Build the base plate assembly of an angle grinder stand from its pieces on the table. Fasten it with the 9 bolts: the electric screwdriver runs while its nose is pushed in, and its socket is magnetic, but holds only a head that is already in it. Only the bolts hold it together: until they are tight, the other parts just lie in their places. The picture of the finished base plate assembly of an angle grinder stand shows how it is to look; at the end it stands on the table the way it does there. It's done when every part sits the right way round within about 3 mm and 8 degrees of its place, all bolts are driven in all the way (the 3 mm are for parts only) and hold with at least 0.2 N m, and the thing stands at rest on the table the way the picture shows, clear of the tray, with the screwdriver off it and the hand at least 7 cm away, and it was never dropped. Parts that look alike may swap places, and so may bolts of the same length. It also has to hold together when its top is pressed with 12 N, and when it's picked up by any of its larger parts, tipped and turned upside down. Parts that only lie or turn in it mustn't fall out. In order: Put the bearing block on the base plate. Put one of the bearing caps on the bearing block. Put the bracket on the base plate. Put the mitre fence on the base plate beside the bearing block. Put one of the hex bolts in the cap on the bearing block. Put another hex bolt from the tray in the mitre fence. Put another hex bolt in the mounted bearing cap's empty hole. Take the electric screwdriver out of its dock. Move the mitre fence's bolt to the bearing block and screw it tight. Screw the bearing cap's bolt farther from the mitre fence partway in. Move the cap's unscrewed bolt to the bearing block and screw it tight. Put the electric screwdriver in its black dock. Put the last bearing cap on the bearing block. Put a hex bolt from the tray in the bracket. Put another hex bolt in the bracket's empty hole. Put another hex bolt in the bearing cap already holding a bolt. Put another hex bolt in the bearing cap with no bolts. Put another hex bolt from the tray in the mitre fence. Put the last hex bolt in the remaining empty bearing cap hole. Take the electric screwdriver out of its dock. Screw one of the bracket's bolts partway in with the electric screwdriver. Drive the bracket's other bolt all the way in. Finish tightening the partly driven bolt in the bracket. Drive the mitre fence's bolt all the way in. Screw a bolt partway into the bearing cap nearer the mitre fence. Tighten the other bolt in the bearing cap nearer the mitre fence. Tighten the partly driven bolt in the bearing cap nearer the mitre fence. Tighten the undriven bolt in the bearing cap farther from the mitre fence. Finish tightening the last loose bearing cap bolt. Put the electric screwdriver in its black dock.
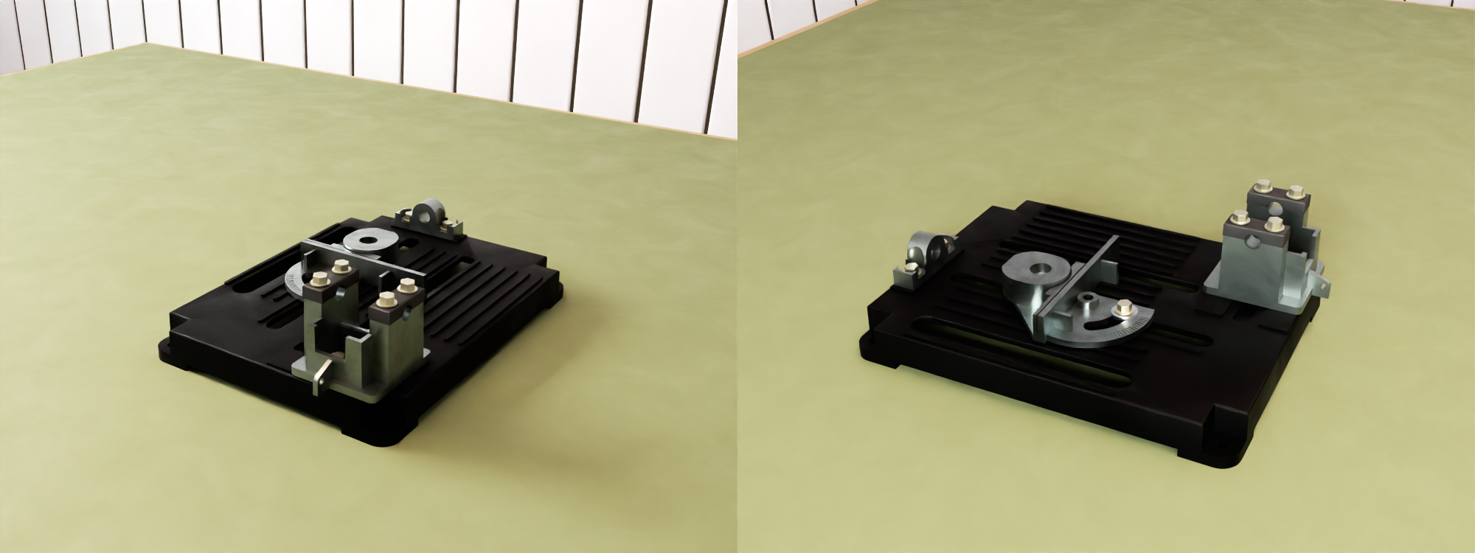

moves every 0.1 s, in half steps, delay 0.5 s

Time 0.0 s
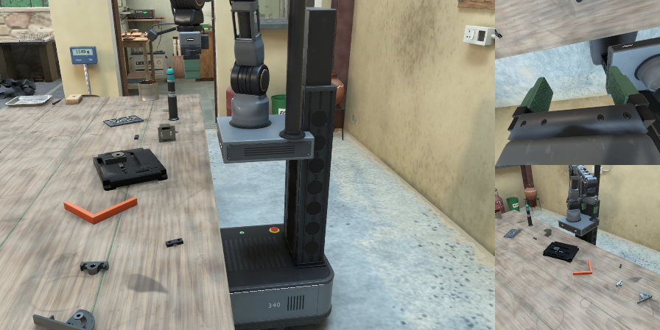C522 R463548539501600500486500599094e497490616

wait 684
R499500501500500500460
R494502508500502497460
R487506518502504493460
R473514536506510486460
R458522552508516479466
R447528563508522473500
R442532567505524470500
R439532567504526469500
R438532568501526469500
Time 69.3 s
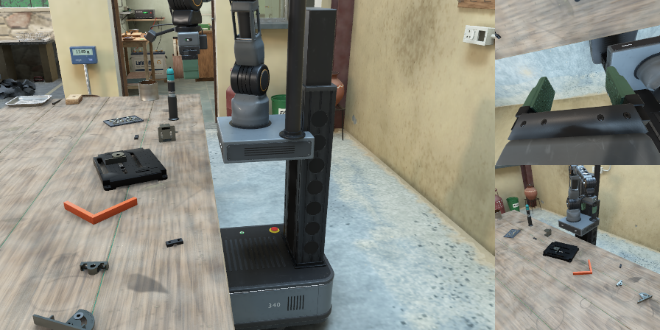C522 R462548540502600500487500599087e497490616

R438532566500526470500
R438530566497526470500
R444532569494528467500
R451536570491528467500
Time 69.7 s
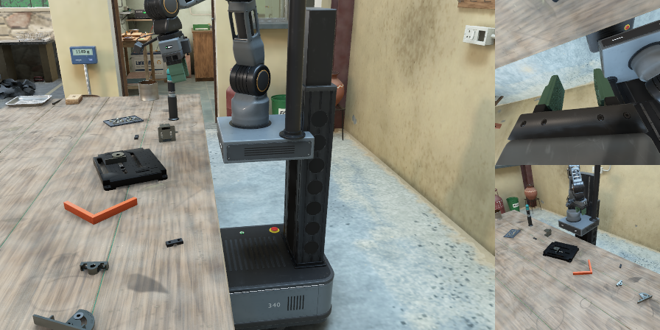C522 R451554553522598503502496600048e493490616

R459540571490530466500
R468540571487530466500
R474542575483532464500
R479544577480532467500
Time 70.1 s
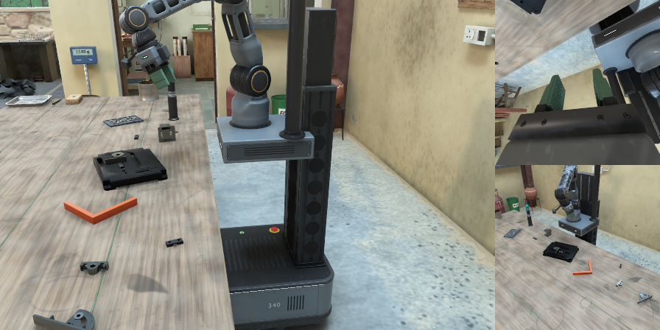C522 R438560567544590496520495598049e484492616

R481544577477534467500
R483544579474534466500
R486546579473536468500
R489546576471538469500
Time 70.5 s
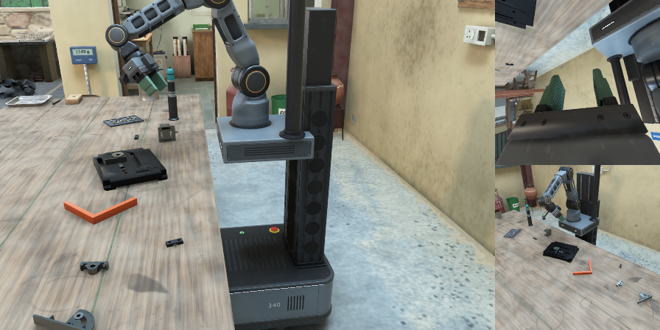C522 R429568582562575477539495592049e472496618

R491546576469542472500
R491548576467542476500
R493550575467542479500
R496552572468542480500
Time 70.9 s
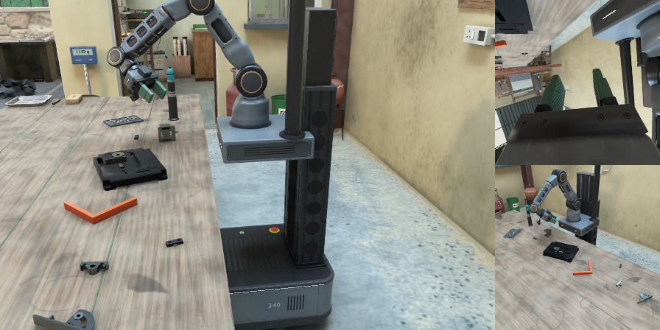C522 R425577599569552450560498580049e460501627

R498550562472538485500
R500546547481528491500
R499534525487516495500
R500522511496508498500
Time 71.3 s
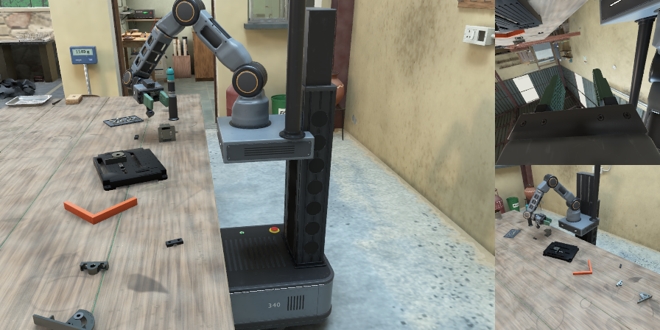C522 R423587615557523421581501559049e449511642

R500512503500502500500
R500504500500500500500
hold
hold
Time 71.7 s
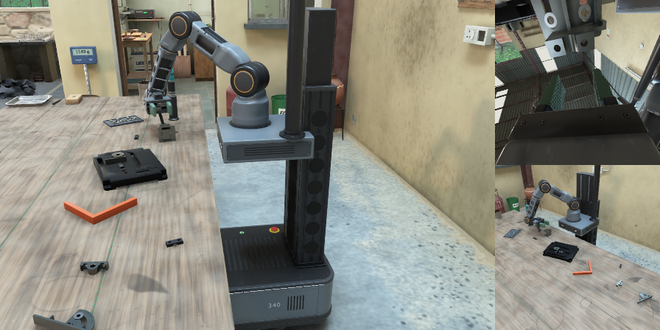C522 R422598629535500406594501535049e443524657

hold
hold
hold
hold
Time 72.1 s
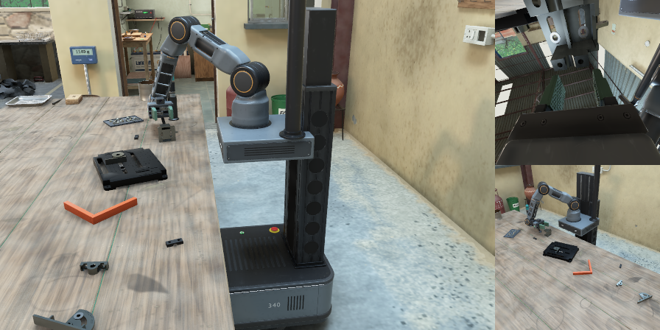C522 R422601630532498405595501532049e442527659

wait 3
R500502500
R501508499
R503514497
R503522497
R503524500501500499500
R500524500
R500518500
R501512499
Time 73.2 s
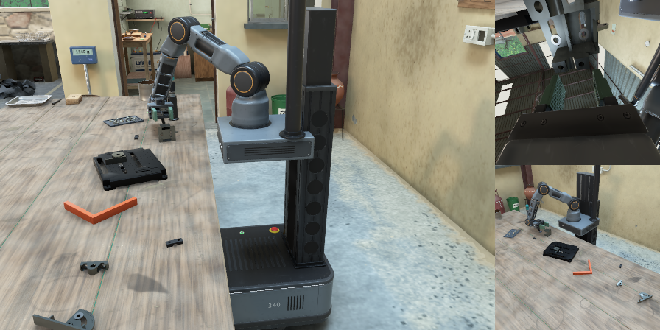C522 R422602630532498405595501532049e442527659

hold
hold
R500500500500500500460
R500500500500500500460
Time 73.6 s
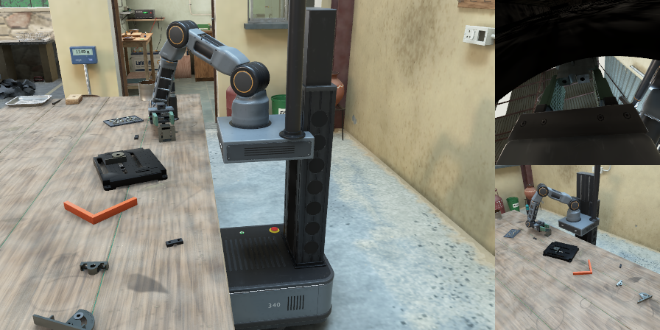C522 R422606630532498405595500532049e440531660

R500500500500500500460
hold
R500500500500500500460
R500500500500500500463
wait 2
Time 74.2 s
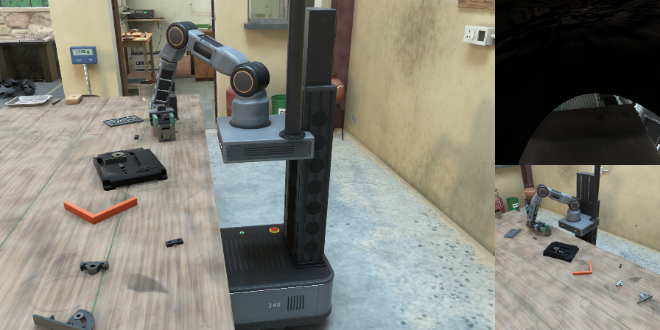C522 R423608630532498405595500532049e440532660

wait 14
R500496500
R500490500
R501480499500498503500
R502472496500496506500
R499472487502492517500
R499476479503486530500
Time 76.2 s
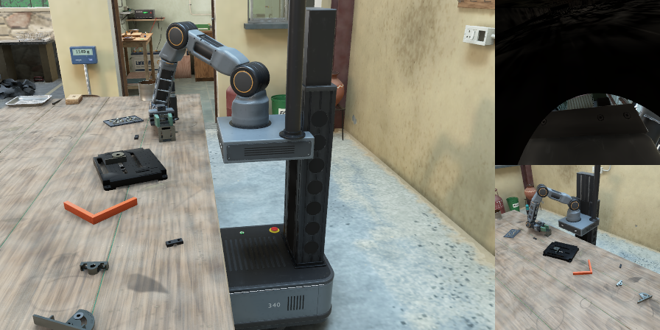C522 R423608630532498405595500532037e440532660

R501484469501478543500
R503490462501470551500
R502496460501466557500
R502496460498466557500
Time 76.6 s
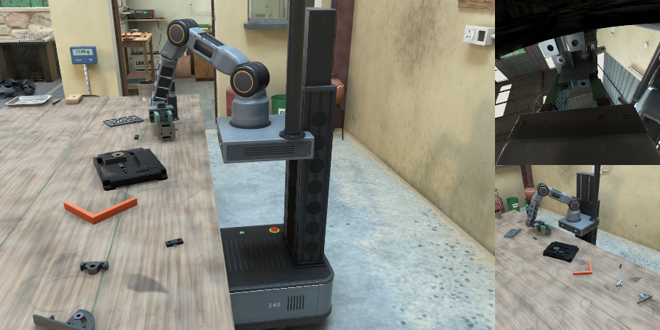C522 R423604629533499406594502533037e441529659

R502498460495464556500
R500498462494460555500
R499496463491458552500
R499496463490458551500
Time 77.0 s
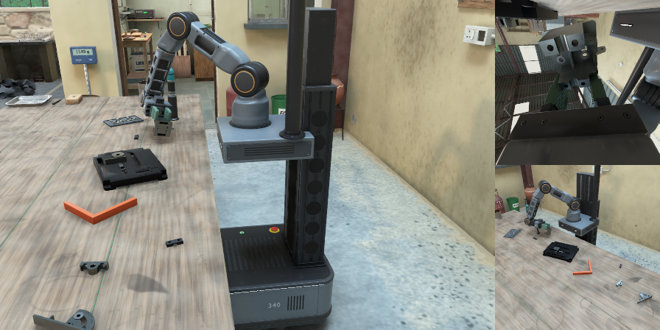C522 R423601624543510410587523544037e442522651

R500500462488458549500
R500500462487456548500
R499500463485454546500
R497500462486452543500
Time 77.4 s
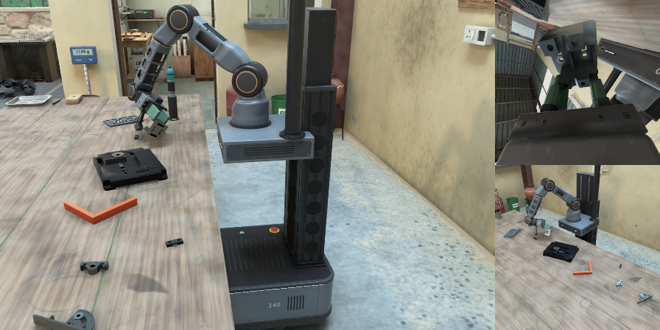C522 R423600614558532425551557564037e444516641

R497500462484450542500
R497500462483450540500
R496500460481448539500
R496502457482446536500
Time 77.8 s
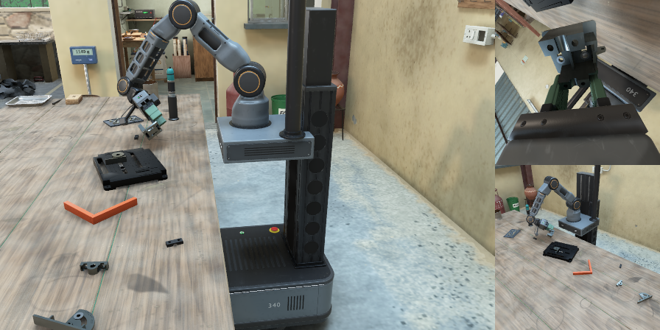C522 R423600606564549441506574568037e447512632

R497502456483446535500
R497502456482446533500
R497502456482444530500
R496504455480444529500
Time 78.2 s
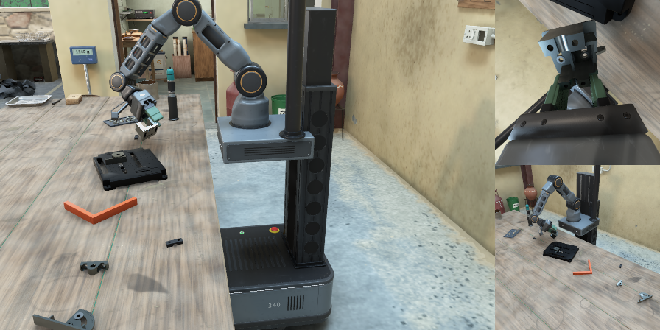C522 R423600598565564458460575553037e451508624

R496502455480442529500
R495502456482442528500
R495502456482442525500
R496504455482442525500
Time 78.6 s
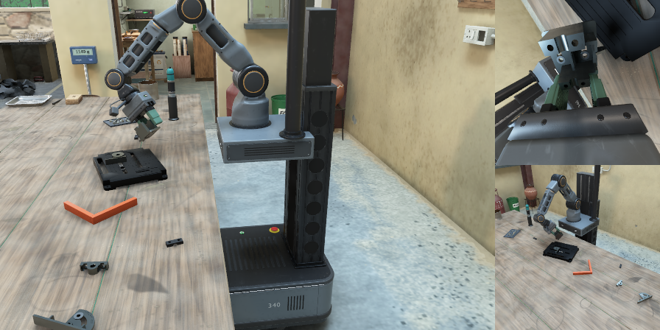C522 R422601590561575473429566525037e454506617

R496506455482440525500
R495506453484440523500
R495508453484438521500
R493508452485438519500
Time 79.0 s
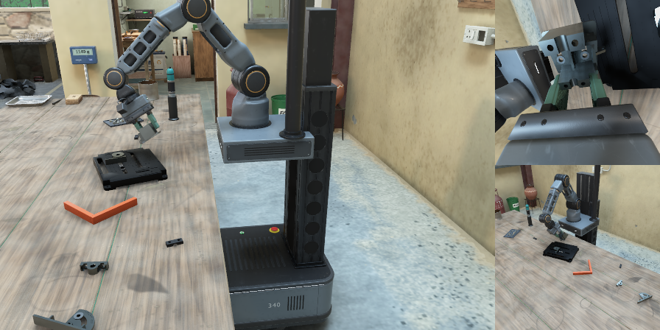C522 R421601580552584486415550483037e457506611

R495508450485438519500
R495508450485438519500
R496508452488438519500
R496508449489436518500
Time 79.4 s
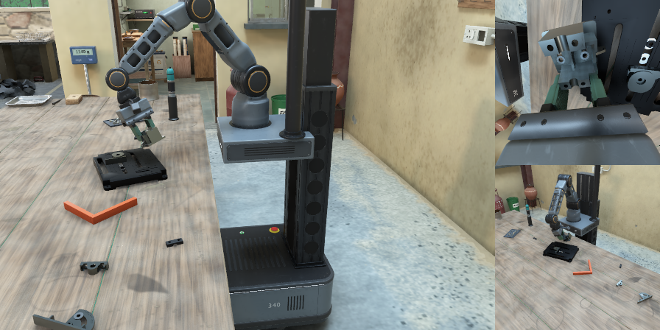C522 R421603571540592495424530442037e460506605

R498508448491436517500
R499510449491436517500
R501512448491438517500
R502514449492442515500
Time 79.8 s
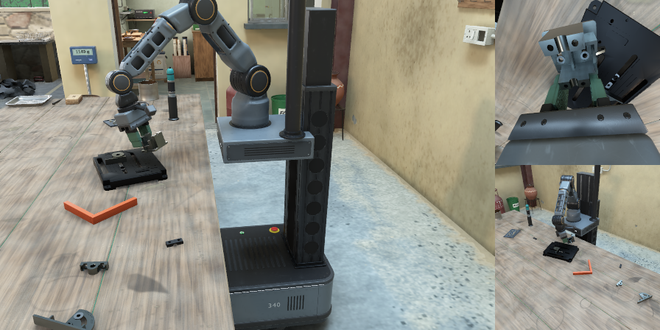C522 R419605561527596500455513412037e462507600

R503518456494450511500
R503522468497464508500
R501522483497478506500
R500516494
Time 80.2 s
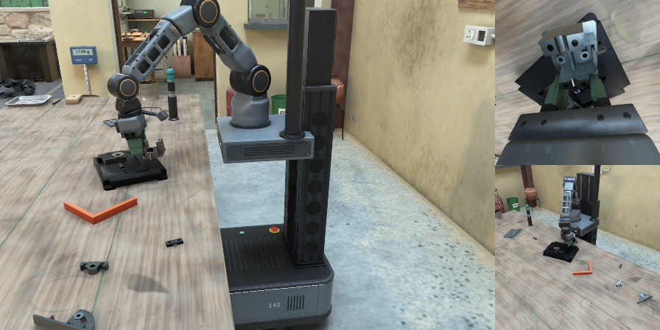C522 R418607549511599502506502400037e464508594

R500508500
hold
hold
hold
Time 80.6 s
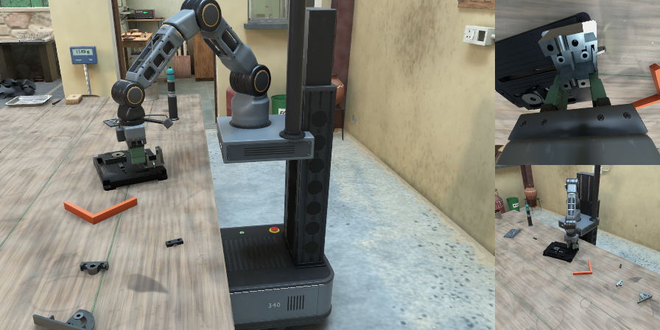C522 R419611539502600501541500409037e465511589

hold
hold
hold
hold
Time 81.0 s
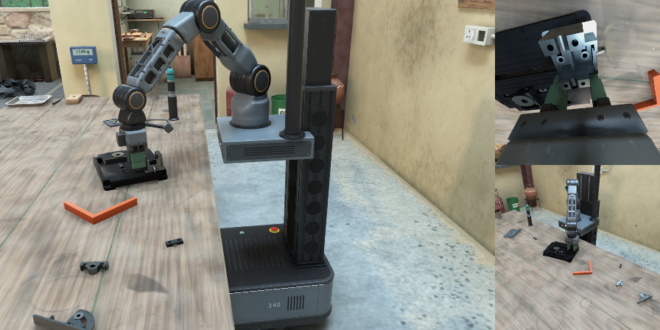C522 R419614539500600500544500410037e465512588

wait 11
R500502500
R500506500
R500508503
R500508503
hold
R500504500
hold
hold
hold
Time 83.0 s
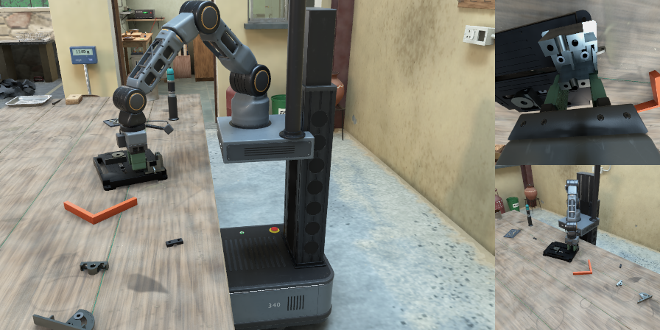C522 R419615539501600500544500410037e464513588

hold
R500502500500500500515
R500502500500500500510
hold
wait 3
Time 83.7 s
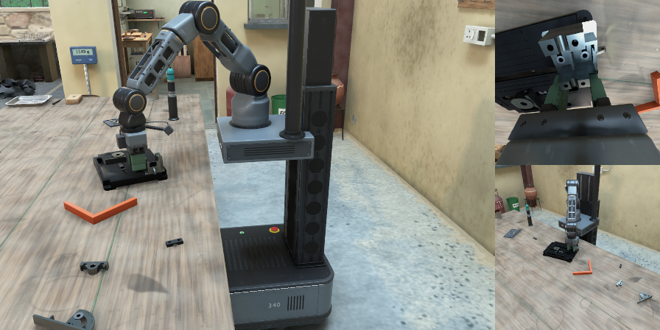C522 R419615539500600500544500410037e464513588

R500496500
R500490500
R499482501
R499472501
R499464501
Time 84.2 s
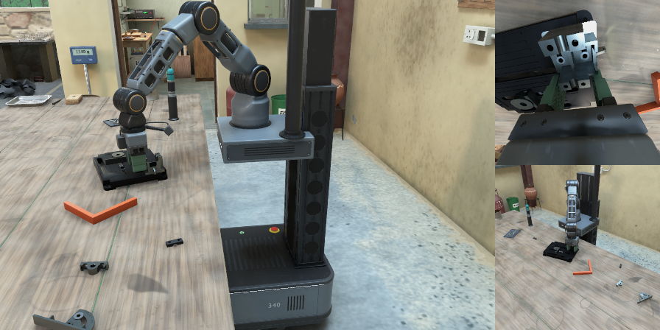C522 R419615539500600500544500410047e464513587

R501462501
R501468501
R500478500
R499488499
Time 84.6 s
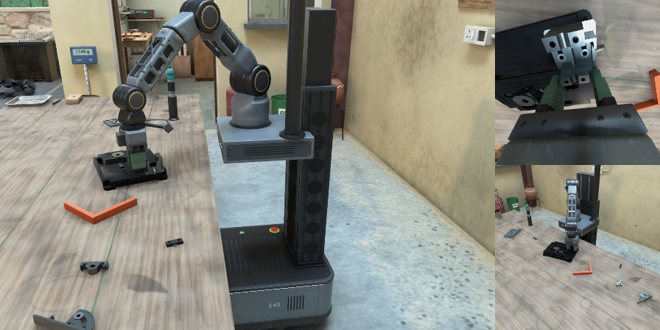C522 R418614539500600500544500410047e465512588

hold
hold
hold
hold
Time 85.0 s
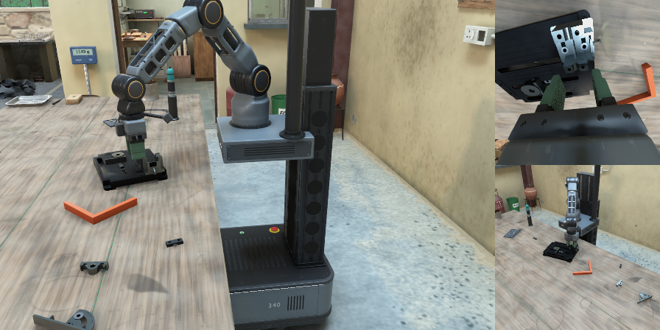C522 R419606539500600500544500410047e467509591

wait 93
R500496500
R501484499
R501470499
R501464499
R500466500
R500480500
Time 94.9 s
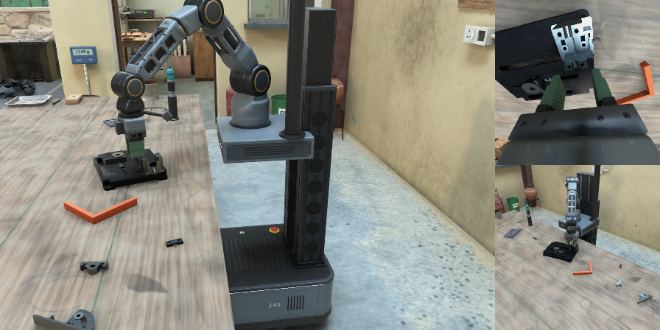C522 R418605539500600500544500410047e467509591

hold
hold
hold
hold
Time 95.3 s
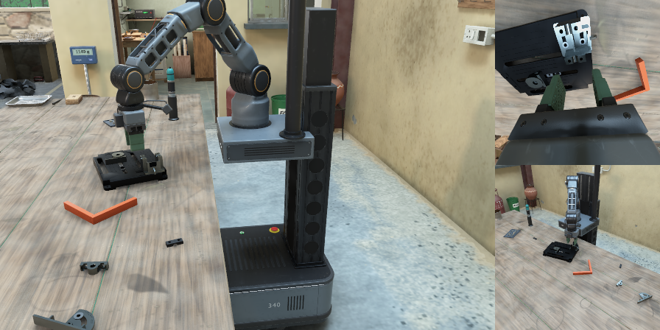C522 R419600539500600500544500410047e469507592

R500498500
R500488500e499490499
R500472500e499472499
R500456500e499456499
R500452500e499452499
R500456500e499454499
R499468501
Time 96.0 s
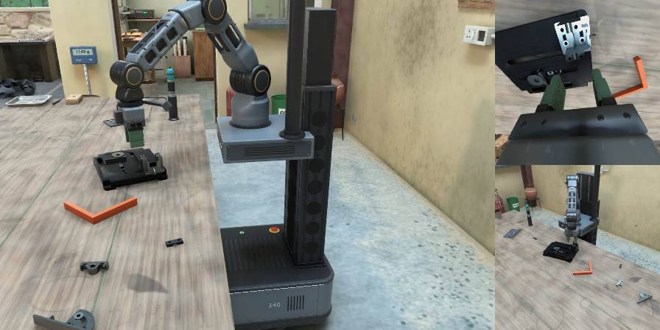C522 R419597539500600500544500410047e469506593

hold
R500496500
hold
hold
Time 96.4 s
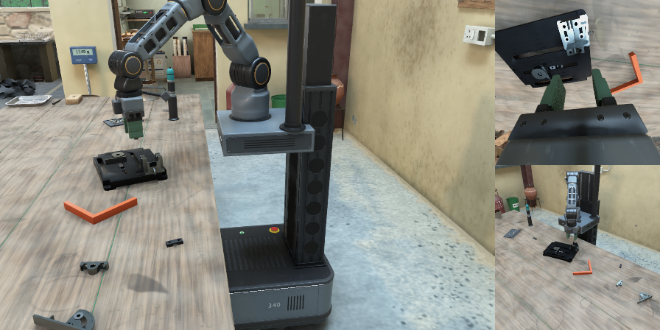C522 R419589539500600500544500410047e469498593

hold
hold
B499500501
R503500497500498500500 B497500507
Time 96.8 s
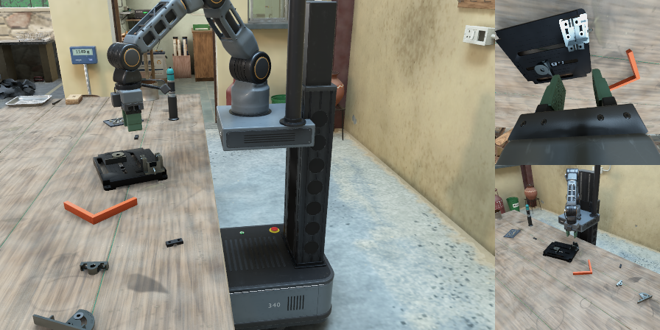C522 R419585539500600500544500410047e469495593

R512500489500496500500 B492500516
R522500480500494500500 B487500527
R529500473500492500500 B483499536
R532500473500492500500 B479499545
R532500473500492500500 B474499552
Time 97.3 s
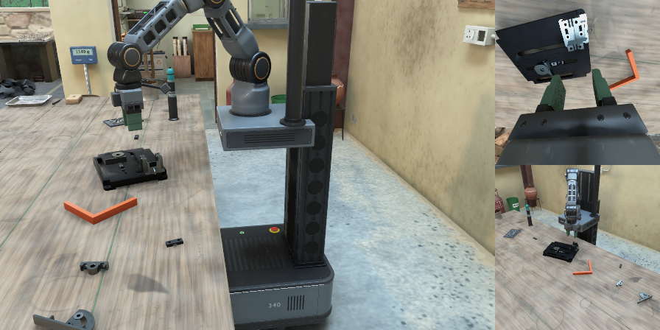C522 R419585539501600500544500410047e470494593

R532498479500492500500 B470498559
R529498481500492500500 B468498567
R528498483500494500500 B465498571
R525500488500494500500 B462497575
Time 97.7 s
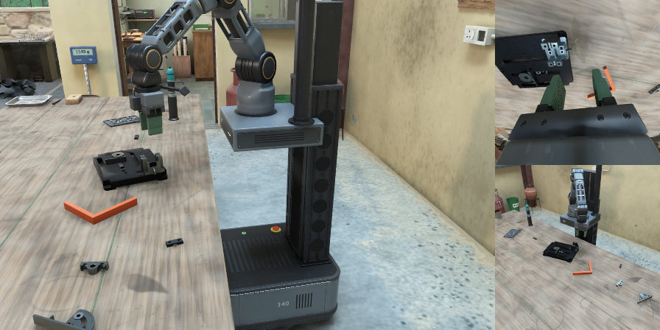C522 R438585527501600500556500417047e478495589

R523500492 B460497580
R521500494500496500500 B460497582
R513498496500496500500 B459497582
R507498499 B459497583
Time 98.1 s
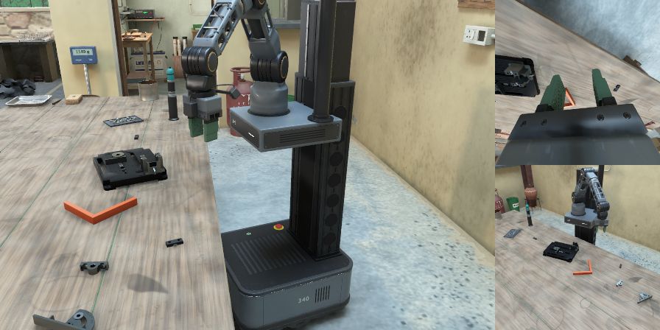C522 R477585514501600501574500432047e501495584

R506500500 B459497582
R500500500 B460497581
R496500501 B461497578
R489500500500502500500 B463497574
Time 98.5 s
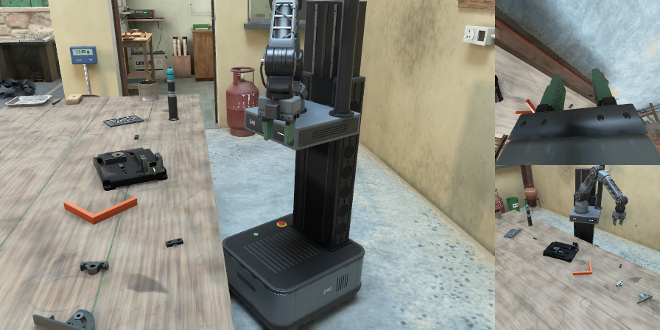C522 R520585510500600501587500451047e530496585

R483500499500504500500 B466497568
R476500498500504500500 B469498561
R469500496499506499500 B473498553
R466500493499506499500 B477498546
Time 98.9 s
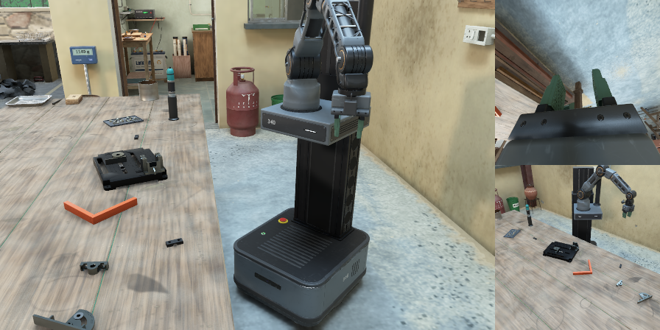C522 R567585519500600501597500475047e558496593

R468498492500506500500 B481499538
R464500490500508500500 B485499528
R461500490500508500500 B490499520
R461500490500508500500 B495499511
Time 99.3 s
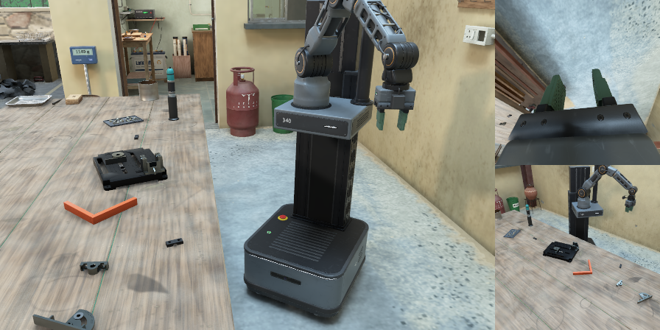C522 R603585536500600501600500495047e578496606

R462500489500508500500 B501499504
R466500490500508500500 B507499502
R479500492 B515499504
B522499506
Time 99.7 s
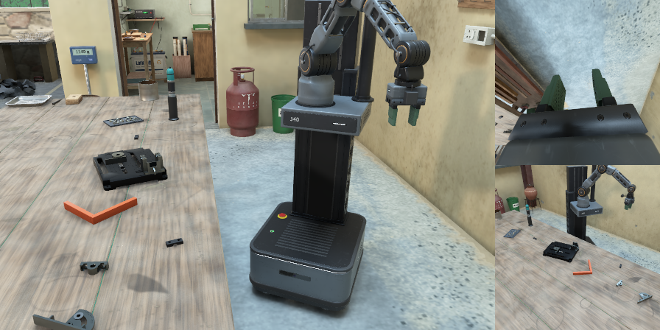C522 R612585545500600500600500500047e585495614

R501500499 B530500509
R508500503 B537500512
R510502502500498500500 B543500512
R506502500 B549500512
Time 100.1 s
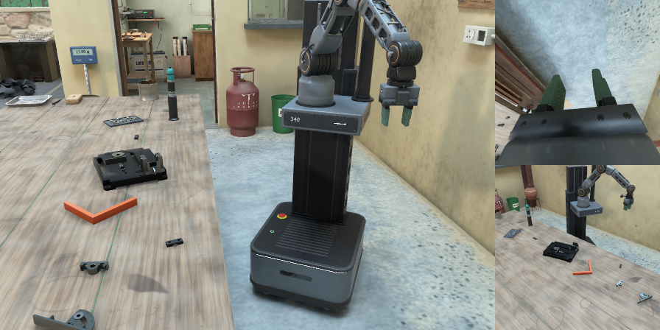C522 R606585542500600500600500495047e583494614

R503500500 B555501513
R504500499 B559501514
R504500502 B563501514
B567501514
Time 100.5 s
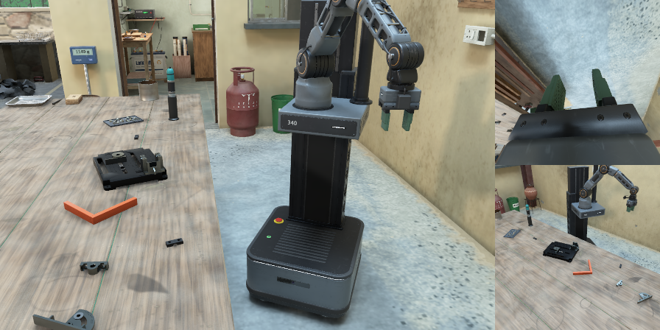C522 R603585532500600500600500496047e579494603

R500500500500498500500 B571502514
B573502513
B574502512
R499500499 B575502511
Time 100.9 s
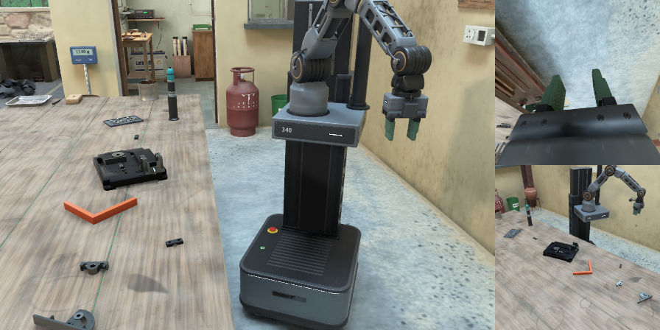C522 R600585512500600500600500499047e574495582

R497500497501502499500 B574502511
R497498500 B574501510
B572501509
R497498500 B570501510
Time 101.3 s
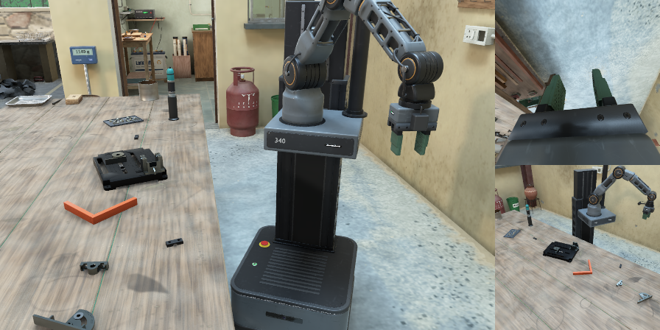C522 R595585483500600500600500504047e567495555

R500498500 B567501511
B562501509
R499500501 B558501508
R497500500 B553501507
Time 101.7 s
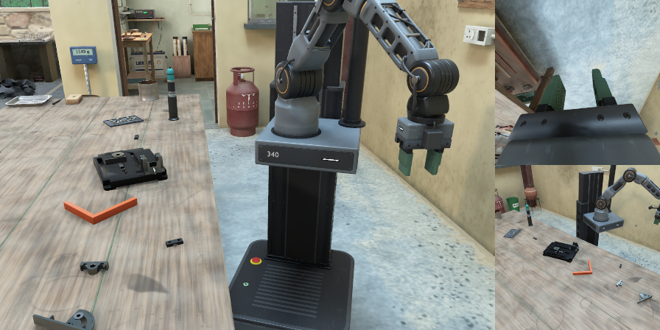C522 R590585454501600501600499507047e559495525

R496500498499502501500 B547501505
R494500500 B540501505
B534501504
R496500498 B528501503
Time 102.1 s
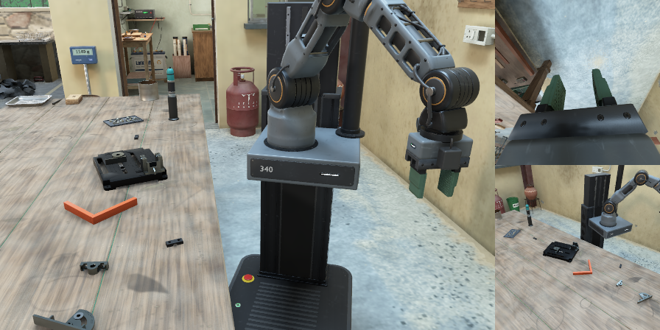C522 R587585429501600501599499510047e554495498

R496498498 B521500501
R496498498500502500500 B512500500
R494498500
R499500501
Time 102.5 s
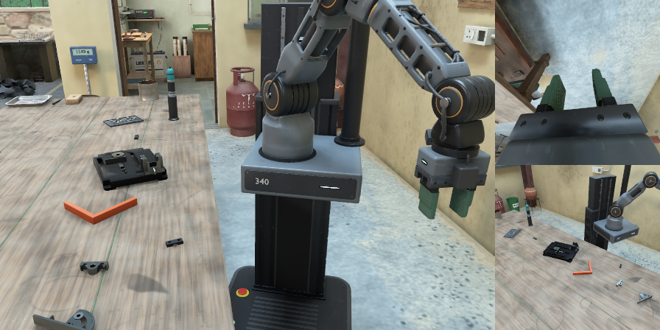C522 R584585413500600500599500511047e550495479

hold
hold
hold
hold
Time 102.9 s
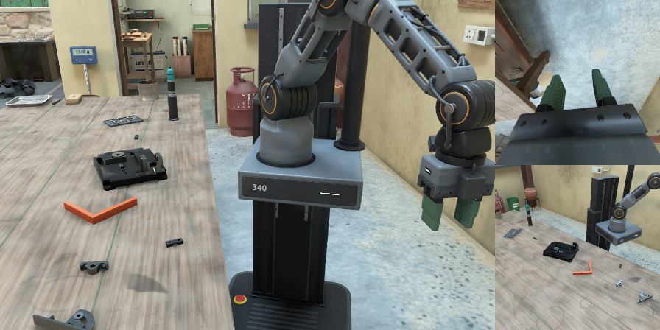C522 R582585403500600500599500511047e548495470

hold
hold
R497500500
hold
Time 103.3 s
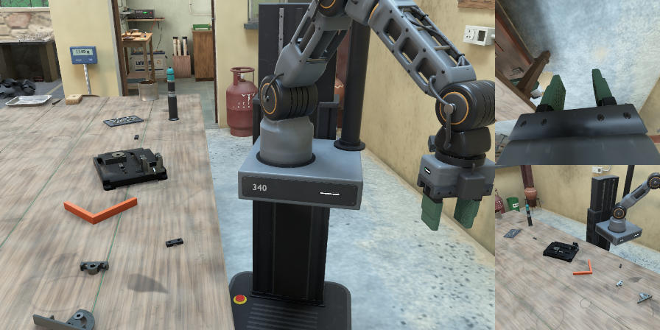C522 R582585404500600500599500511047e548495470

R500500500
hold
hold
hold
hold
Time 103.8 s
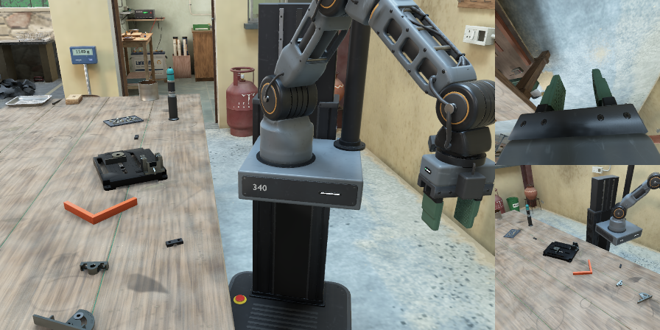C522 R582585404500600500599500511047e548494470

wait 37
R496500501500500500478
R484500504500502500500
R466502504500506500500
R442502508500512500500
R422504513501516501500
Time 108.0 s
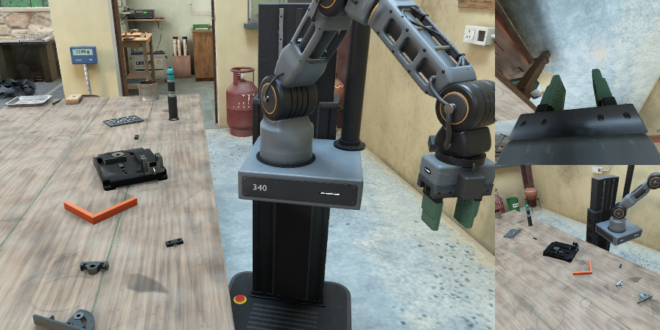C522 R582585404500600500599500511047e548494470

R409504519501518501500
R406506522501520501500
R406510525500520500500
R406514525500522500500
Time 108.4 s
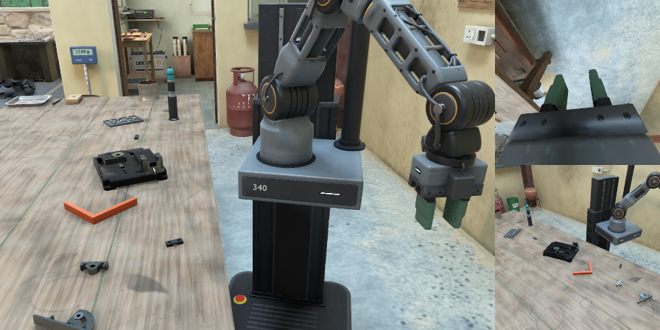C522 R577585404500600500600500508033e547493471

R406512522501522501500
R406512516501524501500
R405512509500524500500
R404512505497526500500
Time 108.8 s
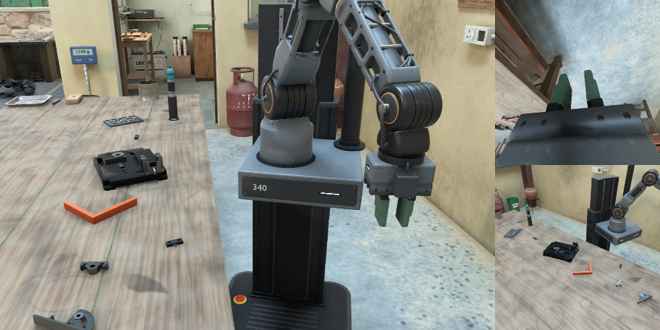C522 R558586409500600501600500494025e539489475

R400512500496526501500
R400514500496528501500
R401516502499528501500
R405518509499528501500
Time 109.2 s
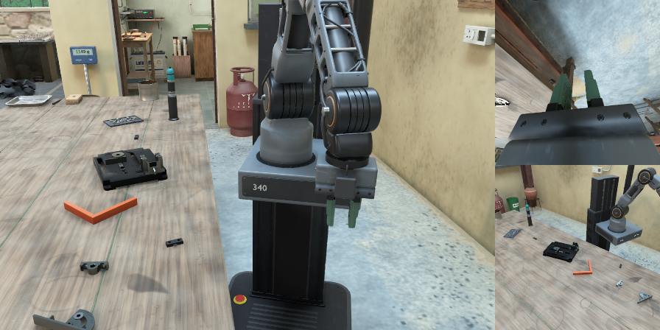C522 R538589413500600501597500477025e531486478

R403520516497528503500
R404522523497526503500
R407524532499526501500
R412524538500526500500
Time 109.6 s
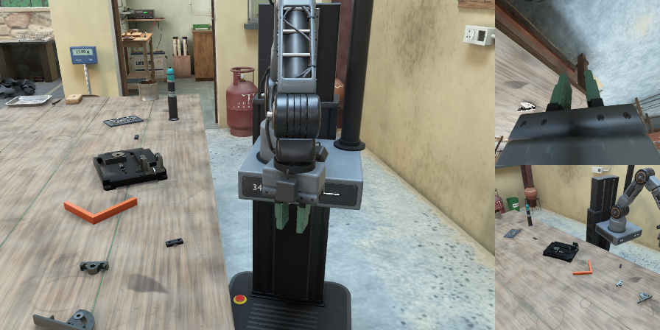C522 R517592413501600499591499459025e524486478

R416524548500528500500
R421526554501526501500
R427528559501526501500
R432530562503526500500
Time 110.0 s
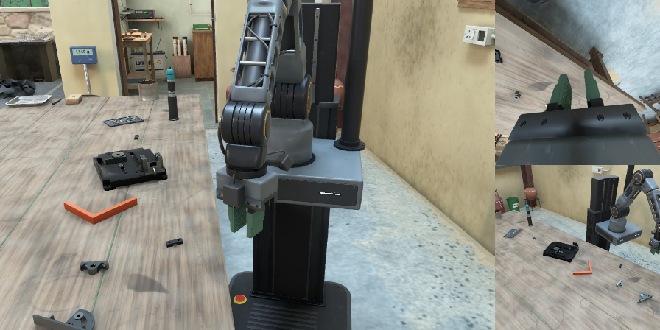C522 R500596417499600497582499443025e516487477

R438532566503528500500
R439534567503528500500
R439536567501526499500
R445536562501524499500
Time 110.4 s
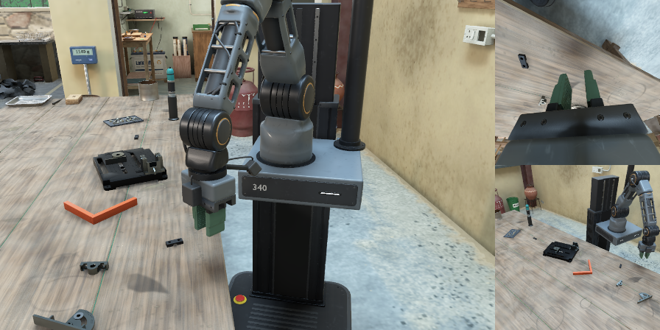C522 R482601426499600497570499428025e508488479

R460538551503520500500
R473532533501512501500
R485524516500506500500
R494514505
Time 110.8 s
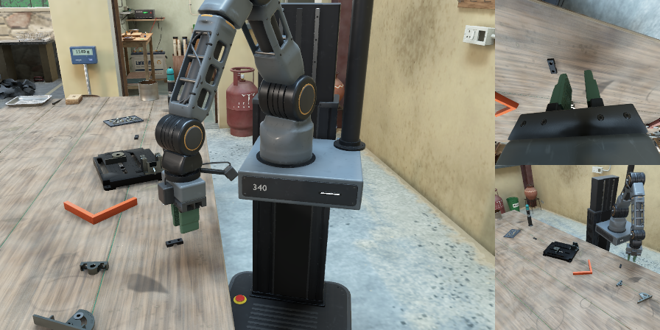C522 R467609442500600499552499415025e500489481

hold
hold
hold
hold
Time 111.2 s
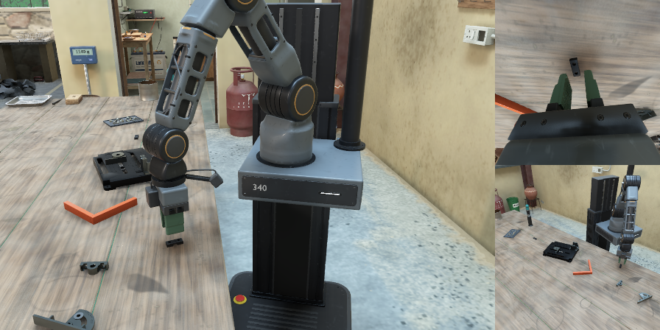C522 R459615451500600500542500409025e492493482

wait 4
R500502500
R501508501
R503514500
R503522500501500501500
R501528501
R501528501
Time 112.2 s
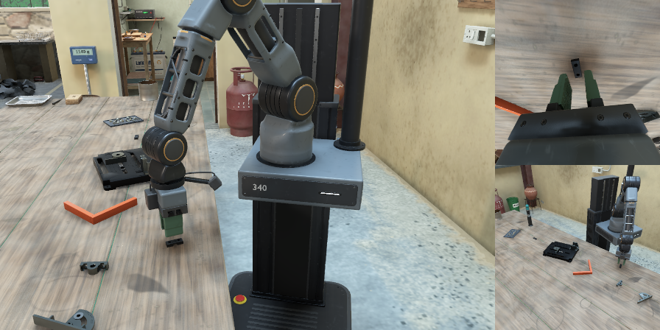C522 R459617452500600500541500409025e491494481

R501524501
R500516500
R500508500
hold
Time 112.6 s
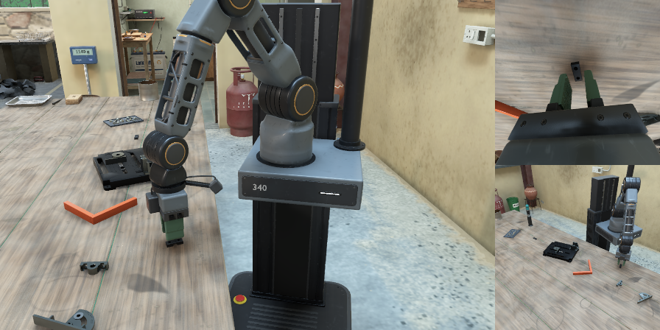C522 R459620452500600500541500409025e489495480

hold
R501500501500500500475
hold
R500500500
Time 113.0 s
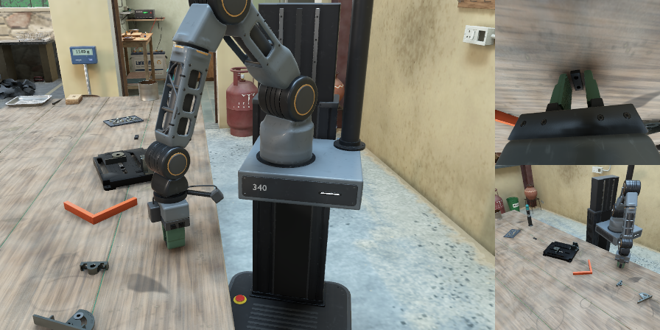C522 R459625452500600500541501409025e487498477

hold
hold
hold
hold
hold
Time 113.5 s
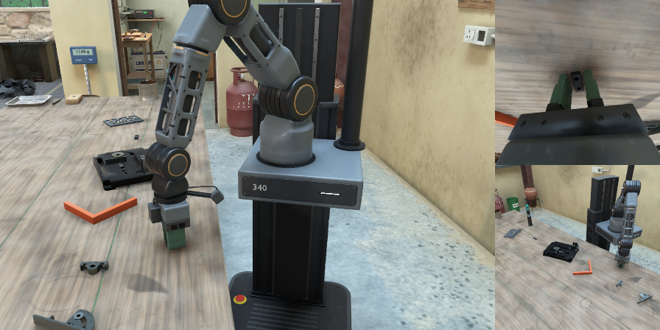C522 R459625452500600500541501409020e487499477

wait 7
R500496500
R500490500
R498478504500502500500
R495468507500504500500
R485464519500512500500
R475462534499520501500
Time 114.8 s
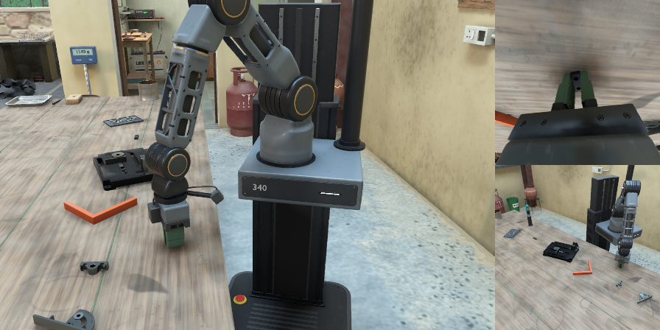C522 R459625452500600500541501409014e487499477

R461462552499530501500
R451462567499538501500
R446466574499542501500
R445470576500542503500
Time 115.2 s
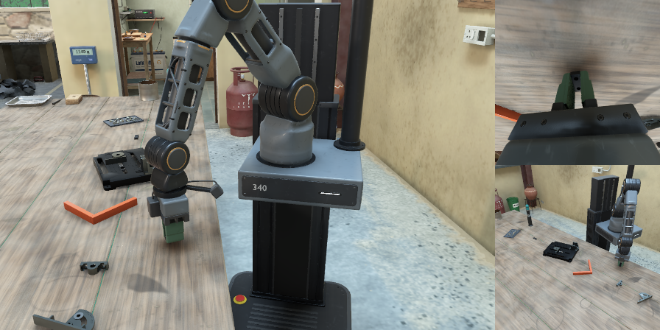C522 R459621453500600500539500408014e489496480

R447474579500542503500
R450476582500542503500
R457478586500542503500
R461480588501542501500
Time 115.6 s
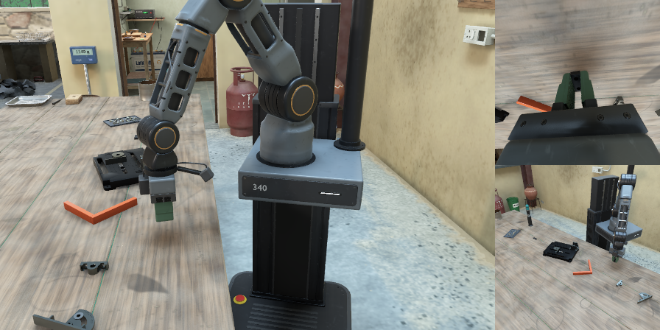C522 R451613463499600499520499402014e490491489

R470482591500544500500
R477486592500542500500
R485488596500542500500
R492490597501544499500
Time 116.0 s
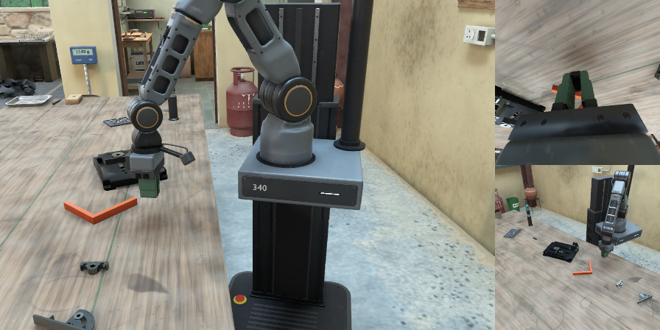C522 R441607480497600498489498401014e489488499

R497492600503544497500
R499494599502542496500
R500496600500542497500
R502500599500542497500
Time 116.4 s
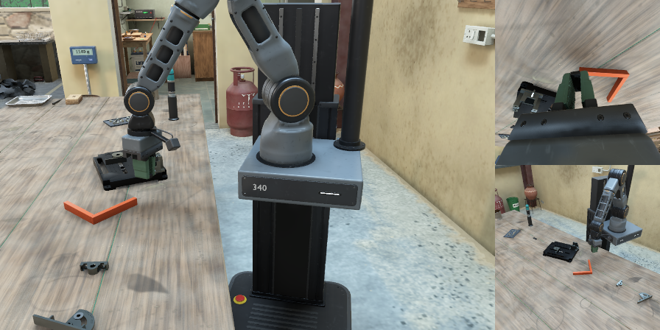C522 R434603499496600499460497409014e489487508

R501504595501542499500
R497510588501538499500
R496516569501528499500
R497520547500520497500
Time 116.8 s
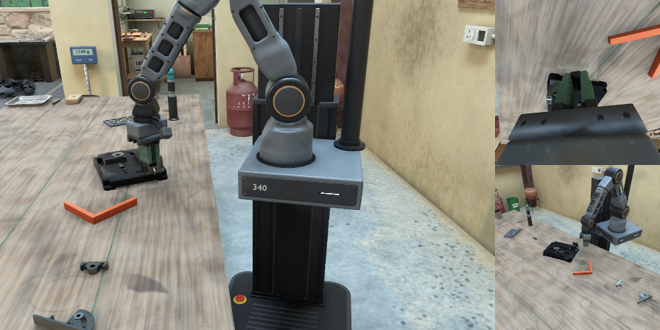C522 R434602520498600500433499426014e490486516

R498518524
R498514510500504500500
hold
hold
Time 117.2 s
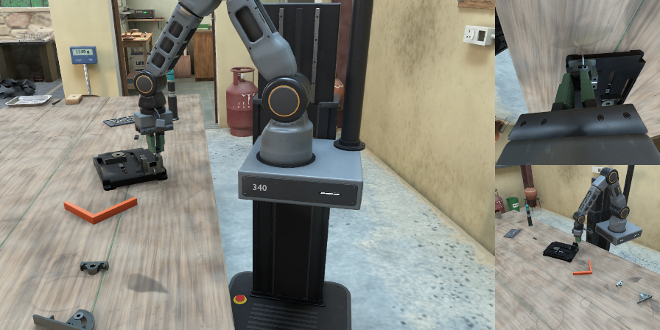C522 R434602540499600500414499448014e488488524

R499500499
hold
hold
hold
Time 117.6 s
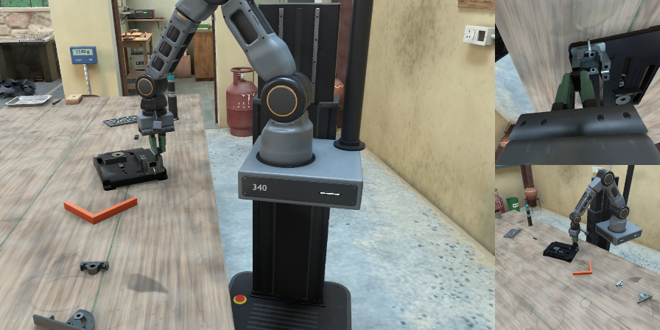C522 R433606546500600500410500456014e485491528

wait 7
R500502500
R500506500
R500508500
R500508500
R501508499
hold
hold
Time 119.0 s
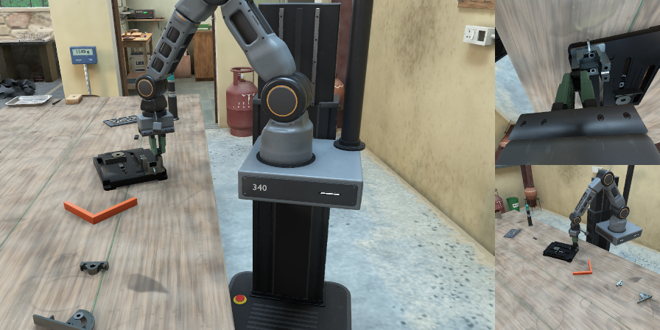C522 R433606546500600500410500457014e485491528

R500502500500500500500
hold
hold
R500502500500500500515
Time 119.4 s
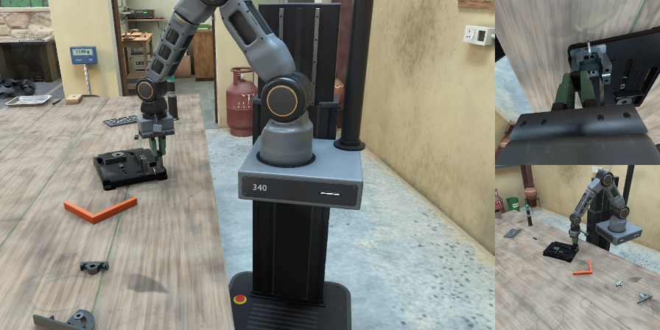C522 R433608546500600500410500457014e484492528

R500502500500500500509
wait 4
R500492500
R500478500
R500468500
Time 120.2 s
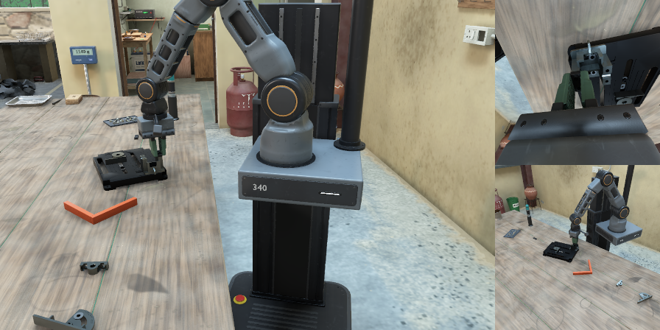C522 R433608546500600500410500457018e484492528

R500466500
R500474500
R499486501
hold
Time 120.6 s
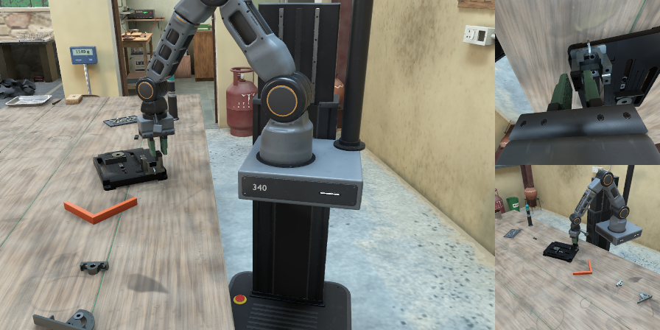C522 R433607546500600500410500457023e484491528

hold
hold
hold
hold
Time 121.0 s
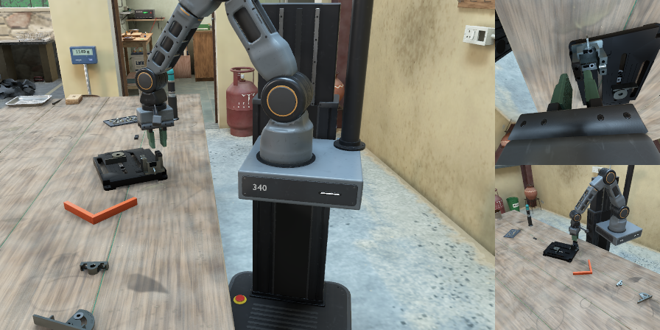C522 R433601546500600500410500457023e488489527

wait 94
R500500497500500500540
R499500490500508500540
R495498480500516500540
R492496461500532497540
R488494443500548497539
R486494432501558499500
R485496424503564497500
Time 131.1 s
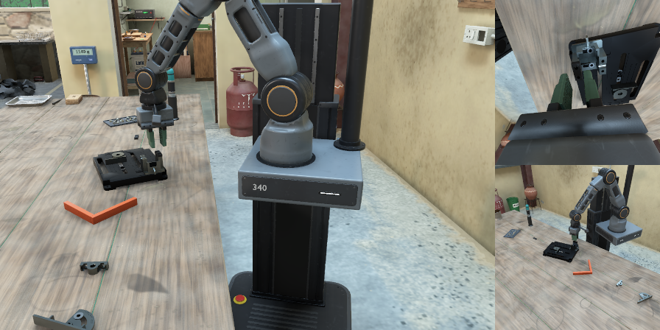C522 R433601546500600500410500457023e488489527

R485498422503566497500
R485498422503566497500
R487498422503566497500
R487500422504566499500
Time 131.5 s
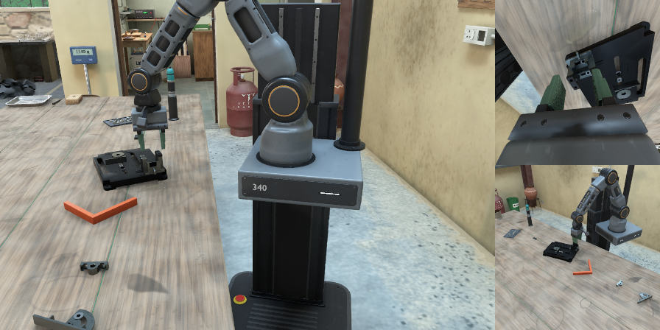C522 R431600536501600500401502483051e487488524

R489502420504566499500
R488502419504568502500
R489504420504566502500
R490504419507566502500
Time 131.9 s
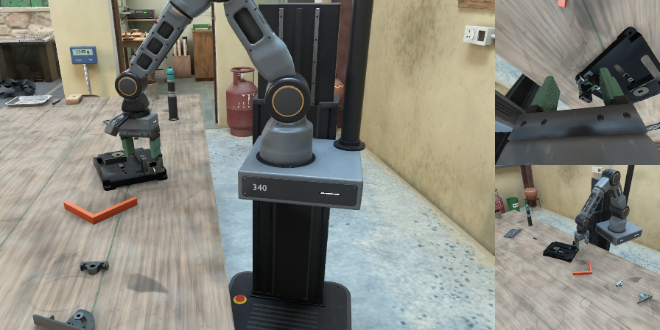C522 R428599520504600502405504530068e486489517

R490506419507566502500
R490508419506566503500
R492508420506566503500
R493510419507566505500
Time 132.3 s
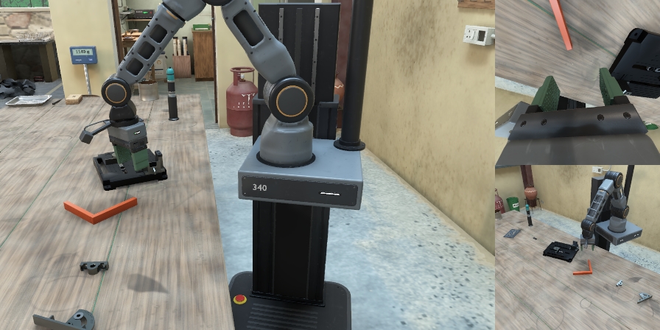C522 R425600505506600504426502567068e483490509

R496510419507566507500
R497510421507566507500
R497510421504566507500
R499512422504566507500
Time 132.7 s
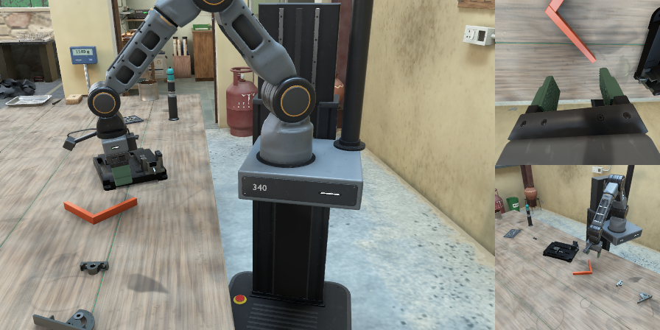C522 R423601486507600506471496596068e480493501

R500514424505566509500
R502516425505566509500
R500518426504566510500
R502518425502566511500
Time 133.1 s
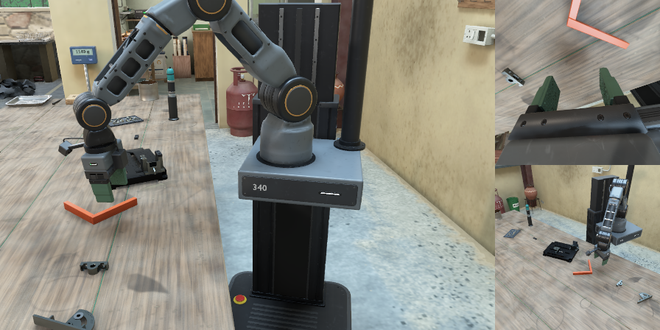C522 R422603471507599509513491599068e478498493

R501518428502564511500
R501518428502566511500
R501520428500566511500
R503522429500562511500
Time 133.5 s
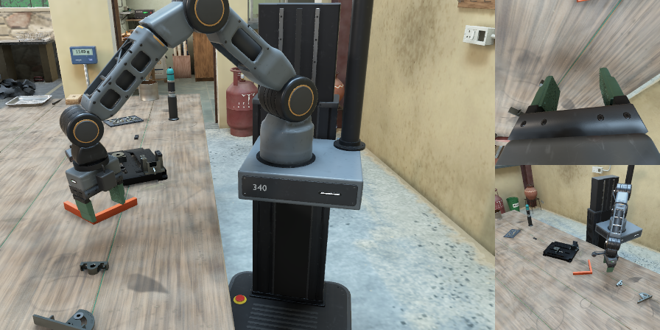C522 R422606453506599510562488577068e476503484

R504526442498552510500
R503528456498538507500
R501524475498522504500
R500518489500510503500
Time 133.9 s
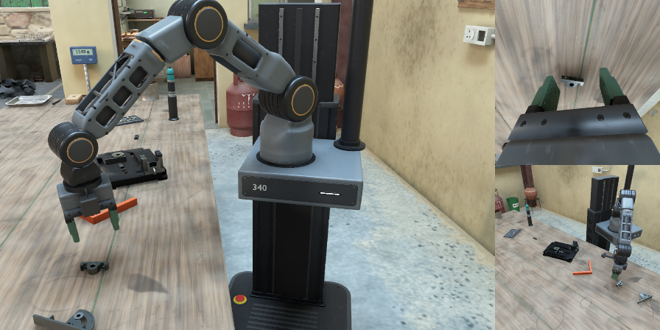C522 R422610437503599511592493539068e475510475

R500510497
hold
hold
hold
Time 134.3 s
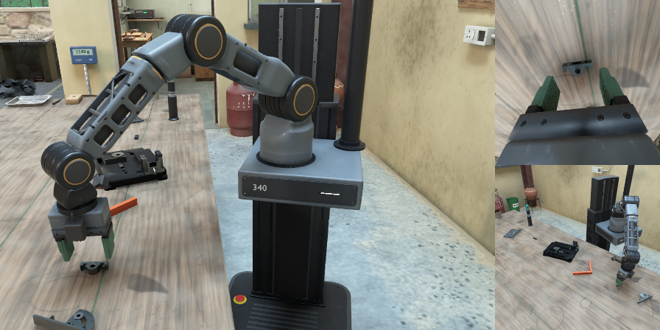C522 R422616426500599511600499506068e475517468

hold
hold
hold
hold
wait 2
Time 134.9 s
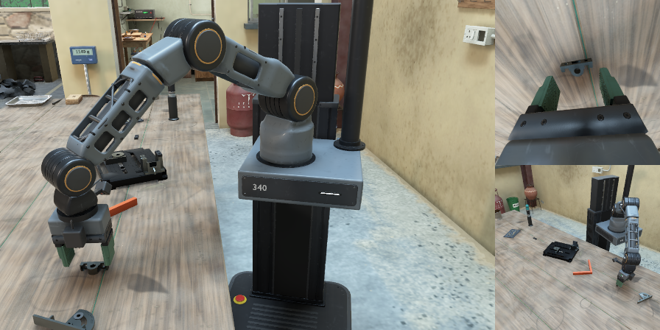C522 R422617425500599511600500504068e475519467

hold
R501506499
R501514499
R501524499
R500528500
R501526501
R500518500
R501512499
R500508497
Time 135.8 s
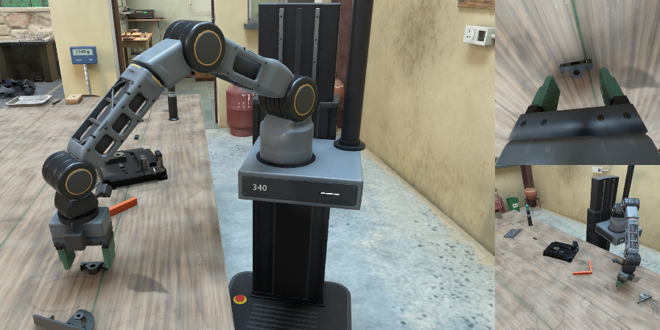C522 R423619425500599511600500504068e474520467

hold
hold
R500500500500500500460
R500500500500500500460
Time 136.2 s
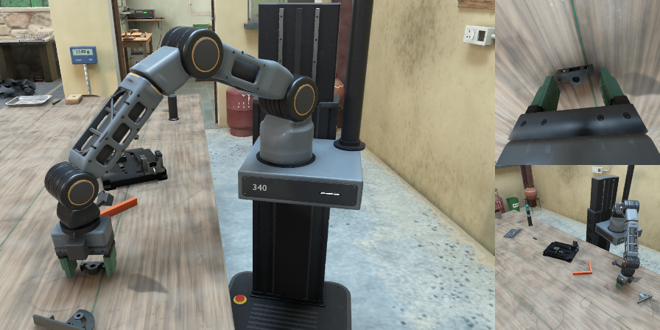C522 R423624425500599511600500504068e473523466

R500500500500500500460
hold
R501500501500500500460
R501500501500500500490
R500500500500500500490
R500500500500500500490
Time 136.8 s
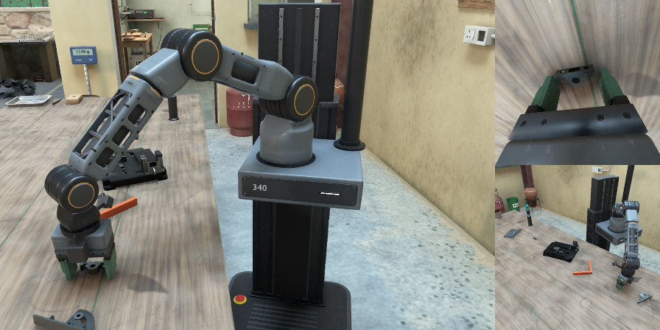C522 R423625425500599511600500504067e473524465

hold
R500500500
hold
hold
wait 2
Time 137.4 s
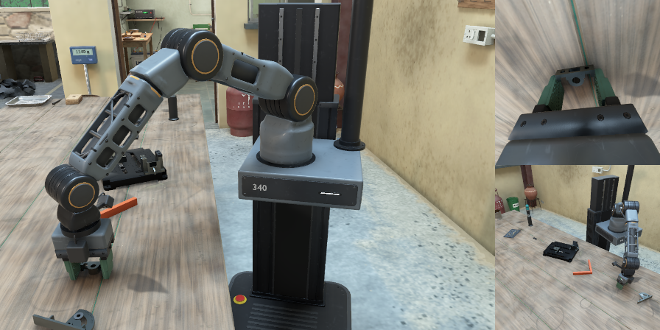C522 R423625425500599511600500504052e473524465

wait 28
R500496500
R500492500
R500482500
R501472501
R500456500
R497438500
R497422500
R499410499
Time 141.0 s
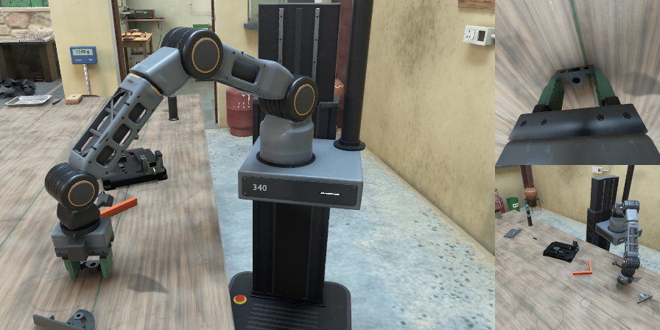C522 R423624425500599511600500504052e473523465

R499404499
R500410500
R501428501
R501450499
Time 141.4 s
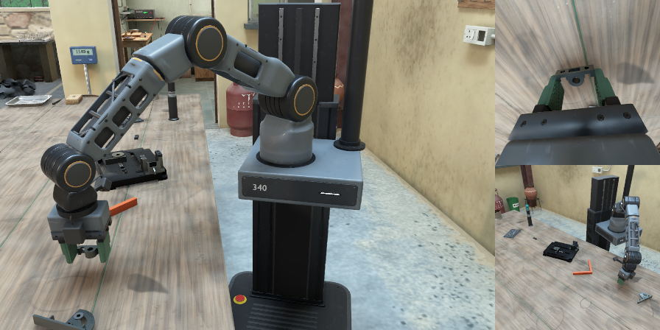C522 R423613425500599511600500504052e475518467

R501472499
R499488499
R500496500
hold
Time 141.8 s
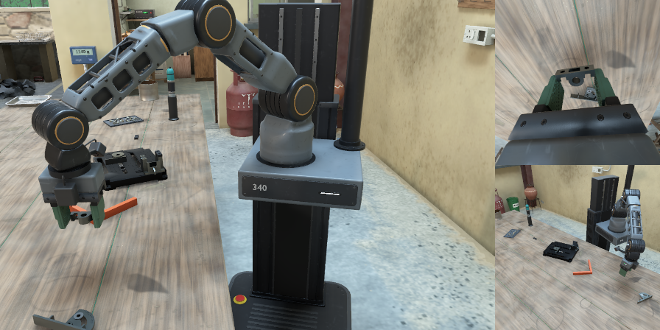C522 R423594425500599510600500504052e479509471

hold
hold
B497500498
R496500504500502500500 B490500493
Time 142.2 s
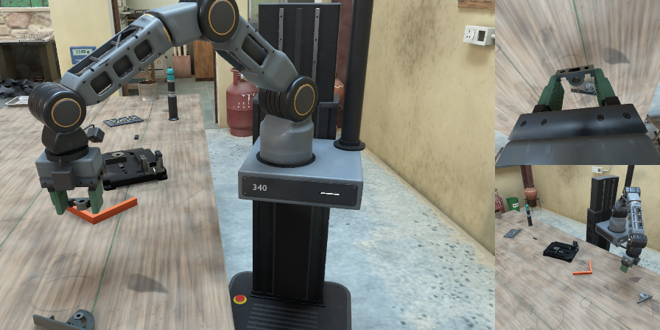C522 R423589425500599511600500504052e481506472

R488498514499504499500 B480500485
R479498525499506499500 B470501476
R475500529500506500500 B460501468
R476500530500506500500 B452502463
R482498525500506500500 B446502460
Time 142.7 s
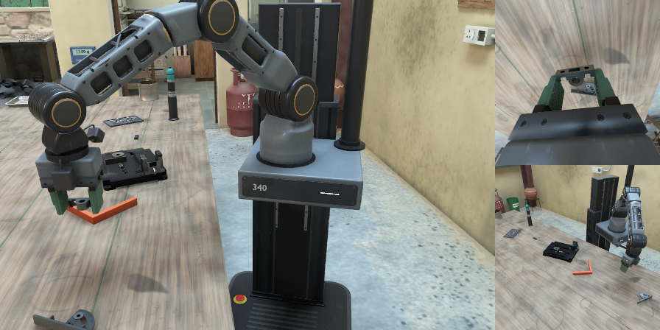C522 R423589425500599511600500504052e481506473

R482498522500506500500 B439503455
R485498519 B434503452
R488498519499504501500 B431503449
R492500512 B429503448
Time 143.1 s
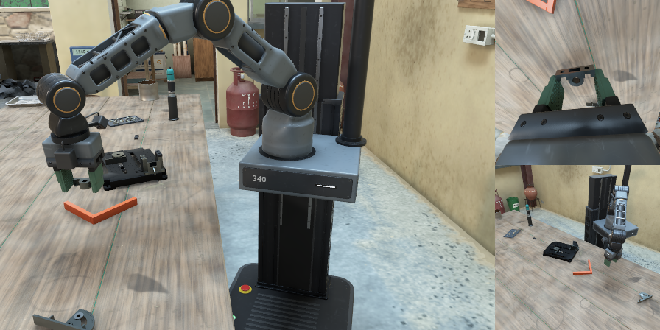C522 R415589453502599511600499492052e479507489

R497500511 B430503448
R498500504 B431503448
R500500500 B434503450
R503498494 B439503454
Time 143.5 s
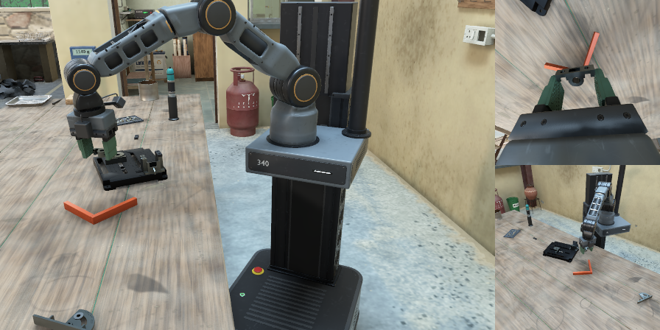C522 R410589499504599510597499475052e479507522

R503500483501498499500 B445502460
R507500478501496499500 B452502466
R508500473500496500500 B461502471
R508502471500496500500 B470501477
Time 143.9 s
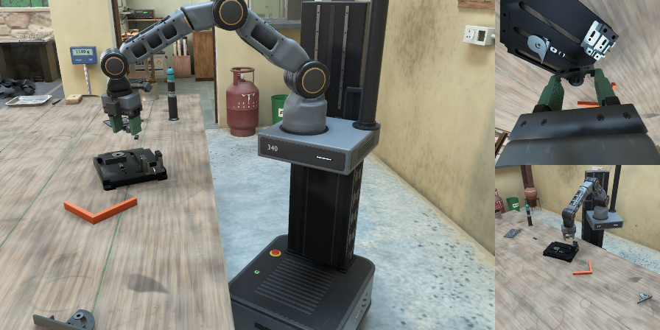C522 R414589548505599509592499460052e487507560

R508500468500494500500 B479501487
R509500462500492500500 B489501494
R508500465500494500500 B499501495
B508500488
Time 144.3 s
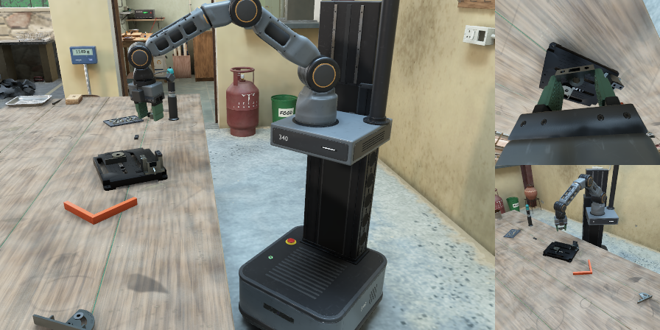C522 R424589580506599509587499451052e498507586

R497500508 B515500475
R490502534500506500500 B521500462
R490502548500510500500 B526499453
R494500549500510500500 B532499443
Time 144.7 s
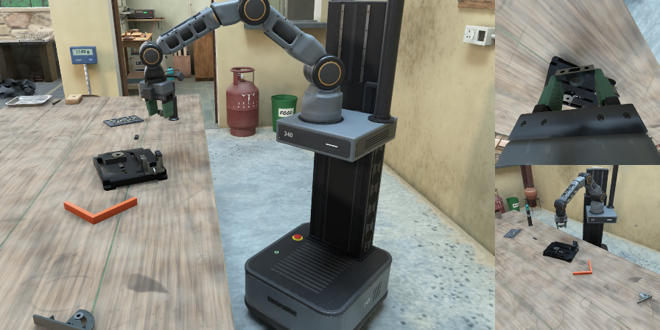C522 R430589583506599508587499452052e504507594

R497500547500510500500 B537498435
R498500540501508499500 B541497429
R501500540501508499500 B544497422
R503500533500506500500 B547496419
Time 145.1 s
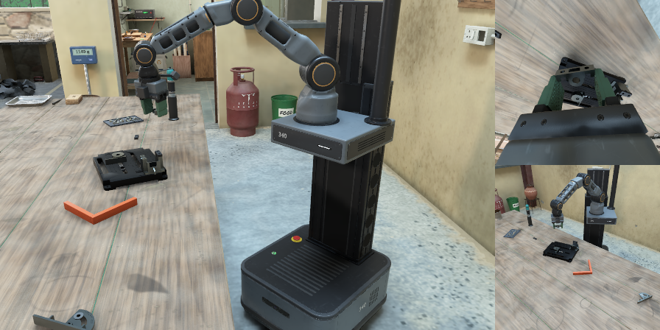C522 R423589592506599508583499444052e499507594

R505500523500504500500 B549496416
R504500516500504500500 B550496416
R501500507500502500500 B549496418
B548496419
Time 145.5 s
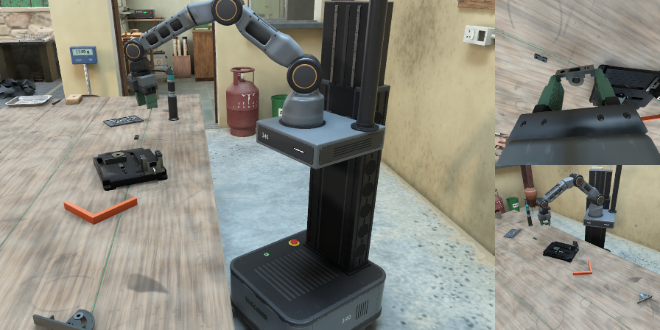C522 R412589615508599507568499427052e486507602

R497500497 B546496422
R495500491500498500500 B543496429
R489500483500496500500 B539497436
R484498477500494500500 B535497445
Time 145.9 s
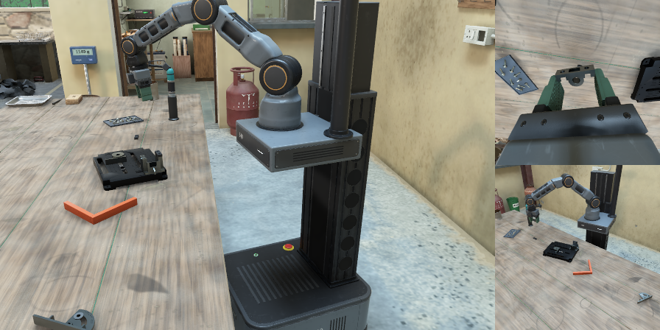C522 R402589648510599504543499410052e470507612

R478500471500492500500 B530498454
R478500471500492500500 B523498463
R474500466501492501500 B517499474
R473498465501490501500 B510499484
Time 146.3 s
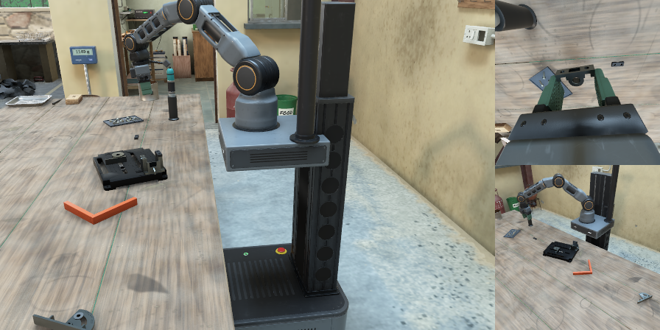C522 R399589672511599502523499403052e458507622

R470498462500490500500
R475500464500492500500
R481500474500494500500
R489500485
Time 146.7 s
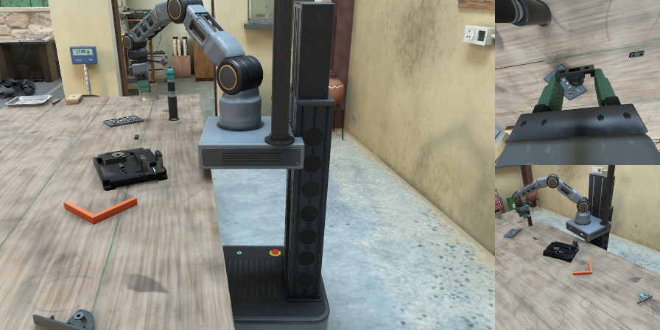C522 R395589681511599501515499401052e448507628

R495500494497498500500
R499500496
R499500499500500500500
hold
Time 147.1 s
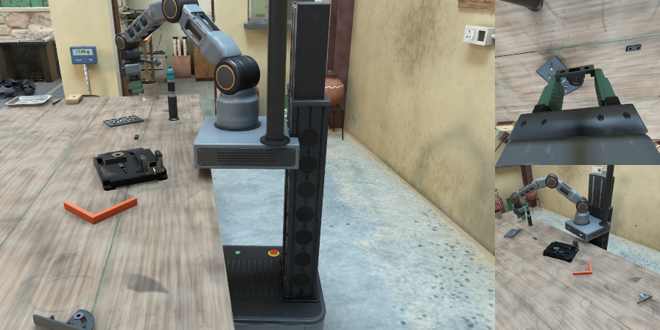C522 R388589677511599502519500402052e444507626

hold
hold
B500500500
hold
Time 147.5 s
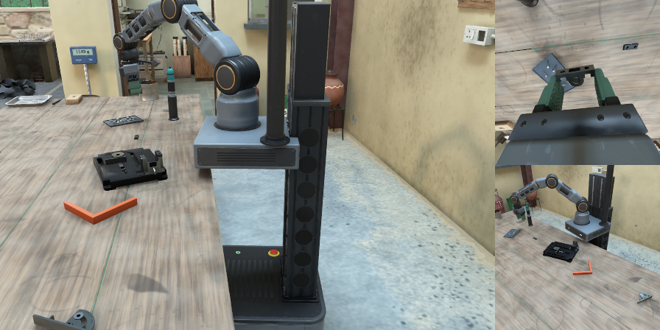C522 R387589675510599501521499402052e444507626

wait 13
R499500496497498500500
R499500484494492500500
R498500466487484498500
R500500438475472496500
R500502415465462497500
R500506402458454498500
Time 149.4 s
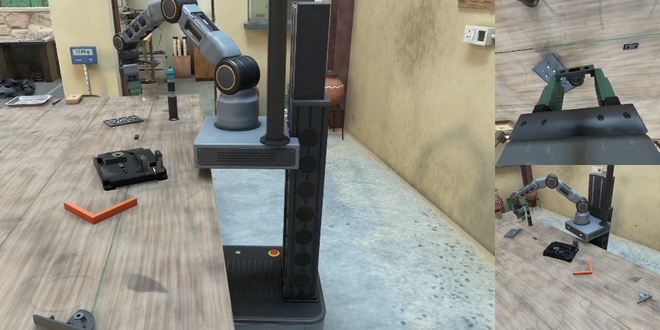C522 R387589675511599501521499402052e444507626

R501508398453452500500
R501508398452452501500
R503510400450454505500
R503512400449454506500
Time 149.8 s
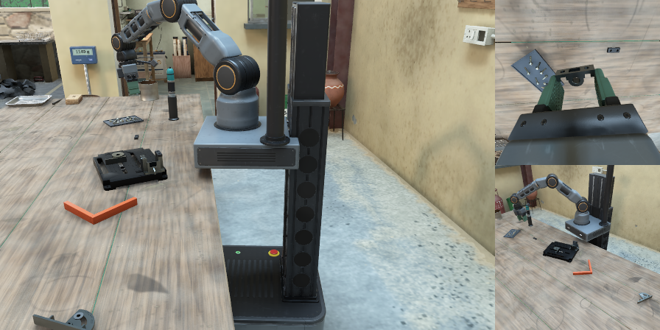C522 R387589665512599490535486408052e443506624

R503516400446456509500
R504516401446458512500
R504518404446462512500
R505518405444464513500
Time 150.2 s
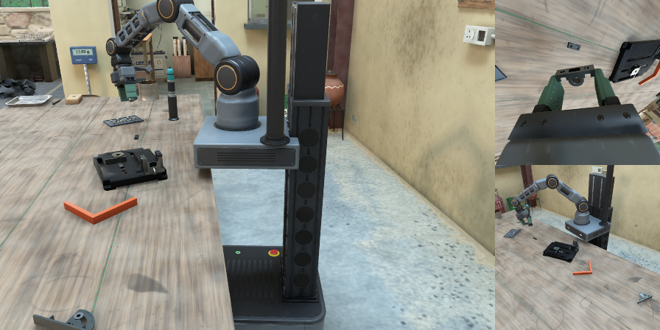C522 R386590644519591464564461434052e441506621

R506522407443466515500
R506524407440468517500
R504526410440472517500
R502528411440476520500
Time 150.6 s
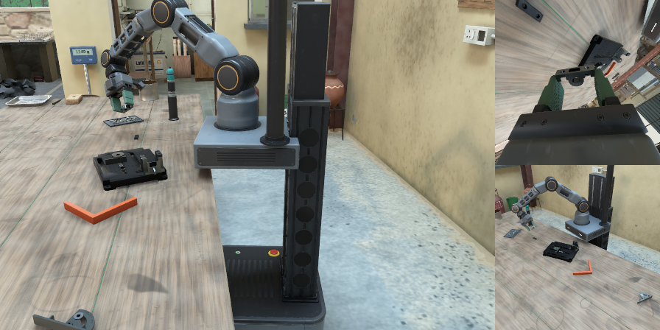C522 R387593624527575440583450475052e437510619

R503530412440478520500
R505534417441484522500
R507538425445488521500
R506538445460492515500
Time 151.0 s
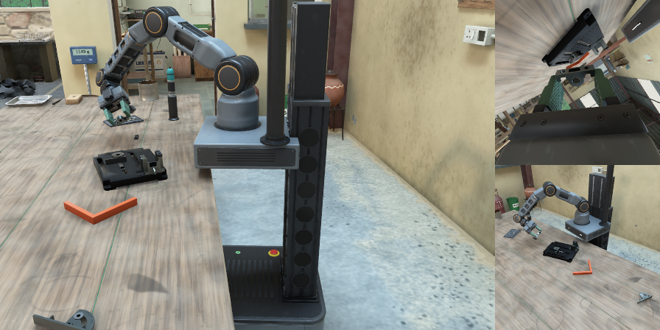C522 R387597607536553423589456511052e430517617

R506536465473496512500
R503526483
R502514493496500501500
R500506500
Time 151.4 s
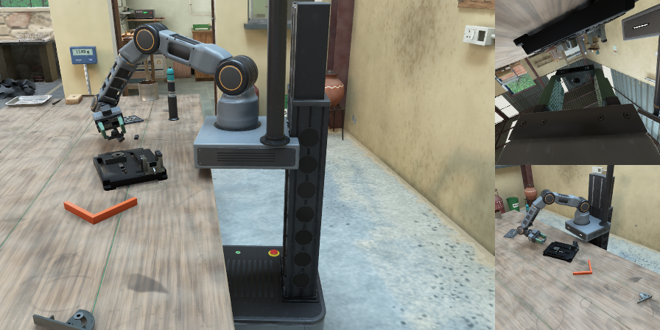C522 R388605586543520412590486541052e422530612

hold
hold
hold
hold
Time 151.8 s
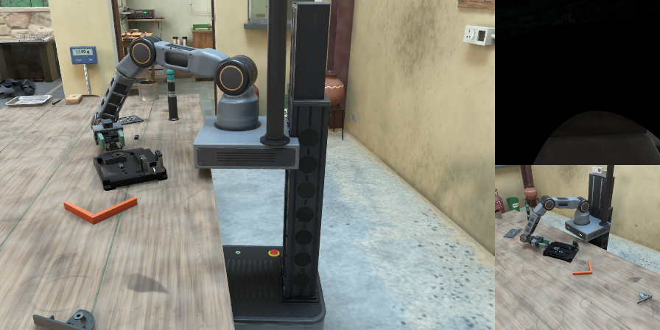C522 R389611580545508411589500545052e418540609

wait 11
R500500497
R502502496
R502504493
hold
hold
hold
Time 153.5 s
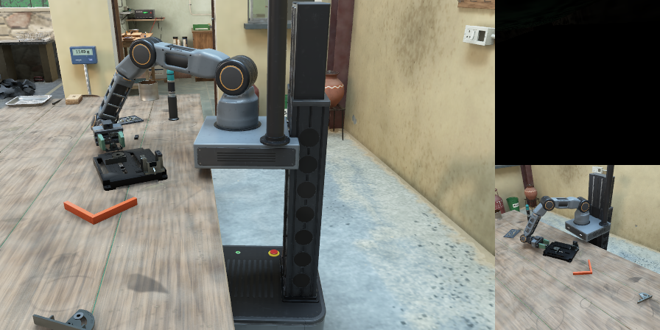C522 R389612580545508411589500545052e418541609

hold
hold
R500502500
R500504500
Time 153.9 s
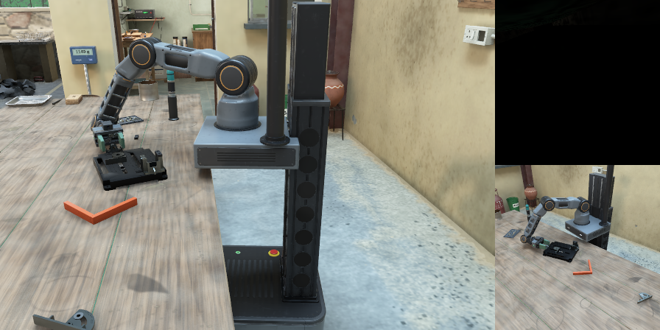C522 R389612579545508411589500545052e418541609

R499506501
R499508501
hold
R500504500501500501500
hold
R500500500500500500500
hold
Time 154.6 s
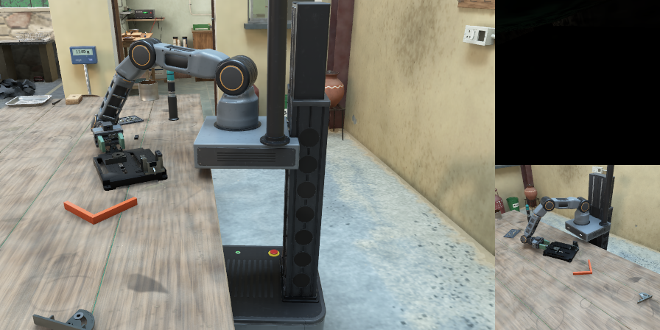C522 R389613579545508411589500545052e418542609

hold
hold
hold
hold
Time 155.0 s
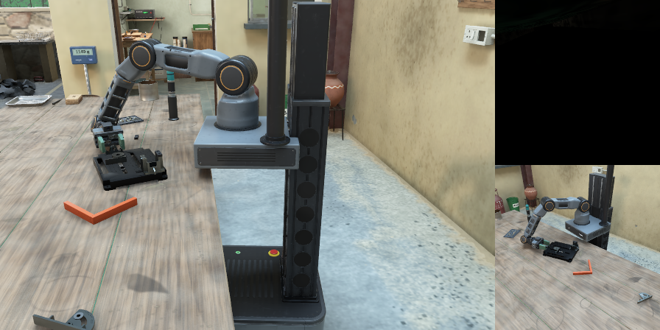C522 R389613579545508411589500545052e417542609

hold
R500500500500500500514
R500500500500500500510
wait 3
R500490500
R499476499
R499468499
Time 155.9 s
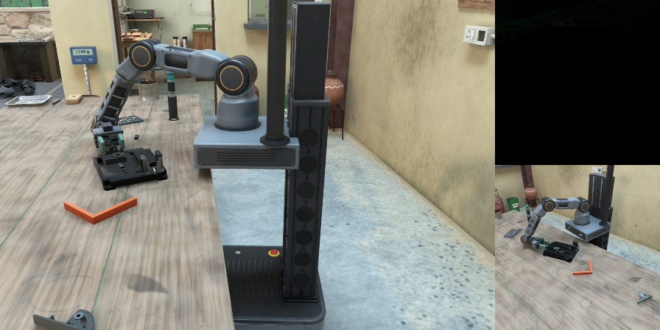C522 R389613579545508411589500545052e417542609

R500468500
R501478501
hold
hold
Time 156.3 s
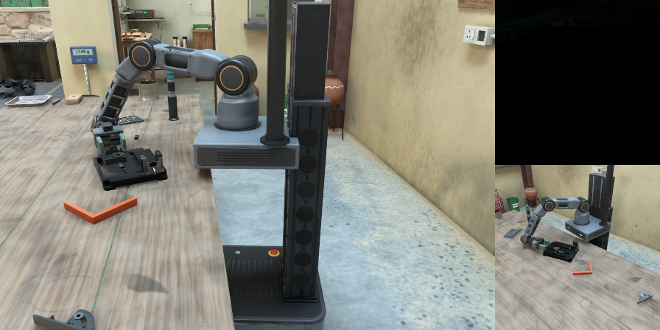C522 R389613579545508411589500545062e418542609

hold
hold
hold
hold
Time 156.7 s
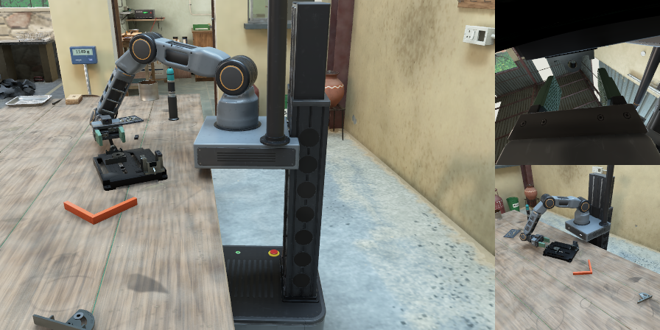C522 R389607579545508411589500545062e419537609

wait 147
R500496500
R500486500
R500470500
R499444501
R500426500
R503418500
R503428500
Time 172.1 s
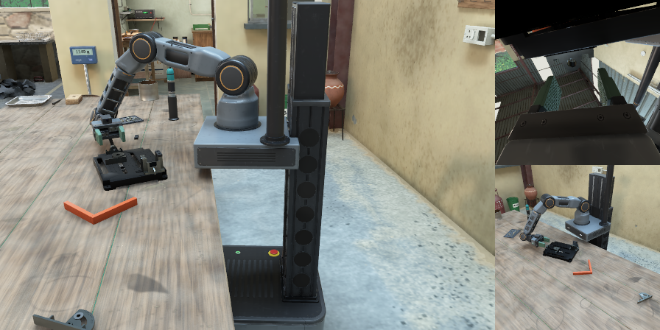C522 R389607579545508411589500545062e419537609

R501448501
R500470500500500500500
R500488500
R500496500
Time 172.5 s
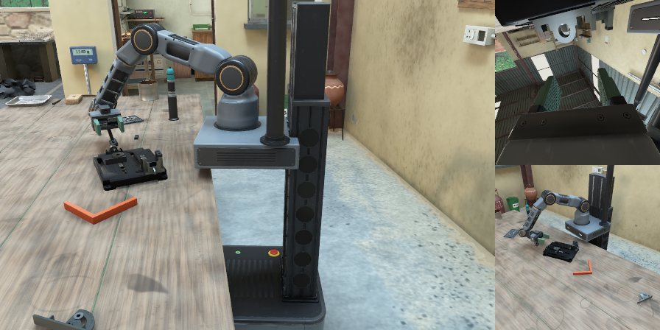C522 R389596579545508411589500545062e421528608

hold
R500500500
hold
B499500502
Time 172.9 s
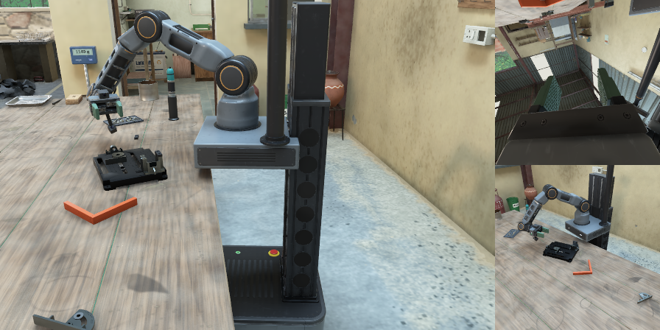C522 R389585579545509411589500545062e425520607

R500500494 B496500508
R502500485500496500500 B490500517
R505498473500494500500 B484500528
R507498466500492500500 B479499537
R507500463500492500500 B474499546
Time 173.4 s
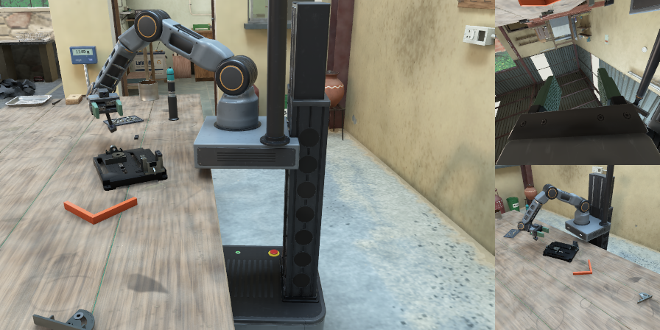C522 R389584579545509411589500545062e425520607

R507500463500490500500 B470498553
R510500469500492500500 B465498560
R511500471500492500500 B461498567
R512498475500494500500 B458497571
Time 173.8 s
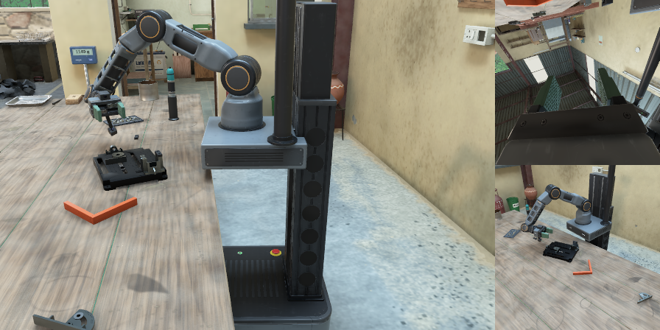C522 R394584571551508414586500551062e428519601

R511498476500494500500 B456497578
R511500479500496500500 B453496581
R509500486 B452496581
R507500493500498500500 B452496582
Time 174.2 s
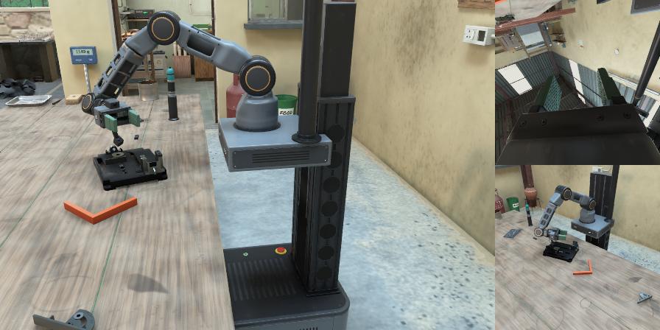C522 R416584544570508429571500570062e439519584

B452496581
B453496580
B454496578
R496500504 B456497575
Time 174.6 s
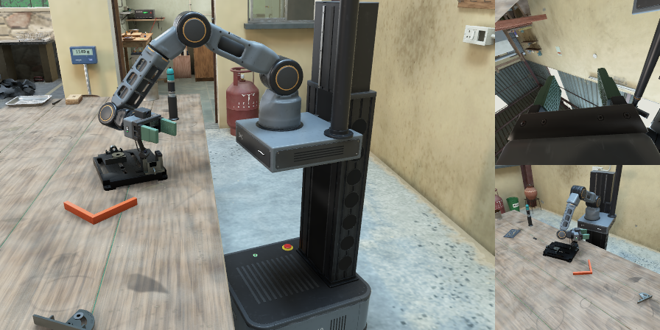C522 R450584521587508451550500587062e461519567

R490500507500502500500 B458497570
R484500509500504500500 B462497566
R484500509500506500500 B466498559
R477500510500506500500 B470498550
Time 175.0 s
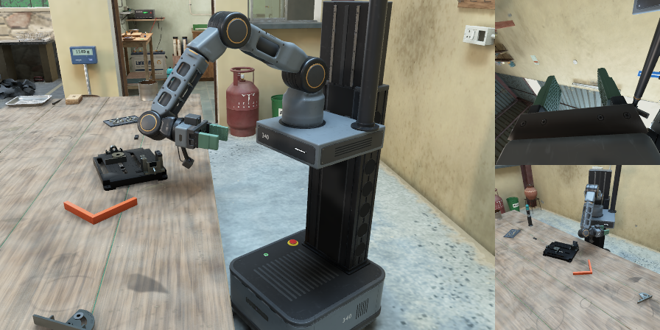C522 R489584511596509474526500596062e488519558

R473498514500506500500 B475498542
R471500513500506500500 B480499535
R470502512500508500500 B485499524
R467500514500508500500 B490499516
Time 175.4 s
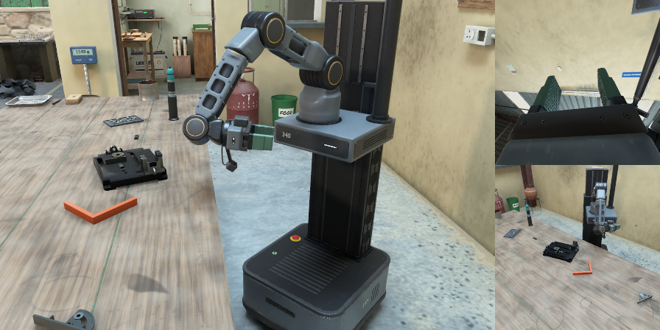C522 R520584511599509492508500600062e511519556

R467500514500508500500 B497499509
R470500512500508500500 B504499504
R477502508 B513499505
R490500504500502500500 B522499508
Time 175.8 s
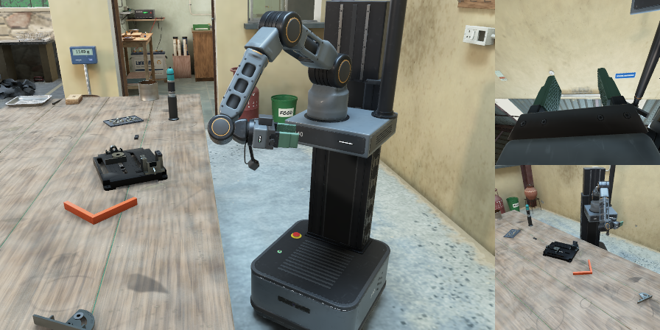C522 R533584515600509499501500600062e524519560

R500502497 B532500513
R510502493500498500500 B540500517
R513500493500496500500 B548501518
R509500495 B555501518
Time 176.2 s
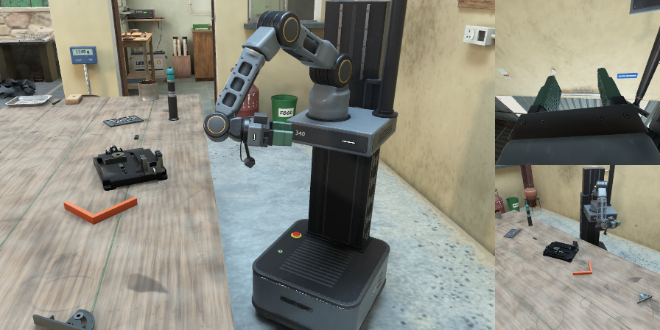C522 R529584518599509495505500600062e523519563

B561501519
R503500497 B565501519
B568502520
R504500499500498500500 B572502521
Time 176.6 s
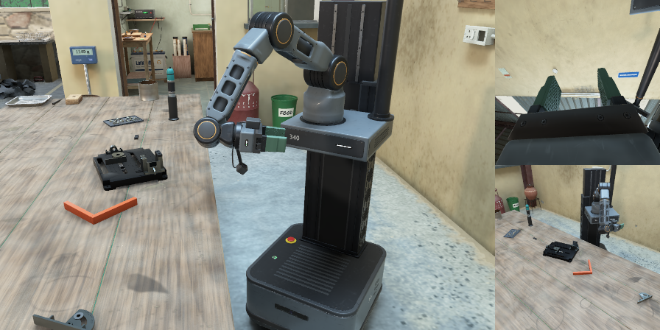C522 R525584508600509497503500600062e517519552

B573502519
R499500499 B573502518
B571502518
R497500500500502500500 B567502516
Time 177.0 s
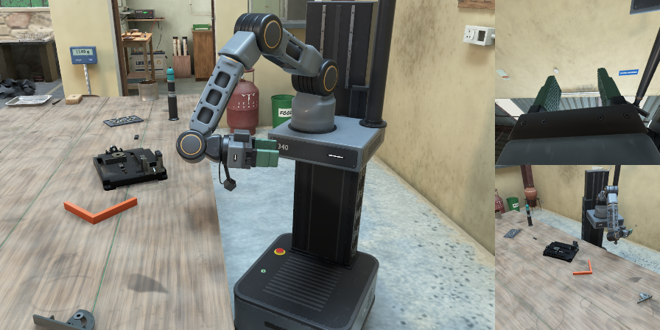C522 R518584484600509502498500600062e508519528

R496500501 B563502514
R494500503 B557502512
R496500504500502500500 B552501510
R494500503 B545501508
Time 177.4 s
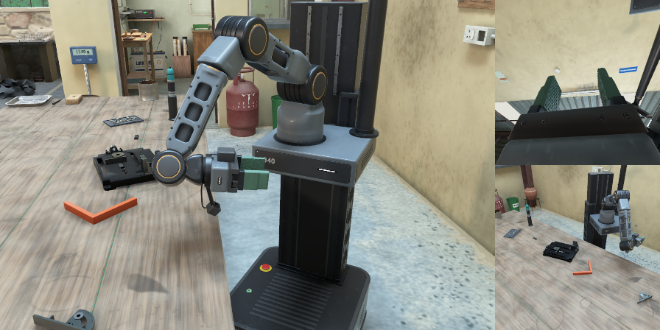C522 R509584451599509509491500600062e498519498

R491498502500502500500 B537501507
B528501506
R496498504500502500500 B518501502
R493500504 B509501500
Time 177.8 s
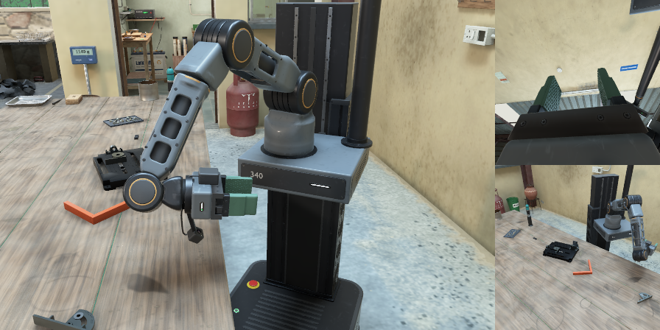C522 R503584429599509512488500599062e489520472

R493500504500502500500
R496500501
hold
hold
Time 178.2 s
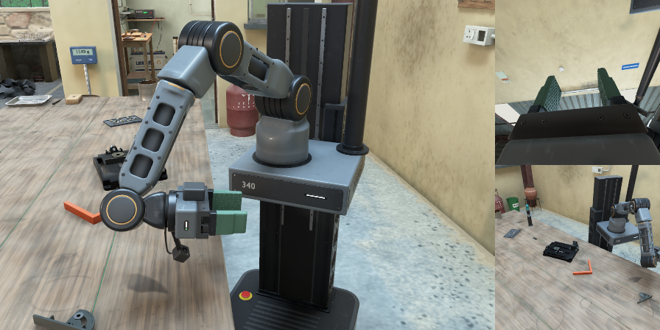C522 R498584412599509513487500599062e484520456

hold
hold
hold
hold
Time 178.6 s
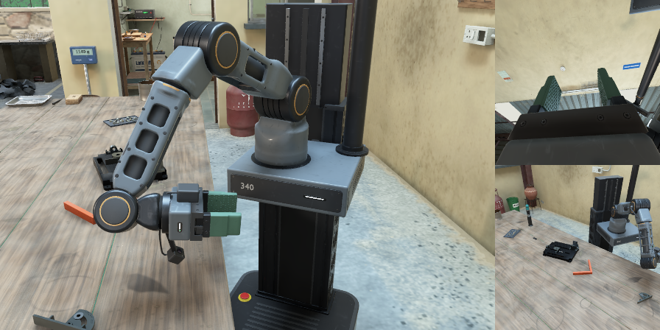C522 R496584412599509512488500599062e482520455

hold
hold
B500500500
hold
hold
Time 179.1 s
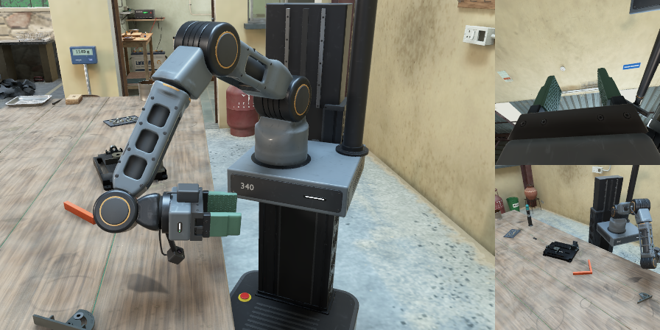C522 R496584412599508512488500599062e482520455

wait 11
R497500500499500501460
R493500498494500505460
R482502495488498514460
R466506490479496525500
R450512484470494533460
R436516481463492540461
R426518479460488545500
R420520481463486548500
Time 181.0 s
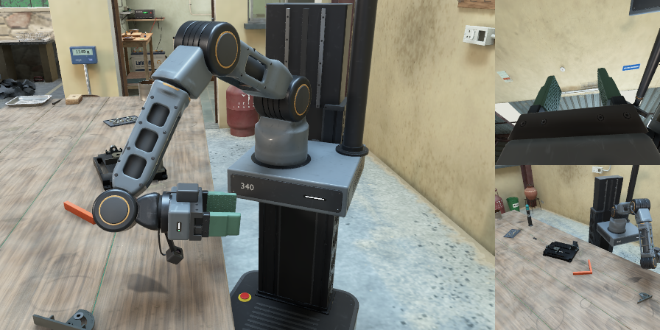C522 R496584411599510512488501599062e482519455

R419522480464482550500
R417526478466478548500
R413530477467476547500
R406534478470474547500
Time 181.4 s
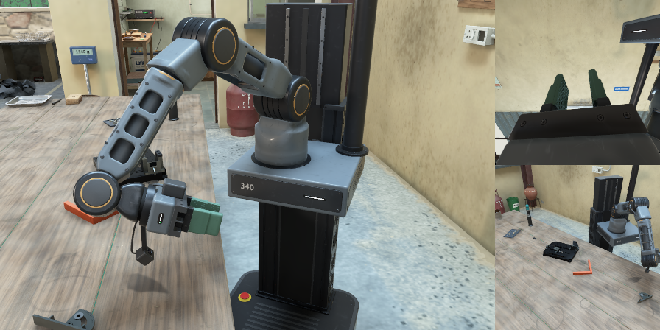C522 R486586409593534511482517597032e481518457

R403536478471470548500
R406538481476468547500
R409540481480466546500
R409544481481466545500
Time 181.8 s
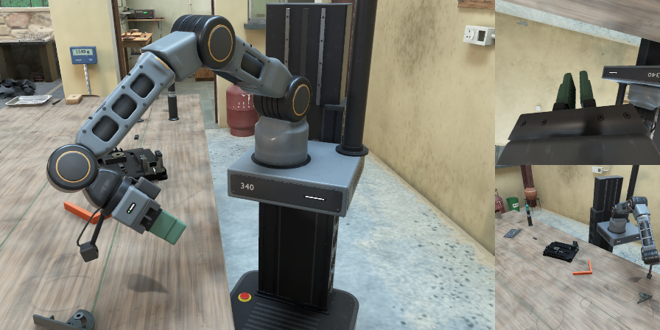C522 R469591404574567508462532587011e479517458

R407546479484464542500
R409548478489464541500
R417550478490466536500
R436546483493474528500
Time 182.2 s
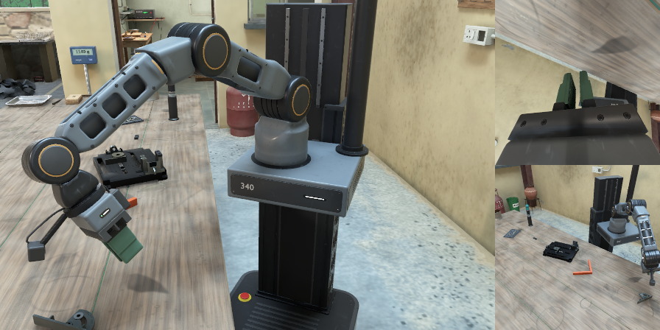C522 R452597401550587505438532571011e477521458

R456538491495482521500
R478528493498490513500
R493518498500496506500
hold
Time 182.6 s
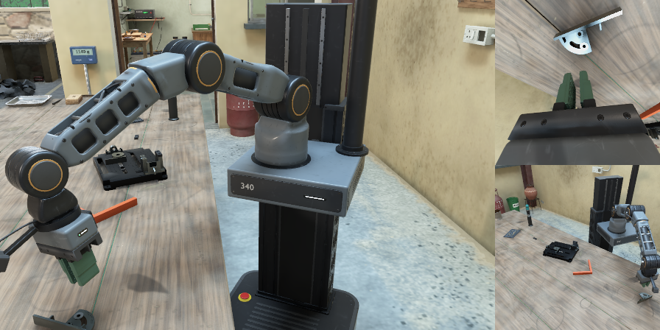C522 R430608396516599502413513547011e474529456

hold
hold
hold
hold
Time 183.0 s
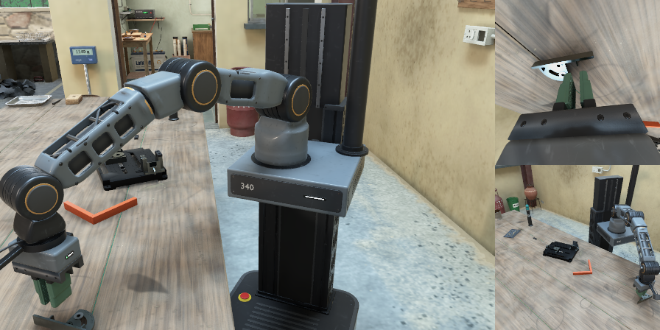C522 R420615394501600500406501534011e472537454

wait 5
R500502500
R500508500
R500514500
R500522500500498500500
R500526503
R500526503
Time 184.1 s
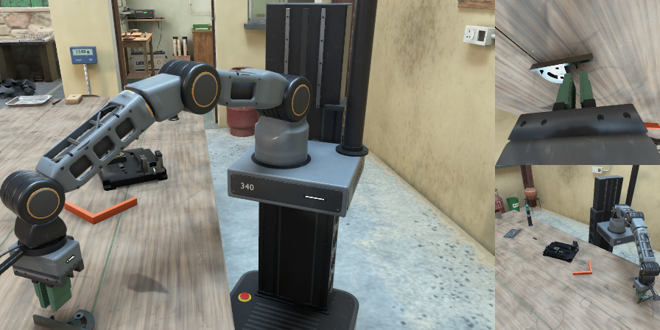C522 R420617394500600500406500533011e472537454

R500520500
R499512499
R500508500
hold
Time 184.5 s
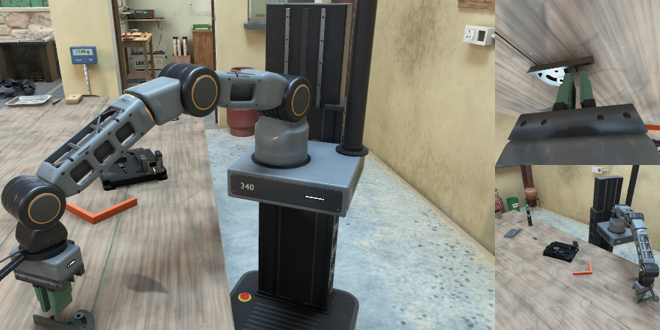C522 R420619394500600500405500533011e472539454

hold
R500500500500500500489
hold
hold
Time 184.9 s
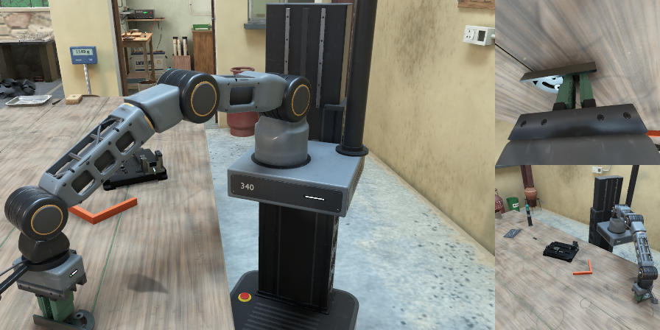C522 R420624394500600500405500532011e472542453

hold
hold
R500500500
hold
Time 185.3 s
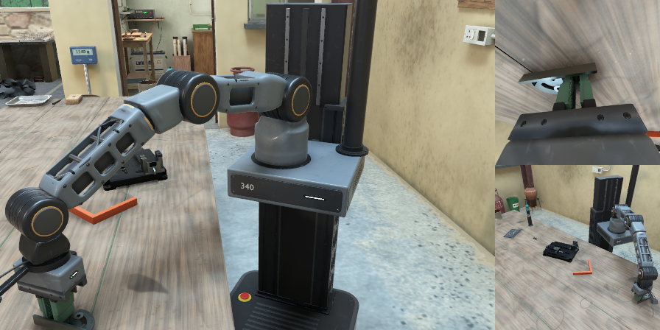C522 R420624394500600500405500532011e472542453

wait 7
R500498500
R500492500
R500482503
R498474507500502500500
R492468521501508499500
R487470542504516496500
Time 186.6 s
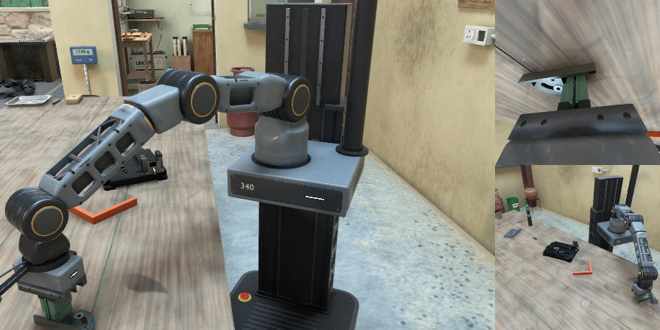C522 R420624394500600500405500532001e472542453

R483472564504524496500
R483478584506532495500
R482480596506536495500
R482482598506536495500
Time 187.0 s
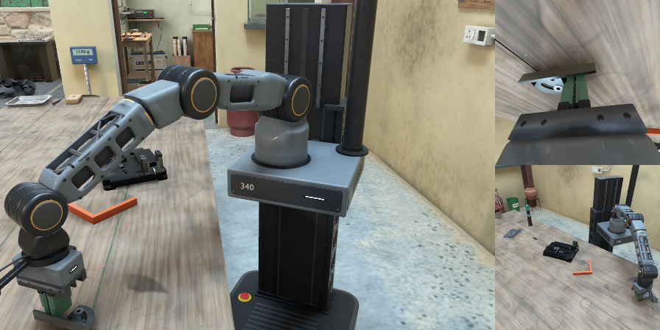C522 R420622395500600500405500532001e472539454

R482482598506538495500
R482486598504538496500
R485488598506538497500
R489488597506540497500
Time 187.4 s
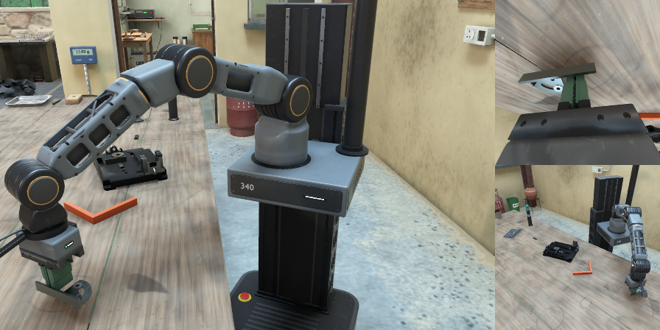C522 R417616405502600503411501545001e470529460

R489486597504540499500
R486488600503540500500
R489490603503540500500
R490492602503542500500
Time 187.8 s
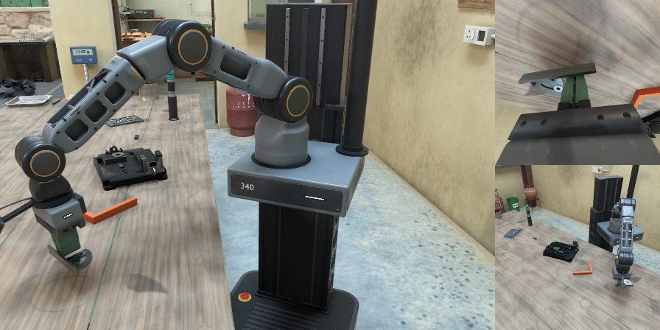C522 R413612428507600505429502570001e468519470

R492494600503542500500
R492496600503542500500
R493496599503542500500
R495494600503544500500
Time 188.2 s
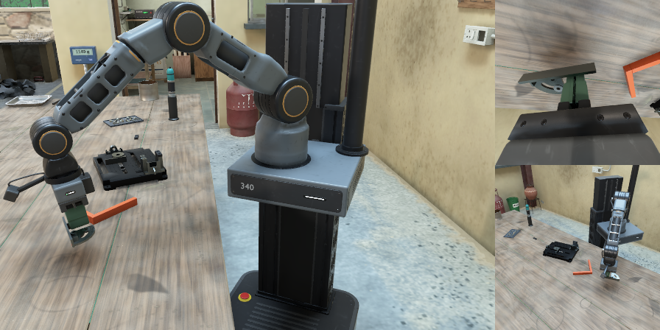C522 R410610449510599505452500588001e466511480

R497496600503544503500
R500498600503544503500
R500500600503544503500
R500502600503544503500
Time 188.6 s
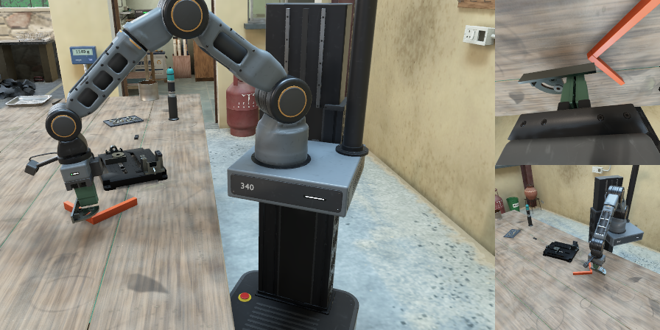C522 R409608471511599504481498598001e466506491

R499502599501544504500
R499502599501546504500
R499502599501546504500
R500504600503546506500
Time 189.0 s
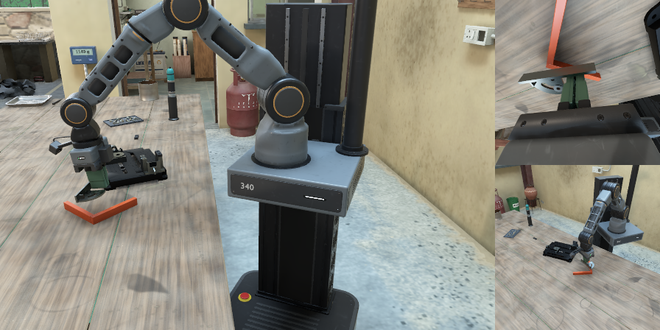C522 R408608489511599502509497600001e466502502

R503506601503546506500
R506508601503546506500
R508510597503544506500
R508512594503544506500
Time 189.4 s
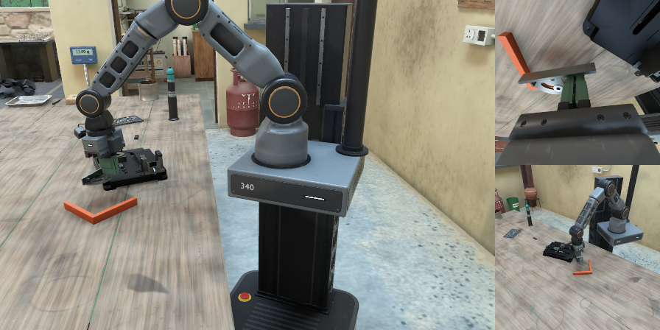C522 R408608513509600499545497589001e467501512

R507516578504536504500
R506522557503526503500
R504524534503516503500
R501520516
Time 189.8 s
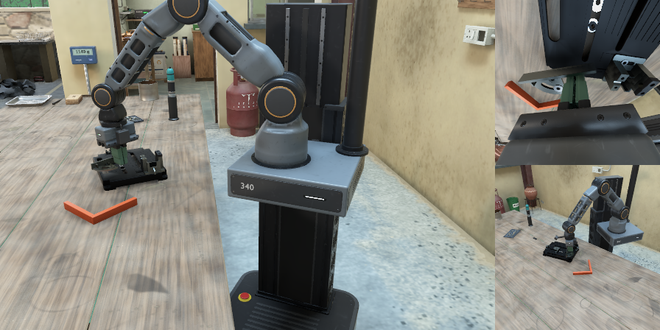C522 R409609532505600498569498572001e468501523

R500512503
R499504499500500500500
hold
hold
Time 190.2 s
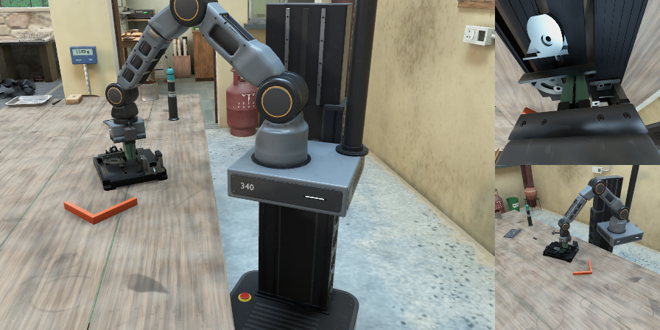C522 R411613551501600499588499547001e468503531

hold
hold
hold
hold
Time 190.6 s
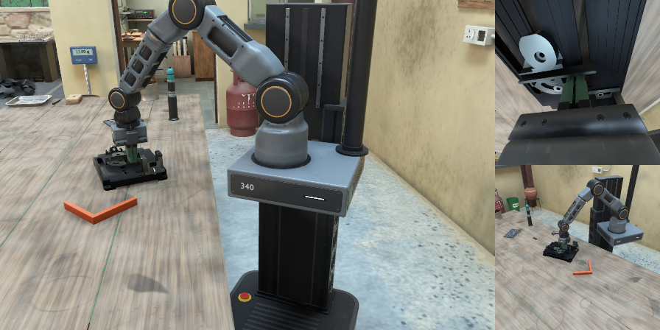C522 R411616553500600500590500544001e467505532

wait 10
R500504503
R501506504
hold
R500502500
hold
R500500500
hold
R500500500
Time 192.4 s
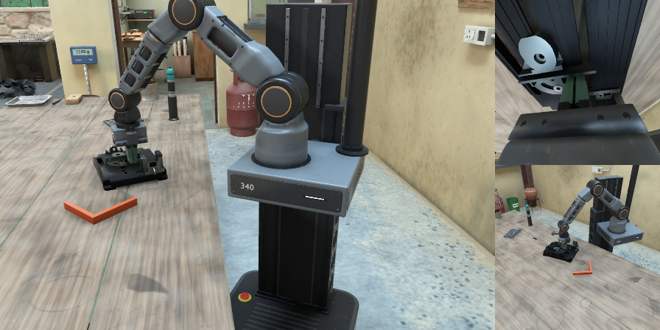C522 R411617553500600500590500545001e466505533

R500504500
R500508500
R500508500
R500506500
hold
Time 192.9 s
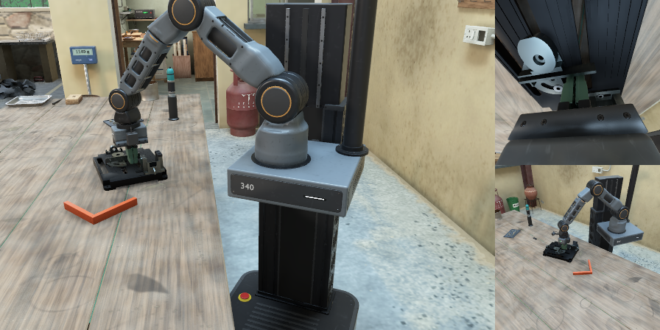C522 R411617554500600500590500545001e466506533

hold
hold
hold
hold
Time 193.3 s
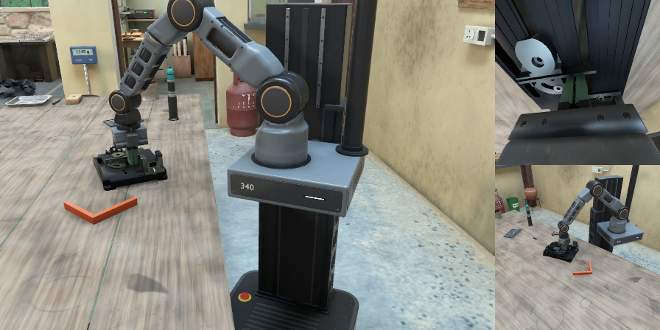C522 R411618554500600500590500545001e466506533

R499502501
hold
R498502504
hold
R500500503
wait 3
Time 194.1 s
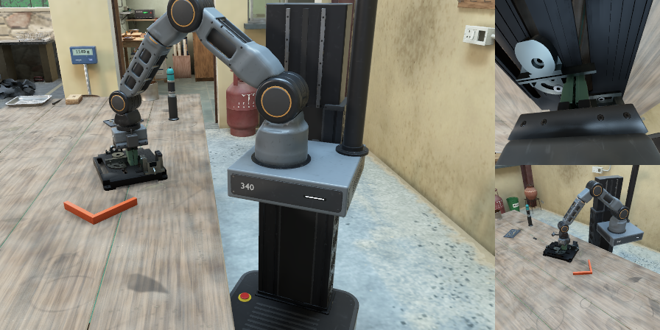C522 R411619554500600500590500545001e465507533

hold
hold
hold
hold
R499502501500500500514
R499502501500500500510
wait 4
R500490500
R500478500
R501468501
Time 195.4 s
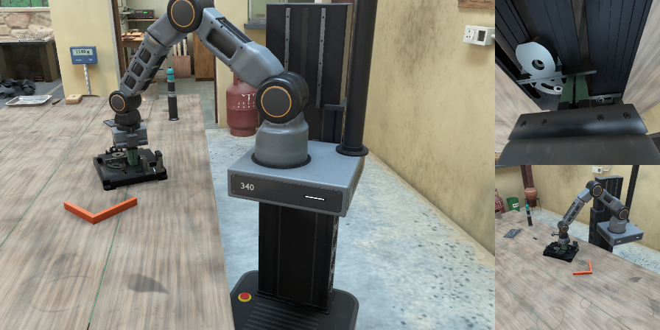C522 R411619554500600500589500545002e465507533

R503468500
R500474500
hold
hold
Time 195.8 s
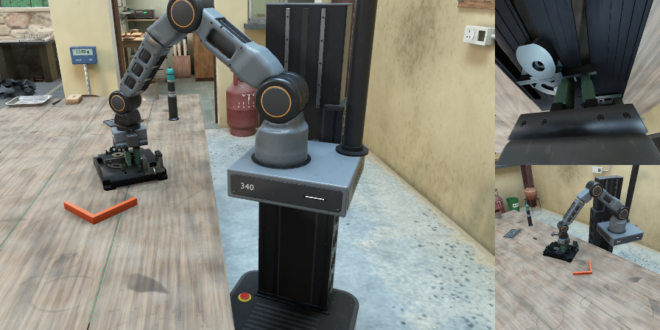C522 R411618554500600500590500545014e466507533

hold
hold
hold
hold
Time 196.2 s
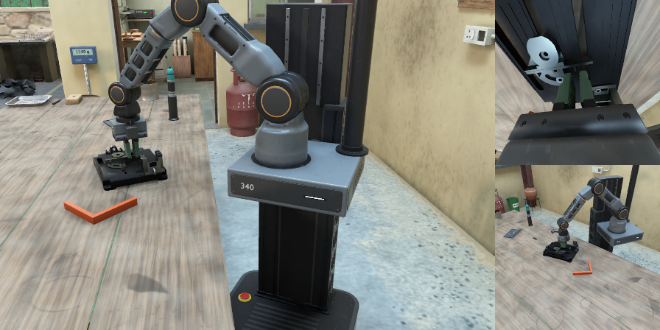C522 R411612554500600500590500545011e468503532

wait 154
R500496500
R500484500
R500468500
R500446500
R503434500
R503444500
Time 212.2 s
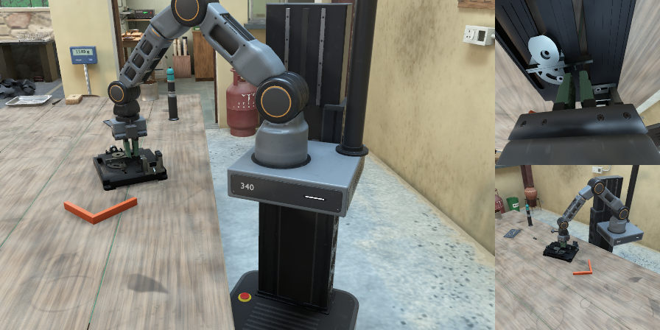C522 R411612554500600500589500545011e468503532

R501464499
R499484499
R500494500
hold
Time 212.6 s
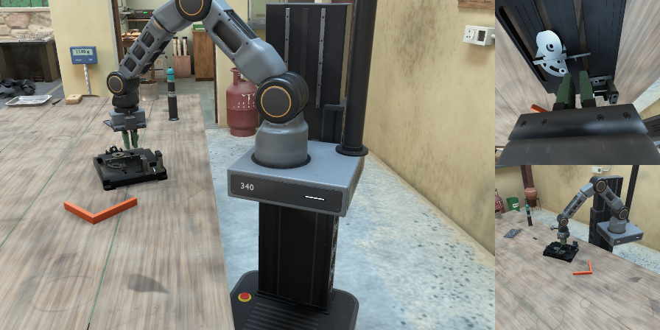C522 R411605554500600500589500545011e471500531

hold
hold
B499500500
B494500500
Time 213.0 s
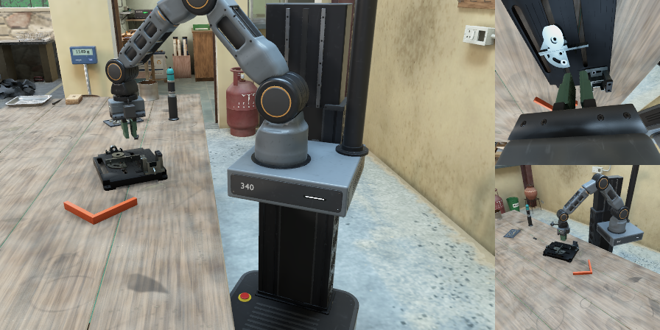C522 R411596554500600500589500545011e475496530

B486500500
B476500500
B468500500
B460500500
B453500499
B447500499
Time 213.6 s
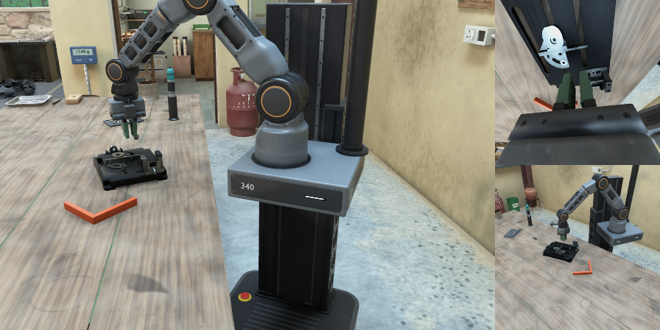C522 R411596555500600500589500545011e476496531

B441500499
B436500500
B432500500
B428500500
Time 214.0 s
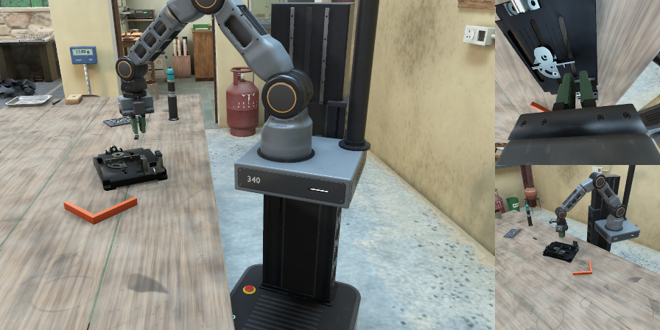C522 R416597567500600500589500545011e480496542

B428500499
B428500499
B428500499
B429500500
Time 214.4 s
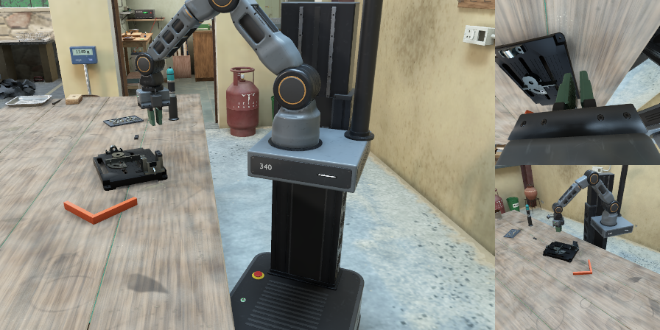C522 R425596590500600500590500545011e489496565

B432500500
B436500500
B440500500
B447500500
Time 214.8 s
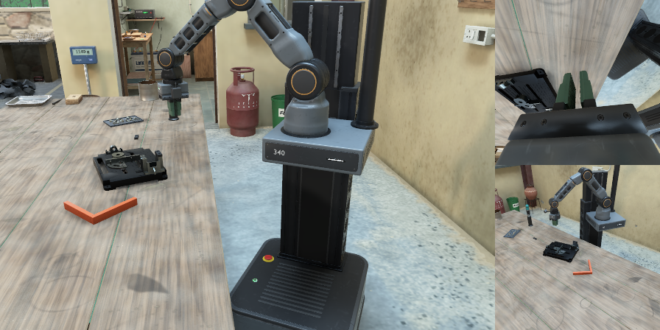C522 R437596618500600500590500544011e501496593

B453500500
B461500499
B468500499
B476500500
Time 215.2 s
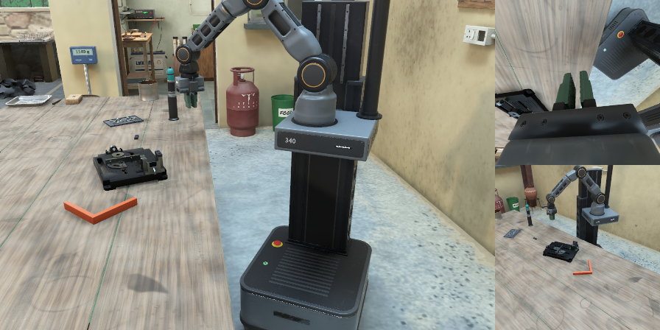C522 R448596645500600500590500544011e512496620

B485500500
hold
R500500500 B499500497
R501500504500502500500 B500500492
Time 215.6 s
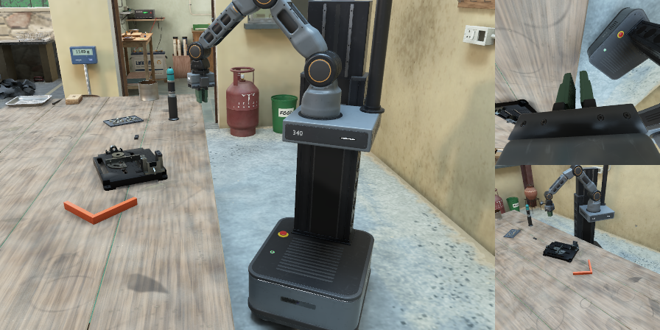C522 R455596664500600500590500544011e519496639

R502500514500504500500 B500500485
R505500520500506500500 B500500478
R508500523500506500500 B500500471
R509500524500506500500 B500500465
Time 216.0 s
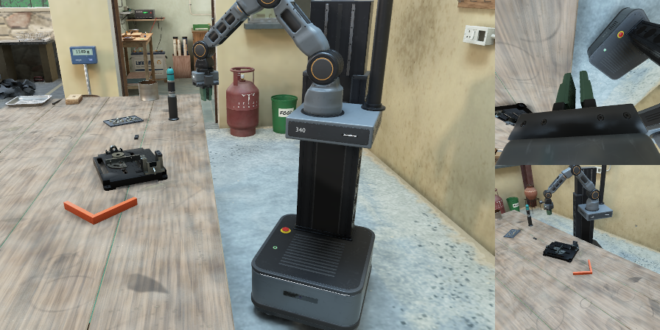C522 R458596670500600499590500544011e522496645

R508500523500506500500 B501500460
R508500520 B501500456
R509498519500504500500 B500500450
R509500519500506500500 B499500445
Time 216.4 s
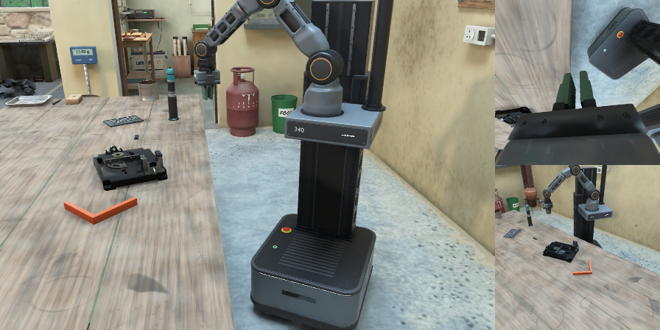C522 R460597677500600500592500539011e522496648

R511500520500506500500 B500500439
R511500517500504500500 B500500435
R511500515500504500500 B500500431
R512500513500504500500 B500500427
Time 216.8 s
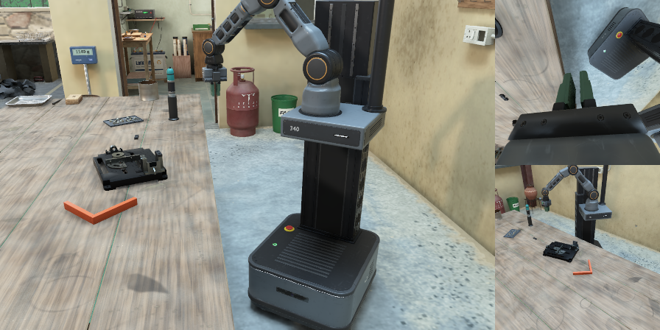C522 R467597694500600499597500524011e524497656

R511500512500504500500 B500500424
R511500509501504499500 B500500421
R511500509500504500500 B500500418
R510500507 B500500415
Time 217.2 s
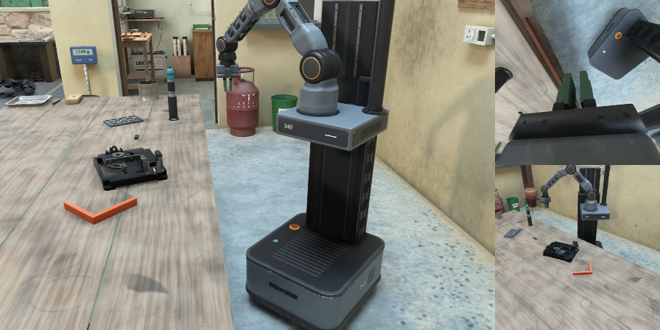C522 R480596716500600499600500503011e529497666

R508500506500502500500 B500500414
R507500505 B500500412
R506500503501502499500 B500500411
R506500500 B500500411
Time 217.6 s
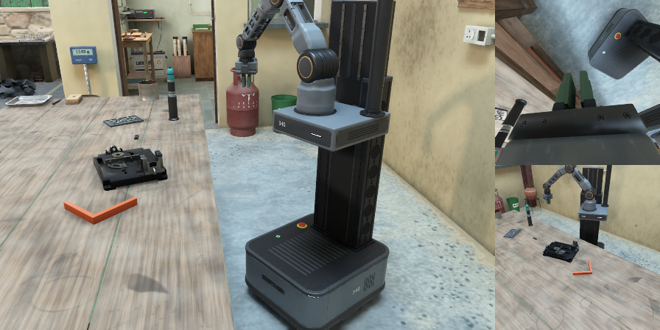C522 R502597737500600500598500478011e537497677

R503500500500502500500 B500500411
B500500411
B500500411
B500500413
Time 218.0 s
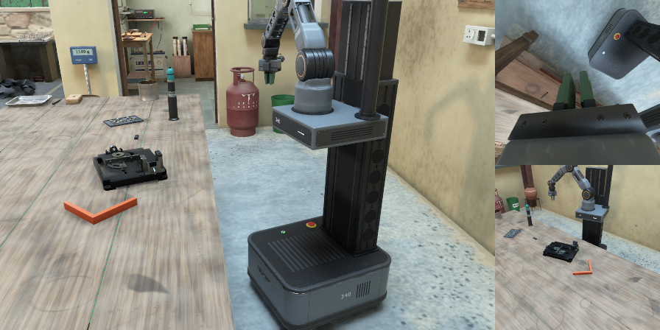C522 R530597753500600499589500453011e548497686

R496498498500498500500 B500500416
R492498500 B500500419
R490500501500498500500 B500500421
R490500501500498500500 B500500424
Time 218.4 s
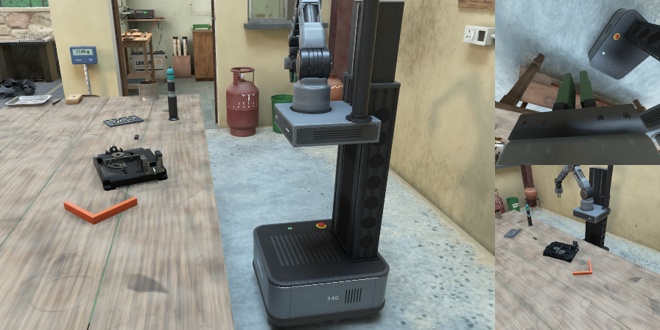C522 R557597760500600500575500434011e561497691

R489500502500496500500 B500500428
R486500502 B500500432
R487500504500496500500 B500500437
R486500505 B500500441
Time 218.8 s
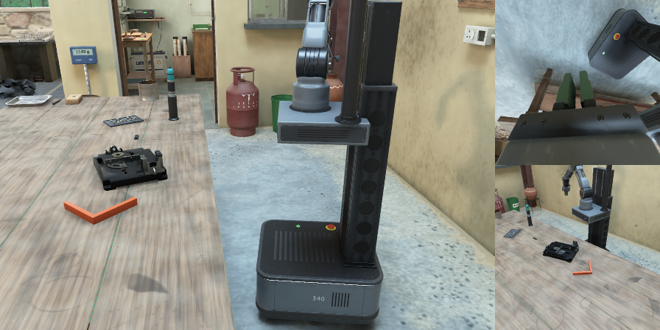C522 R590596760500600500554500416011e573497693

R484500506500496500500 B500500445
R481500506500496500500 B500500450
R481500506500496500500 B500500457
R481500509500494500500 B500500462
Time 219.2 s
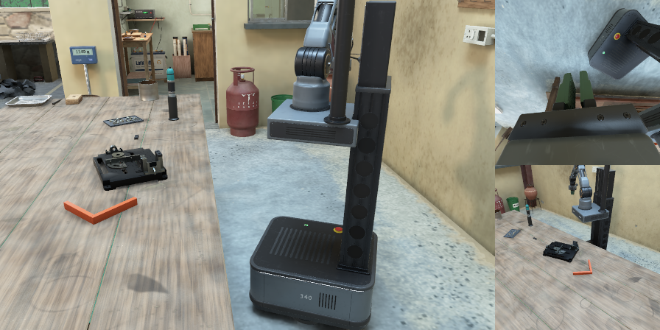C522 R613596755500600499537500407011e583497692

R480500511500494500500 B500500468
R480500511500494500500 B500500474
R480500511501494499500 B500500481
R478498512501494499500 B500500487
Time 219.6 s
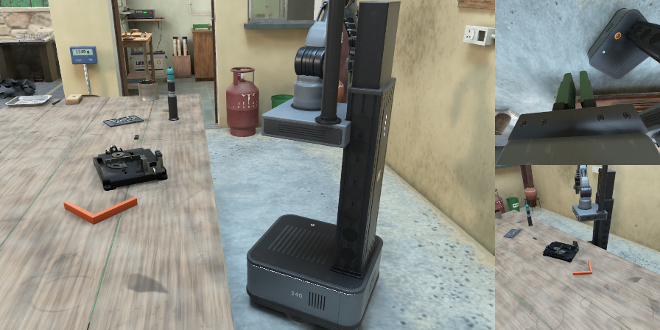C522 R628597749500600500524500403011e590497691

R477498513500494500500 B500500493
R478500512500494500500 B502500500
R477500513500494500500 B508500510
R468500516500492500500 B518500523
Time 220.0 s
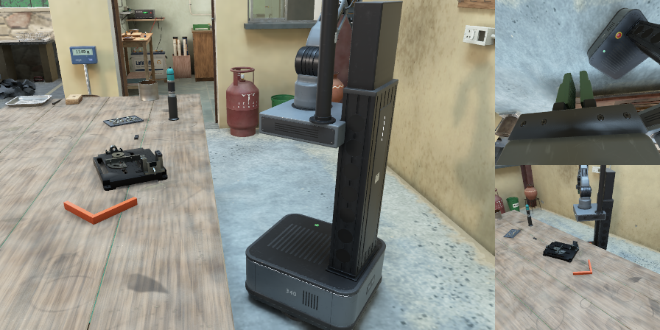C522 R635597745500600499519500402011e593497690

R460500521500490500500 B527501536
R457500521500490500500 B536502547
R458500517500490500500 B544502555
R463500513500490500500 B552503561
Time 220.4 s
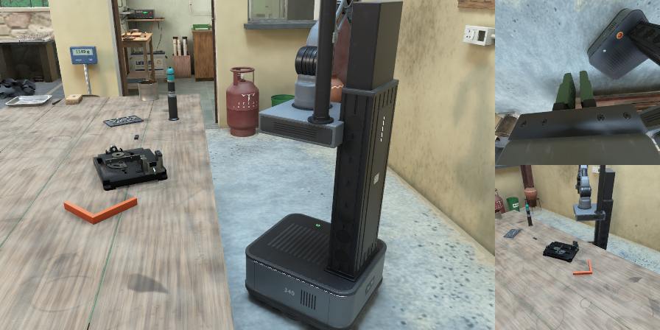C522 R633597747500600500520500402011e592496691

R467500511500492500500 B557504569
R468500510500494500500 B561504576
R474500505500494500500 B565505578
R480500502500494500500 B566505580
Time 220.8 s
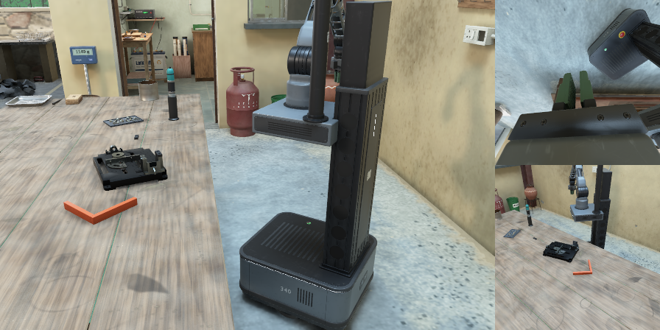C522 R606596761500600500536500407011e576496699

R489500500 B566505580
B564505576
R503498500 B563505575
R506500500500502500500 B557504568
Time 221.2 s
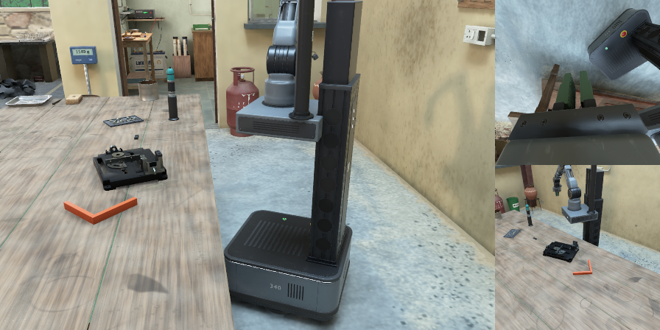C522 R554596777500600500559500419011e541496710

R520498501500504500500 B552503561
R524500502500506500500 B545503553
R530500505500506500500 B537502545
R532500508500508500500 B529502534
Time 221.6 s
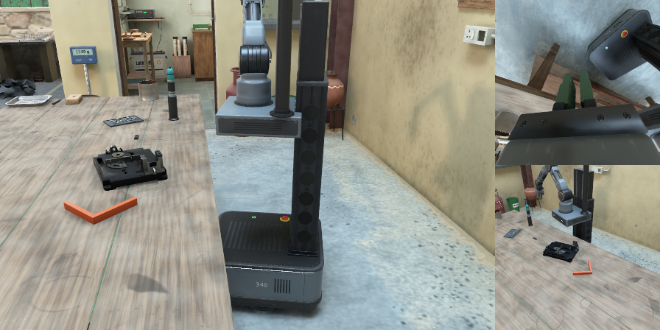C522 R496597782500600500578500437011e500496714

R536500510500510500500 B519501521
R542498513500510500500 B509501510
R543500514499510501500
R535500511500508503500
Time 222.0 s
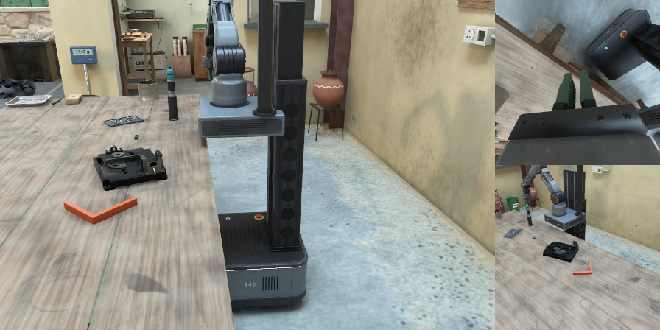C522 R454597776500600500587500451011e469496710

R520500506
R507498502501502499500
R503500500
hold
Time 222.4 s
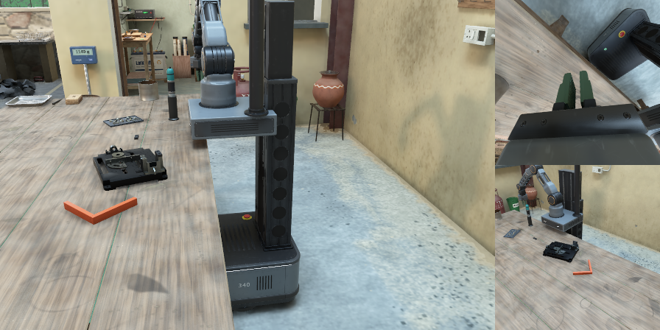C522 R443597774500600500588500452011e460496708

hold
R503500500
hold
hold
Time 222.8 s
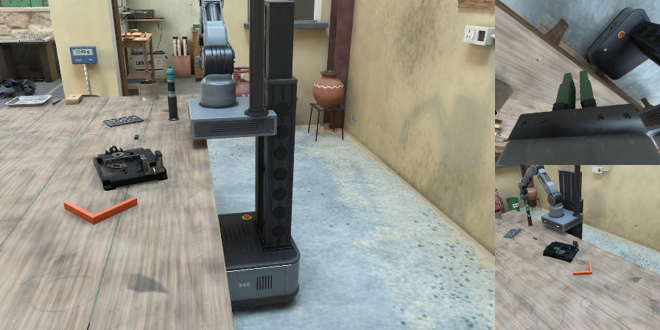C522 R449596776499600500585501448011e463496708

B500500500
hold
hold
hold
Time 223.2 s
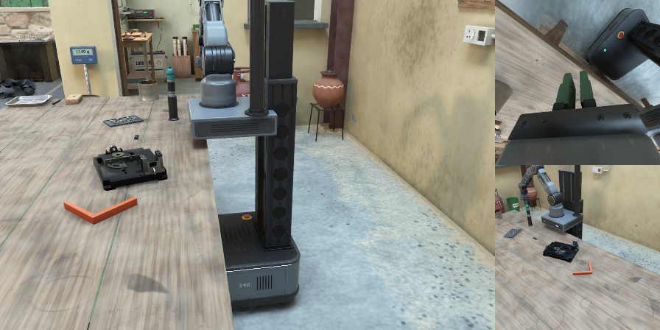C522 R449596776500600500585500448011e462496708

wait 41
R494500497500498500503
R488498490500496500500
R474498478500492500500
R458496463500484500500
R444496448500478500503
R434498438499474499496
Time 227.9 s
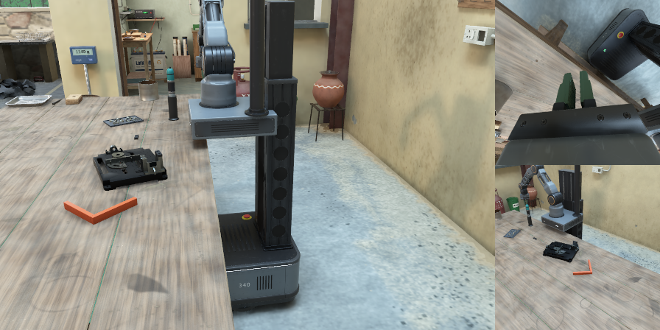C522 R450597776500600500585500448011e463496708

R432500432497470500500
R433502431497470500500
R432504429499470501505
R433508428499468501514
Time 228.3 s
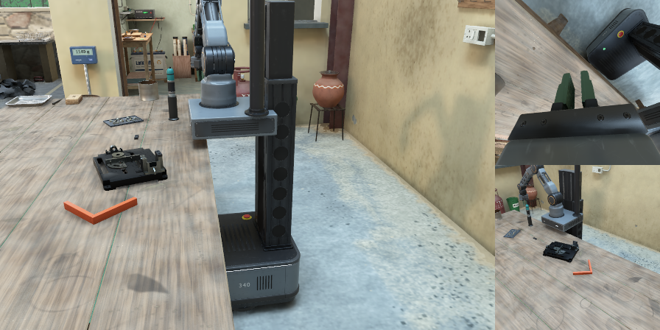C522 R443596770500600500589500455015e460494706

R433510428500468500500
R433510428500468500500
R433510428499468501500
R435510430499466501500
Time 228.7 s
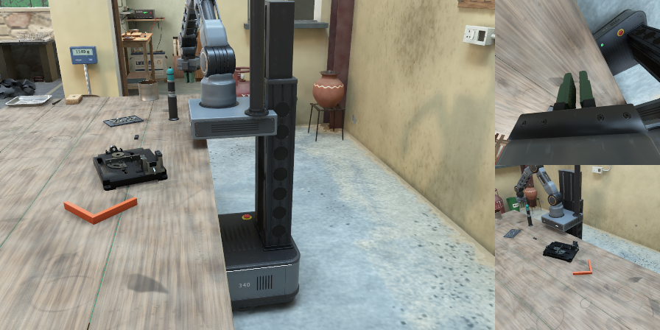C522 R430596758501600499596499472010e455491699

R438512432500466500489
R436516431500466500500
R436518428499466501500
R439520425499466501500
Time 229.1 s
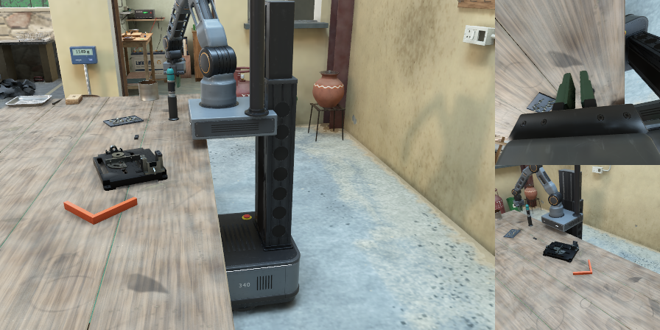C522 R414598741501600499600499498017e449489692

R442522423499466501500
R448522423499466501500
R451524420499466501500
R452526419500466500500
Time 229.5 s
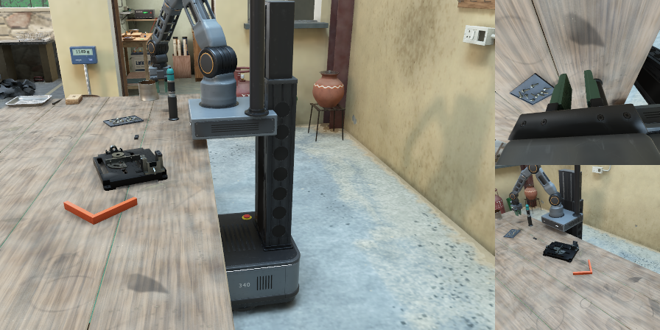C522 R400601726501600500597499523020e443489687

R449530419500466500500
R449532422499468501500
R456532432500472503500
R465534445500478503500
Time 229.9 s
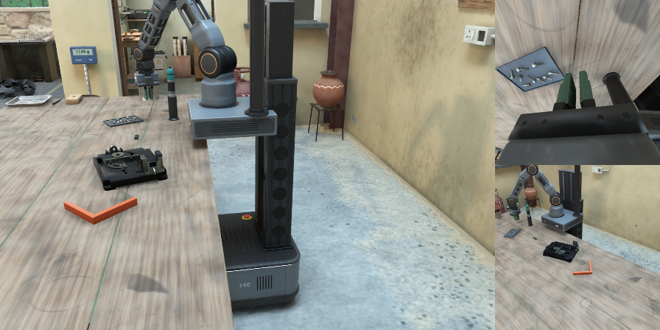C522 R388606710501600500589499547010e436490682

R476532462499486501500
R487522482499492501500
R495512494
hold
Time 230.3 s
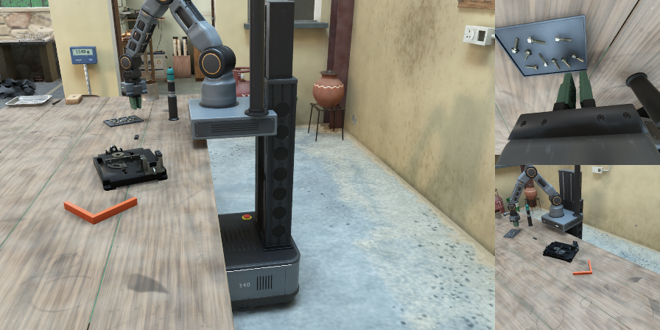C522 R378612693501600500575499566010e427494676

hold
hold
hold
hold
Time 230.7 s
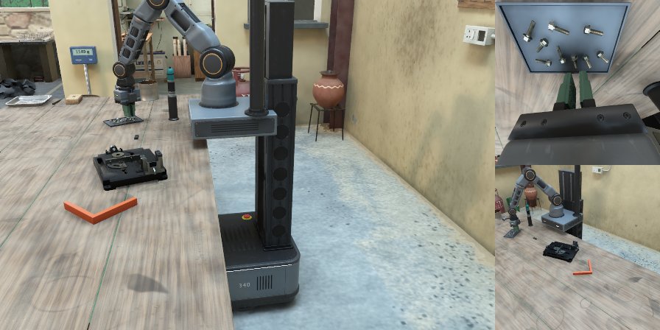C522 R373618687500600500568500573010e421498673

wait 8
R500502500
R499506501
R498512504
R498520504
R499524501
R499522501
R499518501
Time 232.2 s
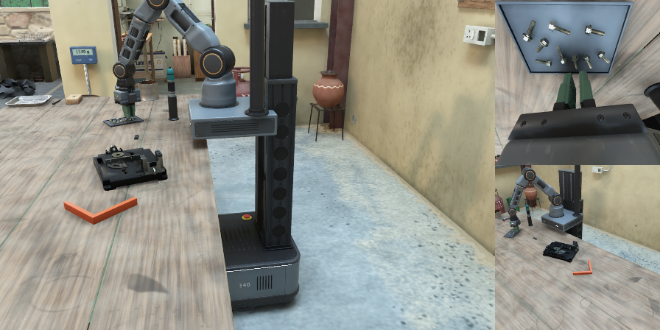C522 R373618686500600500568500573010e421498673

R499510501
R499506501
R500504500500502500490
hold
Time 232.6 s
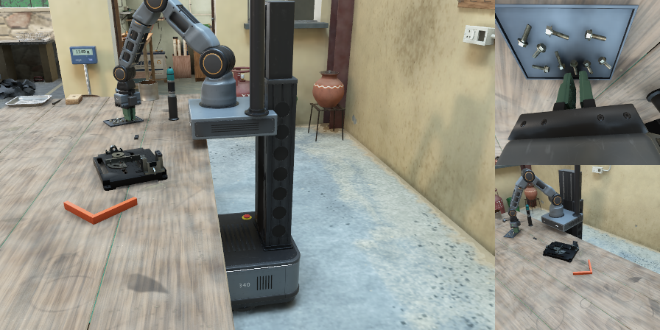C522 R373622687500600500568500573010e418501674

R500504500500500500500
hold
hold
hold
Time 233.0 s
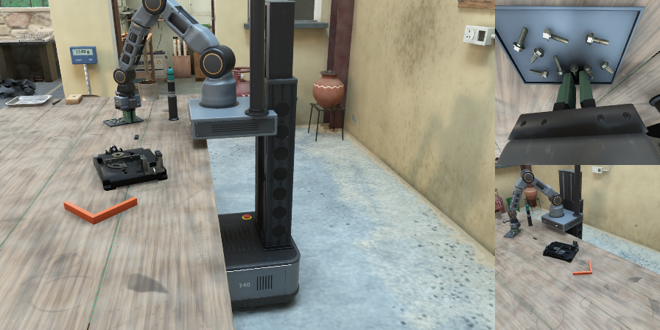C522 R373624687500600500568500573010e417502674

hold
hold
hold
hold
hold
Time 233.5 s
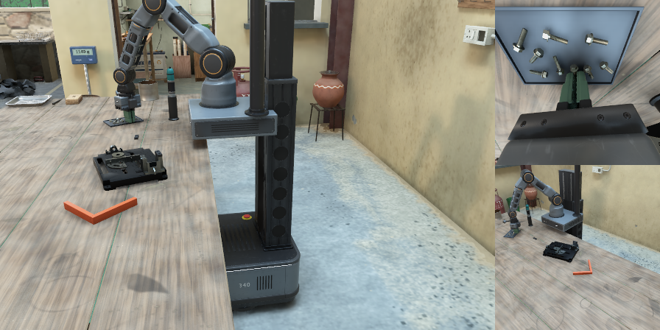C522 R373624687500600500568500573004e417502674

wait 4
R500500500
R500492497500498500500
R500480494500494500500
R499470487500488500500
R500472476500474500500
R501476463500458500500
R502484452501446501500
R501488445501440501500
R504492442500436500500
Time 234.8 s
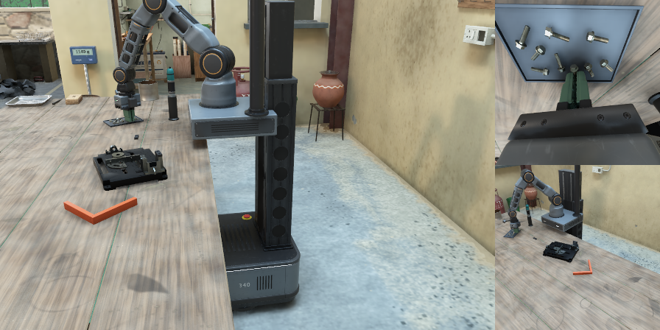C522 R373622687500600500567500574004e418501674

R505494444500436500500
R505496446500436500500
R505498449500436500500
R505500449500436500500
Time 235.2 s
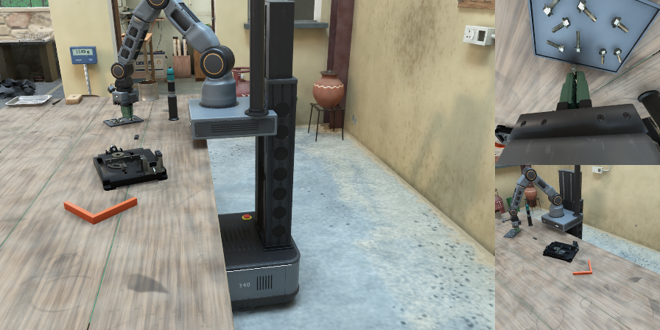C522 R373617681500600500549500587004e421497669

R505502446500436500500
R504504445501436499500
R505506444501436499500
R506508445500436500500
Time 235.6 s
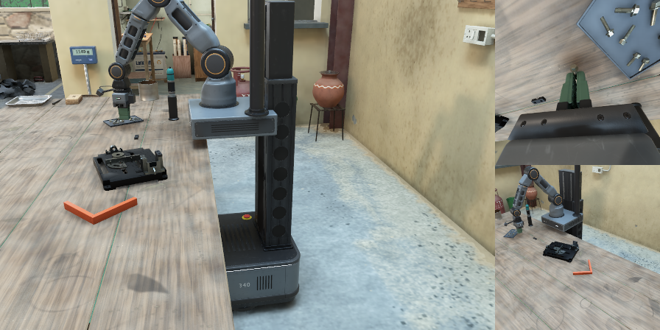C522 R374616667499600500498500600004e422495663

R508510447500436500500
R506512448499438499500
R506516454500446497500
R506524465501458499500
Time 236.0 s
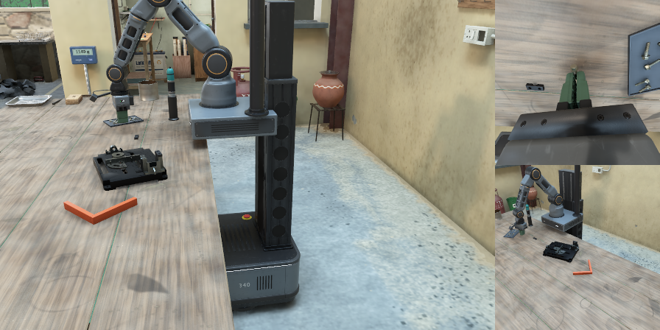C522 R375616656499600500453499588004e422495657

R504526478500472500500
R502526490
R500520497500496500500
R503514500
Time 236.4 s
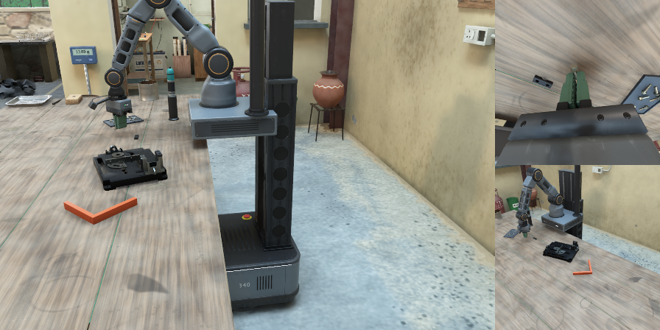C522 R376618645499600500418499557004e421496651

hold
hold
hold
hold
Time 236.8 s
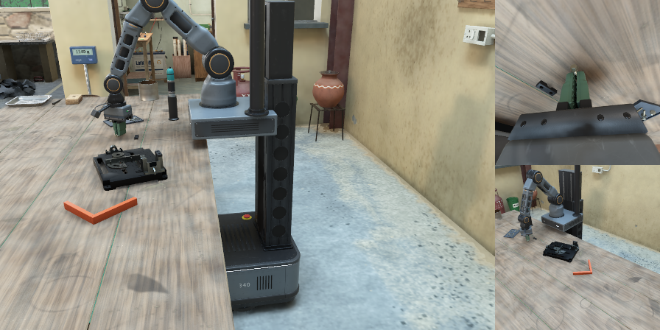C522 R377623639500600500408500538004e418500648

hold
hold
R501502501500500500514
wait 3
R500502500
hold
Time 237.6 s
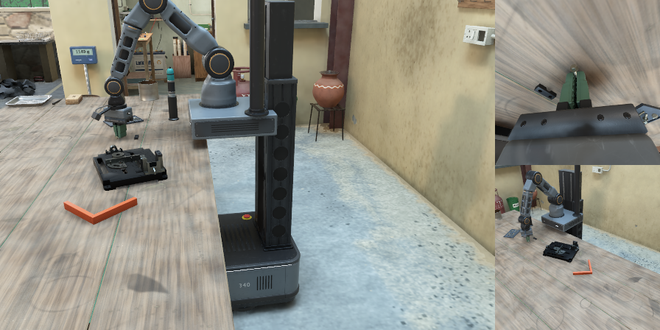C522 R377625639500600500407500538004e418500647

R499494499
R500484500
R500476500
R499472501
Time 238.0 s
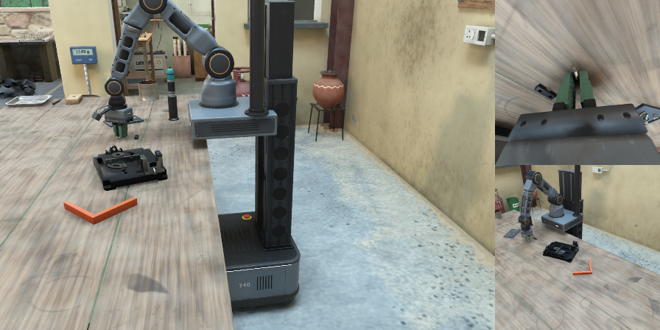C522 R377625639500600500407500538016e417501648

R499478501
R499488501
hold
hold
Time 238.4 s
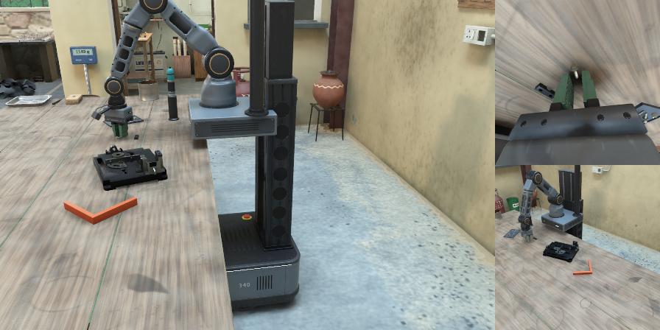C522 R377624639500600500407500538018e418500648

hold
hold
hold
hold
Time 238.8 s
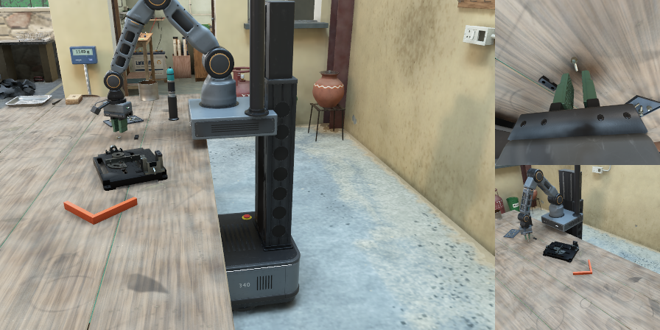C522 R377619640500600500407500538018e421497648

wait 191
R501500499500500497500
R503498497503500494500
R503496494509498489500
R503494492519496480500
R500490492531496471500
R499488493541496470500
R499486496551496472500
R497484497556496475500
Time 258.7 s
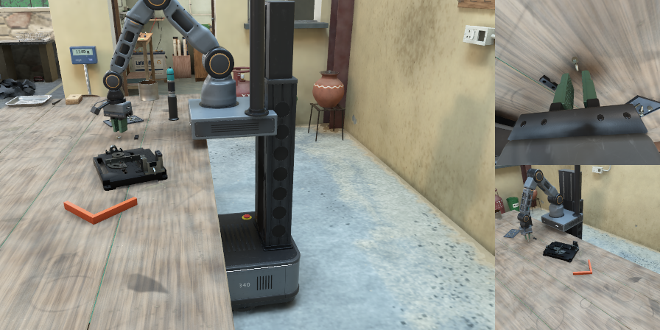C522 R377619639502600501407501538018e421497648

R494484497559496481500
R493488495560498488500
R493494495557498494500
R493502495547498498500
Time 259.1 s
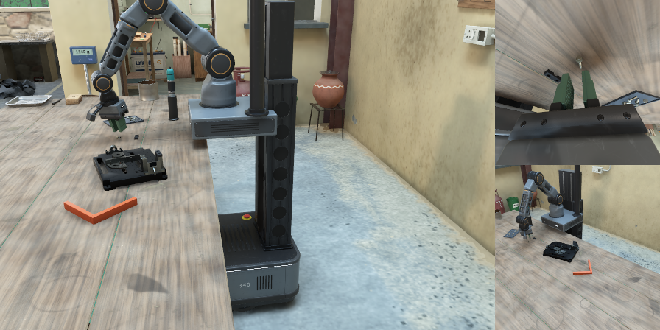C522 R377617638519596521407511536018e417502642

R494508497533498500500
R497512500517498501500
R500512500
hold
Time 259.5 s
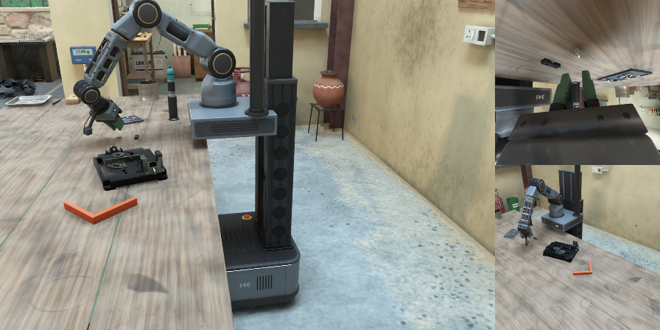C522 R377614637531575558408509539018e412513631

R500502500500500500500
hold
hold
hold
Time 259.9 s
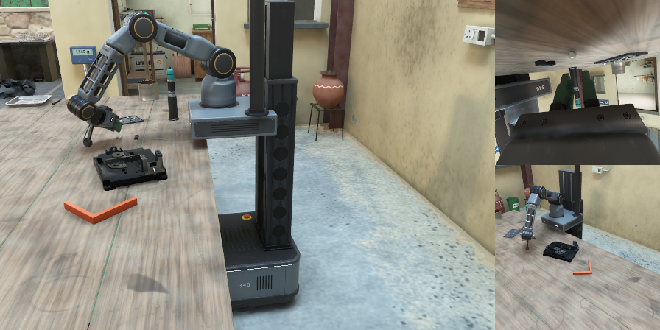C522 R375615636531558575408500539018e409522625

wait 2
R500502500
R500506500
R500510500
R500516500500502500500
R501520501
R501520501
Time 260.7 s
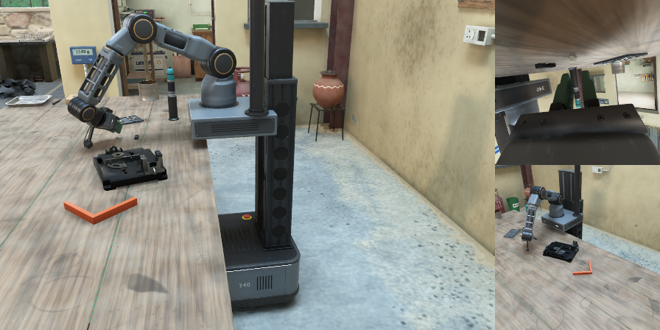C522 R375616636531558576408500538018e409523625

R501516501
R500510500
R500506500
hold
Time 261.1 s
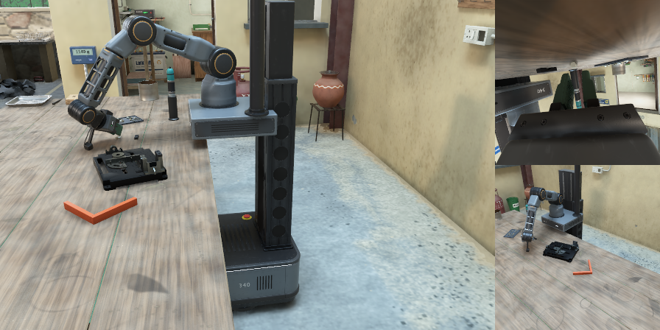C522 R375619636532557575408500539018e408525624

hold
R500500500500500500482
hold
hold
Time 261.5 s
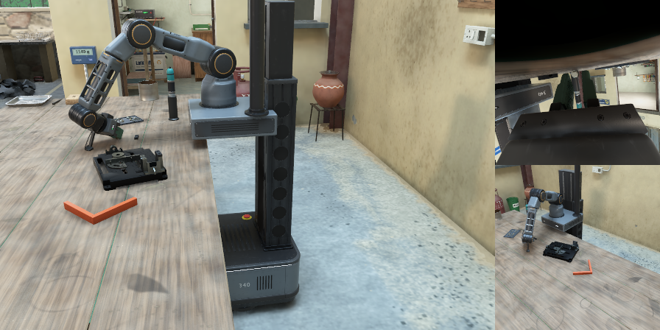C522 R376622636532557575408500539018e408527624

hold
hold
hold
hold
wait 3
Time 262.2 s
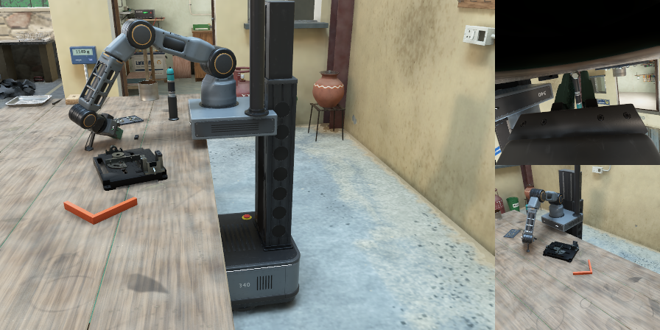C522 R376622636532558575408500539011e407527624

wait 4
R500494500
R501488499
R503478494497498497500
R508470488493496495500
R518464470482492489500
R530462450472488485500
R541466429461482481500
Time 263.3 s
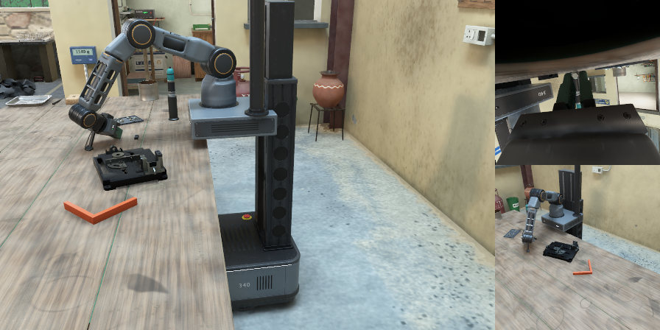C522 R376621636532558575408500539011e408527624

R549470417456478478500
R553472410451476477500
R553472410451474480500
R552472411450472481500
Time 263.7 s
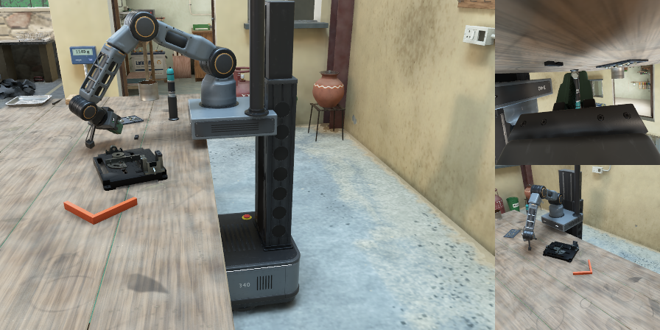C522 R378615632532563571407508535011e411521624

R552474411451470483500
R555476409453470484500
R559480407452470487500
R560482409451468488500
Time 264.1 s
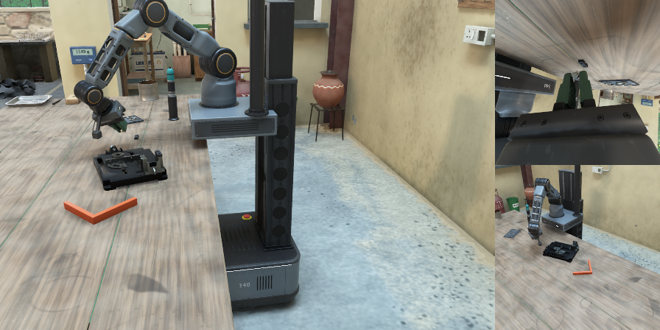C522 R388608614532578553405530513011e420510622

R559484410452468490500
R559488410454468491500
R559490410454466494500
R560492412455466495500
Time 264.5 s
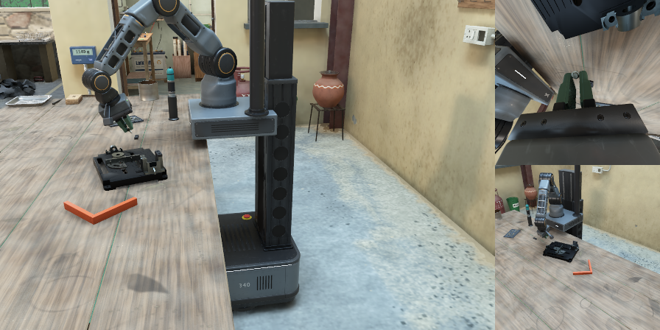C522 R400603595532590531410539480011e429501622

R560494412456468497500
R559498413459470500500
R554504420462472500500
R542510437469478502500
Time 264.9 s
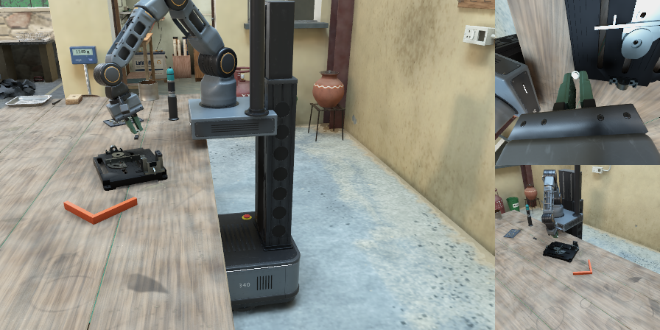C522 R412600576533594507421532447011e437497620

R529514454477484502500
R515514475487492501500
R506514492
hold
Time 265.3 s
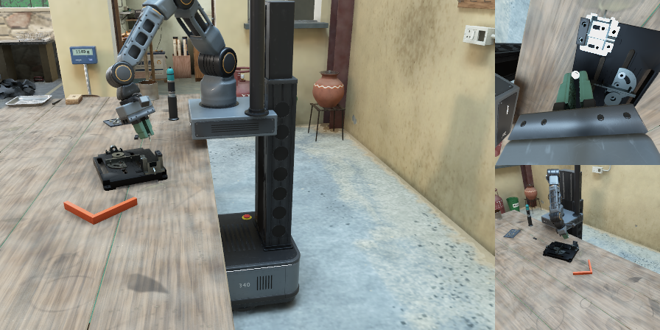C522 R423599560534593488435515426011e443496617

hold
hold
R500500500500498500500
hold
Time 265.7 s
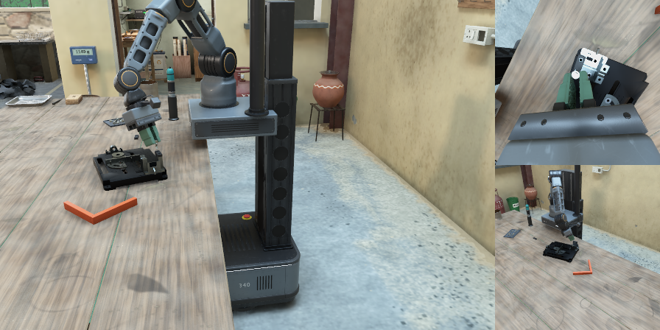C522 R429601550535591477444501417011e444498614

hold
hold
hold
hold
hold
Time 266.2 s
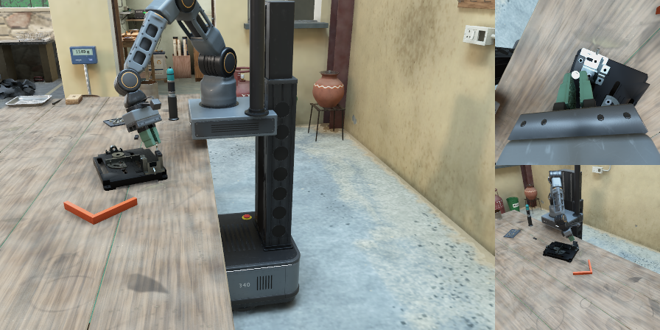C522 R429602550536590477445500417011e444498613

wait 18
R500504503
R500508503
R500512503
R499512501
R499510501
R499508501
R501508501
R501508501
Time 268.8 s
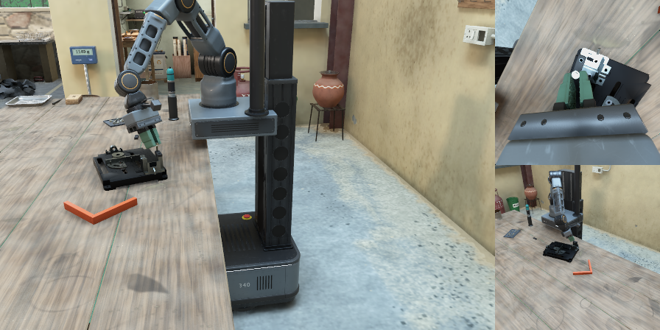C522 R429603550536590477445500416011e444499613

hold
hold
hold
hold
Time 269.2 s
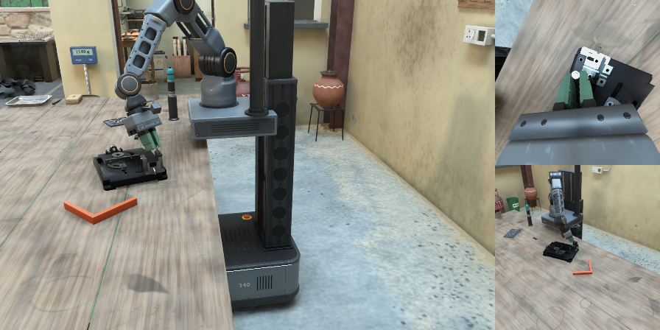C522 R429606550536590477445500416011e443500612

hold
R499500501500500500514
R499500501500500500505
R500500500
hold
R500494500
R500482500
R500470500
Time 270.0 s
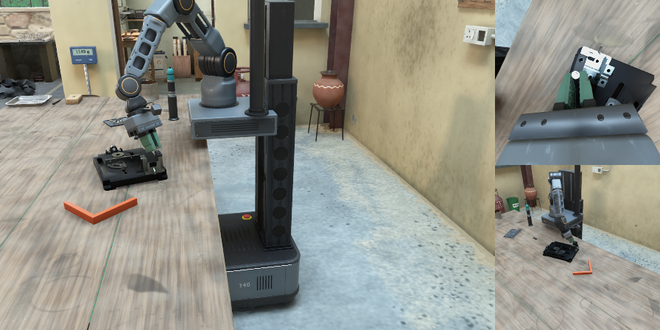C522 R429606550536590477445500416011e443500612

R501466499
R501472499
R500484500
hold
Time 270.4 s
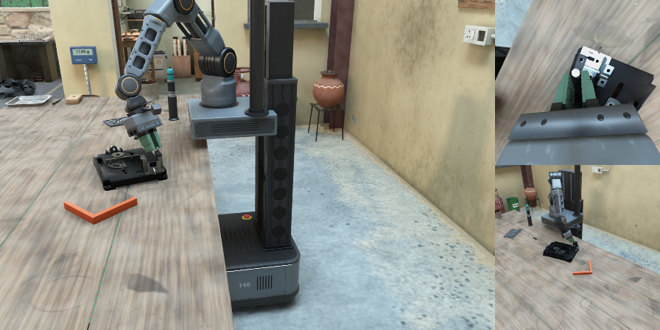C522 R429606550536590477445500416016e443500612

hold
hold
hold
hold
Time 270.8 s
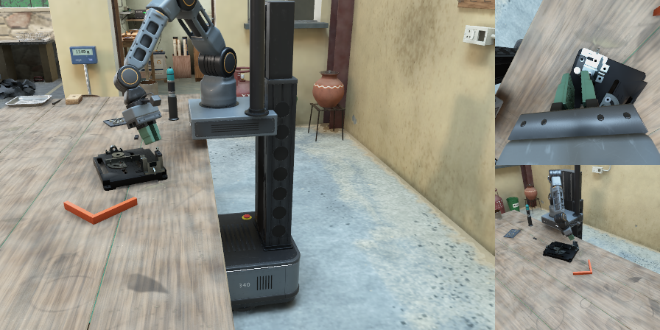C522 R430599550536590477445500416016e445497615

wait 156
R498500504500502500504
R492498512504504499500
R482494530509508498500
R468492551516516494500
R458494572523522492497
R451500583527524491500
R448504589529526493500
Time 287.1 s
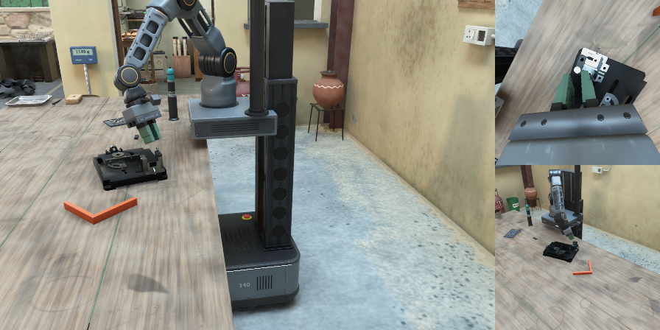C522 R429599550536590477445500417016e445497615

R444502587529528493500
R439500581530530494500
R431500575528530495500
R425500572527530497500
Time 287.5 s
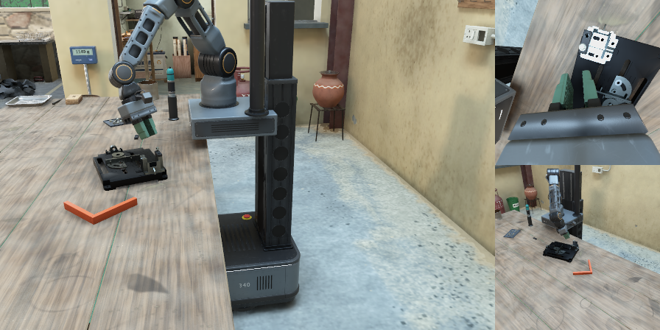C522 R423598560537591483437511423020e442495619

R421502571526528498500
R421506571527528500500
R424508573527530500500
R428508578527530500500
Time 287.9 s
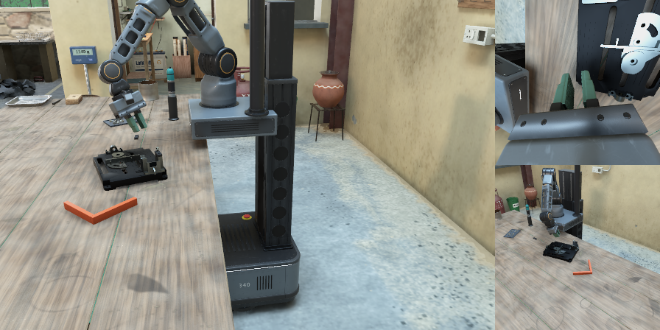C522 R412598578540591493424529442017e437495625

R436506581527528500500
R444504584528528498500
R453504590530530497500
R459506597531530496500
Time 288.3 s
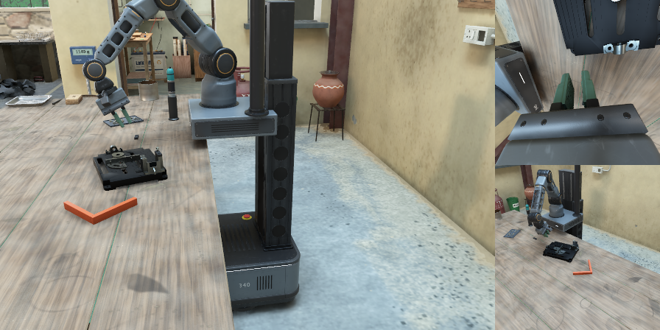C522 R396599594541591502415540466017e429498629

R469510602531530496500
R478510602531530493500
R489510603531528493500
R495510603533528491500
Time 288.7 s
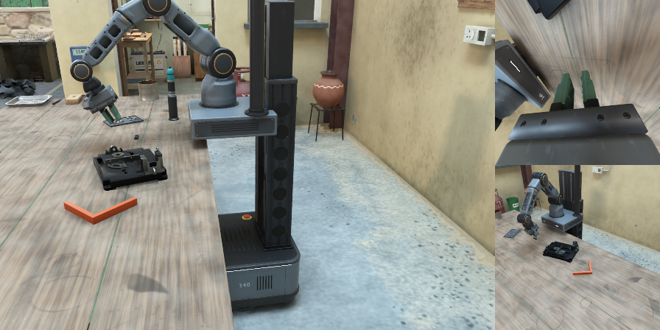C522 R383600611544589511411545493017e420502634

R499510605534528490500
R502508605533528489500
R503508603533528489500
R502508602533526491500
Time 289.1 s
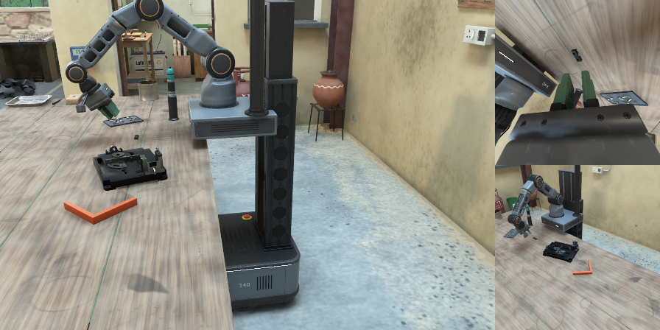C522 R376601632552583520415547523017e414506641

R497512600534526493500
R492514600537526496500
R485516598538524497500
R478516600538524500500
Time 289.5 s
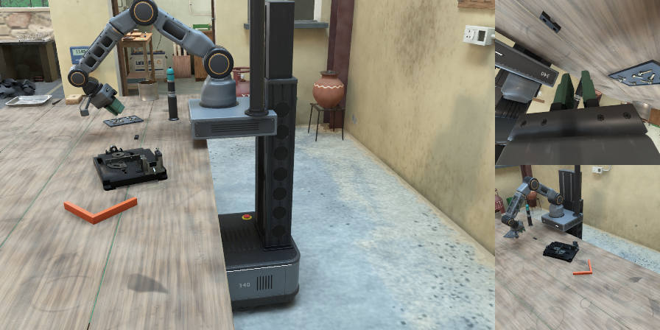C522 R376603654562574526426545551017e408511650

R475518597540524502500
R477522590537522501500
R482528574530516503500
R488528552522512504500
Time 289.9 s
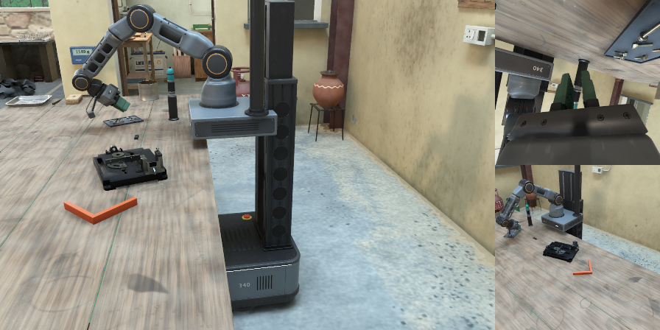C522 R375606675572563530441533574017e403518659

R493524528513506502500
R495518510506502500500
hold
hold
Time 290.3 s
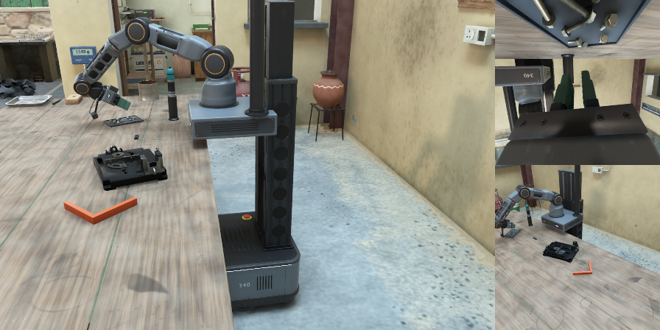C522 R371609695578554532456510589017e399530669

hold
R500500500
hold
hold
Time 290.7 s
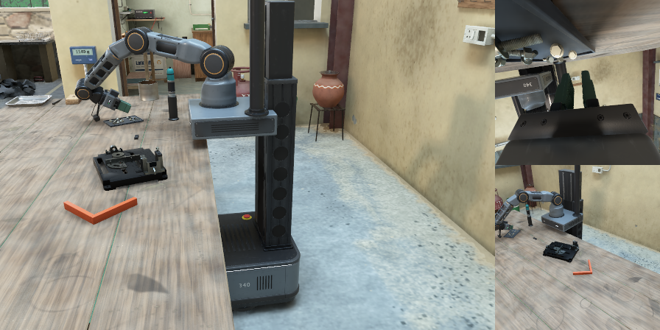C522 R369614703580551533461500592017e397538673

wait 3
R500502500
R500506500
R500512500
R501520501
R501524501
R500522500
R500516500
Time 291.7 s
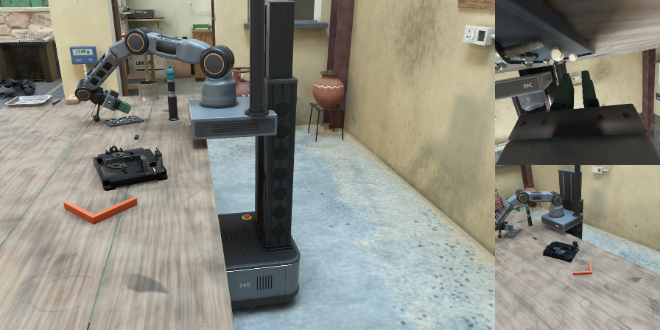C522 R369615703579551533461500592017e397538673

R500510500
R499504501
hold
R500500500
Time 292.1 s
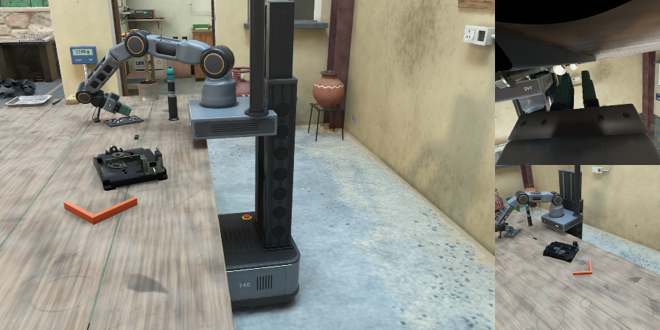C522 R369618703579551533461500592017e396541673

R501500499500500500483
hold
R500500500
hold
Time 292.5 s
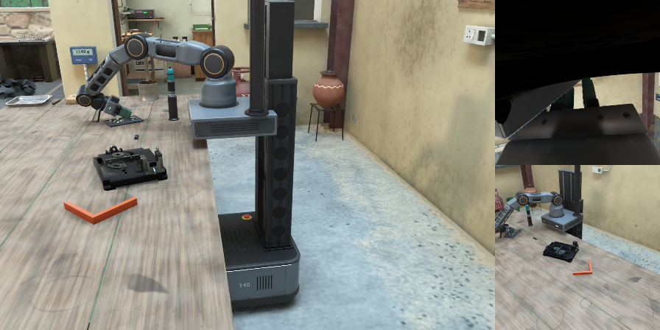C522 R369621703579551533461500592017e396543673

hold
hold
hold
hold
hold
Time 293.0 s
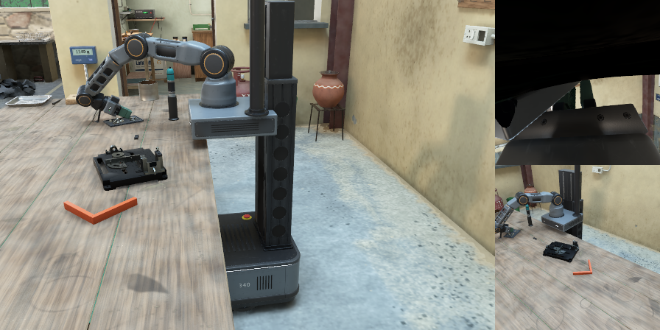C522 R369621703579551534461500592011e396543673

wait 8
R500498500
R500494500
R499488499501500501500
R499478493
R498468483506500503500
R500460465514504506500
R502458446522506512500
R506460429528506518500
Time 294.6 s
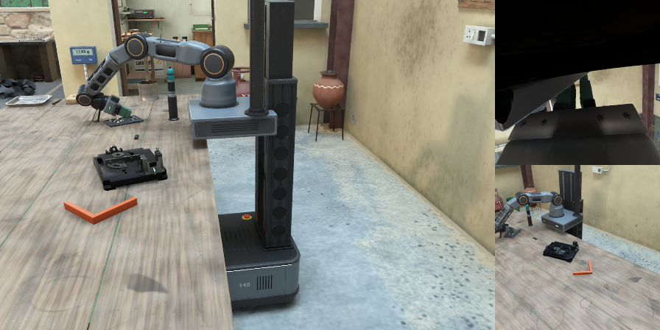C522 R369620703579551534461500592011e396543673

R507464417530508521500
R509470410532508522500
R511474411532510525500
R511476411530510529500
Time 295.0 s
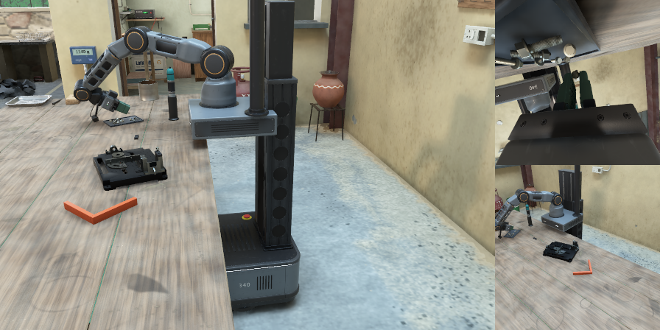C522 R369614699578551535462494592011e397537671

R512476410529510531500
R511478408527510532500
R511480408526510534500
R511482408524510535500
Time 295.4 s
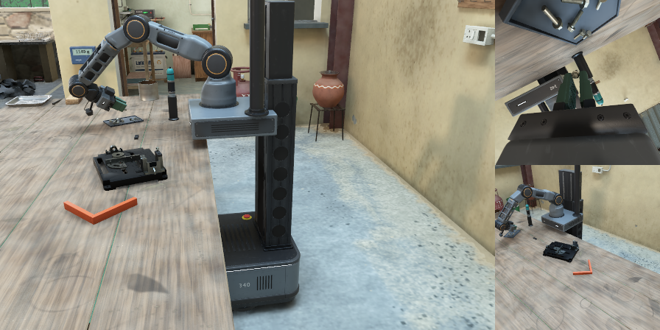C522 R371606680572553545470465589011e400526660

R509484407521512538500
R512486404520514539500
R515488404518514540500
R521492405514514539500
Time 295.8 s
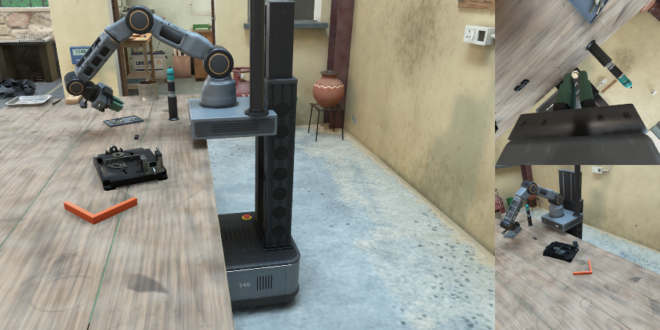C522 R373601661562558552487442580011e404517648

R525492406513514537500
R526494408510516537500
R526498405508518539500
R522500406506518538500
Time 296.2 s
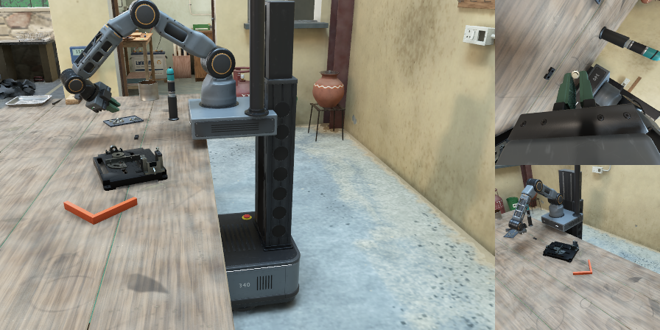C522 R375598641550564558512429569011e411512637

R521502405504520540500
R524506405503522538500
R528510406500524538500
R529510408497524535500
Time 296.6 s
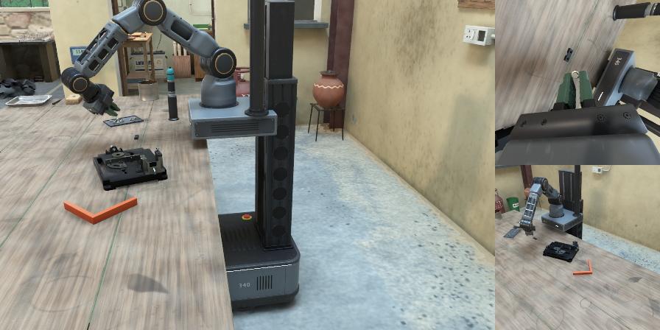C522 R380596621537571560538429560011e418509627

R531510406494526535500
R528514406493528534500
R528516406493530534500
R528518409492530532500
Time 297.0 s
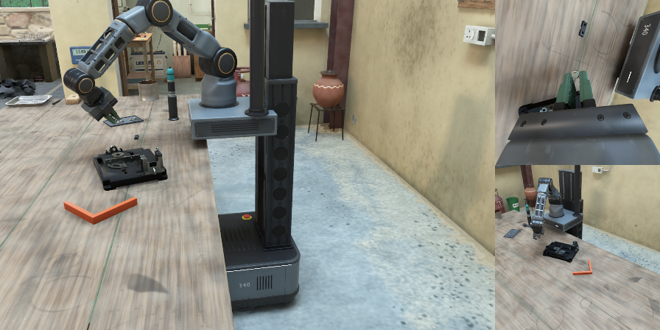C522 R385597601525577558565442549011e424509618

R532520411490532531500
R533522409488532528500
R533526409486534526500
R533532412486534524500
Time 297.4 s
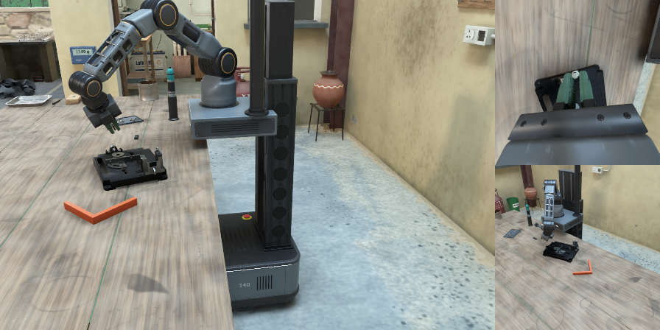C522 R390599583516583553584460538011e429511610

R533534423488532519500
R526534440490524515500
R516530461493516510500
R508522482496508504500
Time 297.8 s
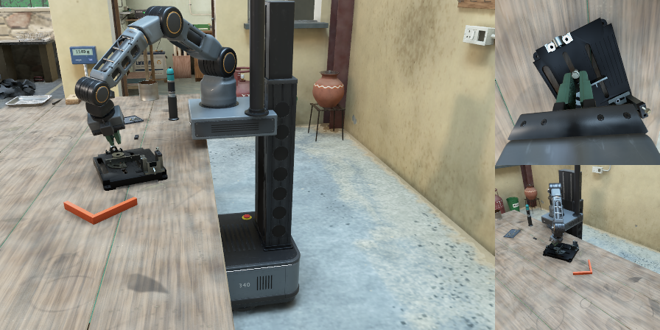C522 R397604561507589544598485516011e434517602

R503516494
hold
hold
hold
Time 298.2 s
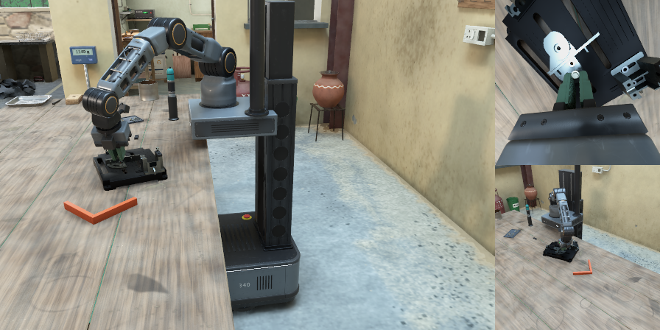C522 R403611547503593537600499496011e438525595

hold
hold
hold
hold
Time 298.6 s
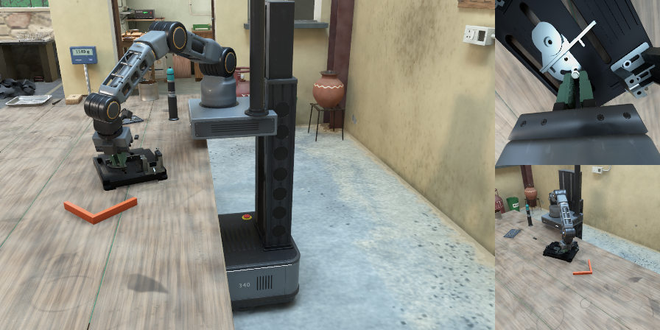C522 R404614545503594535600499494011e438527594

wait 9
R500502500
R497504500
R497508500
R499510501
R501510501
R500508500
R500506500
R500504500
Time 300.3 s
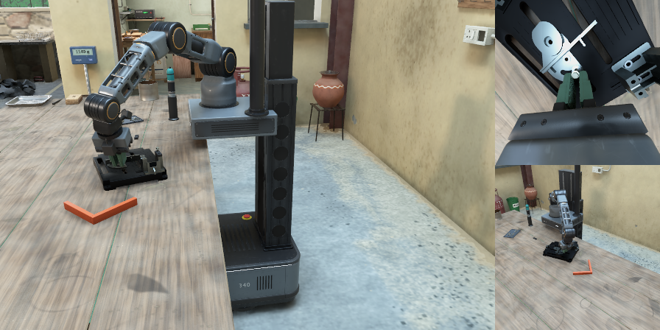C522 R404614545503593535600499494011e438528594

hold
R500502500
hold
hold
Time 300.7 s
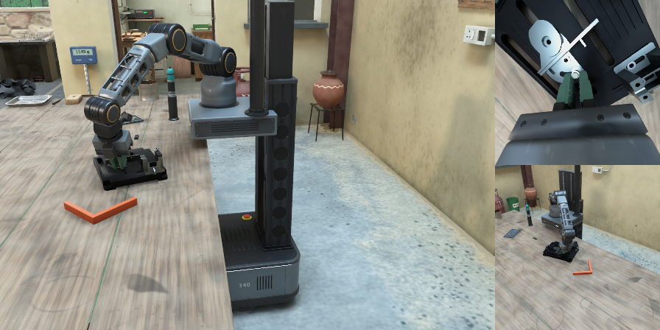C522 R404616545503593535600499494011e437529593

hold
R500500500500500500514
R500500500500500500505
hold
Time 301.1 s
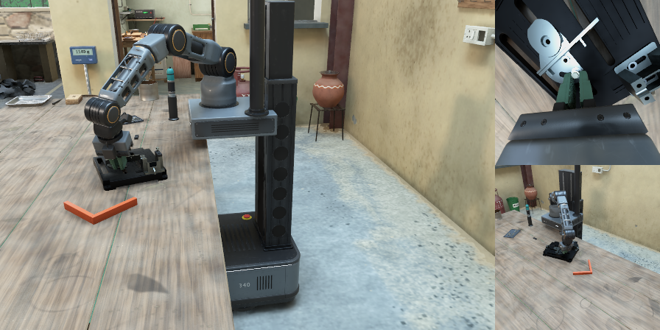C522 R404617545503593535600499494011e437529593

hold
hold
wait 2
R499490501
R497478500
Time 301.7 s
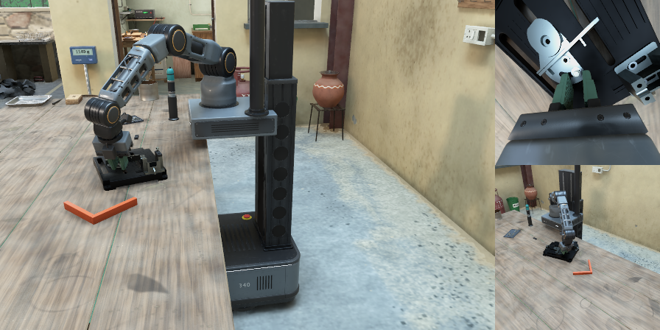C522 R404617545503593535600499494024e437529593

R499468499
R500466497
R501476499
R500490500
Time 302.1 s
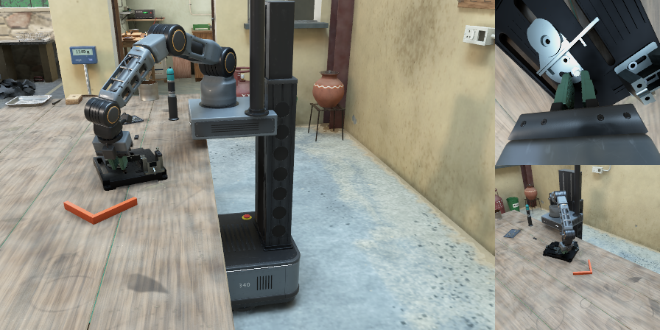C522 R404617545503593535600499494016e437529593

hold
hold
hold
hold
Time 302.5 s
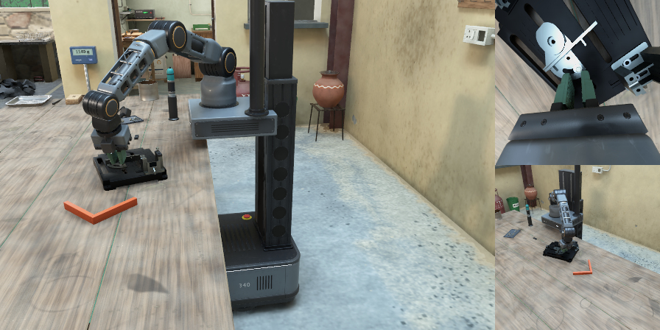C522 R403611545503594535600499494016e438527594

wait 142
R499498501500500500503
R495496510501498499500
R492496521504492496500
R481492542508484488500
R472486561511476482495
R464482579511470476500
R461482588512468472500
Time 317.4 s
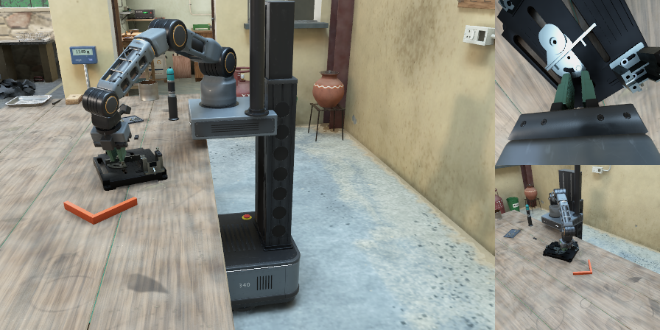C522 R403610545503593535600499494016e438526594

R460484592513470469505
R460488592511470468500
R462488592510470466500
R465488592508472465500
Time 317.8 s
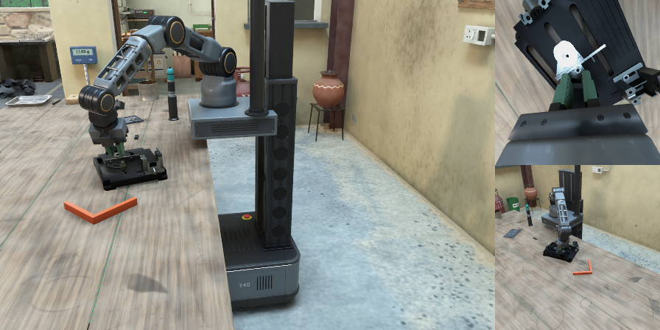C522 R401609551505592539600493502019e436523597

R465488592504474463500
R465490592501476463500
R467492594500478462500
R468492589497480462500
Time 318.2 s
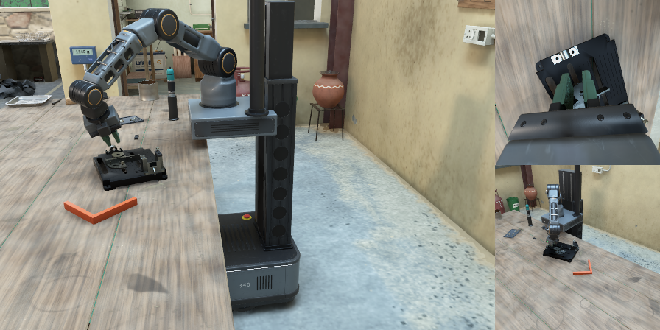C522 R392605572515586549592469525016e429518604

R467494588496480460500
R467498588493482460500
R468500589489484461500
R471498592486484461500
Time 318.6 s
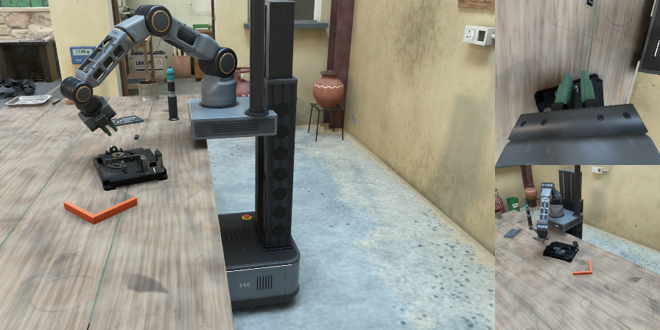C522 R385603589525580555577449539014e423516612

R474498595486484461500
R474502595483486461500
R475504594480488464500
R477506592477488464500
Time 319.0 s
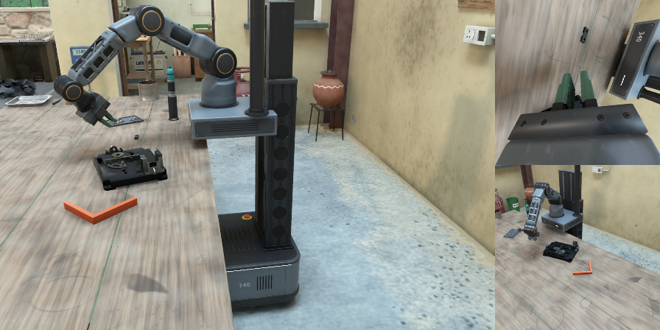C522 R378602610541572557550431552014e415517621

R479506593474490466500
R481510594473490468500
R479510595470490471500
R481512594469490472500
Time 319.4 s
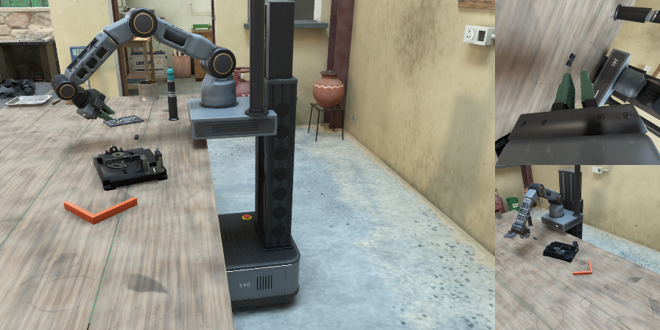C522 R373601628552566554526427563014e408519631

R481514594468492475500
R481514594467492476500
R482516593465490477500
R485516590464490482500
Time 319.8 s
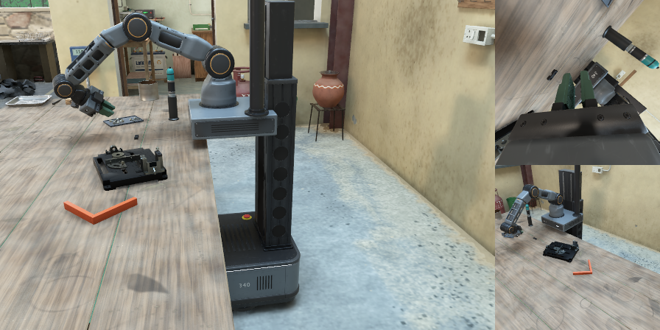C522 R368603647565560547504436577014e402523643

R487518589464490484500
R487522586465490489500
R489526570471492492500
R492528553479494495500
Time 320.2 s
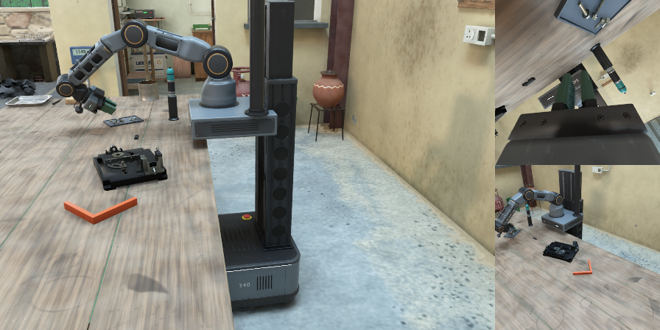C522 R364605668574557537488457590014e398531655

R497524532489496497500
R499518514496498498500
hold
hold
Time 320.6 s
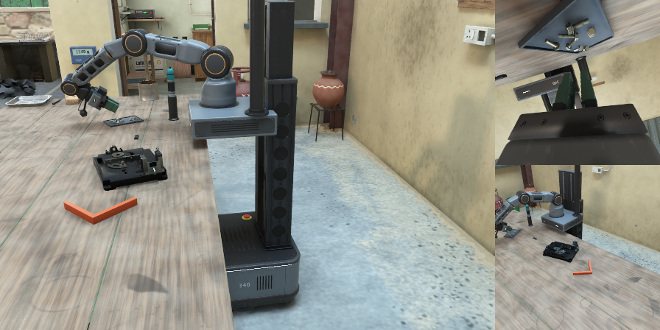C522 R361610689579556526477488597014e396540667

R500500500
hold
hold
hold
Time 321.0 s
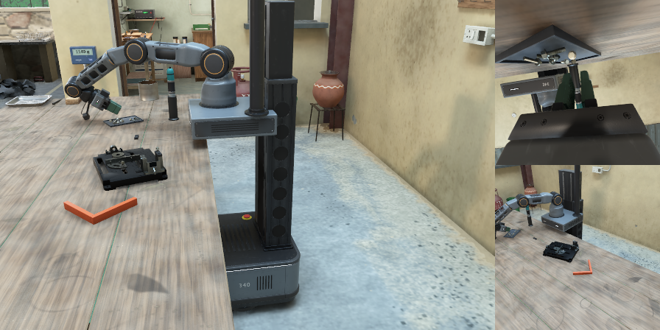C522 R360614697580556522474500597014e395548672

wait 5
R500502500
R500506500
R500512500
R500518500
R500522500
R500520500
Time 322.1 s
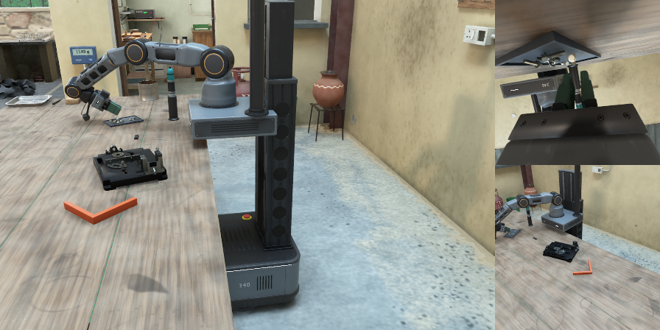C522 R360615697580557522474499597014e395548672

R500516500
R499510499
R499504499
hold
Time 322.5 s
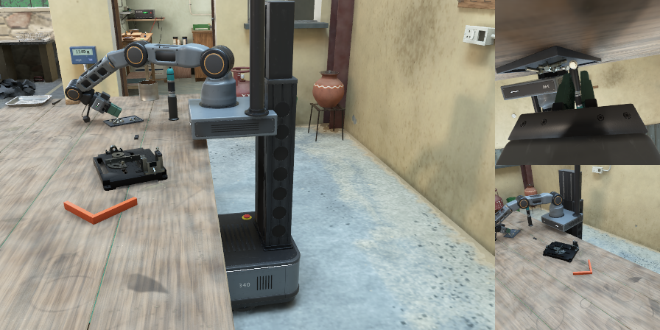C522 R360618697580556522474499597014e395550672

R501500499500500500486
R500500500
hold
hold
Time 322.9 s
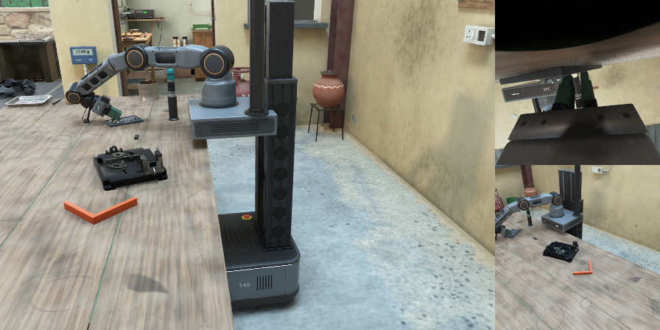C522 R360621697580557522474499597014e395553672

hold
hold
hold
hold
hold
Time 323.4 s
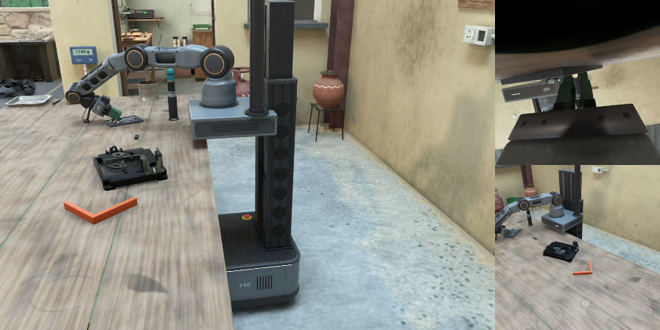C522 R360621697580557522474499597011e395553672

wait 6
R500496500
R500490500
R502480496
R502468490503502500500
R507456475510502502500
R513450458515502502500
R519448438522502504500
R524448426528502507500
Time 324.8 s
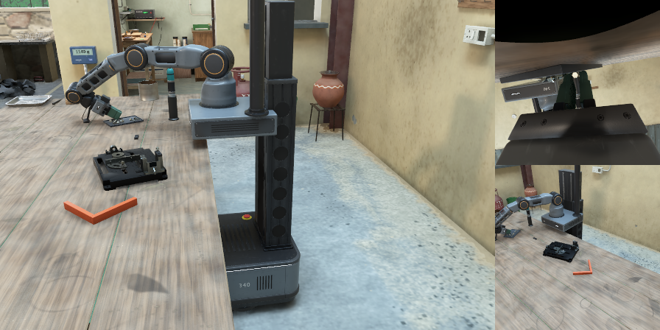C522 R360620697580557522474499597011e395553672

R527450420531502510500
R527454420531502513500
R526458419531502515500
R526462419529502520500
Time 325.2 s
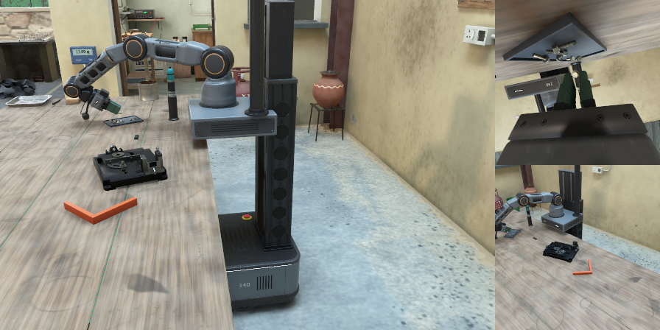C522 R361612692579556525475493597011e395542669

R523464416526500522500
R519466412524500526500
R511468406523500531500
R502472405521500535500
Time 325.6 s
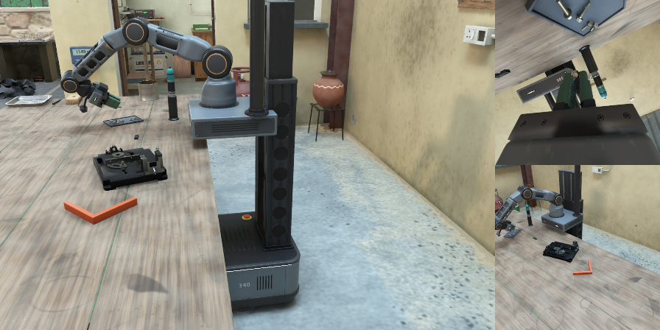C522 R366602678577554535477473594011e399526658

R498476404517502536500
R500480402514502539500
R504482404511502539500
R509482404508504539500
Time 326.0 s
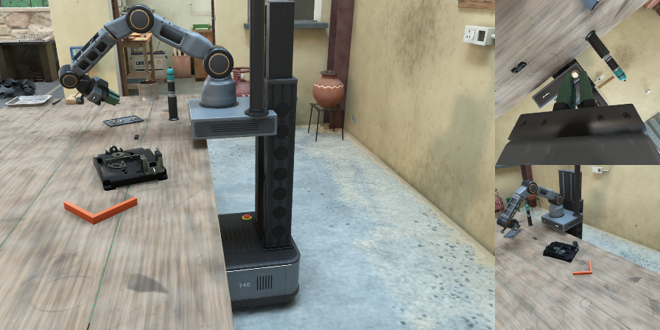C522 R371594658567557548484449584011e406515646

R516484406507506537500
R525488406506506536500
R535490411504506534500
R543492414503506533500
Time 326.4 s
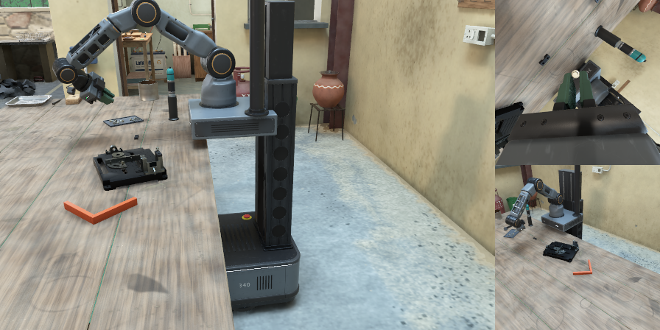C522 R371588637551565556500435576011e413510635

R551494420503508530500
R560496426503508530500
R566498433502506528500
R575502436502506526500
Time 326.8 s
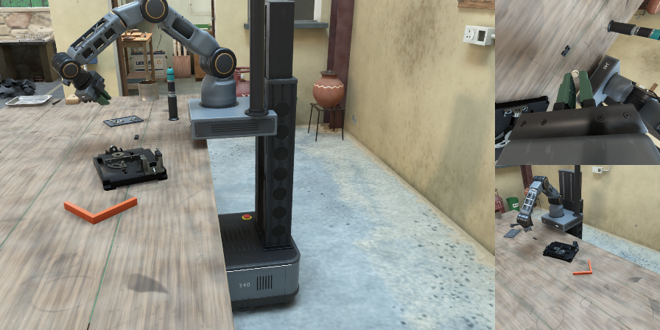C522 R375585617534573559520433571011e420506626

R577504439500506524500
R580508439498506524500
R575508436496508525500
R566510430493510528500
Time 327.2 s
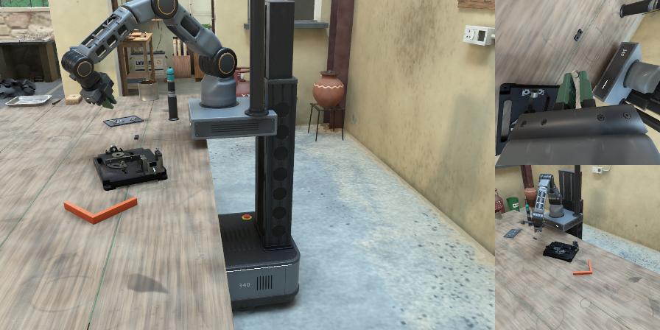C522 R385584600520577561539437567011e430503619

R561514425490512528500
R558516424485514528500
R557518420482516528500
R558520419482518525500
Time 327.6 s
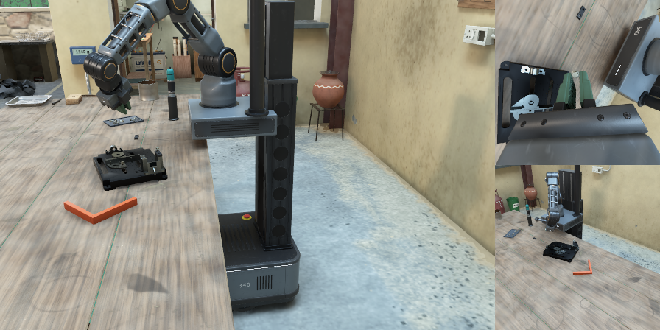C522 R401585587507579561553445565011e440500614

R558526419482520525500
R555530421481520523500
R554532426479522522500
R552534430479522519500
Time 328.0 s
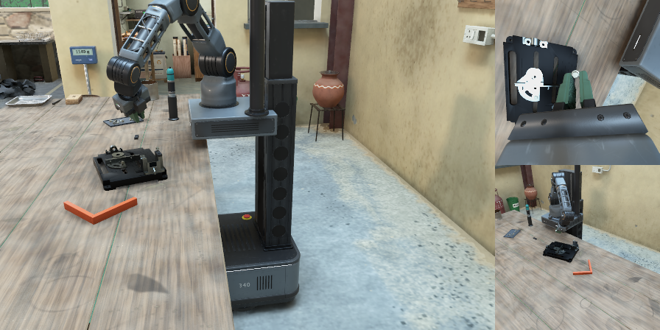C522 R413587573496582557566459563011e448501608

R543536446484516512500
R530536464488512508500
R515528481
R505516490496502501500
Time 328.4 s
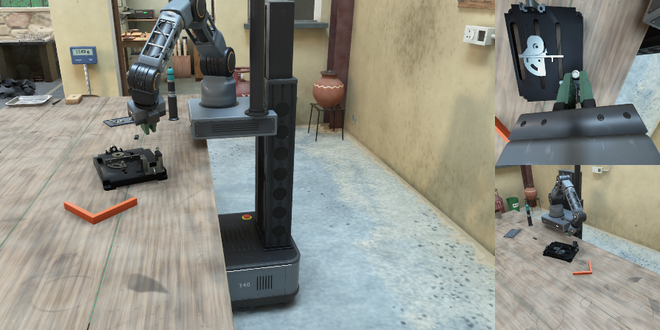C522 R426592554486587547582484556011e455506601

R500508497
R499502501500500500500
hold
hold
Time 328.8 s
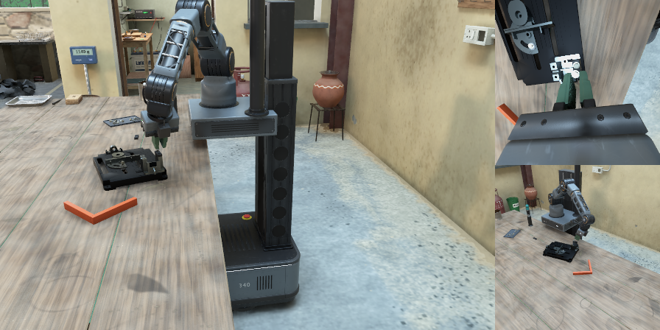C522 R435599543482590539589498546011e459512595

R500500500
hold
hold
hold
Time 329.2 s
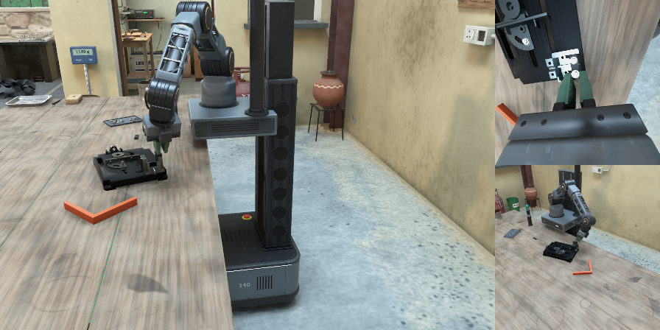C522 R436602541481591538590500545011e459513594

hold
hold
hold
hold
hold
R499502499
R497504497
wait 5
R500502500
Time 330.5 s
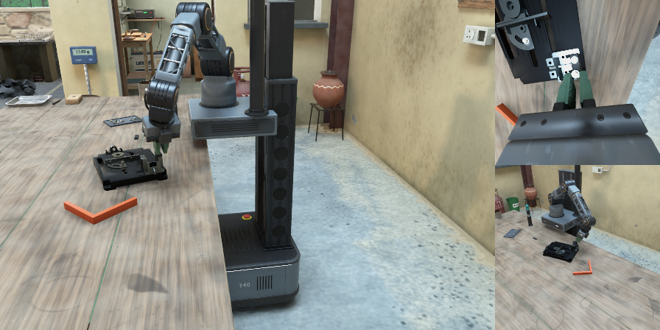C522 R436603541481591538590500545011e459514593

hold
R500502500
R500506500
R500510500
R500510500
R500506500
R499506501
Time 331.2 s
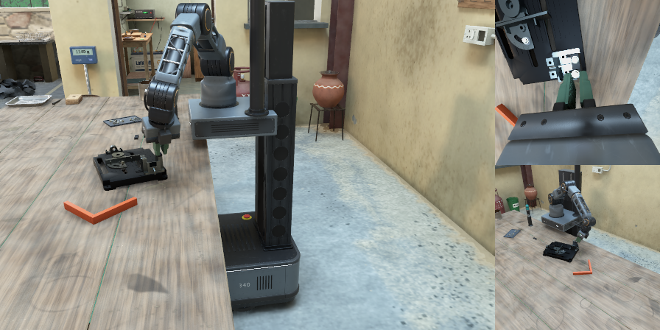C522 R436603541481591538590500545011e459514593

R500506503
R501506501
hold
R500500500
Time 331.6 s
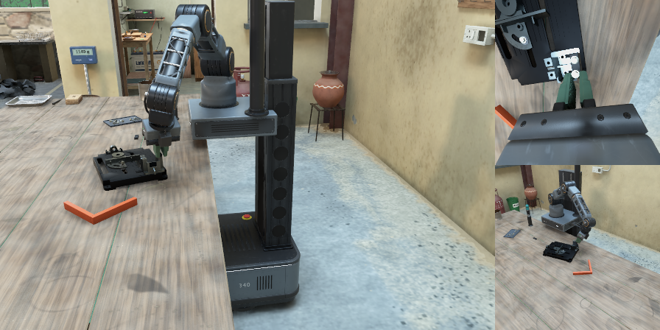C522 R436605540481591538590500545011e459515593

hold
hold
R500500500500500500514
R500500500500500500505
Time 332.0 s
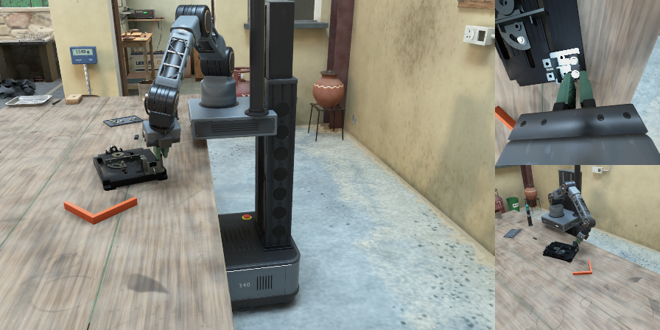C522 R436606541481591538590500545011e459516592

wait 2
R500496500
R500482500
R500470500
R500466500
R499472501
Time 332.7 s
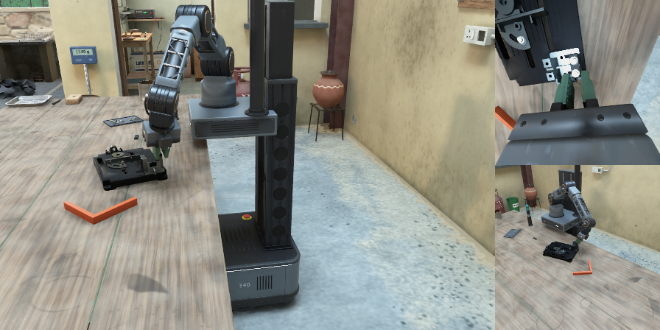C522 R436606541481591538590500545017e459516592

R499484499
hold
R500500500
hold
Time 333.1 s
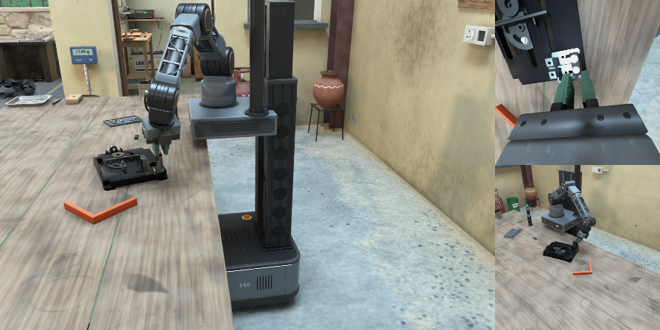C522 R436603541481591538589500545016e459514593

hold
hold
hold
hold
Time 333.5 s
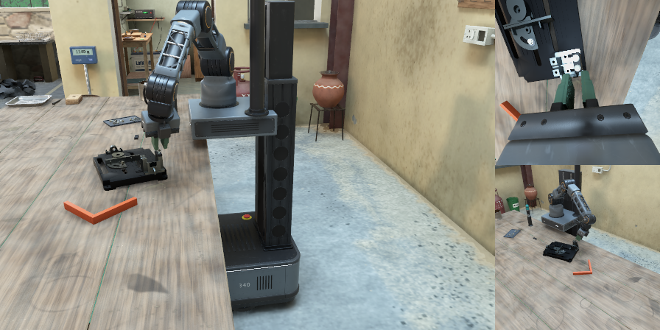C522 R436599540481591538589500545016e459513594

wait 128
R500490500
R500476500
R501466499
R501466499
R500474500
hold
R500498500
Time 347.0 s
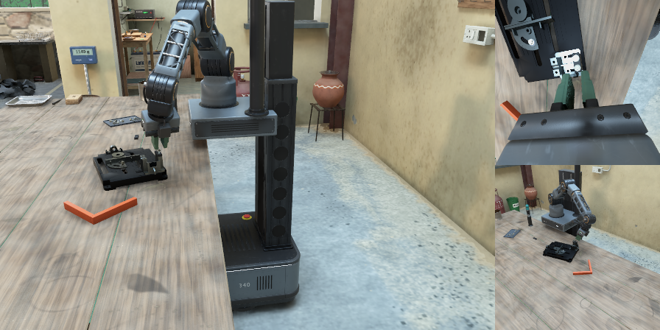C522 R436598541481591538589500545016e459512595

hold
hold
hold
R500490500
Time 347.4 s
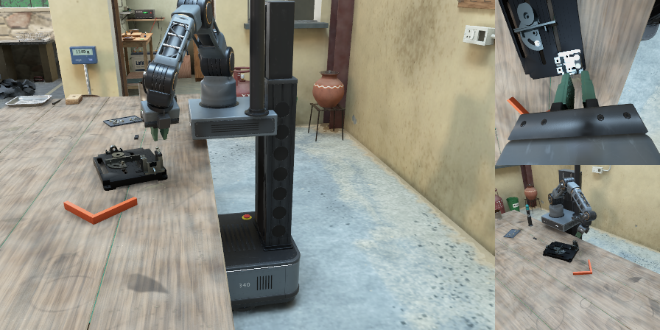C522 R436592540481591538589500545016e460510596

R500474500e500474500
R500456500e499454499
R500448500e500442497
R500450500e499444496
R500456500e499448496
R499468501e499460496
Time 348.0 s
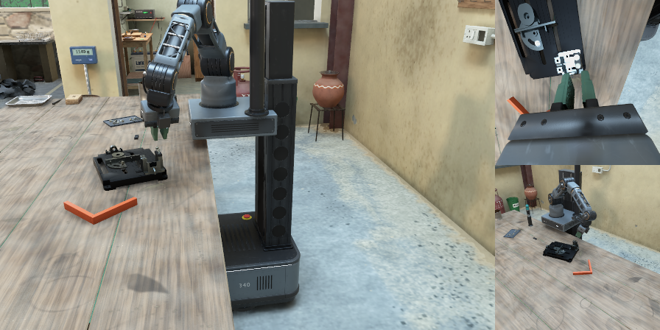C522 R436591540481591538589500545016e460509597

R499486501
hold
hold
hold
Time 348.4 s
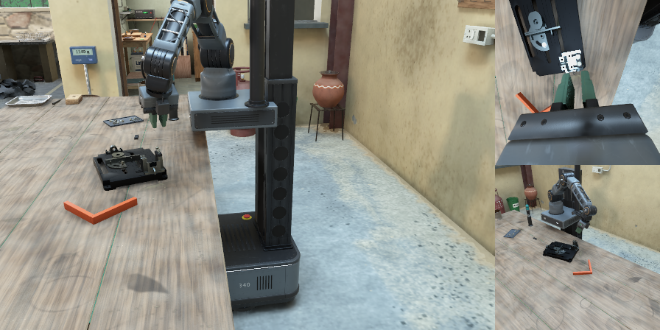C522 R436582540481591538589500545016e460500597

hold
hold
B497500500
B489500500
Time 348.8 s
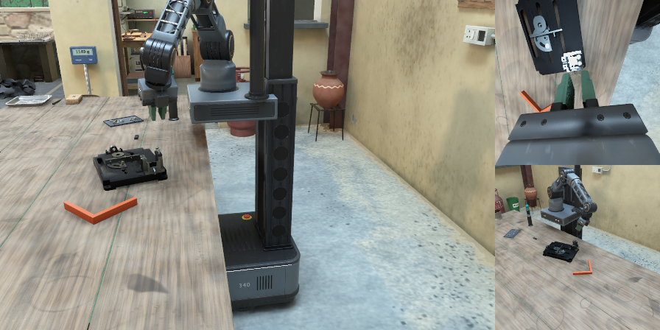C522 R436577540481591538589500545016e460495596

B481500500
B482500500
hold
hold
hold
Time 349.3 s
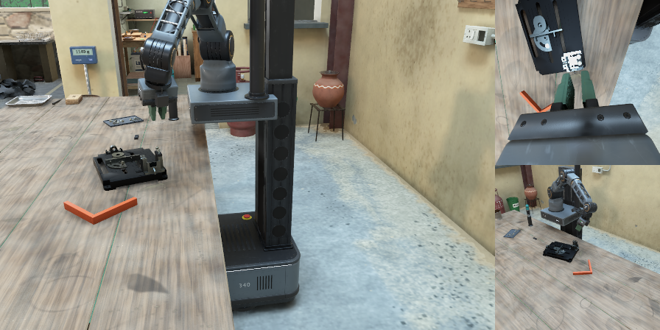C522 R436577540481591538589500545016e460495597

hold
hold
hold
hold
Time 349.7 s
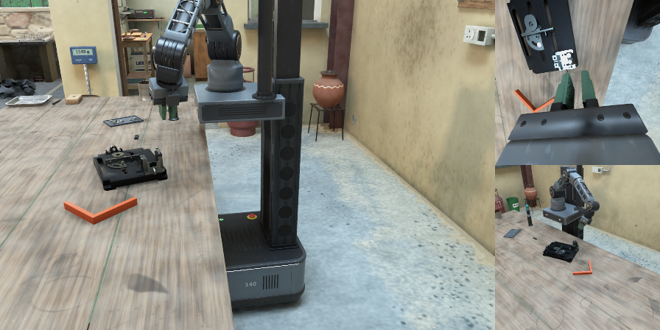C522 R443577542481591538589500545016e466495598

hold
hold
hold
hold
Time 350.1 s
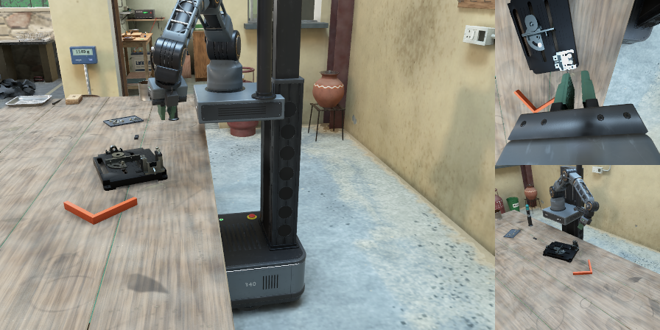C522 R442577541481591538589500545016e466495598

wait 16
R499500501500500500536
R495498510501500499500
R489494521502498496500
R480490540502496493500
R472486558505496490500
R467480577506494486500
R467476585505494485500
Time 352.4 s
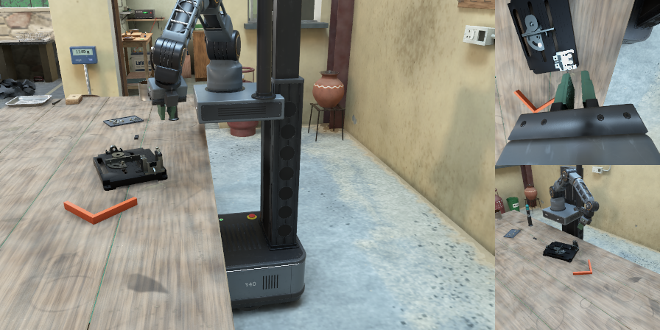C522 R442577542481591538590500545016e466495598

R465478589503496486500
R463482589503498486500
R451486583501502486500
R442486573498506489500
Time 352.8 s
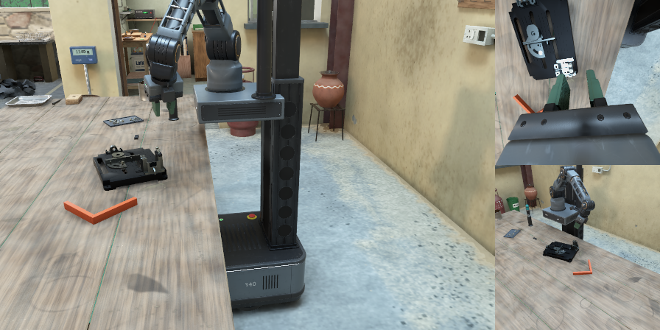C522 R438575549485591539588495547035e464489602

R431490561496512493500
R421492554493514495500
R416494548492516497500
R416492545492516500500
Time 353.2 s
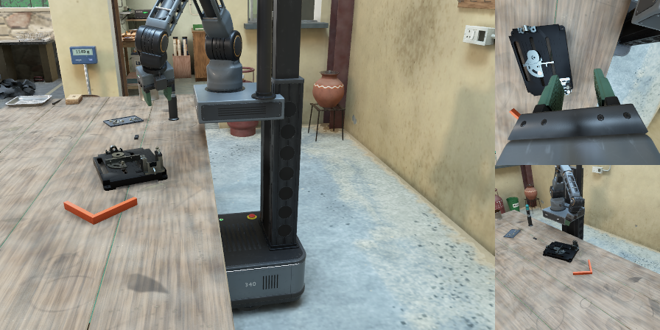C522 R431571568493591541586484549052e460480614

R416492545492516500500
R418492546490516501500
R420492552491514502500
R426492558491514502500
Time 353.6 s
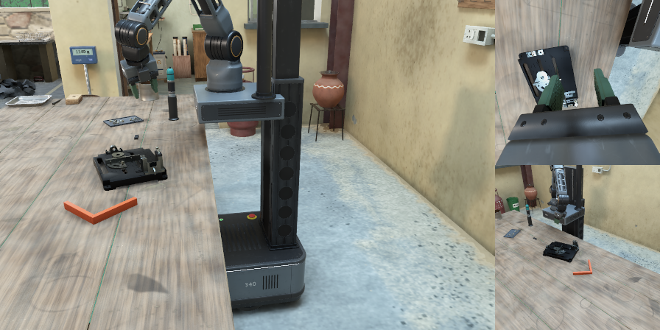C522 R417569581502593537588480544052e455476623

R438494568493512501500
R449494577493510501500
R463494583492508500500
R471492587493508498500
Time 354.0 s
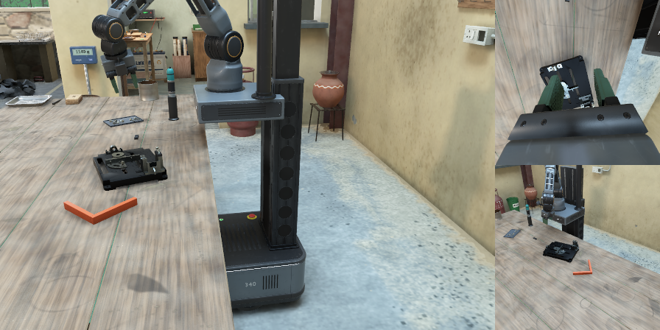C522 R402567590507595531592482535052e447476628

R478490591493506498500
R484490594493506498500
R492490595494508500500
R498492598494508500500
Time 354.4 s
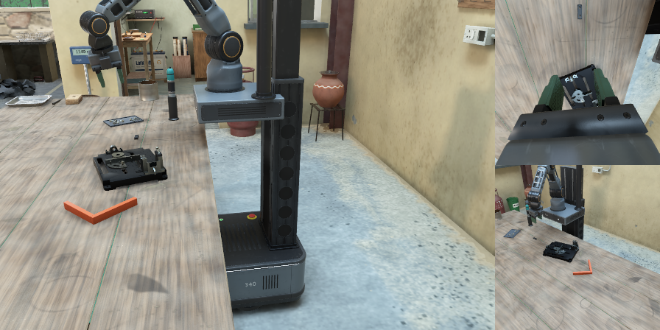C522 R386566606509597524595485527052e443475635

R507494599494508500500
R512494598493508501500
R515496595494508503500
R518496593494506503500
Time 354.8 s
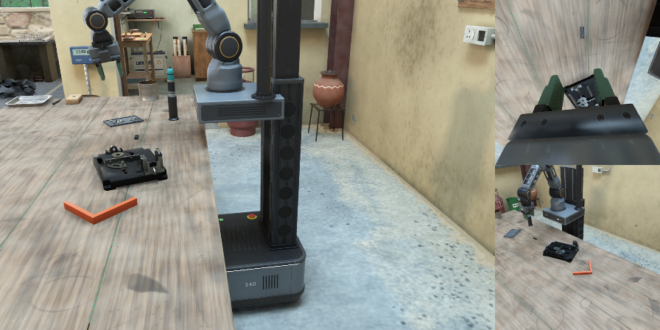C522 R381564625511598517596485523052e443472645

R525498589496508501500
R530496589494508503500
R536496589496508504500
R540498591496508504500
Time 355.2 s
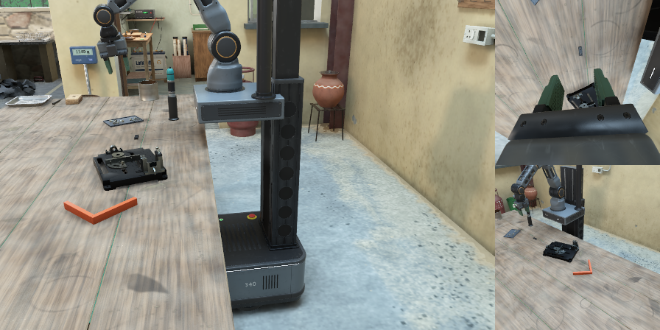C522 R382562646512599511598487517052e448469654

R545498587496508504500
R549498583497510506500
R556498576500510506500
R564502569500510506500
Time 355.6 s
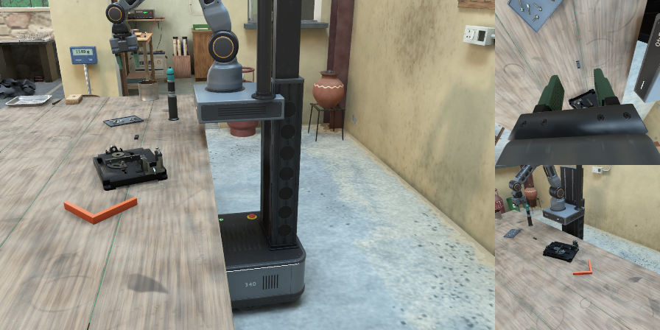C522 R387562665510599506599489513052e454466660

R568504565498510504500
R570508564498510504500
R560514550501508504500
R547520536501506504500
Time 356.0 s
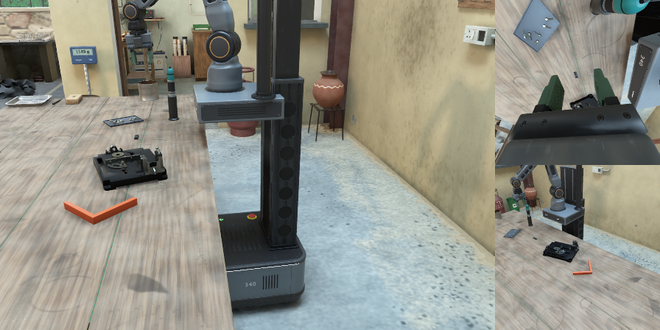C522 R397561683506600501600494506052e462464664

R528520518
R511514509
R503508503
hold
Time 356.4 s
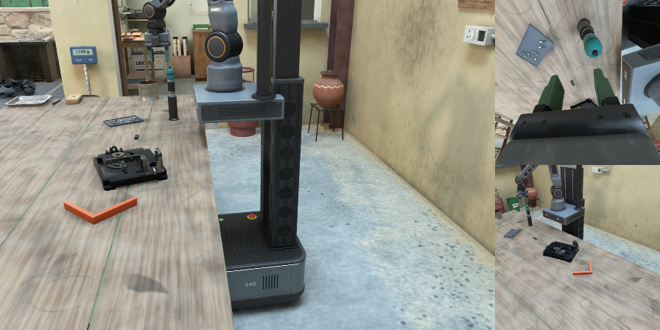C522 R411562697502600499600498499052e471463664

hold
hold
hold
hold
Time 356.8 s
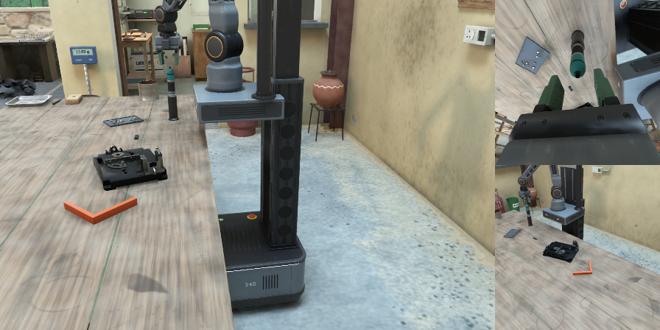C522 R417566702500600500600500497052e472463664

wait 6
R500502500
R500508500
R500518500
R500534500
R500548500
R501554501
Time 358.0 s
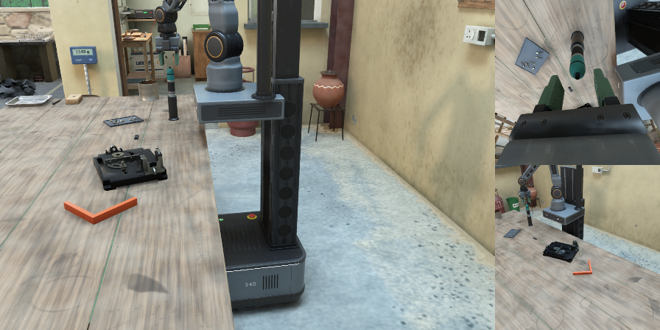C522 R418566702500600500600500497052e472463664

R501550501
R500540500
R499530499
R499518499
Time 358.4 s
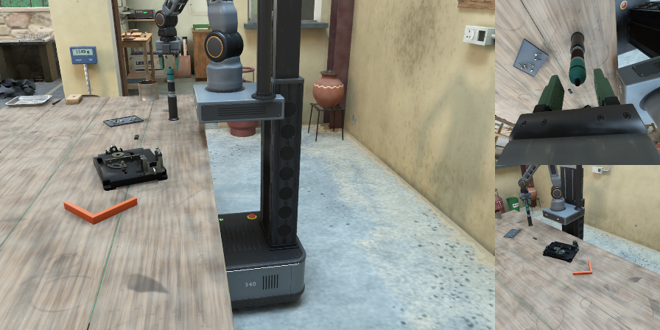C522 R418572702500600500600500496052e470463666

R500510500
R500504500
R500502500
hold
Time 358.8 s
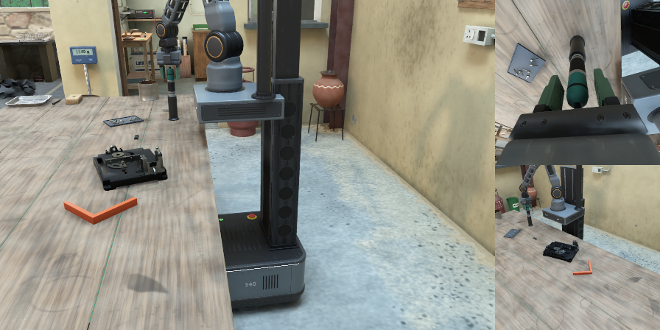C522 R418581703500600500600500496052e462465671

R500500500500500500460
R500500500500500500460
R500500500500500500460
hold
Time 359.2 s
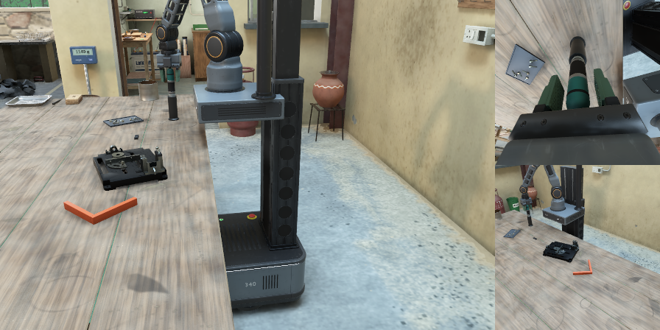C522 R417584703500600500600500496052e460466672

hold
hold
hold
R500500500499500499460
R500500500500500500461
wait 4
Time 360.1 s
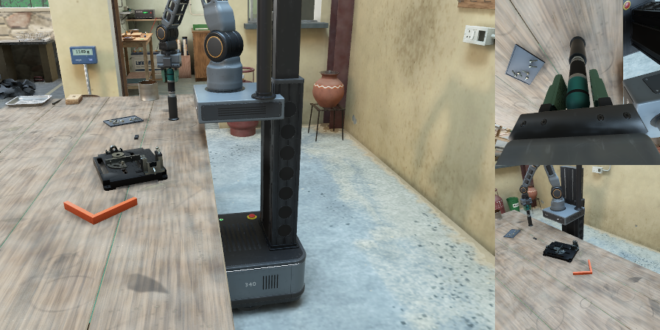C522 R417584703500600500600500496039e460466673

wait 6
R500498500
R500490500
R500478500
R500458500
R499440501
R497430500
R497426500
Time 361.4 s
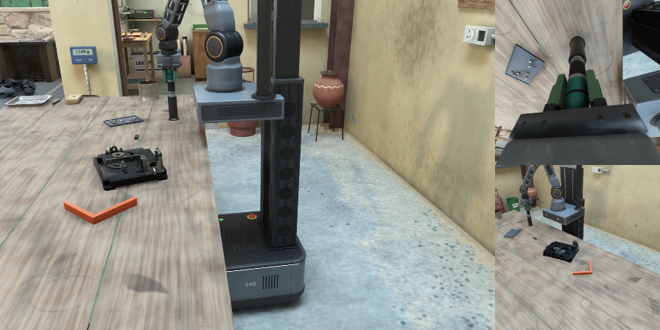C522 R418583702500600500600500496030e460466672

R497422500
R493422498
R482434492
R467448482
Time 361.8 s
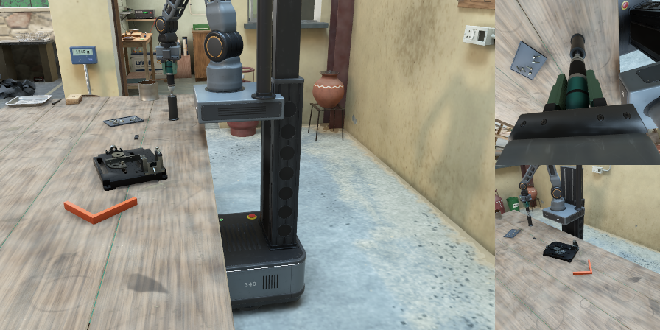C522 R417574703500600500600500497030e466464668

R448466467
R434480452
R427492442
R429496435
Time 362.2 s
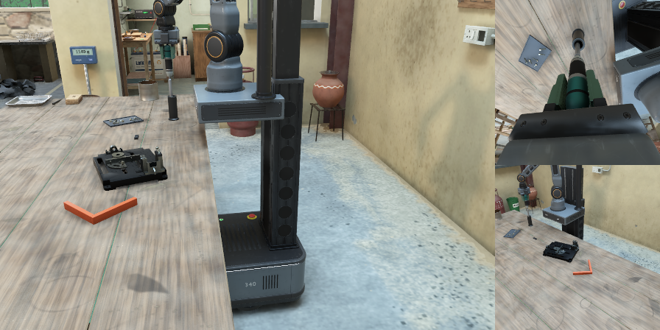C522 R416558702500600500600500497030e475463662

R433500431
R435502427
R438502421
R441500416499500501500
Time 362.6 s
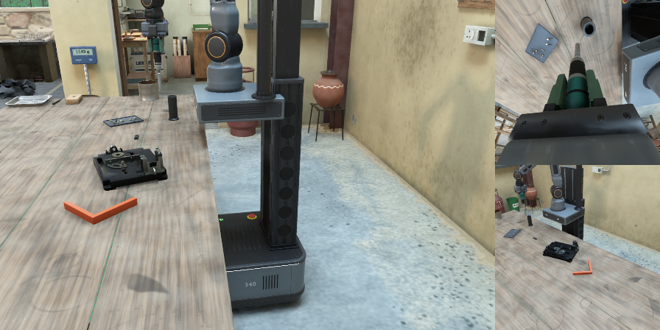C522 R405551694500600500600500497030e474463662

R448500414
R455502411
R463502407
R470502405
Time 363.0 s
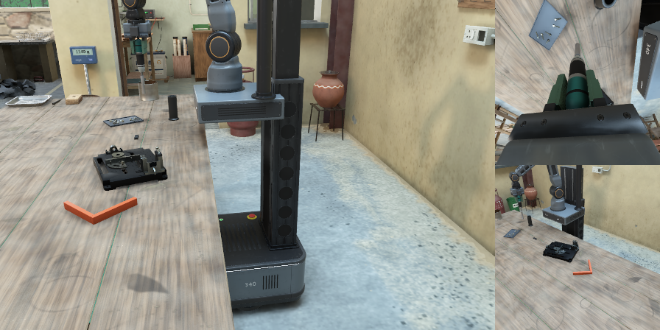C522 R392551682501600500600499497030e466464663

R474502404499500501500
R483506404
R499506405500498500500
R516506406499496499500
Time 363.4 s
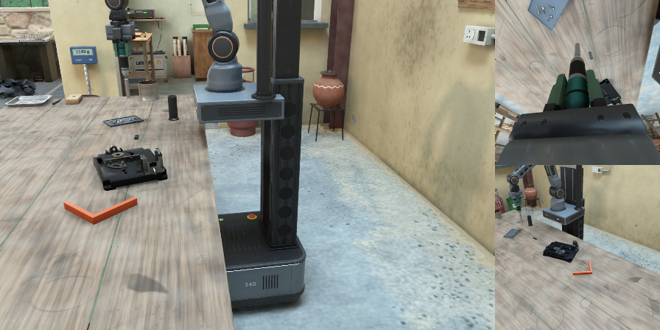C522 R380552661501600500600499497030e458465660

R533506409500492497500
R543508414500492497500
R550508416502490496500
R554508417502490496500
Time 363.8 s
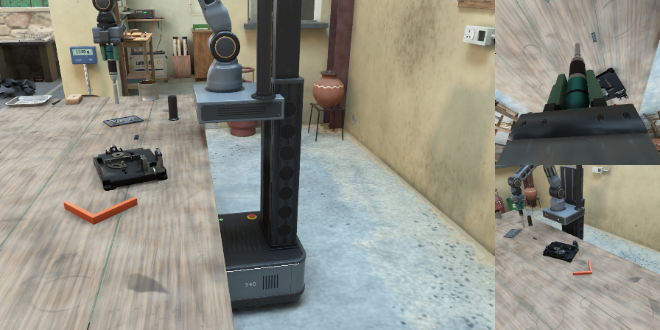C522 R375553641500600500600500497030e452467656

R557508420502490496500
R558508424502490496500
R557508423502490496500
R548508420501492499500
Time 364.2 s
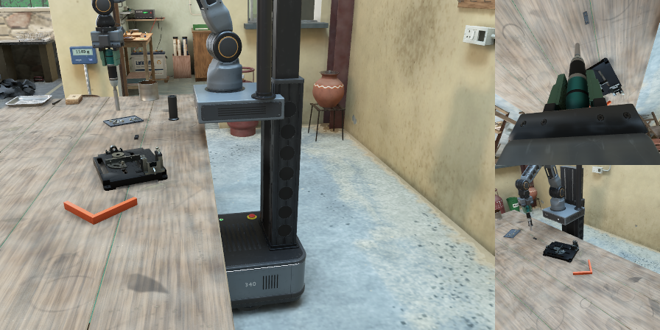C522 R382554622502600501600498502030e453468650

R533508415
R520508410500502500500
R511512406499506501500
R507514404497508503500
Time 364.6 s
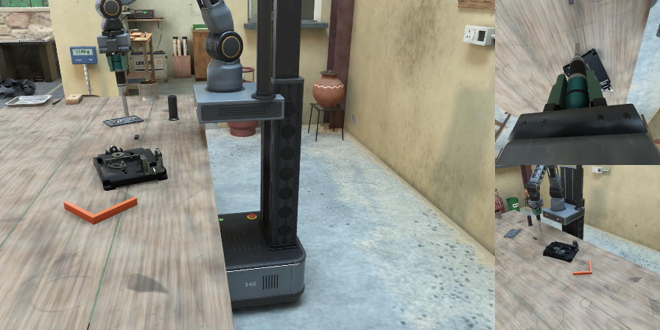C522 R394556605505600503599495509030e455468645

R508516403497508503500
R510518401497510503500
R511520400496512504500
R512522404496512504500
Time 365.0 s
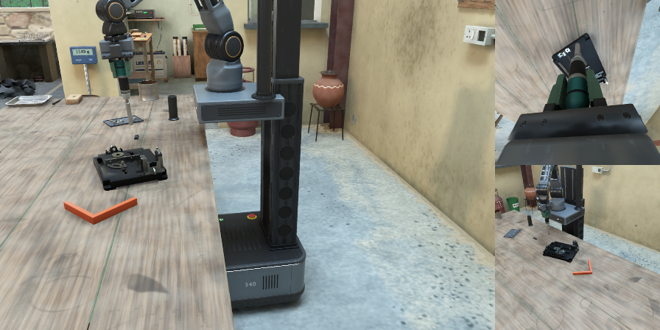C522 R400558587505600504599495511030e454470638

R510522420496510504500
R510520437497508503500
R507514461497506503500
R504510480
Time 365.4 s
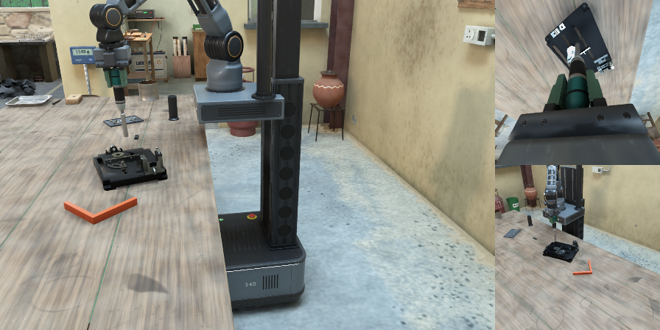C522 R402562566503600503600497504030e450476626

hold
hold
R499498501
hold
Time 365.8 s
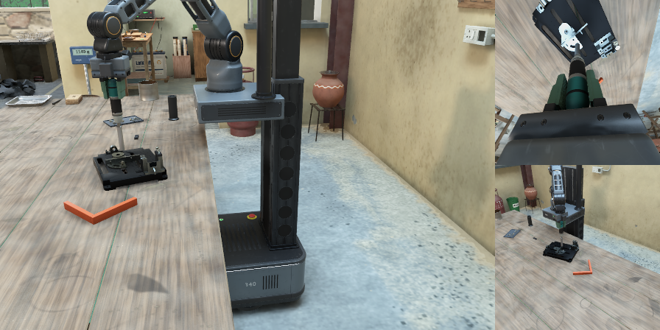C522 R404566551501600501600499497030e448483616

hold
hold
hold
hold
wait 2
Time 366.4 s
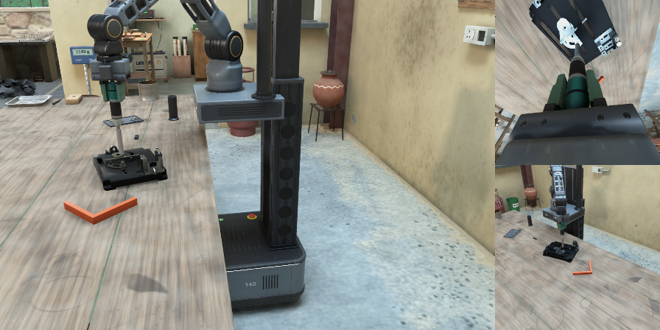C522 R404568549500600500600500496030e448485614

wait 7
R500500500
R500506500
R499512499
R500516500
R500518500
R500518500
R500514500
R500508500
hold
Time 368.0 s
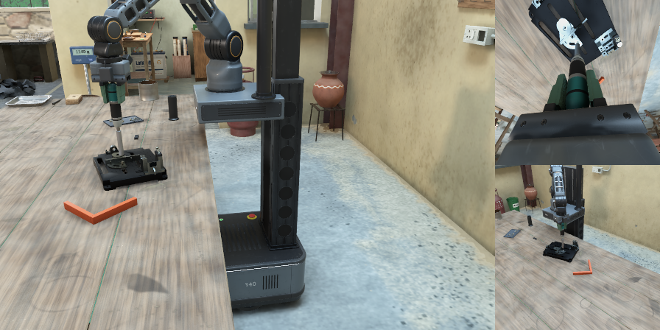C522 R404569549500600500600500496030e448486613

hold
hold
hold
hold
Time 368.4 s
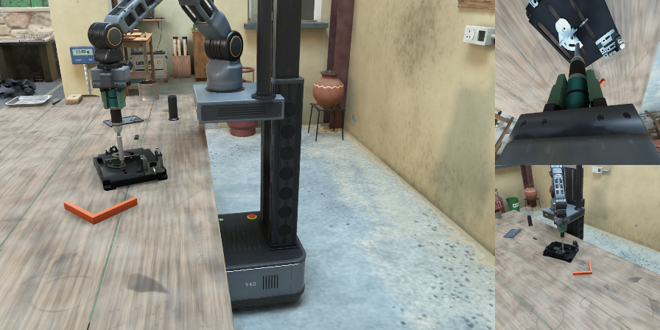C522 R404573549500600501600500496030e447487612

R503496500
hold
hold
R500498500
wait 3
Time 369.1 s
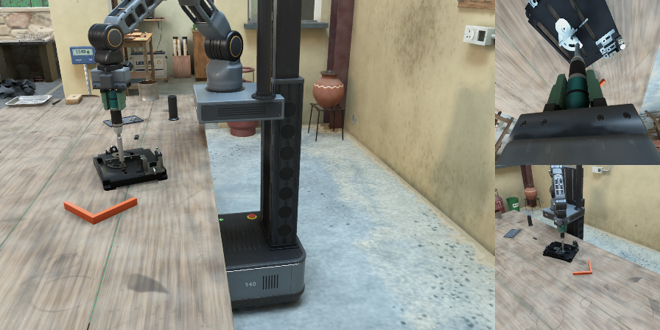C522 R404573549500600500600500496030e447487612

R500500500
R500506500
R500510500499494499500
R500508500499478499500
R500506503500464500500
R500502503501460501500
R499500501500460503500
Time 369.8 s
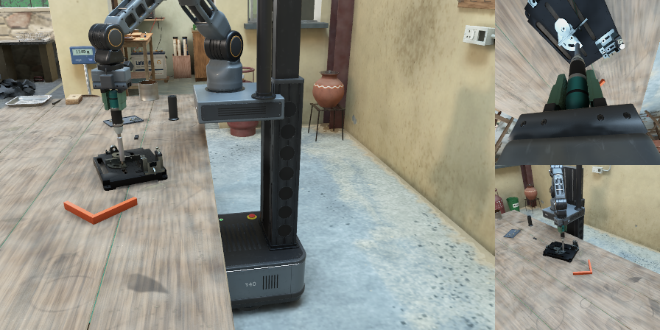C522 R405574549500600500600500496030e447487612

R499502501500458503500
R499502501501458501500
R499502501501460501500
R499500501501460501500
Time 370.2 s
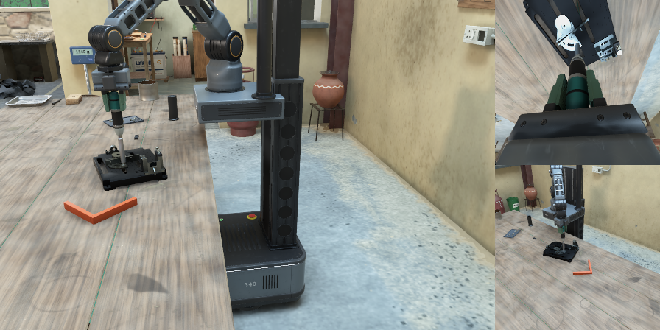C522 R405574549501600500599499514030e447487612

R500500503500460503500
R499500501500460503500
R499500501501460501500
R499502501501460501500
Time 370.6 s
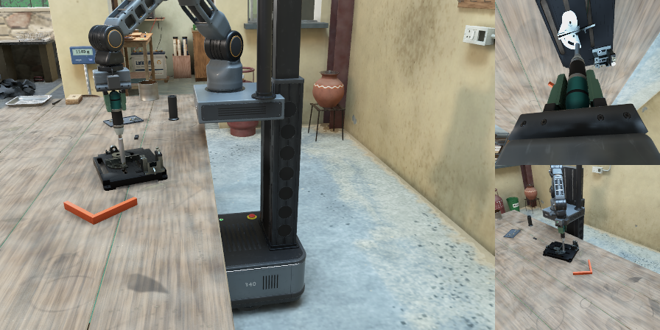C522 R405574549501600500590499543030e447487612

R499500501501460501500
R499500501501460501500
R499500501501460501500
R500502503501460501500
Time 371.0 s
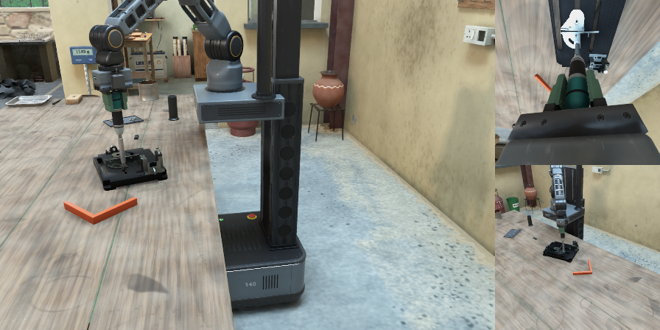C522 R405574549501600499577500564030e447487612

R499500501501460501500
R499500501501468501500
R496500501501484501500
hold
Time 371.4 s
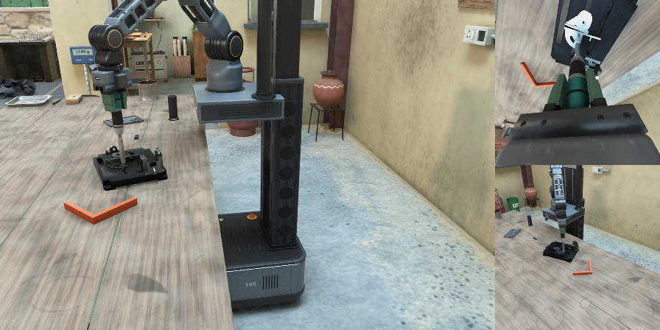C522 R405574549501600499551500586030e447487612

R494500500
R496500498501500501500
hold
hold
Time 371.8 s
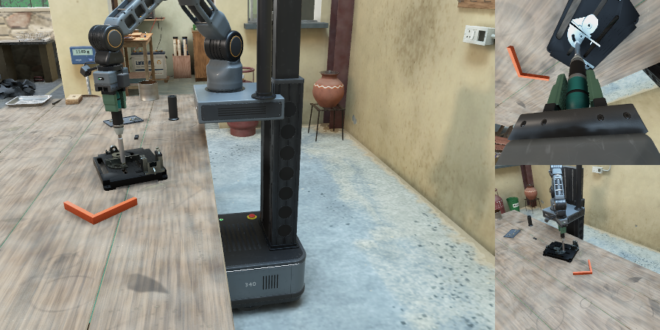C522 R405574549501600499528500596030e447487613

hold
hold
hold
hold
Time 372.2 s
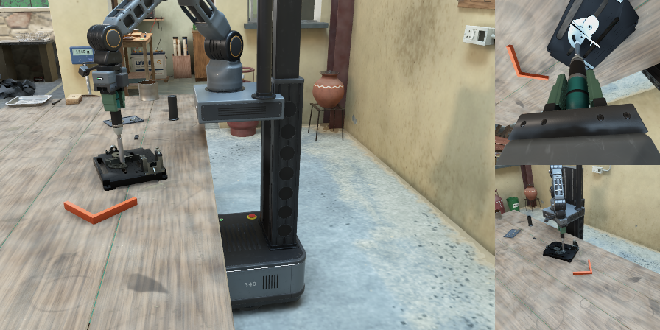C522 R404574549502600500527500596030e446487612

hold
hold
hold
hold
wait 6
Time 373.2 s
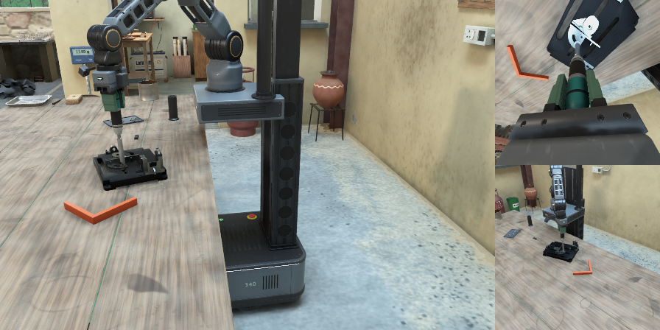C522 R404574549502600500527500596030e446487612

hold
hold
R499492501
R499484501
R500482500
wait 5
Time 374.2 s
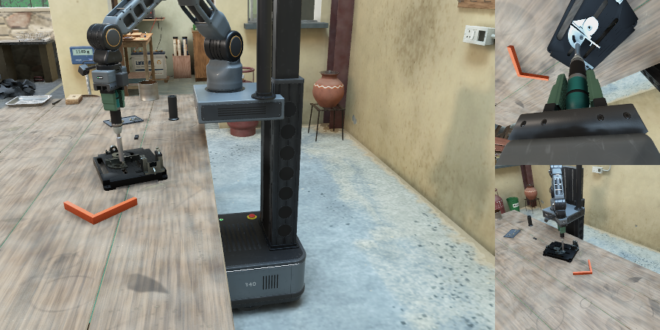C522 R404573549501600500527500596030e447487613

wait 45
R503500500
R504506499
R504508499
hold
hold
hold
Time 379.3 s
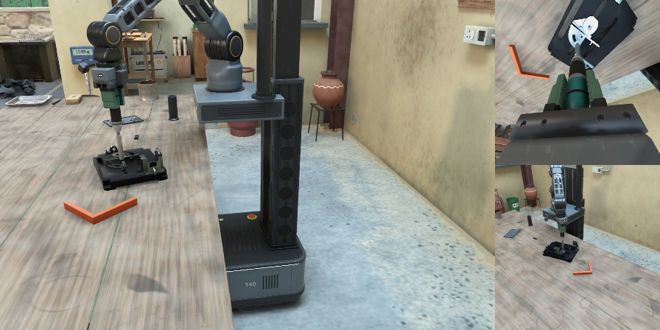C522 R404572549501600500527500596030e447487613

hold
hold
R501498501
R503498500
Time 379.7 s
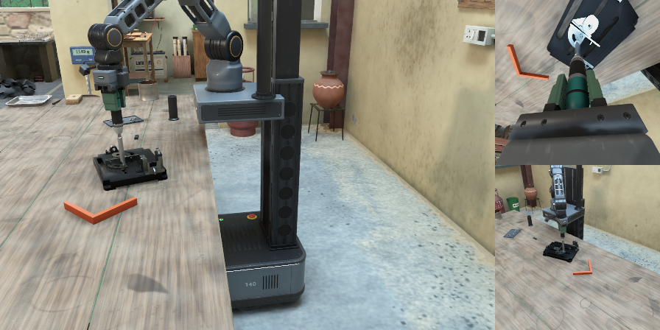C522 R405573549501600500527500596030e447487612

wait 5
R500500500
R500504500
R500508500500498500500
R501508501500486500500
R500506500499472501500
R500504500500462500500
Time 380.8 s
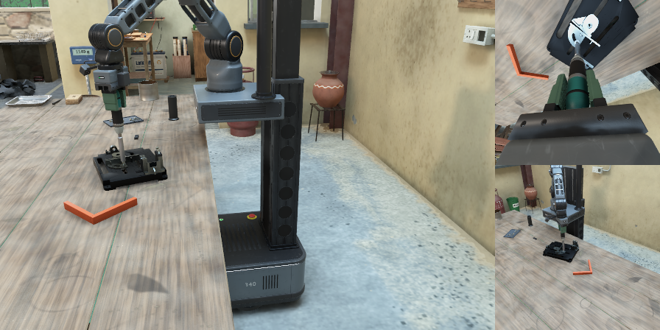C522 R405573548501600500527500596030e447487612

R500502500500458500500
R499502501499458501500
R499498501499460501500
R500500500499460501500
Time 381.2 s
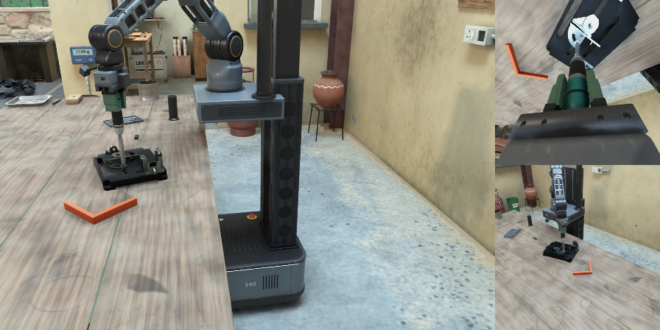C522 R405574548501600500526500597030e447487612

R499500499500460500500
R499500499500458500500
R499500499499460501500
R500502500499460501500
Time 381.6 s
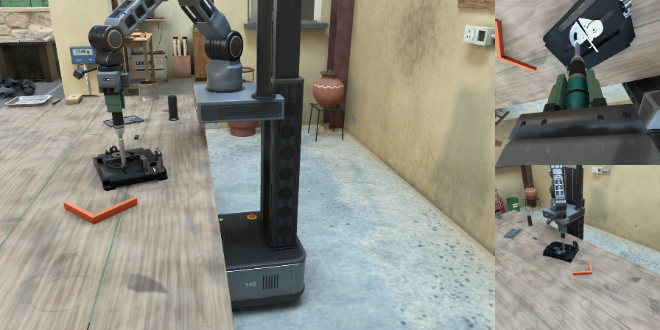C522 R405574548501600500495500600030e447487612

R500502500499460501500
R500500500500460500500
R499500501500460500500
R499500499500460500500
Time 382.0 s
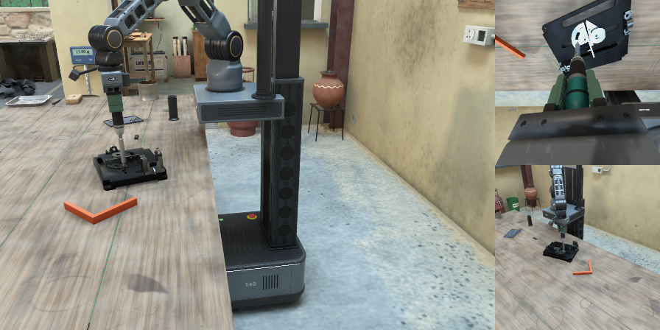C522 R405574548502600500466500594030e447487612

R500500500500460500500
R500500500499460501500
R500500500499462501500
R497500500500474500500
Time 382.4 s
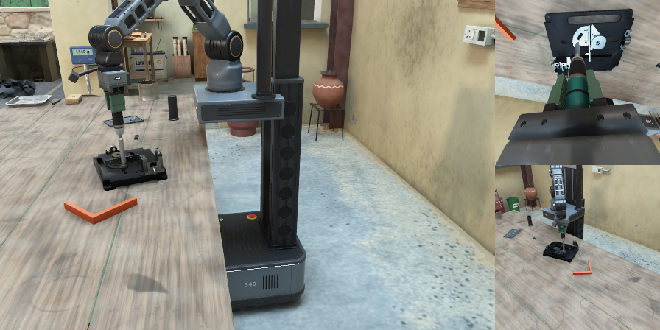C522 R405574548502600500443501582030e447487612

R496500498500488500500
R494500500
R493502501
R493502501
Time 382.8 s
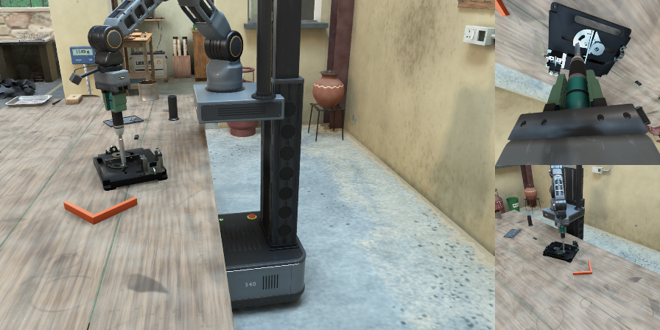C522 R405575548502600500419502559030e447487612

R494502500
hold
hold
hold
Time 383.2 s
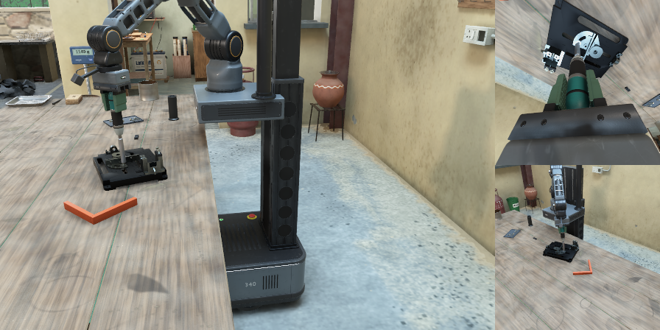C522 R405574548502600500413502548030e446488612

hold
hold
hold
hold
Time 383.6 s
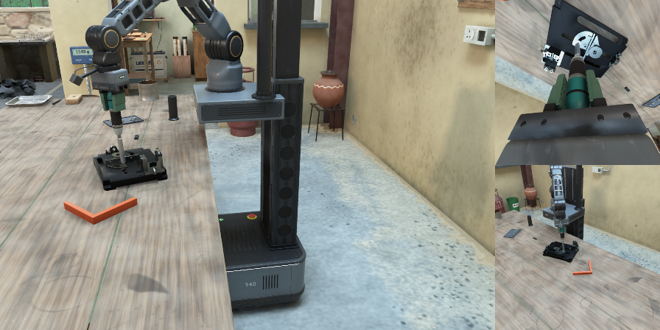C522 R404574548503600500413503548030e446488612

hold
hold
hold
hold
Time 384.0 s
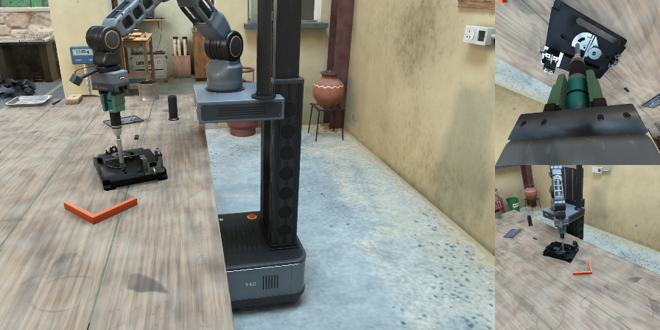C522 R404575548502600500413502549030e446488612

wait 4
R500498500
R500494500
R501490499
R501488499
R500488500
R500486500
R500486500
R500486500
R500488500
hold
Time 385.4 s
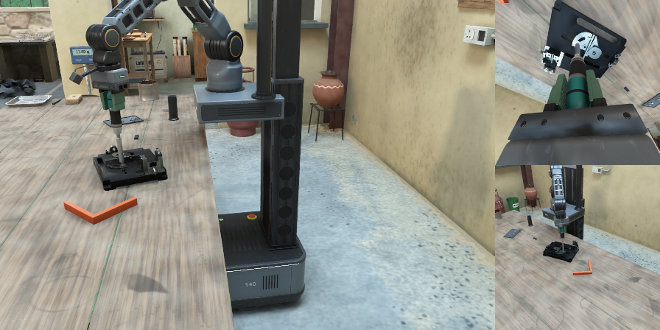C522 R404574548502600500413502549030e446488612

hold
hold
R500498500
hold
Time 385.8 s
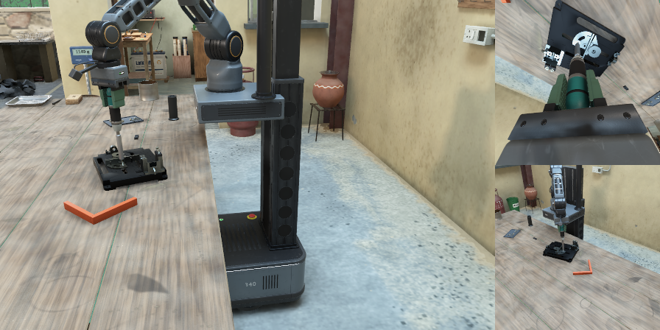C522 R404571548502600500413502549030e446487613

hold
hold
hold
R500498500
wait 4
R504490499499500501500
R512478495
R527462488497500503500
R543450482496500504500
R559450478
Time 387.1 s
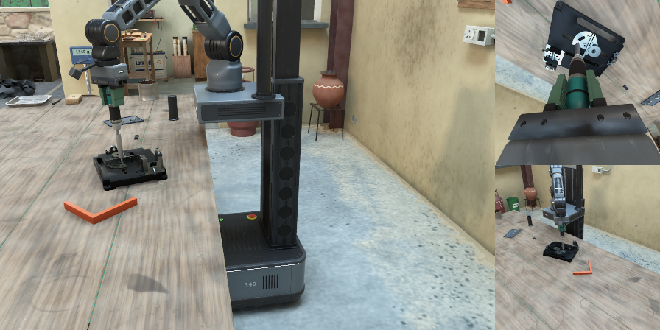C522 R404570548502600500413502549030e446487613

R572458474499500501500
R575478475500500500500
R569498477503500497500
R552522485506500497500
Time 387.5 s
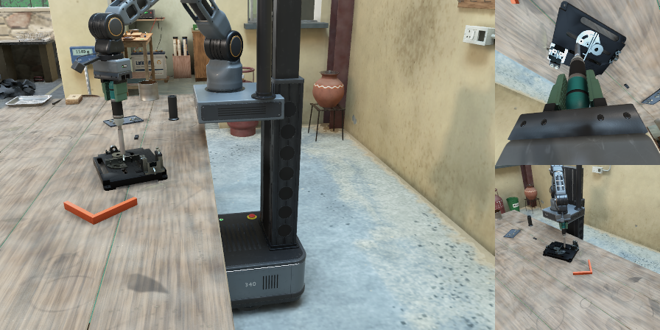C522 R407565546500600498413501549030e449485614

R534536490
R519540496501500499500
R508536500
R501528501
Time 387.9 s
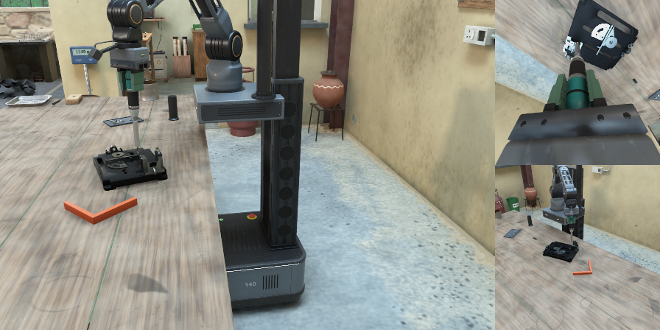C522 R422558541499600498413500549030e456481615

R500516500
R500506500
hold
hold
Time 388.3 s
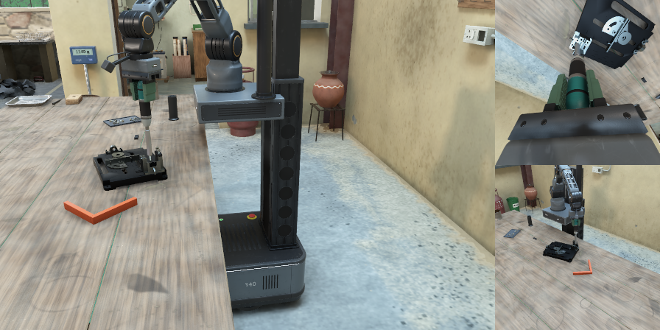C522 R429566539500600500413500549030e458482611

hold
hold
hold
hold
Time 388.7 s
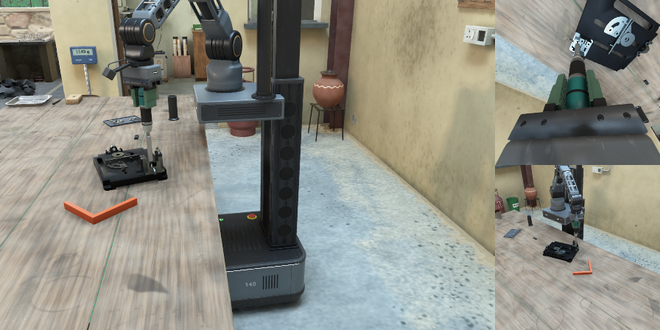C522 R429570539500600500413500549030e458484610

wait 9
R499500501
R499504501
R497506500
hold
hold
hold
hold
hold
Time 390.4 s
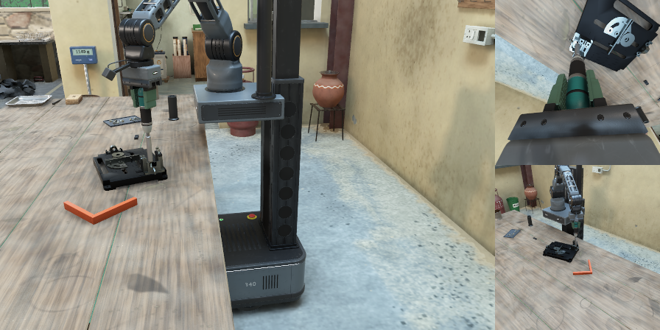C522 R428570539500600500413500549030e458484610

hold
R503500500
hold
hold
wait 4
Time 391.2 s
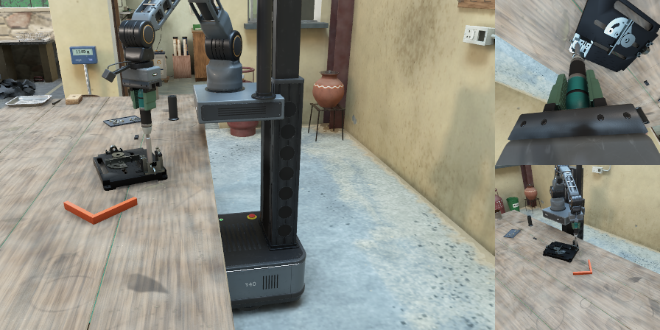C522 R428571539500600500413500549030e458484610

R500502500
R500506500
R500508500
R501508501
R500508503
R500508503
hold
R500500500
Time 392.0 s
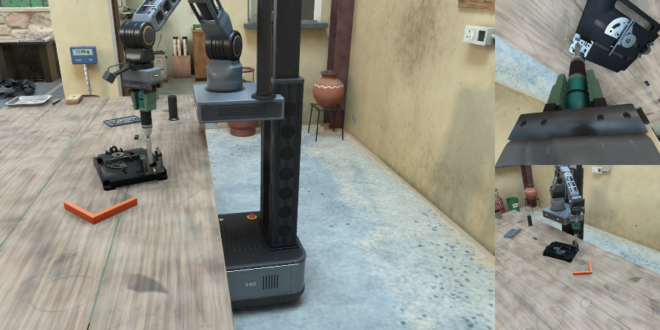C522 R428572539500600500413500549030e457485609

hold
hold
hold
hold
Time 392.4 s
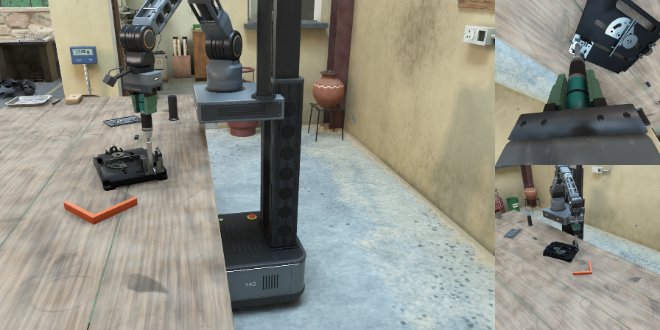C522 R429574539500600500413500549030e457485609

R500500500
R499502499
R499502499
R500502500
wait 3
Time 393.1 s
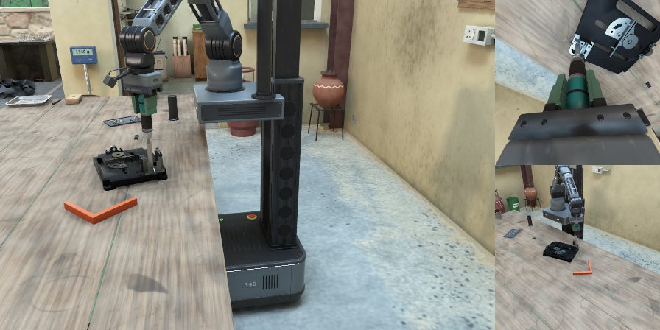C522 R428574539500600500413500549030e457485609

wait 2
R500502500
R500506500
R500510500
R500510500
R500510500
R500510500
R500512500
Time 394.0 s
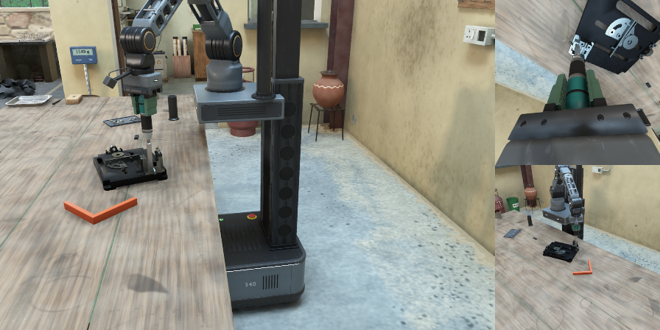C522 R428575539500600501413500549030e457486608

hold
R500512500
hold
R500510500
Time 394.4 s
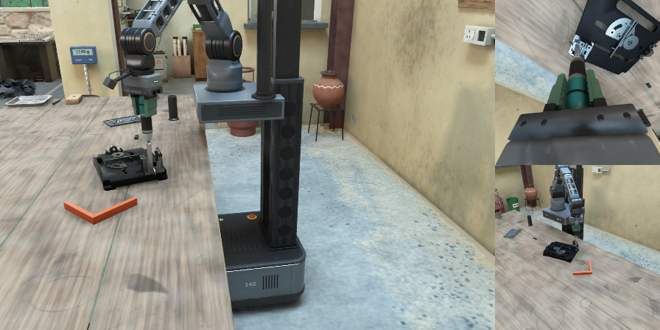C522 R428575539500600501413500549030e457486608

hold
hold
hold
R500510500
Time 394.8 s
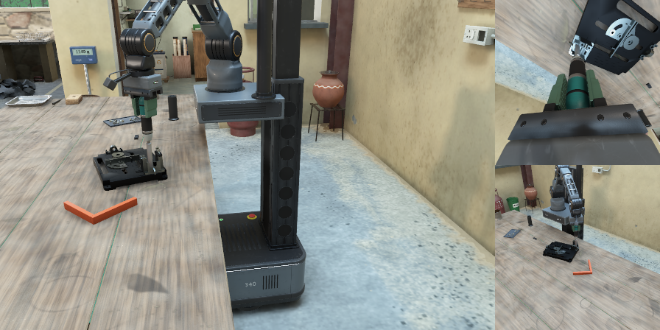C522 R428576539500600501413500549030e457486608

hold
R500512500
R500512500
R500512500
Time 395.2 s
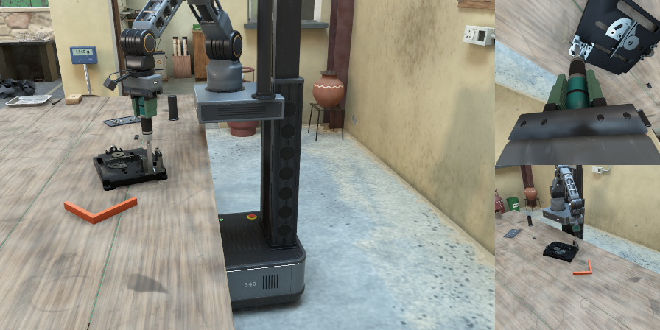C522 R428576539500600501413500549030e457486608

R500512500
R500512500
R500514500
hold
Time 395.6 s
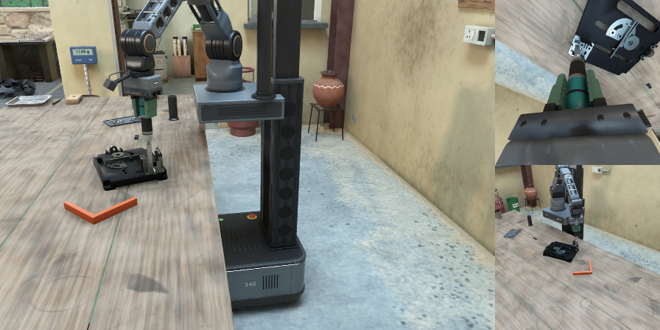C522 R428576539500600501413500549030e457486608

hold
hold
hold
hold
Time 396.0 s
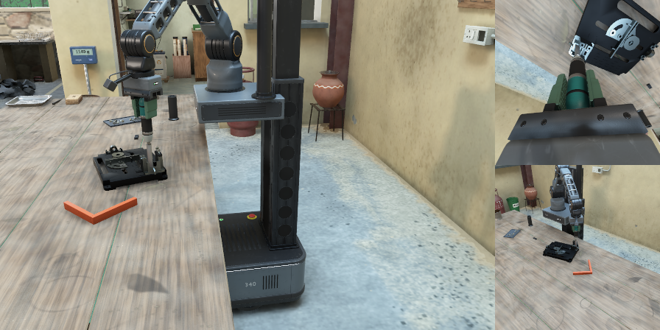C522 R428577539500600501413500549030e457487607

R500512500
R500512500
R500512500
R500514500
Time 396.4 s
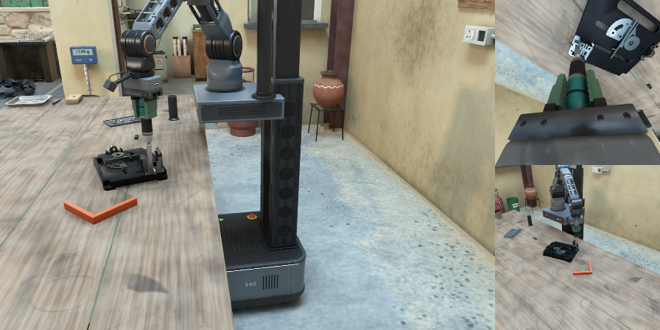C522 R428577539500600501413500549030e457487607

hold
hold
hold
hold
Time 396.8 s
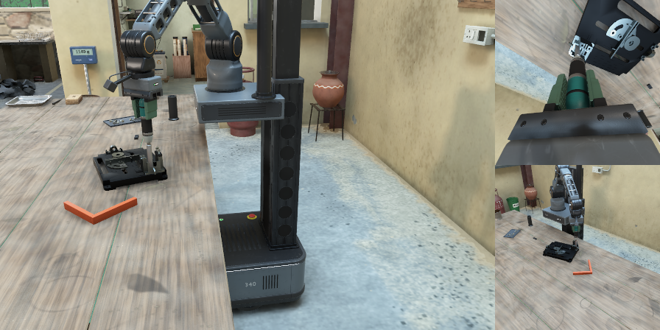C522 R428577539500600501413500549030e457487607

hold
hold
hold
hold
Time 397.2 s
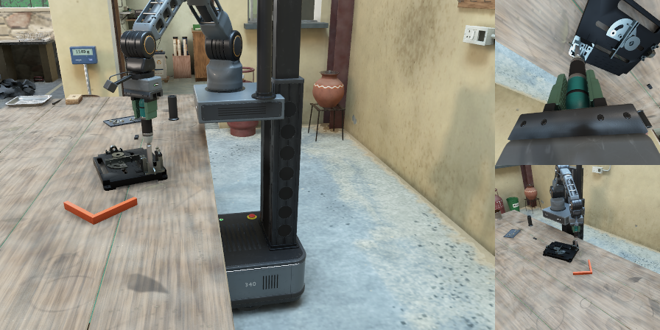C522 R428577539500600501413500549030e457487607

hold
hold
hold
hold
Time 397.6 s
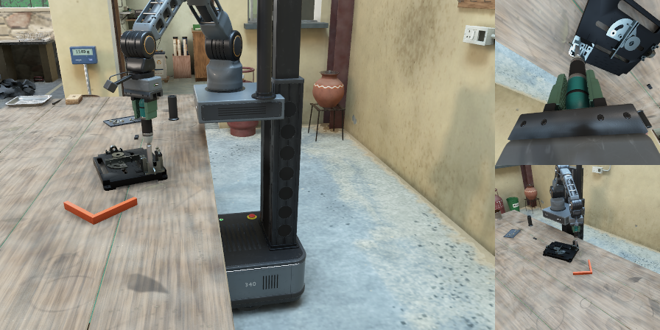C522 R428577539500600501413500549030e457487607

hold
hold
hold
hold
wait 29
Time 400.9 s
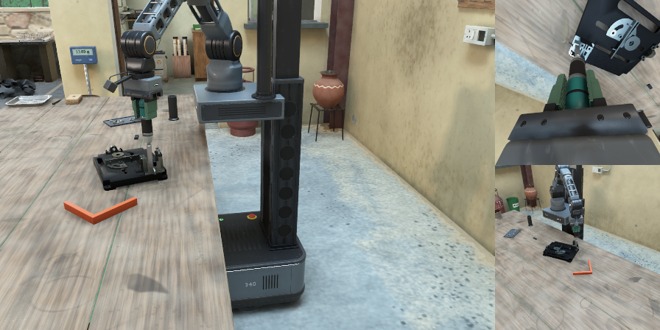C522 R428577539500600501413500549030e457487607

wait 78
R500514500
hold
R500512500500500500500
hold
hold
hold
hold
hold
hold
hold
hold
hold
hold
hold
hold
hold
hold
hold
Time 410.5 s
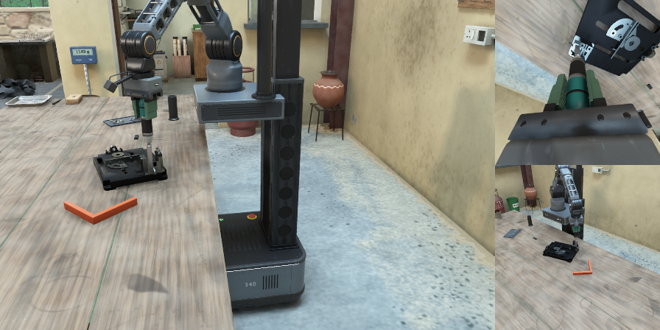C522 R428577539500600501413500549030e457487607

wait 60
R500506500
R500498500
R499476499
R500452500
R505430506
R512420516
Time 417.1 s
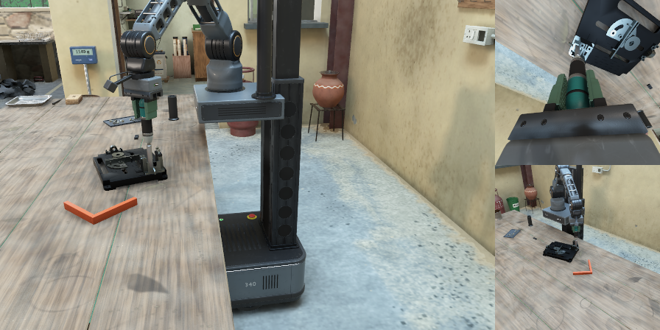C522 R428577539500600501413500549030e457487607

R518430522
R523444525
R520464522
R514484515
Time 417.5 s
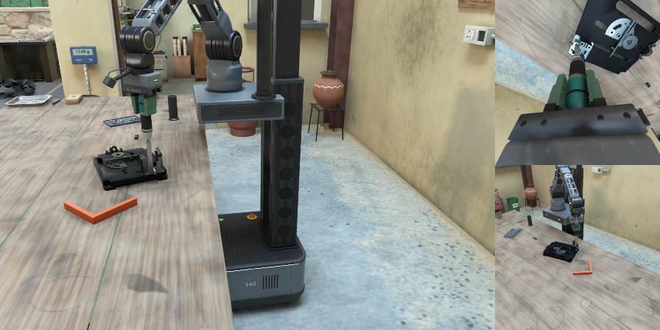C522 R428573538500600501413500549030e457485609

R507496507
hold
hold
hold
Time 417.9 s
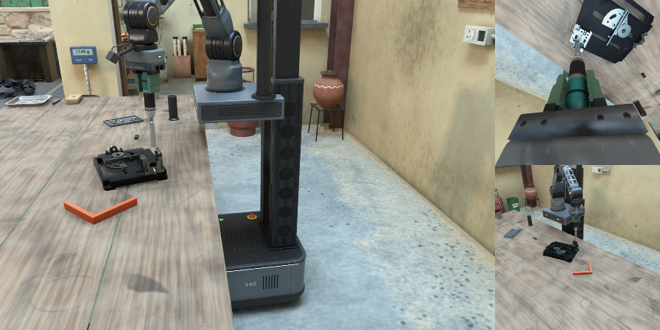C522 R432558543500600500413500549030e461478616

hold
hold
hold
hold
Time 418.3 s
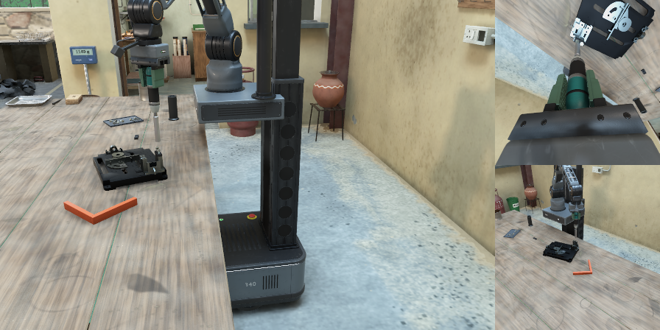C522 R434556545500600501413500549030e462476618

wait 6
R500502500
R500508500
R500514500
R499516501
R499516501
R500516500
R500514500
hold
hold
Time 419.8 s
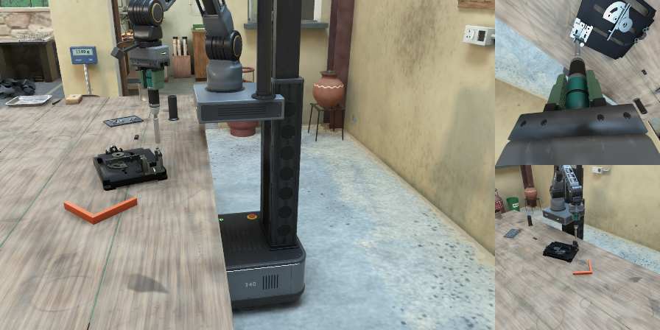C522 R434558544500600501413500549030e462477618

hold
hold
hold
R500502500
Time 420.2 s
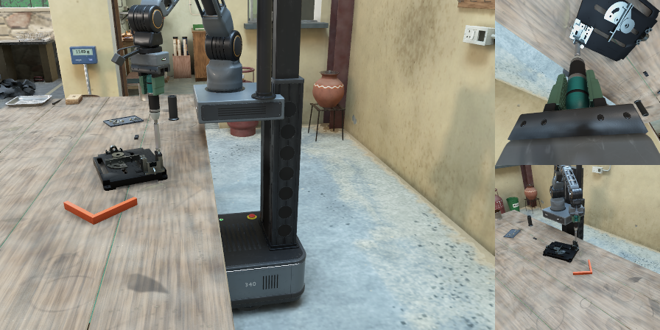C522 R434562544500600501413500549030e462478617

R500506500
R500508500500488500500
R500506500500470500500
R499504501500460500500
R499502501500460500500
R501500501500460500500
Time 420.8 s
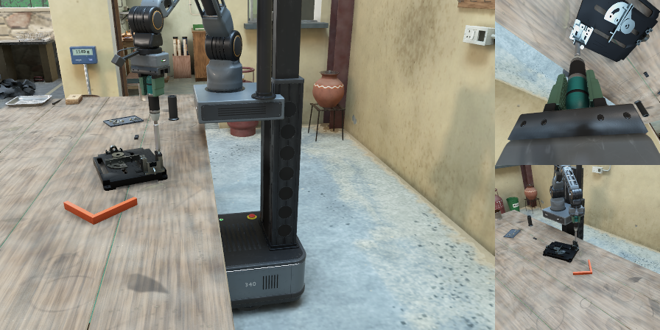C522 R434562544500600500413500549030e462478616

R501500501500458500500
R501500501500460500500
R499500501500460500500
R499500501500460500500
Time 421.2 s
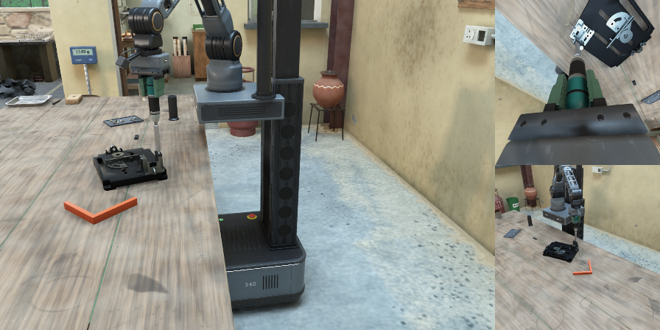C522 R434563544500600501404500529030e461478616

R499502501500460500500
R501500501501460501500
R501500501503460500500
R500500500503460500500
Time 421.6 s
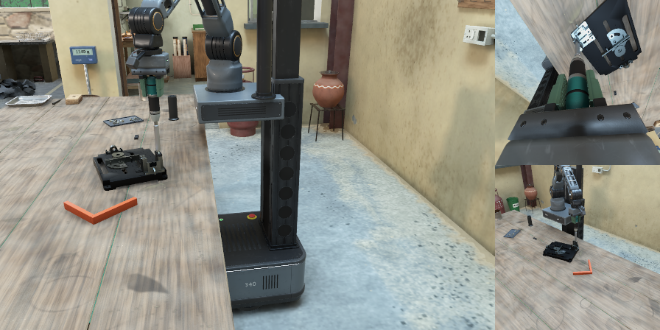C522 R434563545500600500400500504030e462478617

R499502501501460499500
R500500503500460500500
R501500501500460500500
R500500500501460499500
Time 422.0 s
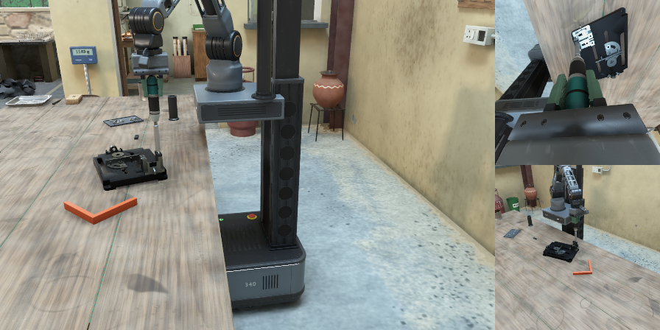C522 R434563545500600499404500471030e462477617

R500500500501460499500
R501500499501472499500
hold
R504500496
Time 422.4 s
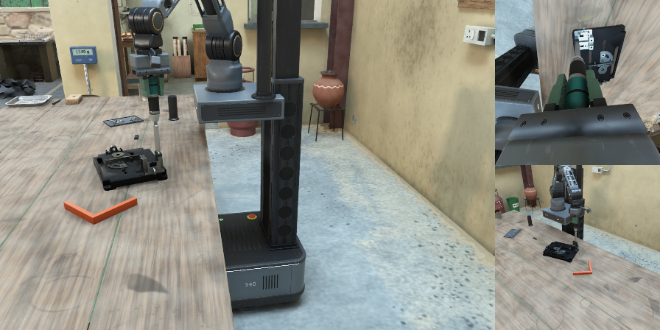C522 R434563545500600499417499444030e462477617

R504500496
hold
R503500497
R500500497
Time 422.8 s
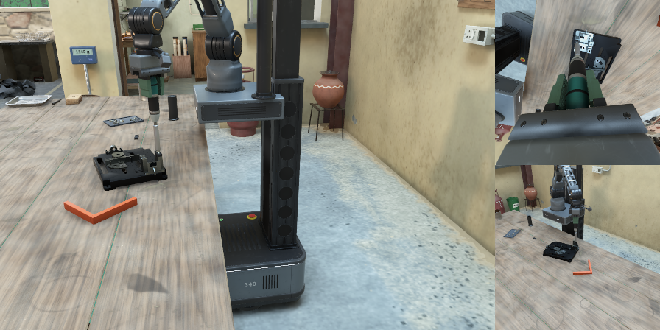C522 R433563545500600499432500427030e461478617

hold
hold
hold
hold
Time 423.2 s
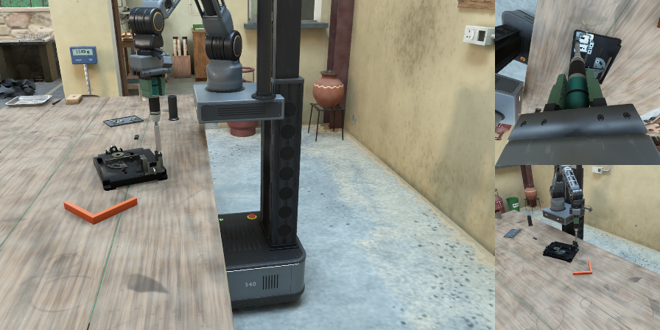C522 R434563544500600500432500426030e462478616

hold
hold
hold
hold
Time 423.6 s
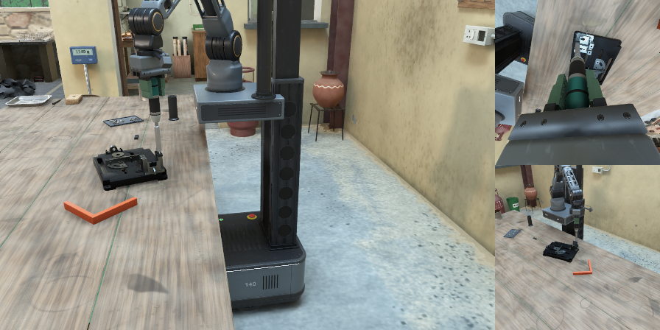C522 R434563543501600500432501427030e461478616

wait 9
R499496501
hold
hold
hold
hold
hold
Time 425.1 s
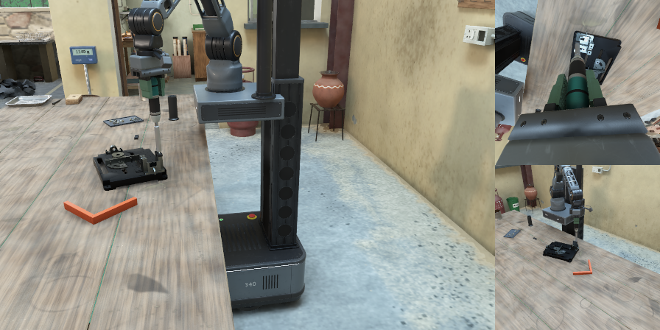C522 R434563544501600500432500427030e461478616

hold
R501500501
R501502501
R500502500
R500502500
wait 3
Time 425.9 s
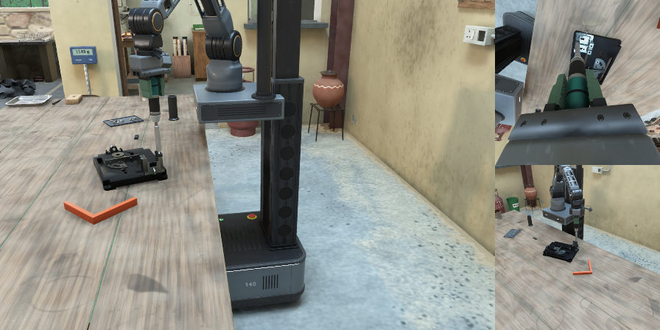C522 R434563544501600500432500427030e461478616

hold
hold
hold
hold
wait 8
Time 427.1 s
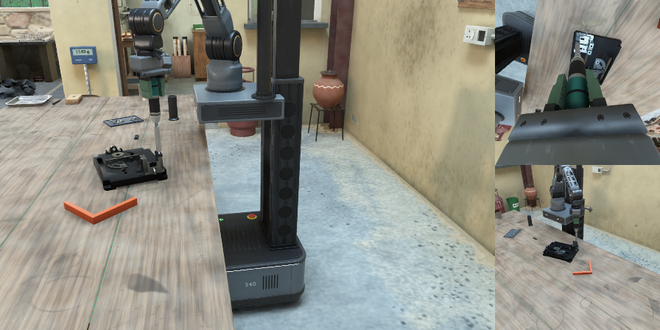C522 R434564544501600500432500427030e461478616

R500502500
R500506500
R500510500
R500510500
R500508500
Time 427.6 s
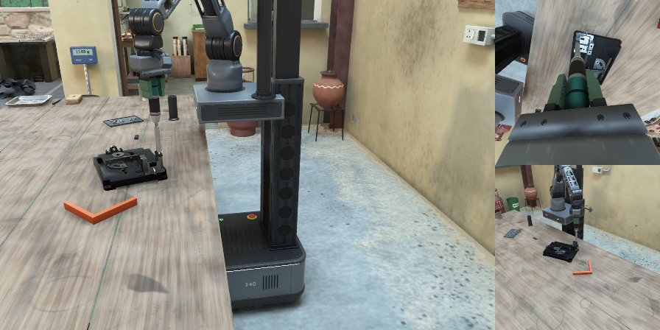C522 R434564544501600500432500427030e461478616

hold
hold
hold
hold
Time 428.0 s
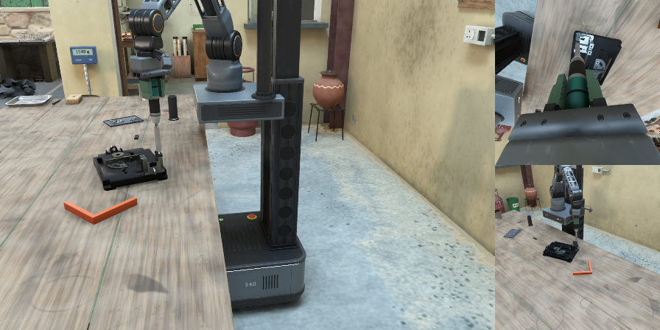C522 R434564544501600500432500427030e461478616

hold
hold
R500506500
hold
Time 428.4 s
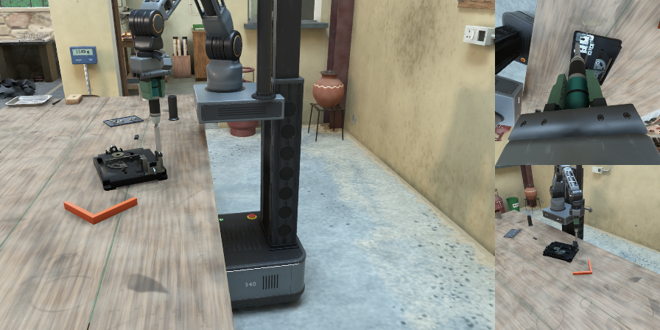C522 R434564544501600500432500427030e461479615

hold
hold
hold
hold
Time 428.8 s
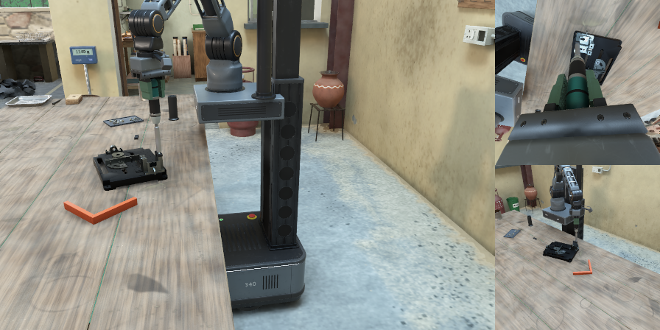C522 R434564544501600500432500427030e461479615

hold
hold
hold
hold
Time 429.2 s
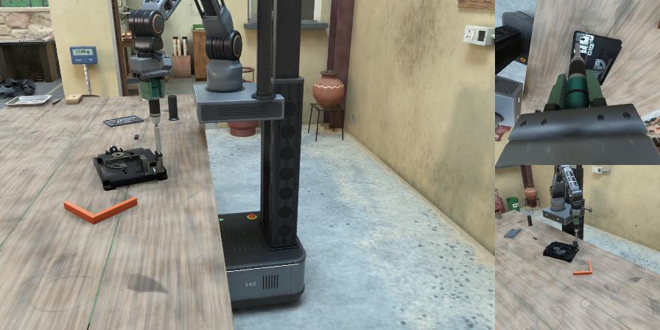C522 R434565544501600500432500427030e461479615

hold
hold
hold
hold
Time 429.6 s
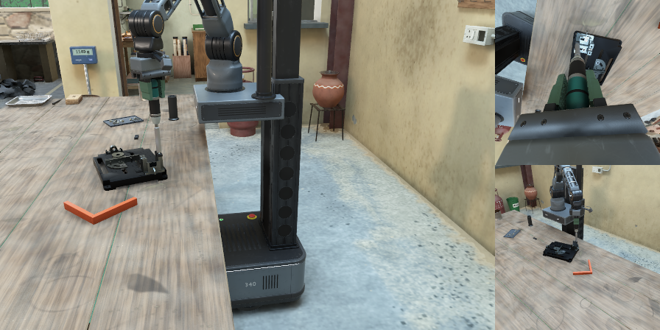C522 R434565544501600500432500427030e461479615

hold
hold
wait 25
R500502500
R500496500
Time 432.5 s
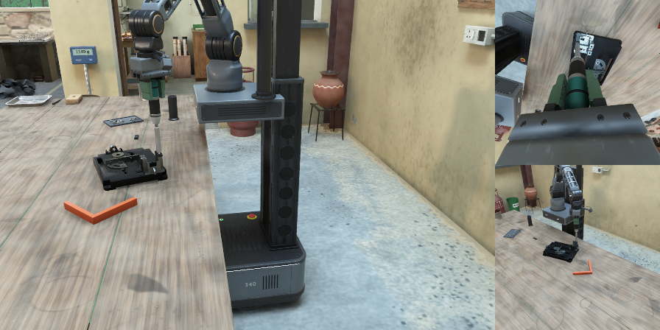C522 R434565544501600500432500427030e461479615

R499486501
R497472506
R494458511
R492458518500500503500
R492470518
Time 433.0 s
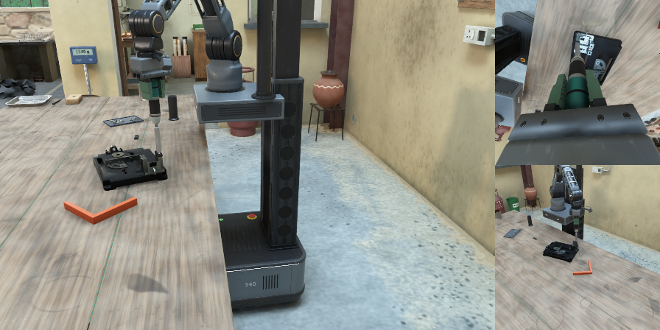C522 R434564544501600500432500427030e461479615

R495484515
R495492510
hold
hold
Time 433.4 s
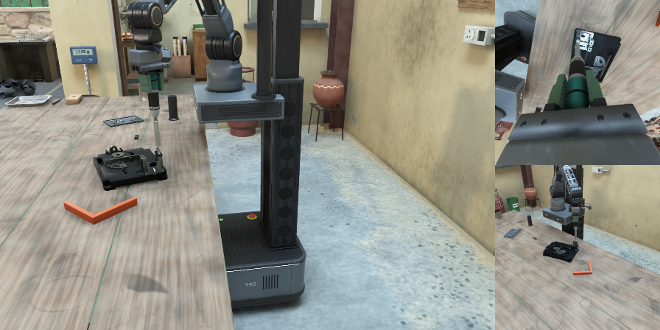C522 R433559545501600500432500426030e462477618

hold
hold
hold
hold
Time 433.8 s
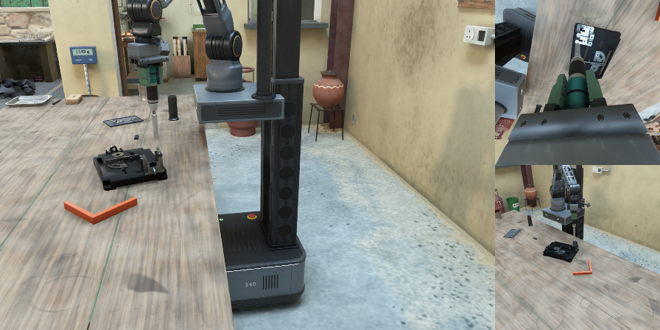C522 R432556548500600500432500427030e462475621

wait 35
R501500501
R501508501
R503514500
R501518499
R500518500
R501518501
R501516501
hold
hold
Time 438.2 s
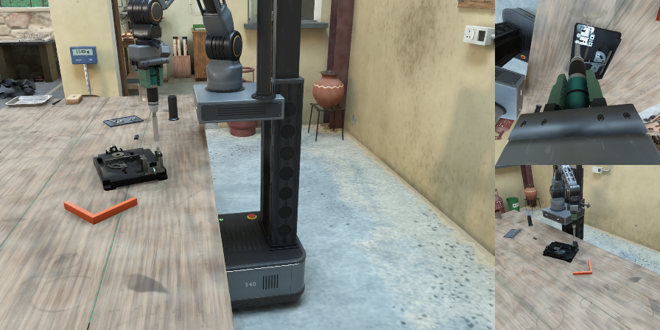C522 R433558548500600500432500427030e462475621

hold
hold
hold
R500500500
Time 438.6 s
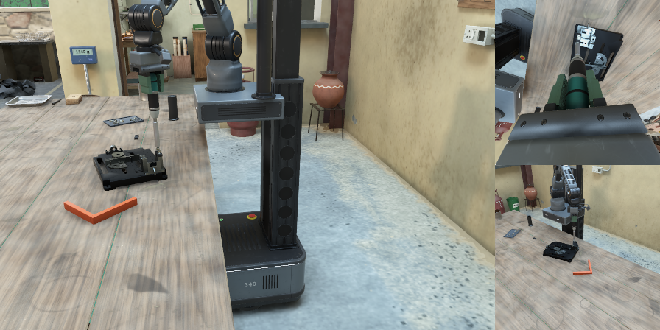C522 R433562548500600500432500427030e462476619

R500506500
R500508500500492500500
R501506501500478500500
R501504501501466501500
R500502500501460501500
R500500500501458499500
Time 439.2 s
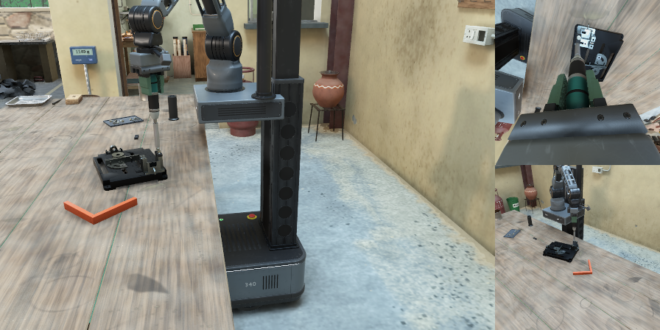C522 R433562548500600500432500427030e462476619

R500500500501458499500
R500500500500458500500
R500502500500460500500
R500500500500460500500
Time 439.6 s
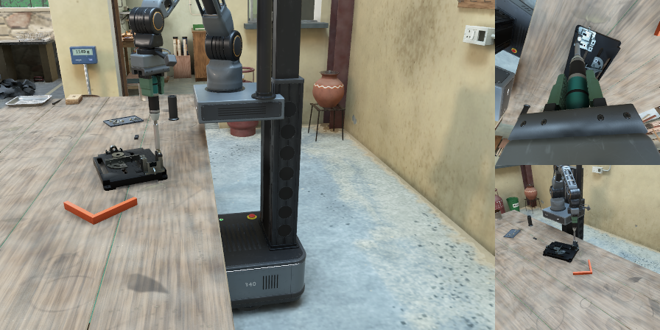C522 R433563548499600499443499418030e462476619

R499500501500460500500
R500500500499460499500
R499502501499460499500
R500500500500460500500
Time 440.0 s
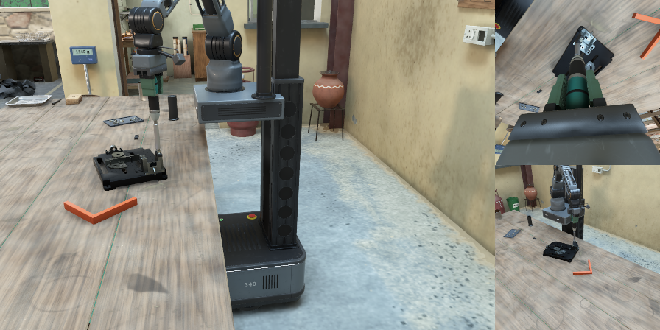C522 R433563548500600500470500404030e462476619

R500500500499460501500
R500500500499460501500
R499500499499460499500
R499500499500460500500
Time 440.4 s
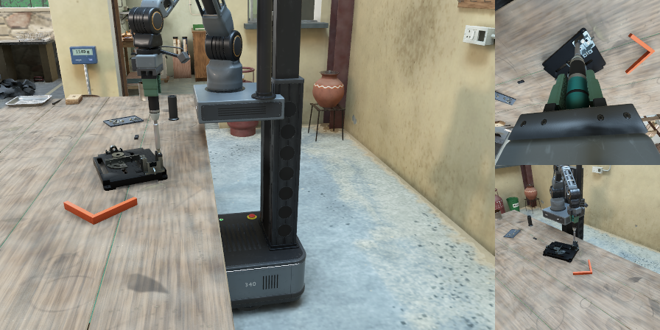C522 R433563548500600500503500400030e462476619

R499500499500460500500
R500500500497468500500
R499500501497484500500
R497502503
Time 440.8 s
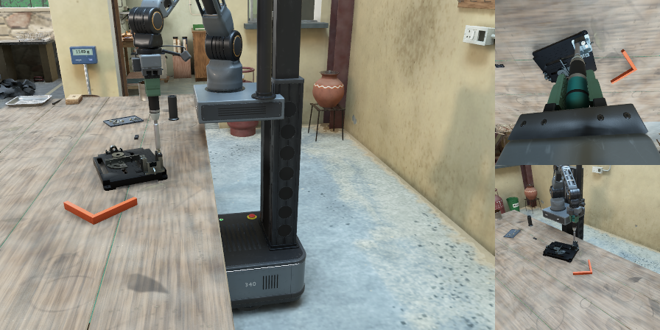C522 R433563548500600500532499405030e462476619

R497500503
R497500503
R497500503
R497500503
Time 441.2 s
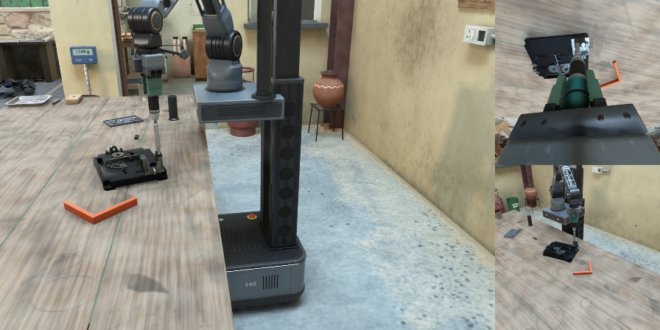C522 R433563548501600500554499416030e461476619

hold
hold
hold
hold
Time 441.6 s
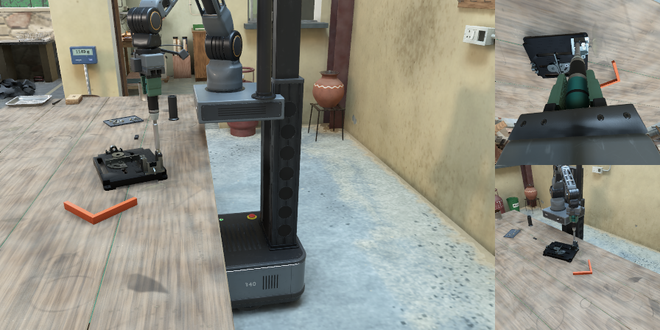C522 R432563548501600499555498417030e461476619

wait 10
R500496500
R500492500
R500490500
R500488500
R499488501
R500486503
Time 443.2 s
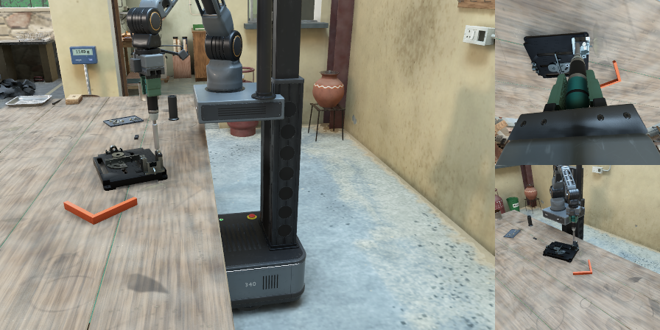C522 R432563549501600499555499417030e461476619

R501486501
R501488501
R500492500
hold
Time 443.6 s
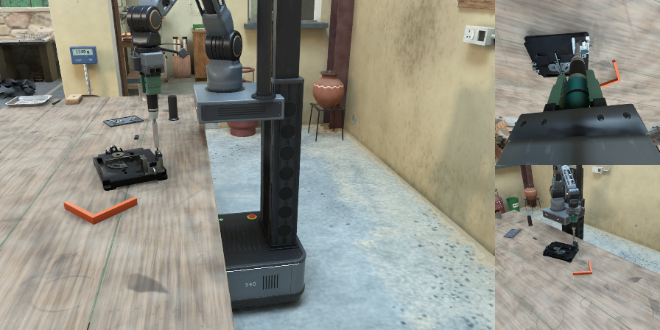C522 R432562549501600499555499417030e461476620

hold
hold
hold
hold
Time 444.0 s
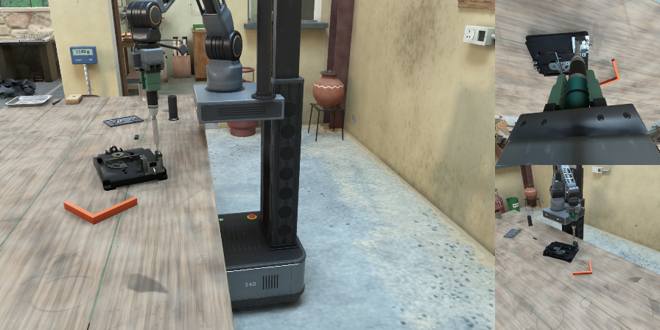C522 R432559549501600499555499417030e462475621

hold
hold
hold
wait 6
R500496500500504500500
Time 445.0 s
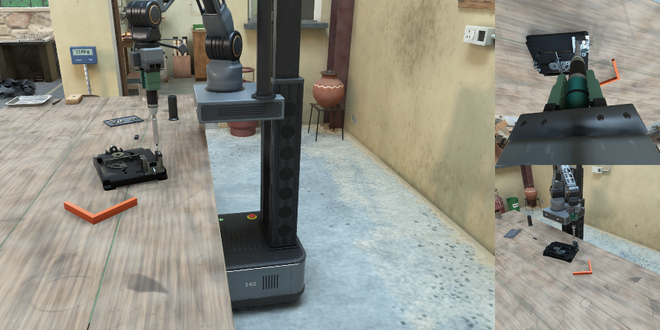C522 R432559549501600499555499417030e462475621

R497494500500512500500
R496490498499526501500
R492488497497540500500
R490488495497552500500
R489490497497560500500
R489492497500562500500
R489496497500564500500
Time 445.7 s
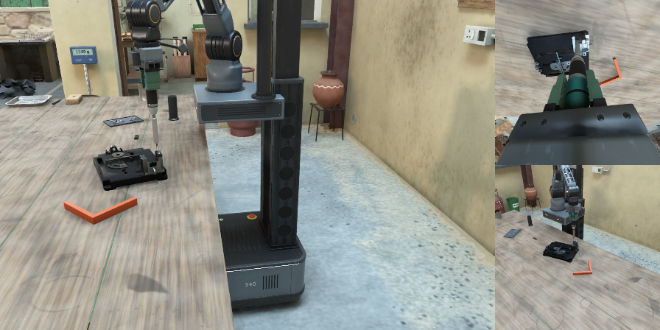C522 R431559549501600499550499413030e462475621

R487502498500564500500
R487506498500562500500
R487508498501560499500
R489514497501556499500
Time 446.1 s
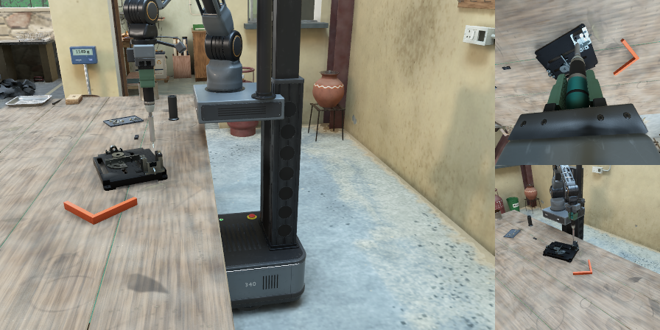C522 R429557548500600497513497401030e461475621

R493524498501544499500
R494532500501530499500
R497536500501516499500
R500538500500506500500
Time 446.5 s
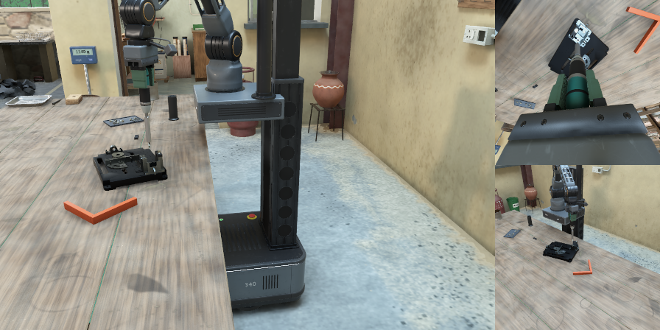C522 R427558547499600499468498405030e460476620

R501530501
R501520501
R500508500
hold
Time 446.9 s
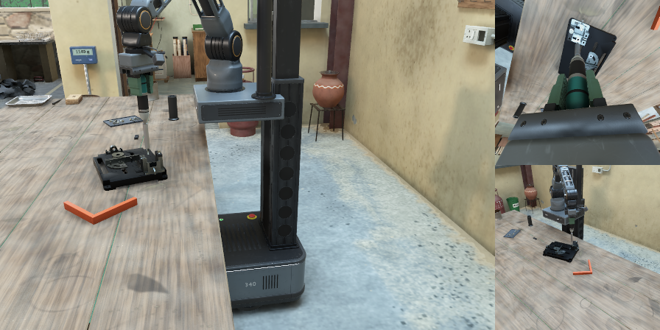C522 R425562547500600500443500418030e458478617

hold
hold
hold
hold
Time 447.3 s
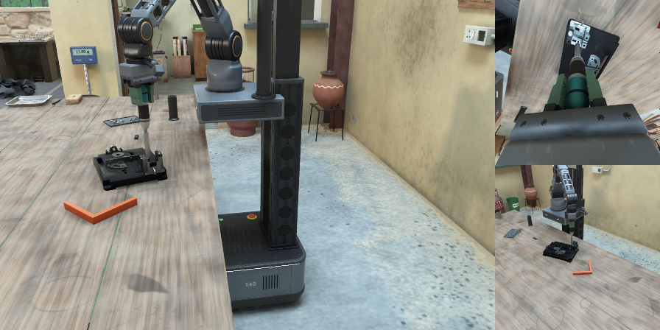C522 R425569547500600500441500419030e457480615

hold
hold
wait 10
R500500500
R499504499
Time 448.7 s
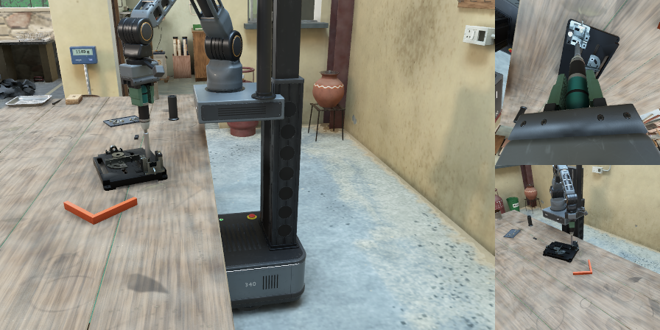C522 R425570547500600500441500419030e457480615

R499506499
R497504500
R499500501
hold
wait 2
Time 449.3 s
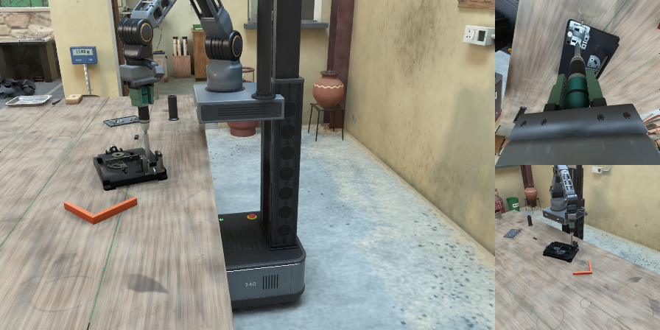C522 R425570547500600500441500419030e457481614

R500500500
R500504500
R500508500
R499510501
R499510501
R500510500
R500506500
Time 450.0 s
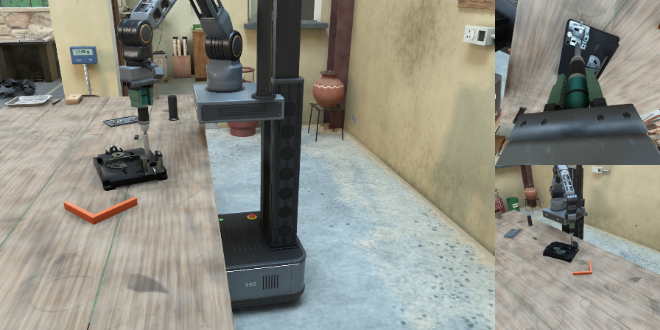C522 R425571546500600500441500419030e457481614

R500502500
hold
hold
hold
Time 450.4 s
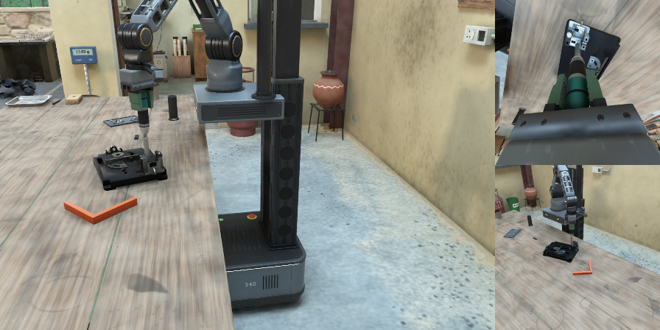C522 R425573546500600500441500419030e456482613

hold
hold
R500500500
R501502499
R500502500
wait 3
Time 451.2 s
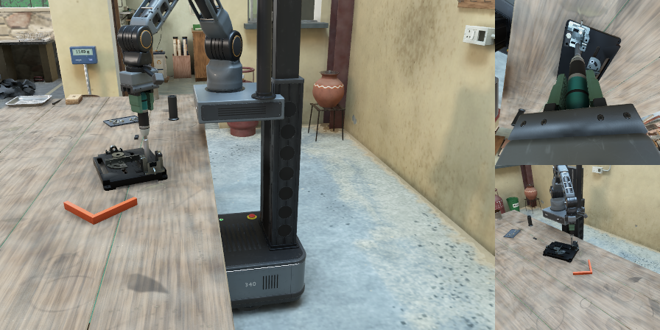C522 R425574546500600500441500419030e456482613

hold
hold
R500502500
R500506500
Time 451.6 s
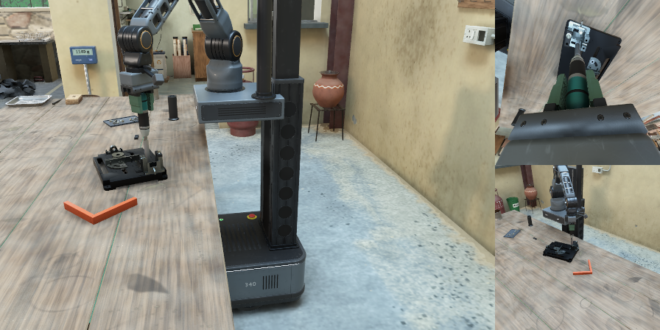C522 R425575546500600501441500419030e456482613

R500510500
R500510500
R500510500
R500510500
R500512500
hold
R500510500
hold
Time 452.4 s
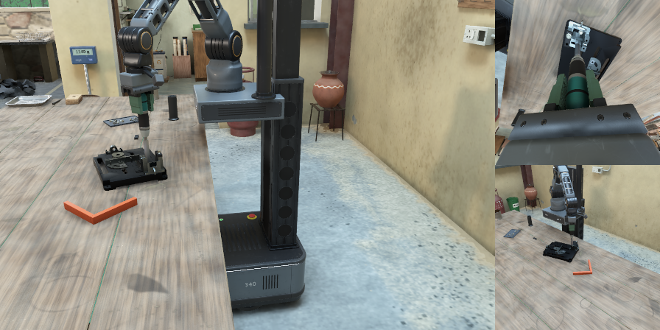C522 R425575546500600500441500419030e456483612

hold
hold
hold
hold
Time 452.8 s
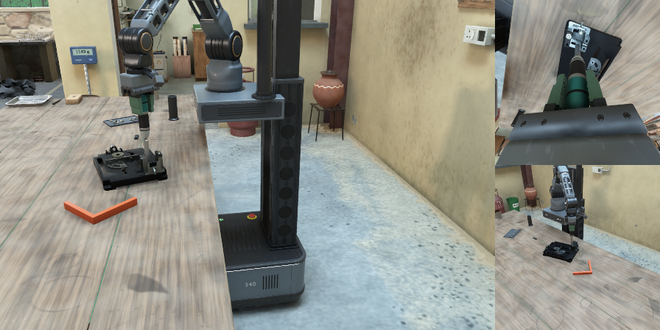C522 R425576546500600500441500419030e456483612

R500510500
hold
R500512500
hold
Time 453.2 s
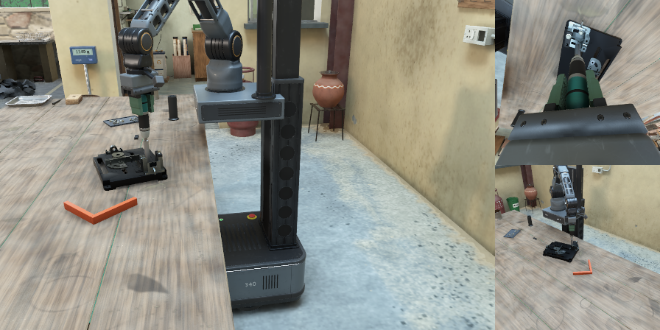C522 R425576546500600500441500419030e456483612

R500512500
hold
R500512500
hold
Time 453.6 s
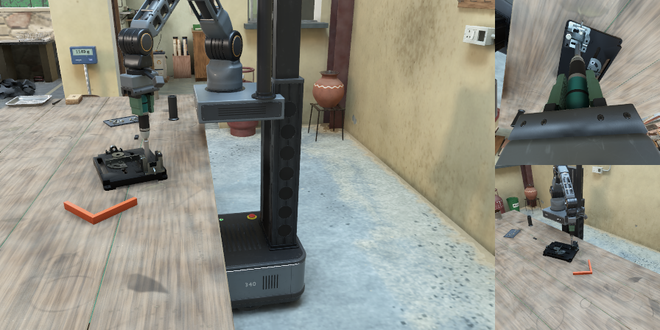C522 R425576546500600500441500419030e456483612

R500512500
hold
R500514500
hold
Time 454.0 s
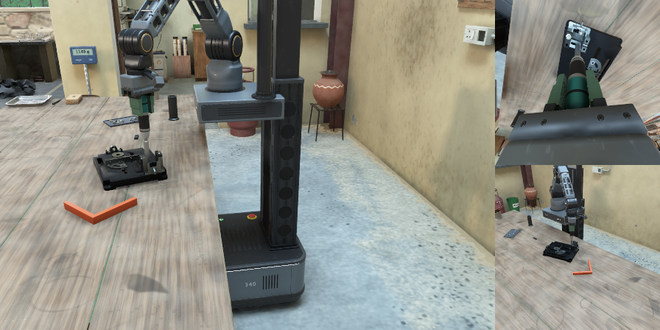C522 R425577546500600500441500419030e456483612

hold
hold
hold
hold
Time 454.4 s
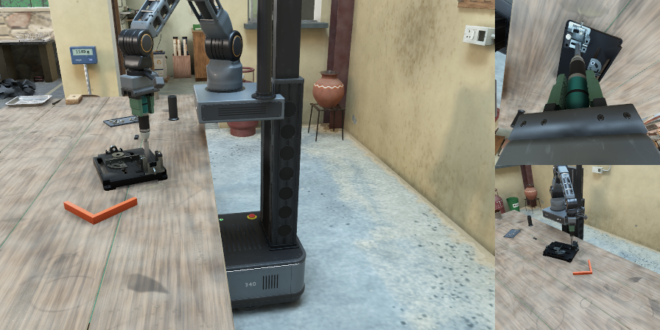C522 R425577546500600500441500419030e456483612

R500512500
hold
R500512500
hold
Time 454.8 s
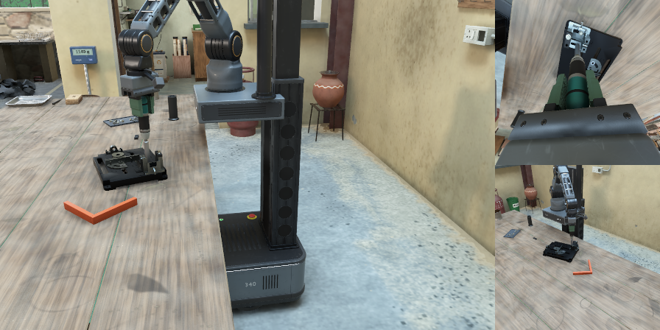C522 R425577546500600500441500419030e456483612

R499514499
hold
hold
hold
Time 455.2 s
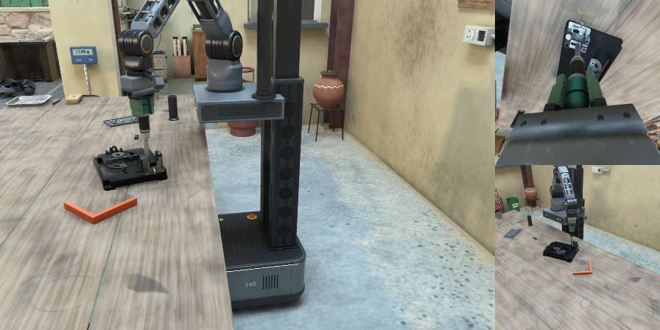C522 R425577546500600500441500419030e456483612

hold
hold
hold
hold
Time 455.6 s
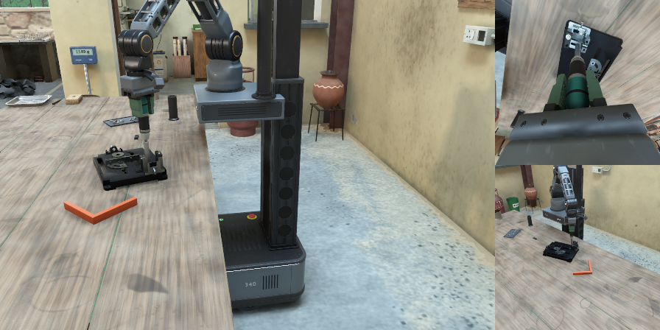C522 R425577546500600501441500419030e456484611

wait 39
R500508500
R500500500
R500482500
R497460500
R495440507500506500500
R492434518500516500500
R487444536501530499500
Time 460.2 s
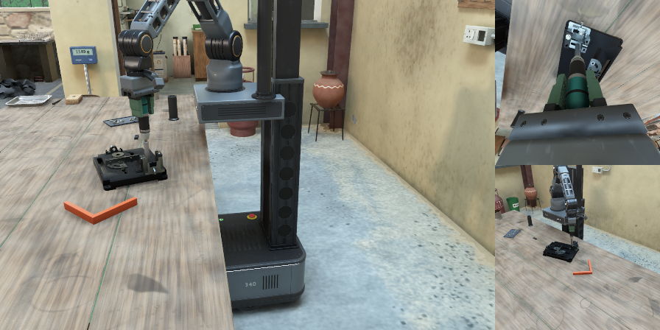C522 R425577546500600501441500419030e456483612

R482462555501546499500
R480474570503556500500
R479480577504562499500
R480482578504564499500
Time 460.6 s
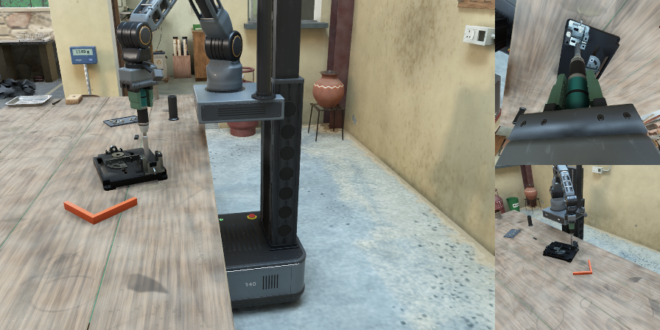C522 R424572546500600500441500420030e457481614

R480486578503566500500
R480486578503566500500
R476488577503566500500
R466488575501566501500
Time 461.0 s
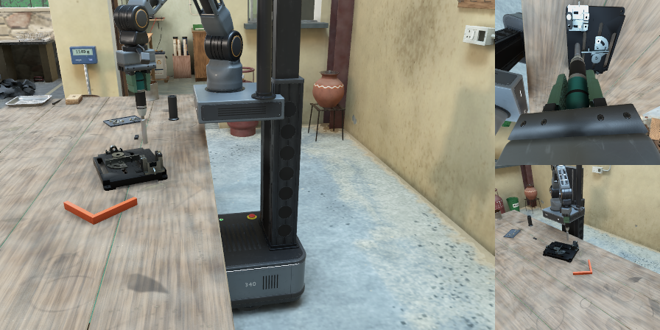C522 R421561557500600501418501442030e458474623

R453488573501566501500
R441488568500566503500
R430490565500564503500
R424490565498564504500
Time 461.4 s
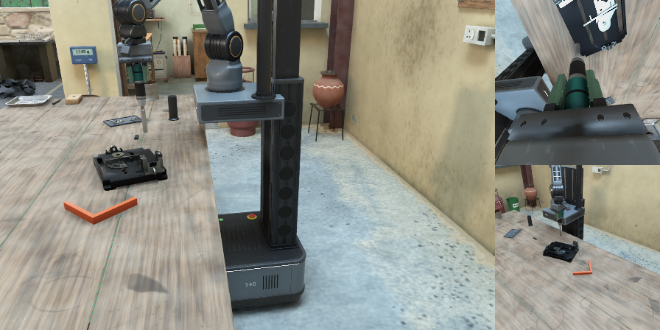C522 R417558574502600503401502486030e460469634

R424492568498564504500
R425492569497564506500
R428492569497562506500
R436492573498562504500
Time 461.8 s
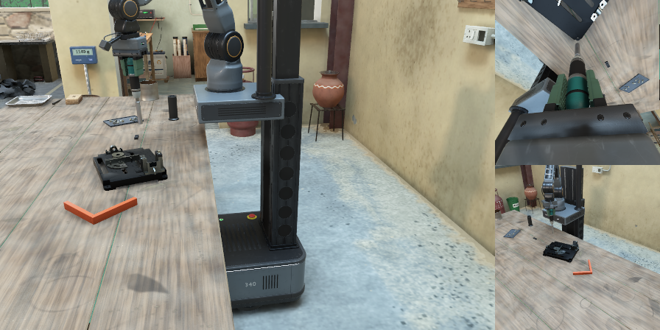C522 R410556588503600503404502529030e460467641

R449494577500562503500
R464494579499564501500
R478494580499564501500
R490494580499566501500
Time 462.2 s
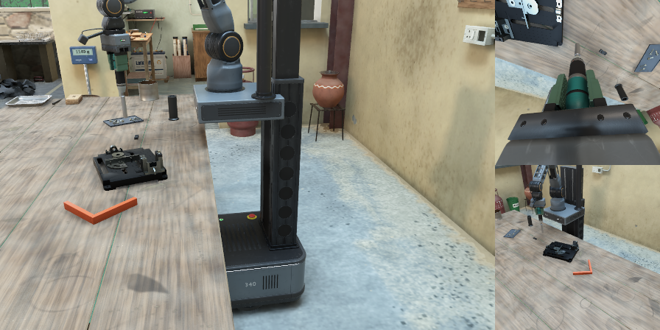C522 R392554604501600500432500573030e456467645

R498494581499566501500
R501492581500566500500
R505494579500564500500
R508494580500566500500
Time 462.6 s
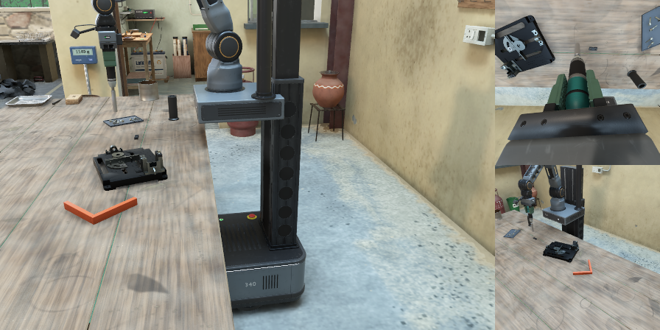C522 R381553620499600499472500596030e453467649

R514494580500566500500
R517492574500564500500
R520492572500566500500
R523492572500566500500
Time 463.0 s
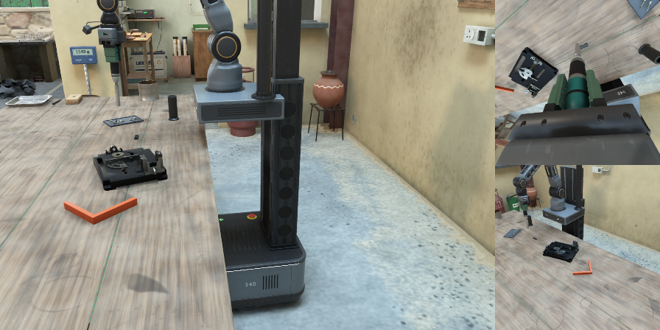C522 R380552637498600499520501598030e456466655

R526496572499566501500
R528498569497566500500
R531498566499566499500
R531500564500564500500
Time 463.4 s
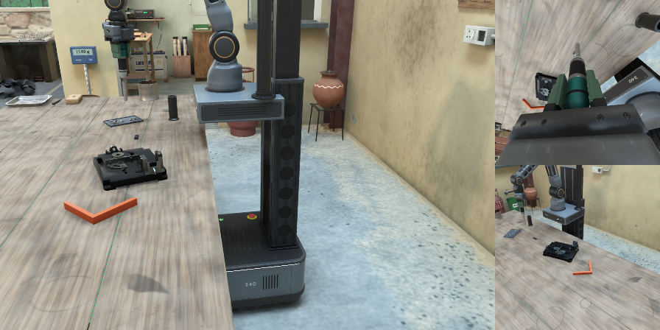C522 R383551653498600500563501578030e461465658

R534500561500566500500
R539500560500566500500
R540498555500566500500
R540500553500566500500
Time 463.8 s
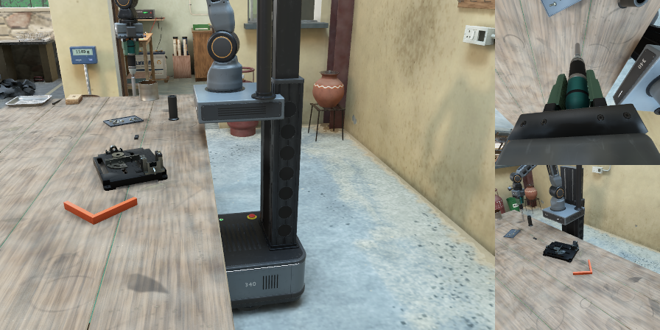C522 R388551668498600499592502539030e466464661

R542502551499566499500
R543504547499564499500
R548504546500566500500
R549502542500564500500
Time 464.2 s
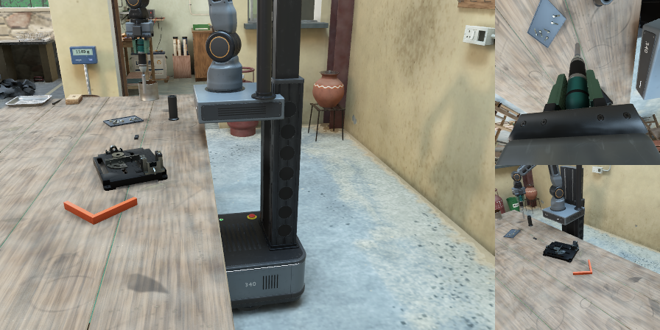C522 R396551681498600500600502491030e471463662

R551504540499564499500
R543508534499556499500
R533514524500542497500
R521516514501526499500
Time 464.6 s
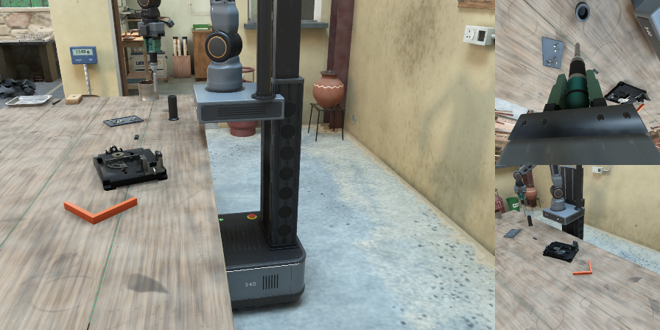C522 R405552692499600499584501446030e475463661

R510514505500512500500
R503510503500504500500
R500504500
hold
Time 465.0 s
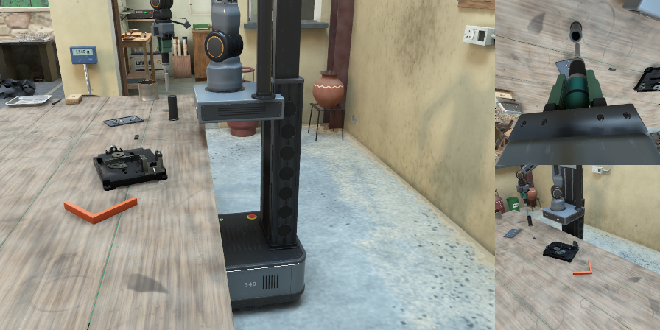C522 R415553700499600499551500414030e478463660

hold
hold
hold
hold
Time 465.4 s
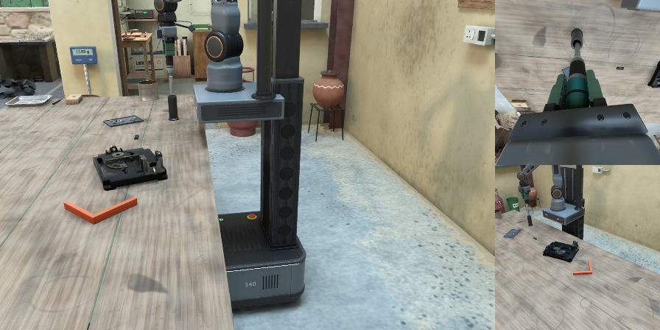C522 R418556702500600500540500408030e478463660

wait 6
R500502500
R499506501
R499520501
R500538503
R500554503
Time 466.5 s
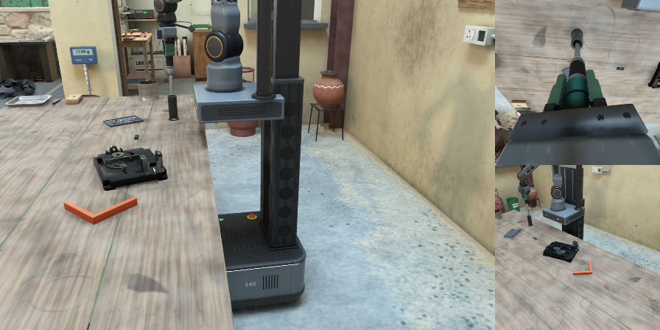C522 R418556702500600500540500409030e478463660

R499564501
R499566499
R499562499
R501550499
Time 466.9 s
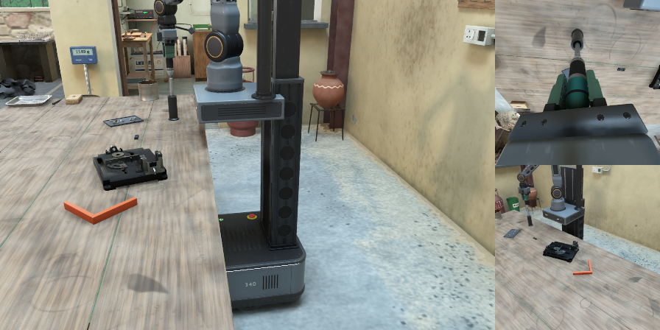C522 R418560702500600500540500409030e476463661

R500532500
R500514500
hold
R501498499
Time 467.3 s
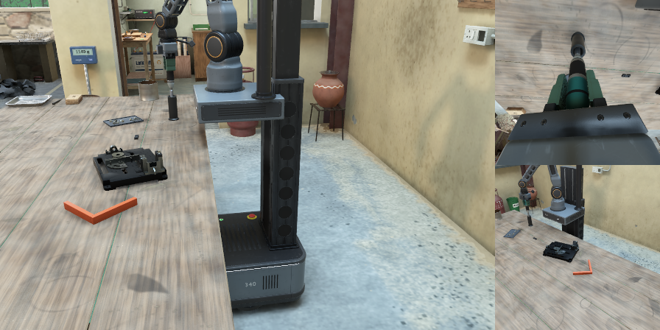C522 R417573703500600500540500408030e468464667

hold
hold
hold
hold
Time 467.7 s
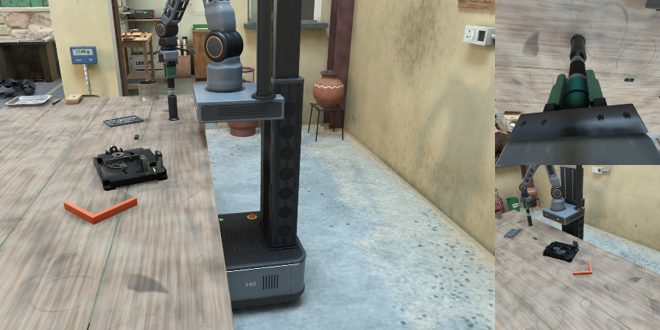C522 R417580703500600500540500408030e463465671

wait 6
R500500500
R501504499
R501506499
R500508500
R500508500
R500510500
R500510500
R497508500
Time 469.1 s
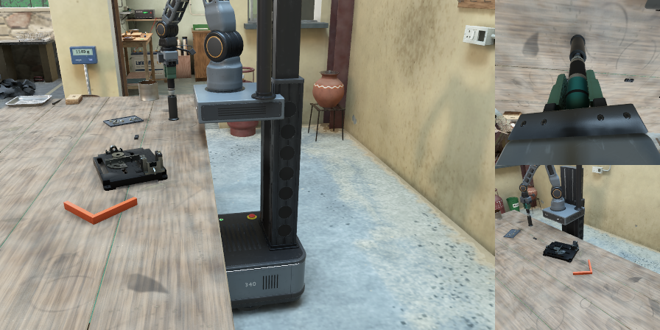C522 R418580703500600500540500408030e463465671

R497504500
hold
R500498500
hold
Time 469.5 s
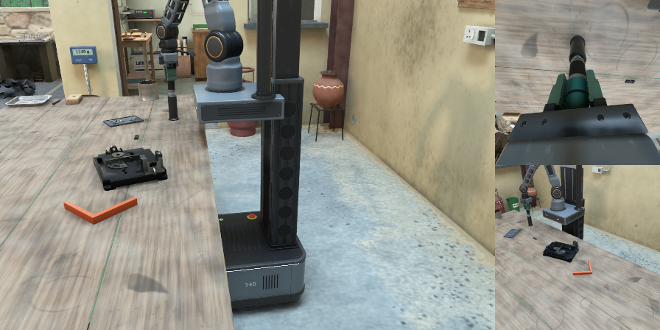C522 R418582703500600500540500408030e461466672

hold
hold
hold
hold
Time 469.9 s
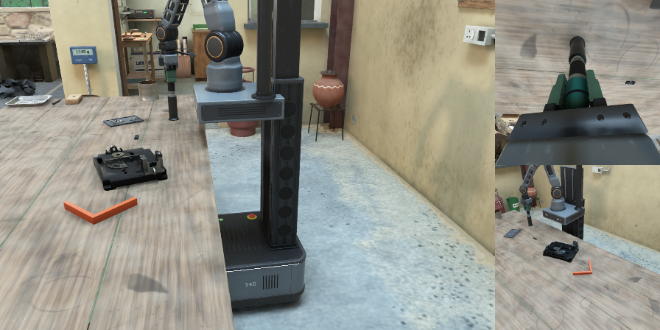C522 R418584703500600500540500408030e460466673

hold
R499500501500500500522
hold
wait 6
R500498500
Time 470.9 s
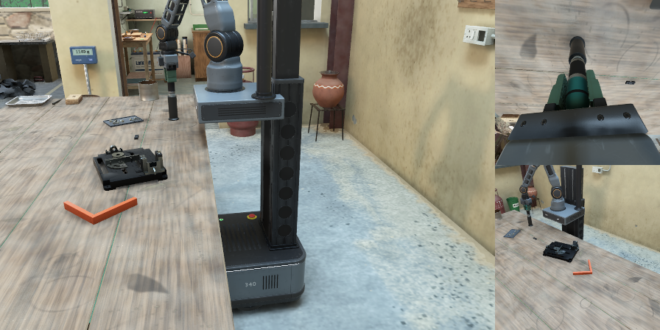C522 R418584703500600500540499408030e460466673

R500492500
R500482500
R500468500
R500458500
R500450500
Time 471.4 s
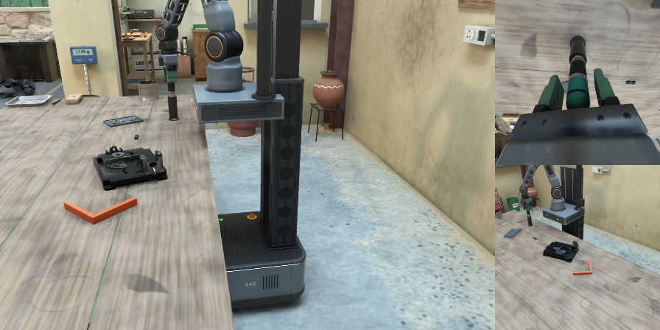C522 R417584703500600500540500408052e460466673

R500450500
R499454499
R499462499
R500474500
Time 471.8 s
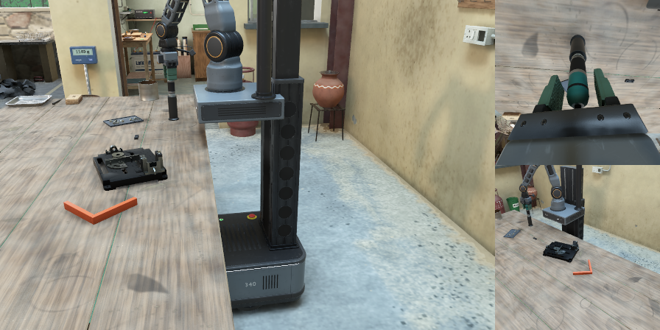C522 R417580703500600500540500408052e463465671

R501486501
R501494501
hold
hold
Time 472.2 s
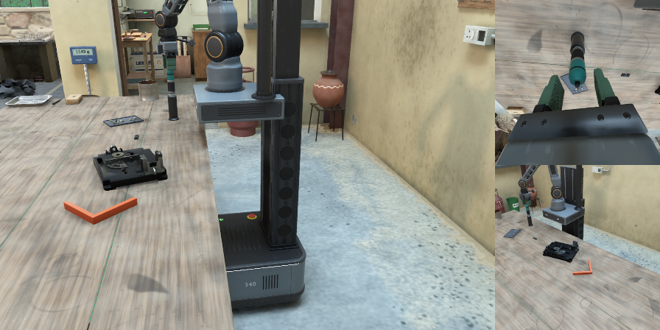C522 R418571703500600500540500408052e470463665

hold
hold
hold
hold
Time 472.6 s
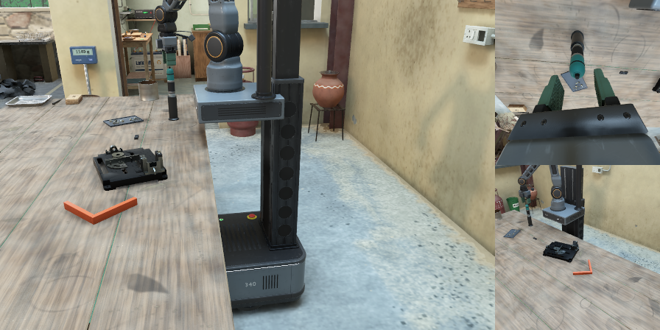C522 R418566702500600500540500408052e472463664

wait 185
R499500499500500500473
R493502495500496500500
R486506491501492501500
R470514479503480503500
R453522464501470504500
R441530451501462504500
R440538441501456501500
R443544433501454501500
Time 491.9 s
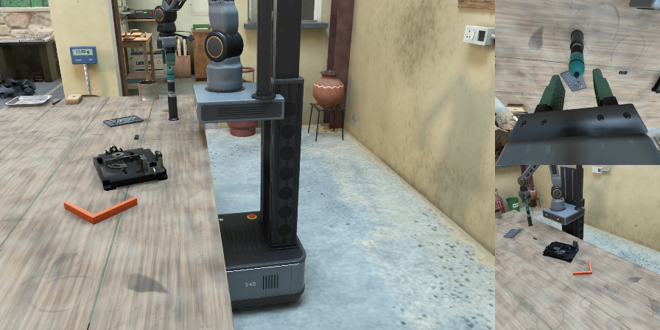C522 R417566702500600500542500409044e472463664

R448548429500456503500
R456550423500458503500
R463552422499458501500
R469554422500458500500
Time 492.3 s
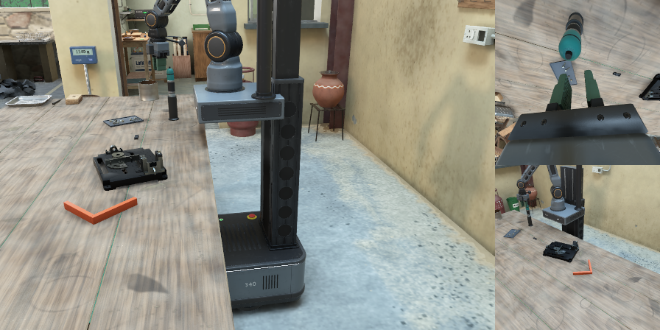C522 R407571694497600501562502421025e466464666

R475556423500460500500
R485556422499460499500
R490554422499460499500
R496554422500460497500
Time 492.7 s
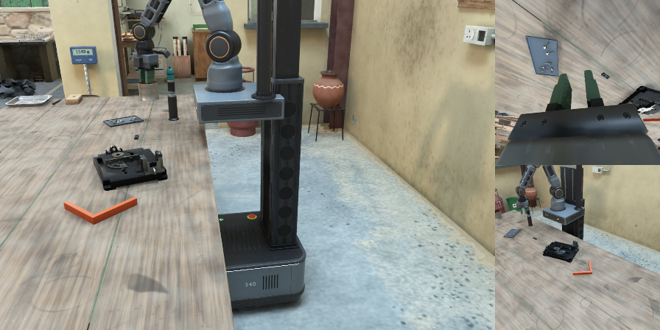C522 R397580681497600501581503441025e454467666

R502556419500462497500
R504560422499462499500
R507564428499464499500
R507564439499470499500
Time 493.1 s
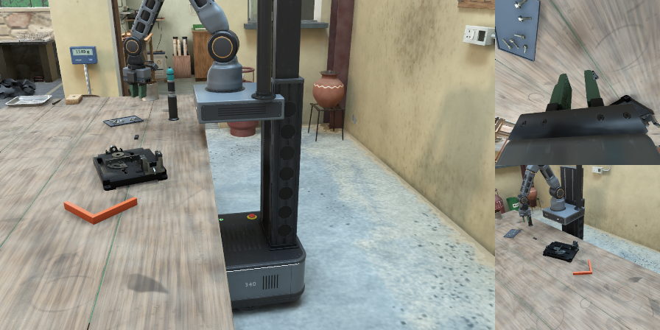C522 R392592664497600500595503468025e442472662

R505558452499478499500
R503544470499486499500
R502528487500494500500
R500514497
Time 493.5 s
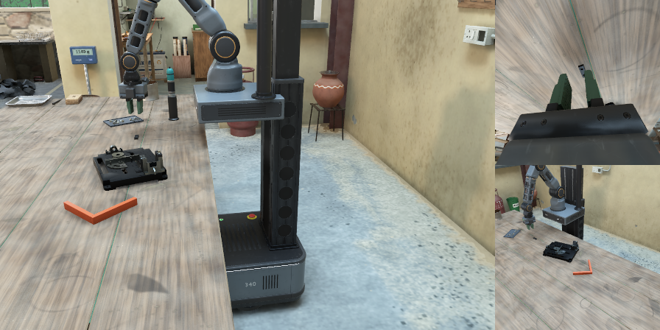C522 R391604648499600500600501495025e431478653

hold
hold
hold
hold
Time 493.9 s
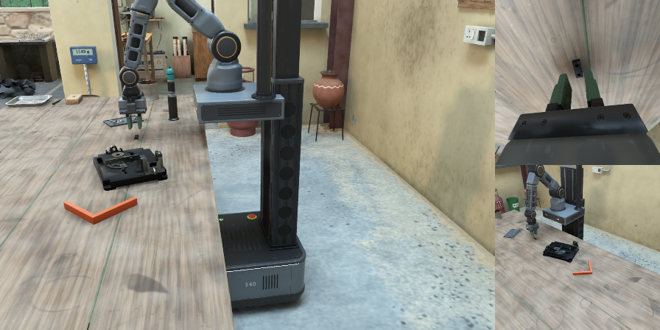C522 R392616637501600500599499513025e423487646

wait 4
R500506500
R500512500
R500520500
R501526499
R501526499
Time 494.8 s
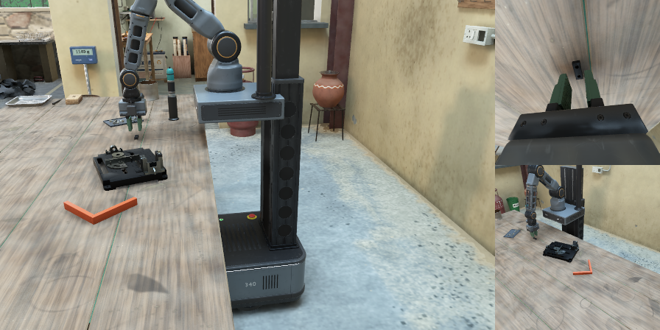C522 R392618637500600500599500513025e422488645

R500522500
R501514501
R500508500
hold
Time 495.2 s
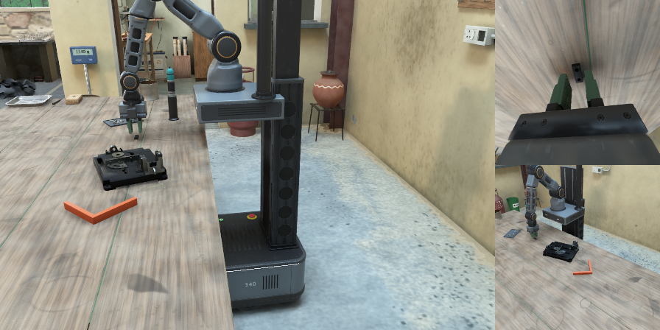C522 R392621637500600500599500513025e421490645

hold
R500500500500498500475
hold
hold
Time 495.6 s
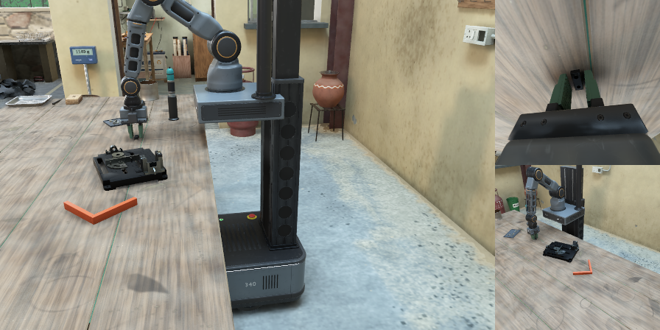C522 R392625637500600500599500513025e418494644

hold
hold
hold
hold
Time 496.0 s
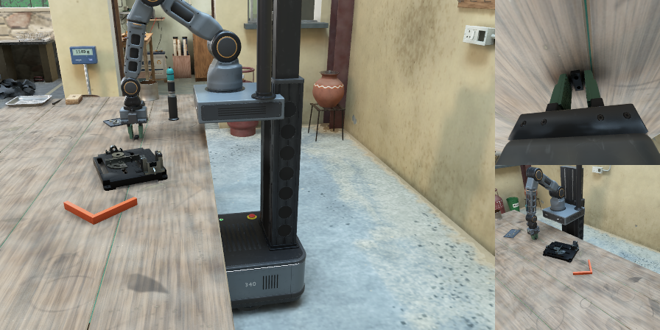C522 R392625637500600500599500513025e418494644

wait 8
R500496500
R500490500
R500480497
R500472494
R500466476500498500500
R502462455500494500500
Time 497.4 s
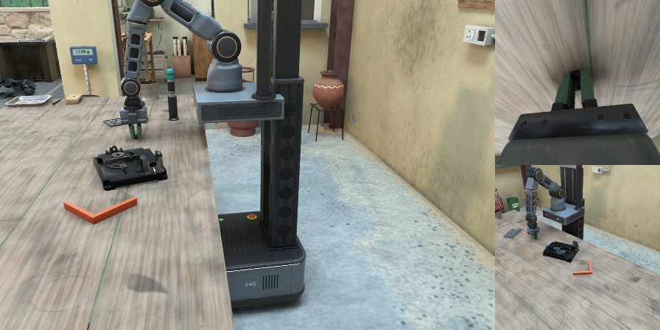C522 R392625637500600500599500514014e418494644

R503460432500490500500
R507462417499488501500
R513466409499488499500
R518470407499488499500
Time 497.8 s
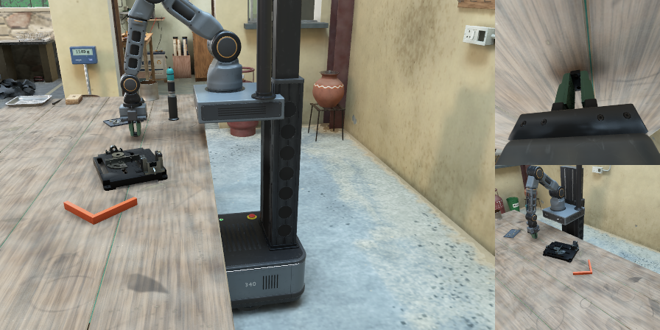C522 R392621637500600500599500514014e420491644

R523474410499488499500
R530476412499486499500
R535476411501486499500
R535478408501488499500
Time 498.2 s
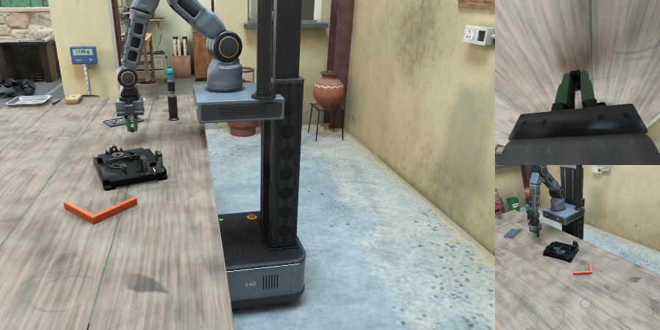C522 R393613624500600500598500520014e427486638

R532484408500490500500
R531488406499492499500
R532490408499492499500
R533488406500492500500
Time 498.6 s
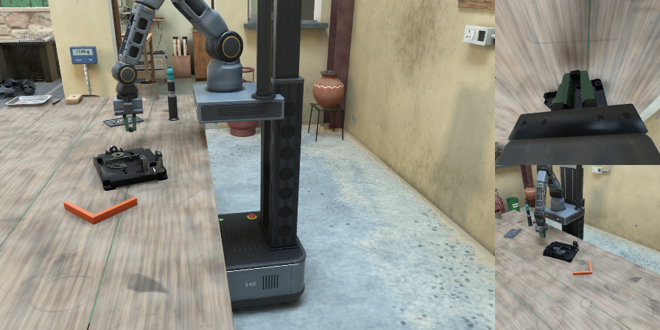C522 R397608607500600500596500527014e434484629

R535488408500492500500
R536490409499494501500
R538492408497496500500
R540496408497496500500
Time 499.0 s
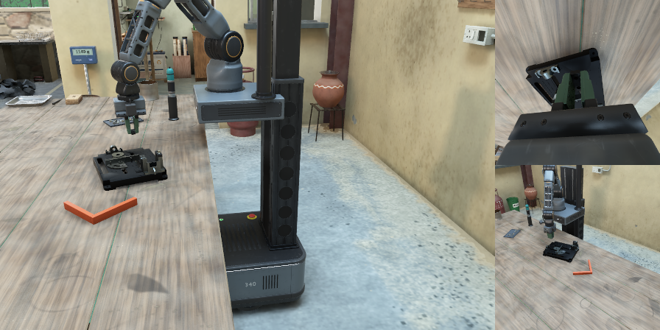C522 R405603585501600501593499536014e440485620

R540502411
R537506419500498500500
R532514438500498500500
R524522458
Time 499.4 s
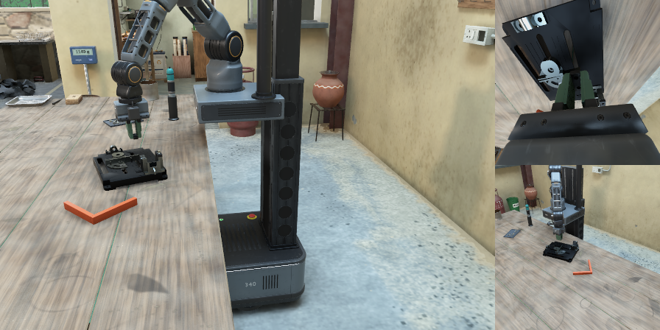C522 R412601565500600501591499541014e445489612

R514520479
R505514493
R500508500
R500504500
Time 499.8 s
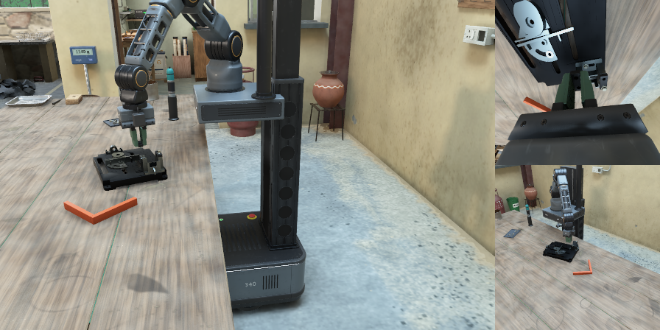C522 R420601547500600501590499543014e449495603

hold
hold
hold
hold
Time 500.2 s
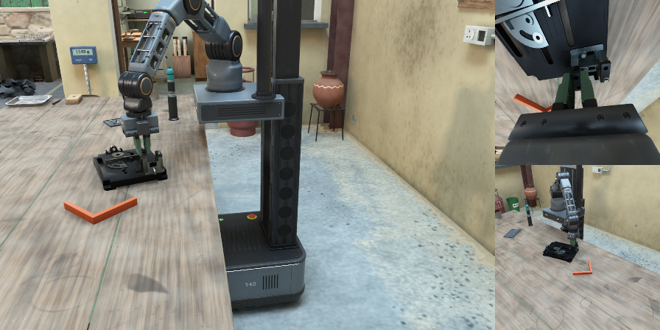C522 R423605541500600501590499544014e450500599

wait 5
R499502501
R499506501
R499510501
R499512501
R499510501
hold
R500502500
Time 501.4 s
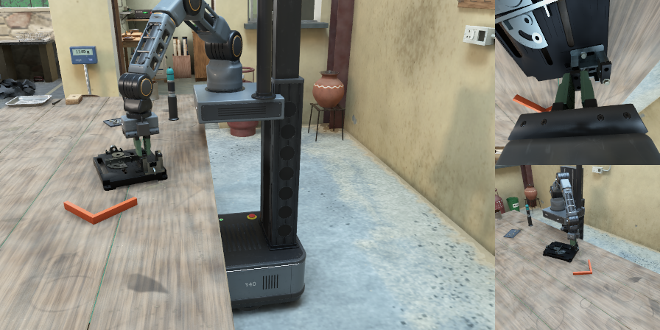C522 R423605541500600501590499544014e450500599

hold
hold
R500502500500500500515
R500502500500500500509
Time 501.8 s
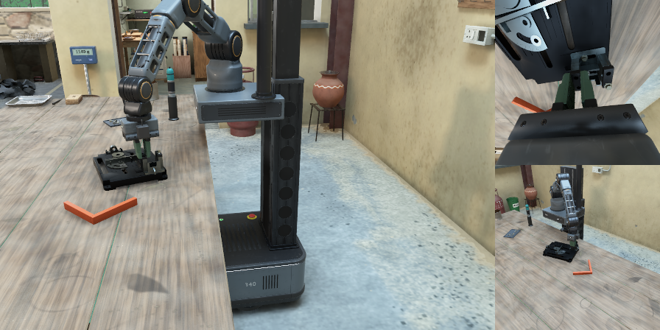C522 R423608541500600501590499544014e450501598

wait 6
R500498500
R500488500
R500474500
R500466500
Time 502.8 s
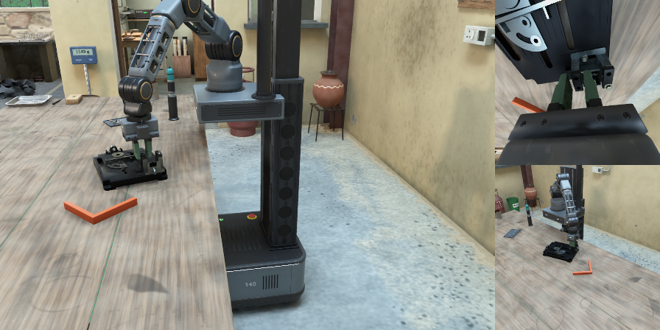C522 R423608541500600500590499544023e450501598

R499466499
R499478499
hold
hold
R500500500
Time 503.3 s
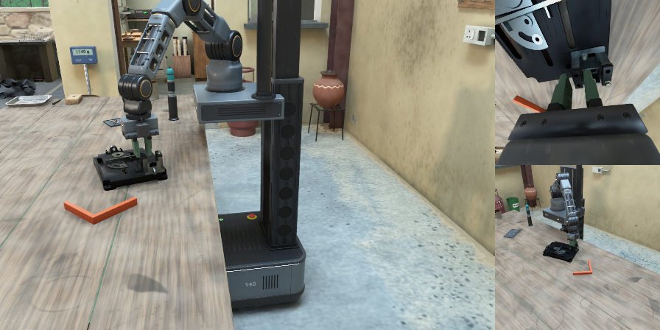C522 R423605541500600500590500544023e450500599

hold
hold
hold
hold
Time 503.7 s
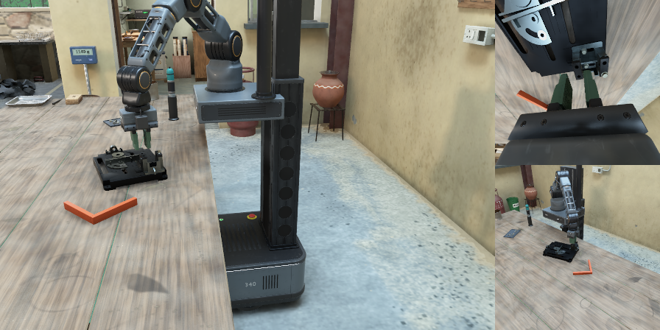C522 R423601541500600500590499544023e451497600

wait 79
R499500501500498500495
R497498506500492500500
R497498511499482501500
R494500517499466501505
R489500521500454500500
R486500526500444500500
R486502532500438500500
R487506531500436500500
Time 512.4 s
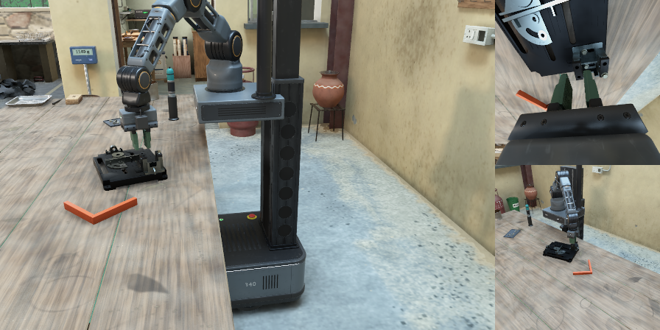C522 R422601541500600500589499546023e451497601

R486508529501434501500
R485510531501434501500
R485510531500434500500
R486512529500436500500
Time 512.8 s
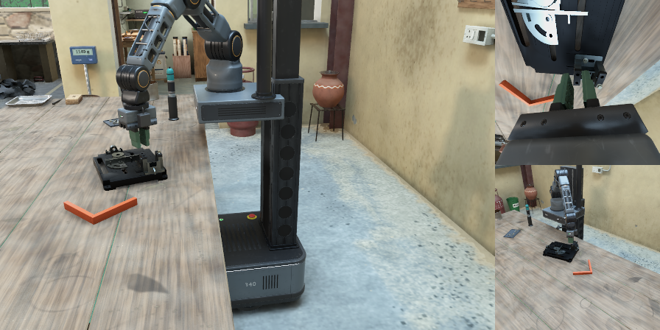C522 R421601545500600500570500571018e450495603

R486514529501436501500
R487516531503436500500
R487520531503440500500
R491524525500450500500
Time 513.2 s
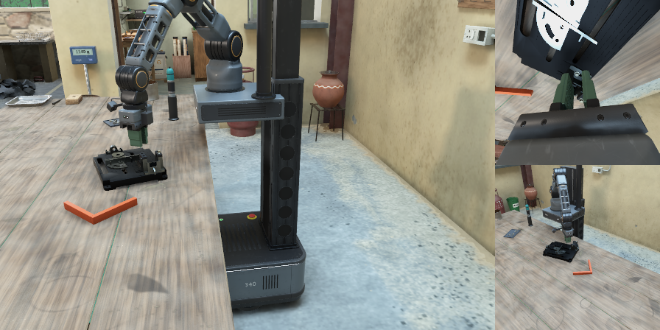C522 R418602551500600500535501594018e448493605

R494526517500464500500
R495522510500480500500
R498514504500492500500
hold
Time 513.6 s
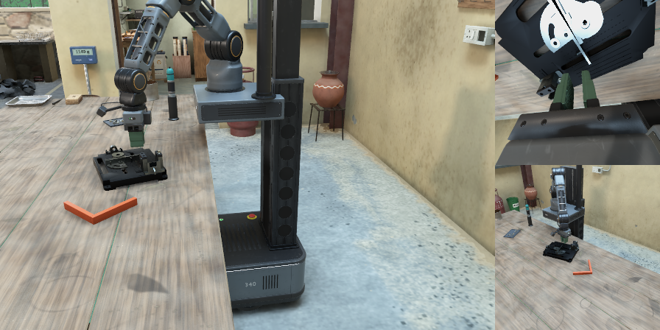C522 R415605558500600500483500599018e446493607

hold
hold
hold
hold
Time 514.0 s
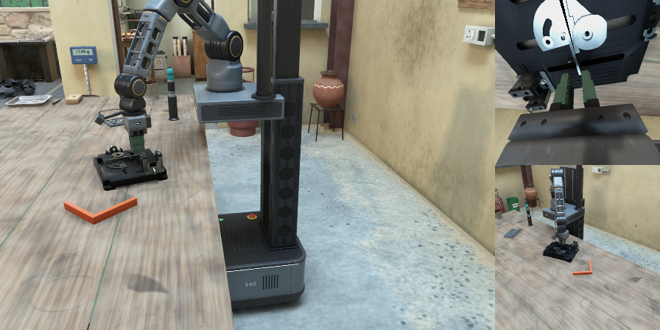C522 R413610562500600500457500590018e443495607

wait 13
R500504500
R500510500
R501518501
R501524501
R500526500
R500524500
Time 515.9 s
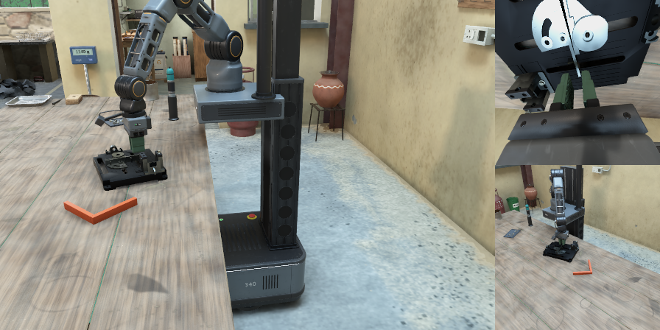C522 R413611562500600500456500590018e443495607

R501518501
R501510501
R499506501
hold
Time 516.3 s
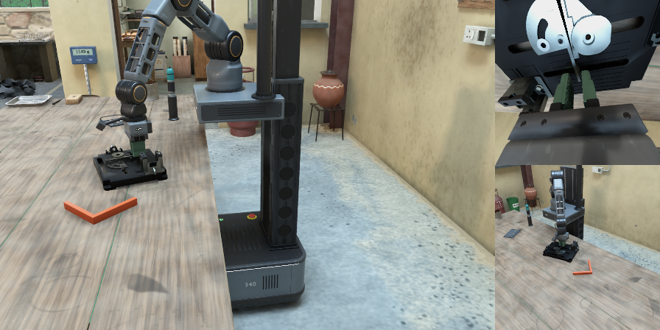C522 R414614562500600500456500590018e442497606

R500500500
R500498500500498500482
hold
R500500500
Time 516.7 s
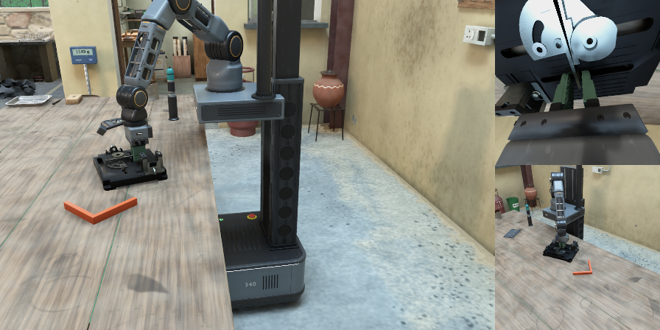C522 R414618562500600500456500590018e441499604

hold
hold
hold
hold
hold
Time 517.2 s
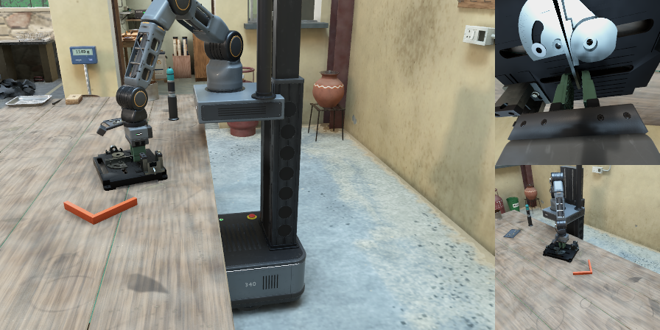C522 R413618562500600500455500589018e441500604

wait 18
R500500503
hold
hold
hold
hold
hold
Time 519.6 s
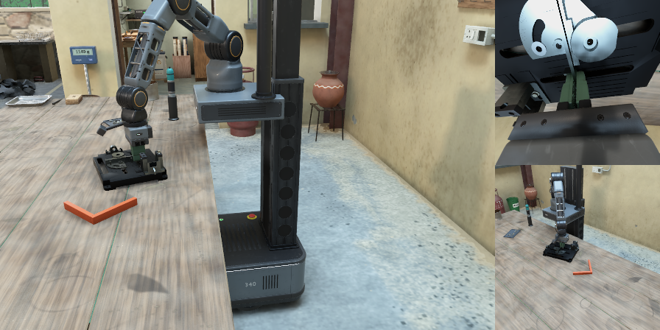C522 R414618562500600500455500589003e441500604

R500502500500502500514
R500502500500502500510
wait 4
R500494500
R499482501
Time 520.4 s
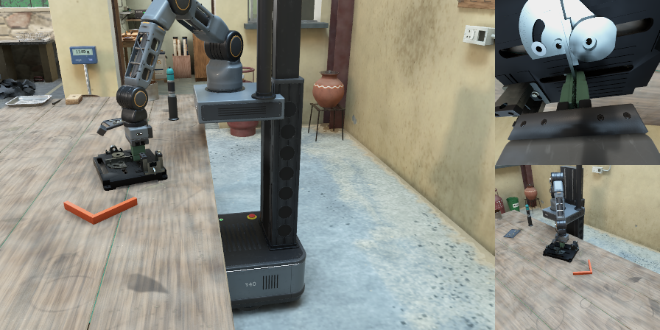C522 R414618563500600500456500590003e441500604

R499470501
R499466501
R500470500
R499482499
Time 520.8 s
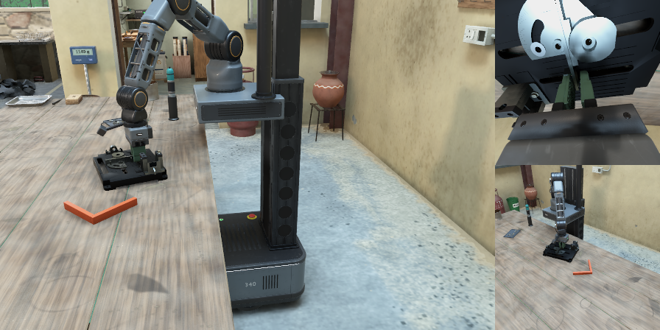C522 R414619563500600500456500590013e441500604

hold
hold
hold
hold
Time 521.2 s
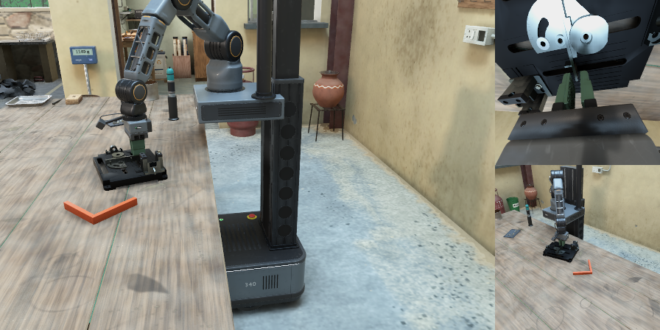C522 R413613563500600500456500590013e442496606

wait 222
R497500506501498501500
R494496517504492502500
R486492535510486505500
R475490556515476508500
R464490576522468509500
R457488586526464511500
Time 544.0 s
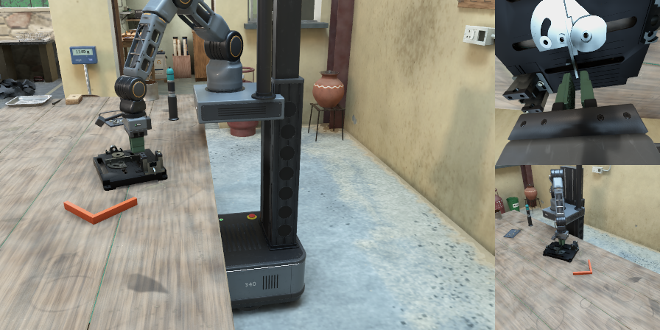C522 R413611563500600500456500590013e443495607

R455488590529460511500
R455488593532458508500
R455488596535458508500
R458488596534460507500
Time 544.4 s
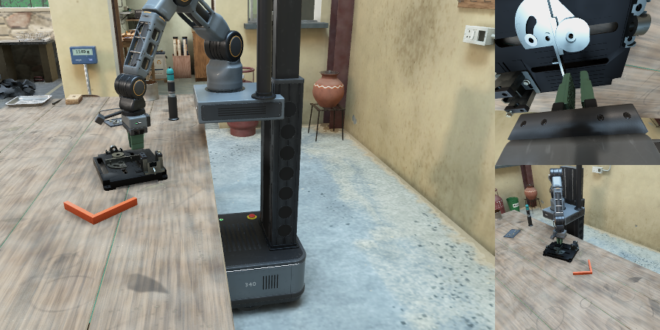C522 R410610570497600506447493584013e442493609

R461490599535460506500
R461492602537460504500
R461496599537460501500
R462498598537462499500
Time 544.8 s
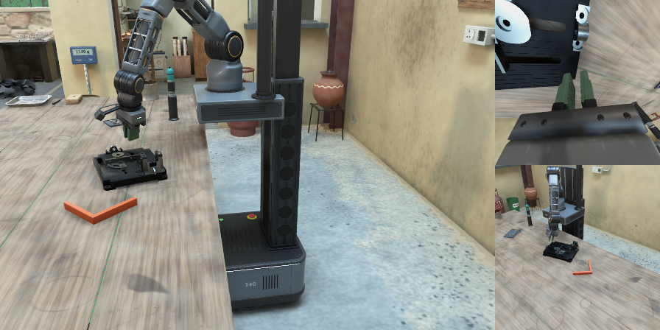C522 R401608589486596524427474563013e440490614

R462498595537462499500
R461500593537462496500
R461500593536464494500
R462498598536464494500
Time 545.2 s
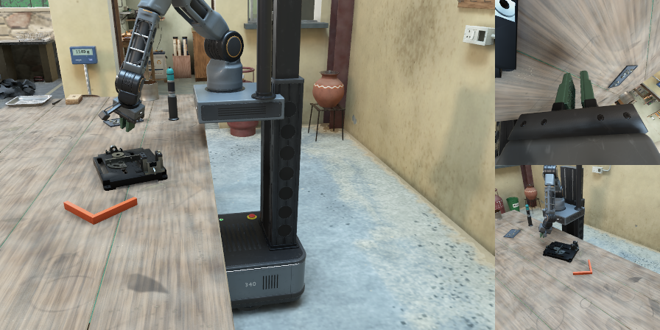C522 R393606609473587541414459531013e437488619

R465498598534464493500
R465502598533464491500
R464504596532464490500
R464508593530466491500
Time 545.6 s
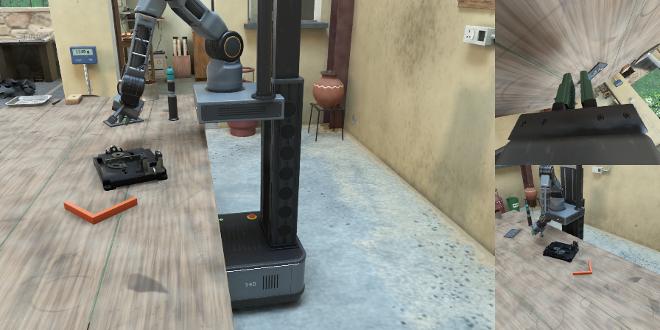C522 R385605629462576553410458495013e431489624

R465508592527466491500
R465510592527468491500
R465512592524468491500
R465518589521468494500
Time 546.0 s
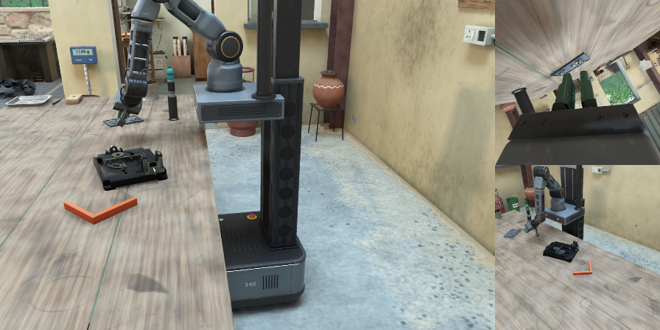C522 R377605650451564559413468463013e424492632

R471524581519472496500
R479528566514478498500
R486526543510484499500
R492522524
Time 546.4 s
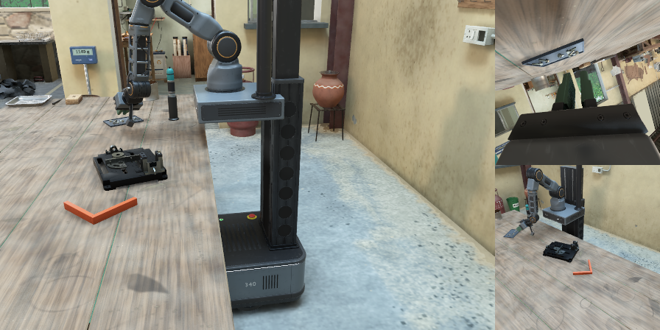C522 R370607670441556558423485438013e416495645

R497514511501498499500
hold
R500502500500500500500
R500500500
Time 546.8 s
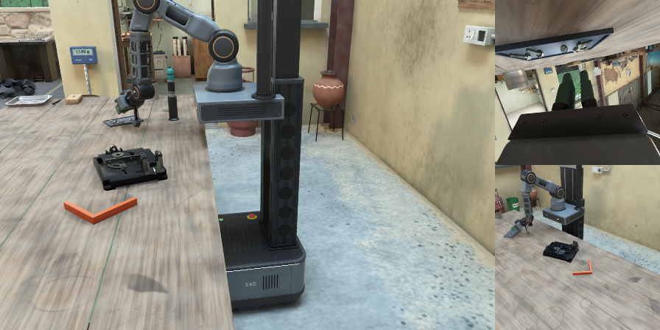C522 R364611687433551553437497422013e411501660

R500500500
hold
hold
hold
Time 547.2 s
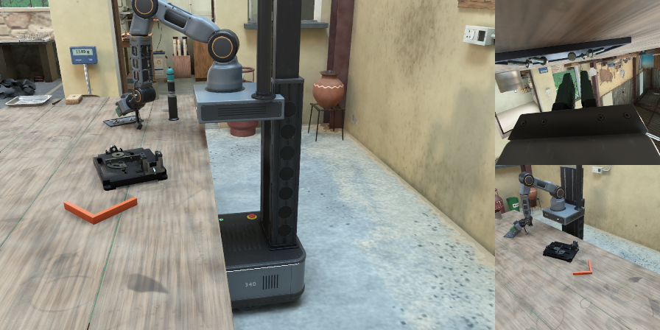C522 R363614690431550552440500420013e409505663

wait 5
R500504500
R500510500
R501518501
R503522500
R501522499
R500518497
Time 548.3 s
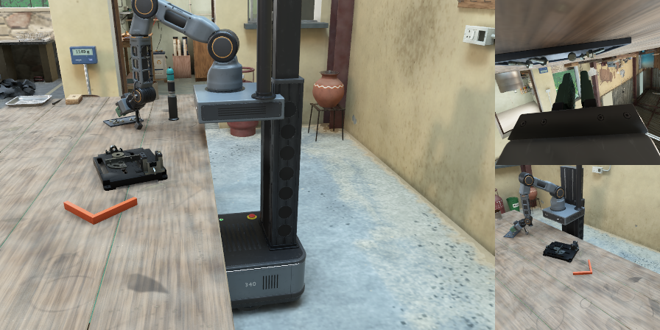C522 R363614690431550552440500420013e409505663

R500512500
R500506500
hold
hold
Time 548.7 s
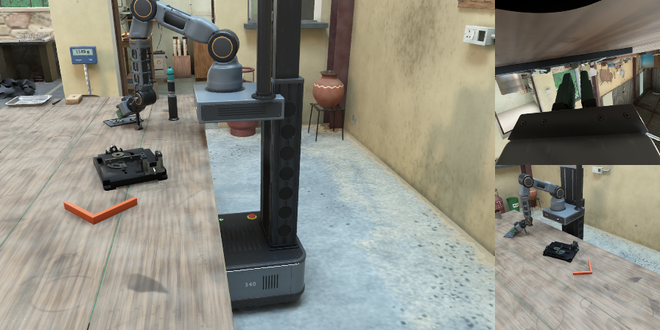C522 R363618690431550552440500420013e407508663

R500500500500500500487
hold
hold
hold
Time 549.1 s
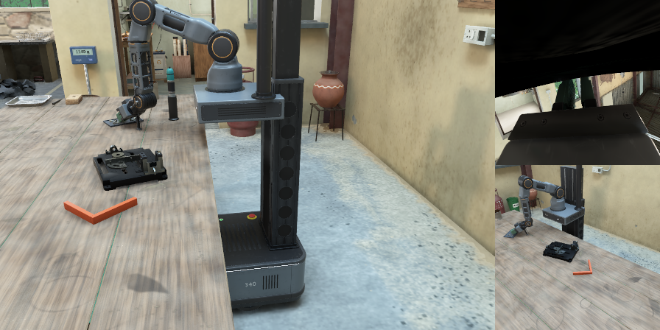C522 R363621690431550552440500420013e406510663

hold
hold
hold
hold
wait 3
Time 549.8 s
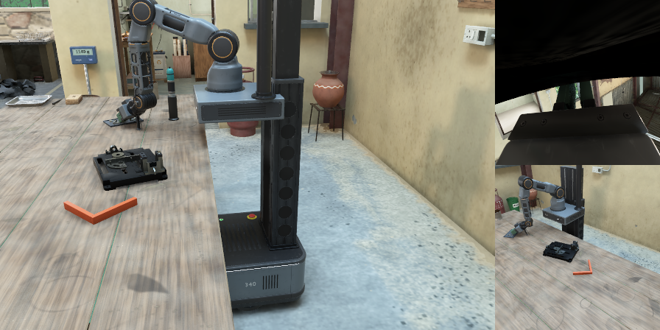C522 R363621690431550552440500420011e406511663

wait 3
R500498500
R500494500
R501488499
R502478493496502501500
R504470480487506504500
R507466458474514507500
R514468435464520511500
R520472416453526514500
R525478406446530515500
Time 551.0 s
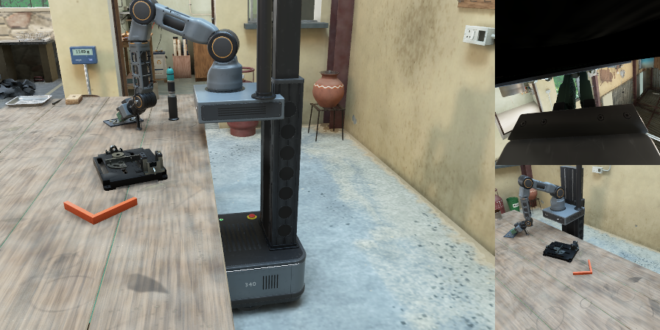C522 R363619690431550552440500420011e406509663

R526480402443532515500
R527482399444534513500
R527486399444534511500
R527488399444536511500
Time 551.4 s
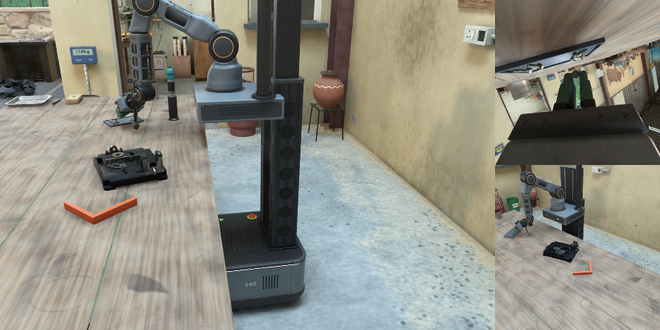C522 R365613681432555549434483427011e411501657

R527490399445538508500
R529492399443538506500
R531494401445538505500
R533498404446540501500
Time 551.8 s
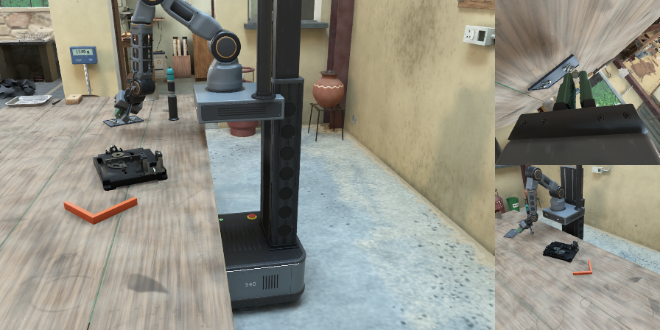C522 R370608661435565540425450457011e418492645

R534500401446540498500
R532502399446542498500
R532502402448544494500
R533504404449544492500
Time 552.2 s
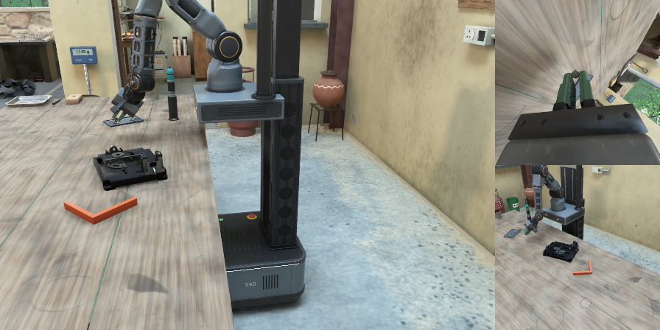C522 R375606642438573529423437495011e427487635

R536506404449544490500
R538510402452544487500
R538512405455544484500
R535514414460542483500
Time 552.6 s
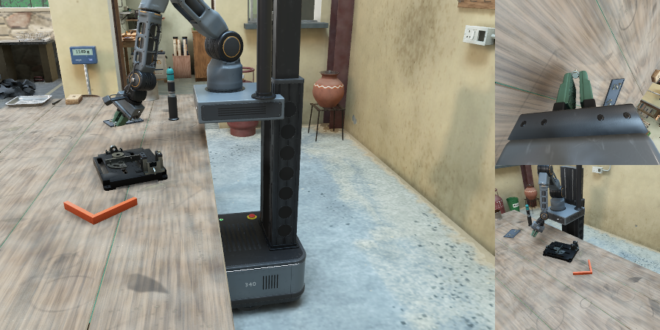C522 R381606621443581516430442542011e434485628

R527520435468532486500
R516522455479522489500
R508520476489512494500
R503514492
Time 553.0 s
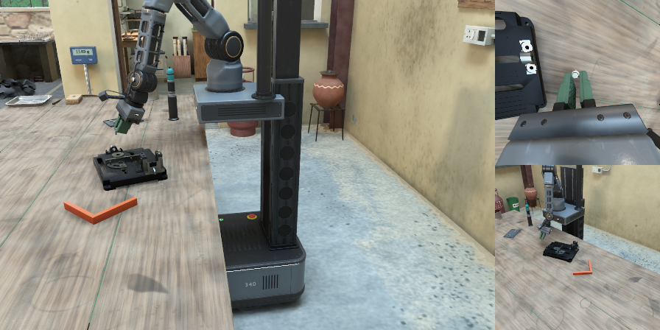C522 R389607601451587502447468579011e438485621

hold
hold
hold
hold
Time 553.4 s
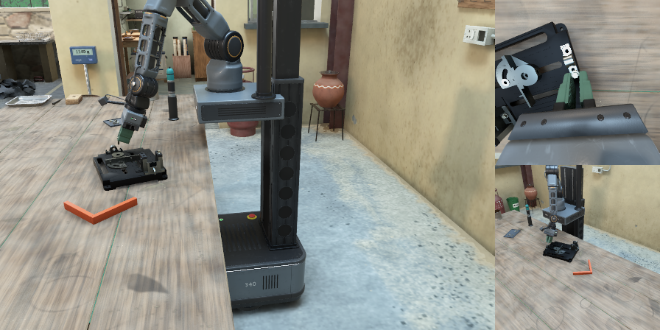C522 R395611584458590490469496595011e440489616

hold
hold
hold
hold
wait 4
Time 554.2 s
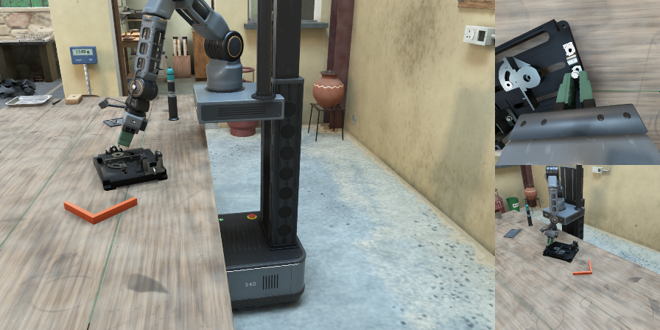C522 R396613583460591489472499596011e439490615

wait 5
R497504500
R497510500
R499512501
R501510501
R501510501
R500508500
R499506501
hold
R500502500
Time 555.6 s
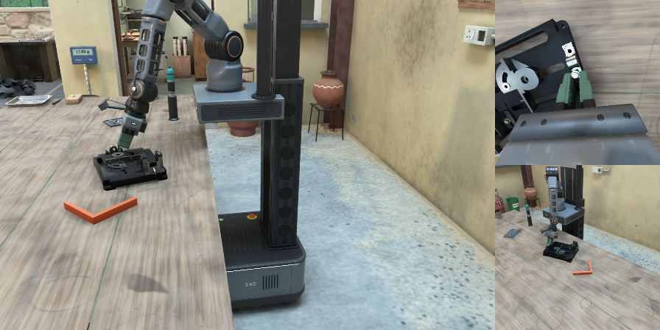C522 R395615582460591489472499596011e438491614

hold
hold
hold
hold
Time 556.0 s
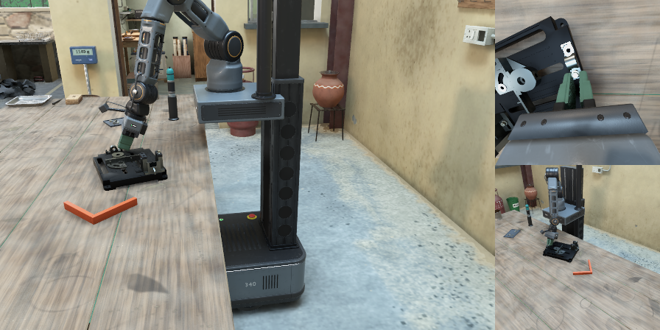C522 R395616583459591489472499596011e438492613

hold
R500500500499500499514
R500500500499500499505
R500500500500500500500
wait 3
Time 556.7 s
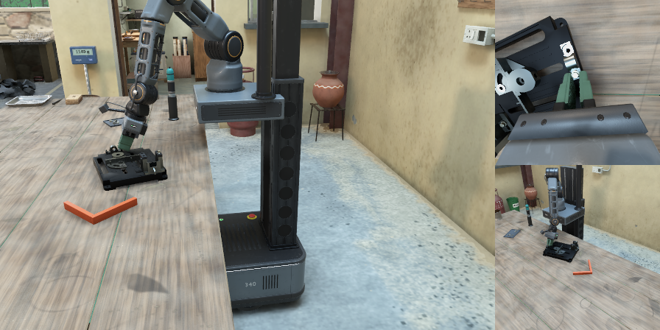C522 R396617583460591489472500596011e438493613

hold
hold
R499494501
R500480503
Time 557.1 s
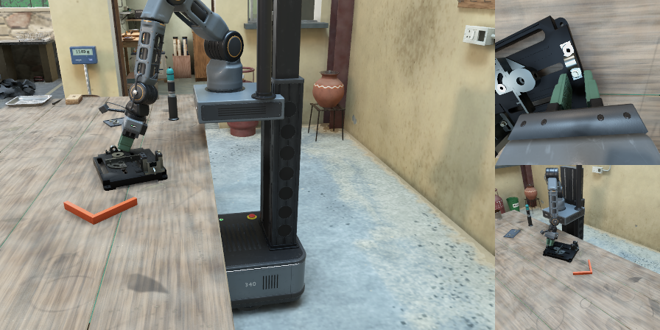C522 R396617583460591488472500596022e438493613

R501470501
R501468501
R500474500
hold
hold
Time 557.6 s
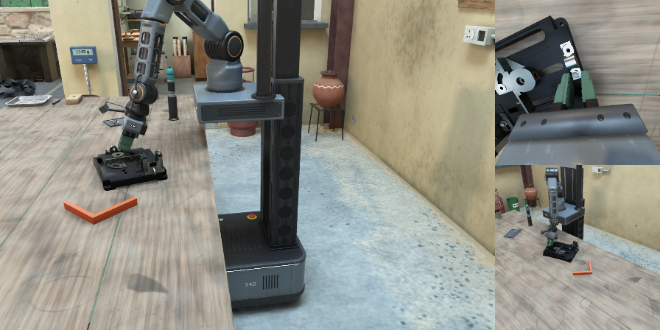C522 R395616583460591488472500596016e438492613

hold
R500500500
hold
hold
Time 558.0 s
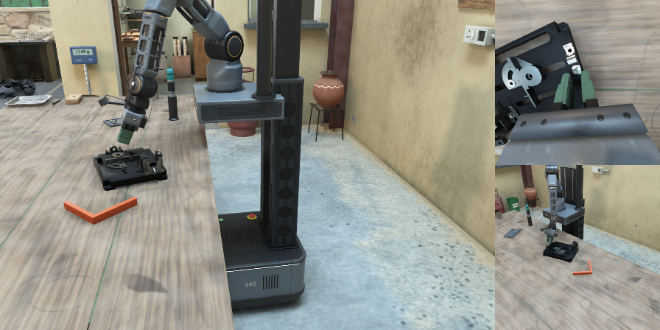C522 R396610583460591488472500596016e440488616

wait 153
R495498507501500501500
R488496517507502505500
R476494536514502509500
R464492558524504514500
R456490579532506514500
R455488590539508513500
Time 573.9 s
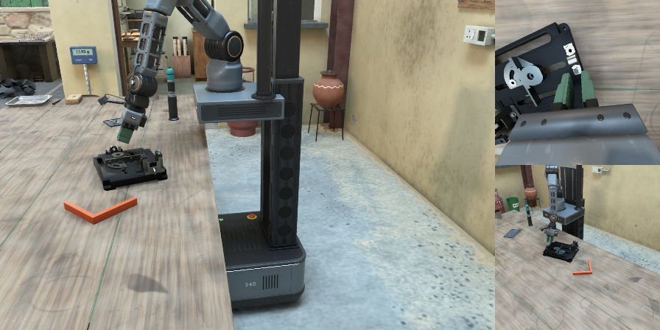C522 R396610583460591489472500596016e440488616

R457488597544512509500
R464488599547514503500
R468490601545516496500
R470490604546518490500
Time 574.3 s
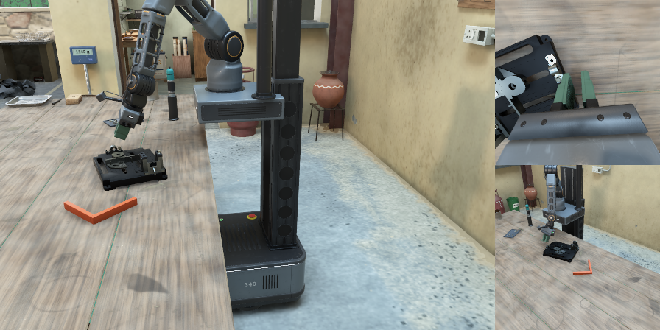C522 R390608592453588501475485596016e439487618

R472492608543522485500
R475496608539524480500
R476496607536528475500
R480496605534530469500
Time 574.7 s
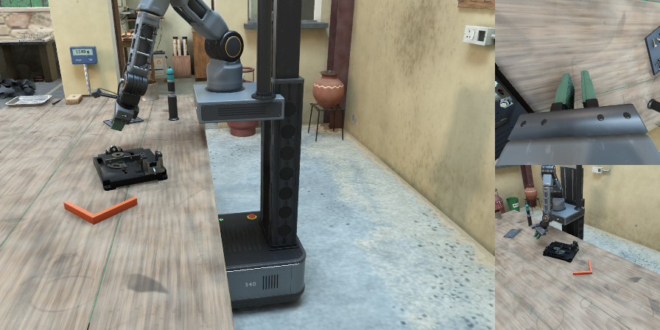C522 R382606613452582532483455588016e435488621

R490498604527534461500
R500500600522536456500
R509500595515536451500
R513502591506538451500
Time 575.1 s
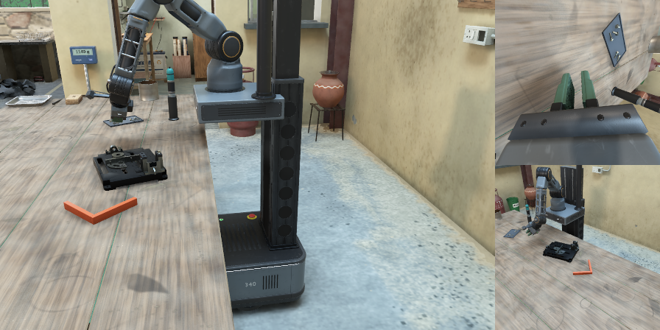C522 R377605633467574558488436576016e427492626

R514504585498540450500
R513508578488540451500
R509510571479540454500
R504510570472540458500
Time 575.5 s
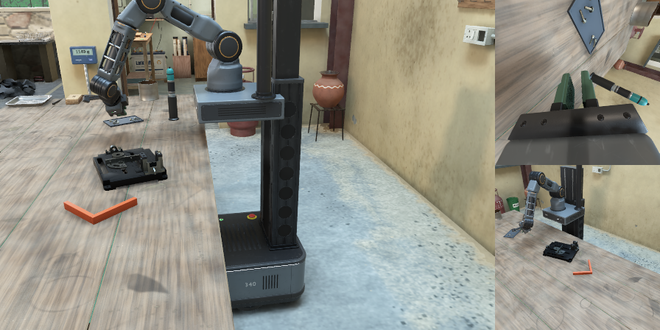C522 R376604654503565576485426565016e417500634

R502512567463540463500
R502514561457538469500
R501516559454534474500
R498518559451532480500
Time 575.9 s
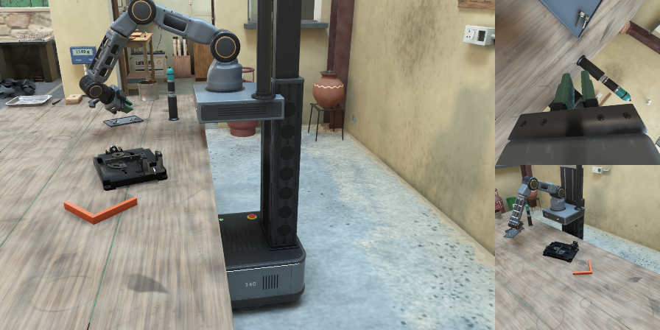C522 R379605674551557564478437574016e408509647

R497522552455528487500
R497524541462520494500
R498524527476512498500
R498520513489506500500
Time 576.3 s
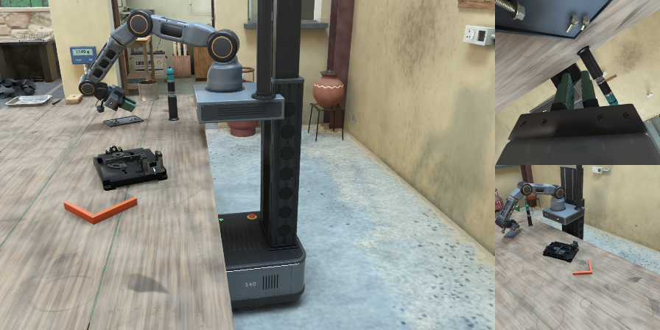C522 R379608686577554533487462592016e402521665

R498512504
R500504500500500500500
hold
R500500500
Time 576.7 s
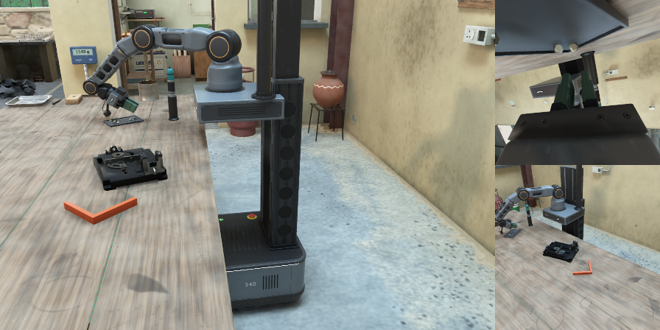C522 R379612697586551497506497600016e402536680

hold
hold
hold
hold
hold
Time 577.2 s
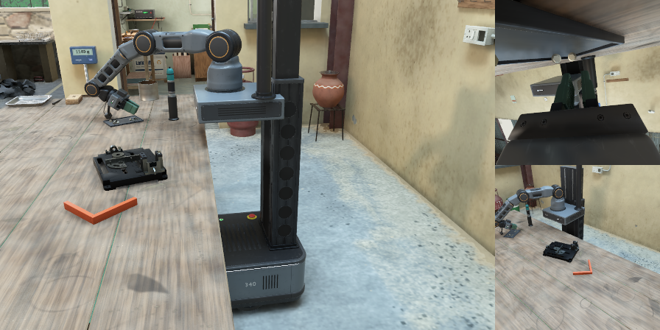C522 R379614698586551494507500600016e403540682

R500502500
R500506500
R499514499
R499520499
R500522500
R501520501
R501516501
R499510501
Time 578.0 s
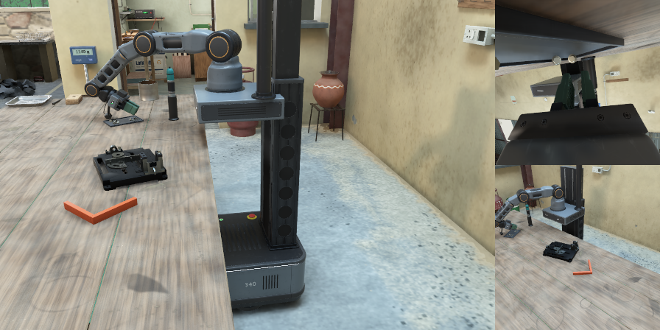C522 R379615698586551494507500600016e403541682

hold
hold
R500500500500502500484
hold
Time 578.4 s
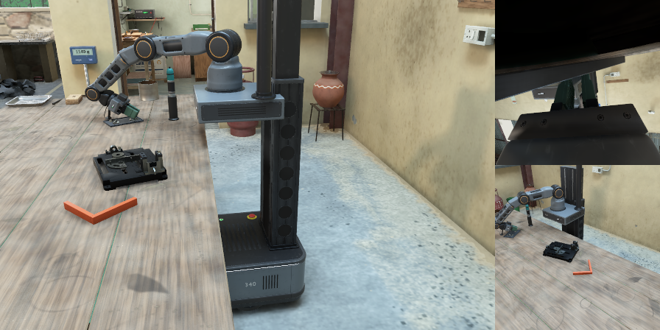C522 R379620698586551494507500600016e403546682

R500500500500500500500
hold
hold
hold
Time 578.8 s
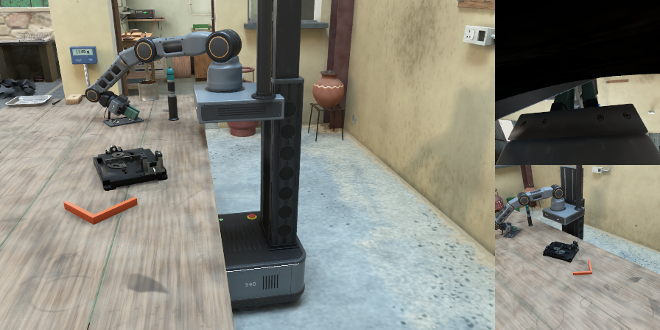C522 R378621698586551494507500600016e403547682

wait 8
R500498500
R500492500
R500484497499498501500
R500476492496496501500
R499470479487490501500
R497470462474480502500
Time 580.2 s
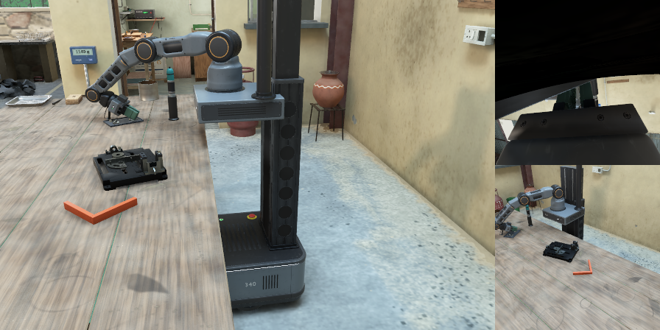C522 R378621698586551494508500600011e403547682

R497472443465470503500
R496478430456462503500
R496482422453456502500
R497484421450456502500
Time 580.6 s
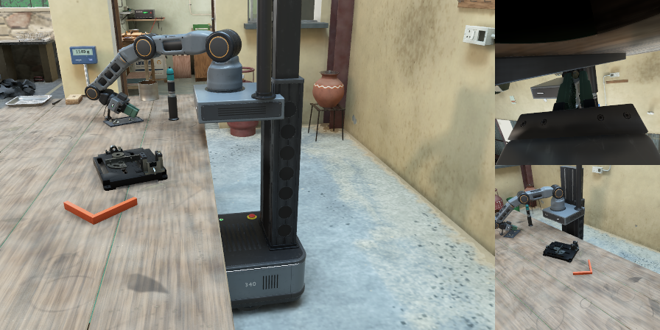C522 R378618698586551494506501600011e403543681

R496484419450456502500
R497486421452456504500
R496488419452454504500
R497488421453454502500
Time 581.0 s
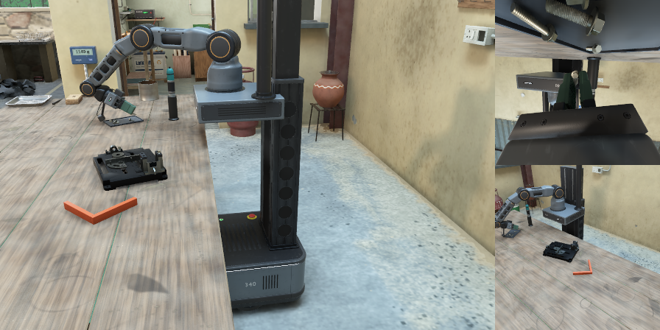C522 R378612687585552499486525596011e401534674

R497490421453454502500
R499492422455454501500
R500494421453452500500
R500496421455452501500
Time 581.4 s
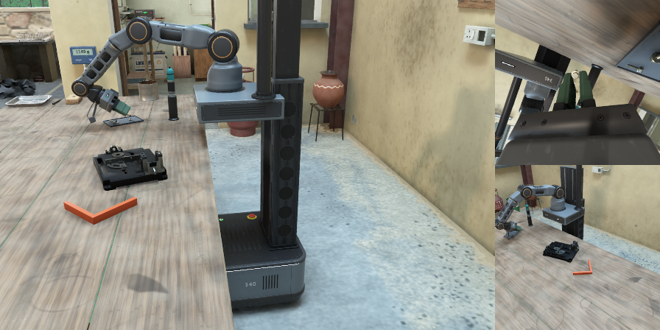C522 R377609670583556508456555571011e401526663

R499498419455452501500
R499498419455450501500
R499498419457450501500
R500496421457450501500
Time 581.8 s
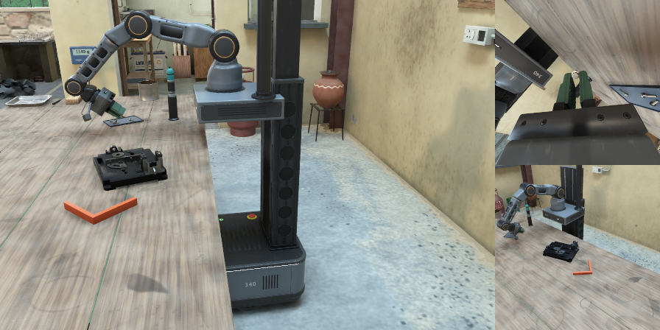C522 R376607653577562515437571531011e403521652

R502496419457448501500
R503498421459448500500
R505502420459448500500
R506504421459448500500
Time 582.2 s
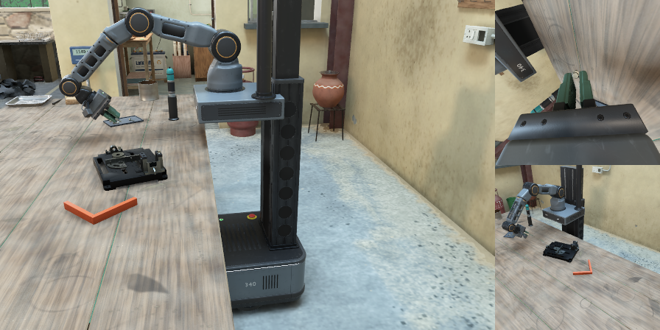C522 R376606636570568520434573482011e405518642

R507504420460446498500
R507504420462446500500
R509506418462446500500
R509506415462446500500
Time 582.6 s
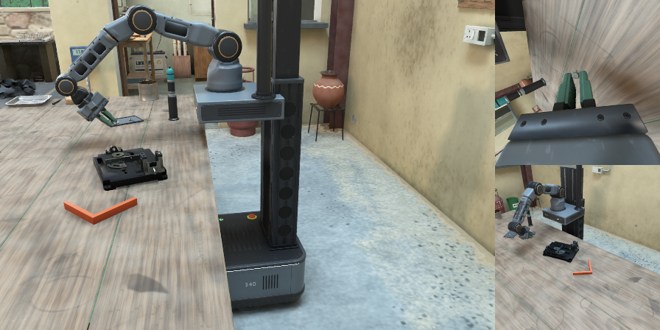C522 R376606621562575523446562443011e409516632

R510510417463446501500
R510512420465446503500
R510516431469452502500
R508518447476462500500
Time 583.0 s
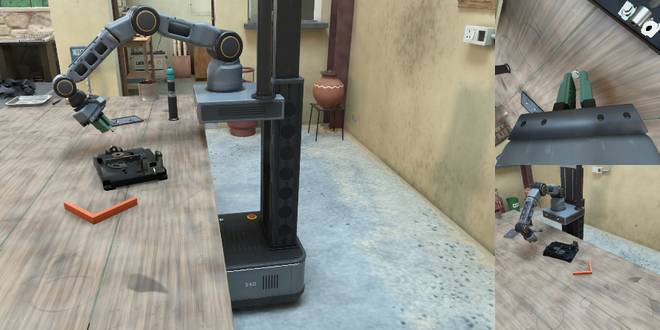C522 R378606602552582522479538410011e413517624

R507520466484476501500
R503516486493490501500
R502510496
R500506500500500500500
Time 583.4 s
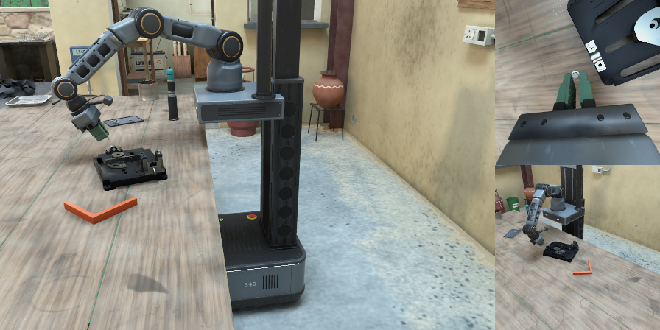C522 R380608585543588518517512402011e417518616

hold
hold
hold
hold
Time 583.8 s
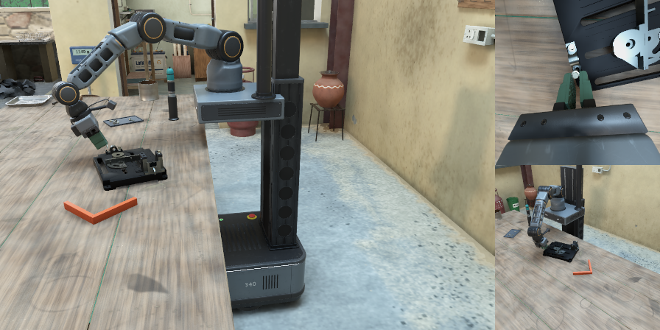C522 R381612577539591515536500407011e418522613

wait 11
R501502501
R501506501
R501510501
R500512500
R500512500
R500508500
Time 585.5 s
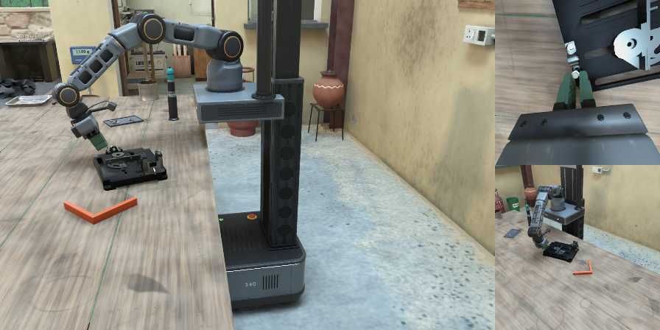C522 R381613576539591515536500407011e418522613

R500504500
R501502499
R501502499
hold
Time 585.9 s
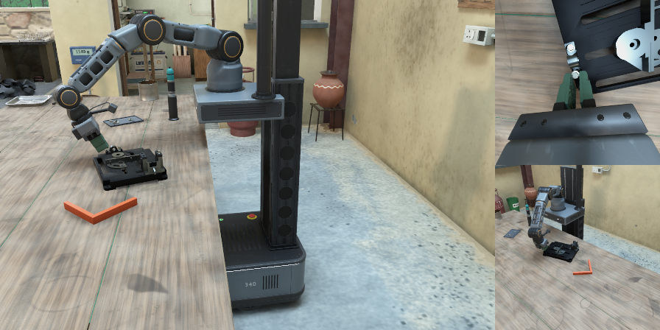C522 R381615577539591515536500407011e418523613

hold
hold
hold
hold
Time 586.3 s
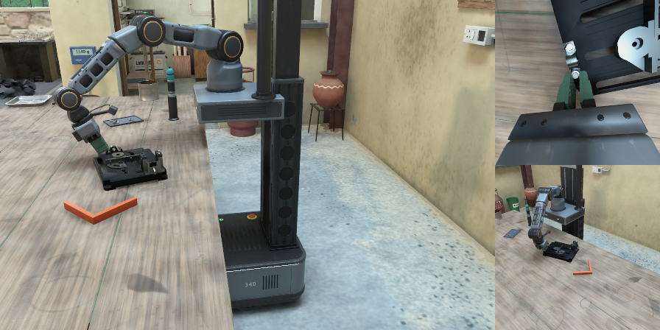C522 R381616577539591515536500407011e418524612

R500500500500500500514
R500500500500500500505
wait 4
R500496500
R501482501
R501472501
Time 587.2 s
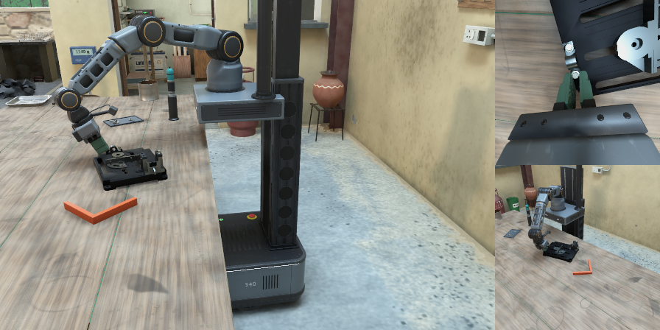C522 R381616576539591515536500407011e418524612

R500468500
R500474500
R500484500
hold
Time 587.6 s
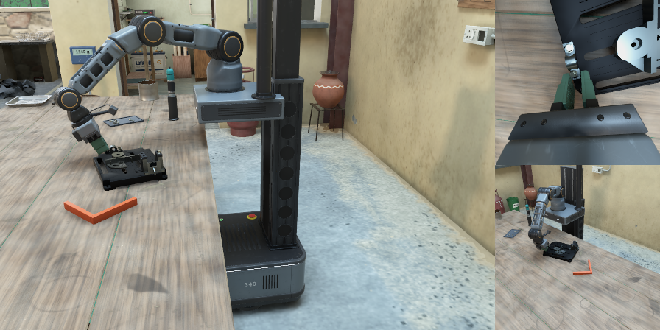C522 R381616576539591515536500407016e418524612

hold
hold
hold
hold
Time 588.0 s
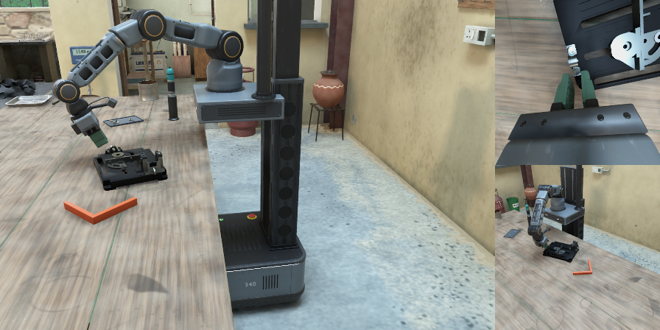C522 R381610576539591515536500407016e419520613

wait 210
R500498500500500500503
R497498508503502503500
R491496519507508505500
R483492543515518508500
R475488564525530515495
R468486584530536521500
R465484595533540524500
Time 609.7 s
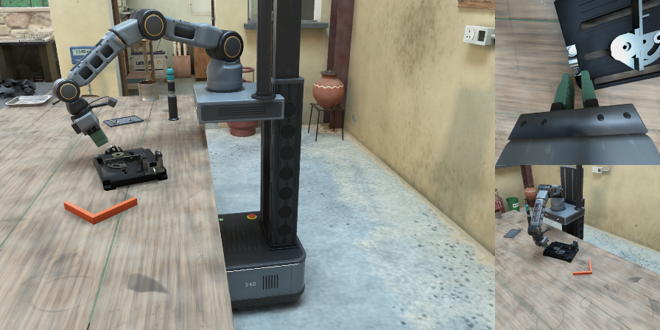C522 R381610577539591515536500407016e419519613

R465486601532542525500
R466490602531544528500
R468492601531542528500
R469492602530542529500
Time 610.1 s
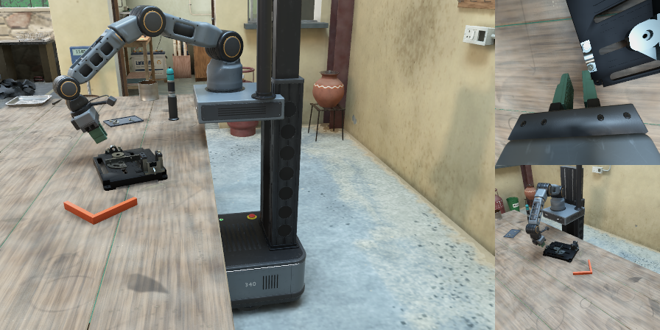C522 R378608585536591521524513404019e418516616

R470494604529542531500
R470496606527540532500
R473500604527540532500
R476502604526540534500
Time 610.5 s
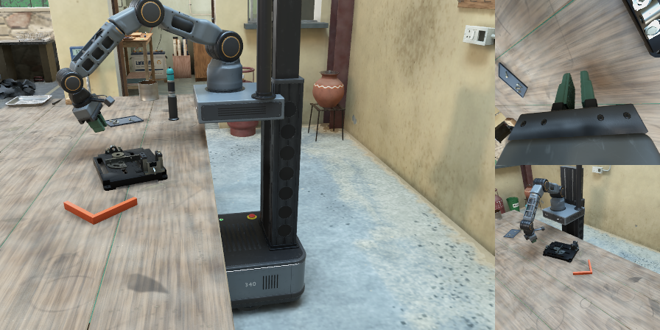C522 R371606605527591532490536407014e416509623

R478504602524538535500
R476506601521538535500
R476508601520538536500
R478510602520536536500
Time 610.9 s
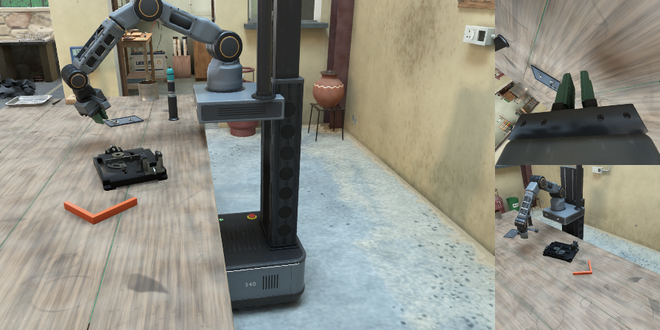C522 R365604627520588544455548425014e414505631

R479512604517536536500
R479516604516536537500
R478516602516534537500
R478518600516532537500
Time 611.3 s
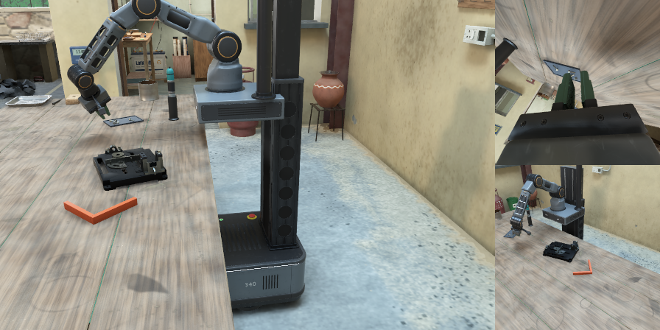C522 R361605649513583555425544451014e412504639

R481522586511528533500
R485528566509522527500
R490526542505512517500
R495522518502506509500
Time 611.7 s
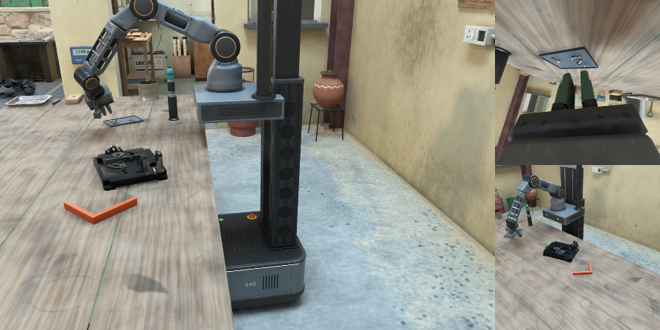C522 R356608671508578562406526479014e409506649

R498512507
hold
hold
hold
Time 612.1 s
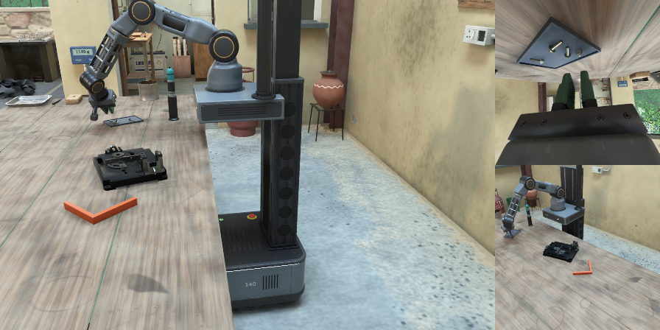C522 R353612688504574568400506499014e406511657

hold
hold
hold
hold
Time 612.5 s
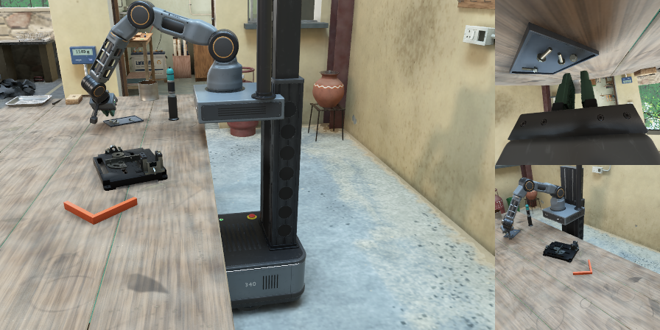C522 R352615692503572569400500504014e405513658

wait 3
R500502500
R500506500
R500512500
R500518500
R500520500
R501520501
R501516501
R500510500
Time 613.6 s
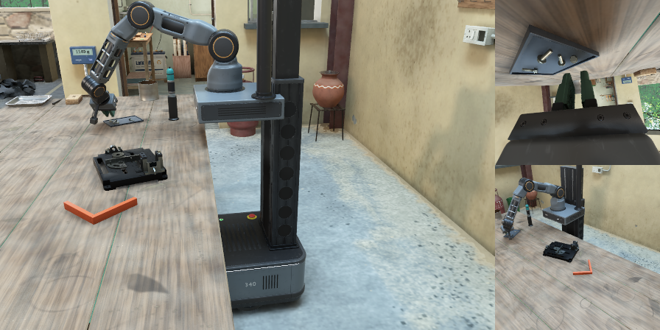C522 R352616692503572569400500504014e405514658

R499506499
hold
hold
R500500500499500501486
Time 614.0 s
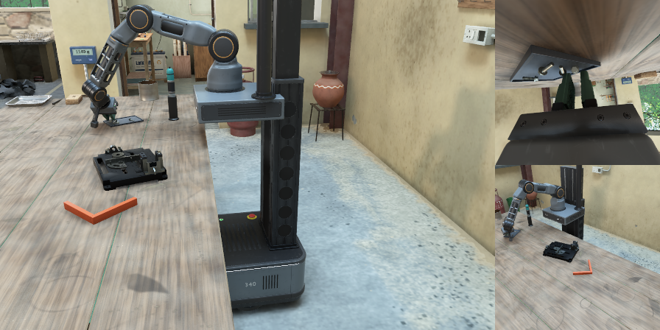C522 R352620692503572569400500504014e404517658

hold
hold
hold
hold
hold
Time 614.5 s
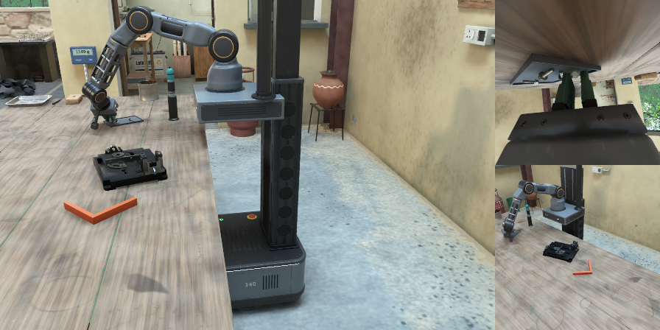C522 R352621692503572569400500504014e403518658

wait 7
R500498500
R501494501
R503486497
R505476490499498499500
R511468474495498494500
R520468454490496490500
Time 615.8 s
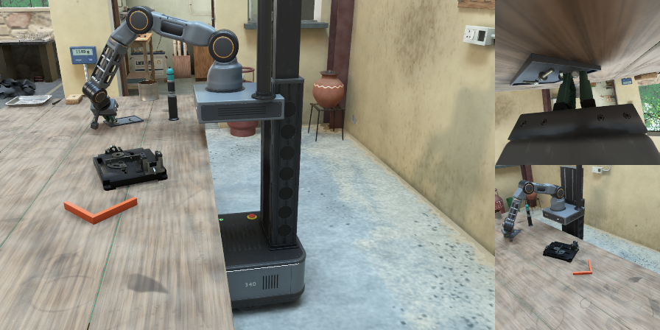C522 R352621692502573569400500504011e403518658

R531472433485494484500
R537476417482492481500
R545478407478490479500
R548482404477490481500
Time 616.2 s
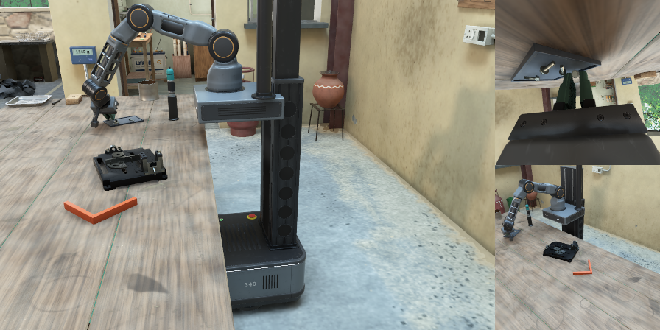C522 R352619691502573568400500503011e404515658

R549484406477490481500
R550486404477488481500
R550486404475488482500
R550484407475488482500
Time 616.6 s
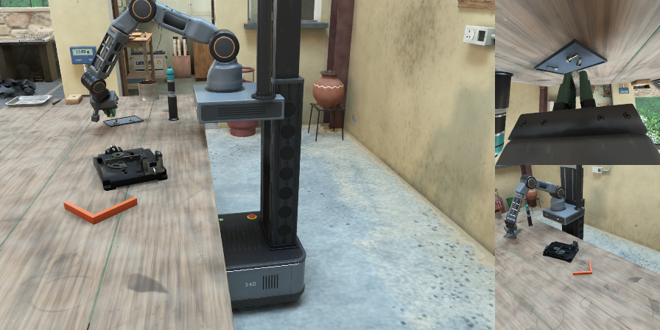C522 R358612678507579561401510498011e408507653

R549484408474488483500
R549486408474486483500
R550488407474486483500
R550488404474486483500
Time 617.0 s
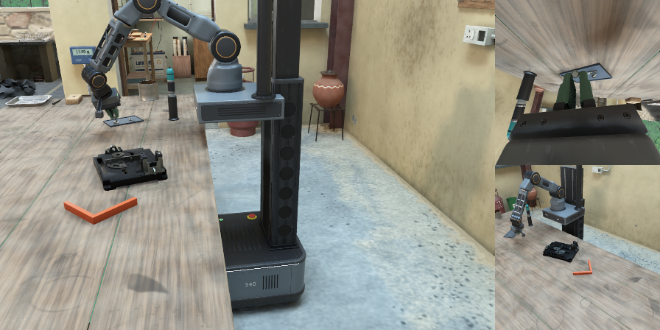C522 R368609658513587548403522487011e413499645

R553486402472484485500
R556486405472484488500
R557490406472486488500
R555492406472484488500
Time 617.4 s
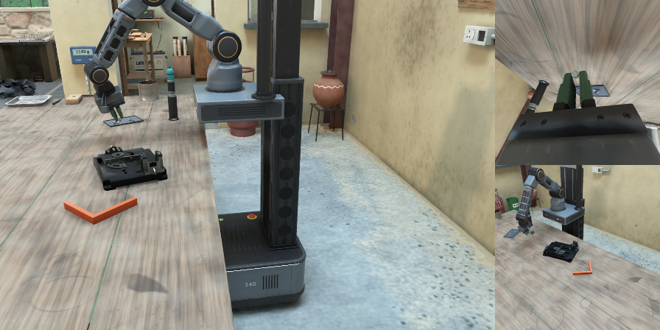C522 R378606638520592533408529473011e419494639

R552494406472484488500
R553496404472484488500
R556496405472484488500
R555496406471484489500
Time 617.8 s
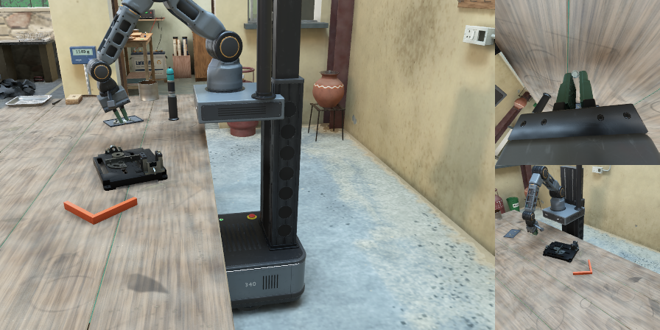C522 R389603618526595518415531457011e425490633

R556496407471486489500
R559496407471486489500
R559496407469486490500
R557496409469486490500
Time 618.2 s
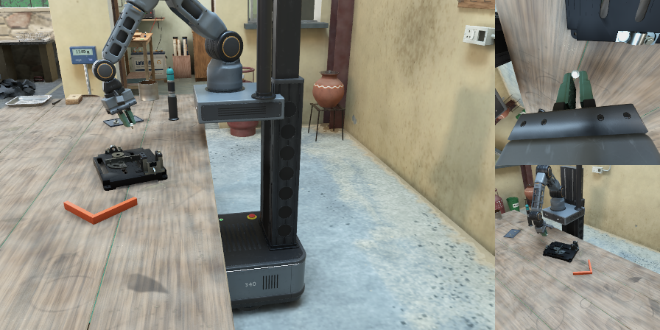C522 R400601598533594503424528442011e429489627

R556498410471486492500
R556502413471488492500
R551506423475490493500
R541512441479492495500
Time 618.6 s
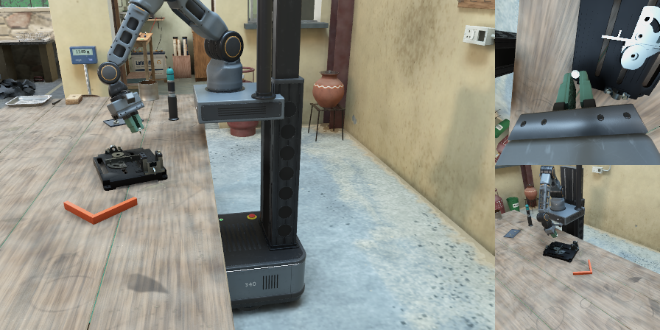C522 R412600578540591488433520429011e433490620

R528516460486496497500
R514516479493498498500
R503510494
R499504499
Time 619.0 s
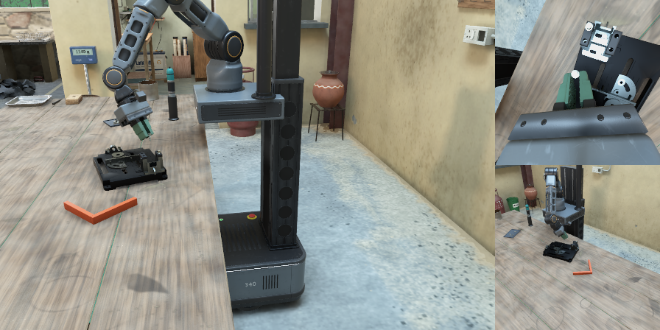C522 R424600559547584473441507419011e437493613

hold
hold
hold
hold
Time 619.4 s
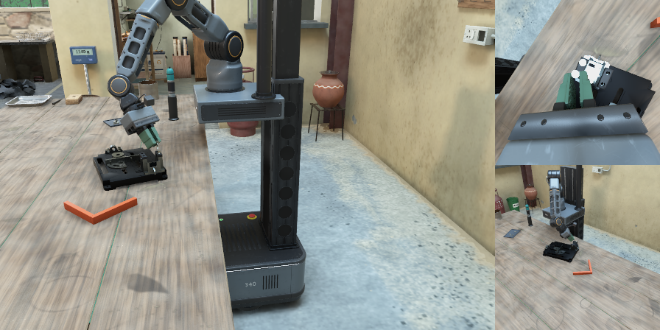C522 R430603550550580467445500417011e438497609

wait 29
R499502501
R499506501
R499508501
R499508501
R499508501
R500508500
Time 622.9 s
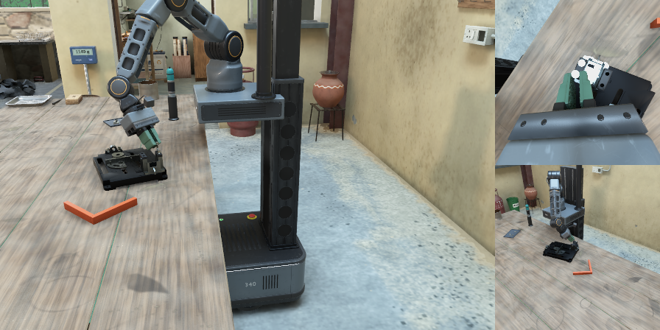C522 R430603550550580467445500417011e438497608

R500508500
R500508500
hold
hold
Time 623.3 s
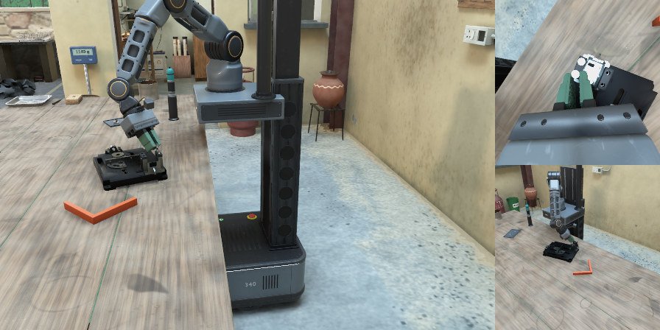C522 R430605550550580467445500417011e437498608

hold
hold
hold
R500500500500500500514
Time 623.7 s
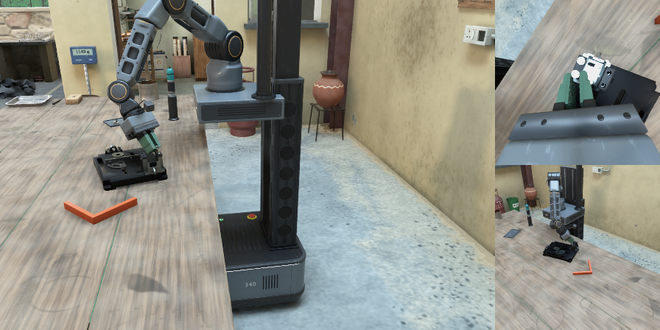C522 R430607550550580467445500417011e437499607

R500500500500500500505
hold
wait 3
R499498501
R499488501
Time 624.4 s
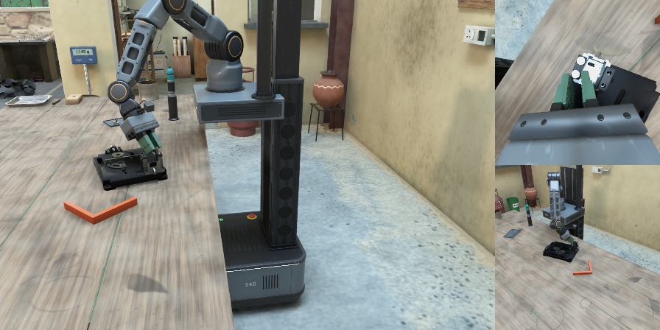C522 R430607550550580467445500417020e437500607

R499476501
R500468500
R500466500
R501478499
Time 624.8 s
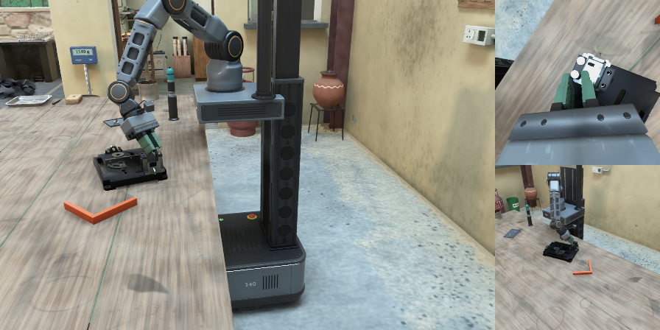C522 R430607550550580467445500417016e437500607

R501490499
hold
hold
hold
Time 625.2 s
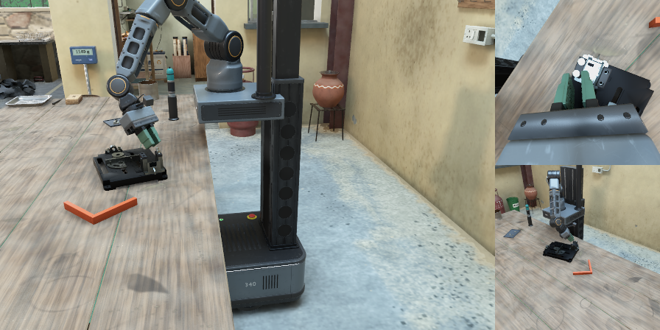C522 R429602550550580466445500417016e438497609

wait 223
R497500506501502499504
R491498514504506496500
R483496529510514490500
R470494550520524484500
R456494570529532478500
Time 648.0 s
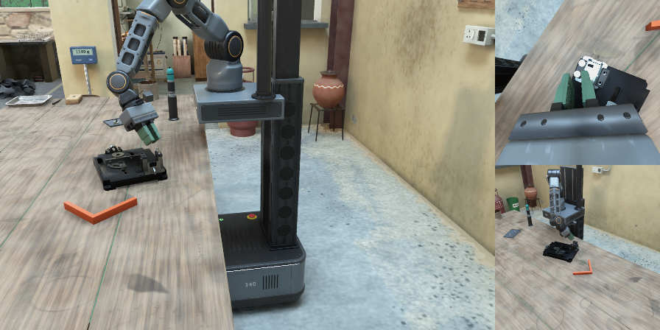C522 R430599550550580467445500417016e439495610

R449496583534540474497
R450496587535542473500
R451498589536542472507
R451500589538542473500
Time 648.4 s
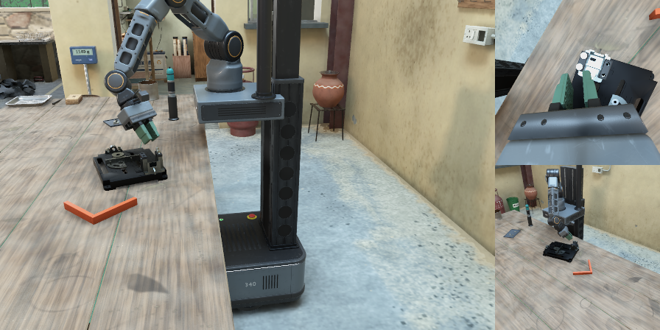C522 R428599553551579467441505420020e438495611

R446500586536542475500
R442500584535542476500
R439502578533540477500
R436504575533538480500
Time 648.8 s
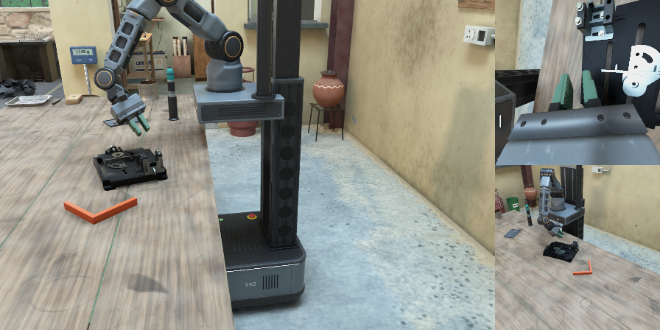C522 R417598572558576470424537446018e431494619

R433504575532538481500
R436506578532538481500
R440506583533538480500
R449506586535538479500
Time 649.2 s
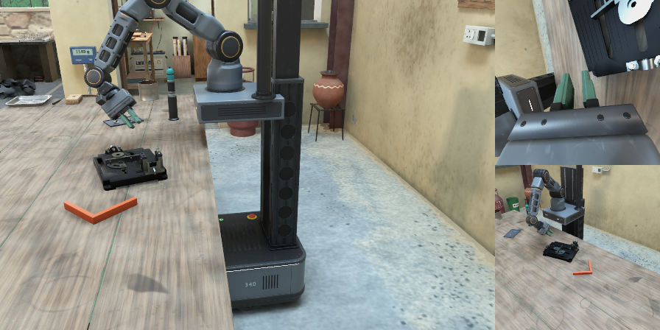C522 R405598590563572471422561483017e423495628

R455504590533538477500
R462506592533536477500
R471508595535536476500
R481510597534536474500
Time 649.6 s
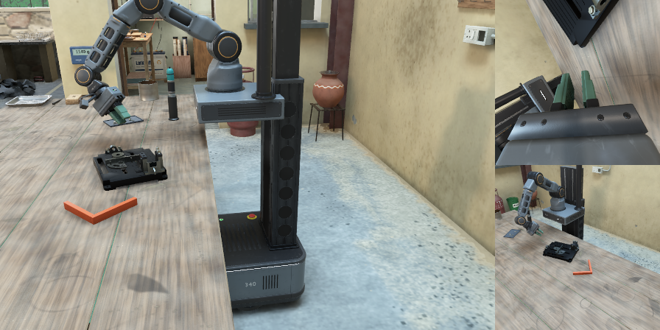C522 R392599606565570469433571519017e415500638

R489510600534534472500
R496512602534534472500
R499510599535534473500
R497510600536534475500
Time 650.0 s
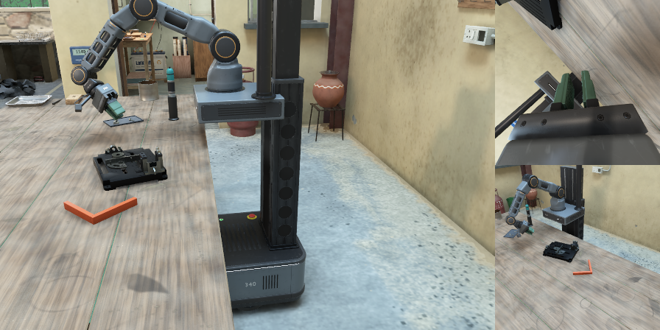C522 R384600623568566468452573549017e409506648

R492514600536532475500
R485516598538530476500
R482518596538530479500
R479520598540530482500
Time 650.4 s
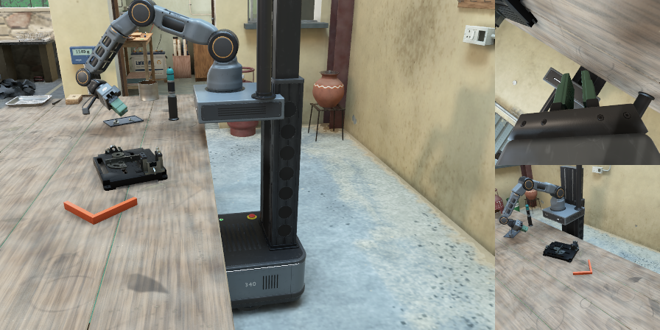C522 R381602647573559465487562577017e405512661

R479526595542530483500
R481528586540528485500
R486530570532522487500
R490530551523516492500
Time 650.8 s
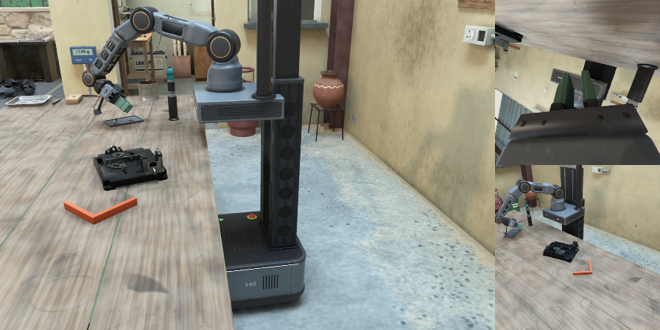C522 R379605668575555463516539591017e404519673

R495524527513508496500
R497514508
R499506501
hold
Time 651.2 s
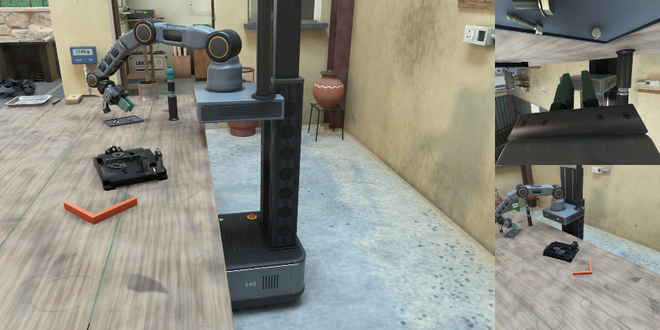C522 R375610687574556463539508592017e404531683

hold
hold
hold
hold
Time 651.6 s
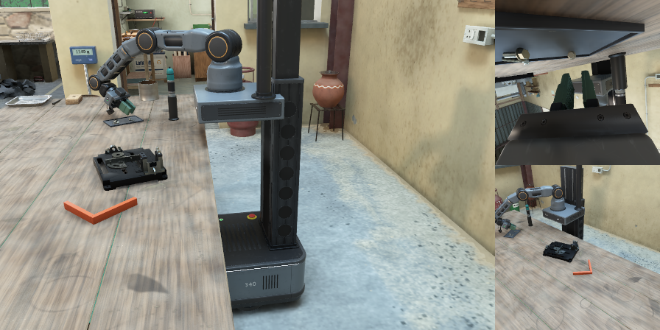C522 R374614693574557463544500590017e404539686

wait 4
R500504500
R500510500
R500516500501498499500
R500520500
R500522500500498500500
R500520500
R500516500
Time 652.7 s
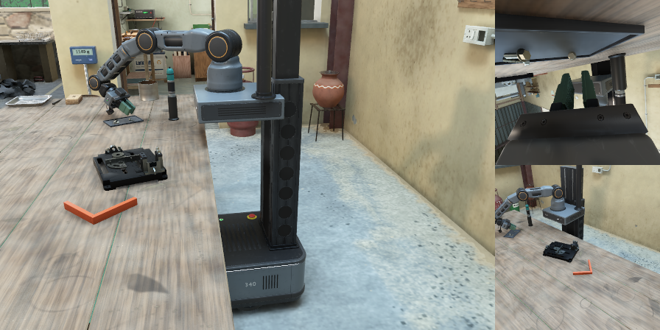C522 R374615693574557464544500590017e404539686

R500510500
R500504500
R500502500
R500502500500500500483
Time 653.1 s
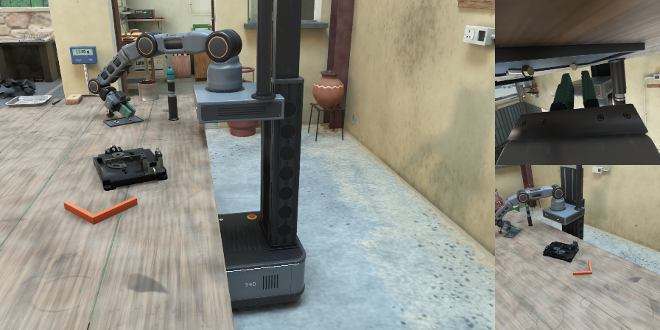C522 R374619693574557465543500590017e404544686

R500500500
hold
hold
hold
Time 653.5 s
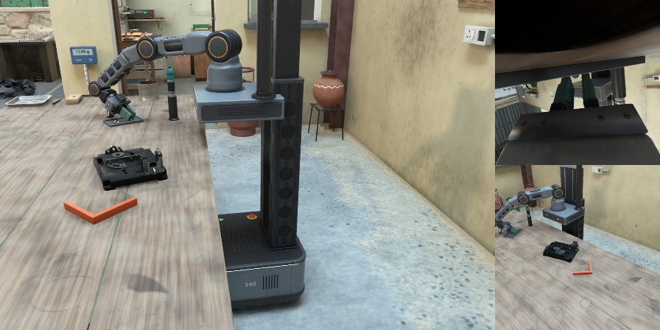C522 R374621693574557465543500590017e404546686

hold
hold
hold
hold
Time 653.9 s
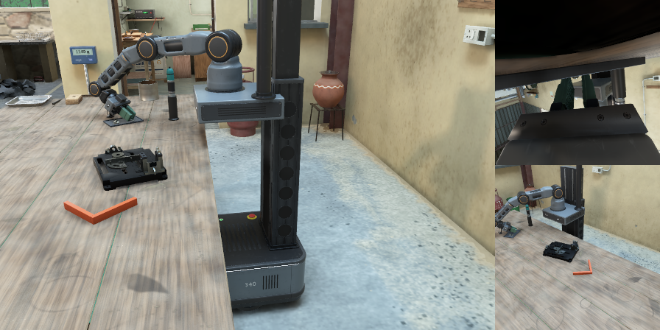C522 R374621693574557465543500590014e404546686

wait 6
R500496500
R500490500
R500480494499498501500
R502474487496494501500
R504470469487488504500
R506468451480480508500
R511468430473472509500
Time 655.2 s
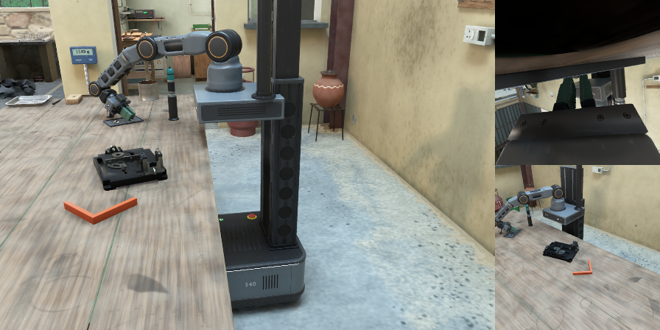C522 R374621693574557465543500590011e404546686

R516472414467466511500
R519476409466462513500
R521476405464462514500
R519478403464462514500
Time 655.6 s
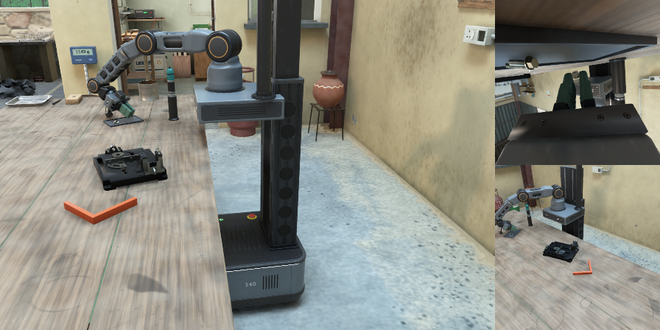C522 R375616690575556466539504592011e404539684

R518480404465462516500
R515482407465460518500
R512482407465460518500
R509484404465458518500
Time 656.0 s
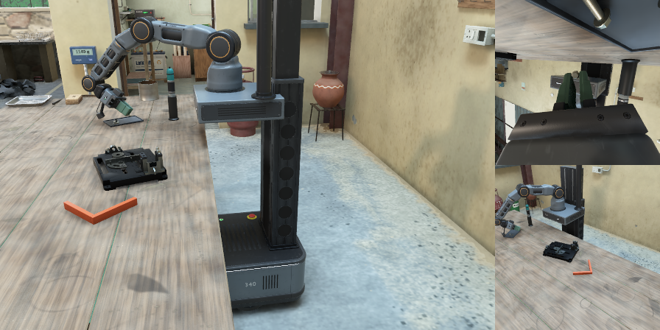C522 R378610673578556471515527595011e402527675

R509484404467458520500
R514486406467458520500
R521486407467458517500
R526488410467456514500
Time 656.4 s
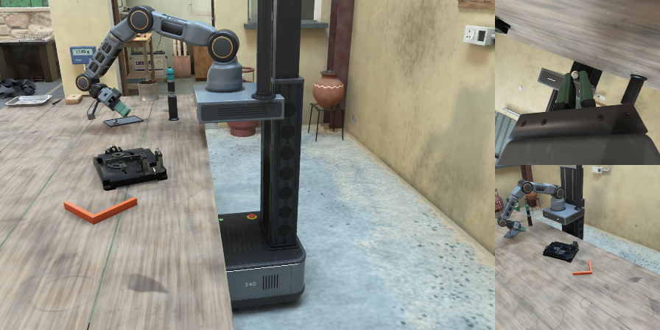C522 R381606655578559478488548587011e404517661

R532488413467456514500
R536488412467456514500
R537488411467454514500
R535492411465454516500
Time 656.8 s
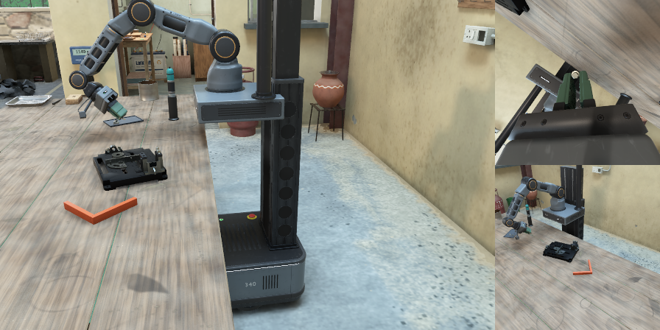C522 R383603635574566486456563564011e407510648

R533494409465454516500
R535496408465454516500
R536498409465454516500
R536498409465452516500
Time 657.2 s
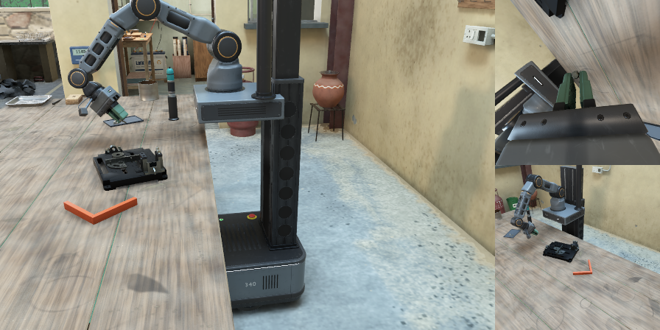C522 R390600613569572494431568525011e413504637

R536496409465452516500
R538496408465452516500
R540498408464454514500
R540498411463452516500
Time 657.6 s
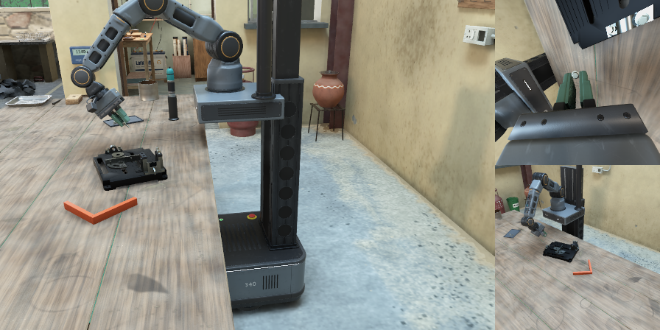C522 R397599594561579497422560483011e420501626

R539500412465454516500
R537502414468456516500
R537506417468458516500
R531512436475466512500
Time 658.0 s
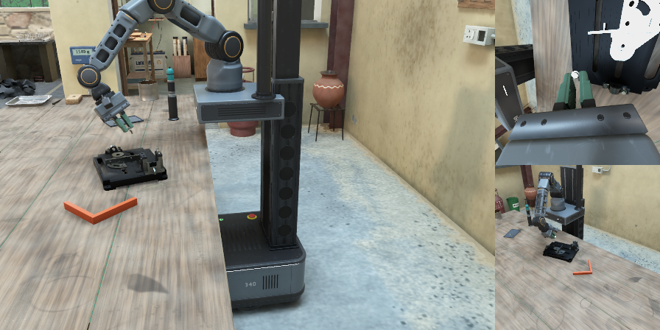C522 R405598575552585497429542443011e427499617

R523516454483476508500
R511518474490486504500
R505514490494494503500
R500506500
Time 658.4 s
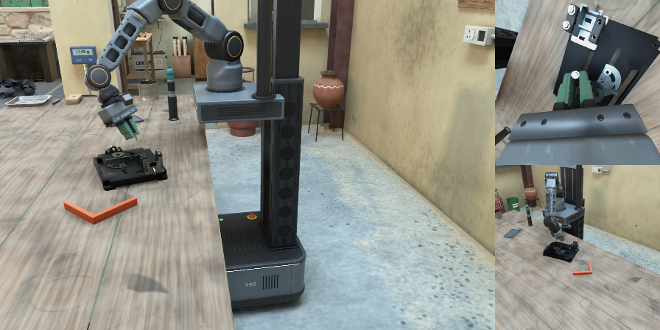C522 R413598556544589491451516414011e434500609

hold
R500500500
hold
hold
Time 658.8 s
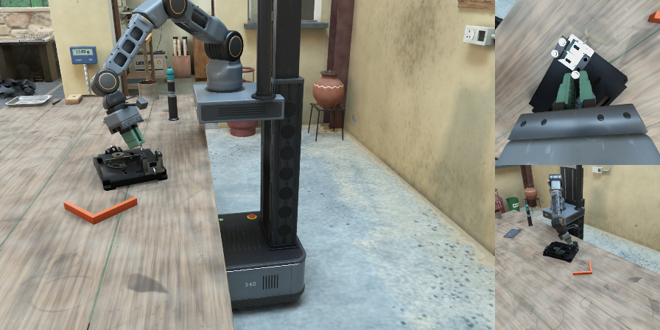C522 R419601545540591487468501405011e438503604

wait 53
R500504500
R501508499
R501512499
R501512499
R500510500
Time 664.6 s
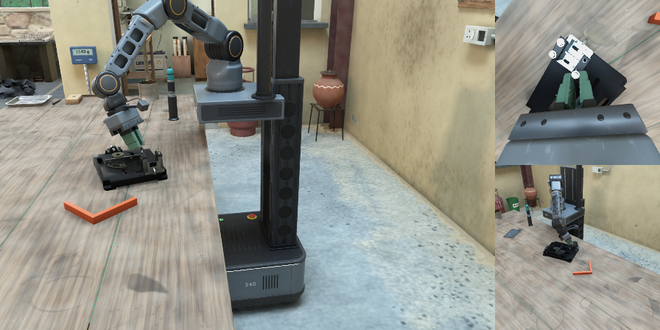C522 R419602545540591486468500405011e438503604

R499508499
R497508500
R499506501
R500504500
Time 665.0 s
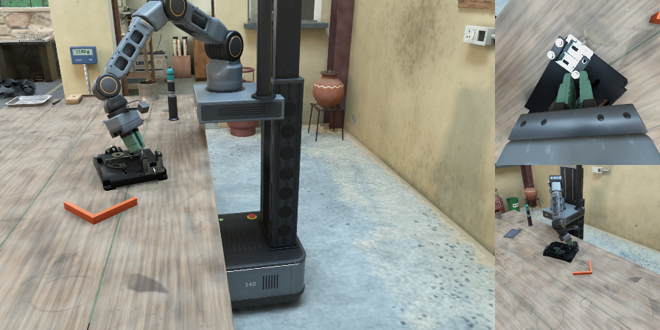C522 R419604544540591487468500405011e437504604

hold
R500500500
hold
hold
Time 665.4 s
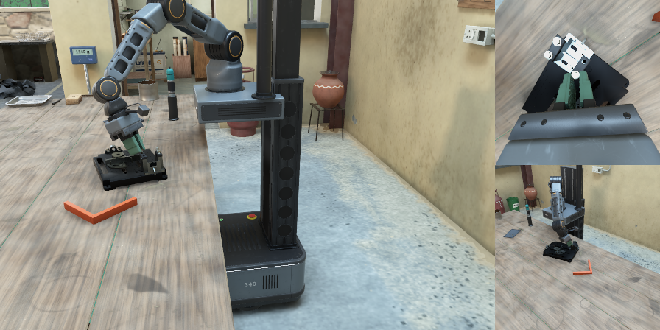C522 R419606544540591487468500405011e437505603

R500500500500500500514
R500500500500500500505
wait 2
R500496500
R501484501
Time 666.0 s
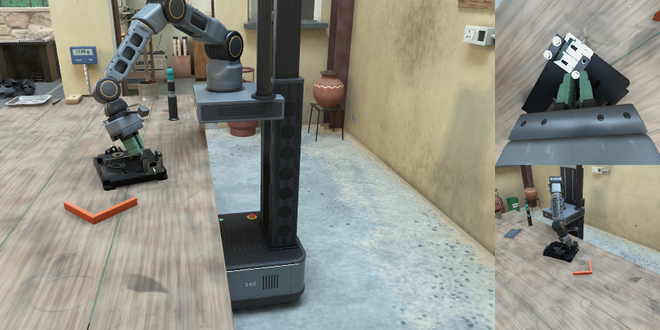C522 R419606544540591486468500405011e437506603

R501472501
R501466501
R501472501
R500484500
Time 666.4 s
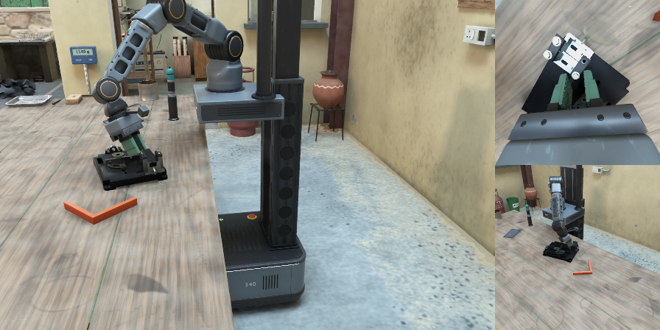C522 R419606544540591486468500405019e437506603

hold
hold
hold
hold
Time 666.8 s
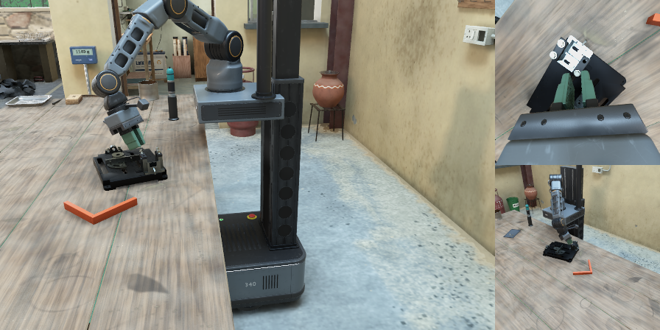C522 R419601545539591486468500405016e438503604

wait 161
R500498500500500500504
R495498507503506497500
R490498515504514496500
R482496530509528492500
R474494543513540488497
R470492555518548484500
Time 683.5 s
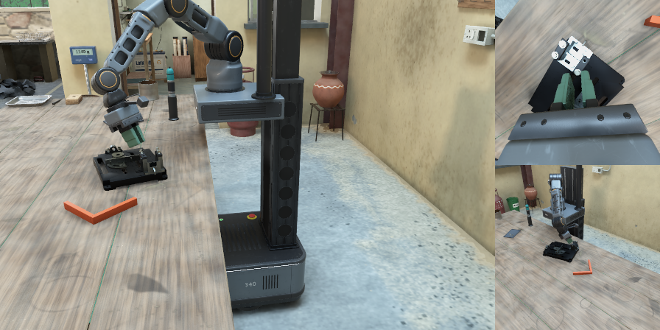C522 R419600544540591486468500405016e438501605

R465492562521554481500
R465494565521558481500
R466496564522558482500
R466500564522556480500
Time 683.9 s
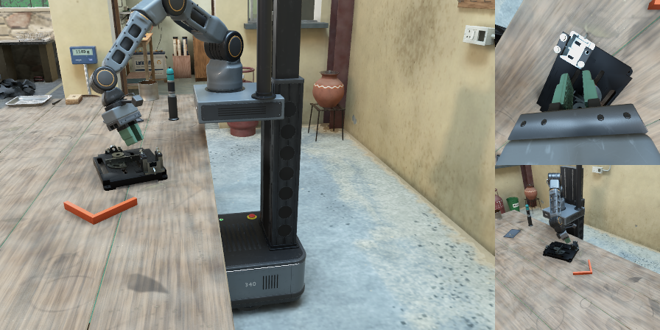C522 R416599549542590485455506411020e437500607

R465500562521556478500
R464498564521556478500
R465496562519558480500
R466498564519558480500
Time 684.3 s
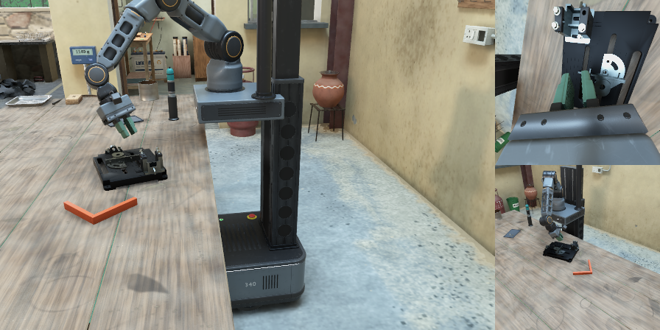C522 R409598562546586480426525438017e432497614

R469500567519556477500
R469500567519554477500
R469500567518556475500
R469502567518558475500
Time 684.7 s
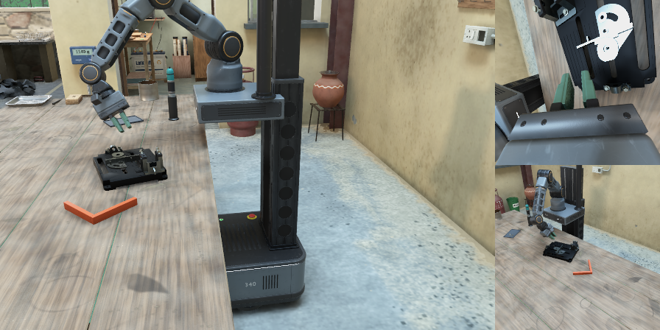C522 R402597575550582472414545477017e426496622

R466504567517556474500
R466504567515556475500
R468504568514556474500
R469506570512556472500
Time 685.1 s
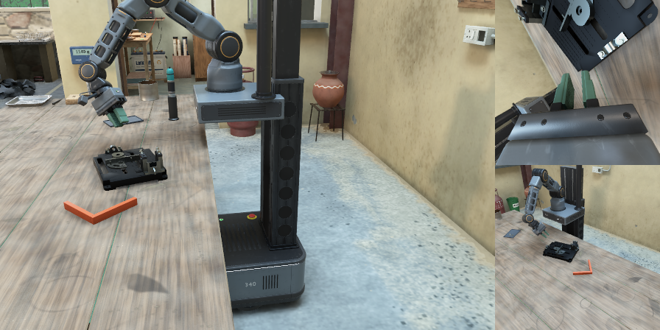C522 R395597589550578463422559519017e422495631

R469508567514556471500
R468508568513556469500
R468506568511554471500
R468508568508554471500
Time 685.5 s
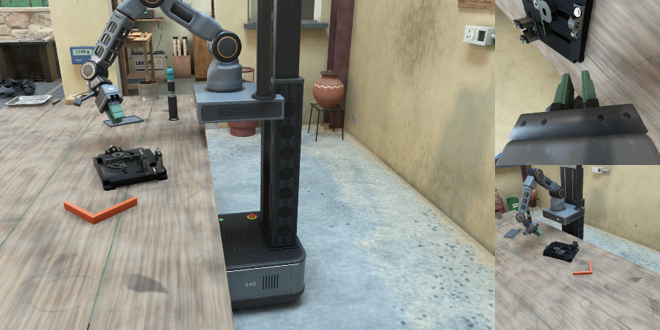C522 R388598603547574451450568554017e417495641

R466508567508554471500
R468508571508556468500
R469508575506556468500
R470510577503556468500
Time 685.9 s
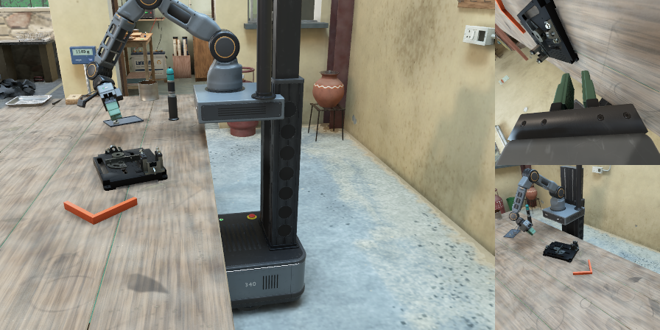C522 R381599618540569439492569572017e414497652

R469510575503554468500
R472512575503554468500
R471514578501554466500
R471516581498554466500
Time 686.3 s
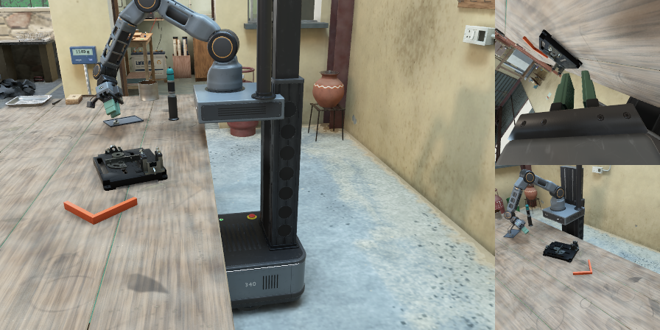C522 R375600631530565430531563572017e411500663

R471516584496554466500
R473518585494554467500
R473518588493554466500
R470520588491552467500
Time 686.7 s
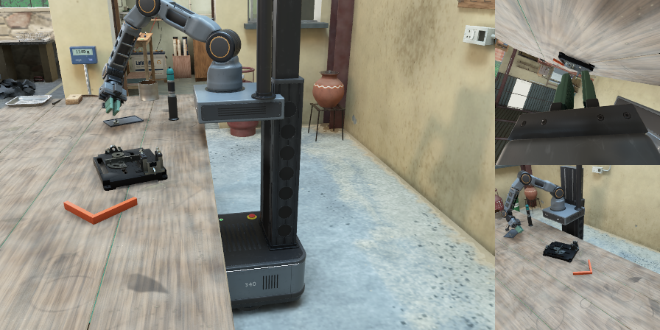C522 R369603647516561422570549552017e411504675

R470522585490550468500
R476526571491542473500
R485528555494530481500
R493524531496518490500
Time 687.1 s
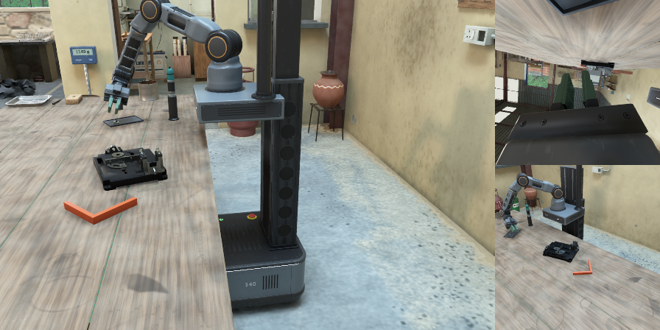C522 R363606665499556417594528517017e412510687

R498518515499508496500
hold
R500504500
R500500500500500500500
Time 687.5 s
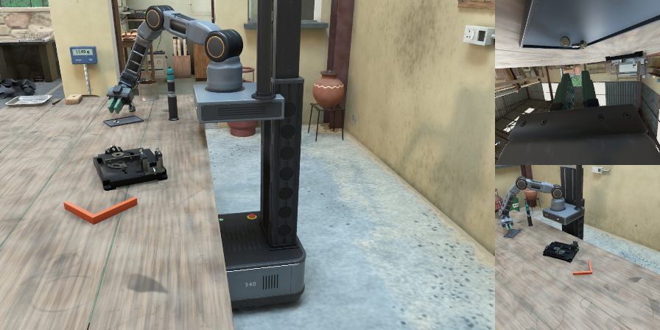C522 R358611683482552417598505482017e413518698

hold
hold
hold
hold
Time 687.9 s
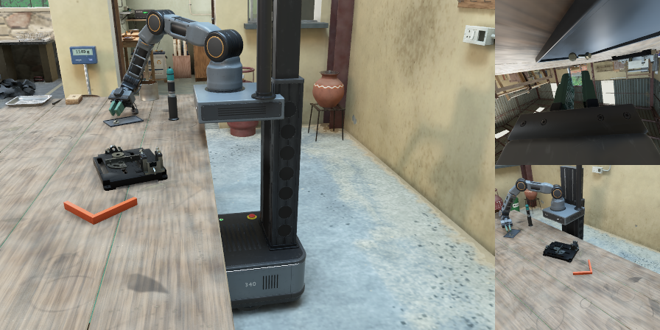C522 R357615688478552417597500474017e414523700

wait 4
R500504500
R500510500500502500500
R499516499
R499520499
R500522500
R500520500
R500514500500502500500
hold
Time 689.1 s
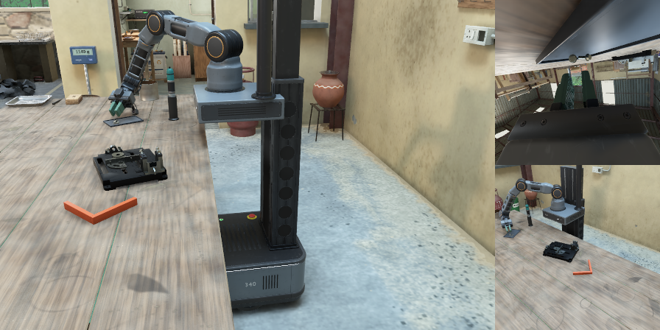C522 R357616688477551417596500473017e413523700

R500502500
hold
R500502500500500500483
hold
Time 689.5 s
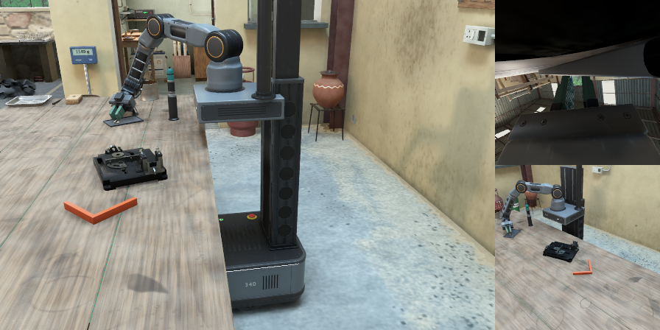C522 R357620688477551417596500473017e413527701

hold
hold
hold
hold
hold
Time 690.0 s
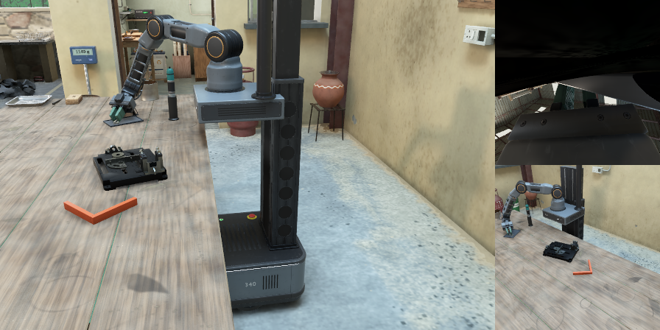C522 R357621688476551418596500472017e413528701

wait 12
R500498500
R500494500
R500488497
R502478493500498497500
R505470482502496493500
R509460462502492487500
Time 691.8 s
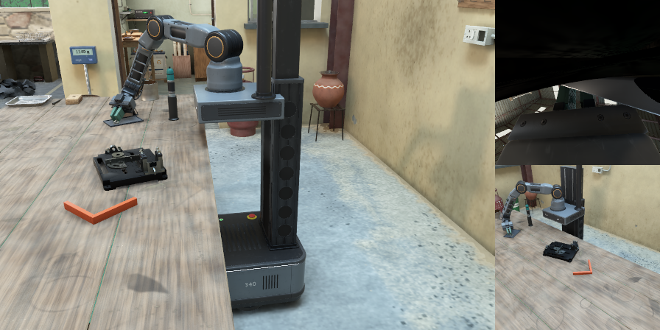C522 R357621688476551418596500472011e413528701

R514458441502488479500
R518462426504482472500
R524466417508480468500
R527470412511480468500
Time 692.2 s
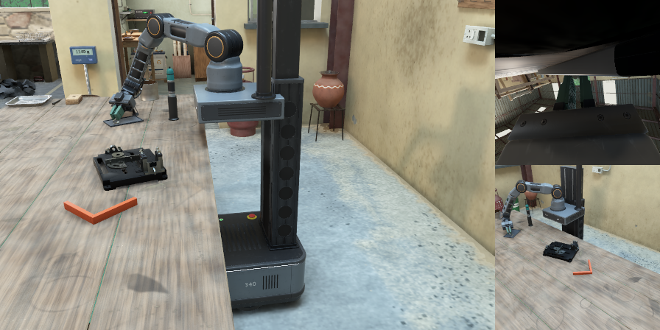C522 R357618687477552417596499473011e413525700

R531470406513478469500
R531472406515478469500
R530472409520478471500
R530474409524478475500
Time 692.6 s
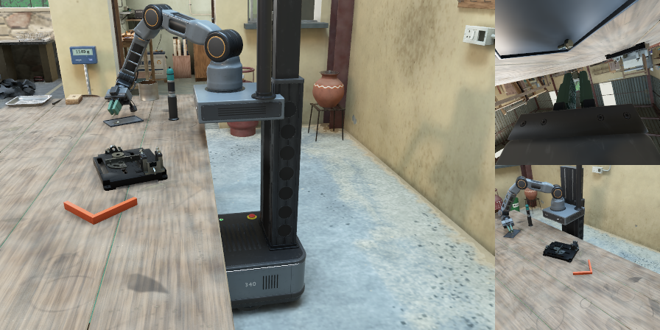C522 R359610676492556417597486481011e412516693

R530478409523478478500
R530482412526478481500
R530484412529478484500
R529486411532478487500
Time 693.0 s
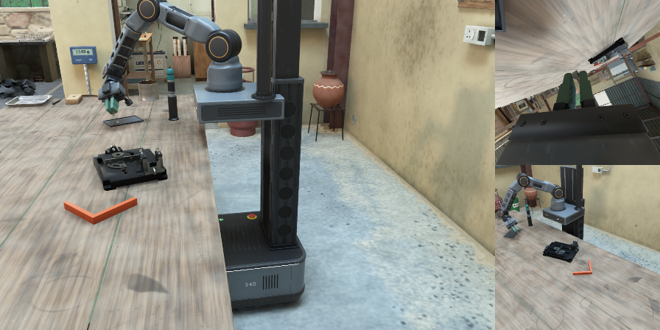C522 R364605659514561422594467492011e410508679

R532490411532480490500
R532494413531480493500
R532494416533480497500
R530496415534482501500
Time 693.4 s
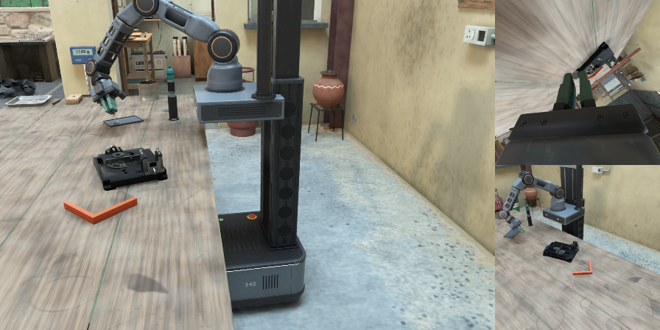C522 R372600637540570440587450500011e410503663

R530498415534484504500
R530502415532484508500
R529506413529484511500
R529508413529486514500
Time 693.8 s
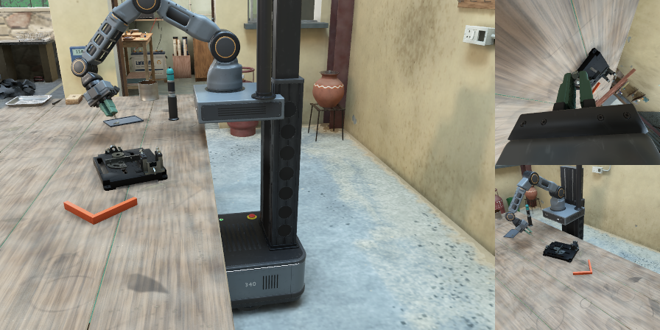C522 R377598621552576462582443500011e412500647

R530512415528488518500
R530514415526490522500
R532516413523490525500
R530516415520492525500
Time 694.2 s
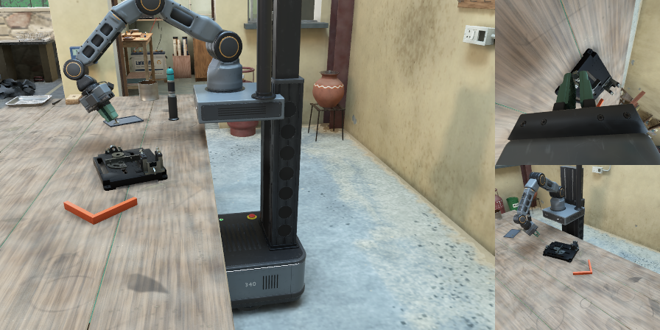C522 R385597600554584493584445496011e417501631

R532518416517494528500
R532520413514496530500
R532522413512496530500
R530528415509498530500
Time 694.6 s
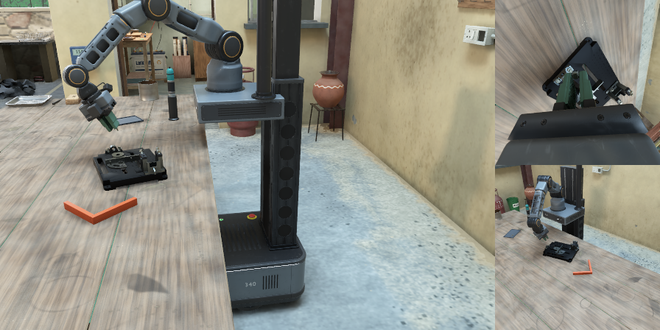C522 R390599584545588513589455494011e423505616

R529534422505500528500
R525534439502500523500
R516530461499500514500
R506522480498500507500
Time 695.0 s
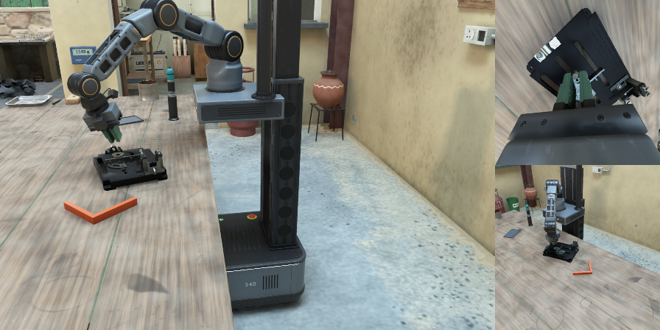C522 R397603564524592531597477494011e432512604

R500516494
hold
R499502501500500500500
hold
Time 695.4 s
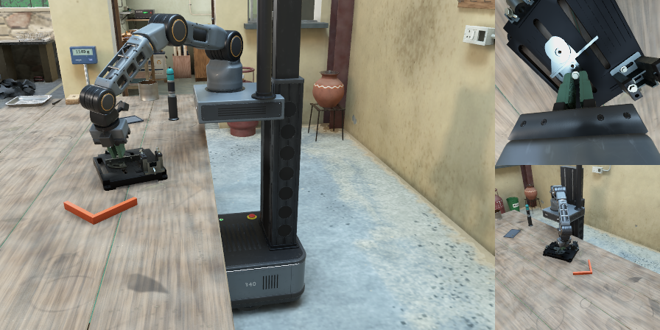C522 R403609549507593536600495493011e439523594

hold
hold
hold
hold
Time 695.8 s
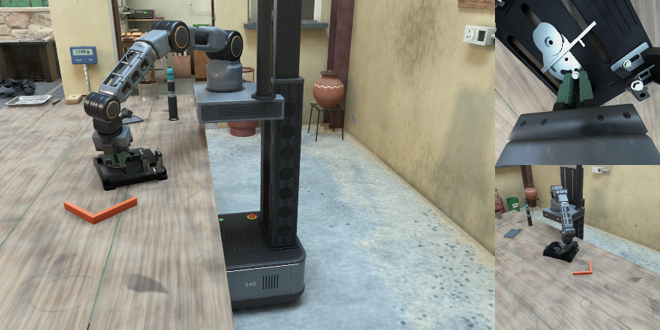C522 R404613545503594535600500494011e440527593

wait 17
R499504501
R499508501
R499510501
R500510500
R500508500
R500506500
R500504500
R500504500
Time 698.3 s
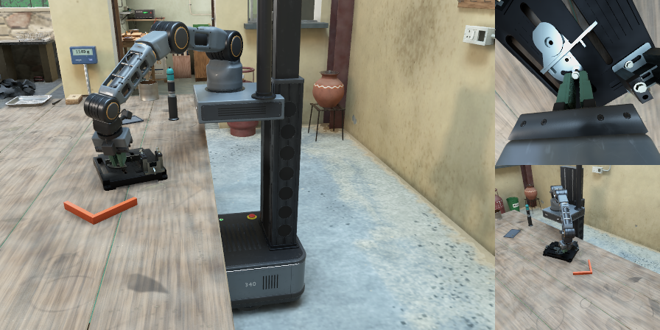C522 R404614545503593535600500494011e440527592

hold
hold
hold
hold
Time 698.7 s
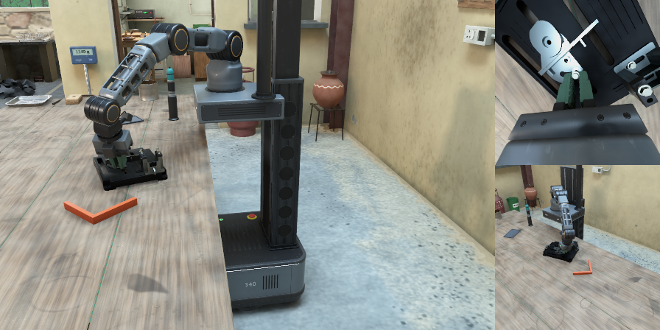C522 R404616545503593535600500494011e440529592

hold
R500500500500500500515
R500500500500500500505
hold
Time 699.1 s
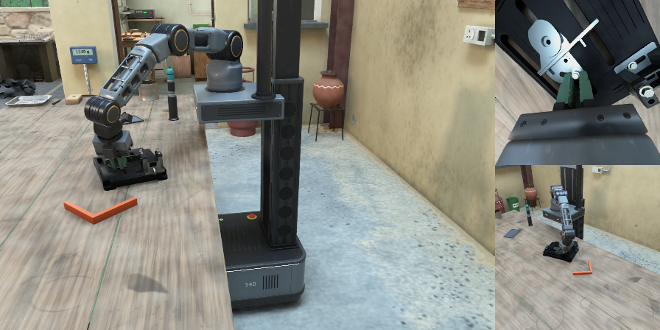C522 R404616545503593535600500494011e440529592

hold
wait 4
R500496500
R500484500
R500472500
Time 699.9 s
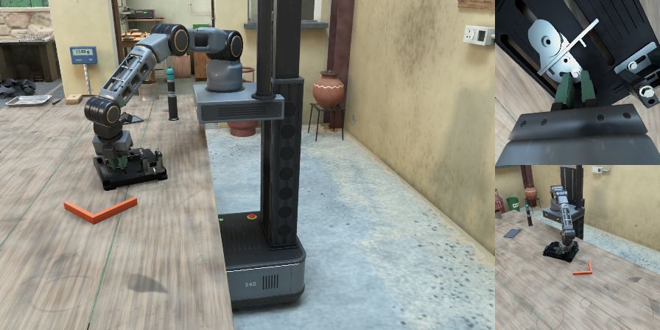C522 R404616545503593535600500494016e440529592

R500466500
R500470500
R500482500
hold
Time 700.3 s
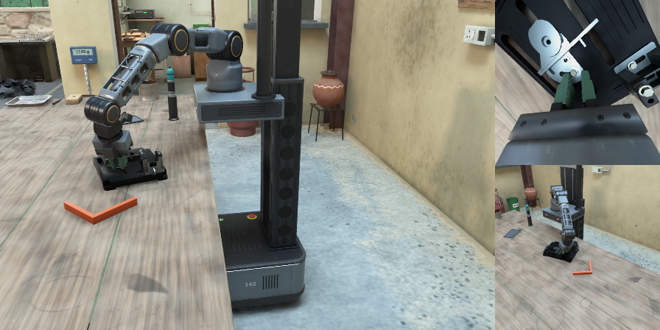C522 R404616545503593535600500494016e440529592

hold
R499500501
hold
hold
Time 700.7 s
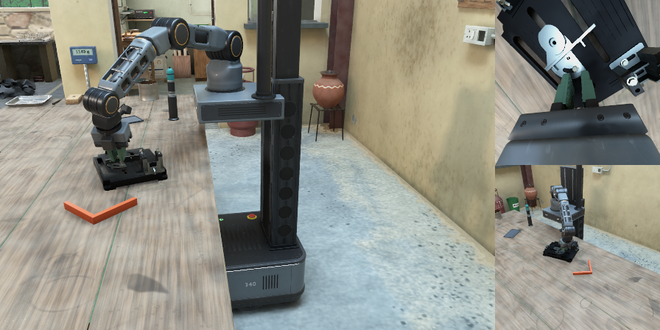C522 R404610545502594535600500494016e440525593

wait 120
R500500500500500500504
R498498507500500497500
R497494517498500491500
R491490538492504480500
R484486559486506467497
R476484577479510460500
R473482585471514456507
R473482588465518462500
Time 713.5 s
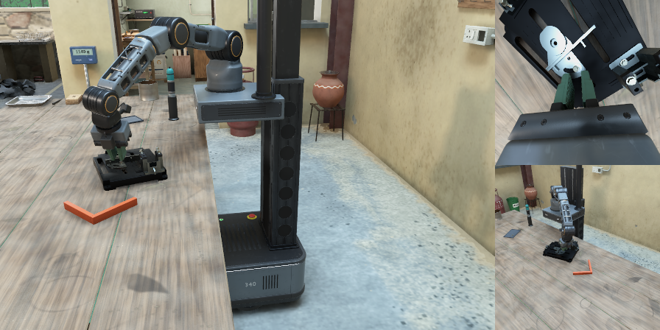C522 R404609545503593535600500494016e440524593

R471480587460520466500
R470482585459524473500
R468486584458528479500
R464490585457532486500
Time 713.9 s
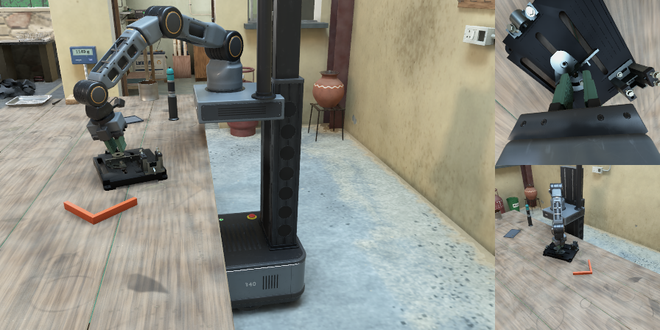C522 R401607555520594528598481492020e433515601

R463492583458534493500
R463496583462538500500
R461498585464540506500
R458498585467540511500
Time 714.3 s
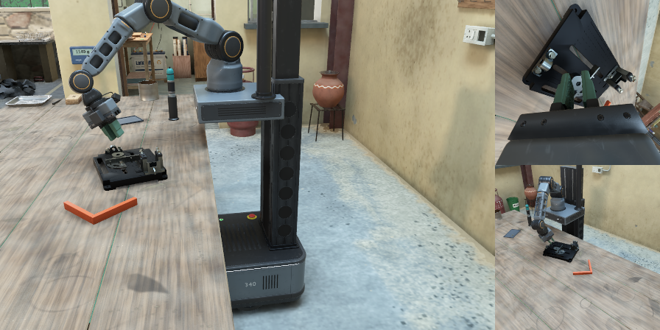C522 R395603575548588493587452488017e423505617

R456500587471540516500
R455502590477542519500
R458504593482542522500
R460504595489542524500
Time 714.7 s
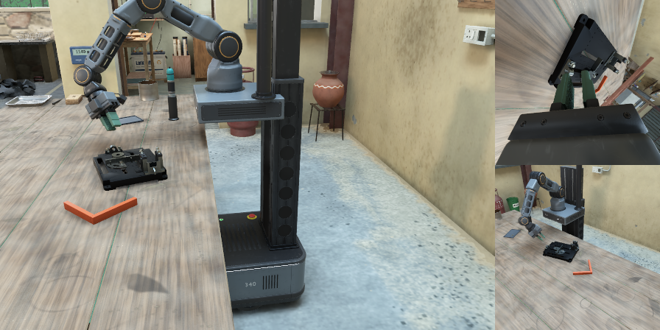C522 R387601593546577455580442483017e417499635

R461508596492540524500
R459510597498538524500
R459514600503538524500
R463514602506536524500
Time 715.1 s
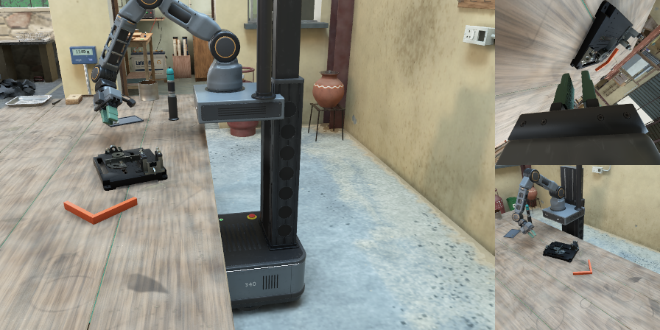C522 R379601609524568431580446474017e414496652

R468516601510536523500
R473518604515534522500
R479516604519532521500
R482518604520532519500
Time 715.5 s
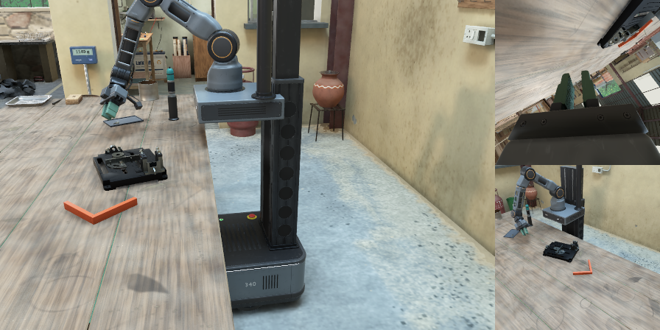C522 R369603632486563424576458451017e415495666

R480522603522530515500
R484528591521524511500
R489530570518518508500
R494528544513514505500
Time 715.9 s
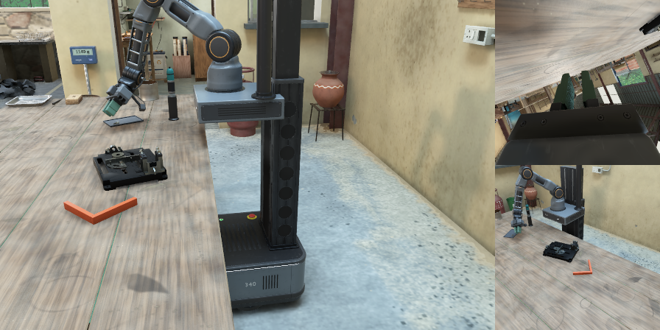C522 R363605651459563434568473432017e416496677

R496522520
R498514504503502500500
hold
hold
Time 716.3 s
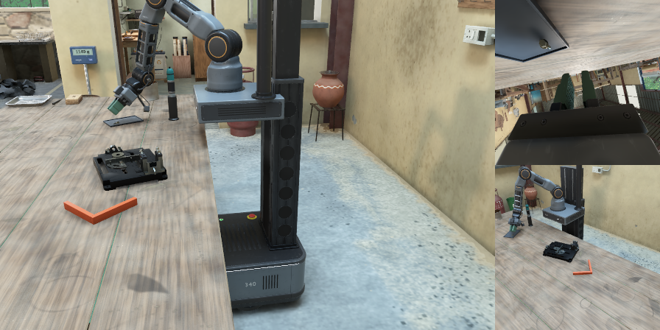C522 R359610674439565455553492415017e418498685

R500500500
hold
hold
hold
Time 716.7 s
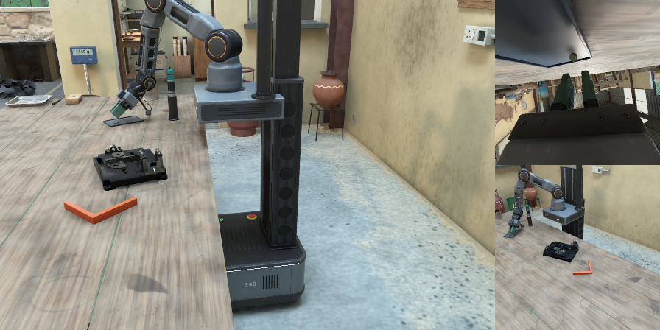C522 R358615682433566465546500411017e417501688

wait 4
R500504500
R500508500
R500514500
R501520499
R501520499
R501518499
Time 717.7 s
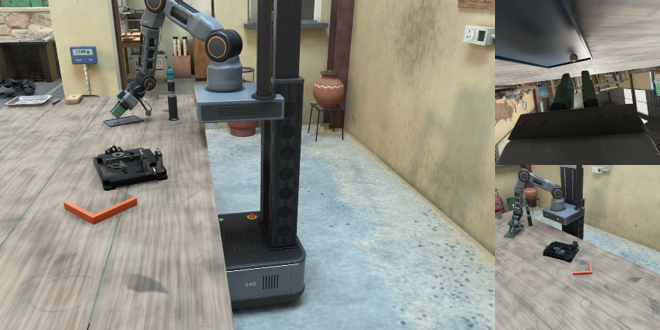C522 R358615682433566466546500411017e416501688

R500512500
R500508500
hold
hold
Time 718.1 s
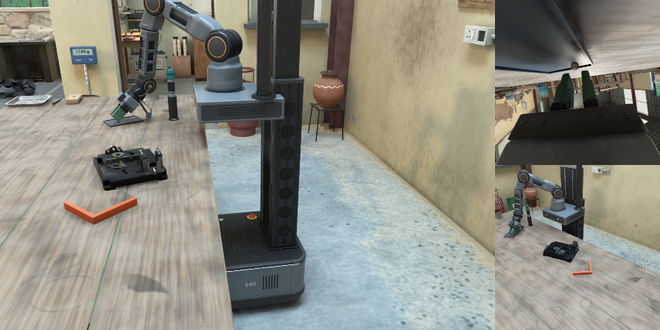C522 R358619682433566466546500411017e415504688

R500500500500500500483
hold
hold
hold
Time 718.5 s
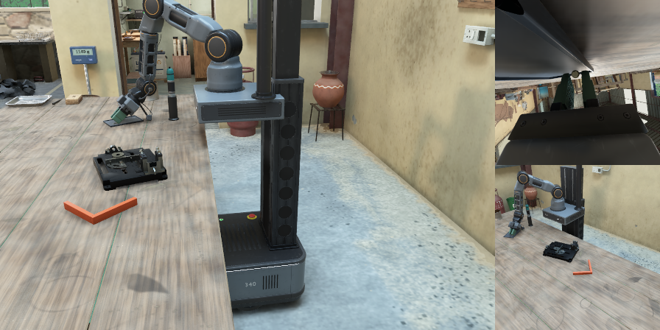C522 R358621682433566466546500411017e414506689

hold
hold
hold
hold
hold
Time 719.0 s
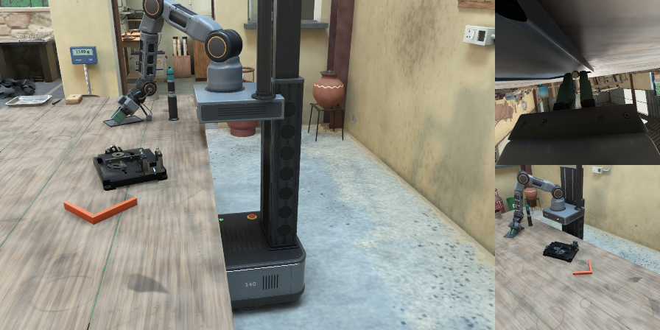C522 R358621682433566466546500411011e414506689

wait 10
R500496500
R500490500
R500478494499498501500
R502466487496496501500
R501456469492492500500
R502450446485488498500
R507448425480482496500
R516450411478476493500
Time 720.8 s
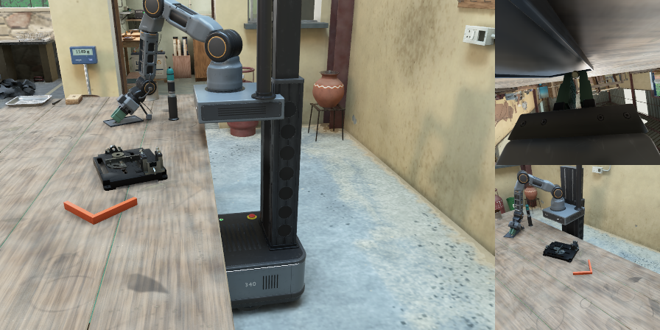C522 R358620682433566466546500411011e414506688

R522452403475474491500
R525454403475472488500
R526456402476470486500
R529460402479468484500
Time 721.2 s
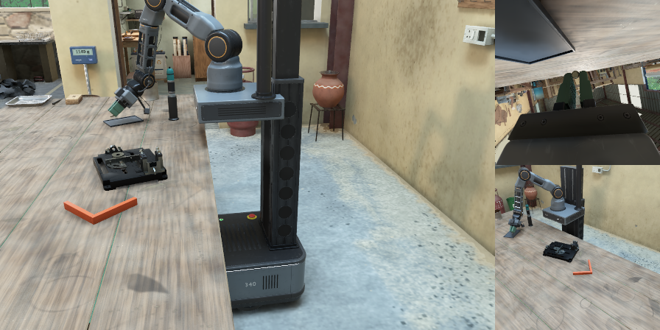C522 R359610673436563456552493415011e417499685

R532462402482466481500
R536464404487464480500
R539468407489462480500
R542470407492460477500
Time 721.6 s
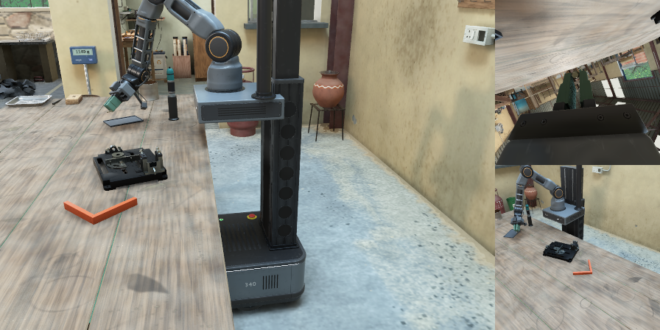C522 R362601656449559437564477427011e419493678

R546474406497458476500
R550476407501456475500
R550480407507454475500
R550484410511454476500
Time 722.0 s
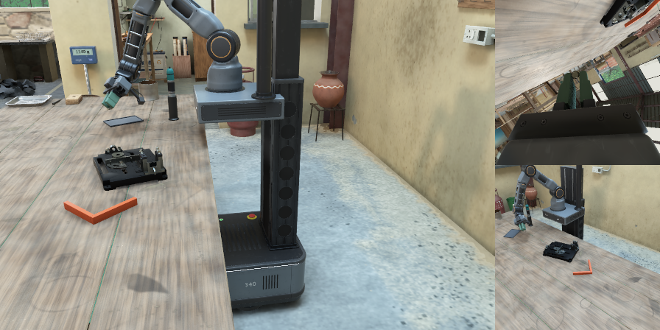C522 R369593635474555420575460448011e420489669

R551488414518454478500
R556488419522454480500
R555492421528452483500
R557496423533452486500
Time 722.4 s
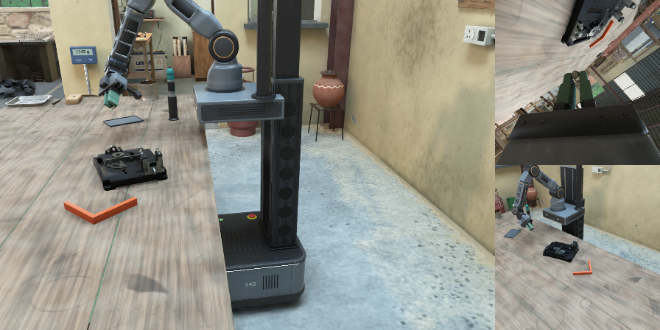C522 R379588615509554416579445473011e420488658

R554500423539454492500
R552506424543458499500
R550508424545460505500
R548510425548462510500
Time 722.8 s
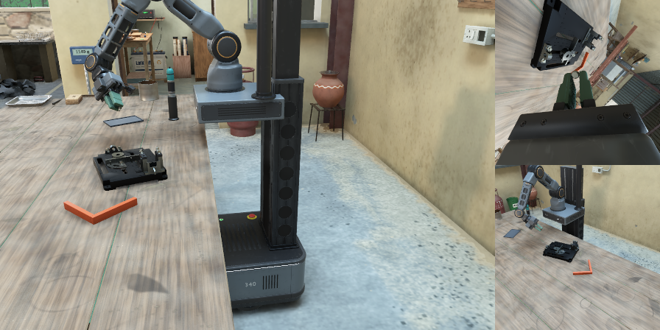C522 R392584594549560436574433493011e421490644

R544514424547466519500
R543518422547470527500
R538522421544474533500
R536524421541478538500
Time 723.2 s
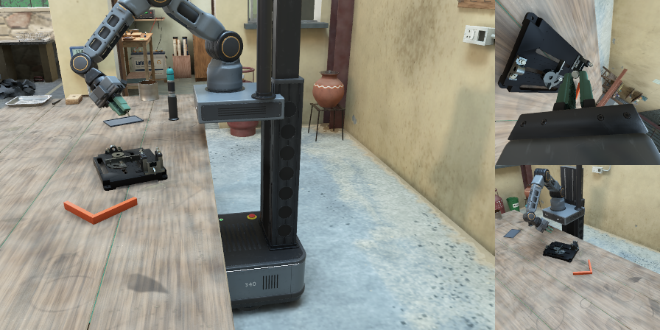C522 R403585578567570476572431497011e424494627

R534528422535482544500
R533530423531486548500
R532534429522492548500
R528536436515496546500
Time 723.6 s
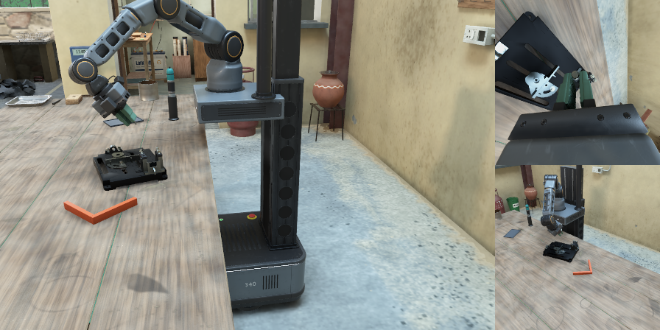C522 R412588562556581519583444493011e431503609

R522536453509498536500
R517534468503498524500
R508526485501500513500
R503518494500500506500
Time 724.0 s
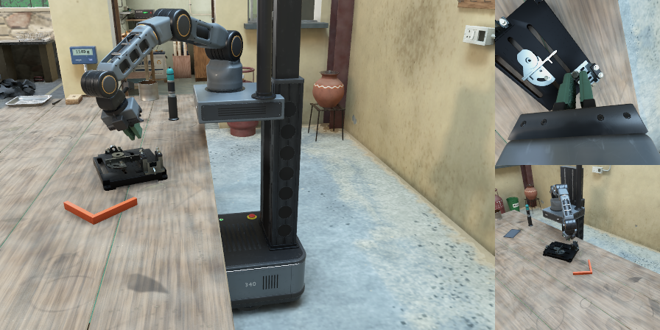C522 R419594545525585546597475493011e442518594

hold
hold
R499500501
hold
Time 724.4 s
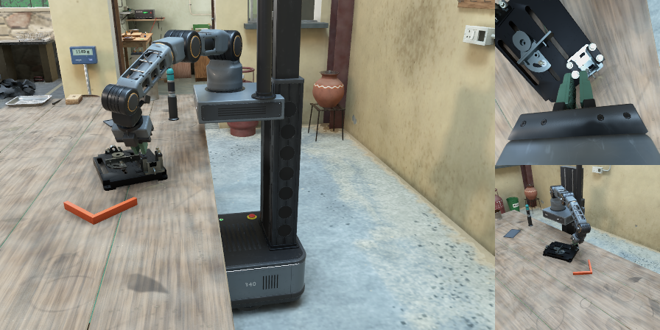C522 R424601536504586552600499494011e450533587

hold
hold
hold
hold
hold
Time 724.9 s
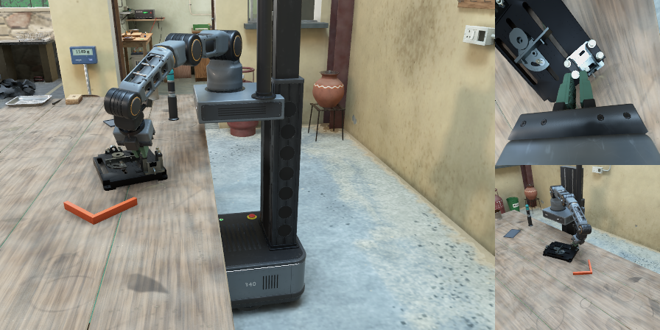C522 R424603536503586551600500494011e451536586

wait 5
R500500500
R501502499
R501506499
R500508500
R499510501
R497510500
R499508499
R500508497
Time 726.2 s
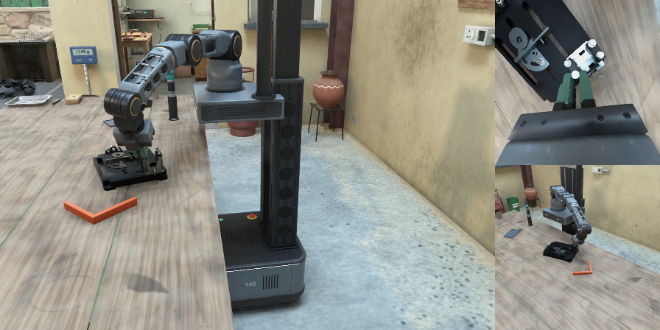C522 R424603536503586551600500494011e451536586

R501508499
hold
hold
hold
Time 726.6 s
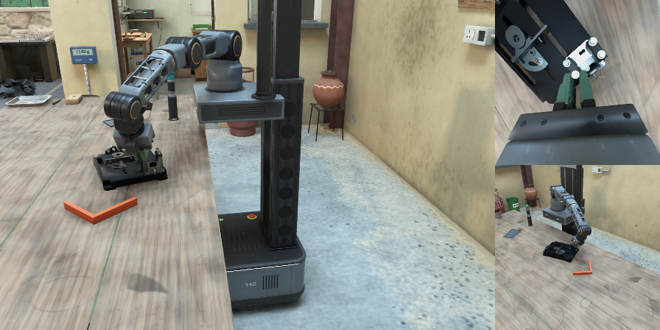C522 R424605536503586551600500494011e451538586

hold
hold
R499500501500500500515
R500500500500500500505
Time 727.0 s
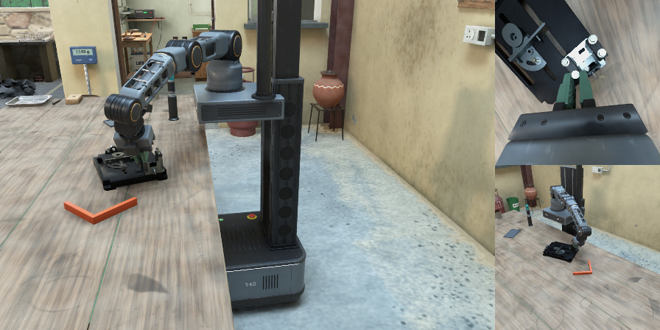C522 R424606535503586552600500494011e451541586

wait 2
R499496501
R499484501
R500470500
R501466501
R501470501
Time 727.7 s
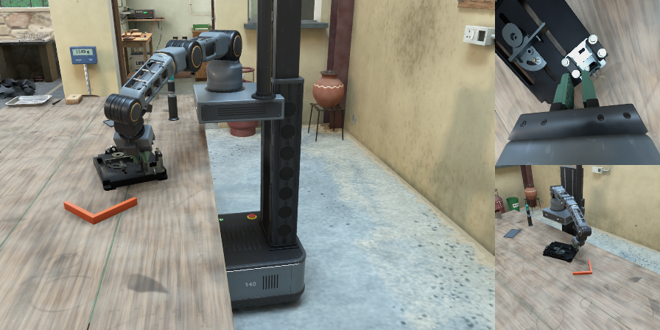C522 R424606535503586551600500494021e451541586

R500482500
hold
hold
hold
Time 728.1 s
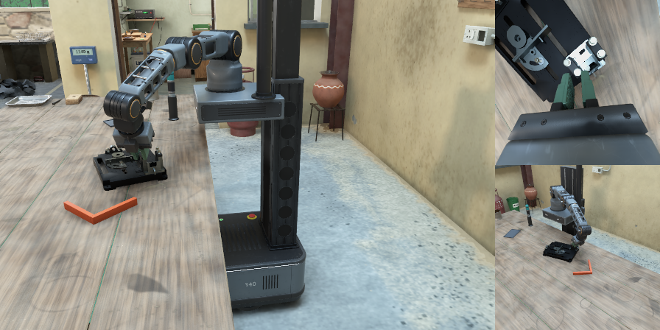C522 R423604535503586551600500494016e451538586

hold
hold
hold
hold
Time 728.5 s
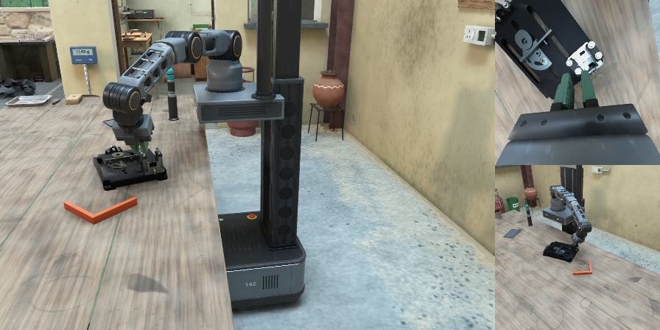C522 R424599536503586551600500494016e451534586

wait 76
R499500501500500500536
R497498506501500499500
R497494511503498497500
R491488525505496493500
R484480542506494489500
R478474559505492485500
R476470568505492482500
R474468578505492479500
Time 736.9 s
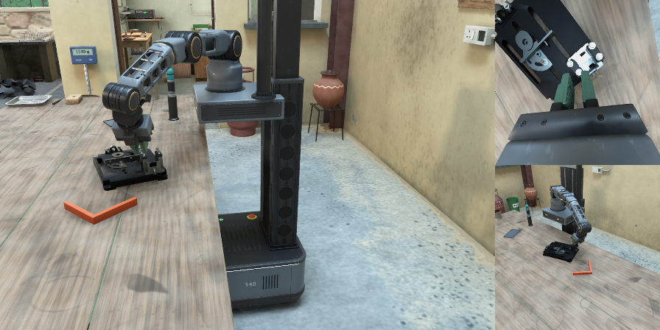C522 R423599536504585552600499494018e451534586

R475470585502492479500
R474470590499494479500
R474468592499494479500
R475468594497496479500
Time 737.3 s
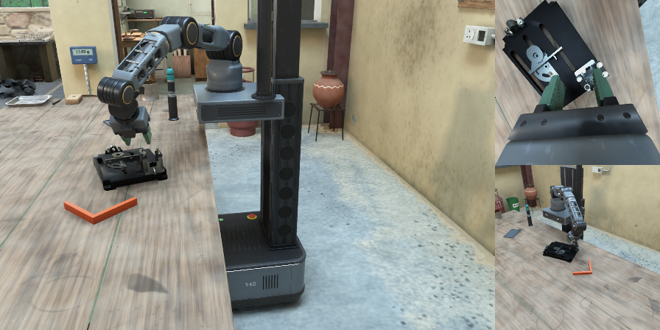C522 R421596544508583555600492498049e448524589

R478472594494496481500
R471476589492500486500
R460478581489502488500
R445482567488506492500
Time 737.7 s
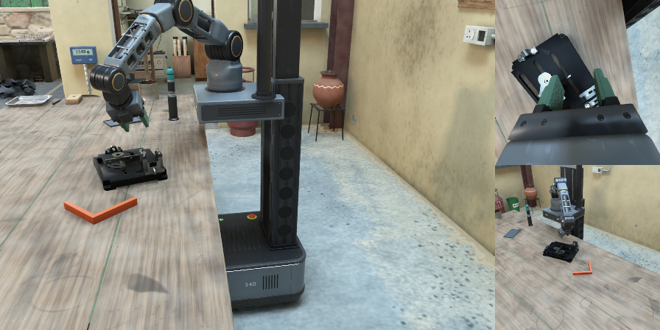C522 R415590561517581556597477503052e443508598

R433486557485510498500
R423490549486514502500
R419490545486514505500
R416488548486512505500
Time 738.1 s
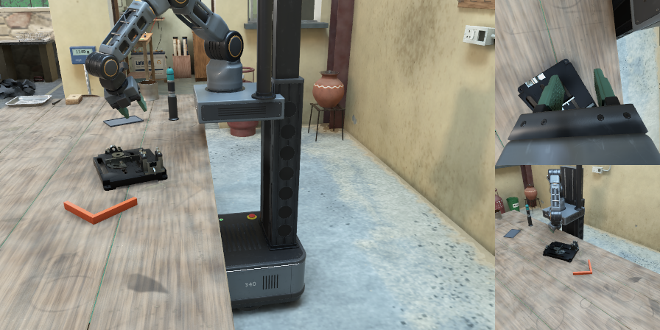C522 R409583583528581552593464506052e440495609

R419488553486512508500
R419490556486512508500
R421492556487510509500
R424492559487510509500
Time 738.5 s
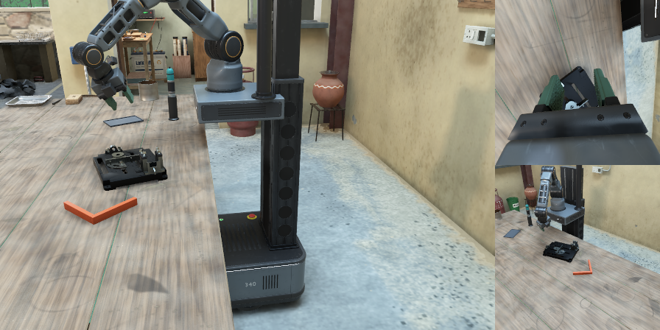C522 R395581595532586540593463503052e434491620

R432490565488508511500
R449488574488506508500
R467486582490504507500
R488486590491504502500
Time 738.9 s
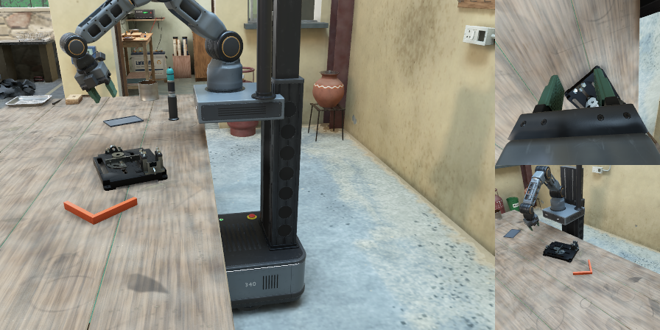C522 R380578605531590529595468499052e427491628

R502484596491502502500
R512482598491500502500
R517480598491500502500
R522482594491500502500
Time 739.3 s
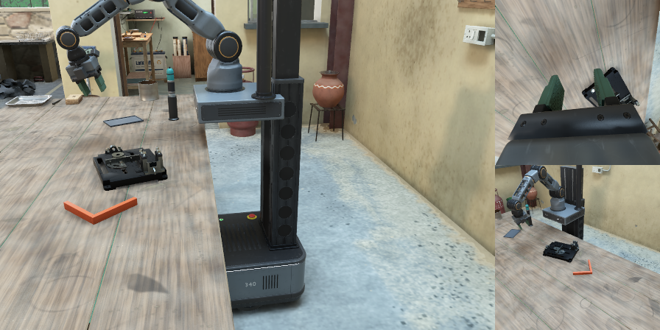C522 R365576621526595518596474496052e423490637

R525486592491500502500
R530486589493502504500
R536486589494502505500
R542486587494500505500
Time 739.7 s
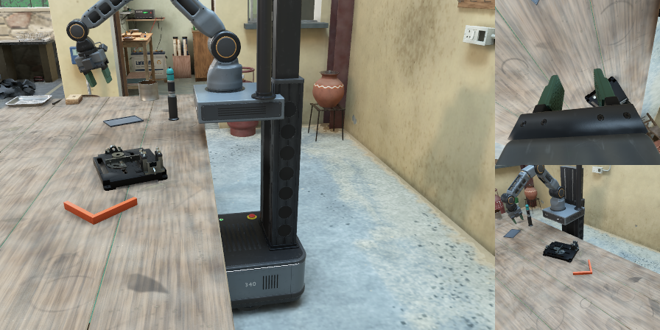C522 R366573641525596511597476496052e426484648

R546488582494500505500
R552488580494500505500
R558490574495500507500
R564490572497502508500
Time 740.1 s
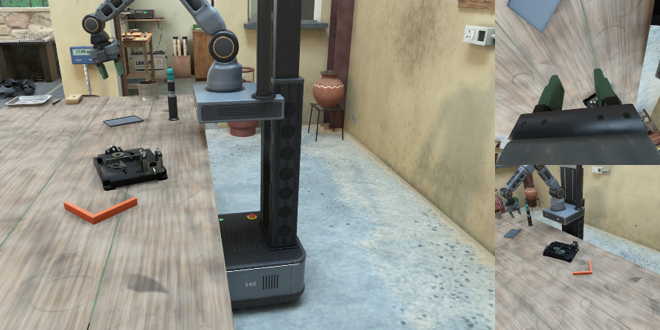C522 R372570661522598505598479497052e433477658

R567490566498502510500
R571490565500500508500
R575490561500500508500
R580492554501502510500
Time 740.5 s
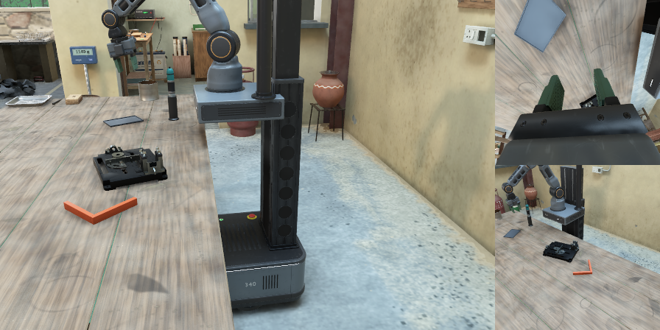C522 R382567678517599500599483498052e442471665

R583492549502502511500
R575498537504500510500
R560510526504500507500
R538514514
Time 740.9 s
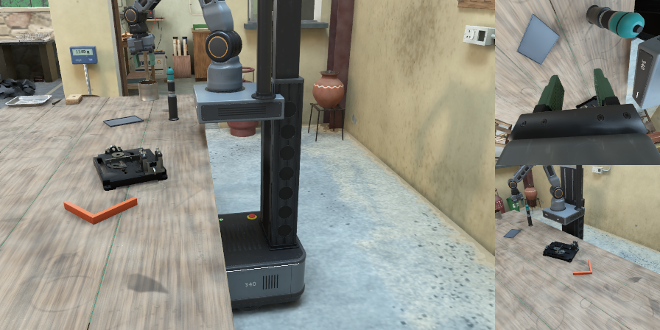C522 R397565692510600498599490497052e455467668

R518512508501500501500
R506508503
hold
hold
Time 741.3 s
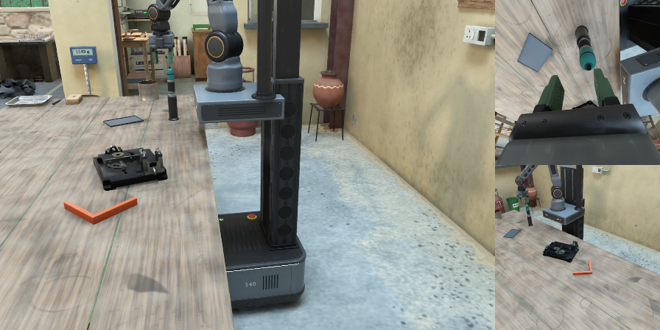C522 R413565701501600499600499496052e469463665

hold
R500500500
hold
hold
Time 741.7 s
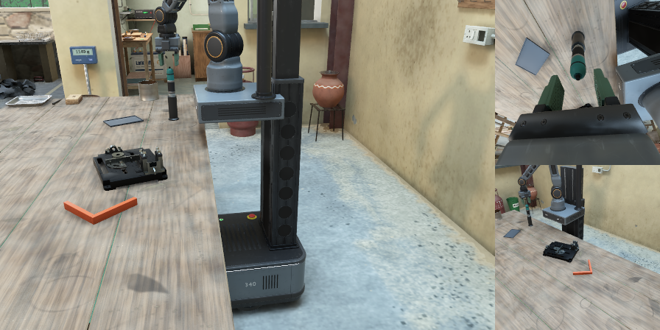C522 R417567703500600500600500496052e471463664

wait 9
R500504500
R500510500
R501524499
R501540499
R501550499499500499500
R503550500
R503544500
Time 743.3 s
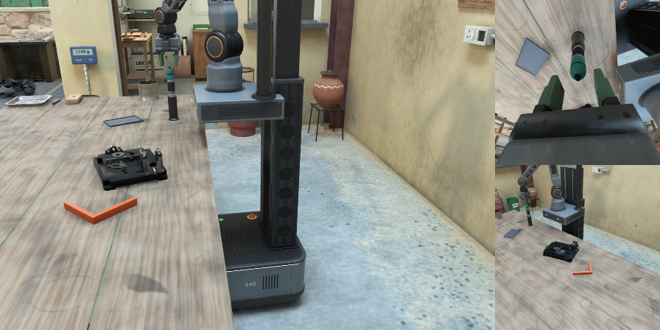C522 R417567703500600500600500496052e471463665

R500534500
R500522500
R500514500
R500506500
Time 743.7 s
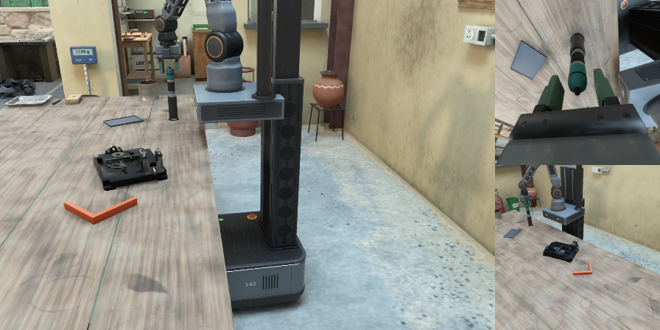C522 R417575702501600500600499496052e466464668

hold
hold
R500500500501500499460
R500500500501500499460
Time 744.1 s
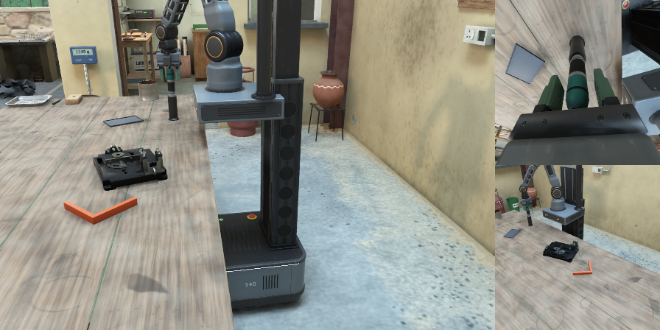C522 R417582702501600499600499496052e461466672

R500500500500500500460
R500500500500500500460
R500500500500500500461
hold
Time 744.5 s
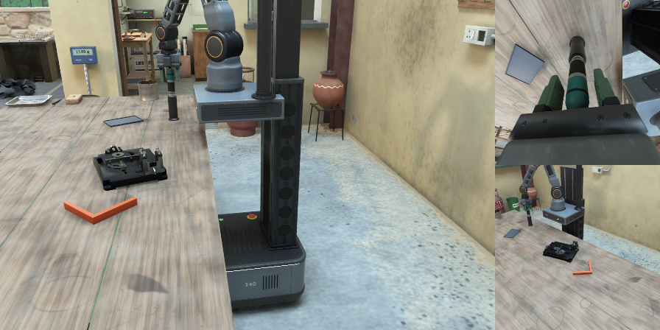C522 R418583702501600500600499496052e460466672

hold
hold
hold
hold
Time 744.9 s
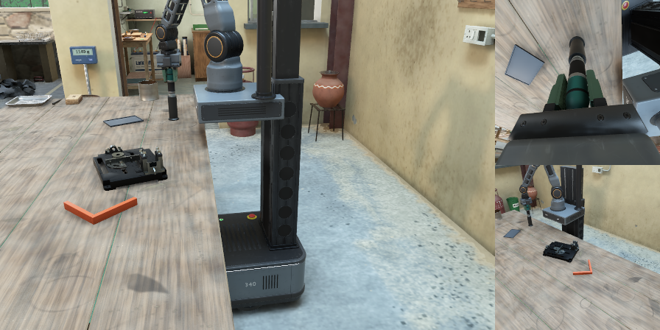C522 R417583702501600500600499496030e460466672

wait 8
R500492500
R499484501
R499464501
R499444501
R501428501
R501422501
R500420503
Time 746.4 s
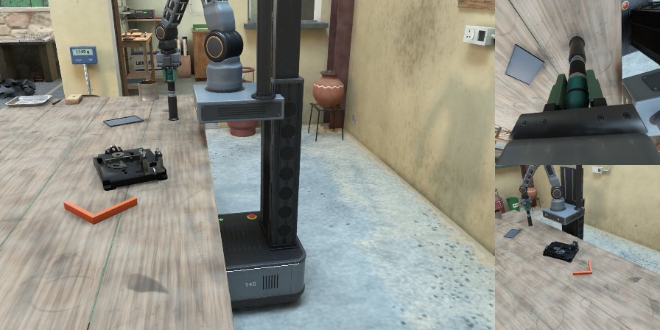C522 R417582702501600500600499496030e460466672

R496420501
R482430492
R465446480
R445464467501500501500
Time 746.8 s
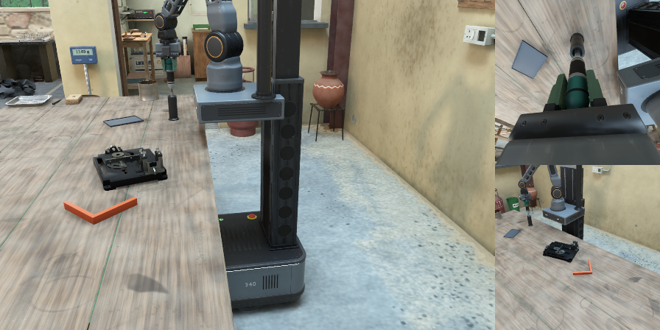C522 R417572703501600500600499496030e468464667

R430478456
R423490443500500503500
R420494435
R425498425500500503500
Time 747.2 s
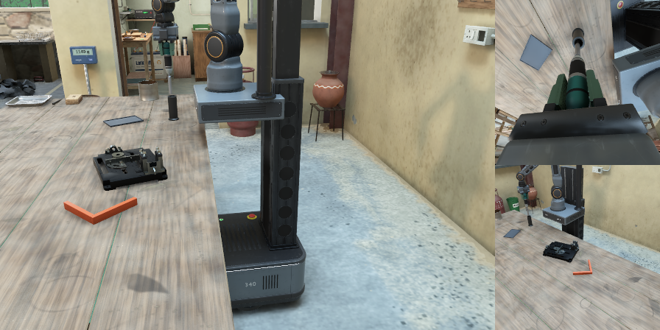C522 R415555702501600500600499496030e476463661

R432502421
R440504417
R447504416497500503500
R457506409
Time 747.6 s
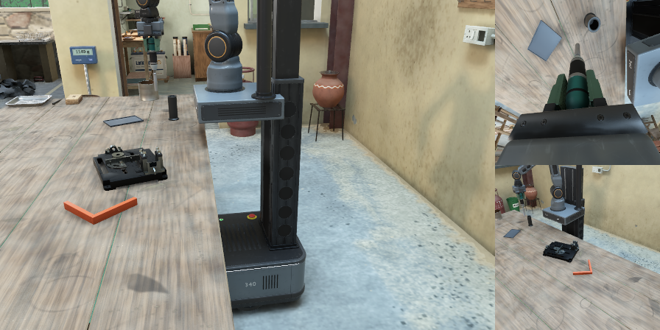C522 R403551693501600501600499496030e472463662

R468508404499498501500
R483508402500496500500
R495506401499494499500
R508506400499492499500
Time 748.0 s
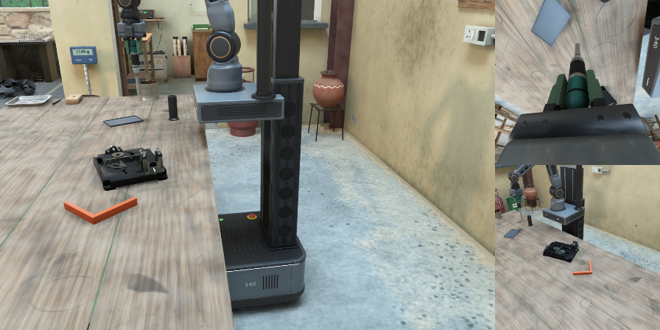C522 R388551677500600501600500496030e464464662

R517506400500492497500
R524508402500492497500
R526512402500492497500
R524512402500494497500
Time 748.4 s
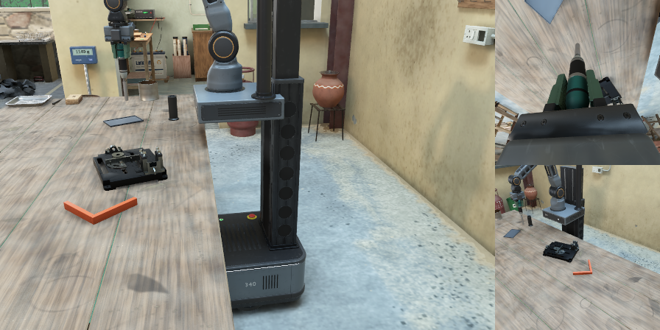C522 R381553655499600501600501498030e458465659

R518512402500494497500
R507512401499498499500
R497516402
R488516402499504501500
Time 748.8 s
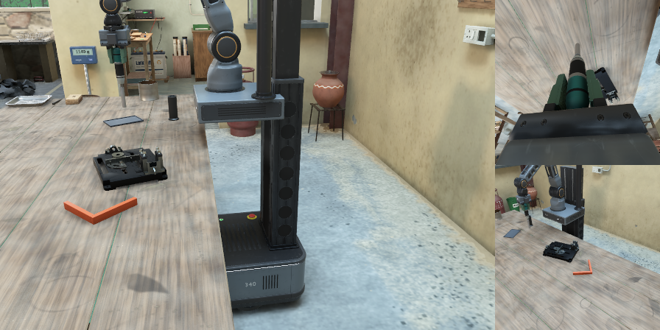C522 R384554637501600501600499503030e457466654

R487518400499508501500
R488520402497510503500
R490526403498510504500
R492528412498508504500
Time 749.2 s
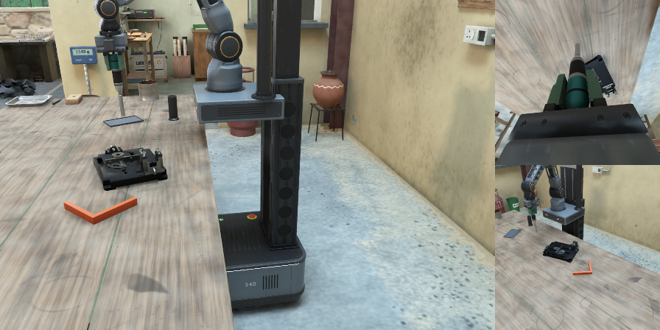C522 R387557613503600502600497507030e454468648

R494528426497508503500
R498520450
R498514474499504501500
R499508490
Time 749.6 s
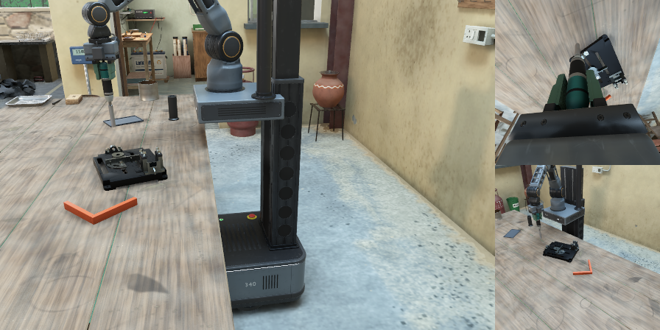C522 R384561593502600501600498501030e446473638

hold
hold
hold
hold
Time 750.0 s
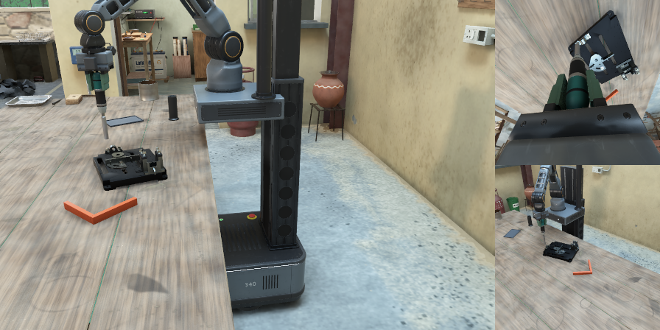C522 R383566580500600501600500497030e442479629

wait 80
R500504500
R501512499
R503516500
R500514500
R500514500
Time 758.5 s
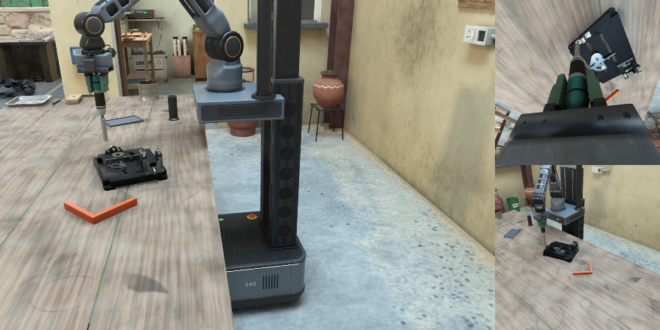C522 R383567579500600501600500496030e441480628

R501518501
R503514500
hold
hold
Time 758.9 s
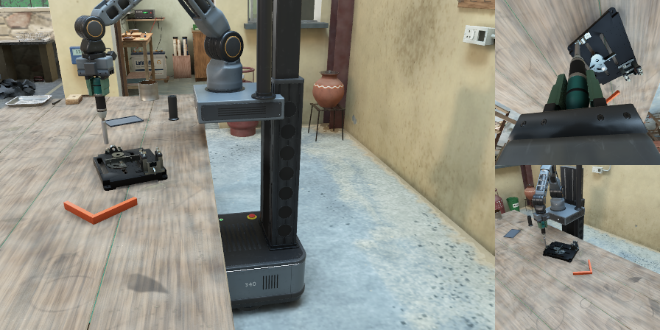C522 R383570579500600501600500496030e441480627

hold
hold
hold
R499500501
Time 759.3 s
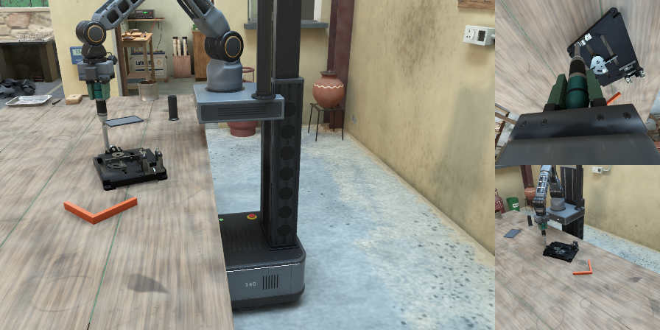C522 R384573578500600501600500496030e440481626

R499504501
R501508501500494500500
R501508501500480500500
R501506501500466500500
R501504501500460497500
R499500501500460497500
R500500503501460499500
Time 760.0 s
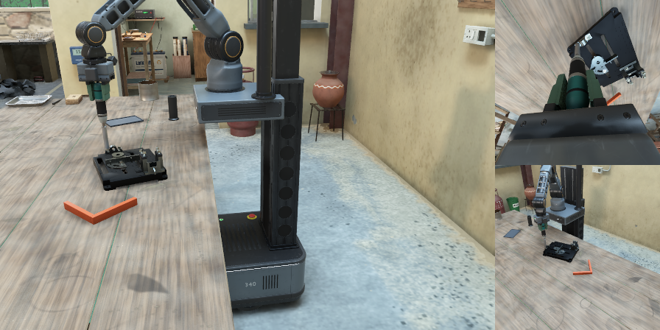C522 R383574579500600501600500496030e440482626

R500502503500460500500
R500502503501460499500
R501502501501460499500
R501502501503460500500
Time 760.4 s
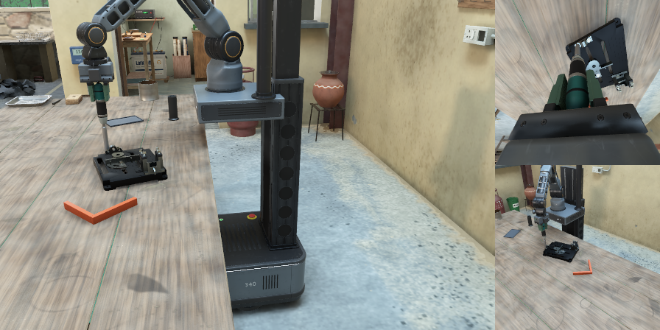C522 R383574579500600500598500520030e440481626

R503502503503460500500
R500500503503460500500
R500500503504460499500
R500502503504460499500
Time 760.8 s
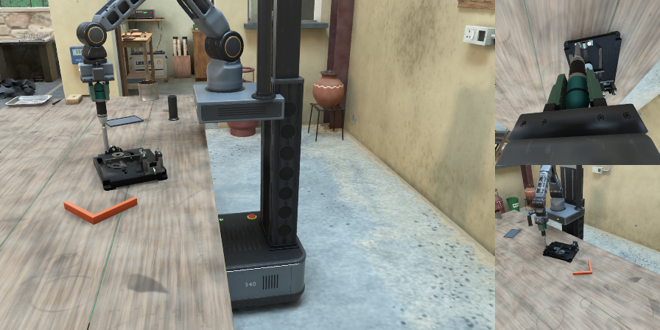C522 R383574579500600499590501545030e440481627

R500502500501460499500
R500500500500460500500
R501500501501458499500
R501500501501460499500
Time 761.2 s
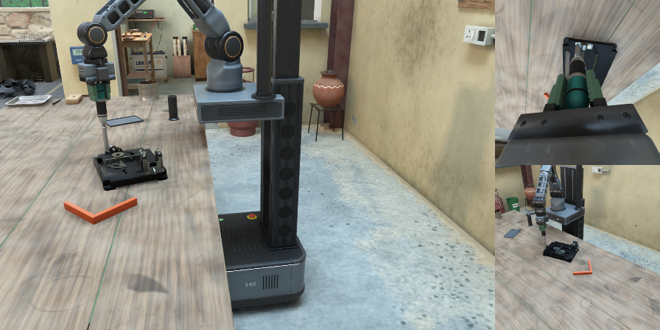C522 R383574579499600498573502569030e440481627

R501500501501466499500
R503500500501480499500
R504500499
R506500497
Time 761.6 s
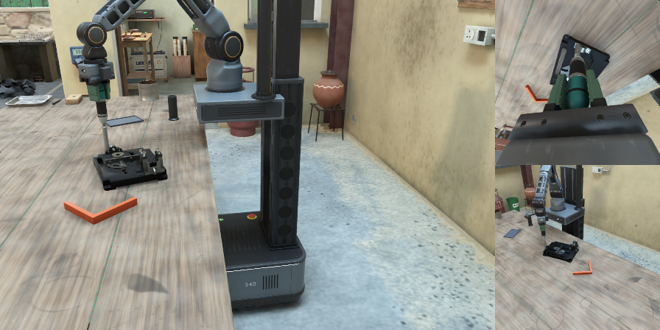C522 R383574579499600499546501589030e440481627

R504502496
R503500497
R503500497499500499500
hold
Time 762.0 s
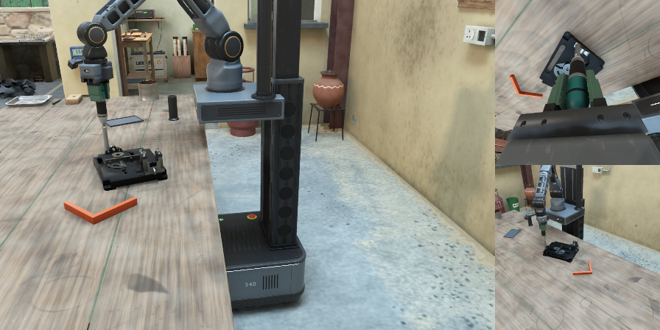C522 R383574579499600499528502596030e440481627

hold
hold
hold
hold
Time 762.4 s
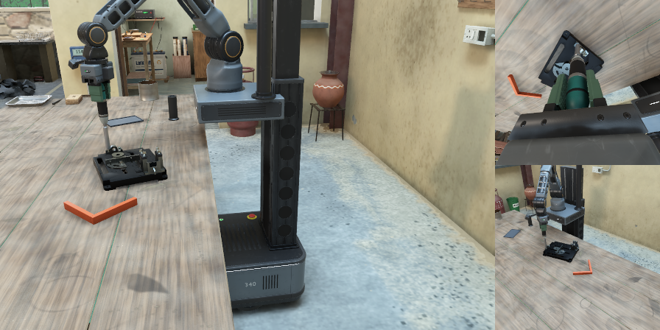C522 R384574579499600500527500596030e440481626

hold
hold
hold
hold
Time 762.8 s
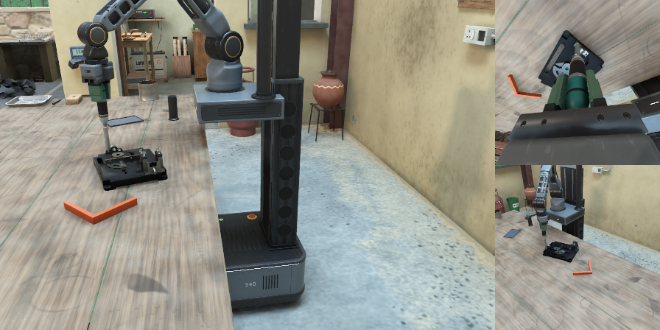C522 R384574579499600500527500596030e440481626

hold
hold
hold
hold
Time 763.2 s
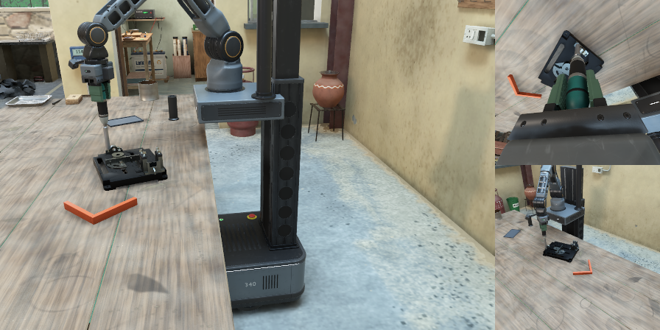C522 R384574579499600500527500596030e440481626

hold
hold
hold
hold
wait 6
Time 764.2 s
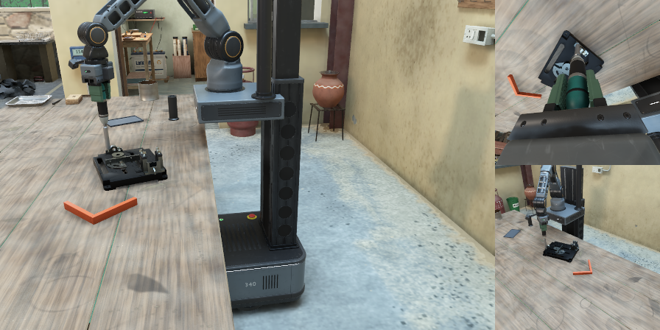C522 R384574579499600500527500596030e440481626

hold
hold
hold
hold
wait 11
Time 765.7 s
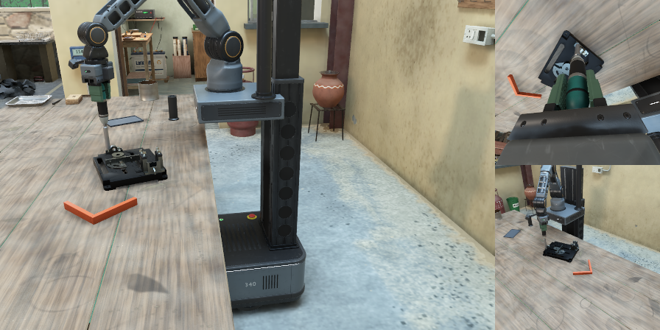C522 R384574579499600500527500596030e440481626

hold
hold
hold
hold
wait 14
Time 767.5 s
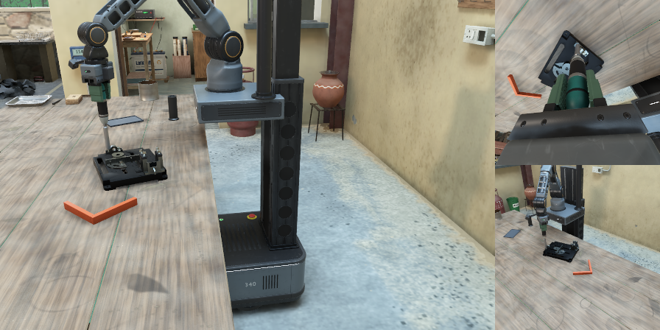C522 R384574579499600500527500596030e440481626

hold
hold
hold
hold
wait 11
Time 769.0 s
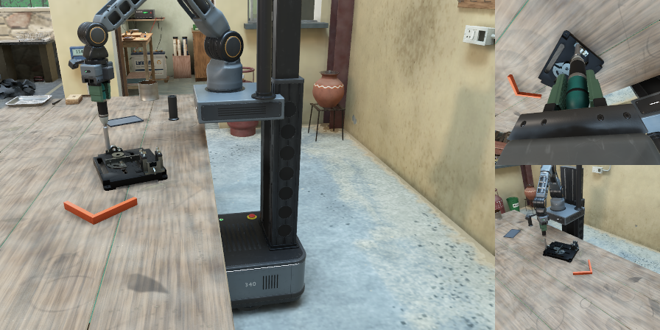C522 R384574579499600500527500596030e440481626

hold
hold
hold
hold
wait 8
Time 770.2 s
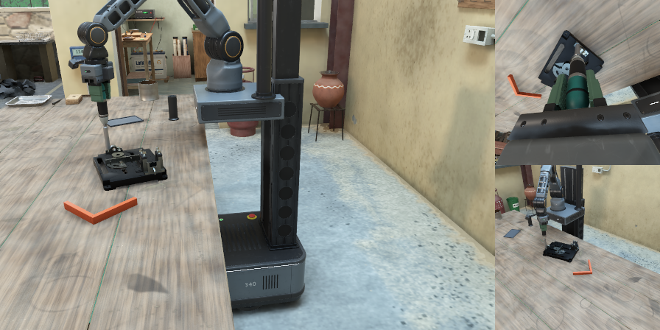C522 R384574579499600500527500596030e440481626

hold
hold
hold
hold
hold
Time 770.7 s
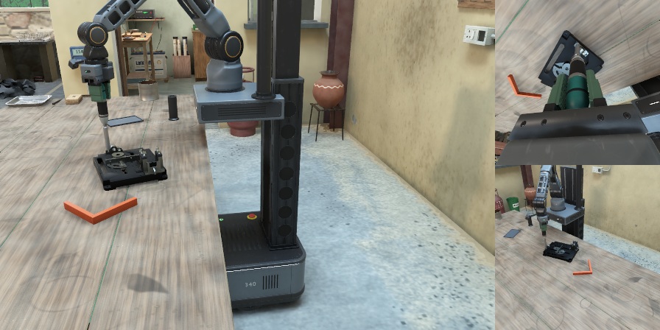C522 R384574579499600500527500596030e440481626

hold
hold
hold
hold
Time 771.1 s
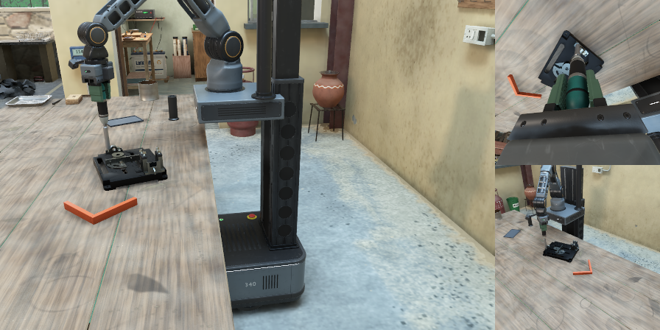C522 R384574579499600500527500596030e440481626

hold
hold
hold
hold
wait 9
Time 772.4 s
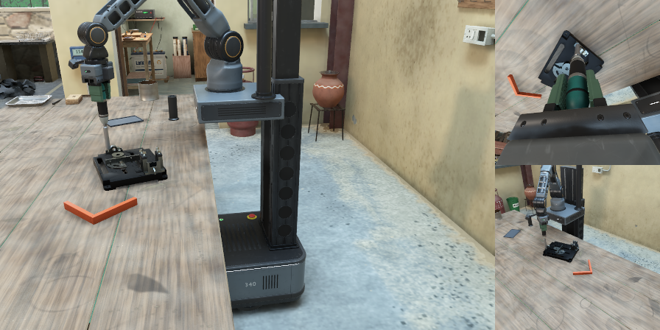C522 R384574579499600500527500596030e440481626

hold
hold
hold
hold
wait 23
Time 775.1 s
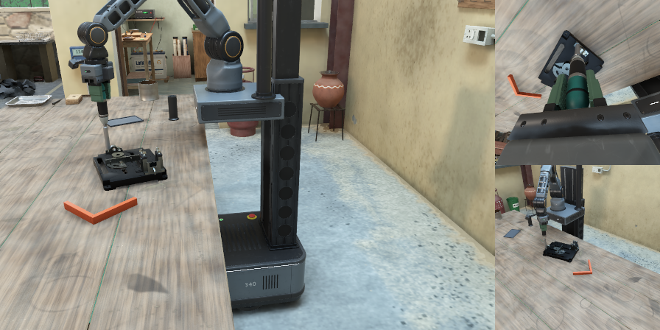C522 R384574579499600500527500596030e440481626

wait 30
R501500499497498497500
R501500499497486497500
R500500497497470497500
R500502497497460497500
R500500497497458497500
R500500497497460497500
R500500497497460497500
R500500497497458497500
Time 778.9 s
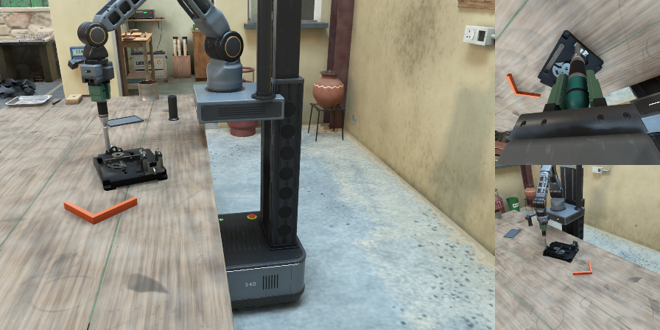C522 R384574579499600500523500597030e440481626

R501500499497458497500
R501500499497460497500
R501500499497462497500
R501500499499474499500
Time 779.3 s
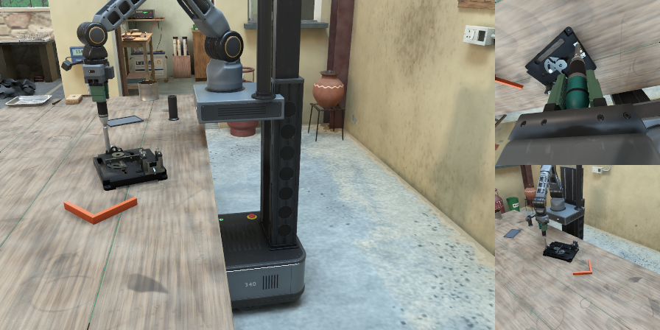C522 R384574578499600500498500600030e440481626

hold
hold
R500502500497498497500
hold
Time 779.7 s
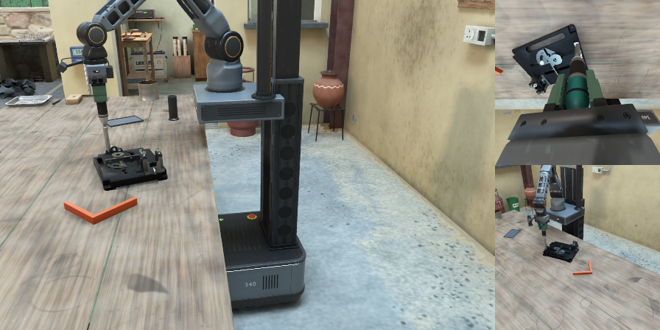C522 R384574578500600500466500594030e440481626

hold
hold
hold
hold
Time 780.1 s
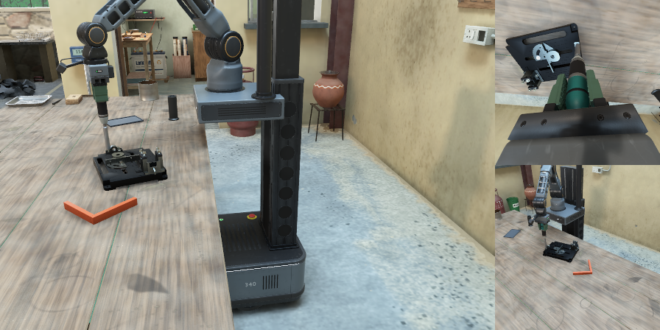C522 R384574578500600500455500590030e440481626

hold
hold
hold
hold
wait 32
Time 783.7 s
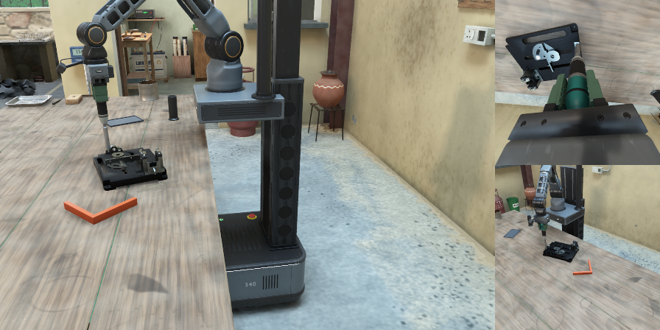C522 R384574578500600500455500589030e440481626

hold
hold
hold
hold
hold
hold
hold
hold
hold
hold
hold
hold
hold
hold
hold
hold
hold
hold
hold
hold
hold
hold
hold
hold
hold
R501500499
R501498499
R501496499
R501494499
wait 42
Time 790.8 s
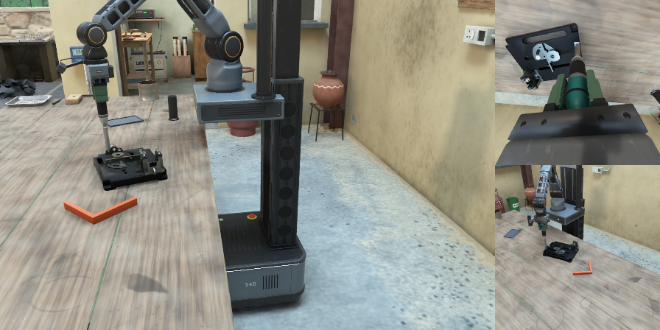C522 R384574578500600500455500589030e440481626

hold
hold
hold
hold
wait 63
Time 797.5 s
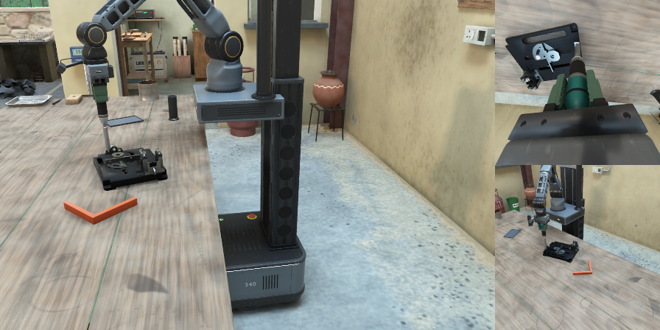C522 R384574578500600500455500589030e440481626

hold
hold
hold
hold
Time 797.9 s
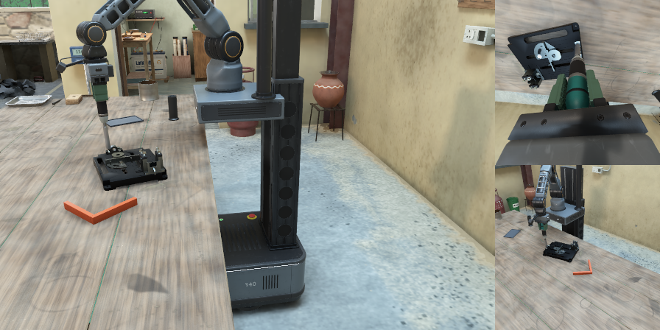C522 R384574578501600499455502589030e440481627

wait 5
R499498501
R497498500
R497498500
R499498501
hold
hold
hold
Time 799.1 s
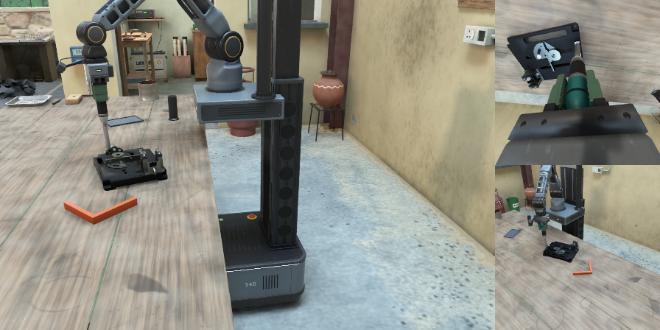C522 R384574578501600499455501589030e440481627

hold
hold
hold
hold
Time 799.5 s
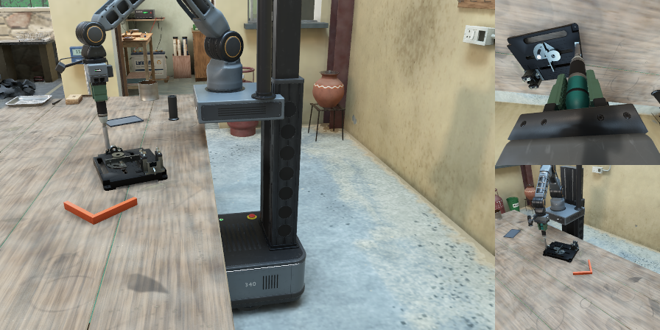C522 R384574578501600499455502589030e439481627

hold
hold
hold
hold
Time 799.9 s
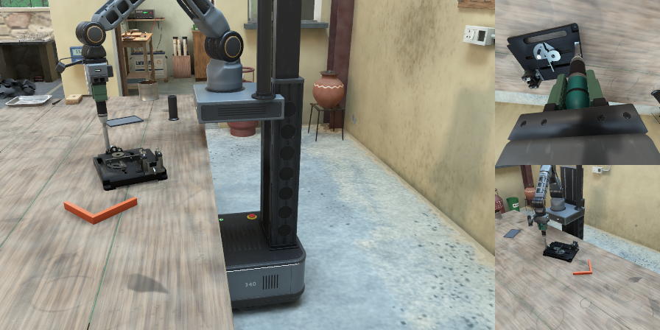C522 R384574578501600499455501589030e439481627

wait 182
R501498499
hold
hold
hold
hold
hold
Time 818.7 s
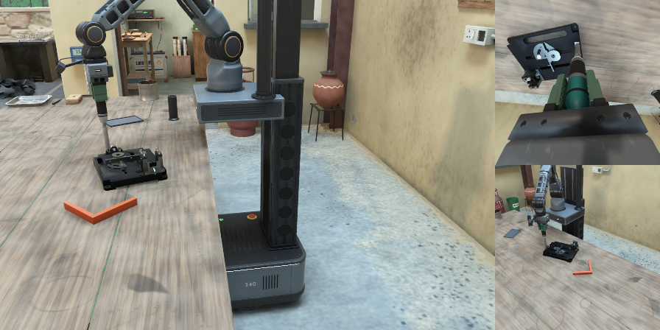C522 R384574578501600499455501589030e439481627

hold
hold
R500502500
R500504500
R500504500
R501502501
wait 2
R500500500
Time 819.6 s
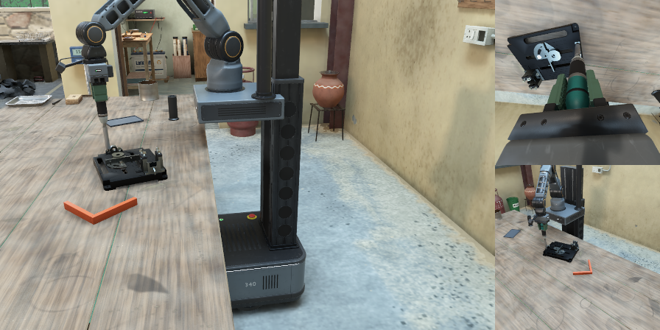C522 R384574578501600499455501589030e439482626

hold
hold
hold
hold
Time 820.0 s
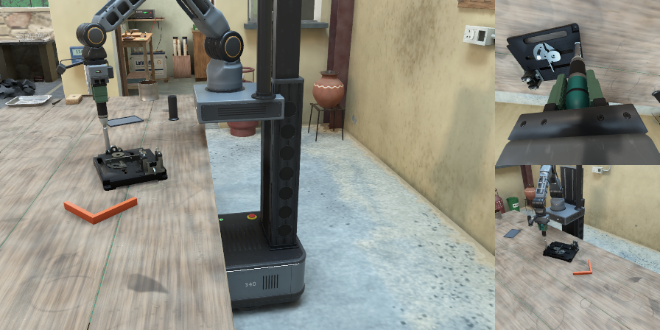C522 R384575578501600499455502589030e439482626

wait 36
R500502500
R500504500
R500508500
R500510500
R500510500
hold
hold
hold
hold
hold
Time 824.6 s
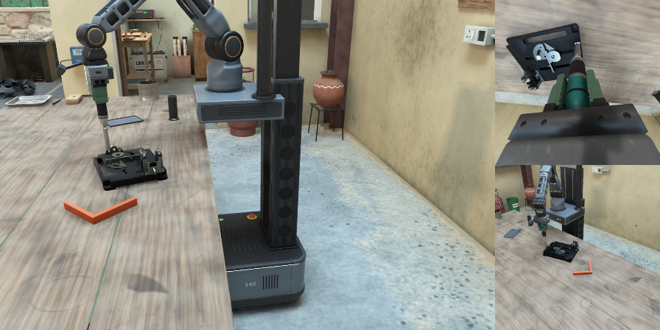C522 R384575578501600499455501589030e439482626

hold
hold
hold
hold
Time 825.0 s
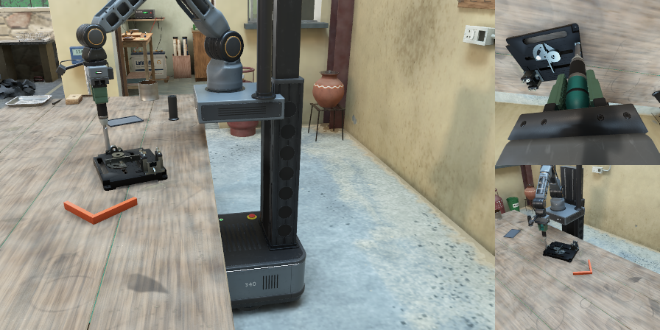C522 R384575578501600499455501589030e439482626

hold
hold
hold
hold
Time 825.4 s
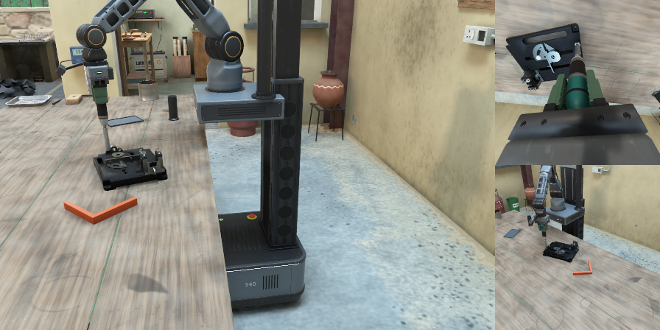C522 R384576578501600499455501589030e439482626

hold
hold
hold
hold
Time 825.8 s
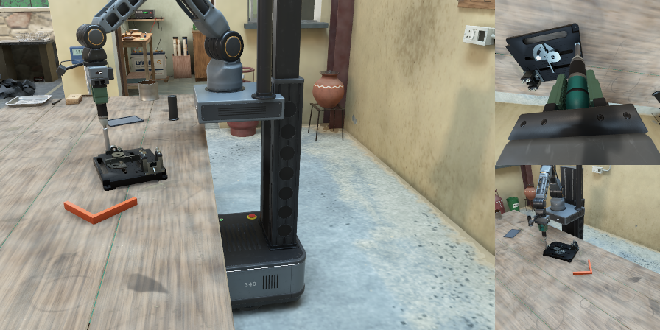C522 R384576578501600499455501589030e439482626

hold
hold
hold
hold
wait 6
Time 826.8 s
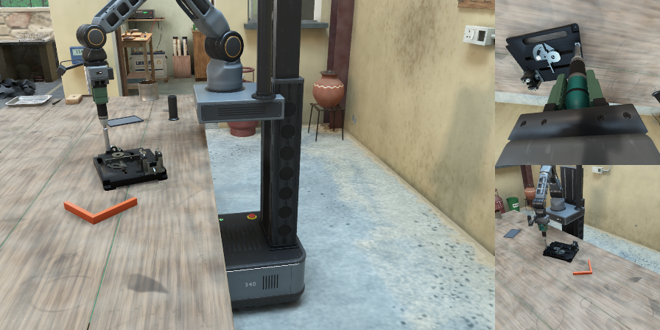C522 R384576578501600499455501589030e439482626

hold
hold
hold
hold
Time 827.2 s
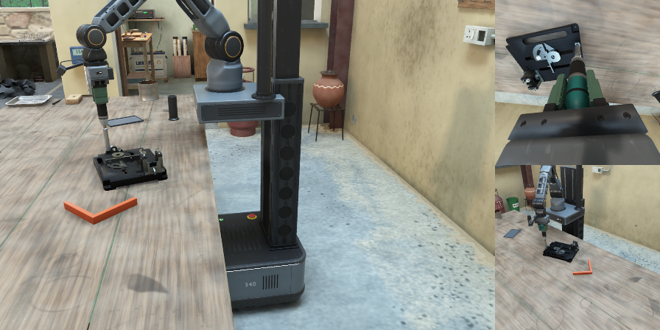C522 R384576578501600499455501589030e439482626

hold
hold
hold
hold
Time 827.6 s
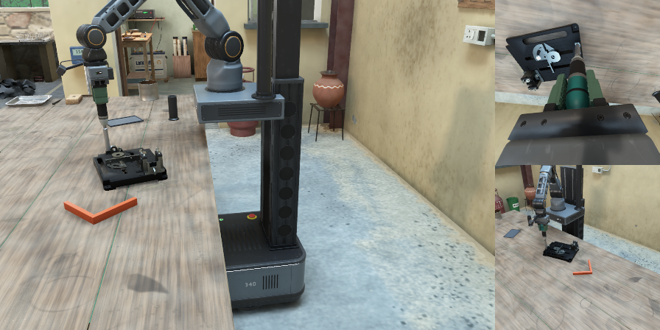C522 R384576578501600499455501589030e439482626

hold
hold
hold
hold
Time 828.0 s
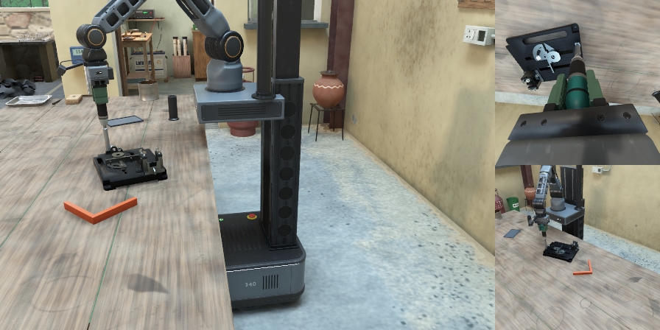C522 R384576578501600499455501589030e439482626

hold
hold
hold
hold
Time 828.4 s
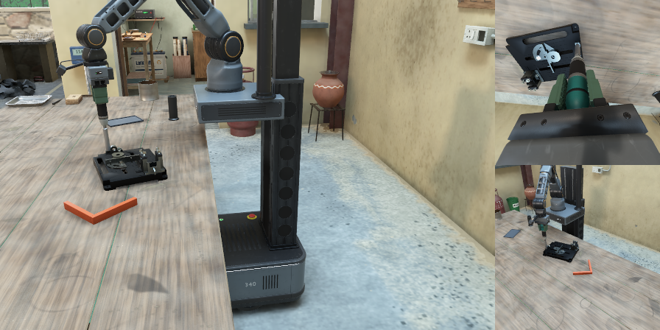C522 R384576578501600499455501589030e439482626

hold
hold
hold
hold
hold
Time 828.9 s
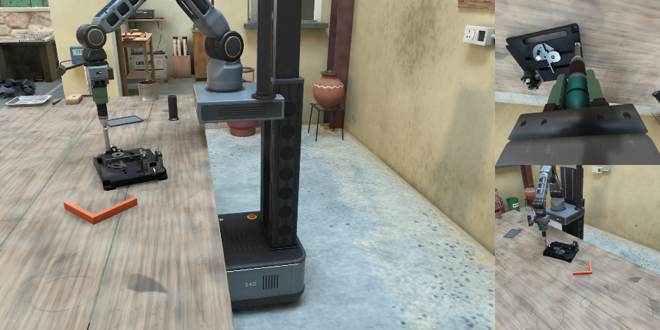C522 R384576578501600499455501589030e439482626

hold
hold
hold
hold
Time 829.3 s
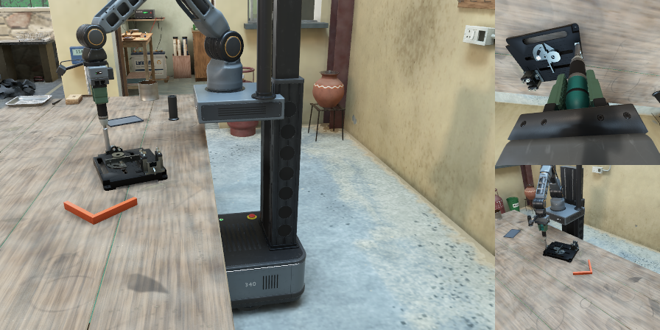C522 R384576578501600499455501589030e439482626

hold
hold
hold
hold
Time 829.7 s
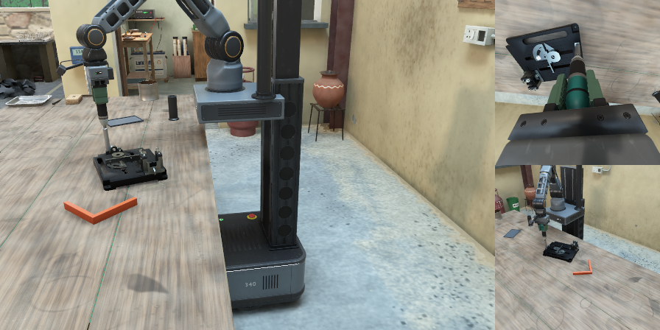C522 R384576578501600499455501589030e439482626

hold
hold
hold
hold
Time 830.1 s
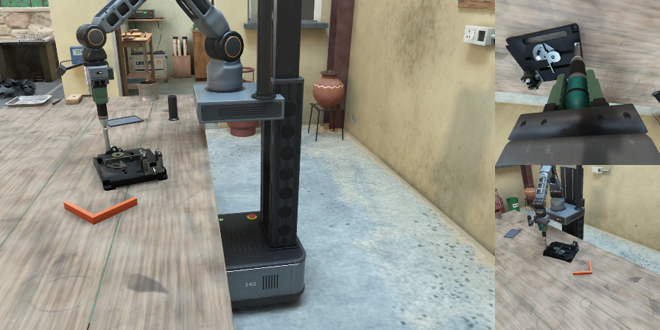C522 R384576578501600499455501589030e439482626

hold
hold
hold
hold
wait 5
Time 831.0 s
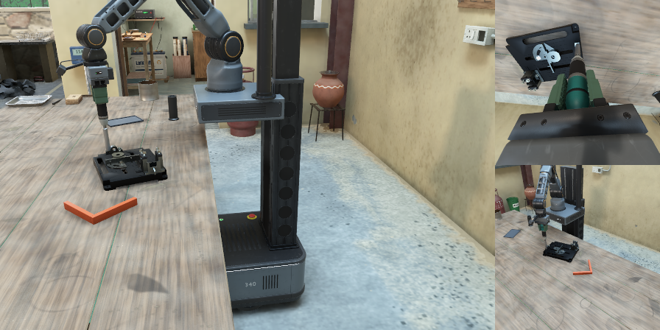C522 R384576578501600499455501589030e439482626

hold
hold
hold
hold
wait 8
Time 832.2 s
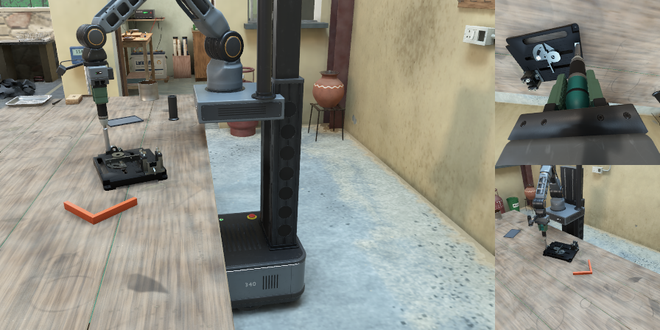C522 R384576578501600499455501589030e439482626

hold
hold
hold
hold
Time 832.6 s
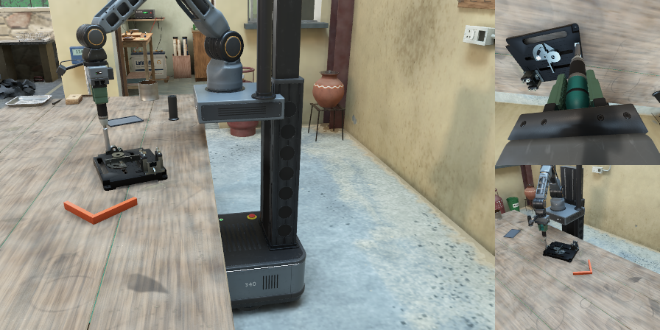C522 R384576578501600499455501589030e439482626

hold
hold
hold
hold
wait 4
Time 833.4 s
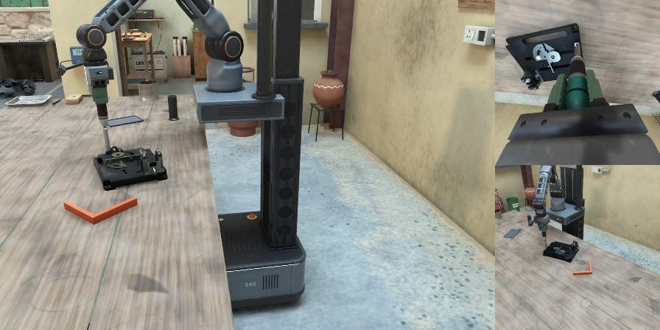C522 R384576578501600499455501589030e439482626

hold
hold
hold
hold
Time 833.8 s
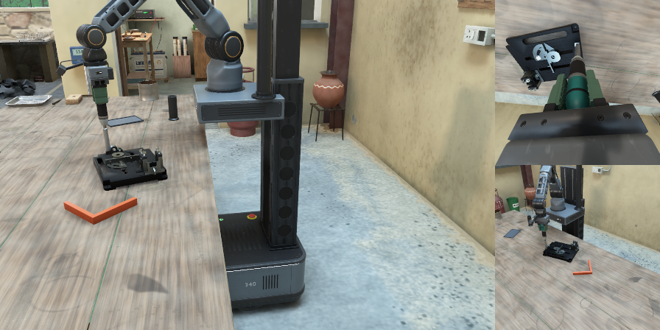C522 R384576578501600499455501589030e439482626

hold
hold
hold
hold
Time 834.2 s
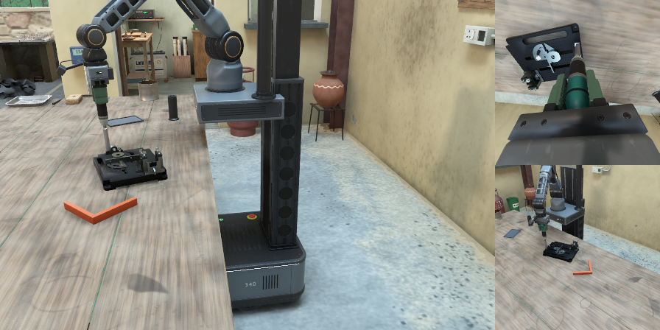C522 R384576578501600499455501589030e439482626

hold
hold
hold
hold
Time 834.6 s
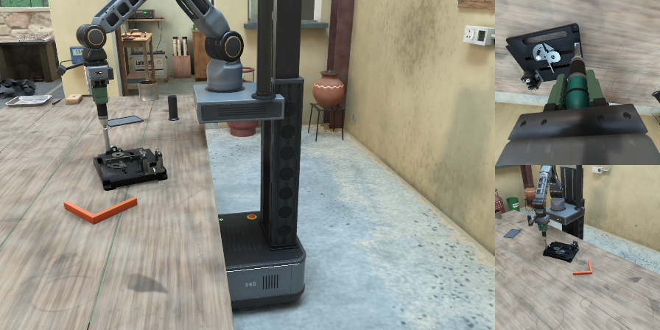C522 R384576578501600499455501589030e439482626

hold
hold
hold
hold
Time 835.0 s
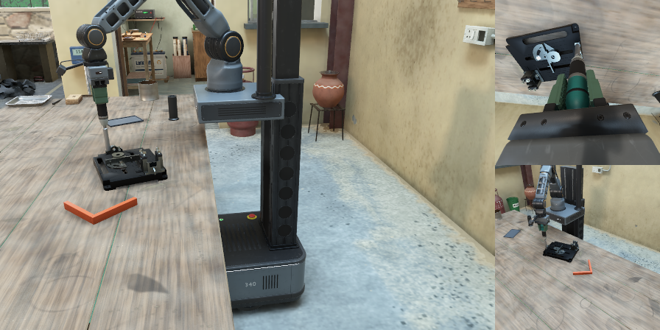C522 R384576578501600499455501589030e439482626

hold
hold
hold
hold
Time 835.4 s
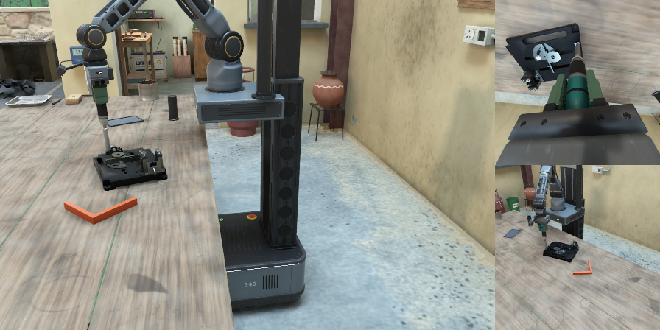C522 R384576578501600499455501589030e439482626

hold
hold
hold
hold
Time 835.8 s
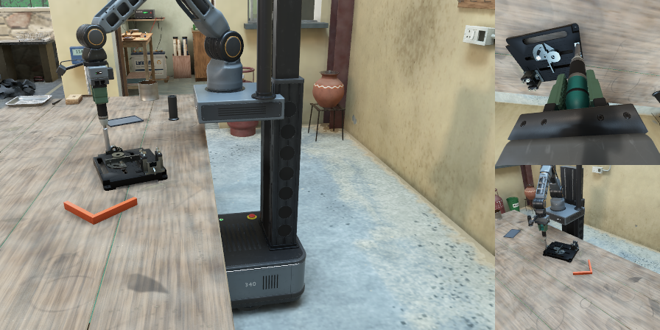C522 R384576578501600499455501589030e439482626

hold
hold
hold
hold
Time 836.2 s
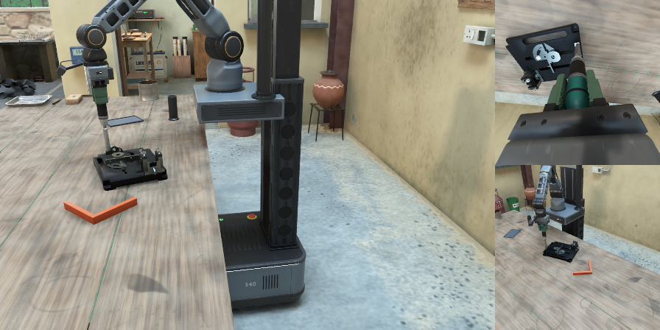C522 R384576578501600499455501589030e439482626

hold
hold
hold
hold
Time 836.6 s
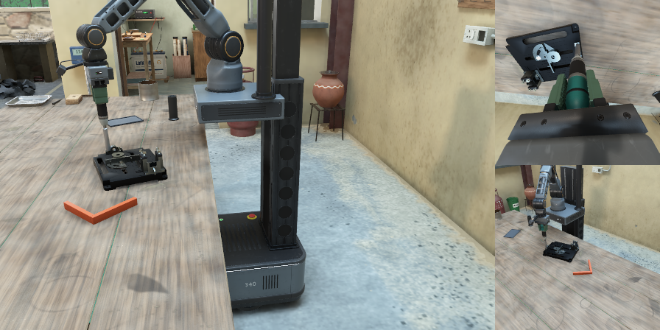C522 R384576578501600499455501589030e439482626

hold
hold
R501502501
R501498501
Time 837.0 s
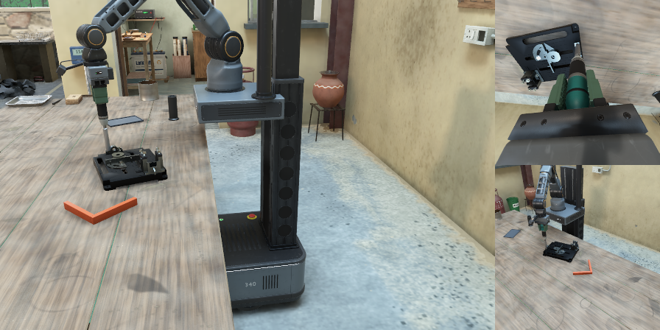C522 R384576578501600499455501589030e439482626

R501490501
R500480500
R507464502
R518456505500500503500
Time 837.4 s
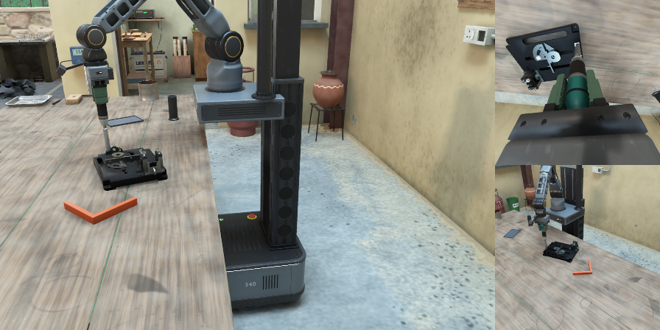C522 R384576578501600499455501589030e439482626

R529460508
R538474511501500501500
R536490510
R524500505503500500500
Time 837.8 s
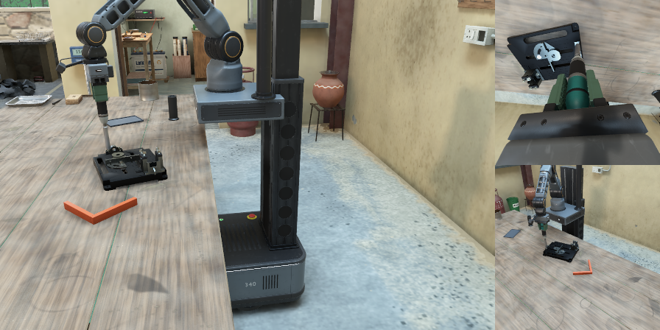C522 R384573578501600499455501589030e440481627

R511504503
hold
hold
hold
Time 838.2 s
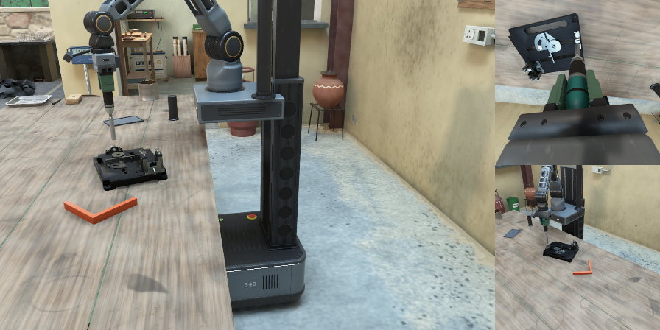C522 R391566580499600499455500589030e446476630

hold
hold
hold
hold
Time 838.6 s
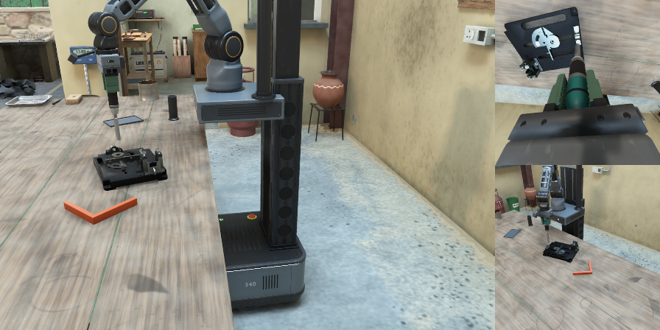C522 R393567581499600500455499589030e447475631

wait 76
R499506501
R499512501
R497516503
R497516503
R497516503
R499516501
hold
hold
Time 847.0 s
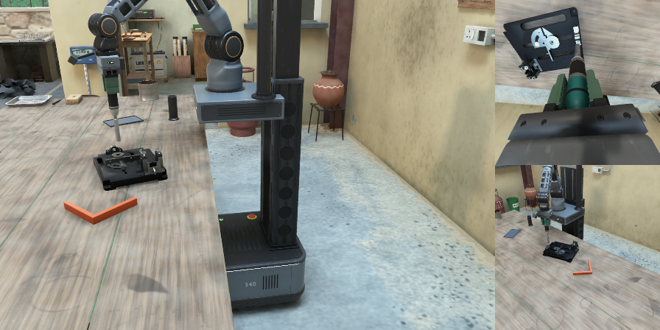C522 R393568581499600500455499589030e447476630

hold
hold
hold
R499500501
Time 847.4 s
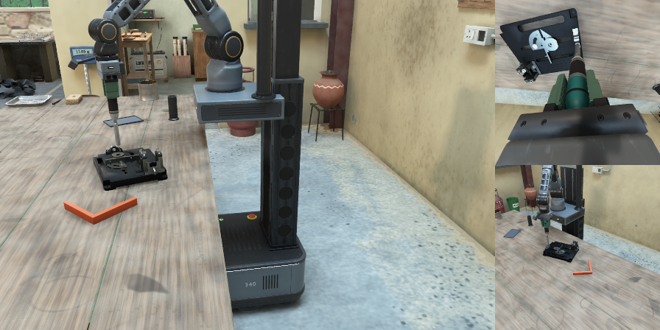C522 R392572581499600500455499589030e445477629

R499502501
R500506503
R501508501
R500508500
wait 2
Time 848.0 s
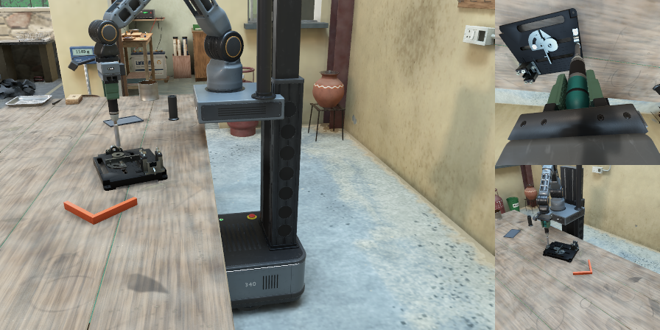C522 R392573581499600500455499589030e445477629

hold
hold
hold
hold
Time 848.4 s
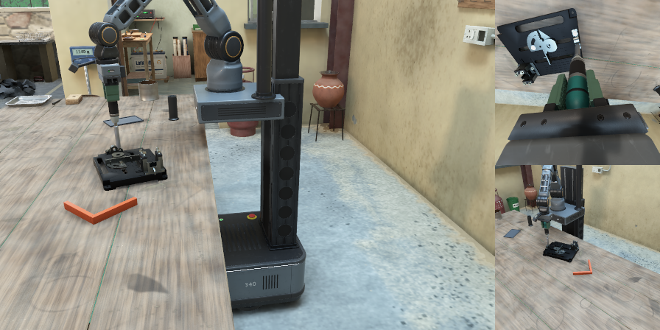C522 R392574581499600500455499589030e445477629

hold
hold
R500498500
hold
hold
R500496500
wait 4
R500500503
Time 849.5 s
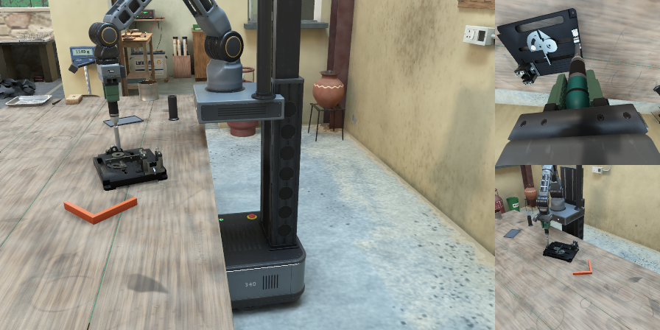C522 R392575581499600500455499589030e445477629

hold
R499502501
hold
R500502500
hold
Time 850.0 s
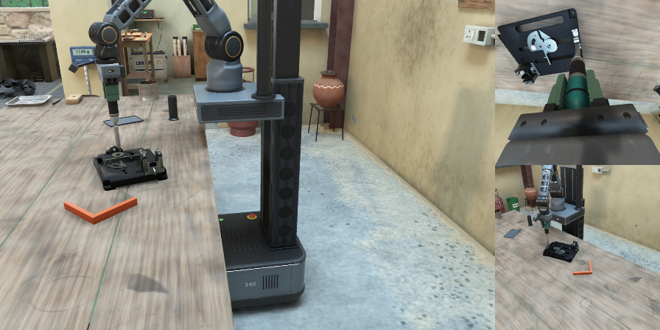C522 R392574581499600500455499589030e445477629

hold
hold
hold
hold
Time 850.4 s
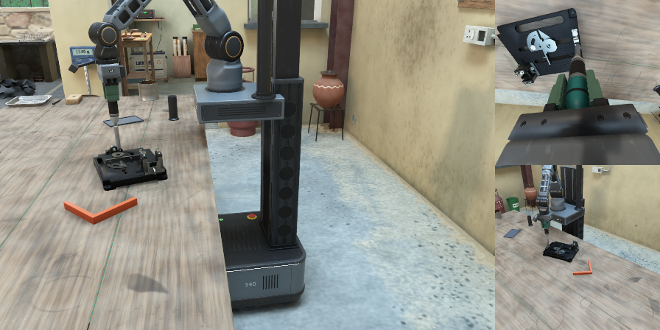C522 R392575581500600500455499589030e444477629

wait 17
R500500500
R500498500
hold
hold
hold
hold
hold
hold
hold
R501498499
hold
hold
hold
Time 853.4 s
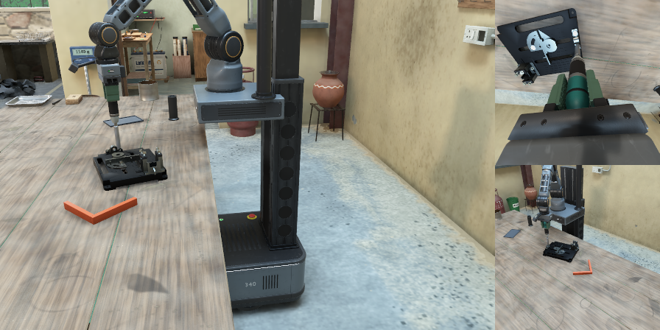C522 R392575581499600500455499589030e445477629

hold
hold
hold
R500500500
hold
R500502500
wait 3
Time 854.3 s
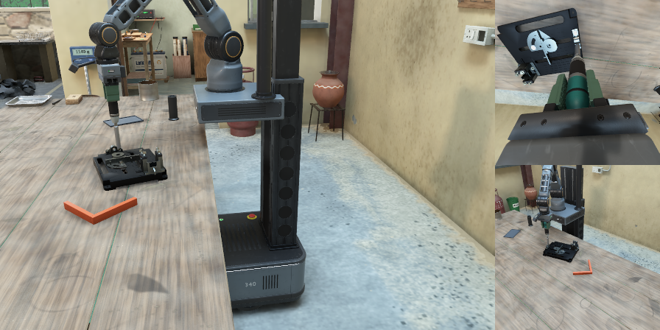C522 R392575581499600500455499589030e445477629

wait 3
R500504500
R500508500
R500510500
R500510500
R500510500
R500510500
R500510500
R500512500
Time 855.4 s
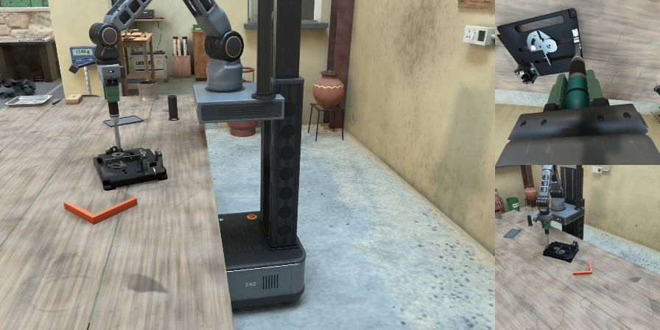C522 R392575581499600500455499589030e444478629

hold
hold
hold
hold
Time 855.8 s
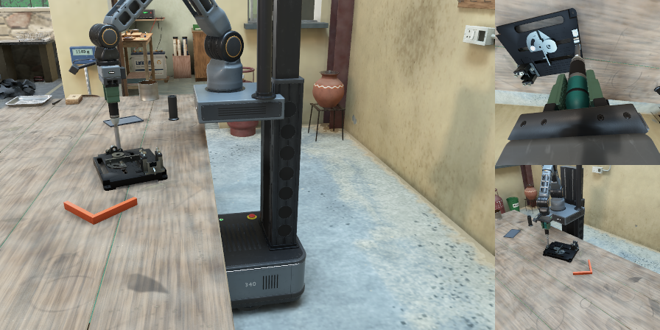C522 R392576581499600501455499589030e444478628

hold
hold
R500510500
R500512500
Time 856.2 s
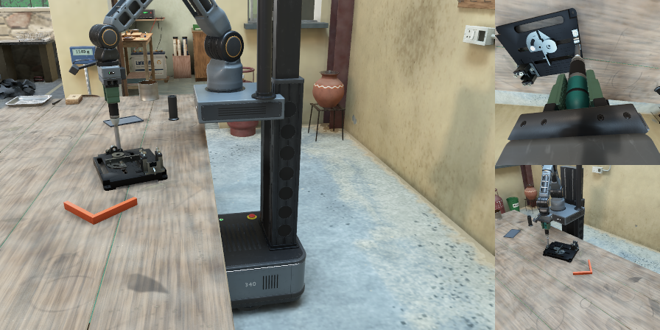C522 R392576581499600501455499589030e444478628

hold
R500512500
R500512500
R500512500
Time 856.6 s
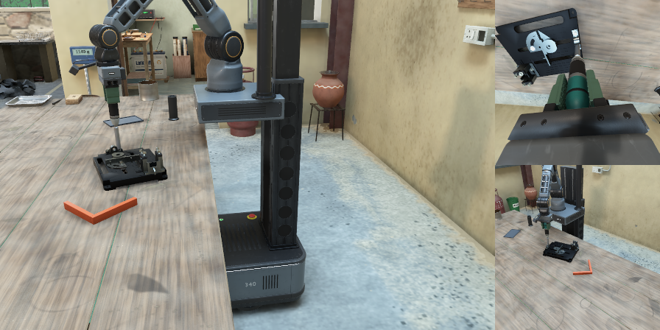C522 R392576581499600501455499589030e444478628

R500514500
hold
hold
hold
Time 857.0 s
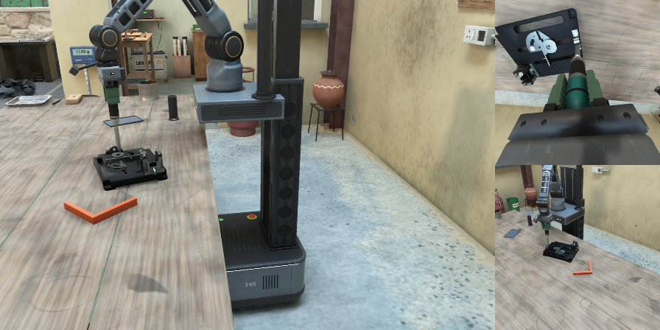C522 R392576581499600501455499589030e444478628

hold
hold
R500512500
R500512500
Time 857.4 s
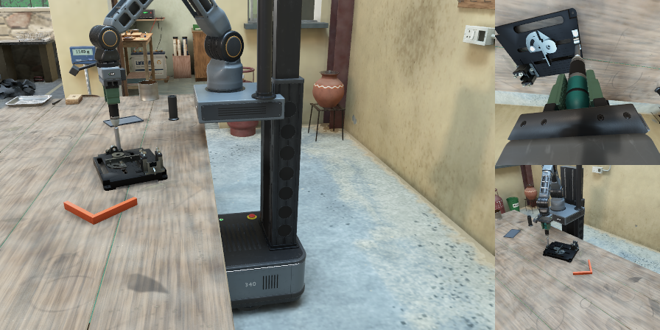C522 R392577581499600501455499589030e444478628

R500514500
hold
hold
hold
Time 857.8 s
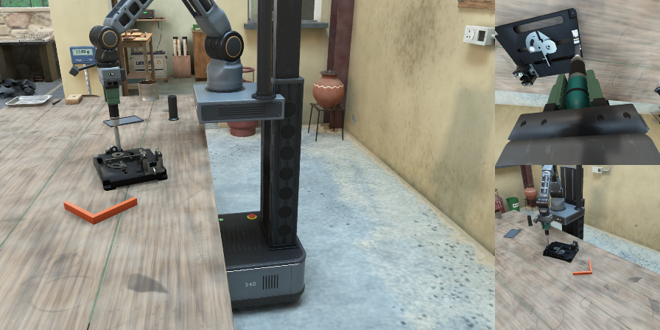C522 R392577581499600501455499589030e444478628

hold
hold
R500512500
hold
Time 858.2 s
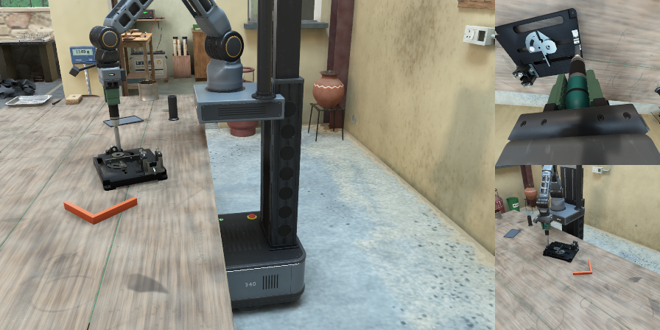C522 R392577581499600501455499589030e444478628

hold
hold
hold
hold
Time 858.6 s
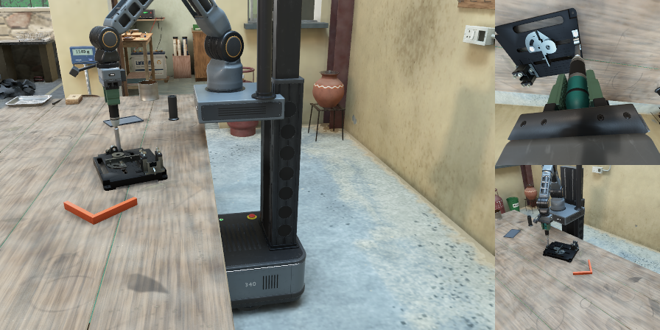C522 R392577581499600500454499589030e443478628

hold
hold
hold
hold
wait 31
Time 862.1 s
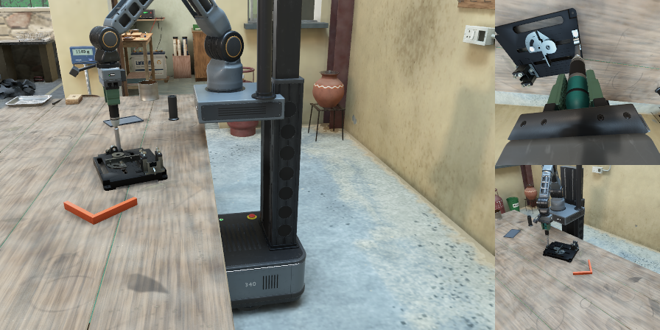C522 R392577581499600501455499589030e444478628

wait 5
R500510500
R500506500
R500496500
R499484501
R493474498499500501500
R485462492
R474464486
R464480482
R469496485
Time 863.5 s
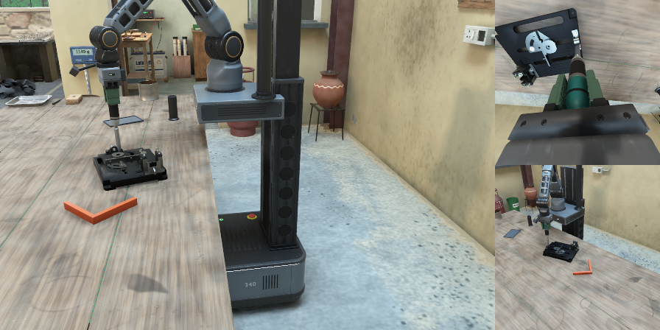C522 R392577581499600501455499589030e444478628

R481506491
R492506497
R497502500500500500500
hold
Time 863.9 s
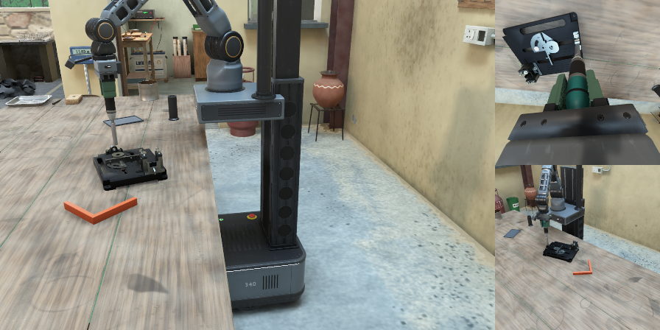C522 R389571580499600500455500589030e444478629

hold
hold
hold
hold
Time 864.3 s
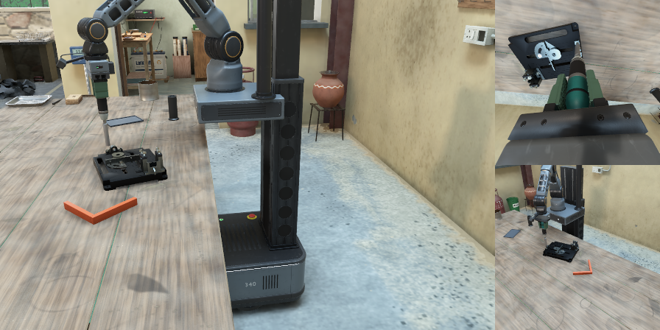C522 R385571578499600500455499589030e441480627

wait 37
R500500500
R500506500
R501514499
R501512499
hold
hold
hold
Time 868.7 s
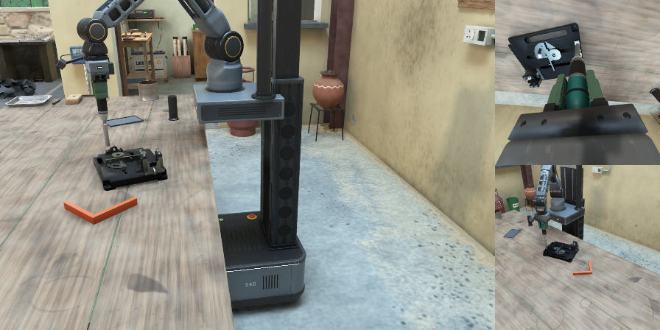C522 R385572578499600500455499589030e441480627

hold
hold
R500504500
R500510500
R501512501
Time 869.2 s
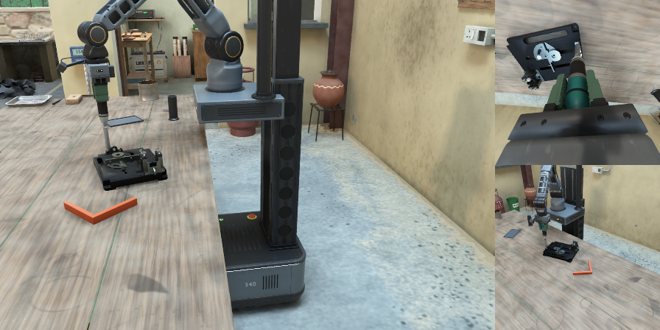C522 R385574577499600500455499589030e440481626

R500514500
R500510500
R500510500
R500510500
R500510500
R500512500
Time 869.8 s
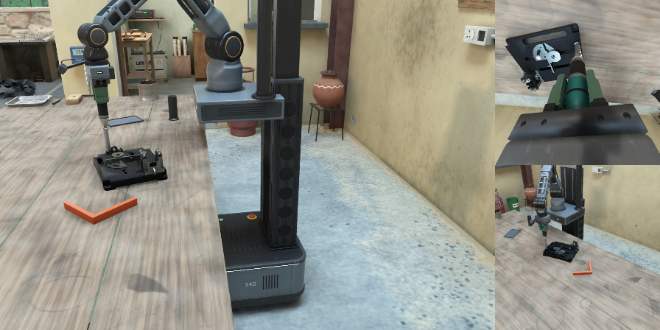C522 R385575577499600500455499589030e440482626

hold
R500512500
hold
hold
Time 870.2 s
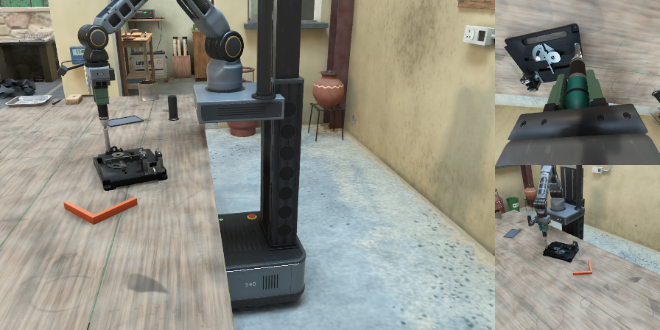C522 R385576577499600500455499589030e440482625

R500512500
hold
R500514500
hold
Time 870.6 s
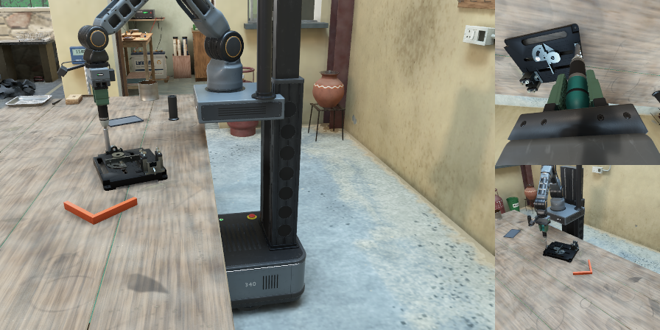C522 R385577577499600500455499589030e439482625

hold
hold
R500514500
hold
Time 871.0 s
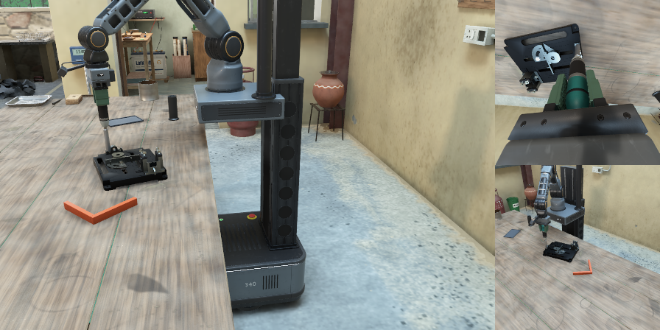C522 R385577577499600500455499589030e439482625

hold
hold
R500514500
hold
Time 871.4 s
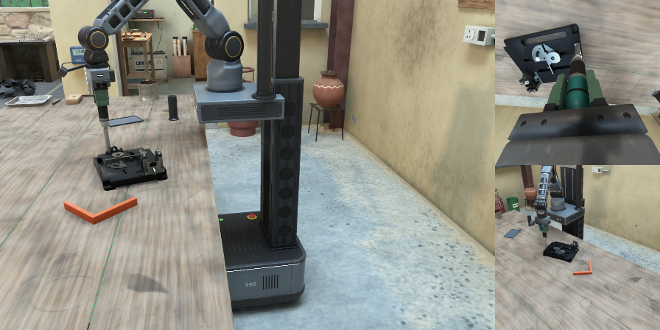C522 R385577577499600500455499589030e439482625

hold
R500514500
hold
hold
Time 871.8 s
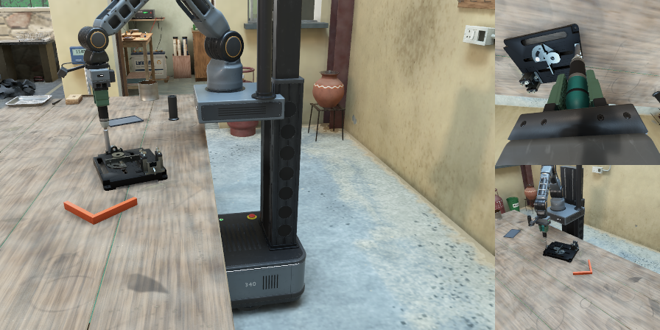C522 R385577577499600500455499589030e439483625

hold
hold
hold
hold
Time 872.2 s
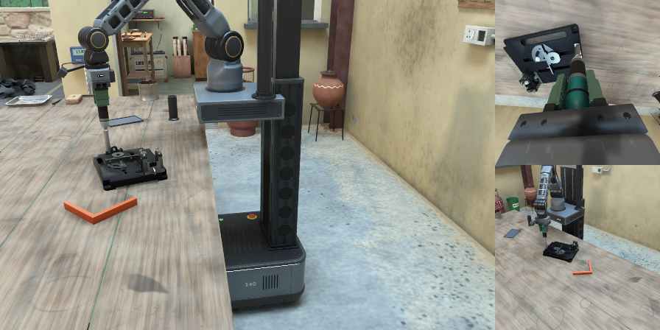C522 R385577577499600500455499589030e439483625

hold
hold
hold
hold
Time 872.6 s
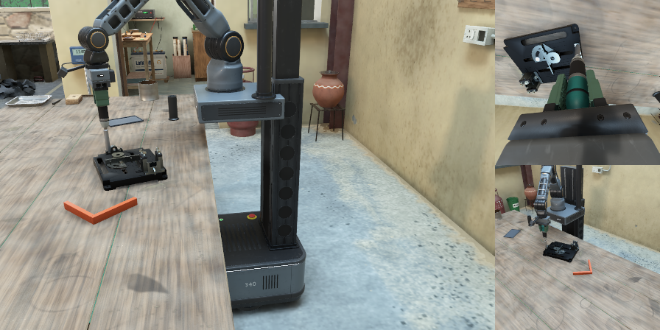C522 R385577577499600500455499589030e439483625

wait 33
R500510500
R500504500
R500488500
R503474497
R510460485499500501500
R521448467
R533452445497500503500
R542460431
R550472421
R553484421499500499500
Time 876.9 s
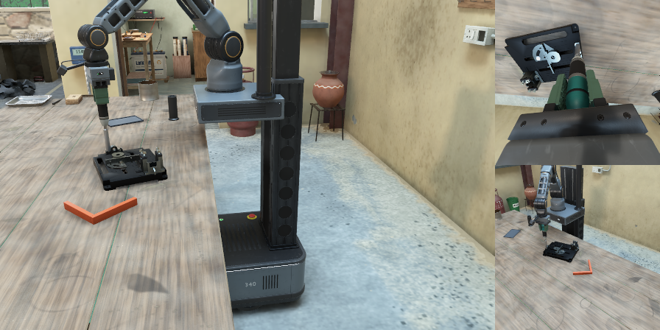C522 R385575577499600500455499589030e440482626

R551502428500500497500
R546512441
R530516462501500499500
R515512481
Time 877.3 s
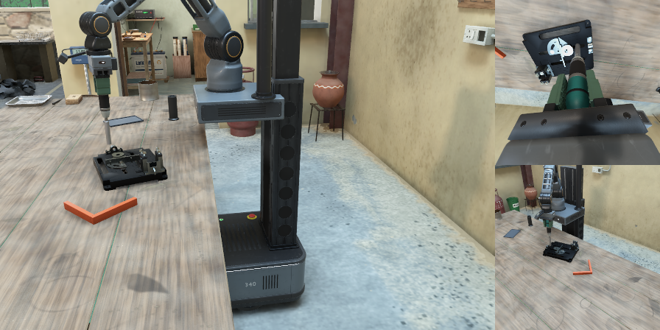C522 R391565567497600499455500589030e445480624

R503504494
hold
hold
hold
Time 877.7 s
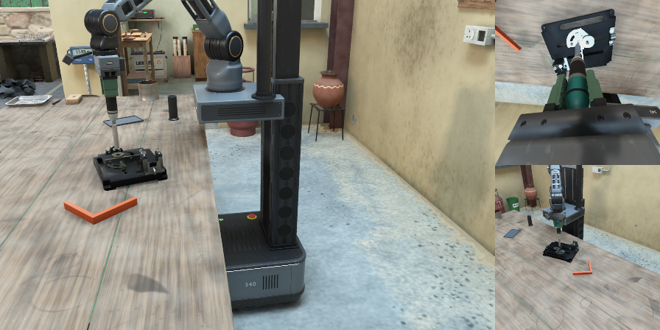C522 R401565552498600499455500589030e448483616

hold
hold
hold
hold
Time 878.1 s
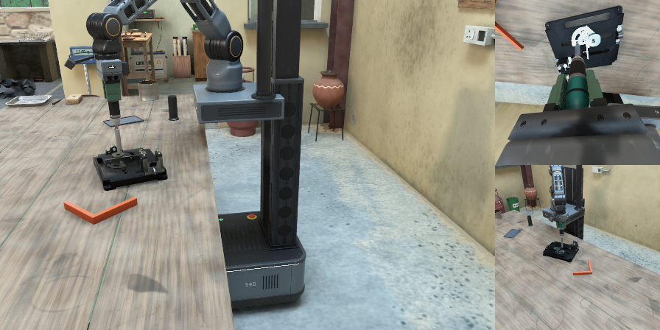C522 R403567549499600500455500589030e448485615

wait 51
R500502500
R500510500
R500516500
R501518499
R501516499
R501516499
R500514500
R500508500
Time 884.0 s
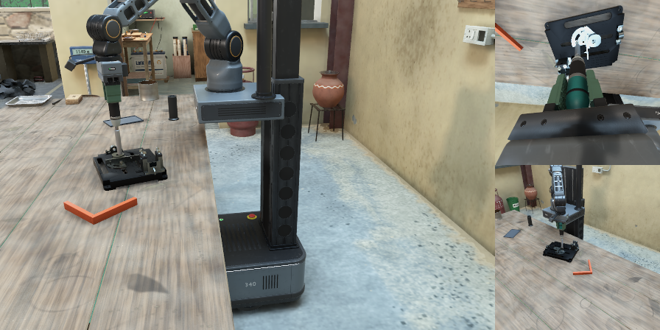C522 R403568549499600500455500589030e448485614

hold
hold
hold
hold
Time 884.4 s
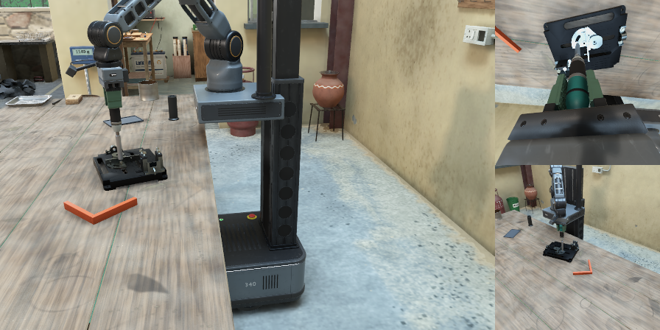C522 R403572549499600500455500589030e447486613

R500500500
R500504500
R500508500500492500500
R500506500501476499500
R500504500501464499500
R500504503500460500500
R500504503500460500500
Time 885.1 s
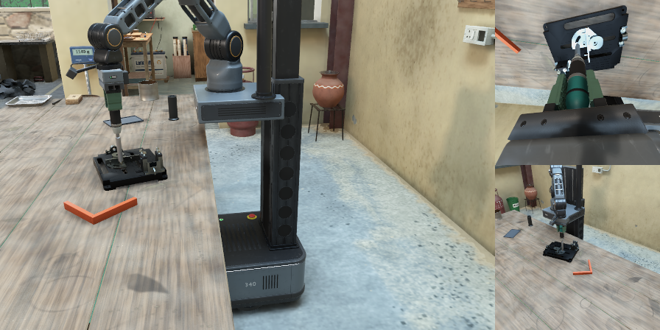C522 R403573549499600500455500589030e447487613

R500502503501460499500
R499502501501460499500
R500502503500460500500
R501502501500458500500
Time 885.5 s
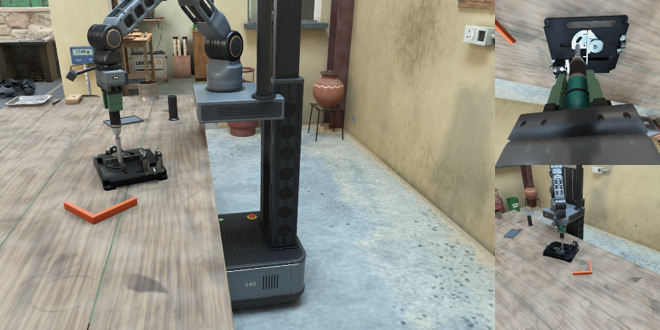C522 R403574549499600500439500579030e446487612

R500502500501458499500
R500500500501460499500
R499500501500460500500
R500500503500460500500
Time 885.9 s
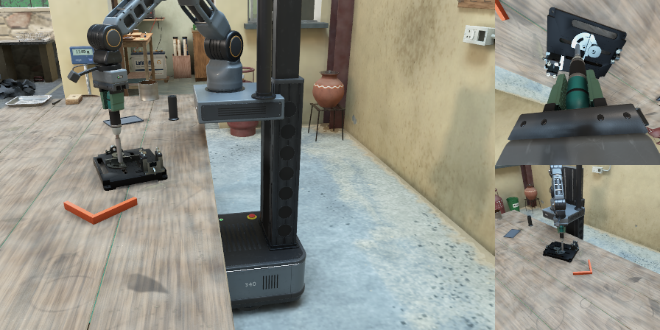C522 R403574549499600499421500561030e446487613

R499500501500460500500
R499500501501460501500
R499500501501460501500
R499502501500460503500
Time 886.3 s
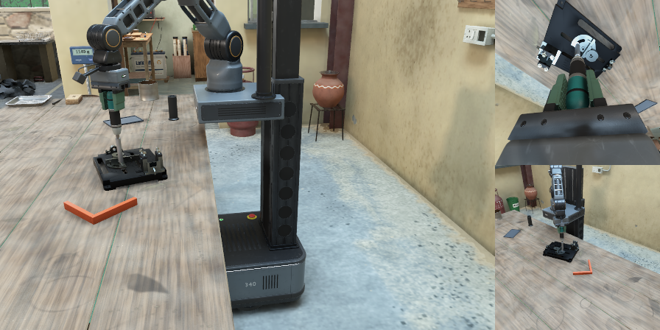C522 R403574549500600499405501532030e446487613

R499502501501460501500
R500502500501468501500
R501500499501482501500
R503500500
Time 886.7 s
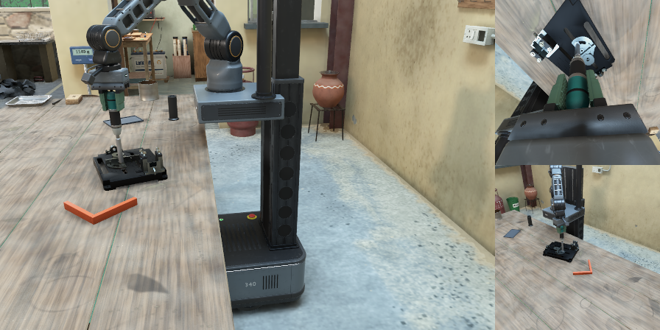C522 R403574549501600498400501503030e446487613

R503500500
R501500499
R501500499
R501500499
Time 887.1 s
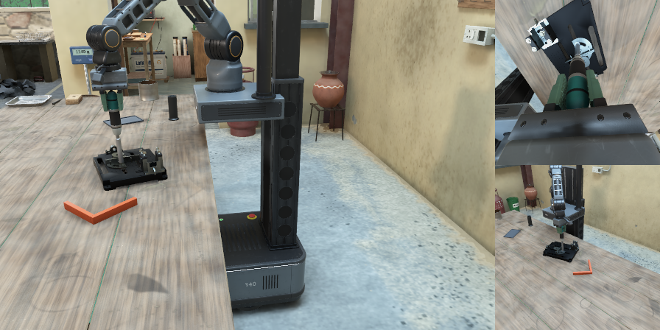C522 R403574549501600498402501479030e446487613

hold
hold
hold
hold
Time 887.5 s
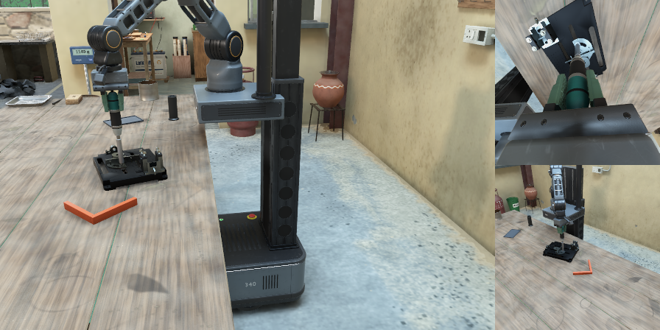C522 R404575549501600498403501476030e446487613

hold
hold
hold
hold
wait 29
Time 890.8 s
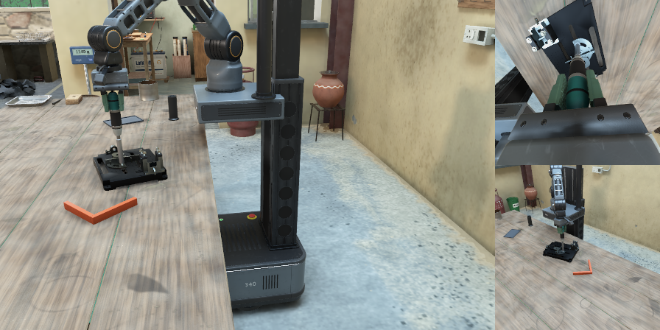C522 R404575549501600499403500476030e446487612

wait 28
R500504500
R500508500
R500512500
hold
R500510500
R500512500
hold
R500512500
hold
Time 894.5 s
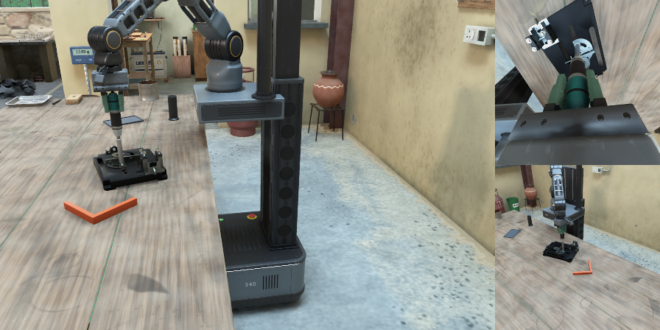C522 R404575549501600499403500476030e446488612

hold
hold
hold
hold
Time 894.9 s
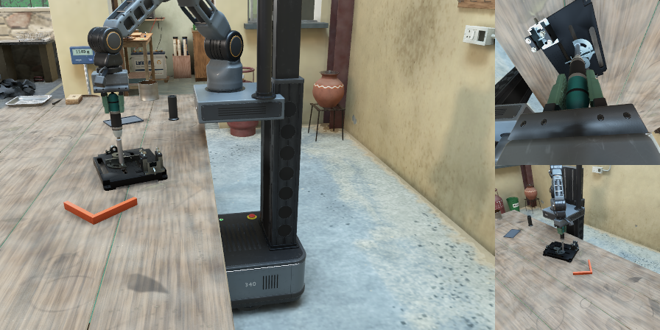C522 R404576548501600499403500476030e446488612

hold
hold
R500512500
hold
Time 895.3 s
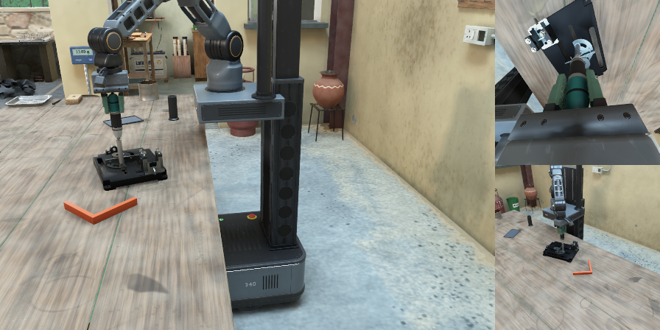C522 R404576549501600499403500476030e446488612

R500512500
R500512500
R500514500
hold
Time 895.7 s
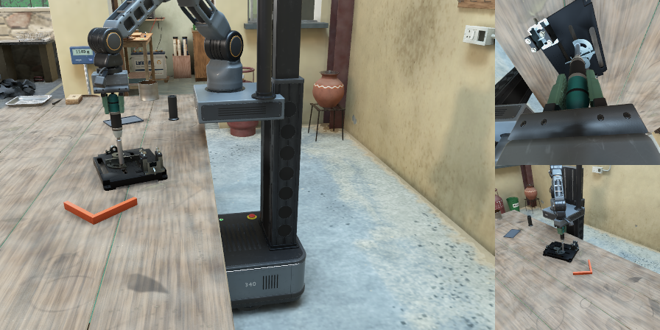C522 R404576549501600499403500476030e446488612

hold
R500514500
hold
R500514500
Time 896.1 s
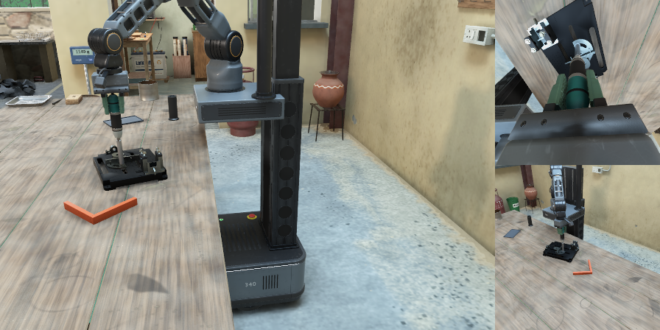C522 R404576549501600499403500476030e446488612

hold
hold
R500514500
hold
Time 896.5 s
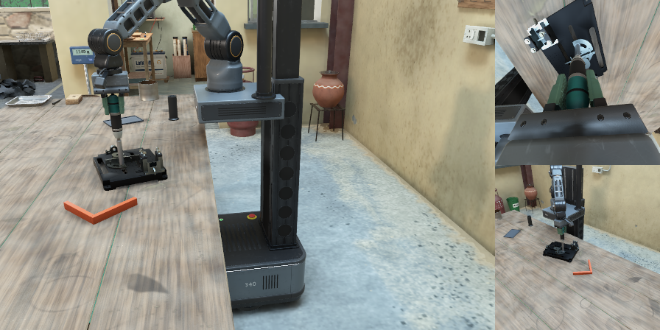C522 R404577548501600499403500476030e446488612

hold
R500514500
hold
hold
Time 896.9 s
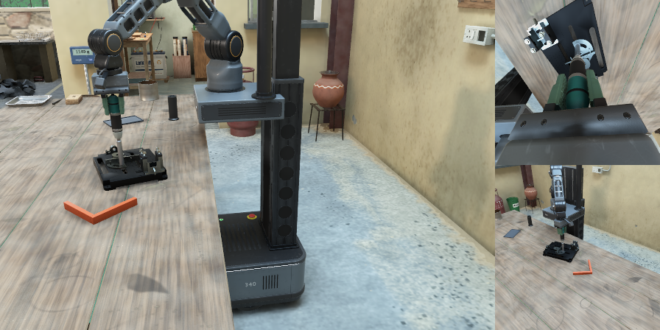C522 R404577548501600499403500476030e446488611

R500514500
hold
hold
hold
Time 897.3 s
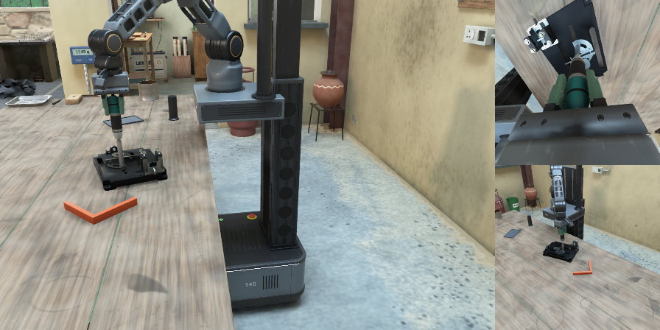C522 R404577548501600499403500476030e446488611

R500516500
hold
hold
hold
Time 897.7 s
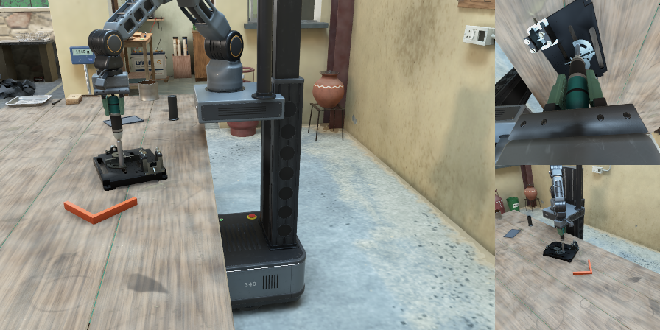C522 R404577548501600499403500476030e446489611

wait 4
R500512500
R500506500
R500494500
R501480501
R510464499
R520442495
R539430489499500501500
R554430482
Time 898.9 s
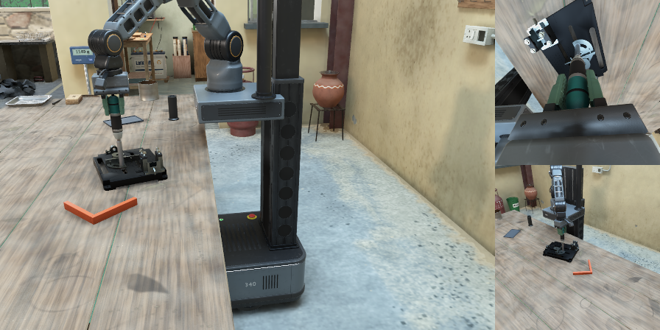C522 R404577548501600499403500476030e446488611

R562436481
R559450484501500499500
R543470490
R526486495
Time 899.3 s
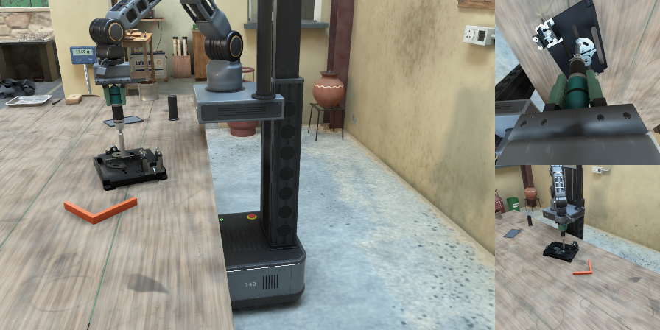C522 R407568548501600499403500476030e448485613

R510496499
hold
hold
hold
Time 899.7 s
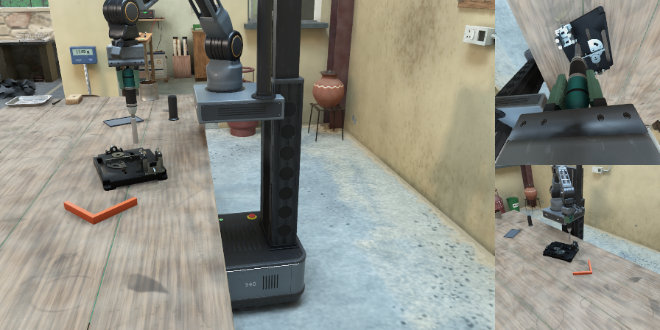C522 R419556544500600499403500476030e455480616

hold
hold
hold
hold
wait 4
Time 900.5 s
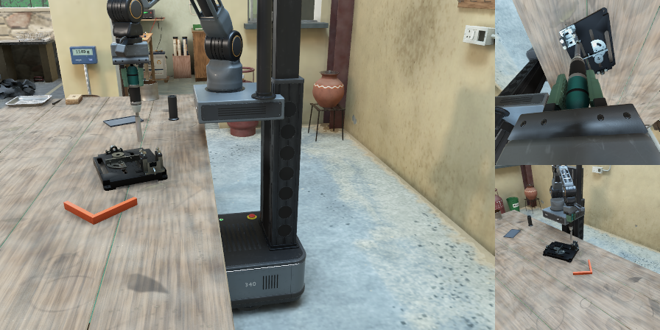C522 R421556544501600499403500476030e457479616

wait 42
R500500500
R500506500
R500512500
R501516501
R501518501
R500518500
R500514500
R500508500
hold
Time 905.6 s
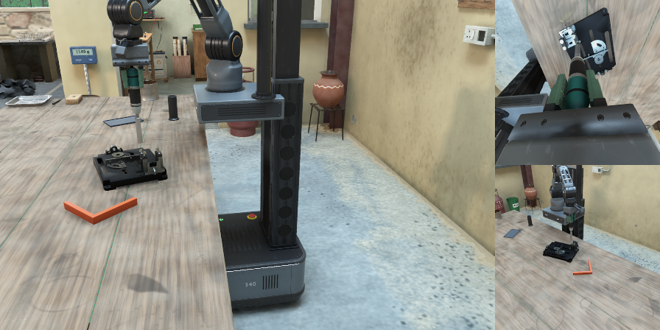C522 R421557543501600499403500476030e457480616

hold
hold
hold
hold
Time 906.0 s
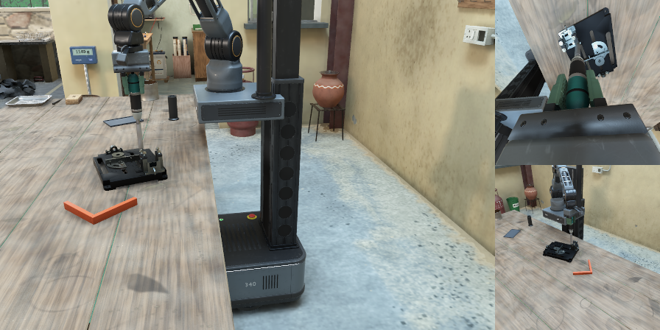C522 R421561543501600499403500476030e456481615

R500502500
R500508500501498501500
R499508501501484501500
R500506503500470500500
R500504503500462500500
R499502501501460499500
R499500501501460499500
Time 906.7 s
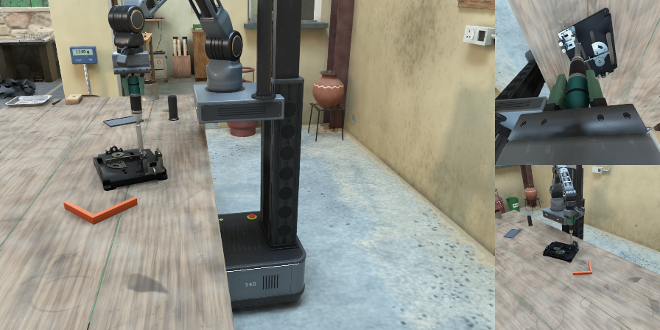C522 R421562543500600499403500476030e456481615

R499502501500460500500
R500502503501458501500
R501502501501458501500
R500502500501460501500
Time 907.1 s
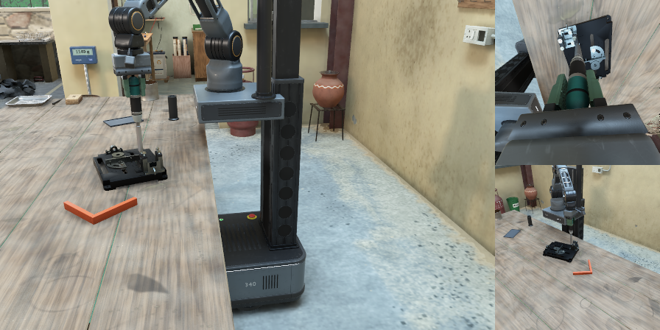C522 R421563544500600499410500456030e456481615

R499500501501460501500
R499500501500460500500
R499500501500460500500
R499500501501460501500
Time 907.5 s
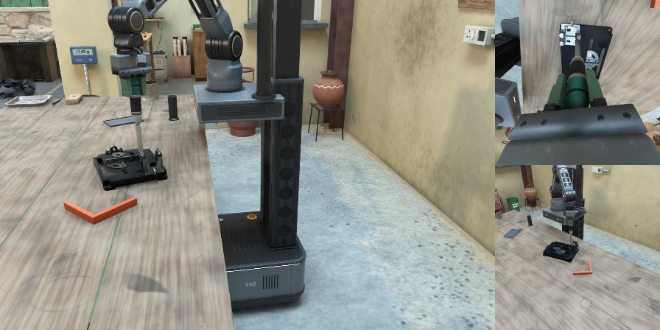C522 R421563544501600498425500434030e456481615

R497500500501460501500
R499500501500460503500
R499500501500460503500
R499500501500460503500
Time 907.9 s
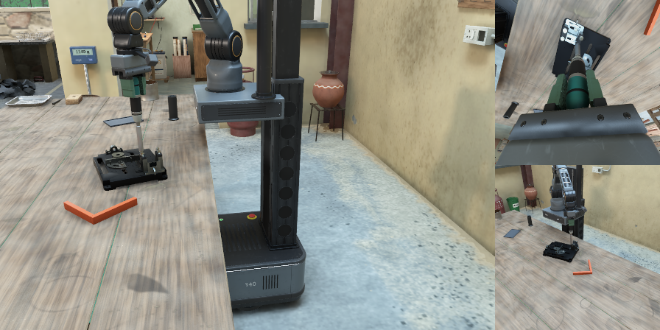C522 R421563544502600499451500413030e456481615

R497500500501462501500
R500500500501476501500
hold
R503500500
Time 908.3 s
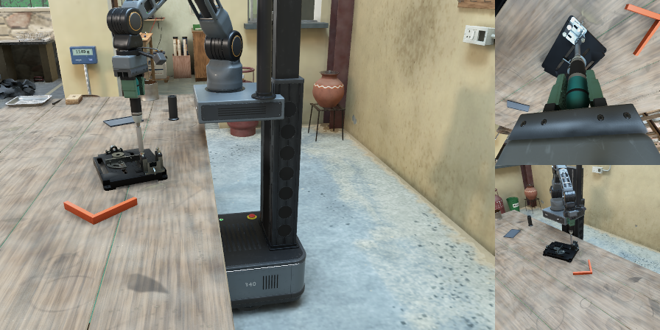C522 R421563544502600499478499402030e455481614

R501500499
R501500499
hold
hold
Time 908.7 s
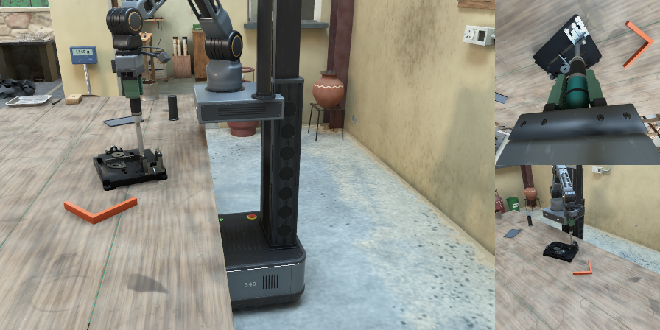C522 R421563544503600499500499400030e455481614

R500502500
hold
hold
hold
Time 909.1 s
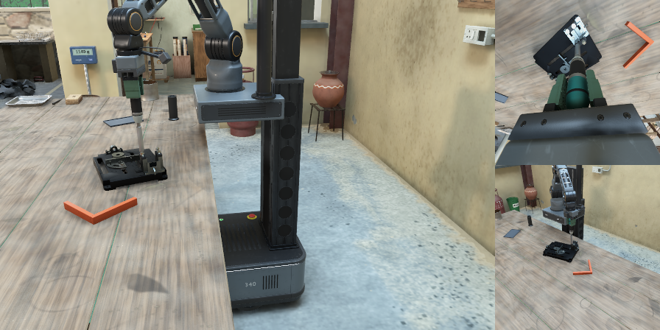C522 R421563544502600499500499400030e455481614

hold
hold
hold
hold
hold
hold
hold
hold
hold
R500500500
R500498500
hold
hold
hold
hold
hold
hold
hold
R500500500
hold
R500502500
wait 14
R500506500
R500508500
R500510500
R500510500
hold
hold
hold
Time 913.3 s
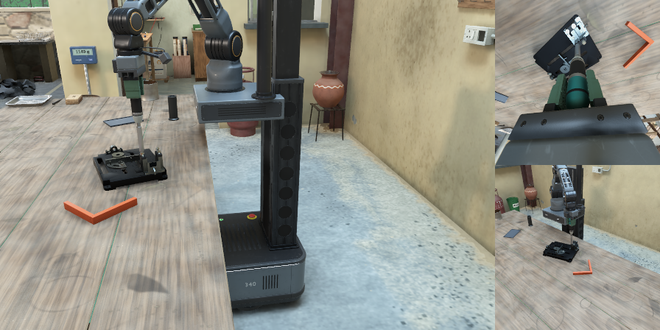C522 R421563543502600500500500400030e455482614

hold
hold
hold
hold
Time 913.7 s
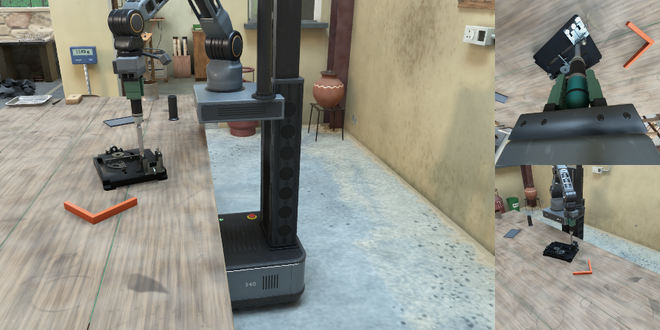C522 R421564543502600500500500400030e455482614

hold
hold
hold
R500502500
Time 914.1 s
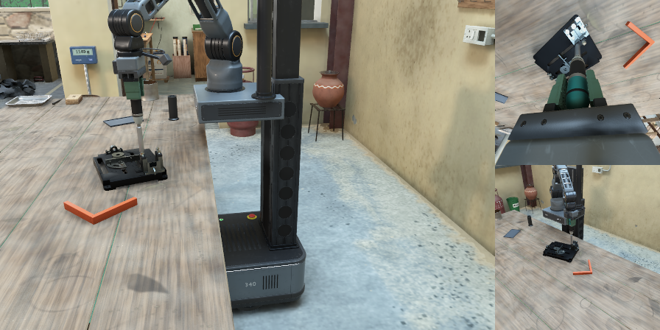C522 R422564543502600500500500400030e455482614

R500498500
R500490500
R500480500
R501466499499508501500
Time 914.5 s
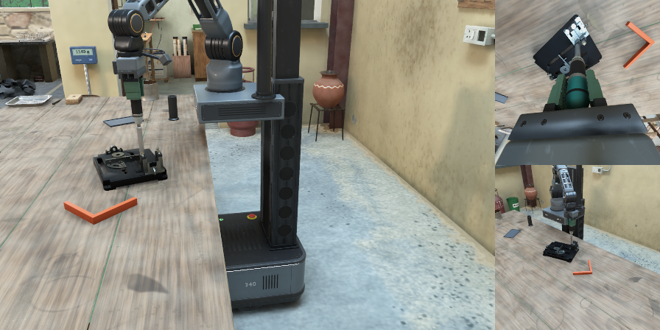C522 R422564543502600500500500400030e455482614

R506462495499522501500
R509468489500536500500
R510474485500548500500
R510480485500552500500
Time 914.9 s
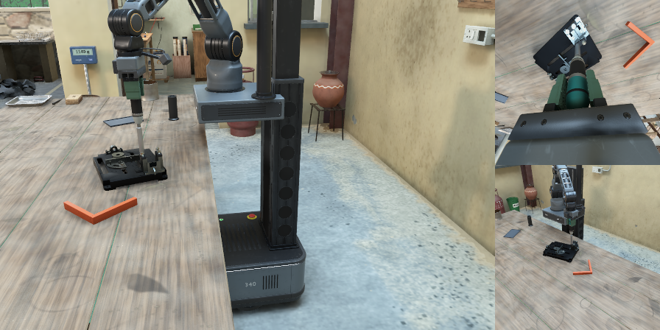C522 R422564543502600500500500400030e456482614

R509490486500548500500
R506498492500536500500
R504502496500520500500
R503502500500508500500
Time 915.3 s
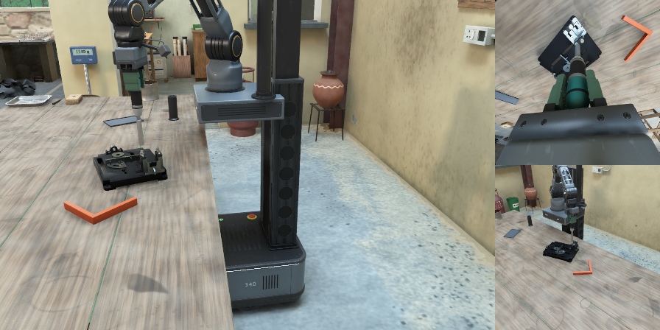C522 R423557542501600499485499401030e457480615

hold
hold
hold
hold
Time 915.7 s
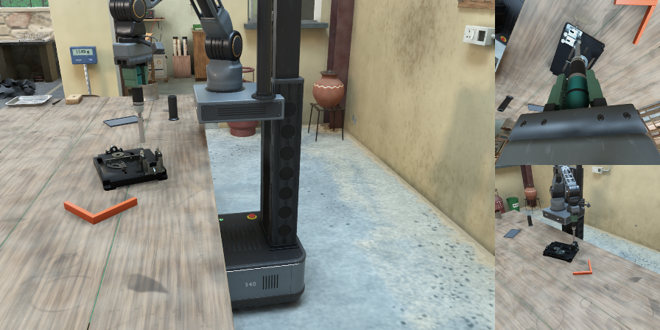C522 R424555539501600499454500411030e458481614

hold
R500498500500502500500
hold
hold
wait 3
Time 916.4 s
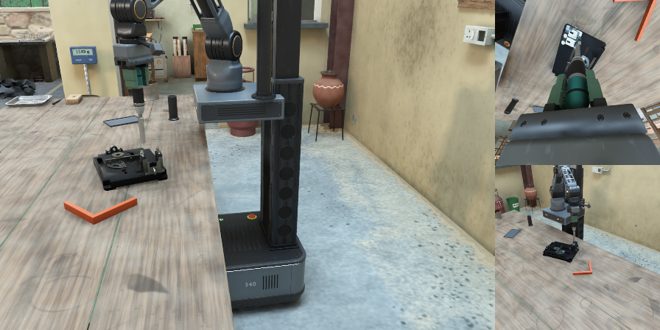C522 R425555539501600499450500413030e458481614

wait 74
R497506500
R496516498
R496520498
R496518498
R496516498
R496516498
R497510497
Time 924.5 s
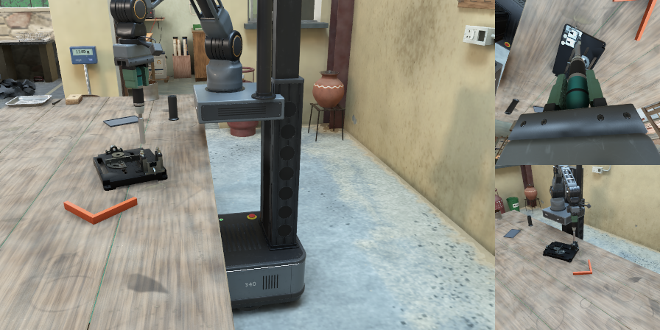C522 R425556539501600499450500414030e457481613

hold
hold
hold
hold
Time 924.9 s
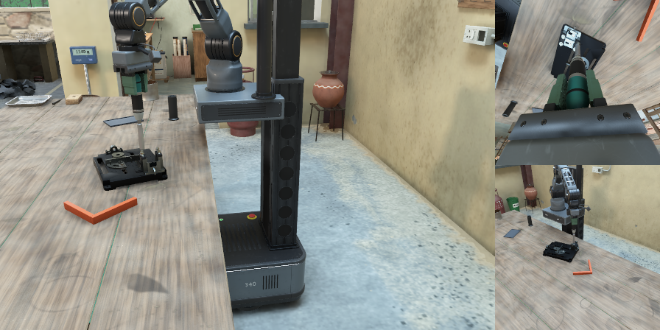C522 R424560539501600499450500414030e456483612

hold
R501502501
R501508501500498500500
R500508500500484500500
R500506503501470499500
R499504501503462500500
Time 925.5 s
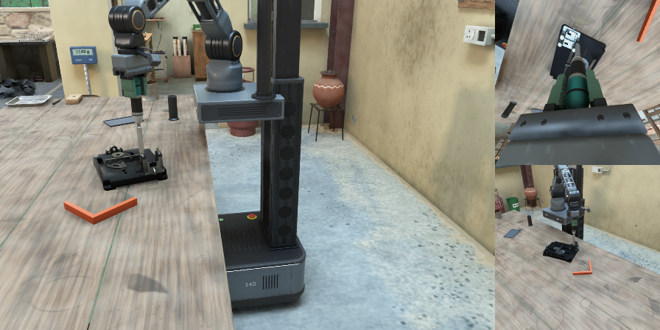C522 R423562538501600499450500414030e456483611

R499502501503460500500
R499502501503458500500
R499502501500458500500
R500502503500460500500
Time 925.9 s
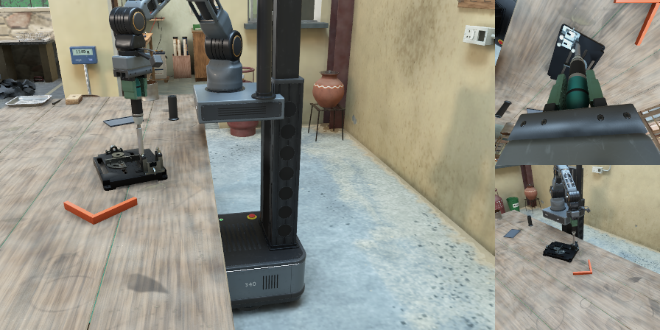C522 R423563538500600499456499410030e456483611

R500502503501460501500
R499500501501460501500
R499500501501460501500
R497500503501460501500
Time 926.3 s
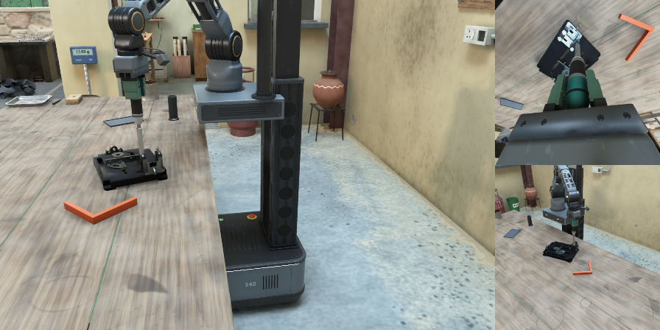C522 R423563538501600499485499401030e456484611

R497502503501460501500
R499500501501460501500
R499500501503460503500
R499500501503460503500
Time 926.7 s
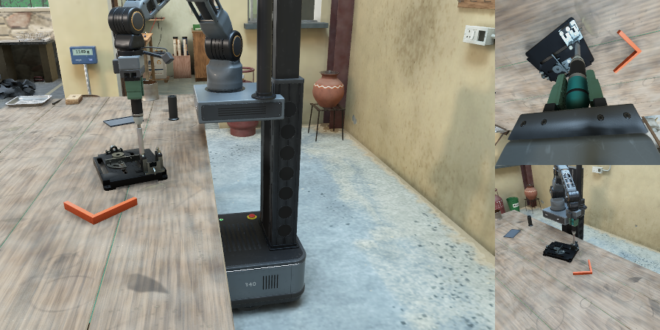C522 R423563538502600499514499401030e456484611

R497502503501460501500
R500500503501460499500
R500500500501462499500
R503502500500474500500
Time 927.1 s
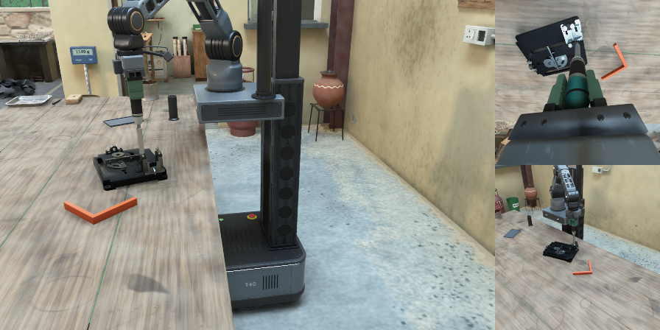C522 R423563538502600499542498409030e456484611

R504500502
R506500503
R506500503
hold
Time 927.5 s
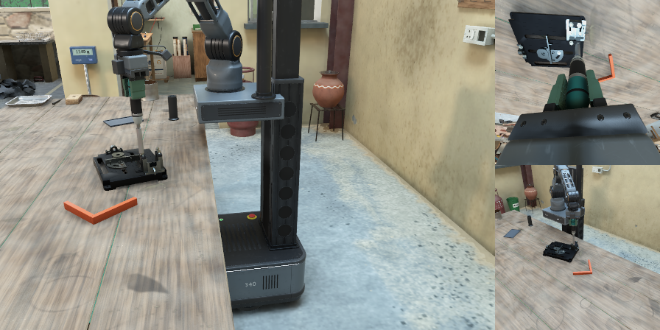C522 R422563539502600500567499426030e456484611

R504500502
hold
hold
hold
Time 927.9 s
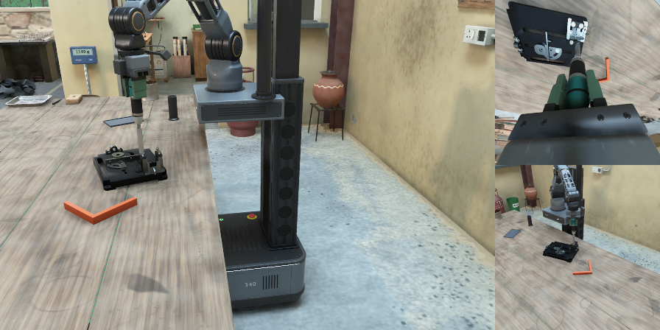C522 R423563539501600499573499431030e456483611

R500498500
hold
hold
hold
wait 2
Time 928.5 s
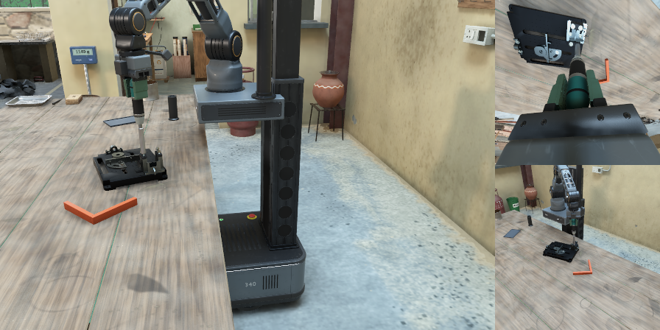C522 R424563539502600500572499431030e456483611

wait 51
R501496501
hold
hold
hold
hold
hold
hold
R500500500
R500502500
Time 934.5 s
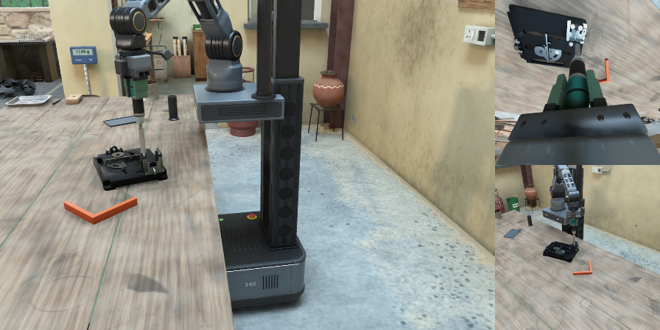C522 R424563539502600500572499431030e456483611

R500502500
R501502501
R501502501
hold
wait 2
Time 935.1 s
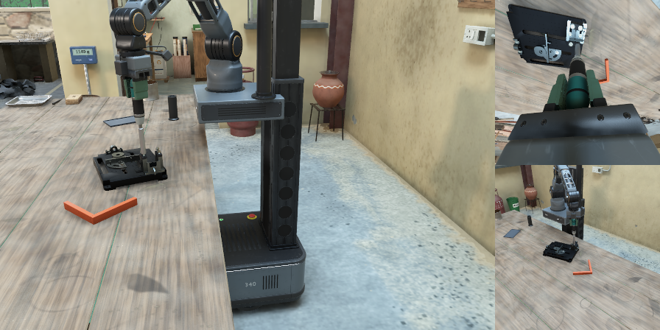C522 R424563539502600500572499431030e456483611

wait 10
R500506500
R500510500
R500510500
R500510500
R500510500
R500512500
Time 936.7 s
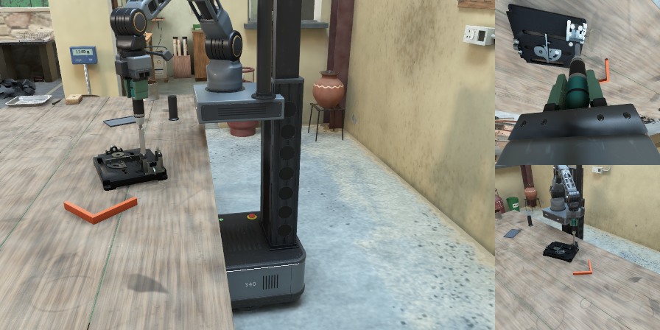C522 R424563539501600500572499431030e456483611

hold
R500512500
hold
hold
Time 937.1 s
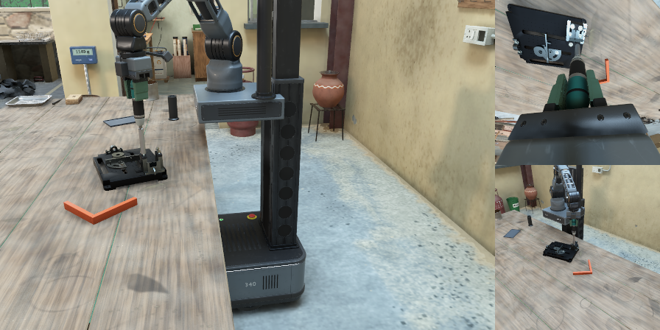C522 R424564539501600500572499431030e456484611

hold
hold
hold
hold
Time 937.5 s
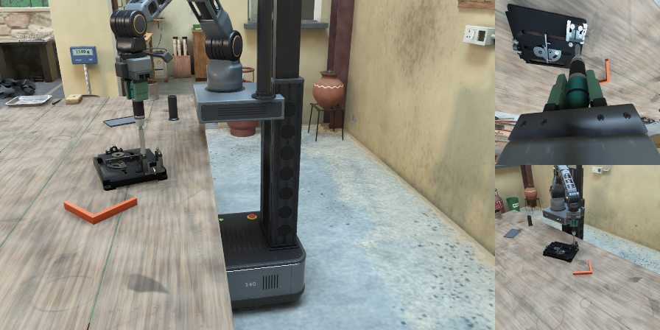C522 R424564539501600500572499431030e456484611

R500512500
hold
R500512500
R500514500
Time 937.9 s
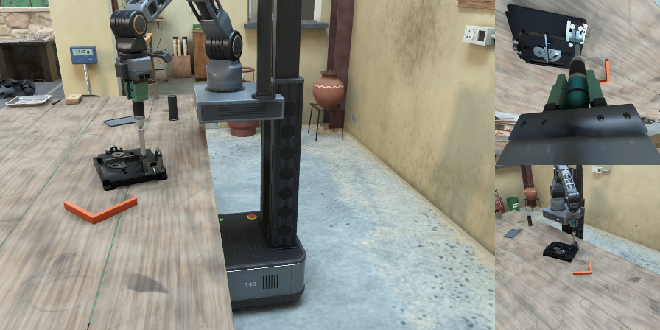C522 R424565539501600500572499431030e456484611

hold
hold
R500514500
hold
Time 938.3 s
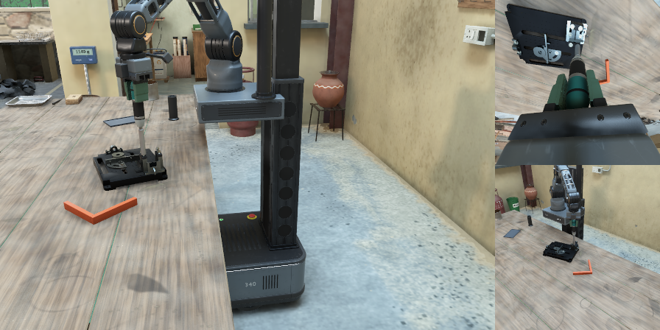C522 R424565539501600500572499431030e456484611

hold
R500514500
hold
R500514500
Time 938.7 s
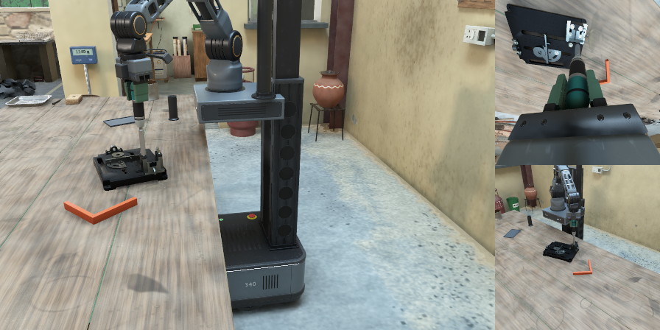C522 R424565539501600500572499431030e456484611

hold
R500514500
hold
R500514500
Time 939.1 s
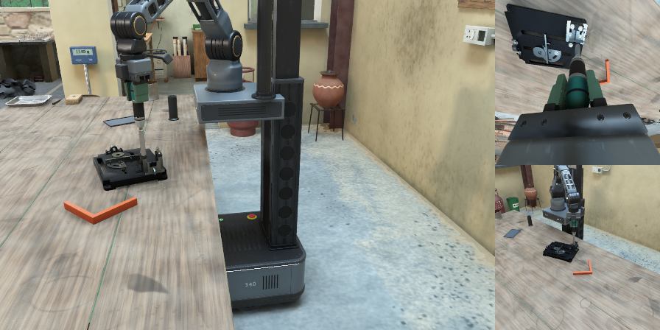C522 R424565539501600500572499431030e456484611

hold
R500514500
hold
R500514500
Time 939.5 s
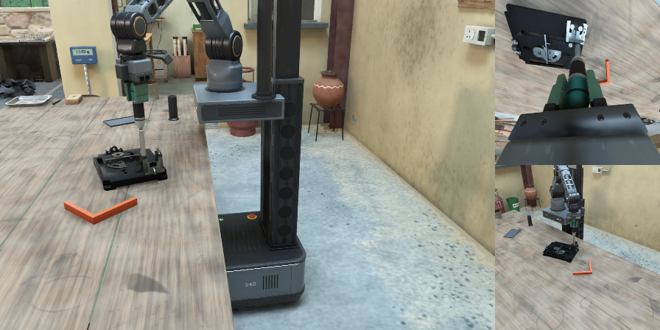C522 R424566539501600500572499431030e456484611

hold
R501516501
hold
hold
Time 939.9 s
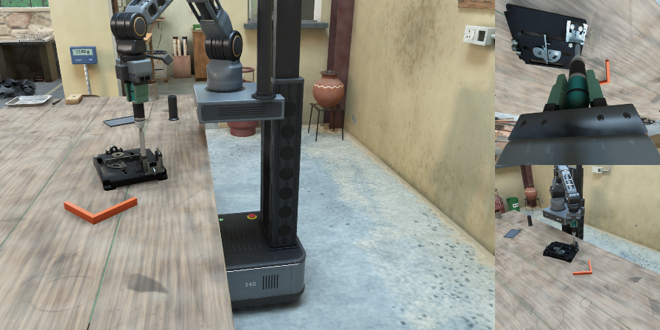C522 R424566539501600500572499431030e456484610

R500514500
hold
hold
hold
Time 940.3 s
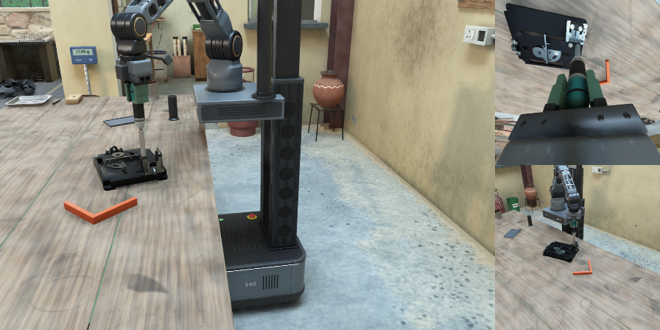C522 R424566539501600500572499431030e456484610

hold
hold
hold
hold
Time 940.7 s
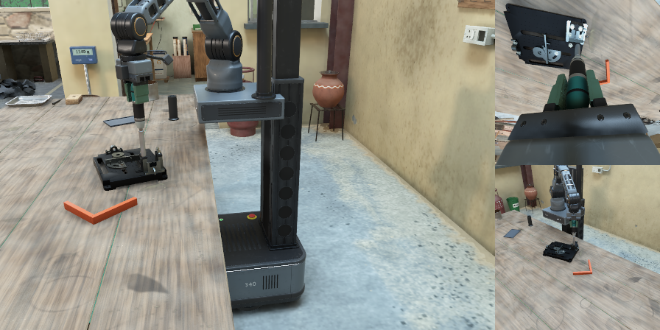C522 R424566539501600500572499431030e456484610

R500510500
R499504501
R499492501
R500480503500502500500
R500476503500512500500
R500470503500524500500
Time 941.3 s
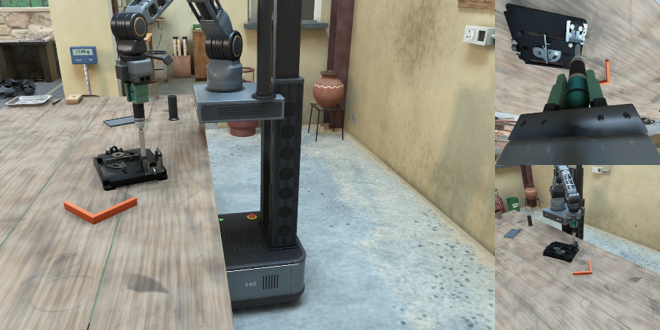C522 R424566539501600500572499431030e456484610

R498478504500538500500
R496488504500550500500
R495492507500558500500
R497492508500560500500
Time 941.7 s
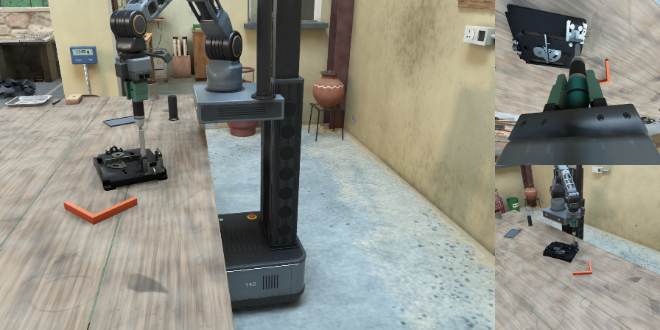C522 R424564539501600499571499430030e456484611

R498494507500562500500
R497496506500562500500
R497496506500562500500
R495496507500562500500
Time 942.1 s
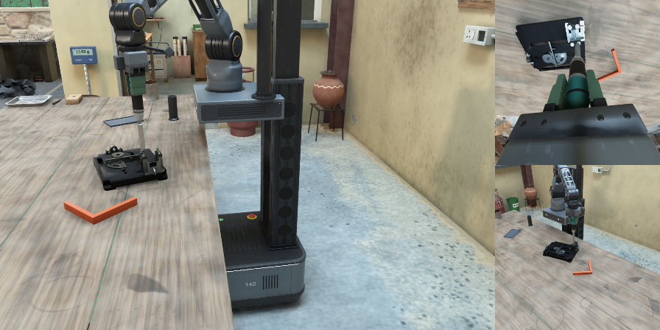C522 R423560540501600499547499412030e457482613

R497496508500564500500
R498498507500560500500
R498500504500552500500
R498502504501542499500
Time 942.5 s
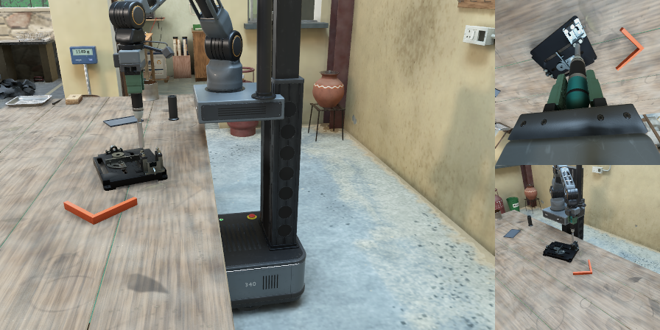C522 R423559541501600499509499400030e457481614

R497504503501526499500
R499504501500514500500
hold
hold
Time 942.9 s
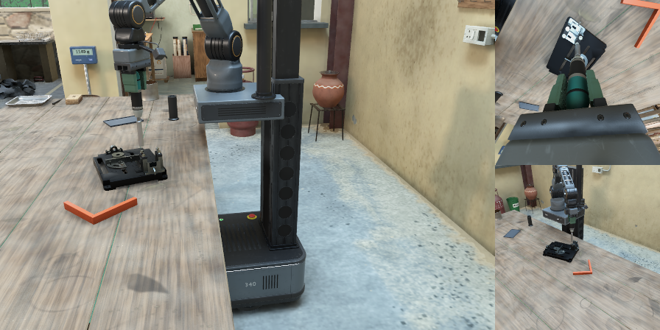C522 R422559543500600499460500408030e457480615

hold
hold
hold
hold
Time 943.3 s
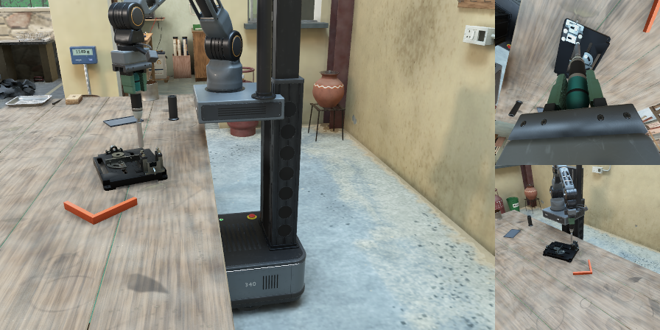C522 R422560543501600500445500417030e456481615

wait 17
R500502500
R500510500
R500514500
R500508500
hold
hold
hold
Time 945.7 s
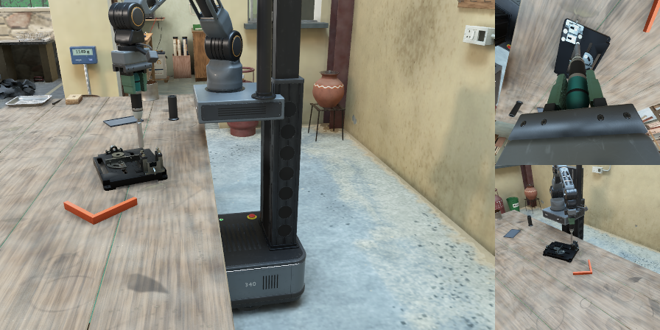C522 R422560543501600500445500417030e456481615

hold
R500502500
R500506500
R500512500
R501514501
R500514500
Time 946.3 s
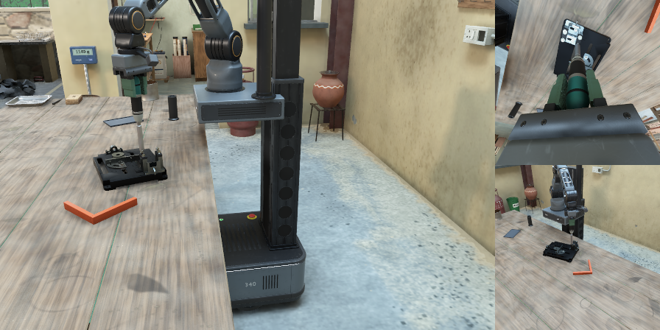C522 R422562543501600500445500417030e456481614

hold
R500510500
R501510501
hold
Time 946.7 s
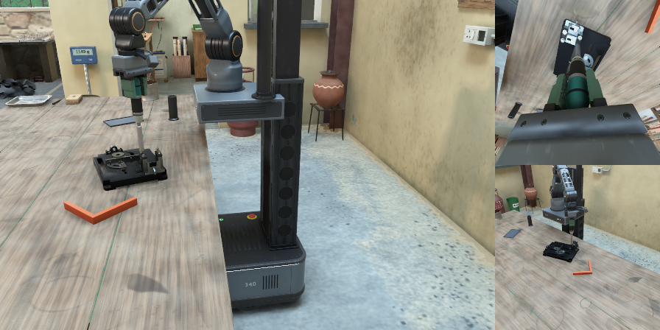C522 R422563543501600500445500417030e456482614

R500510500
R500512500
hold
R500512500
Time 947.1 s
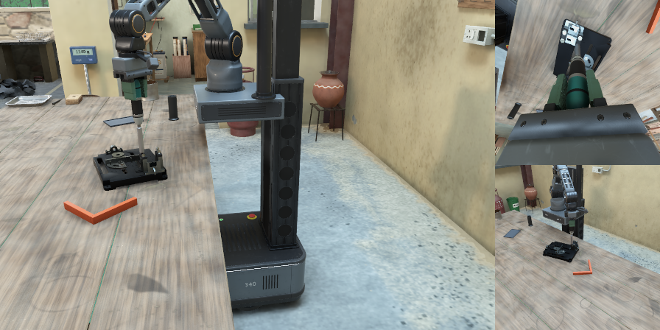C522 R422564543501600500445500417030e456482613

R500512500
R500512500
R500514500
hold
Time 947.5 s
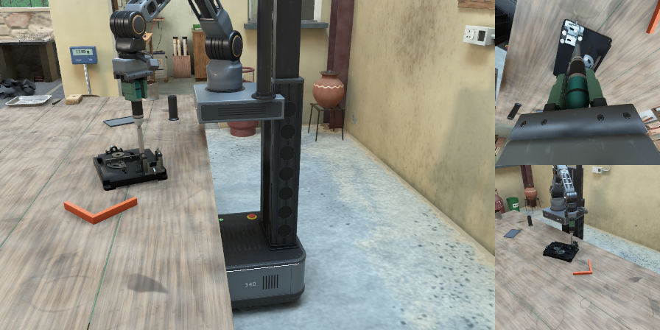C522 R422565543500600500445500417030e456482613

hold
R500514500
hold
R500514500
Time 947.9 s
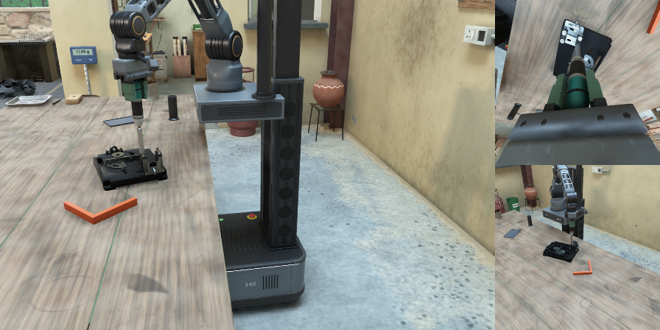C522 R422565543500600500445500417030e456482613

hold
R500514500
hold
R500514500
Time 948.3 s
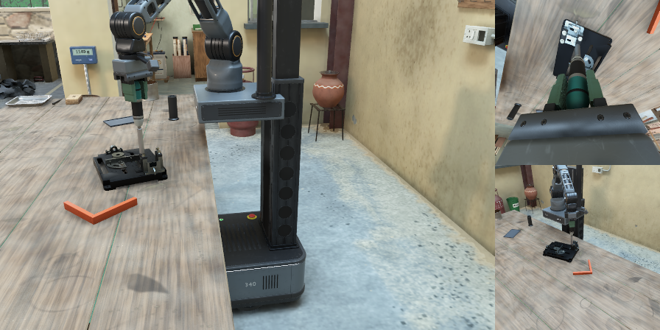C522 R422566543500600500445500417030e456482613

hold
R500514500
hold
hold
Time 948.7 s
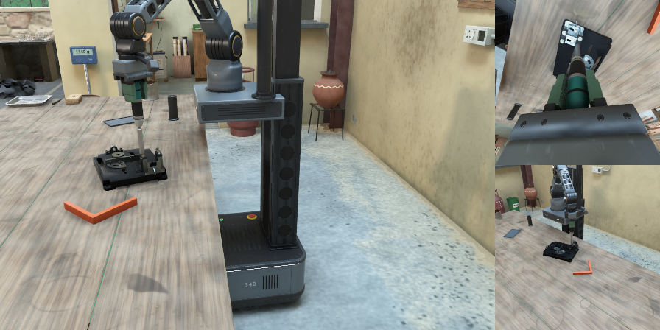C522 R422566543500600500445500417030e456482613

hold
hold
hold
hold
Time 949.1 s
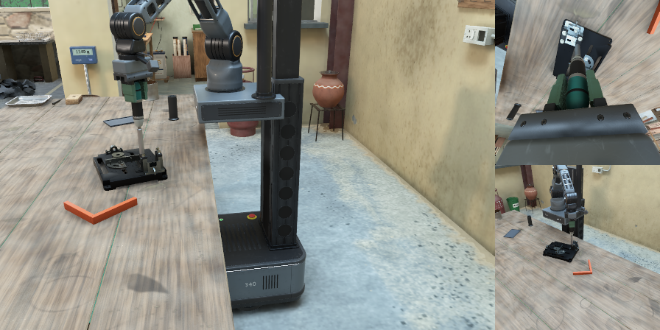C522 R422566543501600500445500417030e456482613

hold
hold
hold
hold
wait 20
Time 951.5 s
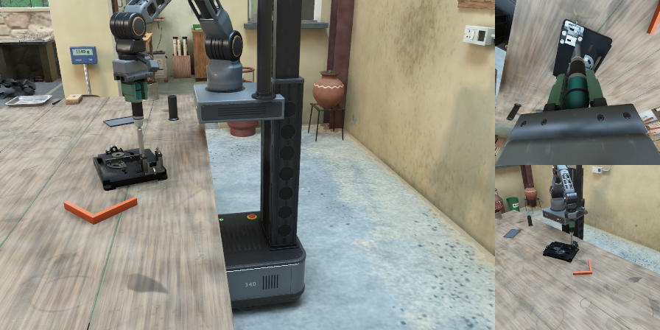C522 R422566543501600500445500417030e456482613

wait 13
R500512500
R500506500
R499496501
R500482503
R508468506
R524452511
R539454519
R546468523
R540482523
R526492517
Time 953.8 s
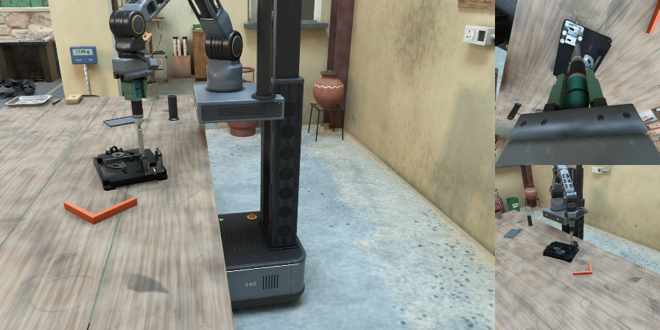C522 R422565543501600500445500417030e456482614

R512498508
hold
hold
hold
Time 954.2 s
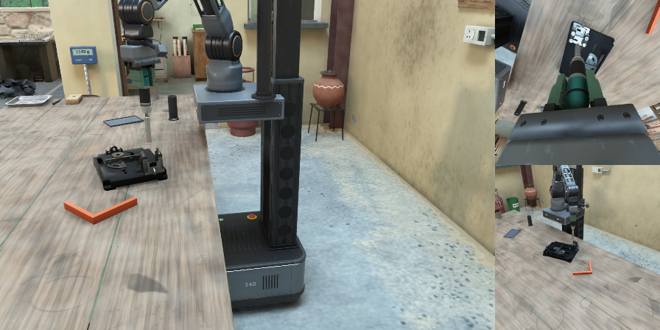C522 R429556546500600500445500417030e460476619

hold
hold
hold
hold
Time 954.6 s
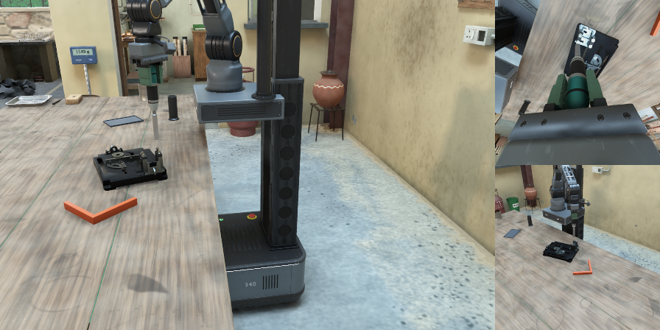C522 R433556548501600500445500417030e462475621

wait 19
R500500500
R500506500
R500514500
R500518500
R500518500
R500518500
R500516500
R500510500
hold
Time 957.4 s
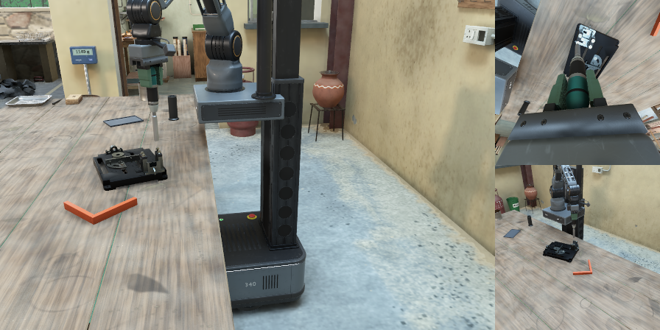C522 R432557548501600500445500417030e462475621

hold
hold
hold
hold
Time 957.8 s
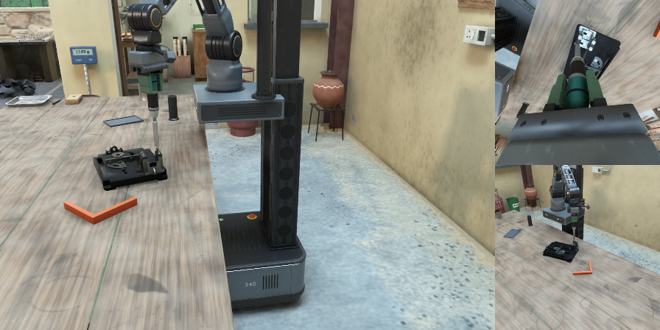C522 R432561548501600500445500417030e462476619

R499504501
R499506501
R499508501
R500510500
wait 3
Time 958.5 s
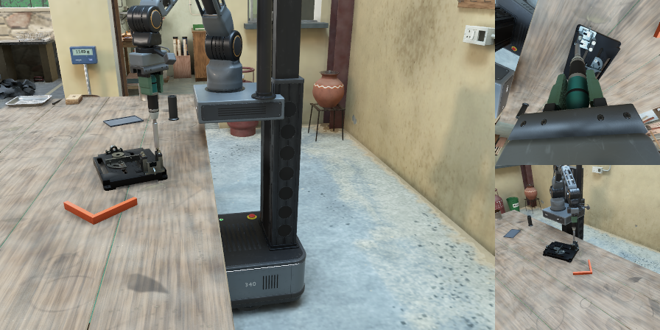C522 R432562548501600500445500417030e461476619

hold
hold
hold
hold
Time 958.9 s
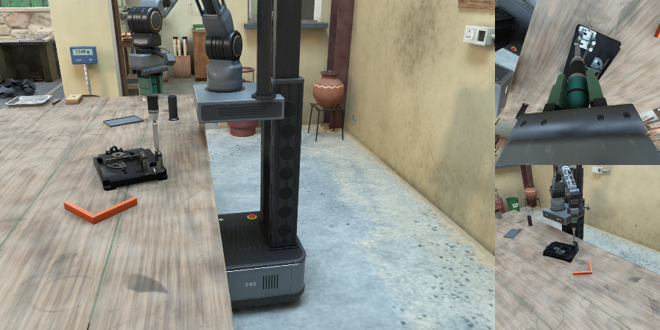C522 R432563548500600500445500417030e461476619

hold
R499510501
hold
hold
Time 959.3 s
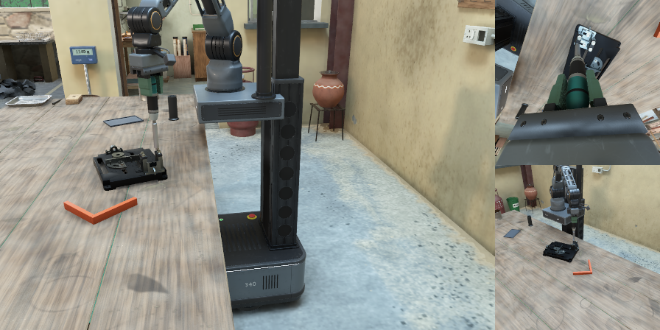C522 R432563548500600500445500417030e461476619

hold
hold
hold
hold
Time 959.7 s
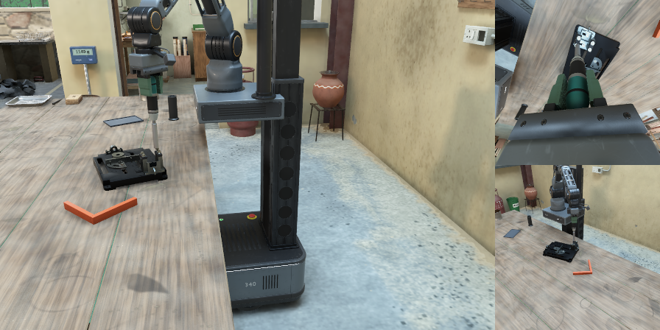C522 R432563548500600499445499417030e461476619

hold
R500508500499500499500
hold
hold
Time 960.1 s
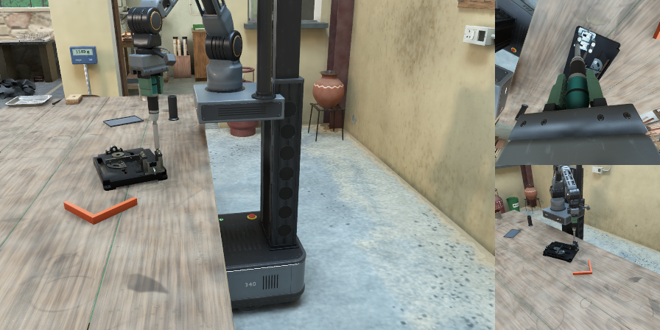C522 R432563548501600499445499417030e461476619

R503508500
hold
hold
hold
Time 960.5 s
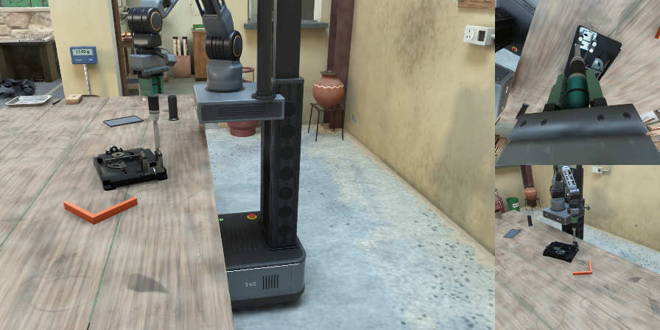C522 R432563548501600499445500417030e461476619

hold
hold
hold
hold
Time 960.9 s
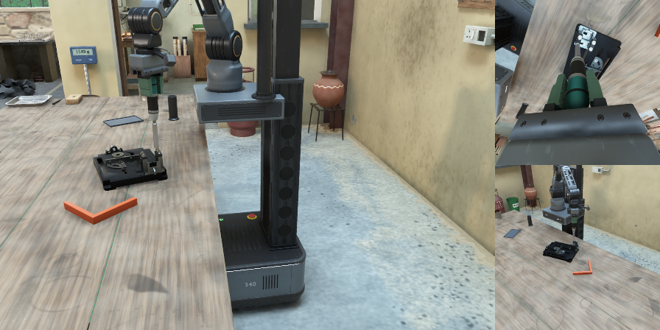C522 R432563548500600500445500417030e461476619

hold
hold
hold
hold
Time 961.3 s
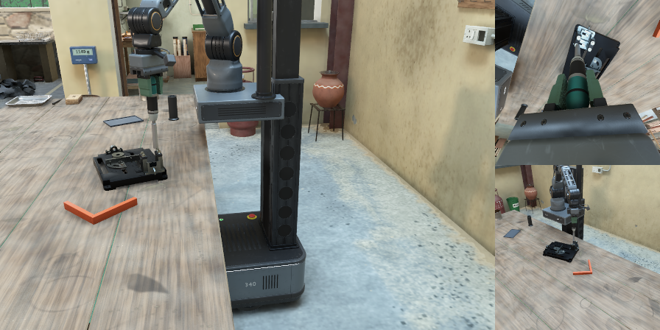C522 R432563548500600499445499417030e461476619

hold
hold
hold
hold
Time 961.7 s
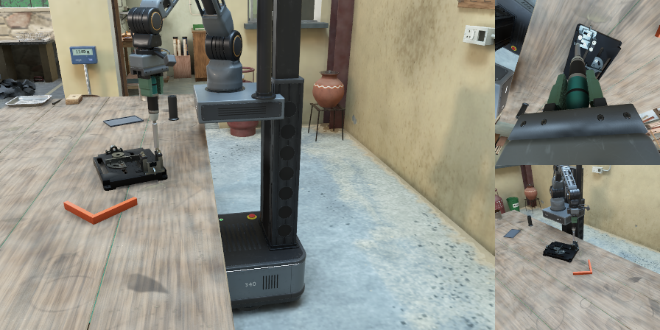C522 R432563548500600500445500417030e461476618

hold
hold
hold
hold
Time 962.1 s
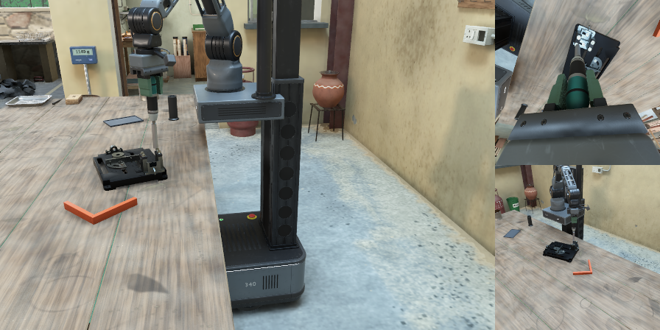C522 R432563548499600500445499417030e461476619

hold
hold
hold
hold
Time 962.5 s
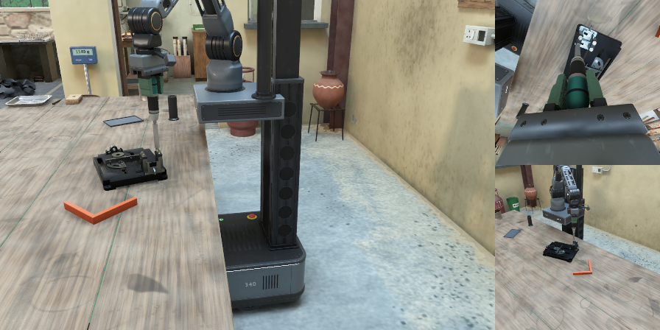C522 R432563548501600500445501417030e461477618

hold
hold
hold
hold
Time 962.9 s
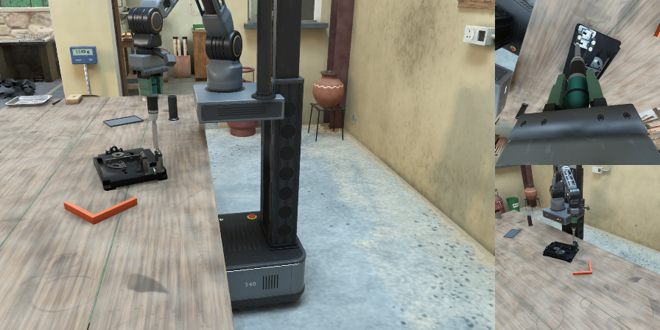C522 R432563548500600500445500417030e461476619

hold
hold
hold
hold
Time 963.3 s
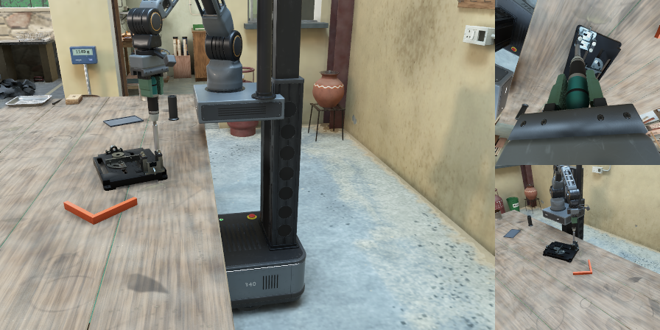C522 R432564548501600500445500417030e461477619

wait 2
R499494501
R499478501
R500476500
R500482500
hold
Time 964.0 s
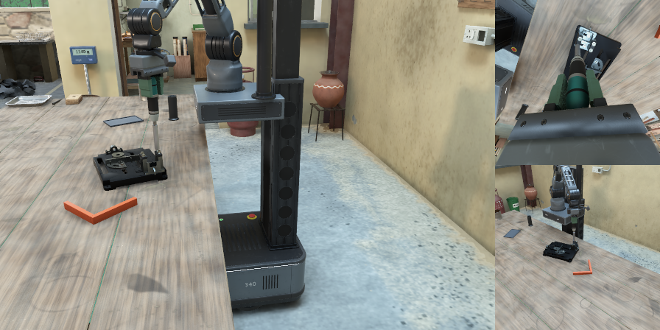C522 R432564548501600500445500417030e461477619

hold
hold
hold
hold
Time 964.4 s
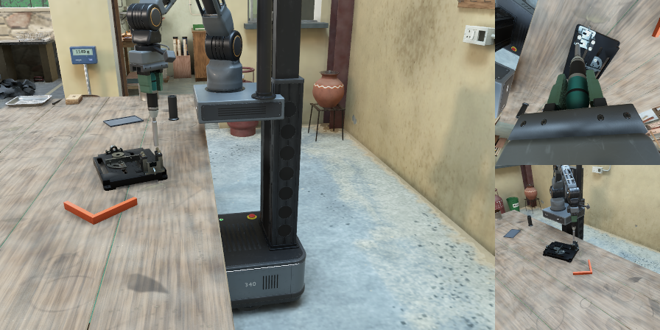C522 R432561548500600499445500417030e462476620

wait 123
R501502501
R503508503
R503508503
hold
hold
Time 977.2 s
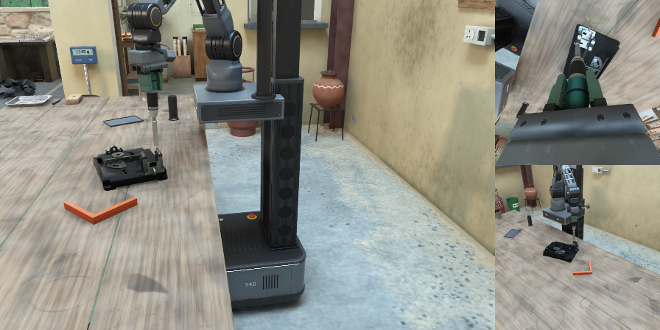C522 R432560548500600500445500417030e462476620

hold
hold
hold
R501498499
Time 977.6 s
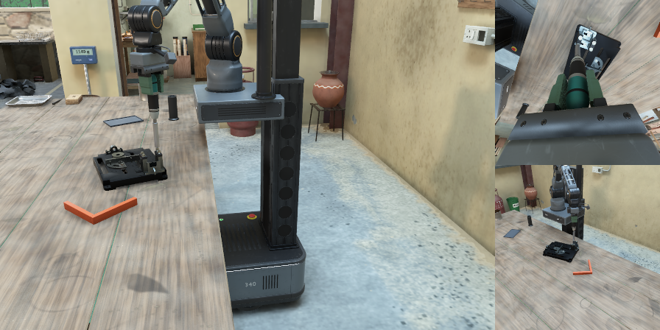C522 R433562548500600500445500417030e462476620

R500498497
hold
hold
hold
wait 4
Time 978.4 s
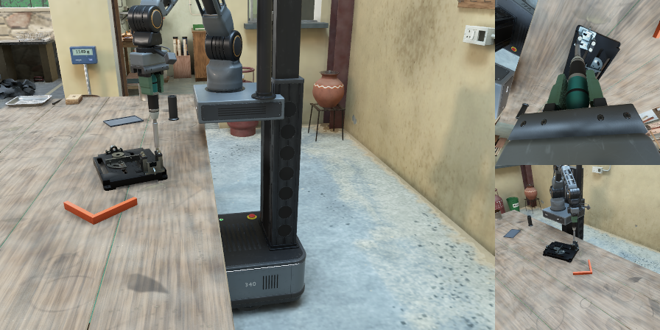C522 R433562548500600500445500417030e462476619

R500496503
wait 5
R500500500
R500504500
R500510500
R500512500
R500512500
R500514500
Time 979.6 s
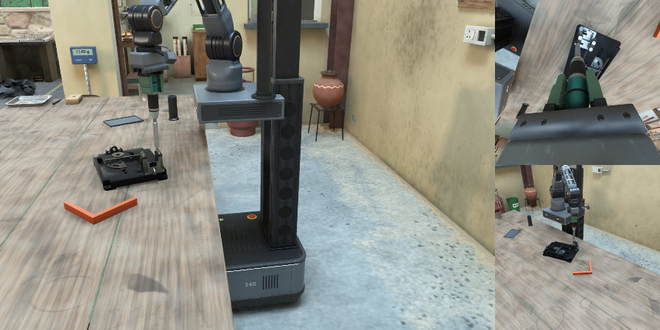C522 R433562548500600500445500417030e462476620

hold
R500510500
R501510501
R501512501
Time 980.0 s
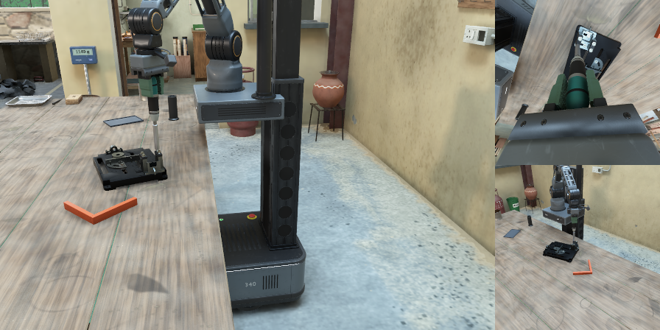C522 R433564548500600499445500417030e461476619

R500512500
hold
R499512501
hold
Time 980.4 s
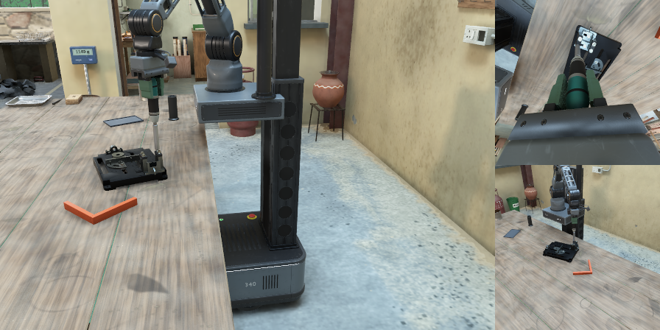C522 R433564548500600500445500417030e461477618

hold
hold
hold
R500510500
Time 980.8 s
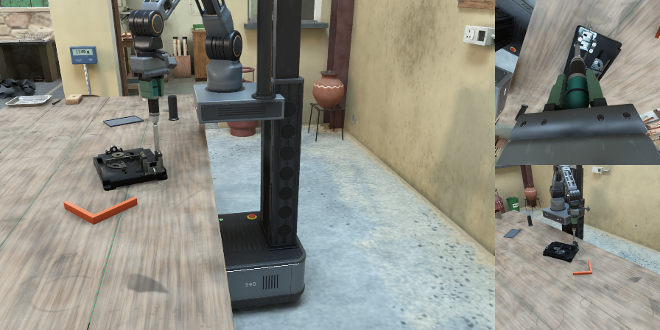C522 R433565548500600499445500417030e461477618

hold
R500512500
hold
R500512500
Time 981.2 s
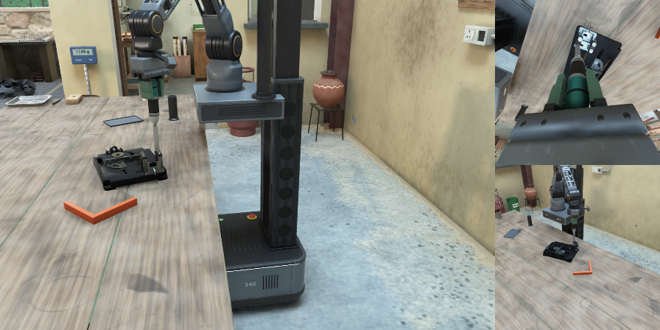C522 R433565548500600499445500417030e461477618

R500514500
hold
hold
hold
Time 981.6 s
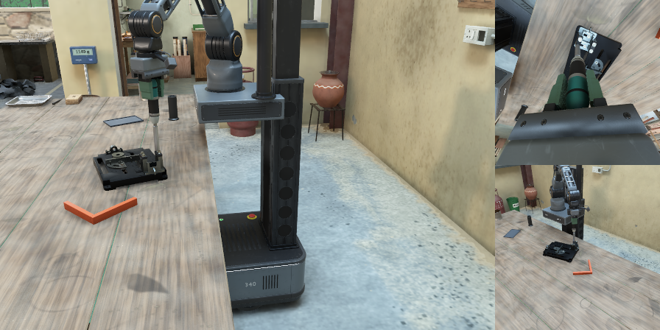C522 R433565548500600499445500417030e461477618

hold
R500514500
hold
hold
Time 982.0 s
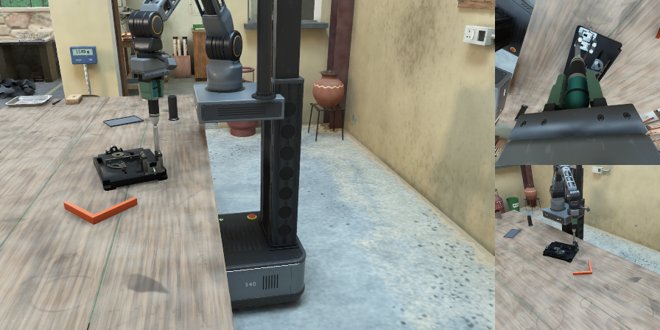C522 R433566548500600499445500417030e461477618

hold
hold
hold
R500514500
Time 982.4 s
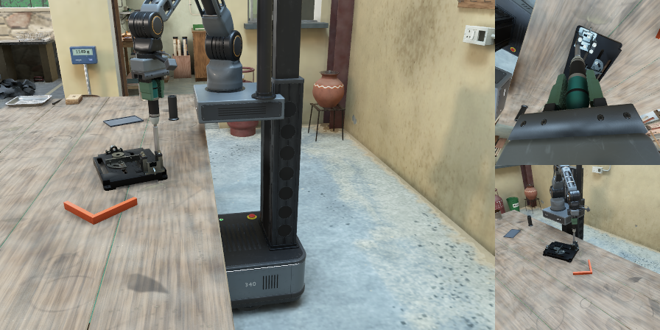C522 R433566548500600500445500417030e461477618

hold
hold
hold
hold
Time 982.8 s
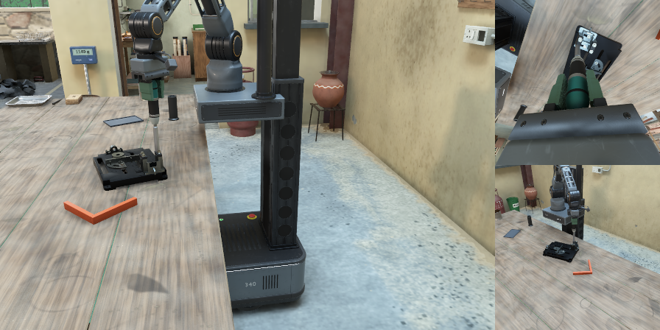C522 R433566548500600500446500416030e461477618

hold
hold
hold
hold
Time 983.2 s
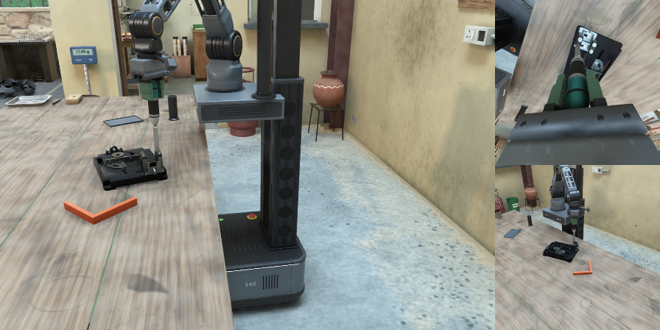C522 R433566548500600500445500417030e461477618

hold
hold
hold
hold
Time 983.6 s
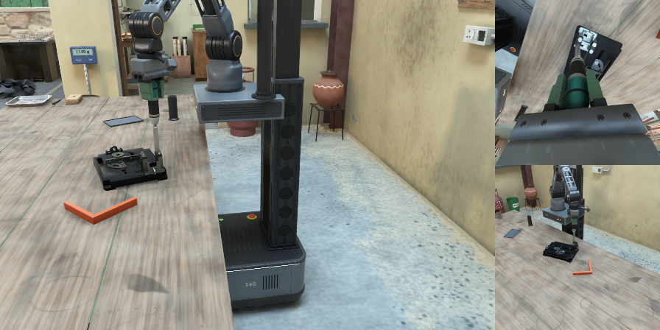C522 R433566548500600500445500417030e461477618

hold
hold
hold
hold
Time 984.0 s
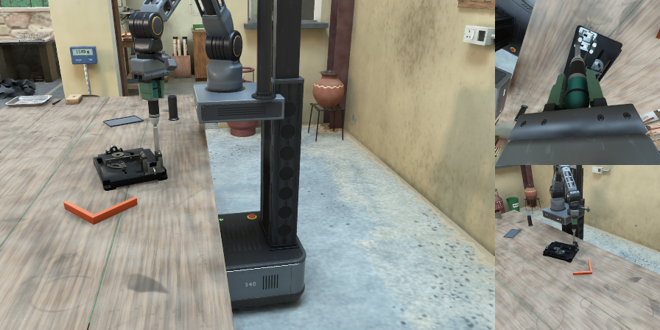C522 R433566548500600500445500417030e461477618

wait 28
R500510500
R500506500
R500494500
R501480499
R506472492
R511466482499500499500
R511478479
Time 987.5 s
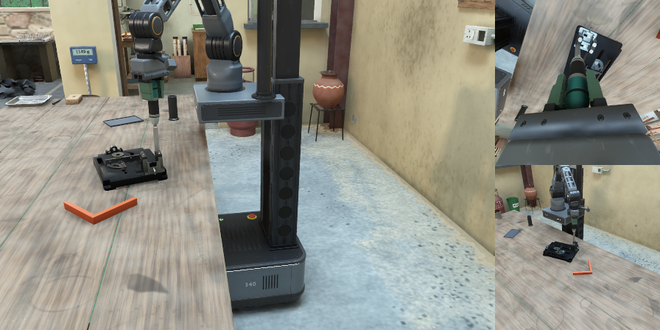C522 R433566548500600500445500417030e461477618

R508492482
R506500489
hold
hold
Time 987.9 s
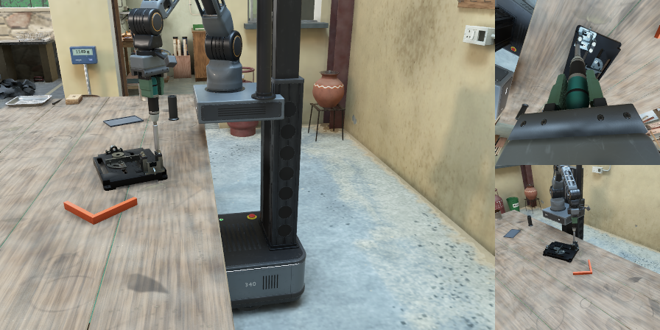C522 R433563547500600500445500417030e462476619

hold
hold
hold
hold
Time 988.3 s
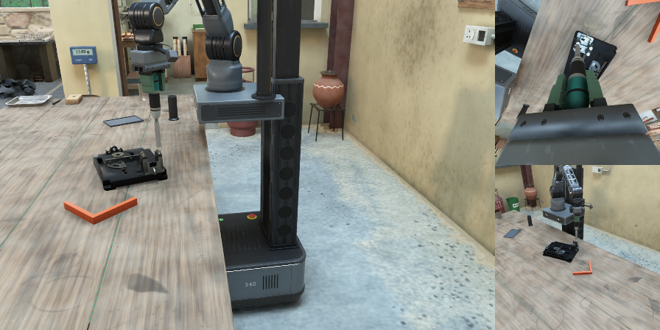C522 R435560544501600499445500417030e462477617

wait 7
R499508501
R499514501
R499510501
R500502500
hold
hold
hold
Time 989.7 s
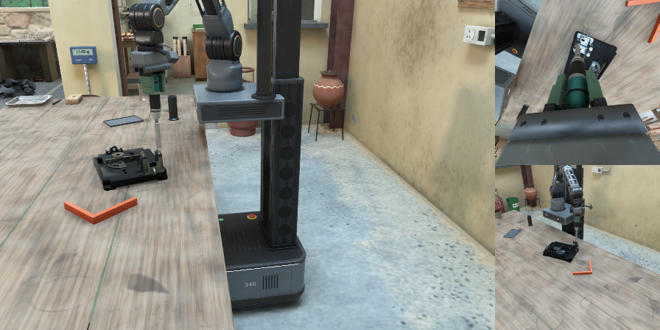C522 R435561544501600499445500417030e462477617

R500500500
R500506500
R500512500
R500514503
R501512501
R501514501
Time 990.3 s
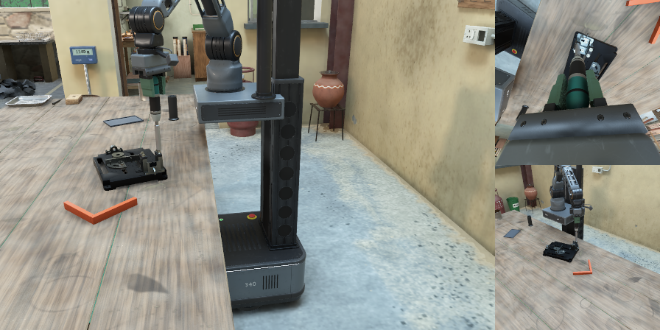C522 R435562544501600499445500417030e462478616

R500512500
R499510501
R499512501
hold
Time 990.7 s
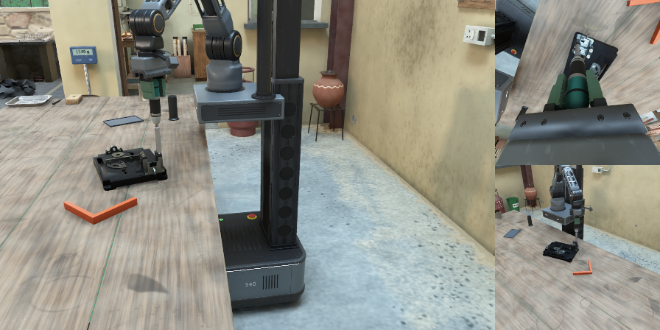C522 R435564544501600499445500417030e462478616

R500512500
hold
R501512501
hold
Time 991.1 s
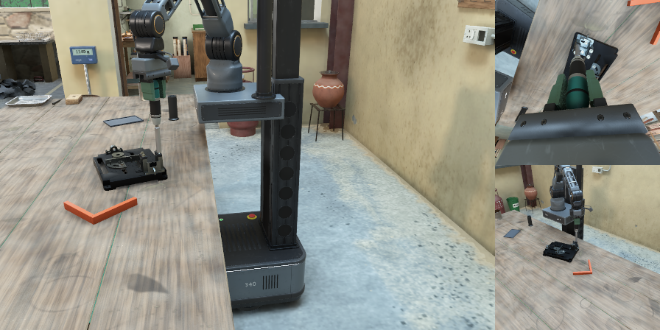C522 R435565544501600499445500417030e461478615

R501514501
hold
R499512501
hold
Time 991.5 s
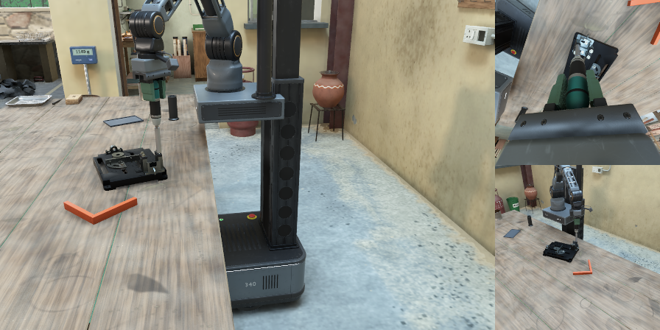C522 R435565544501600499445500417030e461479615

R499514501
hold
hold
hold
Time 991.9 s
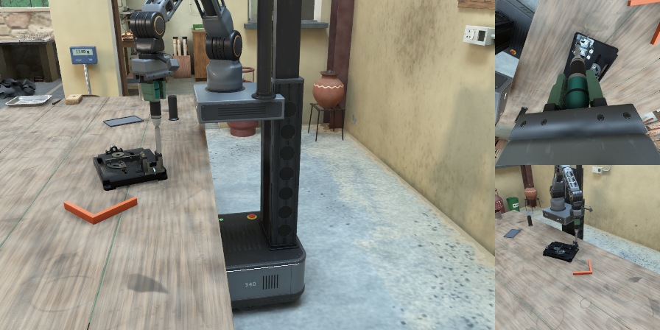C522 R435566544501600499445499417030e461479615

hold
R501514501
hold
hold
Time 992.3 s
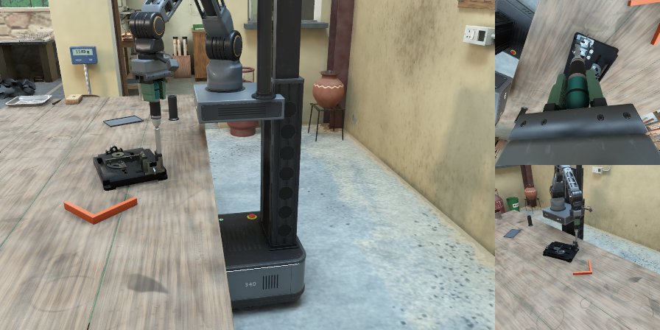C522 R435566544501600499445500417030e461479615

hold
hold
hold
hold
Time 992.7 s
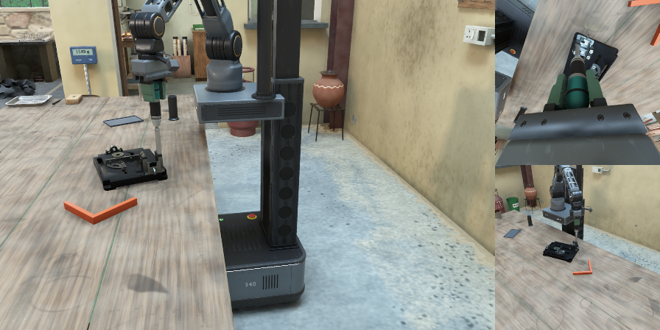C522 R435566544501600499446500416030e461479615

hold
hold
hold
hold
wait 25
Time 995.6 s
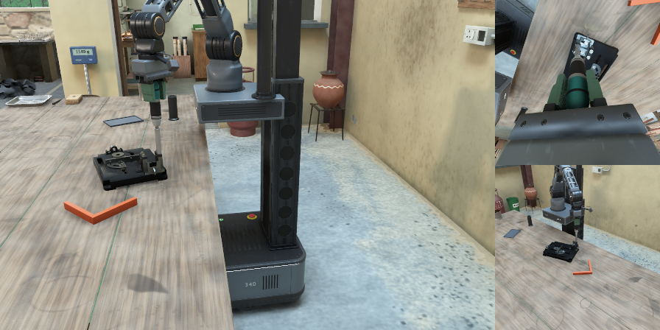C522 R435566544501600499445499417030e461479615

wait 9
R500512500
R500508500
R500502500
R501488501
R500478506500504500500
R494472520501514499500
R486464538503528497500
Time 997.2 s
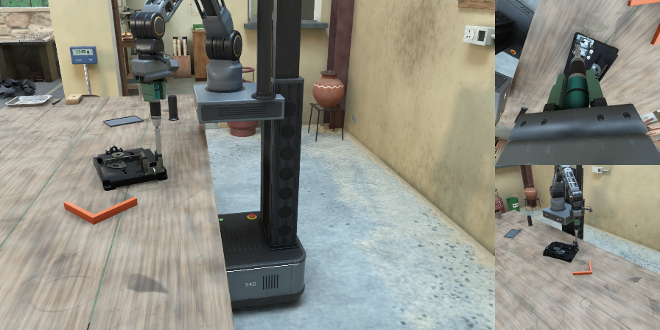C522 R435566544501600499445500417030e461479615

R478470556503544500500
R473478568503556500500
R471482578504562499500
R470482582504566499500
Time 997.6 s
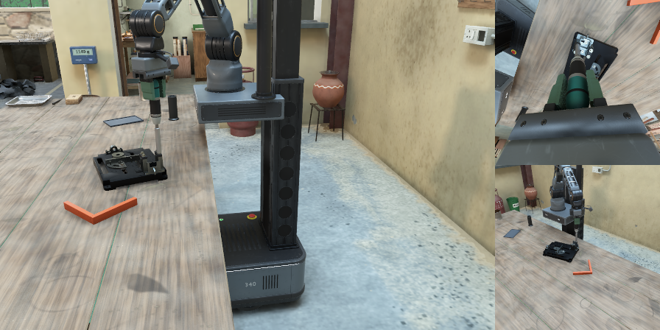C522 R435565544501600499445500417030e462478616

R473486582506566500500
R471490581504566502500
R463490575503566500500
R452488569501566501500
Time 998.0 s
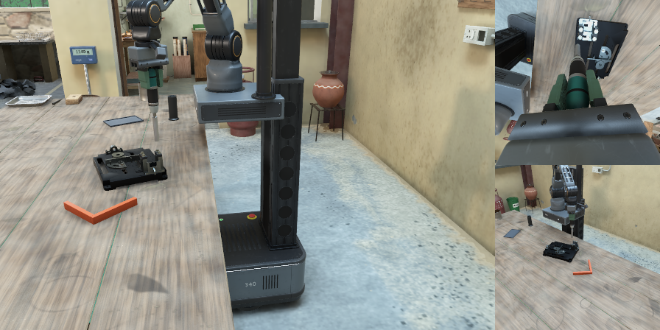C522 R431558554501600500422501437030e462473624

R437490564501564501500
R427492562500564503500
R420492561498562504500
R418492559498560504500
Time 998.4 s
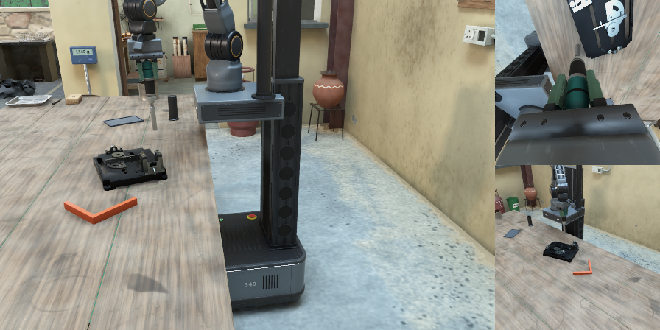C522 R425556571502600503402503480030e463468635

R418492559498560504500
R420492561497560503500
R424492565497560503500
R434494570498562504500
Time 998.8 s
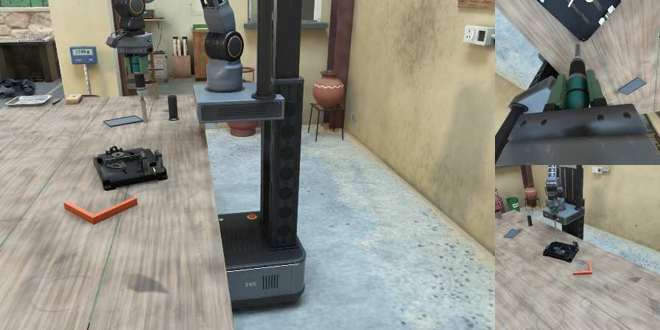C522 R415554584503600502402502522030e462466642

R449494574498562504500
R462492579500564503500
R474492581500564500500
R481494583500566500500
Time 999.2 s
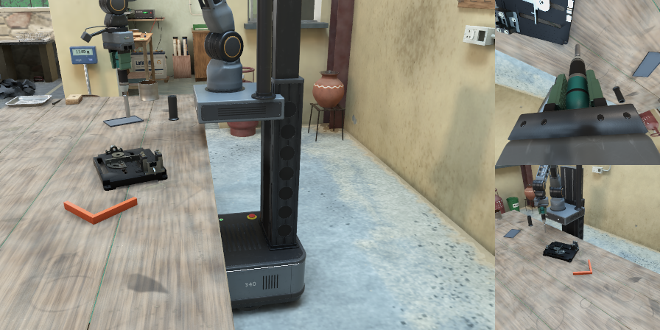C522 R396552598501600500425501566030e458467645

R490494580500564500500
R495492580500566500500
R500494582500566500500
R504496584499566501500
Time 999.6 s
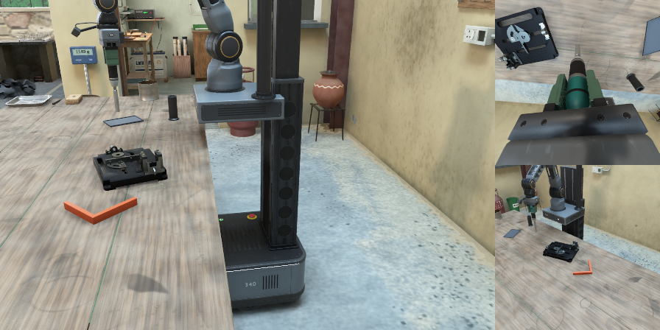C522 R385551614498600499462500593030e455467649

R508496582500566500500
R512496581500566500500
R515498578500564500500
R520498577500564500500
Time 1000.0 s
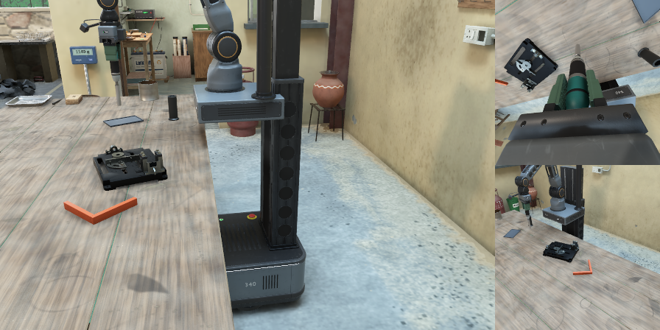C522 R382550629498600499504501600030e458466654

R524498576500566500500
R527500573500566500500
R530500573500566500500
R533500571500566500500
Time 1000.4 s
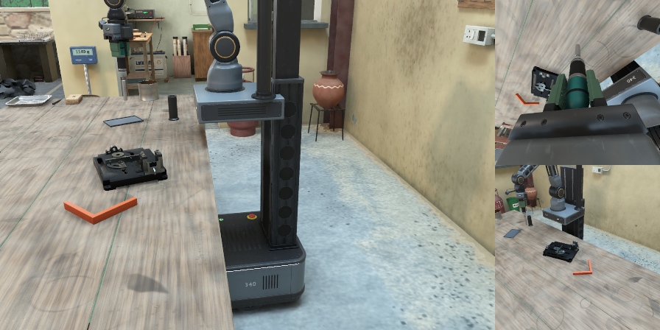C522 R383550647498600500551501586030e462464658

R531500566500566500500
R533500562500564500500
R537500561501564499500
R540500561501566499500
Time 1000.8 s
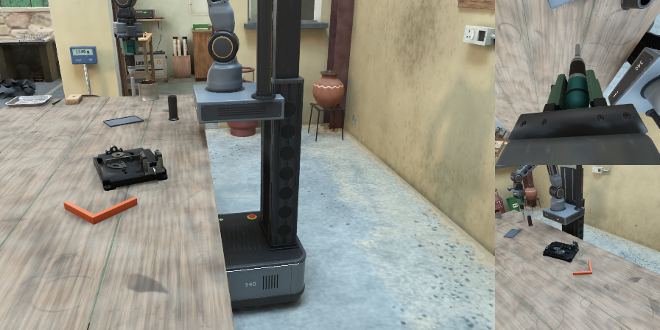C522 R388550665498600500588502548030e466464660

R542502557500566500500
R542502554500566500500
R545502548500564500500
R546504544500564500500
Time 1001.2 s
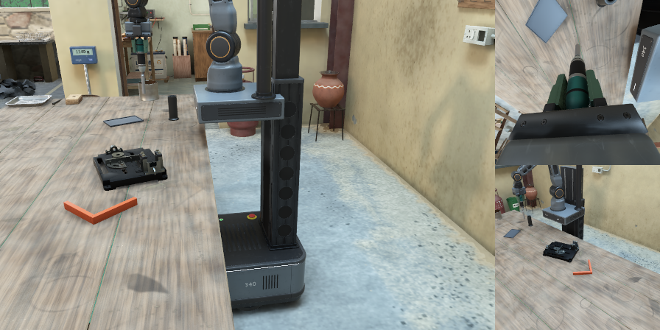C522 R395550679498600500600502501030e471463661

R548506540501564499500
R545508537500560497500
R537514528499548499500
R526520519500534500500
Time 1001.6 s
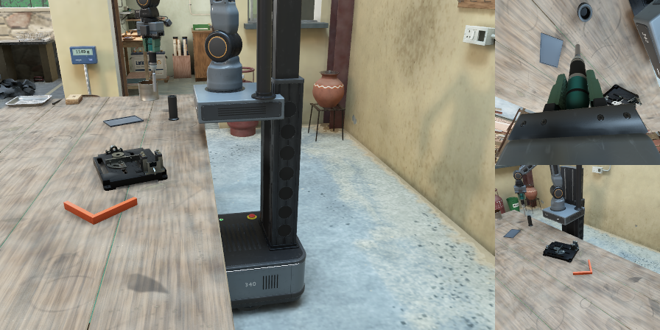C522 R404551691499600501589501454030e475463661

R514516509501518499500
R507510505
R501504501
hold
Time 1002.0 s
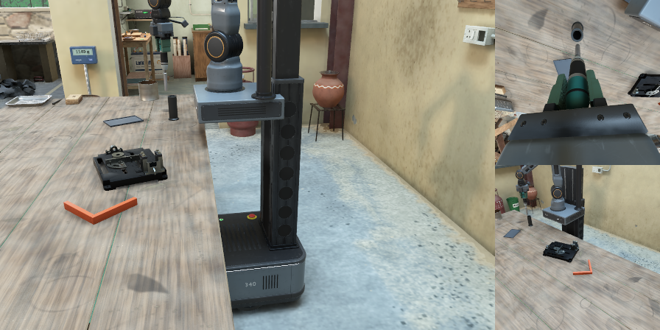C522 R414552700501600501559500419030e478463660

hold
hold
hold
hold
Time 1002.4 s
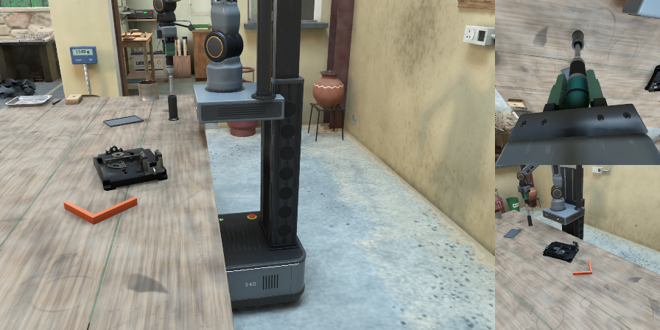C522 R418556703501600501545500410030e478463660

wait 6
R500502500
R499506499
R499520499
R499536499
R500552500
R500562500
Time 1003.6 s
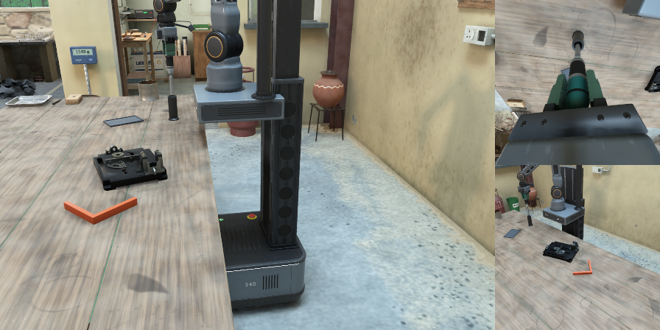C522 R418556703501600501545500411030e477463660

R500566500
R501564499
R500550497
R502530496
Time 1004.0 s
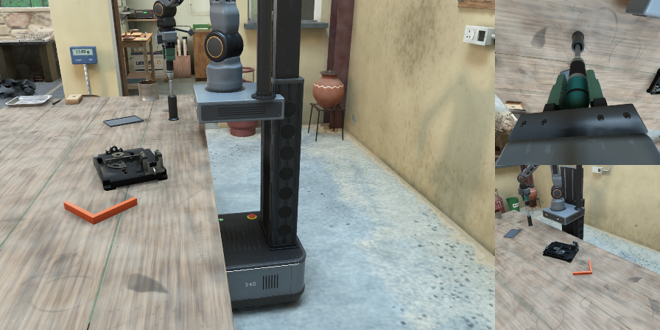C522 R418561703501600501545500411030e475463662

R501514499
hold
hold
hold
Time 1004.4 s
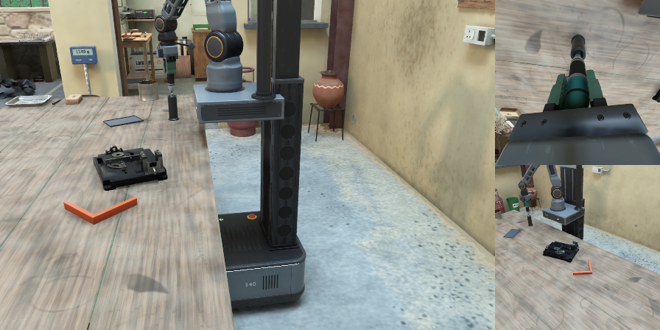C522 R418576703502600501545500411030e466464668

hold
hold
hold
hold
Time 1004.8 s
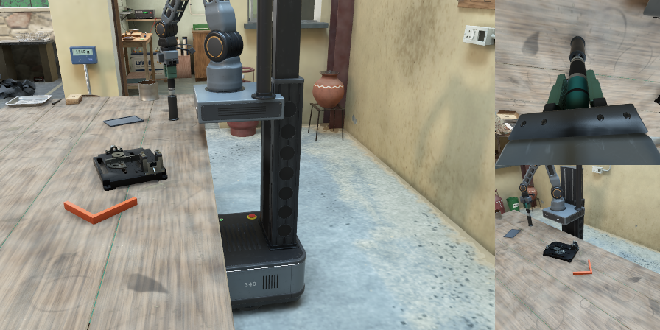C522 R418579702501600501545500411030e463465670

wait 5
R500500500
R500504500
R500506500
R497508500
R497508500
R500508500
R500508500
R500508500
R500506500
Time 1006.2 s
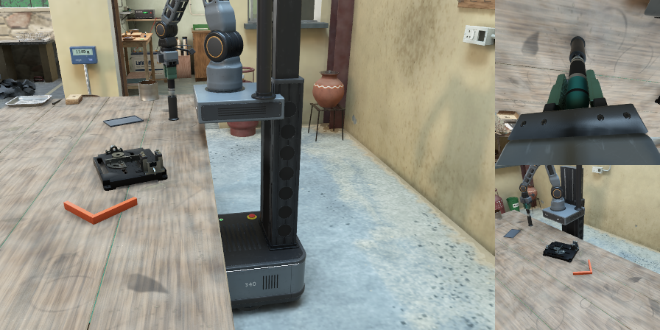C522 R418580703501600501545500411030e462465671

hold
hold
hold
hold
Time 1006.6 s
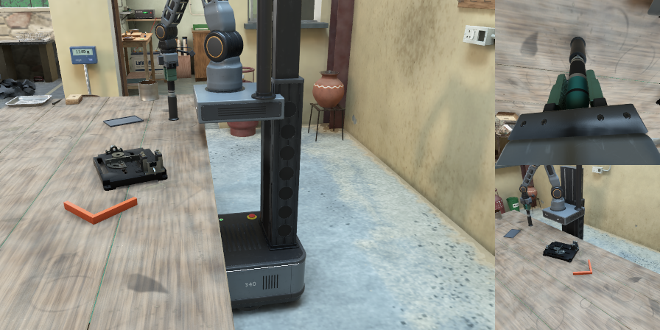C522 R418582703502600501545500411030e461466672

R500500500500500500522
hold
hold
hold
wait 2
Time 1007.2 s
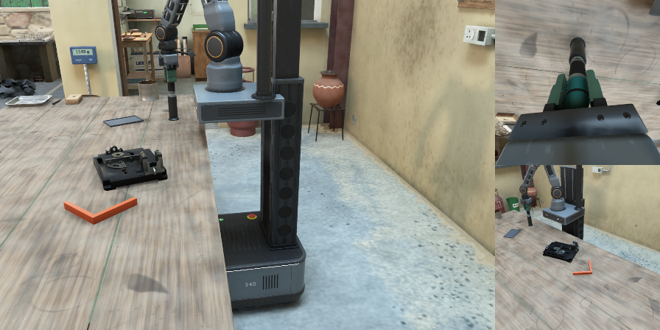C522 R418583703502600501545500411030e460466672

hold
R500496500
R500490500
R500476500
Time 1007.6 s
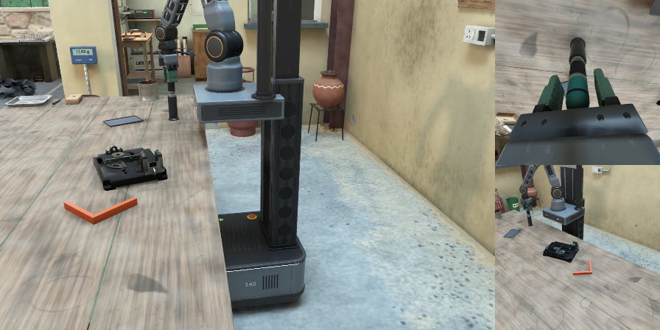C522 R418583703502600501545500411052e460466672

R499464501
R499454501
R500448500
R501450499
R501456499
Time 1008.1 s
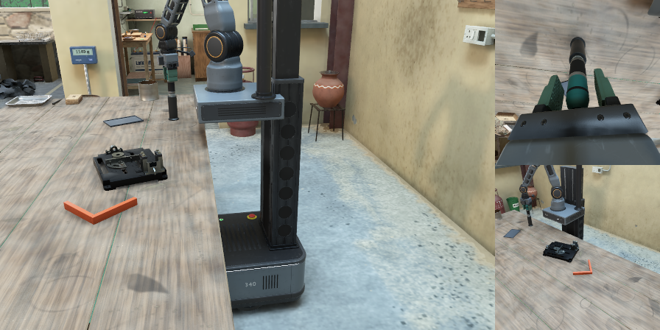C522 R418582702502600501545500411052e461466672

R500466500
R500478500
R500490500
hold
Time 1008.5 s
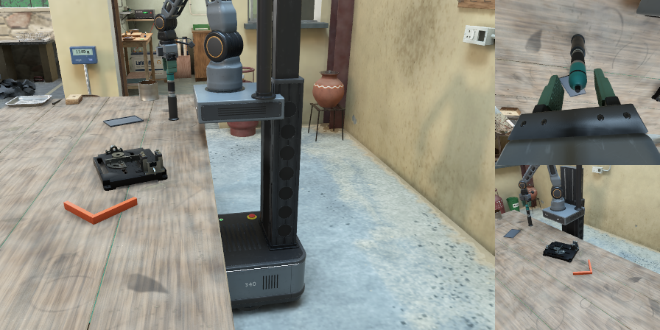C522 R418572702501600501545500411052e467464667

hold
hold
hold
hold
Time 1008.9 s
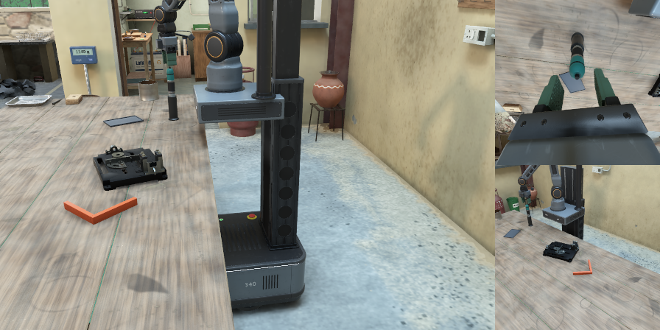C522 R418565702502600501545500411052e472463664

hold
hold
hold
hold
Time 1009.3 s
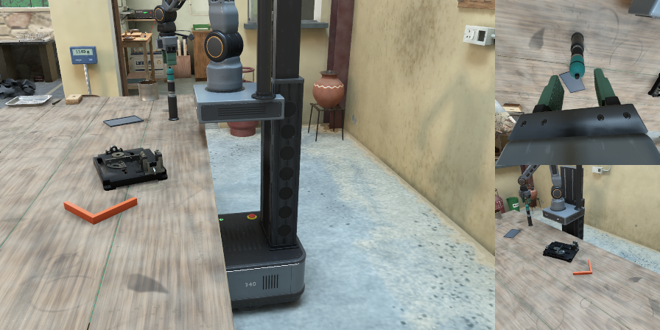C522 R418565702502600501545500411052e472463664

hold
hold
hold
hold
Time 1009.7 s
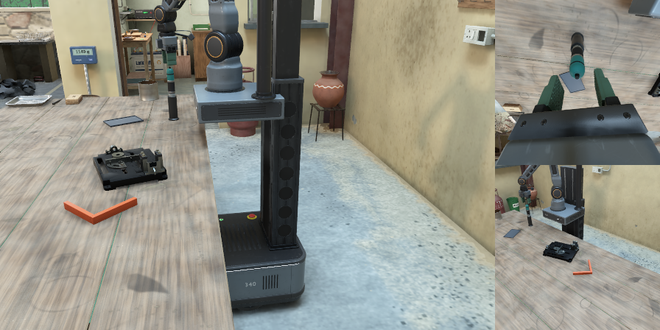C522 R418565702502600501545500411052e472463664

done
